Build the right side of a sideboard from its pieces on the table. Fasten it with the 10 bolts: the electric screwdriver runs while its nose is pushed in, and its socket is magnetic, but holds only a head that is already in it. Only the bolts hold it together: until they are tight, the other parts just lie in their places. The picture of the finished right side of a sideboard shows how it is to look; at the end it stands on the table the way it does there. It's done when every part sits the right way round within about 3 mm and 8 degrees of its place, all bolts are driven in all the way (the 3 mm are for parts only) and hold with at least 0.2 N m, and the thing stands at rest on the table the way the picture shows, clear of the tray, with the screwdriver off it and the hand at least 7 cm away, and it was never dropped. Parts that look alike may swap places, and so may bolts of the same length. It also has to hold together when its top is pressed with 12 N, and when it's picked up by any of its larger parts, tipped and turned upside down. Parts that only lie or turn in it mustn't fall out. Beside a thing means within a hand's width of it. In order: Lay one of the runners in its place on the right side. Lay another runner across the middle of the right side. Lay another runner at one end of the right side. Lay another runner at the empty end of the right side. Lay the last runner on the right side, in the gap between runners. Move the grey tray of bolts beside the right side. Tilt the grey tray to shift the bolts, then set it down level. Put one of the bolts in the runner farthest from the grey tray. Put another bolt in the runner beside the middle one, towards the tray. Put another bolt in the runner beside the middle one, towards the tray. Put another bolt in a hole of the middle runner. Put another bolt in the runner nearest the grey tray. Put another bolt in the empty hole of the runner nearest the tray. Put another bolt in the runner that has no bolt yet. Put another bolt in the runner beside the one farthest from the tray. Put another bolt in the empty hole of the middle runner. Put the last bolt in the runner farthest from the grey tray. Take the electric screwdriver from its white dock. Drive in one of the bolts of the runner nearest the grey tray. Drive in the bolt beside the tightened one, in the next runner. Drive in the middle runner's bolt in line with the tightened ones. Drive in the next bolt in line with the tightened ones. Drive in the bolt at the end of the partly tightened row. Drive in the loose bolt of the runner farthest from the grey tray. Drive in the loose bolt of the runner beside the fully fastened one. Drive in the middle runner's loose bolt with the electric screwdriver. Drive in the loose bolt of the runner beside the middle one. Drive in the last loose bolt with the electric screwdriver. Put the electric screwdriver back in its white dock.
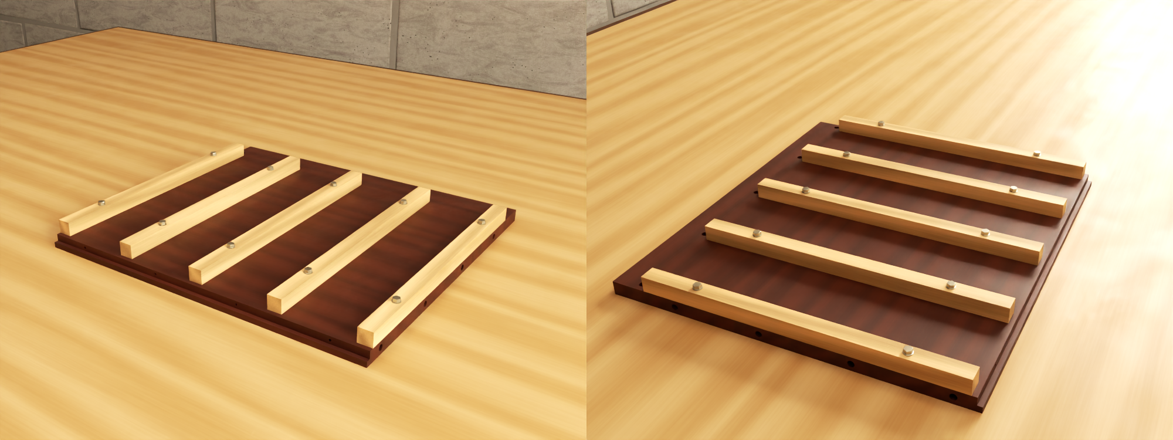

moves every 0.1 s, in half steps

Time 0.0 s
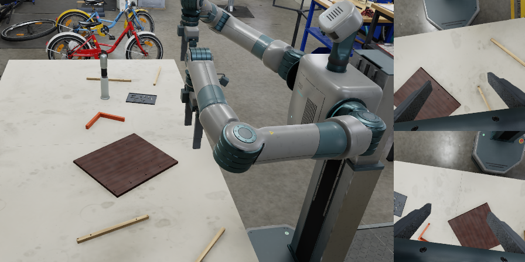C533 R502663618500600501522501403128e536634686 L511682522501600500522500402128e538636444

R503498498 L503498498
hold
hold
hold
L502498499
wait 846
B500500498
B500500488
B500500472
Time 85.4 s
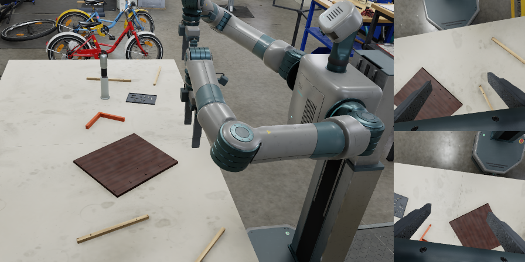C533 R503663621500600501520501402128e537634688 L510682524501600501519501402128e536636445

B500501455
B500501445
B500501441
B500500445
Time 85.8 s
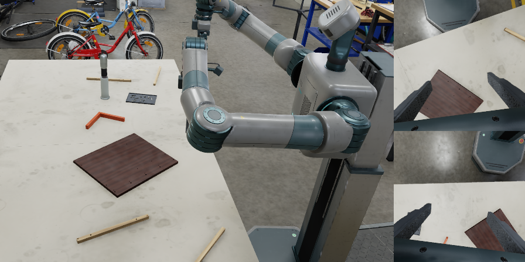C533 R517663643500600501503501400128e560634701 L507682546501600500503500400128e521636462

B500500455
B500500471
hold
hold
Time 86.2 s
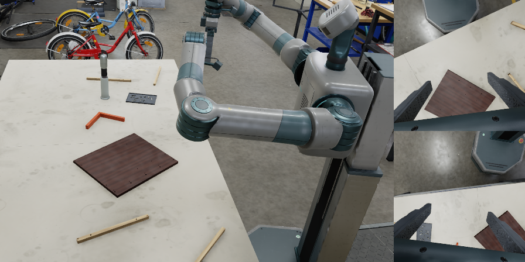C533 R523663651500600500496500400128e574634708 L507682555501600500496500400128e513636473

hold
hold
hold
hold
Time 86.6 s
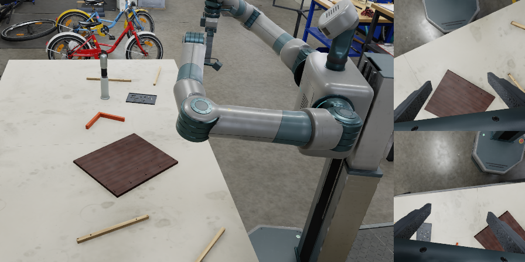C533 R523663651500600501496501400128e574634708 L507682555501600500496500400128e513636473

hold
hold
hold
hold
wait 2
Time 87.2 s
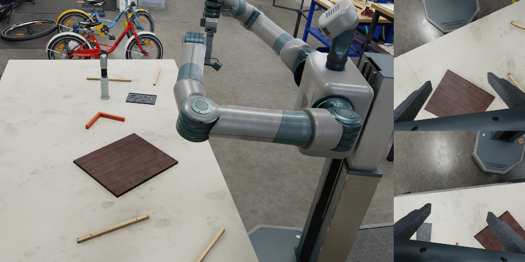C533 R523663651500600501496501400128e574634708 L507682555501600500496500400128e513636473

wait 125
L500502493500500500494
L492508481e506488479
L481522460500496500486e513472455
L466536434500490500500e521470431
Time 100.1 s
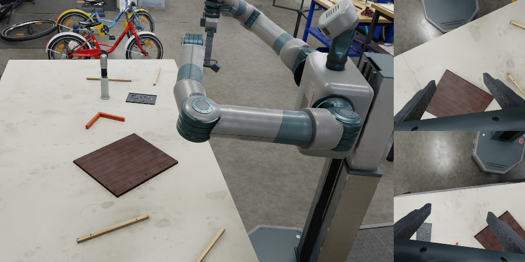C533 R523663651500600501496501400128e574634708 L506683553501600500496500400108e514634470

L454550413500482500485
L444558398501478502500
L440564391501476502484
L438566390500476500500
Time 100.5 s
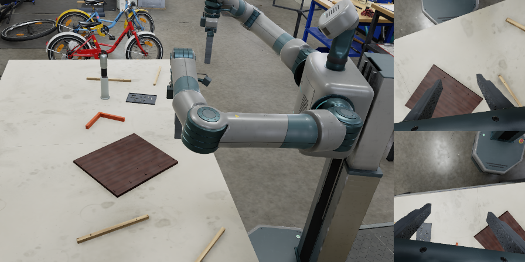C533 R523663651500600501496501400128e574634708 L497692539501600501507500400077e518636456

L438566390500474500485
L441568390500474500500e531538427
L442570392498474501485
L441572393498474501500
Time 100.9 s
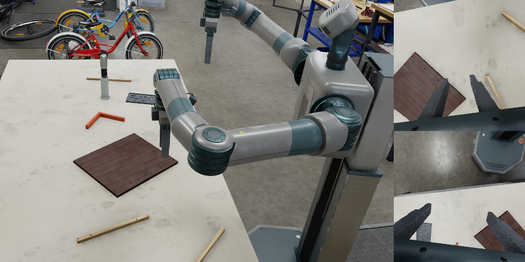C533 R523663651500600501496501400128e574633708 L487703522501600501521500402047e522642444

L442576395499474503484
L440576396499474503500
L442578395499474503500
L443578396498476501500
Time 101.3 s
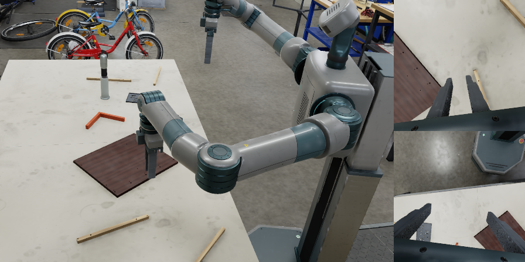C533 R523663651500600501496501400128e574633708 L477715506501600501535500406031e527648436

L444584398498476501500
L446588404499474503500
L450594413499476503503
L460596428499480503500
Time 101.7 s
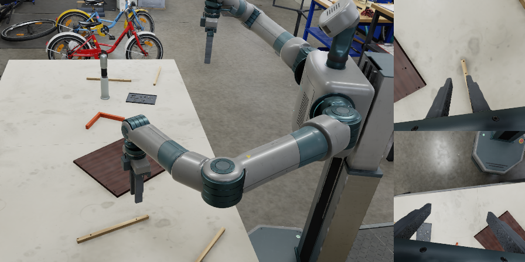C533 R523663651500600501496501400128e574633708 L468729490501600501547500412034e530655432

L470588448499486503496
L484572469
L493550486
L499528496500500500506
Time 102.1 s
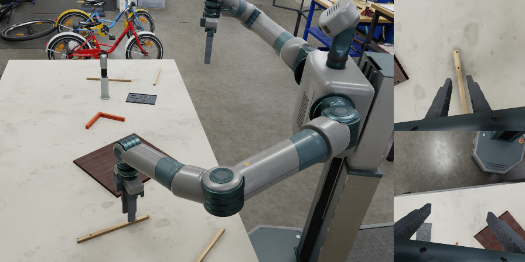C533 R523663651500600501496501400128e574633708 L464742484500600500552500415034e531661432

L502512499500500500500
hold
hold
hold
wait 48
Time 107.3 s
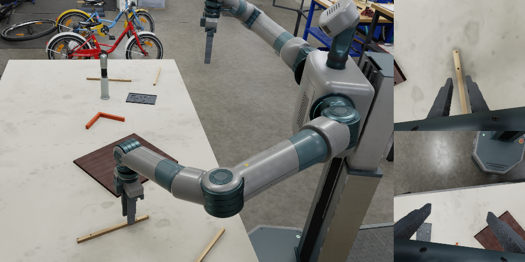C533 R523663651500600501496501400128e574633708 L464743484500600500552500415030e531662432

L502500499500500500503
L503510498
L504522499500500500493
L506530498
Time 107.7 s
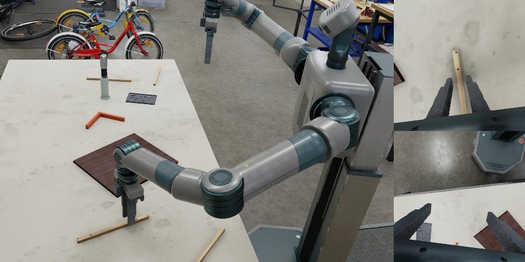C533 R523663651500600501496501400128e574633708 L464746484500600500552500415026e531663432

L504532499
L503524498
hold
hold
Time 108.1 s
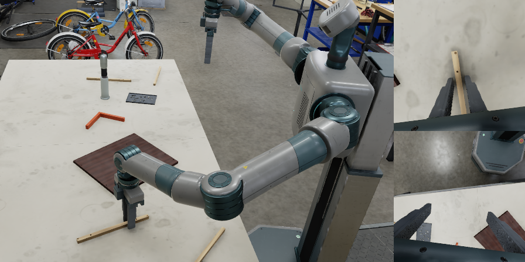C533 R523663651500600501496501400128e574633708 L465749483500600500552500415026e532665432

hold
L503498501500500500474
hold
hold
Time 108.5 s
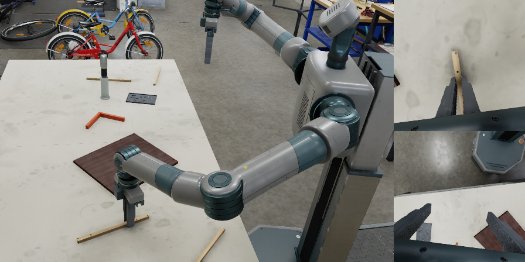C533 R523663651500600501496501400128e574633708 L465749484500600500552500415011e531665433

L502498499
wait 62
R501500497500500500495 L502492499
R492504488499502498500e491492494 L503478498
R482510476495506496484e486482490 L502456503503500501500
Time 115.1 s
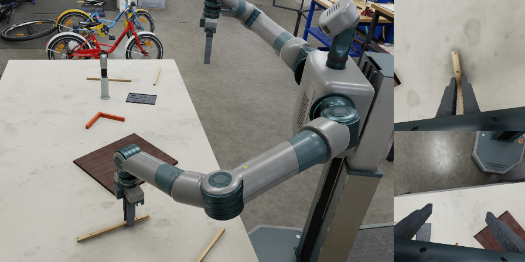C533 R523664650501600500496500400111e574633708 L465748483500600500552500415011e532665432

R466518456486514493500e477478484 L505426518512498497500
R455524439477524487486 L509400535525496491500
R445532424466532482500 L512388554542492484500
R440536417461538478486e452518474 L514384568555490478500
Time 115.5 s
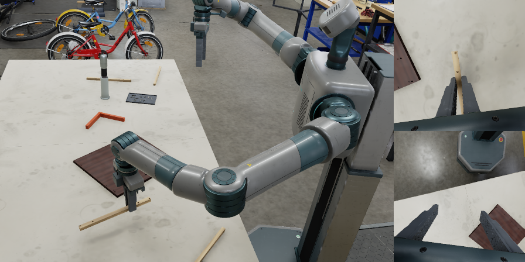C533 R515668641508599487483488402083e569631705 L466733489505599515555509417011e532660430

R436536415458542477500 L516386578564488474500
R434534412458544477487 L516386585569486473500
R436534411456544477500 L518386589572486474500
R435534409456544477486 L518388592572486474500
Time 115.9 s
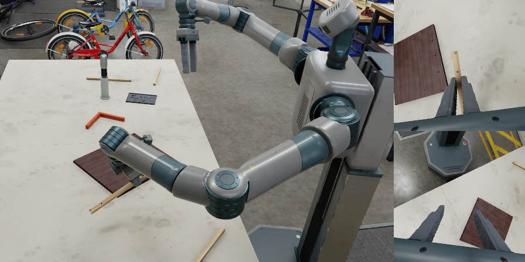C533 R504674627515591462458471414056e562635701 L468715503516585550564529429011e533661429

R435534409456542477500 L517388597572486474500
R433532410456542477486e466546477 L516392603572488474500
R433530410456544477500 L516396607573488473500e498548518
R433530410457544476489 L517402609572486471500
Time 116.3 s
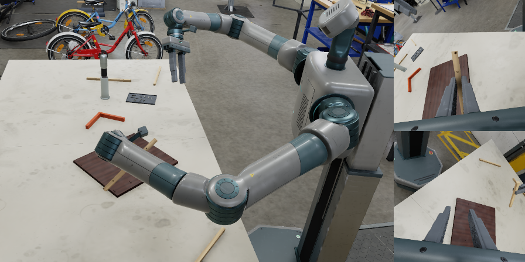C533 R494680613515577438436460435030e557642698 L470699519522557579573543448011e533666430

R433528410457544476500 L517406611572486471500
R435530409457544476500 L516414614572486471500
R435530409456544477500 L514424618573486473500
R437530410456544477500 L513436621573486473500
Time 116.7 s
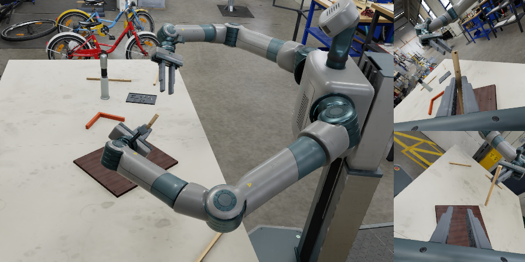C533 R483685598508559420418458461030e553651695 L472685537522520596583547471011e534677434

R441528407456544477500 L514450623572486474500
R443528408458542477500 L513464621570486472500
R452528410466536482500 L515482620569486473500e525638596
R463526416474528486500 L514498611563486475500
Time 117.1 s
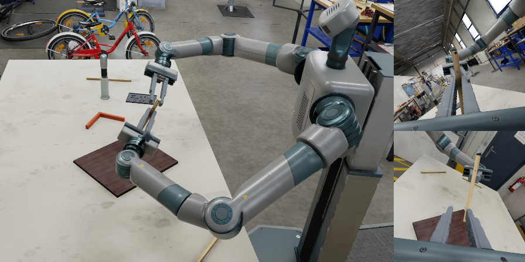C533 R474690584495541409408464488030e551662691 L474680556515480597591541494011e537697445

R479520432 L512510593545490482500
R491514451 L509516568528494488500
R497506471
L505506518
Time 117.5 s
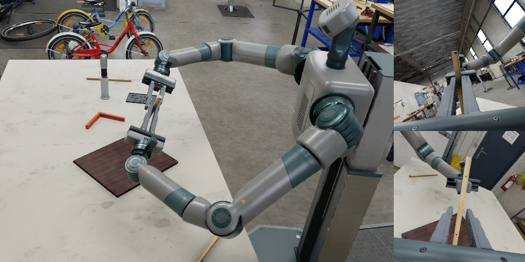C533 R472692577492537407406466495030e548667688 L475682566510464593594535504011e540710457

R502500492498500501500
hold
hold
hold
hold
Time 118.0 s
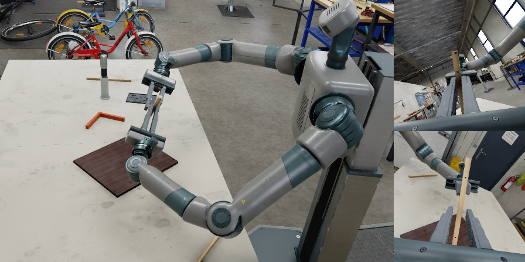C533 R472693576491536407406465495030e548667688 L475682567510464593594535504011e540711458

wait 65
R502498499500500500503
R501498494
R501500487500500500494
R498504479
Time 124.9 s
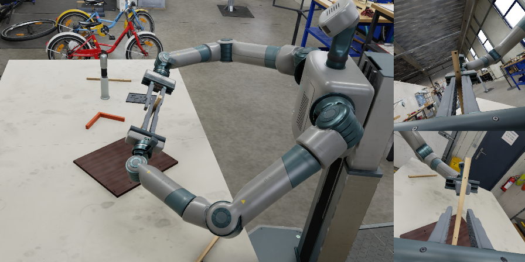C533 R472693576492536407406465495027e548668687 L475682567510464593594535504011e540711458

R499506474500502500500
R498506472
R498504472
R500502478
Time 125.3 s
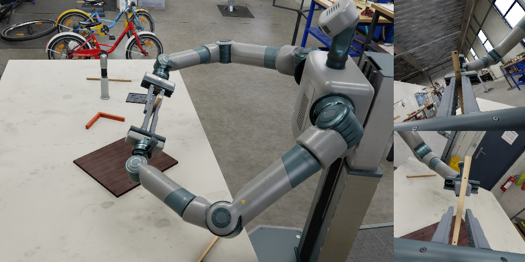C533 R471694572491536407406465496027e546668685 L475682567510464593594535504011e540711458

R500500486500500500503
hold
R502498499500500500496
R502498499500500500470
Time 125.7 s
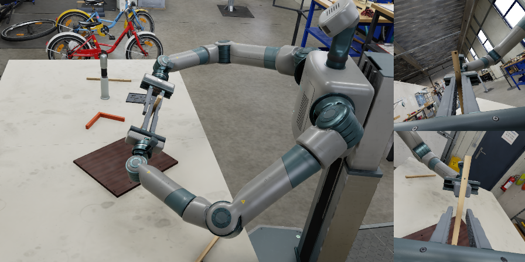C533 R471694570491536407406466496027e545669684 L475682567510464593594535504011e540711458

hold
hold
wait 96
L504498499500500500518
hold
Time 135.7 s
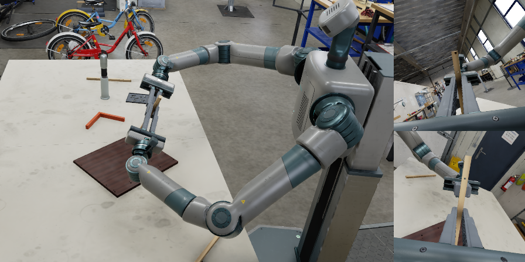C533 R471694570491536407406466496011e545669684 L475682567509464593594535504020e540711457

hold
L502498499
L501498497
L500504486
R503500501 L499510469
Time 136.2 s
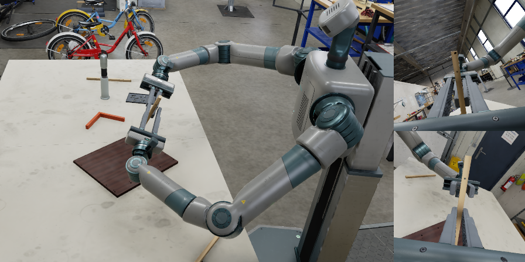C533 R471694570491536407406466496011e545669684 L475683566510464593594535504029e541711457

R499512503506498501500 L494520444
R495528503514494503500 L489526418498498497500
R490550507531488506500e466468470 L479532396491494487500e523484434
R487568509547482509500 L472534379485488474500
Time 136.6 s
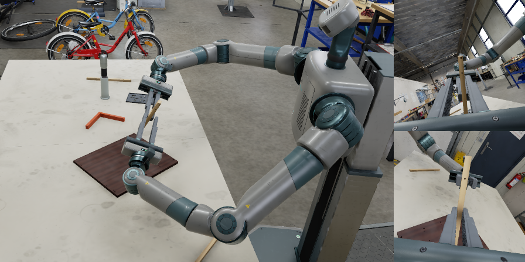C533 R469700571494544410407465489011e544667683 L472687554506466594595531505029e543711451

R484576513558476512500 L464534370476482463500
R483580518565474512500 L461534365471478457500
R481582522568474512500 L457534363467474455500
R481580522568474512500 L456536361465472454500e542416383
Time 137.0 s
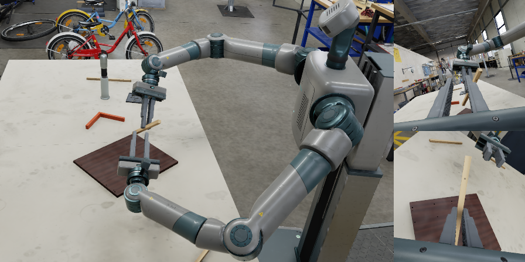C533 R467713573502571430413467464011e535658674 L466693533489482598599510513029e550703433

R479580523568474512500 L456538361463468455500
R481578525568474512500 L456540361462466458500
R482578527568474512500 L457538360462464461500
R483578528567472513500e451462393 L456538359463464462500
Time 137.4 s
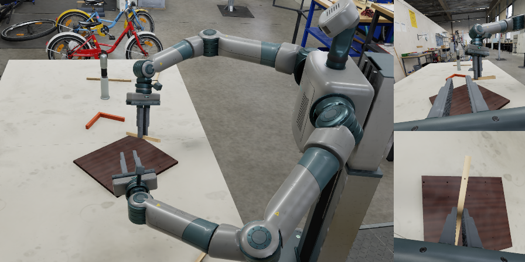C533 R463726577505592461421479442011e526650660 L458700511470507595595492531029e557689416

R483576528567472513500 L457538356464462464500
R483574528565474514500 L457538356462460465500
R487568523554478512500 L458540355463458467500
R489558517540484509500 L458538355463456469500
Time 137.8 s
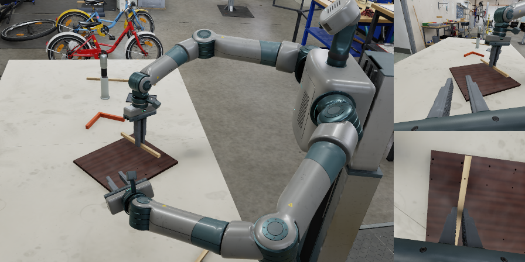C533 R460737581502600493431496427011e520646644 L451707487454532583583482553029e562673406

R495548511 L458538355464454471500
R499538506511496502500 L458536355466454470500
R502524503 L457536353467452472500
L456538351468450473500
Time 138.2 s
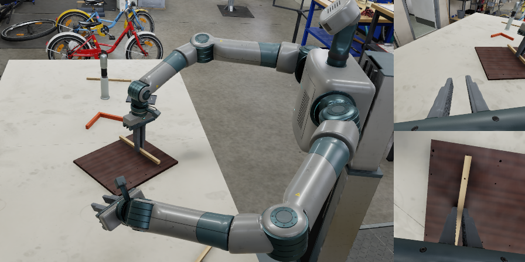C533 R460743581501600500433501426011e518648638 L444713464443554562564482575029e564661402

L458540350469446475500
L458540350471444474500
L461538351473444474500
L461538351473442474500e455460523
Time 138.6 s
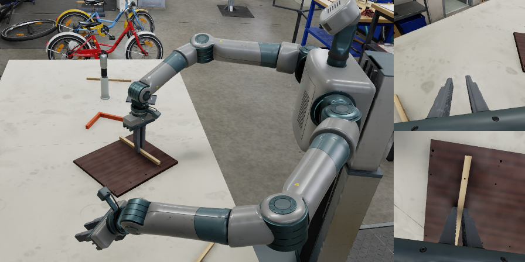C533 R460744581501600501433501425011e518649638 L437720440437570535537487592029e562653402

Re498504494 L462542352476440475500
L465544353479438476500
L467546356482436476500
L470552361483438475500
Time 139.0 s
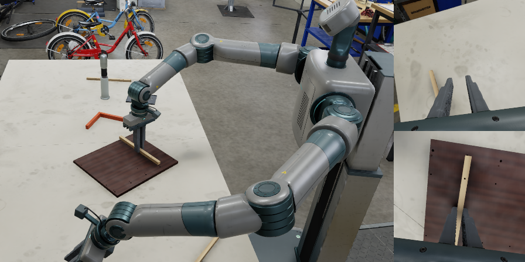C533 R460744581501600500433501425011e518649638 L431728417441580507504494600029e555648407

L475560380487448480500
L481568402490462485500
L489566437494476492500
L495558467
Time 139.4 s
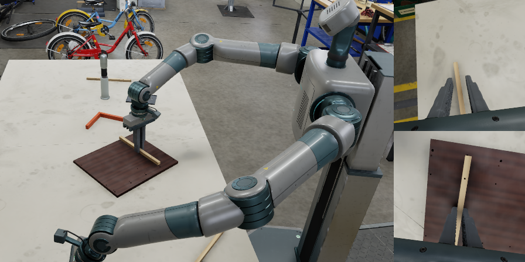C533 R460744581501600500433501425011e518649638 L428738401448585492484499599029e545653415

L501538490
L503520501497498499500
L502506503
hold
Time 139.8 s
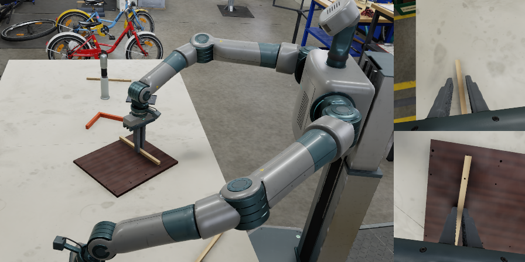C533 R460744581501600500433501425011e518648638 L427742401448585490482500598029e543656417

hold
hold
hold
hold
L504496502
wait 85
L502498503500500500503
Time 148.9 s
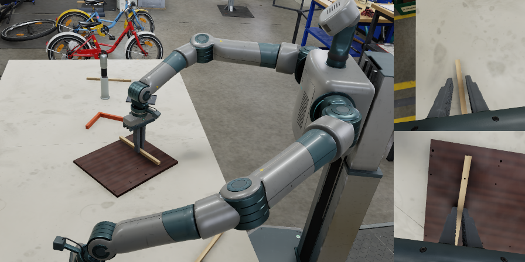C533 R460744581501600500433501425011e518648638 L427743401448585490482500598029e543656417

R502502503 L504506502
R501506504 L504516502500500500494
R501508504 L504524502
R502508503 L502526503
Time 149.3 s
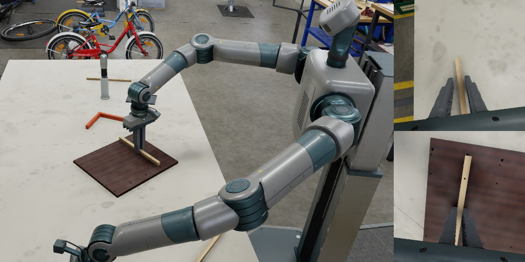C533 R460745582501600500433501426011e518649638 L428746401448585490482500598026e542657418

R504506502 L502520503
R504506502
R502506503
R502506503
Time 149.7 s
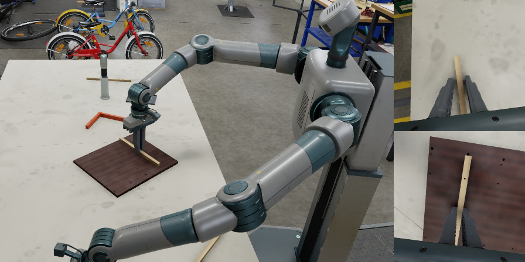C533 R460746582501600500433501426011e518650638 L427748401448585490482500598026e542659419

hold
hold
L502496503500500500474
hold
hold
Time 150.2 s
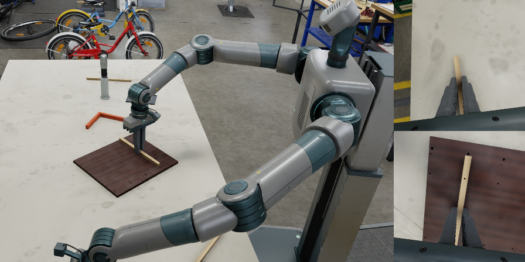C533 R460746582501600500433501425011e518650638 L427748401448585490482500598012e542659419

hold
hold
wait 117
R503502501500500500515
hold
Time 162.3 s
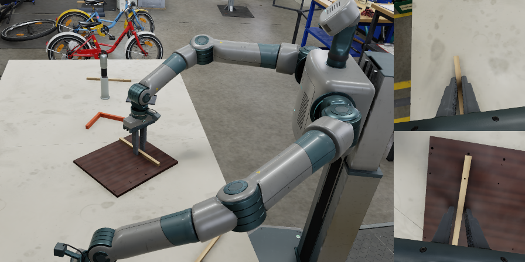C533 R460747582501600500433501425026e518650638 L427748401448585490482500598012e542659419

hold
hold
hold
R502484503 L504482502
R503466501 L503464505
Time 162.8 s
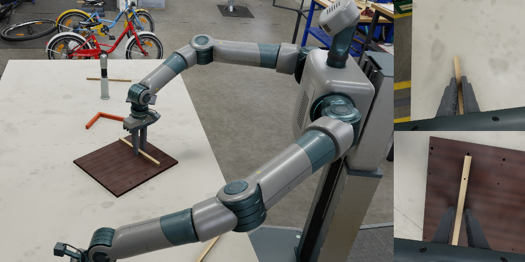C533 R460746582501600501433501425026e518650638 L427747401448585490482500598012e542659419

R502440492496504498500 L503436522499502503500
R504418481491508494500 L505414547498504504500
R501412466479520483500 L507402575496508508500
R502418453468530473500 L508400595493512512500
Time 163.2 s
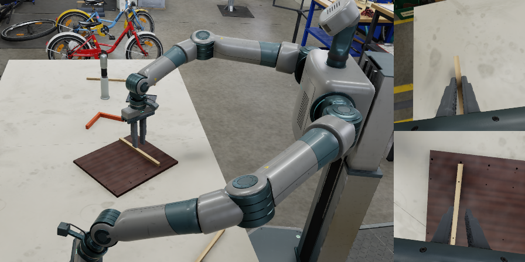C533 R460734578506600494429500430026e518645639 L428735408446583490485501599012e545651415

R502430441458538466500 L507404611493516514500
R502438431452542460504 L505410619491518516500
R502442427451542458500 L504414625491520516500e509458492
R499442423451542456500 L504416629491520516500
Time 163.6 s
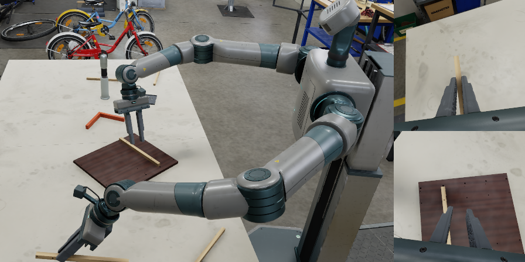C533 R460724568522592467415501448030e517649636 L428721426438578492494506600012e549643411

R498442422451542456497 L504416632492520517500
R497446423450542454500 L507422633492520517500e489474509
R494446422450540454500 L505424634492520517500
R494446422452540453500 L503424635492520517500
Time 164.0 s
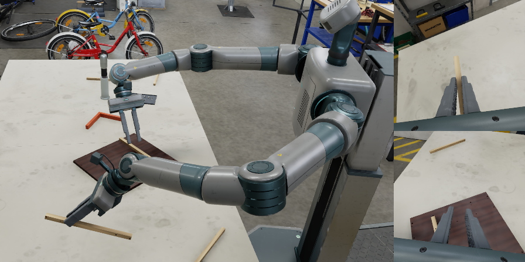C533 R458716555532572438407513466027e517656629 L429709447431572495504510599012e549638411

R492446423452540453500 L504426636491520516500e473480528
R492446423452540450500 L504426636491520516500
R492448426452538450500 L506428635491518516500
R489446426454538449505e509552463 L506428635492518517500e462478540
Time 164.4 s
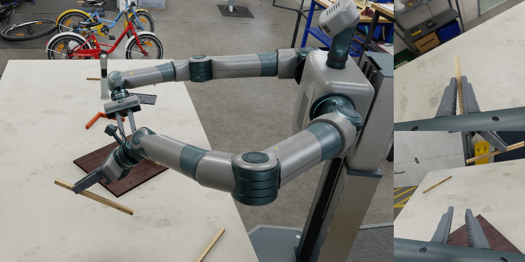C533 R456708542532544416407532481027e517665622 L429698468424565500513516598012e545635415

R487450427454538449500 L506428635491518518500
R487450427456540448497 L507430637491520518500
R484450429456540448500 L507430637491518516500e453478553
R483450432456540445500 L507432633493518514500
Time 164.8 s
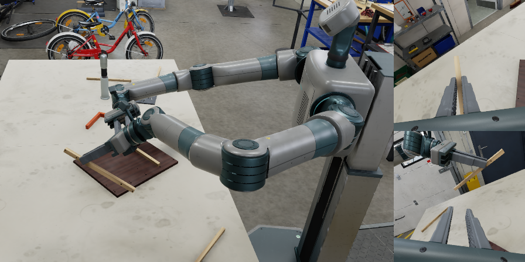C533 R454701530521515403416554490029e519674622 L430687490419558505521522595012e539632421

R481452431456540445500 L507442615493514512500
R479456432459540446500 L507458587e466482547
R477458433461540445500 L505472554
R476460435461540445500 L503482529499502503500
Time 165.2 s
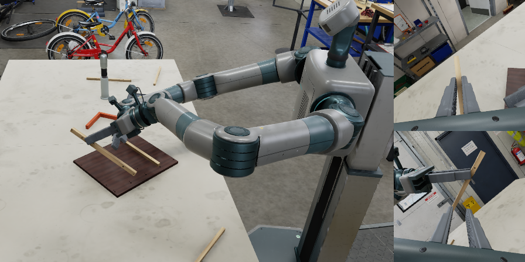C533 R450694519500489401434575492029e524686625 L430681503417555507525525594012e534628428

R476462435465540447500 L503492512
R475464430468536452500
R478470435477528465500
R484476443486516478500
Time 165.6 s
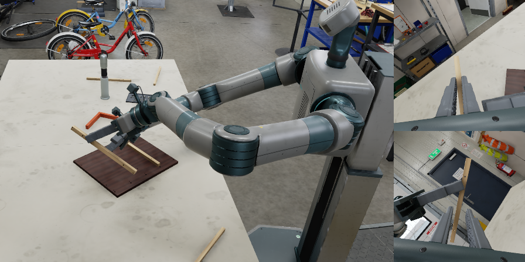C533 R446689508478476405452587489029e529696623 L430680503417555507525525594012e534628429

R489484462
R496490479
hold
hold
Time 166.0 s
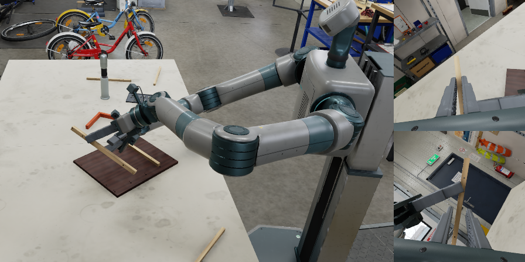C533 R444688504476475406455588488029e529697619 L430680503417555507525525593012e533628429

hold
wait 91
R503496501
R501494494
R498492487500500500503
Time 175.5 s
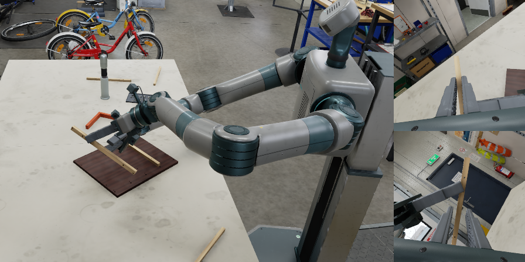C533 R444688504476475406454588488029e529697619 L430680503417555507525525593012e534628429

R496490479
R495490474500500500494
R493490476
R497490478
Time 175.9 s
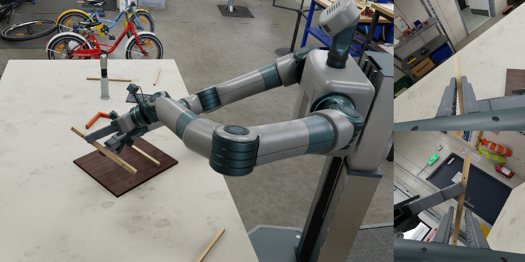C533 R443687500476475406454588488026e528696614 L430680503417555507525525594012e534628429

R498492487
hold
hold
hold
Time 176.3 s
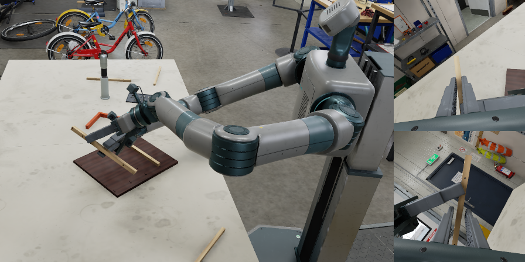C533 R443686498476475406455588488026e527695612 L430680503417555507525525593012e533628429

R503496501500502500474
hold
hold
hold
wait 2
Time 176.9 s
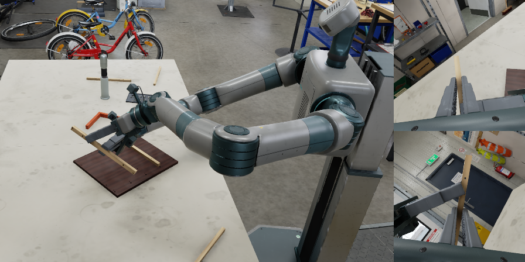C533 R443686498475475406455588489011e527695612 L430680503417555508525525593012e534628429

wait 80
L501498502500500500518
hold
hold
hold
hold
hold
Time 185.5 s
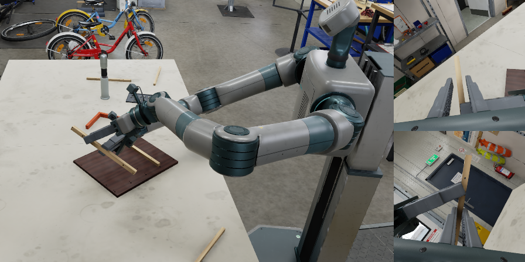C533 R443686498475475406454588489011e527695613 L430680503417555508525525593030e534628429

L509492503
L523484502
R504502509499498498500 L540476492
R504508521501494494500 L560472479499498498500e529484468
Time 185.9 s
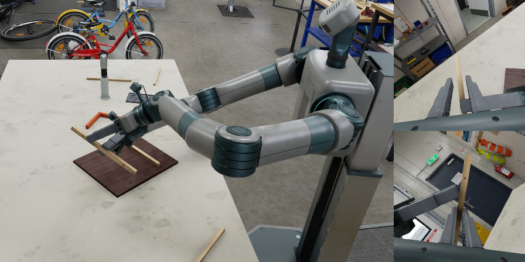C533 R443686498475475406455589488011e527695613 L434678503417555508525525593030e535627428

R507518536507486486500 L577480456497494495500
R510526551517474474500 L584498427494486487500
R513534563524466465500 L586522402489480481500e549488451
R516542571536460460500 L581538384489476476500
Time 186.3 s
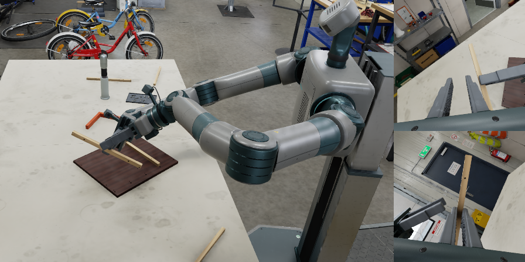C533 R444691505486486402469595491011e525690618 L446679491420560500520527594030e542625420

R516548578544460458500 L577550374487474473500
R518552584551462461500 L571556369487472473500e543502460
R517556590559468466500 L570560367486472471500
R516560595564474470500 L567562366486470471500
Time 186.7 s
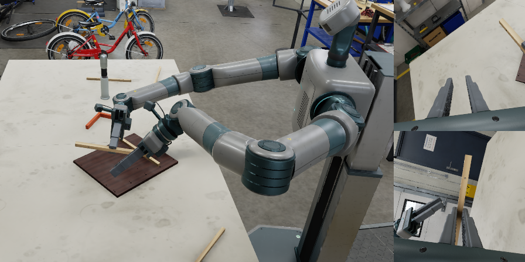C533 R446700518505514401490599513011e519674620 L457688470431570484510531594030e550625412

R515562598570482475500 L567562369486470471500
R511566599573490480500 L565564370486470471500e531514474
R509566597574498484500 L562564370484472472500
R507564597574508489500 L559564369484472472500
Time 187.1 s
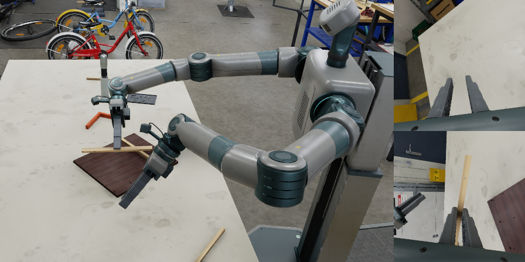C533 R447711533514549414500587549011e517662620 L467698449446578469501538593030e556628407

R504560593573516490500 L559564372484472472500e522518483
R504558589572524493500e495412525 L559564372487472473500
R501556584569530492500 L558564375487472473500e516518487
R500552579566534494500e498412494 L555562374486472476500
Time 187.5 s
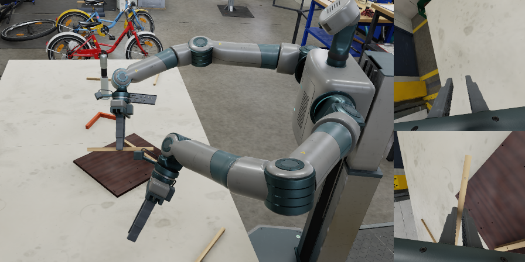C533 R447720546507578437512562578011e516648627 L475709428463582456493545589030e561630403

R501552577563540494500 L550560387488476479500
R499548575560544493500 L538546412492484484500
R502546571559548492500e498452451 L526530442
R504546567557550491500e497478445 L516514470
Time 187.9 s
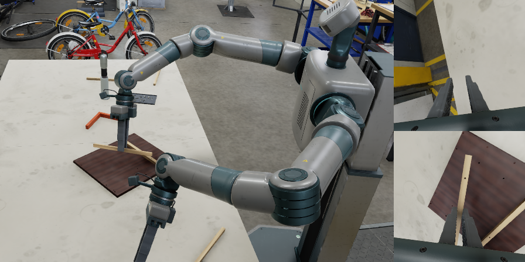C533 R447728557499594465534533588011e516636624 L481716415474583450490549586030e564634401

R502546561555552492500e495504438
R503548555552554492500e493528432 L503500498
R502548547545550492500e494548434
R504552536534542494500
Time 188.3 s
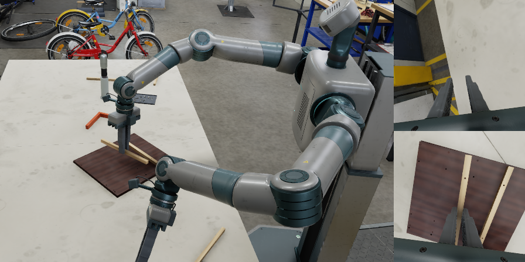C533 R447736566498600492559508580011e515637615 L481717414475583449490550586030e565634401

R507550524524528496500e498564458
R506546516513516498500 Le492500506
R506534508e500550486
hold
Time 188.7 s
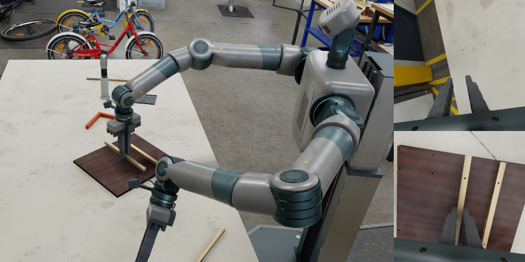C533 R447743568499600500567501575011e515644611 L481717414475583449490550586030e565634401

hold
R504502502
hold
hold
hold
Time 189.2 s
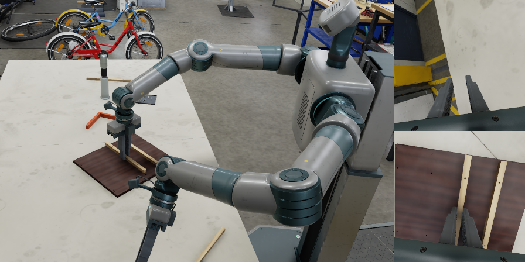C533 R447744568499600500567501574011e515646611 L481717414475583449490550586030e564634401

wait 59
R501500502
R502502503
R502506503497500499500
R502506503
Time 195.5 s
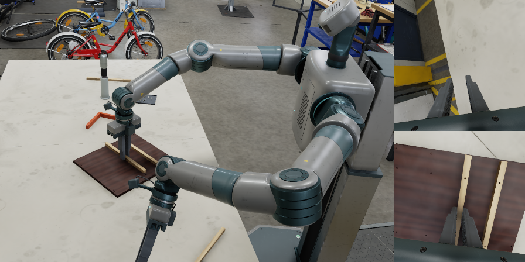C533 R447745568499600500567501574011e515647611 L481717414475583449490550586030e564634401

R501506502
R501504502
R503504501
R503504501
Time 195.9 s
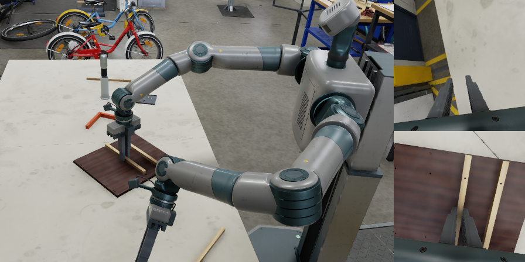C533 R447746568500600499567501574011e515648611 L481717414475583449490550586030e564634401

R504504502
hold
hold
hold
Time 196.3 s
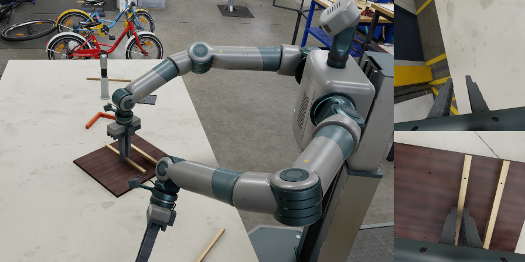C533 R447746568499600499567501575011e515648611 L481717414475583449490550586030e564634401

R503502501500500500500
hold
hold
hold
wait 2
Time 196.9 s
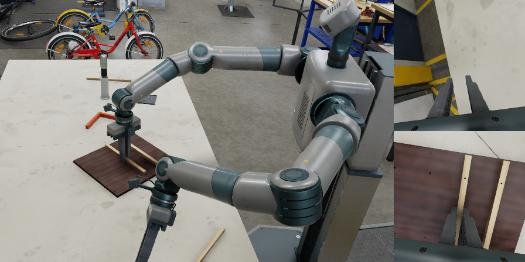C533 R447746568500600499567501575011e515648611 L481717414475583449490550586030e564634401

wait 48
R503502501500500500515
hold
hold
hold
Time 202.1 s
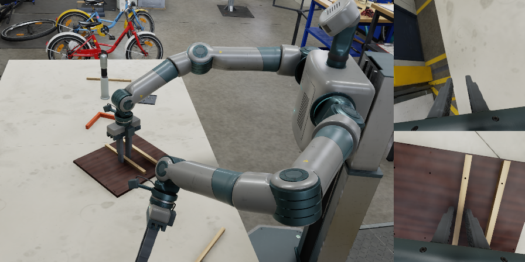C533 R447747568500600499567501575026e515649611 L481717414475583449490550586030e564634401

R504496502
R504486502
R503470501
R503446498
R506426491
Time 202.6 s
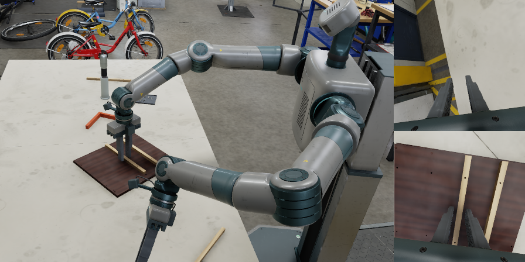C533 R447743568500600499567501575026e515646611 L481717414475583449490550586030e564634401

R508410480
R511404469
R512418468
R511438473
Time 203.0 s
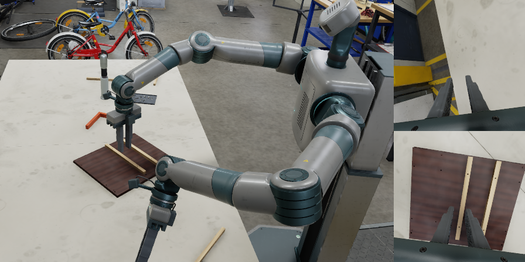C533 R448730563499600499567501575026e515637611 L481717414475582449490550586030e564634401

R507464486
hold
hold
hold
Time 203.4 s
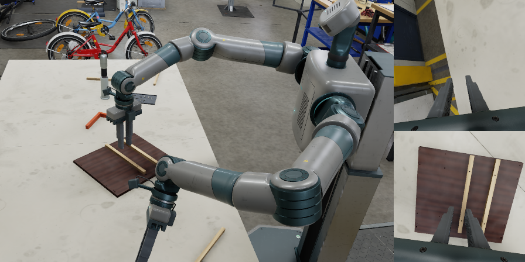C533 R449725561500600499567501575026e515634610 L481717414475583449490550586030e564634401

hold
hold
R504496502
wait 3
B500499500
B501494503
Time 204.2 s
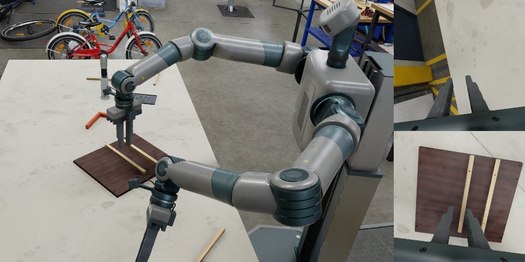C533 R449725561500600499567501575026e515634610 L481717414475583450490550586030e564634401

B502484507
B504473511
B505463515
B506455519
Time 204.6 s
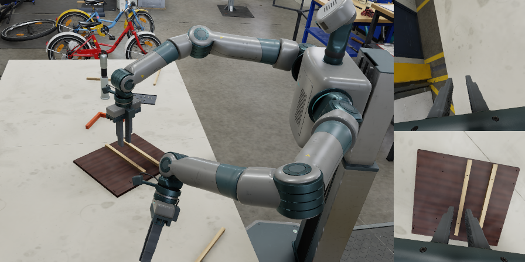C533 R447725566500600500564501577026e512634618 L485717419476583449487550586030e568634410

B508448522
B509442525
B510437527
B510435527
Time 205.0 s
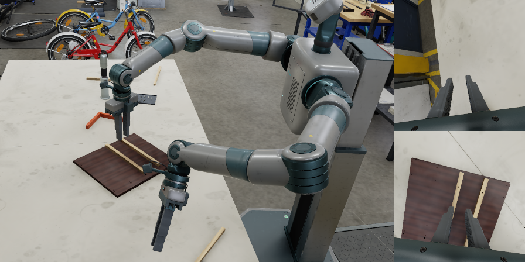C533 R444725577500600499558501581026e505634633 L492717434480583447481550585030e576634430

B510435527
B510436527
B510438527
B509443525
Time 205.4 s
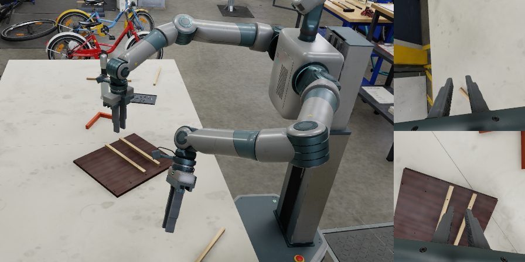C533 R438725589500600499551501586026e495634650 L498717451485582446474550583030e582634453

B507449521
B506457518
B505466515
B503475510
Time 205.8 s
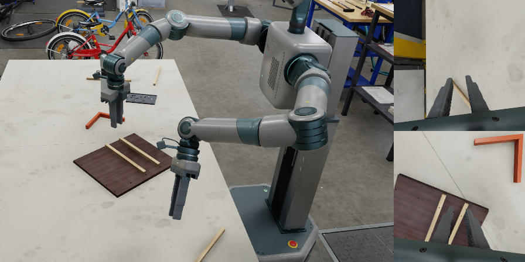C533 R434725598500600499546501589026e487634661 L502717462488582445469550581030e586634470

B502486506
hold
hold
hold
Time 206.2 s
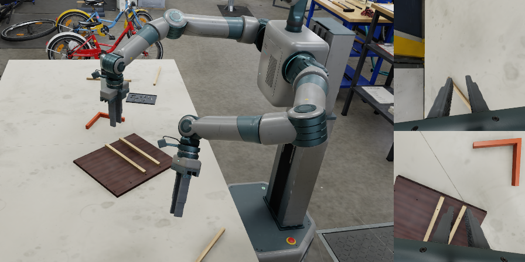C533 R433725599500600499545501589026e485634663 L503717464488583445468550581030e586634473

hold
hold
hold
hold
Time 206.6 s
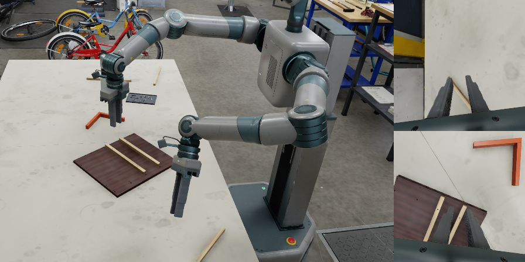C533 R433725599500600499545501589026e485634663 L503717464488582445468550581030e586634473

hold
hold
hold
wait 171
L504498502
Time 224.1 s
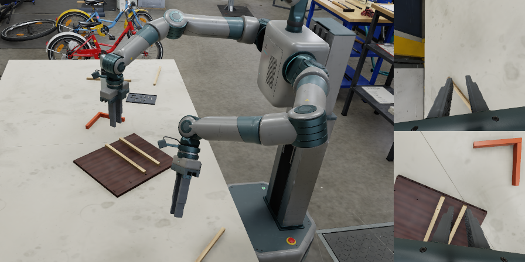C533 R434725599500600499545501589026e485634663 L503717464488583445468550581030e586634473

L512502504503496501500
L527510504508490502500
L549520508519478504500
L569530509529466504500
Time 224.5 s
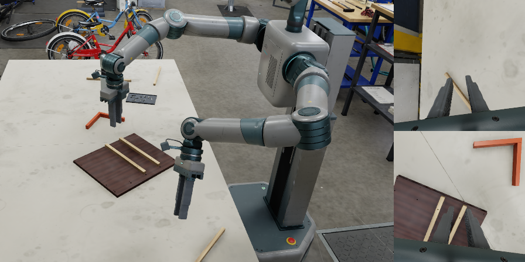C533 R433725599500600499545501589026e485634663 L507719465491586449462544581030e589635472

L581538513538456506500
L585542516542450506500
L585546516543448507500
L583546517543446507500
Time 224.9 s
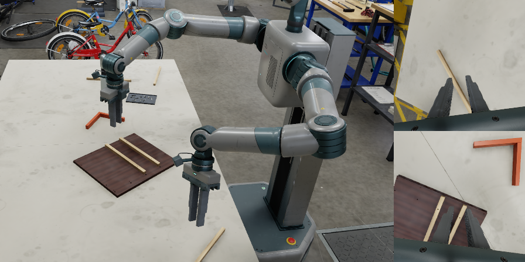C533 R434725599500600499545501589026e485634663 L520727466499595468439525576030e600639470

L580550516543448507500
L576552517545448506500
L563556516540452507500
L552562513535458506500
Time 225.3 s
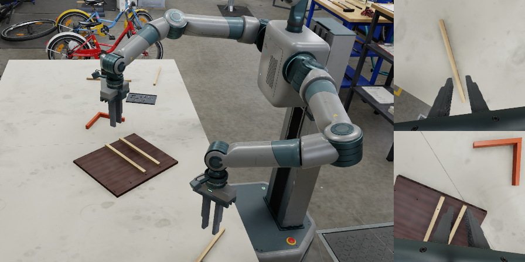C533 R434725599500600499545501589026e485634663 L532736469501600491420506559030e611643469

L534558511525472505500
L520548508
L508530504
L505516504
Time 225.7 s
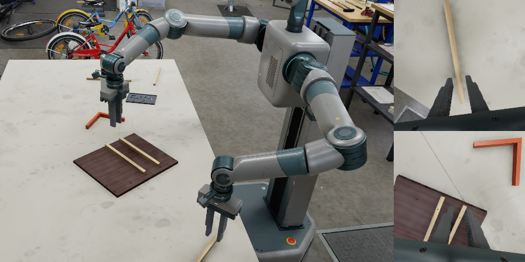C533 R434725599500600499545501589026e485634663 L535743470500600500415500552030e615645469

hold
hold
hold
L501496502
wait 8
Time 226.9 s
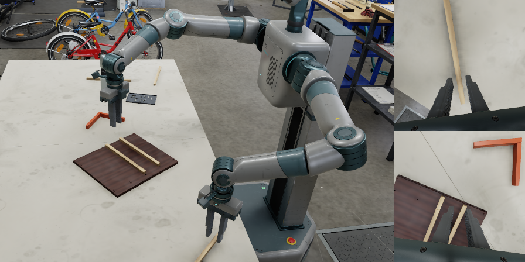C533 R434725599500600499545501589026e485634663 L535744470500600500415500552030e615646469

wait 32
L501498502500500500503
L501504502
L502514503500500500493e486496500
L504524502
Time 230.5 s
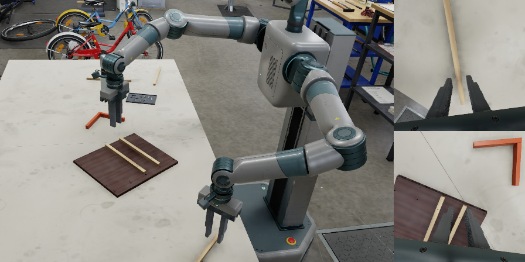C533 R434725599500600499545501589026e485634663 L535745470500600500415500552033e615646469

L503530501
L503526501
hold
hold
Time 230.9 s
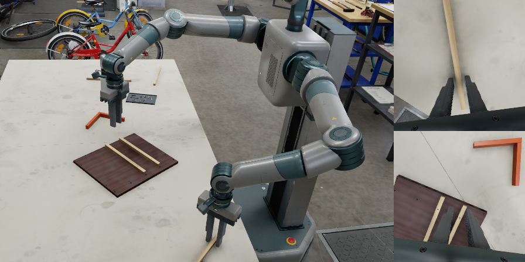C533 R433725599500600499545501589026e485634663 L535749469500600500415500552026e613646469

hold
L502498503498498501474
hold
hold
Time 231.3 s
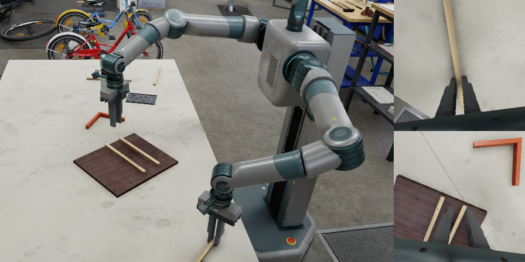C533 R434725599500600499545501589026e485634663 L535749470500600500414500551012e613646469

L503498501500500500500
hold
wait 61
L501494502
L499482503
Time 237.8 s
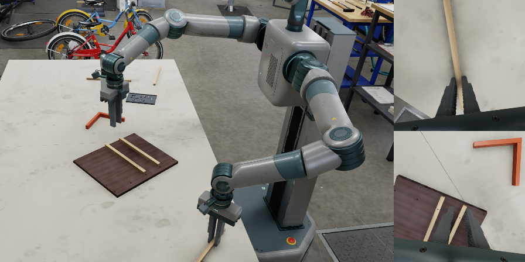C533 R434725599500600499545501589026e485634663 L535749469500600500414500551012e613646469

L499466506
L489446524497506499500
L479432545493516500500
L466432568486532500500
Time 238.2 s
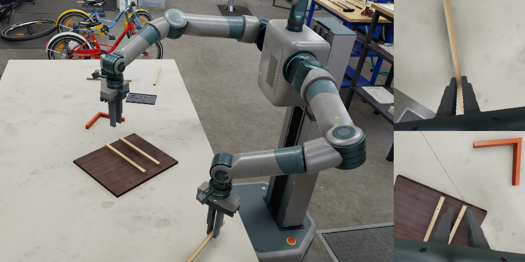C533 R434725599500600499545501589026e485634663 L533741473500600498417501555012e614645469

L459440583481548501500e451478502
L453450592477560501500
L452458594474564501500
L453464596474566501500e417478509
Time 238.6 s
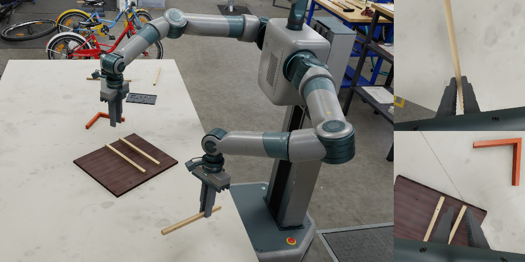C533 R434725599500600499545501589026e485633663 L526734487497599485438510578012e606642469

L452466597474568501500
L449468597474568501500
L447470598474568501500e399474522
L447472600472568502500
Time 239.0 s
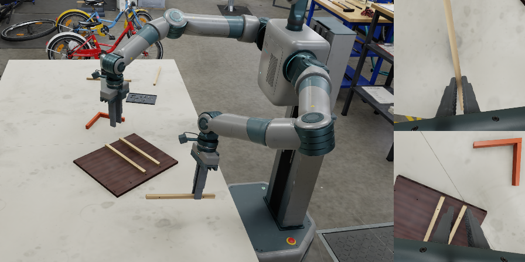C533 R434725599500600499545501589026e485634663 L518729502489596474471522593012e592638471

L447474600472568502500
L446474603472568502500e387476539
R506496501499502498500 L446478603474568501500
R516492502498508494500 L447478605474568501500
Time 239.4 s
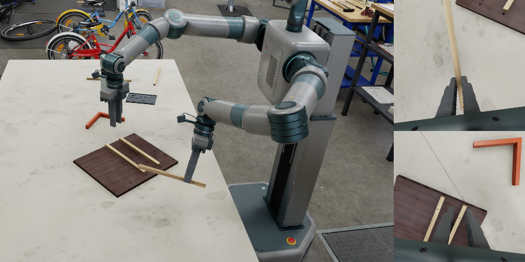C533 R434725599500600499546501589026e485634663 L509726518477591466506537593012e574634477

R530488502497518485500 L446480606474568501500e389478557
R543484500497530473500 L446478606473568503500
R552480499496542462504 L446478606473570503500
R557478496496548455500 L446478606472570502500e401478571
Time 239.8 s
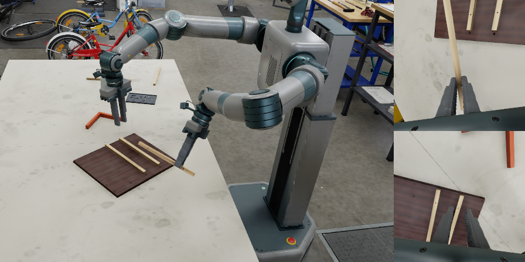C533 R440723598514599496560494580030e485635663 L500723534462585464538550578012e557631486

R560476493496550450500 L444480607472568502500
R562474492496550447500 L443482610472568502500
R565474493495548446500 L445484611474568501500e416478580
R564474491497548445500 L445484611474568501500
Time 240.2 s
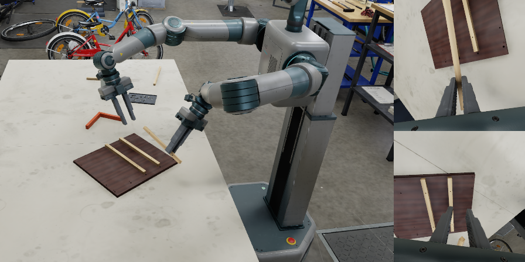C533 R449719596539591486575477561030e485641662 L491720551449580468563560550012e542628498

R564472491497548445500 L446484610474568501500
R561472491498546443500 L447484612475564502500e436474581
R561474491500546442500 L451486610478558503500
R560474489502544441500 L458488593484544501500
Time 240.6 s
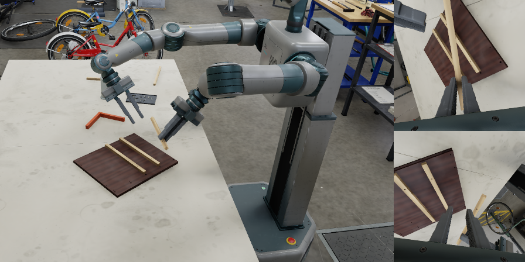C533 R458716594560575473578453541030e485648664 L482718568439576477574565518012e532623511

R560476489502544441500 L468490572489528502500
R560478486503542443500 L481492544496514501500
R561486483505538446500
R553496482503526462500 L498496511
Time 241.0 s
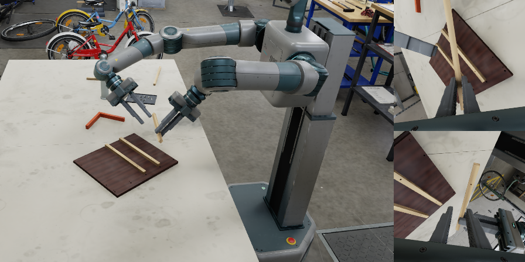C533 R467713592572556459568430523030e483655671 L479717575437575480575565509012e527622517

R545504482502516477500
R530504487
R517504493
hold
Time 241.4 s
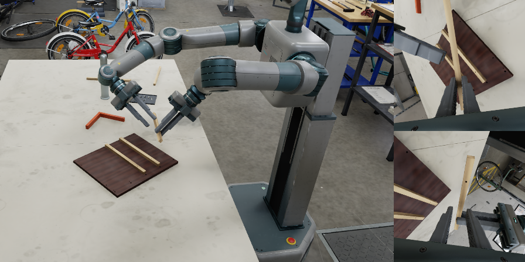C533 R471714590574551456564426520030e483658676 L479717576437575480575565509012e527622518

hold
hold
hold
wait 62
R507500500500500500503
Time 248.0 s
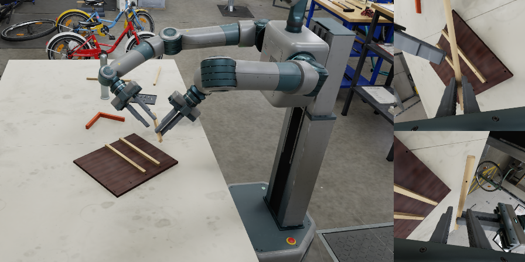C533 R471714589574551456564426520032e483658675 L479717576437575480575565509012e527622518

R515504497
R524510493500500500493
R531512492
R531512492503498501500
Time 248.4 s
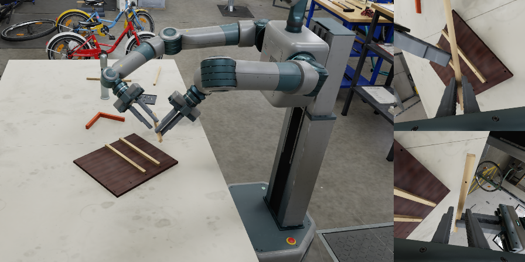C533 R475716588574551456564425520026e483658677 L479717576437575480575565509012e527622518

hold
hold
R504500499500500500500
hold
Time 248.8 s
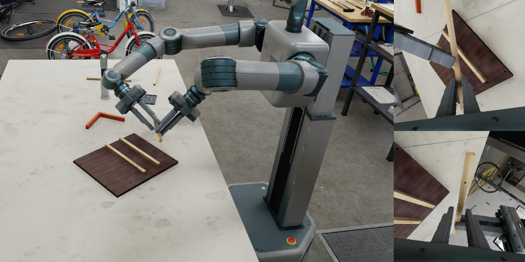C533 R476717587574552457564425519026e483658677 L479717576437575480575565509012e527622518

R504498502500500500474
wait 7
L503498501498500501500
hold
hold
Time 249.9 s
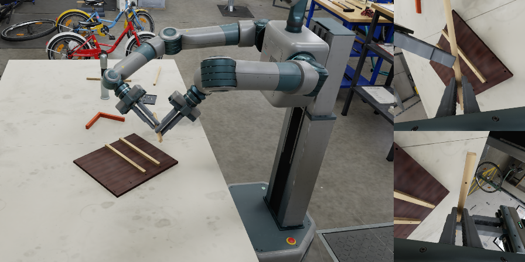C533 R476717587574552457564425520011e483658677 L479717576437575480575566509012e527622518

hold
hold
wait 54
L501500502500500500518
hold
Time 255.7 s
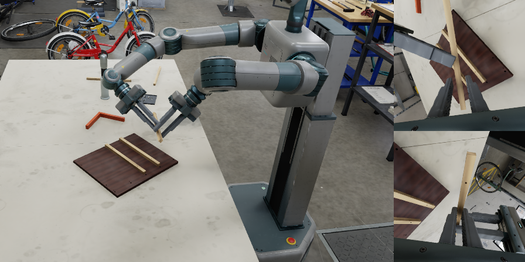C533 R476717587574552457564425519011e483658677 L479717576437575480575566509030e527622518

hold
R503498501
L504494502
L512484504
R502502503498498504500 L521474506
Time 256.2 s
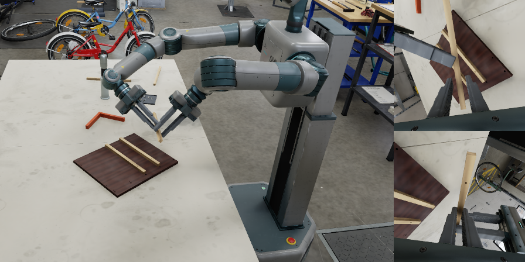C533 R476717587574552457564425519011e483658677 L479716576437575480575566509030e527622518

R501512509493492512500 L519468504e506474501
R500524514488484522500 L513470498499500498500
R498536518484474537500 L503486486500500493500
R497544521479468548500 L507506478501502483500
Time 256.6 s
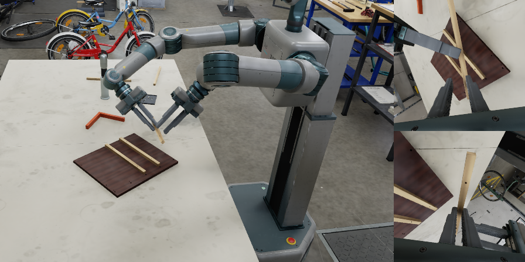C533 R476721589571558460570436530011e483658678 L481713575438576480576564509030e528618517

R496546522476464554500 L537524480502504467500
R496548522474462555500 L574532489507506452500
R496548522476460557500 L604534501509508441500e528474477
R493546519476460557500 L620530507509510434500
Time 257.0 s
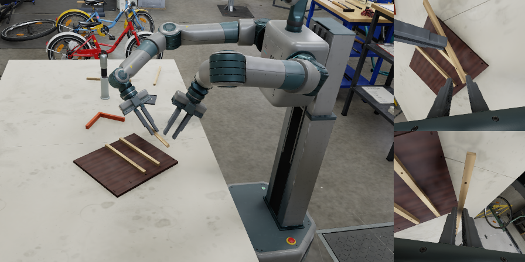C533 R475729592558573465577464553011e482655683 L492718573459590484590543507030e533615513

R492546517474460558500 L627526514509510431500
R491546516474462555500e497486536 L622520517509508434500
R494548513478466546500 L602514516508506447500
R497544509483474535500 L577508514504504463500
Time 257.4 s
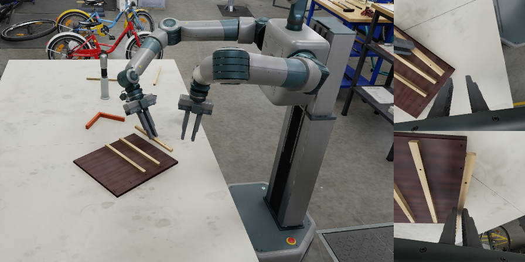C533 R474737595543583465570494571011e481652689 L510722575489599490599511504030e535612511

R499542506491484523500 L546506508503502479500
R499532503
hold
L506498501
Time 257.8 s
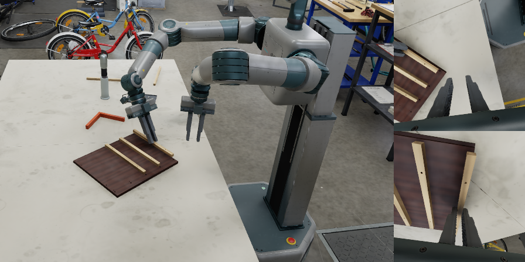C533 R473742595539585465567501575011e481653690 L514722576495599491600505504030e534613511

R501502502 L504498502
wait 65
R503498501
R502500499
R502502499
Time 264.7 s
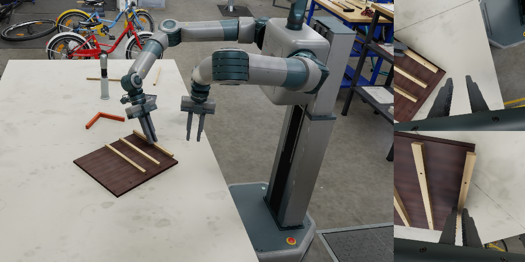C533 R473742595538585465567501575011e481654690 L514722576496599491600505504030e534613511

R502504499497500499500
R503506501
R503506501
R503506501
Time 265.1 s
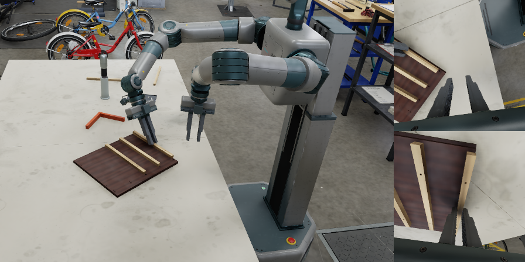C533 R473744595539585464567501575011e481655690 L514722576496599491600505504030e534613511

R503504501
R503504501
hold
R503502501
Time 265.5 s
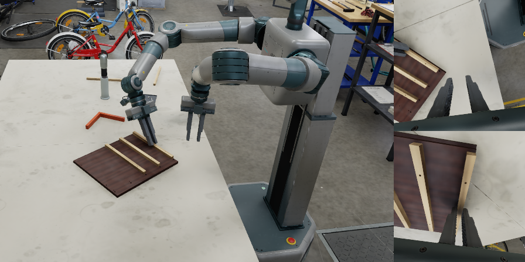C533 R473744595538585464567501574011e481655690 L514722576496599491600505504030e534613511

hold
R503502501500500500500
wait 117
R504502502500500500515
hold
hold
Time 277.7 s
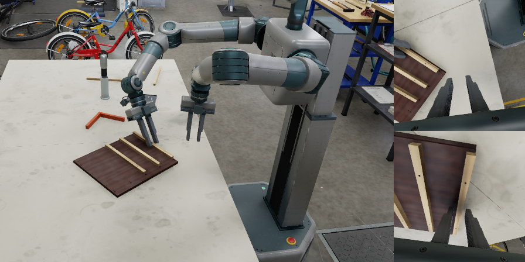C533 R474745595538585464567501574026e481656690 L514722576496599491600505504030e534613511

R501498502
R501494502
R501480502
R499464503
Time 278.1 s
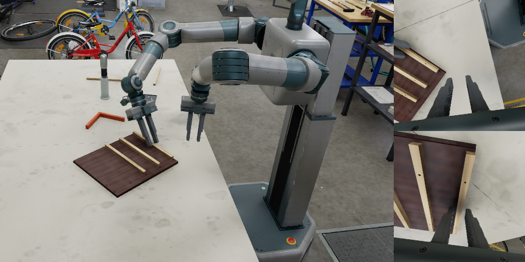C533 R473744595538585464567501574026e481655690 L514722576496599491600505504030e534613511

R493444519
R484434542501498502500
R472434577502494506500
R462444605503488512500
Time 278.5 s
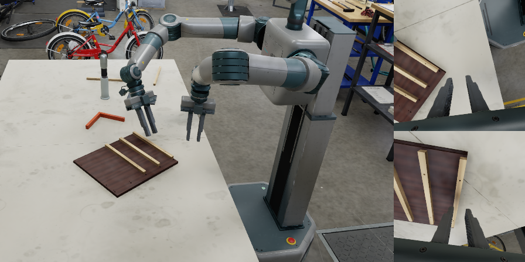C533 R470734602537586465566502575026e481649696 L514722576496599491600505504030e534613511

R452458626507484517500
R447468636506482520500
R446476639507480522500
R447482641508480523504
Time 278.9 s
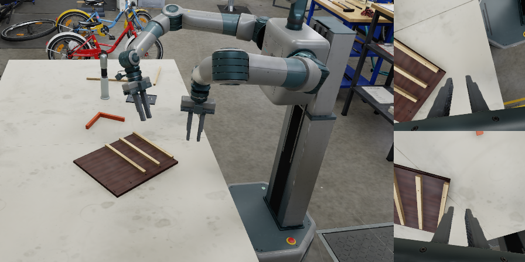C533 R462729623530591471558506582028e482642710 L514722576496599491600505504030e534613511

R446486639510478522500
R444488640510478522500
R443490639510478522500e521474570
R443492639508480523500
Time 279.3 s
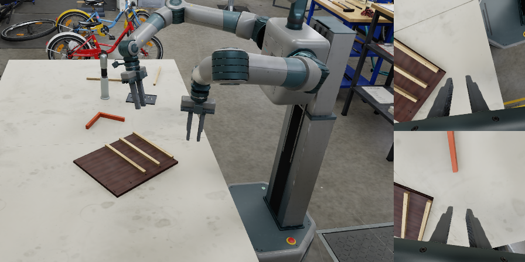C533 R453728645522595479547509588030e485637723 L514722576496599491600505504030e534613511

R443492639508480523500
R443496641509480525503
R442496640509478525500
R442496640509478525500
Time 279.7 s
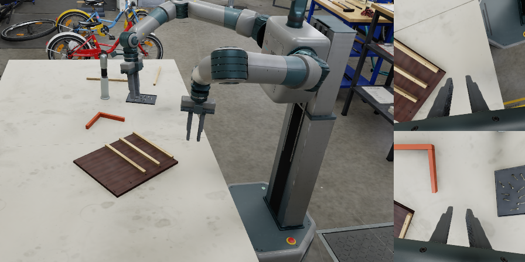C533 R443727668511598485535510593032e490634736 L514722576496599490600505504030e533612511

R442498640508480523500
R442498640508480523496
R442500640508480523500e533498557
R442500640509480525500
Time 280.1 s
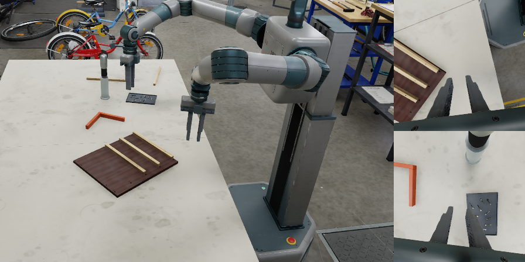C533 R434727690500599490523510597029e496634747 L514722576496599490600505504030e534612511

R444502640509480525500
R443502639509480525500
R446506639509480525500
R445510638509480525500
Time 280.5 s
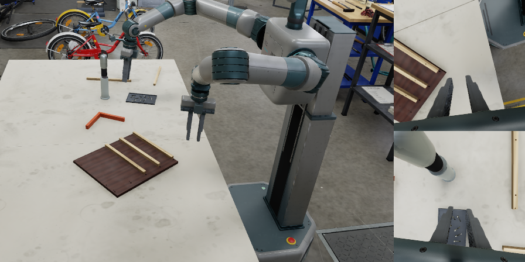C533 R425728712488599493510508599029e502635757 L514722576496599490600505504030e534613511

R445512638509478525500
R442514637508480523500e527520533
R444520636508480523500
R446526632508482523500
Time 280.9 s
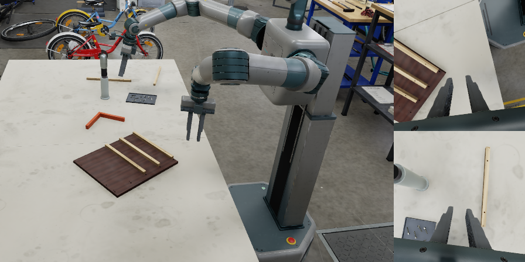C533 R415732734476597495498504600029e507638763 L514722576496599490600505504030e534613511

R453538618508484519500
R460548599507488514500
R474552565
R487548535
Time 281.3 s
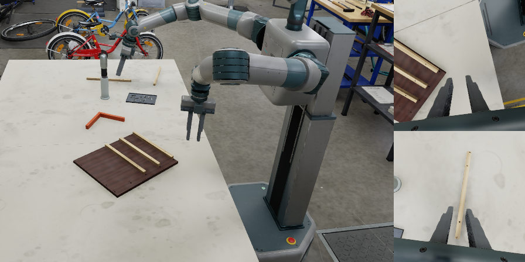C533 R409739749470595496491501600029e508644765 L514722576496599490600505504030e535613511

R496532512
hold
hold
hold
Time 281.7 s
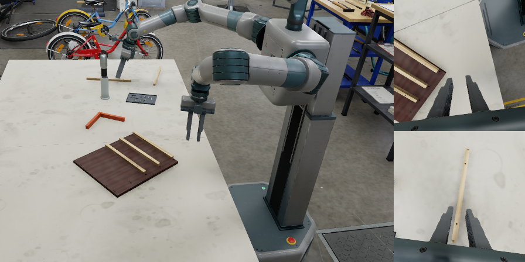C533 R409743750469595497491500600029e508647764 L514722576496599490600505504030e535613511

hold
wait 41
R503498498500500500503
R502508499
R502518499500500500495
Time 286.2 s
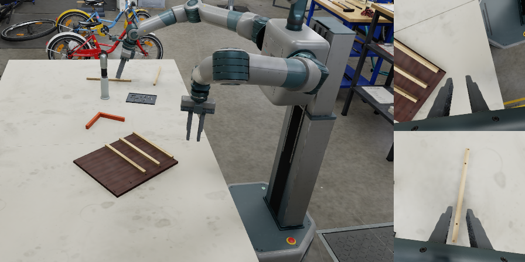C533 R409743750469595497491501600032e508647764 L514722576496599490600505504030e534613511

R502526499
R502528499
R502520499
hold
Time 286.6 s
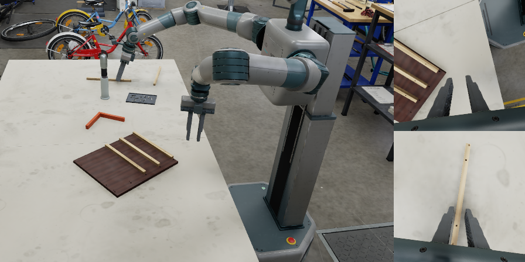C533 R409748750469595497491501600026e507650763 L514722576496599490600505504030e534613511

hold
hold
R503496498498500501474
hold
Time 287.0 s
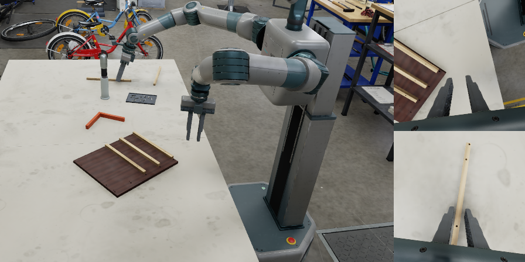C533 R408748750469595497491501600012e507650763 L514722576496599490600505504030e534613511

hold
hold
hold
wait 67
R503486498 L492496503502500499500
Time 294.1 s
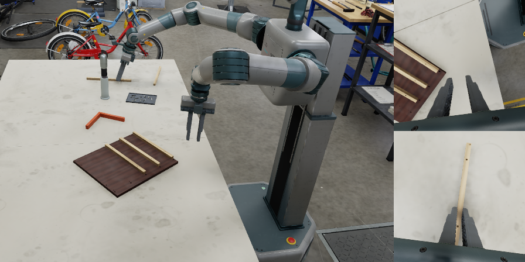C533 R409748750469595496491501600011e507650763 L514722576496599490600505504030e534613511

R506470498 L477494506503496498500
R527452494497502499500 L457490514513484494500
R557440488494502499500e543460546 L441488523521470488500
R593438477482504495500 L431488529532456483500
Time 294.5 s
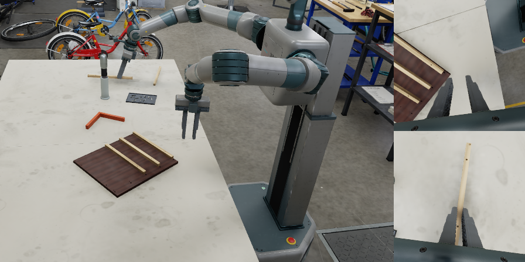C533 R412743749469595495492502600011e510646767 L508721578499600495599501511030e534614510

R617438463466506492500 L427488532537448480500
R633446450452508486500 L424488534539444479500
R636450438444508484500 L422484535540442478500
R634452423441508484500 L421482536542442479500
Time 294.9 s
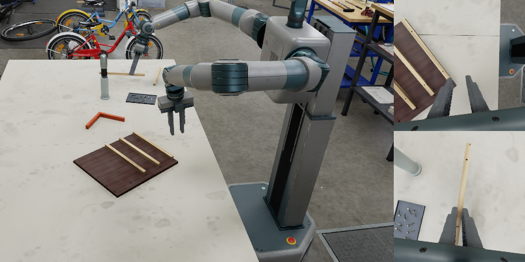C533 R430734742473594477497523597011e526643780 L496719584510598517591485538030e534621507

R629454412440508485500 L419482537542442479500
R619454397440510485500 L418482535542442479500
R608456385440510485500 L416482537542442479500
R588458369440510485500 L416482537540442478500
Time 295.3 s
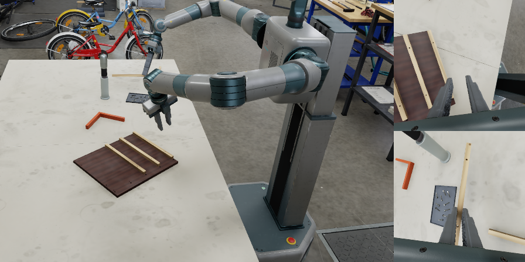C533 R449728727478584450505552585011e540644789 L483717590512590541572463559030e534630506

R569464358438508483500 L416482537540442478500
R545466347438508483500 L413482536540442478500
R524468345441510484500 L413482536542442479500
R499468344441510484500e447530471 L412482537542442479500
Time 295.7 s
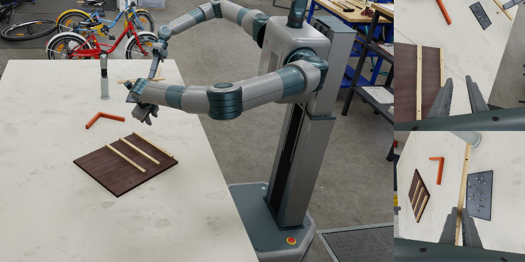C533 R458723705482565427514576564011e541647789 L469714596506577563546442567030e533640506

R483470345441510484500 L412482534542442479500e494558509
R467470349440512485500e423552450 L411482535540442478500
R455470352441512487500 L408480535540442478500
R446470358441512487500 L408480535540442478500
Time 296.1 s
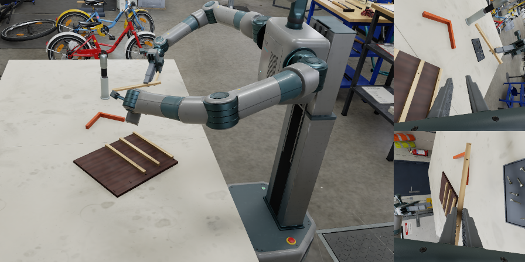C533 R454718680482540410524590536011e530654783 L454711602493562578516423562030e532648508

R441472361442512486500 L410482534542440479500
R436470365442512486500 L410484534542440479500
R433468367445512486500 L411484533540440478500
R430470369455512489500 L413486536540442478500
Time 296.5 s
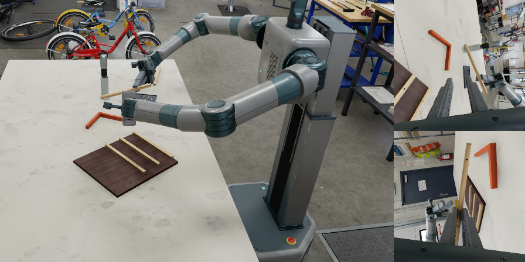C533 R444714659479513403532594506011e519668771 L439709607473546585488411544030e531657510

R428472370467510493500 L415486538540442478500
R432474372481506496500e428550399 L416494544537446480500
R436472375 L418498547532452483500
R451472391 L431504548524464489500
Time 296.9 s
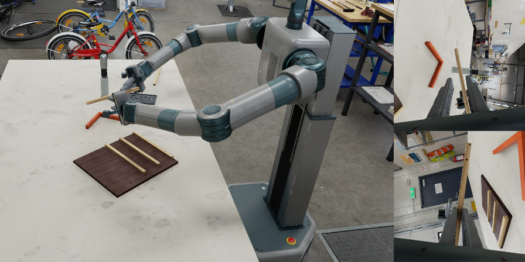C533 R433710639476499403535593491011e509678756 L426708614453533582468407519030e528664516

R470472415 L451506545
R487478444 L473506535
L487500521
hold
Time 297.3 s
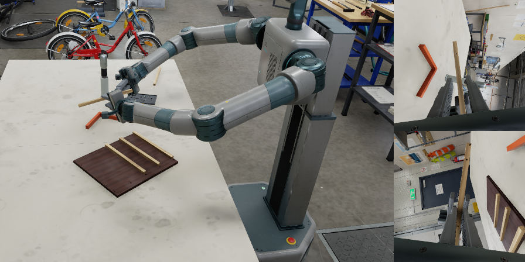C533 R428707628476499403535593490011e503678748 L419709620446530579464407510030e525668522

hold
hold
hold
hold
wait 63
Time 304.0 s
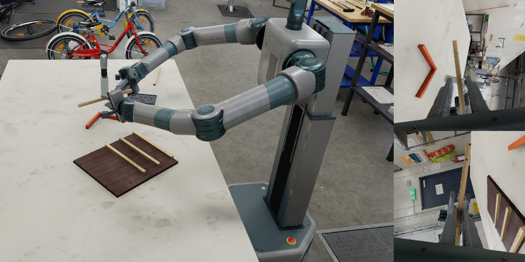C533 R428706627476499403535593490011e503678748 L419709620446530579464407510030e525668522

L502498499500500500503
L499500506
L495502511500500500495
L491506518
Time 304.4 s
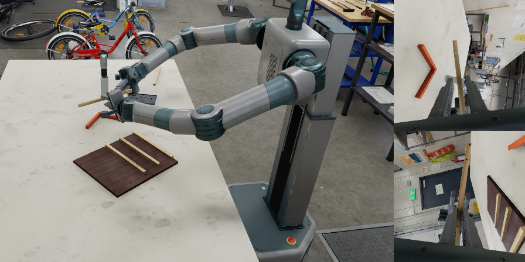C533 R428706627476499403535593491011e503678748 L418710621446530579464407510027e524668523

L488506522
L489506524
L490504521
hold
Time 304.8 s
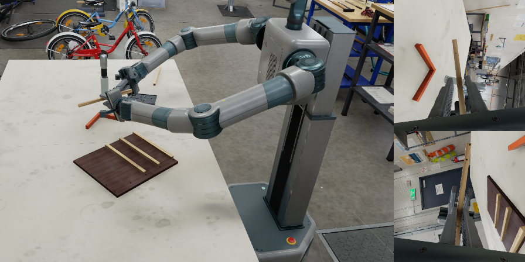C533 R428706627476499403535593490011e503678748 L416711625446530579464407510027e522669527

L499500506500500500503
hold
L502498499500500500496
L502498499500500500470
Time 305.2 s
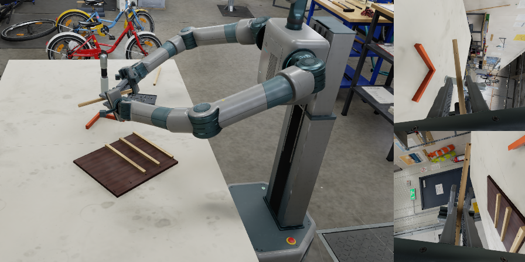C533 R428706627476499403535593490011e503678748 L415711626446530579464407510016e522669528

hold
hold
hold
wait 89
R502498499500500500518
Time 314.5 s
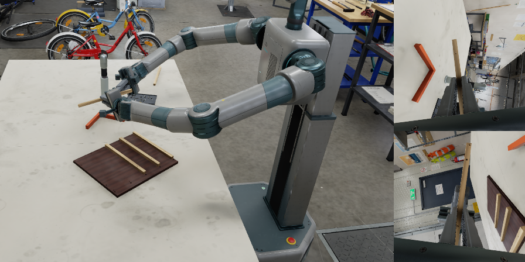C533 R428706627476499403536593490011e503678748 L415711626446530579464407510011e522669528

hold
hold
hold
R505496504
R508498519
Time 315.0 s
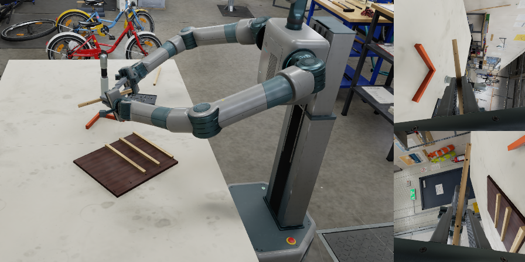C533 R428706628476499403536593490029e503678748 L415712626446530579464407510011e522669528

R517498539501500502500 L504498492
R529500565502498503500 L506498477497502502500
R545500585507490507500 L508502454488508508500
R563504598516476513500 L509508424474518515500
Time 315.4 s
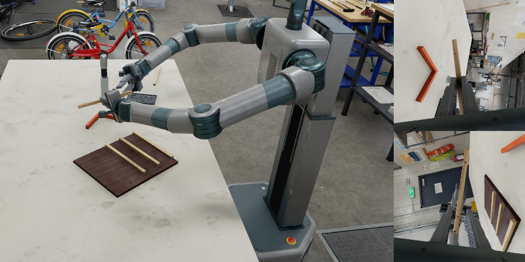C533 R433707638478501402534594493029e507677755 L416712622447531579466407514011e523669527

R575508602526464521500 L512514398461528524500
R580512603535454527500 L513518383450536529500
R582518604540448531500 L516520376443540530500
R579520608543444532500e496424519 L515522375442540532500
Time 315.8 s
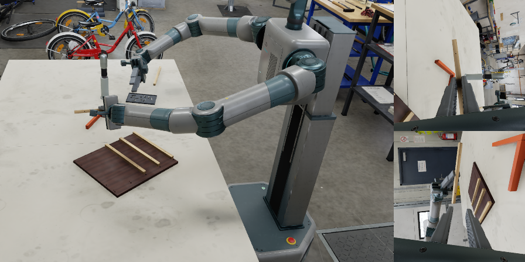C533 R445709654500517401518597517029e511666763 L417715604456545578486411543011e524664522

R575522613543442532500 L515524375442540532500
R572522615543442532500 L514526373442540532500
R567524619544442533500 L514528373442540532500
R564524621544442533500 L514528373442540532500
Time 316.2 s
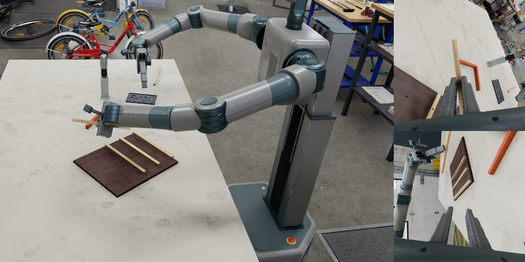C533 R456713672523541412493591540029e511655767 L419719584463561570514429569011e525658518

R557524625544444533500 L513530371442540532500
R553526626543444532500e498452504 L510532371442540532500e499472496
R545526626544442533500 L508534372441540530500
R540526629544442533500 L508540375441540530500
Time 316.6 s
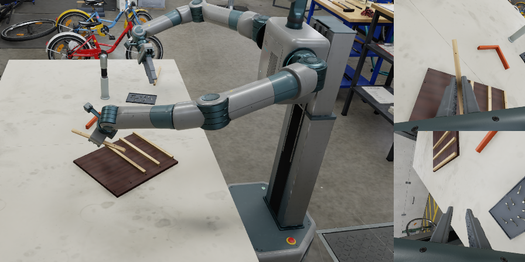C533 R464717692537564433463577553029e513648769 L420725564465575556541458581011e526654516

R534526631544442533500 L507546377442540532500
R527526634544444533500 L507554380442540532500
R519524634544444533500 L506560393447536528500
R513526635544444533500 L504564420461526521500
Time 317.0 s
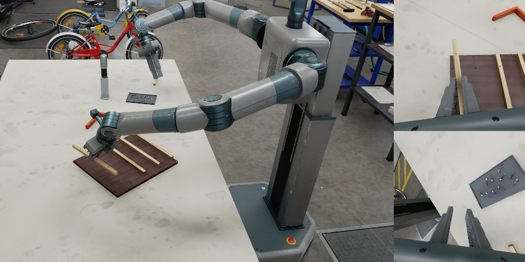C533 R468722713540584462435555552029e516643772 L421734546462584539562492578011e528653513

R507526637544444533500 L504562449476516514500
R501528639544444533500e521480517 L504552473
R493528637544444533500 L505540489
R486528634544444533500 L505522497497502502500
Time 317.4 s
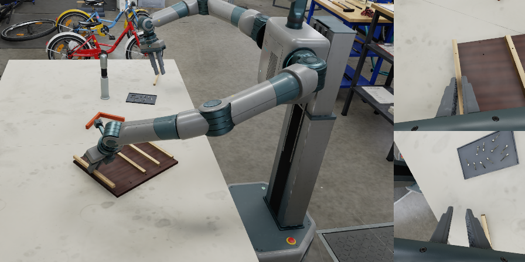C533 R468727735530595494413530539029e521640776 L421742542460585535566500575011e529657513

R479530631544444533500
R473534626543444532500
R471542618540448531500
R469552602534456526500
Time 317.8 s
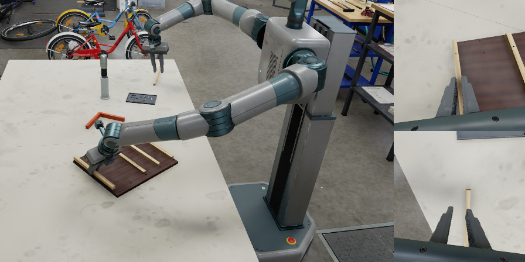C533 R464733755511597521402508516029e526640781 L421743541460585534566501575011e529658513

R472558581525468519500
R482556548
R489544524
R498528508e487504492
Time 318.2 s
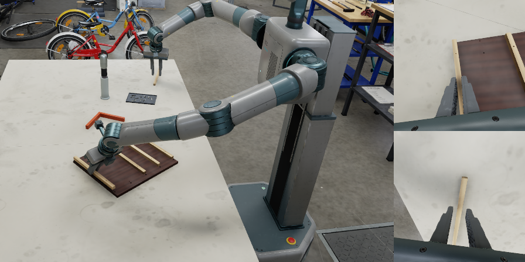C533 R460742763503595530400501506029e528643782 L421743541460585534566501575011e529658513

R501512502
hold
hold
hold
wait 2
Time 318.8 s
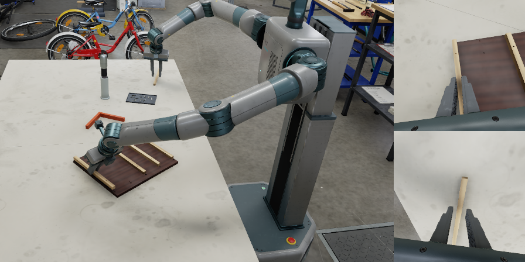C533 R460743763502595530400501505029e527643781 L421743541460585534566501575011e529658513

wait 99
R502500499500500500503 L502498499
R503510498 L502502499
R503520498500500500493 L502504499
R503528498 L504506499501500502500
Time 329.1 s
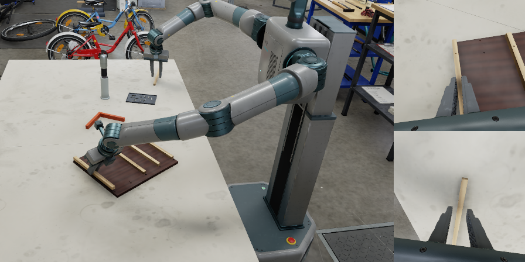C533 R461744763502595530400501505028e527643781 L421744541460585534566501575011e529658513

R502526499 L504504499
R503518498 L504504499
L503504501
L503504501
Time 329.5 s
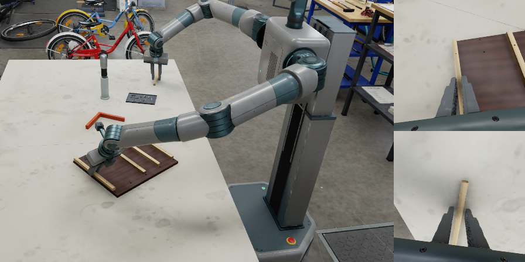C533 R461748763502595530400501505025e526645780 L421745541460585535566501575011e529659513

R502498499 L503504501
hold
hold
hold
R502496499500500500474
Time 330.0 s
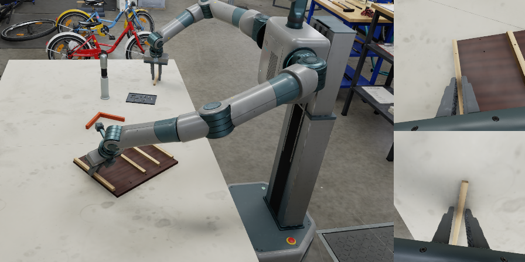C533 R461748763502595530400501505025e526645780 L421745541459585535567501575011e529659513

hold
hold
hold
hold
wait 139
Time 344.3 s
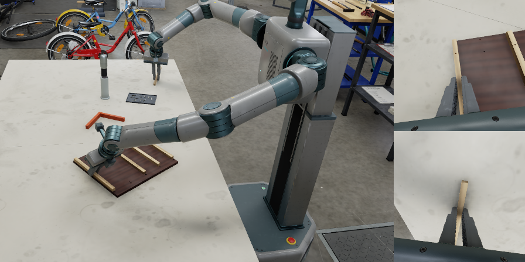C533 R461748763502595530400501505012e526645780 L421745542459584535567501575011e529659513

L503502501502500499515
hold
hold
hold
hold
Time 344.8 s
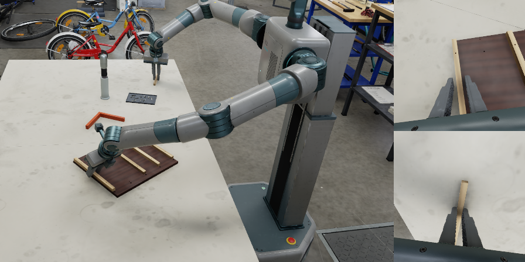C533 R460748763502595530400501505012e526645780 L421746542460585535567500575026e529660514

R502486499 L503490501
R501470497 L504478499
R502446482500494500500 L506458501
R503422457499488498500 L508438504
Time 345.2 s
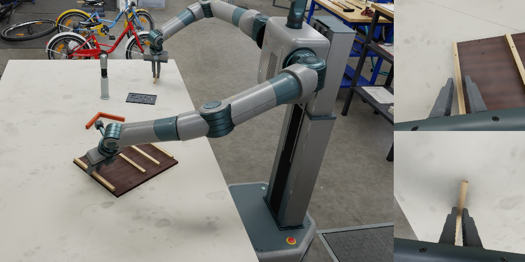C533 R460743762502595530400501504012e526644781 L421742542460584535567500575026e529658513

R501410430495474496500 L515420519498504508500
R499408405492458491500 L523410538499512517500
R499414390489446488500e472468480 L532408558500522529500
R499418380488438486500 L538410571503528537504
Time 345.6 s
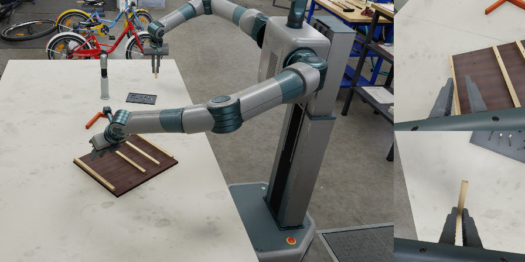C533 R460729747500597526402505481012e526640780 L424729548454581538571508570028e534649505

R502424376487434487500 L544416581503532544500
R501428372487432487500 L546422587504534545500
R500430370487432487500e453470459 L549424592502534547500
R499432369487434487500 L549424595502534547500
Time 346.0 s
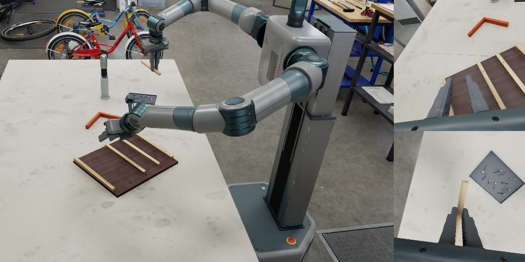C533 R459718727498598519416508446012e520635776 L431716562443567547578526557030e543645496

R498432367486434486500 L550428597503534548500e535510469
R501432367486432486500e444466441 L549430599505536547503
R502434369486432486500 L552432600504536545500
R503436368486432486500 L552434600502534547496
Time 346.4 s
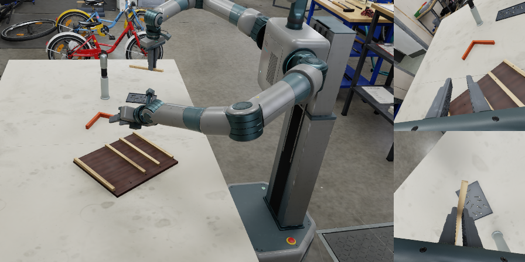C533 R459708706500599511442509419012e512630768 L438706577438552559578546542033e548646492

R503438368487434487500 L552436603502534547500
R502440366485434488500 L552438607503534548500
R503440368485432488500e443472418 L550440608502534547500
R503440368484432487500 L550442611502534547500
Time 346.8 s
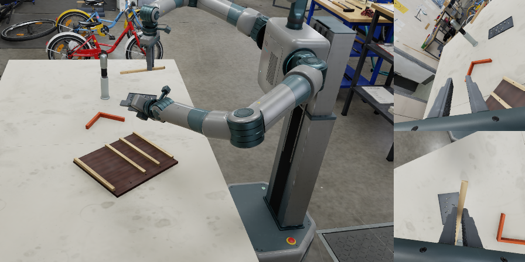C533 R459699685505600504476505403012e503625756 L445696593439535571571565528029e549650491

R503438368486432486500 L548444612502534547500
R503440368487432487500 L547446613503534548500
R505442367487432487500 L542450614503534548500
R504444365485434488500e449484387 L540454615502534547500
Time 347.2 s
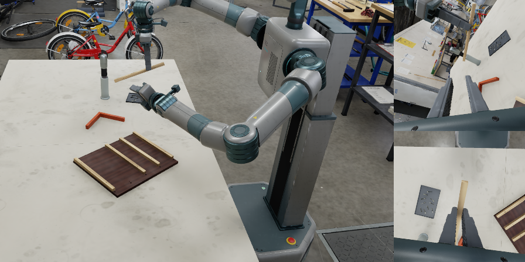C533 R459689664512599500514499401012e494622741 L452688611447520582556581517029e549667495

R503446368485438488500 L527462609502528539500
R501448372488444489500 L513472599503522529500
R503456390490456492500 L500484579
R503466414494472494500 L492492560502506511500
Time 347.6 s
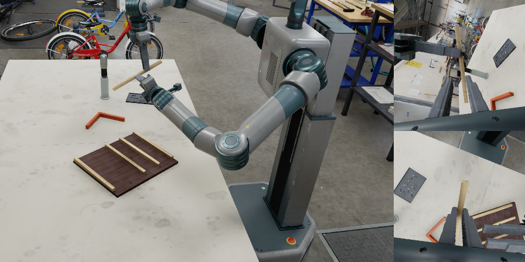C533 R459682645518598498541491409012e487619723 L454685626454512588545589512029e545681504

R504476445 L493498536
R504486473497494499500 L497498521
hold
R503496498
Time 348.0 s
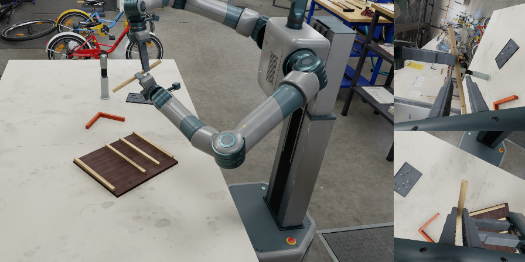C533 R459680640519598498545489411012e486619717 L453685629454510588543589512029e542682508

hold
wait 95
L502498503
L498498508
L496498515500500500503
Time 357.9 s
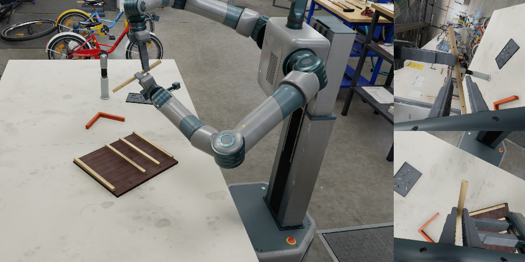C533 R459680640519598498545489411012e486619717 L452685630454510588543589512029e542682508

L493498522
L491500526499502498495
L489500527
L492500524
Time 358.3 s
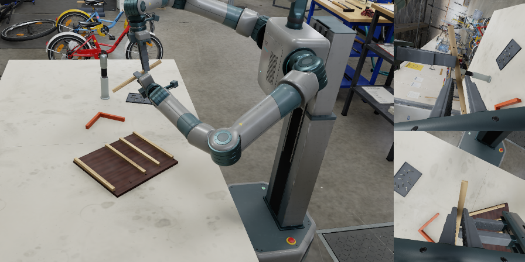C533 R459680640519598498545489411012e486619717 L450685634455511589544589511026e539682511

L494500516
hold
hold
hold
L503496501500500500474
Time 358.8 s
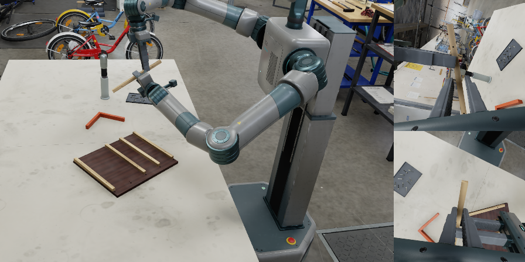C533 R459680640519598498545489411012e486619717 L450685635455511589544589511026e538682513

hold
hold
hold
hold
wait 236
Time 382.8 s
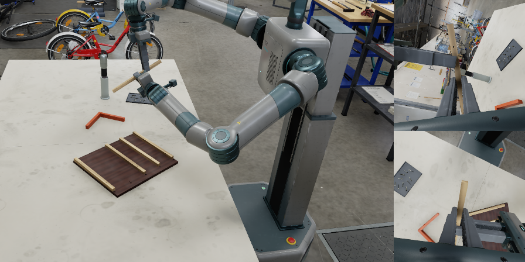C533 R459680640519598498545489411012e486619718 L449685635455511589545589511011e538682513

R503498501500500500518
hold
hold
hold
R500494500
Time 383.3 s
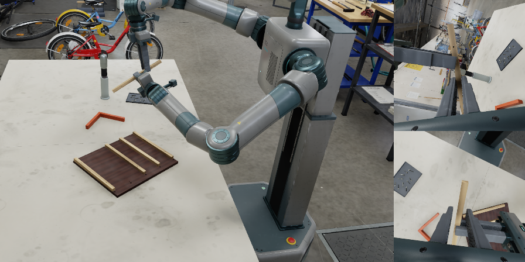C533 R459680640519598498545489411030e486619718 L449685635455511589544589511011e538682513

R498478501
R496462505e502478492
R497446517
R501446538503506501500 L502496503
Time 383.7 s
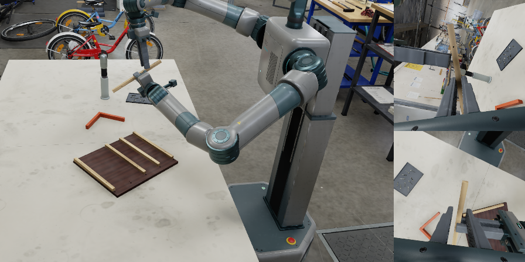C533 R458675640519598498545489411030e487616717 L449685635455511589544589511011e538682513

R508468574506522501500 L496492508499502498500
R518494606509536503500 L484486506495506496500
R528522628512550504500 L474482483487516487500
R532538635515556504500e546510616 L471482460482522476500
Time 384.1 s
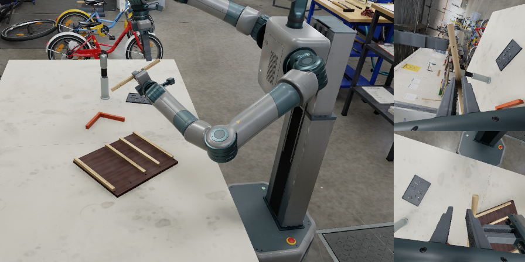C533 R460673654517599499530493405030e491614730 L447684635458515590547588508011e536681515

R537548634515560504500 L477490441482522459500
R536554630515562504500 L486498435486516442500
R538558629515562504500 L491502436491504432500e471426500
R540562629516562502500 L496506443493496428500
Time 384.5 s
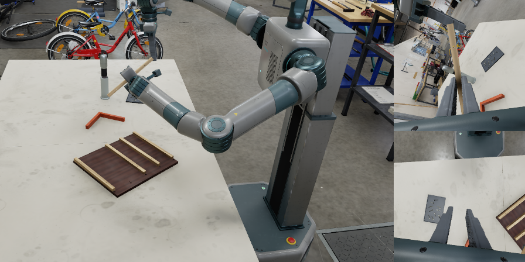C533 R465681676514599501497502400030e500617749 L444684626474531591569572495011e531672515

R539564628516562502500 L497510449493488425500
R539568628517562503500e563532590 L498512451493482425500
R539570628515562504500 L498514451492478426500
R541570626515560504500 L498516451490474427500
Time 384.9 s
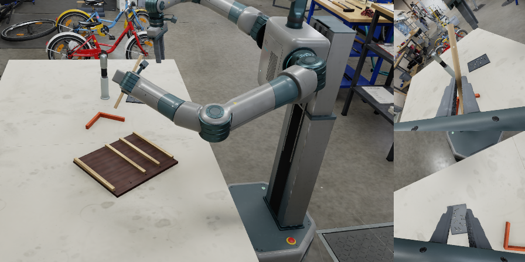C533 R471692696513599504464509407030e510623764 L443686618482543588592538500011e529662515

R540572625515560504500 L497516452488472428500
R538568614514554503500 L498518453488468431500
R530556593511538502500 L496518455486466432500
R522538565508524502500 L497520452484464436500
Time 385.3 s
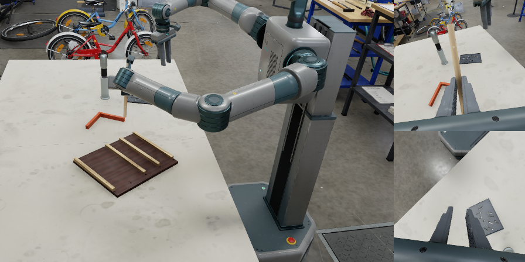C533 R476703715513599507438514423030e521629776 L442689611487555583599501515011e527653515

R514520536 L497520452482460437500
L498520451482458437500e487442513
R506502506e500498500 L499520452482454440500
R503500501500500500500 L498518453481452443500e488448515
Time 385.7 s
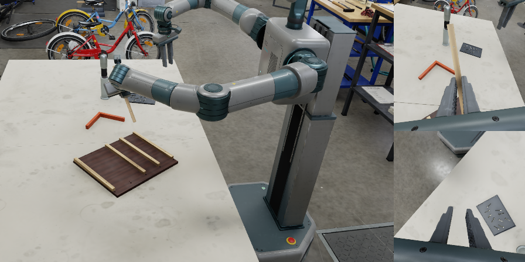C533 R478707720513599509434515426030e525632779 L441693604491566575588470537011e525644517

L498518453481450446500
L498522453479448447500
L498524453480444448500
L499522455479442451500
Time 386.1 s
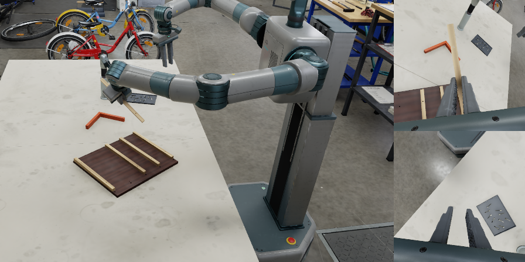C533 R478707720513599509434515426030e524630779 L440696597493576565562452563011e524637519

L499522455479440454500
L498522458478440457500
L498524458478438460500
L497522459479436461500
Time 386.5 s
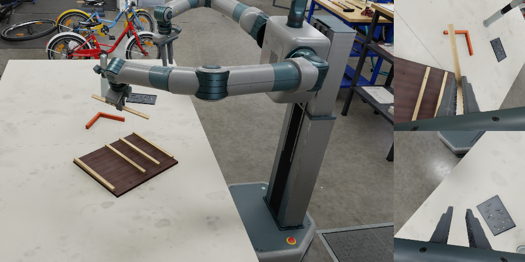C533 R478707720513599509434515426030e524630779 L440701590493584553525450583011e522631521

L497522459478436464500
L497522459478434467500e487464535
L499522460479434468500
L499520460478432471500
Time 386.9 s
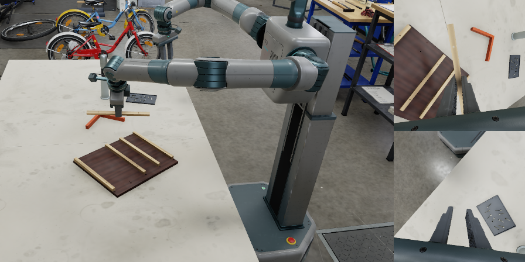C533 R478707720513599509434515426030e524631779 L439705584494591541484459590011e521625525

L499520460478432471500
L499522460478430474500
L499522462477430477500
L500524464477428479500
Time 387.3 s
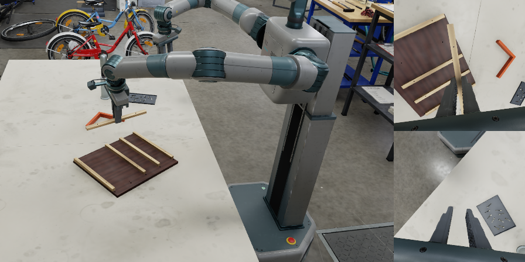C533 R478707720513599509434515426030e524631779 L439709578495596528446474580011e519621530

L500522464478428481500e482498538
L500522464477428484500
L500522464477428484500e482520531
L501522466478428486500
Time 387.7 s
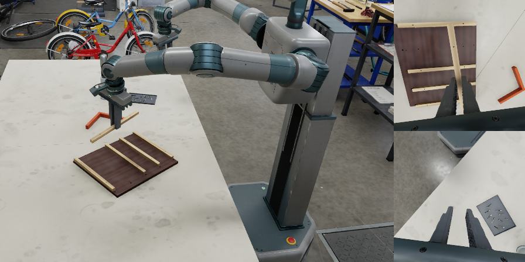C533 R478706720513599509434515426030e524631779 L438712572497599514417490555011e517619535

L501524466479426487500e483534526
L501526466482424491500
L501528468486424493500e487540516
L501530468489424495500
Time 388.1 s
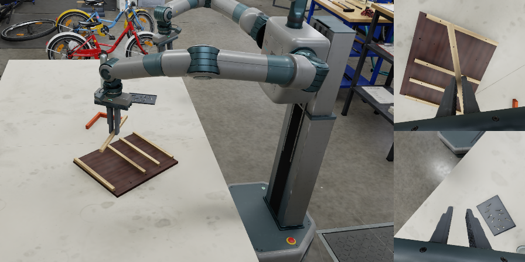C533 R478707720513599509434515426030e524631779 L438717567500600503401500517011e515623538

L499532469493424497500
L498532468497422499500
L497534471500422500500
L497534471500422500500e497542495
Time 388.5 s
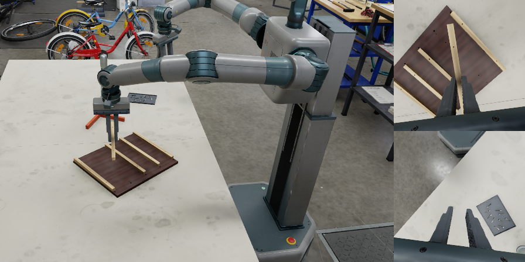C533 R478707720513599509434515426030e524631779 L437722563501600501403501475011e515627538

L498536472500424500500
L497544471500426500500
L495560467500432500500
L495570467500442500500
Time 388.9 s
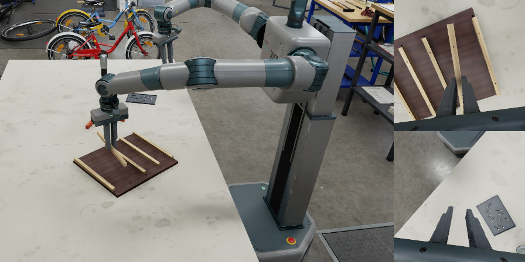C533 R478706720513599509434515426030e524630779 L436729558501600502421502438011e514633537

L497576473498462501500
L498570482
L501558490
L501542494
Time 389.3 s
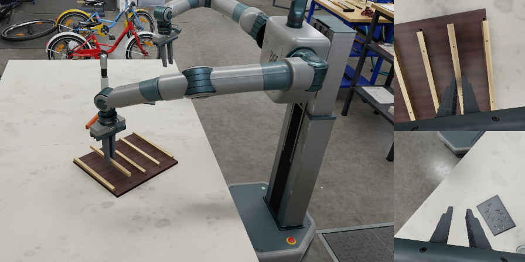C533 R478707720513599509434515426030e524630779 L435741555501600501432501426011e514642539

hold
hold
hold
hold
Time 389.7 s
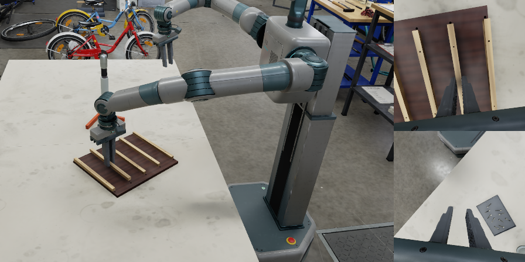C533 R478707720513599509434515426030e524630779 L435744555500600501433501426011e513644540

hold
hold
L504498499
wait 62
L503500498500498500500
L503504498
L503506498
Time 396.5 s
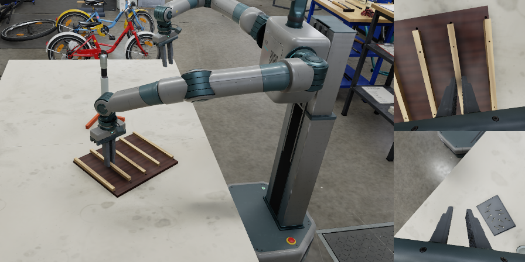C533 R478707720513599509434515426030e524630779 L435745555501600501433501426011e513644540

L503506498
L502506499
L502506499
L503506498
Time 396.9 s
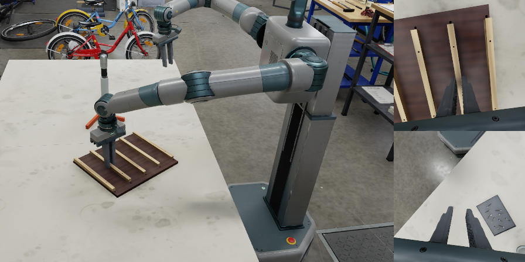C533 R478707720513599509434515426030e524630779 L435746555501600501433501426011e513645540

L503504498
L503504498
hold
hold
hold
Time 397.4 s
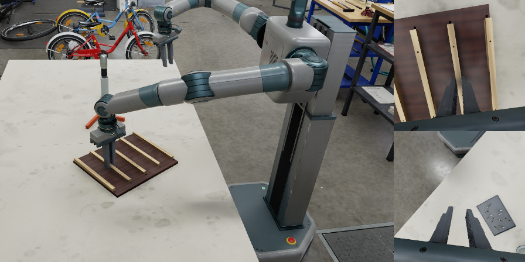C533 R478707720513599509434515426030e524630779 L435746554501600501433501426011e513646541

hold
hold
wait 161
L504500499500500500515
hold
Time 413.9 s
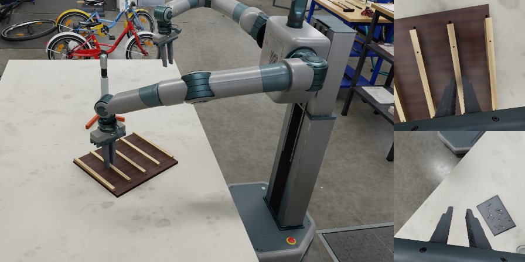C533 R478707720513599509434515426030e524630779 L435747554501600501433501426026e513646541

hold
hold
R504496499 L503490498
L502476499
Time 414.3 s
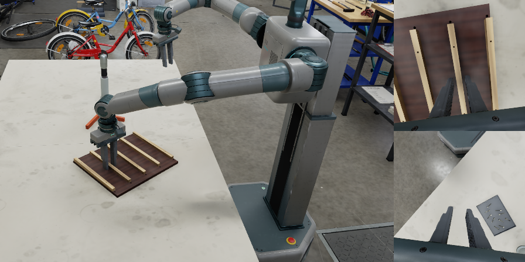C533 R478706720513599509434515426030e524630779 L435747554501600501433501426026e513646540

L509456496
L523436492501504502500
L547426481503514501500
L575430472508534502500
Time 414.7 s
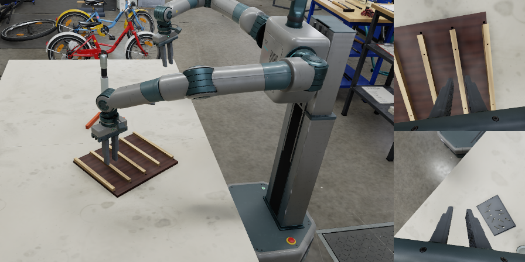C533 R478706720514599509434515426030e525630779 L437739553500600501431501427026e515638535

L598442463513552501500
L613454461517566501500
L622462460517572501500
L628470461517574501500
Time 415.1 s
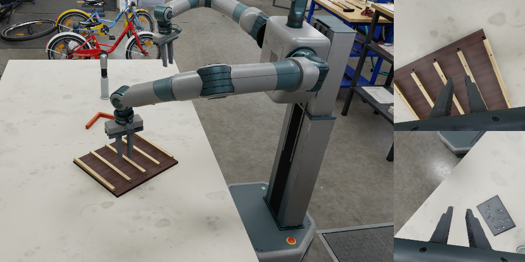C533 R478706720513599509434515426030e525630779 L453730547500600508412504452026e527628515

L629476460517574501500
L631480458519574499500
L631484456519576499500
L630486454517576501500
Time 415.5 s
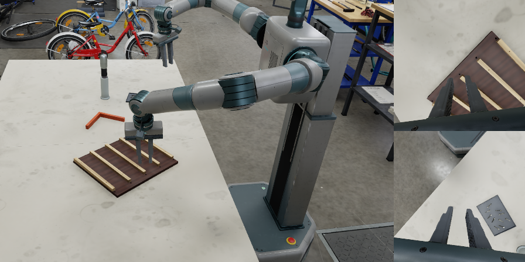C533 R478706720513599508434515426030e525630779 L473727541504599516401506491026e542626498

L629486455517576501500
L631486456517574501500
L631488456517574501500
L631490456517574501500
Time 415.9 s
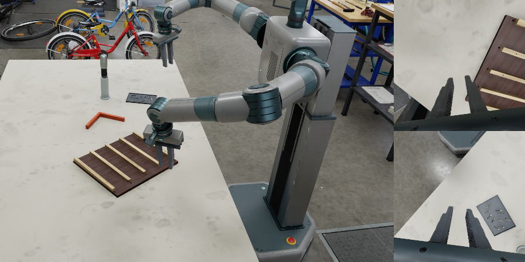C533 R478706720513599509434515426030e525630779 L494725534511597522405503532026e558628485

L633492455516574499500
L632494453516574499500e589514457
Re495500496 L631494451516574499500
L628494453516570499500
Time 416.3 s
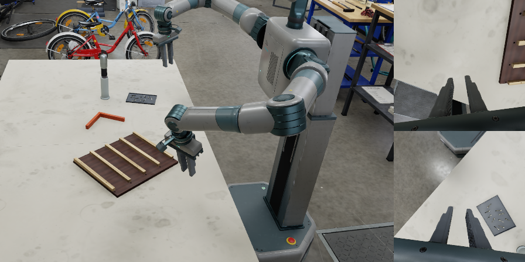C533 R478707720514599509434515426030e525631779 L514724526519595524426499567026e574630477

L616492458514560500500
L595496466509542499500
L567498477506524498500
L537498487
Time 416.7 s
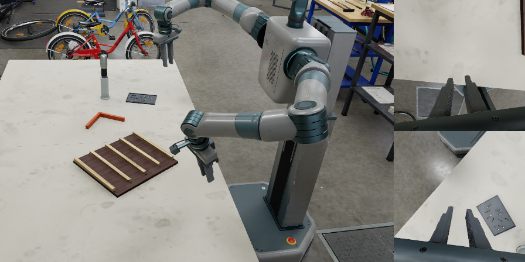C533 R478706719513599509434515426030e524630779 L530723520525594524446493584026e587631473

hold
hold
hold
hold
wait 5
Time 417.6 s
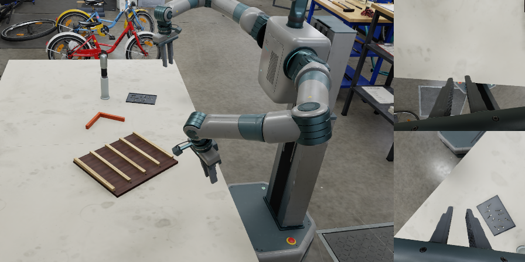C533 R478706719513599509434515426030e524630779 L532724519526593524447493585026e588632472

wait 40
B500500501
B500500510
B500500527
B501500544
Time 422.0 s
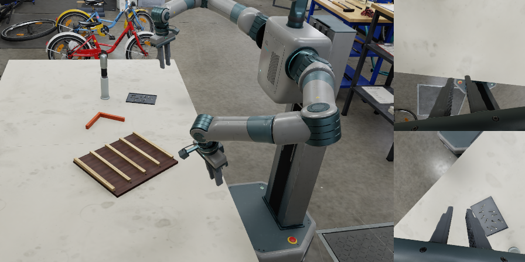C533 R474706712513599509438515423030e519631775 L538723515525594525443494582026e594632471

L503500498 B501500555
B501500559
B501500556
B501500546
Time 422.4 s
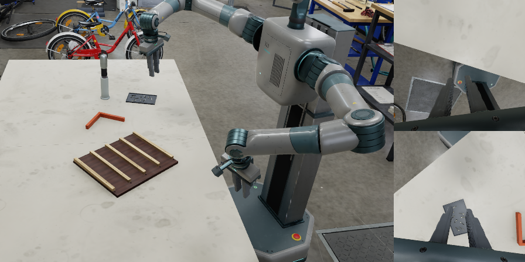C533 R463706685511599512452516413030e497630756 L560724503520593529430493571026e623632469

B500500531
hold
hold
hold
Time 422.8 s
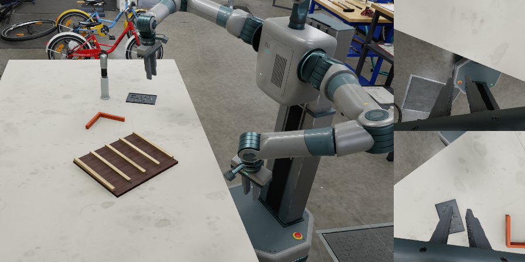C533 R461706680511599512456516412030e491630749 L565723501519594530427493568026e632632470

hold
hold
hold
hold
hold
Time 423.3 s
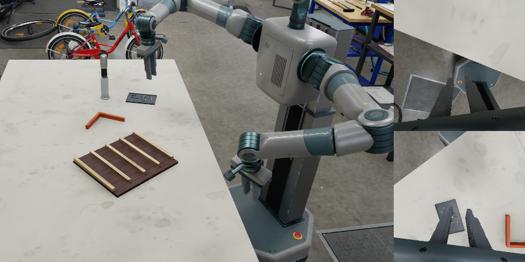C533 R461706680511599512456515412030e491630749 L565724501519593530427493568026e632632470

hold
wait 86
R499504506500498500511
R493514514498496501500
R482534531497490502527
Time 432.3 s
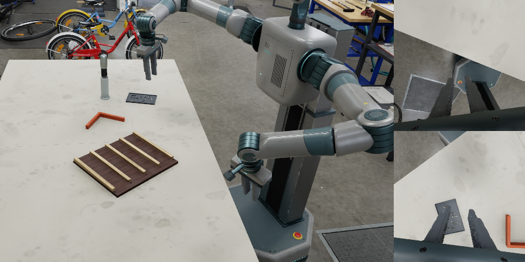C533 R461707681511599512456515411041e491631750 L565724501519593530427493568026e632632470

R471558550493478504500
R462580566490468507529
R456594575488462508500
R456602575488460508516
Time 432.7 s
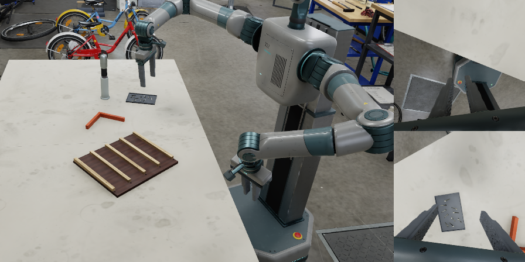C533 R455718689507599509469510405096e495636756 L565723501519593530427493568026e632632470

R458608574487458509500
R462610566488460508500
R469608554488464508500
R477594537493474507500e502518503
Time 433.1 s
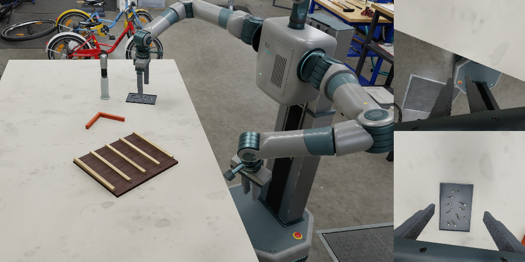C533 R449736700503600503491503400112e500641760 L565723501519593530427493568026e632632470

R487574521496484505500
R496550508
R499528503
hold
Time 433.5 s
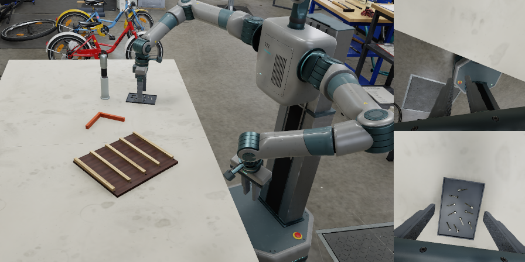C533 R447746702501600501498501400112e499643760 L565724501519593530427493568026e632632470

R503502501498500501500
hold
hold
hold
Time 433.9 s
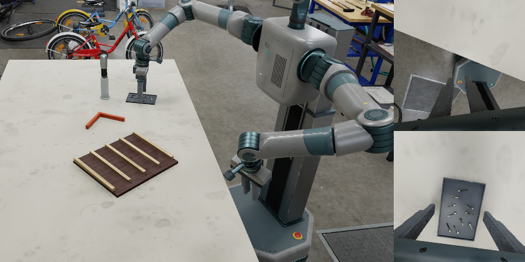C533 R447746702500600501498501400112e500643760 L565723501519593530427493568026e632632470

hold
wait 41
R501498502500500500497
R500504500
R500510500500500500496
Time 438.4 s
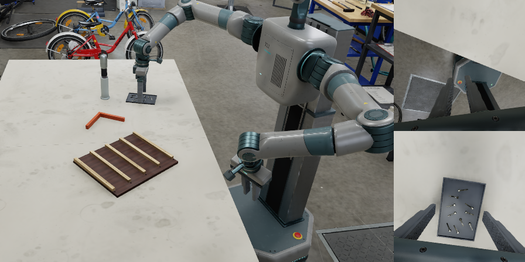C533 R447747703500600501498501400105e500643760 L565723501519593530427493568026e632632470

R502514499
R502516499
R502512499
hold
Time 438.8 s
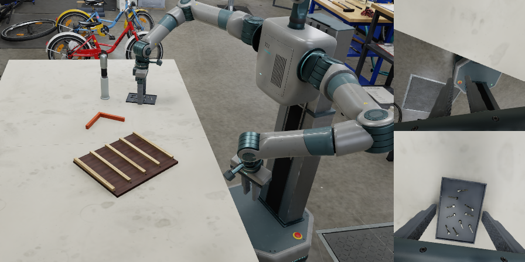C533 R447749702500600501498501400105e499644759 L565723501519593530427493568026e632632470

hold
hold
R503500501500500500493
hold
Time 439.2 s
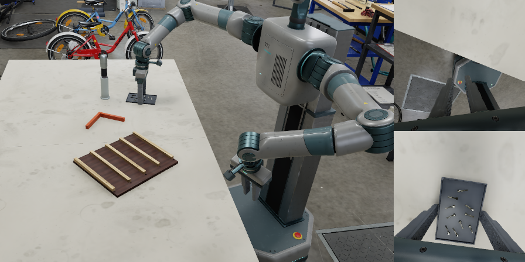C533 R447750702500600501498501400098e499644759 L565723501519593530427493568026e632632470

hold
hold
R501498502500500500492
hold
hold
hold
R501498502500500500490
R501498502500500500490
R501498502500500500490
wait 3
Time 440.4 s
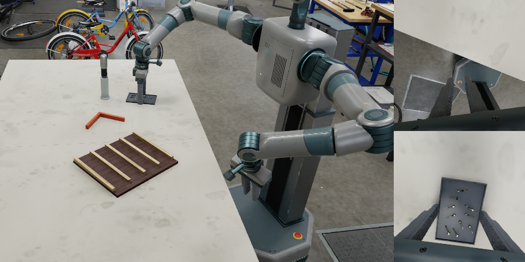C533 R447750702501600501497501400096e499644759 L565723501519593530427493568026e632632470

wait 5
R502498499
hold
hold
hold
hold
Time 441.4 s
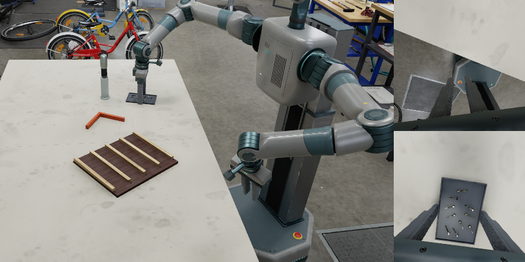C533 R447750702501600501497501400096e499644759 L565723501519593530427493568026e632632470

hold
hold
hold
hold
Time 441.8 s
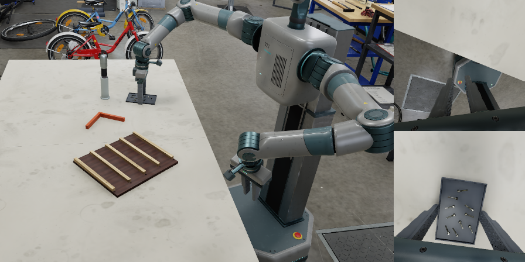C533 R447750702500600501497501400096e499644759 L565723501519593530427493568026e632632470

hold
hold
hold
hold
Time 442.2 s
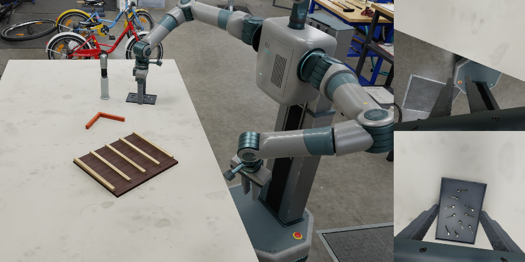C533 R447750702500600501498501400096e499644759 L565723501519593530427493568026e632632470

hold
R502492499
R502484499
R502474499
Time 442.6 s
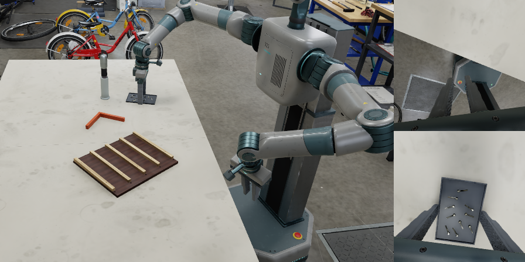C533 R447749702501600501498501400096e499644759 L565724501519593530427493568026e632632470

R502460496
R506446491501504502500
R511432481501510502500
R518424466500526500500
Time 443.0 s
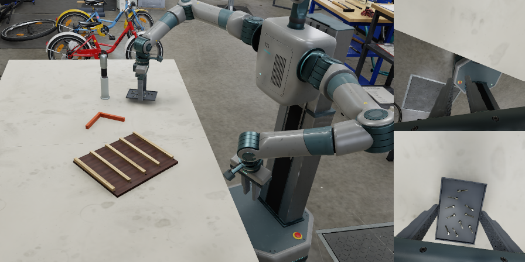C533 R448742701500600501494501400096e500643760 L565723501519593530427493568026e632632470

R524424453500546500500
R528430441498562501500e487480487
R533438435498572501500
R536444428498576501500
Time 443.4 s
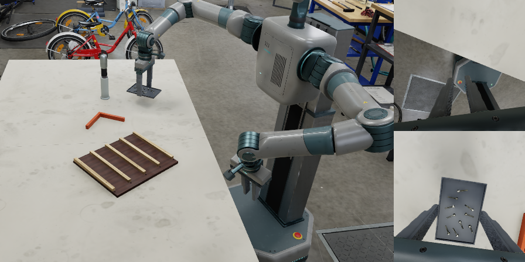C533 R452732692500600501461501408096e499640759 L565723501519593530427493568026e632631470

R539452426500576500500
R542460422500578500500
R542466419500578500500e462486458
R544476418500578500500 Le497506499
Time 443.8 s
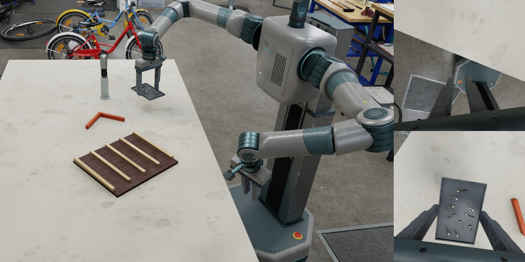C533 R458727679500600501426501433096e494639755 L565723501519593530427493568026e632631470

R544482418499578498500e457488447
R544492418500578500500
R544498418498578501500
R544508418498578501500
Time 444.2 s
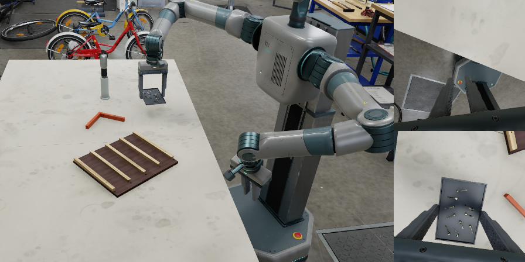C533 R465727666500600500405501470096e488638746 L565724501520593530427493568026e632632470

R544516418498578501500e455506432
R542524422500578500500
R541534425499576498500e457514425
R538542431500576500500
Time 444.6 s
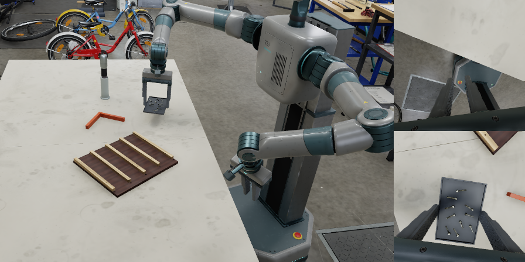C533 R471732654500600500401500512096e481639736 L565724501519593530427493568026e632631470

R534548436498576501500
R529552447498568501500e471534438
R526554459500556500500
R516550473500538500500
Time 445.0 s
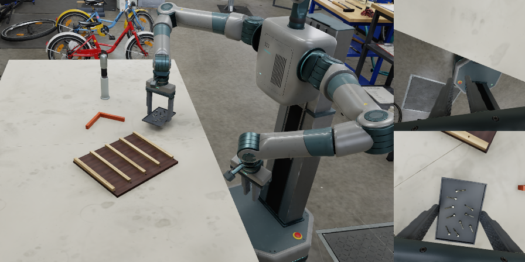C533 R475742645500600500412500547096e476645726 L565724501519593530427493568026e632632470

R510540486
R506532494
R503522498
hold
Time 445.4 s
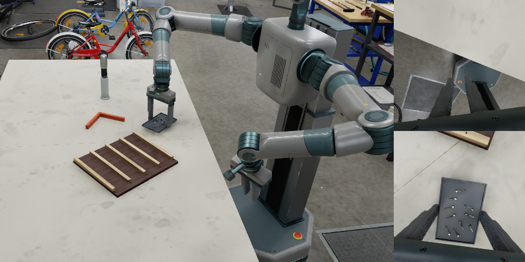C533 R476748644500600500415500552096e475649723 L565723501519593530427493568026e632633470

R501502502
hold
hold
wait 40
R501496502
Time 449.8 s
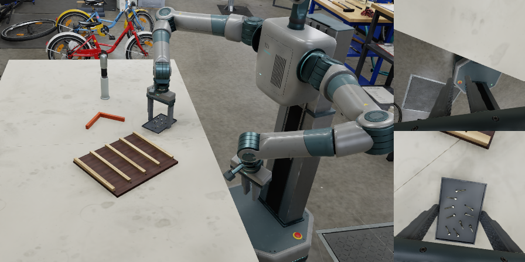C533 R476748644500600500415500552096e475649723 L565724501519593530427493568026e632633470

R501498502
R501500502497500499500
R501500502
R501500502
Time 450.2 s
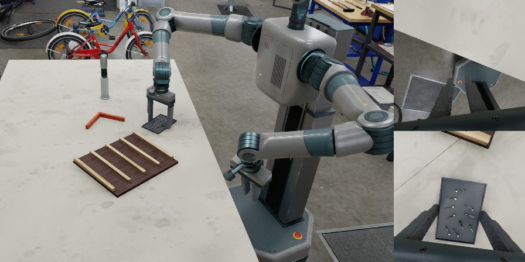C533 R476749644500600499415501552096e475650723 L565724501519593530427493568026e632633470

R500500500
hold
hold
hold
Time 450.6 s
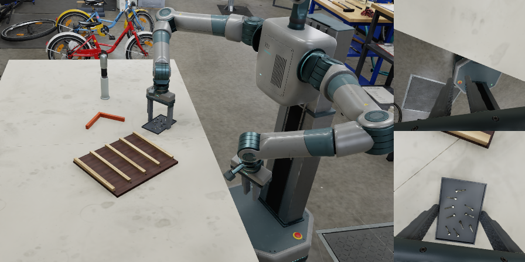C533 R475750644500600499415501552096e475650723 L565724501519593530427493568026e632633470

R503498501
hold
hold
hold
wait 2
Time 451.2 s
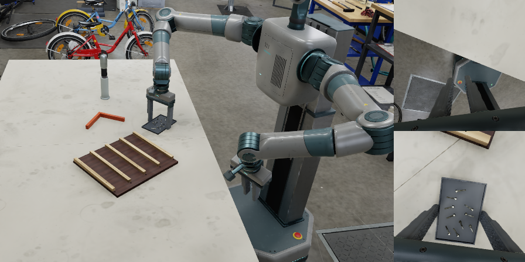C533 R475750644500600499415501552096e475650723 L565724501519593530427493568026e632633470

hold
hold
hold
hold
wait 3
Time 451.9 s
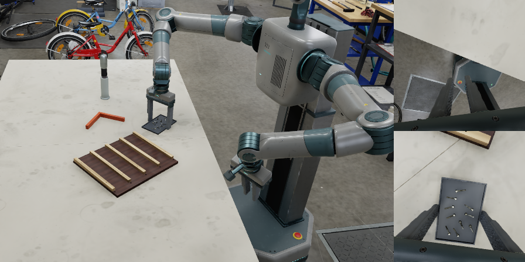C533 R475750644500600499414501552096e475650723 L565724501519593530427493568026e632633470

hold
hold
hold
hold
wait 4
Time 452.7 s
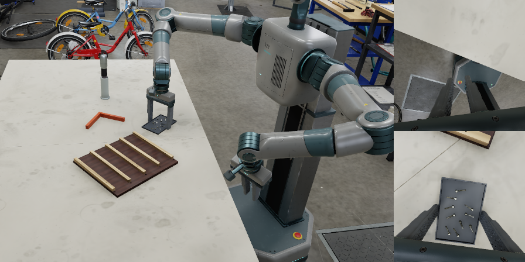C533 R475750644500600499414501552096e475650723 L565724501519593530427493568026e632633470

hold
hold
hold
hold
hold
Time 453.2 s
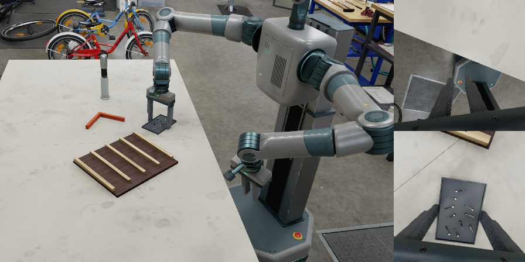C533 R475750644500600499415501552096e475650723 L565724501519593530427493568026e632633470

hold
hold
hold
hold
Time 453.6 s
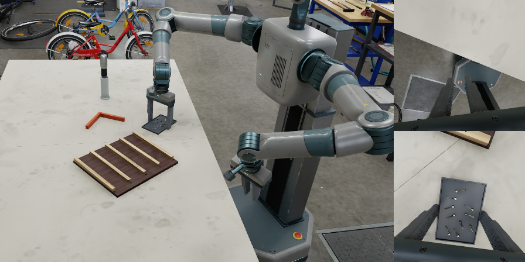C533 R475750644500600499415501552096e475650723 L565724501519593530427493568026e632633470

hold
hold
hold
hold
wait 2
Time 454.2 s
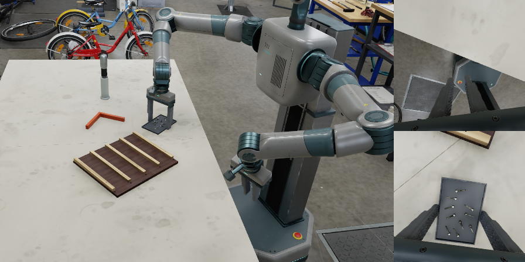C533 R475750644500600499415501552096e475650723 L565724501519593530427493568026e632633470

hold
hold
hold
hold
hold
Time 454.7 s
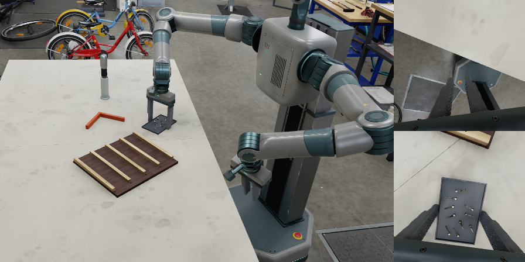C533 R475750644500600499415501552096e475650723 L565724501519593530427493568026e632633470

hold
hold
hold
hold
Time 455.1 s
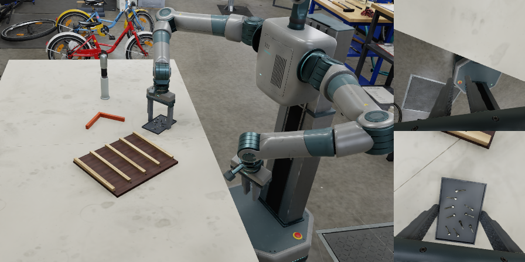C533 R476750644500600499415501552096e475650723 L565724501519593530427493568026e632633470

hold
hold
hold
hold
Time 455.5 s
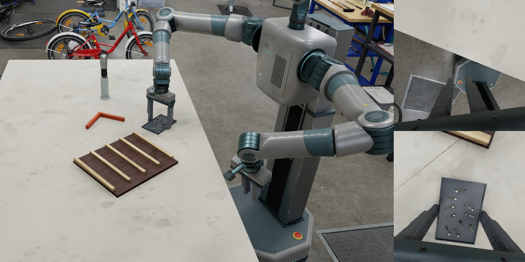C533 R476750644500600499415501552096e475650723 L565724501519593530427493568026e632633470

R501498502
hold
hold
hold
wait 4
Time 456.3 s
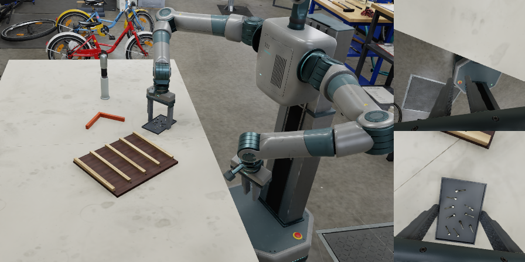C533 R475750644500600499415501552096e475650723 L565724501519593530427493568026e632633470

hold
hold
hold
hold
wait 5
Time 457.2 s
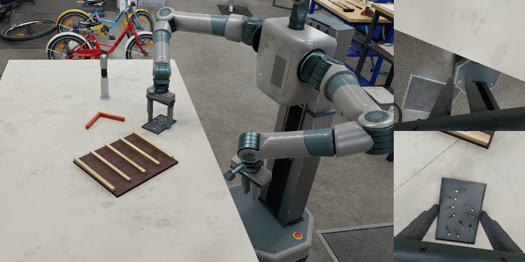C533 R475750644500600499415501552096e475650723 L565724501519593530427493568026e632633470

hold
hold
hold
hold
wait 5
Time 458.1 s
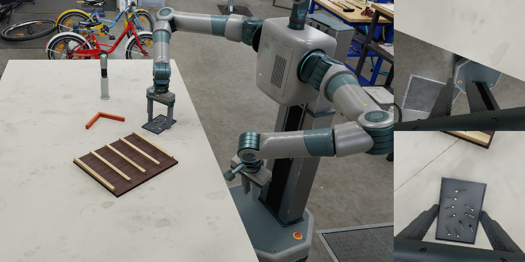C533 R475750644500600499415501552096e475650723 L565724501519593530427493568026e632633470

hold
hold
hold
hold
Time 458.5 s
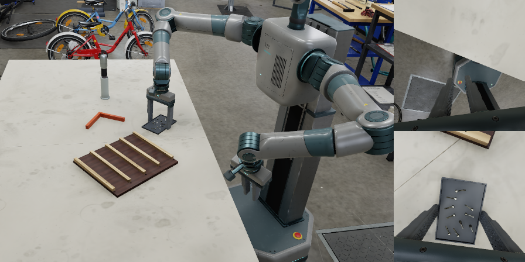C533 R475750644500600499415501552096e475650723 L565724501519593530427493568026e632633470

hold
hold
hold
hold
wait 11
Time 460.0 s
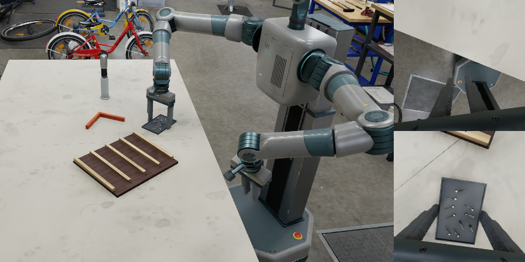C533 R475750644500600499415501552096e475650723 L565724501519593530427493568026e632633470

hold
hold
hold
hold
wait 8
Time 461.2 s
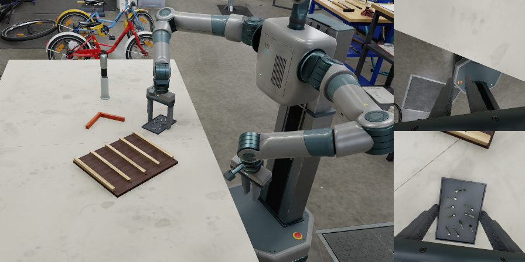C533 R475750644500600499415501552096e475650723 L565724501519593530427493568026e632633470

hold
hold
hold
hold
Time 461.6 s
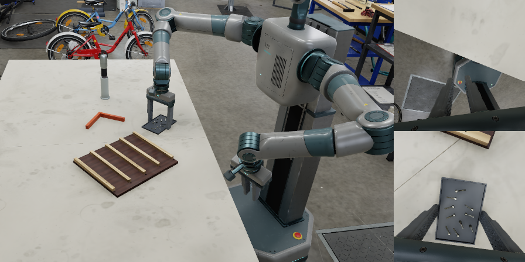C533 R475750644500600499415501552096e475650723 L565724501519593530427493568026e632633470

hold
hold
hold
hold
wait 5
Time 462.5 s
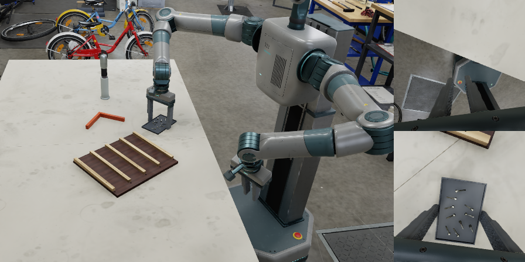C533 R475750644500600499415501552096e475650723 L565724501519593530427493568026e632633470

hold
hold
hold
hold
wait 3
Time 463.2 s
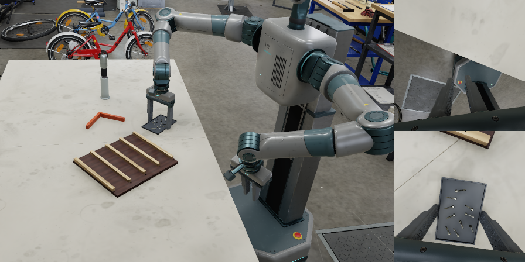C533 R475750644500600499415501552096e475650723 L565724501519593530427493568026e632633470

hold
hold
hold
hold
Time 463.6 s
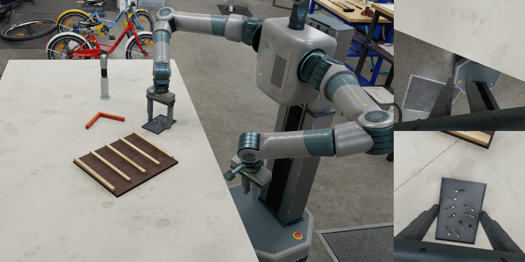C533 R475750644500600499415501552096e475650723 L565724501519593530427493568026e632633470

hold
hold
hold
hold
hold
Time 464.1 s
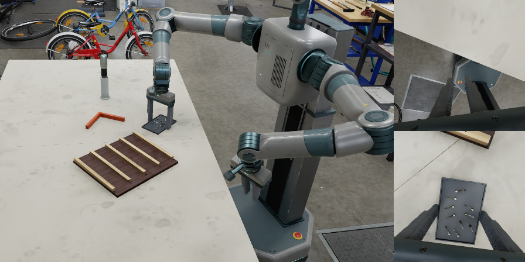C533 R475750644500600499415501552096e475650723 L565724501519593530427493568026e632633470

hold
hold
hold
hold
hold
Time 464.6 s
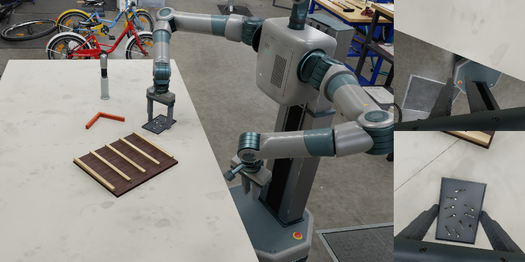C533 R475750644500600499415501552096e475650723 L565724501519593530427493568026e632633470

hold
hold
hold
hold
hold
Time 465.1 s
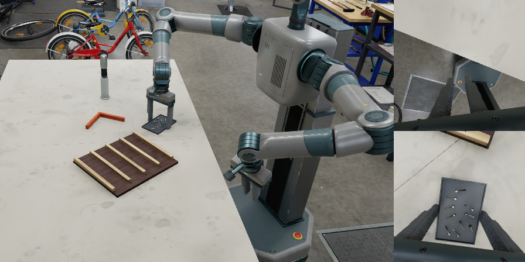C533 R475750644500600499415501552096e475650723 L565724501519593530427493568026e632633470

hold
hold
hold
hold
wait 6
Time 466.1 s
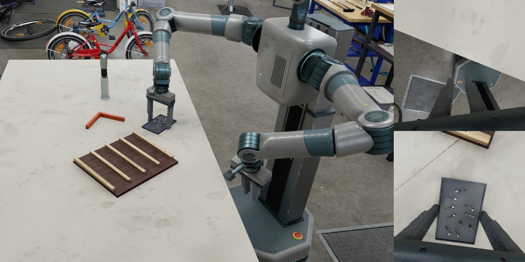C533 R475750644500600499415501552096e475650723 L565724501519593530427493568026e632633470

hold
hold
hold
hold
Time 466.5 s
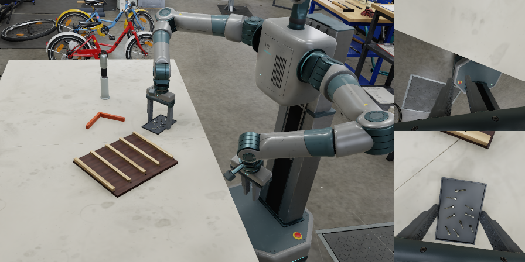C533 R475750644500600499415501552096e475650723 L565724501519593530427493568026e632633470

hold
hold
hold
hold
hold
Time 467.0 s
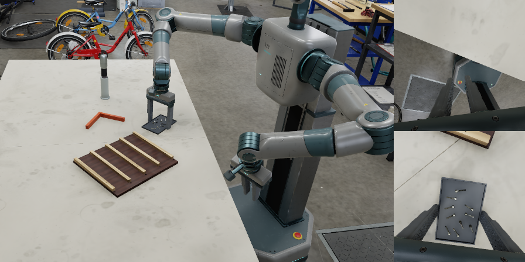C533 R475750644500600499415501552096e475650723 L565724501519593530427493568026e632633470

hold
hold
hold
hold
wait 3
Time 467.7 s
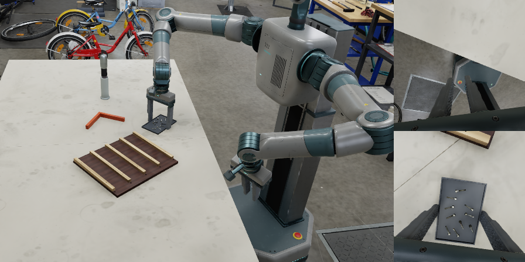C533 R475750644500600499415501552096e475650723 L565724501519593530427493568026e632633470

hold
hold
hold
hold
hold
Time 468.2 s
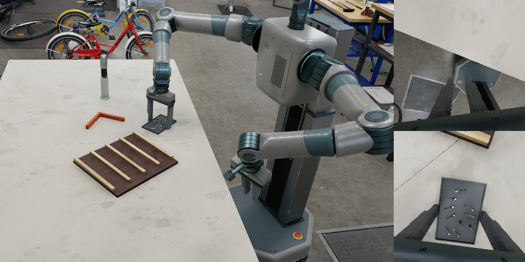C533 R475750644500600499415501552096e475650723 L565724501519593530427493568026e632633470

hold
hold
hold
hold
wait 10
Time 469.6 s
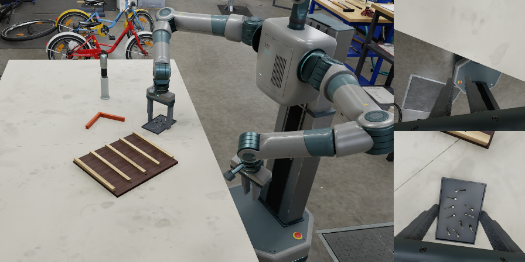C533 R475750644500600499415501552096e475650723 L565724501519593530427493568026e632633470

hold
hold
hold
hold
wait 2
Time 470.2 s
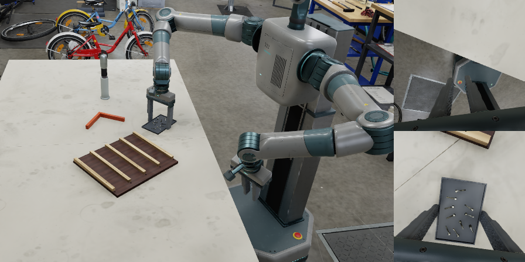C533 R475750644500600499415501552096e475650723 L565724501519593530427493568026e632633470

hold
hold
hold
hold
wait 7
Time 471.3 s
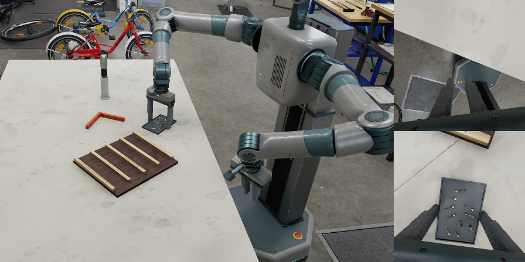C533 R475750644500600499415501552096e475650723 L565724501519593530427493568026e632633470

hold
hold
hold
hold
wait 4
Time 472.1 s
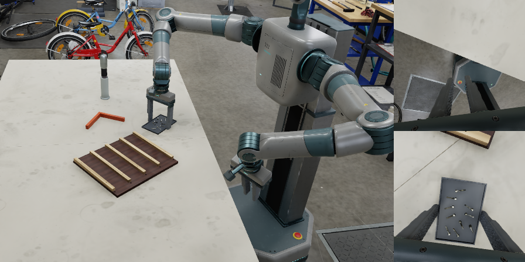C533 R475750644500600499415501552096e475650723 L565724501519593530427493568026e632633470

R501504502499500498514
R501504502499500498512
hold
hold
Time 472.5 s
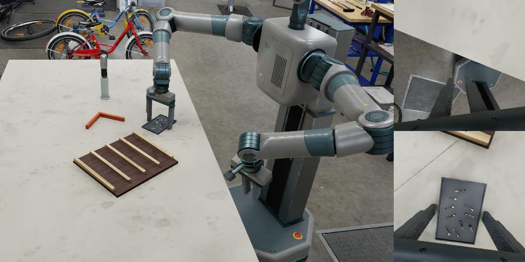C533 R475750644500600499415501552108e475650723 L565724501519593530427493568026e632633470

hold
R501494502
R501480502499500498461e498484501
R502466503500500500500 Le493494500
R502452503503498501490
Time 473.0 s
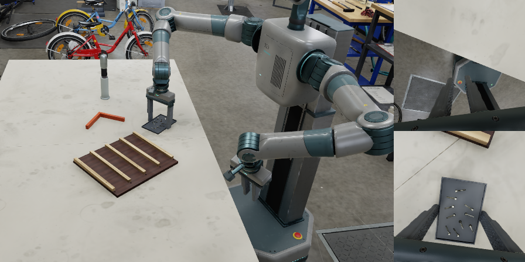C533 R475749644501600499415501552096e475649723 L565724501519593530427493568026e632633470

R505446504515490497490
R506460508531482492490
R505472511544472487500
R504480514554468483500
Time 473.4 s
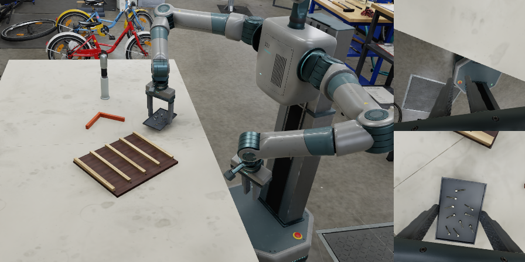C533 R476743645504599512411498545096e472644715 L565723501519593530427493568026e632632470

R506480516557464484500
R507478517558464483500
R507478517559464484500
R507480517559464484500
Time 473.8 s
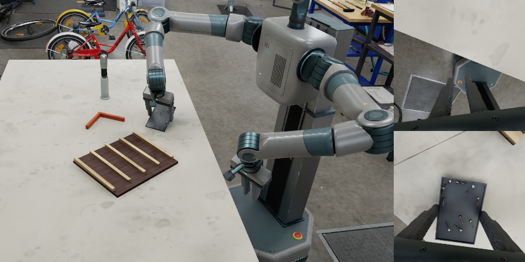C533 R477741648508590543404496526096e468643695 L565724501519593530427493568026e632632470

R506484516557464484500
R503490515557464484500
R501500512544474487500
R501514509
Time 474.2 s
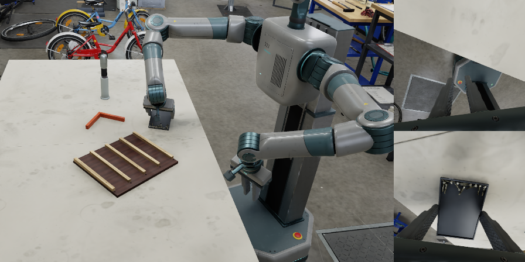C533 R477740650505573568400500508096e467646676 L565724501519593530427493568026e632632470

R502516506513490498500
R503512505
hold
hold
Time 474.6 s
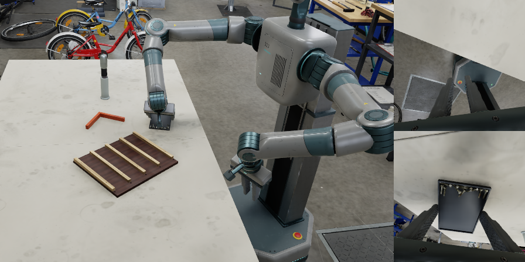C533 R477742650503570571400500504096e468649673 L565724501519593530427493568026e632632470

R501496502503500501500
hold
hold
hold
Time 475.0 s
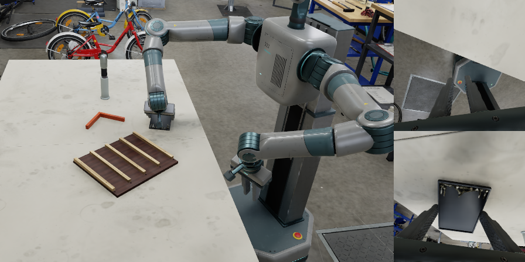C533 R477742650503570572400500504096e468649673 L565724501519593530427493568026e632632470

hold
hold
hold
hold
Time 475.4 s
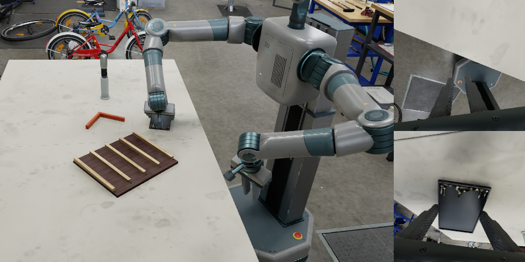C533 R477742650503570572400500504096e468649673 L565724501519593530427493568026e632632470

hold
hold
hold
hold
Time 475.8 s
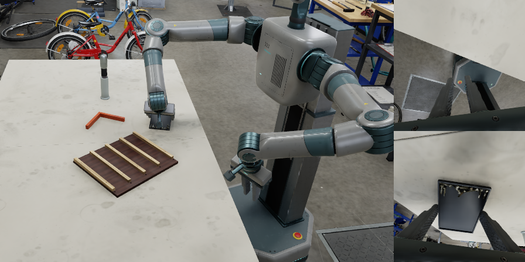C533 R477742650503570572400500504096e468649673 L565724501519593530427493568026e632632470

hold
hold
hold
hold
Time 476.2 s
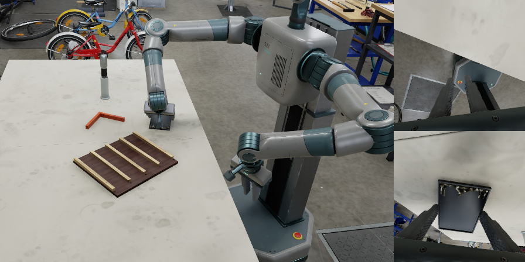C533 R477742650503570572400500504096e468649673 L565724501519593530427493568026e632632470

hold
hold
hold
hold
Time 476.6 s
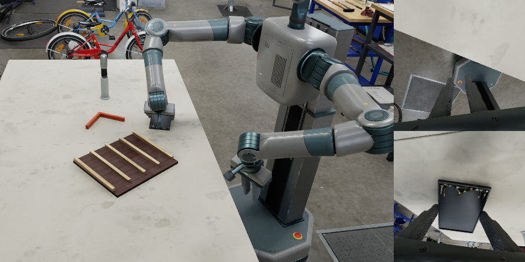C533 R477742650503570572400500504096e468649673 L565724501519593530427493568026e632632470

hold
hold
hold
hold
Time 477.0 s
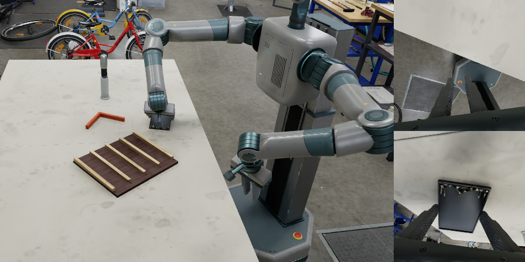C533 R477742650503570572400500504096e468649673 L565724501519593530427493568026e632632470

hold
hold
hold
hold
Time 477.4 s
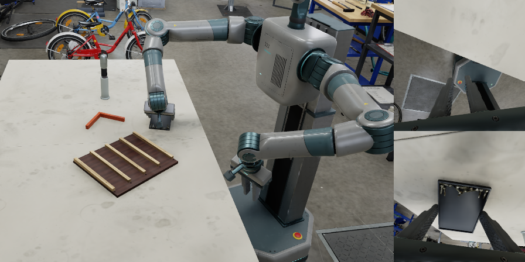C533 R477742650503570572400500504096e468649673 L565724501519593530427493568026e632632470

hold
hold
hold
hold
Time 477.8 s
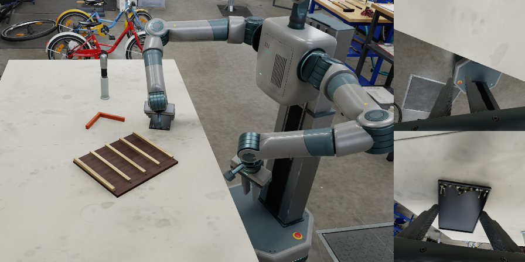C533 R477742650503570572400500504096e468649673 L565724501519593530427493568026e632632470

hold
hold
hold
hold
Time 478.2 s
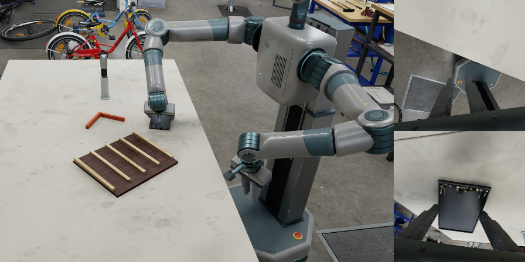C533 R477742650503570572400500504096e468649673 L565724501519593530427493568026e632632470

hold
hold
hold
hold
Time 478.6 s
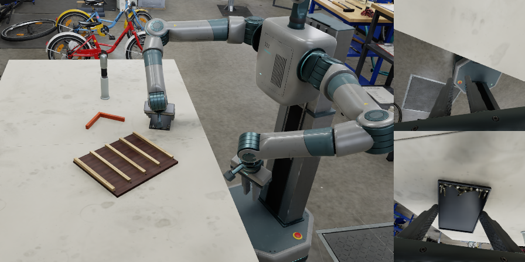C533 R477742650503570572400500504096e468649673 L565724501519593530427493568026e632632470

hold
hold
hold
hold
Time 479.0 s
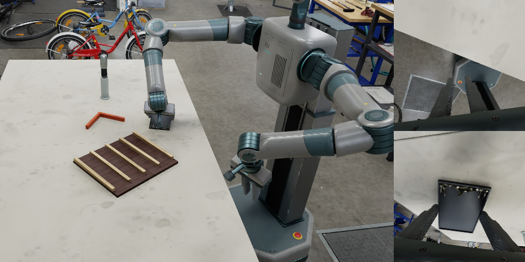C533 R477742650503570572400500504096e468649673 L565724501519593530427493568026e632632470

hold
hold
hold
hold
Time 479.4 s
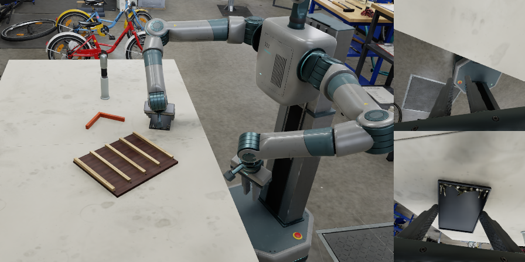C533 R477742650503570572400500504096e468649673 L565724501519593530427493568026e632632470

hold
hold
hold
hold
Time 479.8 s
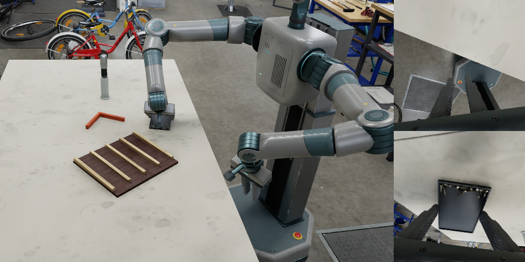C533 R477742650503570572400500504096e468649673 L565724501519593530427493568026e632632470

hold
hold
hold
hold
hold
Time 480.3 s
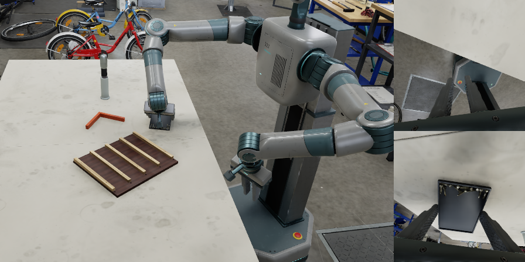C533 R477742650503570572400500504096e468649673 L565724501519593530427493568026e632632470

hold
hold
hold
hold
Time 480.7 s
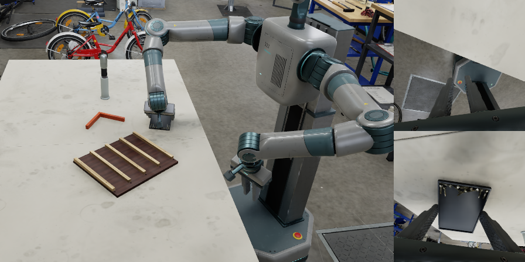C533 R477742650503570572400500504096e468649673 L565724501519593530427493568026e632632470

hold
hold
hold
hold
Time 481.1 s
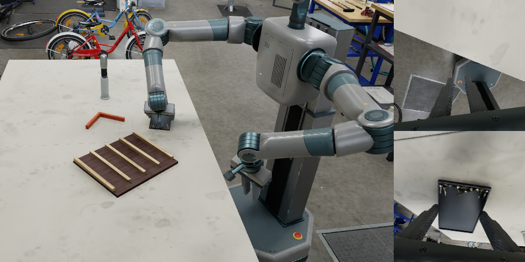C533 R477742650503570572400500504096e468649673 L565724501519593530427493568026e632632470

hold
hold
hold
hold
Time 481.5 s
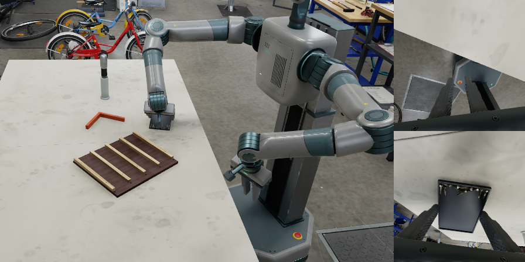C533 R477742650503570572400500504096e468649673 L565724501519593530427493568026e632632470

hold
hold
hold
hold
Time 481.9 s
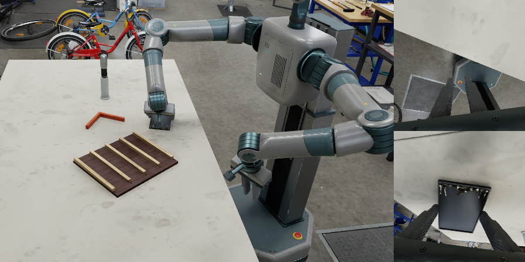C533 R477742650503570572400500504096e468649673 L565724501519593530427493568026e632632470

hold
hold
hold
hold
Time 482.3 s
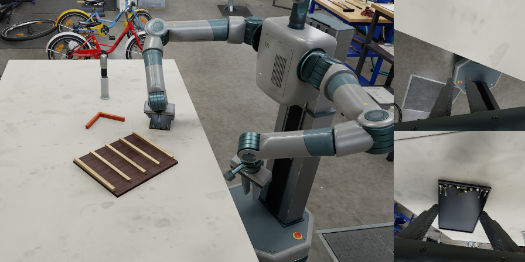C533 R477742650503570572400500504096e468649673 L565724501519593530427493568026e632632470

hold
hold
hold
hold
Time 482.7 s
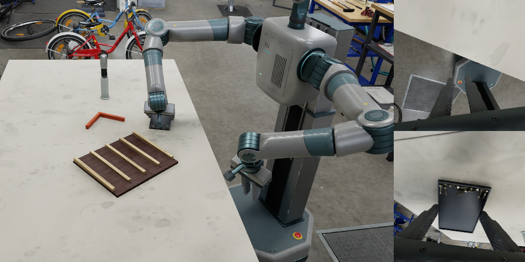C533 R477742650503570572400500504096e468649673 L565724501519593530427493568026e632632470

hold
hold
hold
hold
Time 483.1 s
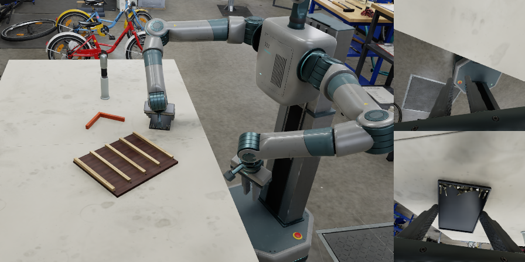C533 R477742650503570572400500504096e468649673 L565724501519593530427493568026e632632470

hold
hold
hold
hold
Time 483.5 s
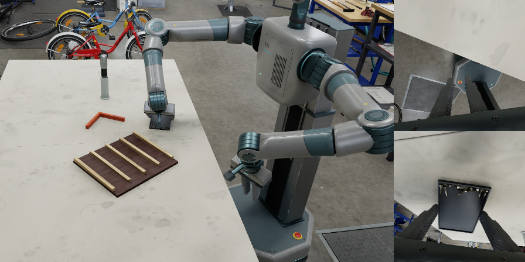C533 R477742650503570572400500504096e468649673 L565724501519593530427493568026e632632470

hold
hold
hold
hold
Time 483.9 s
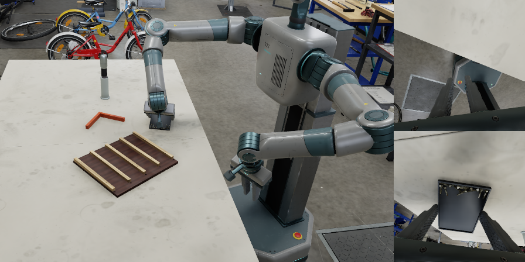C533 R477742650503570572400500504096e468649673 L565724501519593530427493568026e632632470

hold
hold
hold
hold
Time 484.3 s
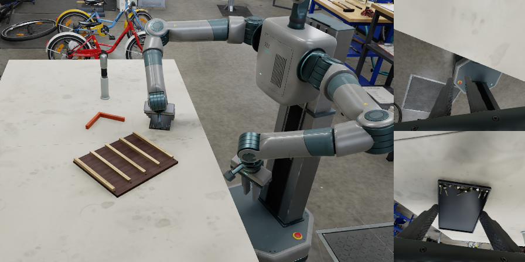C533 R477742650503570572400500504096e468649673 L565724501519593530427493568026e632632470

hold
hold
hold
hold
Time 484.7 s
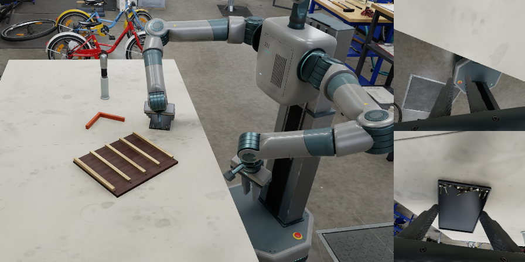C533 R477742650503570572400500504096e468649673 L565724501519593530427493568026e632632470

hold
hold
hold
hold
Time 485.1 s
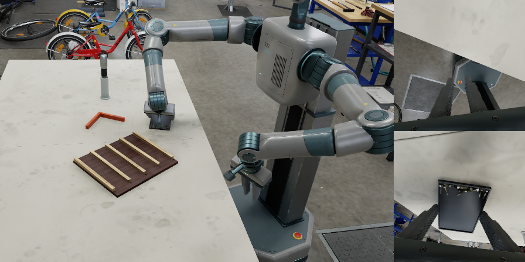C533 R477742650503570572400500504096e468649673 L565724501519593530427493568026e632632470

hold
hold
hold
hold
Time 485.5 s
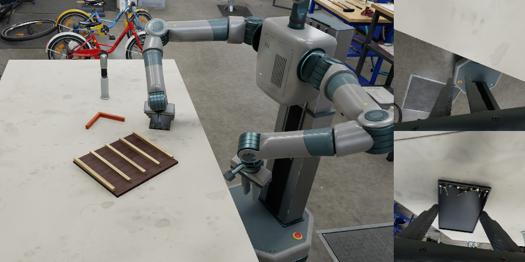C533 R477742650503570572400500504096e468649673 L565724501519593530427493568026e632632470

hold
hold
hold
hold
hold
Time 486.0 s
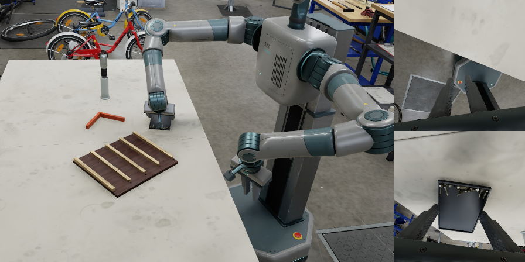C533 R477742650503570572400500504096e468649673 L565724501519593530427493568026e632632470

hold
hold
R501496502
hold
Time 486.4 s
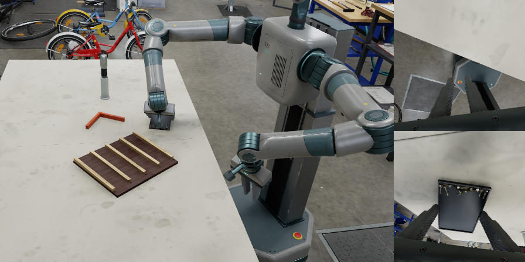C533 R477742650503570572400500504096e468649673 L565724501519593530427493568026e632632470

hold
hold
hold
hold
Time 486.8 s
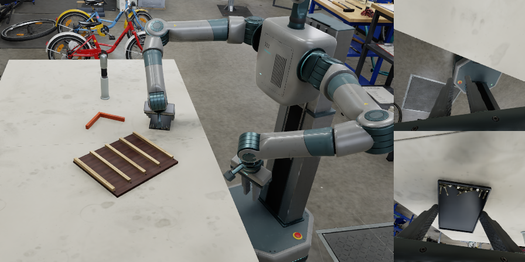C533 R477742650503570572400500504096e468649673 L565724501519593530427493568026e632632470

hold
hold
hold
hold
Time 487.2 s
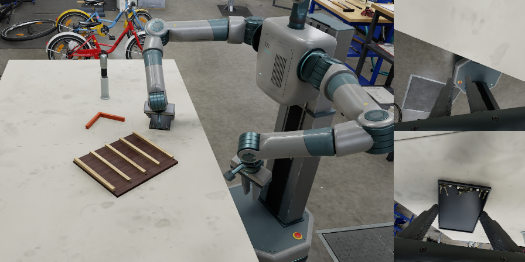C533 R477743650503570572400500504096e468649673 L565724501519593530427493568026e632632470

hold
hold
hold
hold
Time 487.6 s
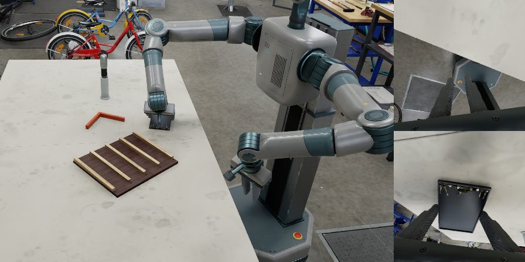C533 R477743650503570572400500504096e468649673 L565724501519593530427493568026e632632470

hold
hold
hold
hold
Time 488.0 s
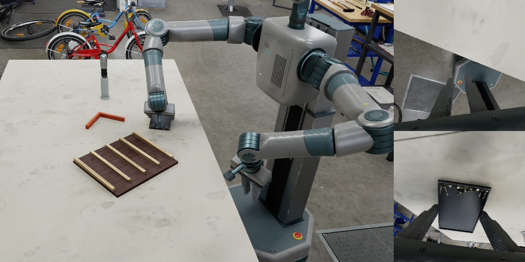C533 R477743650503570572400500504096e468649673 L565724501519593530427493568026e632632470

hold
hold
hold
hold
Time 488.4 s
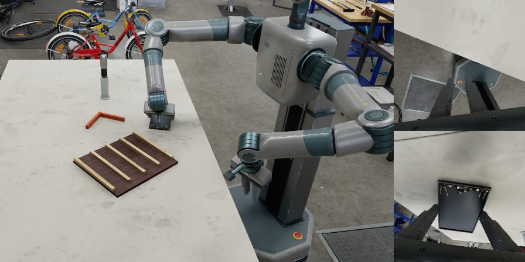C533 R477743650503570572400500504096e468649673 L565724501519593530427493568026e632632470

hold
hold
hold
hold
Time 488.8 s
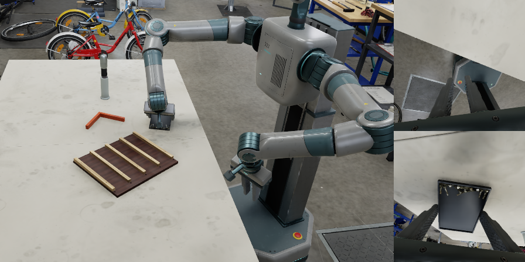C533 R477743650503570572400500504096e468649673 L565724501519593530427493568026e632632470

hold
hold
hold
hold
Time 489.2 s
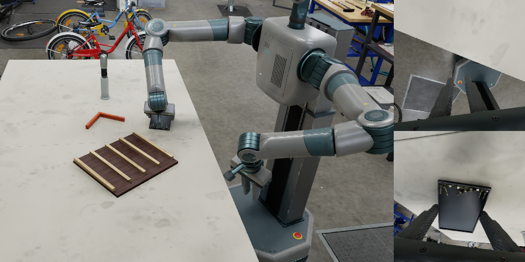C533 R477743650503570572400500504096e468649673 L565724501519593530427493568026e632632470

hold
hold
hold
hold
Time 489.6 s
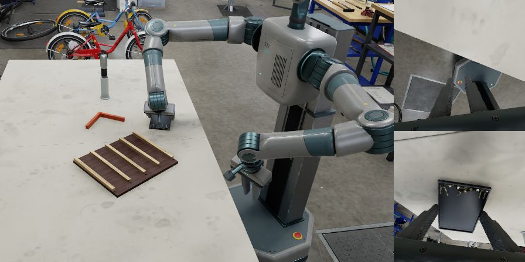C533 R477743650503570572400500504096e468649673 L565724501519593530427493568026e632632470

hold
hold
hold
hold
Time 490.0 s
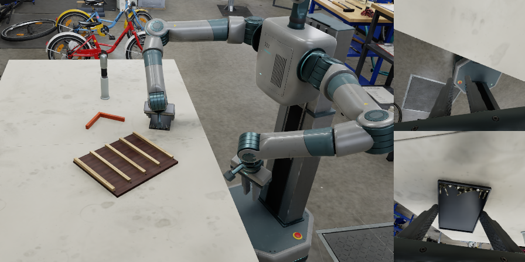C533 R477743650503570572400500504096e468649673 L565724501519593530427493568026e632632470

hold
hold
hold
hold
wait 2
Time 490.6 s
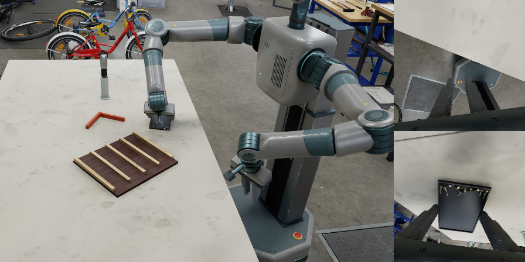C533 R477743650503570572400500504096e468649673 L565724501519593530427493568026e632632470

hold
hold
hold
hold
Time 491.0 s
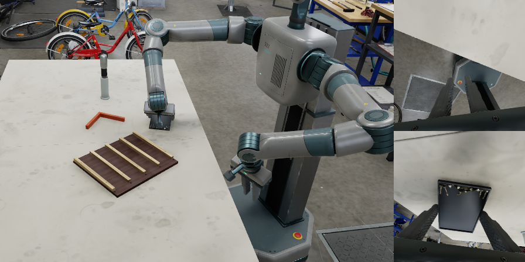C533 R477743650503570572400500504096e468649673 L565724501519593530427493568026e632632470

hold
hold
hold
hold
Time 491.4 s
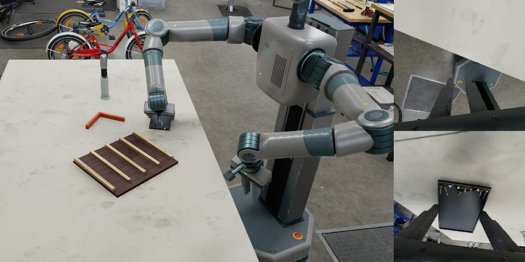C533 R477743650503570572400500504096e468649673 L565724501519593530427493568026e632632470

hold
hold
hold
hold
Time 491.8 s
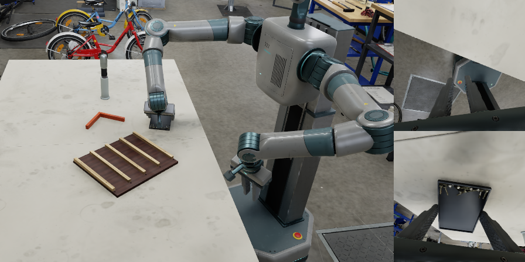C533 R477743650503570572400500504096e468649673 L565724501519593530427493568026e632632470

hold
hold
hold
hold
hold
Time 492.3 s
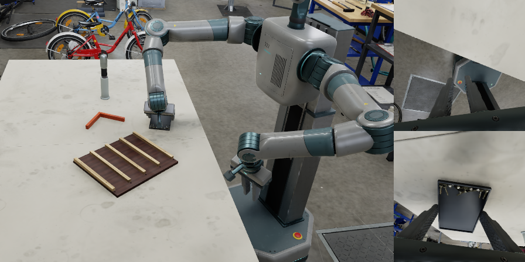C533 R477743650503570572400500504096e468649673 L565724501519593530427493568026e632632470

hold
hold
hold
hold
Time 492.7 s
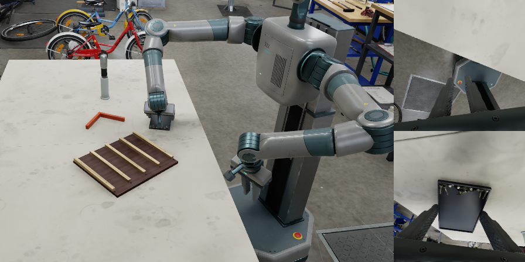C533 R477743650503570572400500504096e468649673 L565724501519593530427493568026e632632470

hold
hold
hold
hold
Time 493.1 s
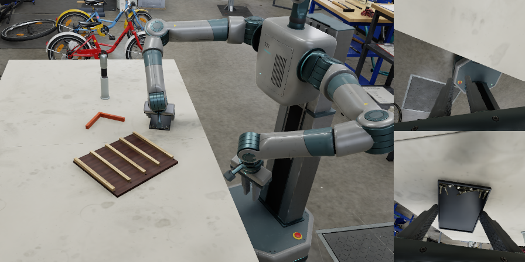C533 R477743650503570572400500504096e468649673 L565724501519593530427493568026e632632470

hold
hold
hold
hold
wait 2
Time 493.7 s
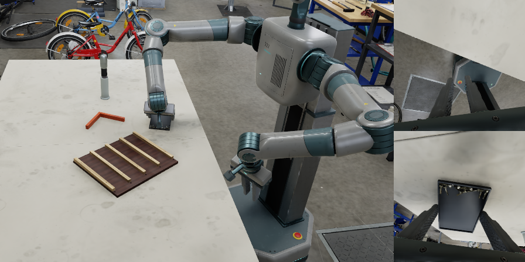C533 R477743650503570572400500504096e468649673 L565724501519593530427493568026e632632470

hold
hold
hold
hold
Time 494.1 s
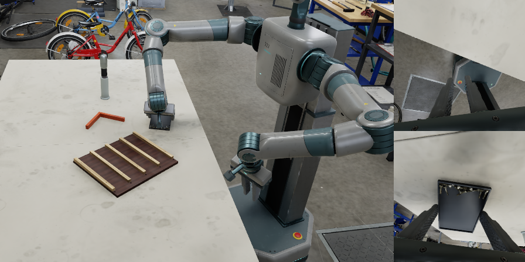C533 R477743650503570572400500504096e468649673 L565724501519593530427493568026e632632470

hold
hold
hold
hold
hold
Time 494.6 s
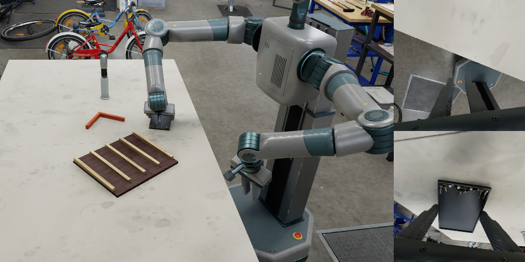C533 R477743650503570572400500504096e468649673 L565724501519593530427493568026e632632470

hold
hold
hold
hold
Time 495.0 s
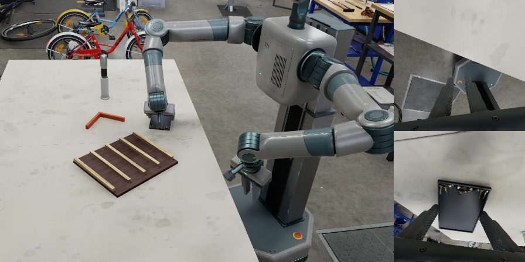C533 R477743650503570572400500504096e468649673 L565724501519593530427493568026e632632470

hold
hold
hold
hold
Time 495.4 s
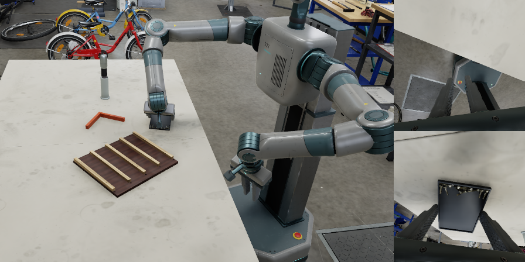C533 R477743650503570572400500504096e468649673 L565724501519593530427493568026e632632470

hold
hold
hold
hold
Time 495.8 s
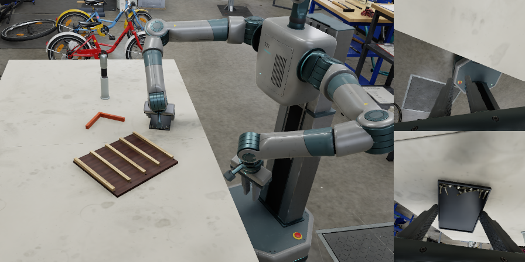C533 R477743650503570572400500504096e468649673 L565724501519593530427493568026e632632470

hold
hold
hold
hold
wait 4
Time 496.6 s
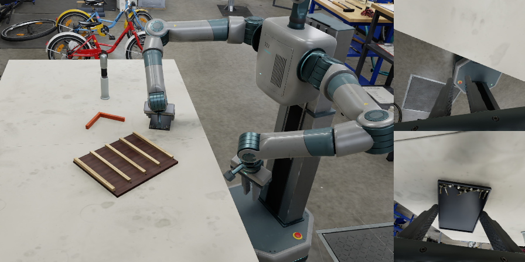C533 R477743650503570572400500504096e468649673 L565724501519593530427493568026e632632470

hold
hold
hold
hold
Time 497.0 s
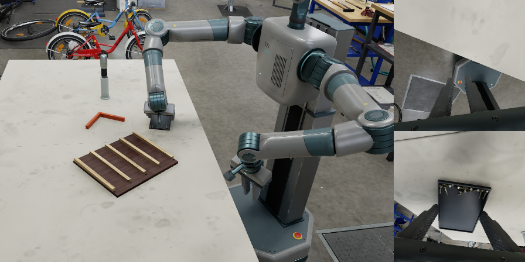C533 R477743650503570572400500504096e468649673 L565724501519593530427493568026e632632470

hold
hold
hold
hold
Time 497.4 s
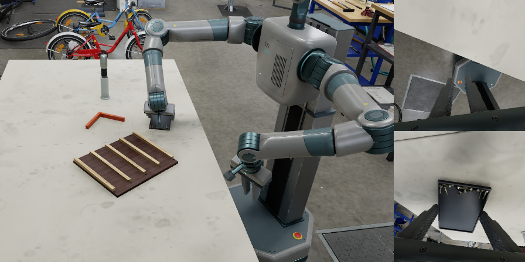C533 R477743650503570572400500504096e468649673 L565724501519593530427493568026e632632470

hold
hold
hold
hold
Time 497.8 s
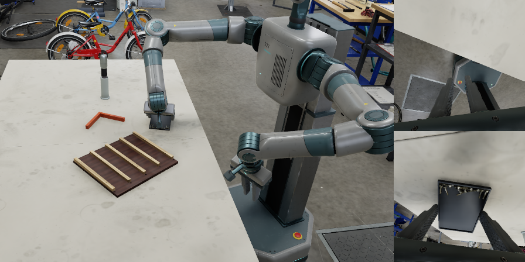C533 R477743650503570572400500504096e468649673 L565724501519593530427493568026e632632470

hold
hold
hold
hold
hold
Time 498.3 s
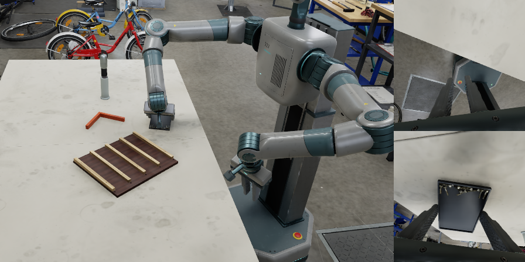C533 R477743650503570572400500504096e468649673 L565724501519593530427493568026e632632470

hold
hold
hold
hold
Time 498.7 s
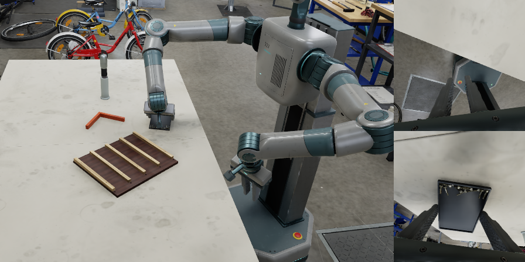C533 R477743650503570572400500504096e468649673 L565724501519593530427493568026e632632470

hold
hold
hold
hold
hold
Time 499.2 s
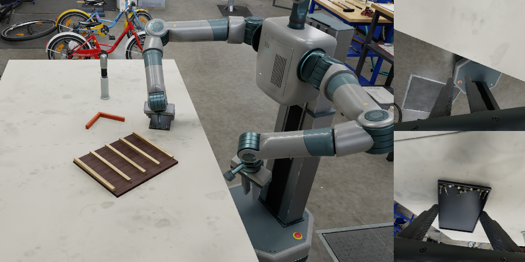C533 R477743650503570572400500504096e468649673 L565724501519593530427493568026e632632470

hold
hold
hold
hold
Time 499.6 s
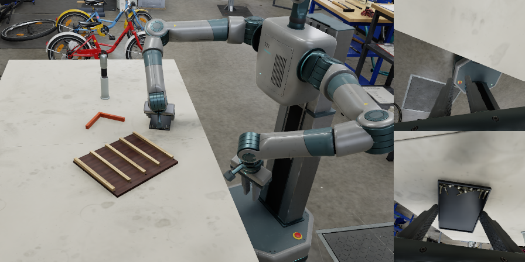C533 R477743650503570572400500504096e468649673 L565724501519593530427493568026e632632470

hold
hold
hold
hold
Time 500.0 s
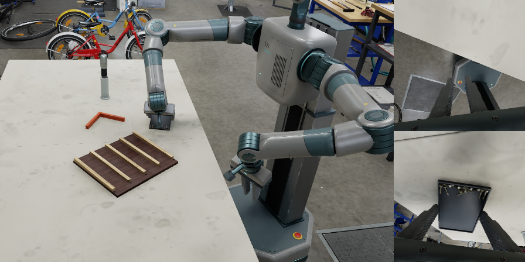C533 R477743650503570572400500504096e468649673 L565724501519593530427493568026e632632470

hold
hold
hold
hold
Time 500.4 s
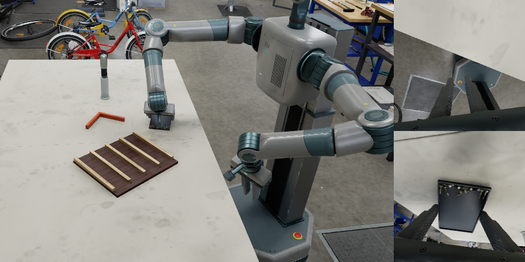C533 R477743650503570572400500504096e468649673 L565724501519593530427493568026e632632470

hold
hold
hold
hold
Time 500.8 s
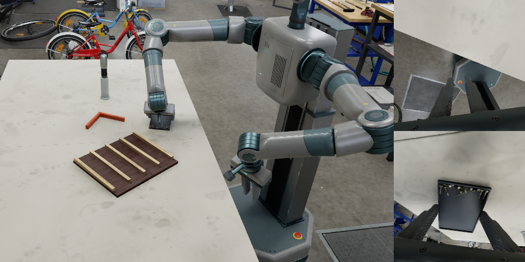C533 R477743650503570572400500504096e468649673 L565724501519593530427493568026e632632470

hold
hold
hold
hold
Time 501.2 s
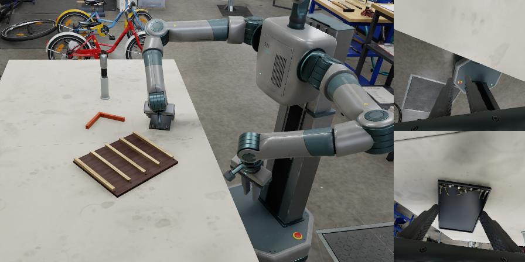C533 R477743650503570572400500504096e468649673 L565724501519593530427493568026e632632470

hold
hold
hold
hold
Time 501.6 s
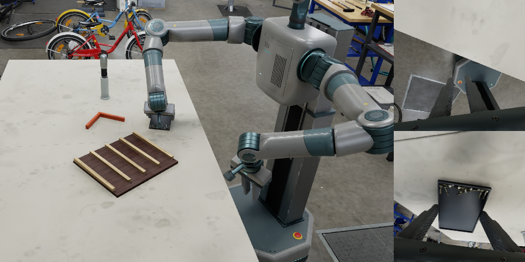C533 R477743650503570572400500504096e468649673 L565724501519593530427493568026e632632470

hold
hold
hold
hold
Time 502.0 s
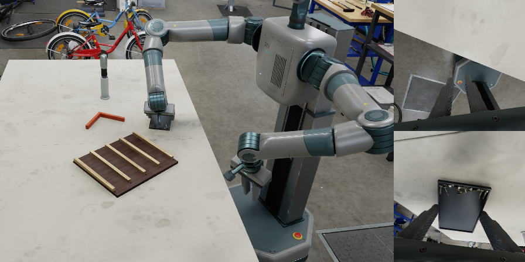C533 R477743650503570572400500504096e468649673 L565724501519593530427493568026e632632470

hold
hold
hold
hold
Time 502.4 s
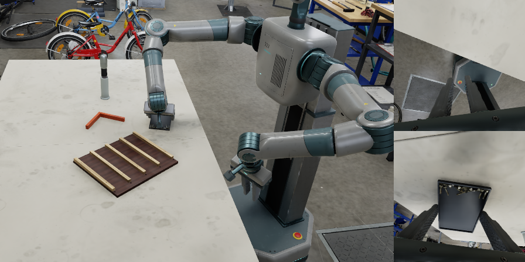C533 R477743650503570572400500504096e468649673 L565724501519593530427493568026e632632470

hold
hold
hold
hold
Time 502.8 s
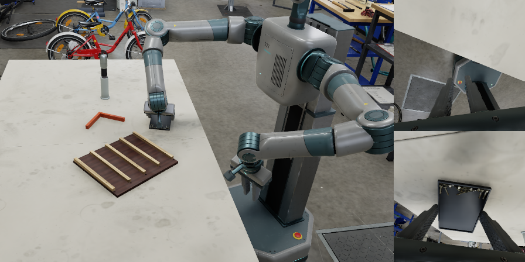C533 R477743650503570572400500504096e468649673 L565724501519593530427493568026e632632470

hold
hold
hold
hold
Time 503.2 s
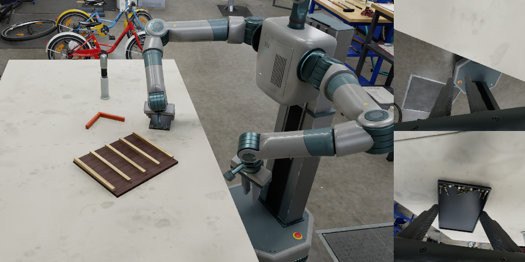C533 R477743650503570572400500504096e468649673 L565724501519593530427493568026e632632470

hold
hold
hold
hold
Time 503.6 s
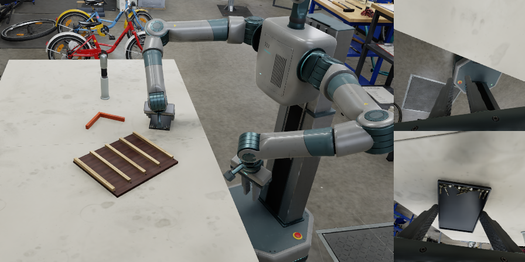C533 R477743650503570572400500504096e468649673 L565724501519593530427493568026e632632470

hold
hold
hold
hold
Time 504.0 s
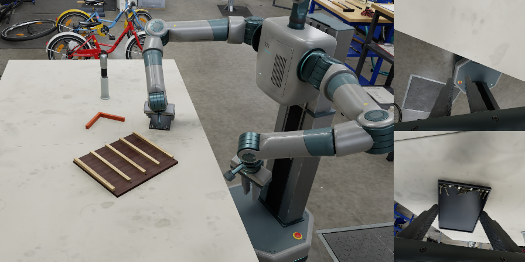C533 R477743650503570572400500504096e468649673 L565724501519593530427493568026e632632470

hold
hold
hold
hold
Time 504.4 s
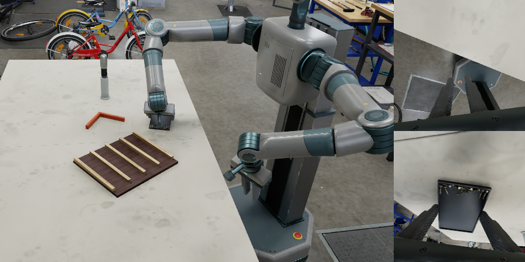C533 R477743650503570572400500504096e468649673 L565724501519593530427493568026e632632470

hold
hold
hold
hold
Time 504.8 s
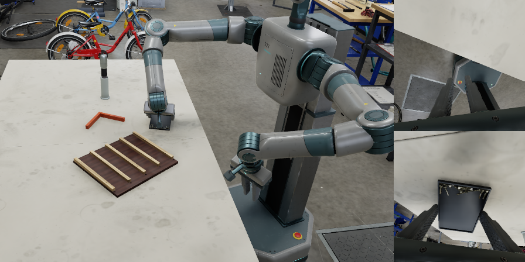C533 R477743650503570572400500504096e468649673 L565724501519593530427493568026e632632470

hold
hold
hold
hold
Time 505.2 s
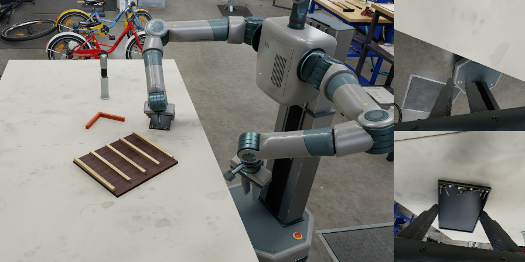C533 R477743650503570572400500504096e468649673 L565724501519593530427493568026e632632470

hold
hold
hold
hold
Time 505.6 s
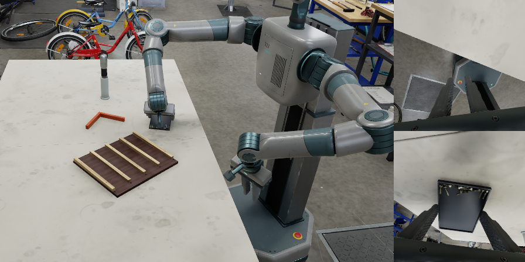C533 R477743650503570572400500504096e468649673 L565724501519593530427493568026e632632470

hold
hold
hold
hold
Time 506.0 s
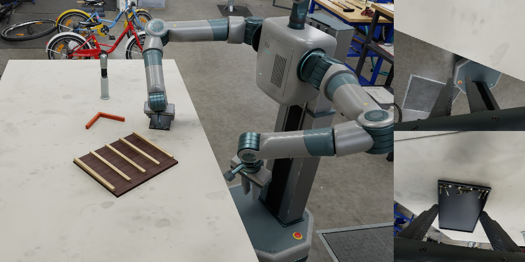C533 R477743650503570572400500504096e468649673 L565724501519593530427493568026e632632470

hold
hold
hold
hold
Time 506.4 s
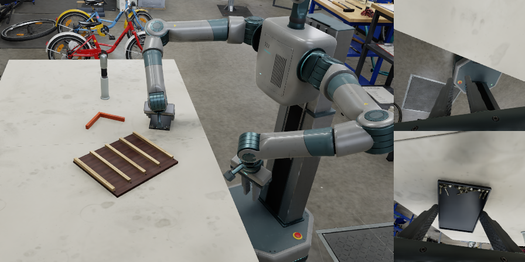C533 R477743650503570572400500504096e468649673 L565724501519593530427493568026e632632470

hold
hold
hold
hold
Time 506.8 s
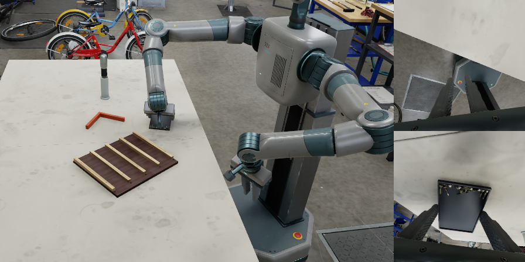C533 R477743650503570572400500504096e468649673 L565724501519593530427493568026e632632470

hold
hold
hold
hold
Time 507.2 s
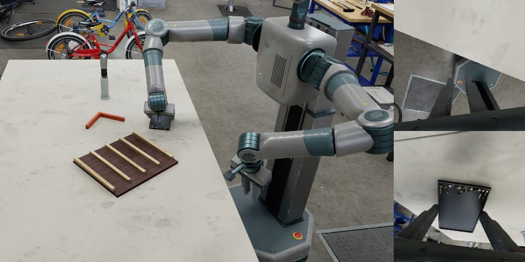C533 R477743650503570572400500504096e468649673 L565724501519593530427493568026e632632470

hold
hold
hold
hold
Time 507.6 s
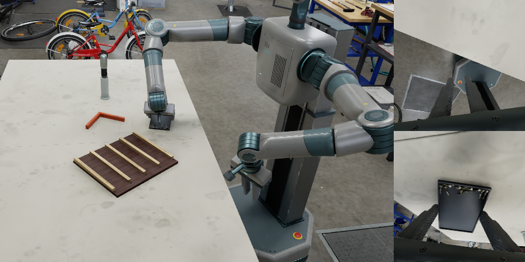C533 R477743650503570572400500504096e468649673 L565724501519593530427493568026e632632470

hold
hold
hold
hold
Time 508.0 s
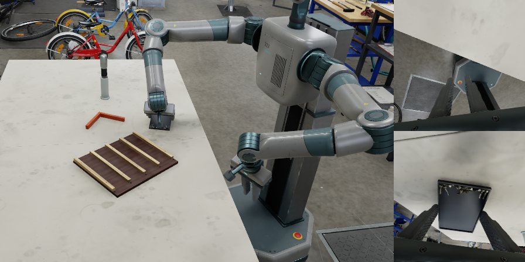C533 R477743650503570572400500504096e468649673 L565724501519593530427493568026e632632470

hold
hold
hold
hold
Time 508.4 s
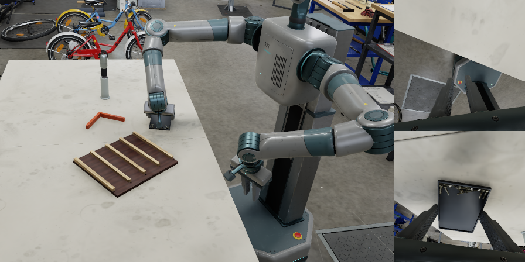C533 R477743650503570572400500504096e468649673 L565724501519593530427493568026e632632470

hold
hold
hold
hold
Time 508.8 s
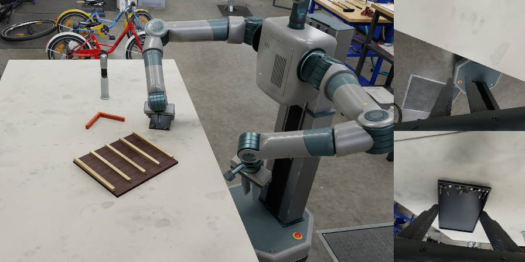C533 R477743650503570572400500504096e468649673 L565724501519593530427493568026e632632470

hold
hold
hold
hold
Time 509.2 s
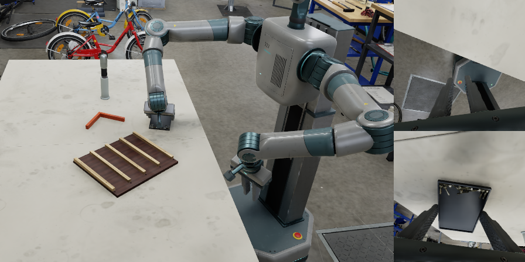C533 R477743650503570572400500504096e468649673 L565724501519593530427493568026e632632470

hold
hold
hold
hold
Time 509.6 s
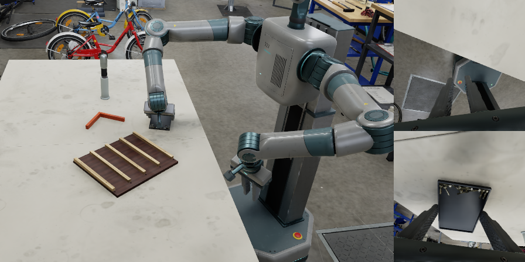C533 R477743650503570572400500504096e468649673 L565724501519593530427493568026e632632470

hold
hold
hold
hold
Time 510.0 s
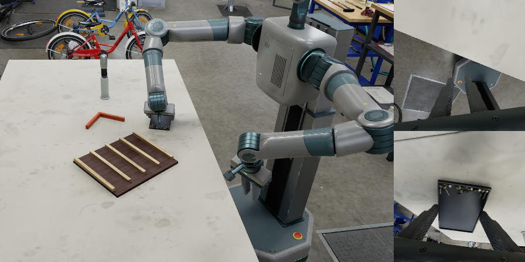C533 R477743650503570572400500504096e468649673 L565724501519593530427493568026e632632470

hold
hold
hold
hold
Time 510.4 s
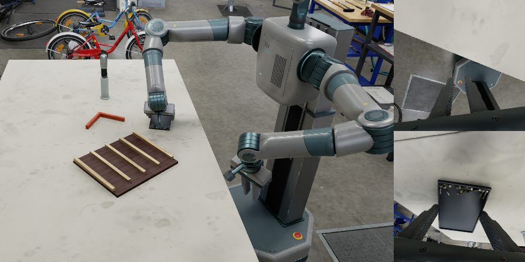C533 R477743650503570572400500504096e468649673 L565724501519593530427493568026e632632470

hold
hold
hold
hold
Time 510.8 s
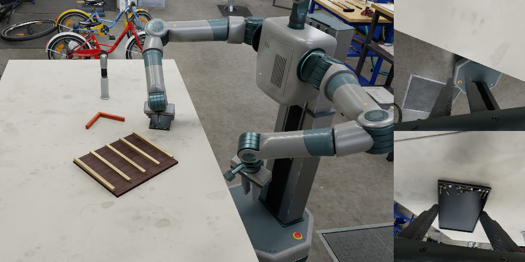C533 R477743650503570572400500504096e468649673 L565724501519593530427493568026e632632470

hold
hold
hold
hold
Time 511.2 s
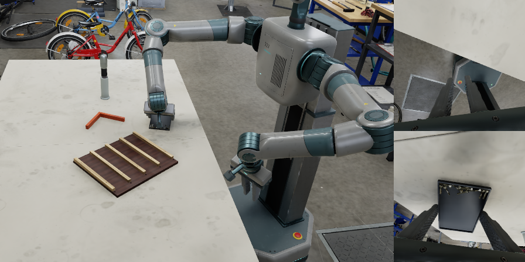C533 R477743650503570572400500504096e468649673 L565724501519593530427493568026e632632470

hold
hold
hold
hold
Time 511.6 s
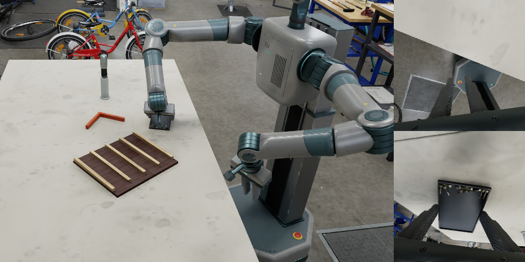C533 R477743650503570572400500504096e468649673 L565724501519593530427493568026e632632470

hold
hold
hold
hold
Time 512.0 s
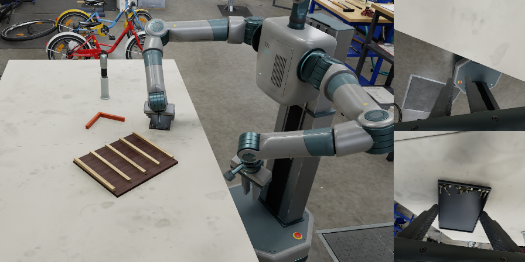C533 R477743650503570572400500504096e468649673 L565724501519593530427493568026e632632470

hold
hold
hold
hold
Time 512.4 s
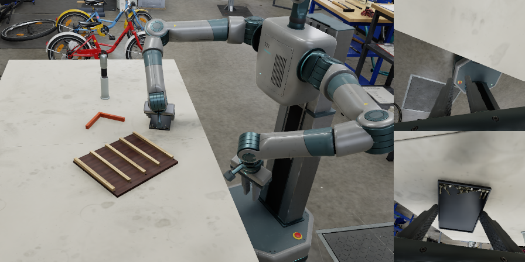C533 R477743650503570572400500504096e468649673 L565724501519593530427493568026e632632470

hold
hold
hold
hold
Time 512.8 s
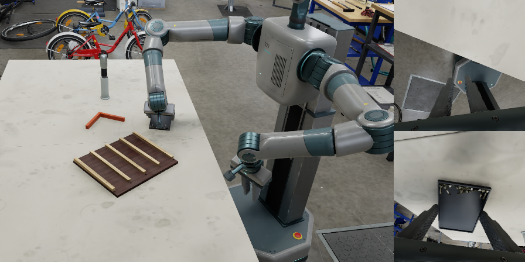C533 R477743650503570572400500504096e468649673 L565724501519593530427493568026e632632470

hold
hold
hold
hold
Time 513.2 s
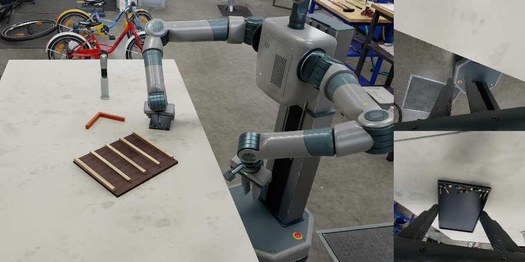C533 R477743650503570572400500504096e468649673 L565724501519593530427493568026e632632470

hold
hold
hold
hold
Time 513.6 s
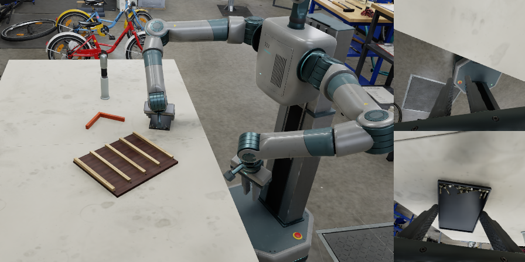C533 R477743650503570572400500504096e468649673 L565724501519593530427493568026e632632470

hold
hold
hold
hold
hold
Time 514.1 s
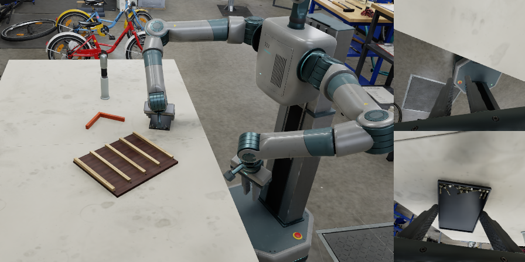C533 R477743650503570572400500504096e468649673 L565724501519593530427493568026e632632470

hold
hold
hold
hold
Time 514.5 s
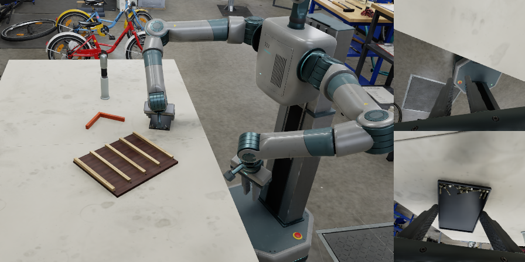C533 R477743650503570572400500504096e468649673 L565724501519593530427493568026e632632470

hold
hold
hold
hold
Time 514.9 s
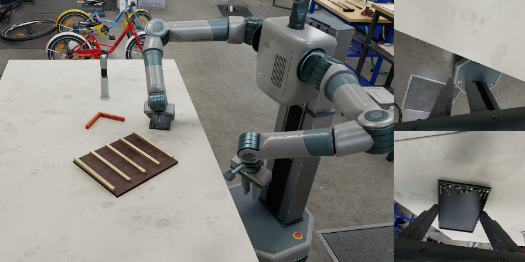C533 R477743650503570572400500504096e468649673 L565724501519593530427493568026e632632470

hold
hold
hold
hold
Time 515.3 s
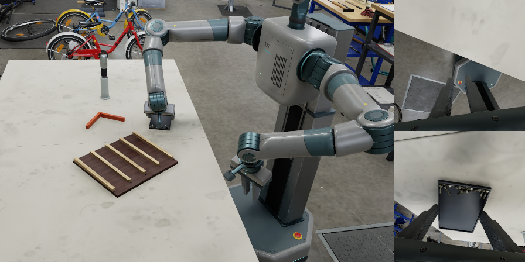C533 R477743650503570572400500504096e468649673 L565724501519593530427493568026e632632470

hold
hold
hold
hold
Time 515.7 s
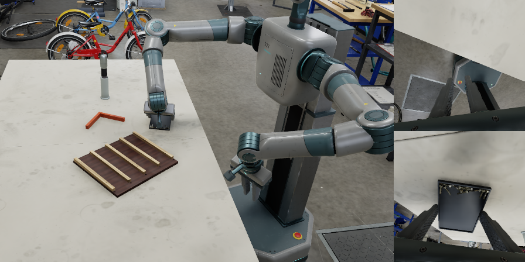C533 R477743650503570572400500504096e468649673 L565724501519593530427493568026e632632470

hold
hold
hold
hold
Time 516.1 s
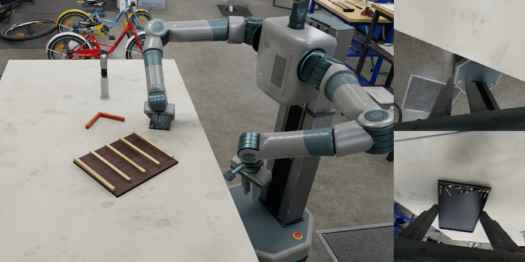C533 R477743650503570572400500504096e468649673 L565724501519593530427493568026e632632470

hold
hold
hold
hold
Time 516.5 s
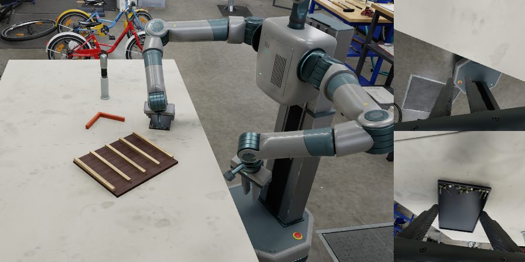C533 R477743650503570572400500504096e468649673 L565724501519593530427493568026e632632470

hold
hold
hold
hold
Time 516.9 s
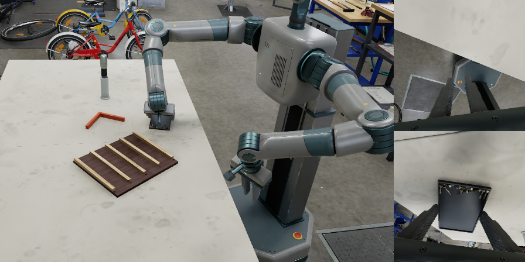C533 R477743650503570572400500504096e468649673 L565724501519593530427493568026e632632470

hold
hold
hold
hold
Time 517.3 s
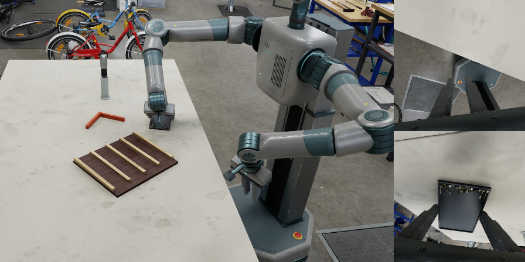C533 R477743650503570572400500504096e468649673 L565724501519593530427493568026e632632470

hold
hold
hold
hold
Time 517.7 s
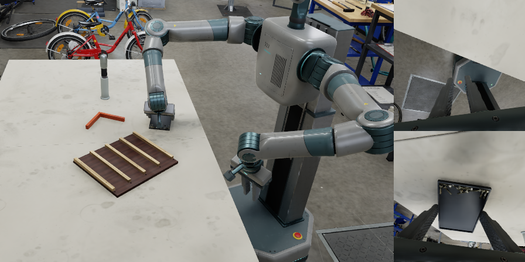C533 R477743650503570572400500504096e468649673 L565724501519593530427493568026e632632470

hold
hold
hold
hold
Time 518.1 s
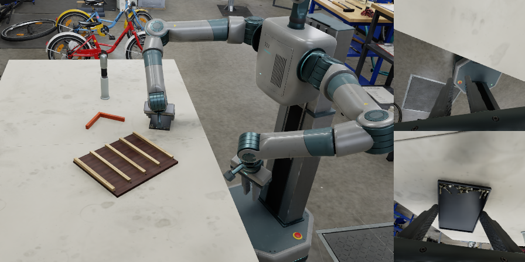C533 R477743650503570572400500504096e468649673 L565724501519593530427493568026e632632470

hold
hold
hold
hold
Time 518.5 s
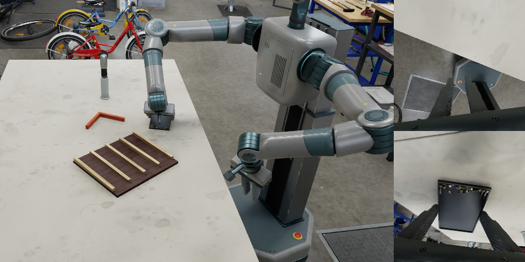C533 R477743650503570572400500504096e468649673 L565724501519593530427493568026e632632470

hold
hold
hold
hold
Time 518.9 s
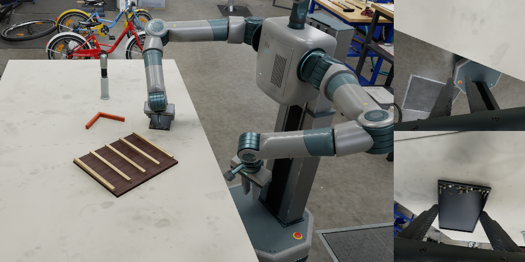C533 R477743650503570572400500504096e468649673 L565724501519593530427493568026e632632470

hold
hold
hold
hold
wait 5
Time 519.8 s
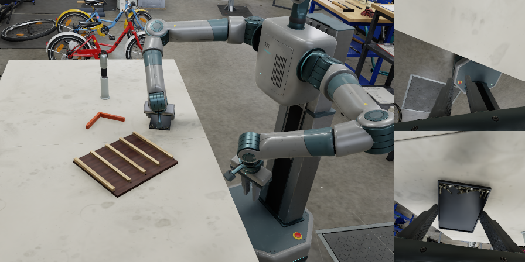C533 R477743650503570572400500504096e468649673 L565724501519593530427493568026e632632470

hold
hold
hold
hold
hold
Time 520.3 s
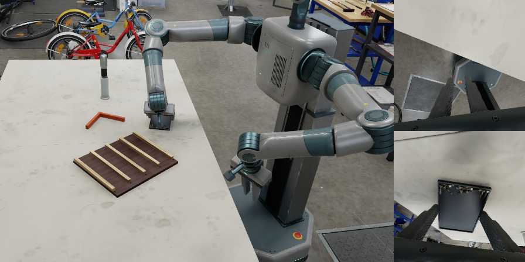C533 R477743650503570572400500504096e468649673 L565724501519593530427493568026e632632470

hold
hold
hold
hold
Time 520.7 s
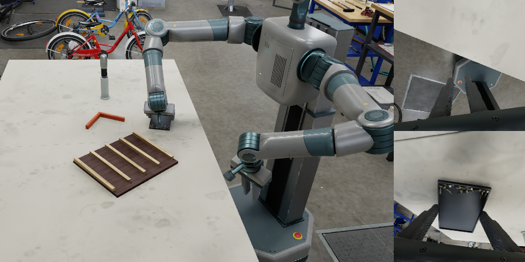C533 R477743650503570572400500504096e468649673 L565724501519593530427493568026e632632470

hold
hold
hold
hold
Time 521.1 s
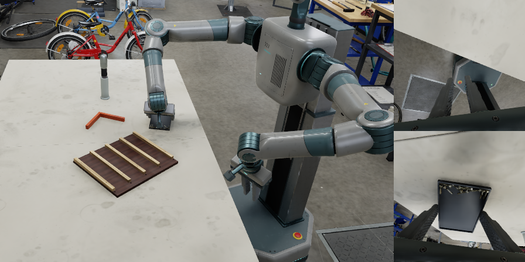C533 R477743650503570572400500504096e468649673 L565724501519593530427493568026e632632470

hold
hold
hold
hold
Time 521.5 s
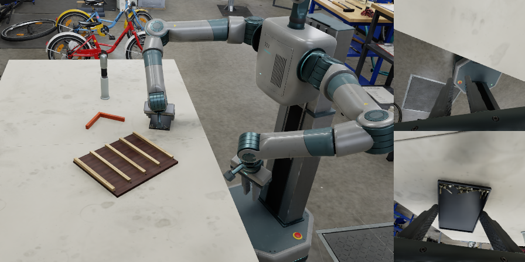C533 R477743650503570572400500504096e468649673 L565724501519593530427493568026e632632470

hold
hold
hold
hold
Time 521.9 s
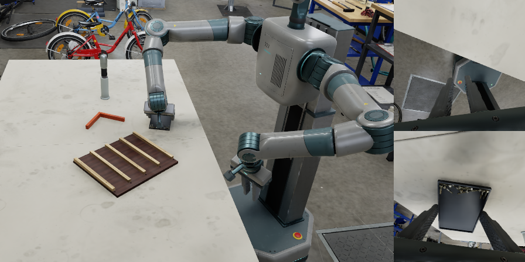C533 R477743650503570572400500504096e468649673 L565724501519593530427493568026e632632470

hold
hold
hold
hold
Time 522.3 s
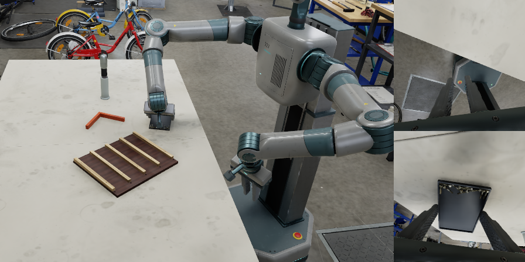C533 R477743650503570572400500504096e468649673 L565724501519593530427493568026e632632470

hold
hold
hold
hold
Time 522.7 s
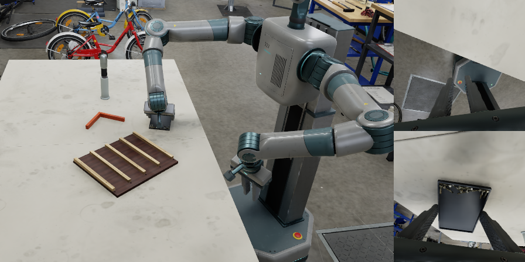C533 R477743650503570572400500504096e468649673 L565724501519593530427493568026e632632470

hold
hold
hold
hold
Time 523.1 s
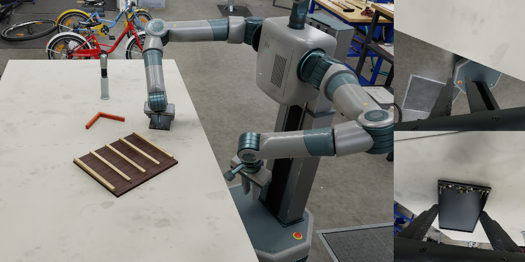C533 R477743650503570572400500504096e468649673 L565724501519593530427493568026e632632470

hold
hold
hold
hold
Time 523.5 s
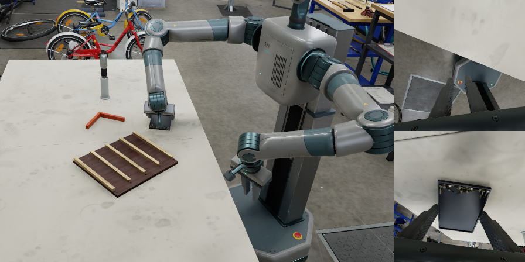C533 R477743650503570572400500504096e468649673 L565724501519593530427493568026e632632470

hold
hold
hold
hold
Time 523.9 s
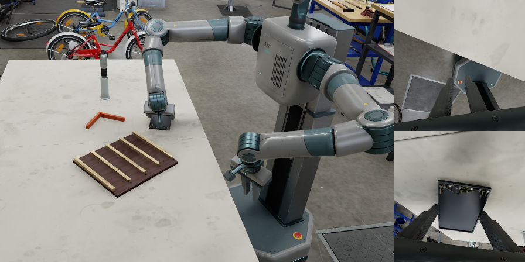C533 R477743650503570572400500504096e468649673 L565724501519593530427493568026e632632470

hold
hold
hold
hold
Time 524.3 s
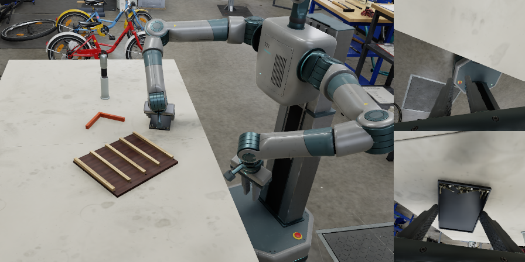C533 R477743650503570572400500504096e468649673 L565724501519593530427493568026e632632470

hold
hold
hold
hold
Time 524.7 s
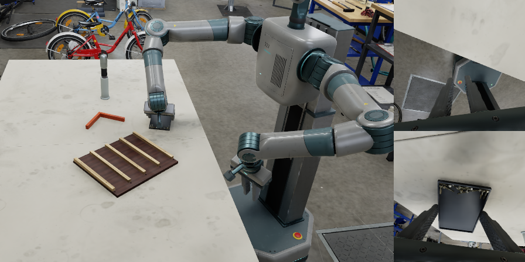C533 R477743650503570572400500504096e468649673 L565724501519593530427493568026e632632470

hold
hold
hold
hold
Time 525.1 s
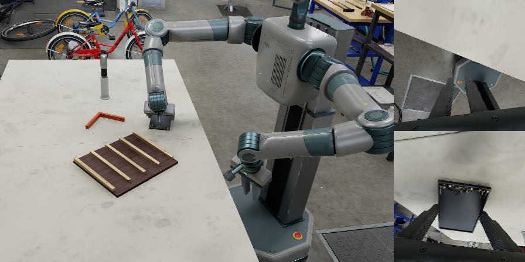C533 R477743650503570572400500504096e468649673 L565724501519593530427493568026e632632470

hold
hold
hold
hold
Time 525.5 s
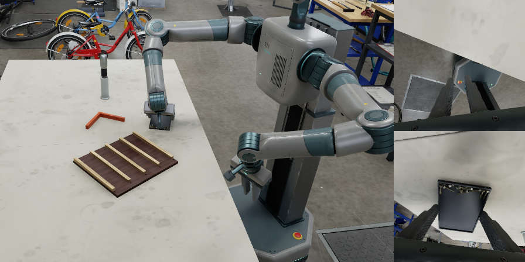C533 R477743650503570572400500504096e468649673 L565724501519593530427493568026e632632470

hold
hold
hold
hold
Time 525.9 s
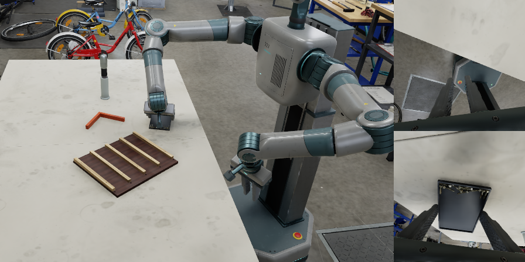C533 R477743650503570572400500504096e468649673 L565724501519593530427493568026e632632470

hold
hold
hold
hold
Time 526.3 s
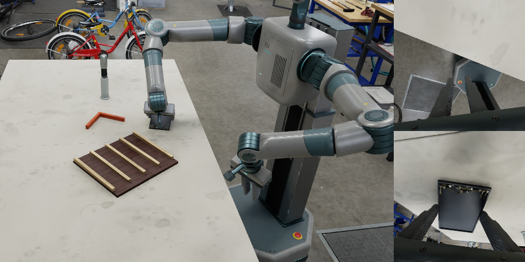C533 R477743650503570572400500504096e468649673 L565724501519593530427493568026e632632470

hold
hold
hold
hold
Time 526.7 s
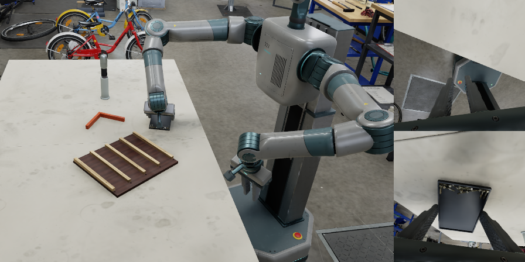C533 R477743650503570572400500504096e468649673 L565724501519593530427493568026e632632470

hold
hold
hold
hold
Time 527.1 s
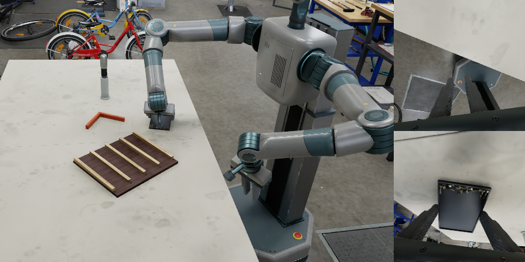C533 R477743650503570572400500504096e468649673 L565724501519593530427493568026e632632470

R501492502
R502488499500502500500
R501486497497508499500
R501488497493514500500
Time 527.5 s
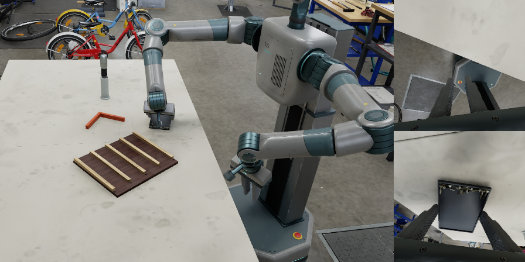C533 R477742650505570571400500506096e468648673 L565724501519593530427493568026e632632470

R499490496487522502500
R500492493483528504500
R499494491479532504500
R500494493477536506500
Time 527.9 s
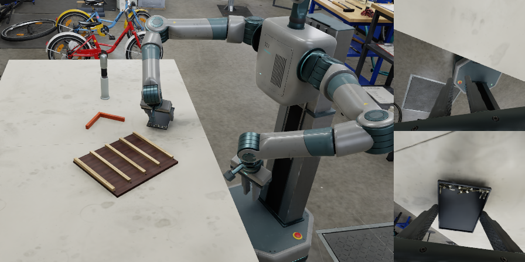C533 R477742649514577562402500521096e467647679 L565724501519593530427493568026e632632470

R499494491474538508500
R499494491472538509500
R499494491473532511500
R501494494472526512500
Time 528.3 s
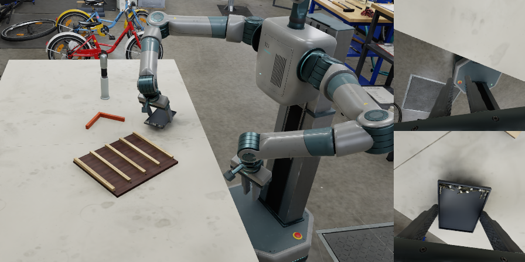C533 R476742647520586546408500540096e467646691 L565724501519593530427493568026e632632470

R501492497474518512500
R500492500474510512500
R500492500478504510500
R500492500479502509500
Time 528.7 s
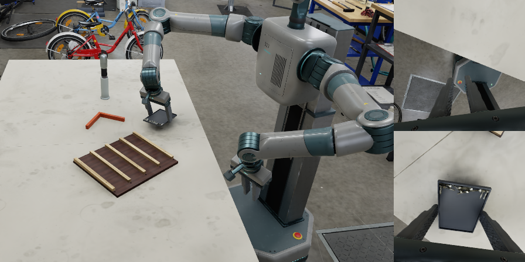C533 R476742647516593532411500545096e469645702 L565724501519593530427493568026e632632470

R502494499484502508500
R502494499489500505500
R503492501492500503500
hold
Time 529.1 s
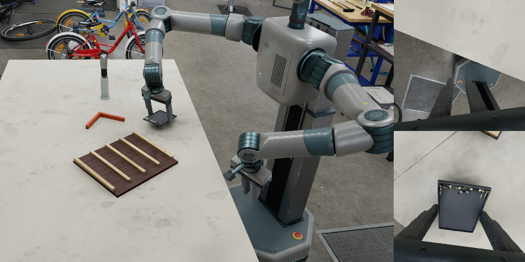C533 R476742647514596526411500545096e470644707 L565724501519593530427493568026e632632470

R503492501500500500500
R503494501506500498500
R501494502511500495500
R503494501516500492500
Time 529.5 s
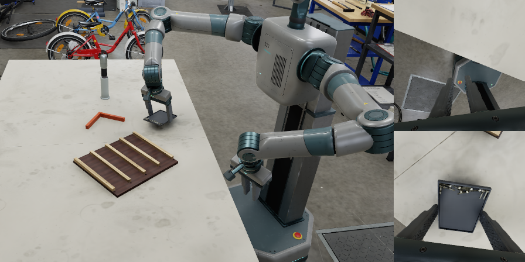C533 R476742647515594529411501546096e470644706 L565724501519593530427493568026e632632470

R500492500518500491500
R502492499518500491500
R500492500516500494500
R501494502511500495500
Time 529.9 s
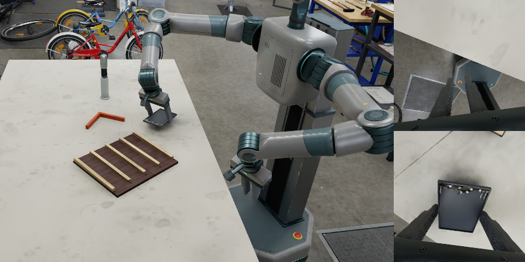C533 R476742647520591537411500546096e468645699 L565724501519593530427493568026e632632470

R501494502508500497500
hold
hold
hold
hold
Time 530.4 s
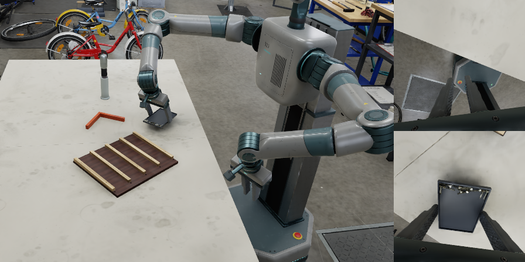C533 R476742647521590540411500546096e468646697 L565724501519593530427493568026e632632470

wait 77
R501492502492500503500
R503492501482500509500
R503492501474500512500e510488558
R502494503471500514500
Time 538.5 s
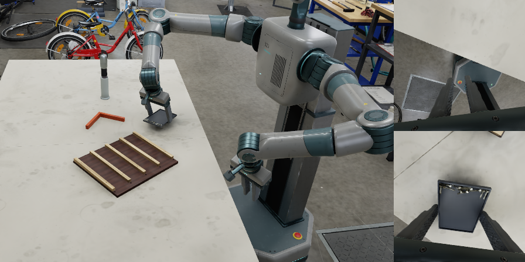C533 R476742647517593533411500546096e469645703 L565724501519593530427493568026e632632470

R501494502471500514500
R501494502473500513500
R502492499479500509500
hold
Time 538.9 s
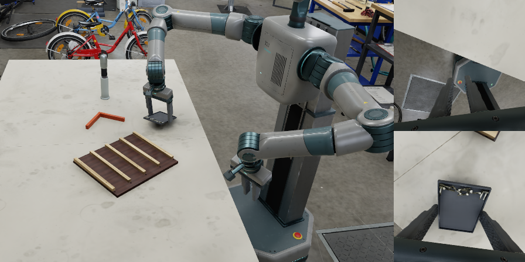C533 R476742647510598518411500546096e471644713 L565724501519593530427493568026e632631470

R503492501
R501494502500500500500
R501494502509500496500
R501492502516500492500
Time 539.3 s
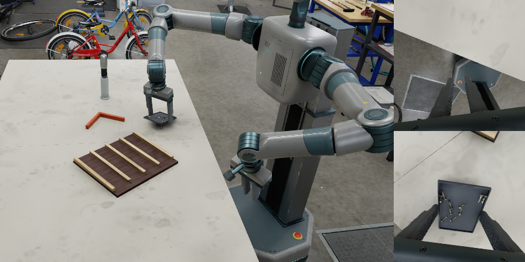C533 R476742647510598517411501546096e472644714 L565724501519593530427493568026e632631470

R501492502524500489500
R502492499526500488500
R502492499
hold
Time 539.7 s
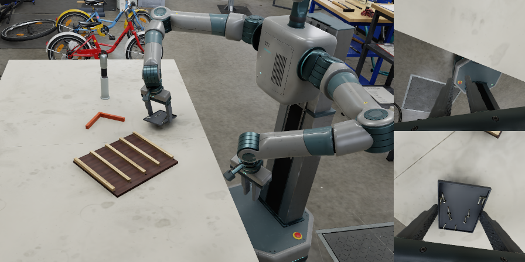C533 R476742647516594529411501546096e469645705 L565724501519593530427493568026e632631470

hold
hold
hold
R502492499502500499500
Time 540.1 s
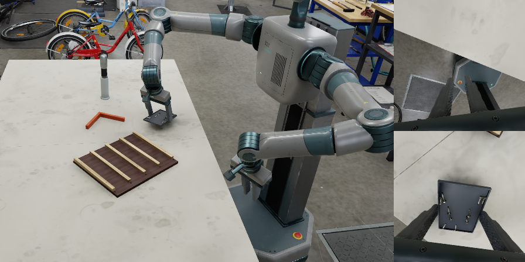C533 R476742647516594530411501546096e469645704 L565723501519593530427493568026e632631470

hold
hold
R501494502
hold
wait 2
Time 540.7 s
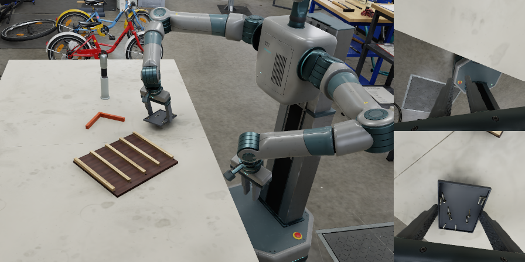C533 R476742647517594531411501546096e469645704 L565724501519593530427493568026e632631470

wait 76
R503496501
R503500501
R503504501
R500508500
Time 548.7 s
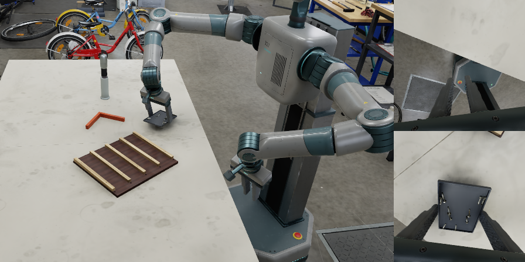C533 R476743647517594531411501546096e469645704 L565724501519593530427493568026e632631470

R500510500
R501512502
R501510502
R501508502
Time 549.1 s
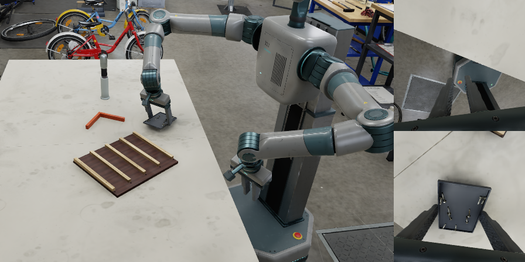C533 R476746647517594531411501546096e469647703 L565724501519593530427493568026e632631470

R501504502
R501502502
R501498502498500501500
R503496501495500503500
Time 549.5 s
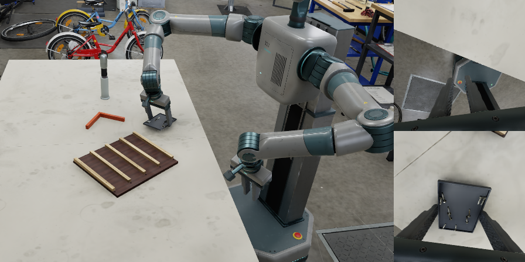C533 R476747647516594531411501546096e469648703 L565724501519593530427493568026e632631470

R503496501492500506500
R503496501487500506500
R500500500486500507500
R501500502482500509500
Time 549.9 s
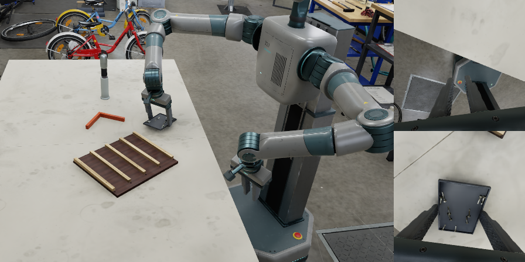C533 R476747647513596525411500545096e470648707 L565724501519593530427493568026e632631470

R501500502481500511500
R501498502481500511500
R501498502482500509500
R503500501481500511500
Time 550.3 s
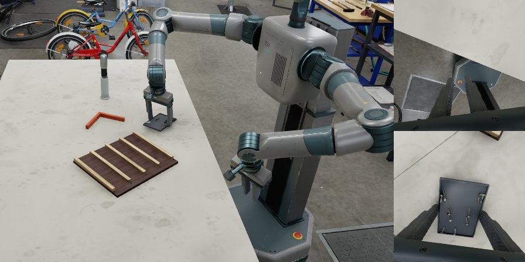C533 R476748647508598515411500545096e472648714 L565724501519593530427493568026e632631470

R503500501481500511500
R502500499479500509500
R501500502482500509500
R503500501484500508500
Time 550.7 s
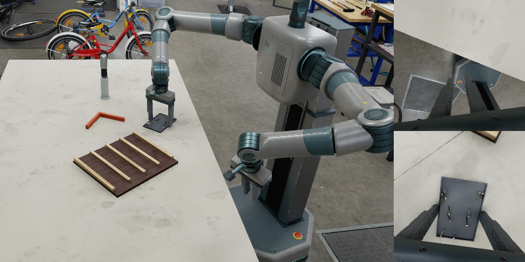C533 R476749647503600505411500545095e474649721 L565724501519593530427493568026e632631470

R503496501487500506500
R503496501489500505500
hold
hold
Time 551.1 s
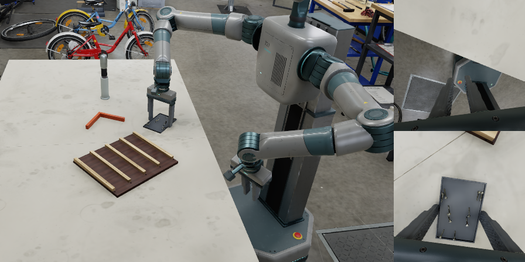C533 R476749647501600500411500545096e476649725 L565724501519593530427493568026e632631470

hold
hold
hold
R501496502
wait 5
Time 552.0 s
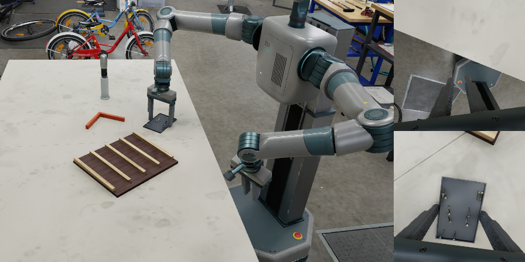C533 R476749647500600500411500545096e476649725 L565724501519593530427493568026e632631470

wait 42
R503496501500500500500
hold
hold
hold
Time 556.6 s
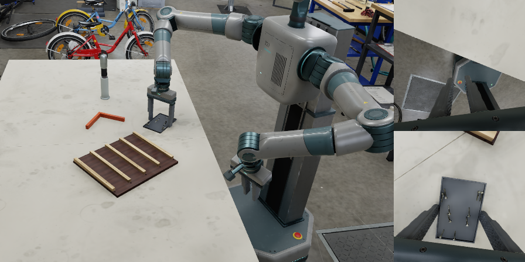C533 R476749647500600500411500545096e476649725 L565724501519593530427493568026e632631470

hold
hold
hold
hold
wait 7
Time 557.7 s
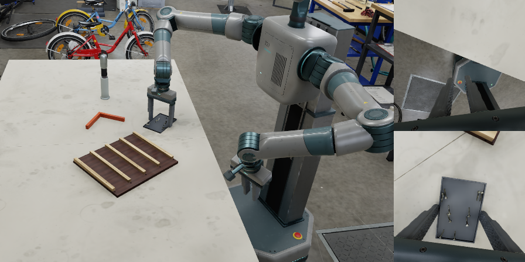C533 R476749647500600500411500545096e476649725 L565724501519593530427493568026e632631470

hold
hold
hold
hold
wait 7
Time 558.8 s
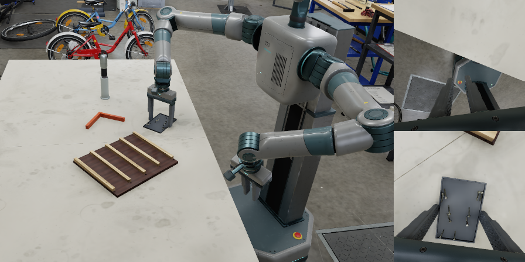C533 R476749647500600500411500545096e476649725 L565724501519593530427493568026e632631470

hold
hold
hold
hold
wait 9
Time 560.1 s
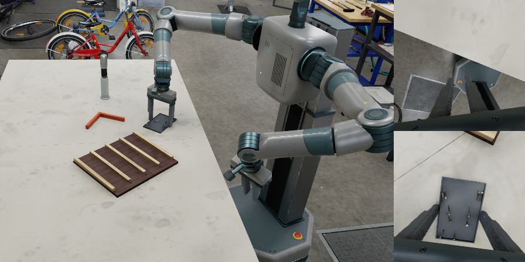C533 R476749647500600500411500545096e476649725 L565724501519593530427493568026e632631470

hold
hold
hold
hold
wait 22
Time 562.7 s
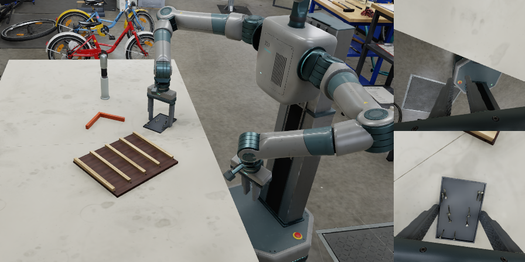C533 R476749647500600500411500545096e476649725 L565724501519593530427493568026e632631470

hold
hold
hold
hold
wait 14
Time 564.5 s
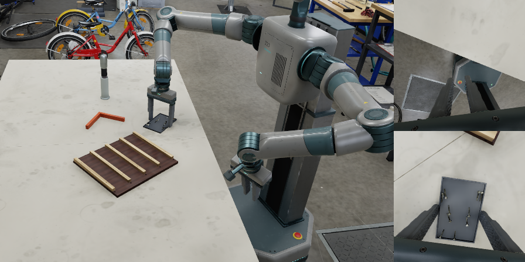C533 R476749647500600500411500545096e476649725 L565724501519593530427493568026e632631470

hold
hold
hold
hold
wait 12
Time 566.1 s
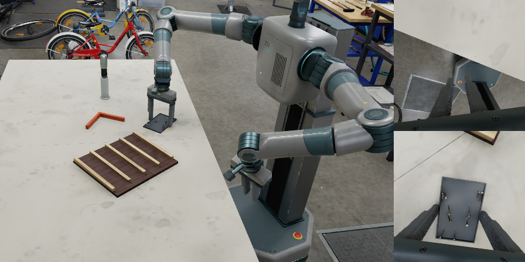C533 R476749647500600500411500545096e476649725 L565724501519593530427493568026e632631470

hold
hold
hold
hold
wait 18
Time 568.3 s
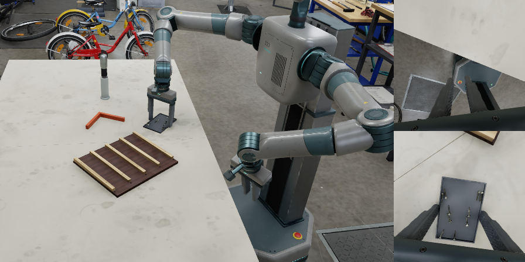C533 R476749647500600500411500545096e476649725 L565724501519593530427493568026e632631470

hold
hold
hold
hold
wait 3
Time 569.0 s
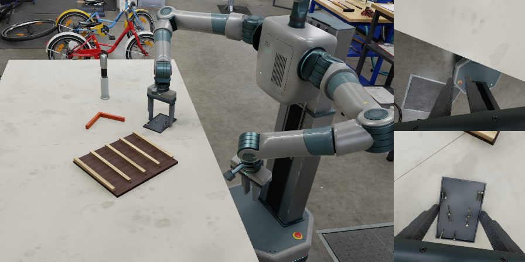C533 R476749647500600500411500545096e476649725 L565724501519593530427493568026e632631470

hold
hold
hold
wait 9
R501502502500500500514
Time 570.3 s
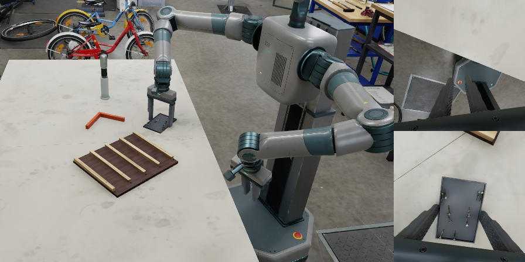C533 R476749647500600500411500545096e476649725 L565724501519593530427493568026e632631470

hold
hold
hold
hold
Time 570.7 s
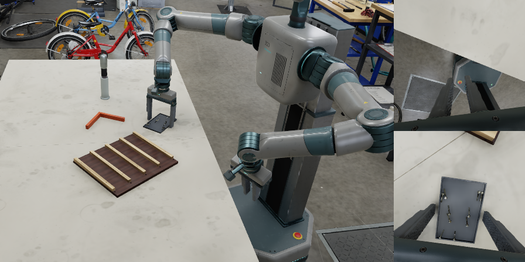C533 R476749647500600500411500545110e476649725 L565724501519593530427493568026e632631470

hold
R501496502
R501486502
R501472502
R501456502e501474504
R502448503 Le496500501
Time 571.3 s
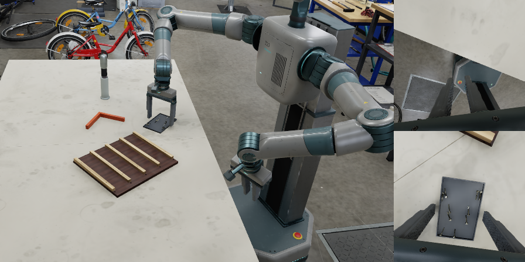C533 R476746647500600500411500545110e476648726 L565724501519593530427493568026e632631470

R504450502e501472504
R504462502 Le497506499
hold
hold
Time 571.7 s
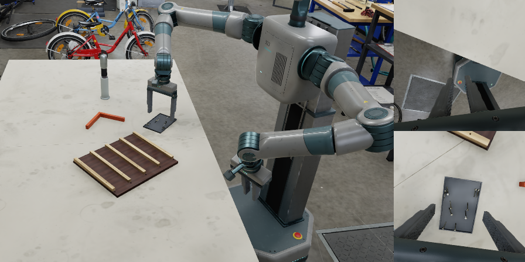C533 R477739647500600500411500545110e477644727 L565724501519593530427493568026e631631470

hold
hold
hold
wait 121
R501498502500500500478
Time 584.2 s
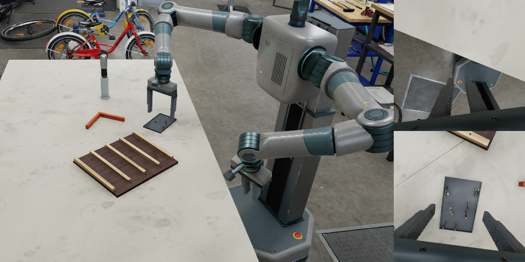C533 R476739647500600500411500545110e477644727 L565724501519593530427493568026e632631470

R503498501492496503500
R507498503483490504460
R512500504468480507471
R515500504458472509463
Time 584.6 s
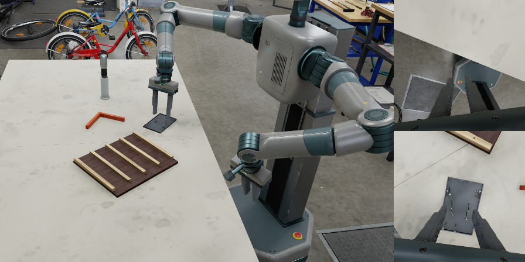C533 R477739647498599490408503539044e479644732 L565724501519593530427493568026e632631470

R517500503450466512500
R518498502446464512484
R518498502444462513500
R521498503442462514500
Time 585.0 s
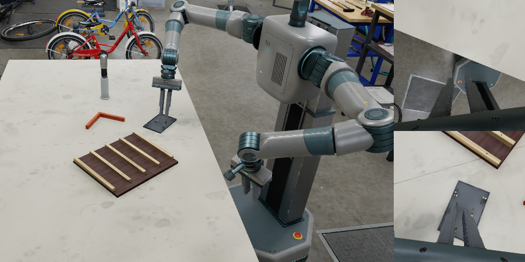C533 R480739647497592461402505518015e491647750 L565723501519593530427493568026e632631470

R519500504444464513500
R519502504448466513500
R512510504459474511500
R506520501
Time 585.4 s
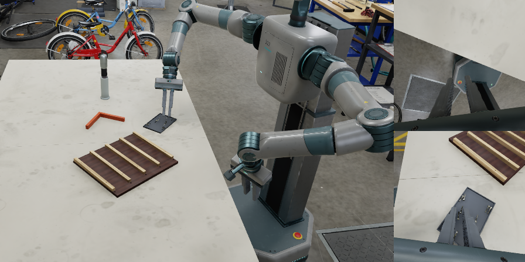C533 R483741648501579439400501500015e502648761 L565723501519593530427493568026e632631470

R501522502
hold
hold
hold
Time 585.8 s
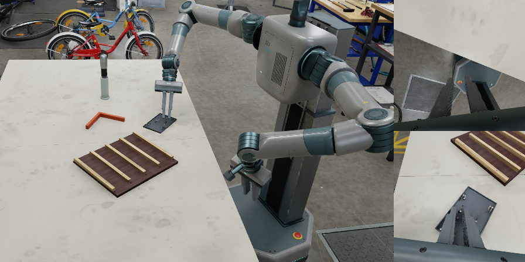C533 R483743648501577436400500498015e502649762 L565724501519593530427493568026e631631470

hold
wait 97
R503504501
R503512501
R503518501
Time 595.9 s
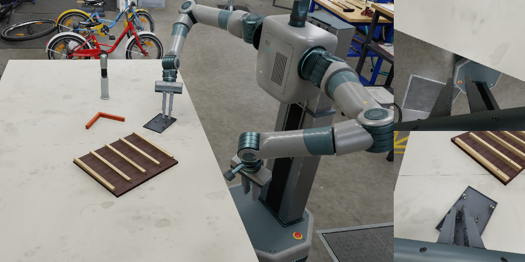C533 R483744648501577436400500498015e502649762 L565723501519593530427493568026e631631470

R501522502
R501518502
hold
hold
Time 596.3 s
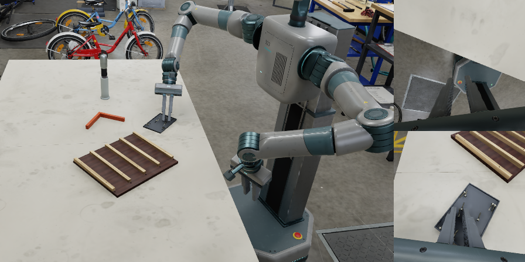C533 R483747648501577436400500498015e501650761 L565724501519593530427493568026e631631470

hold
R503500501498500501485
hold
hold
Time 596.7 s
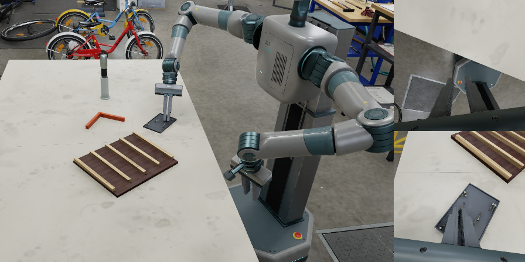C533 R483747648501577436400500498006e501650761 L565723501519593530427493568026e631631470

hold
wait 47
R500492500
R502478499
R498460489501498502500
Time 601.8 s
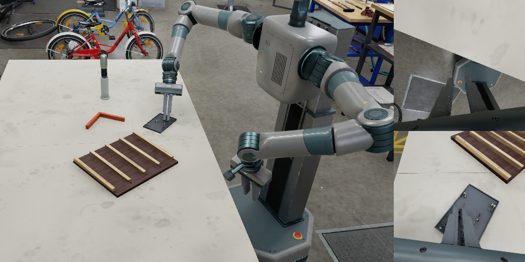C533 R483746648501577436400500498006e502650761 L565724501519593530427493568026e631631470

R491442468503496505500
R483436442506486513500e460486462
R473440417509470525500
R465452401513458537500
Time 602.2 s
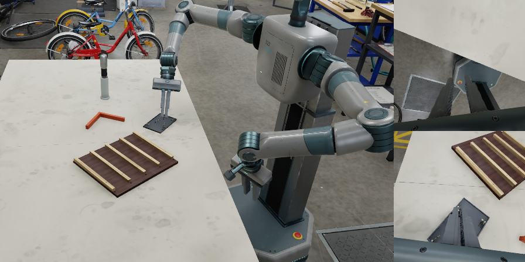C533 R480736639501579439401492488006e497648757 L565723501519594530427493568026e631631470

R460462392516450545500e410488390
R457468389518448548500
R456470387519446550500
R459474388520446552500
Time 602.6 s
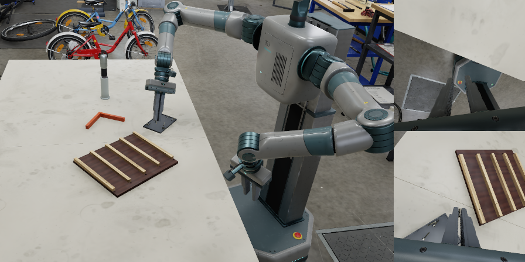C533 R473732621497584446414470459006e483646740 L565724501519593530427493568026e632631470

R459478388518444553500e427474359
R458480386517444551500 Le496498501
R456484387519444550500
R455482386519444550500
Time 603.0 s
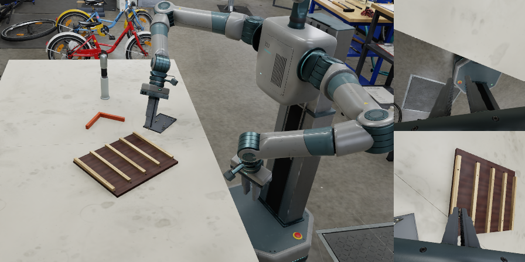C533 R466729603489587453441456432006e473641717 L565723501519594530427493568026e632632470

R456486387519444550500
R458488386517446551500
R457488385517446551500
R457490385517446551500
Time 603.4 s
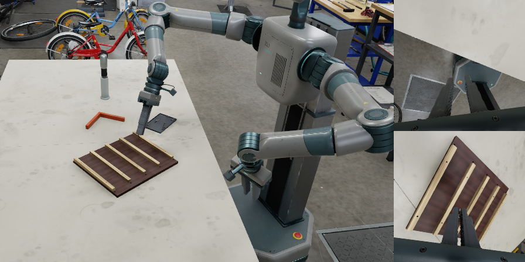C533 R458727584478588457478452415006e468637695 L565724501519593530427493568026e632631470

R456490383517444551500
R456492383517444551500e504478362
R456494383517444551500
R457496385517444551500
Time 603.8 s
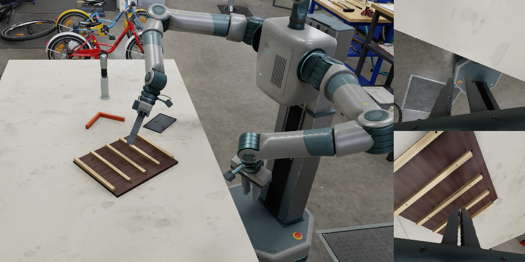C533 R451727565468584457518461410006e468633674 L565724501519593530427493568026e632632470

R456498383517444551500
R457502382517444551500
R457506382517446551500
R458514384519446550500e537512375
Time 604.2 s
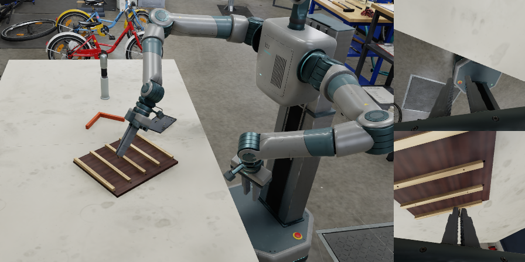C533 R444728546459579454553480418006e471632654 L565724501519593530427493568026e632632470

R461522384518448548500e539534385
R466532398513456542500e535558405
R473546424509468528500
R482550452504482517500
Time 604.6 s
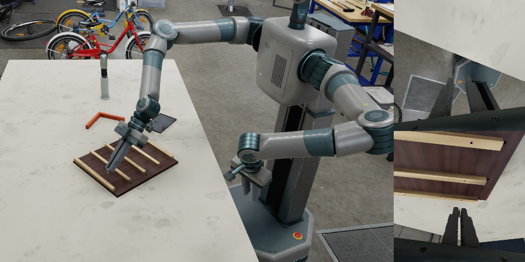C533 R439733530454574450573499431006e477638638 L565724501519593530427493568026e632632470

R491544475
R497534492
hold
R499508503
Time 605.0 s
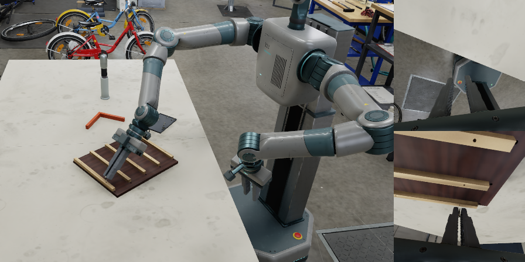C533 R438739528454573450574501433006e478645635 L565724501519593530427493568026e632632470

hold
hold
hold
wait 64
R502498503501500502500
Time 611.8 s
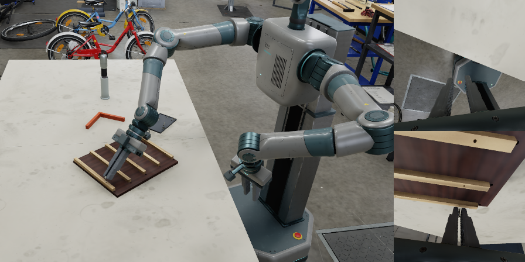C533 R438739528454573450574501433006e478645635 L565724501519593530427493568026e632632470

R502502503501500504500
R502504503502500506500
R502506503502500506500
R502504503
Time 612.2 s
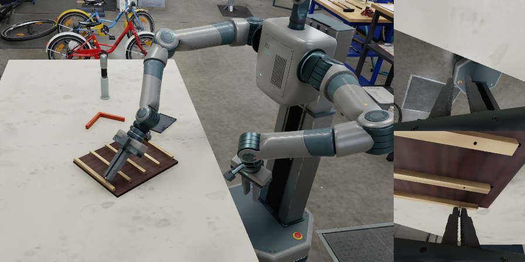C533 R438740528452572450574504433006e479646634 L565724501519593530427493568026e632632470

R502504503
R501504504
R499502503
hold
hold
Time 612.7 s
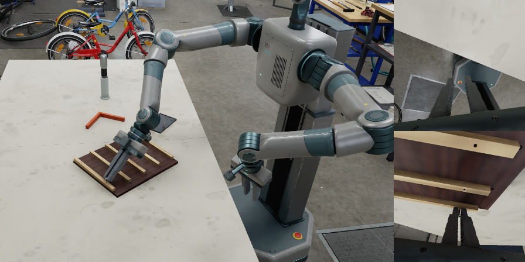C533 R438741528451572450574504433006e479647634 L565724501519593530427493568026e632632470

R501500502
R504502502
hold
R503502505
hold
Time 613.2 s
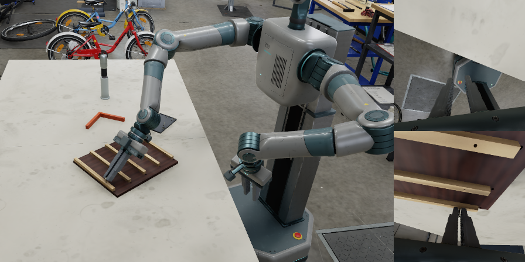C533 R438741528451571450574504433006e479647634 L565724501519593530427493568026e632632470

R502502506
hold
R501504504
hold
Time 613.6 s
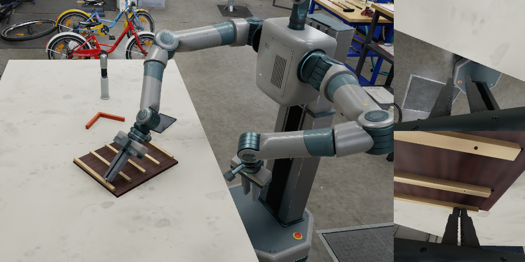C533 R438741528451572450574504433006e479647634 L565724501519593530427493568026e632632470

R501498502
hold
hold
hold
R501498502
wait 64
R502500503
R502502503
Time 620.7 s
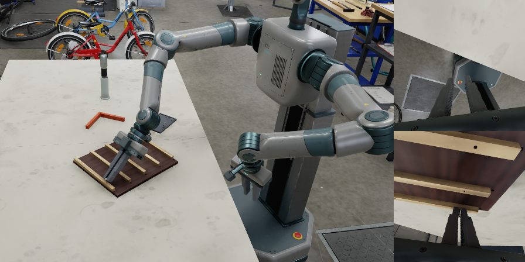C533 R438742528451572450574504433006e479647634 L565724501519593530427493568026e632632470

R502504503
R502506503
hold
hold
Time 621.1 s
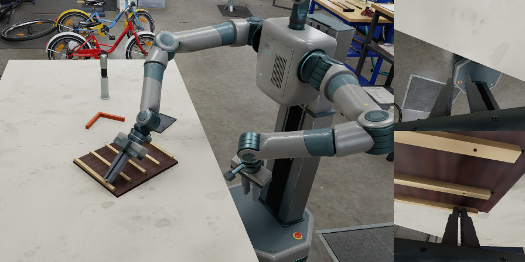C533 R438743528451572450574504433006e479648634 L565724501519593530427493568026e632632470

hold
R502498503500500500514
R502498503500500500506
hold
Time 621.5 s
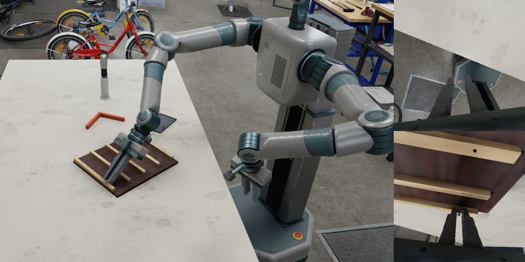C533 R438743528451572450574504433012e479648634 L565724501519593530427493568026e632632470

hold
hold
hold
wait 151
R499490503
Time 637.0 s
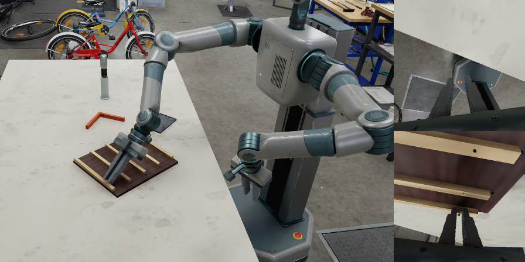C533 R438743528451572450574504433012e479648634 L565724501519593530427493568026e632632470

R501474502
R503454512499502498500
R511436531498504497500
R518434555492512488500
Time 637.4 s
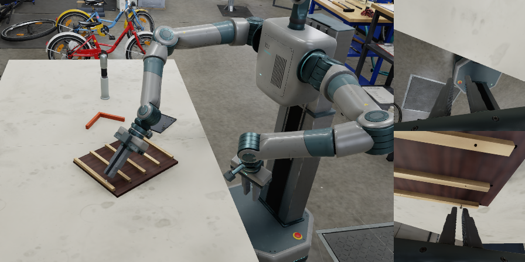C533 R439736531451572451573503432012e478644636 L565724501519593530427493568026e632632470

R529442579486522476500
R534456595480534463500
R539468602476542453500
R543478604474546450500
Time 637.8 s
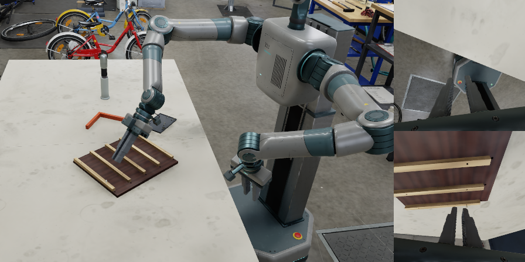C533 R444729545457576451558482421012e472639652 L565724501519593530427493568026e632632470

R543484604473548448500e474508616
R544488605473550448500 Le493500500
R541488605473550448500
R541490605473548448505
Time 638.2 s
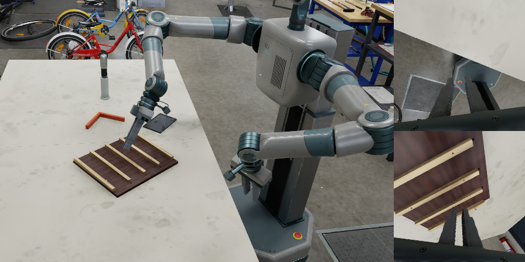C533 R450727561465579450527457414012e468640671 L565723501519593530427493568026e632632470

R542496607474548447500
R542496607472548447497
R541496605473548448500
R541496605473548448500
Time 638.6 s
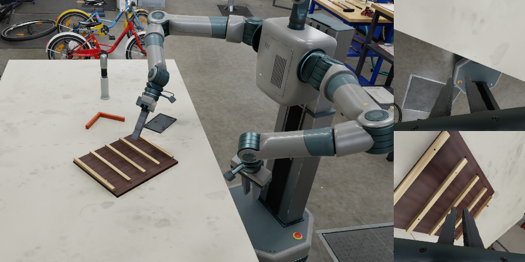C533 R457727577473580446490442419014e467645692 L565724501519593530427493568026e632632470

R542496602473548448500
R540498603473548448500
R540502603473548448500
R537504603473548448500
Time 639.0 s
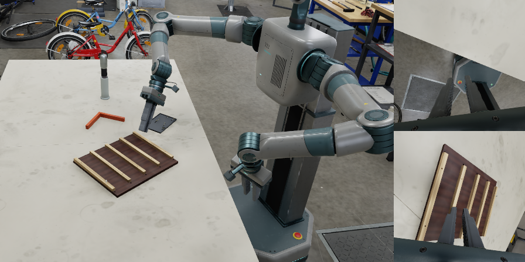C533 R463727593481578440453439436014e472652714 L565724501519593530427493568026e632632470

R539504602473548448500e553528626
R539504602473548448500
R540506600473548448500
R540508600473548448500
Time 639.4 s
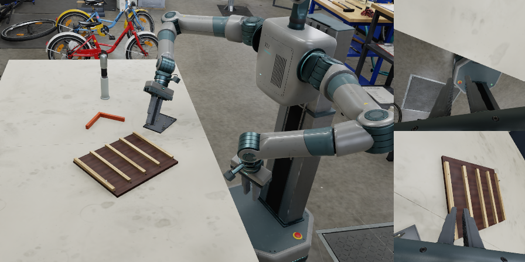C533 R469728609485573433423449461014e481657734 L565724501519593530427493568026e632632470

R539508602473548448500
R539510602473548448500
R538512600474548450500
R536518601474548450500
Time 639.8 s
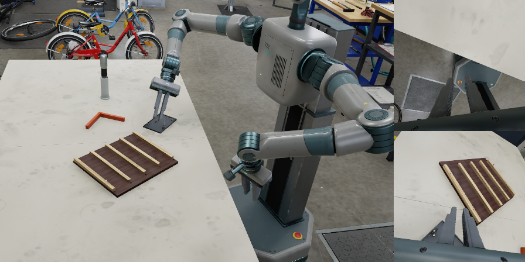C533 R475730625486567427405470491014e494658752 L565723501519593530427493568026e632632470

R535522599474548450500
R534532595474544455500
R532546587479538461500
R526554567484526472500
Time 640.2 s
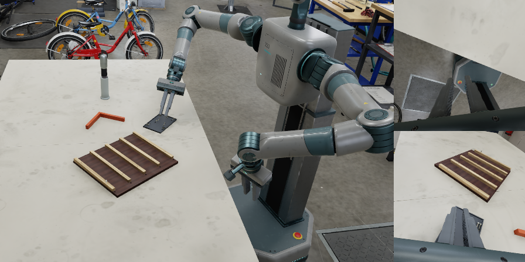C533 R480736640483560422402494517014e507657765 L565723501519593530427493568026e632632470

R519554543492516484500
R512544521
hold
hold
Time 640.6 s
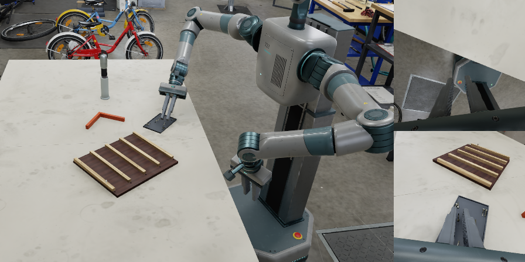C533 R481742644483559421402500521014e511659768 L565724501519593530427493568026e632632470

R503504501500500500500
R503500501
hold
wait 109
R501506502
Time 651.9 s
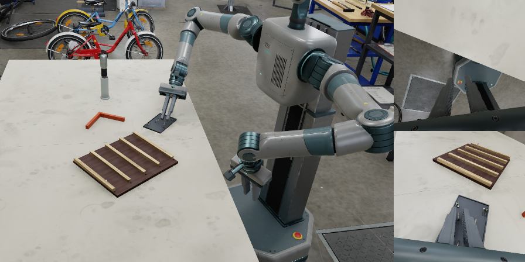C533 R481743644483559421402500521014e511659768 L565724501519593530427493568026e632632470

R501514502500498500500
R500520500500496500500
R500522500498494501500
R500516500
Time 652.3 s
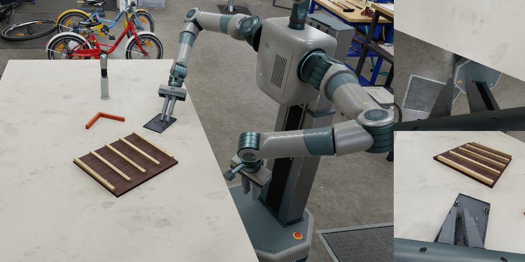C533 R481745644484559421402500519014e510660767 L565723501519593530427493568026e632632470

R501510502
R503504501500500500500
hold
hold
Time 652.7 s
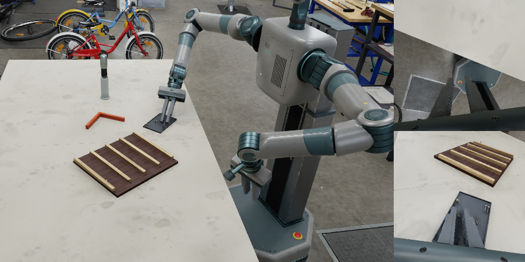C533 R481747644485559420402500519014e510660766 L565723501519593530427493568026e632632470

hold
hold
R501500502500500500486
hold
hold
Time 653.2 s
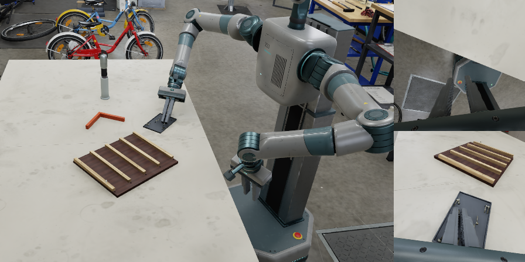C533 R481747644485559420402500519006e509660766 L565724501519593530427493568026e632632470

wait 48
R503498501
R503488501
R502474499
R501452487502496503500
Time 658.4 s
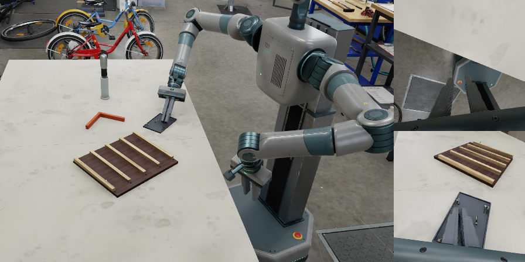C533 R481745644485559421402500519006e510659766 L565724501519593530427493568026e632632470

R504438473506490508500e487478494
R503436457512476518500
R507444445519464528500
R506456436524452537500
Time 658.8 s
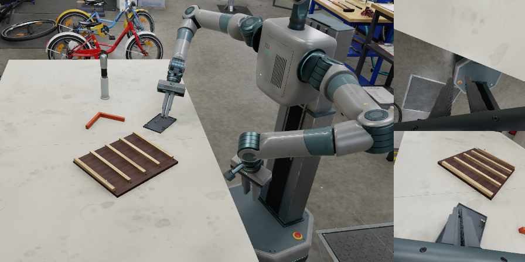C533 R481736638487562422401491509006e506656765 L565723501519593530427493568026e632632470

R504464435527448540500
R503472433529446540500
R502474431529446540500
R502478431529446543500
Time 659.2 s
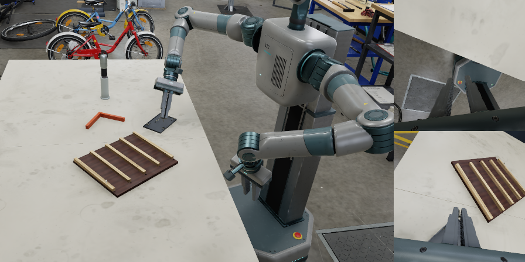C533 R481731628494571430407471478006e496656755 L565723501519593530427493568026e632632470

R501480430529446543500
R499482431529448543500
R498482429529448543500
R496486428529448543500
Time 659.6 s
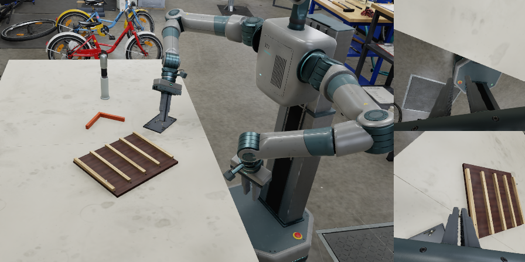C533 R481729616495580441427457447006e484655739 L565724501519593530427493568026e632632470

R496488428529446543500
R494490430529446543500
R494490430529446543500
R494492430529448543500
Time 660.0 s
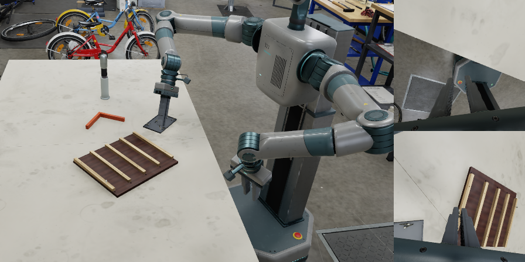C533 R479727605492587452457453422006e474652720 L565724501519593530427493568026e632632470

R494494430529448543500e460462364
R496494428529448543500
R494498427529446543500
R493500425529446543500
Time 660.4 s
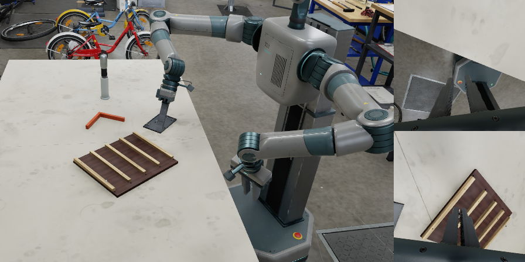C533 R478727593483591463493461408006e468646698 L565724501519593530427493568026e632631470

R492502426529446543500
R492504426527448544500
R492508426527448544500
R492518431528448542500e510476371
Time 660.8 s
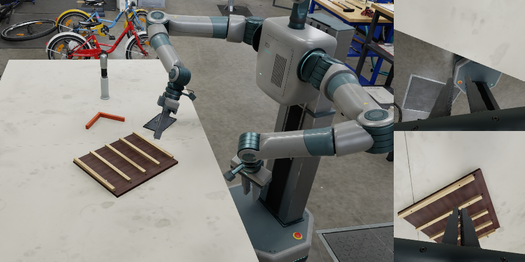C533 R477728581471591471528479406006e467642677 L565724501519593530427493568026e632631470

R491526432527448540500 Le496504501
R492536445522458533500
R496546462516472523500
R498544479507484514500
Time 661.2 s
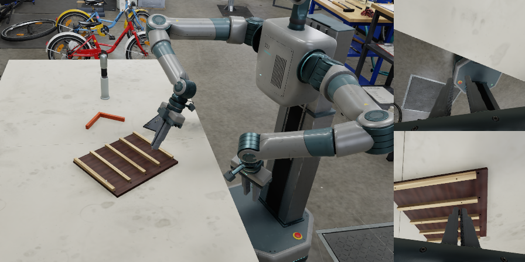C533 R476733571460588474552498415006e469641660 L565724500519593530427493568026e632632470

R500538493
R501526497
hold
hold
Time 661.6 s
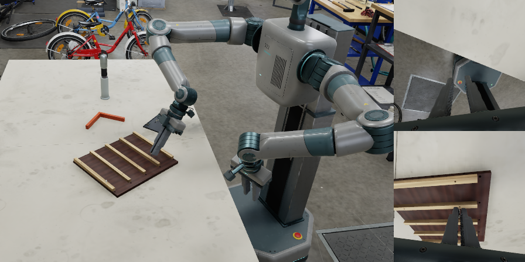C533 R475738570459587474555501416006e470644658 L565724501519593530427493568026e632632470

hold
hold
R502498503
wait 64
R502502503496500498500
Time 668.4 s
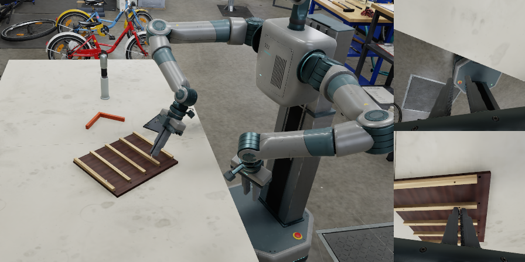C533 R476739570459587474555501416006e470645658 L565724501519593530427493568026e632632470

R502506503493500497500
R501508504
R501506504
R499504503
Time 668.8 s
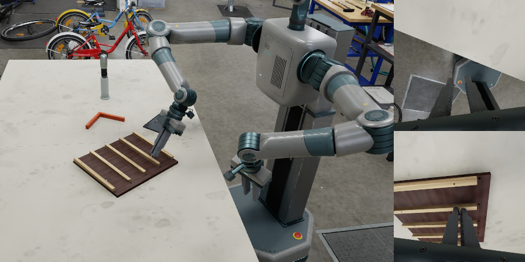C533 R476740570460587472555498416006e470646660 L565724501519593530427493568026e632632470

R501504502
R499502503
R498502501
hold
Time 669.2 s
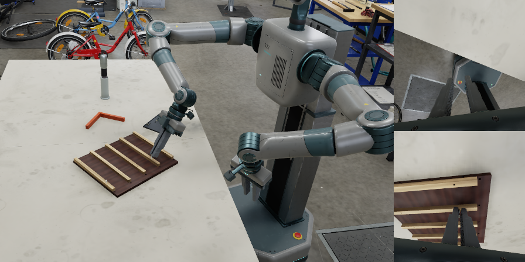C533 R476741570460587471555498416006e470647660 L565724501519593530427493568026e632632470

R501500502
R504498502
R505498504
hold
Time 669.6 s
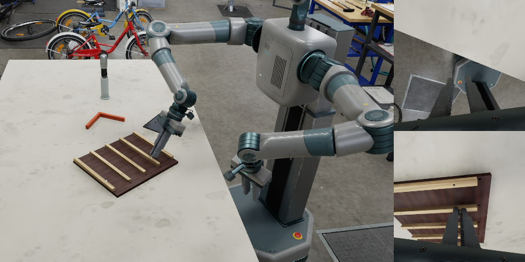C533 R476741570460587471555498416006e470647660 L565724501519593530427493568026e632632470

R502498506
R499500506
R498500504
hold
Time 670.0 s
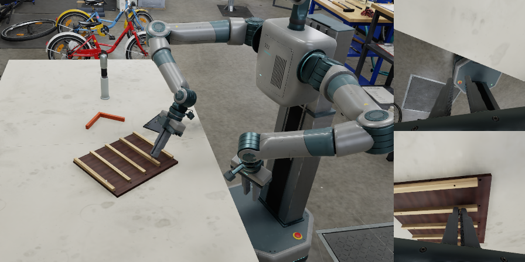C533 R476741570460587471555498416006e470647660 L565724501519593530427493568026e632632470

R500500500
hold
R501500502
hold
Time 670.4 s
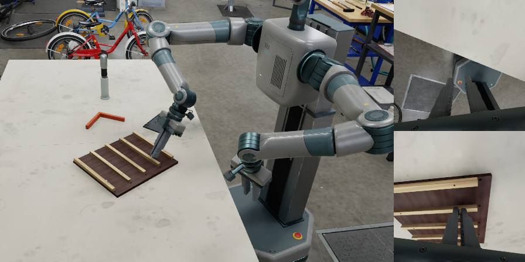C533 R476741570460587472555498416006e470647660 L565724501519593530427493568026e632632470

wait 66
R501500502
R501502502
R503504501
R501506502
R501506502
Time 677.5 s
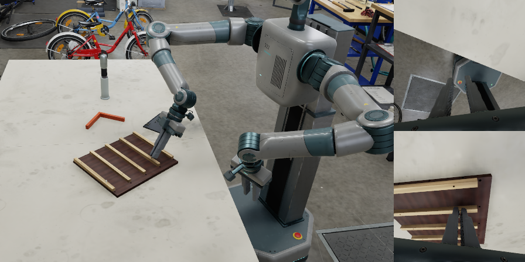C533 R476742570460587472555498416006e470648659 L565724501519593530427493568026e632632470

R501506502
hold
hold
hold
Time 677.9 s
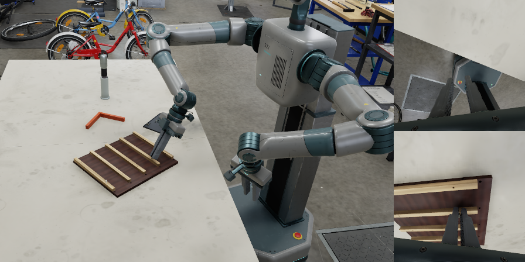C533 R476743570460587472555498416006e470648659 L565724501519593530427493568026e632632470

R501498502500500500515
R501498502500500500506
hold
hold
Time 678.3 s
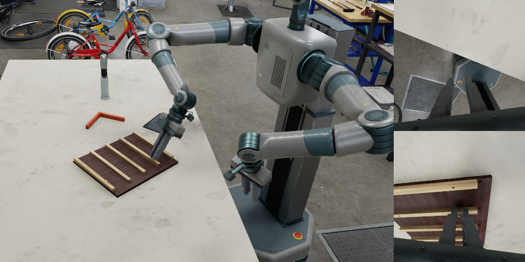C533 R476743570460587472555498416012e470648659 L565724501519593530427493568026e632632470

hold
hold
hold
hold
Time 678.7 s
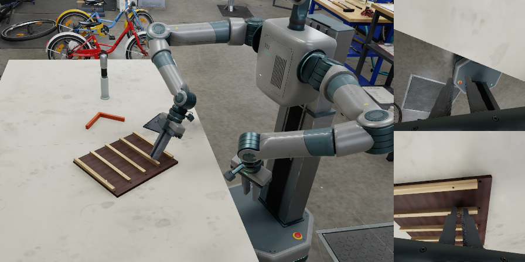C533 R476743570460587472555498416012e470648659 L565724501519593530427493568026e632632470

hold
hold
hold
hold
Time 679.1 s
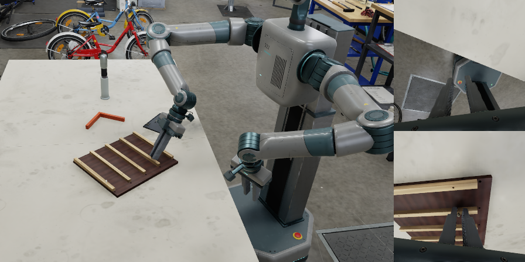C533 R476743570460587472555498416012e470648659 L565724501519593530427493568026e632632470

hold
hold
hold
hold
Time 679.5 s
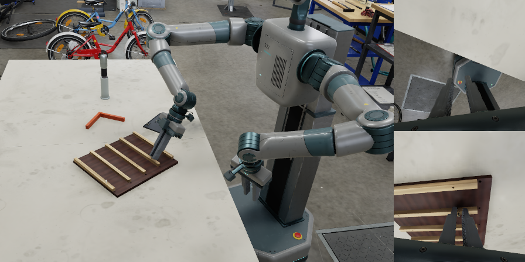C533 R476743570460587472555498416012e470648659 L565724501519593530427493568026e632632470

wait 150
R499494503
R499480503e499482498
R501460509
R501440523496506498500
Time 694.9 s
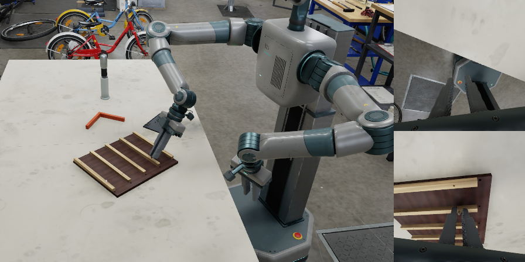C533 R476741570460587472555498416012e470646659 L565724501519593530427493568026e632633470

R502428542492514491500
R502436561487528480500
R502450575480542470500
R503466584476552463500
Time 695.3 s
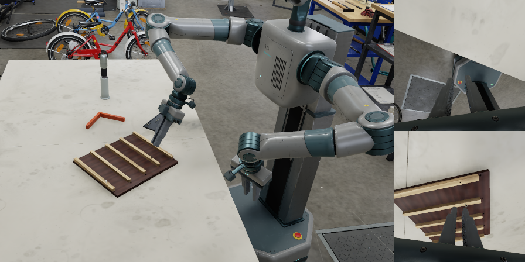C533 R476731578463588471543488411012e468641671 L565724501519593530427493568026e632633470

R503474587473556460500
R502482590472558458500
R501486591472558458505e508522639
R499490589472558458500
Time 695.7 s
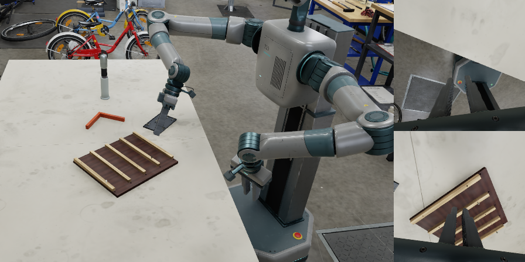C533 R476727591474591467509468406016e467645692 L565724501519593530427493568026e632633470

R501492588472558458500
R501494588471560460497
R499494589471560460500
R499496589471558460500e549520638
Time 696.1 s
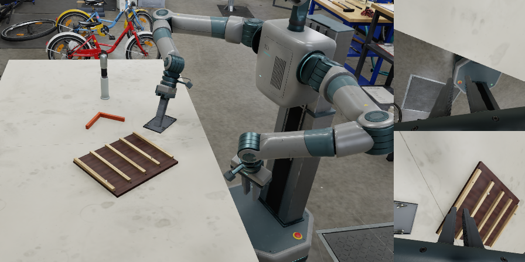C533 R476727605482590460471456415014e472649714 L565724501519593530427493568026e632633470

R498500588472558458500
R500500587471558457500
R500504587471558457500
R499504585471558460500
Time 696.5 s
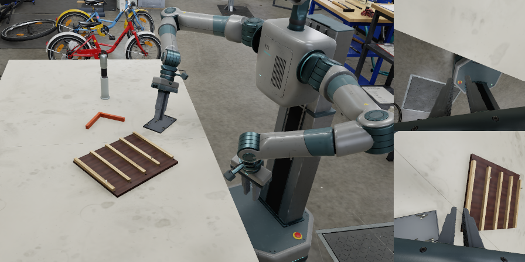C533 R476727619488586451436456437014e481652736 L565724501519593530427493568026e632632470

R499506585471558460504
R499508585471558460500e580498605
R497510586472558458500
R496514584472558458497
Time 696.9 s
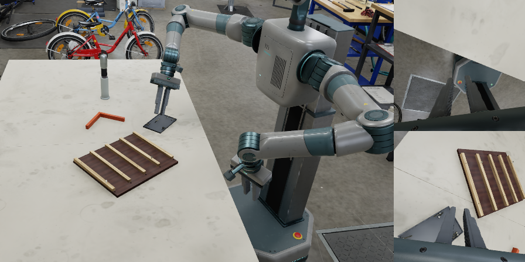C533 R475728632490580441412465469018e494652754 L565723501519593530427493568026e632632470

R495518583472558458500
R495524583472560458500
R496530580472558461500
R496542573474552464500
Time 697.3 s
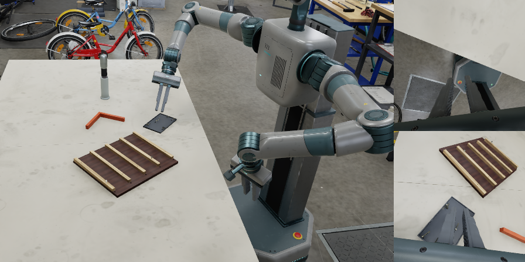C533 R474732645487573433401485504015e507651766 L565723501519593530427493568026e632632470

R496552563478542471500
R497556543487528480500
R498548523
R501532509
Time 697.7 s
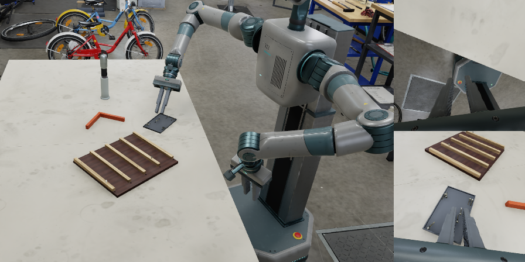C533 R474740653483568429403499523015e511651769 L565723501519593530427493568026e632632470

R502516503499502498500
hold
hold
hold
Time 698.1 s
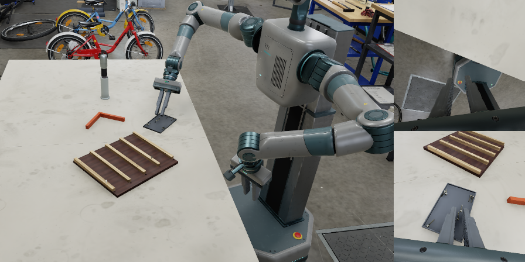C533 R474743654483568429403500524015e511652769 L565723501519593530427493568026e632632470

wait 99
R502502499
R503508501
R503516501
R503522501500502500500
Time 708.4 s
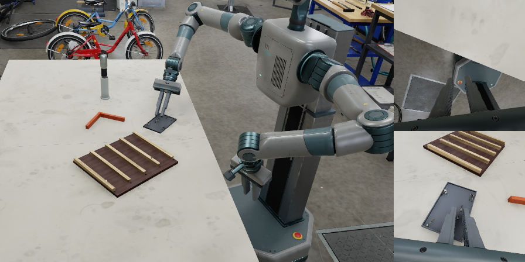C533 R474744654483568429403500524015e511653769 L565723501519593530427493568026e632632470

R503522501
hold
hold
hold
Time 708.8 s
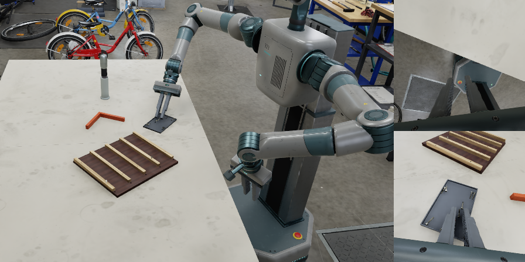C533 R474747654482568429403500524015e510654768 L565723501519593530427493568026e632632470

hold
R503500501500500500485
hold
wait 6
R500500500
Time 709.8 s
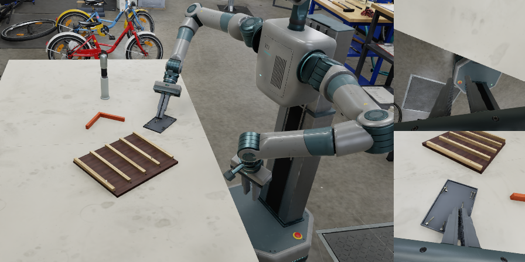C533 R474747654482568429403500524006e510654768 L565724501519593530427493568026e632632470

hold
hold
hold
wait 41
R503488501
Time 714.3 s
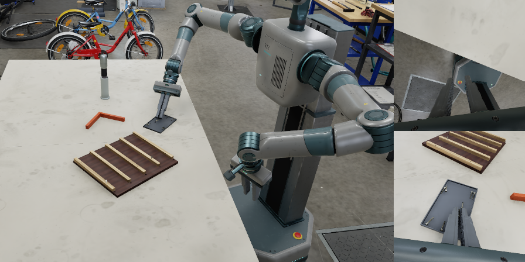C533 R474747654483568429403501524006e510654768 L565723501519593530427493568026e632632470

R502472499
R497452488502494506500
R491438475506484513500
R486440461512470526500
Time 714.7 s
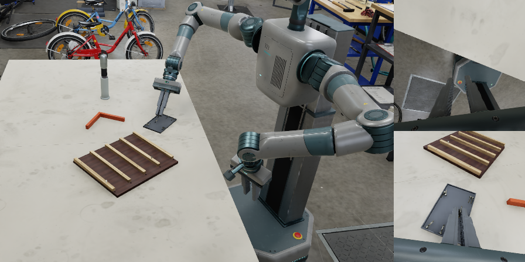C533 R473741652483568429402498522006e511652769 L565723501519593530427493568026e632632470

R482450455518458534500
R482462452522448540500
R481470450523444545500
R480474448524442547500
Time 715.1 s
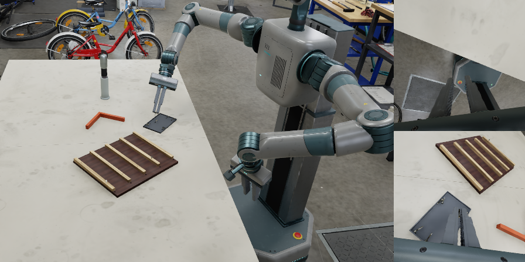C533 R470734645486573433403477495006e505652764 L565724501519593530427493568026e632632470

R480478448525442548500e442500445
R478482450525442548500
R478484450527444547500
R476486449527444547500
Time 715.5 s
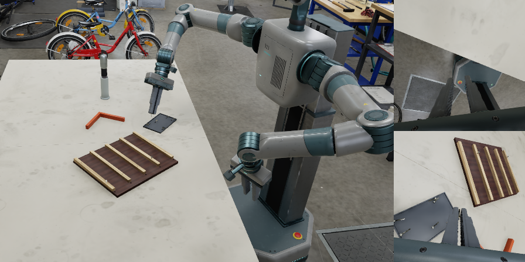C533 R466732637487578439419456462006e496652756 L565724501519593530427493568026e632632470

R476486449527444547500
R474486447525442548500
R476488446524442547500
R473490446524442547500
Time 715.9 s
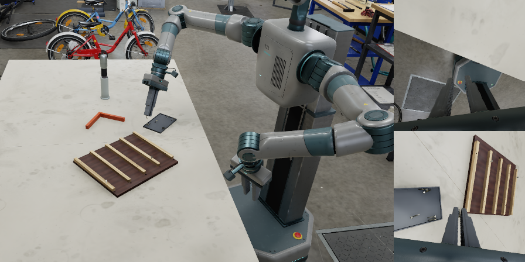C533 R462730628484583446449446433006e488652746 L565724501519593530427493568026e632632470

R472490444524442547500e449486423
R472490444525442548500
R473492446525442548500
R473494446525444548500
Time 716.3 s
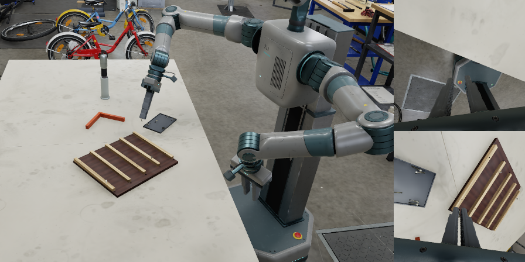C533 R458729619479585451488448415006e480650734 L565724501519593530427493568026e632633470

R473498446527444547500
R473498446525444548500
R472500444526442545500
R472502444524442547500e471482423
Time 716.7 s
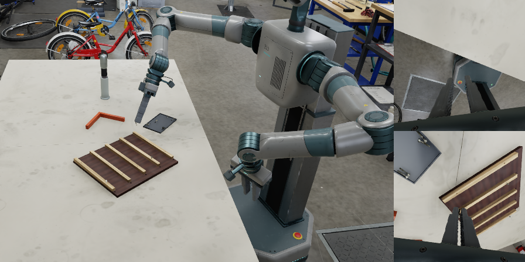C533 R453729610472585456527463411006e475648722 L565724501519593530427493568026e632633470

R472504444524442547500
R472510444525442548500
R473516446524444547500
R477528455522452540500
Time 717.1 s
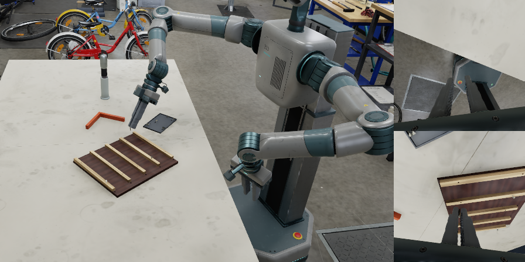C533 R448730601464583457561486422006e471646711 L565724501519593530427493568026e632633470

R484540465516464531500
R490544478511476519500
R495540489
R498528497
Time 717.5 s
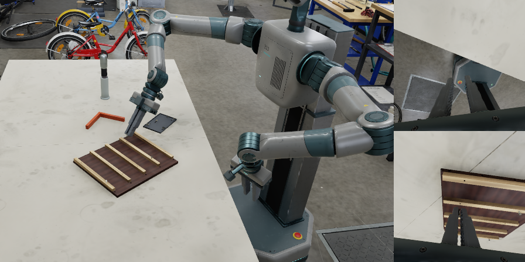C533 R446737596460581457574500433006e469648704 L565724501519593530427493568026e632633470

hold
hold
hold
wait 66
R502502503
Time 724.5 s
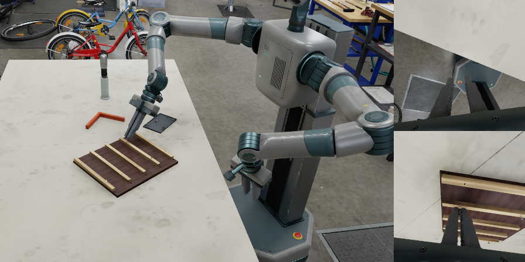C533 R446739596460581457575501433006e469650703 L565724501519593530427493568026e632633470

R502506503499500503500
R502508503
R501508502
R501506502
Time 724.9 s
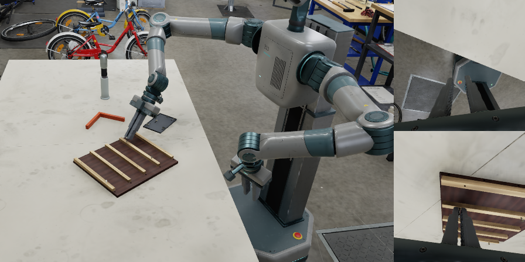C533 R446740596459580457574502433006e469651703 L565724501519593530427493568026e632633470

R498504501
hold
R502500499
hold
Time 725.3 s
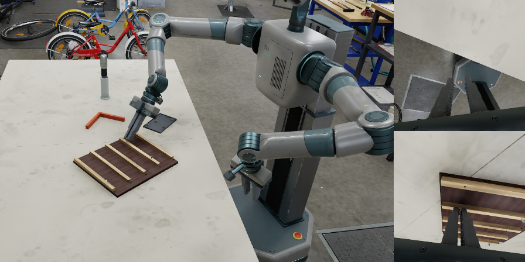C533 R446741596459580457575502433006e469651703 L565724501519593530427493568026e632633470

R506498501
R505498504
R503498505
R502498506
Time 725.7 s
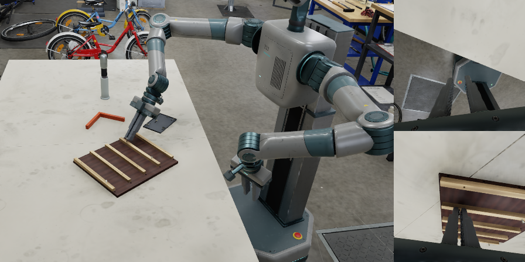C533 R446741596459580457574502433006e469652703 L565724501519593530427493568026e632633470

R501498504
R499500503
R500500500
hold
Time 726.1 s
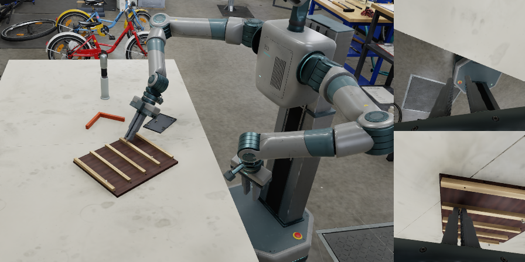C533 R446741596459580457575502433006e469652704 L565724501519593530427493568026e632633470

hold
R501500502
hold
hold
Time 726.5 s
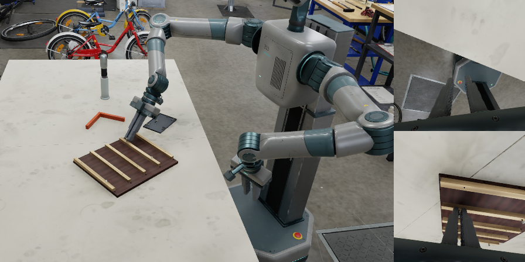C533 R446741596459580457575502433006e469652703 L565724501519593530427493568026e632633470

R501498502
hold
hold
hold
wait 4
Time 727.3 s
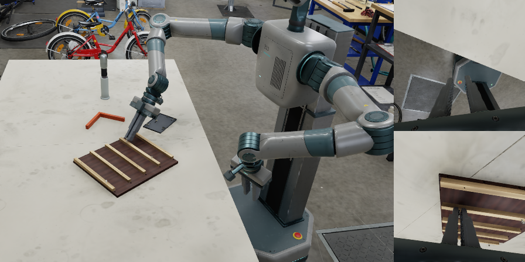C533 R446741596459580457575502433006e469652703 L565724501519593530427493568026e632633470

hold
hold
hold
hold
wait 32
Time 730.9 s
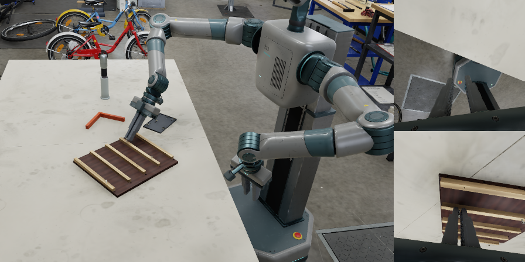C533 R446741596459580457575502433006e469652703 L565724501519593530427493568026e632633470

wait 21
R501500502
R501502502
R501504502
R501506502
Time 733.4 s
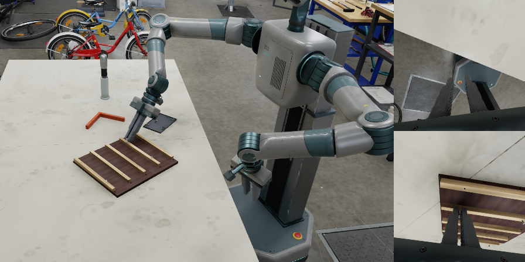C533 R446742596459580457575502433006e469652703 L565724501519593530427493568026e632633470

R501506502
R501506502
R501504502
hold
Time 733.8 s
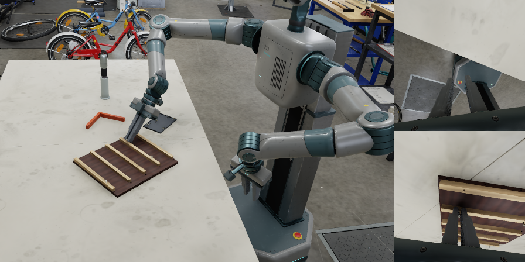C533 R446743596459580457575502433006e469653703 L565724501519593530427493568026e632633470

hold
R501500502500500500514
R501498502500500500506
hold
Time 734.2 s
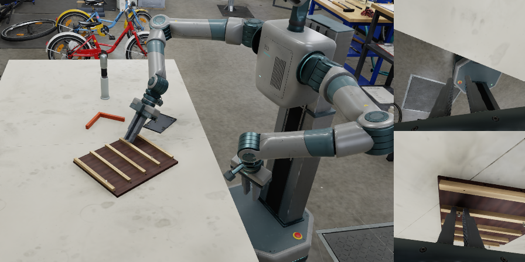C533 R446743596459580457575502433012e469653703 L565724501519593530427493568026e632633470

hold
hold
hold
hold
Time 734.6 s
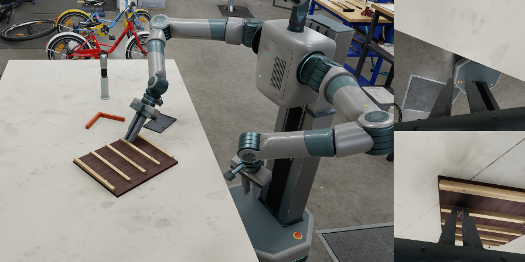C533 R446743596459580457575502433012e469653703 L565724501519593530427493568026e632633470

hold
hold
hold
hold
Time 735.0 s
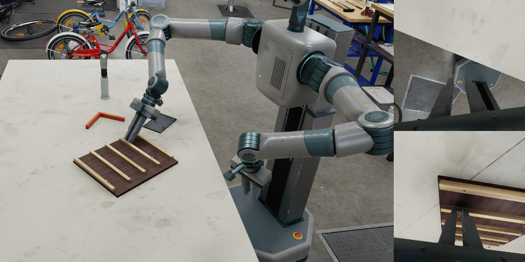C533 R446743596459580457575502433012e469653703 L565724501519593530427493568026e632633470

hold
hold
hold
hold
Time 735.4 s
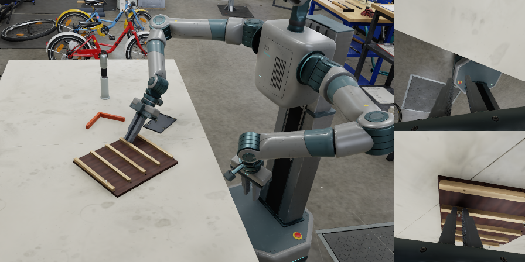C533 R446743596459580457575502433012e469653703 L565724501519593530427493568026e632633470

hold
hold
hold
hold
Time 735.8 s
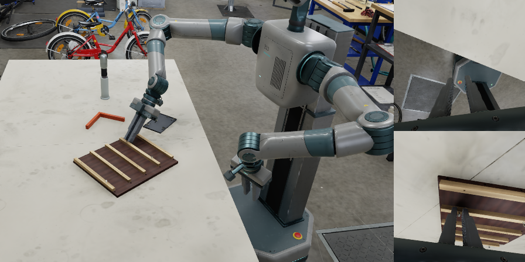C533 R446743596459580457575502433012e469653703 L565724501519593530427493568026e632633470

hold
hold
hold
hold
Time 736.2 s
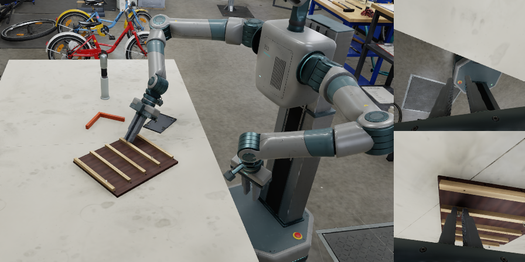C533 R446743596459580457575502433012e469653703 L565724501519593530427493568026e632633470

hold
hold
hold
hold
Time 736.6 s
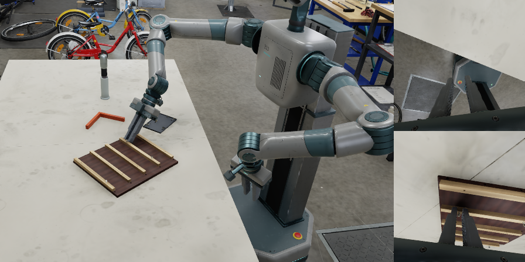C533 R446743596459580457575502433012e469653703 L565724501519593530427493568026e632633470

hold
hold
hold
hold
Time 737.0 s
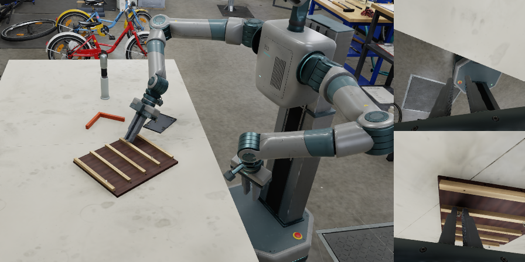C533 R446743596459580457575502433012e469653703 L565724501519593530427493568026e632633470

hold
hold
hold
hold
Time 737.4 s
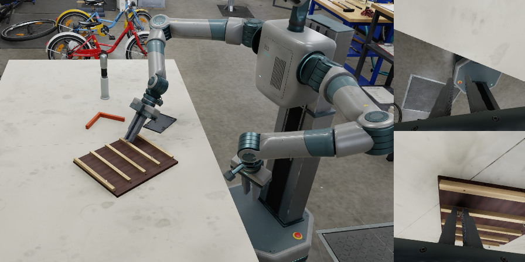C533 R446743596459580457575502433012e469653703 L565724501519593530427493568026e632633470

R501500502
hold
R501502502500500500488
hold
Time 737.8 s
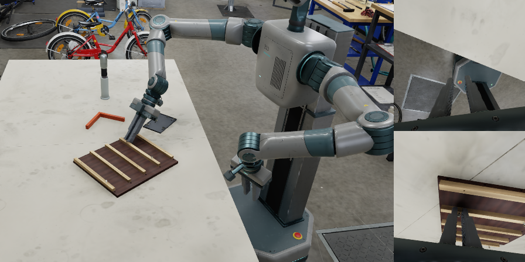C533 R446743596459580457575502433006e469653703 L565724501519593530427493568026e632633470

hold
hold
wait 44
R501500502500500500514
R501500502500500500506
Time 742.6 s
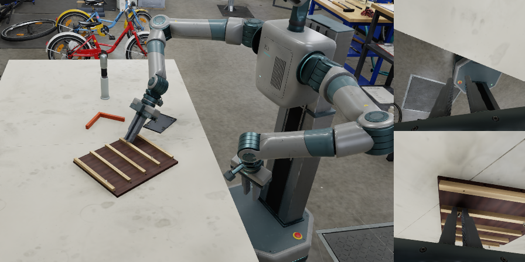C533 R446743596459580457574502433020e469653703 L565724501519593530427493568026e632633470

hold
R501488502
R501470502
R504452509498504497500
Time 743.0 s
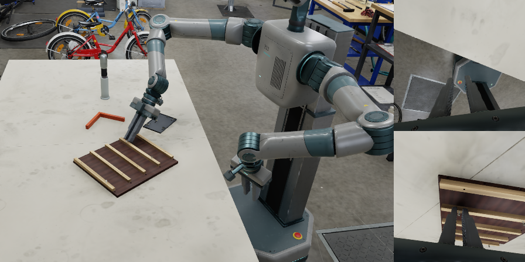C533 R446741596459580457574502433012e469653703 L565724501519593530427493568026e632633470

R510438522496510493500
R517442537489522483500
R521454546483536471500
R523468549477548462500
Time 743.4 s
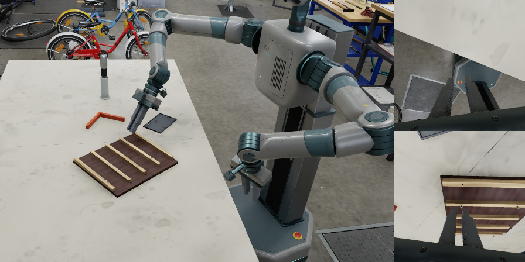C533 R449733601462582457564490424012e471649710 L565724501519593530427493568026e632633470

R524478551474554457500e518504560
R526486550473556456500
R526488550473558456505
R528492549473558456500
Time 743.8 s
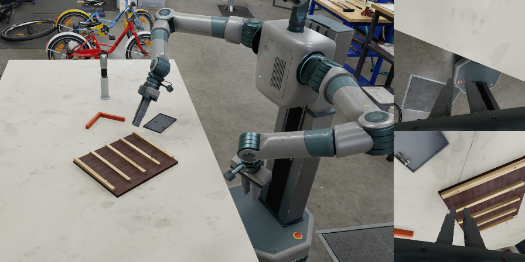C533 R452731609468584455533466412017e474650720 L565724501519593530427493568026e632633470

R529494550473558456497
R527494552472556454500
R527496552472556454500
R526496550472556454500e533508564
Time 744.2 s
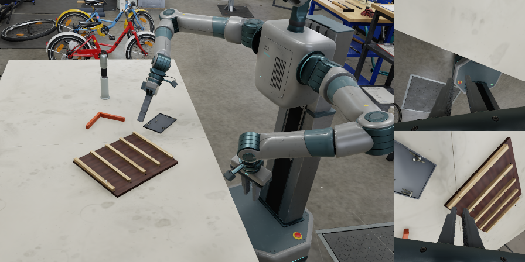C533 R457730617474584452494449414014e479653731 L565724501519593530427493568026e632633470

R525498548474558455500 Le493498500
R525498548474558455500
R525498548473558456500
R524502551472558454500
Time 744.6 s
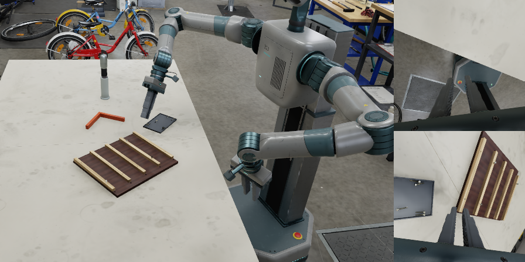C533 R460730625479582447455444431014e485653741 L565724501519593530427493568026e632633470

R523502549472558454504
R525502548472556454500
R525502548473556456497
R523504549473556456500
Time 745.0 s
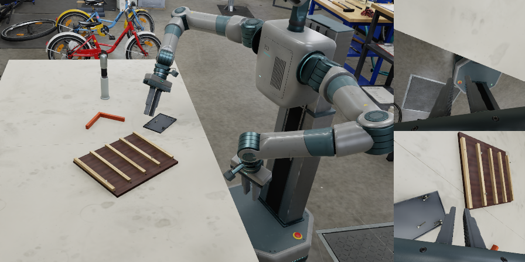C533 R464731632481578441424450458018e492655751 L565724501519593530427493568026e632633470

R523506549473558456500
R522508548473558456507
R522512548473558456500
R521514546472558454500
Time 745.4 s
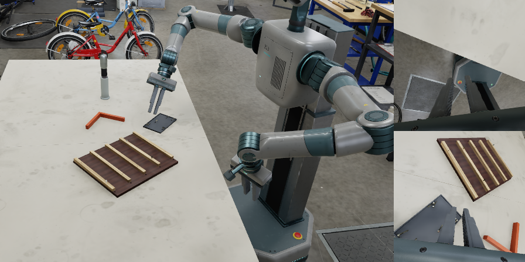C533 R467733640480574436406468493015e501655760 L565723501519593530427493568026e632633470

R521518546472556454500
R520524544473556456500
R519534543475552459500
R517542532481542467500
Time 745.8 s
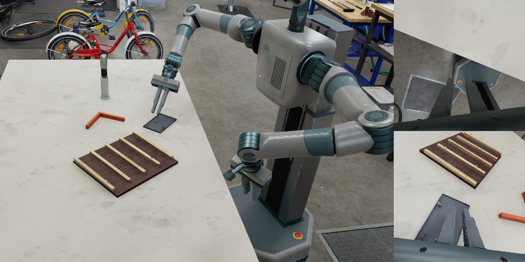C533 R470737647477569431403492525015e508655766 L565723501519593530427493568026e632633470

R512544521487526480500
R507538510493514490500
R505524504
hold
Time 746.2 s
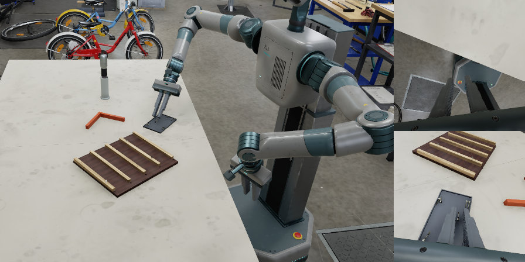C533 R471743648476568431406500533015e509657767 L565724501519593530427493568026e632633470

hold
hold
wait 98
R501502502
R500510500
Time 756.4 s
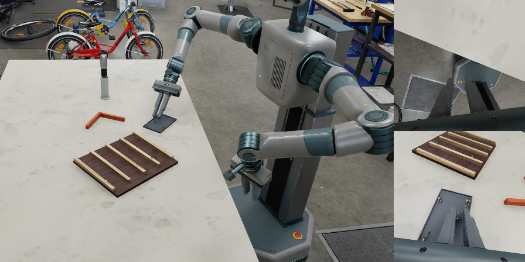C533 R471743649475568431406500533015e509657767 L565724501519593530427493568026e632633470

R500518500500498500500
R502522499
R502518499
hold
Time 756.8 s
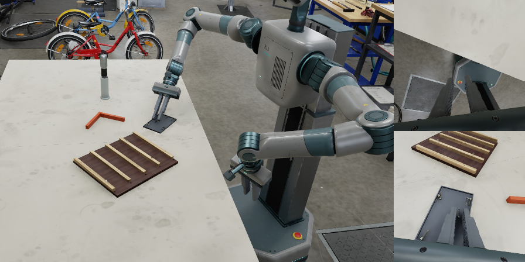C533 R471746648476568431405500532015e509659766 L565724501519593530427493568026e632633470

hold
hold
R501500502500500500485
hold
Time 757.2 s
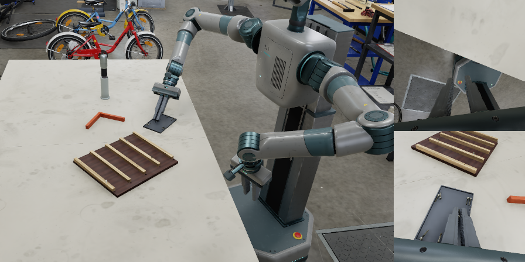C533 R471747648476568430405500532006e508659766 L565723501519593530427493568026e632633470

hold
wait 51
R503492501
R503480501
R498460494501498502500
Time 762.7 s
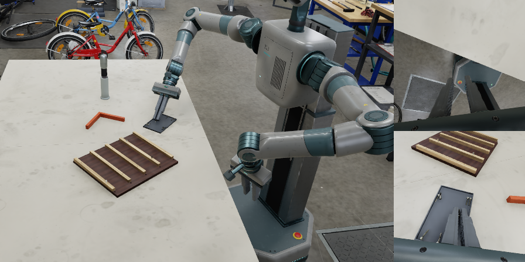C533 R471746649476568431405500532006e509659766 L565724501519593530427493568026e632633470

R492442481504492507500
R485434467508480516500
R480442456515466526500e464488471
R476452449521454534500
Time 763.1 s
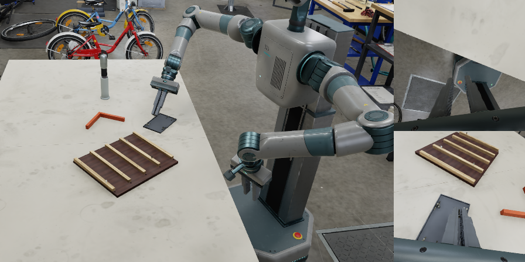C533 R469737645477569431403492524006e507656765 L565723501519593530427493568026e632633470

R475462445524448539500
R475468445526446543500
R474472443524444544500
R474476443526444545500
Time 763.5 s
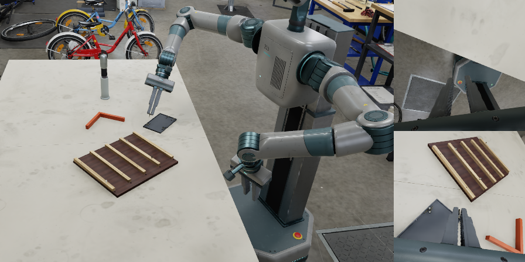C533 R464732636481574435405469493006e498656758 L565724501519593530427493568026e632633470

R471480442526444545500
R470482443527444544500e441490429
R468484442527444544500
R467484443526444543500
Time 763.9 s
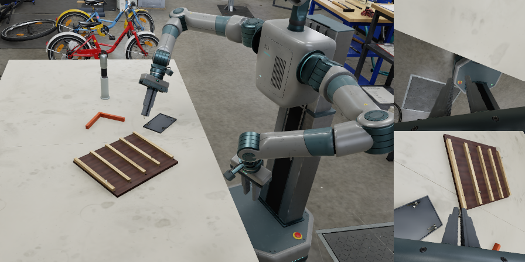C533 R459729626482578440422451460006e489655747 L565723501519593530427493568026e632632470

R468488442526444543500
R466488441526444545500
R467490440526444545500e450480418
R467490440526444545500
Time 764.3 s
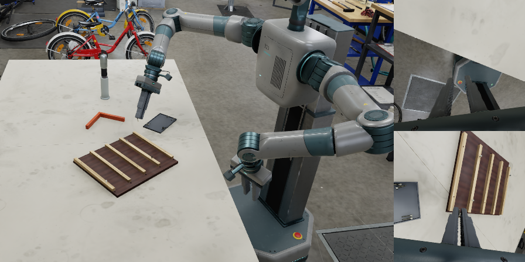C533 R454728617480582446452444432006e481653735 L565724501519593530427493568026e632632470

R466492441526444545500
R466492441527444544500
R465494440526444543500
R465496440526444543500
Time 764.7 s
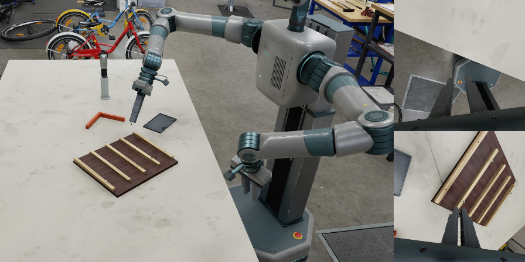C533 R448727607476584451490448415006e475649722 L565724501519593530427493568026e632633470

R466496438524444544500
R467500440526444545500
R466500441526444545500e477478415
R466506441526444545500
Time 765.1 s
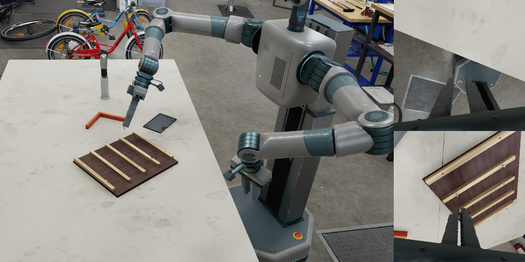C533 R442727597471584455528463412006e470646710 L565724501519593530427493568026e632633470

R465508440526444545500
R466514441524446544500
R467522443524446544500
R471530450521452539500
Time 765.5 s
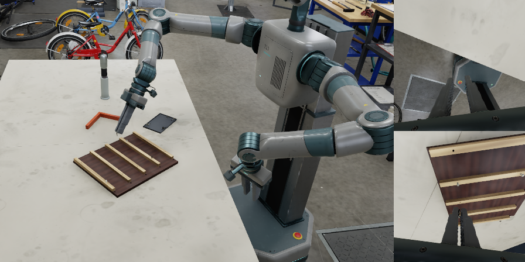C533 R437729587464583457561485422006e468644697 L565724501519593530427493568026e632633470

R479542461517462529500
R486546476511476519500
R493544490
R499534498
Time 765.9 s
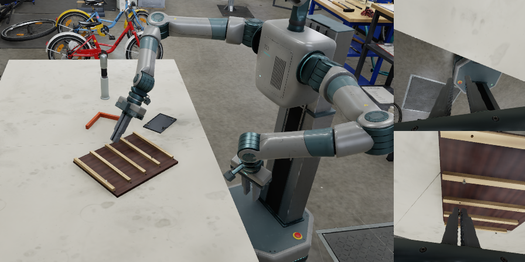C533 R434736582461581457574500433006e467647690 L565724501519593530427493568026e632633470

hold
R501508502
hold
hold
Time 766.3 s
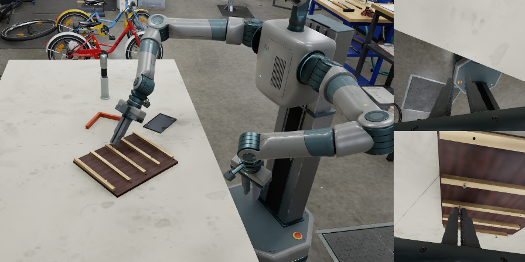C533 R434739582460581457574501433006e467649689 L565724501519593530427493568026e632633470

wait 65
R501500502
R502504503e499500496
R502508503497500499500
R502508503
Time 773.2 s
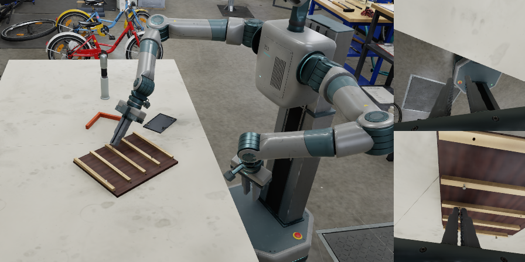C533 R434740582460581456574500433006e467649689 L565724501519593530427493568026e632633470

R499506503
hold
hold
R502500499
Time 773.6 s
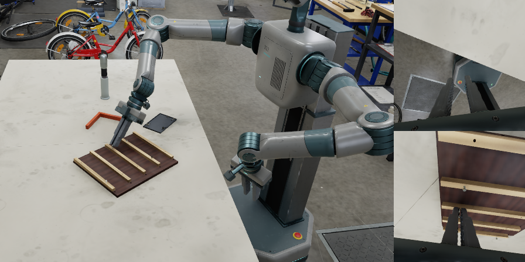C533 R434741582461580456574500433006e467650689 L565724501519593530427493568026e633633470

R503500501
hold
R504500502
hold
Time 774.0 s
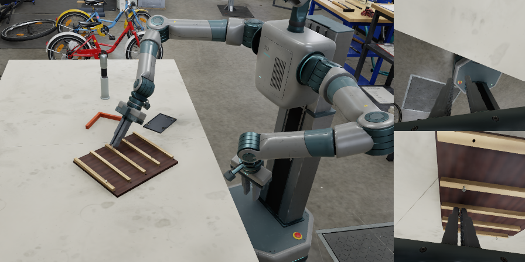C533 R434741582460580456574500433006e467650689 L565724501519593530427493568026e632633470

R502500503
R501498504
R498498504
R499500503
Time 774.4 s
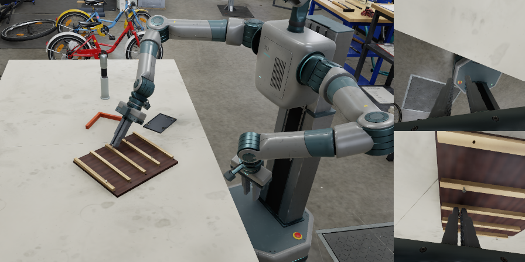C533 R434741582461580456574500433006e467650689 L565724501519593530427493568026e633633470

hold
hold
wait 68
R501500502
R501502502
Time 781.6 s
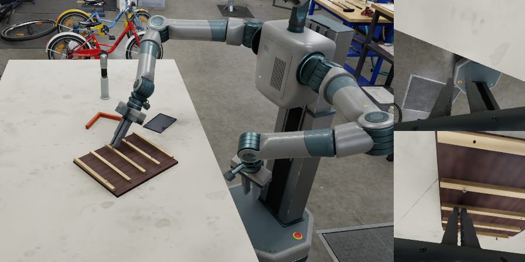C533 R434741582461580456574500433006e467650689 L565724501519593530427493568026e633633470

R501504502
R501506502
R501506502
R501506502
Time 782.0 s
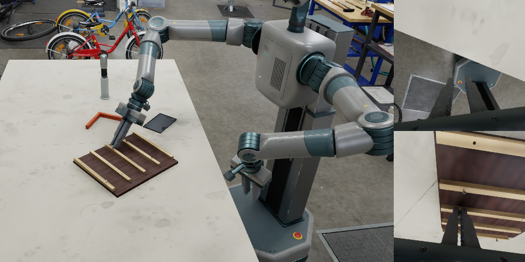C533 R434743582461581456574499433006e467651689 L565724501519593530427493568026e633633470

R501504502
hold
hold
R501500502
R501500502500500500515
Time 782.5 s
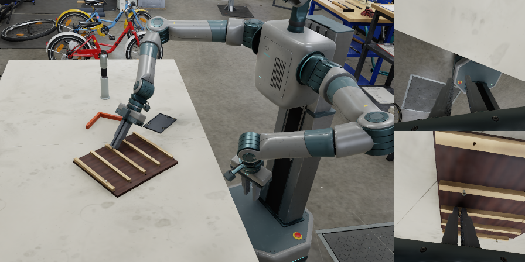C533 R434743582461580456574500433006e467652689 L565724501519593530427493568026e633633470

R501500502500500500506
hold
hold
hold
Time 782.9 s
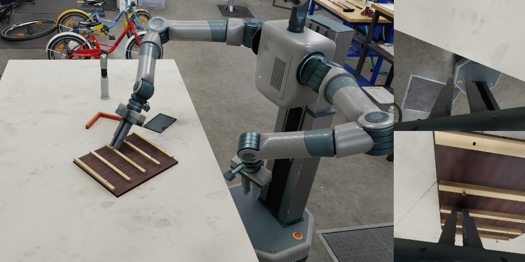C533 R434743582461581456574500433012e467652689 L565724501519593530427493568026e633633470

hold
hold
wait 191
R502496503
R502484503
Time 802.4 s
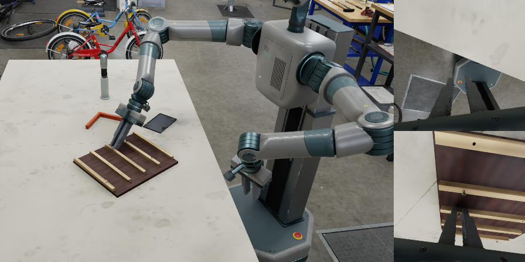C533 R434743582461581456574500433012e467652689 L565724501519593530427493568026e633633470

R502468503
R504448507
R509434513499502498500
R517438525497518495500
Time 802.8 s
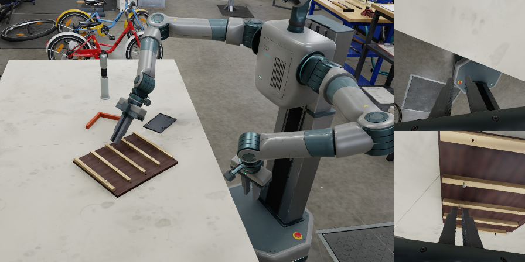C533 R434736583460580456574499432012e467648691 L565724501519593530427493568026e633633470

R522450536493538490500
R527468544490556485500e502500518
R527478547488566482500 Le493498500
R527486547487570480500e501512504
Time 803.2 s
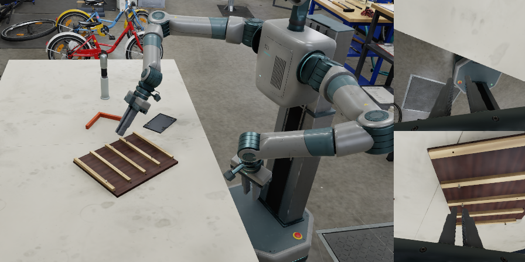C533 R438730589455582464551490414012e468646695 L565724501519593530427493568026e632632470

R527492547487572480504
R527490547487572480500
R529494548487572480507
R529496548487572480500
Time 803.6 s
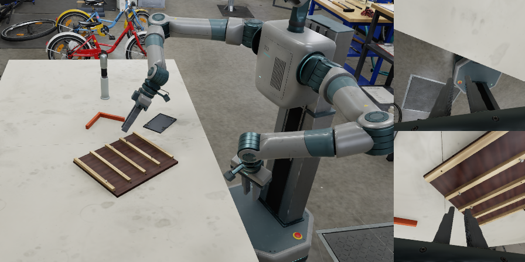C533 R443729597453585476512479403023e468649695 L565724501519593530427493568026e632633470

R530498549488570482506
R530498549488570482500
R532500548487572480506
R534504547488572479500
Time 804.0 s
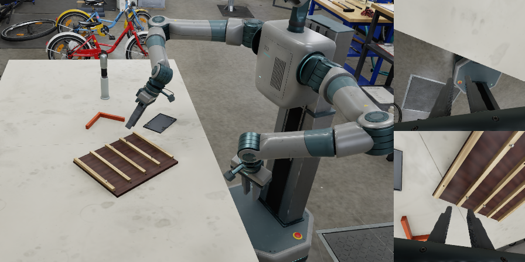C533 R447729604455588488472473408035e468652695 L565724501519593530427493568026e632633470

R533504545488572479506e501512497
R534504544487572480500
R535506546487572480506
R535506546487572480500
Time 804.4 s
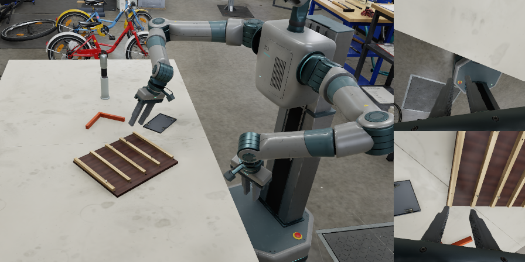C533 R453730611462593497436472429047e468654696 L565724501519593530427493568026e632633470

R535506546488570479506
R535508546488570479500
R536510543488570479506
R535510542488572482500
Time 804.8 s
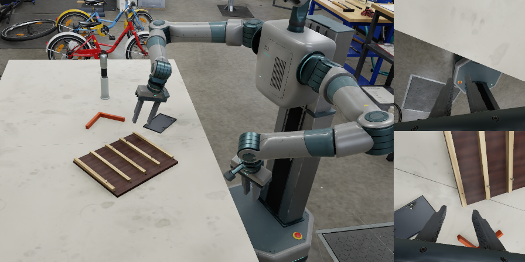C533 R458732618473596503411477461059e469657699 L565724501519593530427493568026e632633470

R535512542488572482506
R537512541487572480500
R535514539487572480500
R535518539487570480500e512518540
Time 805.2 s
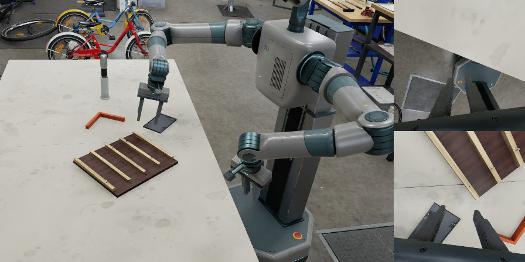C533 R464734624485599504401485501065e471661705 L565724501519593530427493568026e632633470

R533522536487570480500
R532528534487568480500
R530536531488564482500
R524542525493548486500
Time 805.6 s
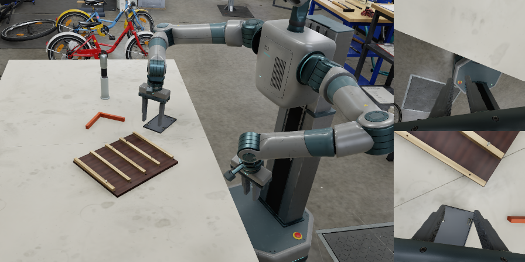C533 R469739629497600501407497537065e473665712 L565724501519593530427493568026e632633470

R514544514494530492500
R507532507
R504520502
hold
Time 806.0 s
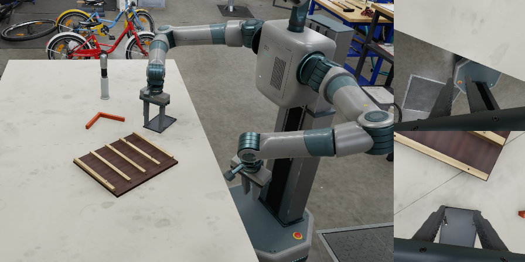C533 R470744630500600499411500545065e475668715 L565724501519593530427493568026e632633470

hold
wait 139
R501500502
R501506502
R502512503
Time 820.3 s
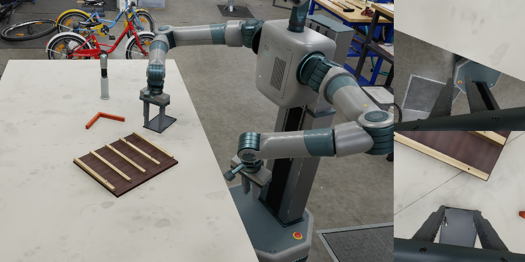C533 R470745630500600499411500545065e475668715 L565724501519593530427493568026e632633470

R502516503
R504514507
R508508512
R509504518500500500500
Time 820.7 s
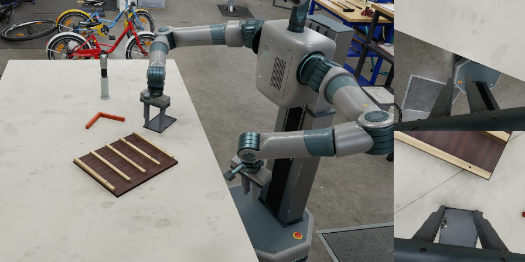C533 R470747631500600499411500545065e475670715 L565724501519593530427493568026e632633470

R511500519
R512498521
R512498521
R510498522
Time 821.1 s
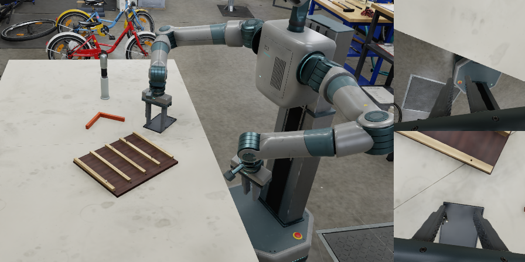C533 R472747634500600499411500545065e476669718 L565724501519593530427493568026e632633470

R512498521
R512498521
R512498521
R510500522
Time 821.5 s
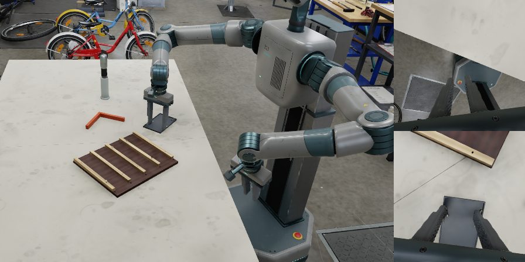C533 R473747637500600499411500545065e477669721 L565724501519593530427493568026e632633470

R512500521
R511498519
R508492516
R505486511
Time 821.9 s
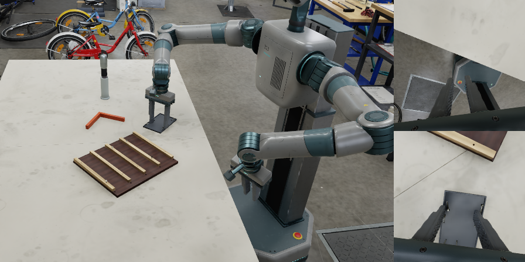C533 R475747640500600499411500545065e479669724 L565724501519593530427493568026e632633470

R501478504
R500478500
hold
hold
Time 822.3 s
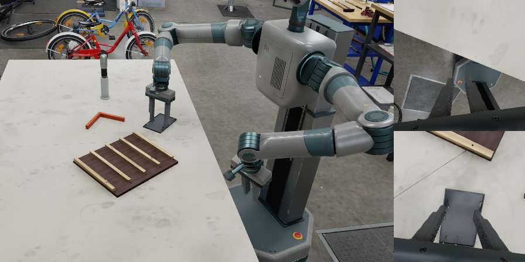C533 R475744640500600499411500545065e478668725 L565724501519593530427493568026e632633470

hold
hold
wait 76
R501498502500500500520
R497498499
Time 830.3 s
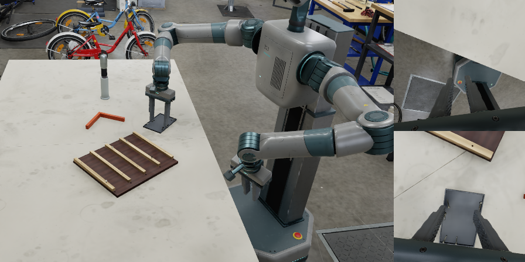C533 R475744640500600499411500545070e478667724 L565724501519593530427493568026e632633470

R492498496500500500528
R487500492
R484500487
R485504488
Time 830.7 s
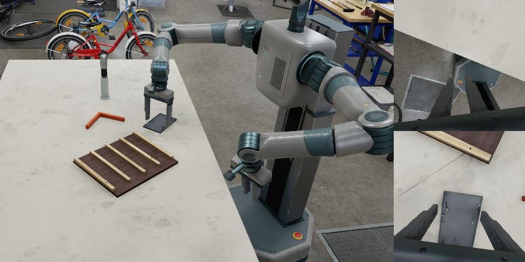C533 R473744639500600499411500545098e478668723 L565724501519593530427493568026e632633470

R490506492
R495512496
R499516498
R500516500
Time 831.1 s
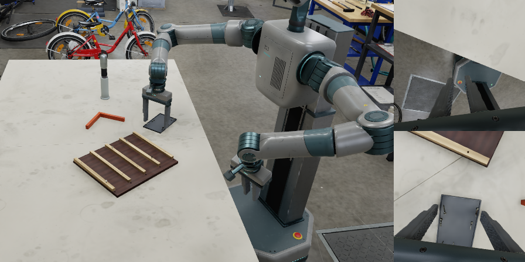C533 R472746637500600499411500545098e477669722 L565724501519593530427493568026e632633470

hold
R501506502
hold
hold
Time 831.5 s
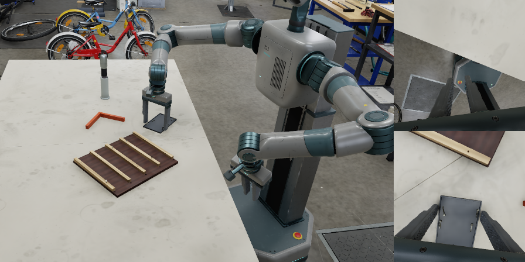C533 R472747637500600499411500545098e478669722 L565724501519593530427493568026e632633470

R501500502500500500492
Re497494495
hold
hold
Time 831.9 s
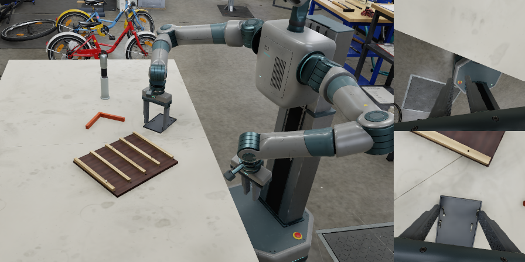C533 R472748637500600499411500545090e477669721 L565724501519593530427493568026e632633470

hold
hold
R501498502500500500491
hold
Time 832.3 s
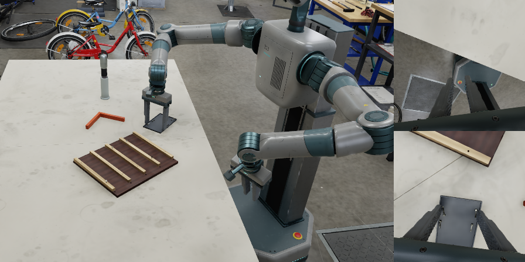C533 R472748637500600500411500545081e477668721 L565724501519593530427493568026e632633470

hold
hold
R501498502500500500491
hold
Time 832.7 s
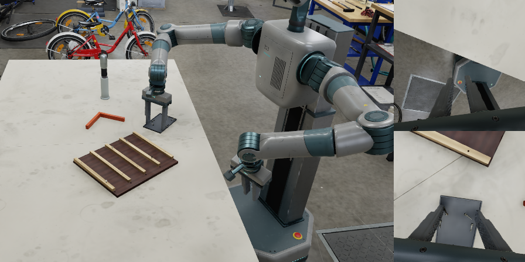C533 R472748637500600500411500545072e477668721 L565724501519593530427493568026e632633470

R501498502500500500491
hold
R501498502500500500492
hold
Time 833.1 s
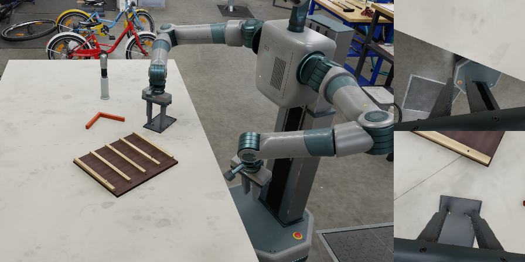C533 R472748637500600500411500545055e477668721 L565724501519593530427493568026e632633470

R501498502500500500495
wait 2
R503496501
R503494501498500501504
R501488502
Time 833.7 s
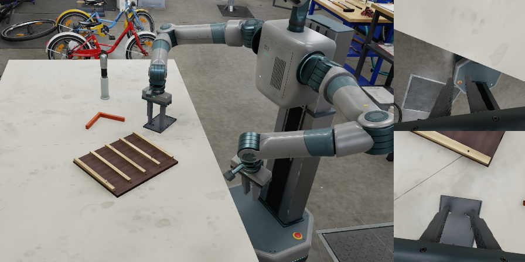C533 R472747637500600500411500545054e477668721 L565724501519593530427493568026e632633470

R501482502500500500516
R503480508500500500500
R507482514500500500522
R512488526
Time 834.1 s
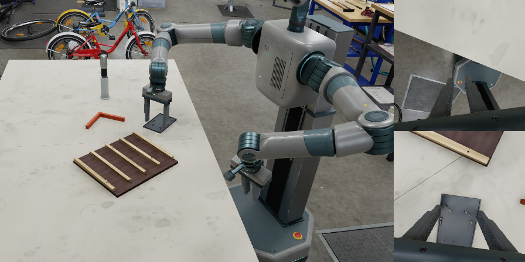C533 R472745638500600499411500545092e477667722 L565724501519593530427493568026e632633470

R518492534500500500506
R519498536
R516500531
R512504521
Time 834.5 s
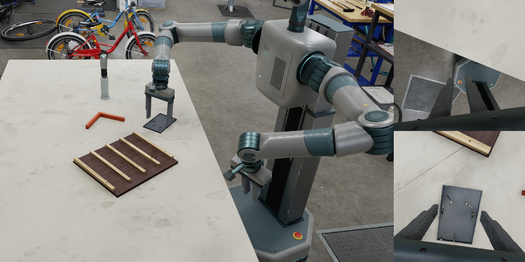C533 R475744643500600499411500545098e479666727 L565724501519593530427493568026e632633470

R507506514
R506512508
R503516505
R502514503
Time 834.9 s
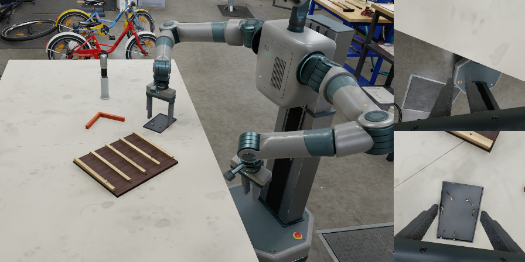C533 R475746645500600499411500545098e480667729 L565724501519593530427493568026e632633470

R501512502
hold
hold
hold
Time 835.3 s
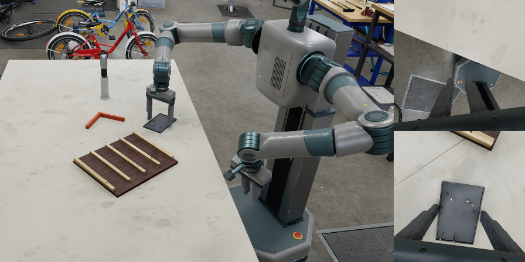C533 R475747645500600500411500545098e480668729 L565724501519593530427493568026e632633470

R501498502500500500492
hold
R501498502500500500491
hold
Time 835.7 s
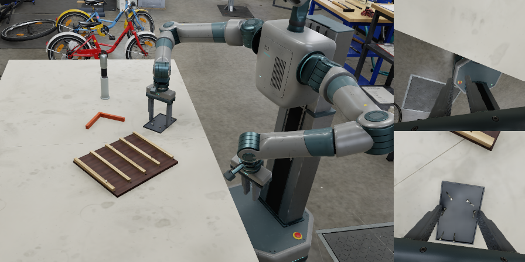C533 R475747645500600500411500545081e480668729 L565724501519593530427493568026e632633470

R503498501500500500491
hold
R503498501500500500491
hold
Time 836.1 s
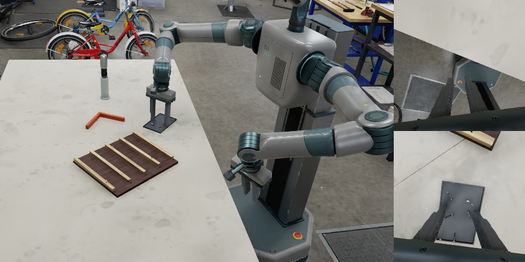C533 R475747645500600500411500545063e480668728 L565724501519593530427493568026e632633470

R501500502500500500492
hold
R501500502500500500495
hold
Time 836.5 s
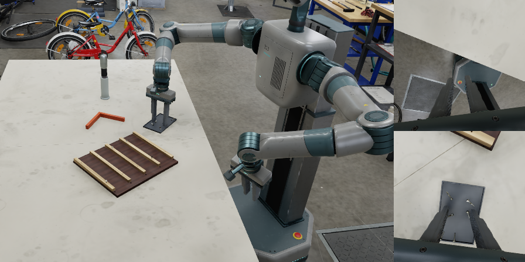C533 R475748645500600500411500545050e480668728 L565724501519593530427493568026e632633470

hold
R501496502
R501492502498500501504
R501486502
R501480502
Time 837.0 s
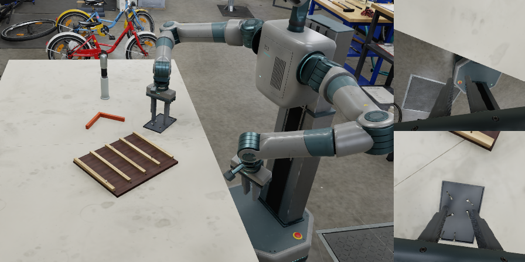C533 R475746645500600499411500545054e480667729 L565724501519593530427493568026e632633470

R501482502500500500500
hold
hold
hold
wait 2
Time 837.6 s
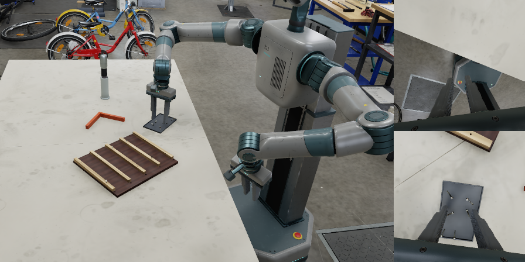C533 R475745645500600499411500545054e480667729 L565724501519593530427493568026e632633470

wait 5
R504498502
R513496516
R527494533500500500483
R548494562
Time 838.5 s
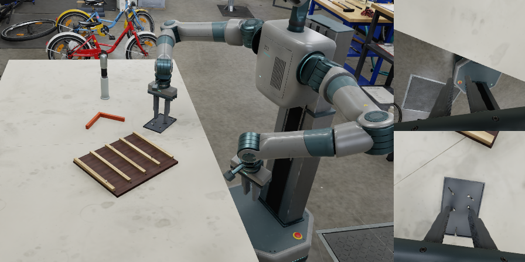C533 R478744648500600500411500545037e481666731 L565724501519593530427493568026e632633470

R567496585500500500481
R572502594
R567508585e547482577
R549514559
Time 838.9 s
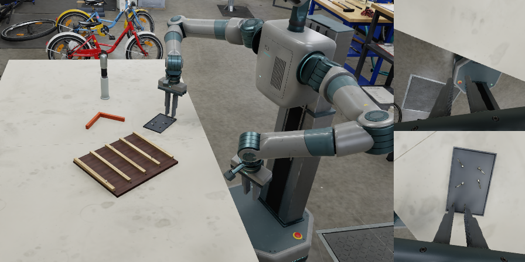C533 R488745661499600499411500545023e488664744 L565723501519593530427493568026e632633470

R528516532
R511514509
R499510496
R495506489
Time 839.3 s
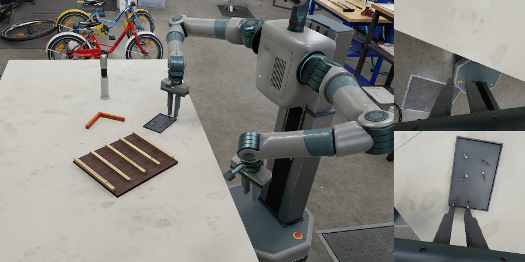C533 R490747663500600500411500545023e490664746 L565724501519593530427493568026e632633470

R493502486
R493498486
R492498484
R494498487
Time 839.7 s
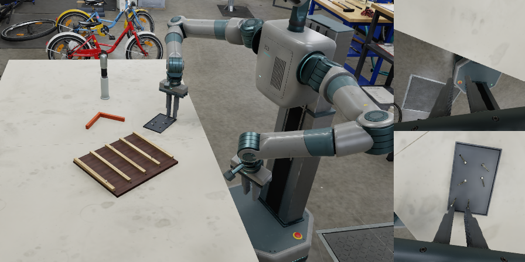C533 R488747660500600500411500545023e489665744 L565724501519593530427493568026e632633470

R495498489
hold
R501496497
R503494501
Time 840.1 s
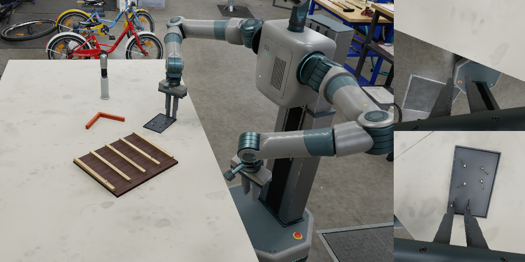C533 R488747659500600500411500545023e488665743 L565724501519593530427493568026e632633470

R504488502
R502478503
R502468503
R501468502
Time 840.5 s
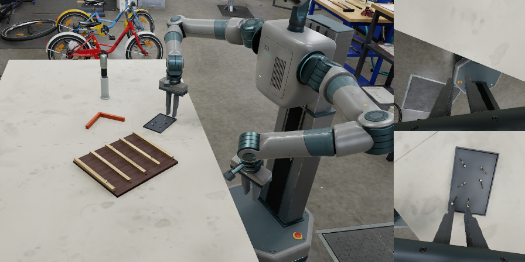C533 R488744659500600499411500545023e488664743 L565724501519593530427493568026e632633470

R501474502
R501484502
hold
hold
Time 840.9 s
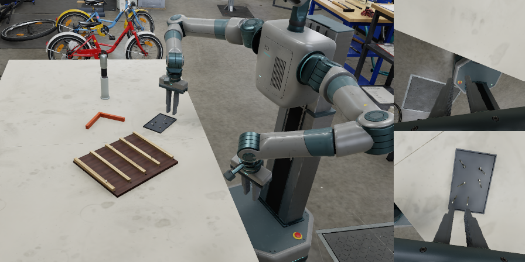C533 R488741659500600500411500545023e488663744 L565724501519593530427493568026e632633470

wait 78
R503502493500500500503
R504508481
R504518471
R504526466
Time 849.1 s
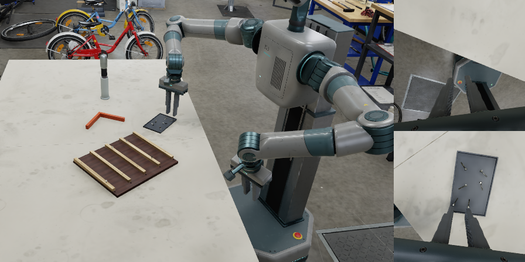C533 R488743657500600500411500545026e487664741 L565723501519593530427493568026e632633470

R504528473
R503526483
R503518493
hold
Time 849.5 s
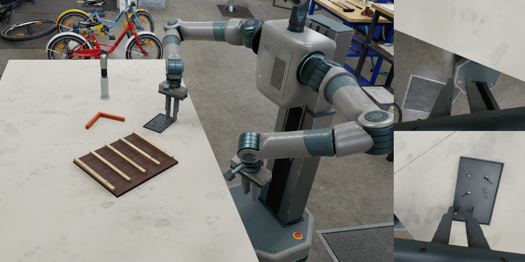C533 R489747654500600500411500545026e485667737 L565724501519593530427493568026e632633470

R501502502
R496500505
R490500507
R487500509
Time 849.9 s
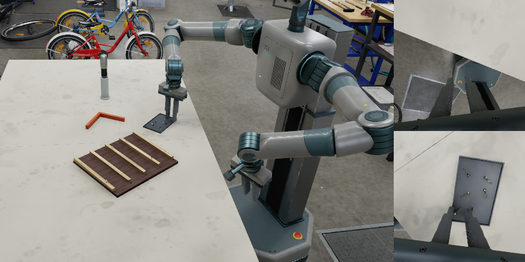C533 R488747654500600500411500545026e485667738 L565724501519593530427493568026e632633470

R485498510
R485498510
R485498510
R487498509
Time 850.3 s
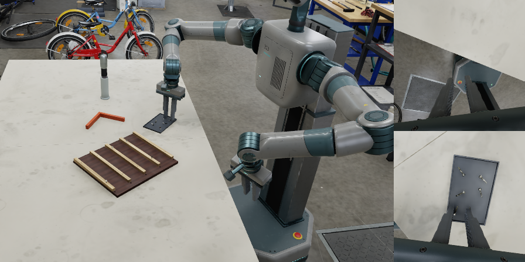C533 R486747655500600500411500545026e486667739 L565724501519593530427493568026e632633470

R488498508
R490498507
R493498504
hold
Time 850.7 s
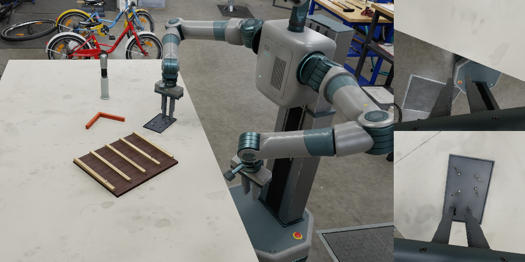C533 R484747656500600500411500545026e486666740 L565724501519593530427493568026e632633470

R501496502
R503492501
R503484501
R503474501e496484501
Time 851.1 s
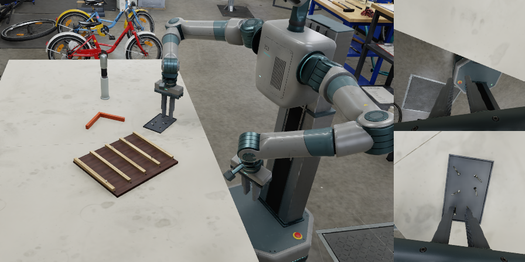C533 R484747656500600500411500545026e486666740 L565724501519593530427493568026e632633470

R503468501
R503468501
R501474502
hold
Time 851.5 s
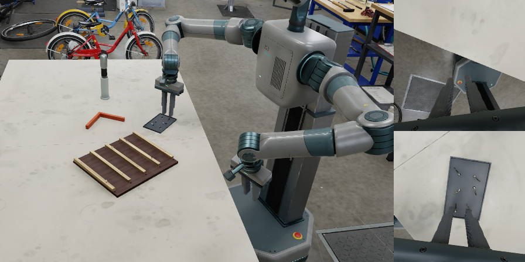C533 R484742656500600499411500545026e486663740 L565724501519593530427493568026e632633470

hold
hold
hold
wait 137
R500496500498500501500
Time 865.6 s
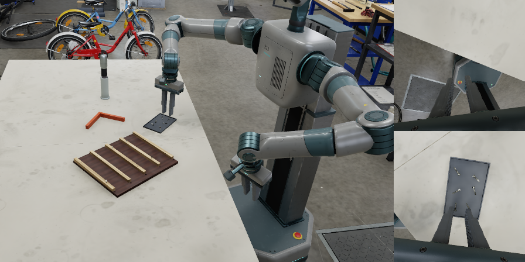C533 R484741656500600500411500545026e486663740 L565724501519593530427493568026e632633470

R493490493491498501500
R484482484480494499497
R486468464463490498507
R497456445444486499506
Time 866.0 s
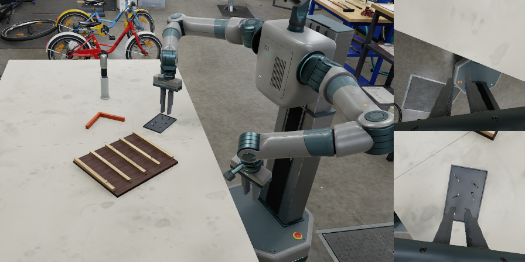C533 R482738653501599488409506542023e488661744 L565724501519593530427493568026e632633470

R520448429432486502500
R543446423425488507500
R561460440430494511500
R570478465437498513496
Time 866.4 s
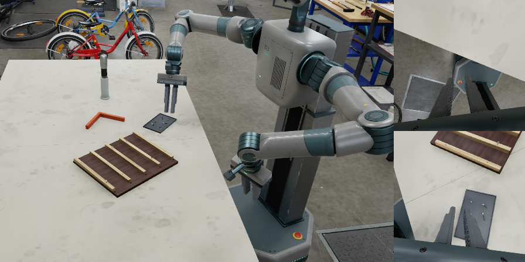C533 R488732642499588453407516532015e497659756 L565723501519593530427493568026e632633470

R552502502446504519500
R524522537456510524500
R498534559467512529500
R481536568478512532500
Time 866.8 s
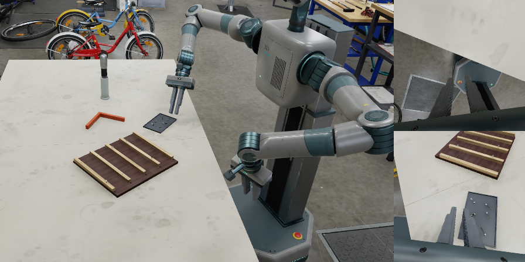C533 R491735647485574434406511534015e511656768 L565723501519593530427493568026e632633470

R468536567487512531500
R469532552492510524500
R481528532
R491526516e507514503
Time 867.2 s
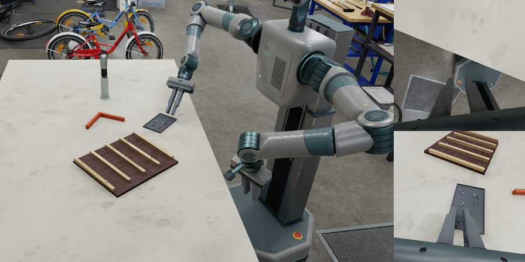C533 R486740655473568432408501538015e517652773 L565724501519593530427493568026e632633470

R497520507
hold
hold
R501500502
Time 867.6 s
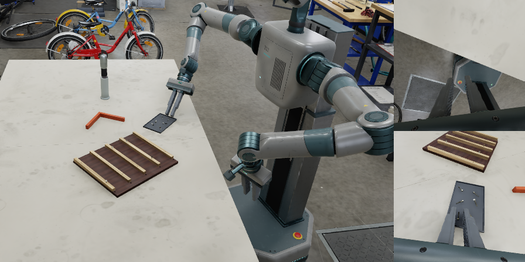C533 R486743655472568432408500538015e517654773 L565723501519593530427493568026e632634470

hold
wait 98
R502502499
R502508499e503518501
R502514499 Le497500499
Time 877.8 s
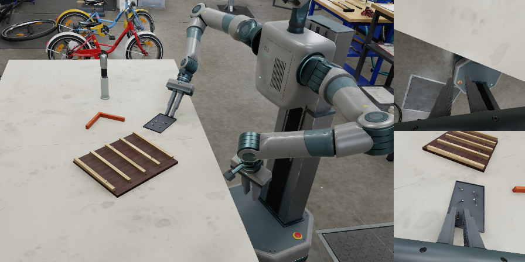C533 R486743655472568432408500538015e517655773 L565724501519593530427493568026e632634470

R503518501500502500500e510532501
R503518501
R503520501e514536503
hold
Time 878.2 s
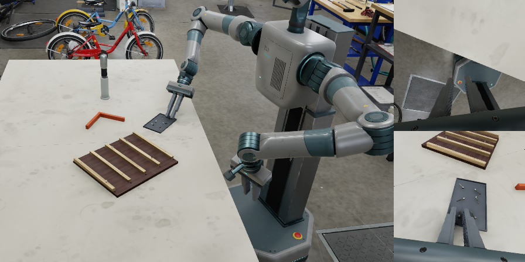C533 R486747655472568432408500539015e518659773 L565724501519593530427493568026e632634470

R501504502501502502500
R501500502
hold
hold
hold
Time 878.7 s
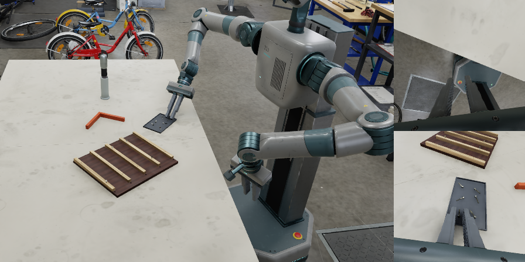C533 R486747655471568433408500540015e519661774 L565724501519593530427493568026e632634470

R503500501500500500485
hold
hold
hold
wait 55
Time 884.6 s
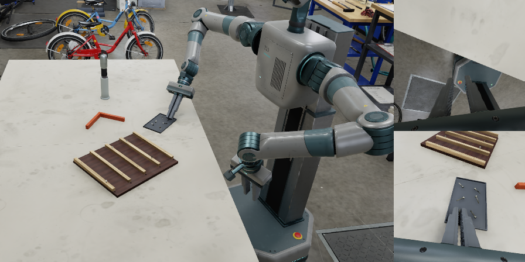C533 R486747655471568433408500540006e519661774 L565724501519593530427493568026e632634470

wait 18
R501494502
R501482502
R499462496502502499500
R497438481504506495500
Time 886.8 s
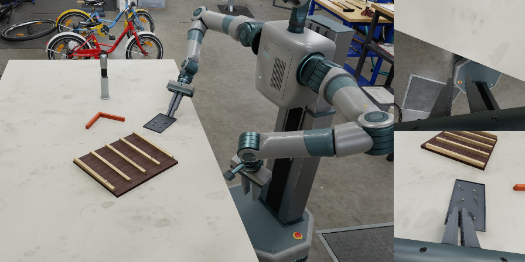C533 R486744655471569433408500540006e519659774 L565723501519593530427493568026e632634470

R494424466508512487500
R494424451517520474500
R497432442525526462500
R502440434531528453500
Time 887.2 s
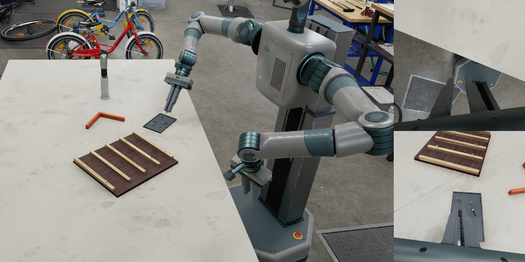C533 R483732647473578443415509552006e514665770 L565723501519594530427493568026e632634470

R507444428533528449500
R508446418537524447500
R507446406538522446500e359580284
R507448395542518443500
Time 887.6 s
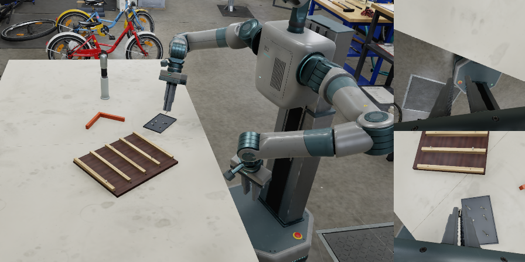C533 R484725634492592462428521566006e496684745 L565724501519594530427494568026e632634470

R507452385544514444500e373512255
R509460376547506445500e388470260
R510468371547500447500e404434273
R512480370547494452500e423410280
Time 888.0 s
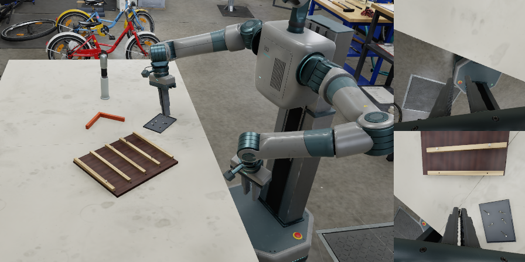C533 R485719614522597486437525574006e477683708 L565724501519593530427493568026e632634470

R510492371546490457500e444400283
R506510376546486465500e469402280
R503526385546482472500e495410275
R502542398546478479500e519426276
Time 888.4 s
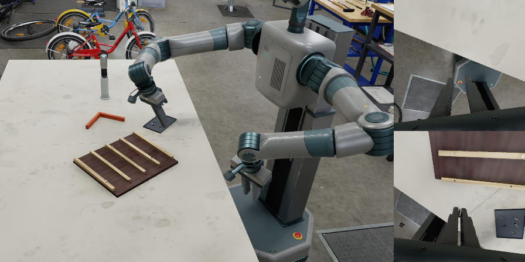C533 R486721594542590514436518574006e470668672 L565724501519593530427493568026e633633470

R500558413543474486500e542444278
R499568431539474491500e562466290
R499568452528480496500e562484336
R498566472519486499500e552498386
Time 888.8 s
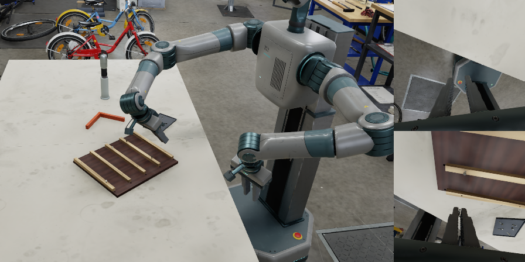C533 R486731582545581538427508568006e477660640 L565724500519593530427493568026e633633470

R501558490
R499544498e521508462
R500524500
R501512502
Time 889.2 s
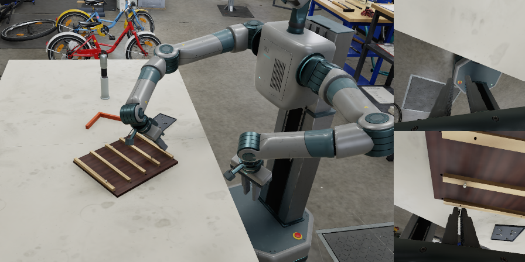C533 R486738582543580542426506567006e481661632 L565723501519593530427493568026e633634470

hold
hold
hold
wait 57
R501502504501500502500
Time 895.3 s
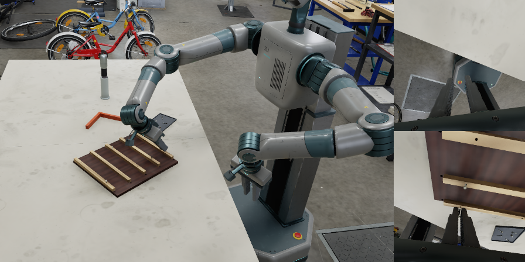C533 R486739581543580541426506567006e481661632 L565724501519593530427493568026e633634470

R501508504
R501510504
R499508503
hold
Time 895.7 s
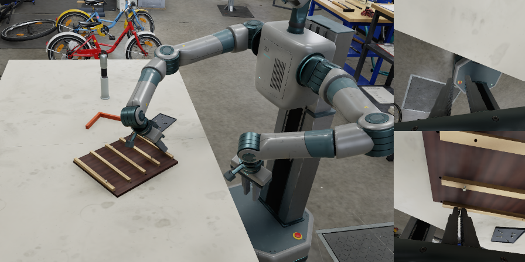C533 R486740582543580542426505567006e482662631 L565724501519593530427493568026e633634470

R498502501
hold
R501500502
R504500502
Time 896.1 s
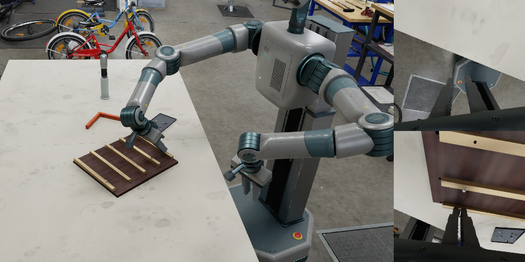C533 R486741581543580542426505567006e482662631 L565724501519593530427493568026e633634470

R505500504
hold
R502498506
hold
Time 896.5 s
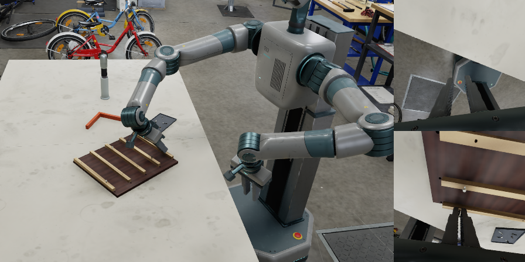C533 R486741582542580542426505567006e482662631 L565724501519593530427493568026e633634470

R499498506
R499500503
hold
R501500502
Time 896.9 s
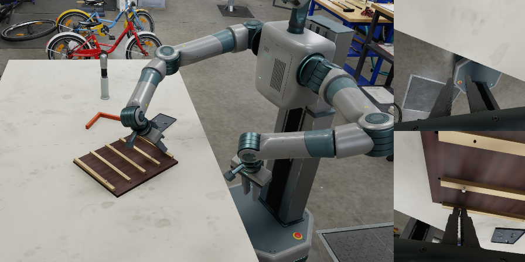C533 R486741582543580542426505567006e482662631 L565724501519593530427493568026e633634470

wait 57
R502500503
R502502503
R502504503
R501506502
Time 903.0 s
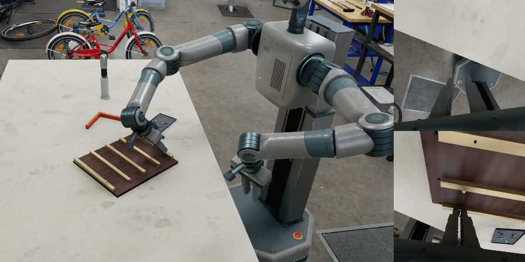C533 R486742582543580542426505567006e482662631 L565724501519593530427493568026e633634470

R501506502
R502506503
R502506503
hold
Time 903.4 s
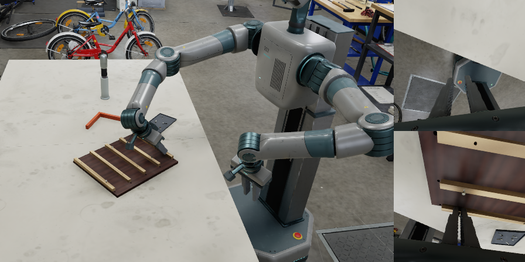C533 R486743582542580542426505567006e482663631 L565724501519593530427493568026e633634470

hold
hold
R501498502498500501514
R502498503500500500506
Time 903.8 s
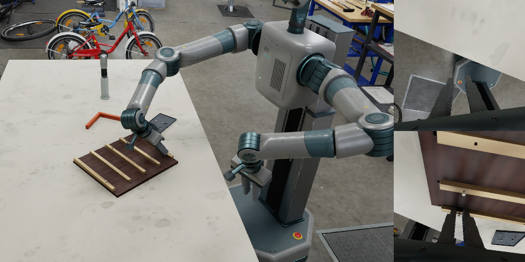C533 R486743582542580542426505567020e482663631 L565724501519593530427493568026e633634470

hold
R502498503500500500500
hold
hold
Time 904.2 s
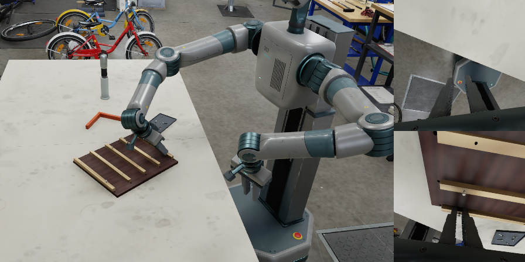C533 R486743582542580542426505567012e482663631 L565724501519593530427493568026e633634470

R499498503
hold
hold
hold
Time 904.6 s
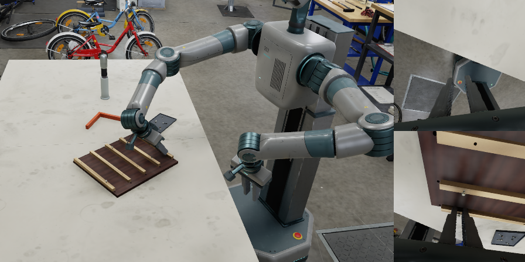C533 R486743582542580542426505567012e482663631 L565724501519593530427493568026e633634470

hold
hold
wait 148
R502488503
R502474503
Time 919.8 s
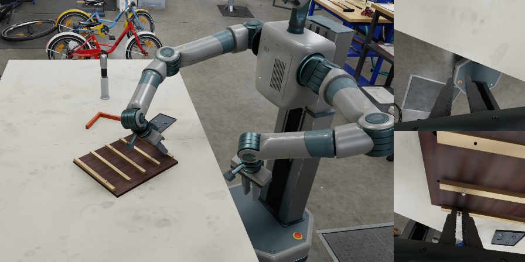C533 R486743582542580542426505567012e482663631 L565724501519593530427493568026e633634470

R501454512497500499500
R499436524493498497500
R499434542480494492500
R499442556462490487500
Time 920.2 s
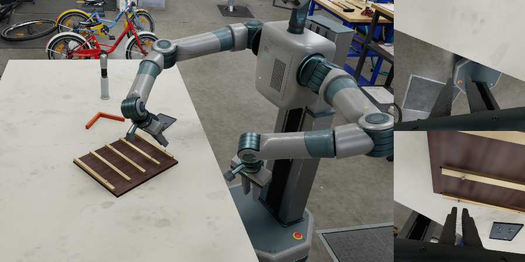C533 R486734585543582538424510565012e478658637 L565724501519593530427493568026e633634470

R499456568446488481500
R499466575438486479500
R500474579432488481500
R499478582430490484505
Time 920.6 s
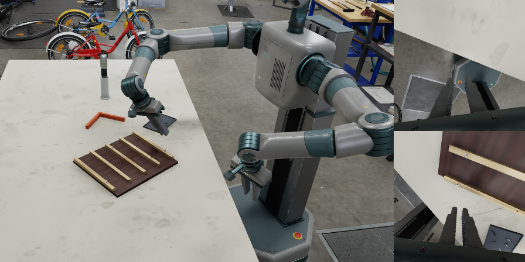C533 R485729597550586513422537551012e469656666 L565724501519593530427493568026e633634470

R497480586427492488500
R495484590428494493497
R492488597427496498500
R492492599426498504500
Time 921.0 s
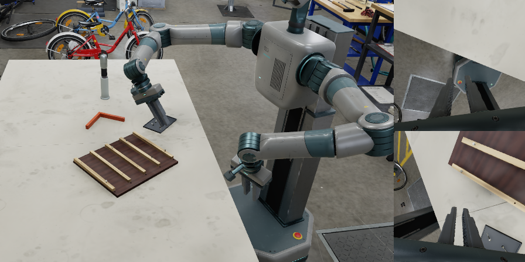C533 R484727611552583481422556529014e470661701 L565724501519593530427493568026e633634470

R489494603427498510500
R487496607430498518500
R487500610433500526500e601504695
R485506611436500533500
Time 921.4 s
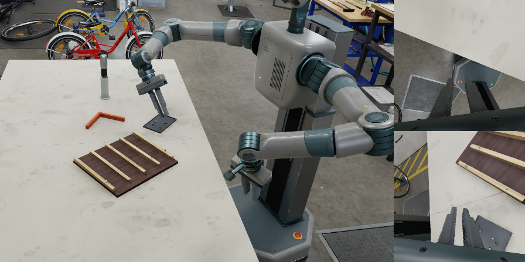C533 R482727627545575451416554507014e482665735 L565723501519593530427493568026e633634470

R484512614440498540500
R483516612445496547500
R484522609451492552500
R485528604454490557500
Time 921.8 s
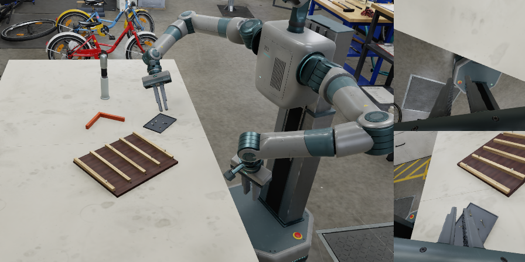C533 R480730645529565430405531491014e501661759 L565723501519593530427493568026e632634470

R486542594463488556500
R486554584472488552500
R491560562482490541500
R494558538
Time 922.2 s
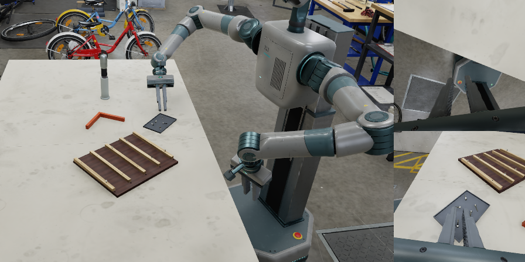C533 R478738657517560421402503482014e512657769 L565723501519593530427493568026e632634470

R499542517
R500524507
R502510503
hold
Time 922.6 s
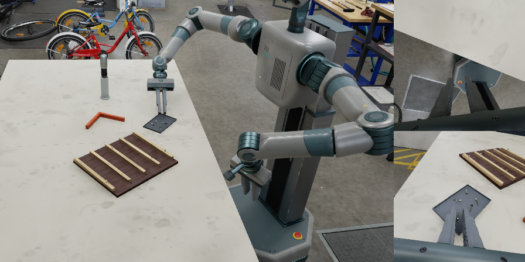C533 R477743658515559421402500481014e512658769 L565724501519593530427493568026e632634470

hold
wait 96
R502500499
R502506499
R502514499
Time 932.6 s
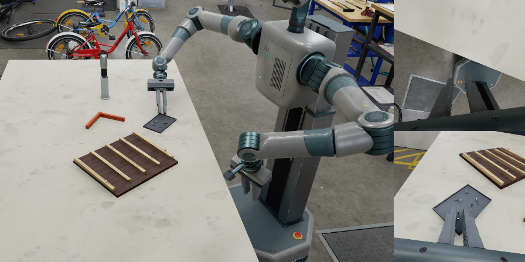C533 R478743658515559421402500481014e512659769 L565723501519593530427493568026e632634470

R502520499
R502520499
R502514499
R501508502
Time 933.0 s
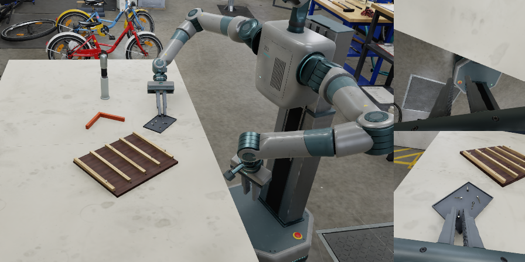C533 R478746658516559421402500481014e511661768 L565723501519593530427493568026e632634470

hold
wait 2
R503500501500500500486
hold
hold
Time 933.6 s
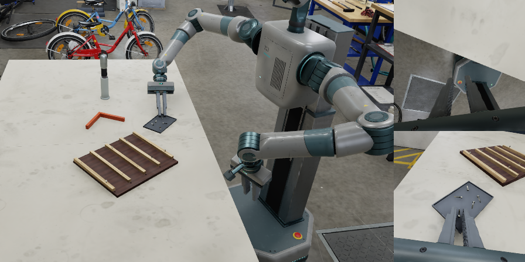C533 R478747658515559421402500481014e511661768 L565723501519593530427493568026e632634470

hold
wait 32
R503498501
R503488501
R502472499
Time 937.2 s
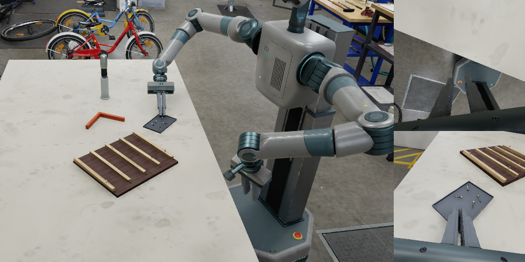C533 R478746658515559421402500481006e511661768 L565724501519593530427493568026e632634470

R496450486504500495500
R492436469509502489500
R487436451521504477500
R483446439533506466500
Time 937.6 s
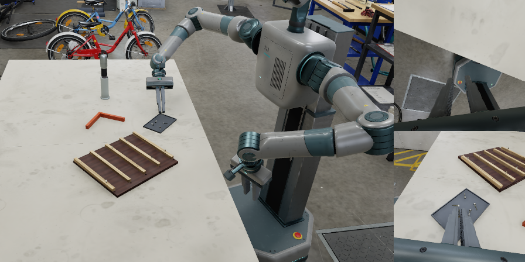C533 R477738654518562424402507482006e510659768 L565723501519593530427493568026e632634470

R478458431545506460500e413522421
R473466427555508461500
R471472423563508465500
R470474422568508472500
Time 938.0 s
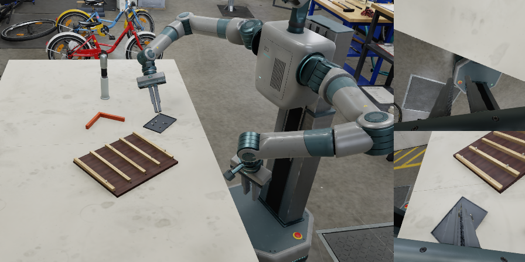C533 R473732643531574441406532490006e495663753 L565723501519593530427493568026e632634470

R470478422572510478500
R468482423572510486500
R469486425574512492500
R468488427574512499500
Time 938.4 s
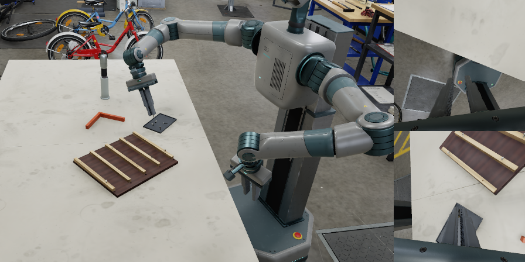C533 R468730630538588471410542510006e478662727 L565724501519593530427493568026e633634470

R468490430574514503500
R469494432572516507500
R470498436572520510500
R472502440569522514500
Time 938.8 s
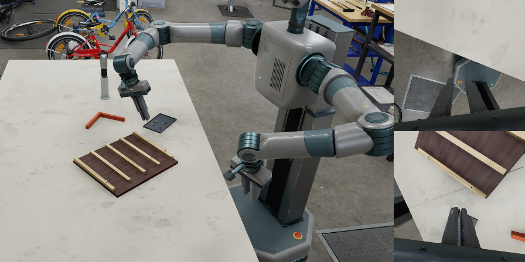C533 R462729619536593504411533533006e468657696 L565724501519593530427493568026e633634470

R474510443569524517500
R476516446565524519500e514484298
R482528455554522519500e522488324
R487538466539516515500
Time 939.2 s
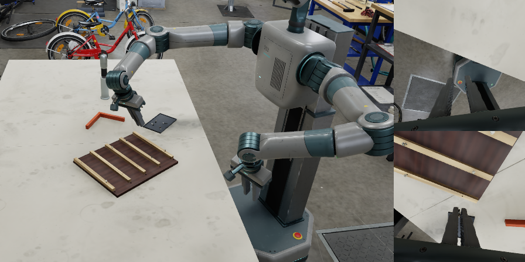C533 R458731610531589533415510552006e469654665 L565724501519593530427493568026e633633470

R493546483521510510500
R498542494
R500530500
hold
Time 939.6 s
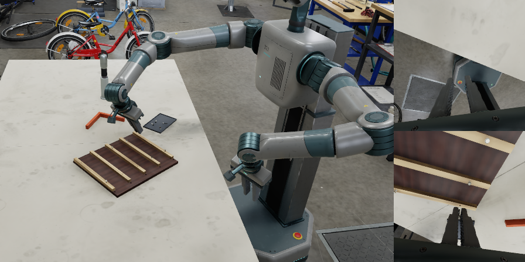C533 R457737608529587540417501556006e471656655 L565724501519593530427493568026e632633470

hold
hold
hold
hold
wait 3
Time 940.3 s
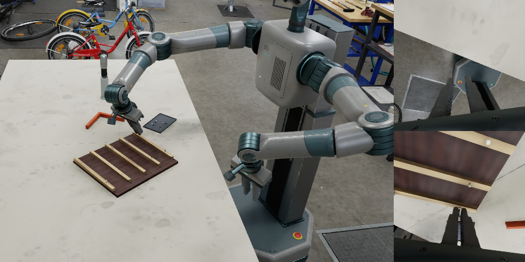C533 R457738607528587540417501556006e471657655 L565724501519593530427493568026e632633470

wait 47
R501500504501500502500
R501502504504500502500
R501506504505500504500
R501506502
R501506502
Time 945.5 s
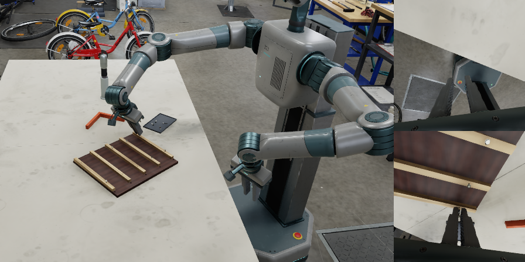C533 R457739608527587542417499556006e472657654 L565724501519593530427493568026e632633470

R501506502
hold
R501504502
hold
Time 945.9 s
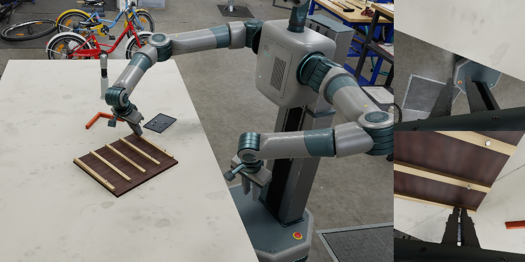C533 R456740607527587542417498556006e472658654 L565724501519593530427493568026e632633470

hold
R503500501
hold
R504500502
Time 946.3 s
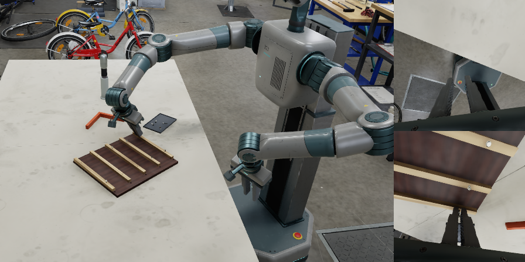C533 R457741607527587542417498556006e472658653 L565724501519593530427493568026e632633470

R503500505
hold
R502498506
R501498504
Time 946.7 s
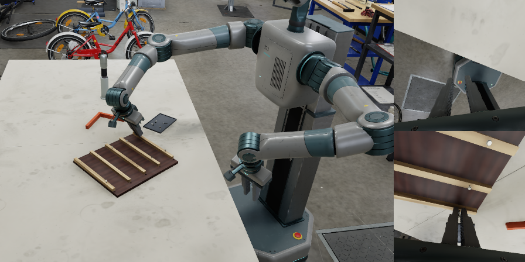C533 R457741608527587542417498556006e472658654 L565724501519593530427493568026e632633470

R499500503
hold
R500500500
hold
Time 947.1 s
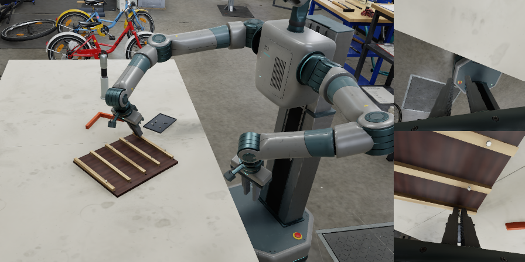C533 R457741607527587542417498556006e472658654 L565724501519593530427493568026e632633470

hold
hold
hold
hold
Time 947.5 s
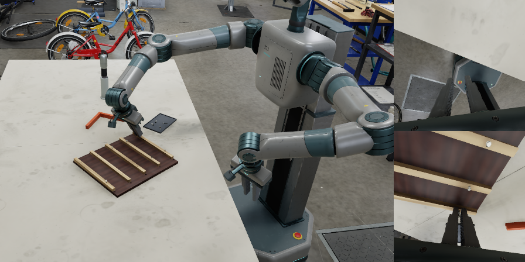C533 R457741607527587542417498556006e472658653 L565724501519593530427493568026e632633470

hold
hold
hold
hold
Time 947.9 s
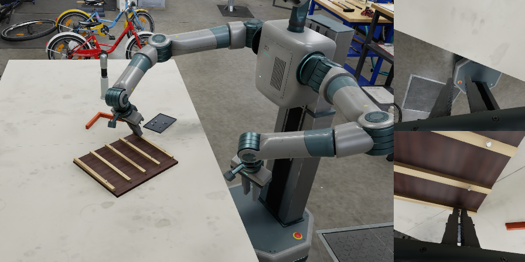C533 R457741607527587542417498556006e472658653 L565724501519593530427493568026e632633470

hold
hold
hold
hold
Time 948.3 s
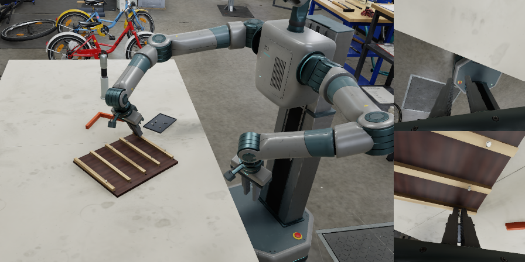C533 R457741607527587542417498556006e472658653 L565724501519593530427493568026e632633470

hold
hold
hold
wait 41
R502500503
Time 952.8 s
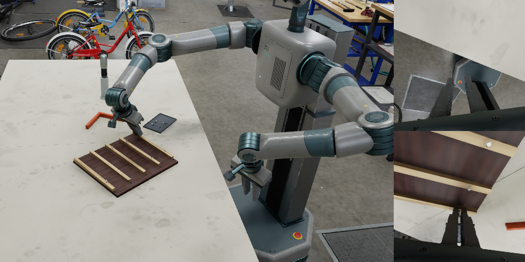C533 R457741607527587542417498556006e472658653 L565724501519593530427493568026e632633470

R502504503
R502508503
R502508503
R502508503
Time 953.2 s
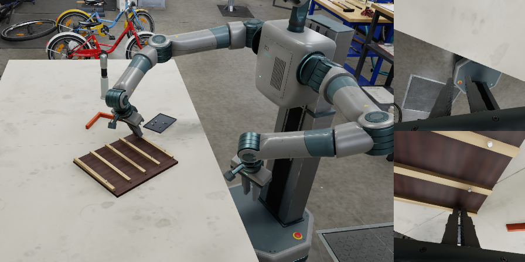C533 R457742607527587542417498556006e472659653 L565724501519593530427493568026e632633470

hold
hold
hold
R499498503500500500515
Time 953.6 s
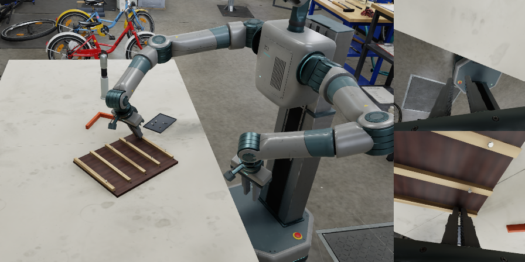C533 R457743608527587542417498556006e472659653 L565724501519593530427493568026e632633470

R499498503500500500506
hold
hold
hold
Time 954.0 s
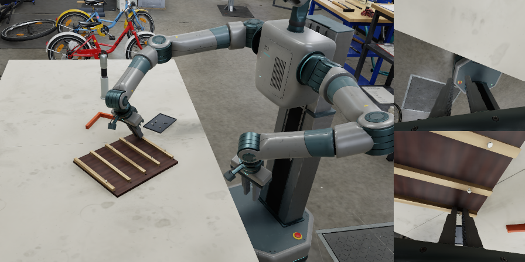C533 R457743608527586542417498556012e472659653 L565724501519593530427493568026e632633470

hold
hold
hold
hold
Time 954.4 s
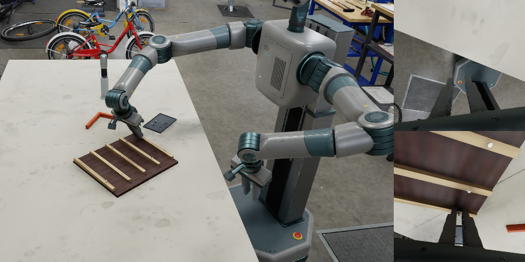C533 R457743608527586542417498556012e472659653 L565724501519593530427493568026e632633470

hold
hold
hold
hold
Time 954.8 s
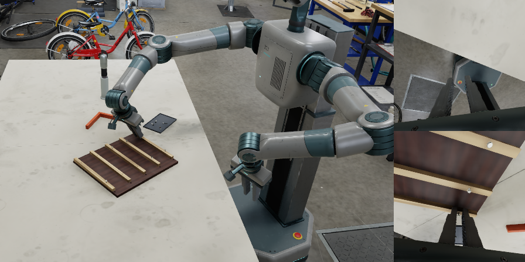C533 R457743608527586542417498556012e472659653 L565724501519593530427493568026e632633470

hold
hold
hold
hold
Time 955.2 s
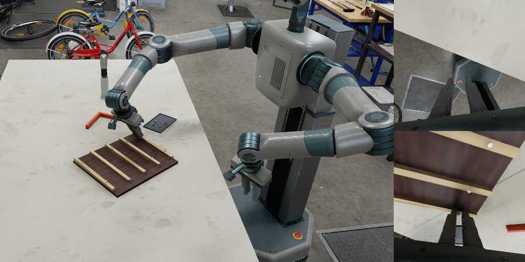C533 R457743608527586542417498556012e472659653 L565724501519593530427493568026e632633470

hold
hold
hold
hold
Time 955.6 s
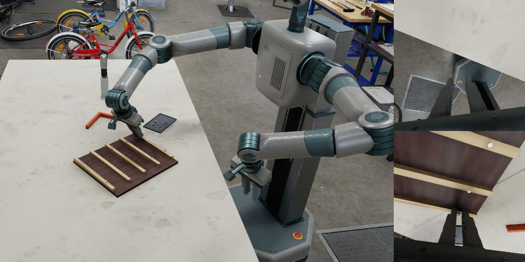C533 R457743608527586542417498556012e472659653 L565724501519593530427493568026e632633470

hold
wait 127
R502488503
R502472503
R507456510496498501500
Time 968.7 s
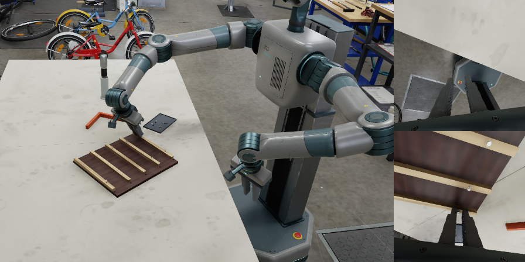C533 R457741608527587542417498556012e472658654 L565724501519593530427493568026e632633470

R514446524489494502504
R522454536474486505500
R524466544457476507497
R528482546442468507500
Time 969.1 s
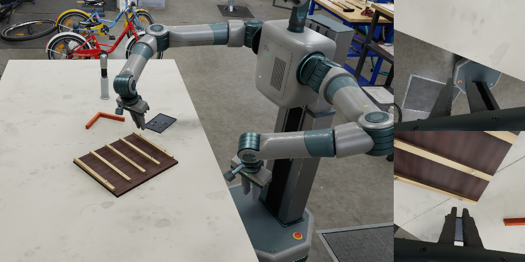C533 R459734613521593531413503549013e468653668 L565724501519593530427493568026e632633470

R533490545435464507500
R534494544432464507500
R536496543431464508500
R536498543431462508500
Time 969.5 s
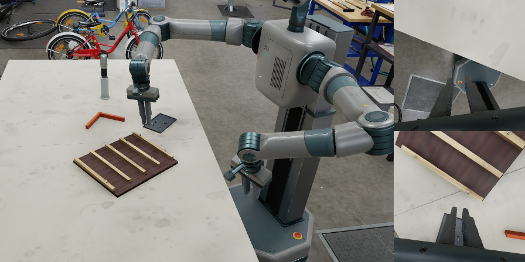C533 R464734619513599499404513527013e469652699 L565724501519593530427493568026e633633470

R538500542431462508505
R536502543429462509500
R537504545429462509500
R537506545429462509497
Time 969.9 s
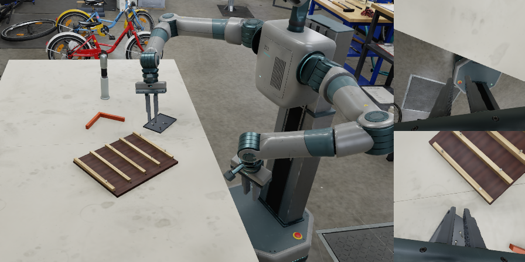C533 R470735626512593465401513501017e478657728 L565724501519593530427493568026e632633470

R540508545429462509500
R538514542433464508500
R533520538436466509500
R524528532448474508500
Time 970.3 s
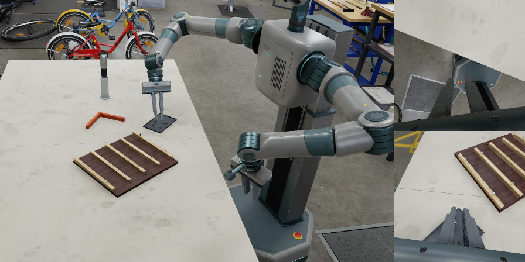C533 R476737632519576438403505477015e492661749 L565723501519593530427493568026e632633470

R513536523464484507500
R506536513
hold
hold
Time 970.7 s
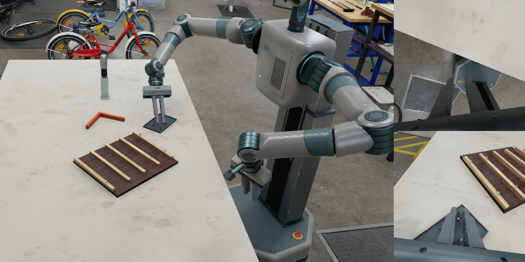C533 R477742634521569430404500472015e497665754 L565724501519593530427493568026e632633470

hold
hold
hold
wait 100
R502506499
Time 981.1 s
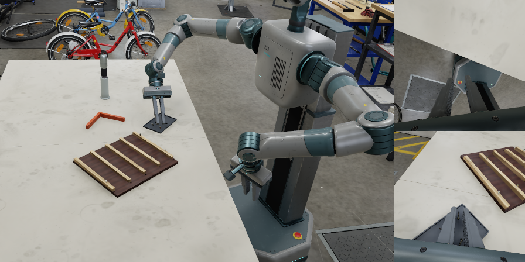C533 R477743634521569430404500472015e497665754 L565724501519593530427493568026e632633470

R502514499500498500500
R502520499e491506487
R502522499500496500500
R500518500
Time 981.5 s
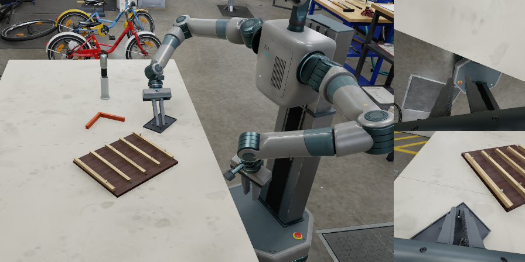C533 R477746634522569431405500470015e496666753 L565723501519593530427493568026e632633470

hold
hold
hold
hold
R503500501500500500485
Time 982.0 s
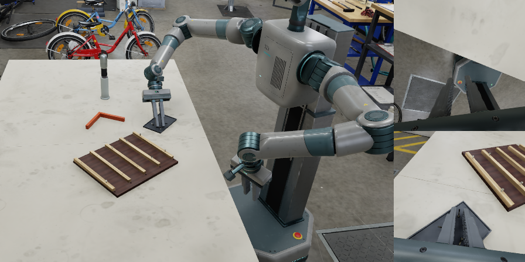C533 R477747634522568431405500470015e496666752 L565724501519593530427493568026e632633470

hold
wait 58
R502498499
R502484499
R499468496501500502500
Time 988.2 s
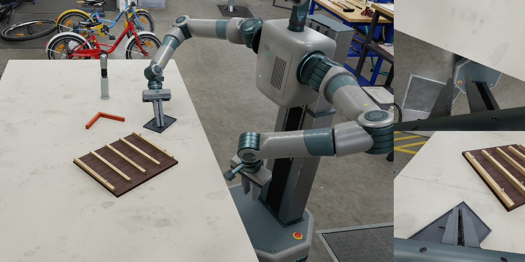C533 R477747634522568431405500470006e496666752 L565724501519593530427493568026e632633470

R496446479502494506500
R492434460504486514500
R485436438506472527500
R481444424509462539500
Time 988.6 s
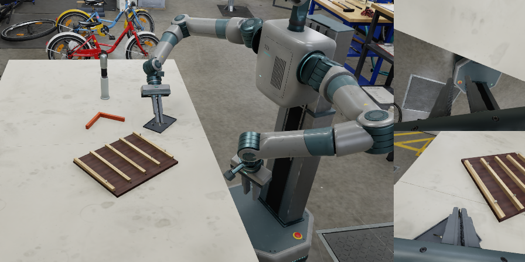C533 R476738629522571433407494464006e492664749 L565723501519593530427493568026e632633470

R478456416512454547500
R476464413513450552500
R475472411513448552500e433486388
R475476408512446554500
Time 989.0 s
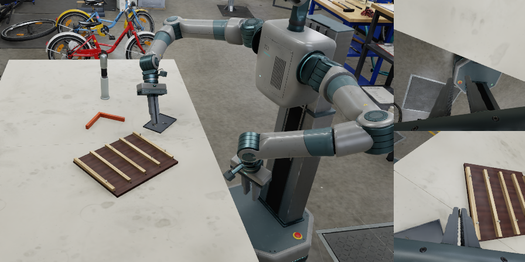C533 R472732615519580444424475440006e482663734 L565724501519593530427493568026e632633470

R474478407512446554500
R474480407512446554500
R471482406512448554500
R470484405512448554500
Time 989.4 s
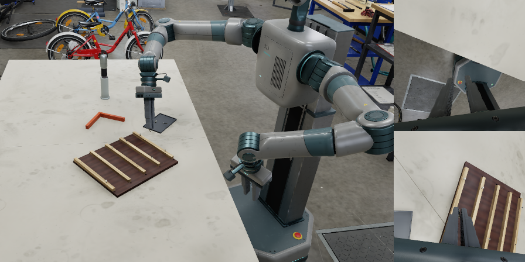C533 R468729600509588454455462419006e474660716 L565724501519593530427493568026e632633470

R470488405512448554500
R469490403512446554500
R469490403512446554500e477472376
R472494403514446553500
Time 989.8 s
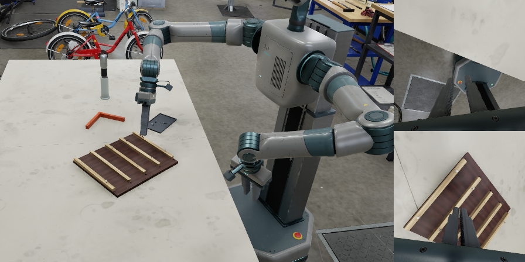C533 R463728585495592461493460408006e469657696 L565724501519593530427493568026e632633470

R471492402512448554500
R471494402511448553500
R471496402511446553500
R471500402512446554500
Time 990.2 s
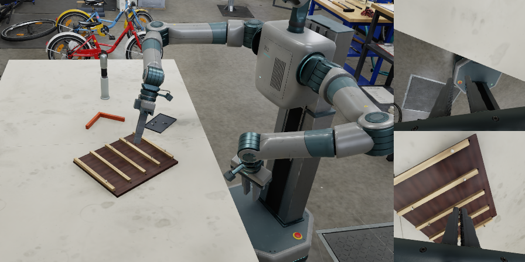C533 R458727569480591464530470409006e467653678 L565724501519593530427493568026e633633470

R471504402512446554500
R471510402512448554500
R471518402511448553500
R475528408509452549500
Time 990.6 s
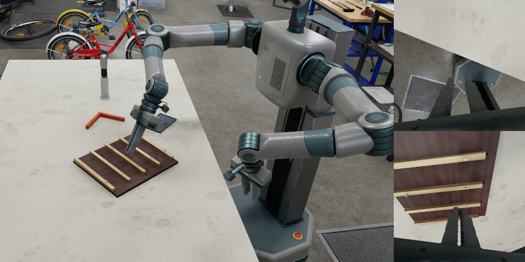C533 R453729552465586462561490422006e469651662 L565724501519593530427493568026e633633470

R481540428507462536500
R488550453504476524500
R493546476
R499538491
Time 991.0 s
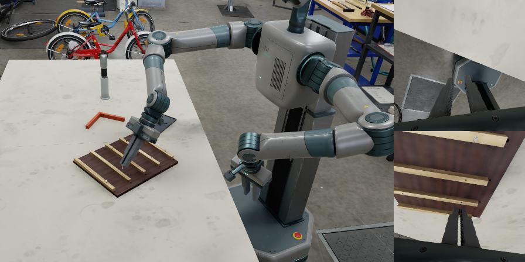C533 R450736543458581459574504433006e472655652 L565724501519593530427493568026e633633470

R500524500
hold
hold
hold
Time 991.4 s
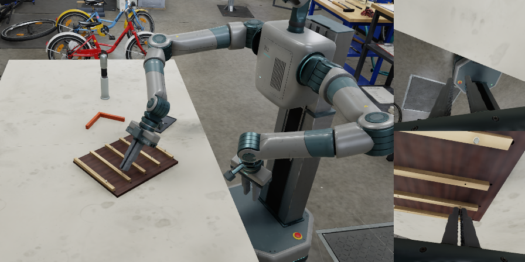C533 R450739542458580458574504433006e472658652 L565724501519593530427493568026e633633470

R501498502
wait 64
R501500502
R501506502498500501500
R502508503
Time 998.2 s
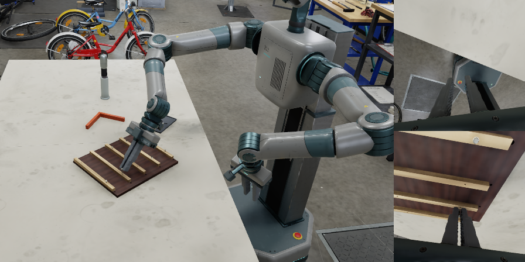C533 R450739542458580458574504433006e473658652 L565724501519593530427493568026e633633470

R502508503
R499506503
hold
hold
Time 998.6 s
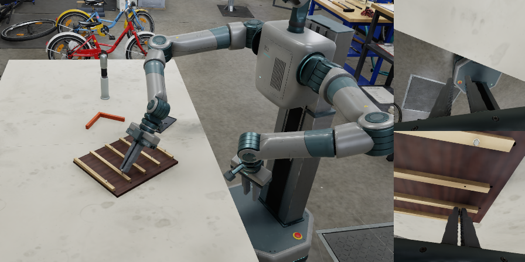C533 R450740542457580457574504433006e473659652 L565724501519593530427493568026e633633470

R501500502
R503502501
R504502502
hold
R502498503
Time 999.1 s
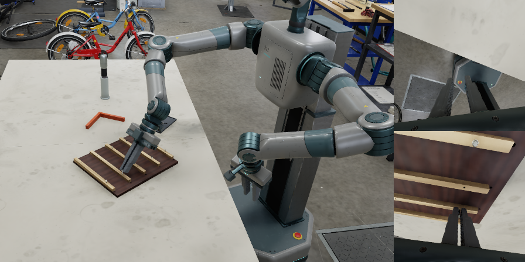C533 R450741542457580458574504433006e473659652 L565724501519593530427493568026e633633470

R501496504
R499496506
R498498504
R499500503
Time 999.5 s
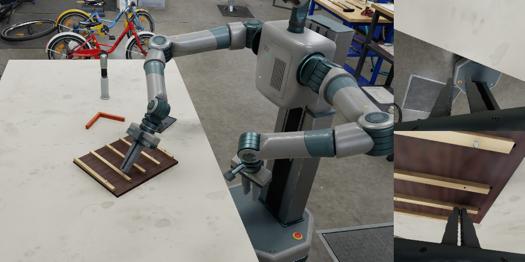C533 R450741542457580458574504433006e473659652 L565724501519593530427493568026e633633470

R501500502
R501500502
hold
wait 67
R501500502
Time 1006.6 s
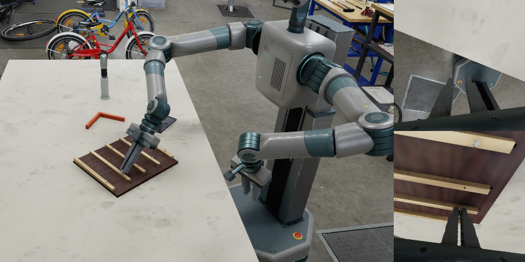C533 R450741542457580458574504433006e473660652 L565724501519593530427493568026e633633470

R503504501
R503508501
R502508503
R502506503
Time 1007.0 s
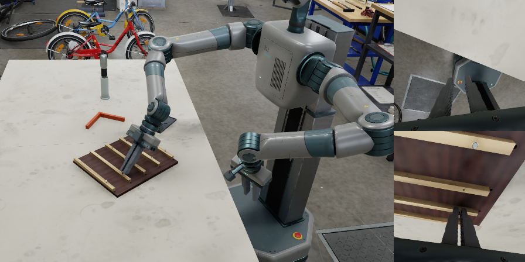C533 R450743542457580458574504433006e473660652 L565724501519593530427493568026e633633470

hold
hold
R501498502500500500514
R501498502500500500506
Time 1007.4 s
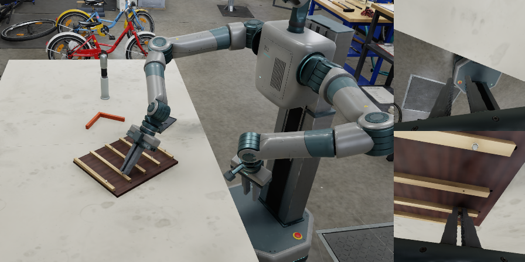C533 R451743542457580458574504433019e473661652 L565724501519593530427493568026e633633470

hold
hold
hold
hold
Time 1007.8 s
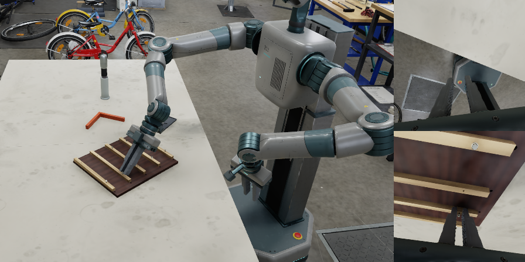C533 R451743542457580458574504433012e473661652 L565724501519593530427493568026e633633470

hold
hold
hold
hold
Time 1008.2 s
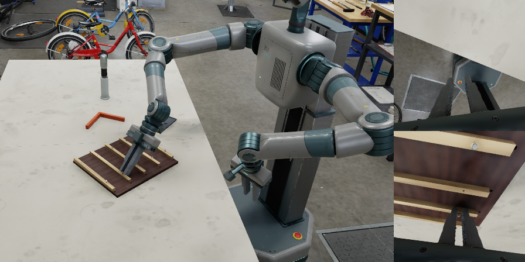C533 R451743542457580458574504433012e473661652 L565724501519593530427493568026e633633470

hold
hold
hold
hold
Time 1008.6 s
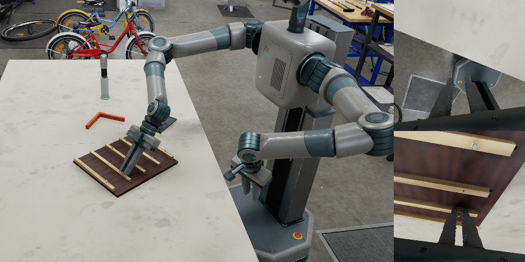C533 R451743542457580458574504433012e473661652 L565724501519593530427493568026e633633470

hold
hold
hold
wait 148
R499488503
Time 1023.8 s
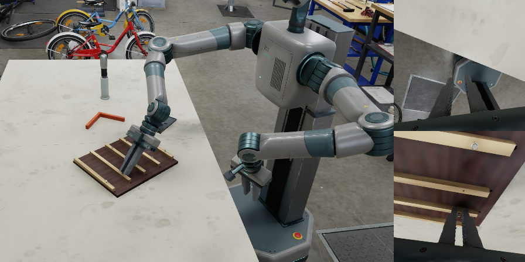C533 R451743542457580458574504433012e473661652 L565724501519593530427493568026e633633470

R499472503
R502452513
R507434532502500496500
R516432564507506486500
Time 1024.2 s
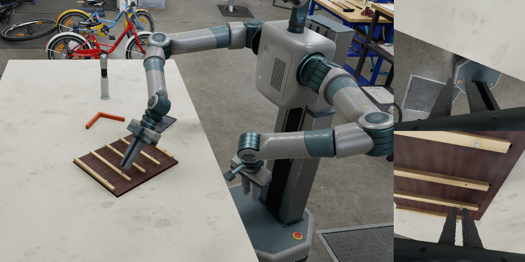C533 R451736545458581458574504433012e472657654 L565724501519593530427493568026e633633470

R525438599514512471500
R534456624522518457500
R542470638526522449505
R546480645528524445500
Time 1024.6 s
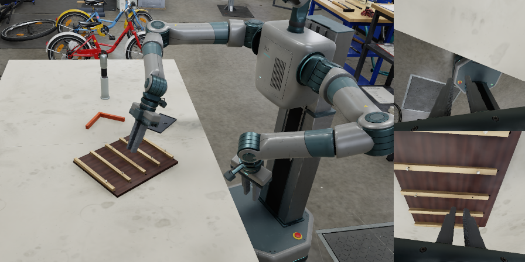C533 R456729563473592471567496426017e469648665 L565724501519593530427493568026e633633470

R549486650529524442497
R549490650531526441500
R550494651531526441500e494492571
R552496650531524441500
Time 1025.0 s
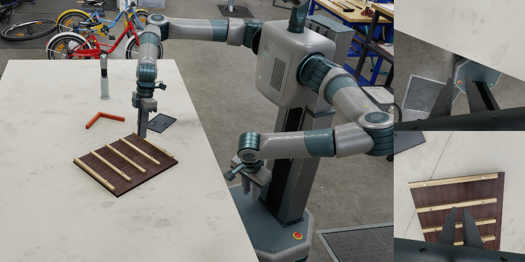C533 R463728586499599488554490416014e467645677 L565724501519593530427493568026e633633470

R550496651531524441500
R550500651531524441500
R549504650531526441500
R549510650531526441500
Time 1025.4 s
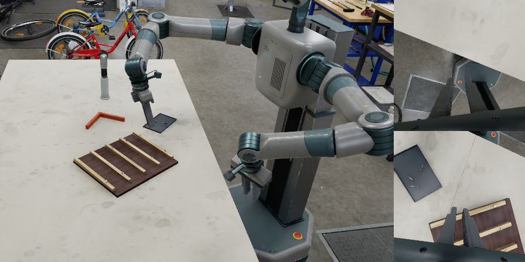C533 R470729610529596501538490408014e467646690 L565724501519593530427493568026e633633470

R548512648531526441500
R546518645528526441500e511540563
R547524642528524441500
R542538628527522446500
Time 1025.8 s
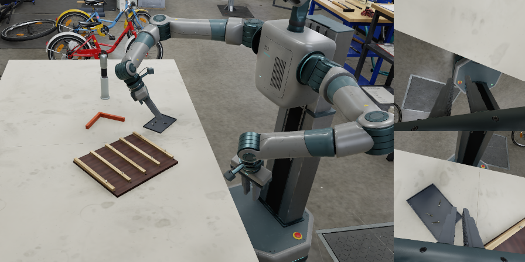C533 R477732632558581509522494403014e469652702 L565724501519593530427493568026e632633470

R535552611523518456500
R525556582516514470500
R516554549511508483500
R509540525
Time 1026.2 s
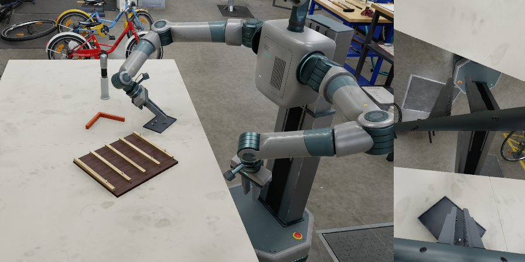C533 R481741644572569510514500401014e471660707 L565724501519593530427493568026e632633470

R504524509
hold
R501504502
hold
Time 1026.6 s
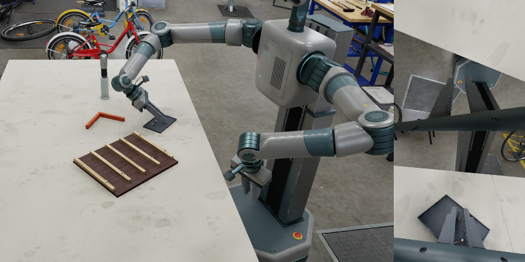C533 R481743645572569511514500401014e471662707 L565724501519593530427493568026e632633470

hold
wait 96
R501500502
R501508502499498498500
R501516502
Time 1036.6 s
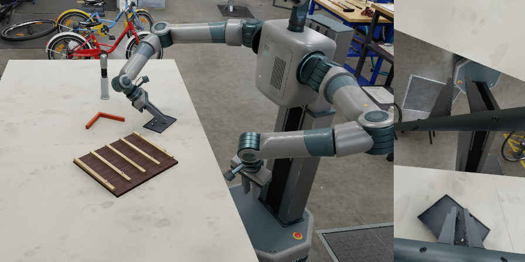C533 R481744645572568511515500401014e471662707 L565724501519593530427493568026e632633470

R501520502500496500500
R501520502
hold
R501506502
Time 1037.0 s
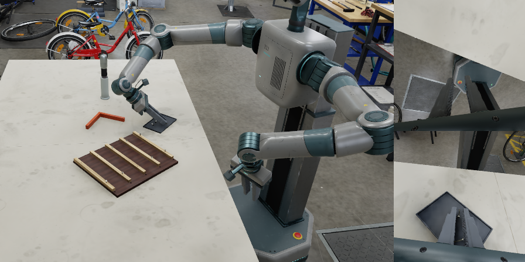C533 R481747645572568512516500401014e471664705 L565724501519593530427493568026e632633470

hold
R501500502500500500486
hold
hold
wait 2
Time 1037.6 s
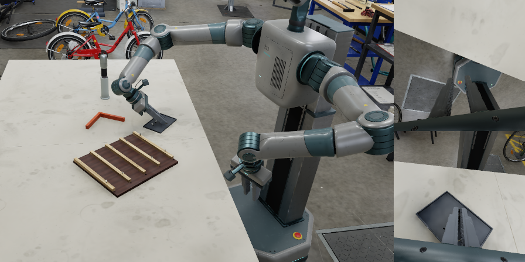C533 R481747645572568512516501401006e471664705 L565724501519593530427493568026e632633470

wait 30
R501496502
R501482502
R498466497498498501500e494478499
R486444478494496506500
R470430458491492516500
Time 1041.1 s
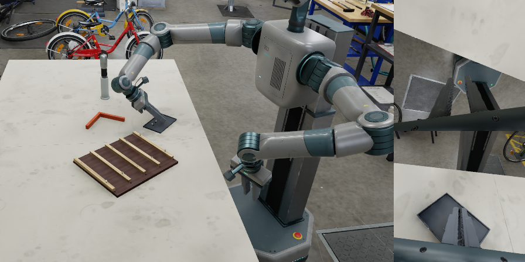C533 R481743644571569512517500401006e471662705 L565724501519593530427493568026e633633470

R446430430482486531500
R427442409475480545500
R413454392468476557500e487442456
R406462385466474561500
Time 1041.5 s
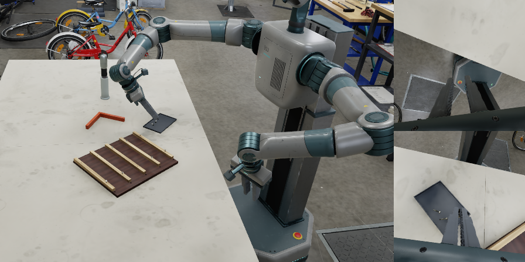C533 R470733631554583509527493404006e469653700 L565724501519593530427493568026e633634470

R402468378464474565500
R400474375464474565500
R397478371464474565500
R397482371464472565500e497480456
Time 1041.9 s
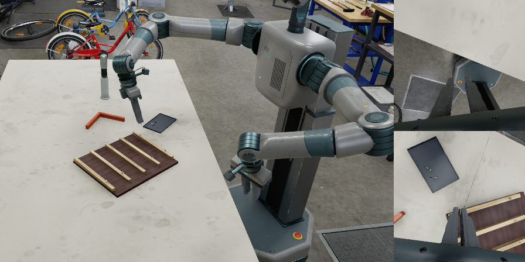C533 R455729612522597498544488411006e467647693 L565724501519593530427493568026e633634470

R397486367462472566500 Le493496500
R397490367462472566500e498498458
R398498369462472566500
R399502370462472566500
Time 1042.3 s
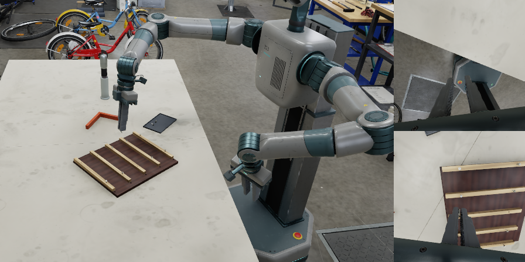C533 R438728591489597480561490421006e467646686 L565724501519593530427493568026e632633470

R404516374463474563500
R415528383465476559500
R436542411472480545500
R460552443482486531500
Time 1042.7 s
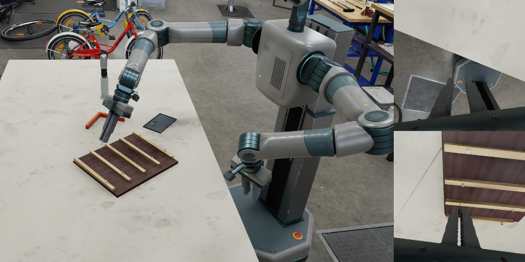C533 R424731572465585460573498432006e467653679 L565724501519593530427493568026e632633470

R479550473
R493542493496498508500
R498526501
hold
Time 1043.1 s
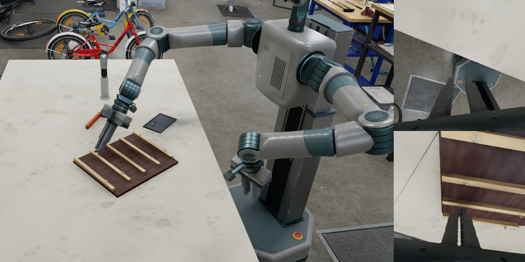C533 R421738568460580456575501434006e468659678 L565724501519593530427493568026e632633470

hold
hold
hold
hold
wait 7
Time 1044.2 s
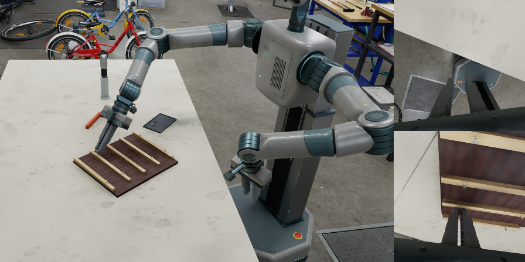C533 R421739568460580456575501434006e468659677 L565724501519593530427493568026e632633470

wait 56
R502502503
R502504503499500503500
R502506503
R501506504
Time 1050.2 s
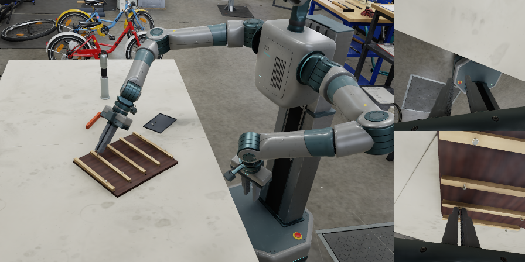C533 R421740568459580456575502434006e468660677 L565724501519593530427493568026e632633470

R501504504501500502500
R501504504
hold
R501502502
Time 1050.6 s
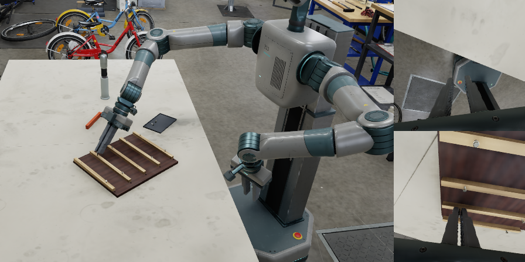C533 R421741568459580456575502434006e469660677 L565724501519593530427493568026e632633470

hold
hold
R503498501
R504498502
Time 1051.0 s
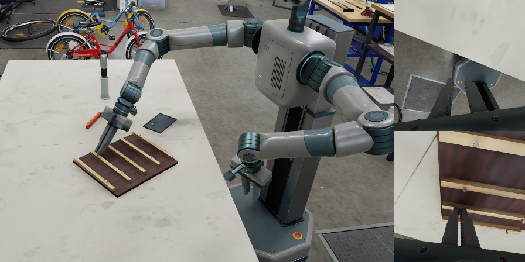C533 R421741568459580456575503434006e469661677 L565724501519593530427493568026e632633470

hold
R503498505
hold
R501498504
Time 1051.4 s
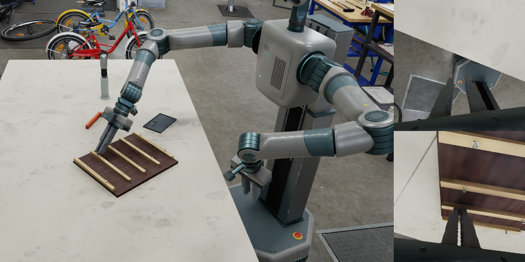C533 R422741568459580456575503434006e469661677 L565724501519593530427493568026e632633470

R499500503
hold
R500500500
hold
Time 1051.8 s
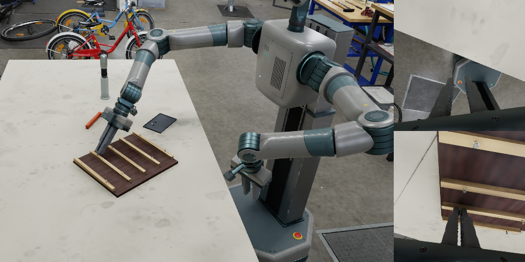C533 R421741568459580456575502434006e469661677 L565724501519593530427493568026e632633470

hold
hold
hold
hold
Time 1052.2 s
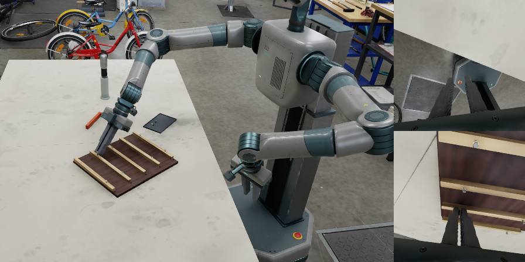C533 R421741568459580456575503434006e469661677 L565724501519593530427493568026e632633470

hold
hold
hold
hold
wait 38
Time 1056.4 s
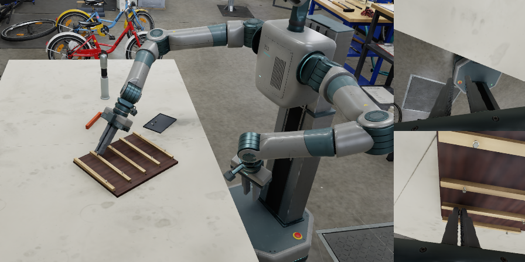C533 R421741568459580456575503434006e469661677 L565724501519593530427493568026e632633470

hold
hold
hold
hold
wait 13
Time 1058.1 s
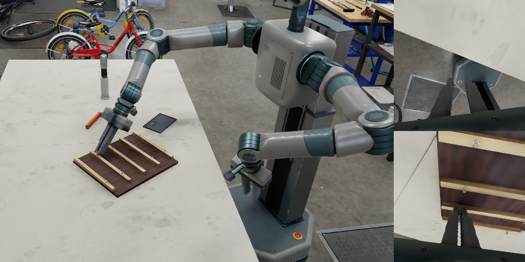C533 R421741568459580456575503434006e469661677 L565724501519593530427493568026e632633470

hold
hold
hold
hold
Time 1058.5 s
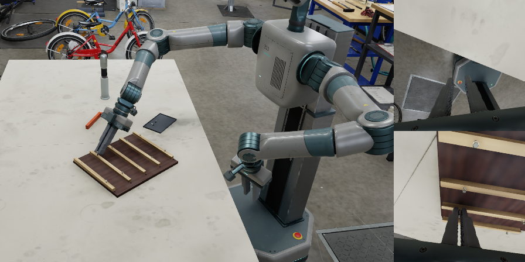C533 R421741568459580456575503434006e469661677 L565724501519593530427493568026e632633470

hold
R502500503
R502502503
R501506504
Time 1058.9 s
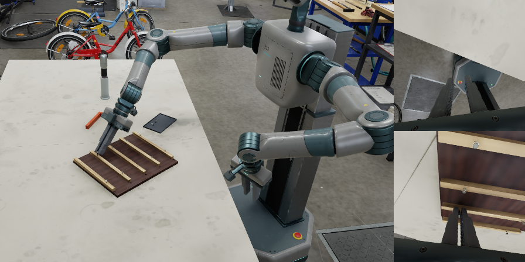C533 R421741568459580456575503434006e469661677 L565724501519593530427493568026e632633470

R501506504
R501506504
R502506503
hold
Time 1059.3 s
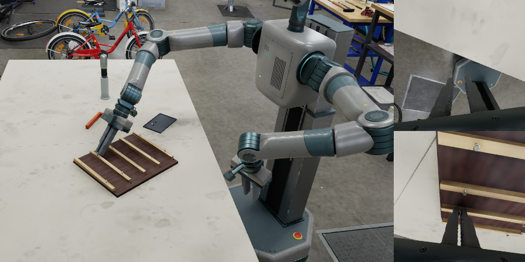C533 R421743568459580456575503434006e469662677 L565724501519593530427493568026e632633470

hold
hold
R501500502500500500514
R501500502500500500506
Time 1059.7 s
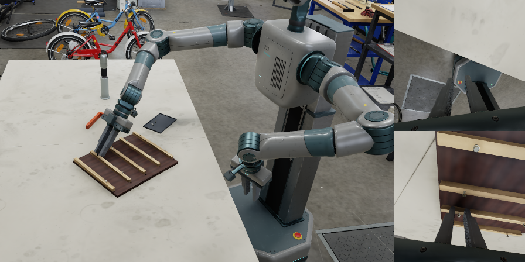C533 R421743568459580456575503434015e469662677 L565724501519593530427493568026e632633470

hold
hold
hold
hold
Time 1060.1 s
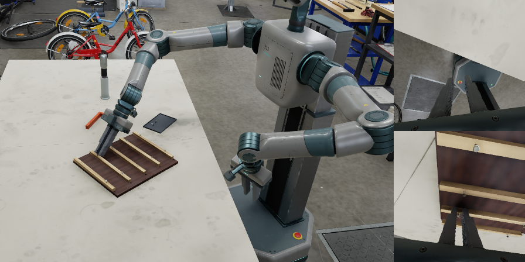C533 R421743568459580456575503434012e469662677 L565724501519593530427493568026e632633470

hold
hold
hold
hold
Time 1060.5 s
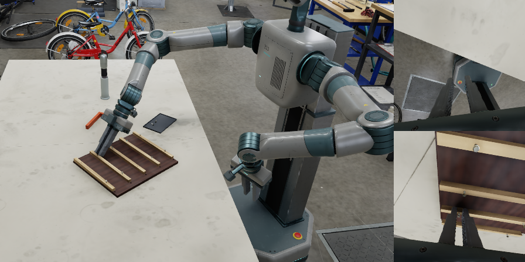C533 R421743568459580456575503434012e469662677 L565724501519593530427493568026e632633470

hold
hold
hold
hold
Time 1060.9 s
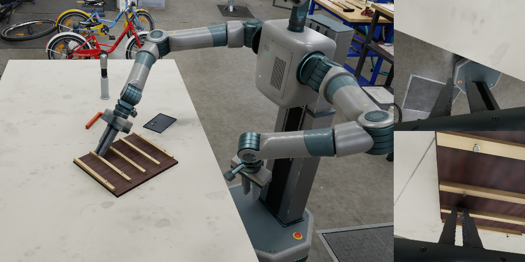C533 R421743568459580456575503434012e469662677 L565724501519593530427493568026e632633470

hold
hold
hold
hold
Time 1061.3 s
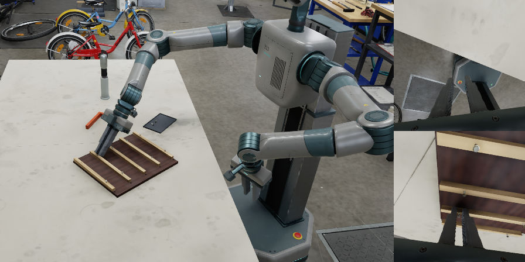C533 R421743568459580456575503434012e469662677 L565724501519593530427493568026e632633470

hold
hold
hold
hold
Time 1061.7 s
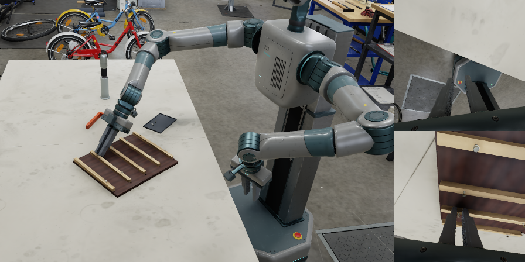C533 R421743568459580456575503434012e469662677 L565724501519593530427493568026e632633470

hold
hold
hold
hold
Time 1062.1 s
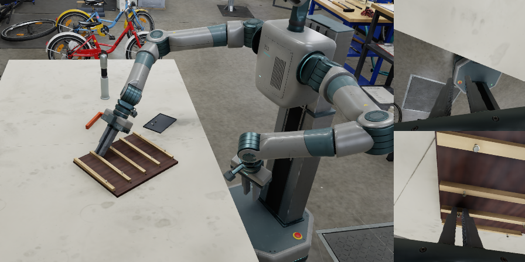C533 R421743568459580456575503434012e469662677 L565724501519593530427493568026e632633470

hold
hold
hold
hold
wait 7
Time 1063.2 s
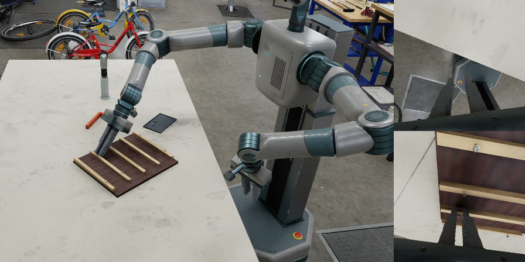C533 R421743568459580456575503434012e469662677 L565724501519593530427493568026e632633470

R501498502500500500488
hold
hold
hold
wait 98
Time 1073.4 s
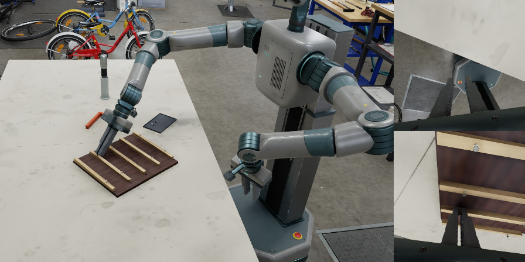C533 R421743568459580457575503434006e469662677 L565724501519593530427493568026e632633470

R502500503500500500515
R502500503500500500506
R501498504
R499484503
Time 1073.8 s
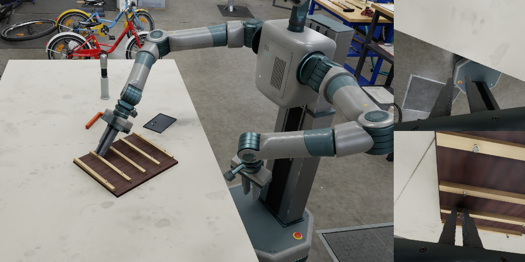C533 R422744568459580457575503434012e469662677 L565724501519593530427493568026e632633470

R499468503
R505446511497502495500
R511430524494506487500
R517432539491516472500
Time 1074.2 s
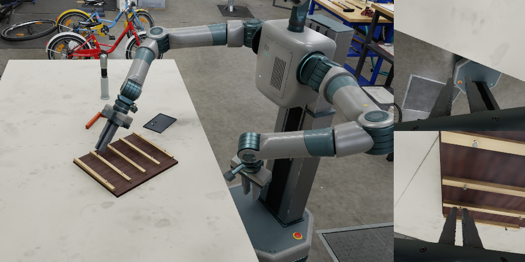C533 R422737570460580456574500433012e468658680 L565724501519593530427493568026e632633470

R524446551488526457500
R529462558491536446500
R531474561493540440500
R533480567499544441500
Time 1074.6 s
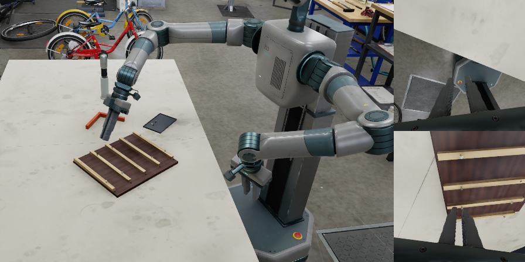C533 R425730578474587457559479422012e468654687 L565724501519593530427493568026e632633470

R536484572506546441500
R540488579514548445500
R545490583521550448505
R549494585529550454500e498472497
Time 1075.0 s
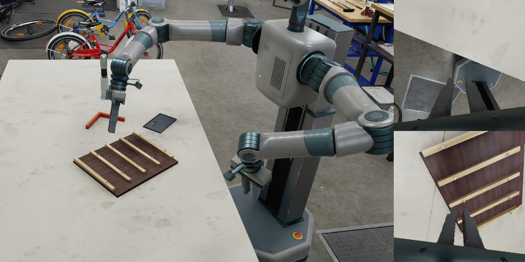C533 R431728590492594466528470409017e468652692 L565724501519593530427493568026e632633470

R552498588537552458497
R551500591544554468500
R551502591549554477500
R548502590552554484500
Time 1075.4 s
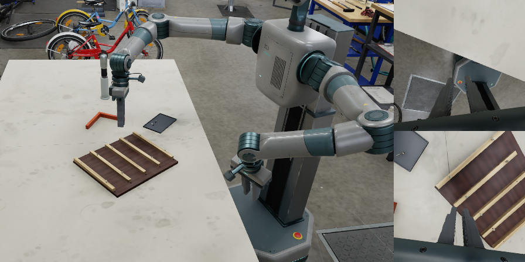C533 R439728603504599487495487401014e467647691 L565724501519593530427493568026e632632470

R546504587553554493500
R545506583554554502500
R542504578554554509500
R542504573553554515500
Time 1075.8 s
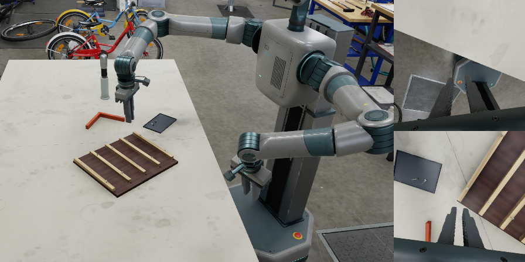C533 R446729616506599514466515407014e467643687 L565724501519593530427493568026e632632470

R539504570551554519504e501482447
R537504567549554523500
R535504563547556527497
R534502559543556532500
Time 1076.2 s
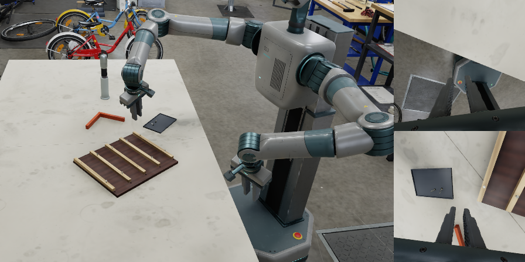C533 R452730626503592539438532428015e467640680 L565724501519593530427493568026e633634470

R535502556540556536500
R534504552538554539500
R534504547537554541500
R534506544533554543500
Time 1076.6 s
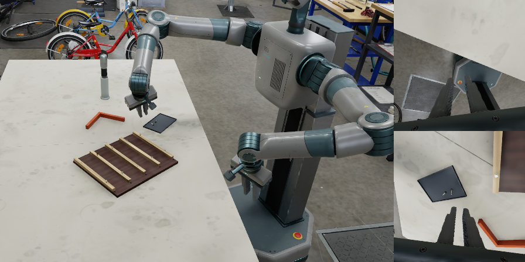C533 R458731635500582557414529458015e467640673 L565724501519593530427493568026e633634470

R533506543529556543500
R537508545526554545500
R540514545524552547500
R547528548520540537500
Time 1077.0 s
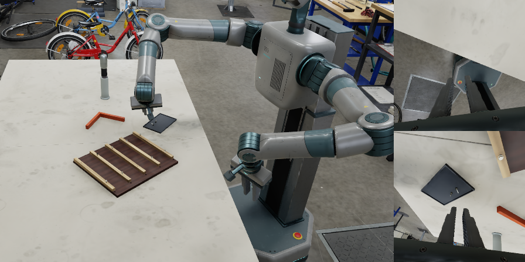C533 R463733641500573569401510489015e468643669 L565724501519593530427493568026e633634470

R552544549511526524500
R544552541
R528550527
R514538514501502502500
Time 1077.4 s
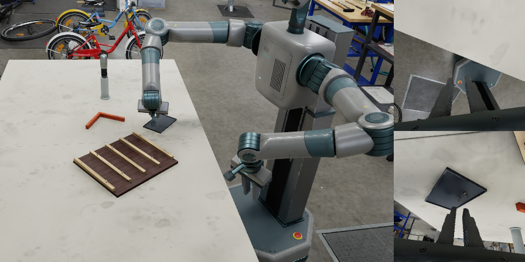C533 R470740647501569572400500501015e468648671 L565724501519593530427493568026e633634470

hold
hold
hold
hold
hold
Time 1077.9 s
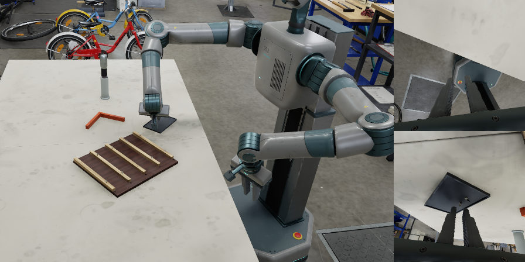C533 R471743648501569573400500501015e468650670 L565724501519593530427493568026e633634470

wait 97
R501500502
R501508502500502500500
R501516502
R501522504
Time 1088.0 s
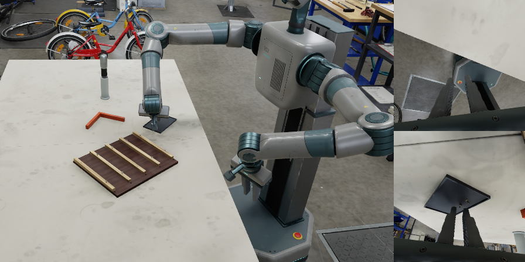C533 R471744648501569573400500502015e468651670 L565724501519593530427493568026e633634470

R501522504500502500500
R502516503
hold
hold
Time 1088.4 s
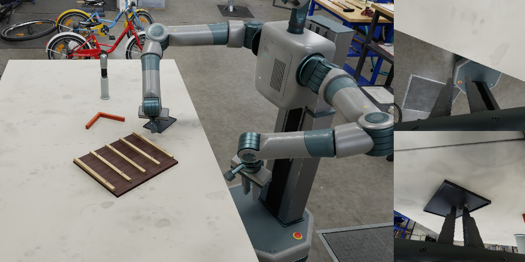C533 R471747648502568573400500502015e468653669 L565724501519593530427493568026e633634470

R499500503498500501485
hold
hold
hold
R501500502500500500500
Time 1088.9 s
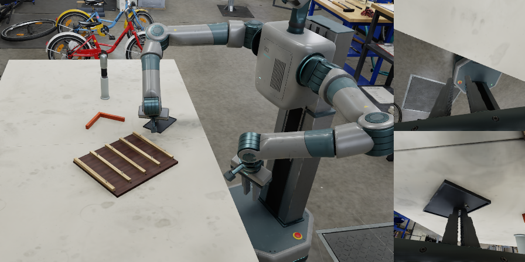C533 R471747648502569573400500503006e468653670 L565724501519593530427493568026e633634470

hold
hold
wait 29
R499498503
R499488503
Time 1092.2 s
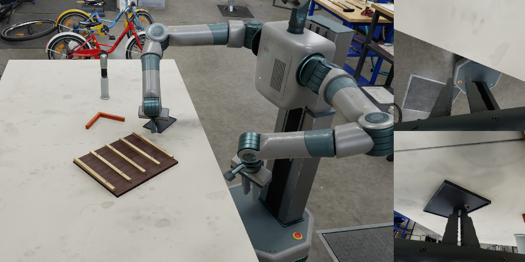C533 R471747648502568573400500503006e468653669 L565724501519593530427493568026e633634470

R499472498
R499448481494502502500
R498432458486506504500
R497430423468510509500
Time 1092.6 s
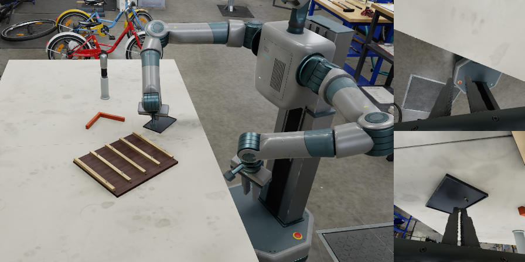C533 R471740645502571571400499503006e468648670 L565724501519593530427493568026e633634470

R494438393451516516500
R493452370438520519500
R489462358432522521500
R487468350431522522500e499474517
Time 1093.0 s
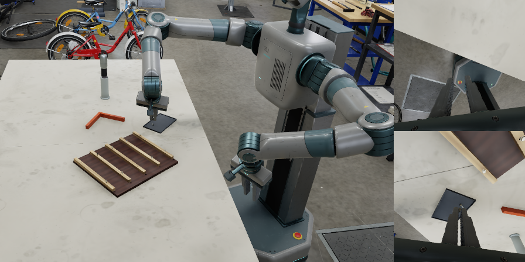C533 R469732626500588548401492514006e467641673 L565724501519593530427493568026e633634470

R487472347431522522500
R488476345431524522500
R488480342428522522500
R487486343428522522500
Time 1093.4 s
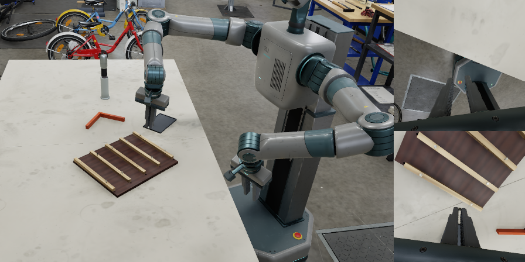C533 R467728602492599513405488530006e467639675 L565724501519593530427493568026e633634470

R487490343428522522500
R487496343428522522500e500540493
R488502345429522523500 Le494500499
R488514349429522523500e504576481
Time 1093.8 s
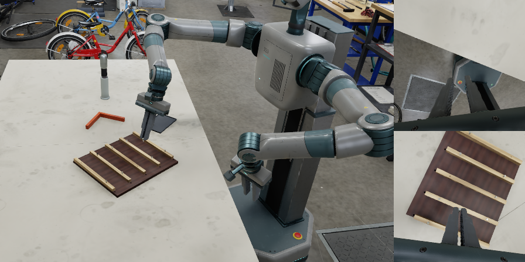C533 R465728577479595478411491545006e467644674 L565724501519593530427493568026e633635470

R489526361432520521500
R492544395446514517500
R496552433464510512500
R498548465
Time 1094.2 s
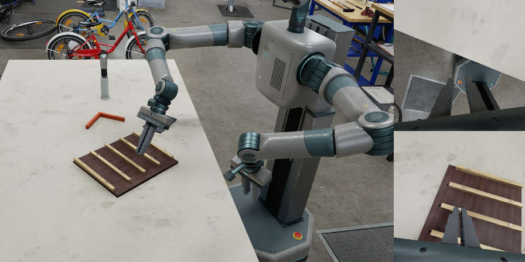C533 R463733559468582454417498555006e469658671 L565724501519593530427493568026e632633470

R502540484e506540491
R502526496
hold
hold
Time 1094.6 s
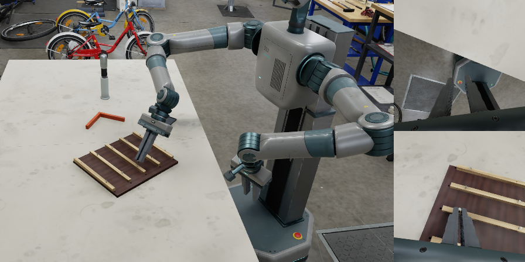C533 R463739556466580451417499556006e469663670 L565724501519593530427493568026e633634470

hold
hold
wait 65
R499500503496500498500
R498502501493500493500
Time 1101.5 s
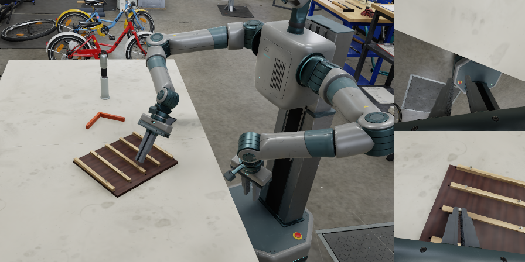C533 R463739556466580451417499556006e469663670 L565724501519593530427493568026e633634470

R498504501492500491500
R498506501
R501506502
R501506502
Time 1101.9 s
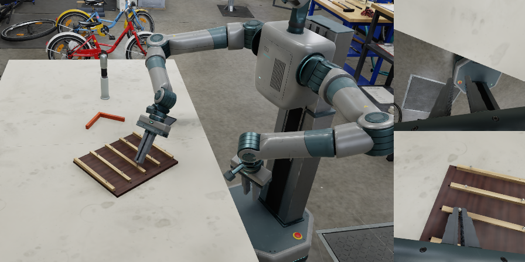C533 R463740556469580448417504556006e469665672 L565724501519593530427493568026e633634470

hold
R499502503
R498500501
R500500500
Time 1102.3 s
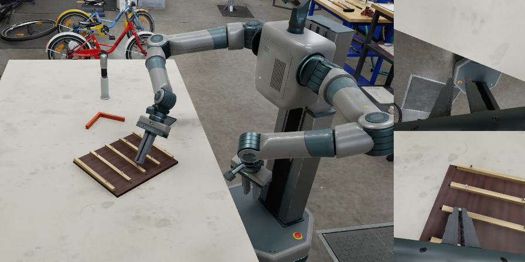C533 R463741556469580448417505556006e470665672 L565724501519593530427493568026e633634470

hold
R503502501
R504502502
R503502505
R502502506
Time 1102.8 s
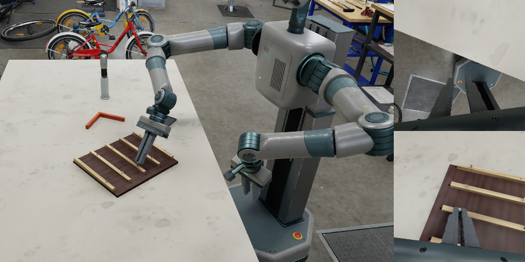C533 R463741556469580448417504556006e470666672 L565724501519593530427493568026e633634470

R498498504
hold
R499498503
R501500502
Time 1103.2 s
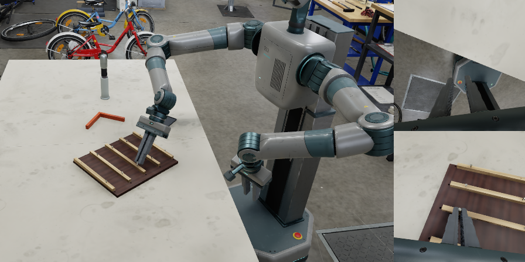C533 R463741556469580448417504556006e470666672 L565724501519593530427493568026e633634470

hold
hold
hold
R501498502
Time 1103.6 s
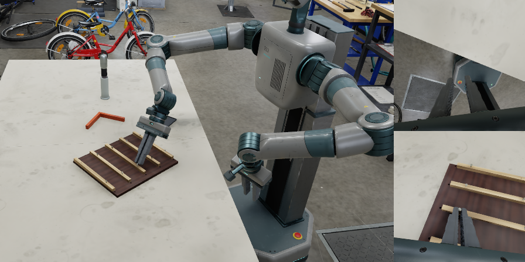C533 R463741556469580448417504556006e470666672 L565724501519593530427493568026e633634470

hold
hold
hold
hold
hold
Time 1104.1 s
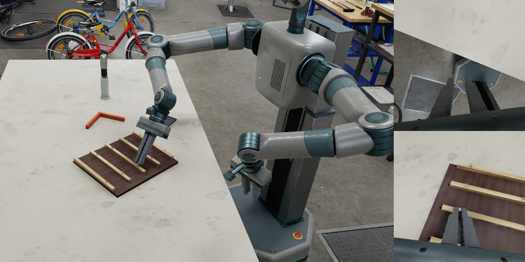C533 R463741556469580448417504556006e470666672 L565724501519593530427493568026e633634470

hold
hold
hold
hold
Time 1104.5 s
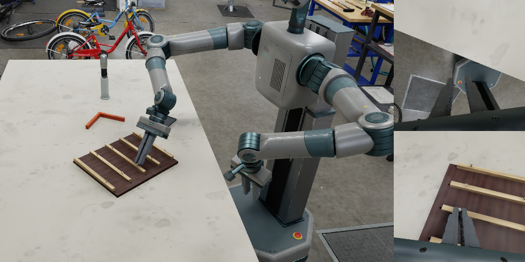C533 R463741556469580448417504556006e470666672 L565724501519593530427493568026e633634470

hold
hold
hold
hold
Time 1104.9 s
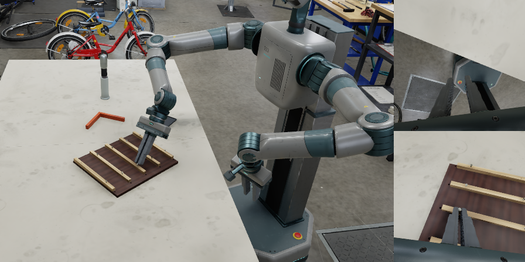C533 R463741556469580448417504556006e470666672 L565724501519593530427493568026e633634470

hold
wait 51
R501500502
R501502502
R501504502
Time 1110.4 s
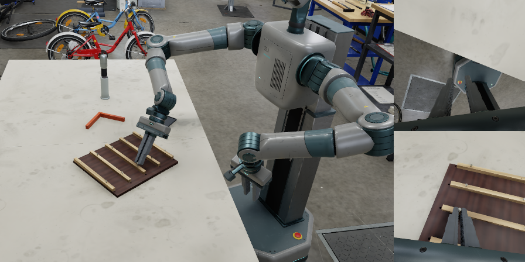C533 R463742556469580448417504556006e470666672 L565724501519593530427493568026e633634470

R501506502
hold
hold
hold
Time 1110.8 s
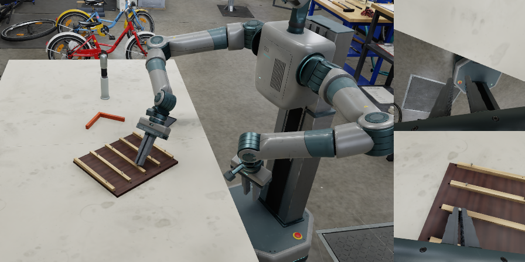C533 R463743556469580448417504556006e470667672 L565724501519593530427493568026e633634470

R501498502500500500514
R501498502500500500506
hold
hold
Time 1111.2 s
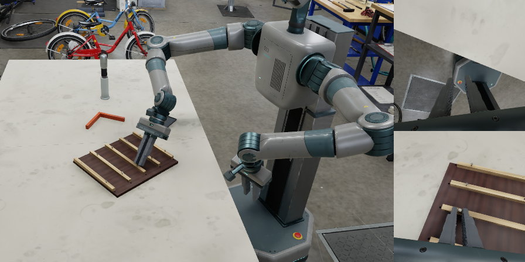C533 R463743556469580448417504556012e470667672 L565724501519593530427493568026e633634470

hold
hold
hold
hold
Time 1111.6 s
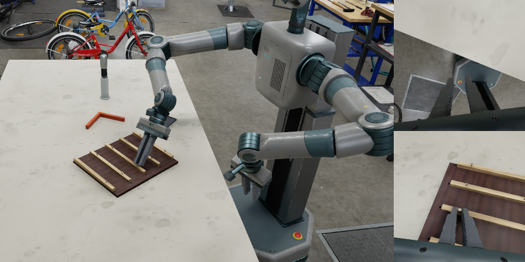C533 R463743556469580448417504556012e470667672 L565724501519593530427493568026e633634470

hold
hold
hold
hold
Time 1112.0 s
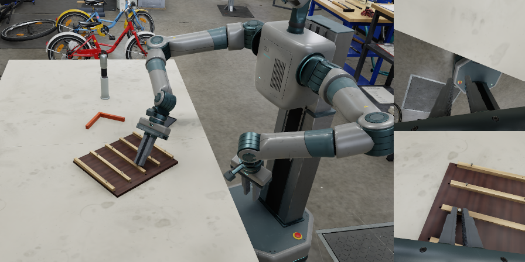C533 R463743556469580448417504556012e470667672 L565724501519593530427493568026e633634470

hold
hold
hold
hold
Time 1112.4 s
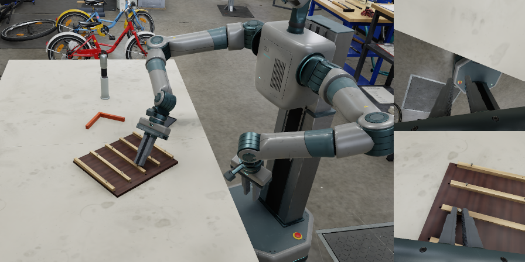C533 R463743556469580448417504556012e470667672 L565724501519593530427493568026e633634470

hold
hold
hold
hold
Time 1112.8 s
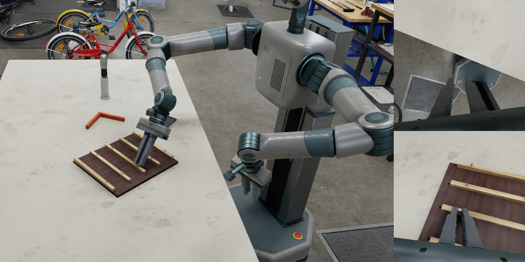C533 R463743556469580448417504556012e470667672 L565724501519593530427493568026e633634470

hold
hold
hold
hold
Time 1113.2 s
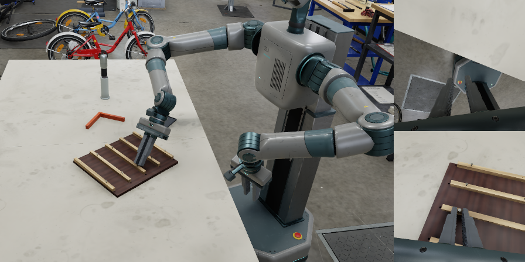C533 R463743556469580448417504556012e470667672 L565724501519593530427493568026e633634470

hold
hold
hold
hold
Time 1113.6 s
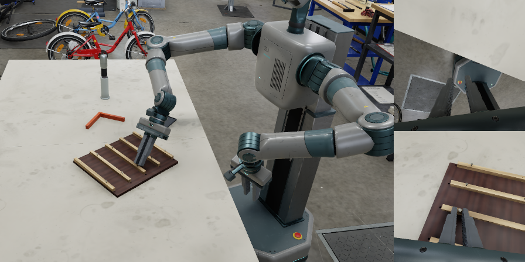C533 R463743556469580448417504556012e470667672 L565724501519593530427493568026e633634470

hold
hold
hold
hold
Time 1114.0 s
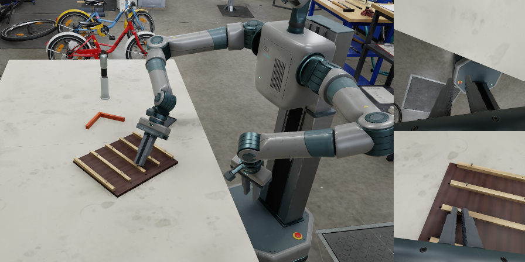C533 R463743556469580448417504556012e470667672 L565724501519593530427493568026e633634470

hold
hold
hold
hold
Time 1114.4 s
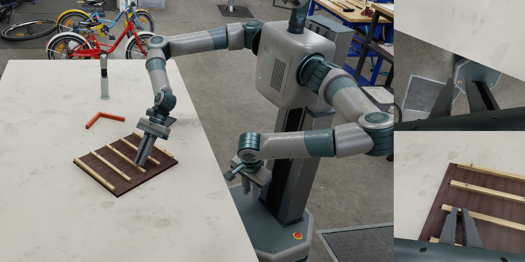C533 R463743556469580448417504556012e470667672 L565724501519593530427493568026e633634470

R502500503
R502500503500500500488
hold
hold
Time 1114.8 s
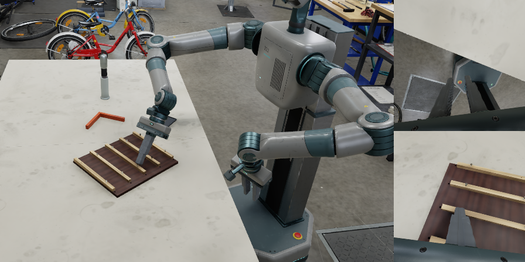C533 R463742557469580448417504556000e470667672 L565723501519593530427493568026e633634470

hold
R501498502
hold
hold
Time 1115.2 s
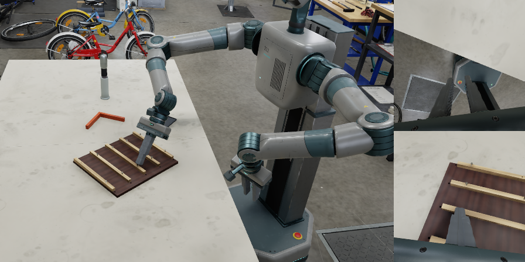C533 R463742556469580448417504556000e470667672 L565724501519593530427493568026e633634470

hold
hold
hold
hold
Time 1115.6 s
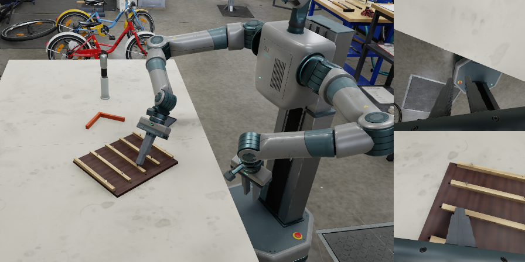C533 R463742556469580448417504556000e470667672 L565724501519593530427493568026e633634470

hold
hold
hold
hold
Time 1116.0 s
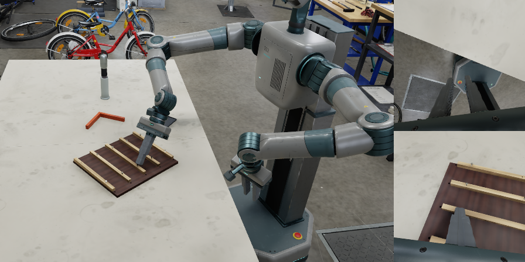C533 R463742556469580448417504556000e470667672 L565724501519593530427493568026e633634470

hold
hold
hold
hold
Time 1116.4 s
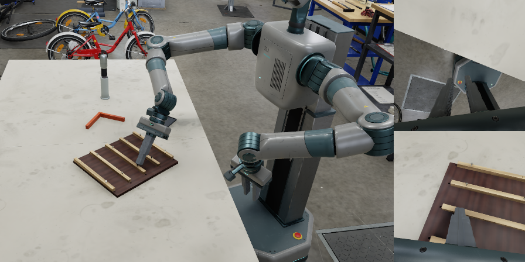C533 R463742556469580448417504556000e470667672 L565724501519593530427493568026e633634470

hold
hold
hold
hold
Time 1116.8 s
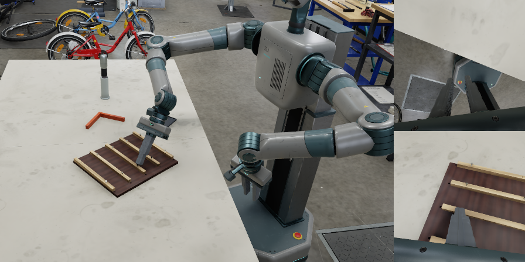C533 R463742556469580448417504556000e470667672 L565724501519593530427493568026e633634470

hold
hold
hold
hold
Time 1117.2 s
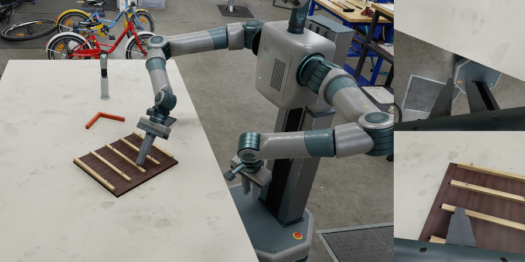C533 R463742556469580448417504556000e470667672 L565724501519593530427493568026e633634470

hold
hold
hold
hold
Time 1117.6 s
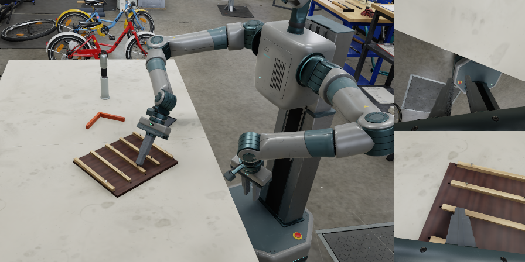C533 R463742556469580448417504556000e470667672 L565724501519593530427493568026e633634470

hold
hold
hold
hold
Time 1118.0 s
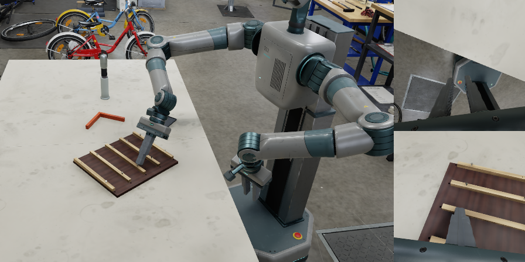C533 R463742556469580448417504556000e470667672 L565724501519593530427493568026e633634470

hold
hold
hold
hold
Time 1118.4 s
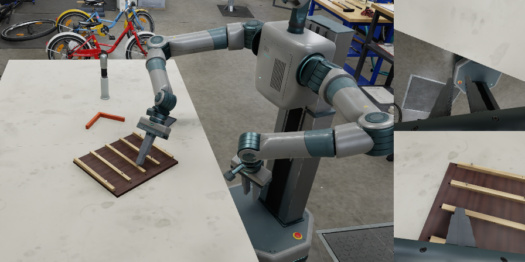C533 R463742556469580448417504556000e470667672 L565724501519593530427493568026e633634470

hold
hold
hold
hold
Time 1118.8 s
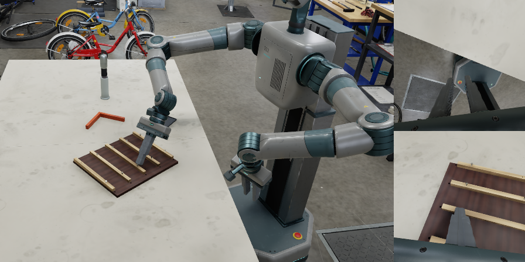C533 R463742556469580448417504556000e470667672 L565724501519593530427493568026e633634470

hold
hold
hold
hold
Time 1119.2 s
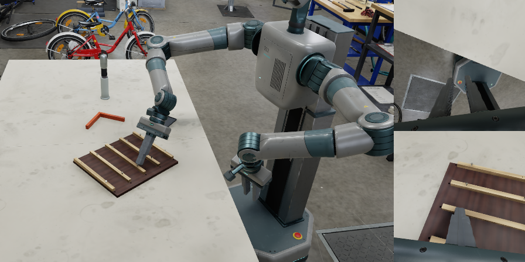C533 R463742556469580448417504556000e470667672 L565724501519593530427493568026e633634470

hold
hold
hold
hold
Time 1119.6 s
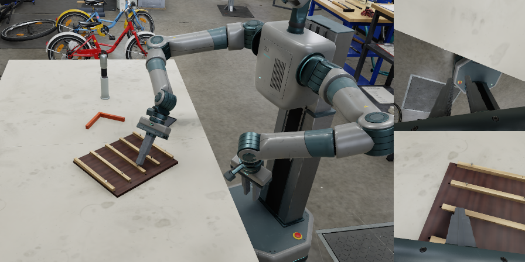C533 R463742556469580448417504556000e470667672 L565724501519593530427493568026e633634470

hold
hold
hold
hold
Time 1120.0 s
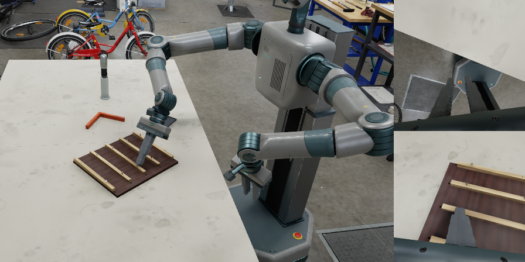C533 R463742556469580448417504556000e470667672 L565724501519593530427493568026e633634470

hold
hold
hold
hold
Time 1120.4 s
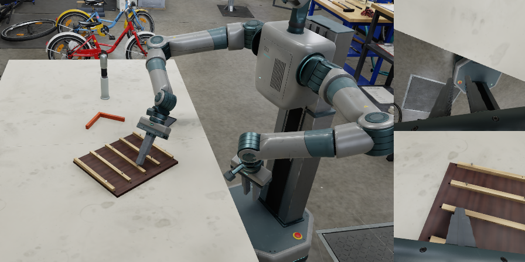C533 R463742556469580448417504556000e470667672 L565724501519593530427493568026e633634470

hold
hold
hold
hold
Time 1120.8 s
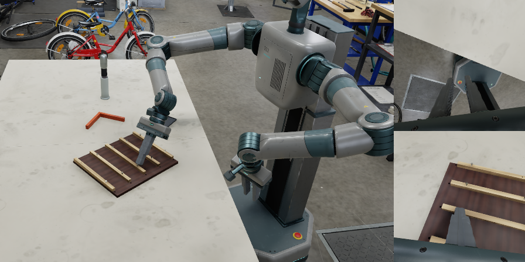C533 R463742556469580448417504556000e470667672 L565724501519593530427493568026e633634470

hold
hold
hold
hold
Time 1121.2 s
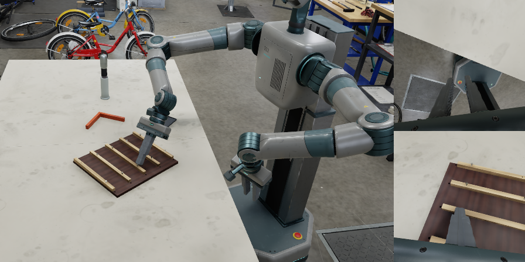C533 R463742556469580448417504556000e470667672 L565724501519593530427493568026e633634470

hold
hold
hold
hold
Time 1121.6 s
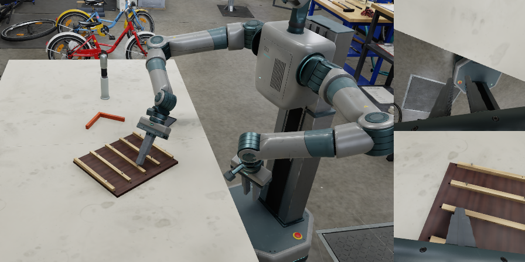C533 R463742556469580448417504556000e470667672 L565724501519593530427493568026e633634470

hold
hold
hold
hold
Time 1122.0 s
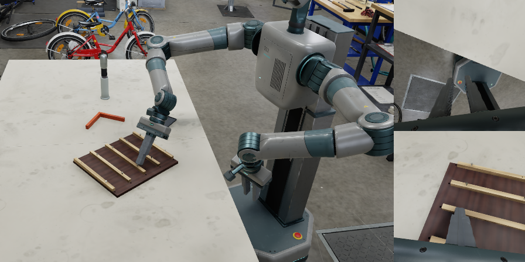C533 R463742556469580448417504556000e470667672 L565724501519593530427493568026e633634470

hold
hold
hold
hold
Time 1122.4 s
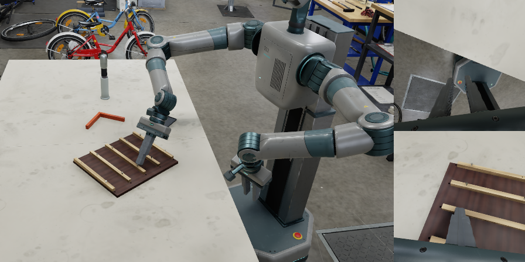C533 R463742556469580448417504556000e470667672 L565724501519593530427493568026e633634470

hold
hold
hold
hold
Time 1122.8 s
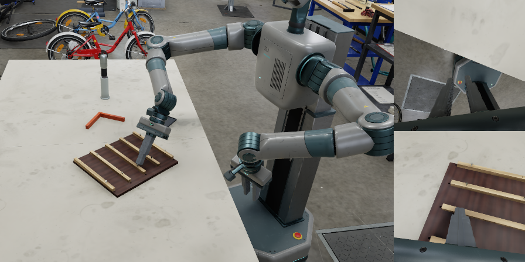C533 R463742556469580448417504556000e470667672 L565724501519593530427493568026e633634470

hold
hold
hold
hold
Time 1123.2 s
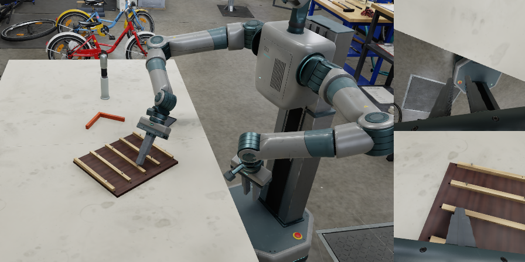C533 R463742556469580448417504556000e470667672 L565724501519593530427493568026e633634470

hold
hold
hold
hold
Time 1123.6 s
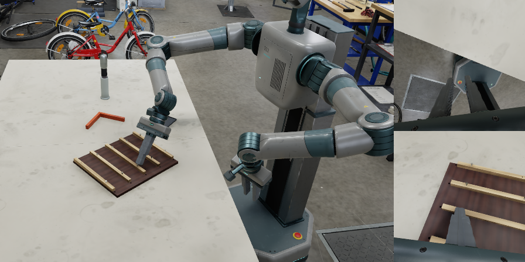C533 R463742556469580448417504556000e470667672 L565724501519593530427493568026e633634470

hold
hold
hold
hold
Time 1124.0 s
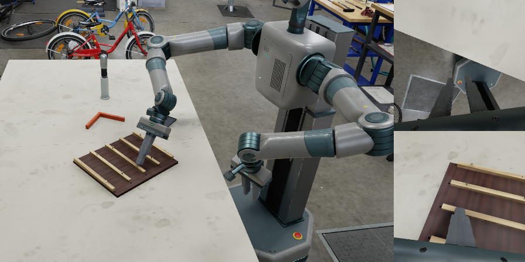C533 R463742556469580448417504556000e470667672 L565724501519593530427493568026e633634470

hold
hold
hold
hold
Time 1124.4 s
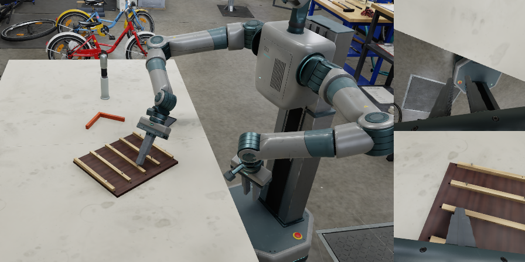C533 R463742556469580448417504556000e470667672 L565724501519593530427493568026e633634470

hold
hold
hold
hold
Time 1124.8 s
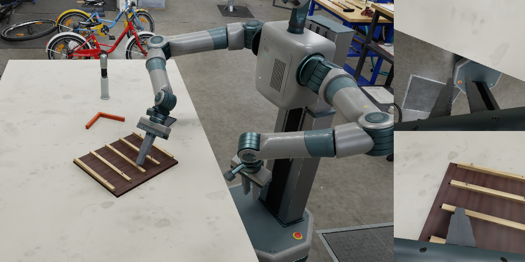C533 R463742556469580448417504556000e470667672 L565724501519593530427493568026e633634470

hold
hold
hold
hold
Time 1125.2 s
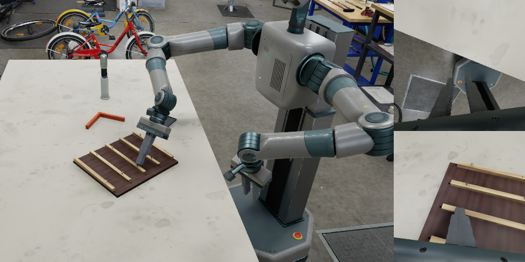C533 R463742556469580448417504556000e470667672 L565724501519593530427493568026e633634470

hold
hold
hold
hold
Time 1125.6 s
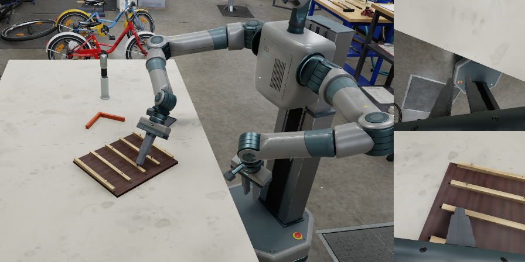C533 R463742556469580448417504556000e470667672 L565724501519593530427493568026e633634470

hold
hold
hold
hold
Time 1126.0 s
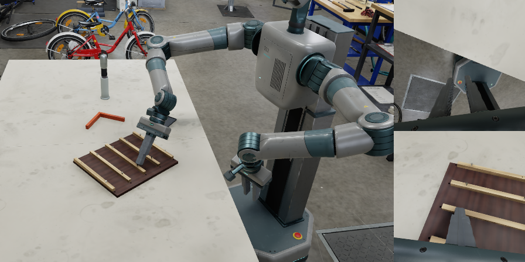C533 R463742556469580448417504556000e470667672 L565724501519593530427493568026e633634470

hold
hold
hold
hold
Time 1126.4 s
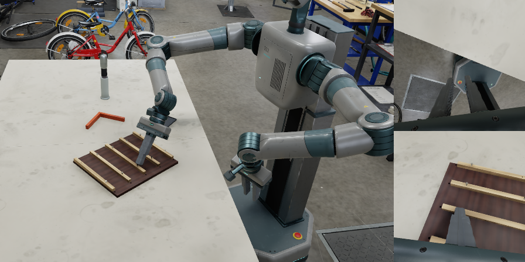C533 R463742556469580448417504556000e470667672 L565724501519593530427493568026e633634470

hold
hold
hold
hold
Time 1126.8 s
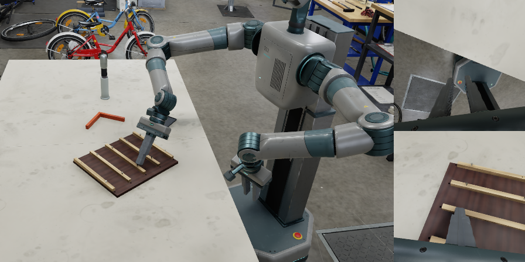C533 R463742556469580448417504556000e470667672 L565724501519593530427493568026e633634470

hold
hold
hold
hold
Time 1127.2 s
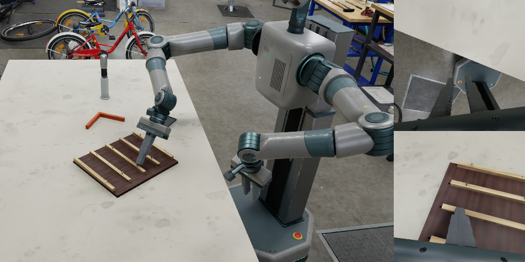C533 R463742556469580448417504556000e470667672 L565724501519593530427493568026e633634470

hold
hold
hold
hold
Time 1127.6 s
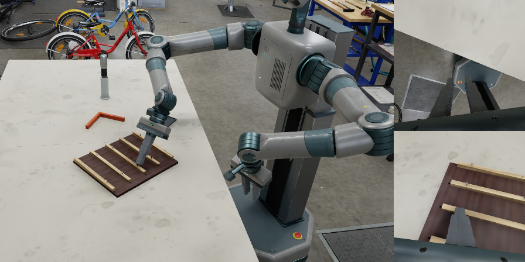C533 R463742556469580448417504556000e470667672 L565724501519593530427493568026e633634470

hold
hold
hold
hold
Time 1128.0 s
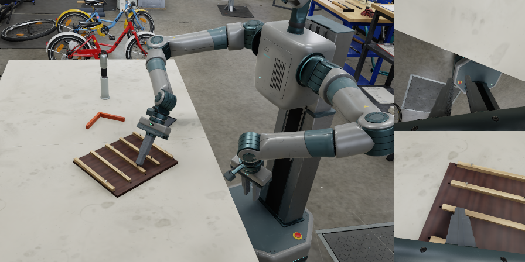C533 R463742556469580448417504556000e470667672 L565724501519593530427493568026e633634470

hold
hold
hold
hold
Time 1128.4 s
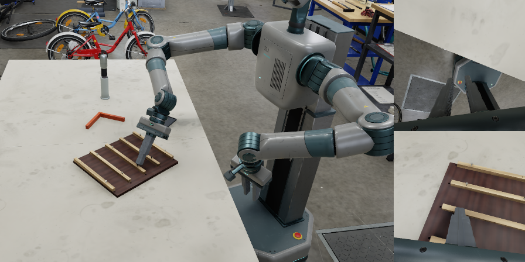C533 R463742556469580448417504556000e470667672 L565724501519593530427493568026e633634470

hold
hold
hold
hold
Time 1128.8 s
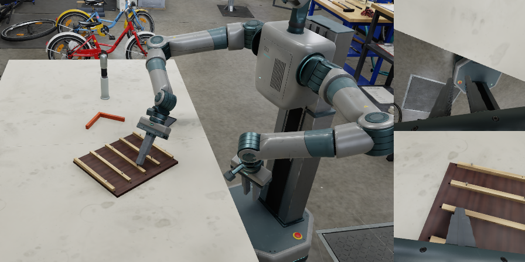C533 R463742556469580448417504556000e470667672 L565724501519593530427493568026e633634470

hold
R501494502
R501490502
R501486502
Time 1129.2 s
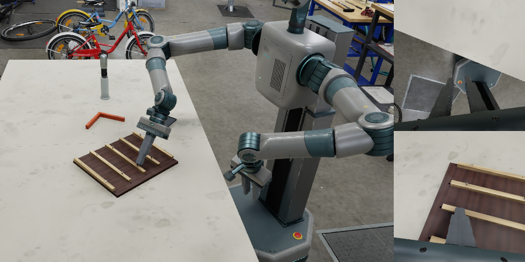C533 R463742556469580448417504556000e470666672 L565724501519593530427493568026e633634470

R499488503
R499492503498500501514
hold
hold
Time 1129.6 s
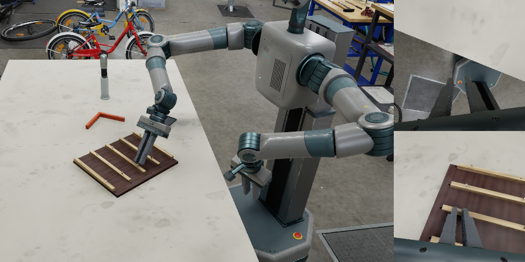C533 R463741556469580448417504556014e470666672 L565724501519593530427493568026e633634470

R501498502500500500500
hold
hold
hold
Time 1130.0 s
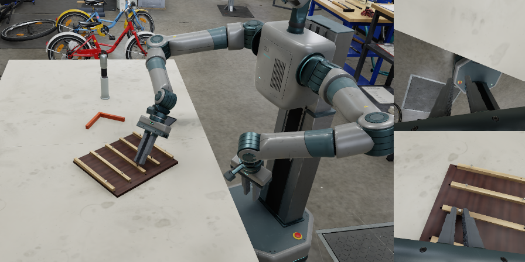C533 R463741556469580448417504556014e470666672 L565724501519593530427493568026e633634470

hold
hold
hold
hold
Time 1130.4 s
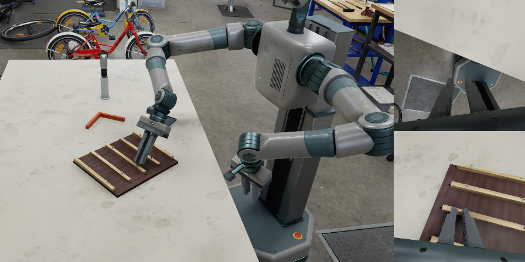C533 R463741556469580448417504556014e470666672 L565724501519593530427493568026e633634470

hold
hold
hold
hold
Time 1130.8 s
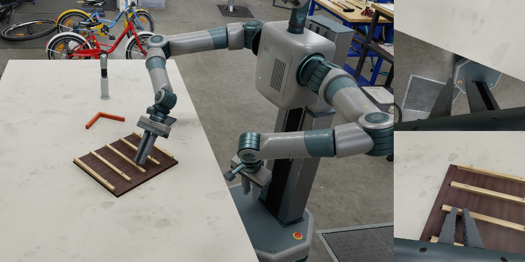C533 R463741556469580448417504556014e470666672 L565724501519593530427493568026e633634470

hold
hold
hold
hold
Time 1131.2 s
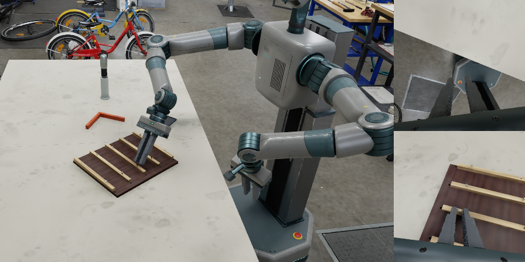C533 R463741556469580448417504556014e470666672 L565724501519593530427493568026e633634470

hold
hold
hold
hold
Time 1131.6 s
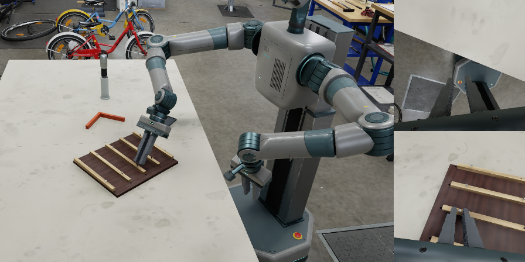C533 R463741556469580448417504556014e470666672 L565724501519593530427493568026e633634470

hold
hold
hold
hold
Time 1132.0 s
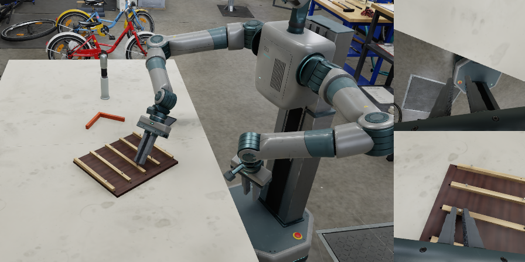C533 R463741556469580448417504556014e470666672 L565724501519593530427493568026e633634470

hold
hold
hold
hold
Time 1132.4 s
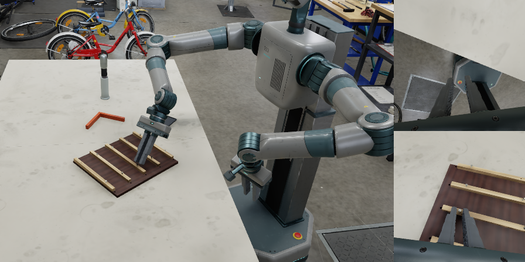C533 R463741556469580448417504556014e470666672 L565724501519593530427493568026e633634470

hold
hold
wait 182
R499492503
R499476503
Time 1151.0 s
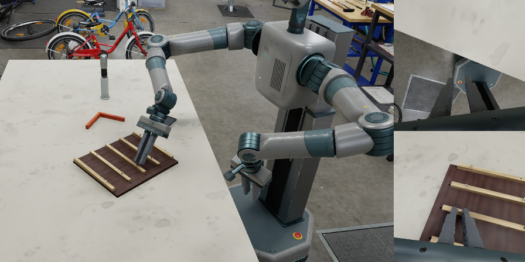C533 R463740556469580448417504556014e470666672 L565724501519593530427493568026e633634470

R501458512503498501500
R504442536510494501500
R506438563522486500500e487420528
R511446592538474499500
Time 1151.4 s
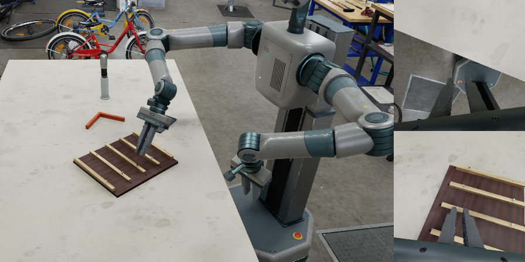C533 R463732562471583452415500552014e468659675 L565724501519593530427493568026e633634470

R512460612551466497500
R512474626558460497500
R513484631563458497500
R513490635565456497500
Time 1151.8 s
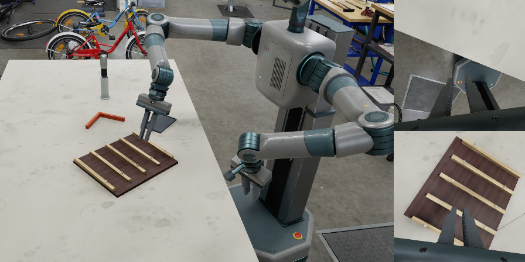C533 R465728581479594474406488532014e467644679 L565724501519593530427493568026e632633470

R514496637565456497500e502438496
R514498640565456497500
R512502641565458497500
R509504640565458497500
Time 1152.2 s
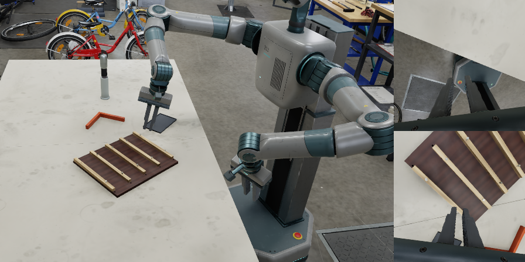C533 R466728602482598503402482503014e467635680 L565724501519593530427493568026e632633470

R508508639565458497500
R507512637565456497500
R505516634567456499500e502490467
R504522632567456499500
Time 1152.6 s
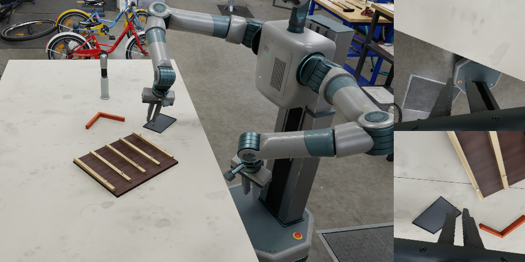C533 R467730623479592532404487474014e468632678 L565724501519593530427493568026e632633470

R503534623564458498500
R502550611557464498500
R501558588547470498500
R500558558531482499500
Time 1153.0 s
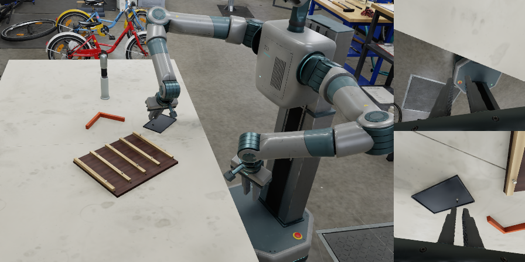C533 R468738639471580553411499454014e468636672 L565724501519593530427493568026e632633470

R501548531
R502530513506496501500
hold
hold
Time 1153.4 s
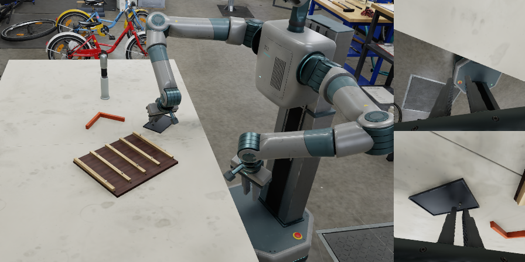C533 R468743641470577556412501452014e468641669 L565724501519593530427493568026e632633470

hold
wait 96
R501502502
R501510502
R501518502500502500500
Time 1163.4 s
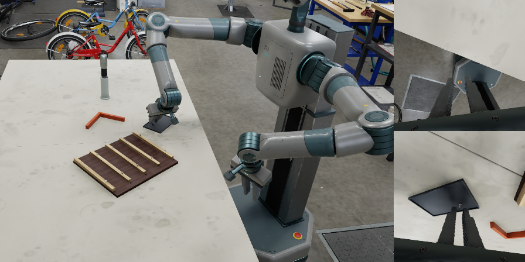C533 R468744641470577556412500452014e468641669 L565724501519593530427493568026e632633470

R501522502
R501520502
hold
hold
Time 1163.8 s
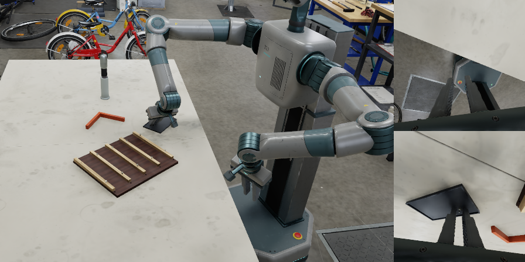C533 R468747641470577556412501452014e468644668 L565724501519593530427493568026e632633470

hold
R499502503500500500486
hold
hold
hold
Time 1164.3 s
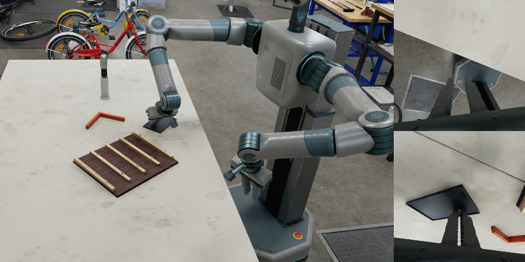C533 R468747641470577556412501452006e468644668 L565724501519593530427493568026e632633470

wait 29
R499498503
R499486503
R497468499
R487446480493504500500
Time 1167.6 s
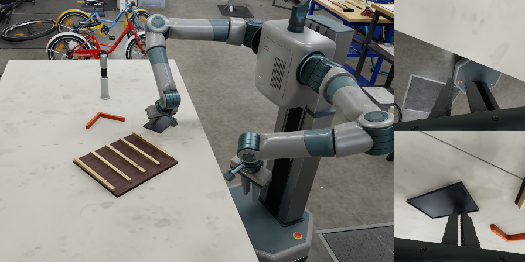C533 R467744641470577556412500452006e468643669 L565724501519593530427493568026e632633470

R473432456485510503500
R456432426469522504500
R441440405453530505500
R430454391442538507500
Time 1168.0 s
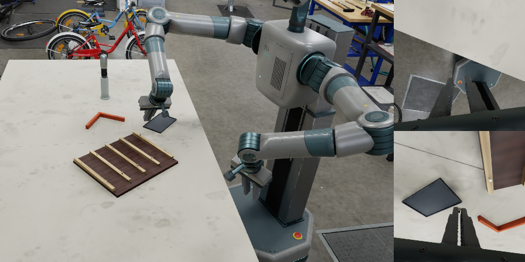C533 R460735629475585545407492464006e468636672 L565724501519593530427493568026e632633470

R424462382435540507500e499486534
R421470377433542508500
R418474374432542509500
R417478372432542509500
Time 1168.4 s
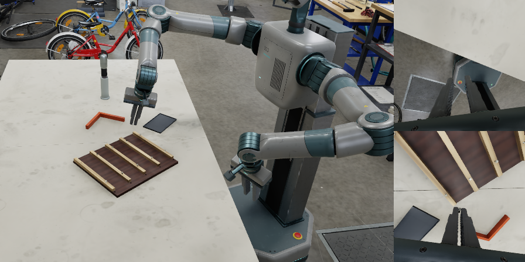C533 R448730610478596519402480492006e468635676 L565724501519593530427493568026e633634470

R415482372432542509500
R413486373432542509500
R411488374432542509500e497542499
R411492374432542509500
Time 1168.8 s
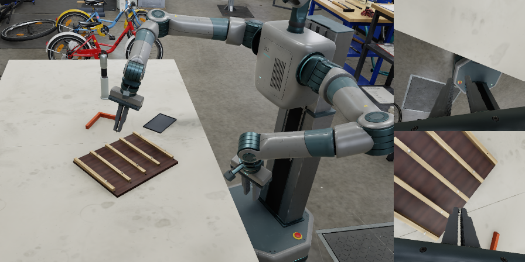C533 R434728590475596489405478522006e467640678 L565723501519593530427493568026e633633470

R411494374432542509500
R411500374432544509500
R411506374432544509500
R412516379432542509500
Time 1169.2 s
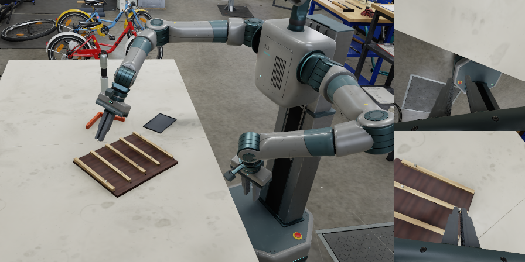C533 R420728569465586463415487551006e468649674 L565724501519593530427493568026e632632470

R417528387436540509500e514588450
R435542413450530507500
R456552441466520506500
R479550468
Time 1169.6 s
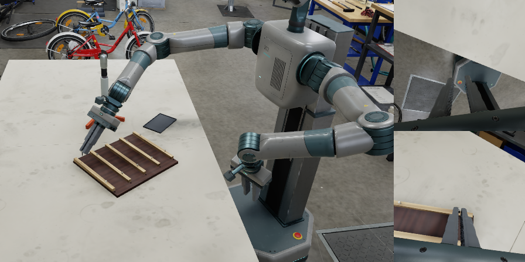C533 R409735556456574449424500565006e470661667 L565724501519593530427493568026e633633470

R493542486
R499528496
hold
hold
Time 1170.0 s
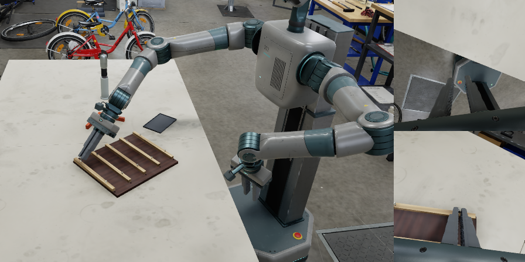C533 R408739554454572448425501566006e471666665 L565724501519593530427493568026e633633470

hold
hold
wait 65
R502502503496500498500
R504504502495500496500
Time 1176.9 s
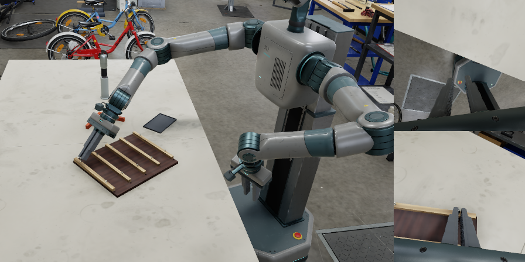C533 R409739554455572447425501566006e471666665 L565724501519593530427493568026e632633470

R502506503495500496500
R502506503
R499504503
hold
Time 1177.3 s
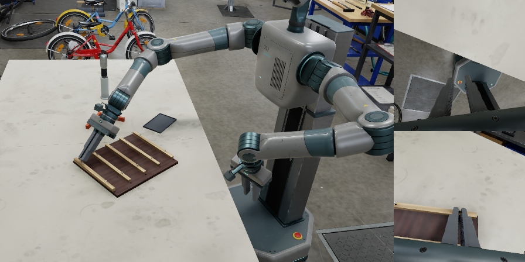C533 R409741554456572446425504566006e471667666 L565724501519593530427493568026e632633470

R501500502
R503500501
hold
R504500502
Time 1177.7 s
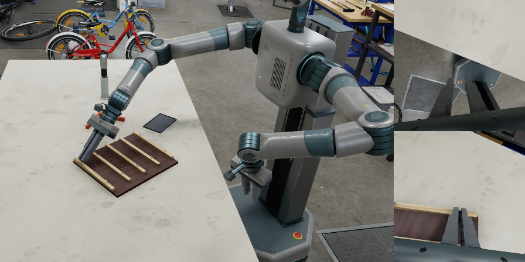C533 R409741554456572446425504566006e471668665 L565724501519593530427493568026e632633470

R505498504
R503496505
R501498504
hold
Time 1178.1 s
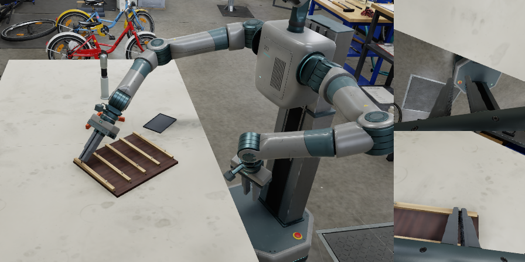C533 R409741554456572446425504566006e471668666 L565724501519593530427493568026e632633470

R499500503
R501500502
hold
hold
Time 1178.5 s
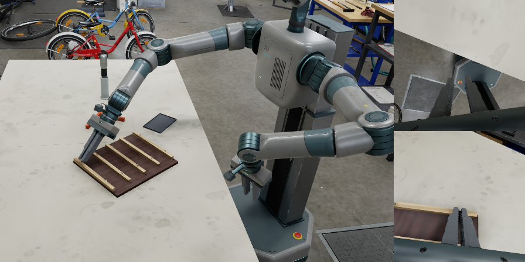C533 R409741554456572446425504566006e471668665 L565724501519593530427493568026e632633470

hold
hold
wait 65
R501500502
R501502502
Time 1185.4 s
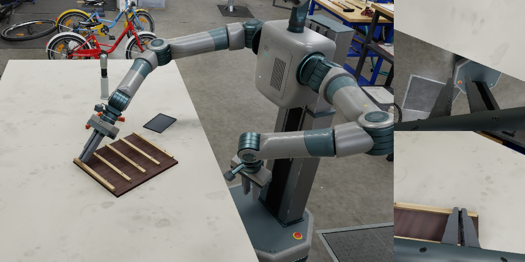C533 R409741554456572446425504566006e471668665 L565724501519593530427493568026e632633470

R502506503
R502506503
R502506503
hold
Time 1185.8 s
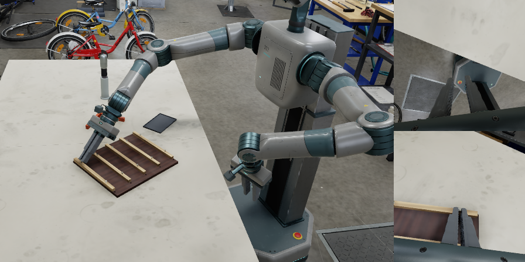C533 R409743554456572446425504566006e471669665 L565724501519593530427493568026e632633470

hold
hold
R501498502500500500514
R501498502500500500506
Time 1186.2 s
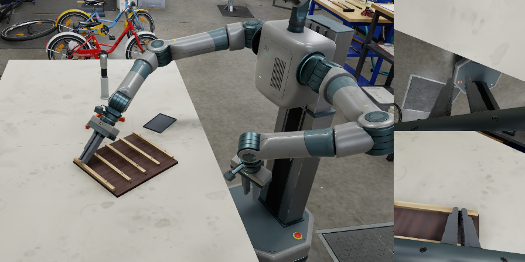C533 R409743554456572446425504566020e471669665 L565724501519593530427493568026e632633470

hold
hold
R502498503
hold
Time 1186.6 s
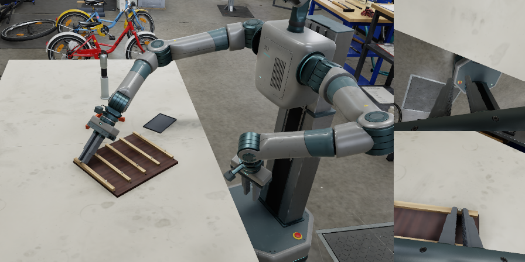C533 R409743554456572446425504566012e471669665 L565724501519593530427493568026e632633470

hold
hold
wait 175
R501494502
R501484502
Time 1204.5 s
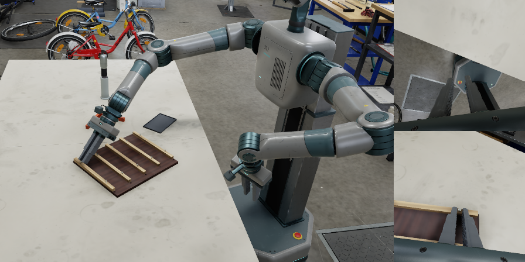C533 R409743554456572446425504566012e471669665 L565724501519593530427493568026e632633470

R499470503
R497452507
R489440512504500499500
R479430523518500498500e492438484
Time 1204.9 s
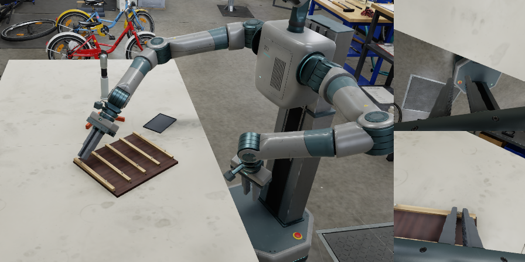C533 R408737555456572446425503566012e470665666 L565724501519593530427493568026e632633470

R473430528527500497500
R474440527525498498500
R483458521519498497500
R490476514
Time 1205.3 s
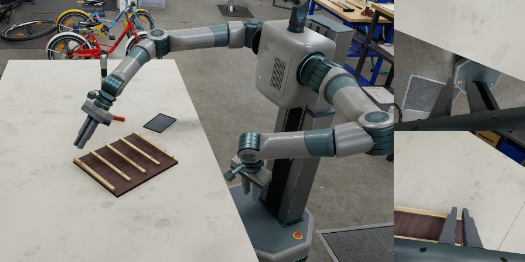C533 R404728558457579456425496566012e469656663 L565724501519593530427493568026e632633470

hold
hold
hold
hold
hold
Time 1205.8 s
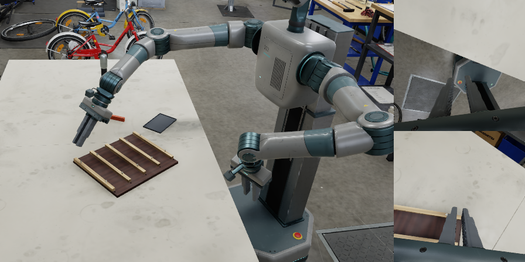C533 R403727559458580457424495565012e470655662 L565724501519593530427493568026e632633470

hold
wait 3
B501502503
B503509515
B507519532
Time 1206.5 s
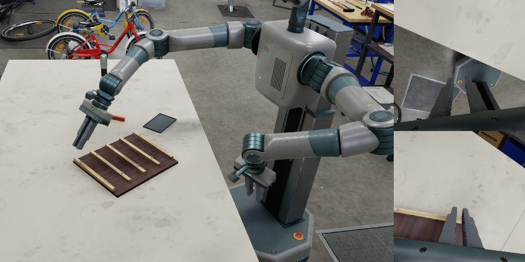C533 R406727551459580455422496563012e469655658 L570723497519594530425494566026e636633469

B511529547
B513535556
B512537559
B511533554
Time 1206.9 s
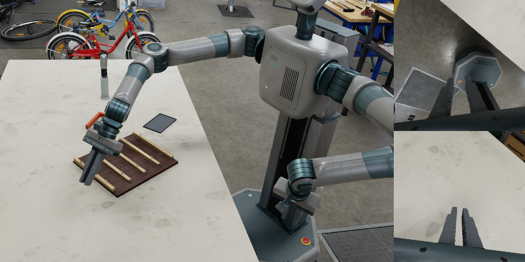C533 R427727499467580450413495549012e471655619 L598724474513593533415493552026e665633459

B509525542
B505514525
hold
hold
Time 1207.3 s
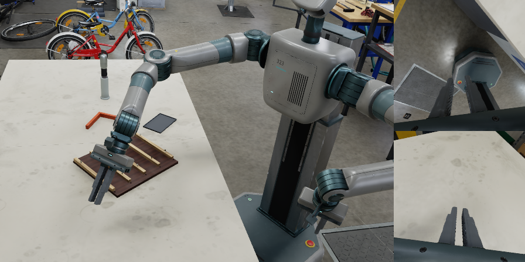C533 R437727483470580448410495544012e474654599 L608724468511593534412493547026e681633456

hold
hold
hold
hold
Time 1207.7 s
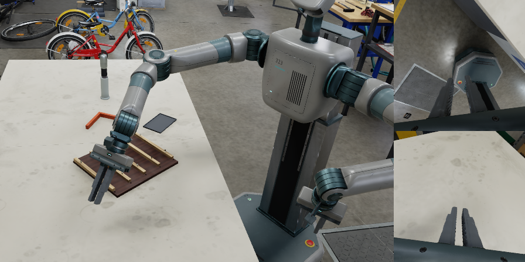C533 R437727482470580448410495543012e474655599 L609724468511593534412493547026e681633456

hold
hold
hold
hold
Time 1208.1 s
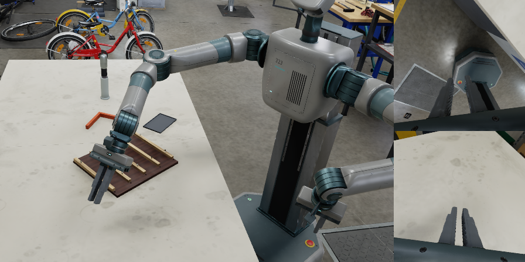C533 R436727483470580448410495543012e474655599 L608724468511593534412493547026e681633456

hold
hold
hold
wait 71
R501498504500500500504 L498498504500500500503
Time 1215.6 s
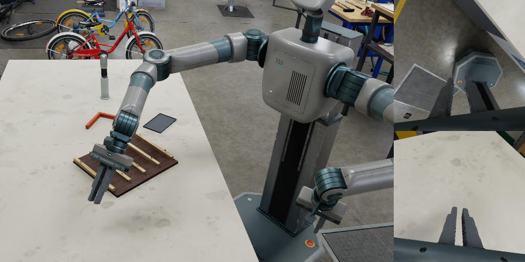C533 R437727483470580448410495543013e474655599 L608724468511593534412493547029e681633456

R498494518 L488498511
R496488537 L471498522500498500493
R488478568501504497500 L444498542504494499500
R484472595502508496503 L417498560507488500495
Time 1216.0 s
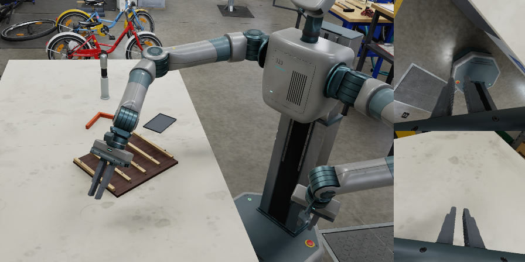C533 R436725489470580448411495544019e472653604 L603724472511593535411493545020e678633455

R479466620503512493500 L396498574512484499500e398494481
R478464633503516491504 L384498582513478498500
R478462640504520488500 L379498585516476499500
R477462643506522487503 L379498588519474499495
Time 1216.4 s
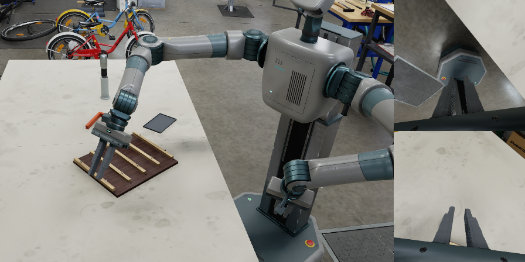C533 R432720509469582452415498552026e465649622 L585724484507590543407491535015e662632453

R477460643507522486500e481466604 L379498588519474499500
R477462643508522487503 L379498588519474499497
R477464643508522487500 L375498586519472499500
R477466643508524487503 L376502585519472499500
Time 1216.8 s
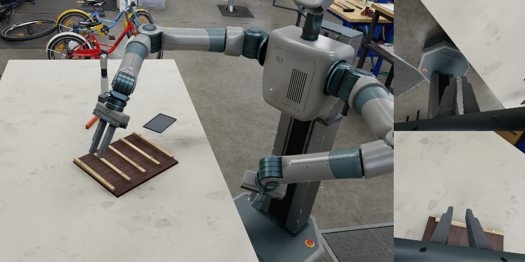C533 R428714531469586459422502562032e463644640 L565724498502585553403490520012e645633452

R477464643507524486500 L376502585519472499500
R479464641507524486504 L376500585517474501497
R479464641506522487500 L377500587517474501505
R477462643506522487503e512476598 L377502587517472501507
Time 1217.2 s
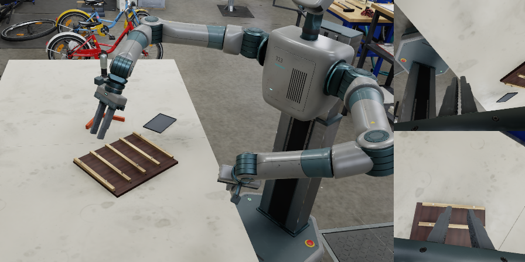C533 R424709554471589466431505572039e463641657 L546724511495580560401490505004e629638454

R477460643506522487500 L378504584519472499500e404534525
R479462641508524487503e518482589 L377504582519472499495
R481462640508524487500 L374502582519472499500
R481466640508524487503 L374506582517472501500
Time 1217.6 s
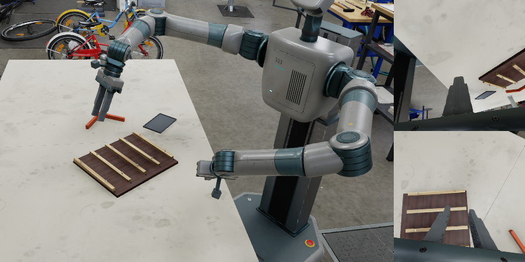C533 R420703576473592472441507580045e466637673 L526725525486573567401491489000e614643458

R478464640507522486500 L374506582517474501500
R479464641507522486503 L377506582517474501500
R479464641507522488500 L377510582520474501500
R481466640507524488504 L379514581520472501500
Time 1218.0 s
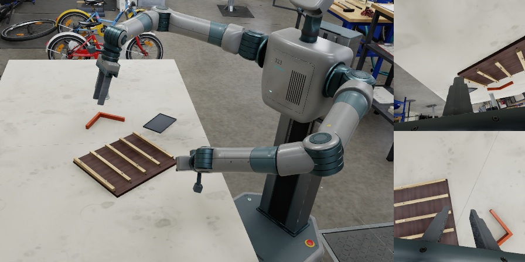C533 R416698598477595478452508587052e470637687 L506727538477567571403494475000e599650465

R482466639507522488500e529494565 L377518579519472499500
R482464639507522488503 L378518577517472501500
R482466639508522487500 L378522577517472501500
R482466642508524487500 L383530573514474500500
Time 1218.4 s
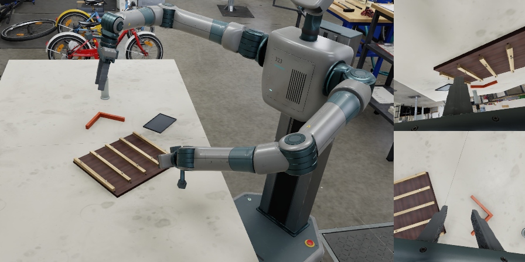C533 R413693621481597484463508593055e476636698 L486730550468560573408498461000e586659475

R481466640508524487500 L401540564513480501500
R481466640507524488500 L422550549508486502500
R482468639507522488500 L453552531
R482470639507522488504 L477548516
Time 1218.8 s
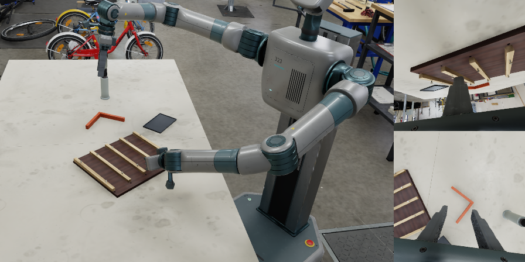C533 R409688643486598489476507597056e480637706 L474738558463556574411500455000e577668486

R481470640507522488500 L492538506
R482472642508524487497 L499530503
R480474643508524487500 L502520499
R482476642508524487500
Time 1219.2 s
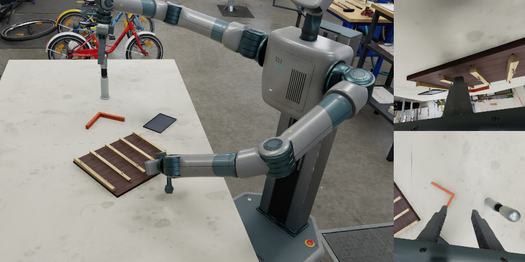C533 R406684666492599494489505599056e483637710 L473743559462556574411500454000e576673489

R482478642507522488500
R482482642507522488500
R483490636506518491500
R483502626506514494500
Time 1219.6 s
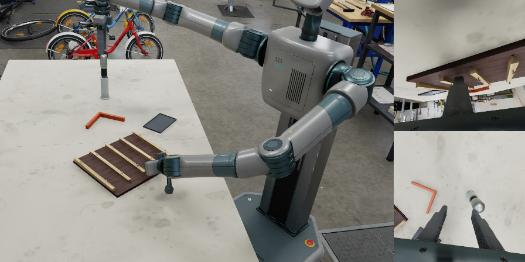C533 R403682688498600497501503600056e483637710 L473743559462556573411500454000e576673489

R488514597505510497500
R492524568
R497522536
hold
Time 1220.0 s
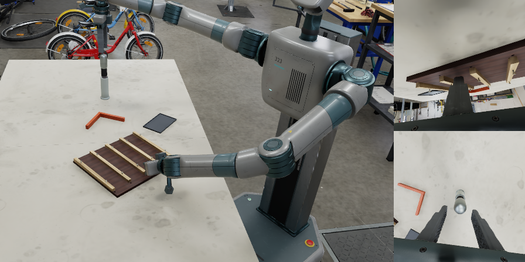C533 R401685698499600499504502600056e484637710 L473743559462556573411500454000e576673489

hold
hold
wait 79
L503500501
L503504501
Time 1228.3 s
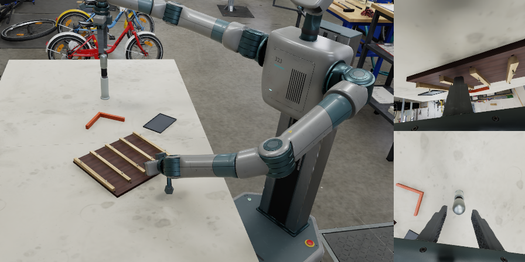C533 R401686699499600499504501600056e484637711 L473743559462556573411500454000e576673489

L503508501
L503508501
L503506501
L503504501
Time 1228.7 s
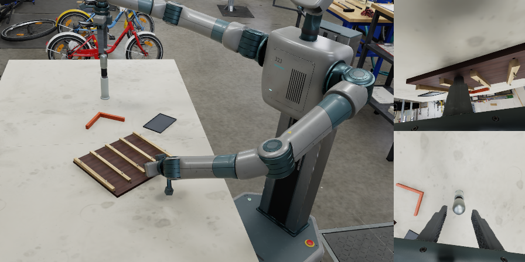C533 R401686699499600499504501600056e484637711 L473744559462556573411500454000e576674489

L503502501
L503502501
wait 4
R503496501
L504506499
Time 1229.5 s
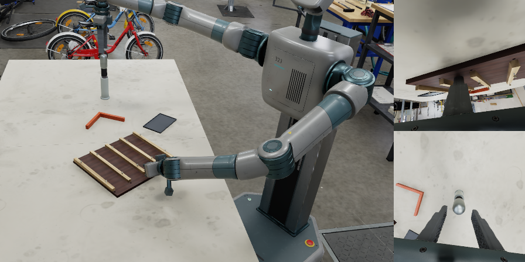C533 R401686699499600499504501600056e484637711 L473745559462556574411500454000e576675489

L504508499
L504510499
hold
L504512499
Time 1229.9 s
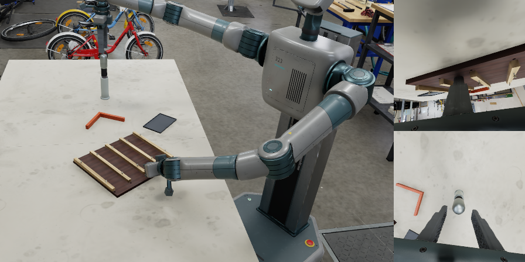C533 R401686699499600499504501600056e484637711 L473745559461555574411499454000e576675489

hold
hold
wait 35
R502506499
R502522499
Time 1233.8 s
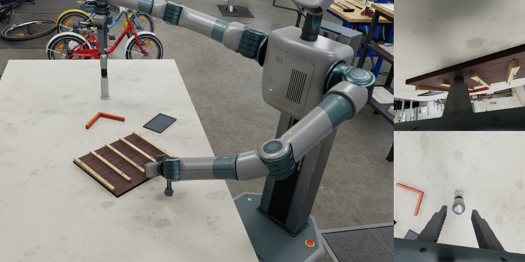C533 R401686699499600499504501600056e484637711 L473745559461555574411499454000e576676489

R503544501
R503566501
R504582499
R504592499
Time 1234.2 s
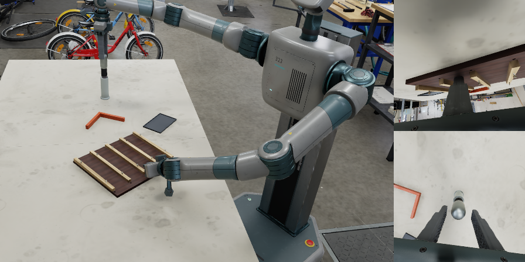C533 R401695699499600499504501600056e485639712 L473745559461555574411499454000e576676489

R503596498
R503596498
R503586501500500500497
R503572501500500500507
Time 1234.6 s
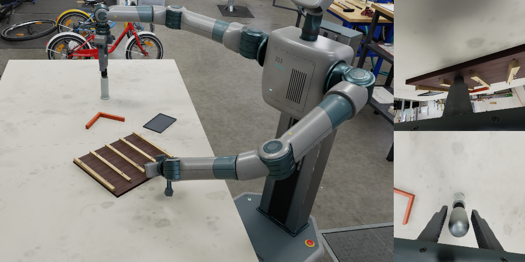C533 R401710699499600500504501600053e485642713 L473745559461555574411499454000e576676489

R503558501500500500497
R503544501
R502528499498500501500
hold
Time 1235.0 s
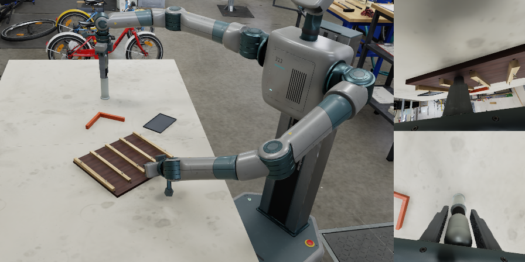C533 R401719699500600499504501600050e485644713 L473745559461555574411499454000e576676489

hold
hold
hold
R502498499500500500460
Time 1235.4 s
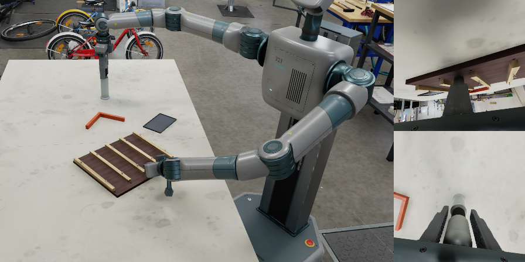C533 R401720699499600499504501600050e485644713 L473745559461555574411499454000e576676489

R502498499500500500460
R502498499500500500460
hold
hold
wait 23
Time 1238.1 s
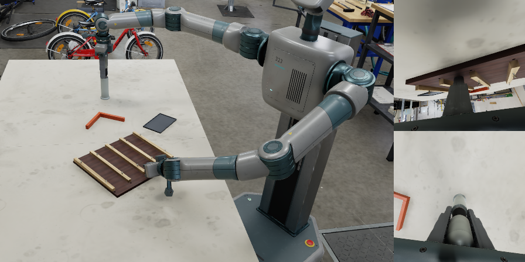C533 R401720699499600498504502600036e485644712 L473745558461555574411499454000e576676489

hold
hold
hold
hold
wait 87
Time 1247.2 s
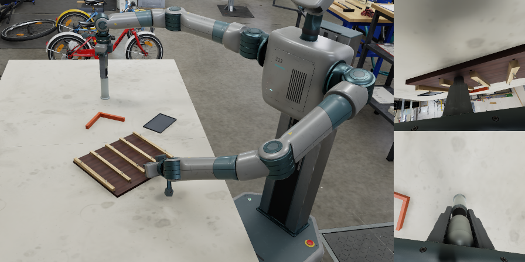C533 R401720699499600498504502600036e485644712 L473745558461555574411499454000e576676489

hold
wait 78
R502494503
R502480503
R501456502
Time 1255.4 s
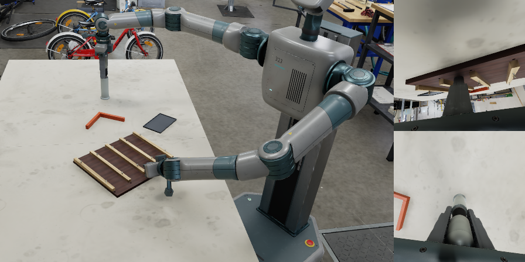C533 R401719699500600499504501600036e485644713 L473745558461555574411499454000e576676489

R503424501
R502396499
R503382498
R503376498
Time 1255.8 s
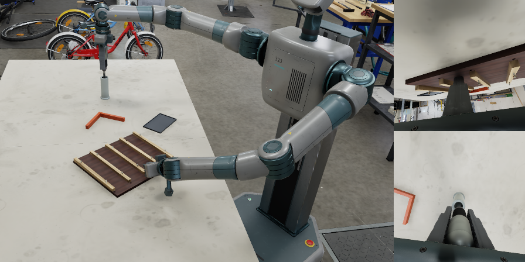C533 R401706699499600499504501600036e485642713 L473745559461555574411499454000e576676489

R507384493
R516396480
R533418449
R552438420
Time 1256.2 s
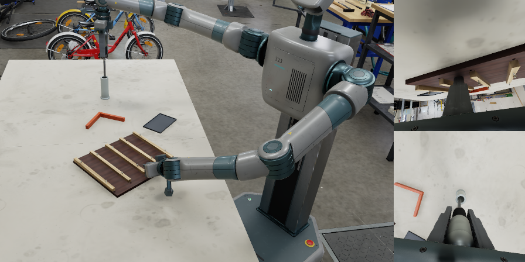C533 R403689696499600499504501600036e485639713 L473745559461555574411499454000e576676489

R567456398
R575468385
R579478380
R582486378
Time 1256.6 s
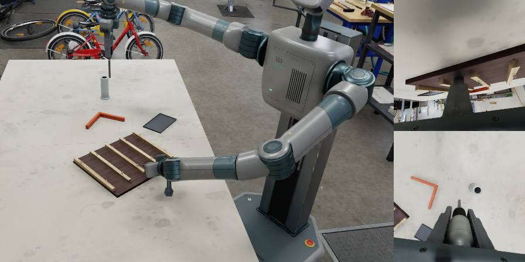C533 R413684679498600500504500600036e487639715 L473745559461555574411499454000e576676489

R584492377
R584496374
R584502374e485492481
R582508374
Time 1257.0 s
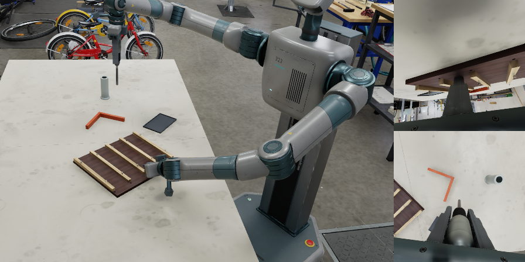C533 R425683660498600500504501600036e487639715 L473745559461555574411499454000e576676490

R582514374
R583522375
R583528375e470494458
R584532377 L506514501
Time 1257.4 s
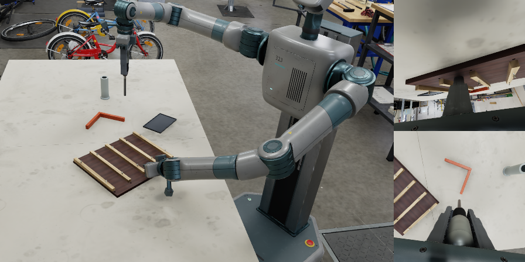C533 R437686640498600499504501600036e483638710 L473745558461555574411499454000e576675490

R580538379
R580546382e462496439
R577556384 Le494506502
R573568394e463504433
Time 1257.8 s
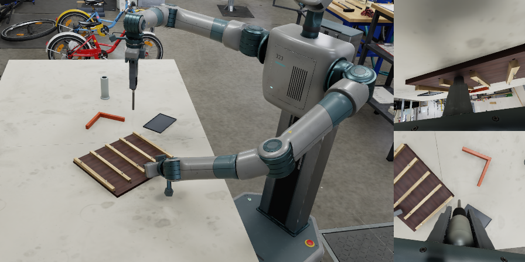C533 R449693622498600499504501600036e477638701 L473745558461555574411499454000e576675491

R559576412 Le494508499
R543574435e476506453
R528564462 L506512501e494508499
R514546481e492504484
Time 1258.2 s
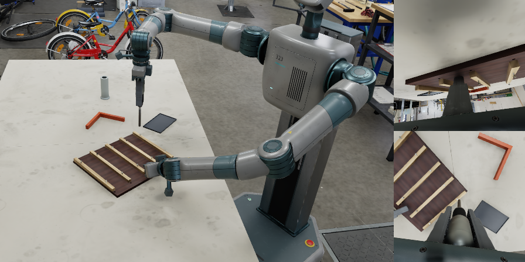C533 R457705610499600499504501600036e473640693 L473745558461555574411499454000e576675490

R507528493500500500500
hold
hold
hold
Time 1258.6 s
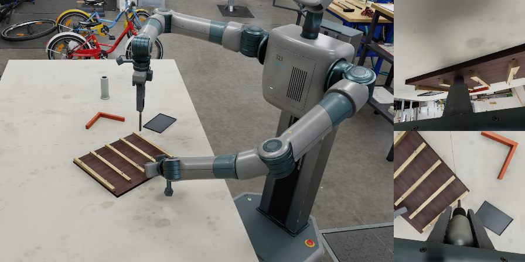C533 R457709609499600499504501600036e473641693 L473745559461555574411499454000e576675490

R503496501 L506514501
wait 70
R502498499
R502504499
R503510498
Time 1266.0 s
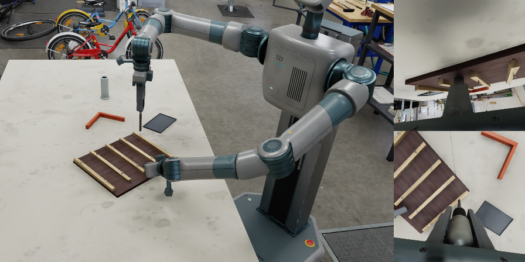C533 R458709609499600499504501600036e473641693 L473745558461555574411499454000e576675491

R503514498
R502514499
R502510499
R502506499
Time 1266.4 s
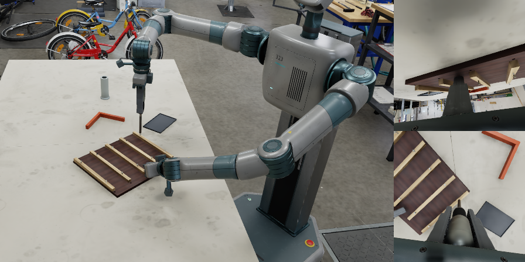C533 R458712609499600499504501600036e473642692 L473745558461555574411499454000e576675491

R503502498
R503500498
R503500501
R502498503
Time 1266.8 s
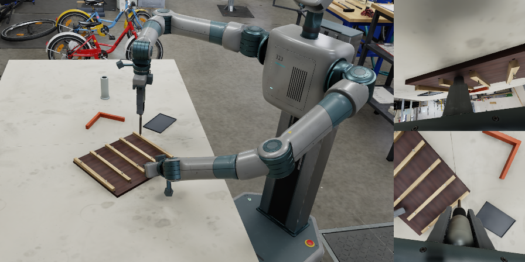C533 R458713609499600499504501600036e473642692 L473745558461555574411499454000e576675491

R501498504
R498496504
hold
R496498498
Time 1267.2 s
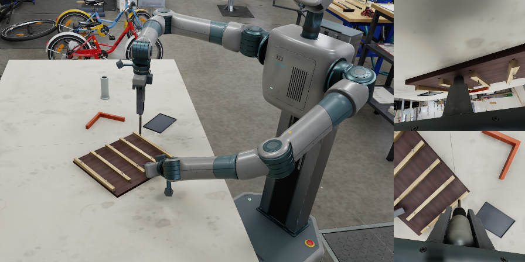C533 R457713609499600499504501600036e473642693 L473745558461555574411499454000e576675491

R499498496
R501498494
R505498497
hold
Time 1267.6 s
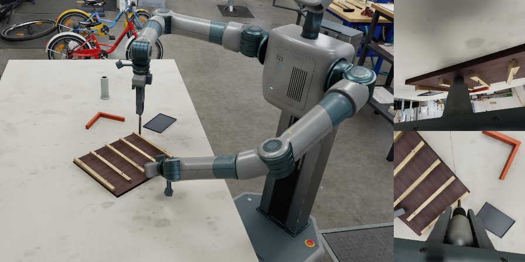C533 R457713609499600499504501600036e473642692 L473745558461555574411499454000e576675491

R506498501
hold
R502498503
hold
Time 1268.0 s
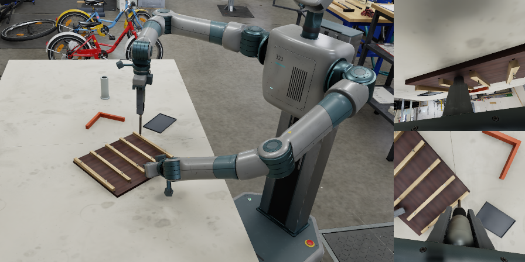C533 R458713609499600499504501600036e473642693 L473745558461555574411499454000e576675491

R498500501
hold
R501500497
hold
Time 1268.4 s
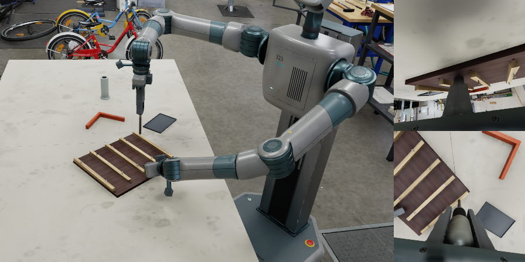C533 R457713609499600499504501600036e473642693 L473745559461555574411499454000e576675491

hold
R502502499
hold
hold
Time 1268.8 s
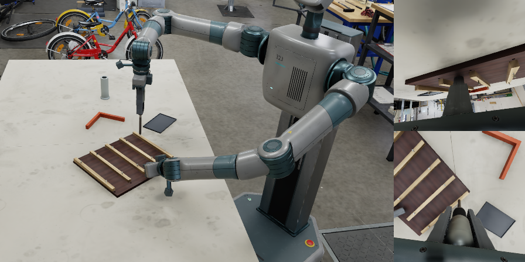C533 R457713609499600499504501600036e473642692 L473745559461555574411499454000e576675491

hold
hold
hold
hold
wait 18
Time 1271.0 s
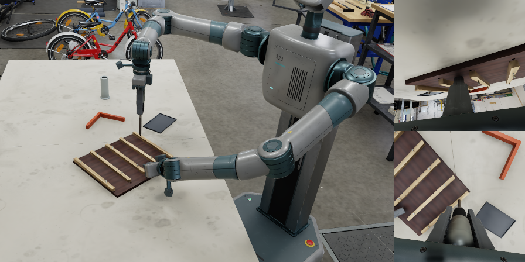C533 R457713609499600499504501600036e473642692 L473745559461555574411499454000e576675491

hold
hold
hold
hold
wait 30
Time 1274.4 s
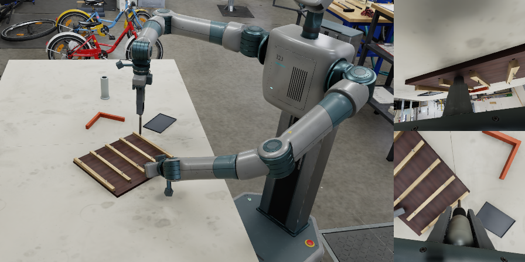C533 R457713609499600499504501600036e473642692 L473745559461555574411499454000e576675491

hold
hold
hold
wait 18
R503498501
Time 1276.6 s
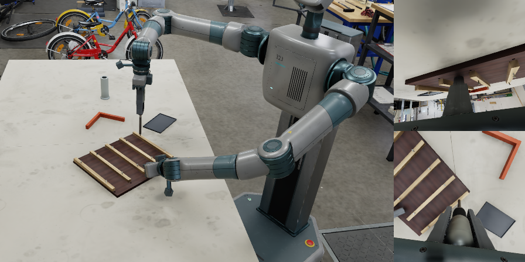C533 R457713609499600499504501600036e473642692 L473745559461555574411499454000e576675491

R503496501
R503494501
R500494500
R499496498 L507512500
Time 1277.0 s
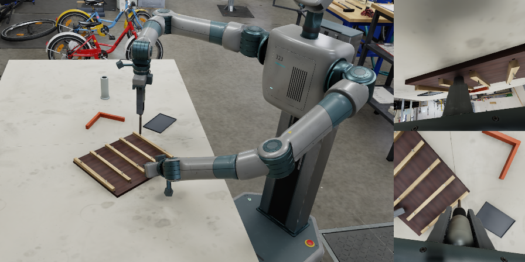C533 R457713609499600499504501600036e473642693 L473745559461555574411499454000e576675491

R499496496
R504496495
R506496498
R507496500
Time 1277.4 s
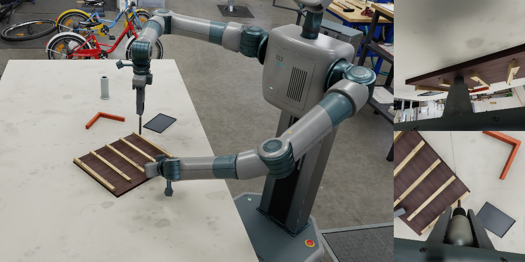C533 R458713609499600499504501600036e473642692 L473745558461555574411499454000e576675490

R505496504
hold
R499498503
R498498501
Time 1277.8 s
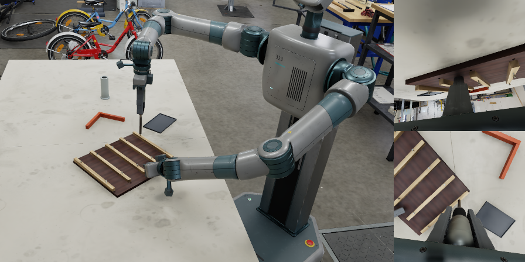C533 R458713609499600499504501600036e473642693 L473745558461555574411499454000e576675490

hold
R499498498
R501498497
R504498495
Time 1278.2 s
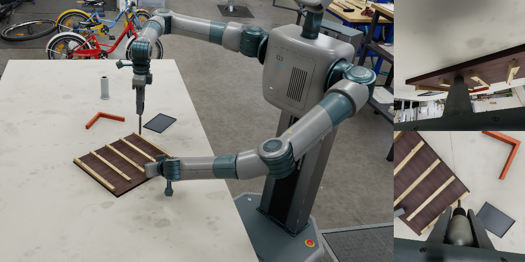C533 R457713609499600499504501600036e473642693 L473745558461555574411499454000e576675490

R505498497
R506498498 L506514501
R504498502
hold
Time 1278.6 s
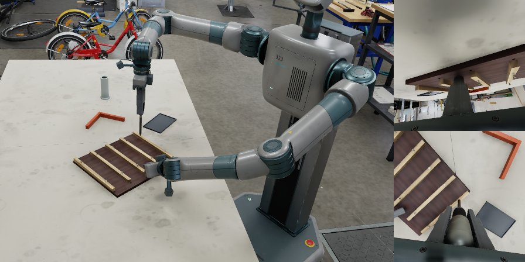C533 R458713609499600499504501600036e473642692 L473745558461555574411499454000e576675490

hold
R498498501
R500498500
hold
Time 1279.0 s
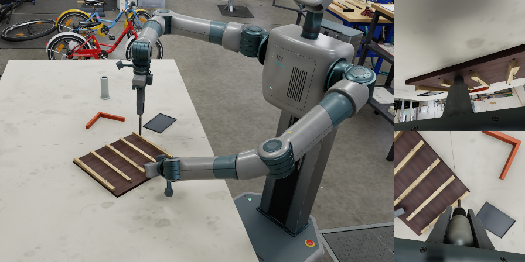C533 R457713609499600499504501600036e473642693 L473745558461555574411499454000e576675490

R502498499
hold
R502498499
hold
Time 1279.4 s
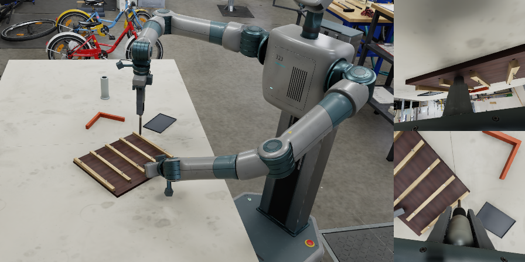C533 R457713609499600499504501600036e473642693 L473745558461555574411499454000e576675490

hold
hold
hold
hold
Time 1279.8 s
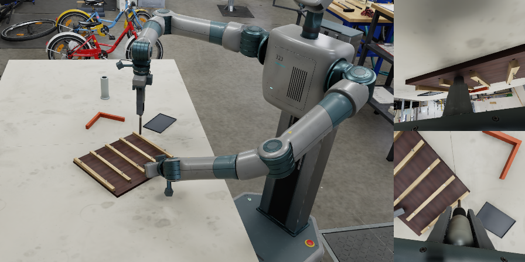C533 R457713609499600499504501600036e473642693 L473745558461555574411499454000e576675490

hold
hold
hold
hold
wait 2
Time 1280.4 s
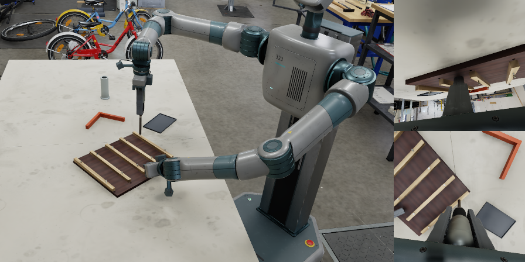C533 R457713609499600499504501600036e473642693 L473745558461555574411499454000e576675490

hold
hold
hold
hold
hold
hold
hold
hold
hold
hold
hold
hold
hold
hold
hold
hold
hold
hold
hold
hold
hold
hold
hold
hold
hold
L506512501
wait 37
R502498499
R502502499
R502506499
R503510501
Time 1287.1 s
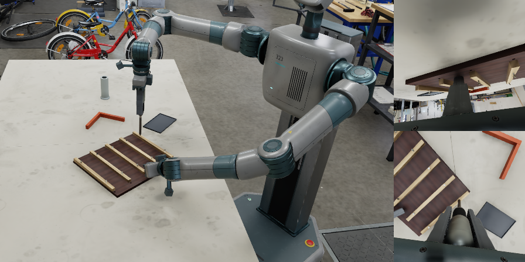C533 R458714609499600499504501600036e473642692 L473745558461555574411499454000e576675490

R503512501
R503508501 L506514501
hold
R502506499
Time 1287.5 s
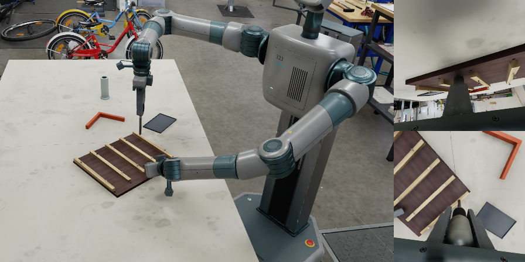C533 R458714609499600499504501600036e473643692 L473745558461555574411499454000e576675491

R502508499
hold
hold
R503508501
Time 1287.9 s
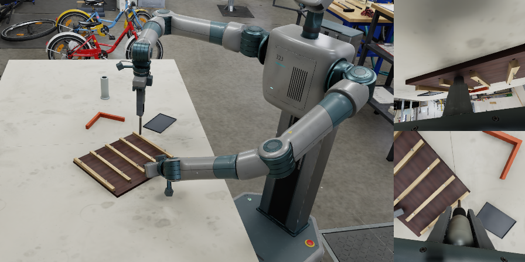C533 R458714609499600499504501600036e472643692 L473745558461555574411499454000e576675491

hold
hold
R503508501
hold
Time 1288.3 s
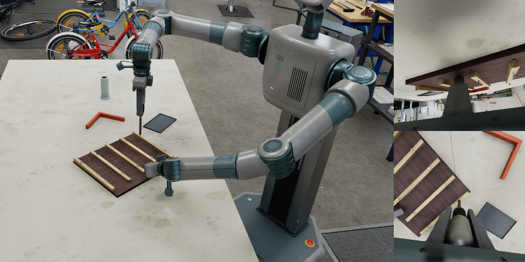C533 R458715609499600499504501600036e473643692 L473745558461555574411499454000e576675491

R502508499
hold
R502508499
hold
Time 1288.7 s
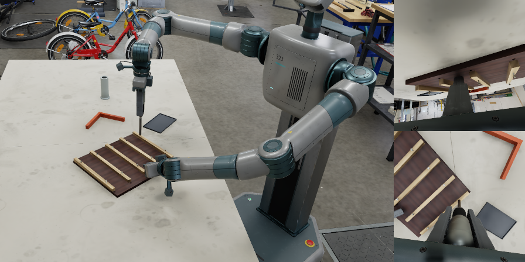C533 R458715609499600499504501600036e472643692 L473745558461555574411499454000e576675491

R503508501
hold
R503510501
hold
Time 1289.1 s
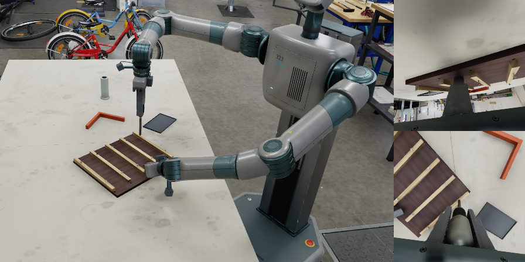C533 R458715609499600499504501600036e473643692 L473745558461555574411499454000e576675491

hold
hold
hold
hold
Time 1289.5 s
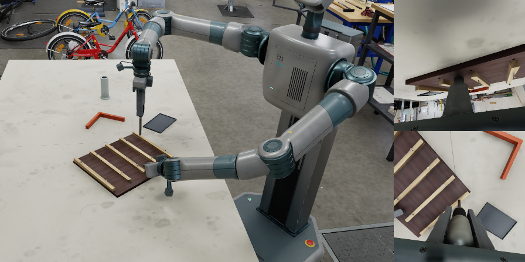C533 R458715609499600499504501600036e473643692 L473745558461555574411499454000e576675491

hold
R502508499
hold
R502510499
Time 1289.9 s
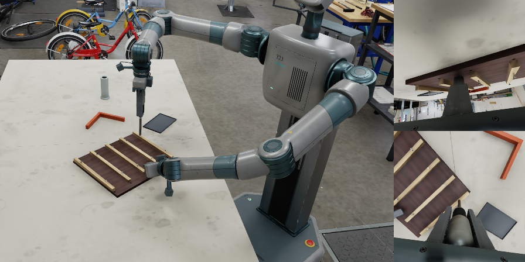C533 R458715609499600499504501600036e473643692 L473745558461555574411499454000e576675491

hold
R503508501
hold
hold
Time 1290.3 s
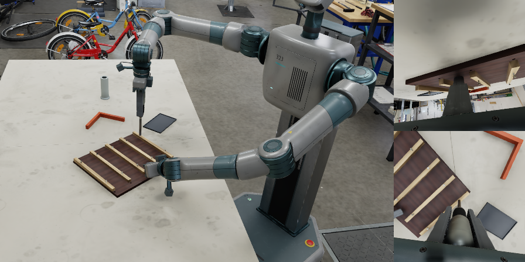C533 R458716609499600499504501600036e473643692 L473745558461555574411499454000e576675491

hold
R502508499
hold
R502510499
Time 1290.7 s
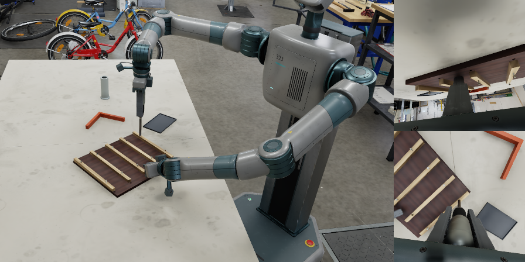C533 R458716609499600499504501600036e473643692 L473745558461555574411499454000e576675491

hold
R503508501
hold
hold
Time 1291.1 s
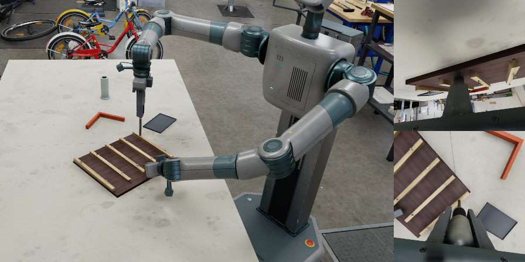C533 R458716609499600499504501600036e473643692 L473745558461555574411499454000e576675491

hold
R502508499
hold
hold
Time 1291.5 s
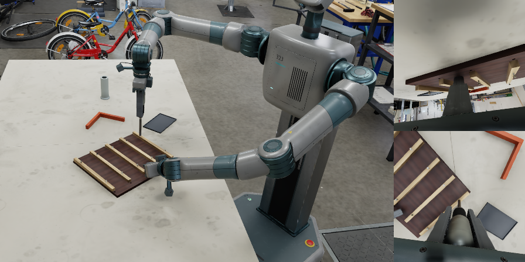C533 R458716609499600499504501600036e472643692 L473745558461555574411499454000e576675491

R503508501
hold
hold
R502510499
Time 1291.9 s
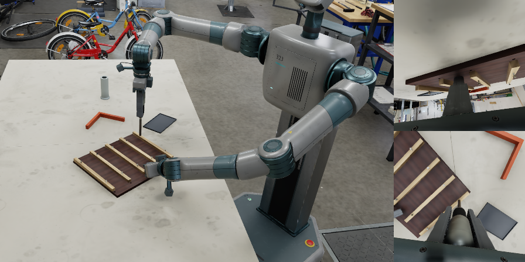C533 R458716609499600499504501600036e473643692 L473745558461555574411499454000e576675491

hold
hold
hold
hold
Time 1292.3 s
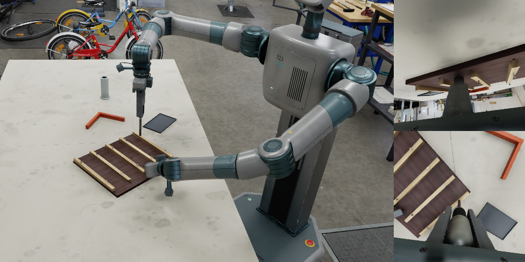C533 R458716609499600499504501600036e472643692 L473745558461555574411499454000e576675491

hold
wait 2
Re514644493
hold
R501510502 L506514501498500497500
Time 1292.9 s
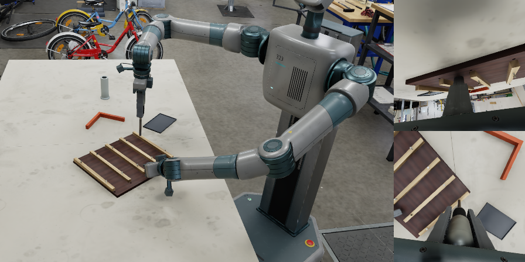C533 R458716608498600502502498600036e472647690 L473745559461555574411499454000e576675491

R501510504
hold
hold
hold
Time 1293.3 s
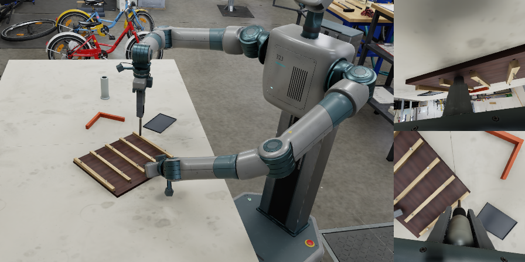C533 R458716609499600499504501600036e474660691 L473745559461555574411500454000e576675491

hold
hold
hold
hold
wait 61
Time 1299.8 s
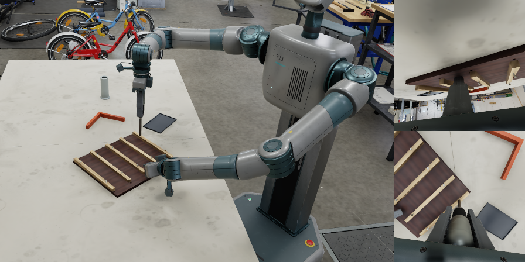C533 R458716609499600499504501600036e474661691 L473745558461555574411500454000e576675491

hold
hold
hold
hold
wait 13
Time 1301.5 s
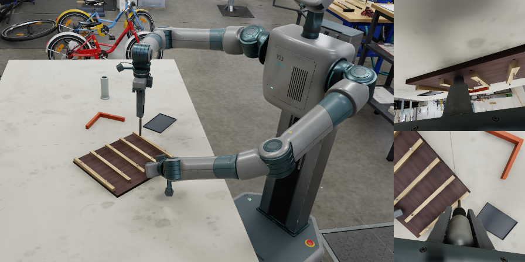C533 R458716609499600499504501600036e474661691 L473745558461555574411500454000e576675491

hold
hold
hold
hold
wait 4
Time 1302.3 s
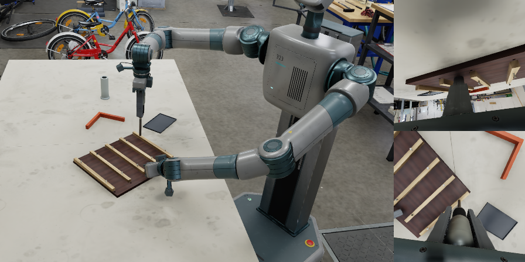C533 R458716609499600499504501600036e474661691 L473745558461555574411500454000e576675491

hold
hold
hold
hold
hold
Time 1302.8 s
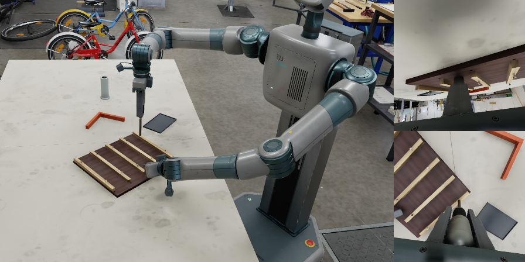C533 R458716609499600499504501600036e474661691 L473745558461555574411500454000e576675491

hold
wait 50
R502504499
R503496501
R503488501
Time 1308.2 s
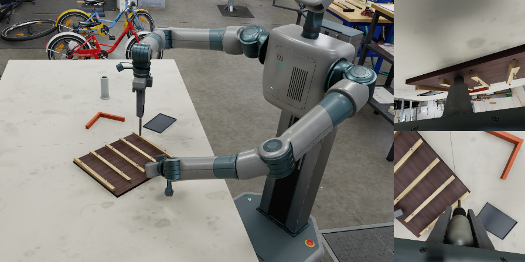C533 R458715609499600499504501600036e474661691 L473745559461555574411500454000e576675491

R503480501
R502474499
R502462499
R490456485 L507512500
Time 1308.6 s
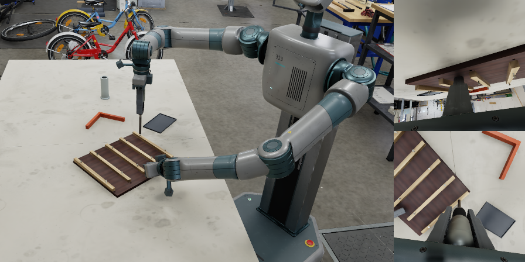C533 R457712609499600499504501600036e474660691 L473745559461555574411500454000e576675490

R471460464
R450472440
R435488423e468508408
R440504427e473500420 L504514499
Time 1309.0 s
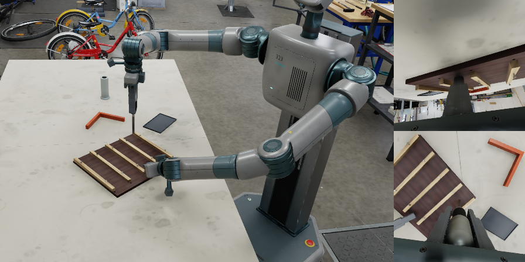C533 R450708600500600499504501600036e470660682 L473745558461555574411500454000e576675490

R457518450
R477518472 L506514501
R491514489
L507512503
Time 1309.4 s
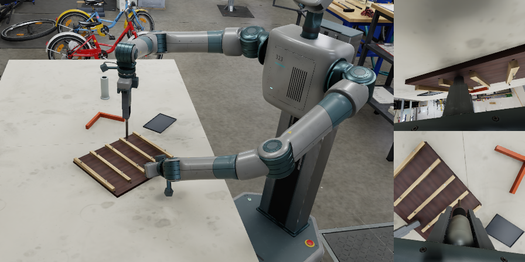C533 R445711595499600499504501600036e468661675 L473745558461555574411500454000e576675490

hold
hold
L506514501
hold
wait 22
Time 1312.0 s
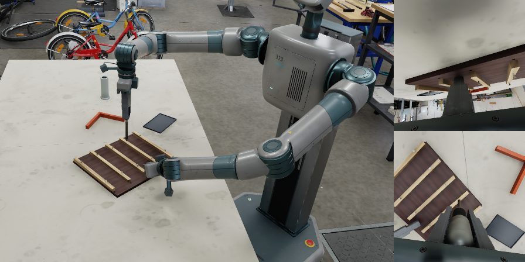C533 R445711595499600499504501600036e468661675 L473745558461555574411500454000e576675490

hold
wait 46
R502498499
R503502501
R504504499
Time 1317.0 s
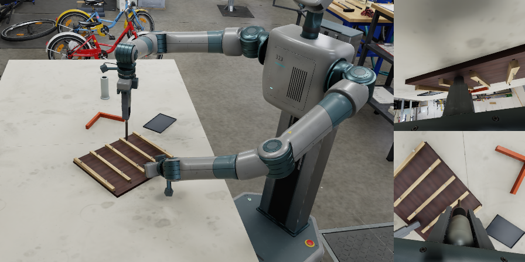C533 R445712595499600499504501600036e468661675 L473745558461555574411500454000e576675490

R506504501
R504502502
R499500503
R498498501
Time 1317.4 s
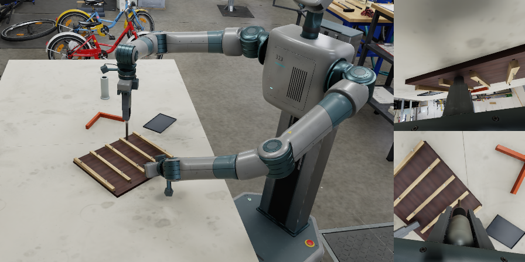C533 R445713595499600499504501600036e468661676 L473745558461555574411500454000e576675490

R496496498
R498496497
R501496494
hold
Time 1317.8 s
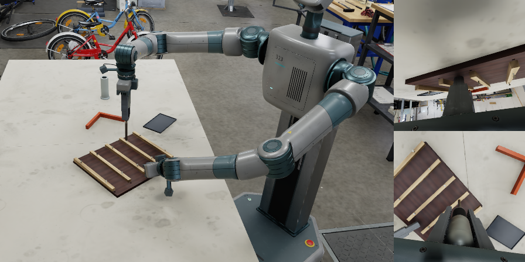C533 R445713595499600499504501600036e468661675 L473745559461555574411500454000e576675490

R506498498
hold
R504498502
hold
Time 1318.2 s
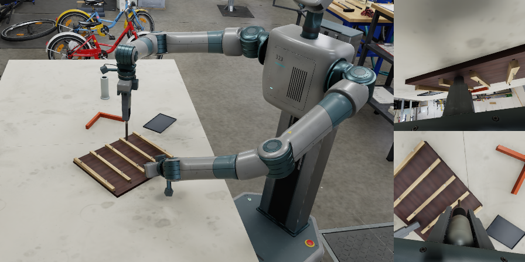C533 R445713595499600499504501600036e468661675 L473745559461555574411500454000e576675490

R499496503
hold
R499496498
hold
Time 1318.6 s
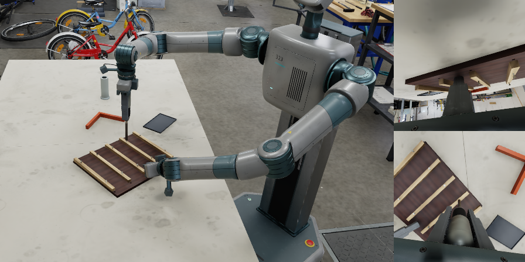C533 R445713595499600499504501600036e468661675 L473745559461555574411500454000e576675490

R501498494
R503498498
R506498498
hold
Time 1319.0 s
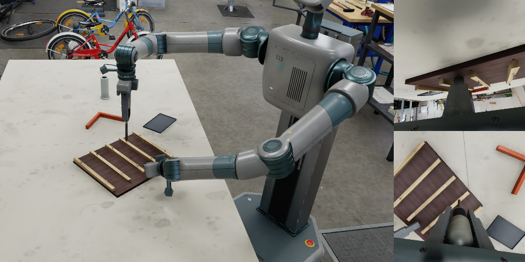C533 R445713595499600499504501600036e468661675 L473745559461555574411500454000e576675490

R503498501
hold
R501498502
hold
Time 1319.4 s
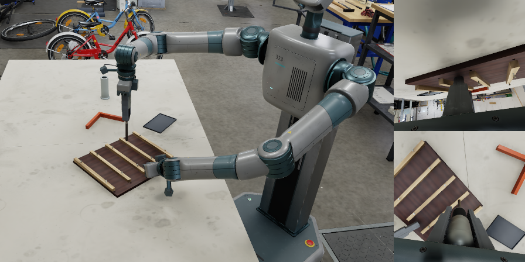C533 R445713595499600499504501600036e468661675 L473745559461555574411500454000e576675490

R502498499
R502498499
hold
hold
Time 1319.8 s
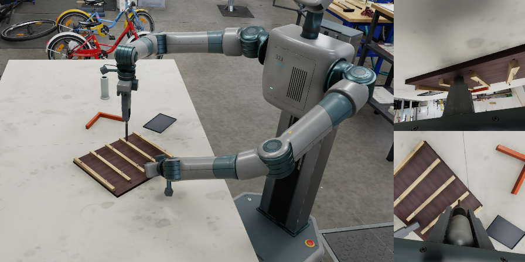C533 R445713595499600500504501600036e468662675 L473745559461555574411500454000e576675490

hold
hold
hold
hold
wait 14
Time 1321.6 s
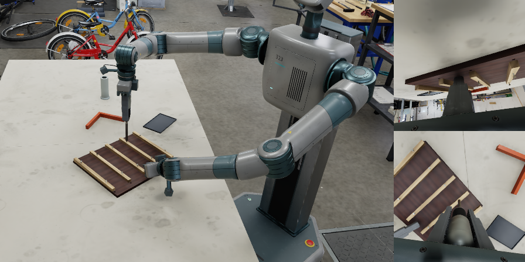C533 R445713595499600499504501600036e468662675 L473745559461555574411500454000e576675490

hold
hold
hold
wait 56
R502500499
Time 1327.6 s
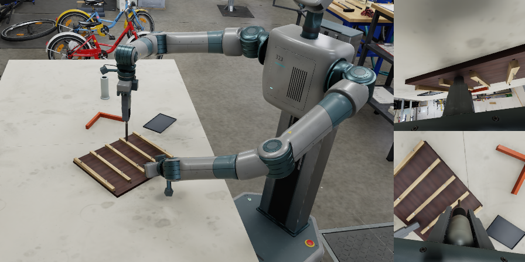C533 R445713595499600499504501600036e468662675 L473745559461555574411500454000e576675490

R500504500
R501510502
R503512501
hold
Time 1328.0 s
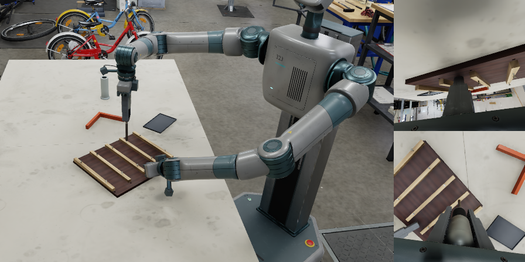C533 R445714595499600499504501600036e468662675 L473745559461555574411500454000e576675491

hold
hold
R502508499
hold
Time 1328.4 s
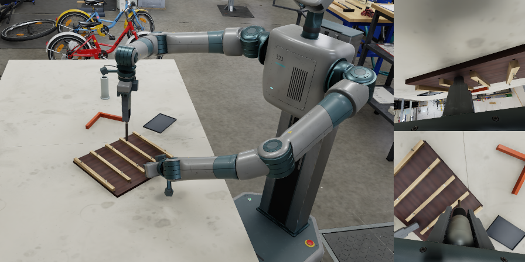C533 R445714595499600499504501600036e468662675 L473745559461555574411500454000e576675491

R502508499
R502508499
hold
R502510499
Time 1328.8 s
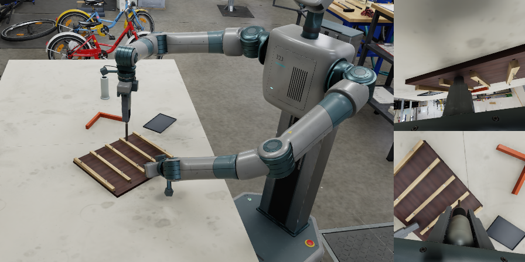C533 R445715595499600499504501600036e468662675 L473745559461555574411500454000e576675491

hold
hold
hold
hold
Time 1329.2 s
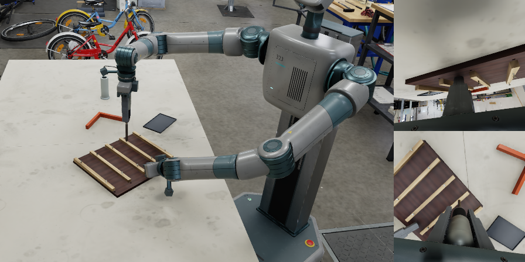C533 R445715595499600499504501600036e469662675 L473745559461555574411500454000e576675491

hold
R502508499
hold
R502510499
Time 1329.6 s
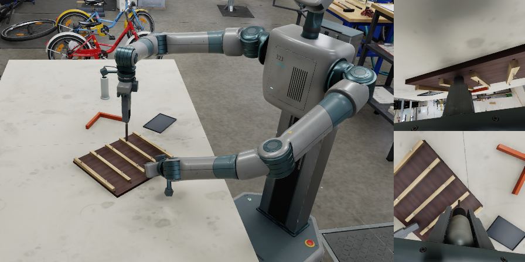C533 R445715595499600500504501600036e469662675 L473745559461555574411500453000e576675491

hold
hold
hold
hold
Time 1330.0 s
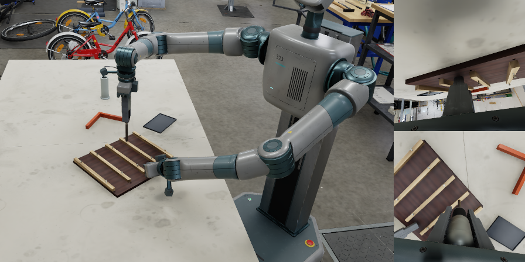C533 R445715595499600500504501600036e469662675 L473745559461555574411500453000e576675491

hold
hold
hold
hold
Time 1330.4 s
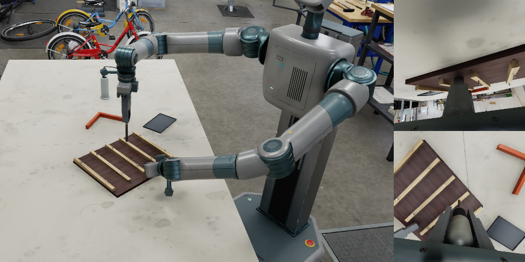C533 R445715595499600500504500600036e469662675 L473745559461555574411500454000e576675491

R502508499
hold
hold
R502510499
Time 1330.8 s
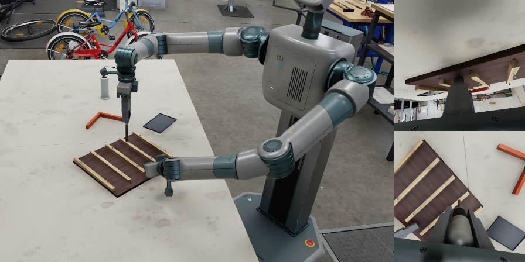C533 R445715595499600500504500600036e469662675 L473745559461555574411500454000e576675491

hold
hold
hold
hold
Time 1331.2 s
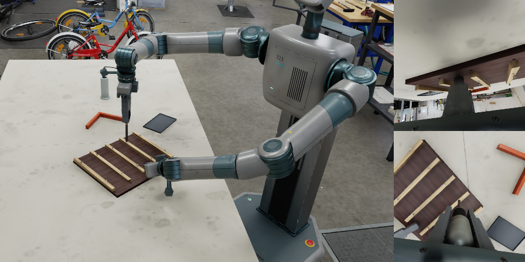C533 R445716595499600500504500600036e469662675 L473745559461555574411500454000e576675491

hold
hold
hold
R502508499
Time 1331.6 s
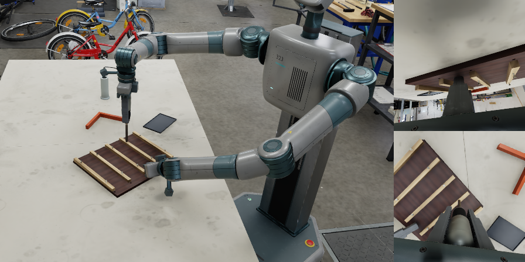C533 R445716595499600500504500600036e469663675 L473745559461555574411500454000e576675491

hold
R502510499
hold
hold
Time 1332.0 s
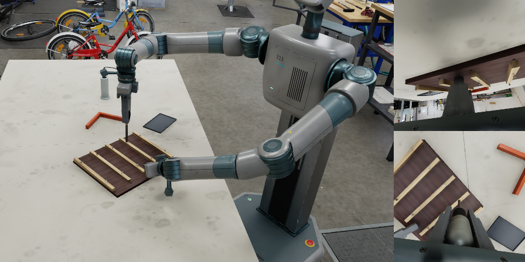C533 R445716595499600500504500600036e469663675 L473745559461555574411500454000e576675491

hold
hold
hold
hold
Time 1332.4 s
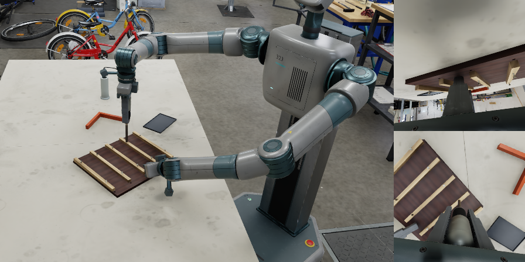C533 R445716595499600500503500600036e469663675 L473745559461555574411500454000e576675491

hold
hold
R502510499
hold
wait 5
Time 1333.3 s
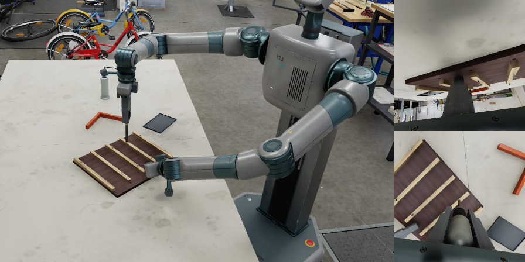C533 R445716595499600500504500600036e469663675 L473745559461555574411500453000e576675491

Re509550489
hold
hold
hold
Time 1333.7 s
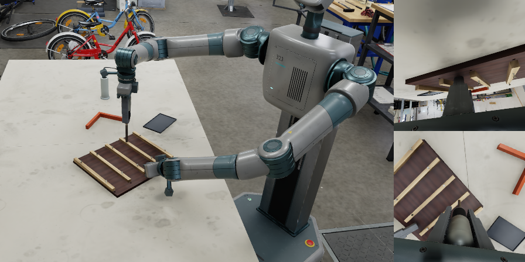C533 R445716595499600500504500600036e469668673 L473745559461555574411500454000e576675491

hold
hold
hold
hold
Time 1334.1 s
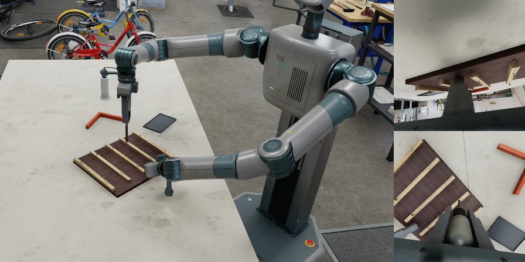C533 R445716595499600499504501600036e470668674 L473745559461555574411500454000e576675491

hold
hold
hold
hold
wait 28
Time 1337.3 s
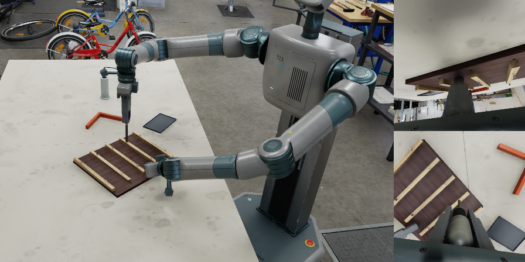C533 R445716595499600499504501600036e470668674 L473745559461555574411500454000e576675491

hold
hold
hold
hold
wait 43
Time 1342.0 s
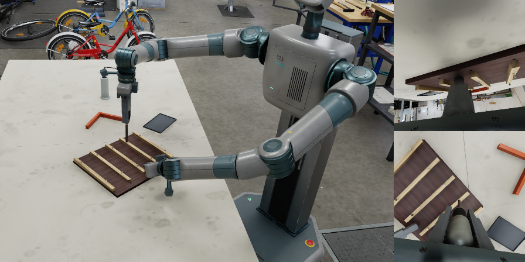C533 R445716595499600499504501600036e470668674 L473745559461555574411500454000e576675491

hold
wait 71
R502502499
R502494499e498488501
R502486499
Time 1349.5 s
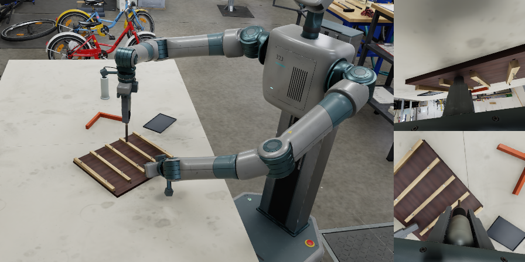C533 R445715595499600500504500600036e470668674 L473745559461555574411500454000e576675491

R502480499e494474502
R502472499
R498460497e491468497 L507514500
R483454478e485464474
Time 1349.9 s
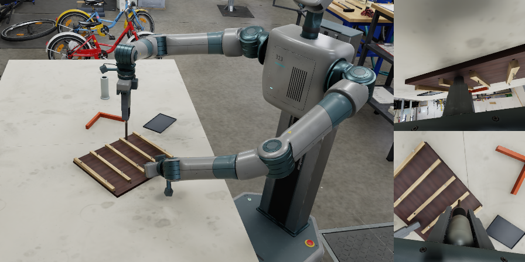C533 R445712595499600499504501600036e469664674 L473745559461555574411500454000e576675490

R463460455 L507512500
R446476433
R435494421
R447510435
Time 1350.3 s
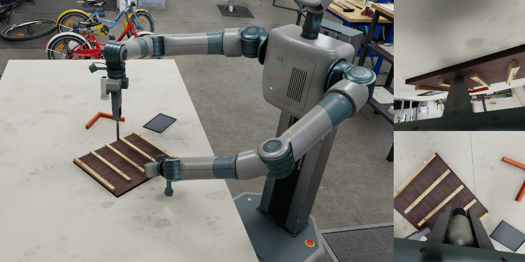C533 R436709585500600499504501600036e466661664 L473745558461555574411500454000e576675490

R466520456 L506514501
R484518479
hold
hold
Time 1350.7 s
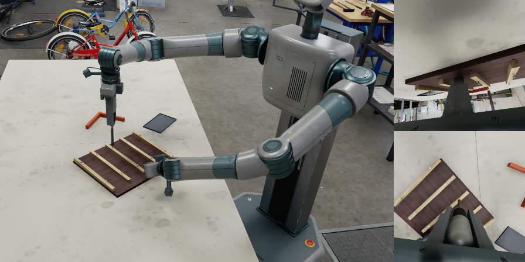C533 R433711581499600499504501600036e465662658 L473745558461555574411500454000e576675490

hold
hold
hold
hold
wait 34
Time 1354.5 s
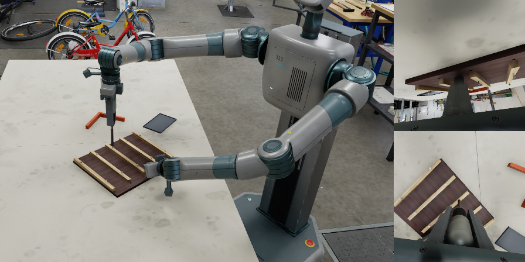C533 R433712581499600499504501600036e465662658 L473745559461555574411500454000e576675490

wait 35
R503500501
R501502502
R502504503
hold
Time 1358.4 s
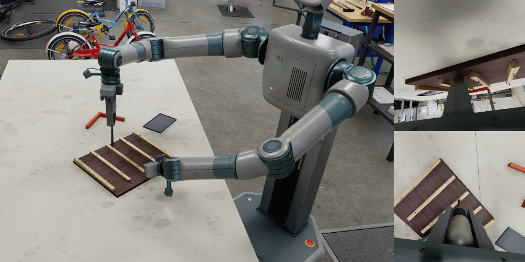C533 R433712581499600499504501600036e465662658 L473745559461555574411500454000e576675490

R502500503
R501498502
R497498499
R498496497
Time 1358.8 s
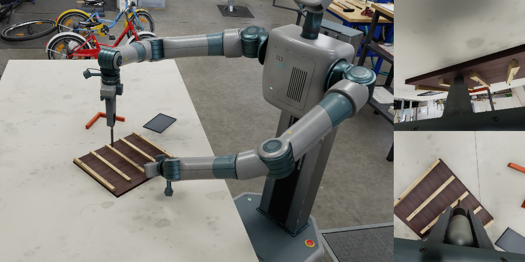C533 R432713581499600499504501600036e465662658 L473745559461555574411500454000e576675490

R499496496
R504496495
R505496497
R506496498
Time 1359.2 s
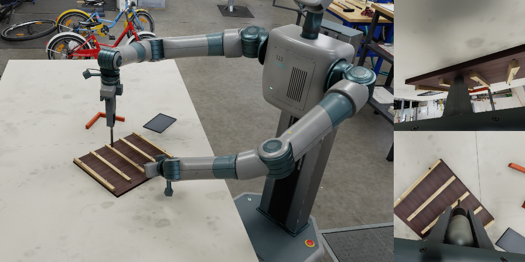C533 R432713581499600499504501600036e465662658 L473745559461555574411500454000e576675490

R506496501
R505498504
R502498503
R499498503
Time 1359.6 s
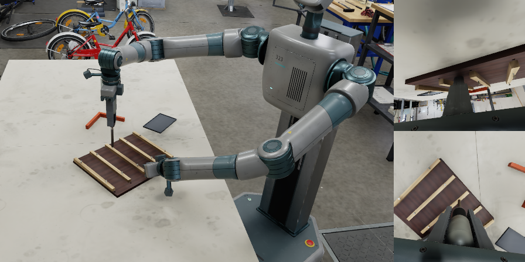C533 R433713581499600499504501600036e465662658 L473745559461555574411500454000e576675490

R497498499
hold
R501498497
R502498496
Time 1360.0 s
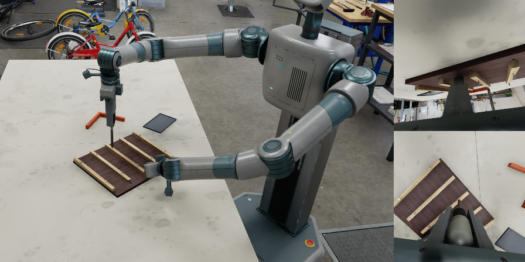C533 R432713581499600499504501600036e465662658 L473745559461555574411500454000e576675490

R505500497
hold
R504500499
R503500501
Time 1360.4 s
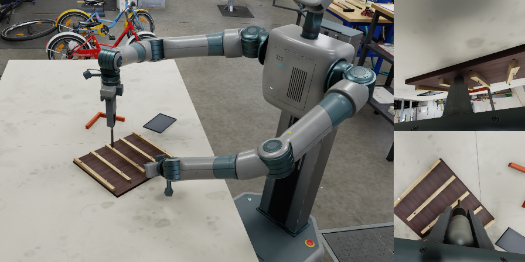C533 R433713581499600499504501600036e465662658 L473745559461555574411500454000e576675490

hold
R501502502
hold
hold
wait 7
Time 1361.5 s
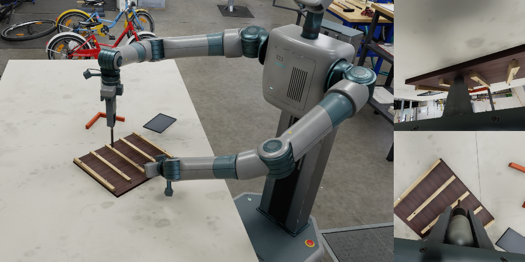C533 R433713581499600499504501600036e465662658 L473745559461555574411500454000e576675491

hold
hold
hold
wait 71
R502500499
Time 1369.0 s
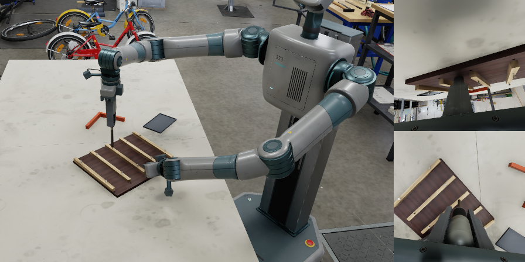C533 R433713581499600499504501600036e465662658 L473745559461555574411500454000e576675491

R502496499
R503494501
hold
R500494500
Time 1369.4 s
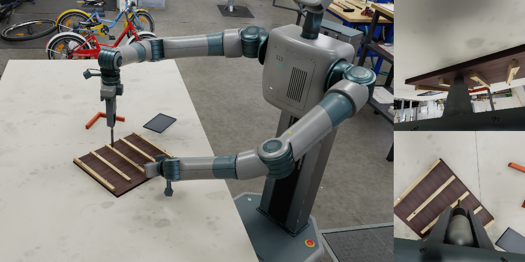C533 R433713581499600499504501600036e465662658 L473745559461555574411500454000e576675490

R499494498 L507512500
hold
R503496498
R506496498
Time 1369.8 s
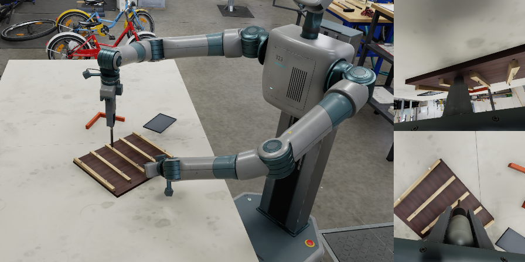C533 R432713581499600499504501600036e465662658 L473745558461555574411500454000e576675490

R507496500
R505498504
hold
R499498503
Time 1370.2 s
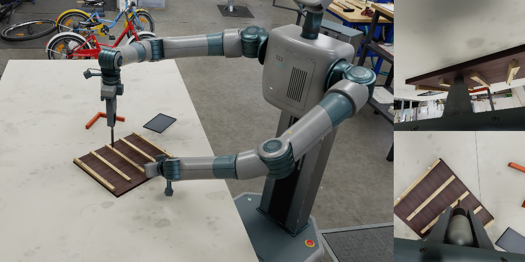C533 R433713581499600499504501600036e465662658 L473745558461555574411500454000e576675490

hold
R497498499
R498498497
R502498496 L506514501
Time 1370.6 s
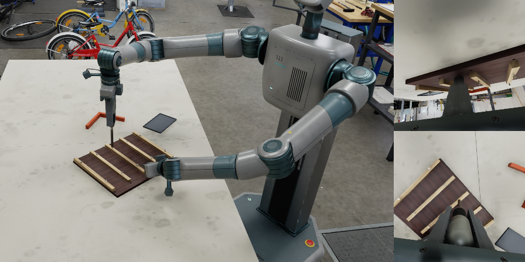C533 R432713581499600499504501600036e465662658 L473745558461555574411500454000e576675490

hold
hold
R504498499
R504498502
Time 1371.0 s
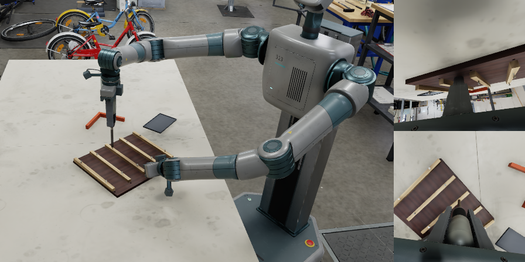C533 R433713581499600499504501600036e465662658 L473745558461555574411500454000e576675490

hold
R502498503
hold
R500496500
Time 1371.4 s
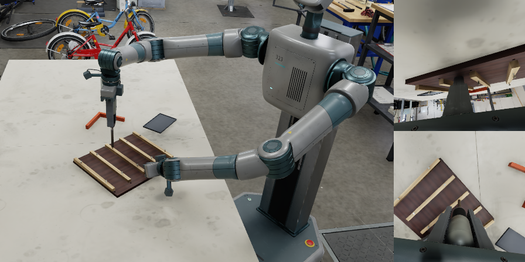C533 R433713581499600499504501600036e465663658 L473745558461555574411500454000e576675490

R502496499
hold
hold
R502498499
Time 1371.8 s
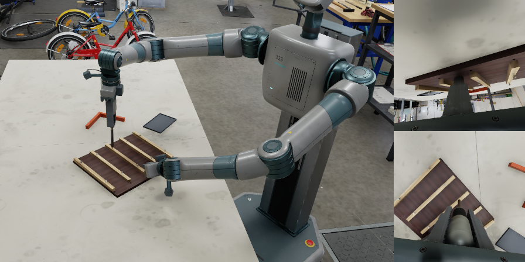C533 R433713581499600499504501600036e465663658 L473745558461555574411500454000e576675490

hold
hold
hold
hold
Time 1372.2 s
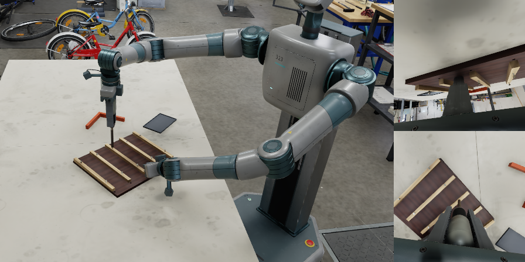C533 R433713581499600499504501600036e465663658 L473745558461555574411500454000e576675490

hold
hold
hold
hold
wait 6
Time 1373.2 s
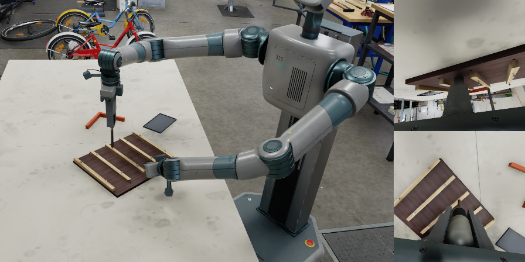C533 R433713581499600499504501600036e465663658 L473745558461555574411500454000e576675490

hold
hold
hold
hold
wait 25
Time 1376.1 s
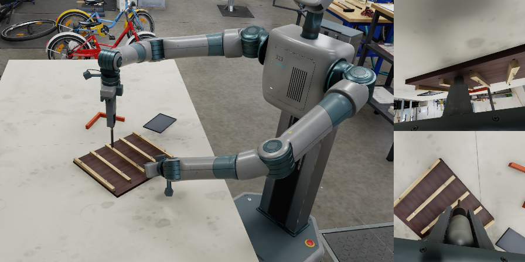C533 R433713581499600499504501600036e465663658 L473745558461555574411500454000e576675490

hold
hold
hold
hold
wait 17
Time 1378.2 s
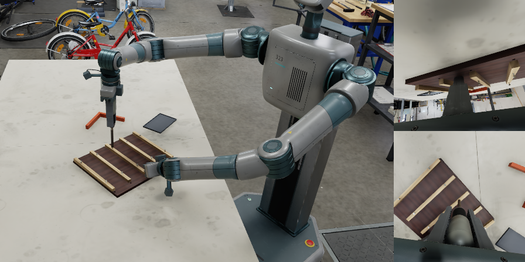C533 R433713581499600499504501600036e465663658 L473745558461555574411500454000e576675490

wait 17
R503502501
R503504501
R503508501
hold
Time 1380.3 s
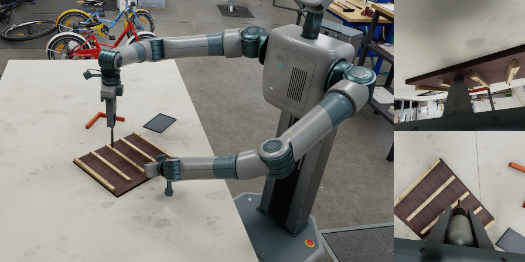C533 R433714581499600499504501600036e465663658 L473745558461555574411500454000e576675490

R502508499
R502508499
hold
R503508501
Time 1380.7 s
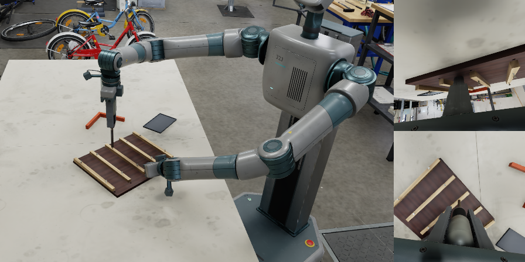C533 R433714581499600499504501600036e465663658 L473745558461555574411500454000e576675490

R503508501
hold
R503508501
R502508499
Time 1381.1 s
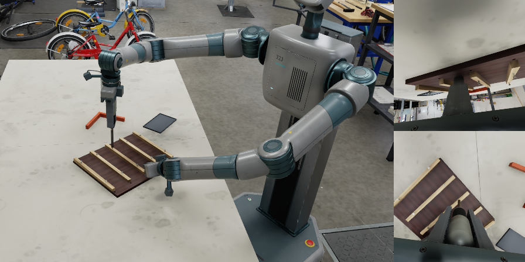C533 R433714581499600499504501600036e465663658 L473745558461555574411500454000e576675490

hold
R502510499
hold
hold
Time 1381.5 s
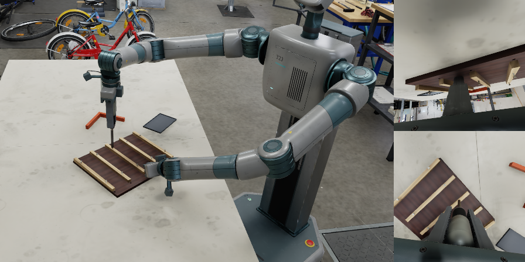C533 R433715581499600499504501600036e465663658 L473745558461555574411500454000e576675491

hold
hold
R503508501
R503510501
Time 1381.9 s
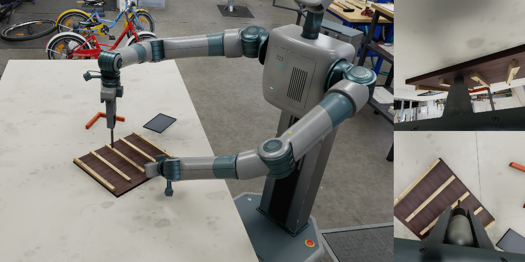C533 R433715581499600499504501600036e465663658 L473745558461555574411500454000e576675491

hold
hold
hold
hold
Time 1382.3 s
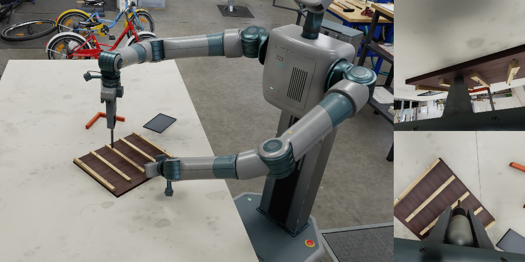C533 R433715581499600499504501600036e465663658 L473745558461555574411500453000e576675491

hold
hold
R503510501
hold
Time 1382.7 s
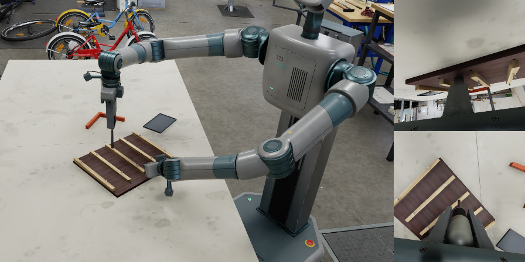C533 R433715581499600499504501600036e465663658 L473745558461555574411500454000e576675491

hold
hold
hold
hold
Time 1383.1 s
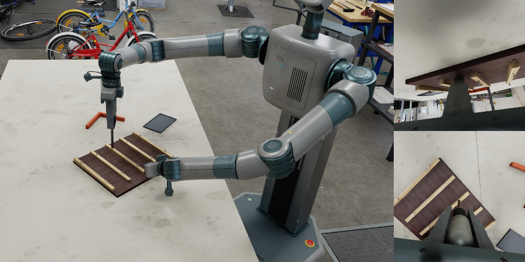C533 R433715581499600499504501600036e466664658 L473745558461555574411500454000e576675491

hold
hold
R502510499
hold
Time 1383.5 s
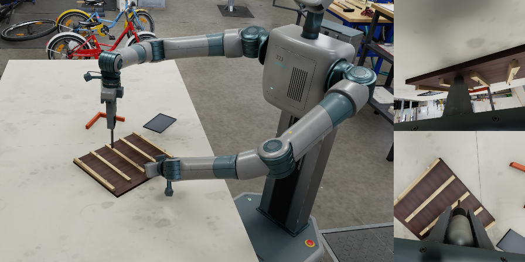C533 R433716581499600499504501600036e466664658 L473745558461555574411500454000e576675491

hold
hold
hold
hold
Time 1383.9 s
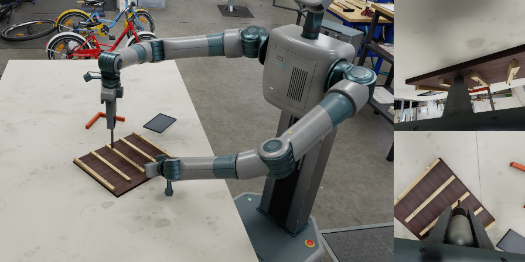C533 R433716581499600499504501600036e466664658 L473745558461555574411500454000e576675491

hold
hold
hold
R503508501
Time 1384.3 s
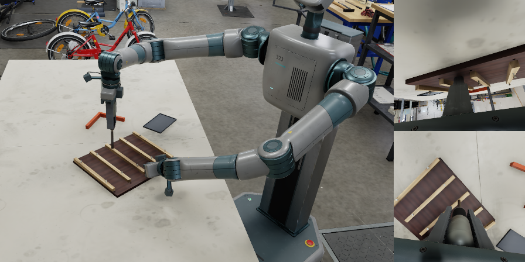C533 R433716581499600499504501600036e466664658 L473745558461555574411500454000e576675491

hold
R503510501
hold
hold
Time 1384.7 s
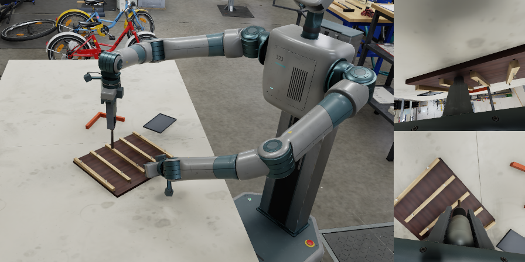C533 R433716581499600499504501600036e466664658 L473745558461555574411500454000e576675491

hold
hold
hold
hold
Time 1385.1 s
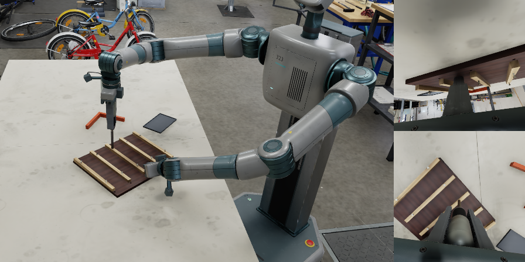C533 R433716581499600499504501600036e466664658 L473745558461555574411500454000e576675491

hold
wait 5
Re503516493
hold
hold
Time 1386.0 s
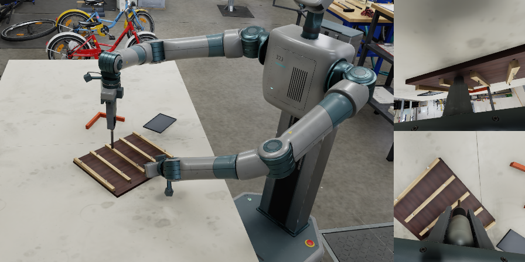C533 R433716581499600499504501600036e466665658 L473745558461555574411500454000e576675490

hold
hold
hold
hold
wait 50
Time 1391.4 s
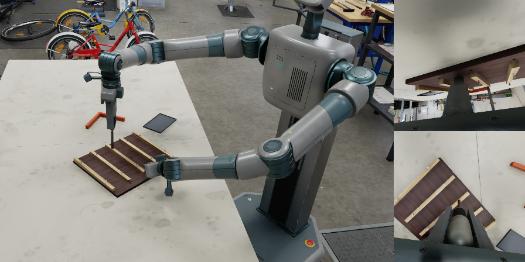C533 R433716581499600499504501600036e466665658 L473745558461555574411500454000e576675490

hold
hold
hold
hold
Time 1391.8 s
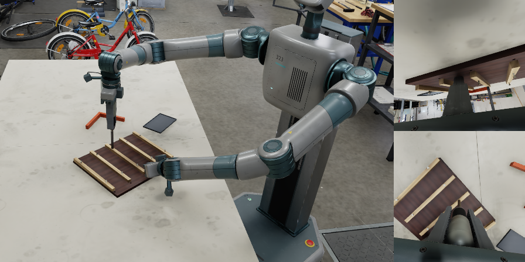C533 R433716581499600499504501600036e466665658 L473745558461555574411500454000e576675490

hold
hold
hold
hold
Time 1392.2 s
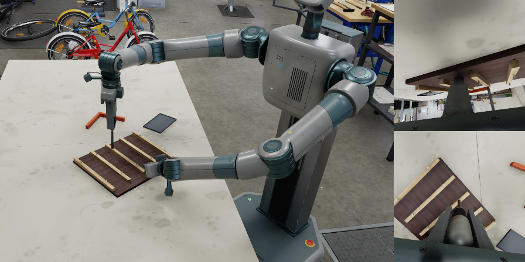C533 R433716581499600499504501600036e466665658 L473745558461555574411500454000e576675490

hold
hold
hold
hold
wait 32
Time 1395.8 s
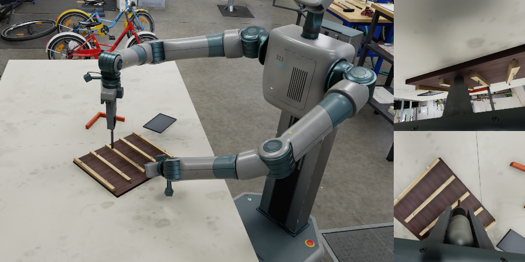C533 R433716581499600499504501600036e466665658 L473745558461555574411500454000e576675490

hold
hold
hold
hold
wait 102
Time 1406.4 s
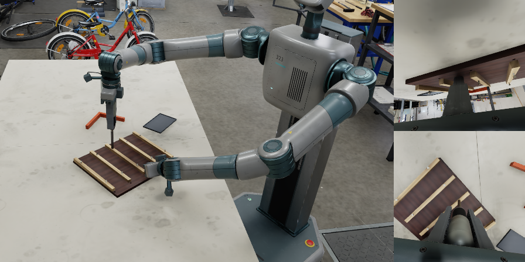C533 R433716581499600499504501600036e466665658 L473745558461555574411500454000e576675490

hold
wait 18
R502506499
R500498500
R501490502
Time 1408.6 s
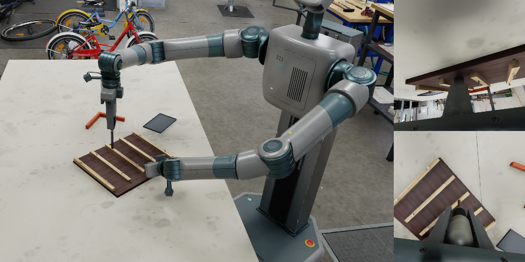C533 R433716581499600499504501600036e466665658 L473745558461555574411500454000e576675490

R503484501
R503478501
R502468499e494476494
R494456492e491462487 L507512500
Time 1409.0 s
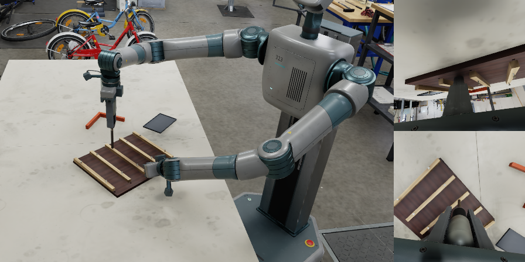C533 R433714581499600499504501600036e465664658 L473745559461555574411500454000e576675490

R476456471
R456466448
R439482430
R436498425
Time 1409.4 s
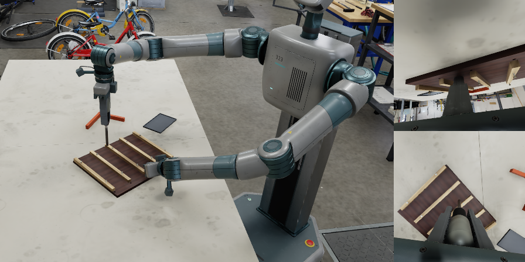C533 R427708575500600499504501600036e464658649 L473745559461555574411500454000e576675490

R452512443 L506514501
R471520464 L506514501
R487516484
R497510495
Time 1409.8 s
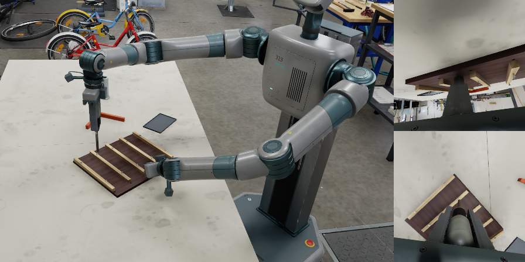C533 R420711567499600499504501600036e464658639 L473745558461555574411500454000e576675490

L506512501
hold
hold
hold
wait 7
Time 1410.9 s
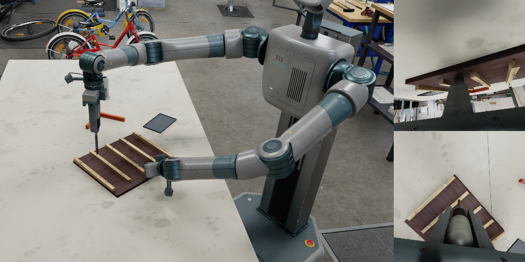C533 R420712567499600499504501600036e464658639 L473745559461555574411500454000e576675490

hold
hold
hold
hold
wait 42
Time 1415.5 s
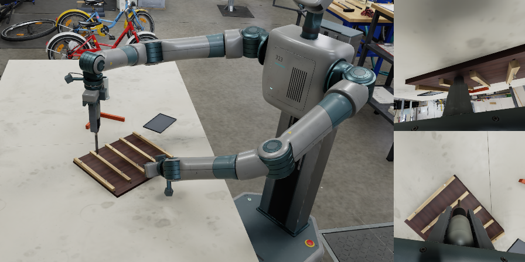C533 R420712567499600499504501600036e464658639 L473745559461555574411500454000e576675490

hold
hold
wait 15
R502498503
R502500503
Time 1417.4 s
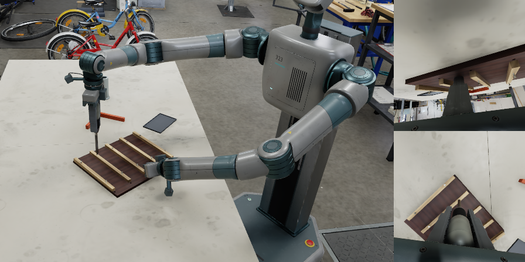C533 R420712568499600499504501600036e464658639 L473745558461555574411500454000e576675490

R502502503
R502500499
R501500497
R499498496
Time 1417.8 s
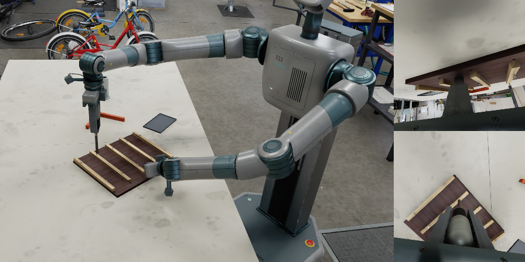C533 R420713568499600499504501600036e464659639 L473745558461555574411500454000e576675490

R501496494
R504496495
R507496496
R507496500
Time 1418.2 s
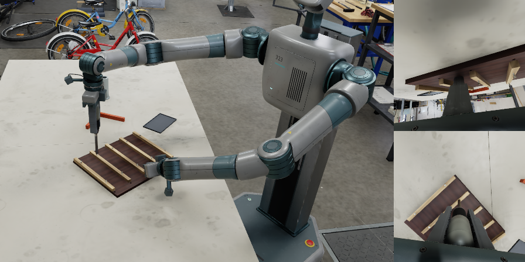C533 R420713567499600499504501600036e464659639 L473745558461555574411500454000e576675490

hold
R503496505
hold
R499498503
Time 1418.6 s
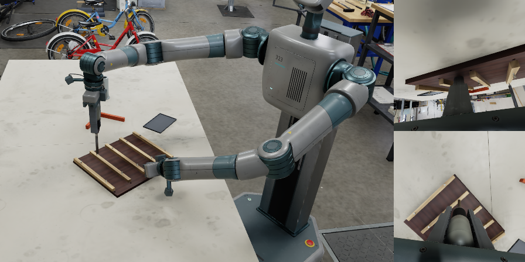C533 R420713567499600499504501600036e464659639 L473745558461555574411500454000e576675490

hold
R499498498
R502498496
hold
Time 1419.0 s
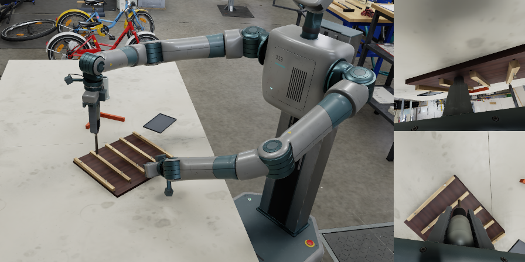C533 R420713567499600499504501600036e464659639 L473745558461555574411500454000e576675490

hold
R504498499
hold
R504496502
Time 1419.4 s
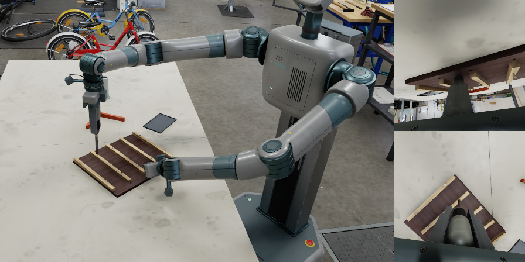C533 R420713567499600499504501600036e464659639 L473745558461555574411500454000e576675490

hold
R503498501
R502498499
hold
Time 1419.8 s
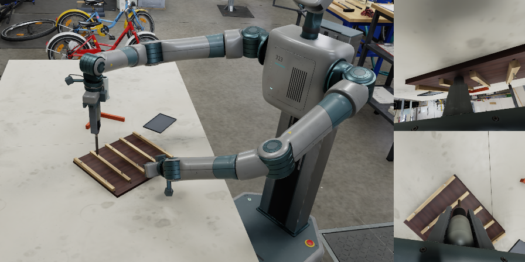C533 R420713567499600499504501600036e464659639 L473745558461555574411500454000e576675490

hold
hold
hold
hold
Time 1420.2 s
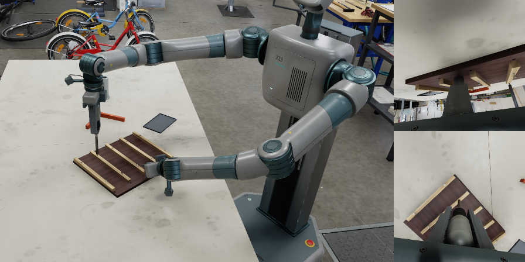C533 R420713567499600499504501600036e464659639 L473745558461555574411500454000e576675490

hold
hold
hold
hold
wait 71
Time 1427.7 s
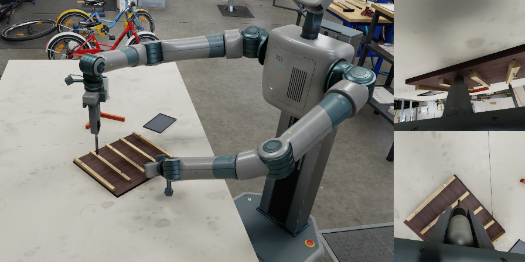C533 R420713567499600499504501600036e464659639 L473745558461555574411500454000e576675490

R502500499
R502506499
R502512499
R502516499
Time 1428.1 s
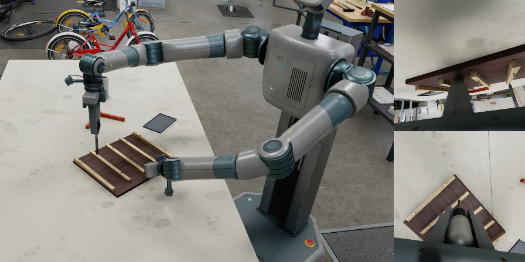C533 R420714567499600500504500600036e464659639 L473745558461555574411500454000e576675490

hold
R503510501 L506514501
hold
hold
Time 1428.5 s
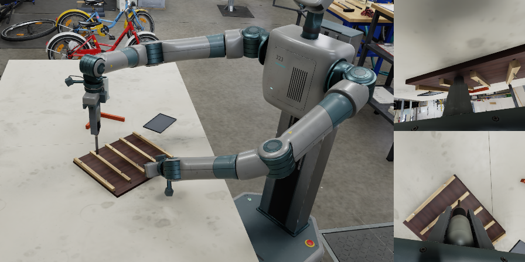C533 R420714567499600500504501600036e464659639 L473745558461555574411500454000e576675490

R502510499
hold
R502510499
R502510499
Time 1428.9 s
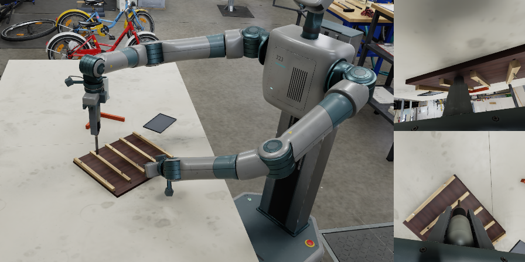C533 R420715567499600500504500600036e464660639 L473745559461555574411500454000e576675490

hold
hold
R503510501
hold
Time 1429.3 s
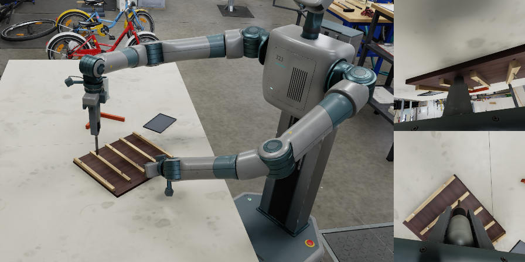C533 R420715567499600500504500600036e464660639 L473745559461555574411500454000e576675490

hold
R502510499
R502510499
hold
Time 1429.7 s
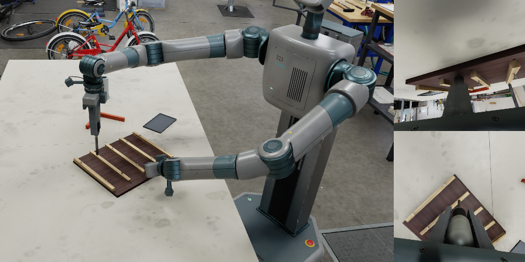C533 R420715567499600500504500600036e464660639 L473745559461555574411500454000e576675490

R502510499
hold
hold
R503512501
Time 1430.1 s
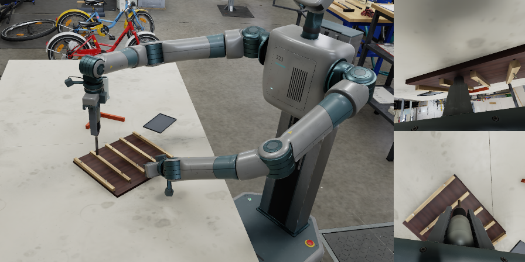C533 R420715567499600500504500600036e464660638 L473745559461555574411500454000e576675490

hold
hold
R502510499
hold
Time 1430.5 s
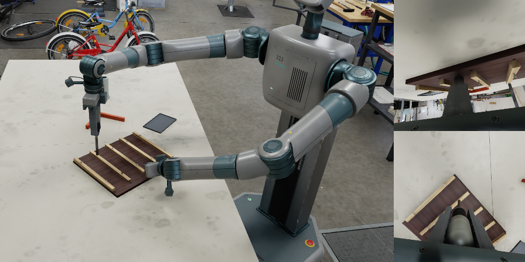C533 R420715567499600499504501600036e464660639 L473745559461555574411500454000e576675490

R502510499
hold
R503512501
hold
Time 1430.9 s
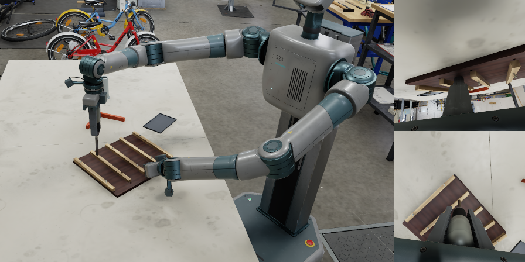C533 R420715567499600500504501600036e464660639 L473745559461555574411500454000e576675490

hold
R502510499
hold
R502512499
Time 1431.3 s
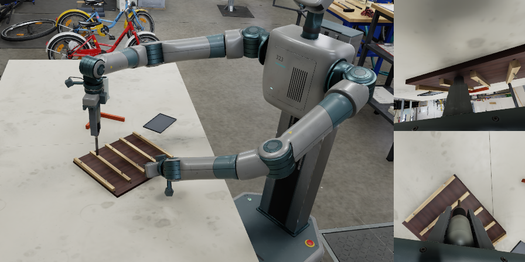C533 R420716567499600500504500600036e464660639 L473745559461555574411500454000e576675490

hold
hold
hold
hold
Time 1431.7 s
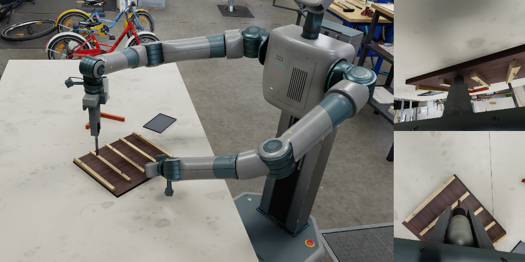C533 R420716567499600500504500600036e464660639 L473745559461555574411500454000e576675490

hold
hold
hold
R502512499
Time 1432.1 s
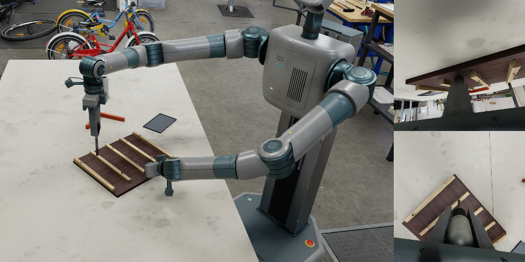C533 R420716567499600500504500600036e464660639 L473745559461555574411500454000e576675490

hold
hold
hold
hold
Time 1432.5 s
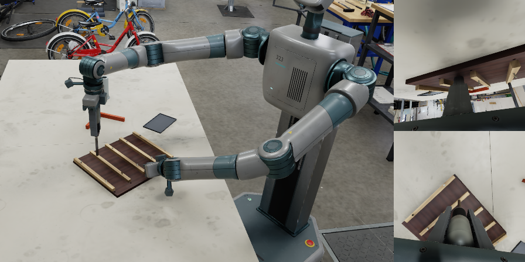C533 R420716567499600500504500600036e464660638 L473745559461555574411500454000e576675490

R503512501
hold
hold
hold
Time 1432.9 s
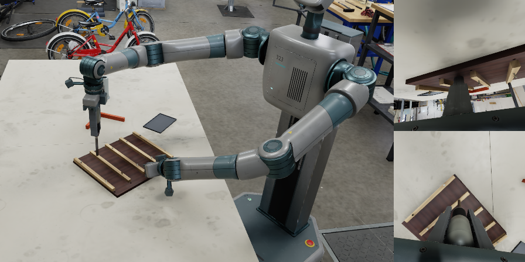C533 R420716567499600499504501600036e464660639 L473745559461555574411500454000e576675490

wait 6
Re500494500
hold
hold
hold
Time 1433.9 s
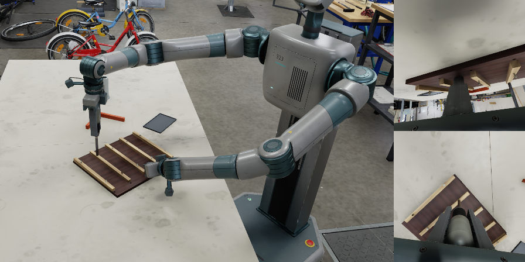C533 R420716567499600499504501600036e464659639 L473745559461555574411500454000e576675491

hold
hold
hold
hold
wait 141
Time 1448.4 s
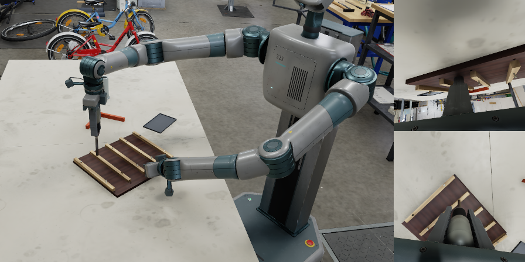C533 R420716567499600499504501600036e464659639 L473745559461555574411500454000e576675491

hold
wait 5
R502504499
R503496501
R503488501
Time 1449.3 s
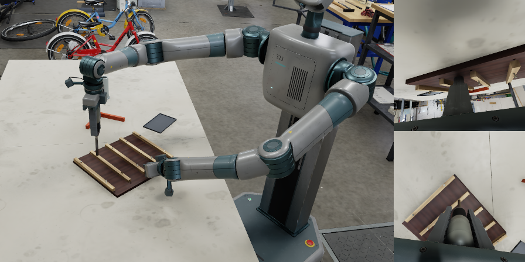C533 R420715567499600500504500600036e464658639 L473745559461555574411500454000e576675491

R503482501
R502474499
R499462496
R484454477 L507512500
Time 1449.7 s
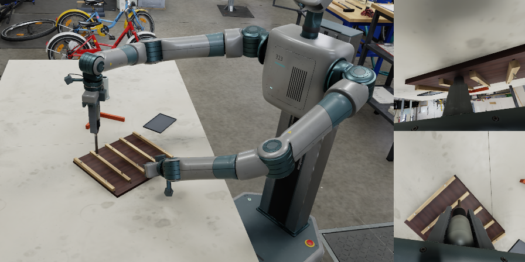C533 R420712567499600499504501600036e464657639 L473745558461555574411500454000e576675490

R466462456
R451476437
R441492426
R447504435
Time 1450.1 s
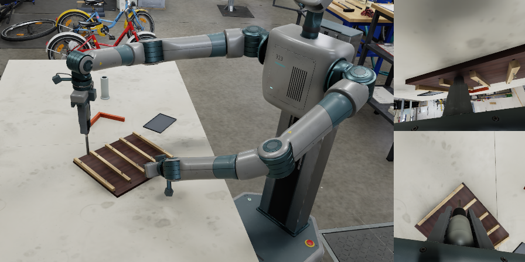C533 R412709557501600499504501600036e465652625 L473745558461555574411500454000e576675490

R463516455
R480518477
hold
R497506499
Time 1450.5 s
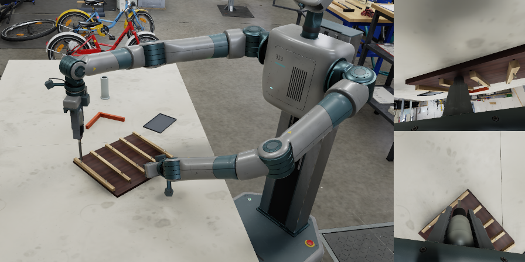C533 R408712553499600499504501600036e468650614 L473745558461555574411500454000e576674490

hold
hold
hold
R504496499
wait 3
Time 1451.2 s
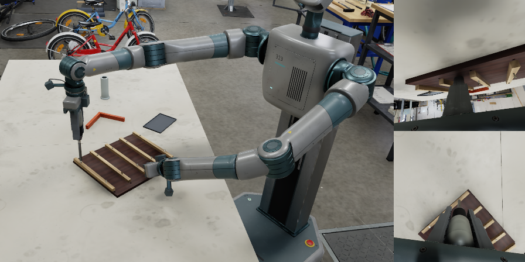C533 R408712553499600499504501600036e468650613 L473745558461555574411500454000e576675490

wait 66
R504498502
R504500502
R503502501
R502500499
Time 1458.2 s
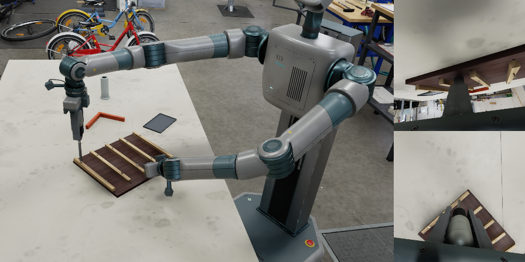C533 R408712553499600499504501600036e468650614 L473745558461555574411500454000e576675490

R503498498
R507496500
R507496503
R506498506
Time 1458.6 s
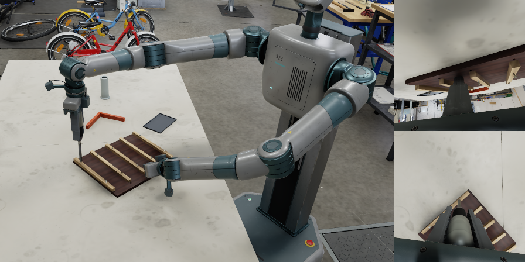C533 R408713553499600499504501600036e468651614 L473745558461555574411500454000e576675490

R504498507
R502498506
R499498503
R500498500
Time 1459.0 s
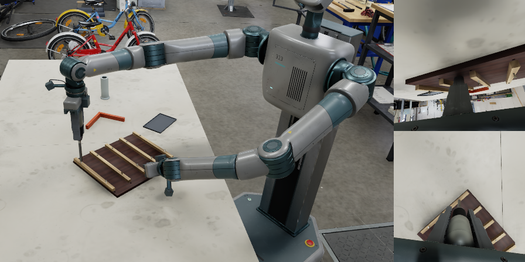C533 R408713554499600499504501600036e468651614 L473745558461555574411500454000e576675490

R501498497
R502498496
R505498497
hold
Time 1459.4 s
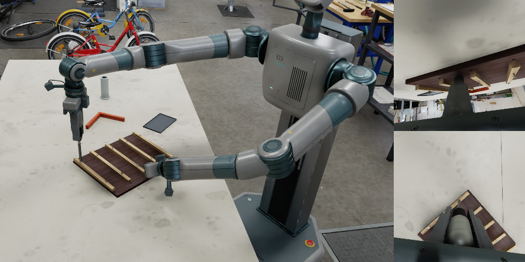C533 R407713553499600499504501600036e468651613 L473745558461555574411500454000e576675490

R508496502
hold
R505496504
R502496503
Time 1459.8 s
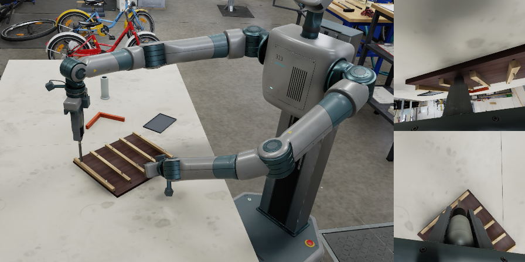C533 R408713553499600499504501600036e468651614 L473745558461555574411500454000e576675490

R501496502
R500496500
R502498499
hold
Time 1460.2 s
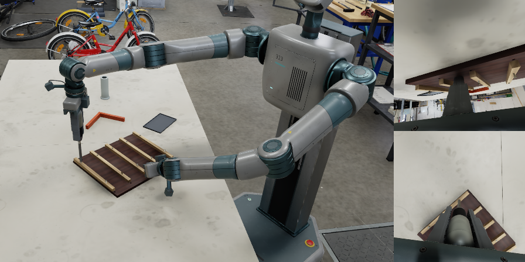C533 R407713553499600499504501600036e468651614 L473745558461555574411500454000e576675490

R504498499
hold
hold
R503498501
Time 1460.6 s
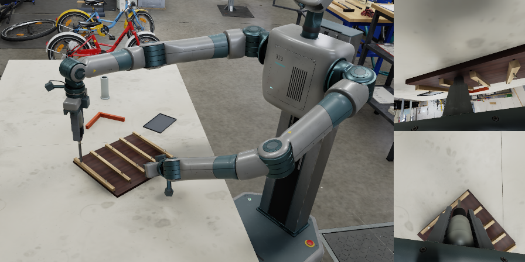C533 R408713553499600499504501600036e468651613 L473745558461555574411500454000e576675490

hold
hold
hold
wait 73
R503502501
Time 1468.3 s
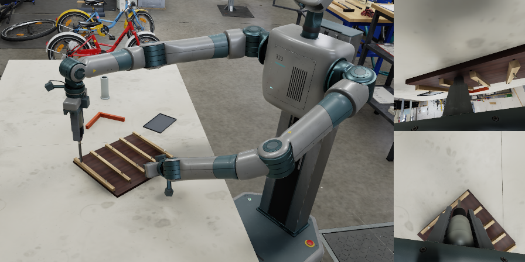C533 R408713553499600499504501600036e468651613 L473745558461555574411500454000e576675490

R506506501
R506508501
hold
R503508501 L506514501
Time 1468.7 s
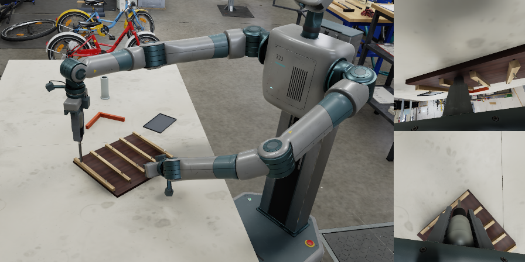C533 R408714553499600499504501600036e468651614 L473745558461555574411500454000e576675491

R503508501
R503510501
hold
hold
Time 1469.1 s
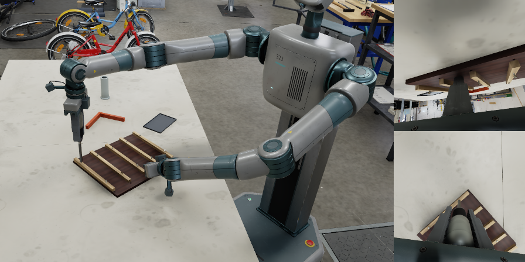C533 R408714553499600499504501600036e468651613 L473745558461555574411500454000e576675491

R503510501
hold
hold
hold
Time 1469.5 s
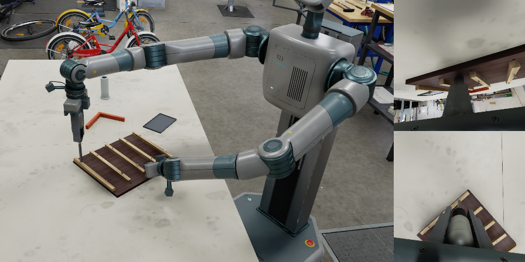C533 R408714553499600499504501600036e468651613 L473745558461555574411500454000e576675491

R503510501
hold
R503510501
R503510501
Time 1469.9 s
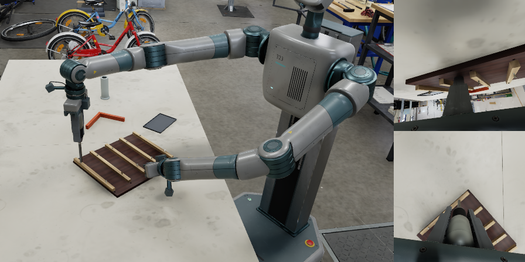C533 R408715553499600499504501600036e468651613 L473745558461555574411500454000e576675491

hold
R503510501
hold
R503512501
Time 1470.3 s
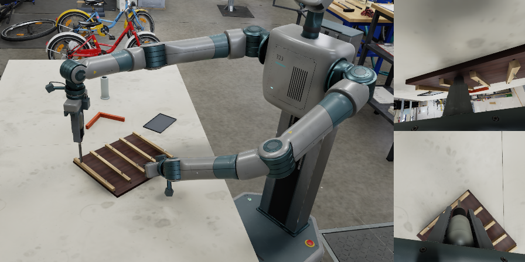C533 R408715553499600499504501600036e468652613 L473745558461555574411500454000e576675491

hold
hold
hold
hold
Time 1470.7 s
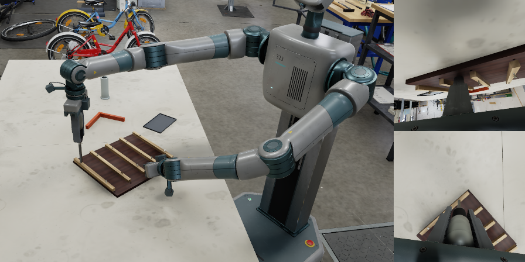C533 R408715553499600499504501600036e468652613 L473745558461555574411500454000e576675491

hold
R503512501
hold
hold
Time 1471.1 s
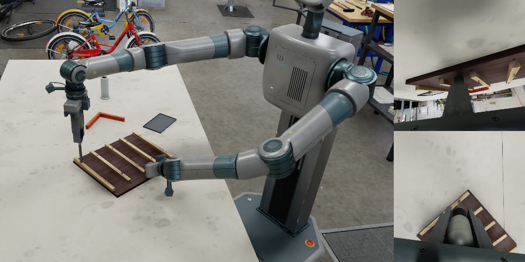C533 R408715553499600500504501600036e468652613 L473745558461555574411500454000e576675491

hold
hold
hold
hold
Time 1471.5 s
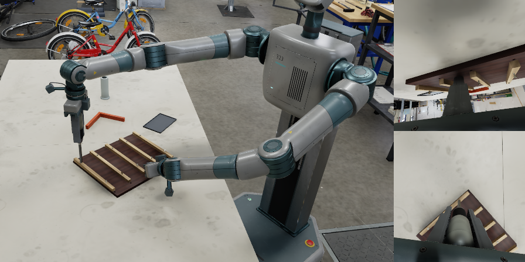C533 R408715553499600500504500600036e468652613 L473745558461555574411500454000e576675491

R503512501
hold
hold
hold
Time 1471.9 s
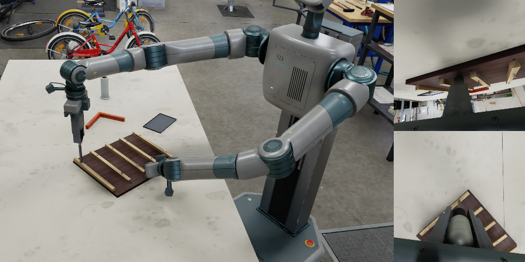C533 R408716553499600500504500600036e468652613 L473745558461555574411500454000e576675491

hold
hold
hold
hold
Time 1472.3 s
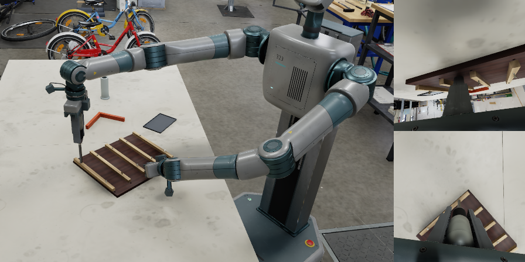C533 R408716553499600500504500600036e468652613 L473745558461555574411500454000e576675491

hold
R503510501
hold
R503512501498500501500
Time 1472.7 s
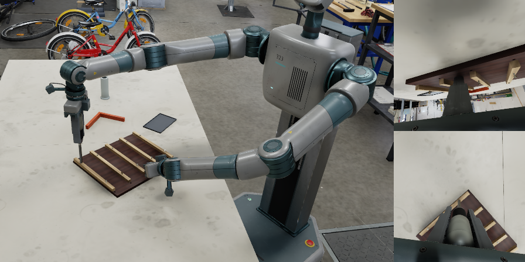C533 R408716553499600500504500600036e468652613 L473745558461555574411500454000e576675491

hold
R503510501
hold
hold
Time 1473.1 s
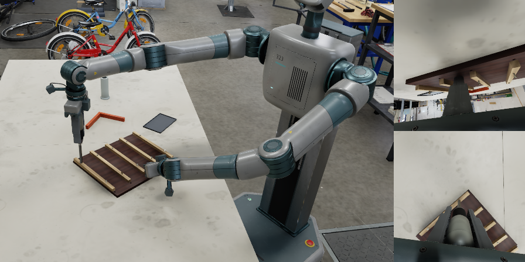C533 R408716553499600499504501600036e468652614 L473745558461555574411500454000e576675491

R503510501
hold
R503512501
hold
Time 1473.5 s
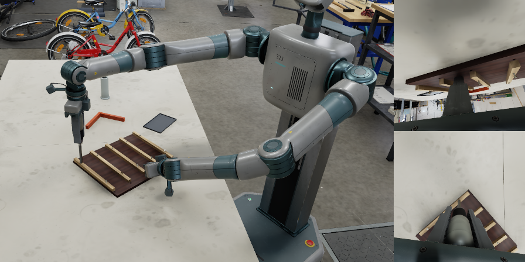C533 R408716553499600499503501600036e468652614 L473745558461555574411500454000e576675491

hold
hold
hold
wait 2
Re500482493
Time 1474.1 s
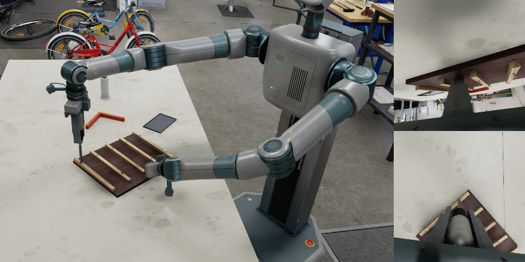C533 R408716553498600499504501600036e468652614 L473745558461555574411500454000e576675491

Le496506505
Re500486493
Le497508502
Re502498492
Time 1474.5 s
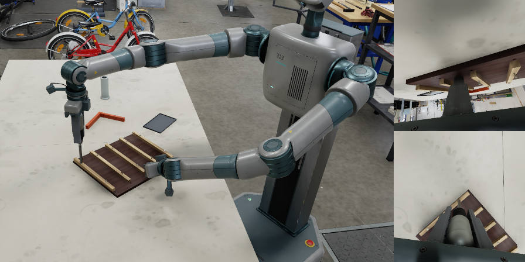C533 R408716553498600499503501600036e468650614 L473745559461555574411500454000e576675491

hold
hold
hold
hold
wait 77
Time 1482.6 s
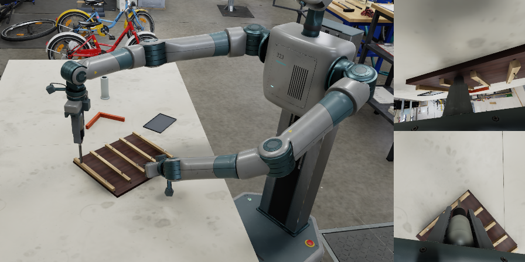C533 R408716553499600499504501600036e468649614 L473745559461555574411500454000e576674491

hold
hold
hold
hold
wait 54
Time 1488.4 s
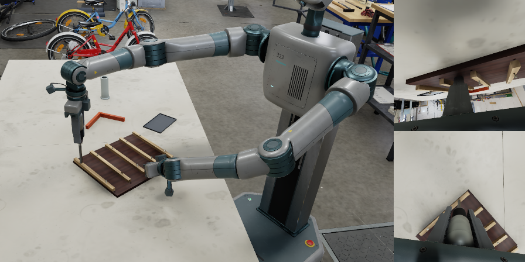C533 R408716553498600499504501600036e468649614 L473745559461555574411500454000e576674491

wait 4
R503506501
R503498501
R501490502
R503482501
R503476501
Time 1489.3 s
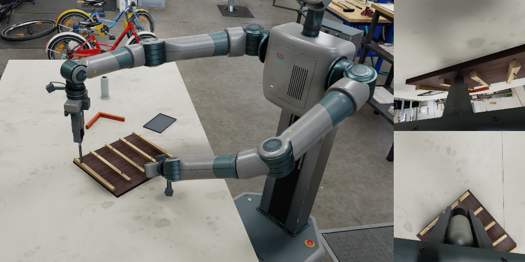C533 R408715553499600499503501600036e468649615 L473745559461555574411500454000e576674491

R503468501 L504512499
R513458491
R532458476
R557462455
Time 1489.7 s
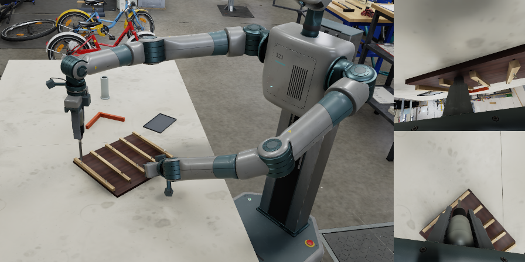C533 R409710552498600499504501600036e467647616 L473745559461555574411500454000e576674491

R580470432
R596478417
R607488407
R606498410
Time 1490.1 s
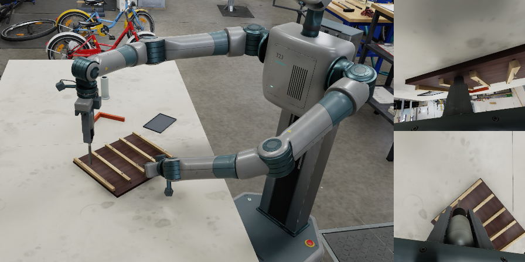C533 R422707540498600499504501600036e468646613 L473745558461555574411500454000e576674491

R601510413
R580518432
R555524456
R531522477
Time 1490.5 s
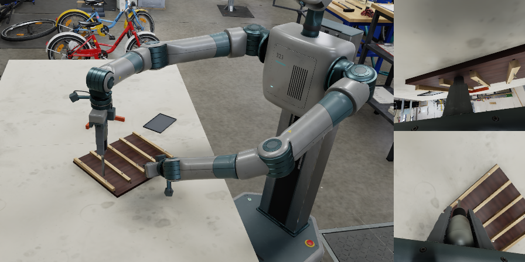C533 R435709528498600499504501600036e471649607 L473745558461555574411500454000e576674491

hold
hold
hold
hold
hold
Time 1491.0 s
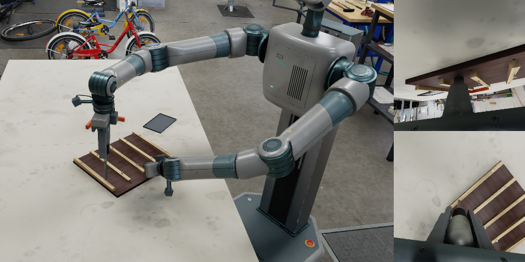C533 R437711527499600499504501600036e471650606 L473745558461555574411500454000e576674491

hold
hold
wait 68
R503500501502500499500
R503504501
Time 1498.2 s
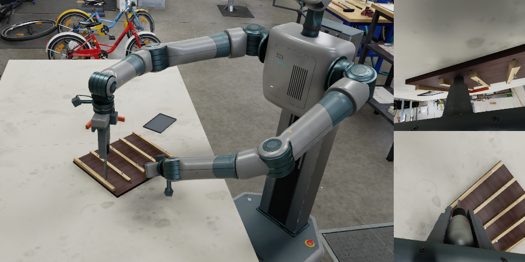C533 R437712527499600499504501600036e471650606 L473745558461555574411500454000e576674491

R501506502
R501504504
hold
R498498501
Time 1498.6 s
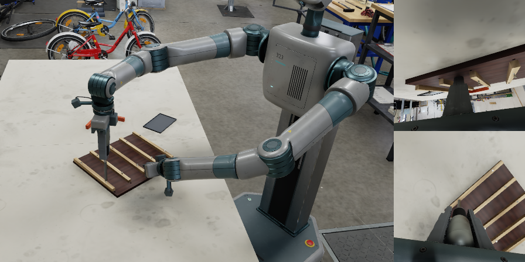C533 R437713528499600500504501600036e471650606 L473745558461555574411500454000e576674491

R499498498
R501498494
R504498495
R506498498
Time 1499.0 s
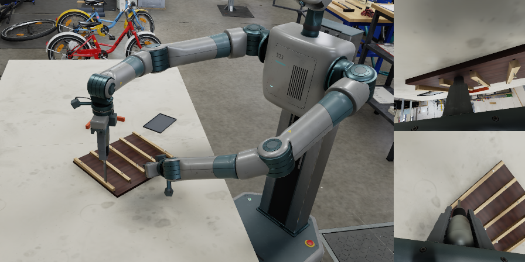C533 R437713527499600500504500600036e472650605 L473745558461555574411500454000e576674491

R507498500
R507498503
R503498505
hold
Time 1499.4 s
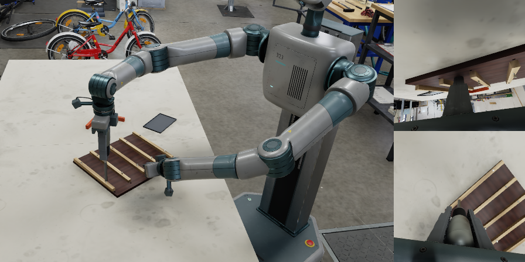C533 R437713527499600499504501600036e471650605 L473745558461555574411500454000e576674491

R498498504
hold
R499498498
hold
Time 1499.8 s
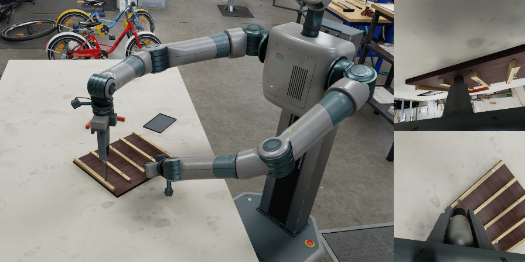C533 R437713527500600499504501600036e471651605 L473745558461555574411500454000e576674491

R503496498
R506496498
hold
R506496501
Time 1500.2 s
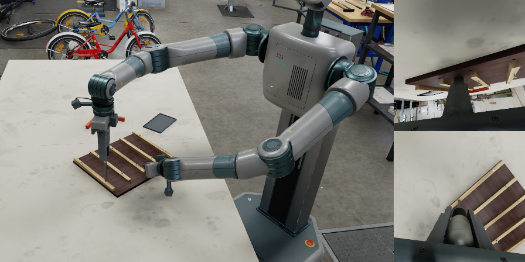C533 R437713527499600500504500600036e472651605 L473745558461555574411500454000e576674491

R504498502
R502498503
R501498502
R501498502
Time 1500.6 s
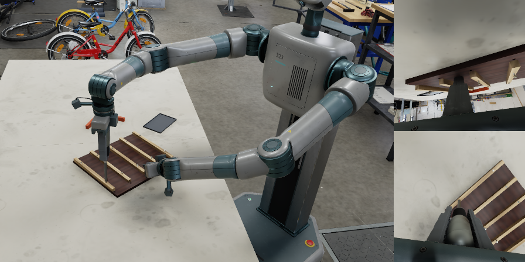C533 R437713527499600499504501600036e471651606 L473745558461555574411500454000e576674491

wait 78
R503500501
R503504501
R502506499
R502508499
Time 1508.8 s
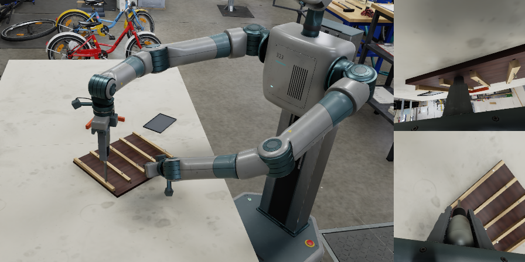C533 R437714527499600499504501600036e471651605 L473745559461555574411500454000e576674491

R502510499
hold
R503508501
R503508501
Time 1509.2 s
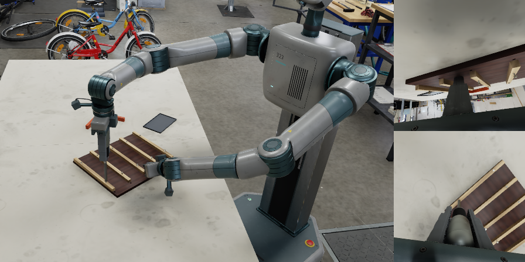C533 R437714527499600500504500600036e472651605 L473745559461555574411500454000e576674491

R503510501
hold
hold
R503510501
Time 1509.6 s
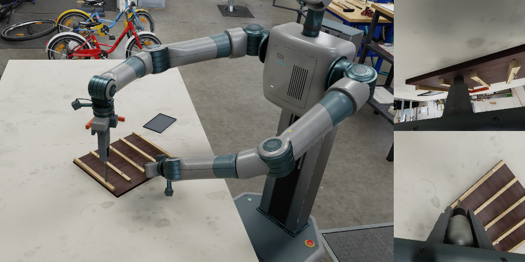C533 R437714527499600500504501600036e472651605 L473745559461555574411500454000e576674491

hold
hold
R503510501
hold
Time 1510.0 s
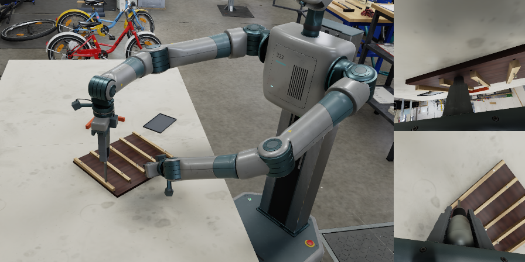C533 R437715527499600499504501600036e472651605 L473745559461555574411500454000e576674491

R501510502
hold
R501510502
hold
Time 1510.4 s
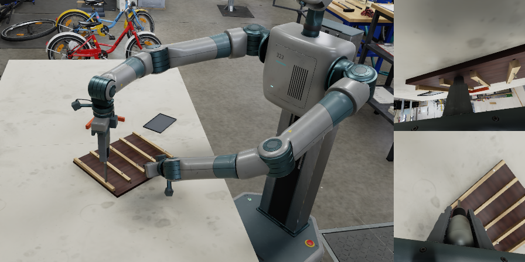C533 R437715527499600499504501600036e472651605 L473745559461555574411500454000e576674491

R503512501
hold
hold
hold
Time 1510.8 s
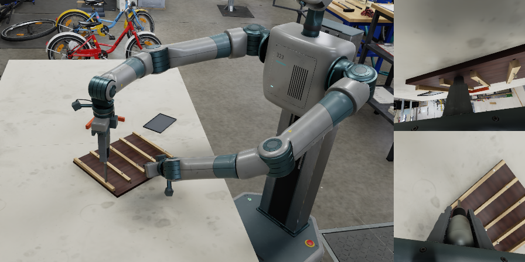C533 R437715527499600499504501600036e472652605 L473745559461555574411500454000e576674491

hold
hold
hold
R501512502
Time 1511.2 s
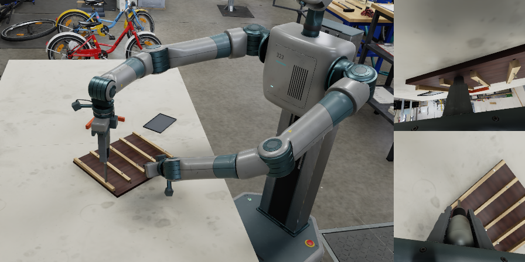C533 R437715527499600500504501600036e472652605 L473745559461555574411500454000e576674491

hold
hold
hold
hold
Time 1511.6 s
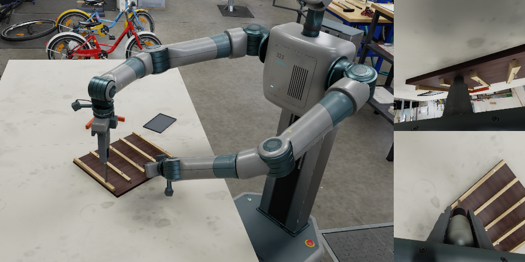C533 R437715527499600499504501600036e472652605 L473745559461555574411500454000e576674491

hold
hold
R503512501
hold
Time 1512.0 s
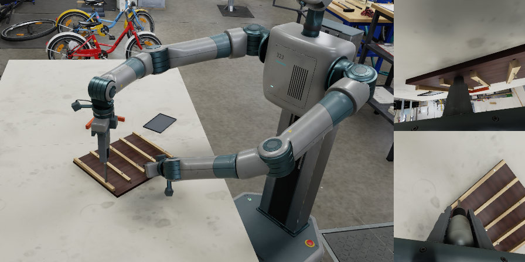C533 R437715527499600499504501600036e472652605 L473745559461555574411500454000e576674491

hold
hold
hold
hold
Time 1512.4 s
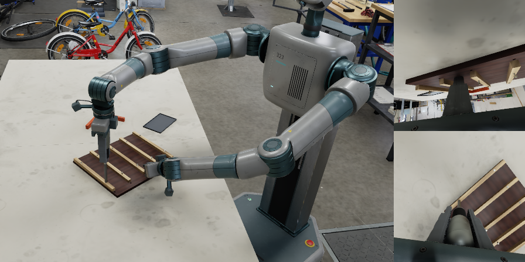C533 R437716527499600499504501600036e472652605 L473745559461555574411500454000e576674491

hold
hold
R503512501
hold
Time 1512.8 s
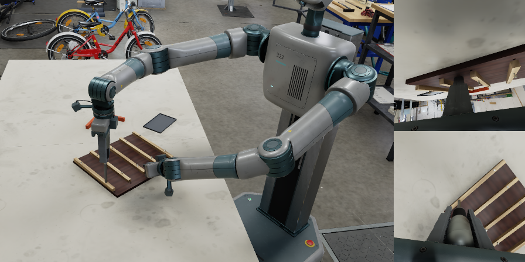C533 R437716527499600499504501600036e472652605 L473745559461555574411500454000e576674491

hold
hold
hold
hold
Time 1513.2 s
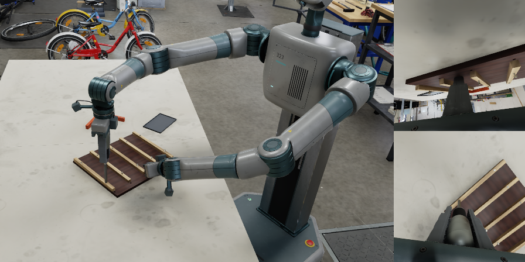C533 R437716527499600499504501600036e472652605 L473745559461555574411500454000e576674491

hold
hold
R501512502
hold
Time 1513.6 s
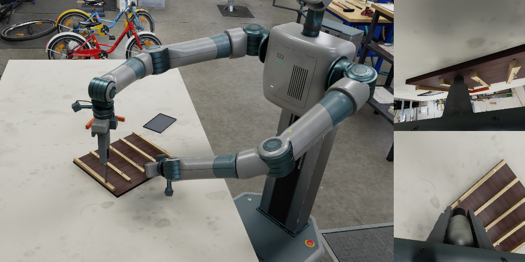C533 R437716527499600499503501600036e472652605 L473745559461555574411500454000e576674491

hold
hold
L504514499
hold
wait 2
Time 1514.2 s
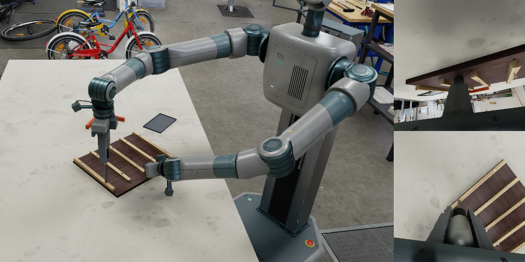C533 R437716527499600499504501600036e472652605 L473745559461555574411500454000e576674491

hold
Re501492494
hold
hold
hold
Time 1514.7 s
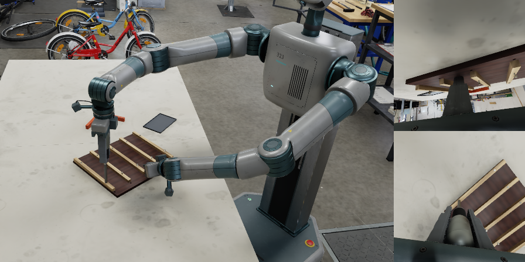C533 R437716527499600499504501600036e472650605 L473745559461555574411500454000e576674492

hold
hold
hold
hold
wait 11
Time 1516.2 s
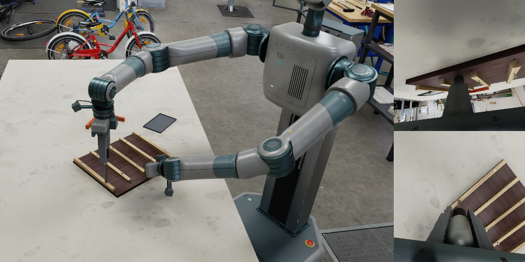C533 R437716527499600499504501600036e472650605 L473745559461555574411500454000e576674492

hold
hold
hold
hold
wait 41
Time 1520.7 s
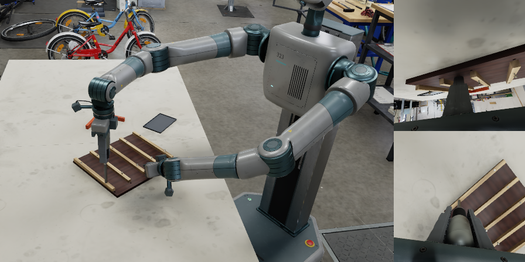C533 R437716527499600499504501600036e471650605 L473745559461555574411500454000e576674492

hold
hold
hold
hold
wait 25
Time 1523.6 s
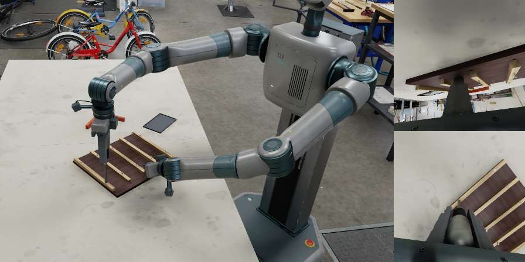C533 R437716527499600499504501600036e471650605 L473745559461555574411500454000e576674492

hold
hold
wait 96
R503510501
R503502501
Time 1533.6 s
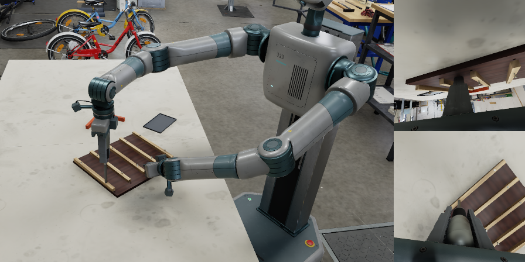C533 R437716527499600499504501600036e471650605 L473745559461555574411500454000e576674492

R503492501
R503484501
R503478501
R504470502 L506512501
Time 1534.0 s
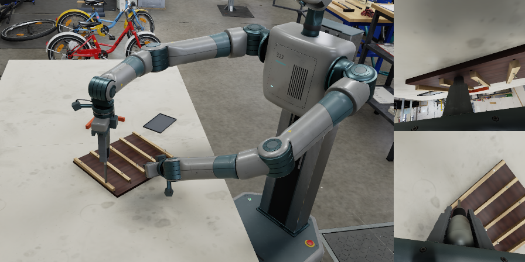C533 R437715527499600500504501600036e471650605 L473745558461555574411500454000e576674491

R507458507
R525458527
R547464548
R563480569
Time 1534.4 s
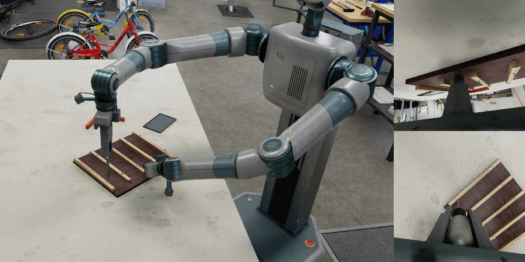C533 R440709530498600499504501600036e469647611 L473745559461555574411500454000e576674491

R569498579
R557514563
R537522541
R519518518
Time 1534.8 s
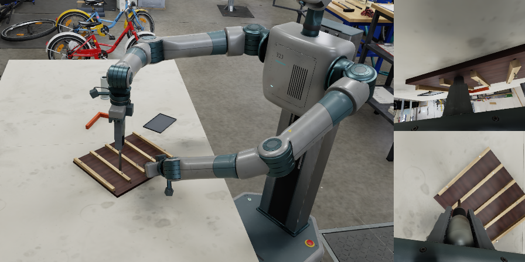C533 R448710540498600499504501600036e465650624 L473745559461555574411500454000e576674491

hold
hold
hold
hold
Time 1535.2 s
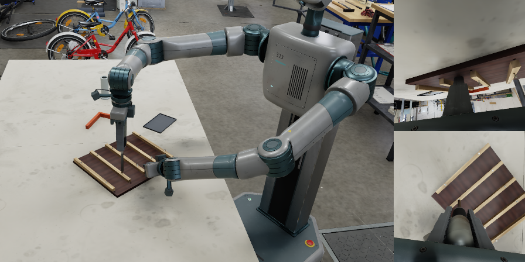C533 R449712541499600499504501600036e465651625 L473745559461555574411500454000e576674491

hold
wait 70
R502500499
R501502497
R501502497
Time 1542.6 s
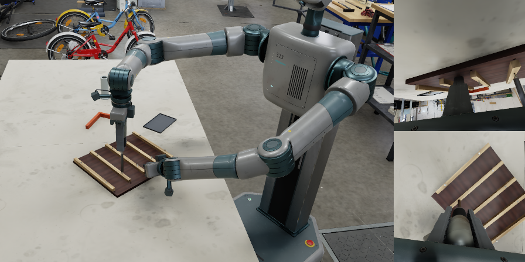C533 R449712541499600499504501600036e465651625 L473745559461555574411500454000e576674491

R501502497
R503500498
hold
R506496501
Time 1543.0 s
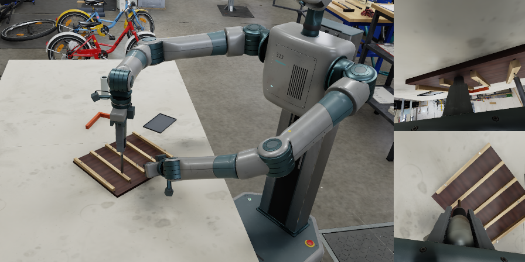C533 R449713541499600500504500600036e466651624 L473745559461555574411500454000e576674491

R504496502
R502496503
R501498504
R499498503
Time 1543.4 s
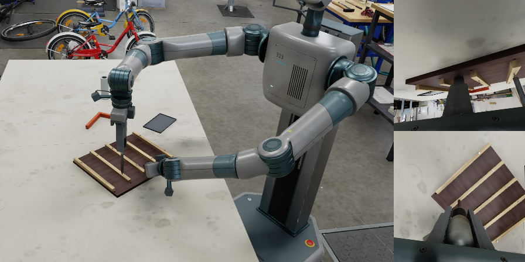C533 R449713541499600499504501600036e465651625 L473745559461555574411500454000e576674491

R498498501
R499498498
R501498497
R503498498
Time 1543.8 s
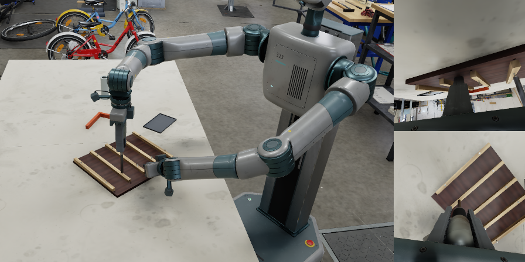C533 R449713541499600499504501600036e466652625 L473745559461555574411500454000e576674491

R506496498
hold
R506496501
R502496503
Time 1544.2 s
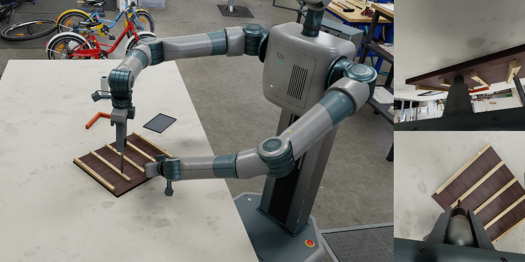C533 R449713541499600499504501600036e466651624 L473745559461555574411500454000e576674491

hold
R498498501
hold
R502498499
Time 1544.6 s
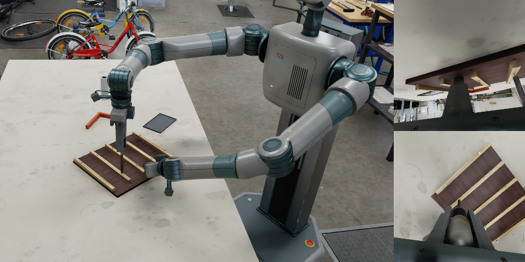C533 R449713541499600499504501600036e465652625 L473745559461555574411500454000e576674491

hold
R503498498
hold
R502498499
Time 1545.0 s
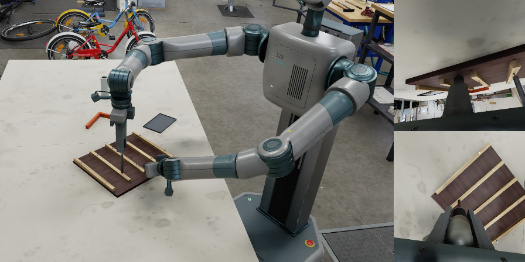C533 R449713541499600500504500600036e466652624 L473745559461555574411500454000e576674491

hold
hold
hold
hold
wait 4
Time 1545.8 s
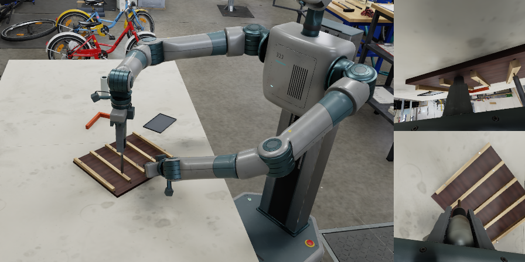C533 R449713541499600500504500600036e466652624 L473745559461555574411500454000e576674491

hold
hold
hold
hold
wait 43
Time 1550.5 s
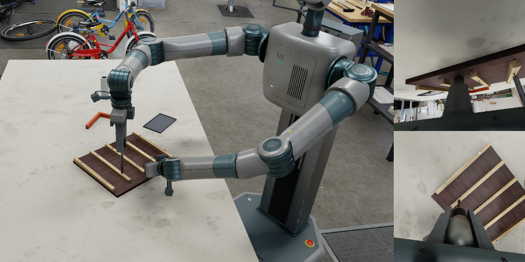C533 R449713541499600500504500600036e466652624 L473745559461555574411500454000e576674491

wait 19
R503500501
R503504501
R503506501
R503508501
L504512499
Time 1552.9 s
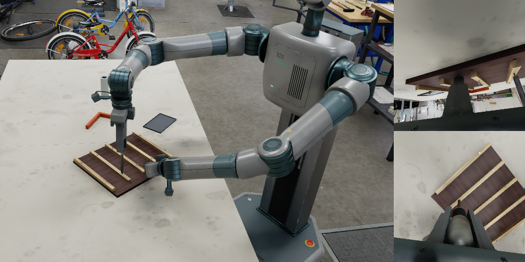C533 R449714541499600499504501600036e466652624 L473745559461555574411500454000e576674491

R503508501
R503508501
R503510501
hold
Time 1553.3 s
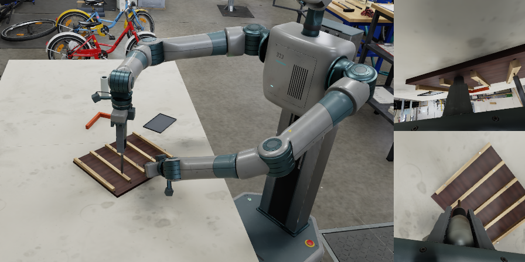C533 R449714541499600499504501600036e466652624 L473745559461555574411500454000e576674491

hold
R500508500
hold
R503510501
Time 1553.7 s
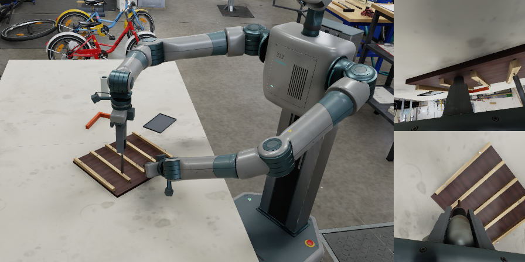C533 R449714541499600500504500600036e466652624 L473745559461555574411500454000e576674491

hold
hold
hold
hold
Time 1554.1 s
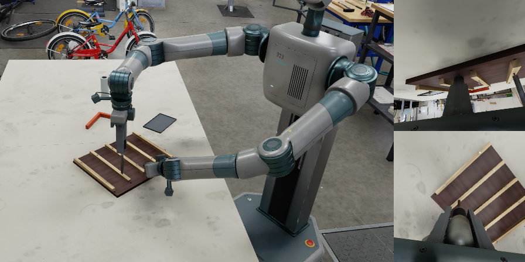C533 R449715541499600500504500600036e466652624 L473745559461555574411500454000e576674491

R503510501
hold
hold
hold
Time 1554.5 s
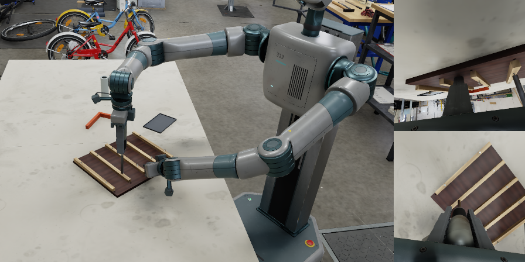C533 R449715541499600500504501600036e466652624 L473745559461555574411500454000e576674491

R500510500
hold
hold
R503510501
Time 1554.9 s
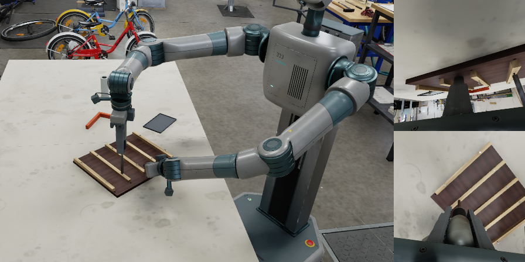C533 R449715541499600500504500600036e466653624 L473745559461555574411500454000e576674491

hold
hold
hold
R503510501
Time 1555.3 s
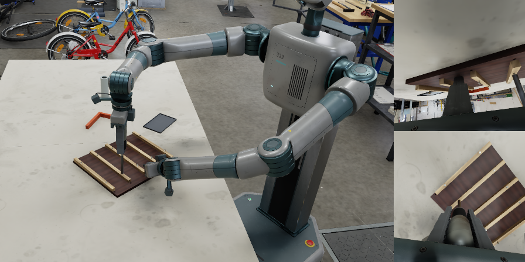C533 R449715541499600500504501600036e466653624 L473745559461555574411500454000e576674492

hold
hold
R501510502
hold
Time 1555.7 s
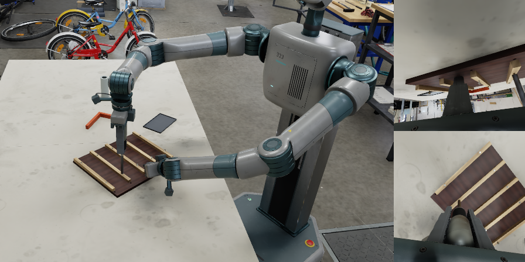C533 R449715541499600500504501600036e466653624 L473745559461555574411500454000e576674491

R500510500
R502512499
hold
R503510501
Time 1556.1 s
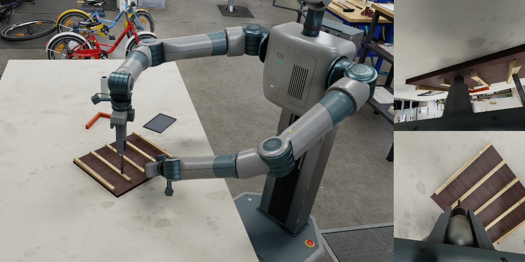C533 R449716541499600500504500600036e466653624 L473745559461555574411500454000e576674492

hold
hold
R503510501
hold
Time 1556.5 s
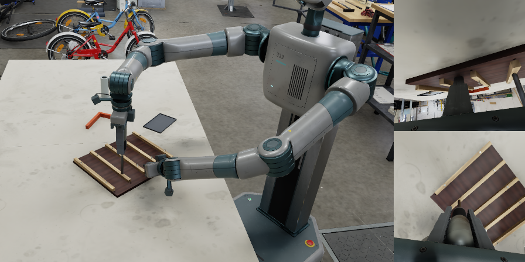C533 R449716541499600499504501600036e466653624 L473745559461555574411500454000e576674491

hold
R503512501
hold
hold
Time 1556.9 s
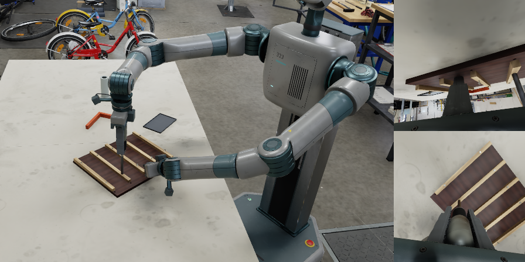C533 R449716541499600500504501600036e466653624 L473745559461555574411500454000e576674491

hold
hold
hold
hold
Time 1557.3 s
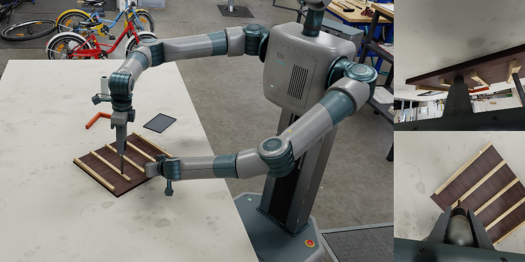C533 R449716541499600499504501600036e466653624 L473745559461555574411500454000e576674492

hold
hold
R500510500
hold
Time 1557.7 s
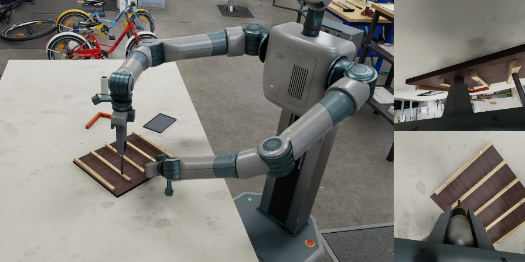C533 R449716541499600499503501600036e466653624 L473745559461555574411500454000e576674491

hold
hold
R503512501
hold
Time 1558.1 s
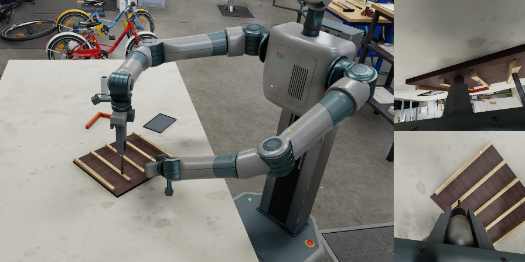C533 R449716541499600500504500600036e466653624 L473745559461555574411500454000e576674492

hold
hold
Re507538496 L504514499
hold
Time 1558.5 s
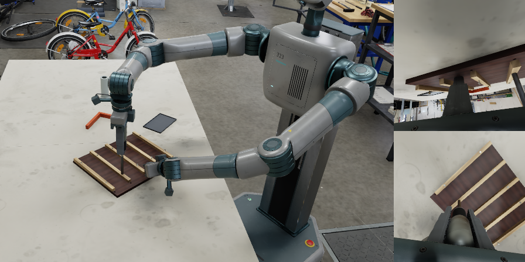C533 R449716541499600499504501600036e466654624 L473745559461555574411500454000e576674492

hold
hold
L504512499
hold
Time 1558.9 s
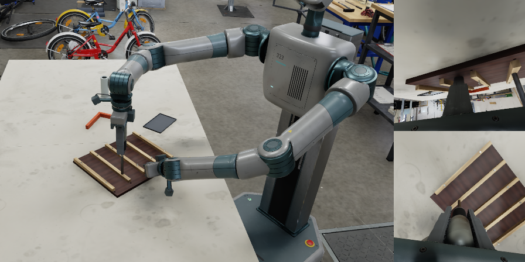C533 R449716541499600499504501600036e466657624 L473745559461555574411500454000e576675491

hold
hold
hold
hold
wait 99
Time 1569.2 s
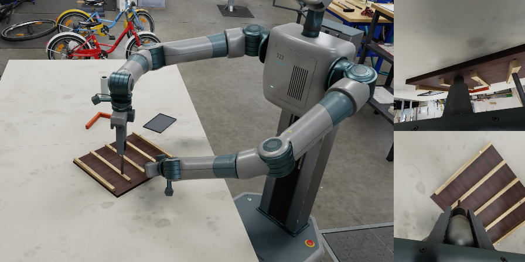C533 R449716541499600499504501600036e466657624 L473745559461555574411500454000e576674491

hold
hold
hold
hold
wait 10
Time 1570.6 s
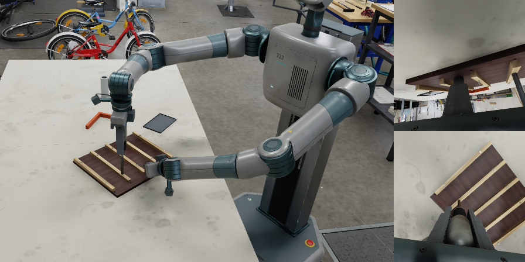C533 R449716541499600499504501600036e466657624 L473745559461555574411500454000e576674491

hold
hold
hold
hold
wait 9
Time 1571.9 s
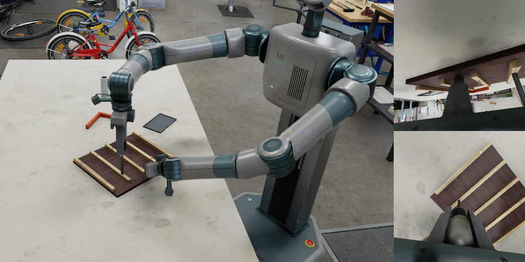C533 R449716541499600499504501600036e466657624 L473745559461555574411500454000e576674491

hold
hold
hold
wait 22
R503506501
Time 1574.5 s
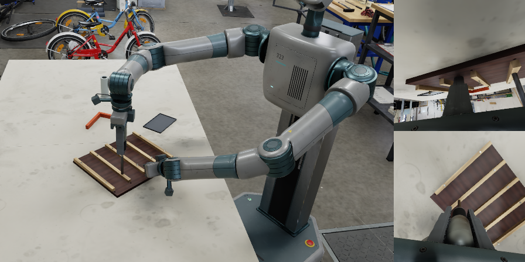C533 R449716541499600499504501600036e466657624 L473745559461555574411500454000e576674491

R503496501
R503488501
R503482501
R503474501
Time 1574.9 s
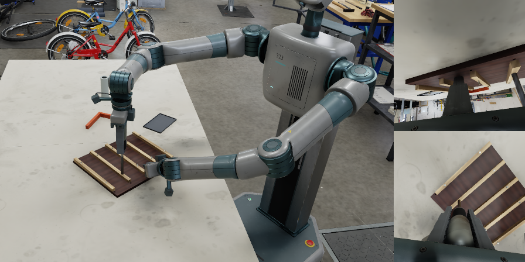C533 R449715541499600499504501600036e466656624 L473745559461555574411500454000e576674491

R503462501
R516454516
R535460539
R555472562
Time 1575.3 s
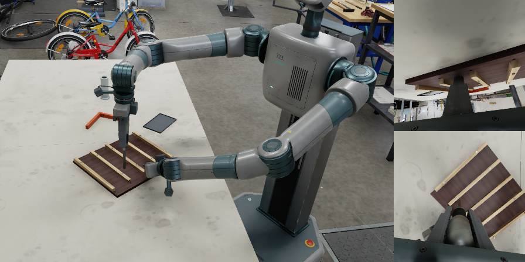C533 R452709544498600499504501600036e465654626 L473745558461555574411500454000e576674491

R568490577
R563506569
R545520547
R527520526
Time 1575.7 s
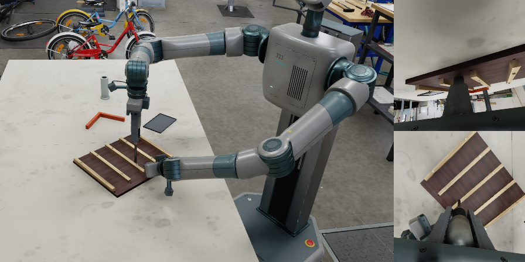C533 R461710554499600499504501600036e464656638 L473745559461555574411500454000e576674491

R514514510
hold
hold
hold
hold
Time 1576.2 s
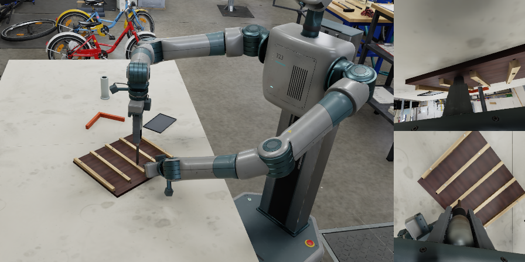C533 R462712555499600499504501600036e464657639 L473745559461555574411500454000e576674491

hold
hold
hold
hold
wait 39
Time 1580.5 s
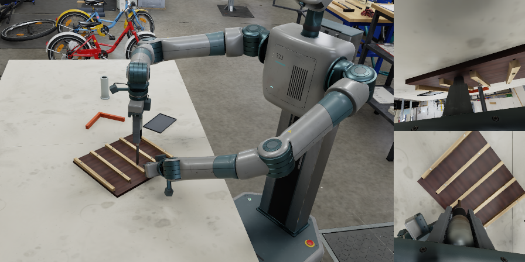C533 R462712555499600499504501600036e464657639 L473745559461555574411500454000e576674491

hold
hold
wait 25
R502500499
R500504500
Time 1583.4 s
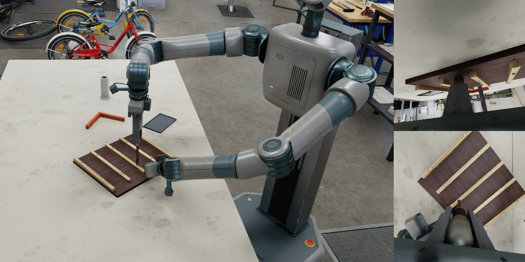C533 R462712555499600499504501600036e464657639 L473745559461555574411500454000e576674491

hold
R498502501
R500500500
R501500497
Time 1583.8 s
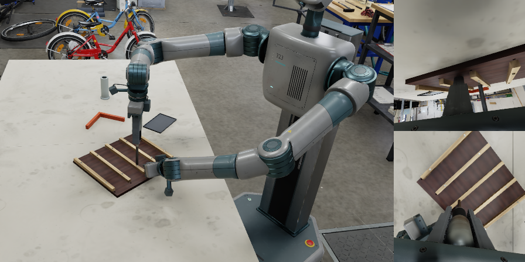C533 R461713555499600499504501600036e464657639 L473745559461555574411500454000e576674491

R505498497
R507498496
R507498500
hold
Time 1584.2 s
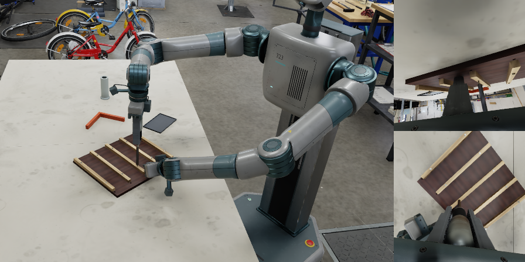C533 R462713555499600499504501600036e464657638 L473745559461555574411500454000e576674491

R505498504
R501498504
hold
R498498501
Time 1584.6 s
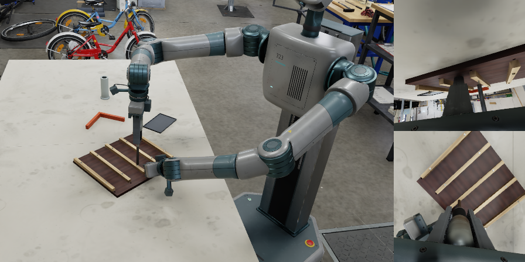C533 R462713555499600499504501600036e464658639 L473745559461555574411500454000e576674491

R497500499
R499500498
R502500496
R505500497
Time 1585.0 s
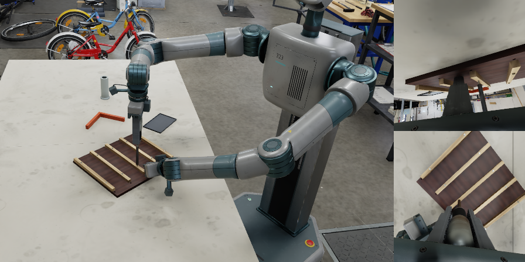C533 R461713555499600500504501600036e464658639 L473745559461555574411500454000e576674491

hold
R506500501
hold
hold
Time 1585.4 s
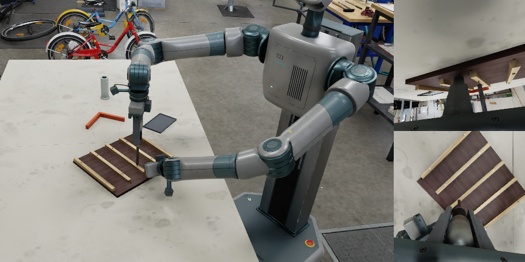C533 R462713555498600499504501600036e464658639 L473745559461555574411500454000e576674491

R501500502
R502502499
hold
R502504499
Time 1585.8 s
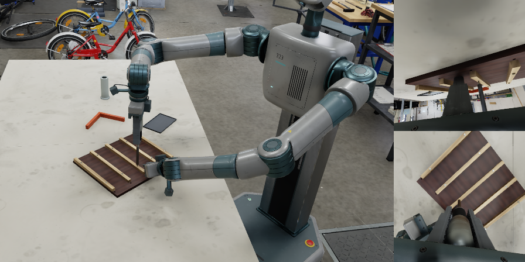C533 R462713555499600499504501600036e464658639 L473745559461555574411500454000e576674491

hold
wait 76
R502504499
R503506501
R503508501
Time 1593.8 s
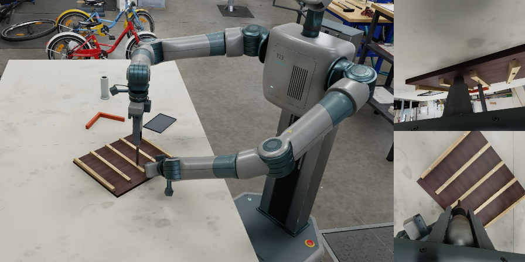C533 R462713555499600499504501600036e464658639 L473745559461555574411500454000e576674491

hold
hold
R502508499
hold
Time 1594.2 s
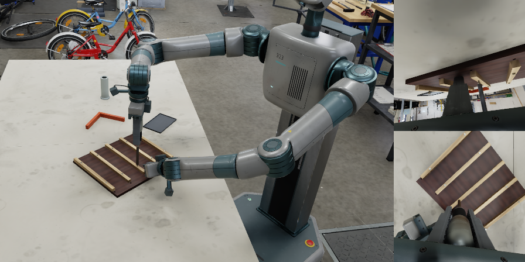C533 R462714555499600499504501600036e464658639 L473745559461555574411500454000e576674491

hold
R503508501
hold
hold
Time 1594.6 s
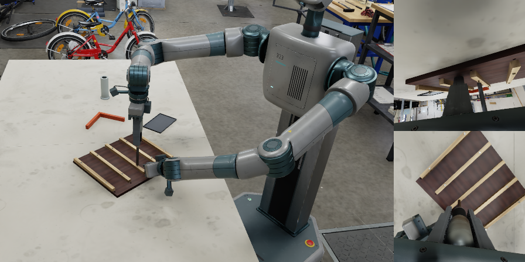C533 R462714555499600499504501600036e464658639 L473745559461555574411500454000e576674491

R500506500
R500508500
hold
hold
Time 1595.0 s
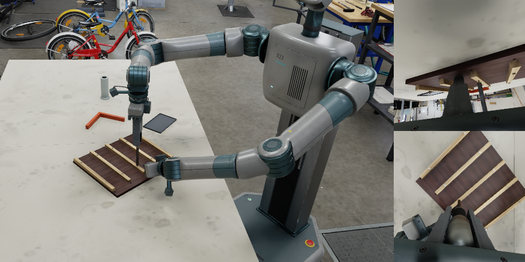C533 R462715555499600499504501600036e464658639 L473745559461555574411500454000e576674491

hold
R503508501
hold
hold
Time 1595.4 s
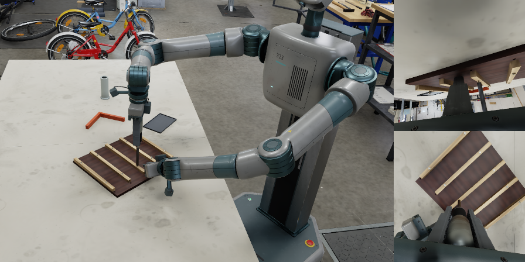C533 R462715555499600499504501600036e464659639 L473745559461555574411500454000e576674491

hold
R502508499
hold
hold
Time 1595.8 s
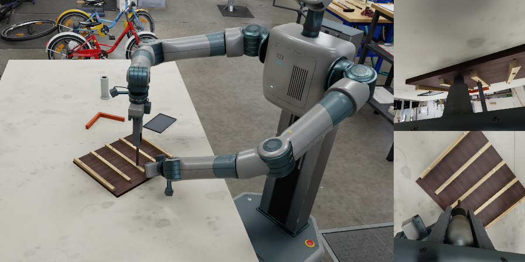C533 R462715555499600500504500600036e465659639 L473745559461555574411500454000e576674491

hold
R500508500
hold
hold
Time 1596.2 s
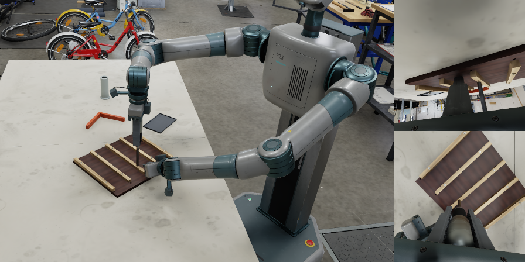C533 R462715555499600500504500600036e465659639 L473745559461555574411500454000e576674491

R503508501
hold
hold
hold
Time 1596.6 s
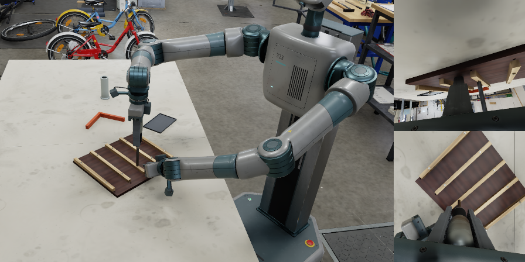C533 R462715555499600499504501600036e465659639 L473745559461555574411500454000e576674491

R502508499
hold
hold
R503508501
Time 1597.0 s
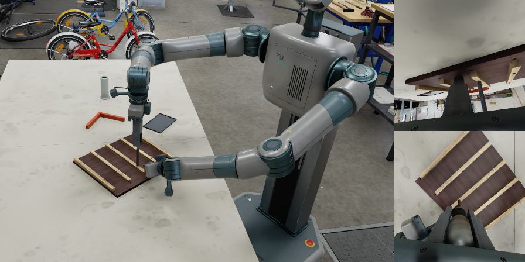C533 R462716555499600500504500600036e465659639 L473745559461555574411500454000e576674491

hold
hold
R500508500
hold
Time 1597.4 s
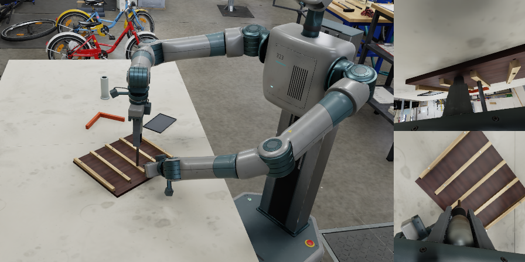C533 R462716555499600499504501600036e465659639 L473745559461555574411500454000e576674491

hold
R503508501
R503510501
hold
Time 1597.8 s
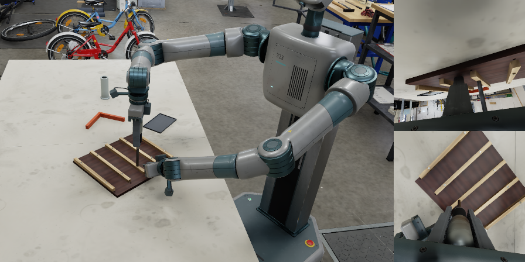C533 R462716555499600499504501600036e465659639 L473745559461555574411500454000e576674491

hold
hold
hold
hold
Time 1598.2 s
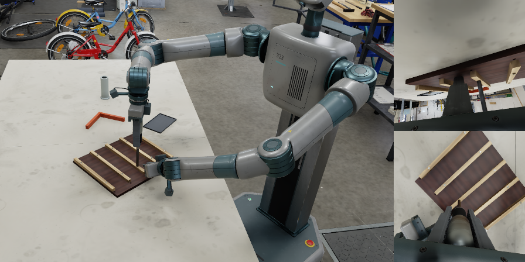C533 R462716555499600499504501600036e465659639 L473745559461555574411500454000e576674491

hold
hold
hold
hold
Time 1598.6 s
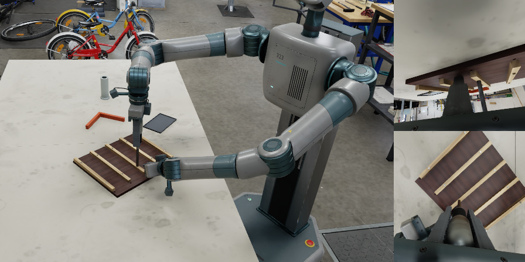C533 R462716555499600499504501600036e465659639 L473745559461555574411500454000e576674491

R502510499
hold
hold
hold
R502508499
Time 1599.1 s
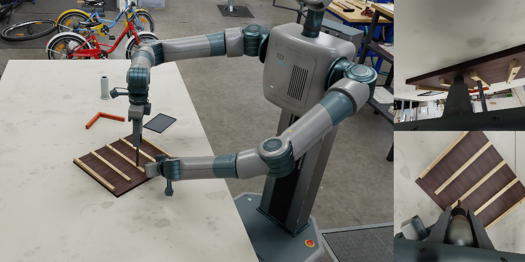C533 R462716555499600500504500600036e465659639 L473745559461555574411500454000e576674491

L504514499
hold
hold
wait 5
Re514558493
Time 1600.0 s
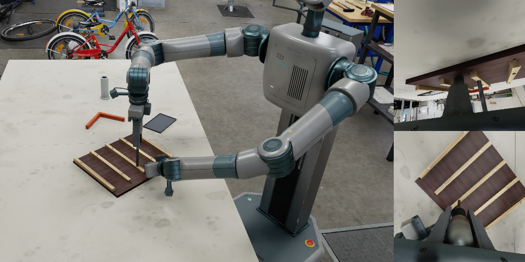C533 R462716555499600500504500600036e465659639 L473745559461555574411500454000e576675491

hold
hold
hold
hold
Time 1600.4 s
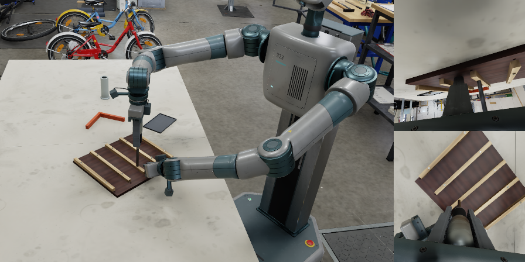C533 R462716555499600500504500600036e466665638 L473745559461555574411500454000e576675491

hold
hold
hold
hold
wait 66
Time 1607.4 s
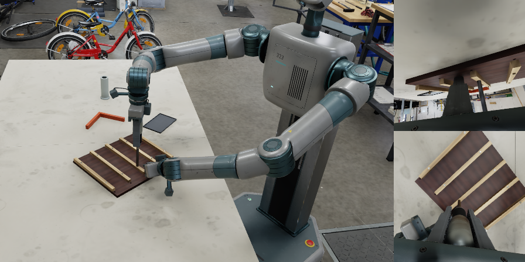C533 R462716555499600500504500600036e466666638 L473745559461555574411500454000e576675491

hold
hold
hold
hold
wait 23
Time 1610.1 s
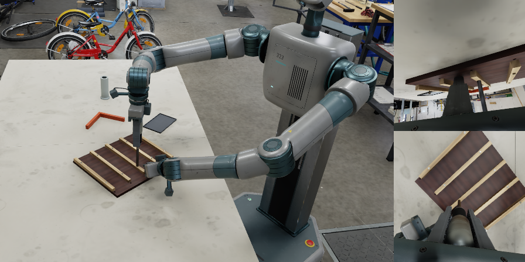C533 R462716555499600500504500600036e466666638 L473745559461555574411500454000e576675491

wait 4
R500506500
R503500501e498494501
R503490501
R503482501e494474502
R502478499 L504512499
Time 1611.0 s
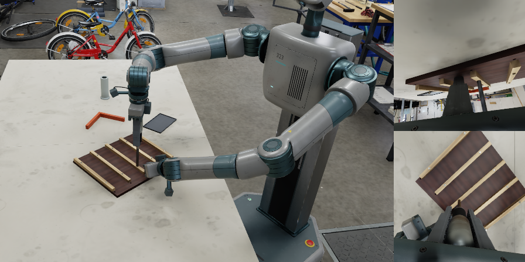C533 R462715555499600499504501600036e466664638 L473745559461555574411500454000e576675491

R503468501e493466500
R507456507e492456506
R527456530e490454528
R547464553
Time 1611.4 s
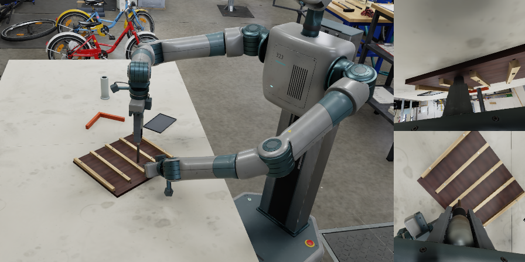C533 R463710556499600499504501600036e464658640 L473745559461555574411500454000e576674491

R565482572
R569500574
R554514555
R534522533
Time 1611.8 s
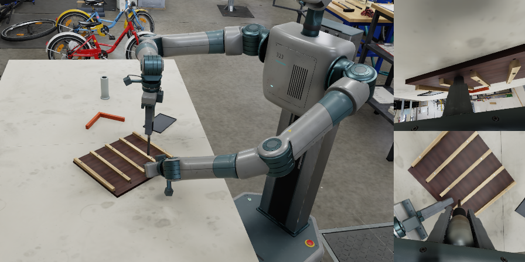C533 R472709567498600499504501600036e464657650 L473745559461555574411500454000e576674491

hold
R508510504
hold
hold
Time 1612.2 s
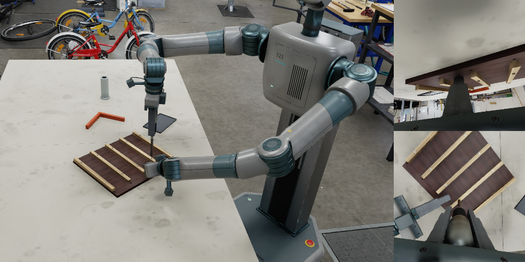C533 R474712568499600499504501600036e464658652 L473745559461555574411500454000e576674491

hold
hold
hold
hold
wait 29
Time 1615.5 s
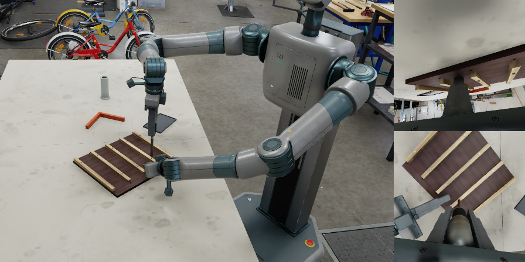C533 R474712569499600499504501600036e464658652 L473745559461555574411500454000e576674491

hold
hold
hold
hold
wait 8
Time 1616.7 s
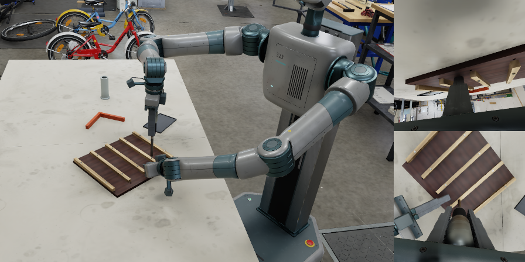C533 R474712569499600499504501600036e464658652 L473745559461555574411500454000e576674491

hold
hold
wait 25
R502500499
R502502499
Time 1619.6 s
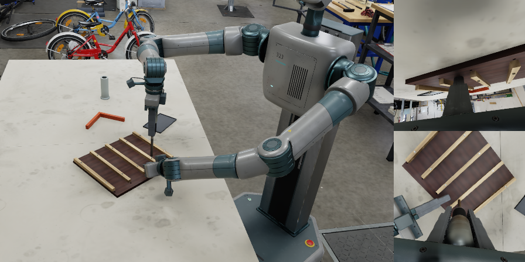C533 R474712569499600499504501600036e464658652 L473745559461555574411500454000e576674491

hold
R503502498
R506500498
R506498501
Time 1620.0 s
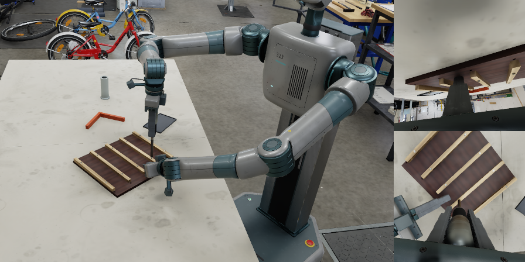C533 R474713568499600499504501600036e464659651 L473745559461555574411500454000e576674491

R505498504
hold
R499498503
hold
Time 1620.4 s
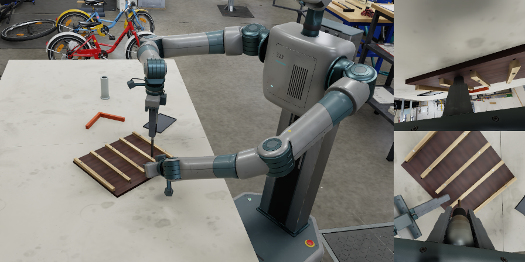C533 R474713569499600499504501600036e465659652 L473745559461555574411500454000e576674491

R497496499
R499498496
hold
R504498495
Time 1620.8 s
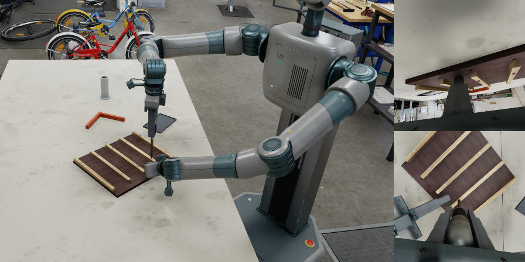C533 R474713569499600499504501600036e465659652 L473745559461555574411500454000e576674491

R504496499
R506496501
hold
R502498503
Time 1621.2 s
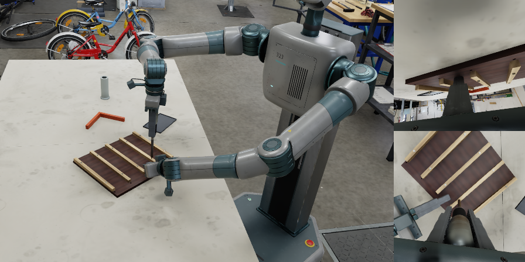C533 R474713569499600499504501600036e465659652 L473745559461555574411500454000e576674491

hold
R498498501
hold
R499498498
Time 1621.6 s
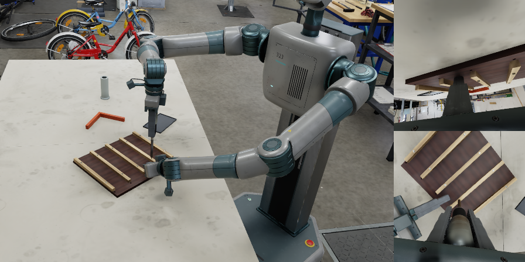C533 R474713569499600499504501600036e465659652 L473745559461555574411500454000e576674491

R502498499
R504498499
R504498499
hold
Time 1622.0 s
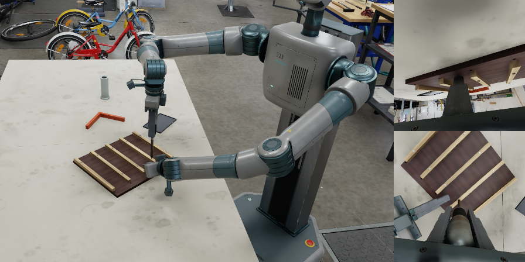C533 R474713569499600499504501600036e465659652 L473745559461555574411500454000e576674491

R502498499
hold
hold
hold
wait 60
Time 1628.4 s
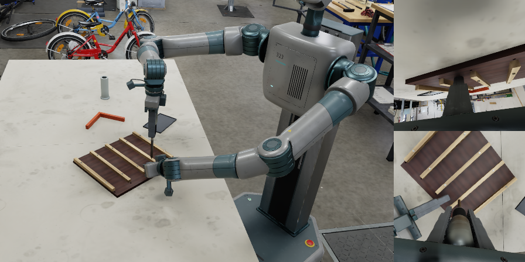C533 R474713569499600500504501600036e465659652 L473745559461555574411500454000e576674491

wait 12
R503500501
R503504501
R503506501
R503508501
R503508501
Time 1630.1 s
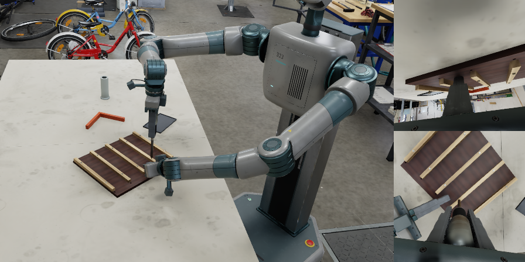C533 R474714569499600499504501600036e465659652 L473745559461555574411500454000e576674492

R503508501
hold
R502508499
hold
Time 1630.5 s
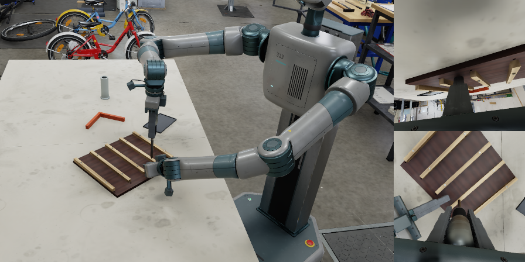C533 R474714569499600499504501600036e465660652 L473745559461555574411500454000e576674492

hold
R503508501
hold
hold
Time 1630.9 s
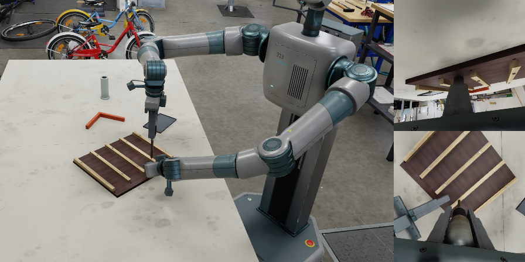C533 R474714569499600499504501600036e465660652 L473745559461555574411500454000e576674492

R503508501
hold
hold
R502508499
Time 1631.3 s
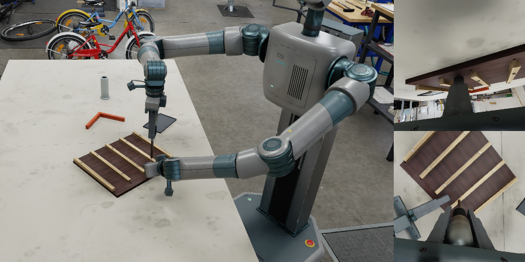C533 R474715569499600499504501600036e465660652 L473745559461555574411500454000e576674492

hold
hold
R503508501
hold
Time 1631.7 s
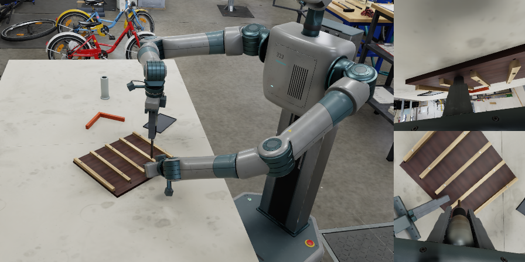C533 R474715569499600499504501600036e465660652 L473745559461555574411500454000e576674492

R503508501
hold
R502508499
hold
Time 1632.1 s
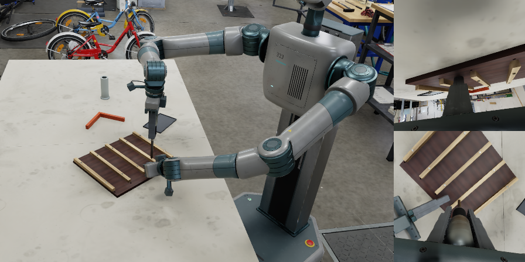C533 R474715569499600499504501600036e465660652 L473745559461555574411500454000e576674492

hold
R503508501
hold
R502510499
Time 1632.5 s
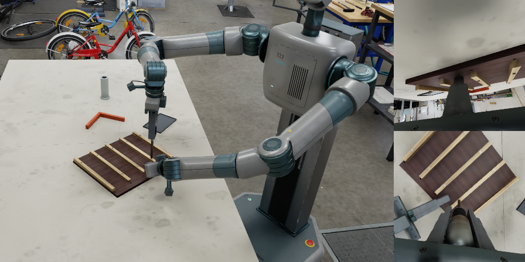C533 R474715569499600499504501600036e465660652 L473745559461555574411500454000e576674492

hold
R502508499
hold
hold
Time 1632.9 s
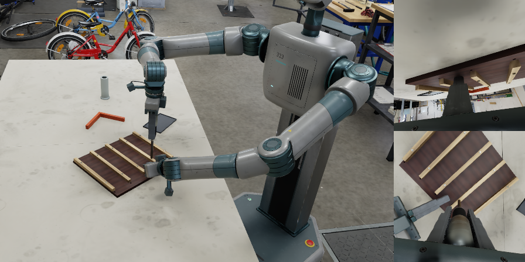C533 R474715569499600500504501600036e465660652 L473745559461555574411500454000e576674492

R503508501
hold
R503510501
hold
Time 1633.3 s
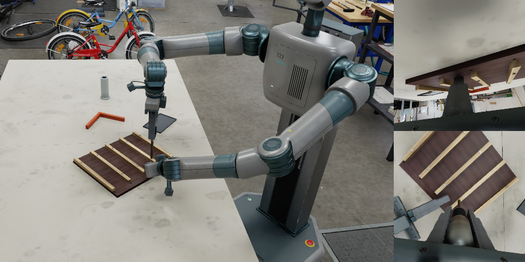C533 R474716569499600499504501600036e465660652 L473745559461555574411500454000e576674492

hold
R502508499
hold
hold
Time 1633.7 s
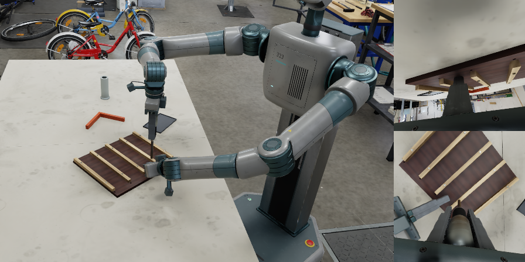C533 R474716569499600499504501600036e465660652 L473745559461555574411500454000e576674492

R503508501
hold
hold
hold
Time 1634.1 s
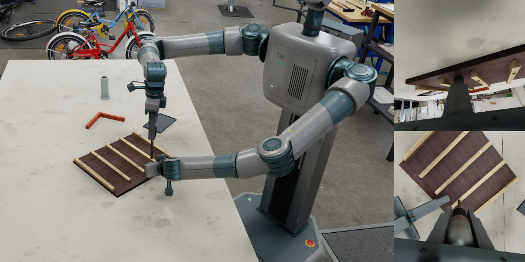C533 R474716569499600499504501600036e465660652 L473745559461555574411500454000e576674492

R502510499
hold
hold
R503508501
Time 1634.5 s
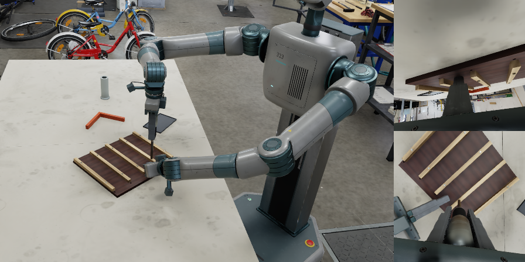C533 R474716569499600499504501600036e465661652 L473745559461555574411500454000e576674492

hold
hold
hold
R502510499
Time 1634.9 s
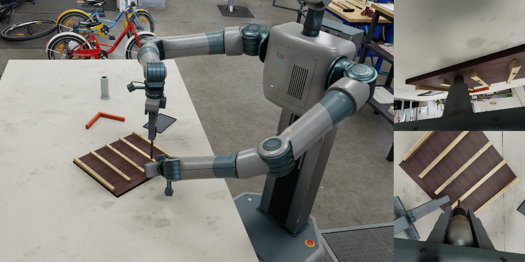C533 R474716569499600499504501600036e465661652 L473745559461555574411500454000e576674492

hold
hold
hold
hold
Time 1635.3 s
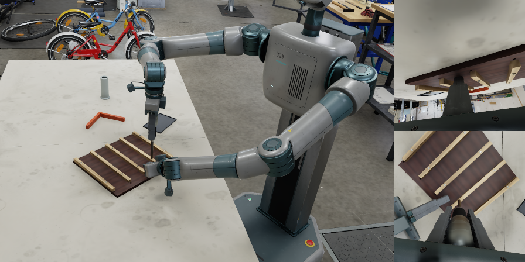C533 R474716569499600499504501600036e465661652 L473745559461555574411500454000e576674492

hold
Re521586488
hold
hold
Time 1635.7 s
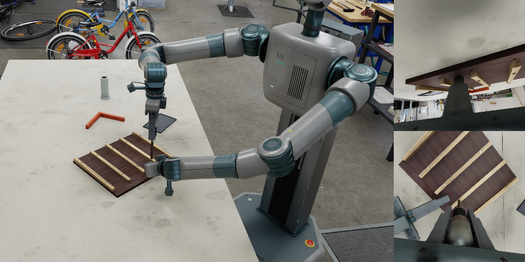C533 R474716569499600500503500600036e466667650 L473745559461555574411500454000e576674491

hold
hold
hold
hold
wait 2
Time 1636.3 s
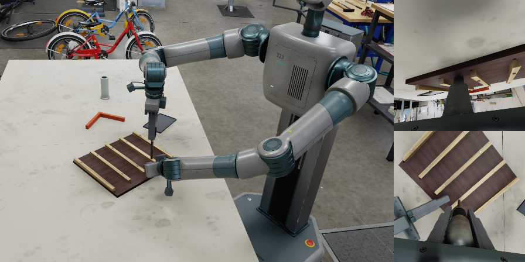C533 R474716569499600500504501600036e467670650 L473745559461555574411500454000e576674491

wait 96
R503508501
R503500501e499494503
R503490501e495482503
R503482501
R503478501e491470501
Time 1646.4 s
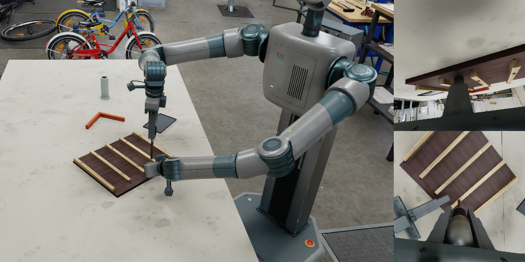C533 R474715569499600499504501600036e467668651 L473745559461555574411500454000e576674492

R503468501e489456502
R509456506e486442507
R527458526e486434526
R545466549
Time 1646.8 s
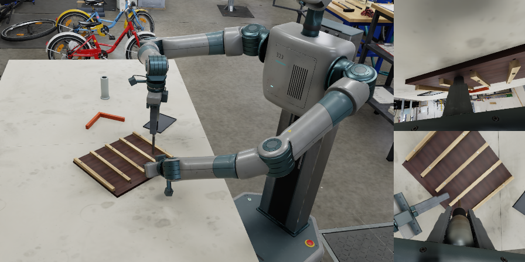C533 R476709571499600499504501600036e465661652 L473745559461555574411500454000e576674491

R563482569
R569498574e504488560
R556514559
R534520537
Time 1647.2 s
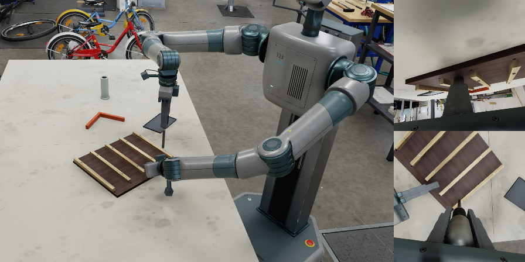C533 R485709581498600499504501600036e465657661 L473745559461555574411500454000e576674491

hold
R506508506
hold
hold
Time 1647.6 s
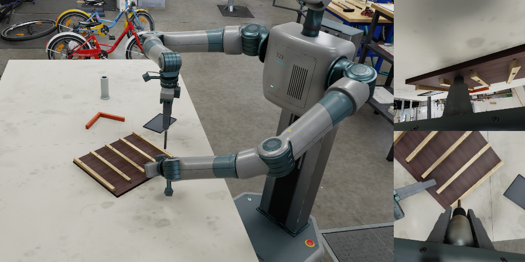C533 R486711582499600499504501600036e465658663 L473745559461555574411500454000e576674491

R503498501
hold
hold
hold
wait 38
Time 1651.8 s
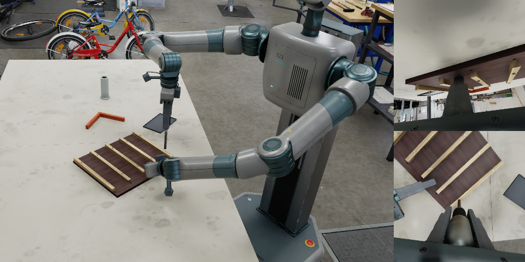C533 R487711582499600499504501600036e465658663 L473745559461555574411500454000e576674491

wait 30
R500502500
R500504500
R500506500
R501502497
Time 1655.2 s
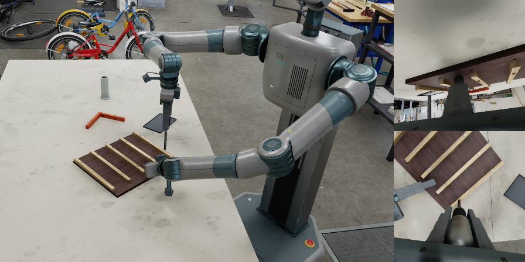C533 R486712582499600499504501600036e466658663 L473745559461555574411500454000e576674491

R503500498
R506498498
R507498503
R505498504
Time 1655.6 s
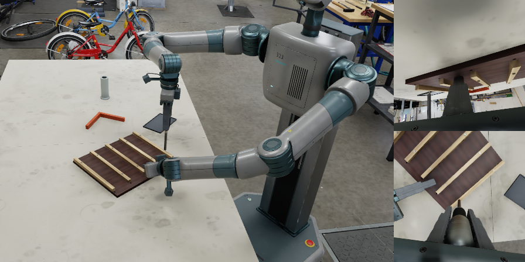C533 R487713582499600499504501600036e466659663 L473745559461555574411500454000e576674491

R501498504
hold
R498496501
R497496499
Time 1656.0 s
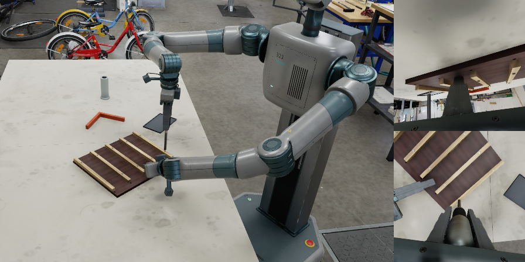C533 R487713583499600499504501600036e466659664 L473745559461555574411500454000e576674491

R499498498
R502498496
R505498497
R506498498
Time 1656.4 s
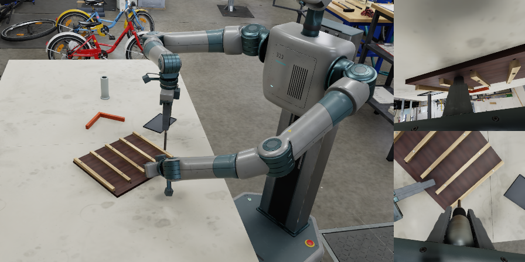C533 R486713583499600499504501600036e466659664 L473745559461555574411500454000e576674491

hold
R504498502
hold
R501498502
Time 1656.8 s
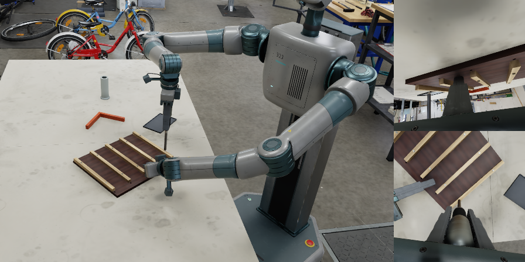C533 R487713583499600499504501600036e466659664 L473745559461555574411500454000e576674491

R500498500
hold
hold
R502500499
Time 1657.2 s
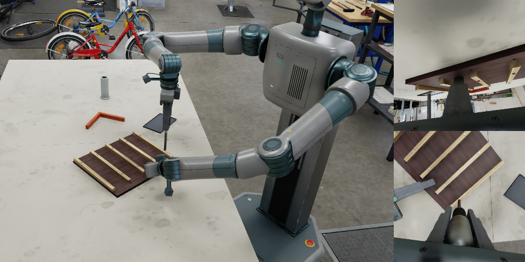C533 R487713583499600499504501600036e466659664 L473745559461555574411500454000e576674491

hold
R502502499
hold
hold
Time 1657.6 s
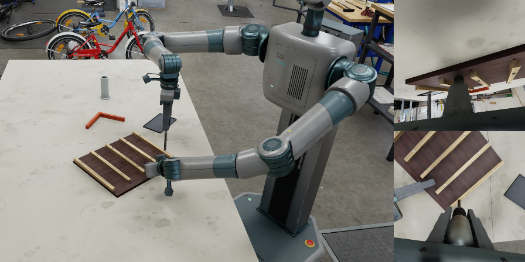C533 R486713583499600499504501600036e466659664 L473745559461555574411500454000e576674491

hold
hold
hold
hold
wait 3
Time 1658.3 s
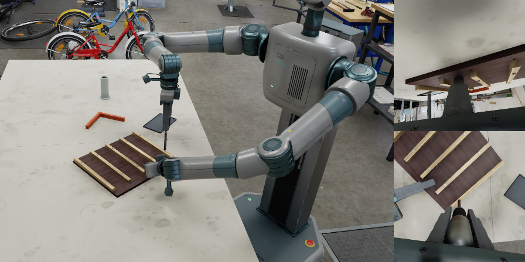C533 R486713583499600499504501600036e466659664 L473745559461555574411500454000e576674491

hold
hold
hold
hold
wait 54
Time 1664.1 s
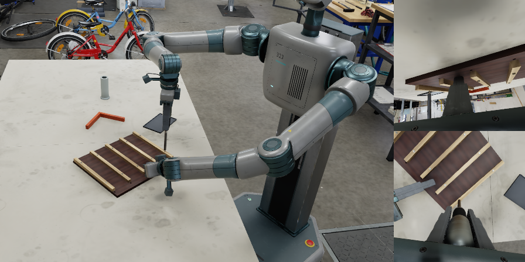C533 R486713583499600499504501600036e466659664 L473745559461555574411500454000e576674491

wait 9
R503498501
R503496501
R503494501
hold
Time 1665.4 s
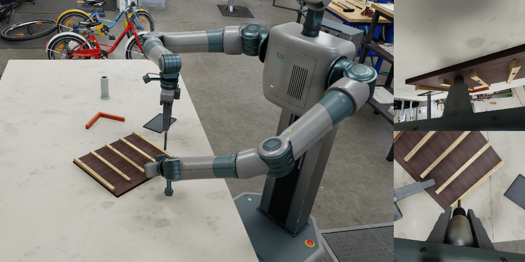C533 R487713583499600499504501600036e466659664 L473745559461555574411500454000e576674491

hold
R499494498
R501496497
R502496496
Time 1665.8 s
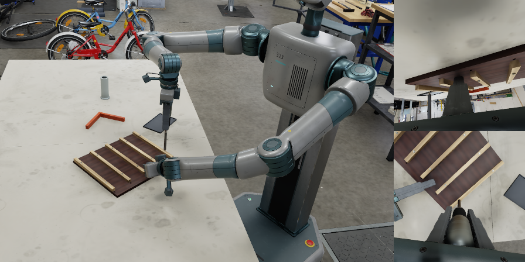C533 R486713583499600499504501600036e466659664 L473745559461555574411500454000e576674491

R506498498
R507498500
R507498503
R503498505
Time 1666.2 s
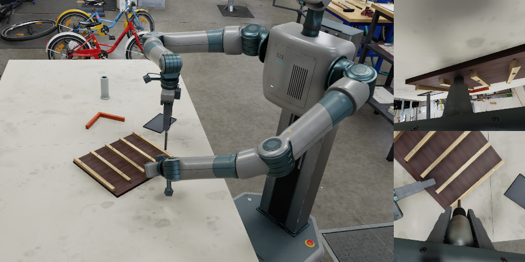C533 R487713583499600499504501600036e466659663 L473745559461555574411500454000e576674491

R501498504
R497498502
hold
R498498497
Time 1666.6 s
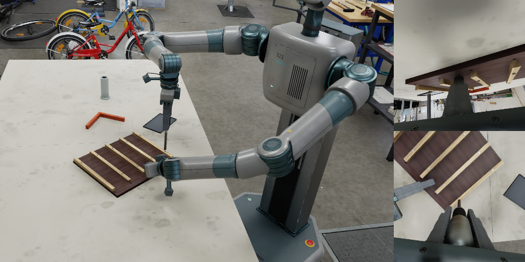C533 R487713583499600499504501600036e466659664 L473745559461555574411500454000e576674491

R502498496
hold
hold
R504498499
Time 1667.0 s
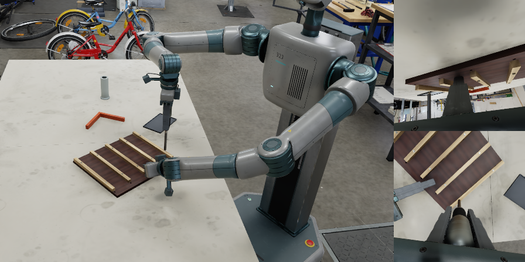C533 R487713583499600499504501600036e466659664 L473745559461555574411500454000e576674491

R504496502
hold
R501498502
hold
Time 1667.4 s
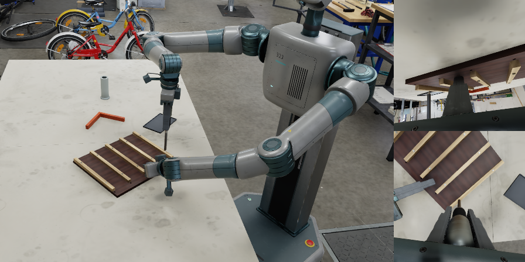C533 R487713583499600499504501600036e466659664 L473745559461555574411500454000e576674491

hold
R502498499
R502498499
R502498499
hold
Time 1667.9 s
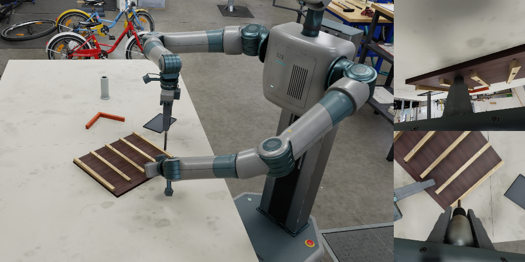C533 R487713583499600499504501600036e466659664 L473745559461555574411500454000e576674491

R502498499
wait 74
R503498501
R503500501
hold
hold
R501502502
hold
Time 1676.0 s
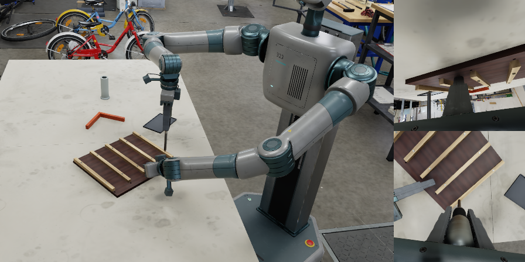C533 R487713583499600499504501600036e466659664 L473745559461555574411500454000e576674491

hold
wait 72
R503500501
R503498501
R503496501
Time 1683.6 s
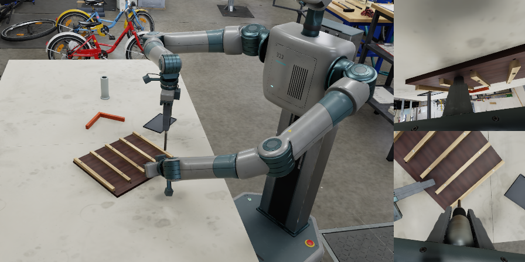C533 R487713583499600499504501600036e466659664 L473745559461555574411500454000e576674491

hold
R503496498
hold
R503496501
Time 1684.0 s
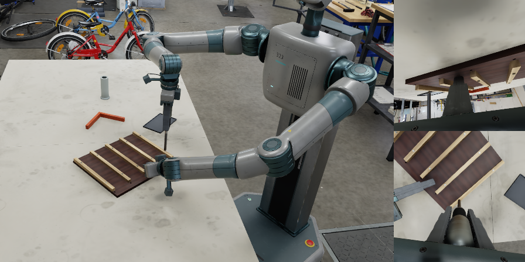C533 R487713583499600499504501600036e466659664 L473745559461555574411500454000e576674491

hold
hold
hold
hold
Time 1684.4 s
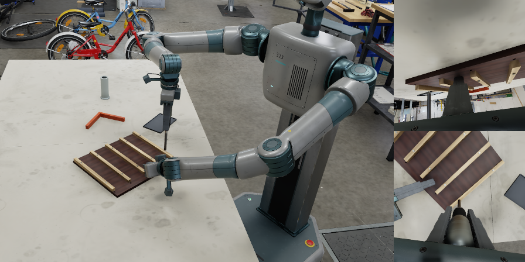C533 R487713583499600499504501600036e466659664 L473745559461555574411500454000e576674491

R500498500
R502498499502500499500
hold
R502498499
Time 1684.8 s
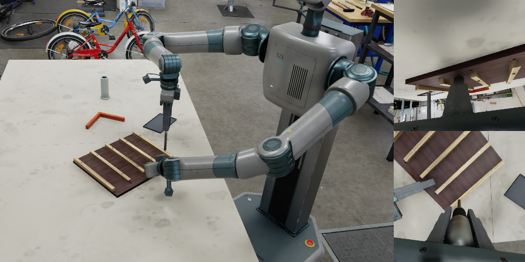C533 R487713583499600499504501600036e466659664 L473745559461555574411500454000e576674491

hold
R503500501
hold
hold
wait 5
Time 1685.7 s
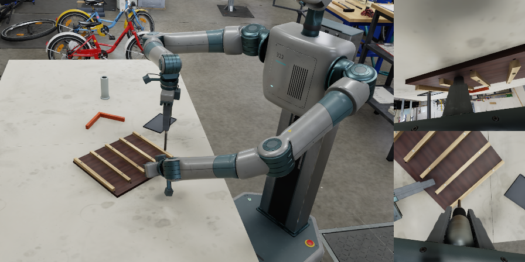C533 R487713583499600499504501600036e466659664 L473745559461555574411500454000e576674491

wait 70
R502504499
R502506499
hold
R503506501
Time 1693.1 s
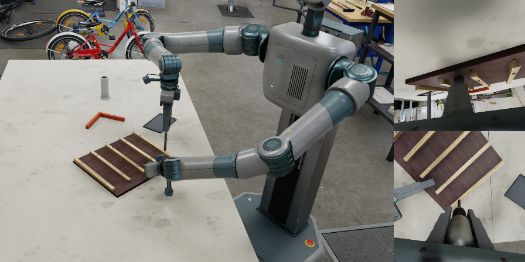C533 R487714583499600499504501600036e466659664 L473745559461555574411500454000e576674491

R503506501
hold
R503506501
hold
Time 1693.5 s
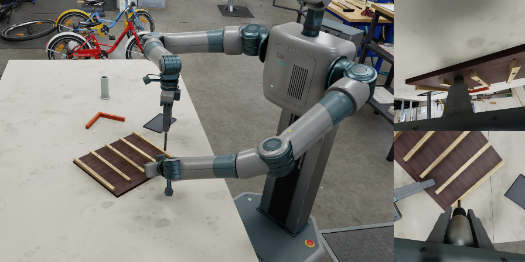C533 R487714583499600499504501600036e466660664 L473745559461555574411500454000e576674492

R503508501
hold
hold
hold
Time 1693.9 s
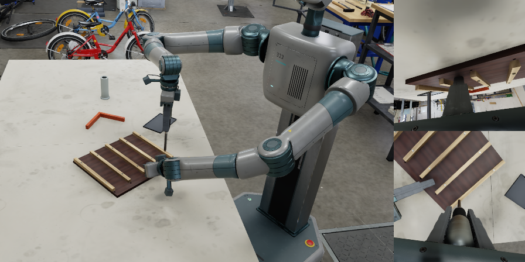C533 R487714583499600499504501600036e466660664 L473745559461555574411500454000e576674492

hold
R503508501
hold
hold
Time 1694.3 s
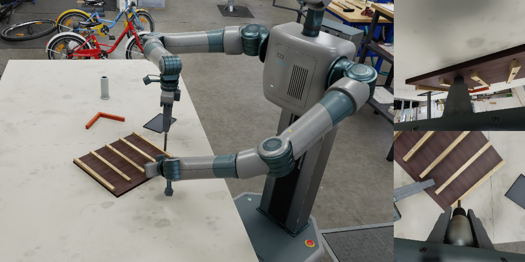C533 R487715583499600499504501600036e466660664 L473745559461555574411500454000e576674492

hold
hold
hold
R500508500
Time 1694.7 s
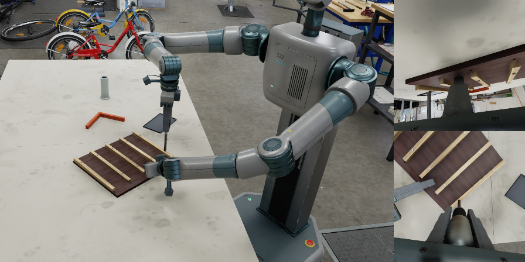C533 R487715583499600499504501600036e466660664 L473745559461555574411500454000e576674492

hold
hold
R503506501
R503506501
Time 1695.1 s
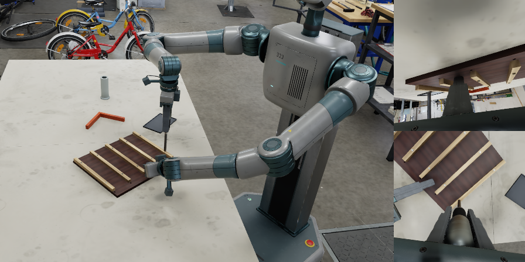C533 R487715583499600499504501600036e466660664 L473745559461555574411500454000e576674492

hold
R503508501
hold
hold
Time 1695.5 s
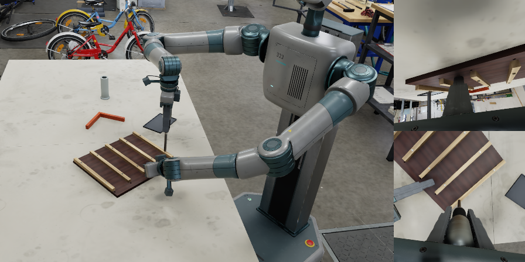C533 R487715583499600499504501600036e466660664 L473745559461555574411500454000e576674492

hold
hold
hold
hold
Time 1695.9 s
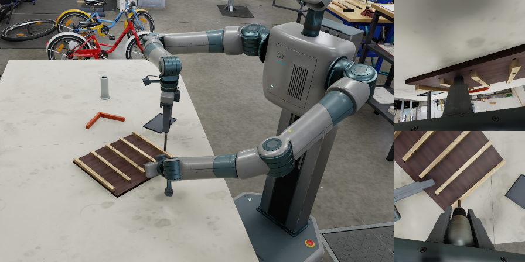C533 R487715583499600499504501600036e466660664 L473745559461555574411500454000e576674492

R503508501
hold
hold
hold
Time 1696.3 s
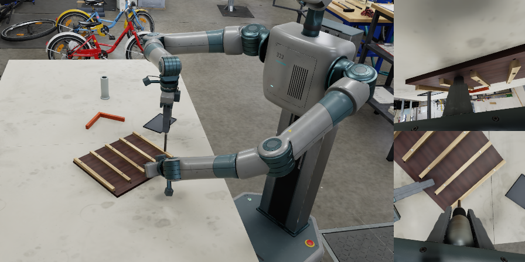C533 R487716583499600499504501600036e466660664 L473745559461555574411500454000e576674492

hold
hold
hold
R503508501
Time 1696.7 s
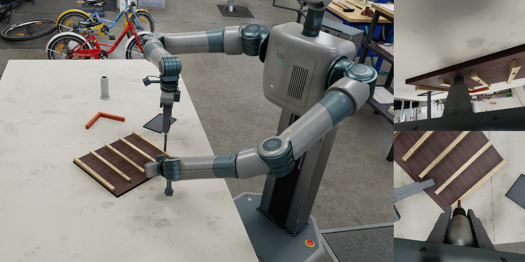C533 R487716583499600499504501600036e466660664 L473745559461555574411500454000e576674492

hold
hold
hold
hold
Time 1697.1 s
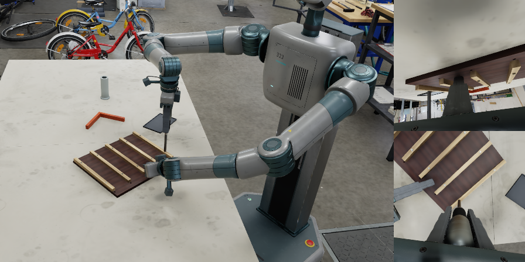C533 R487716583499600499504501600036e466660664 L473745559461555574411500454000e576674492

hold
hold
R503508501
hold
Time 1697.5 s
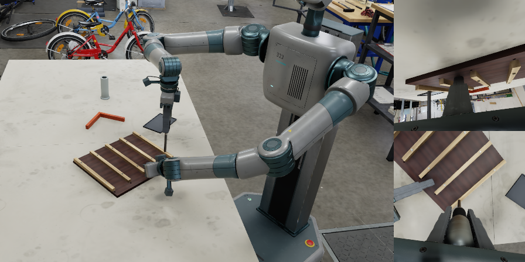C533 R487716583499600499504501600036e466660664 L473745559461555574411500454000e576674492

hold
hold
hold
hold
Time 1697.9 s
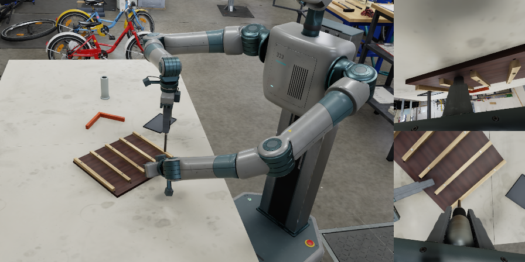C533 R487716583499600499504501600036e466660664 L473745559461555574411500454000e576674492

hold
hold
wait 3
Re529612483
hold
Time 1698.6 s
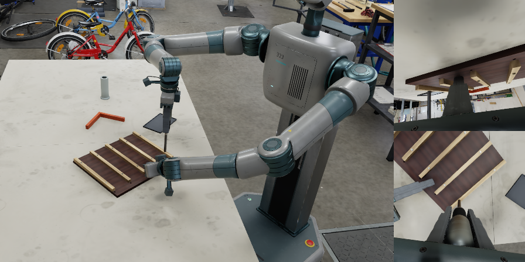C533 R487716583499600500503500600036e467662664 L473745559461555574411500454000e576674492

hold
hold
R501506502
hold
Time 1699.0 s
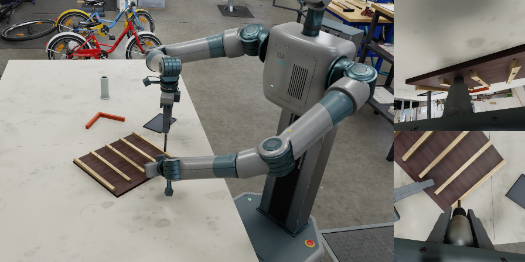C533 R487716583499600499504501600036e470674662 L473745559461555574411500454000e576674492

hold
hold
hold
hold
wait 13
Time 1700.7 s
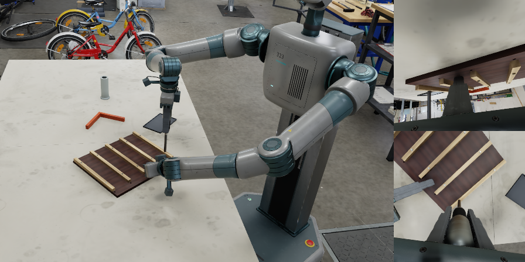C533 R487716583499600499504501600036e470674662 L473745559461555574411500454000e576674492

hold
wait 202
R503502501
R503494501e494490499
R503484501
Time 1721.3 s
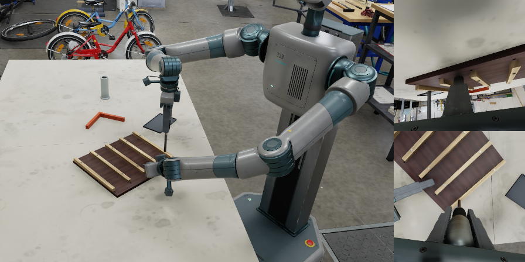C533 R487715583499600499504501600036e470673662 L473745559461555574411500454000e576674492

R502478499e490472499
R501472502e488462501
R501456502e484446501
R493442512e483430514
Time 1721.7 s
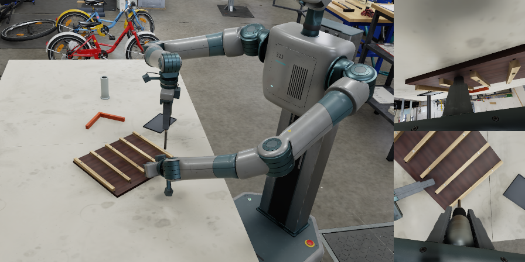C533 R487711583499600500504500600036e468668662 L473745559461555574411500454000e576674491

R480428528e486412536
R462422552e492398568
R446424574
R434432592
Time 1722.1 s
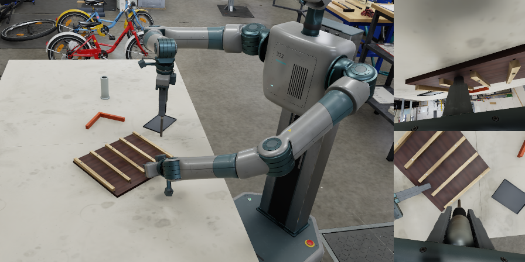C533 R480700591499600499504501600036e466654670 L473745559461555574411500454000e576674492

R426442602
R421452608
R418458612
R417464613
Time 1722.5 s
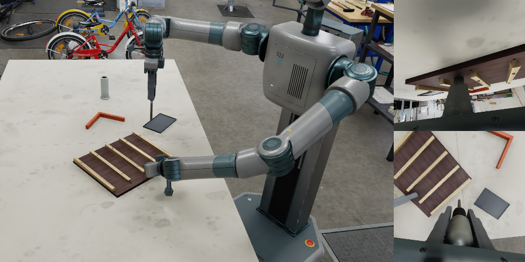C533 R467693608500600499504501600036e471646688 L473745559461555574411500454000e576674492

R418466615
R415470614
R418474615
R418478615
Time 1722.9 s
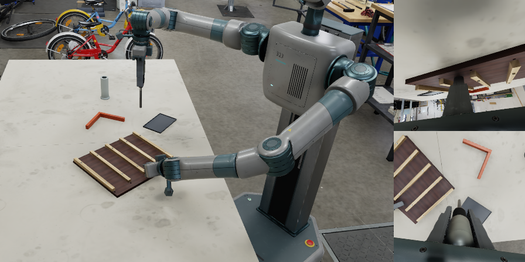C533 R454689627500600499504501600036e479642703 L473745559461555574411500454000e576674492

R416480616
R416482616
R416484616
R416484616499500503500
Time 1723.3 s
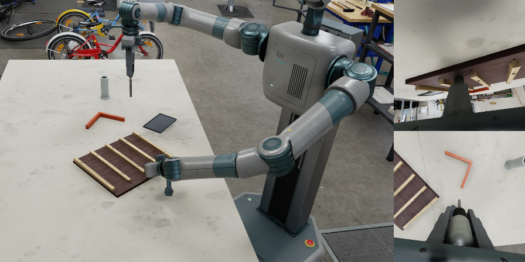C533 R440686645500600499504501600036e485639713 L473745559461555574411500454000e576674492

R416486619
R416488619
R416490619
R415492617
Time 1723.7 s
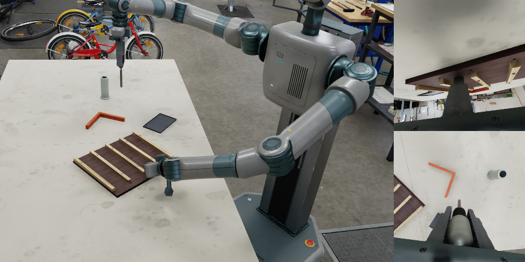C533 R427685664500600499504501600036e489636718 L473745559461555574411500454000e576674492

R413494615
R415498614
R417500613
R420506611
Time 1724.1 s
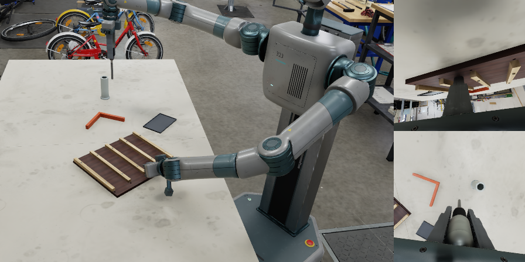C533 R413685683500600498504502600036e489637717 L473745559461555574411500454000e576674492

R422510607
R435514594
R452518568
R471516543
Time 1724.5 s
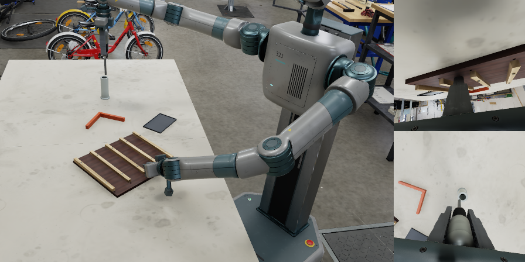C533 R403688697500600498504502600036e485638712 L473745559461555574411500454000e576674492

hold
R494502506
hold
hold
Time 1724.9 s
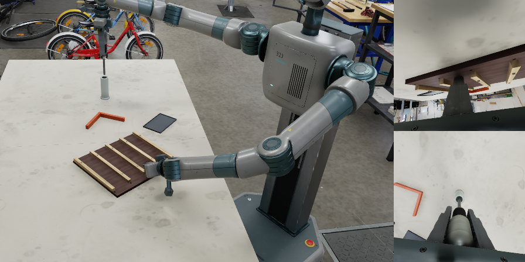C533 R401689699499600499504501600036e484639711 L473745559461555574411500454000e576674492

hold
hold
hold
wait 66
R503504501 L507504500
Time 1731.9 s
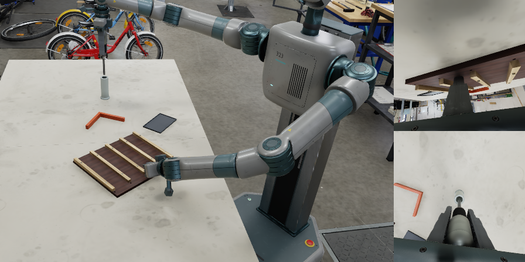C533 R401689699499600499504501600036e484639711 L473745559461555574411500454000e576674492

R503518501 L507494500
R503536501 L506478498
R503554501 L504460499
R506568501 L506436494
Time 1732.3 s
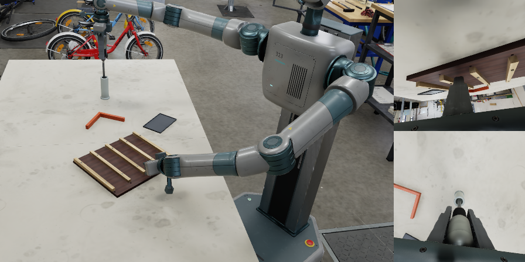C533 R401696699500600500504500600036e484640712 L473741558462556573411500454000e576671490

R506578501 L511420488500500500517
R506582501 L516406473
R504582499 L524398460500500500519
R503572498 L529396450
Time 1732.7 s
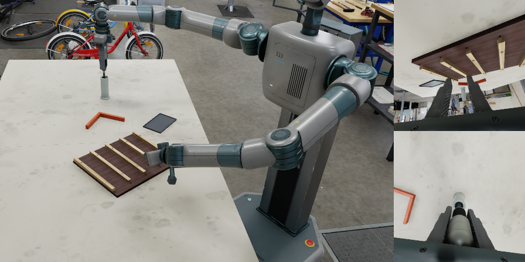C533 R401709699500600499504501600036e485642713 L475727554461556573412500453034e578661484

R503560498 L533398445500500500506
R503544498 L532414450
R504532499 L526436459
R503522501 L518460473
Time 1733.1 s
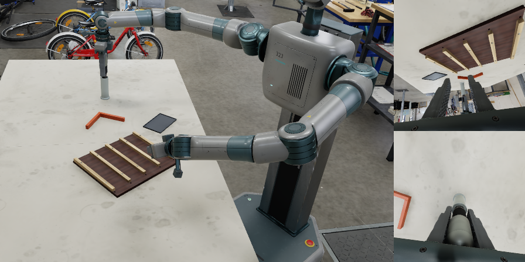C533 R401717699499600499504501600036e485644713 L479715546461557573412500453040e584651476

R503516501
hold
hold
hold
hold
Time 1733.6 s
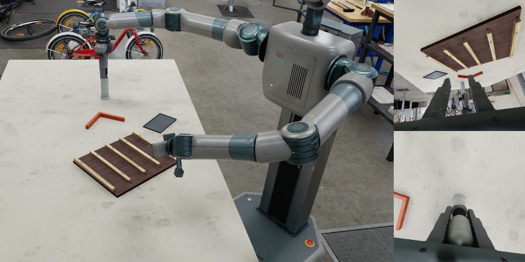C533 R401719699500600499504501600036e485644712 L480713545461556573412500453040e585649475

L503498501
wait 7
R502498499501500502518
hold
hold
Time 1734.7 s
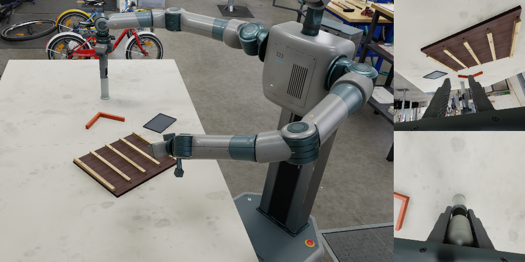C533 R401719699499600500504500600036e485644712 L480713545461556573412500453040e585649475

hold
R502498499498500501500
hold
hold
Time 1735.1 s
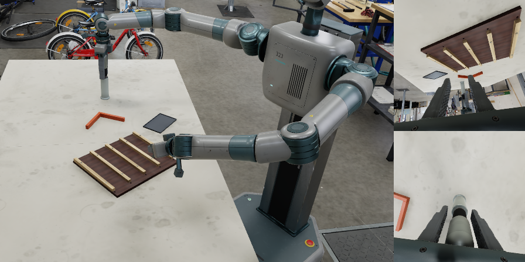C533 R401719698499600499504501600054e485644712 L480713545461556573412500453040e585649475

R506488501
R506476501
R503450501
R502424499
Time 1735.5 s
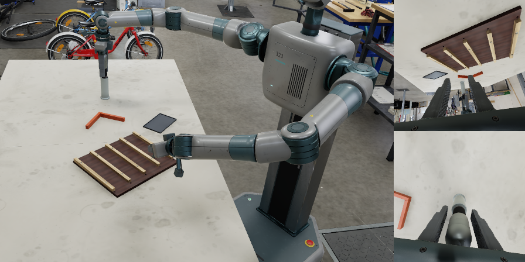C533 R401715699499600499504501600054e486643713 L480713545461556573412500453040e585649475

R503400498
R504386499
R504380499
R504382499
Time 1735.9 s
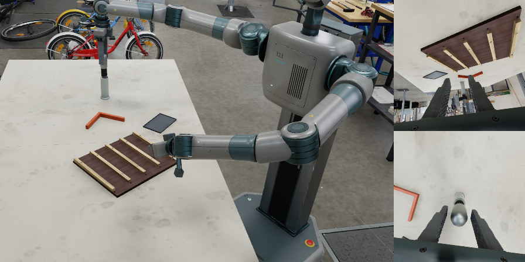C533 R401698699499600499504501600054e485641713 L480713545461556573412500453040e585649475

R504400499
R504424499
R506452501
R506474501
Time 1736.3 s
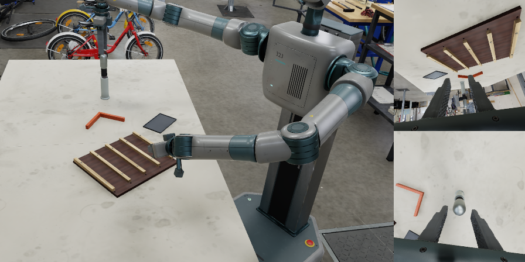C533 R401686698499600499504501600054e484639711 L480713545461556573412500453040e585649475

hold
hold
hold
hold
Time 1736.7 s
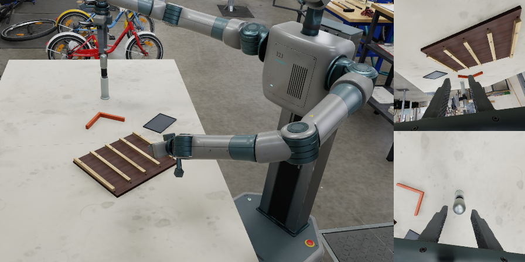C533 R401686698499600499504501600054e483639711 L480713545461556573412500453040e585649475

hold
hold
hold
hold
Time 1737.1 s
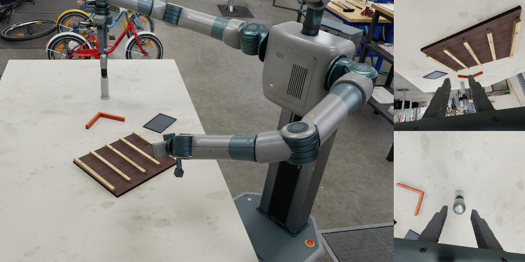C533 R401686698499600499504501600054e483639710 L480713545461556573412500453040e585649475

done
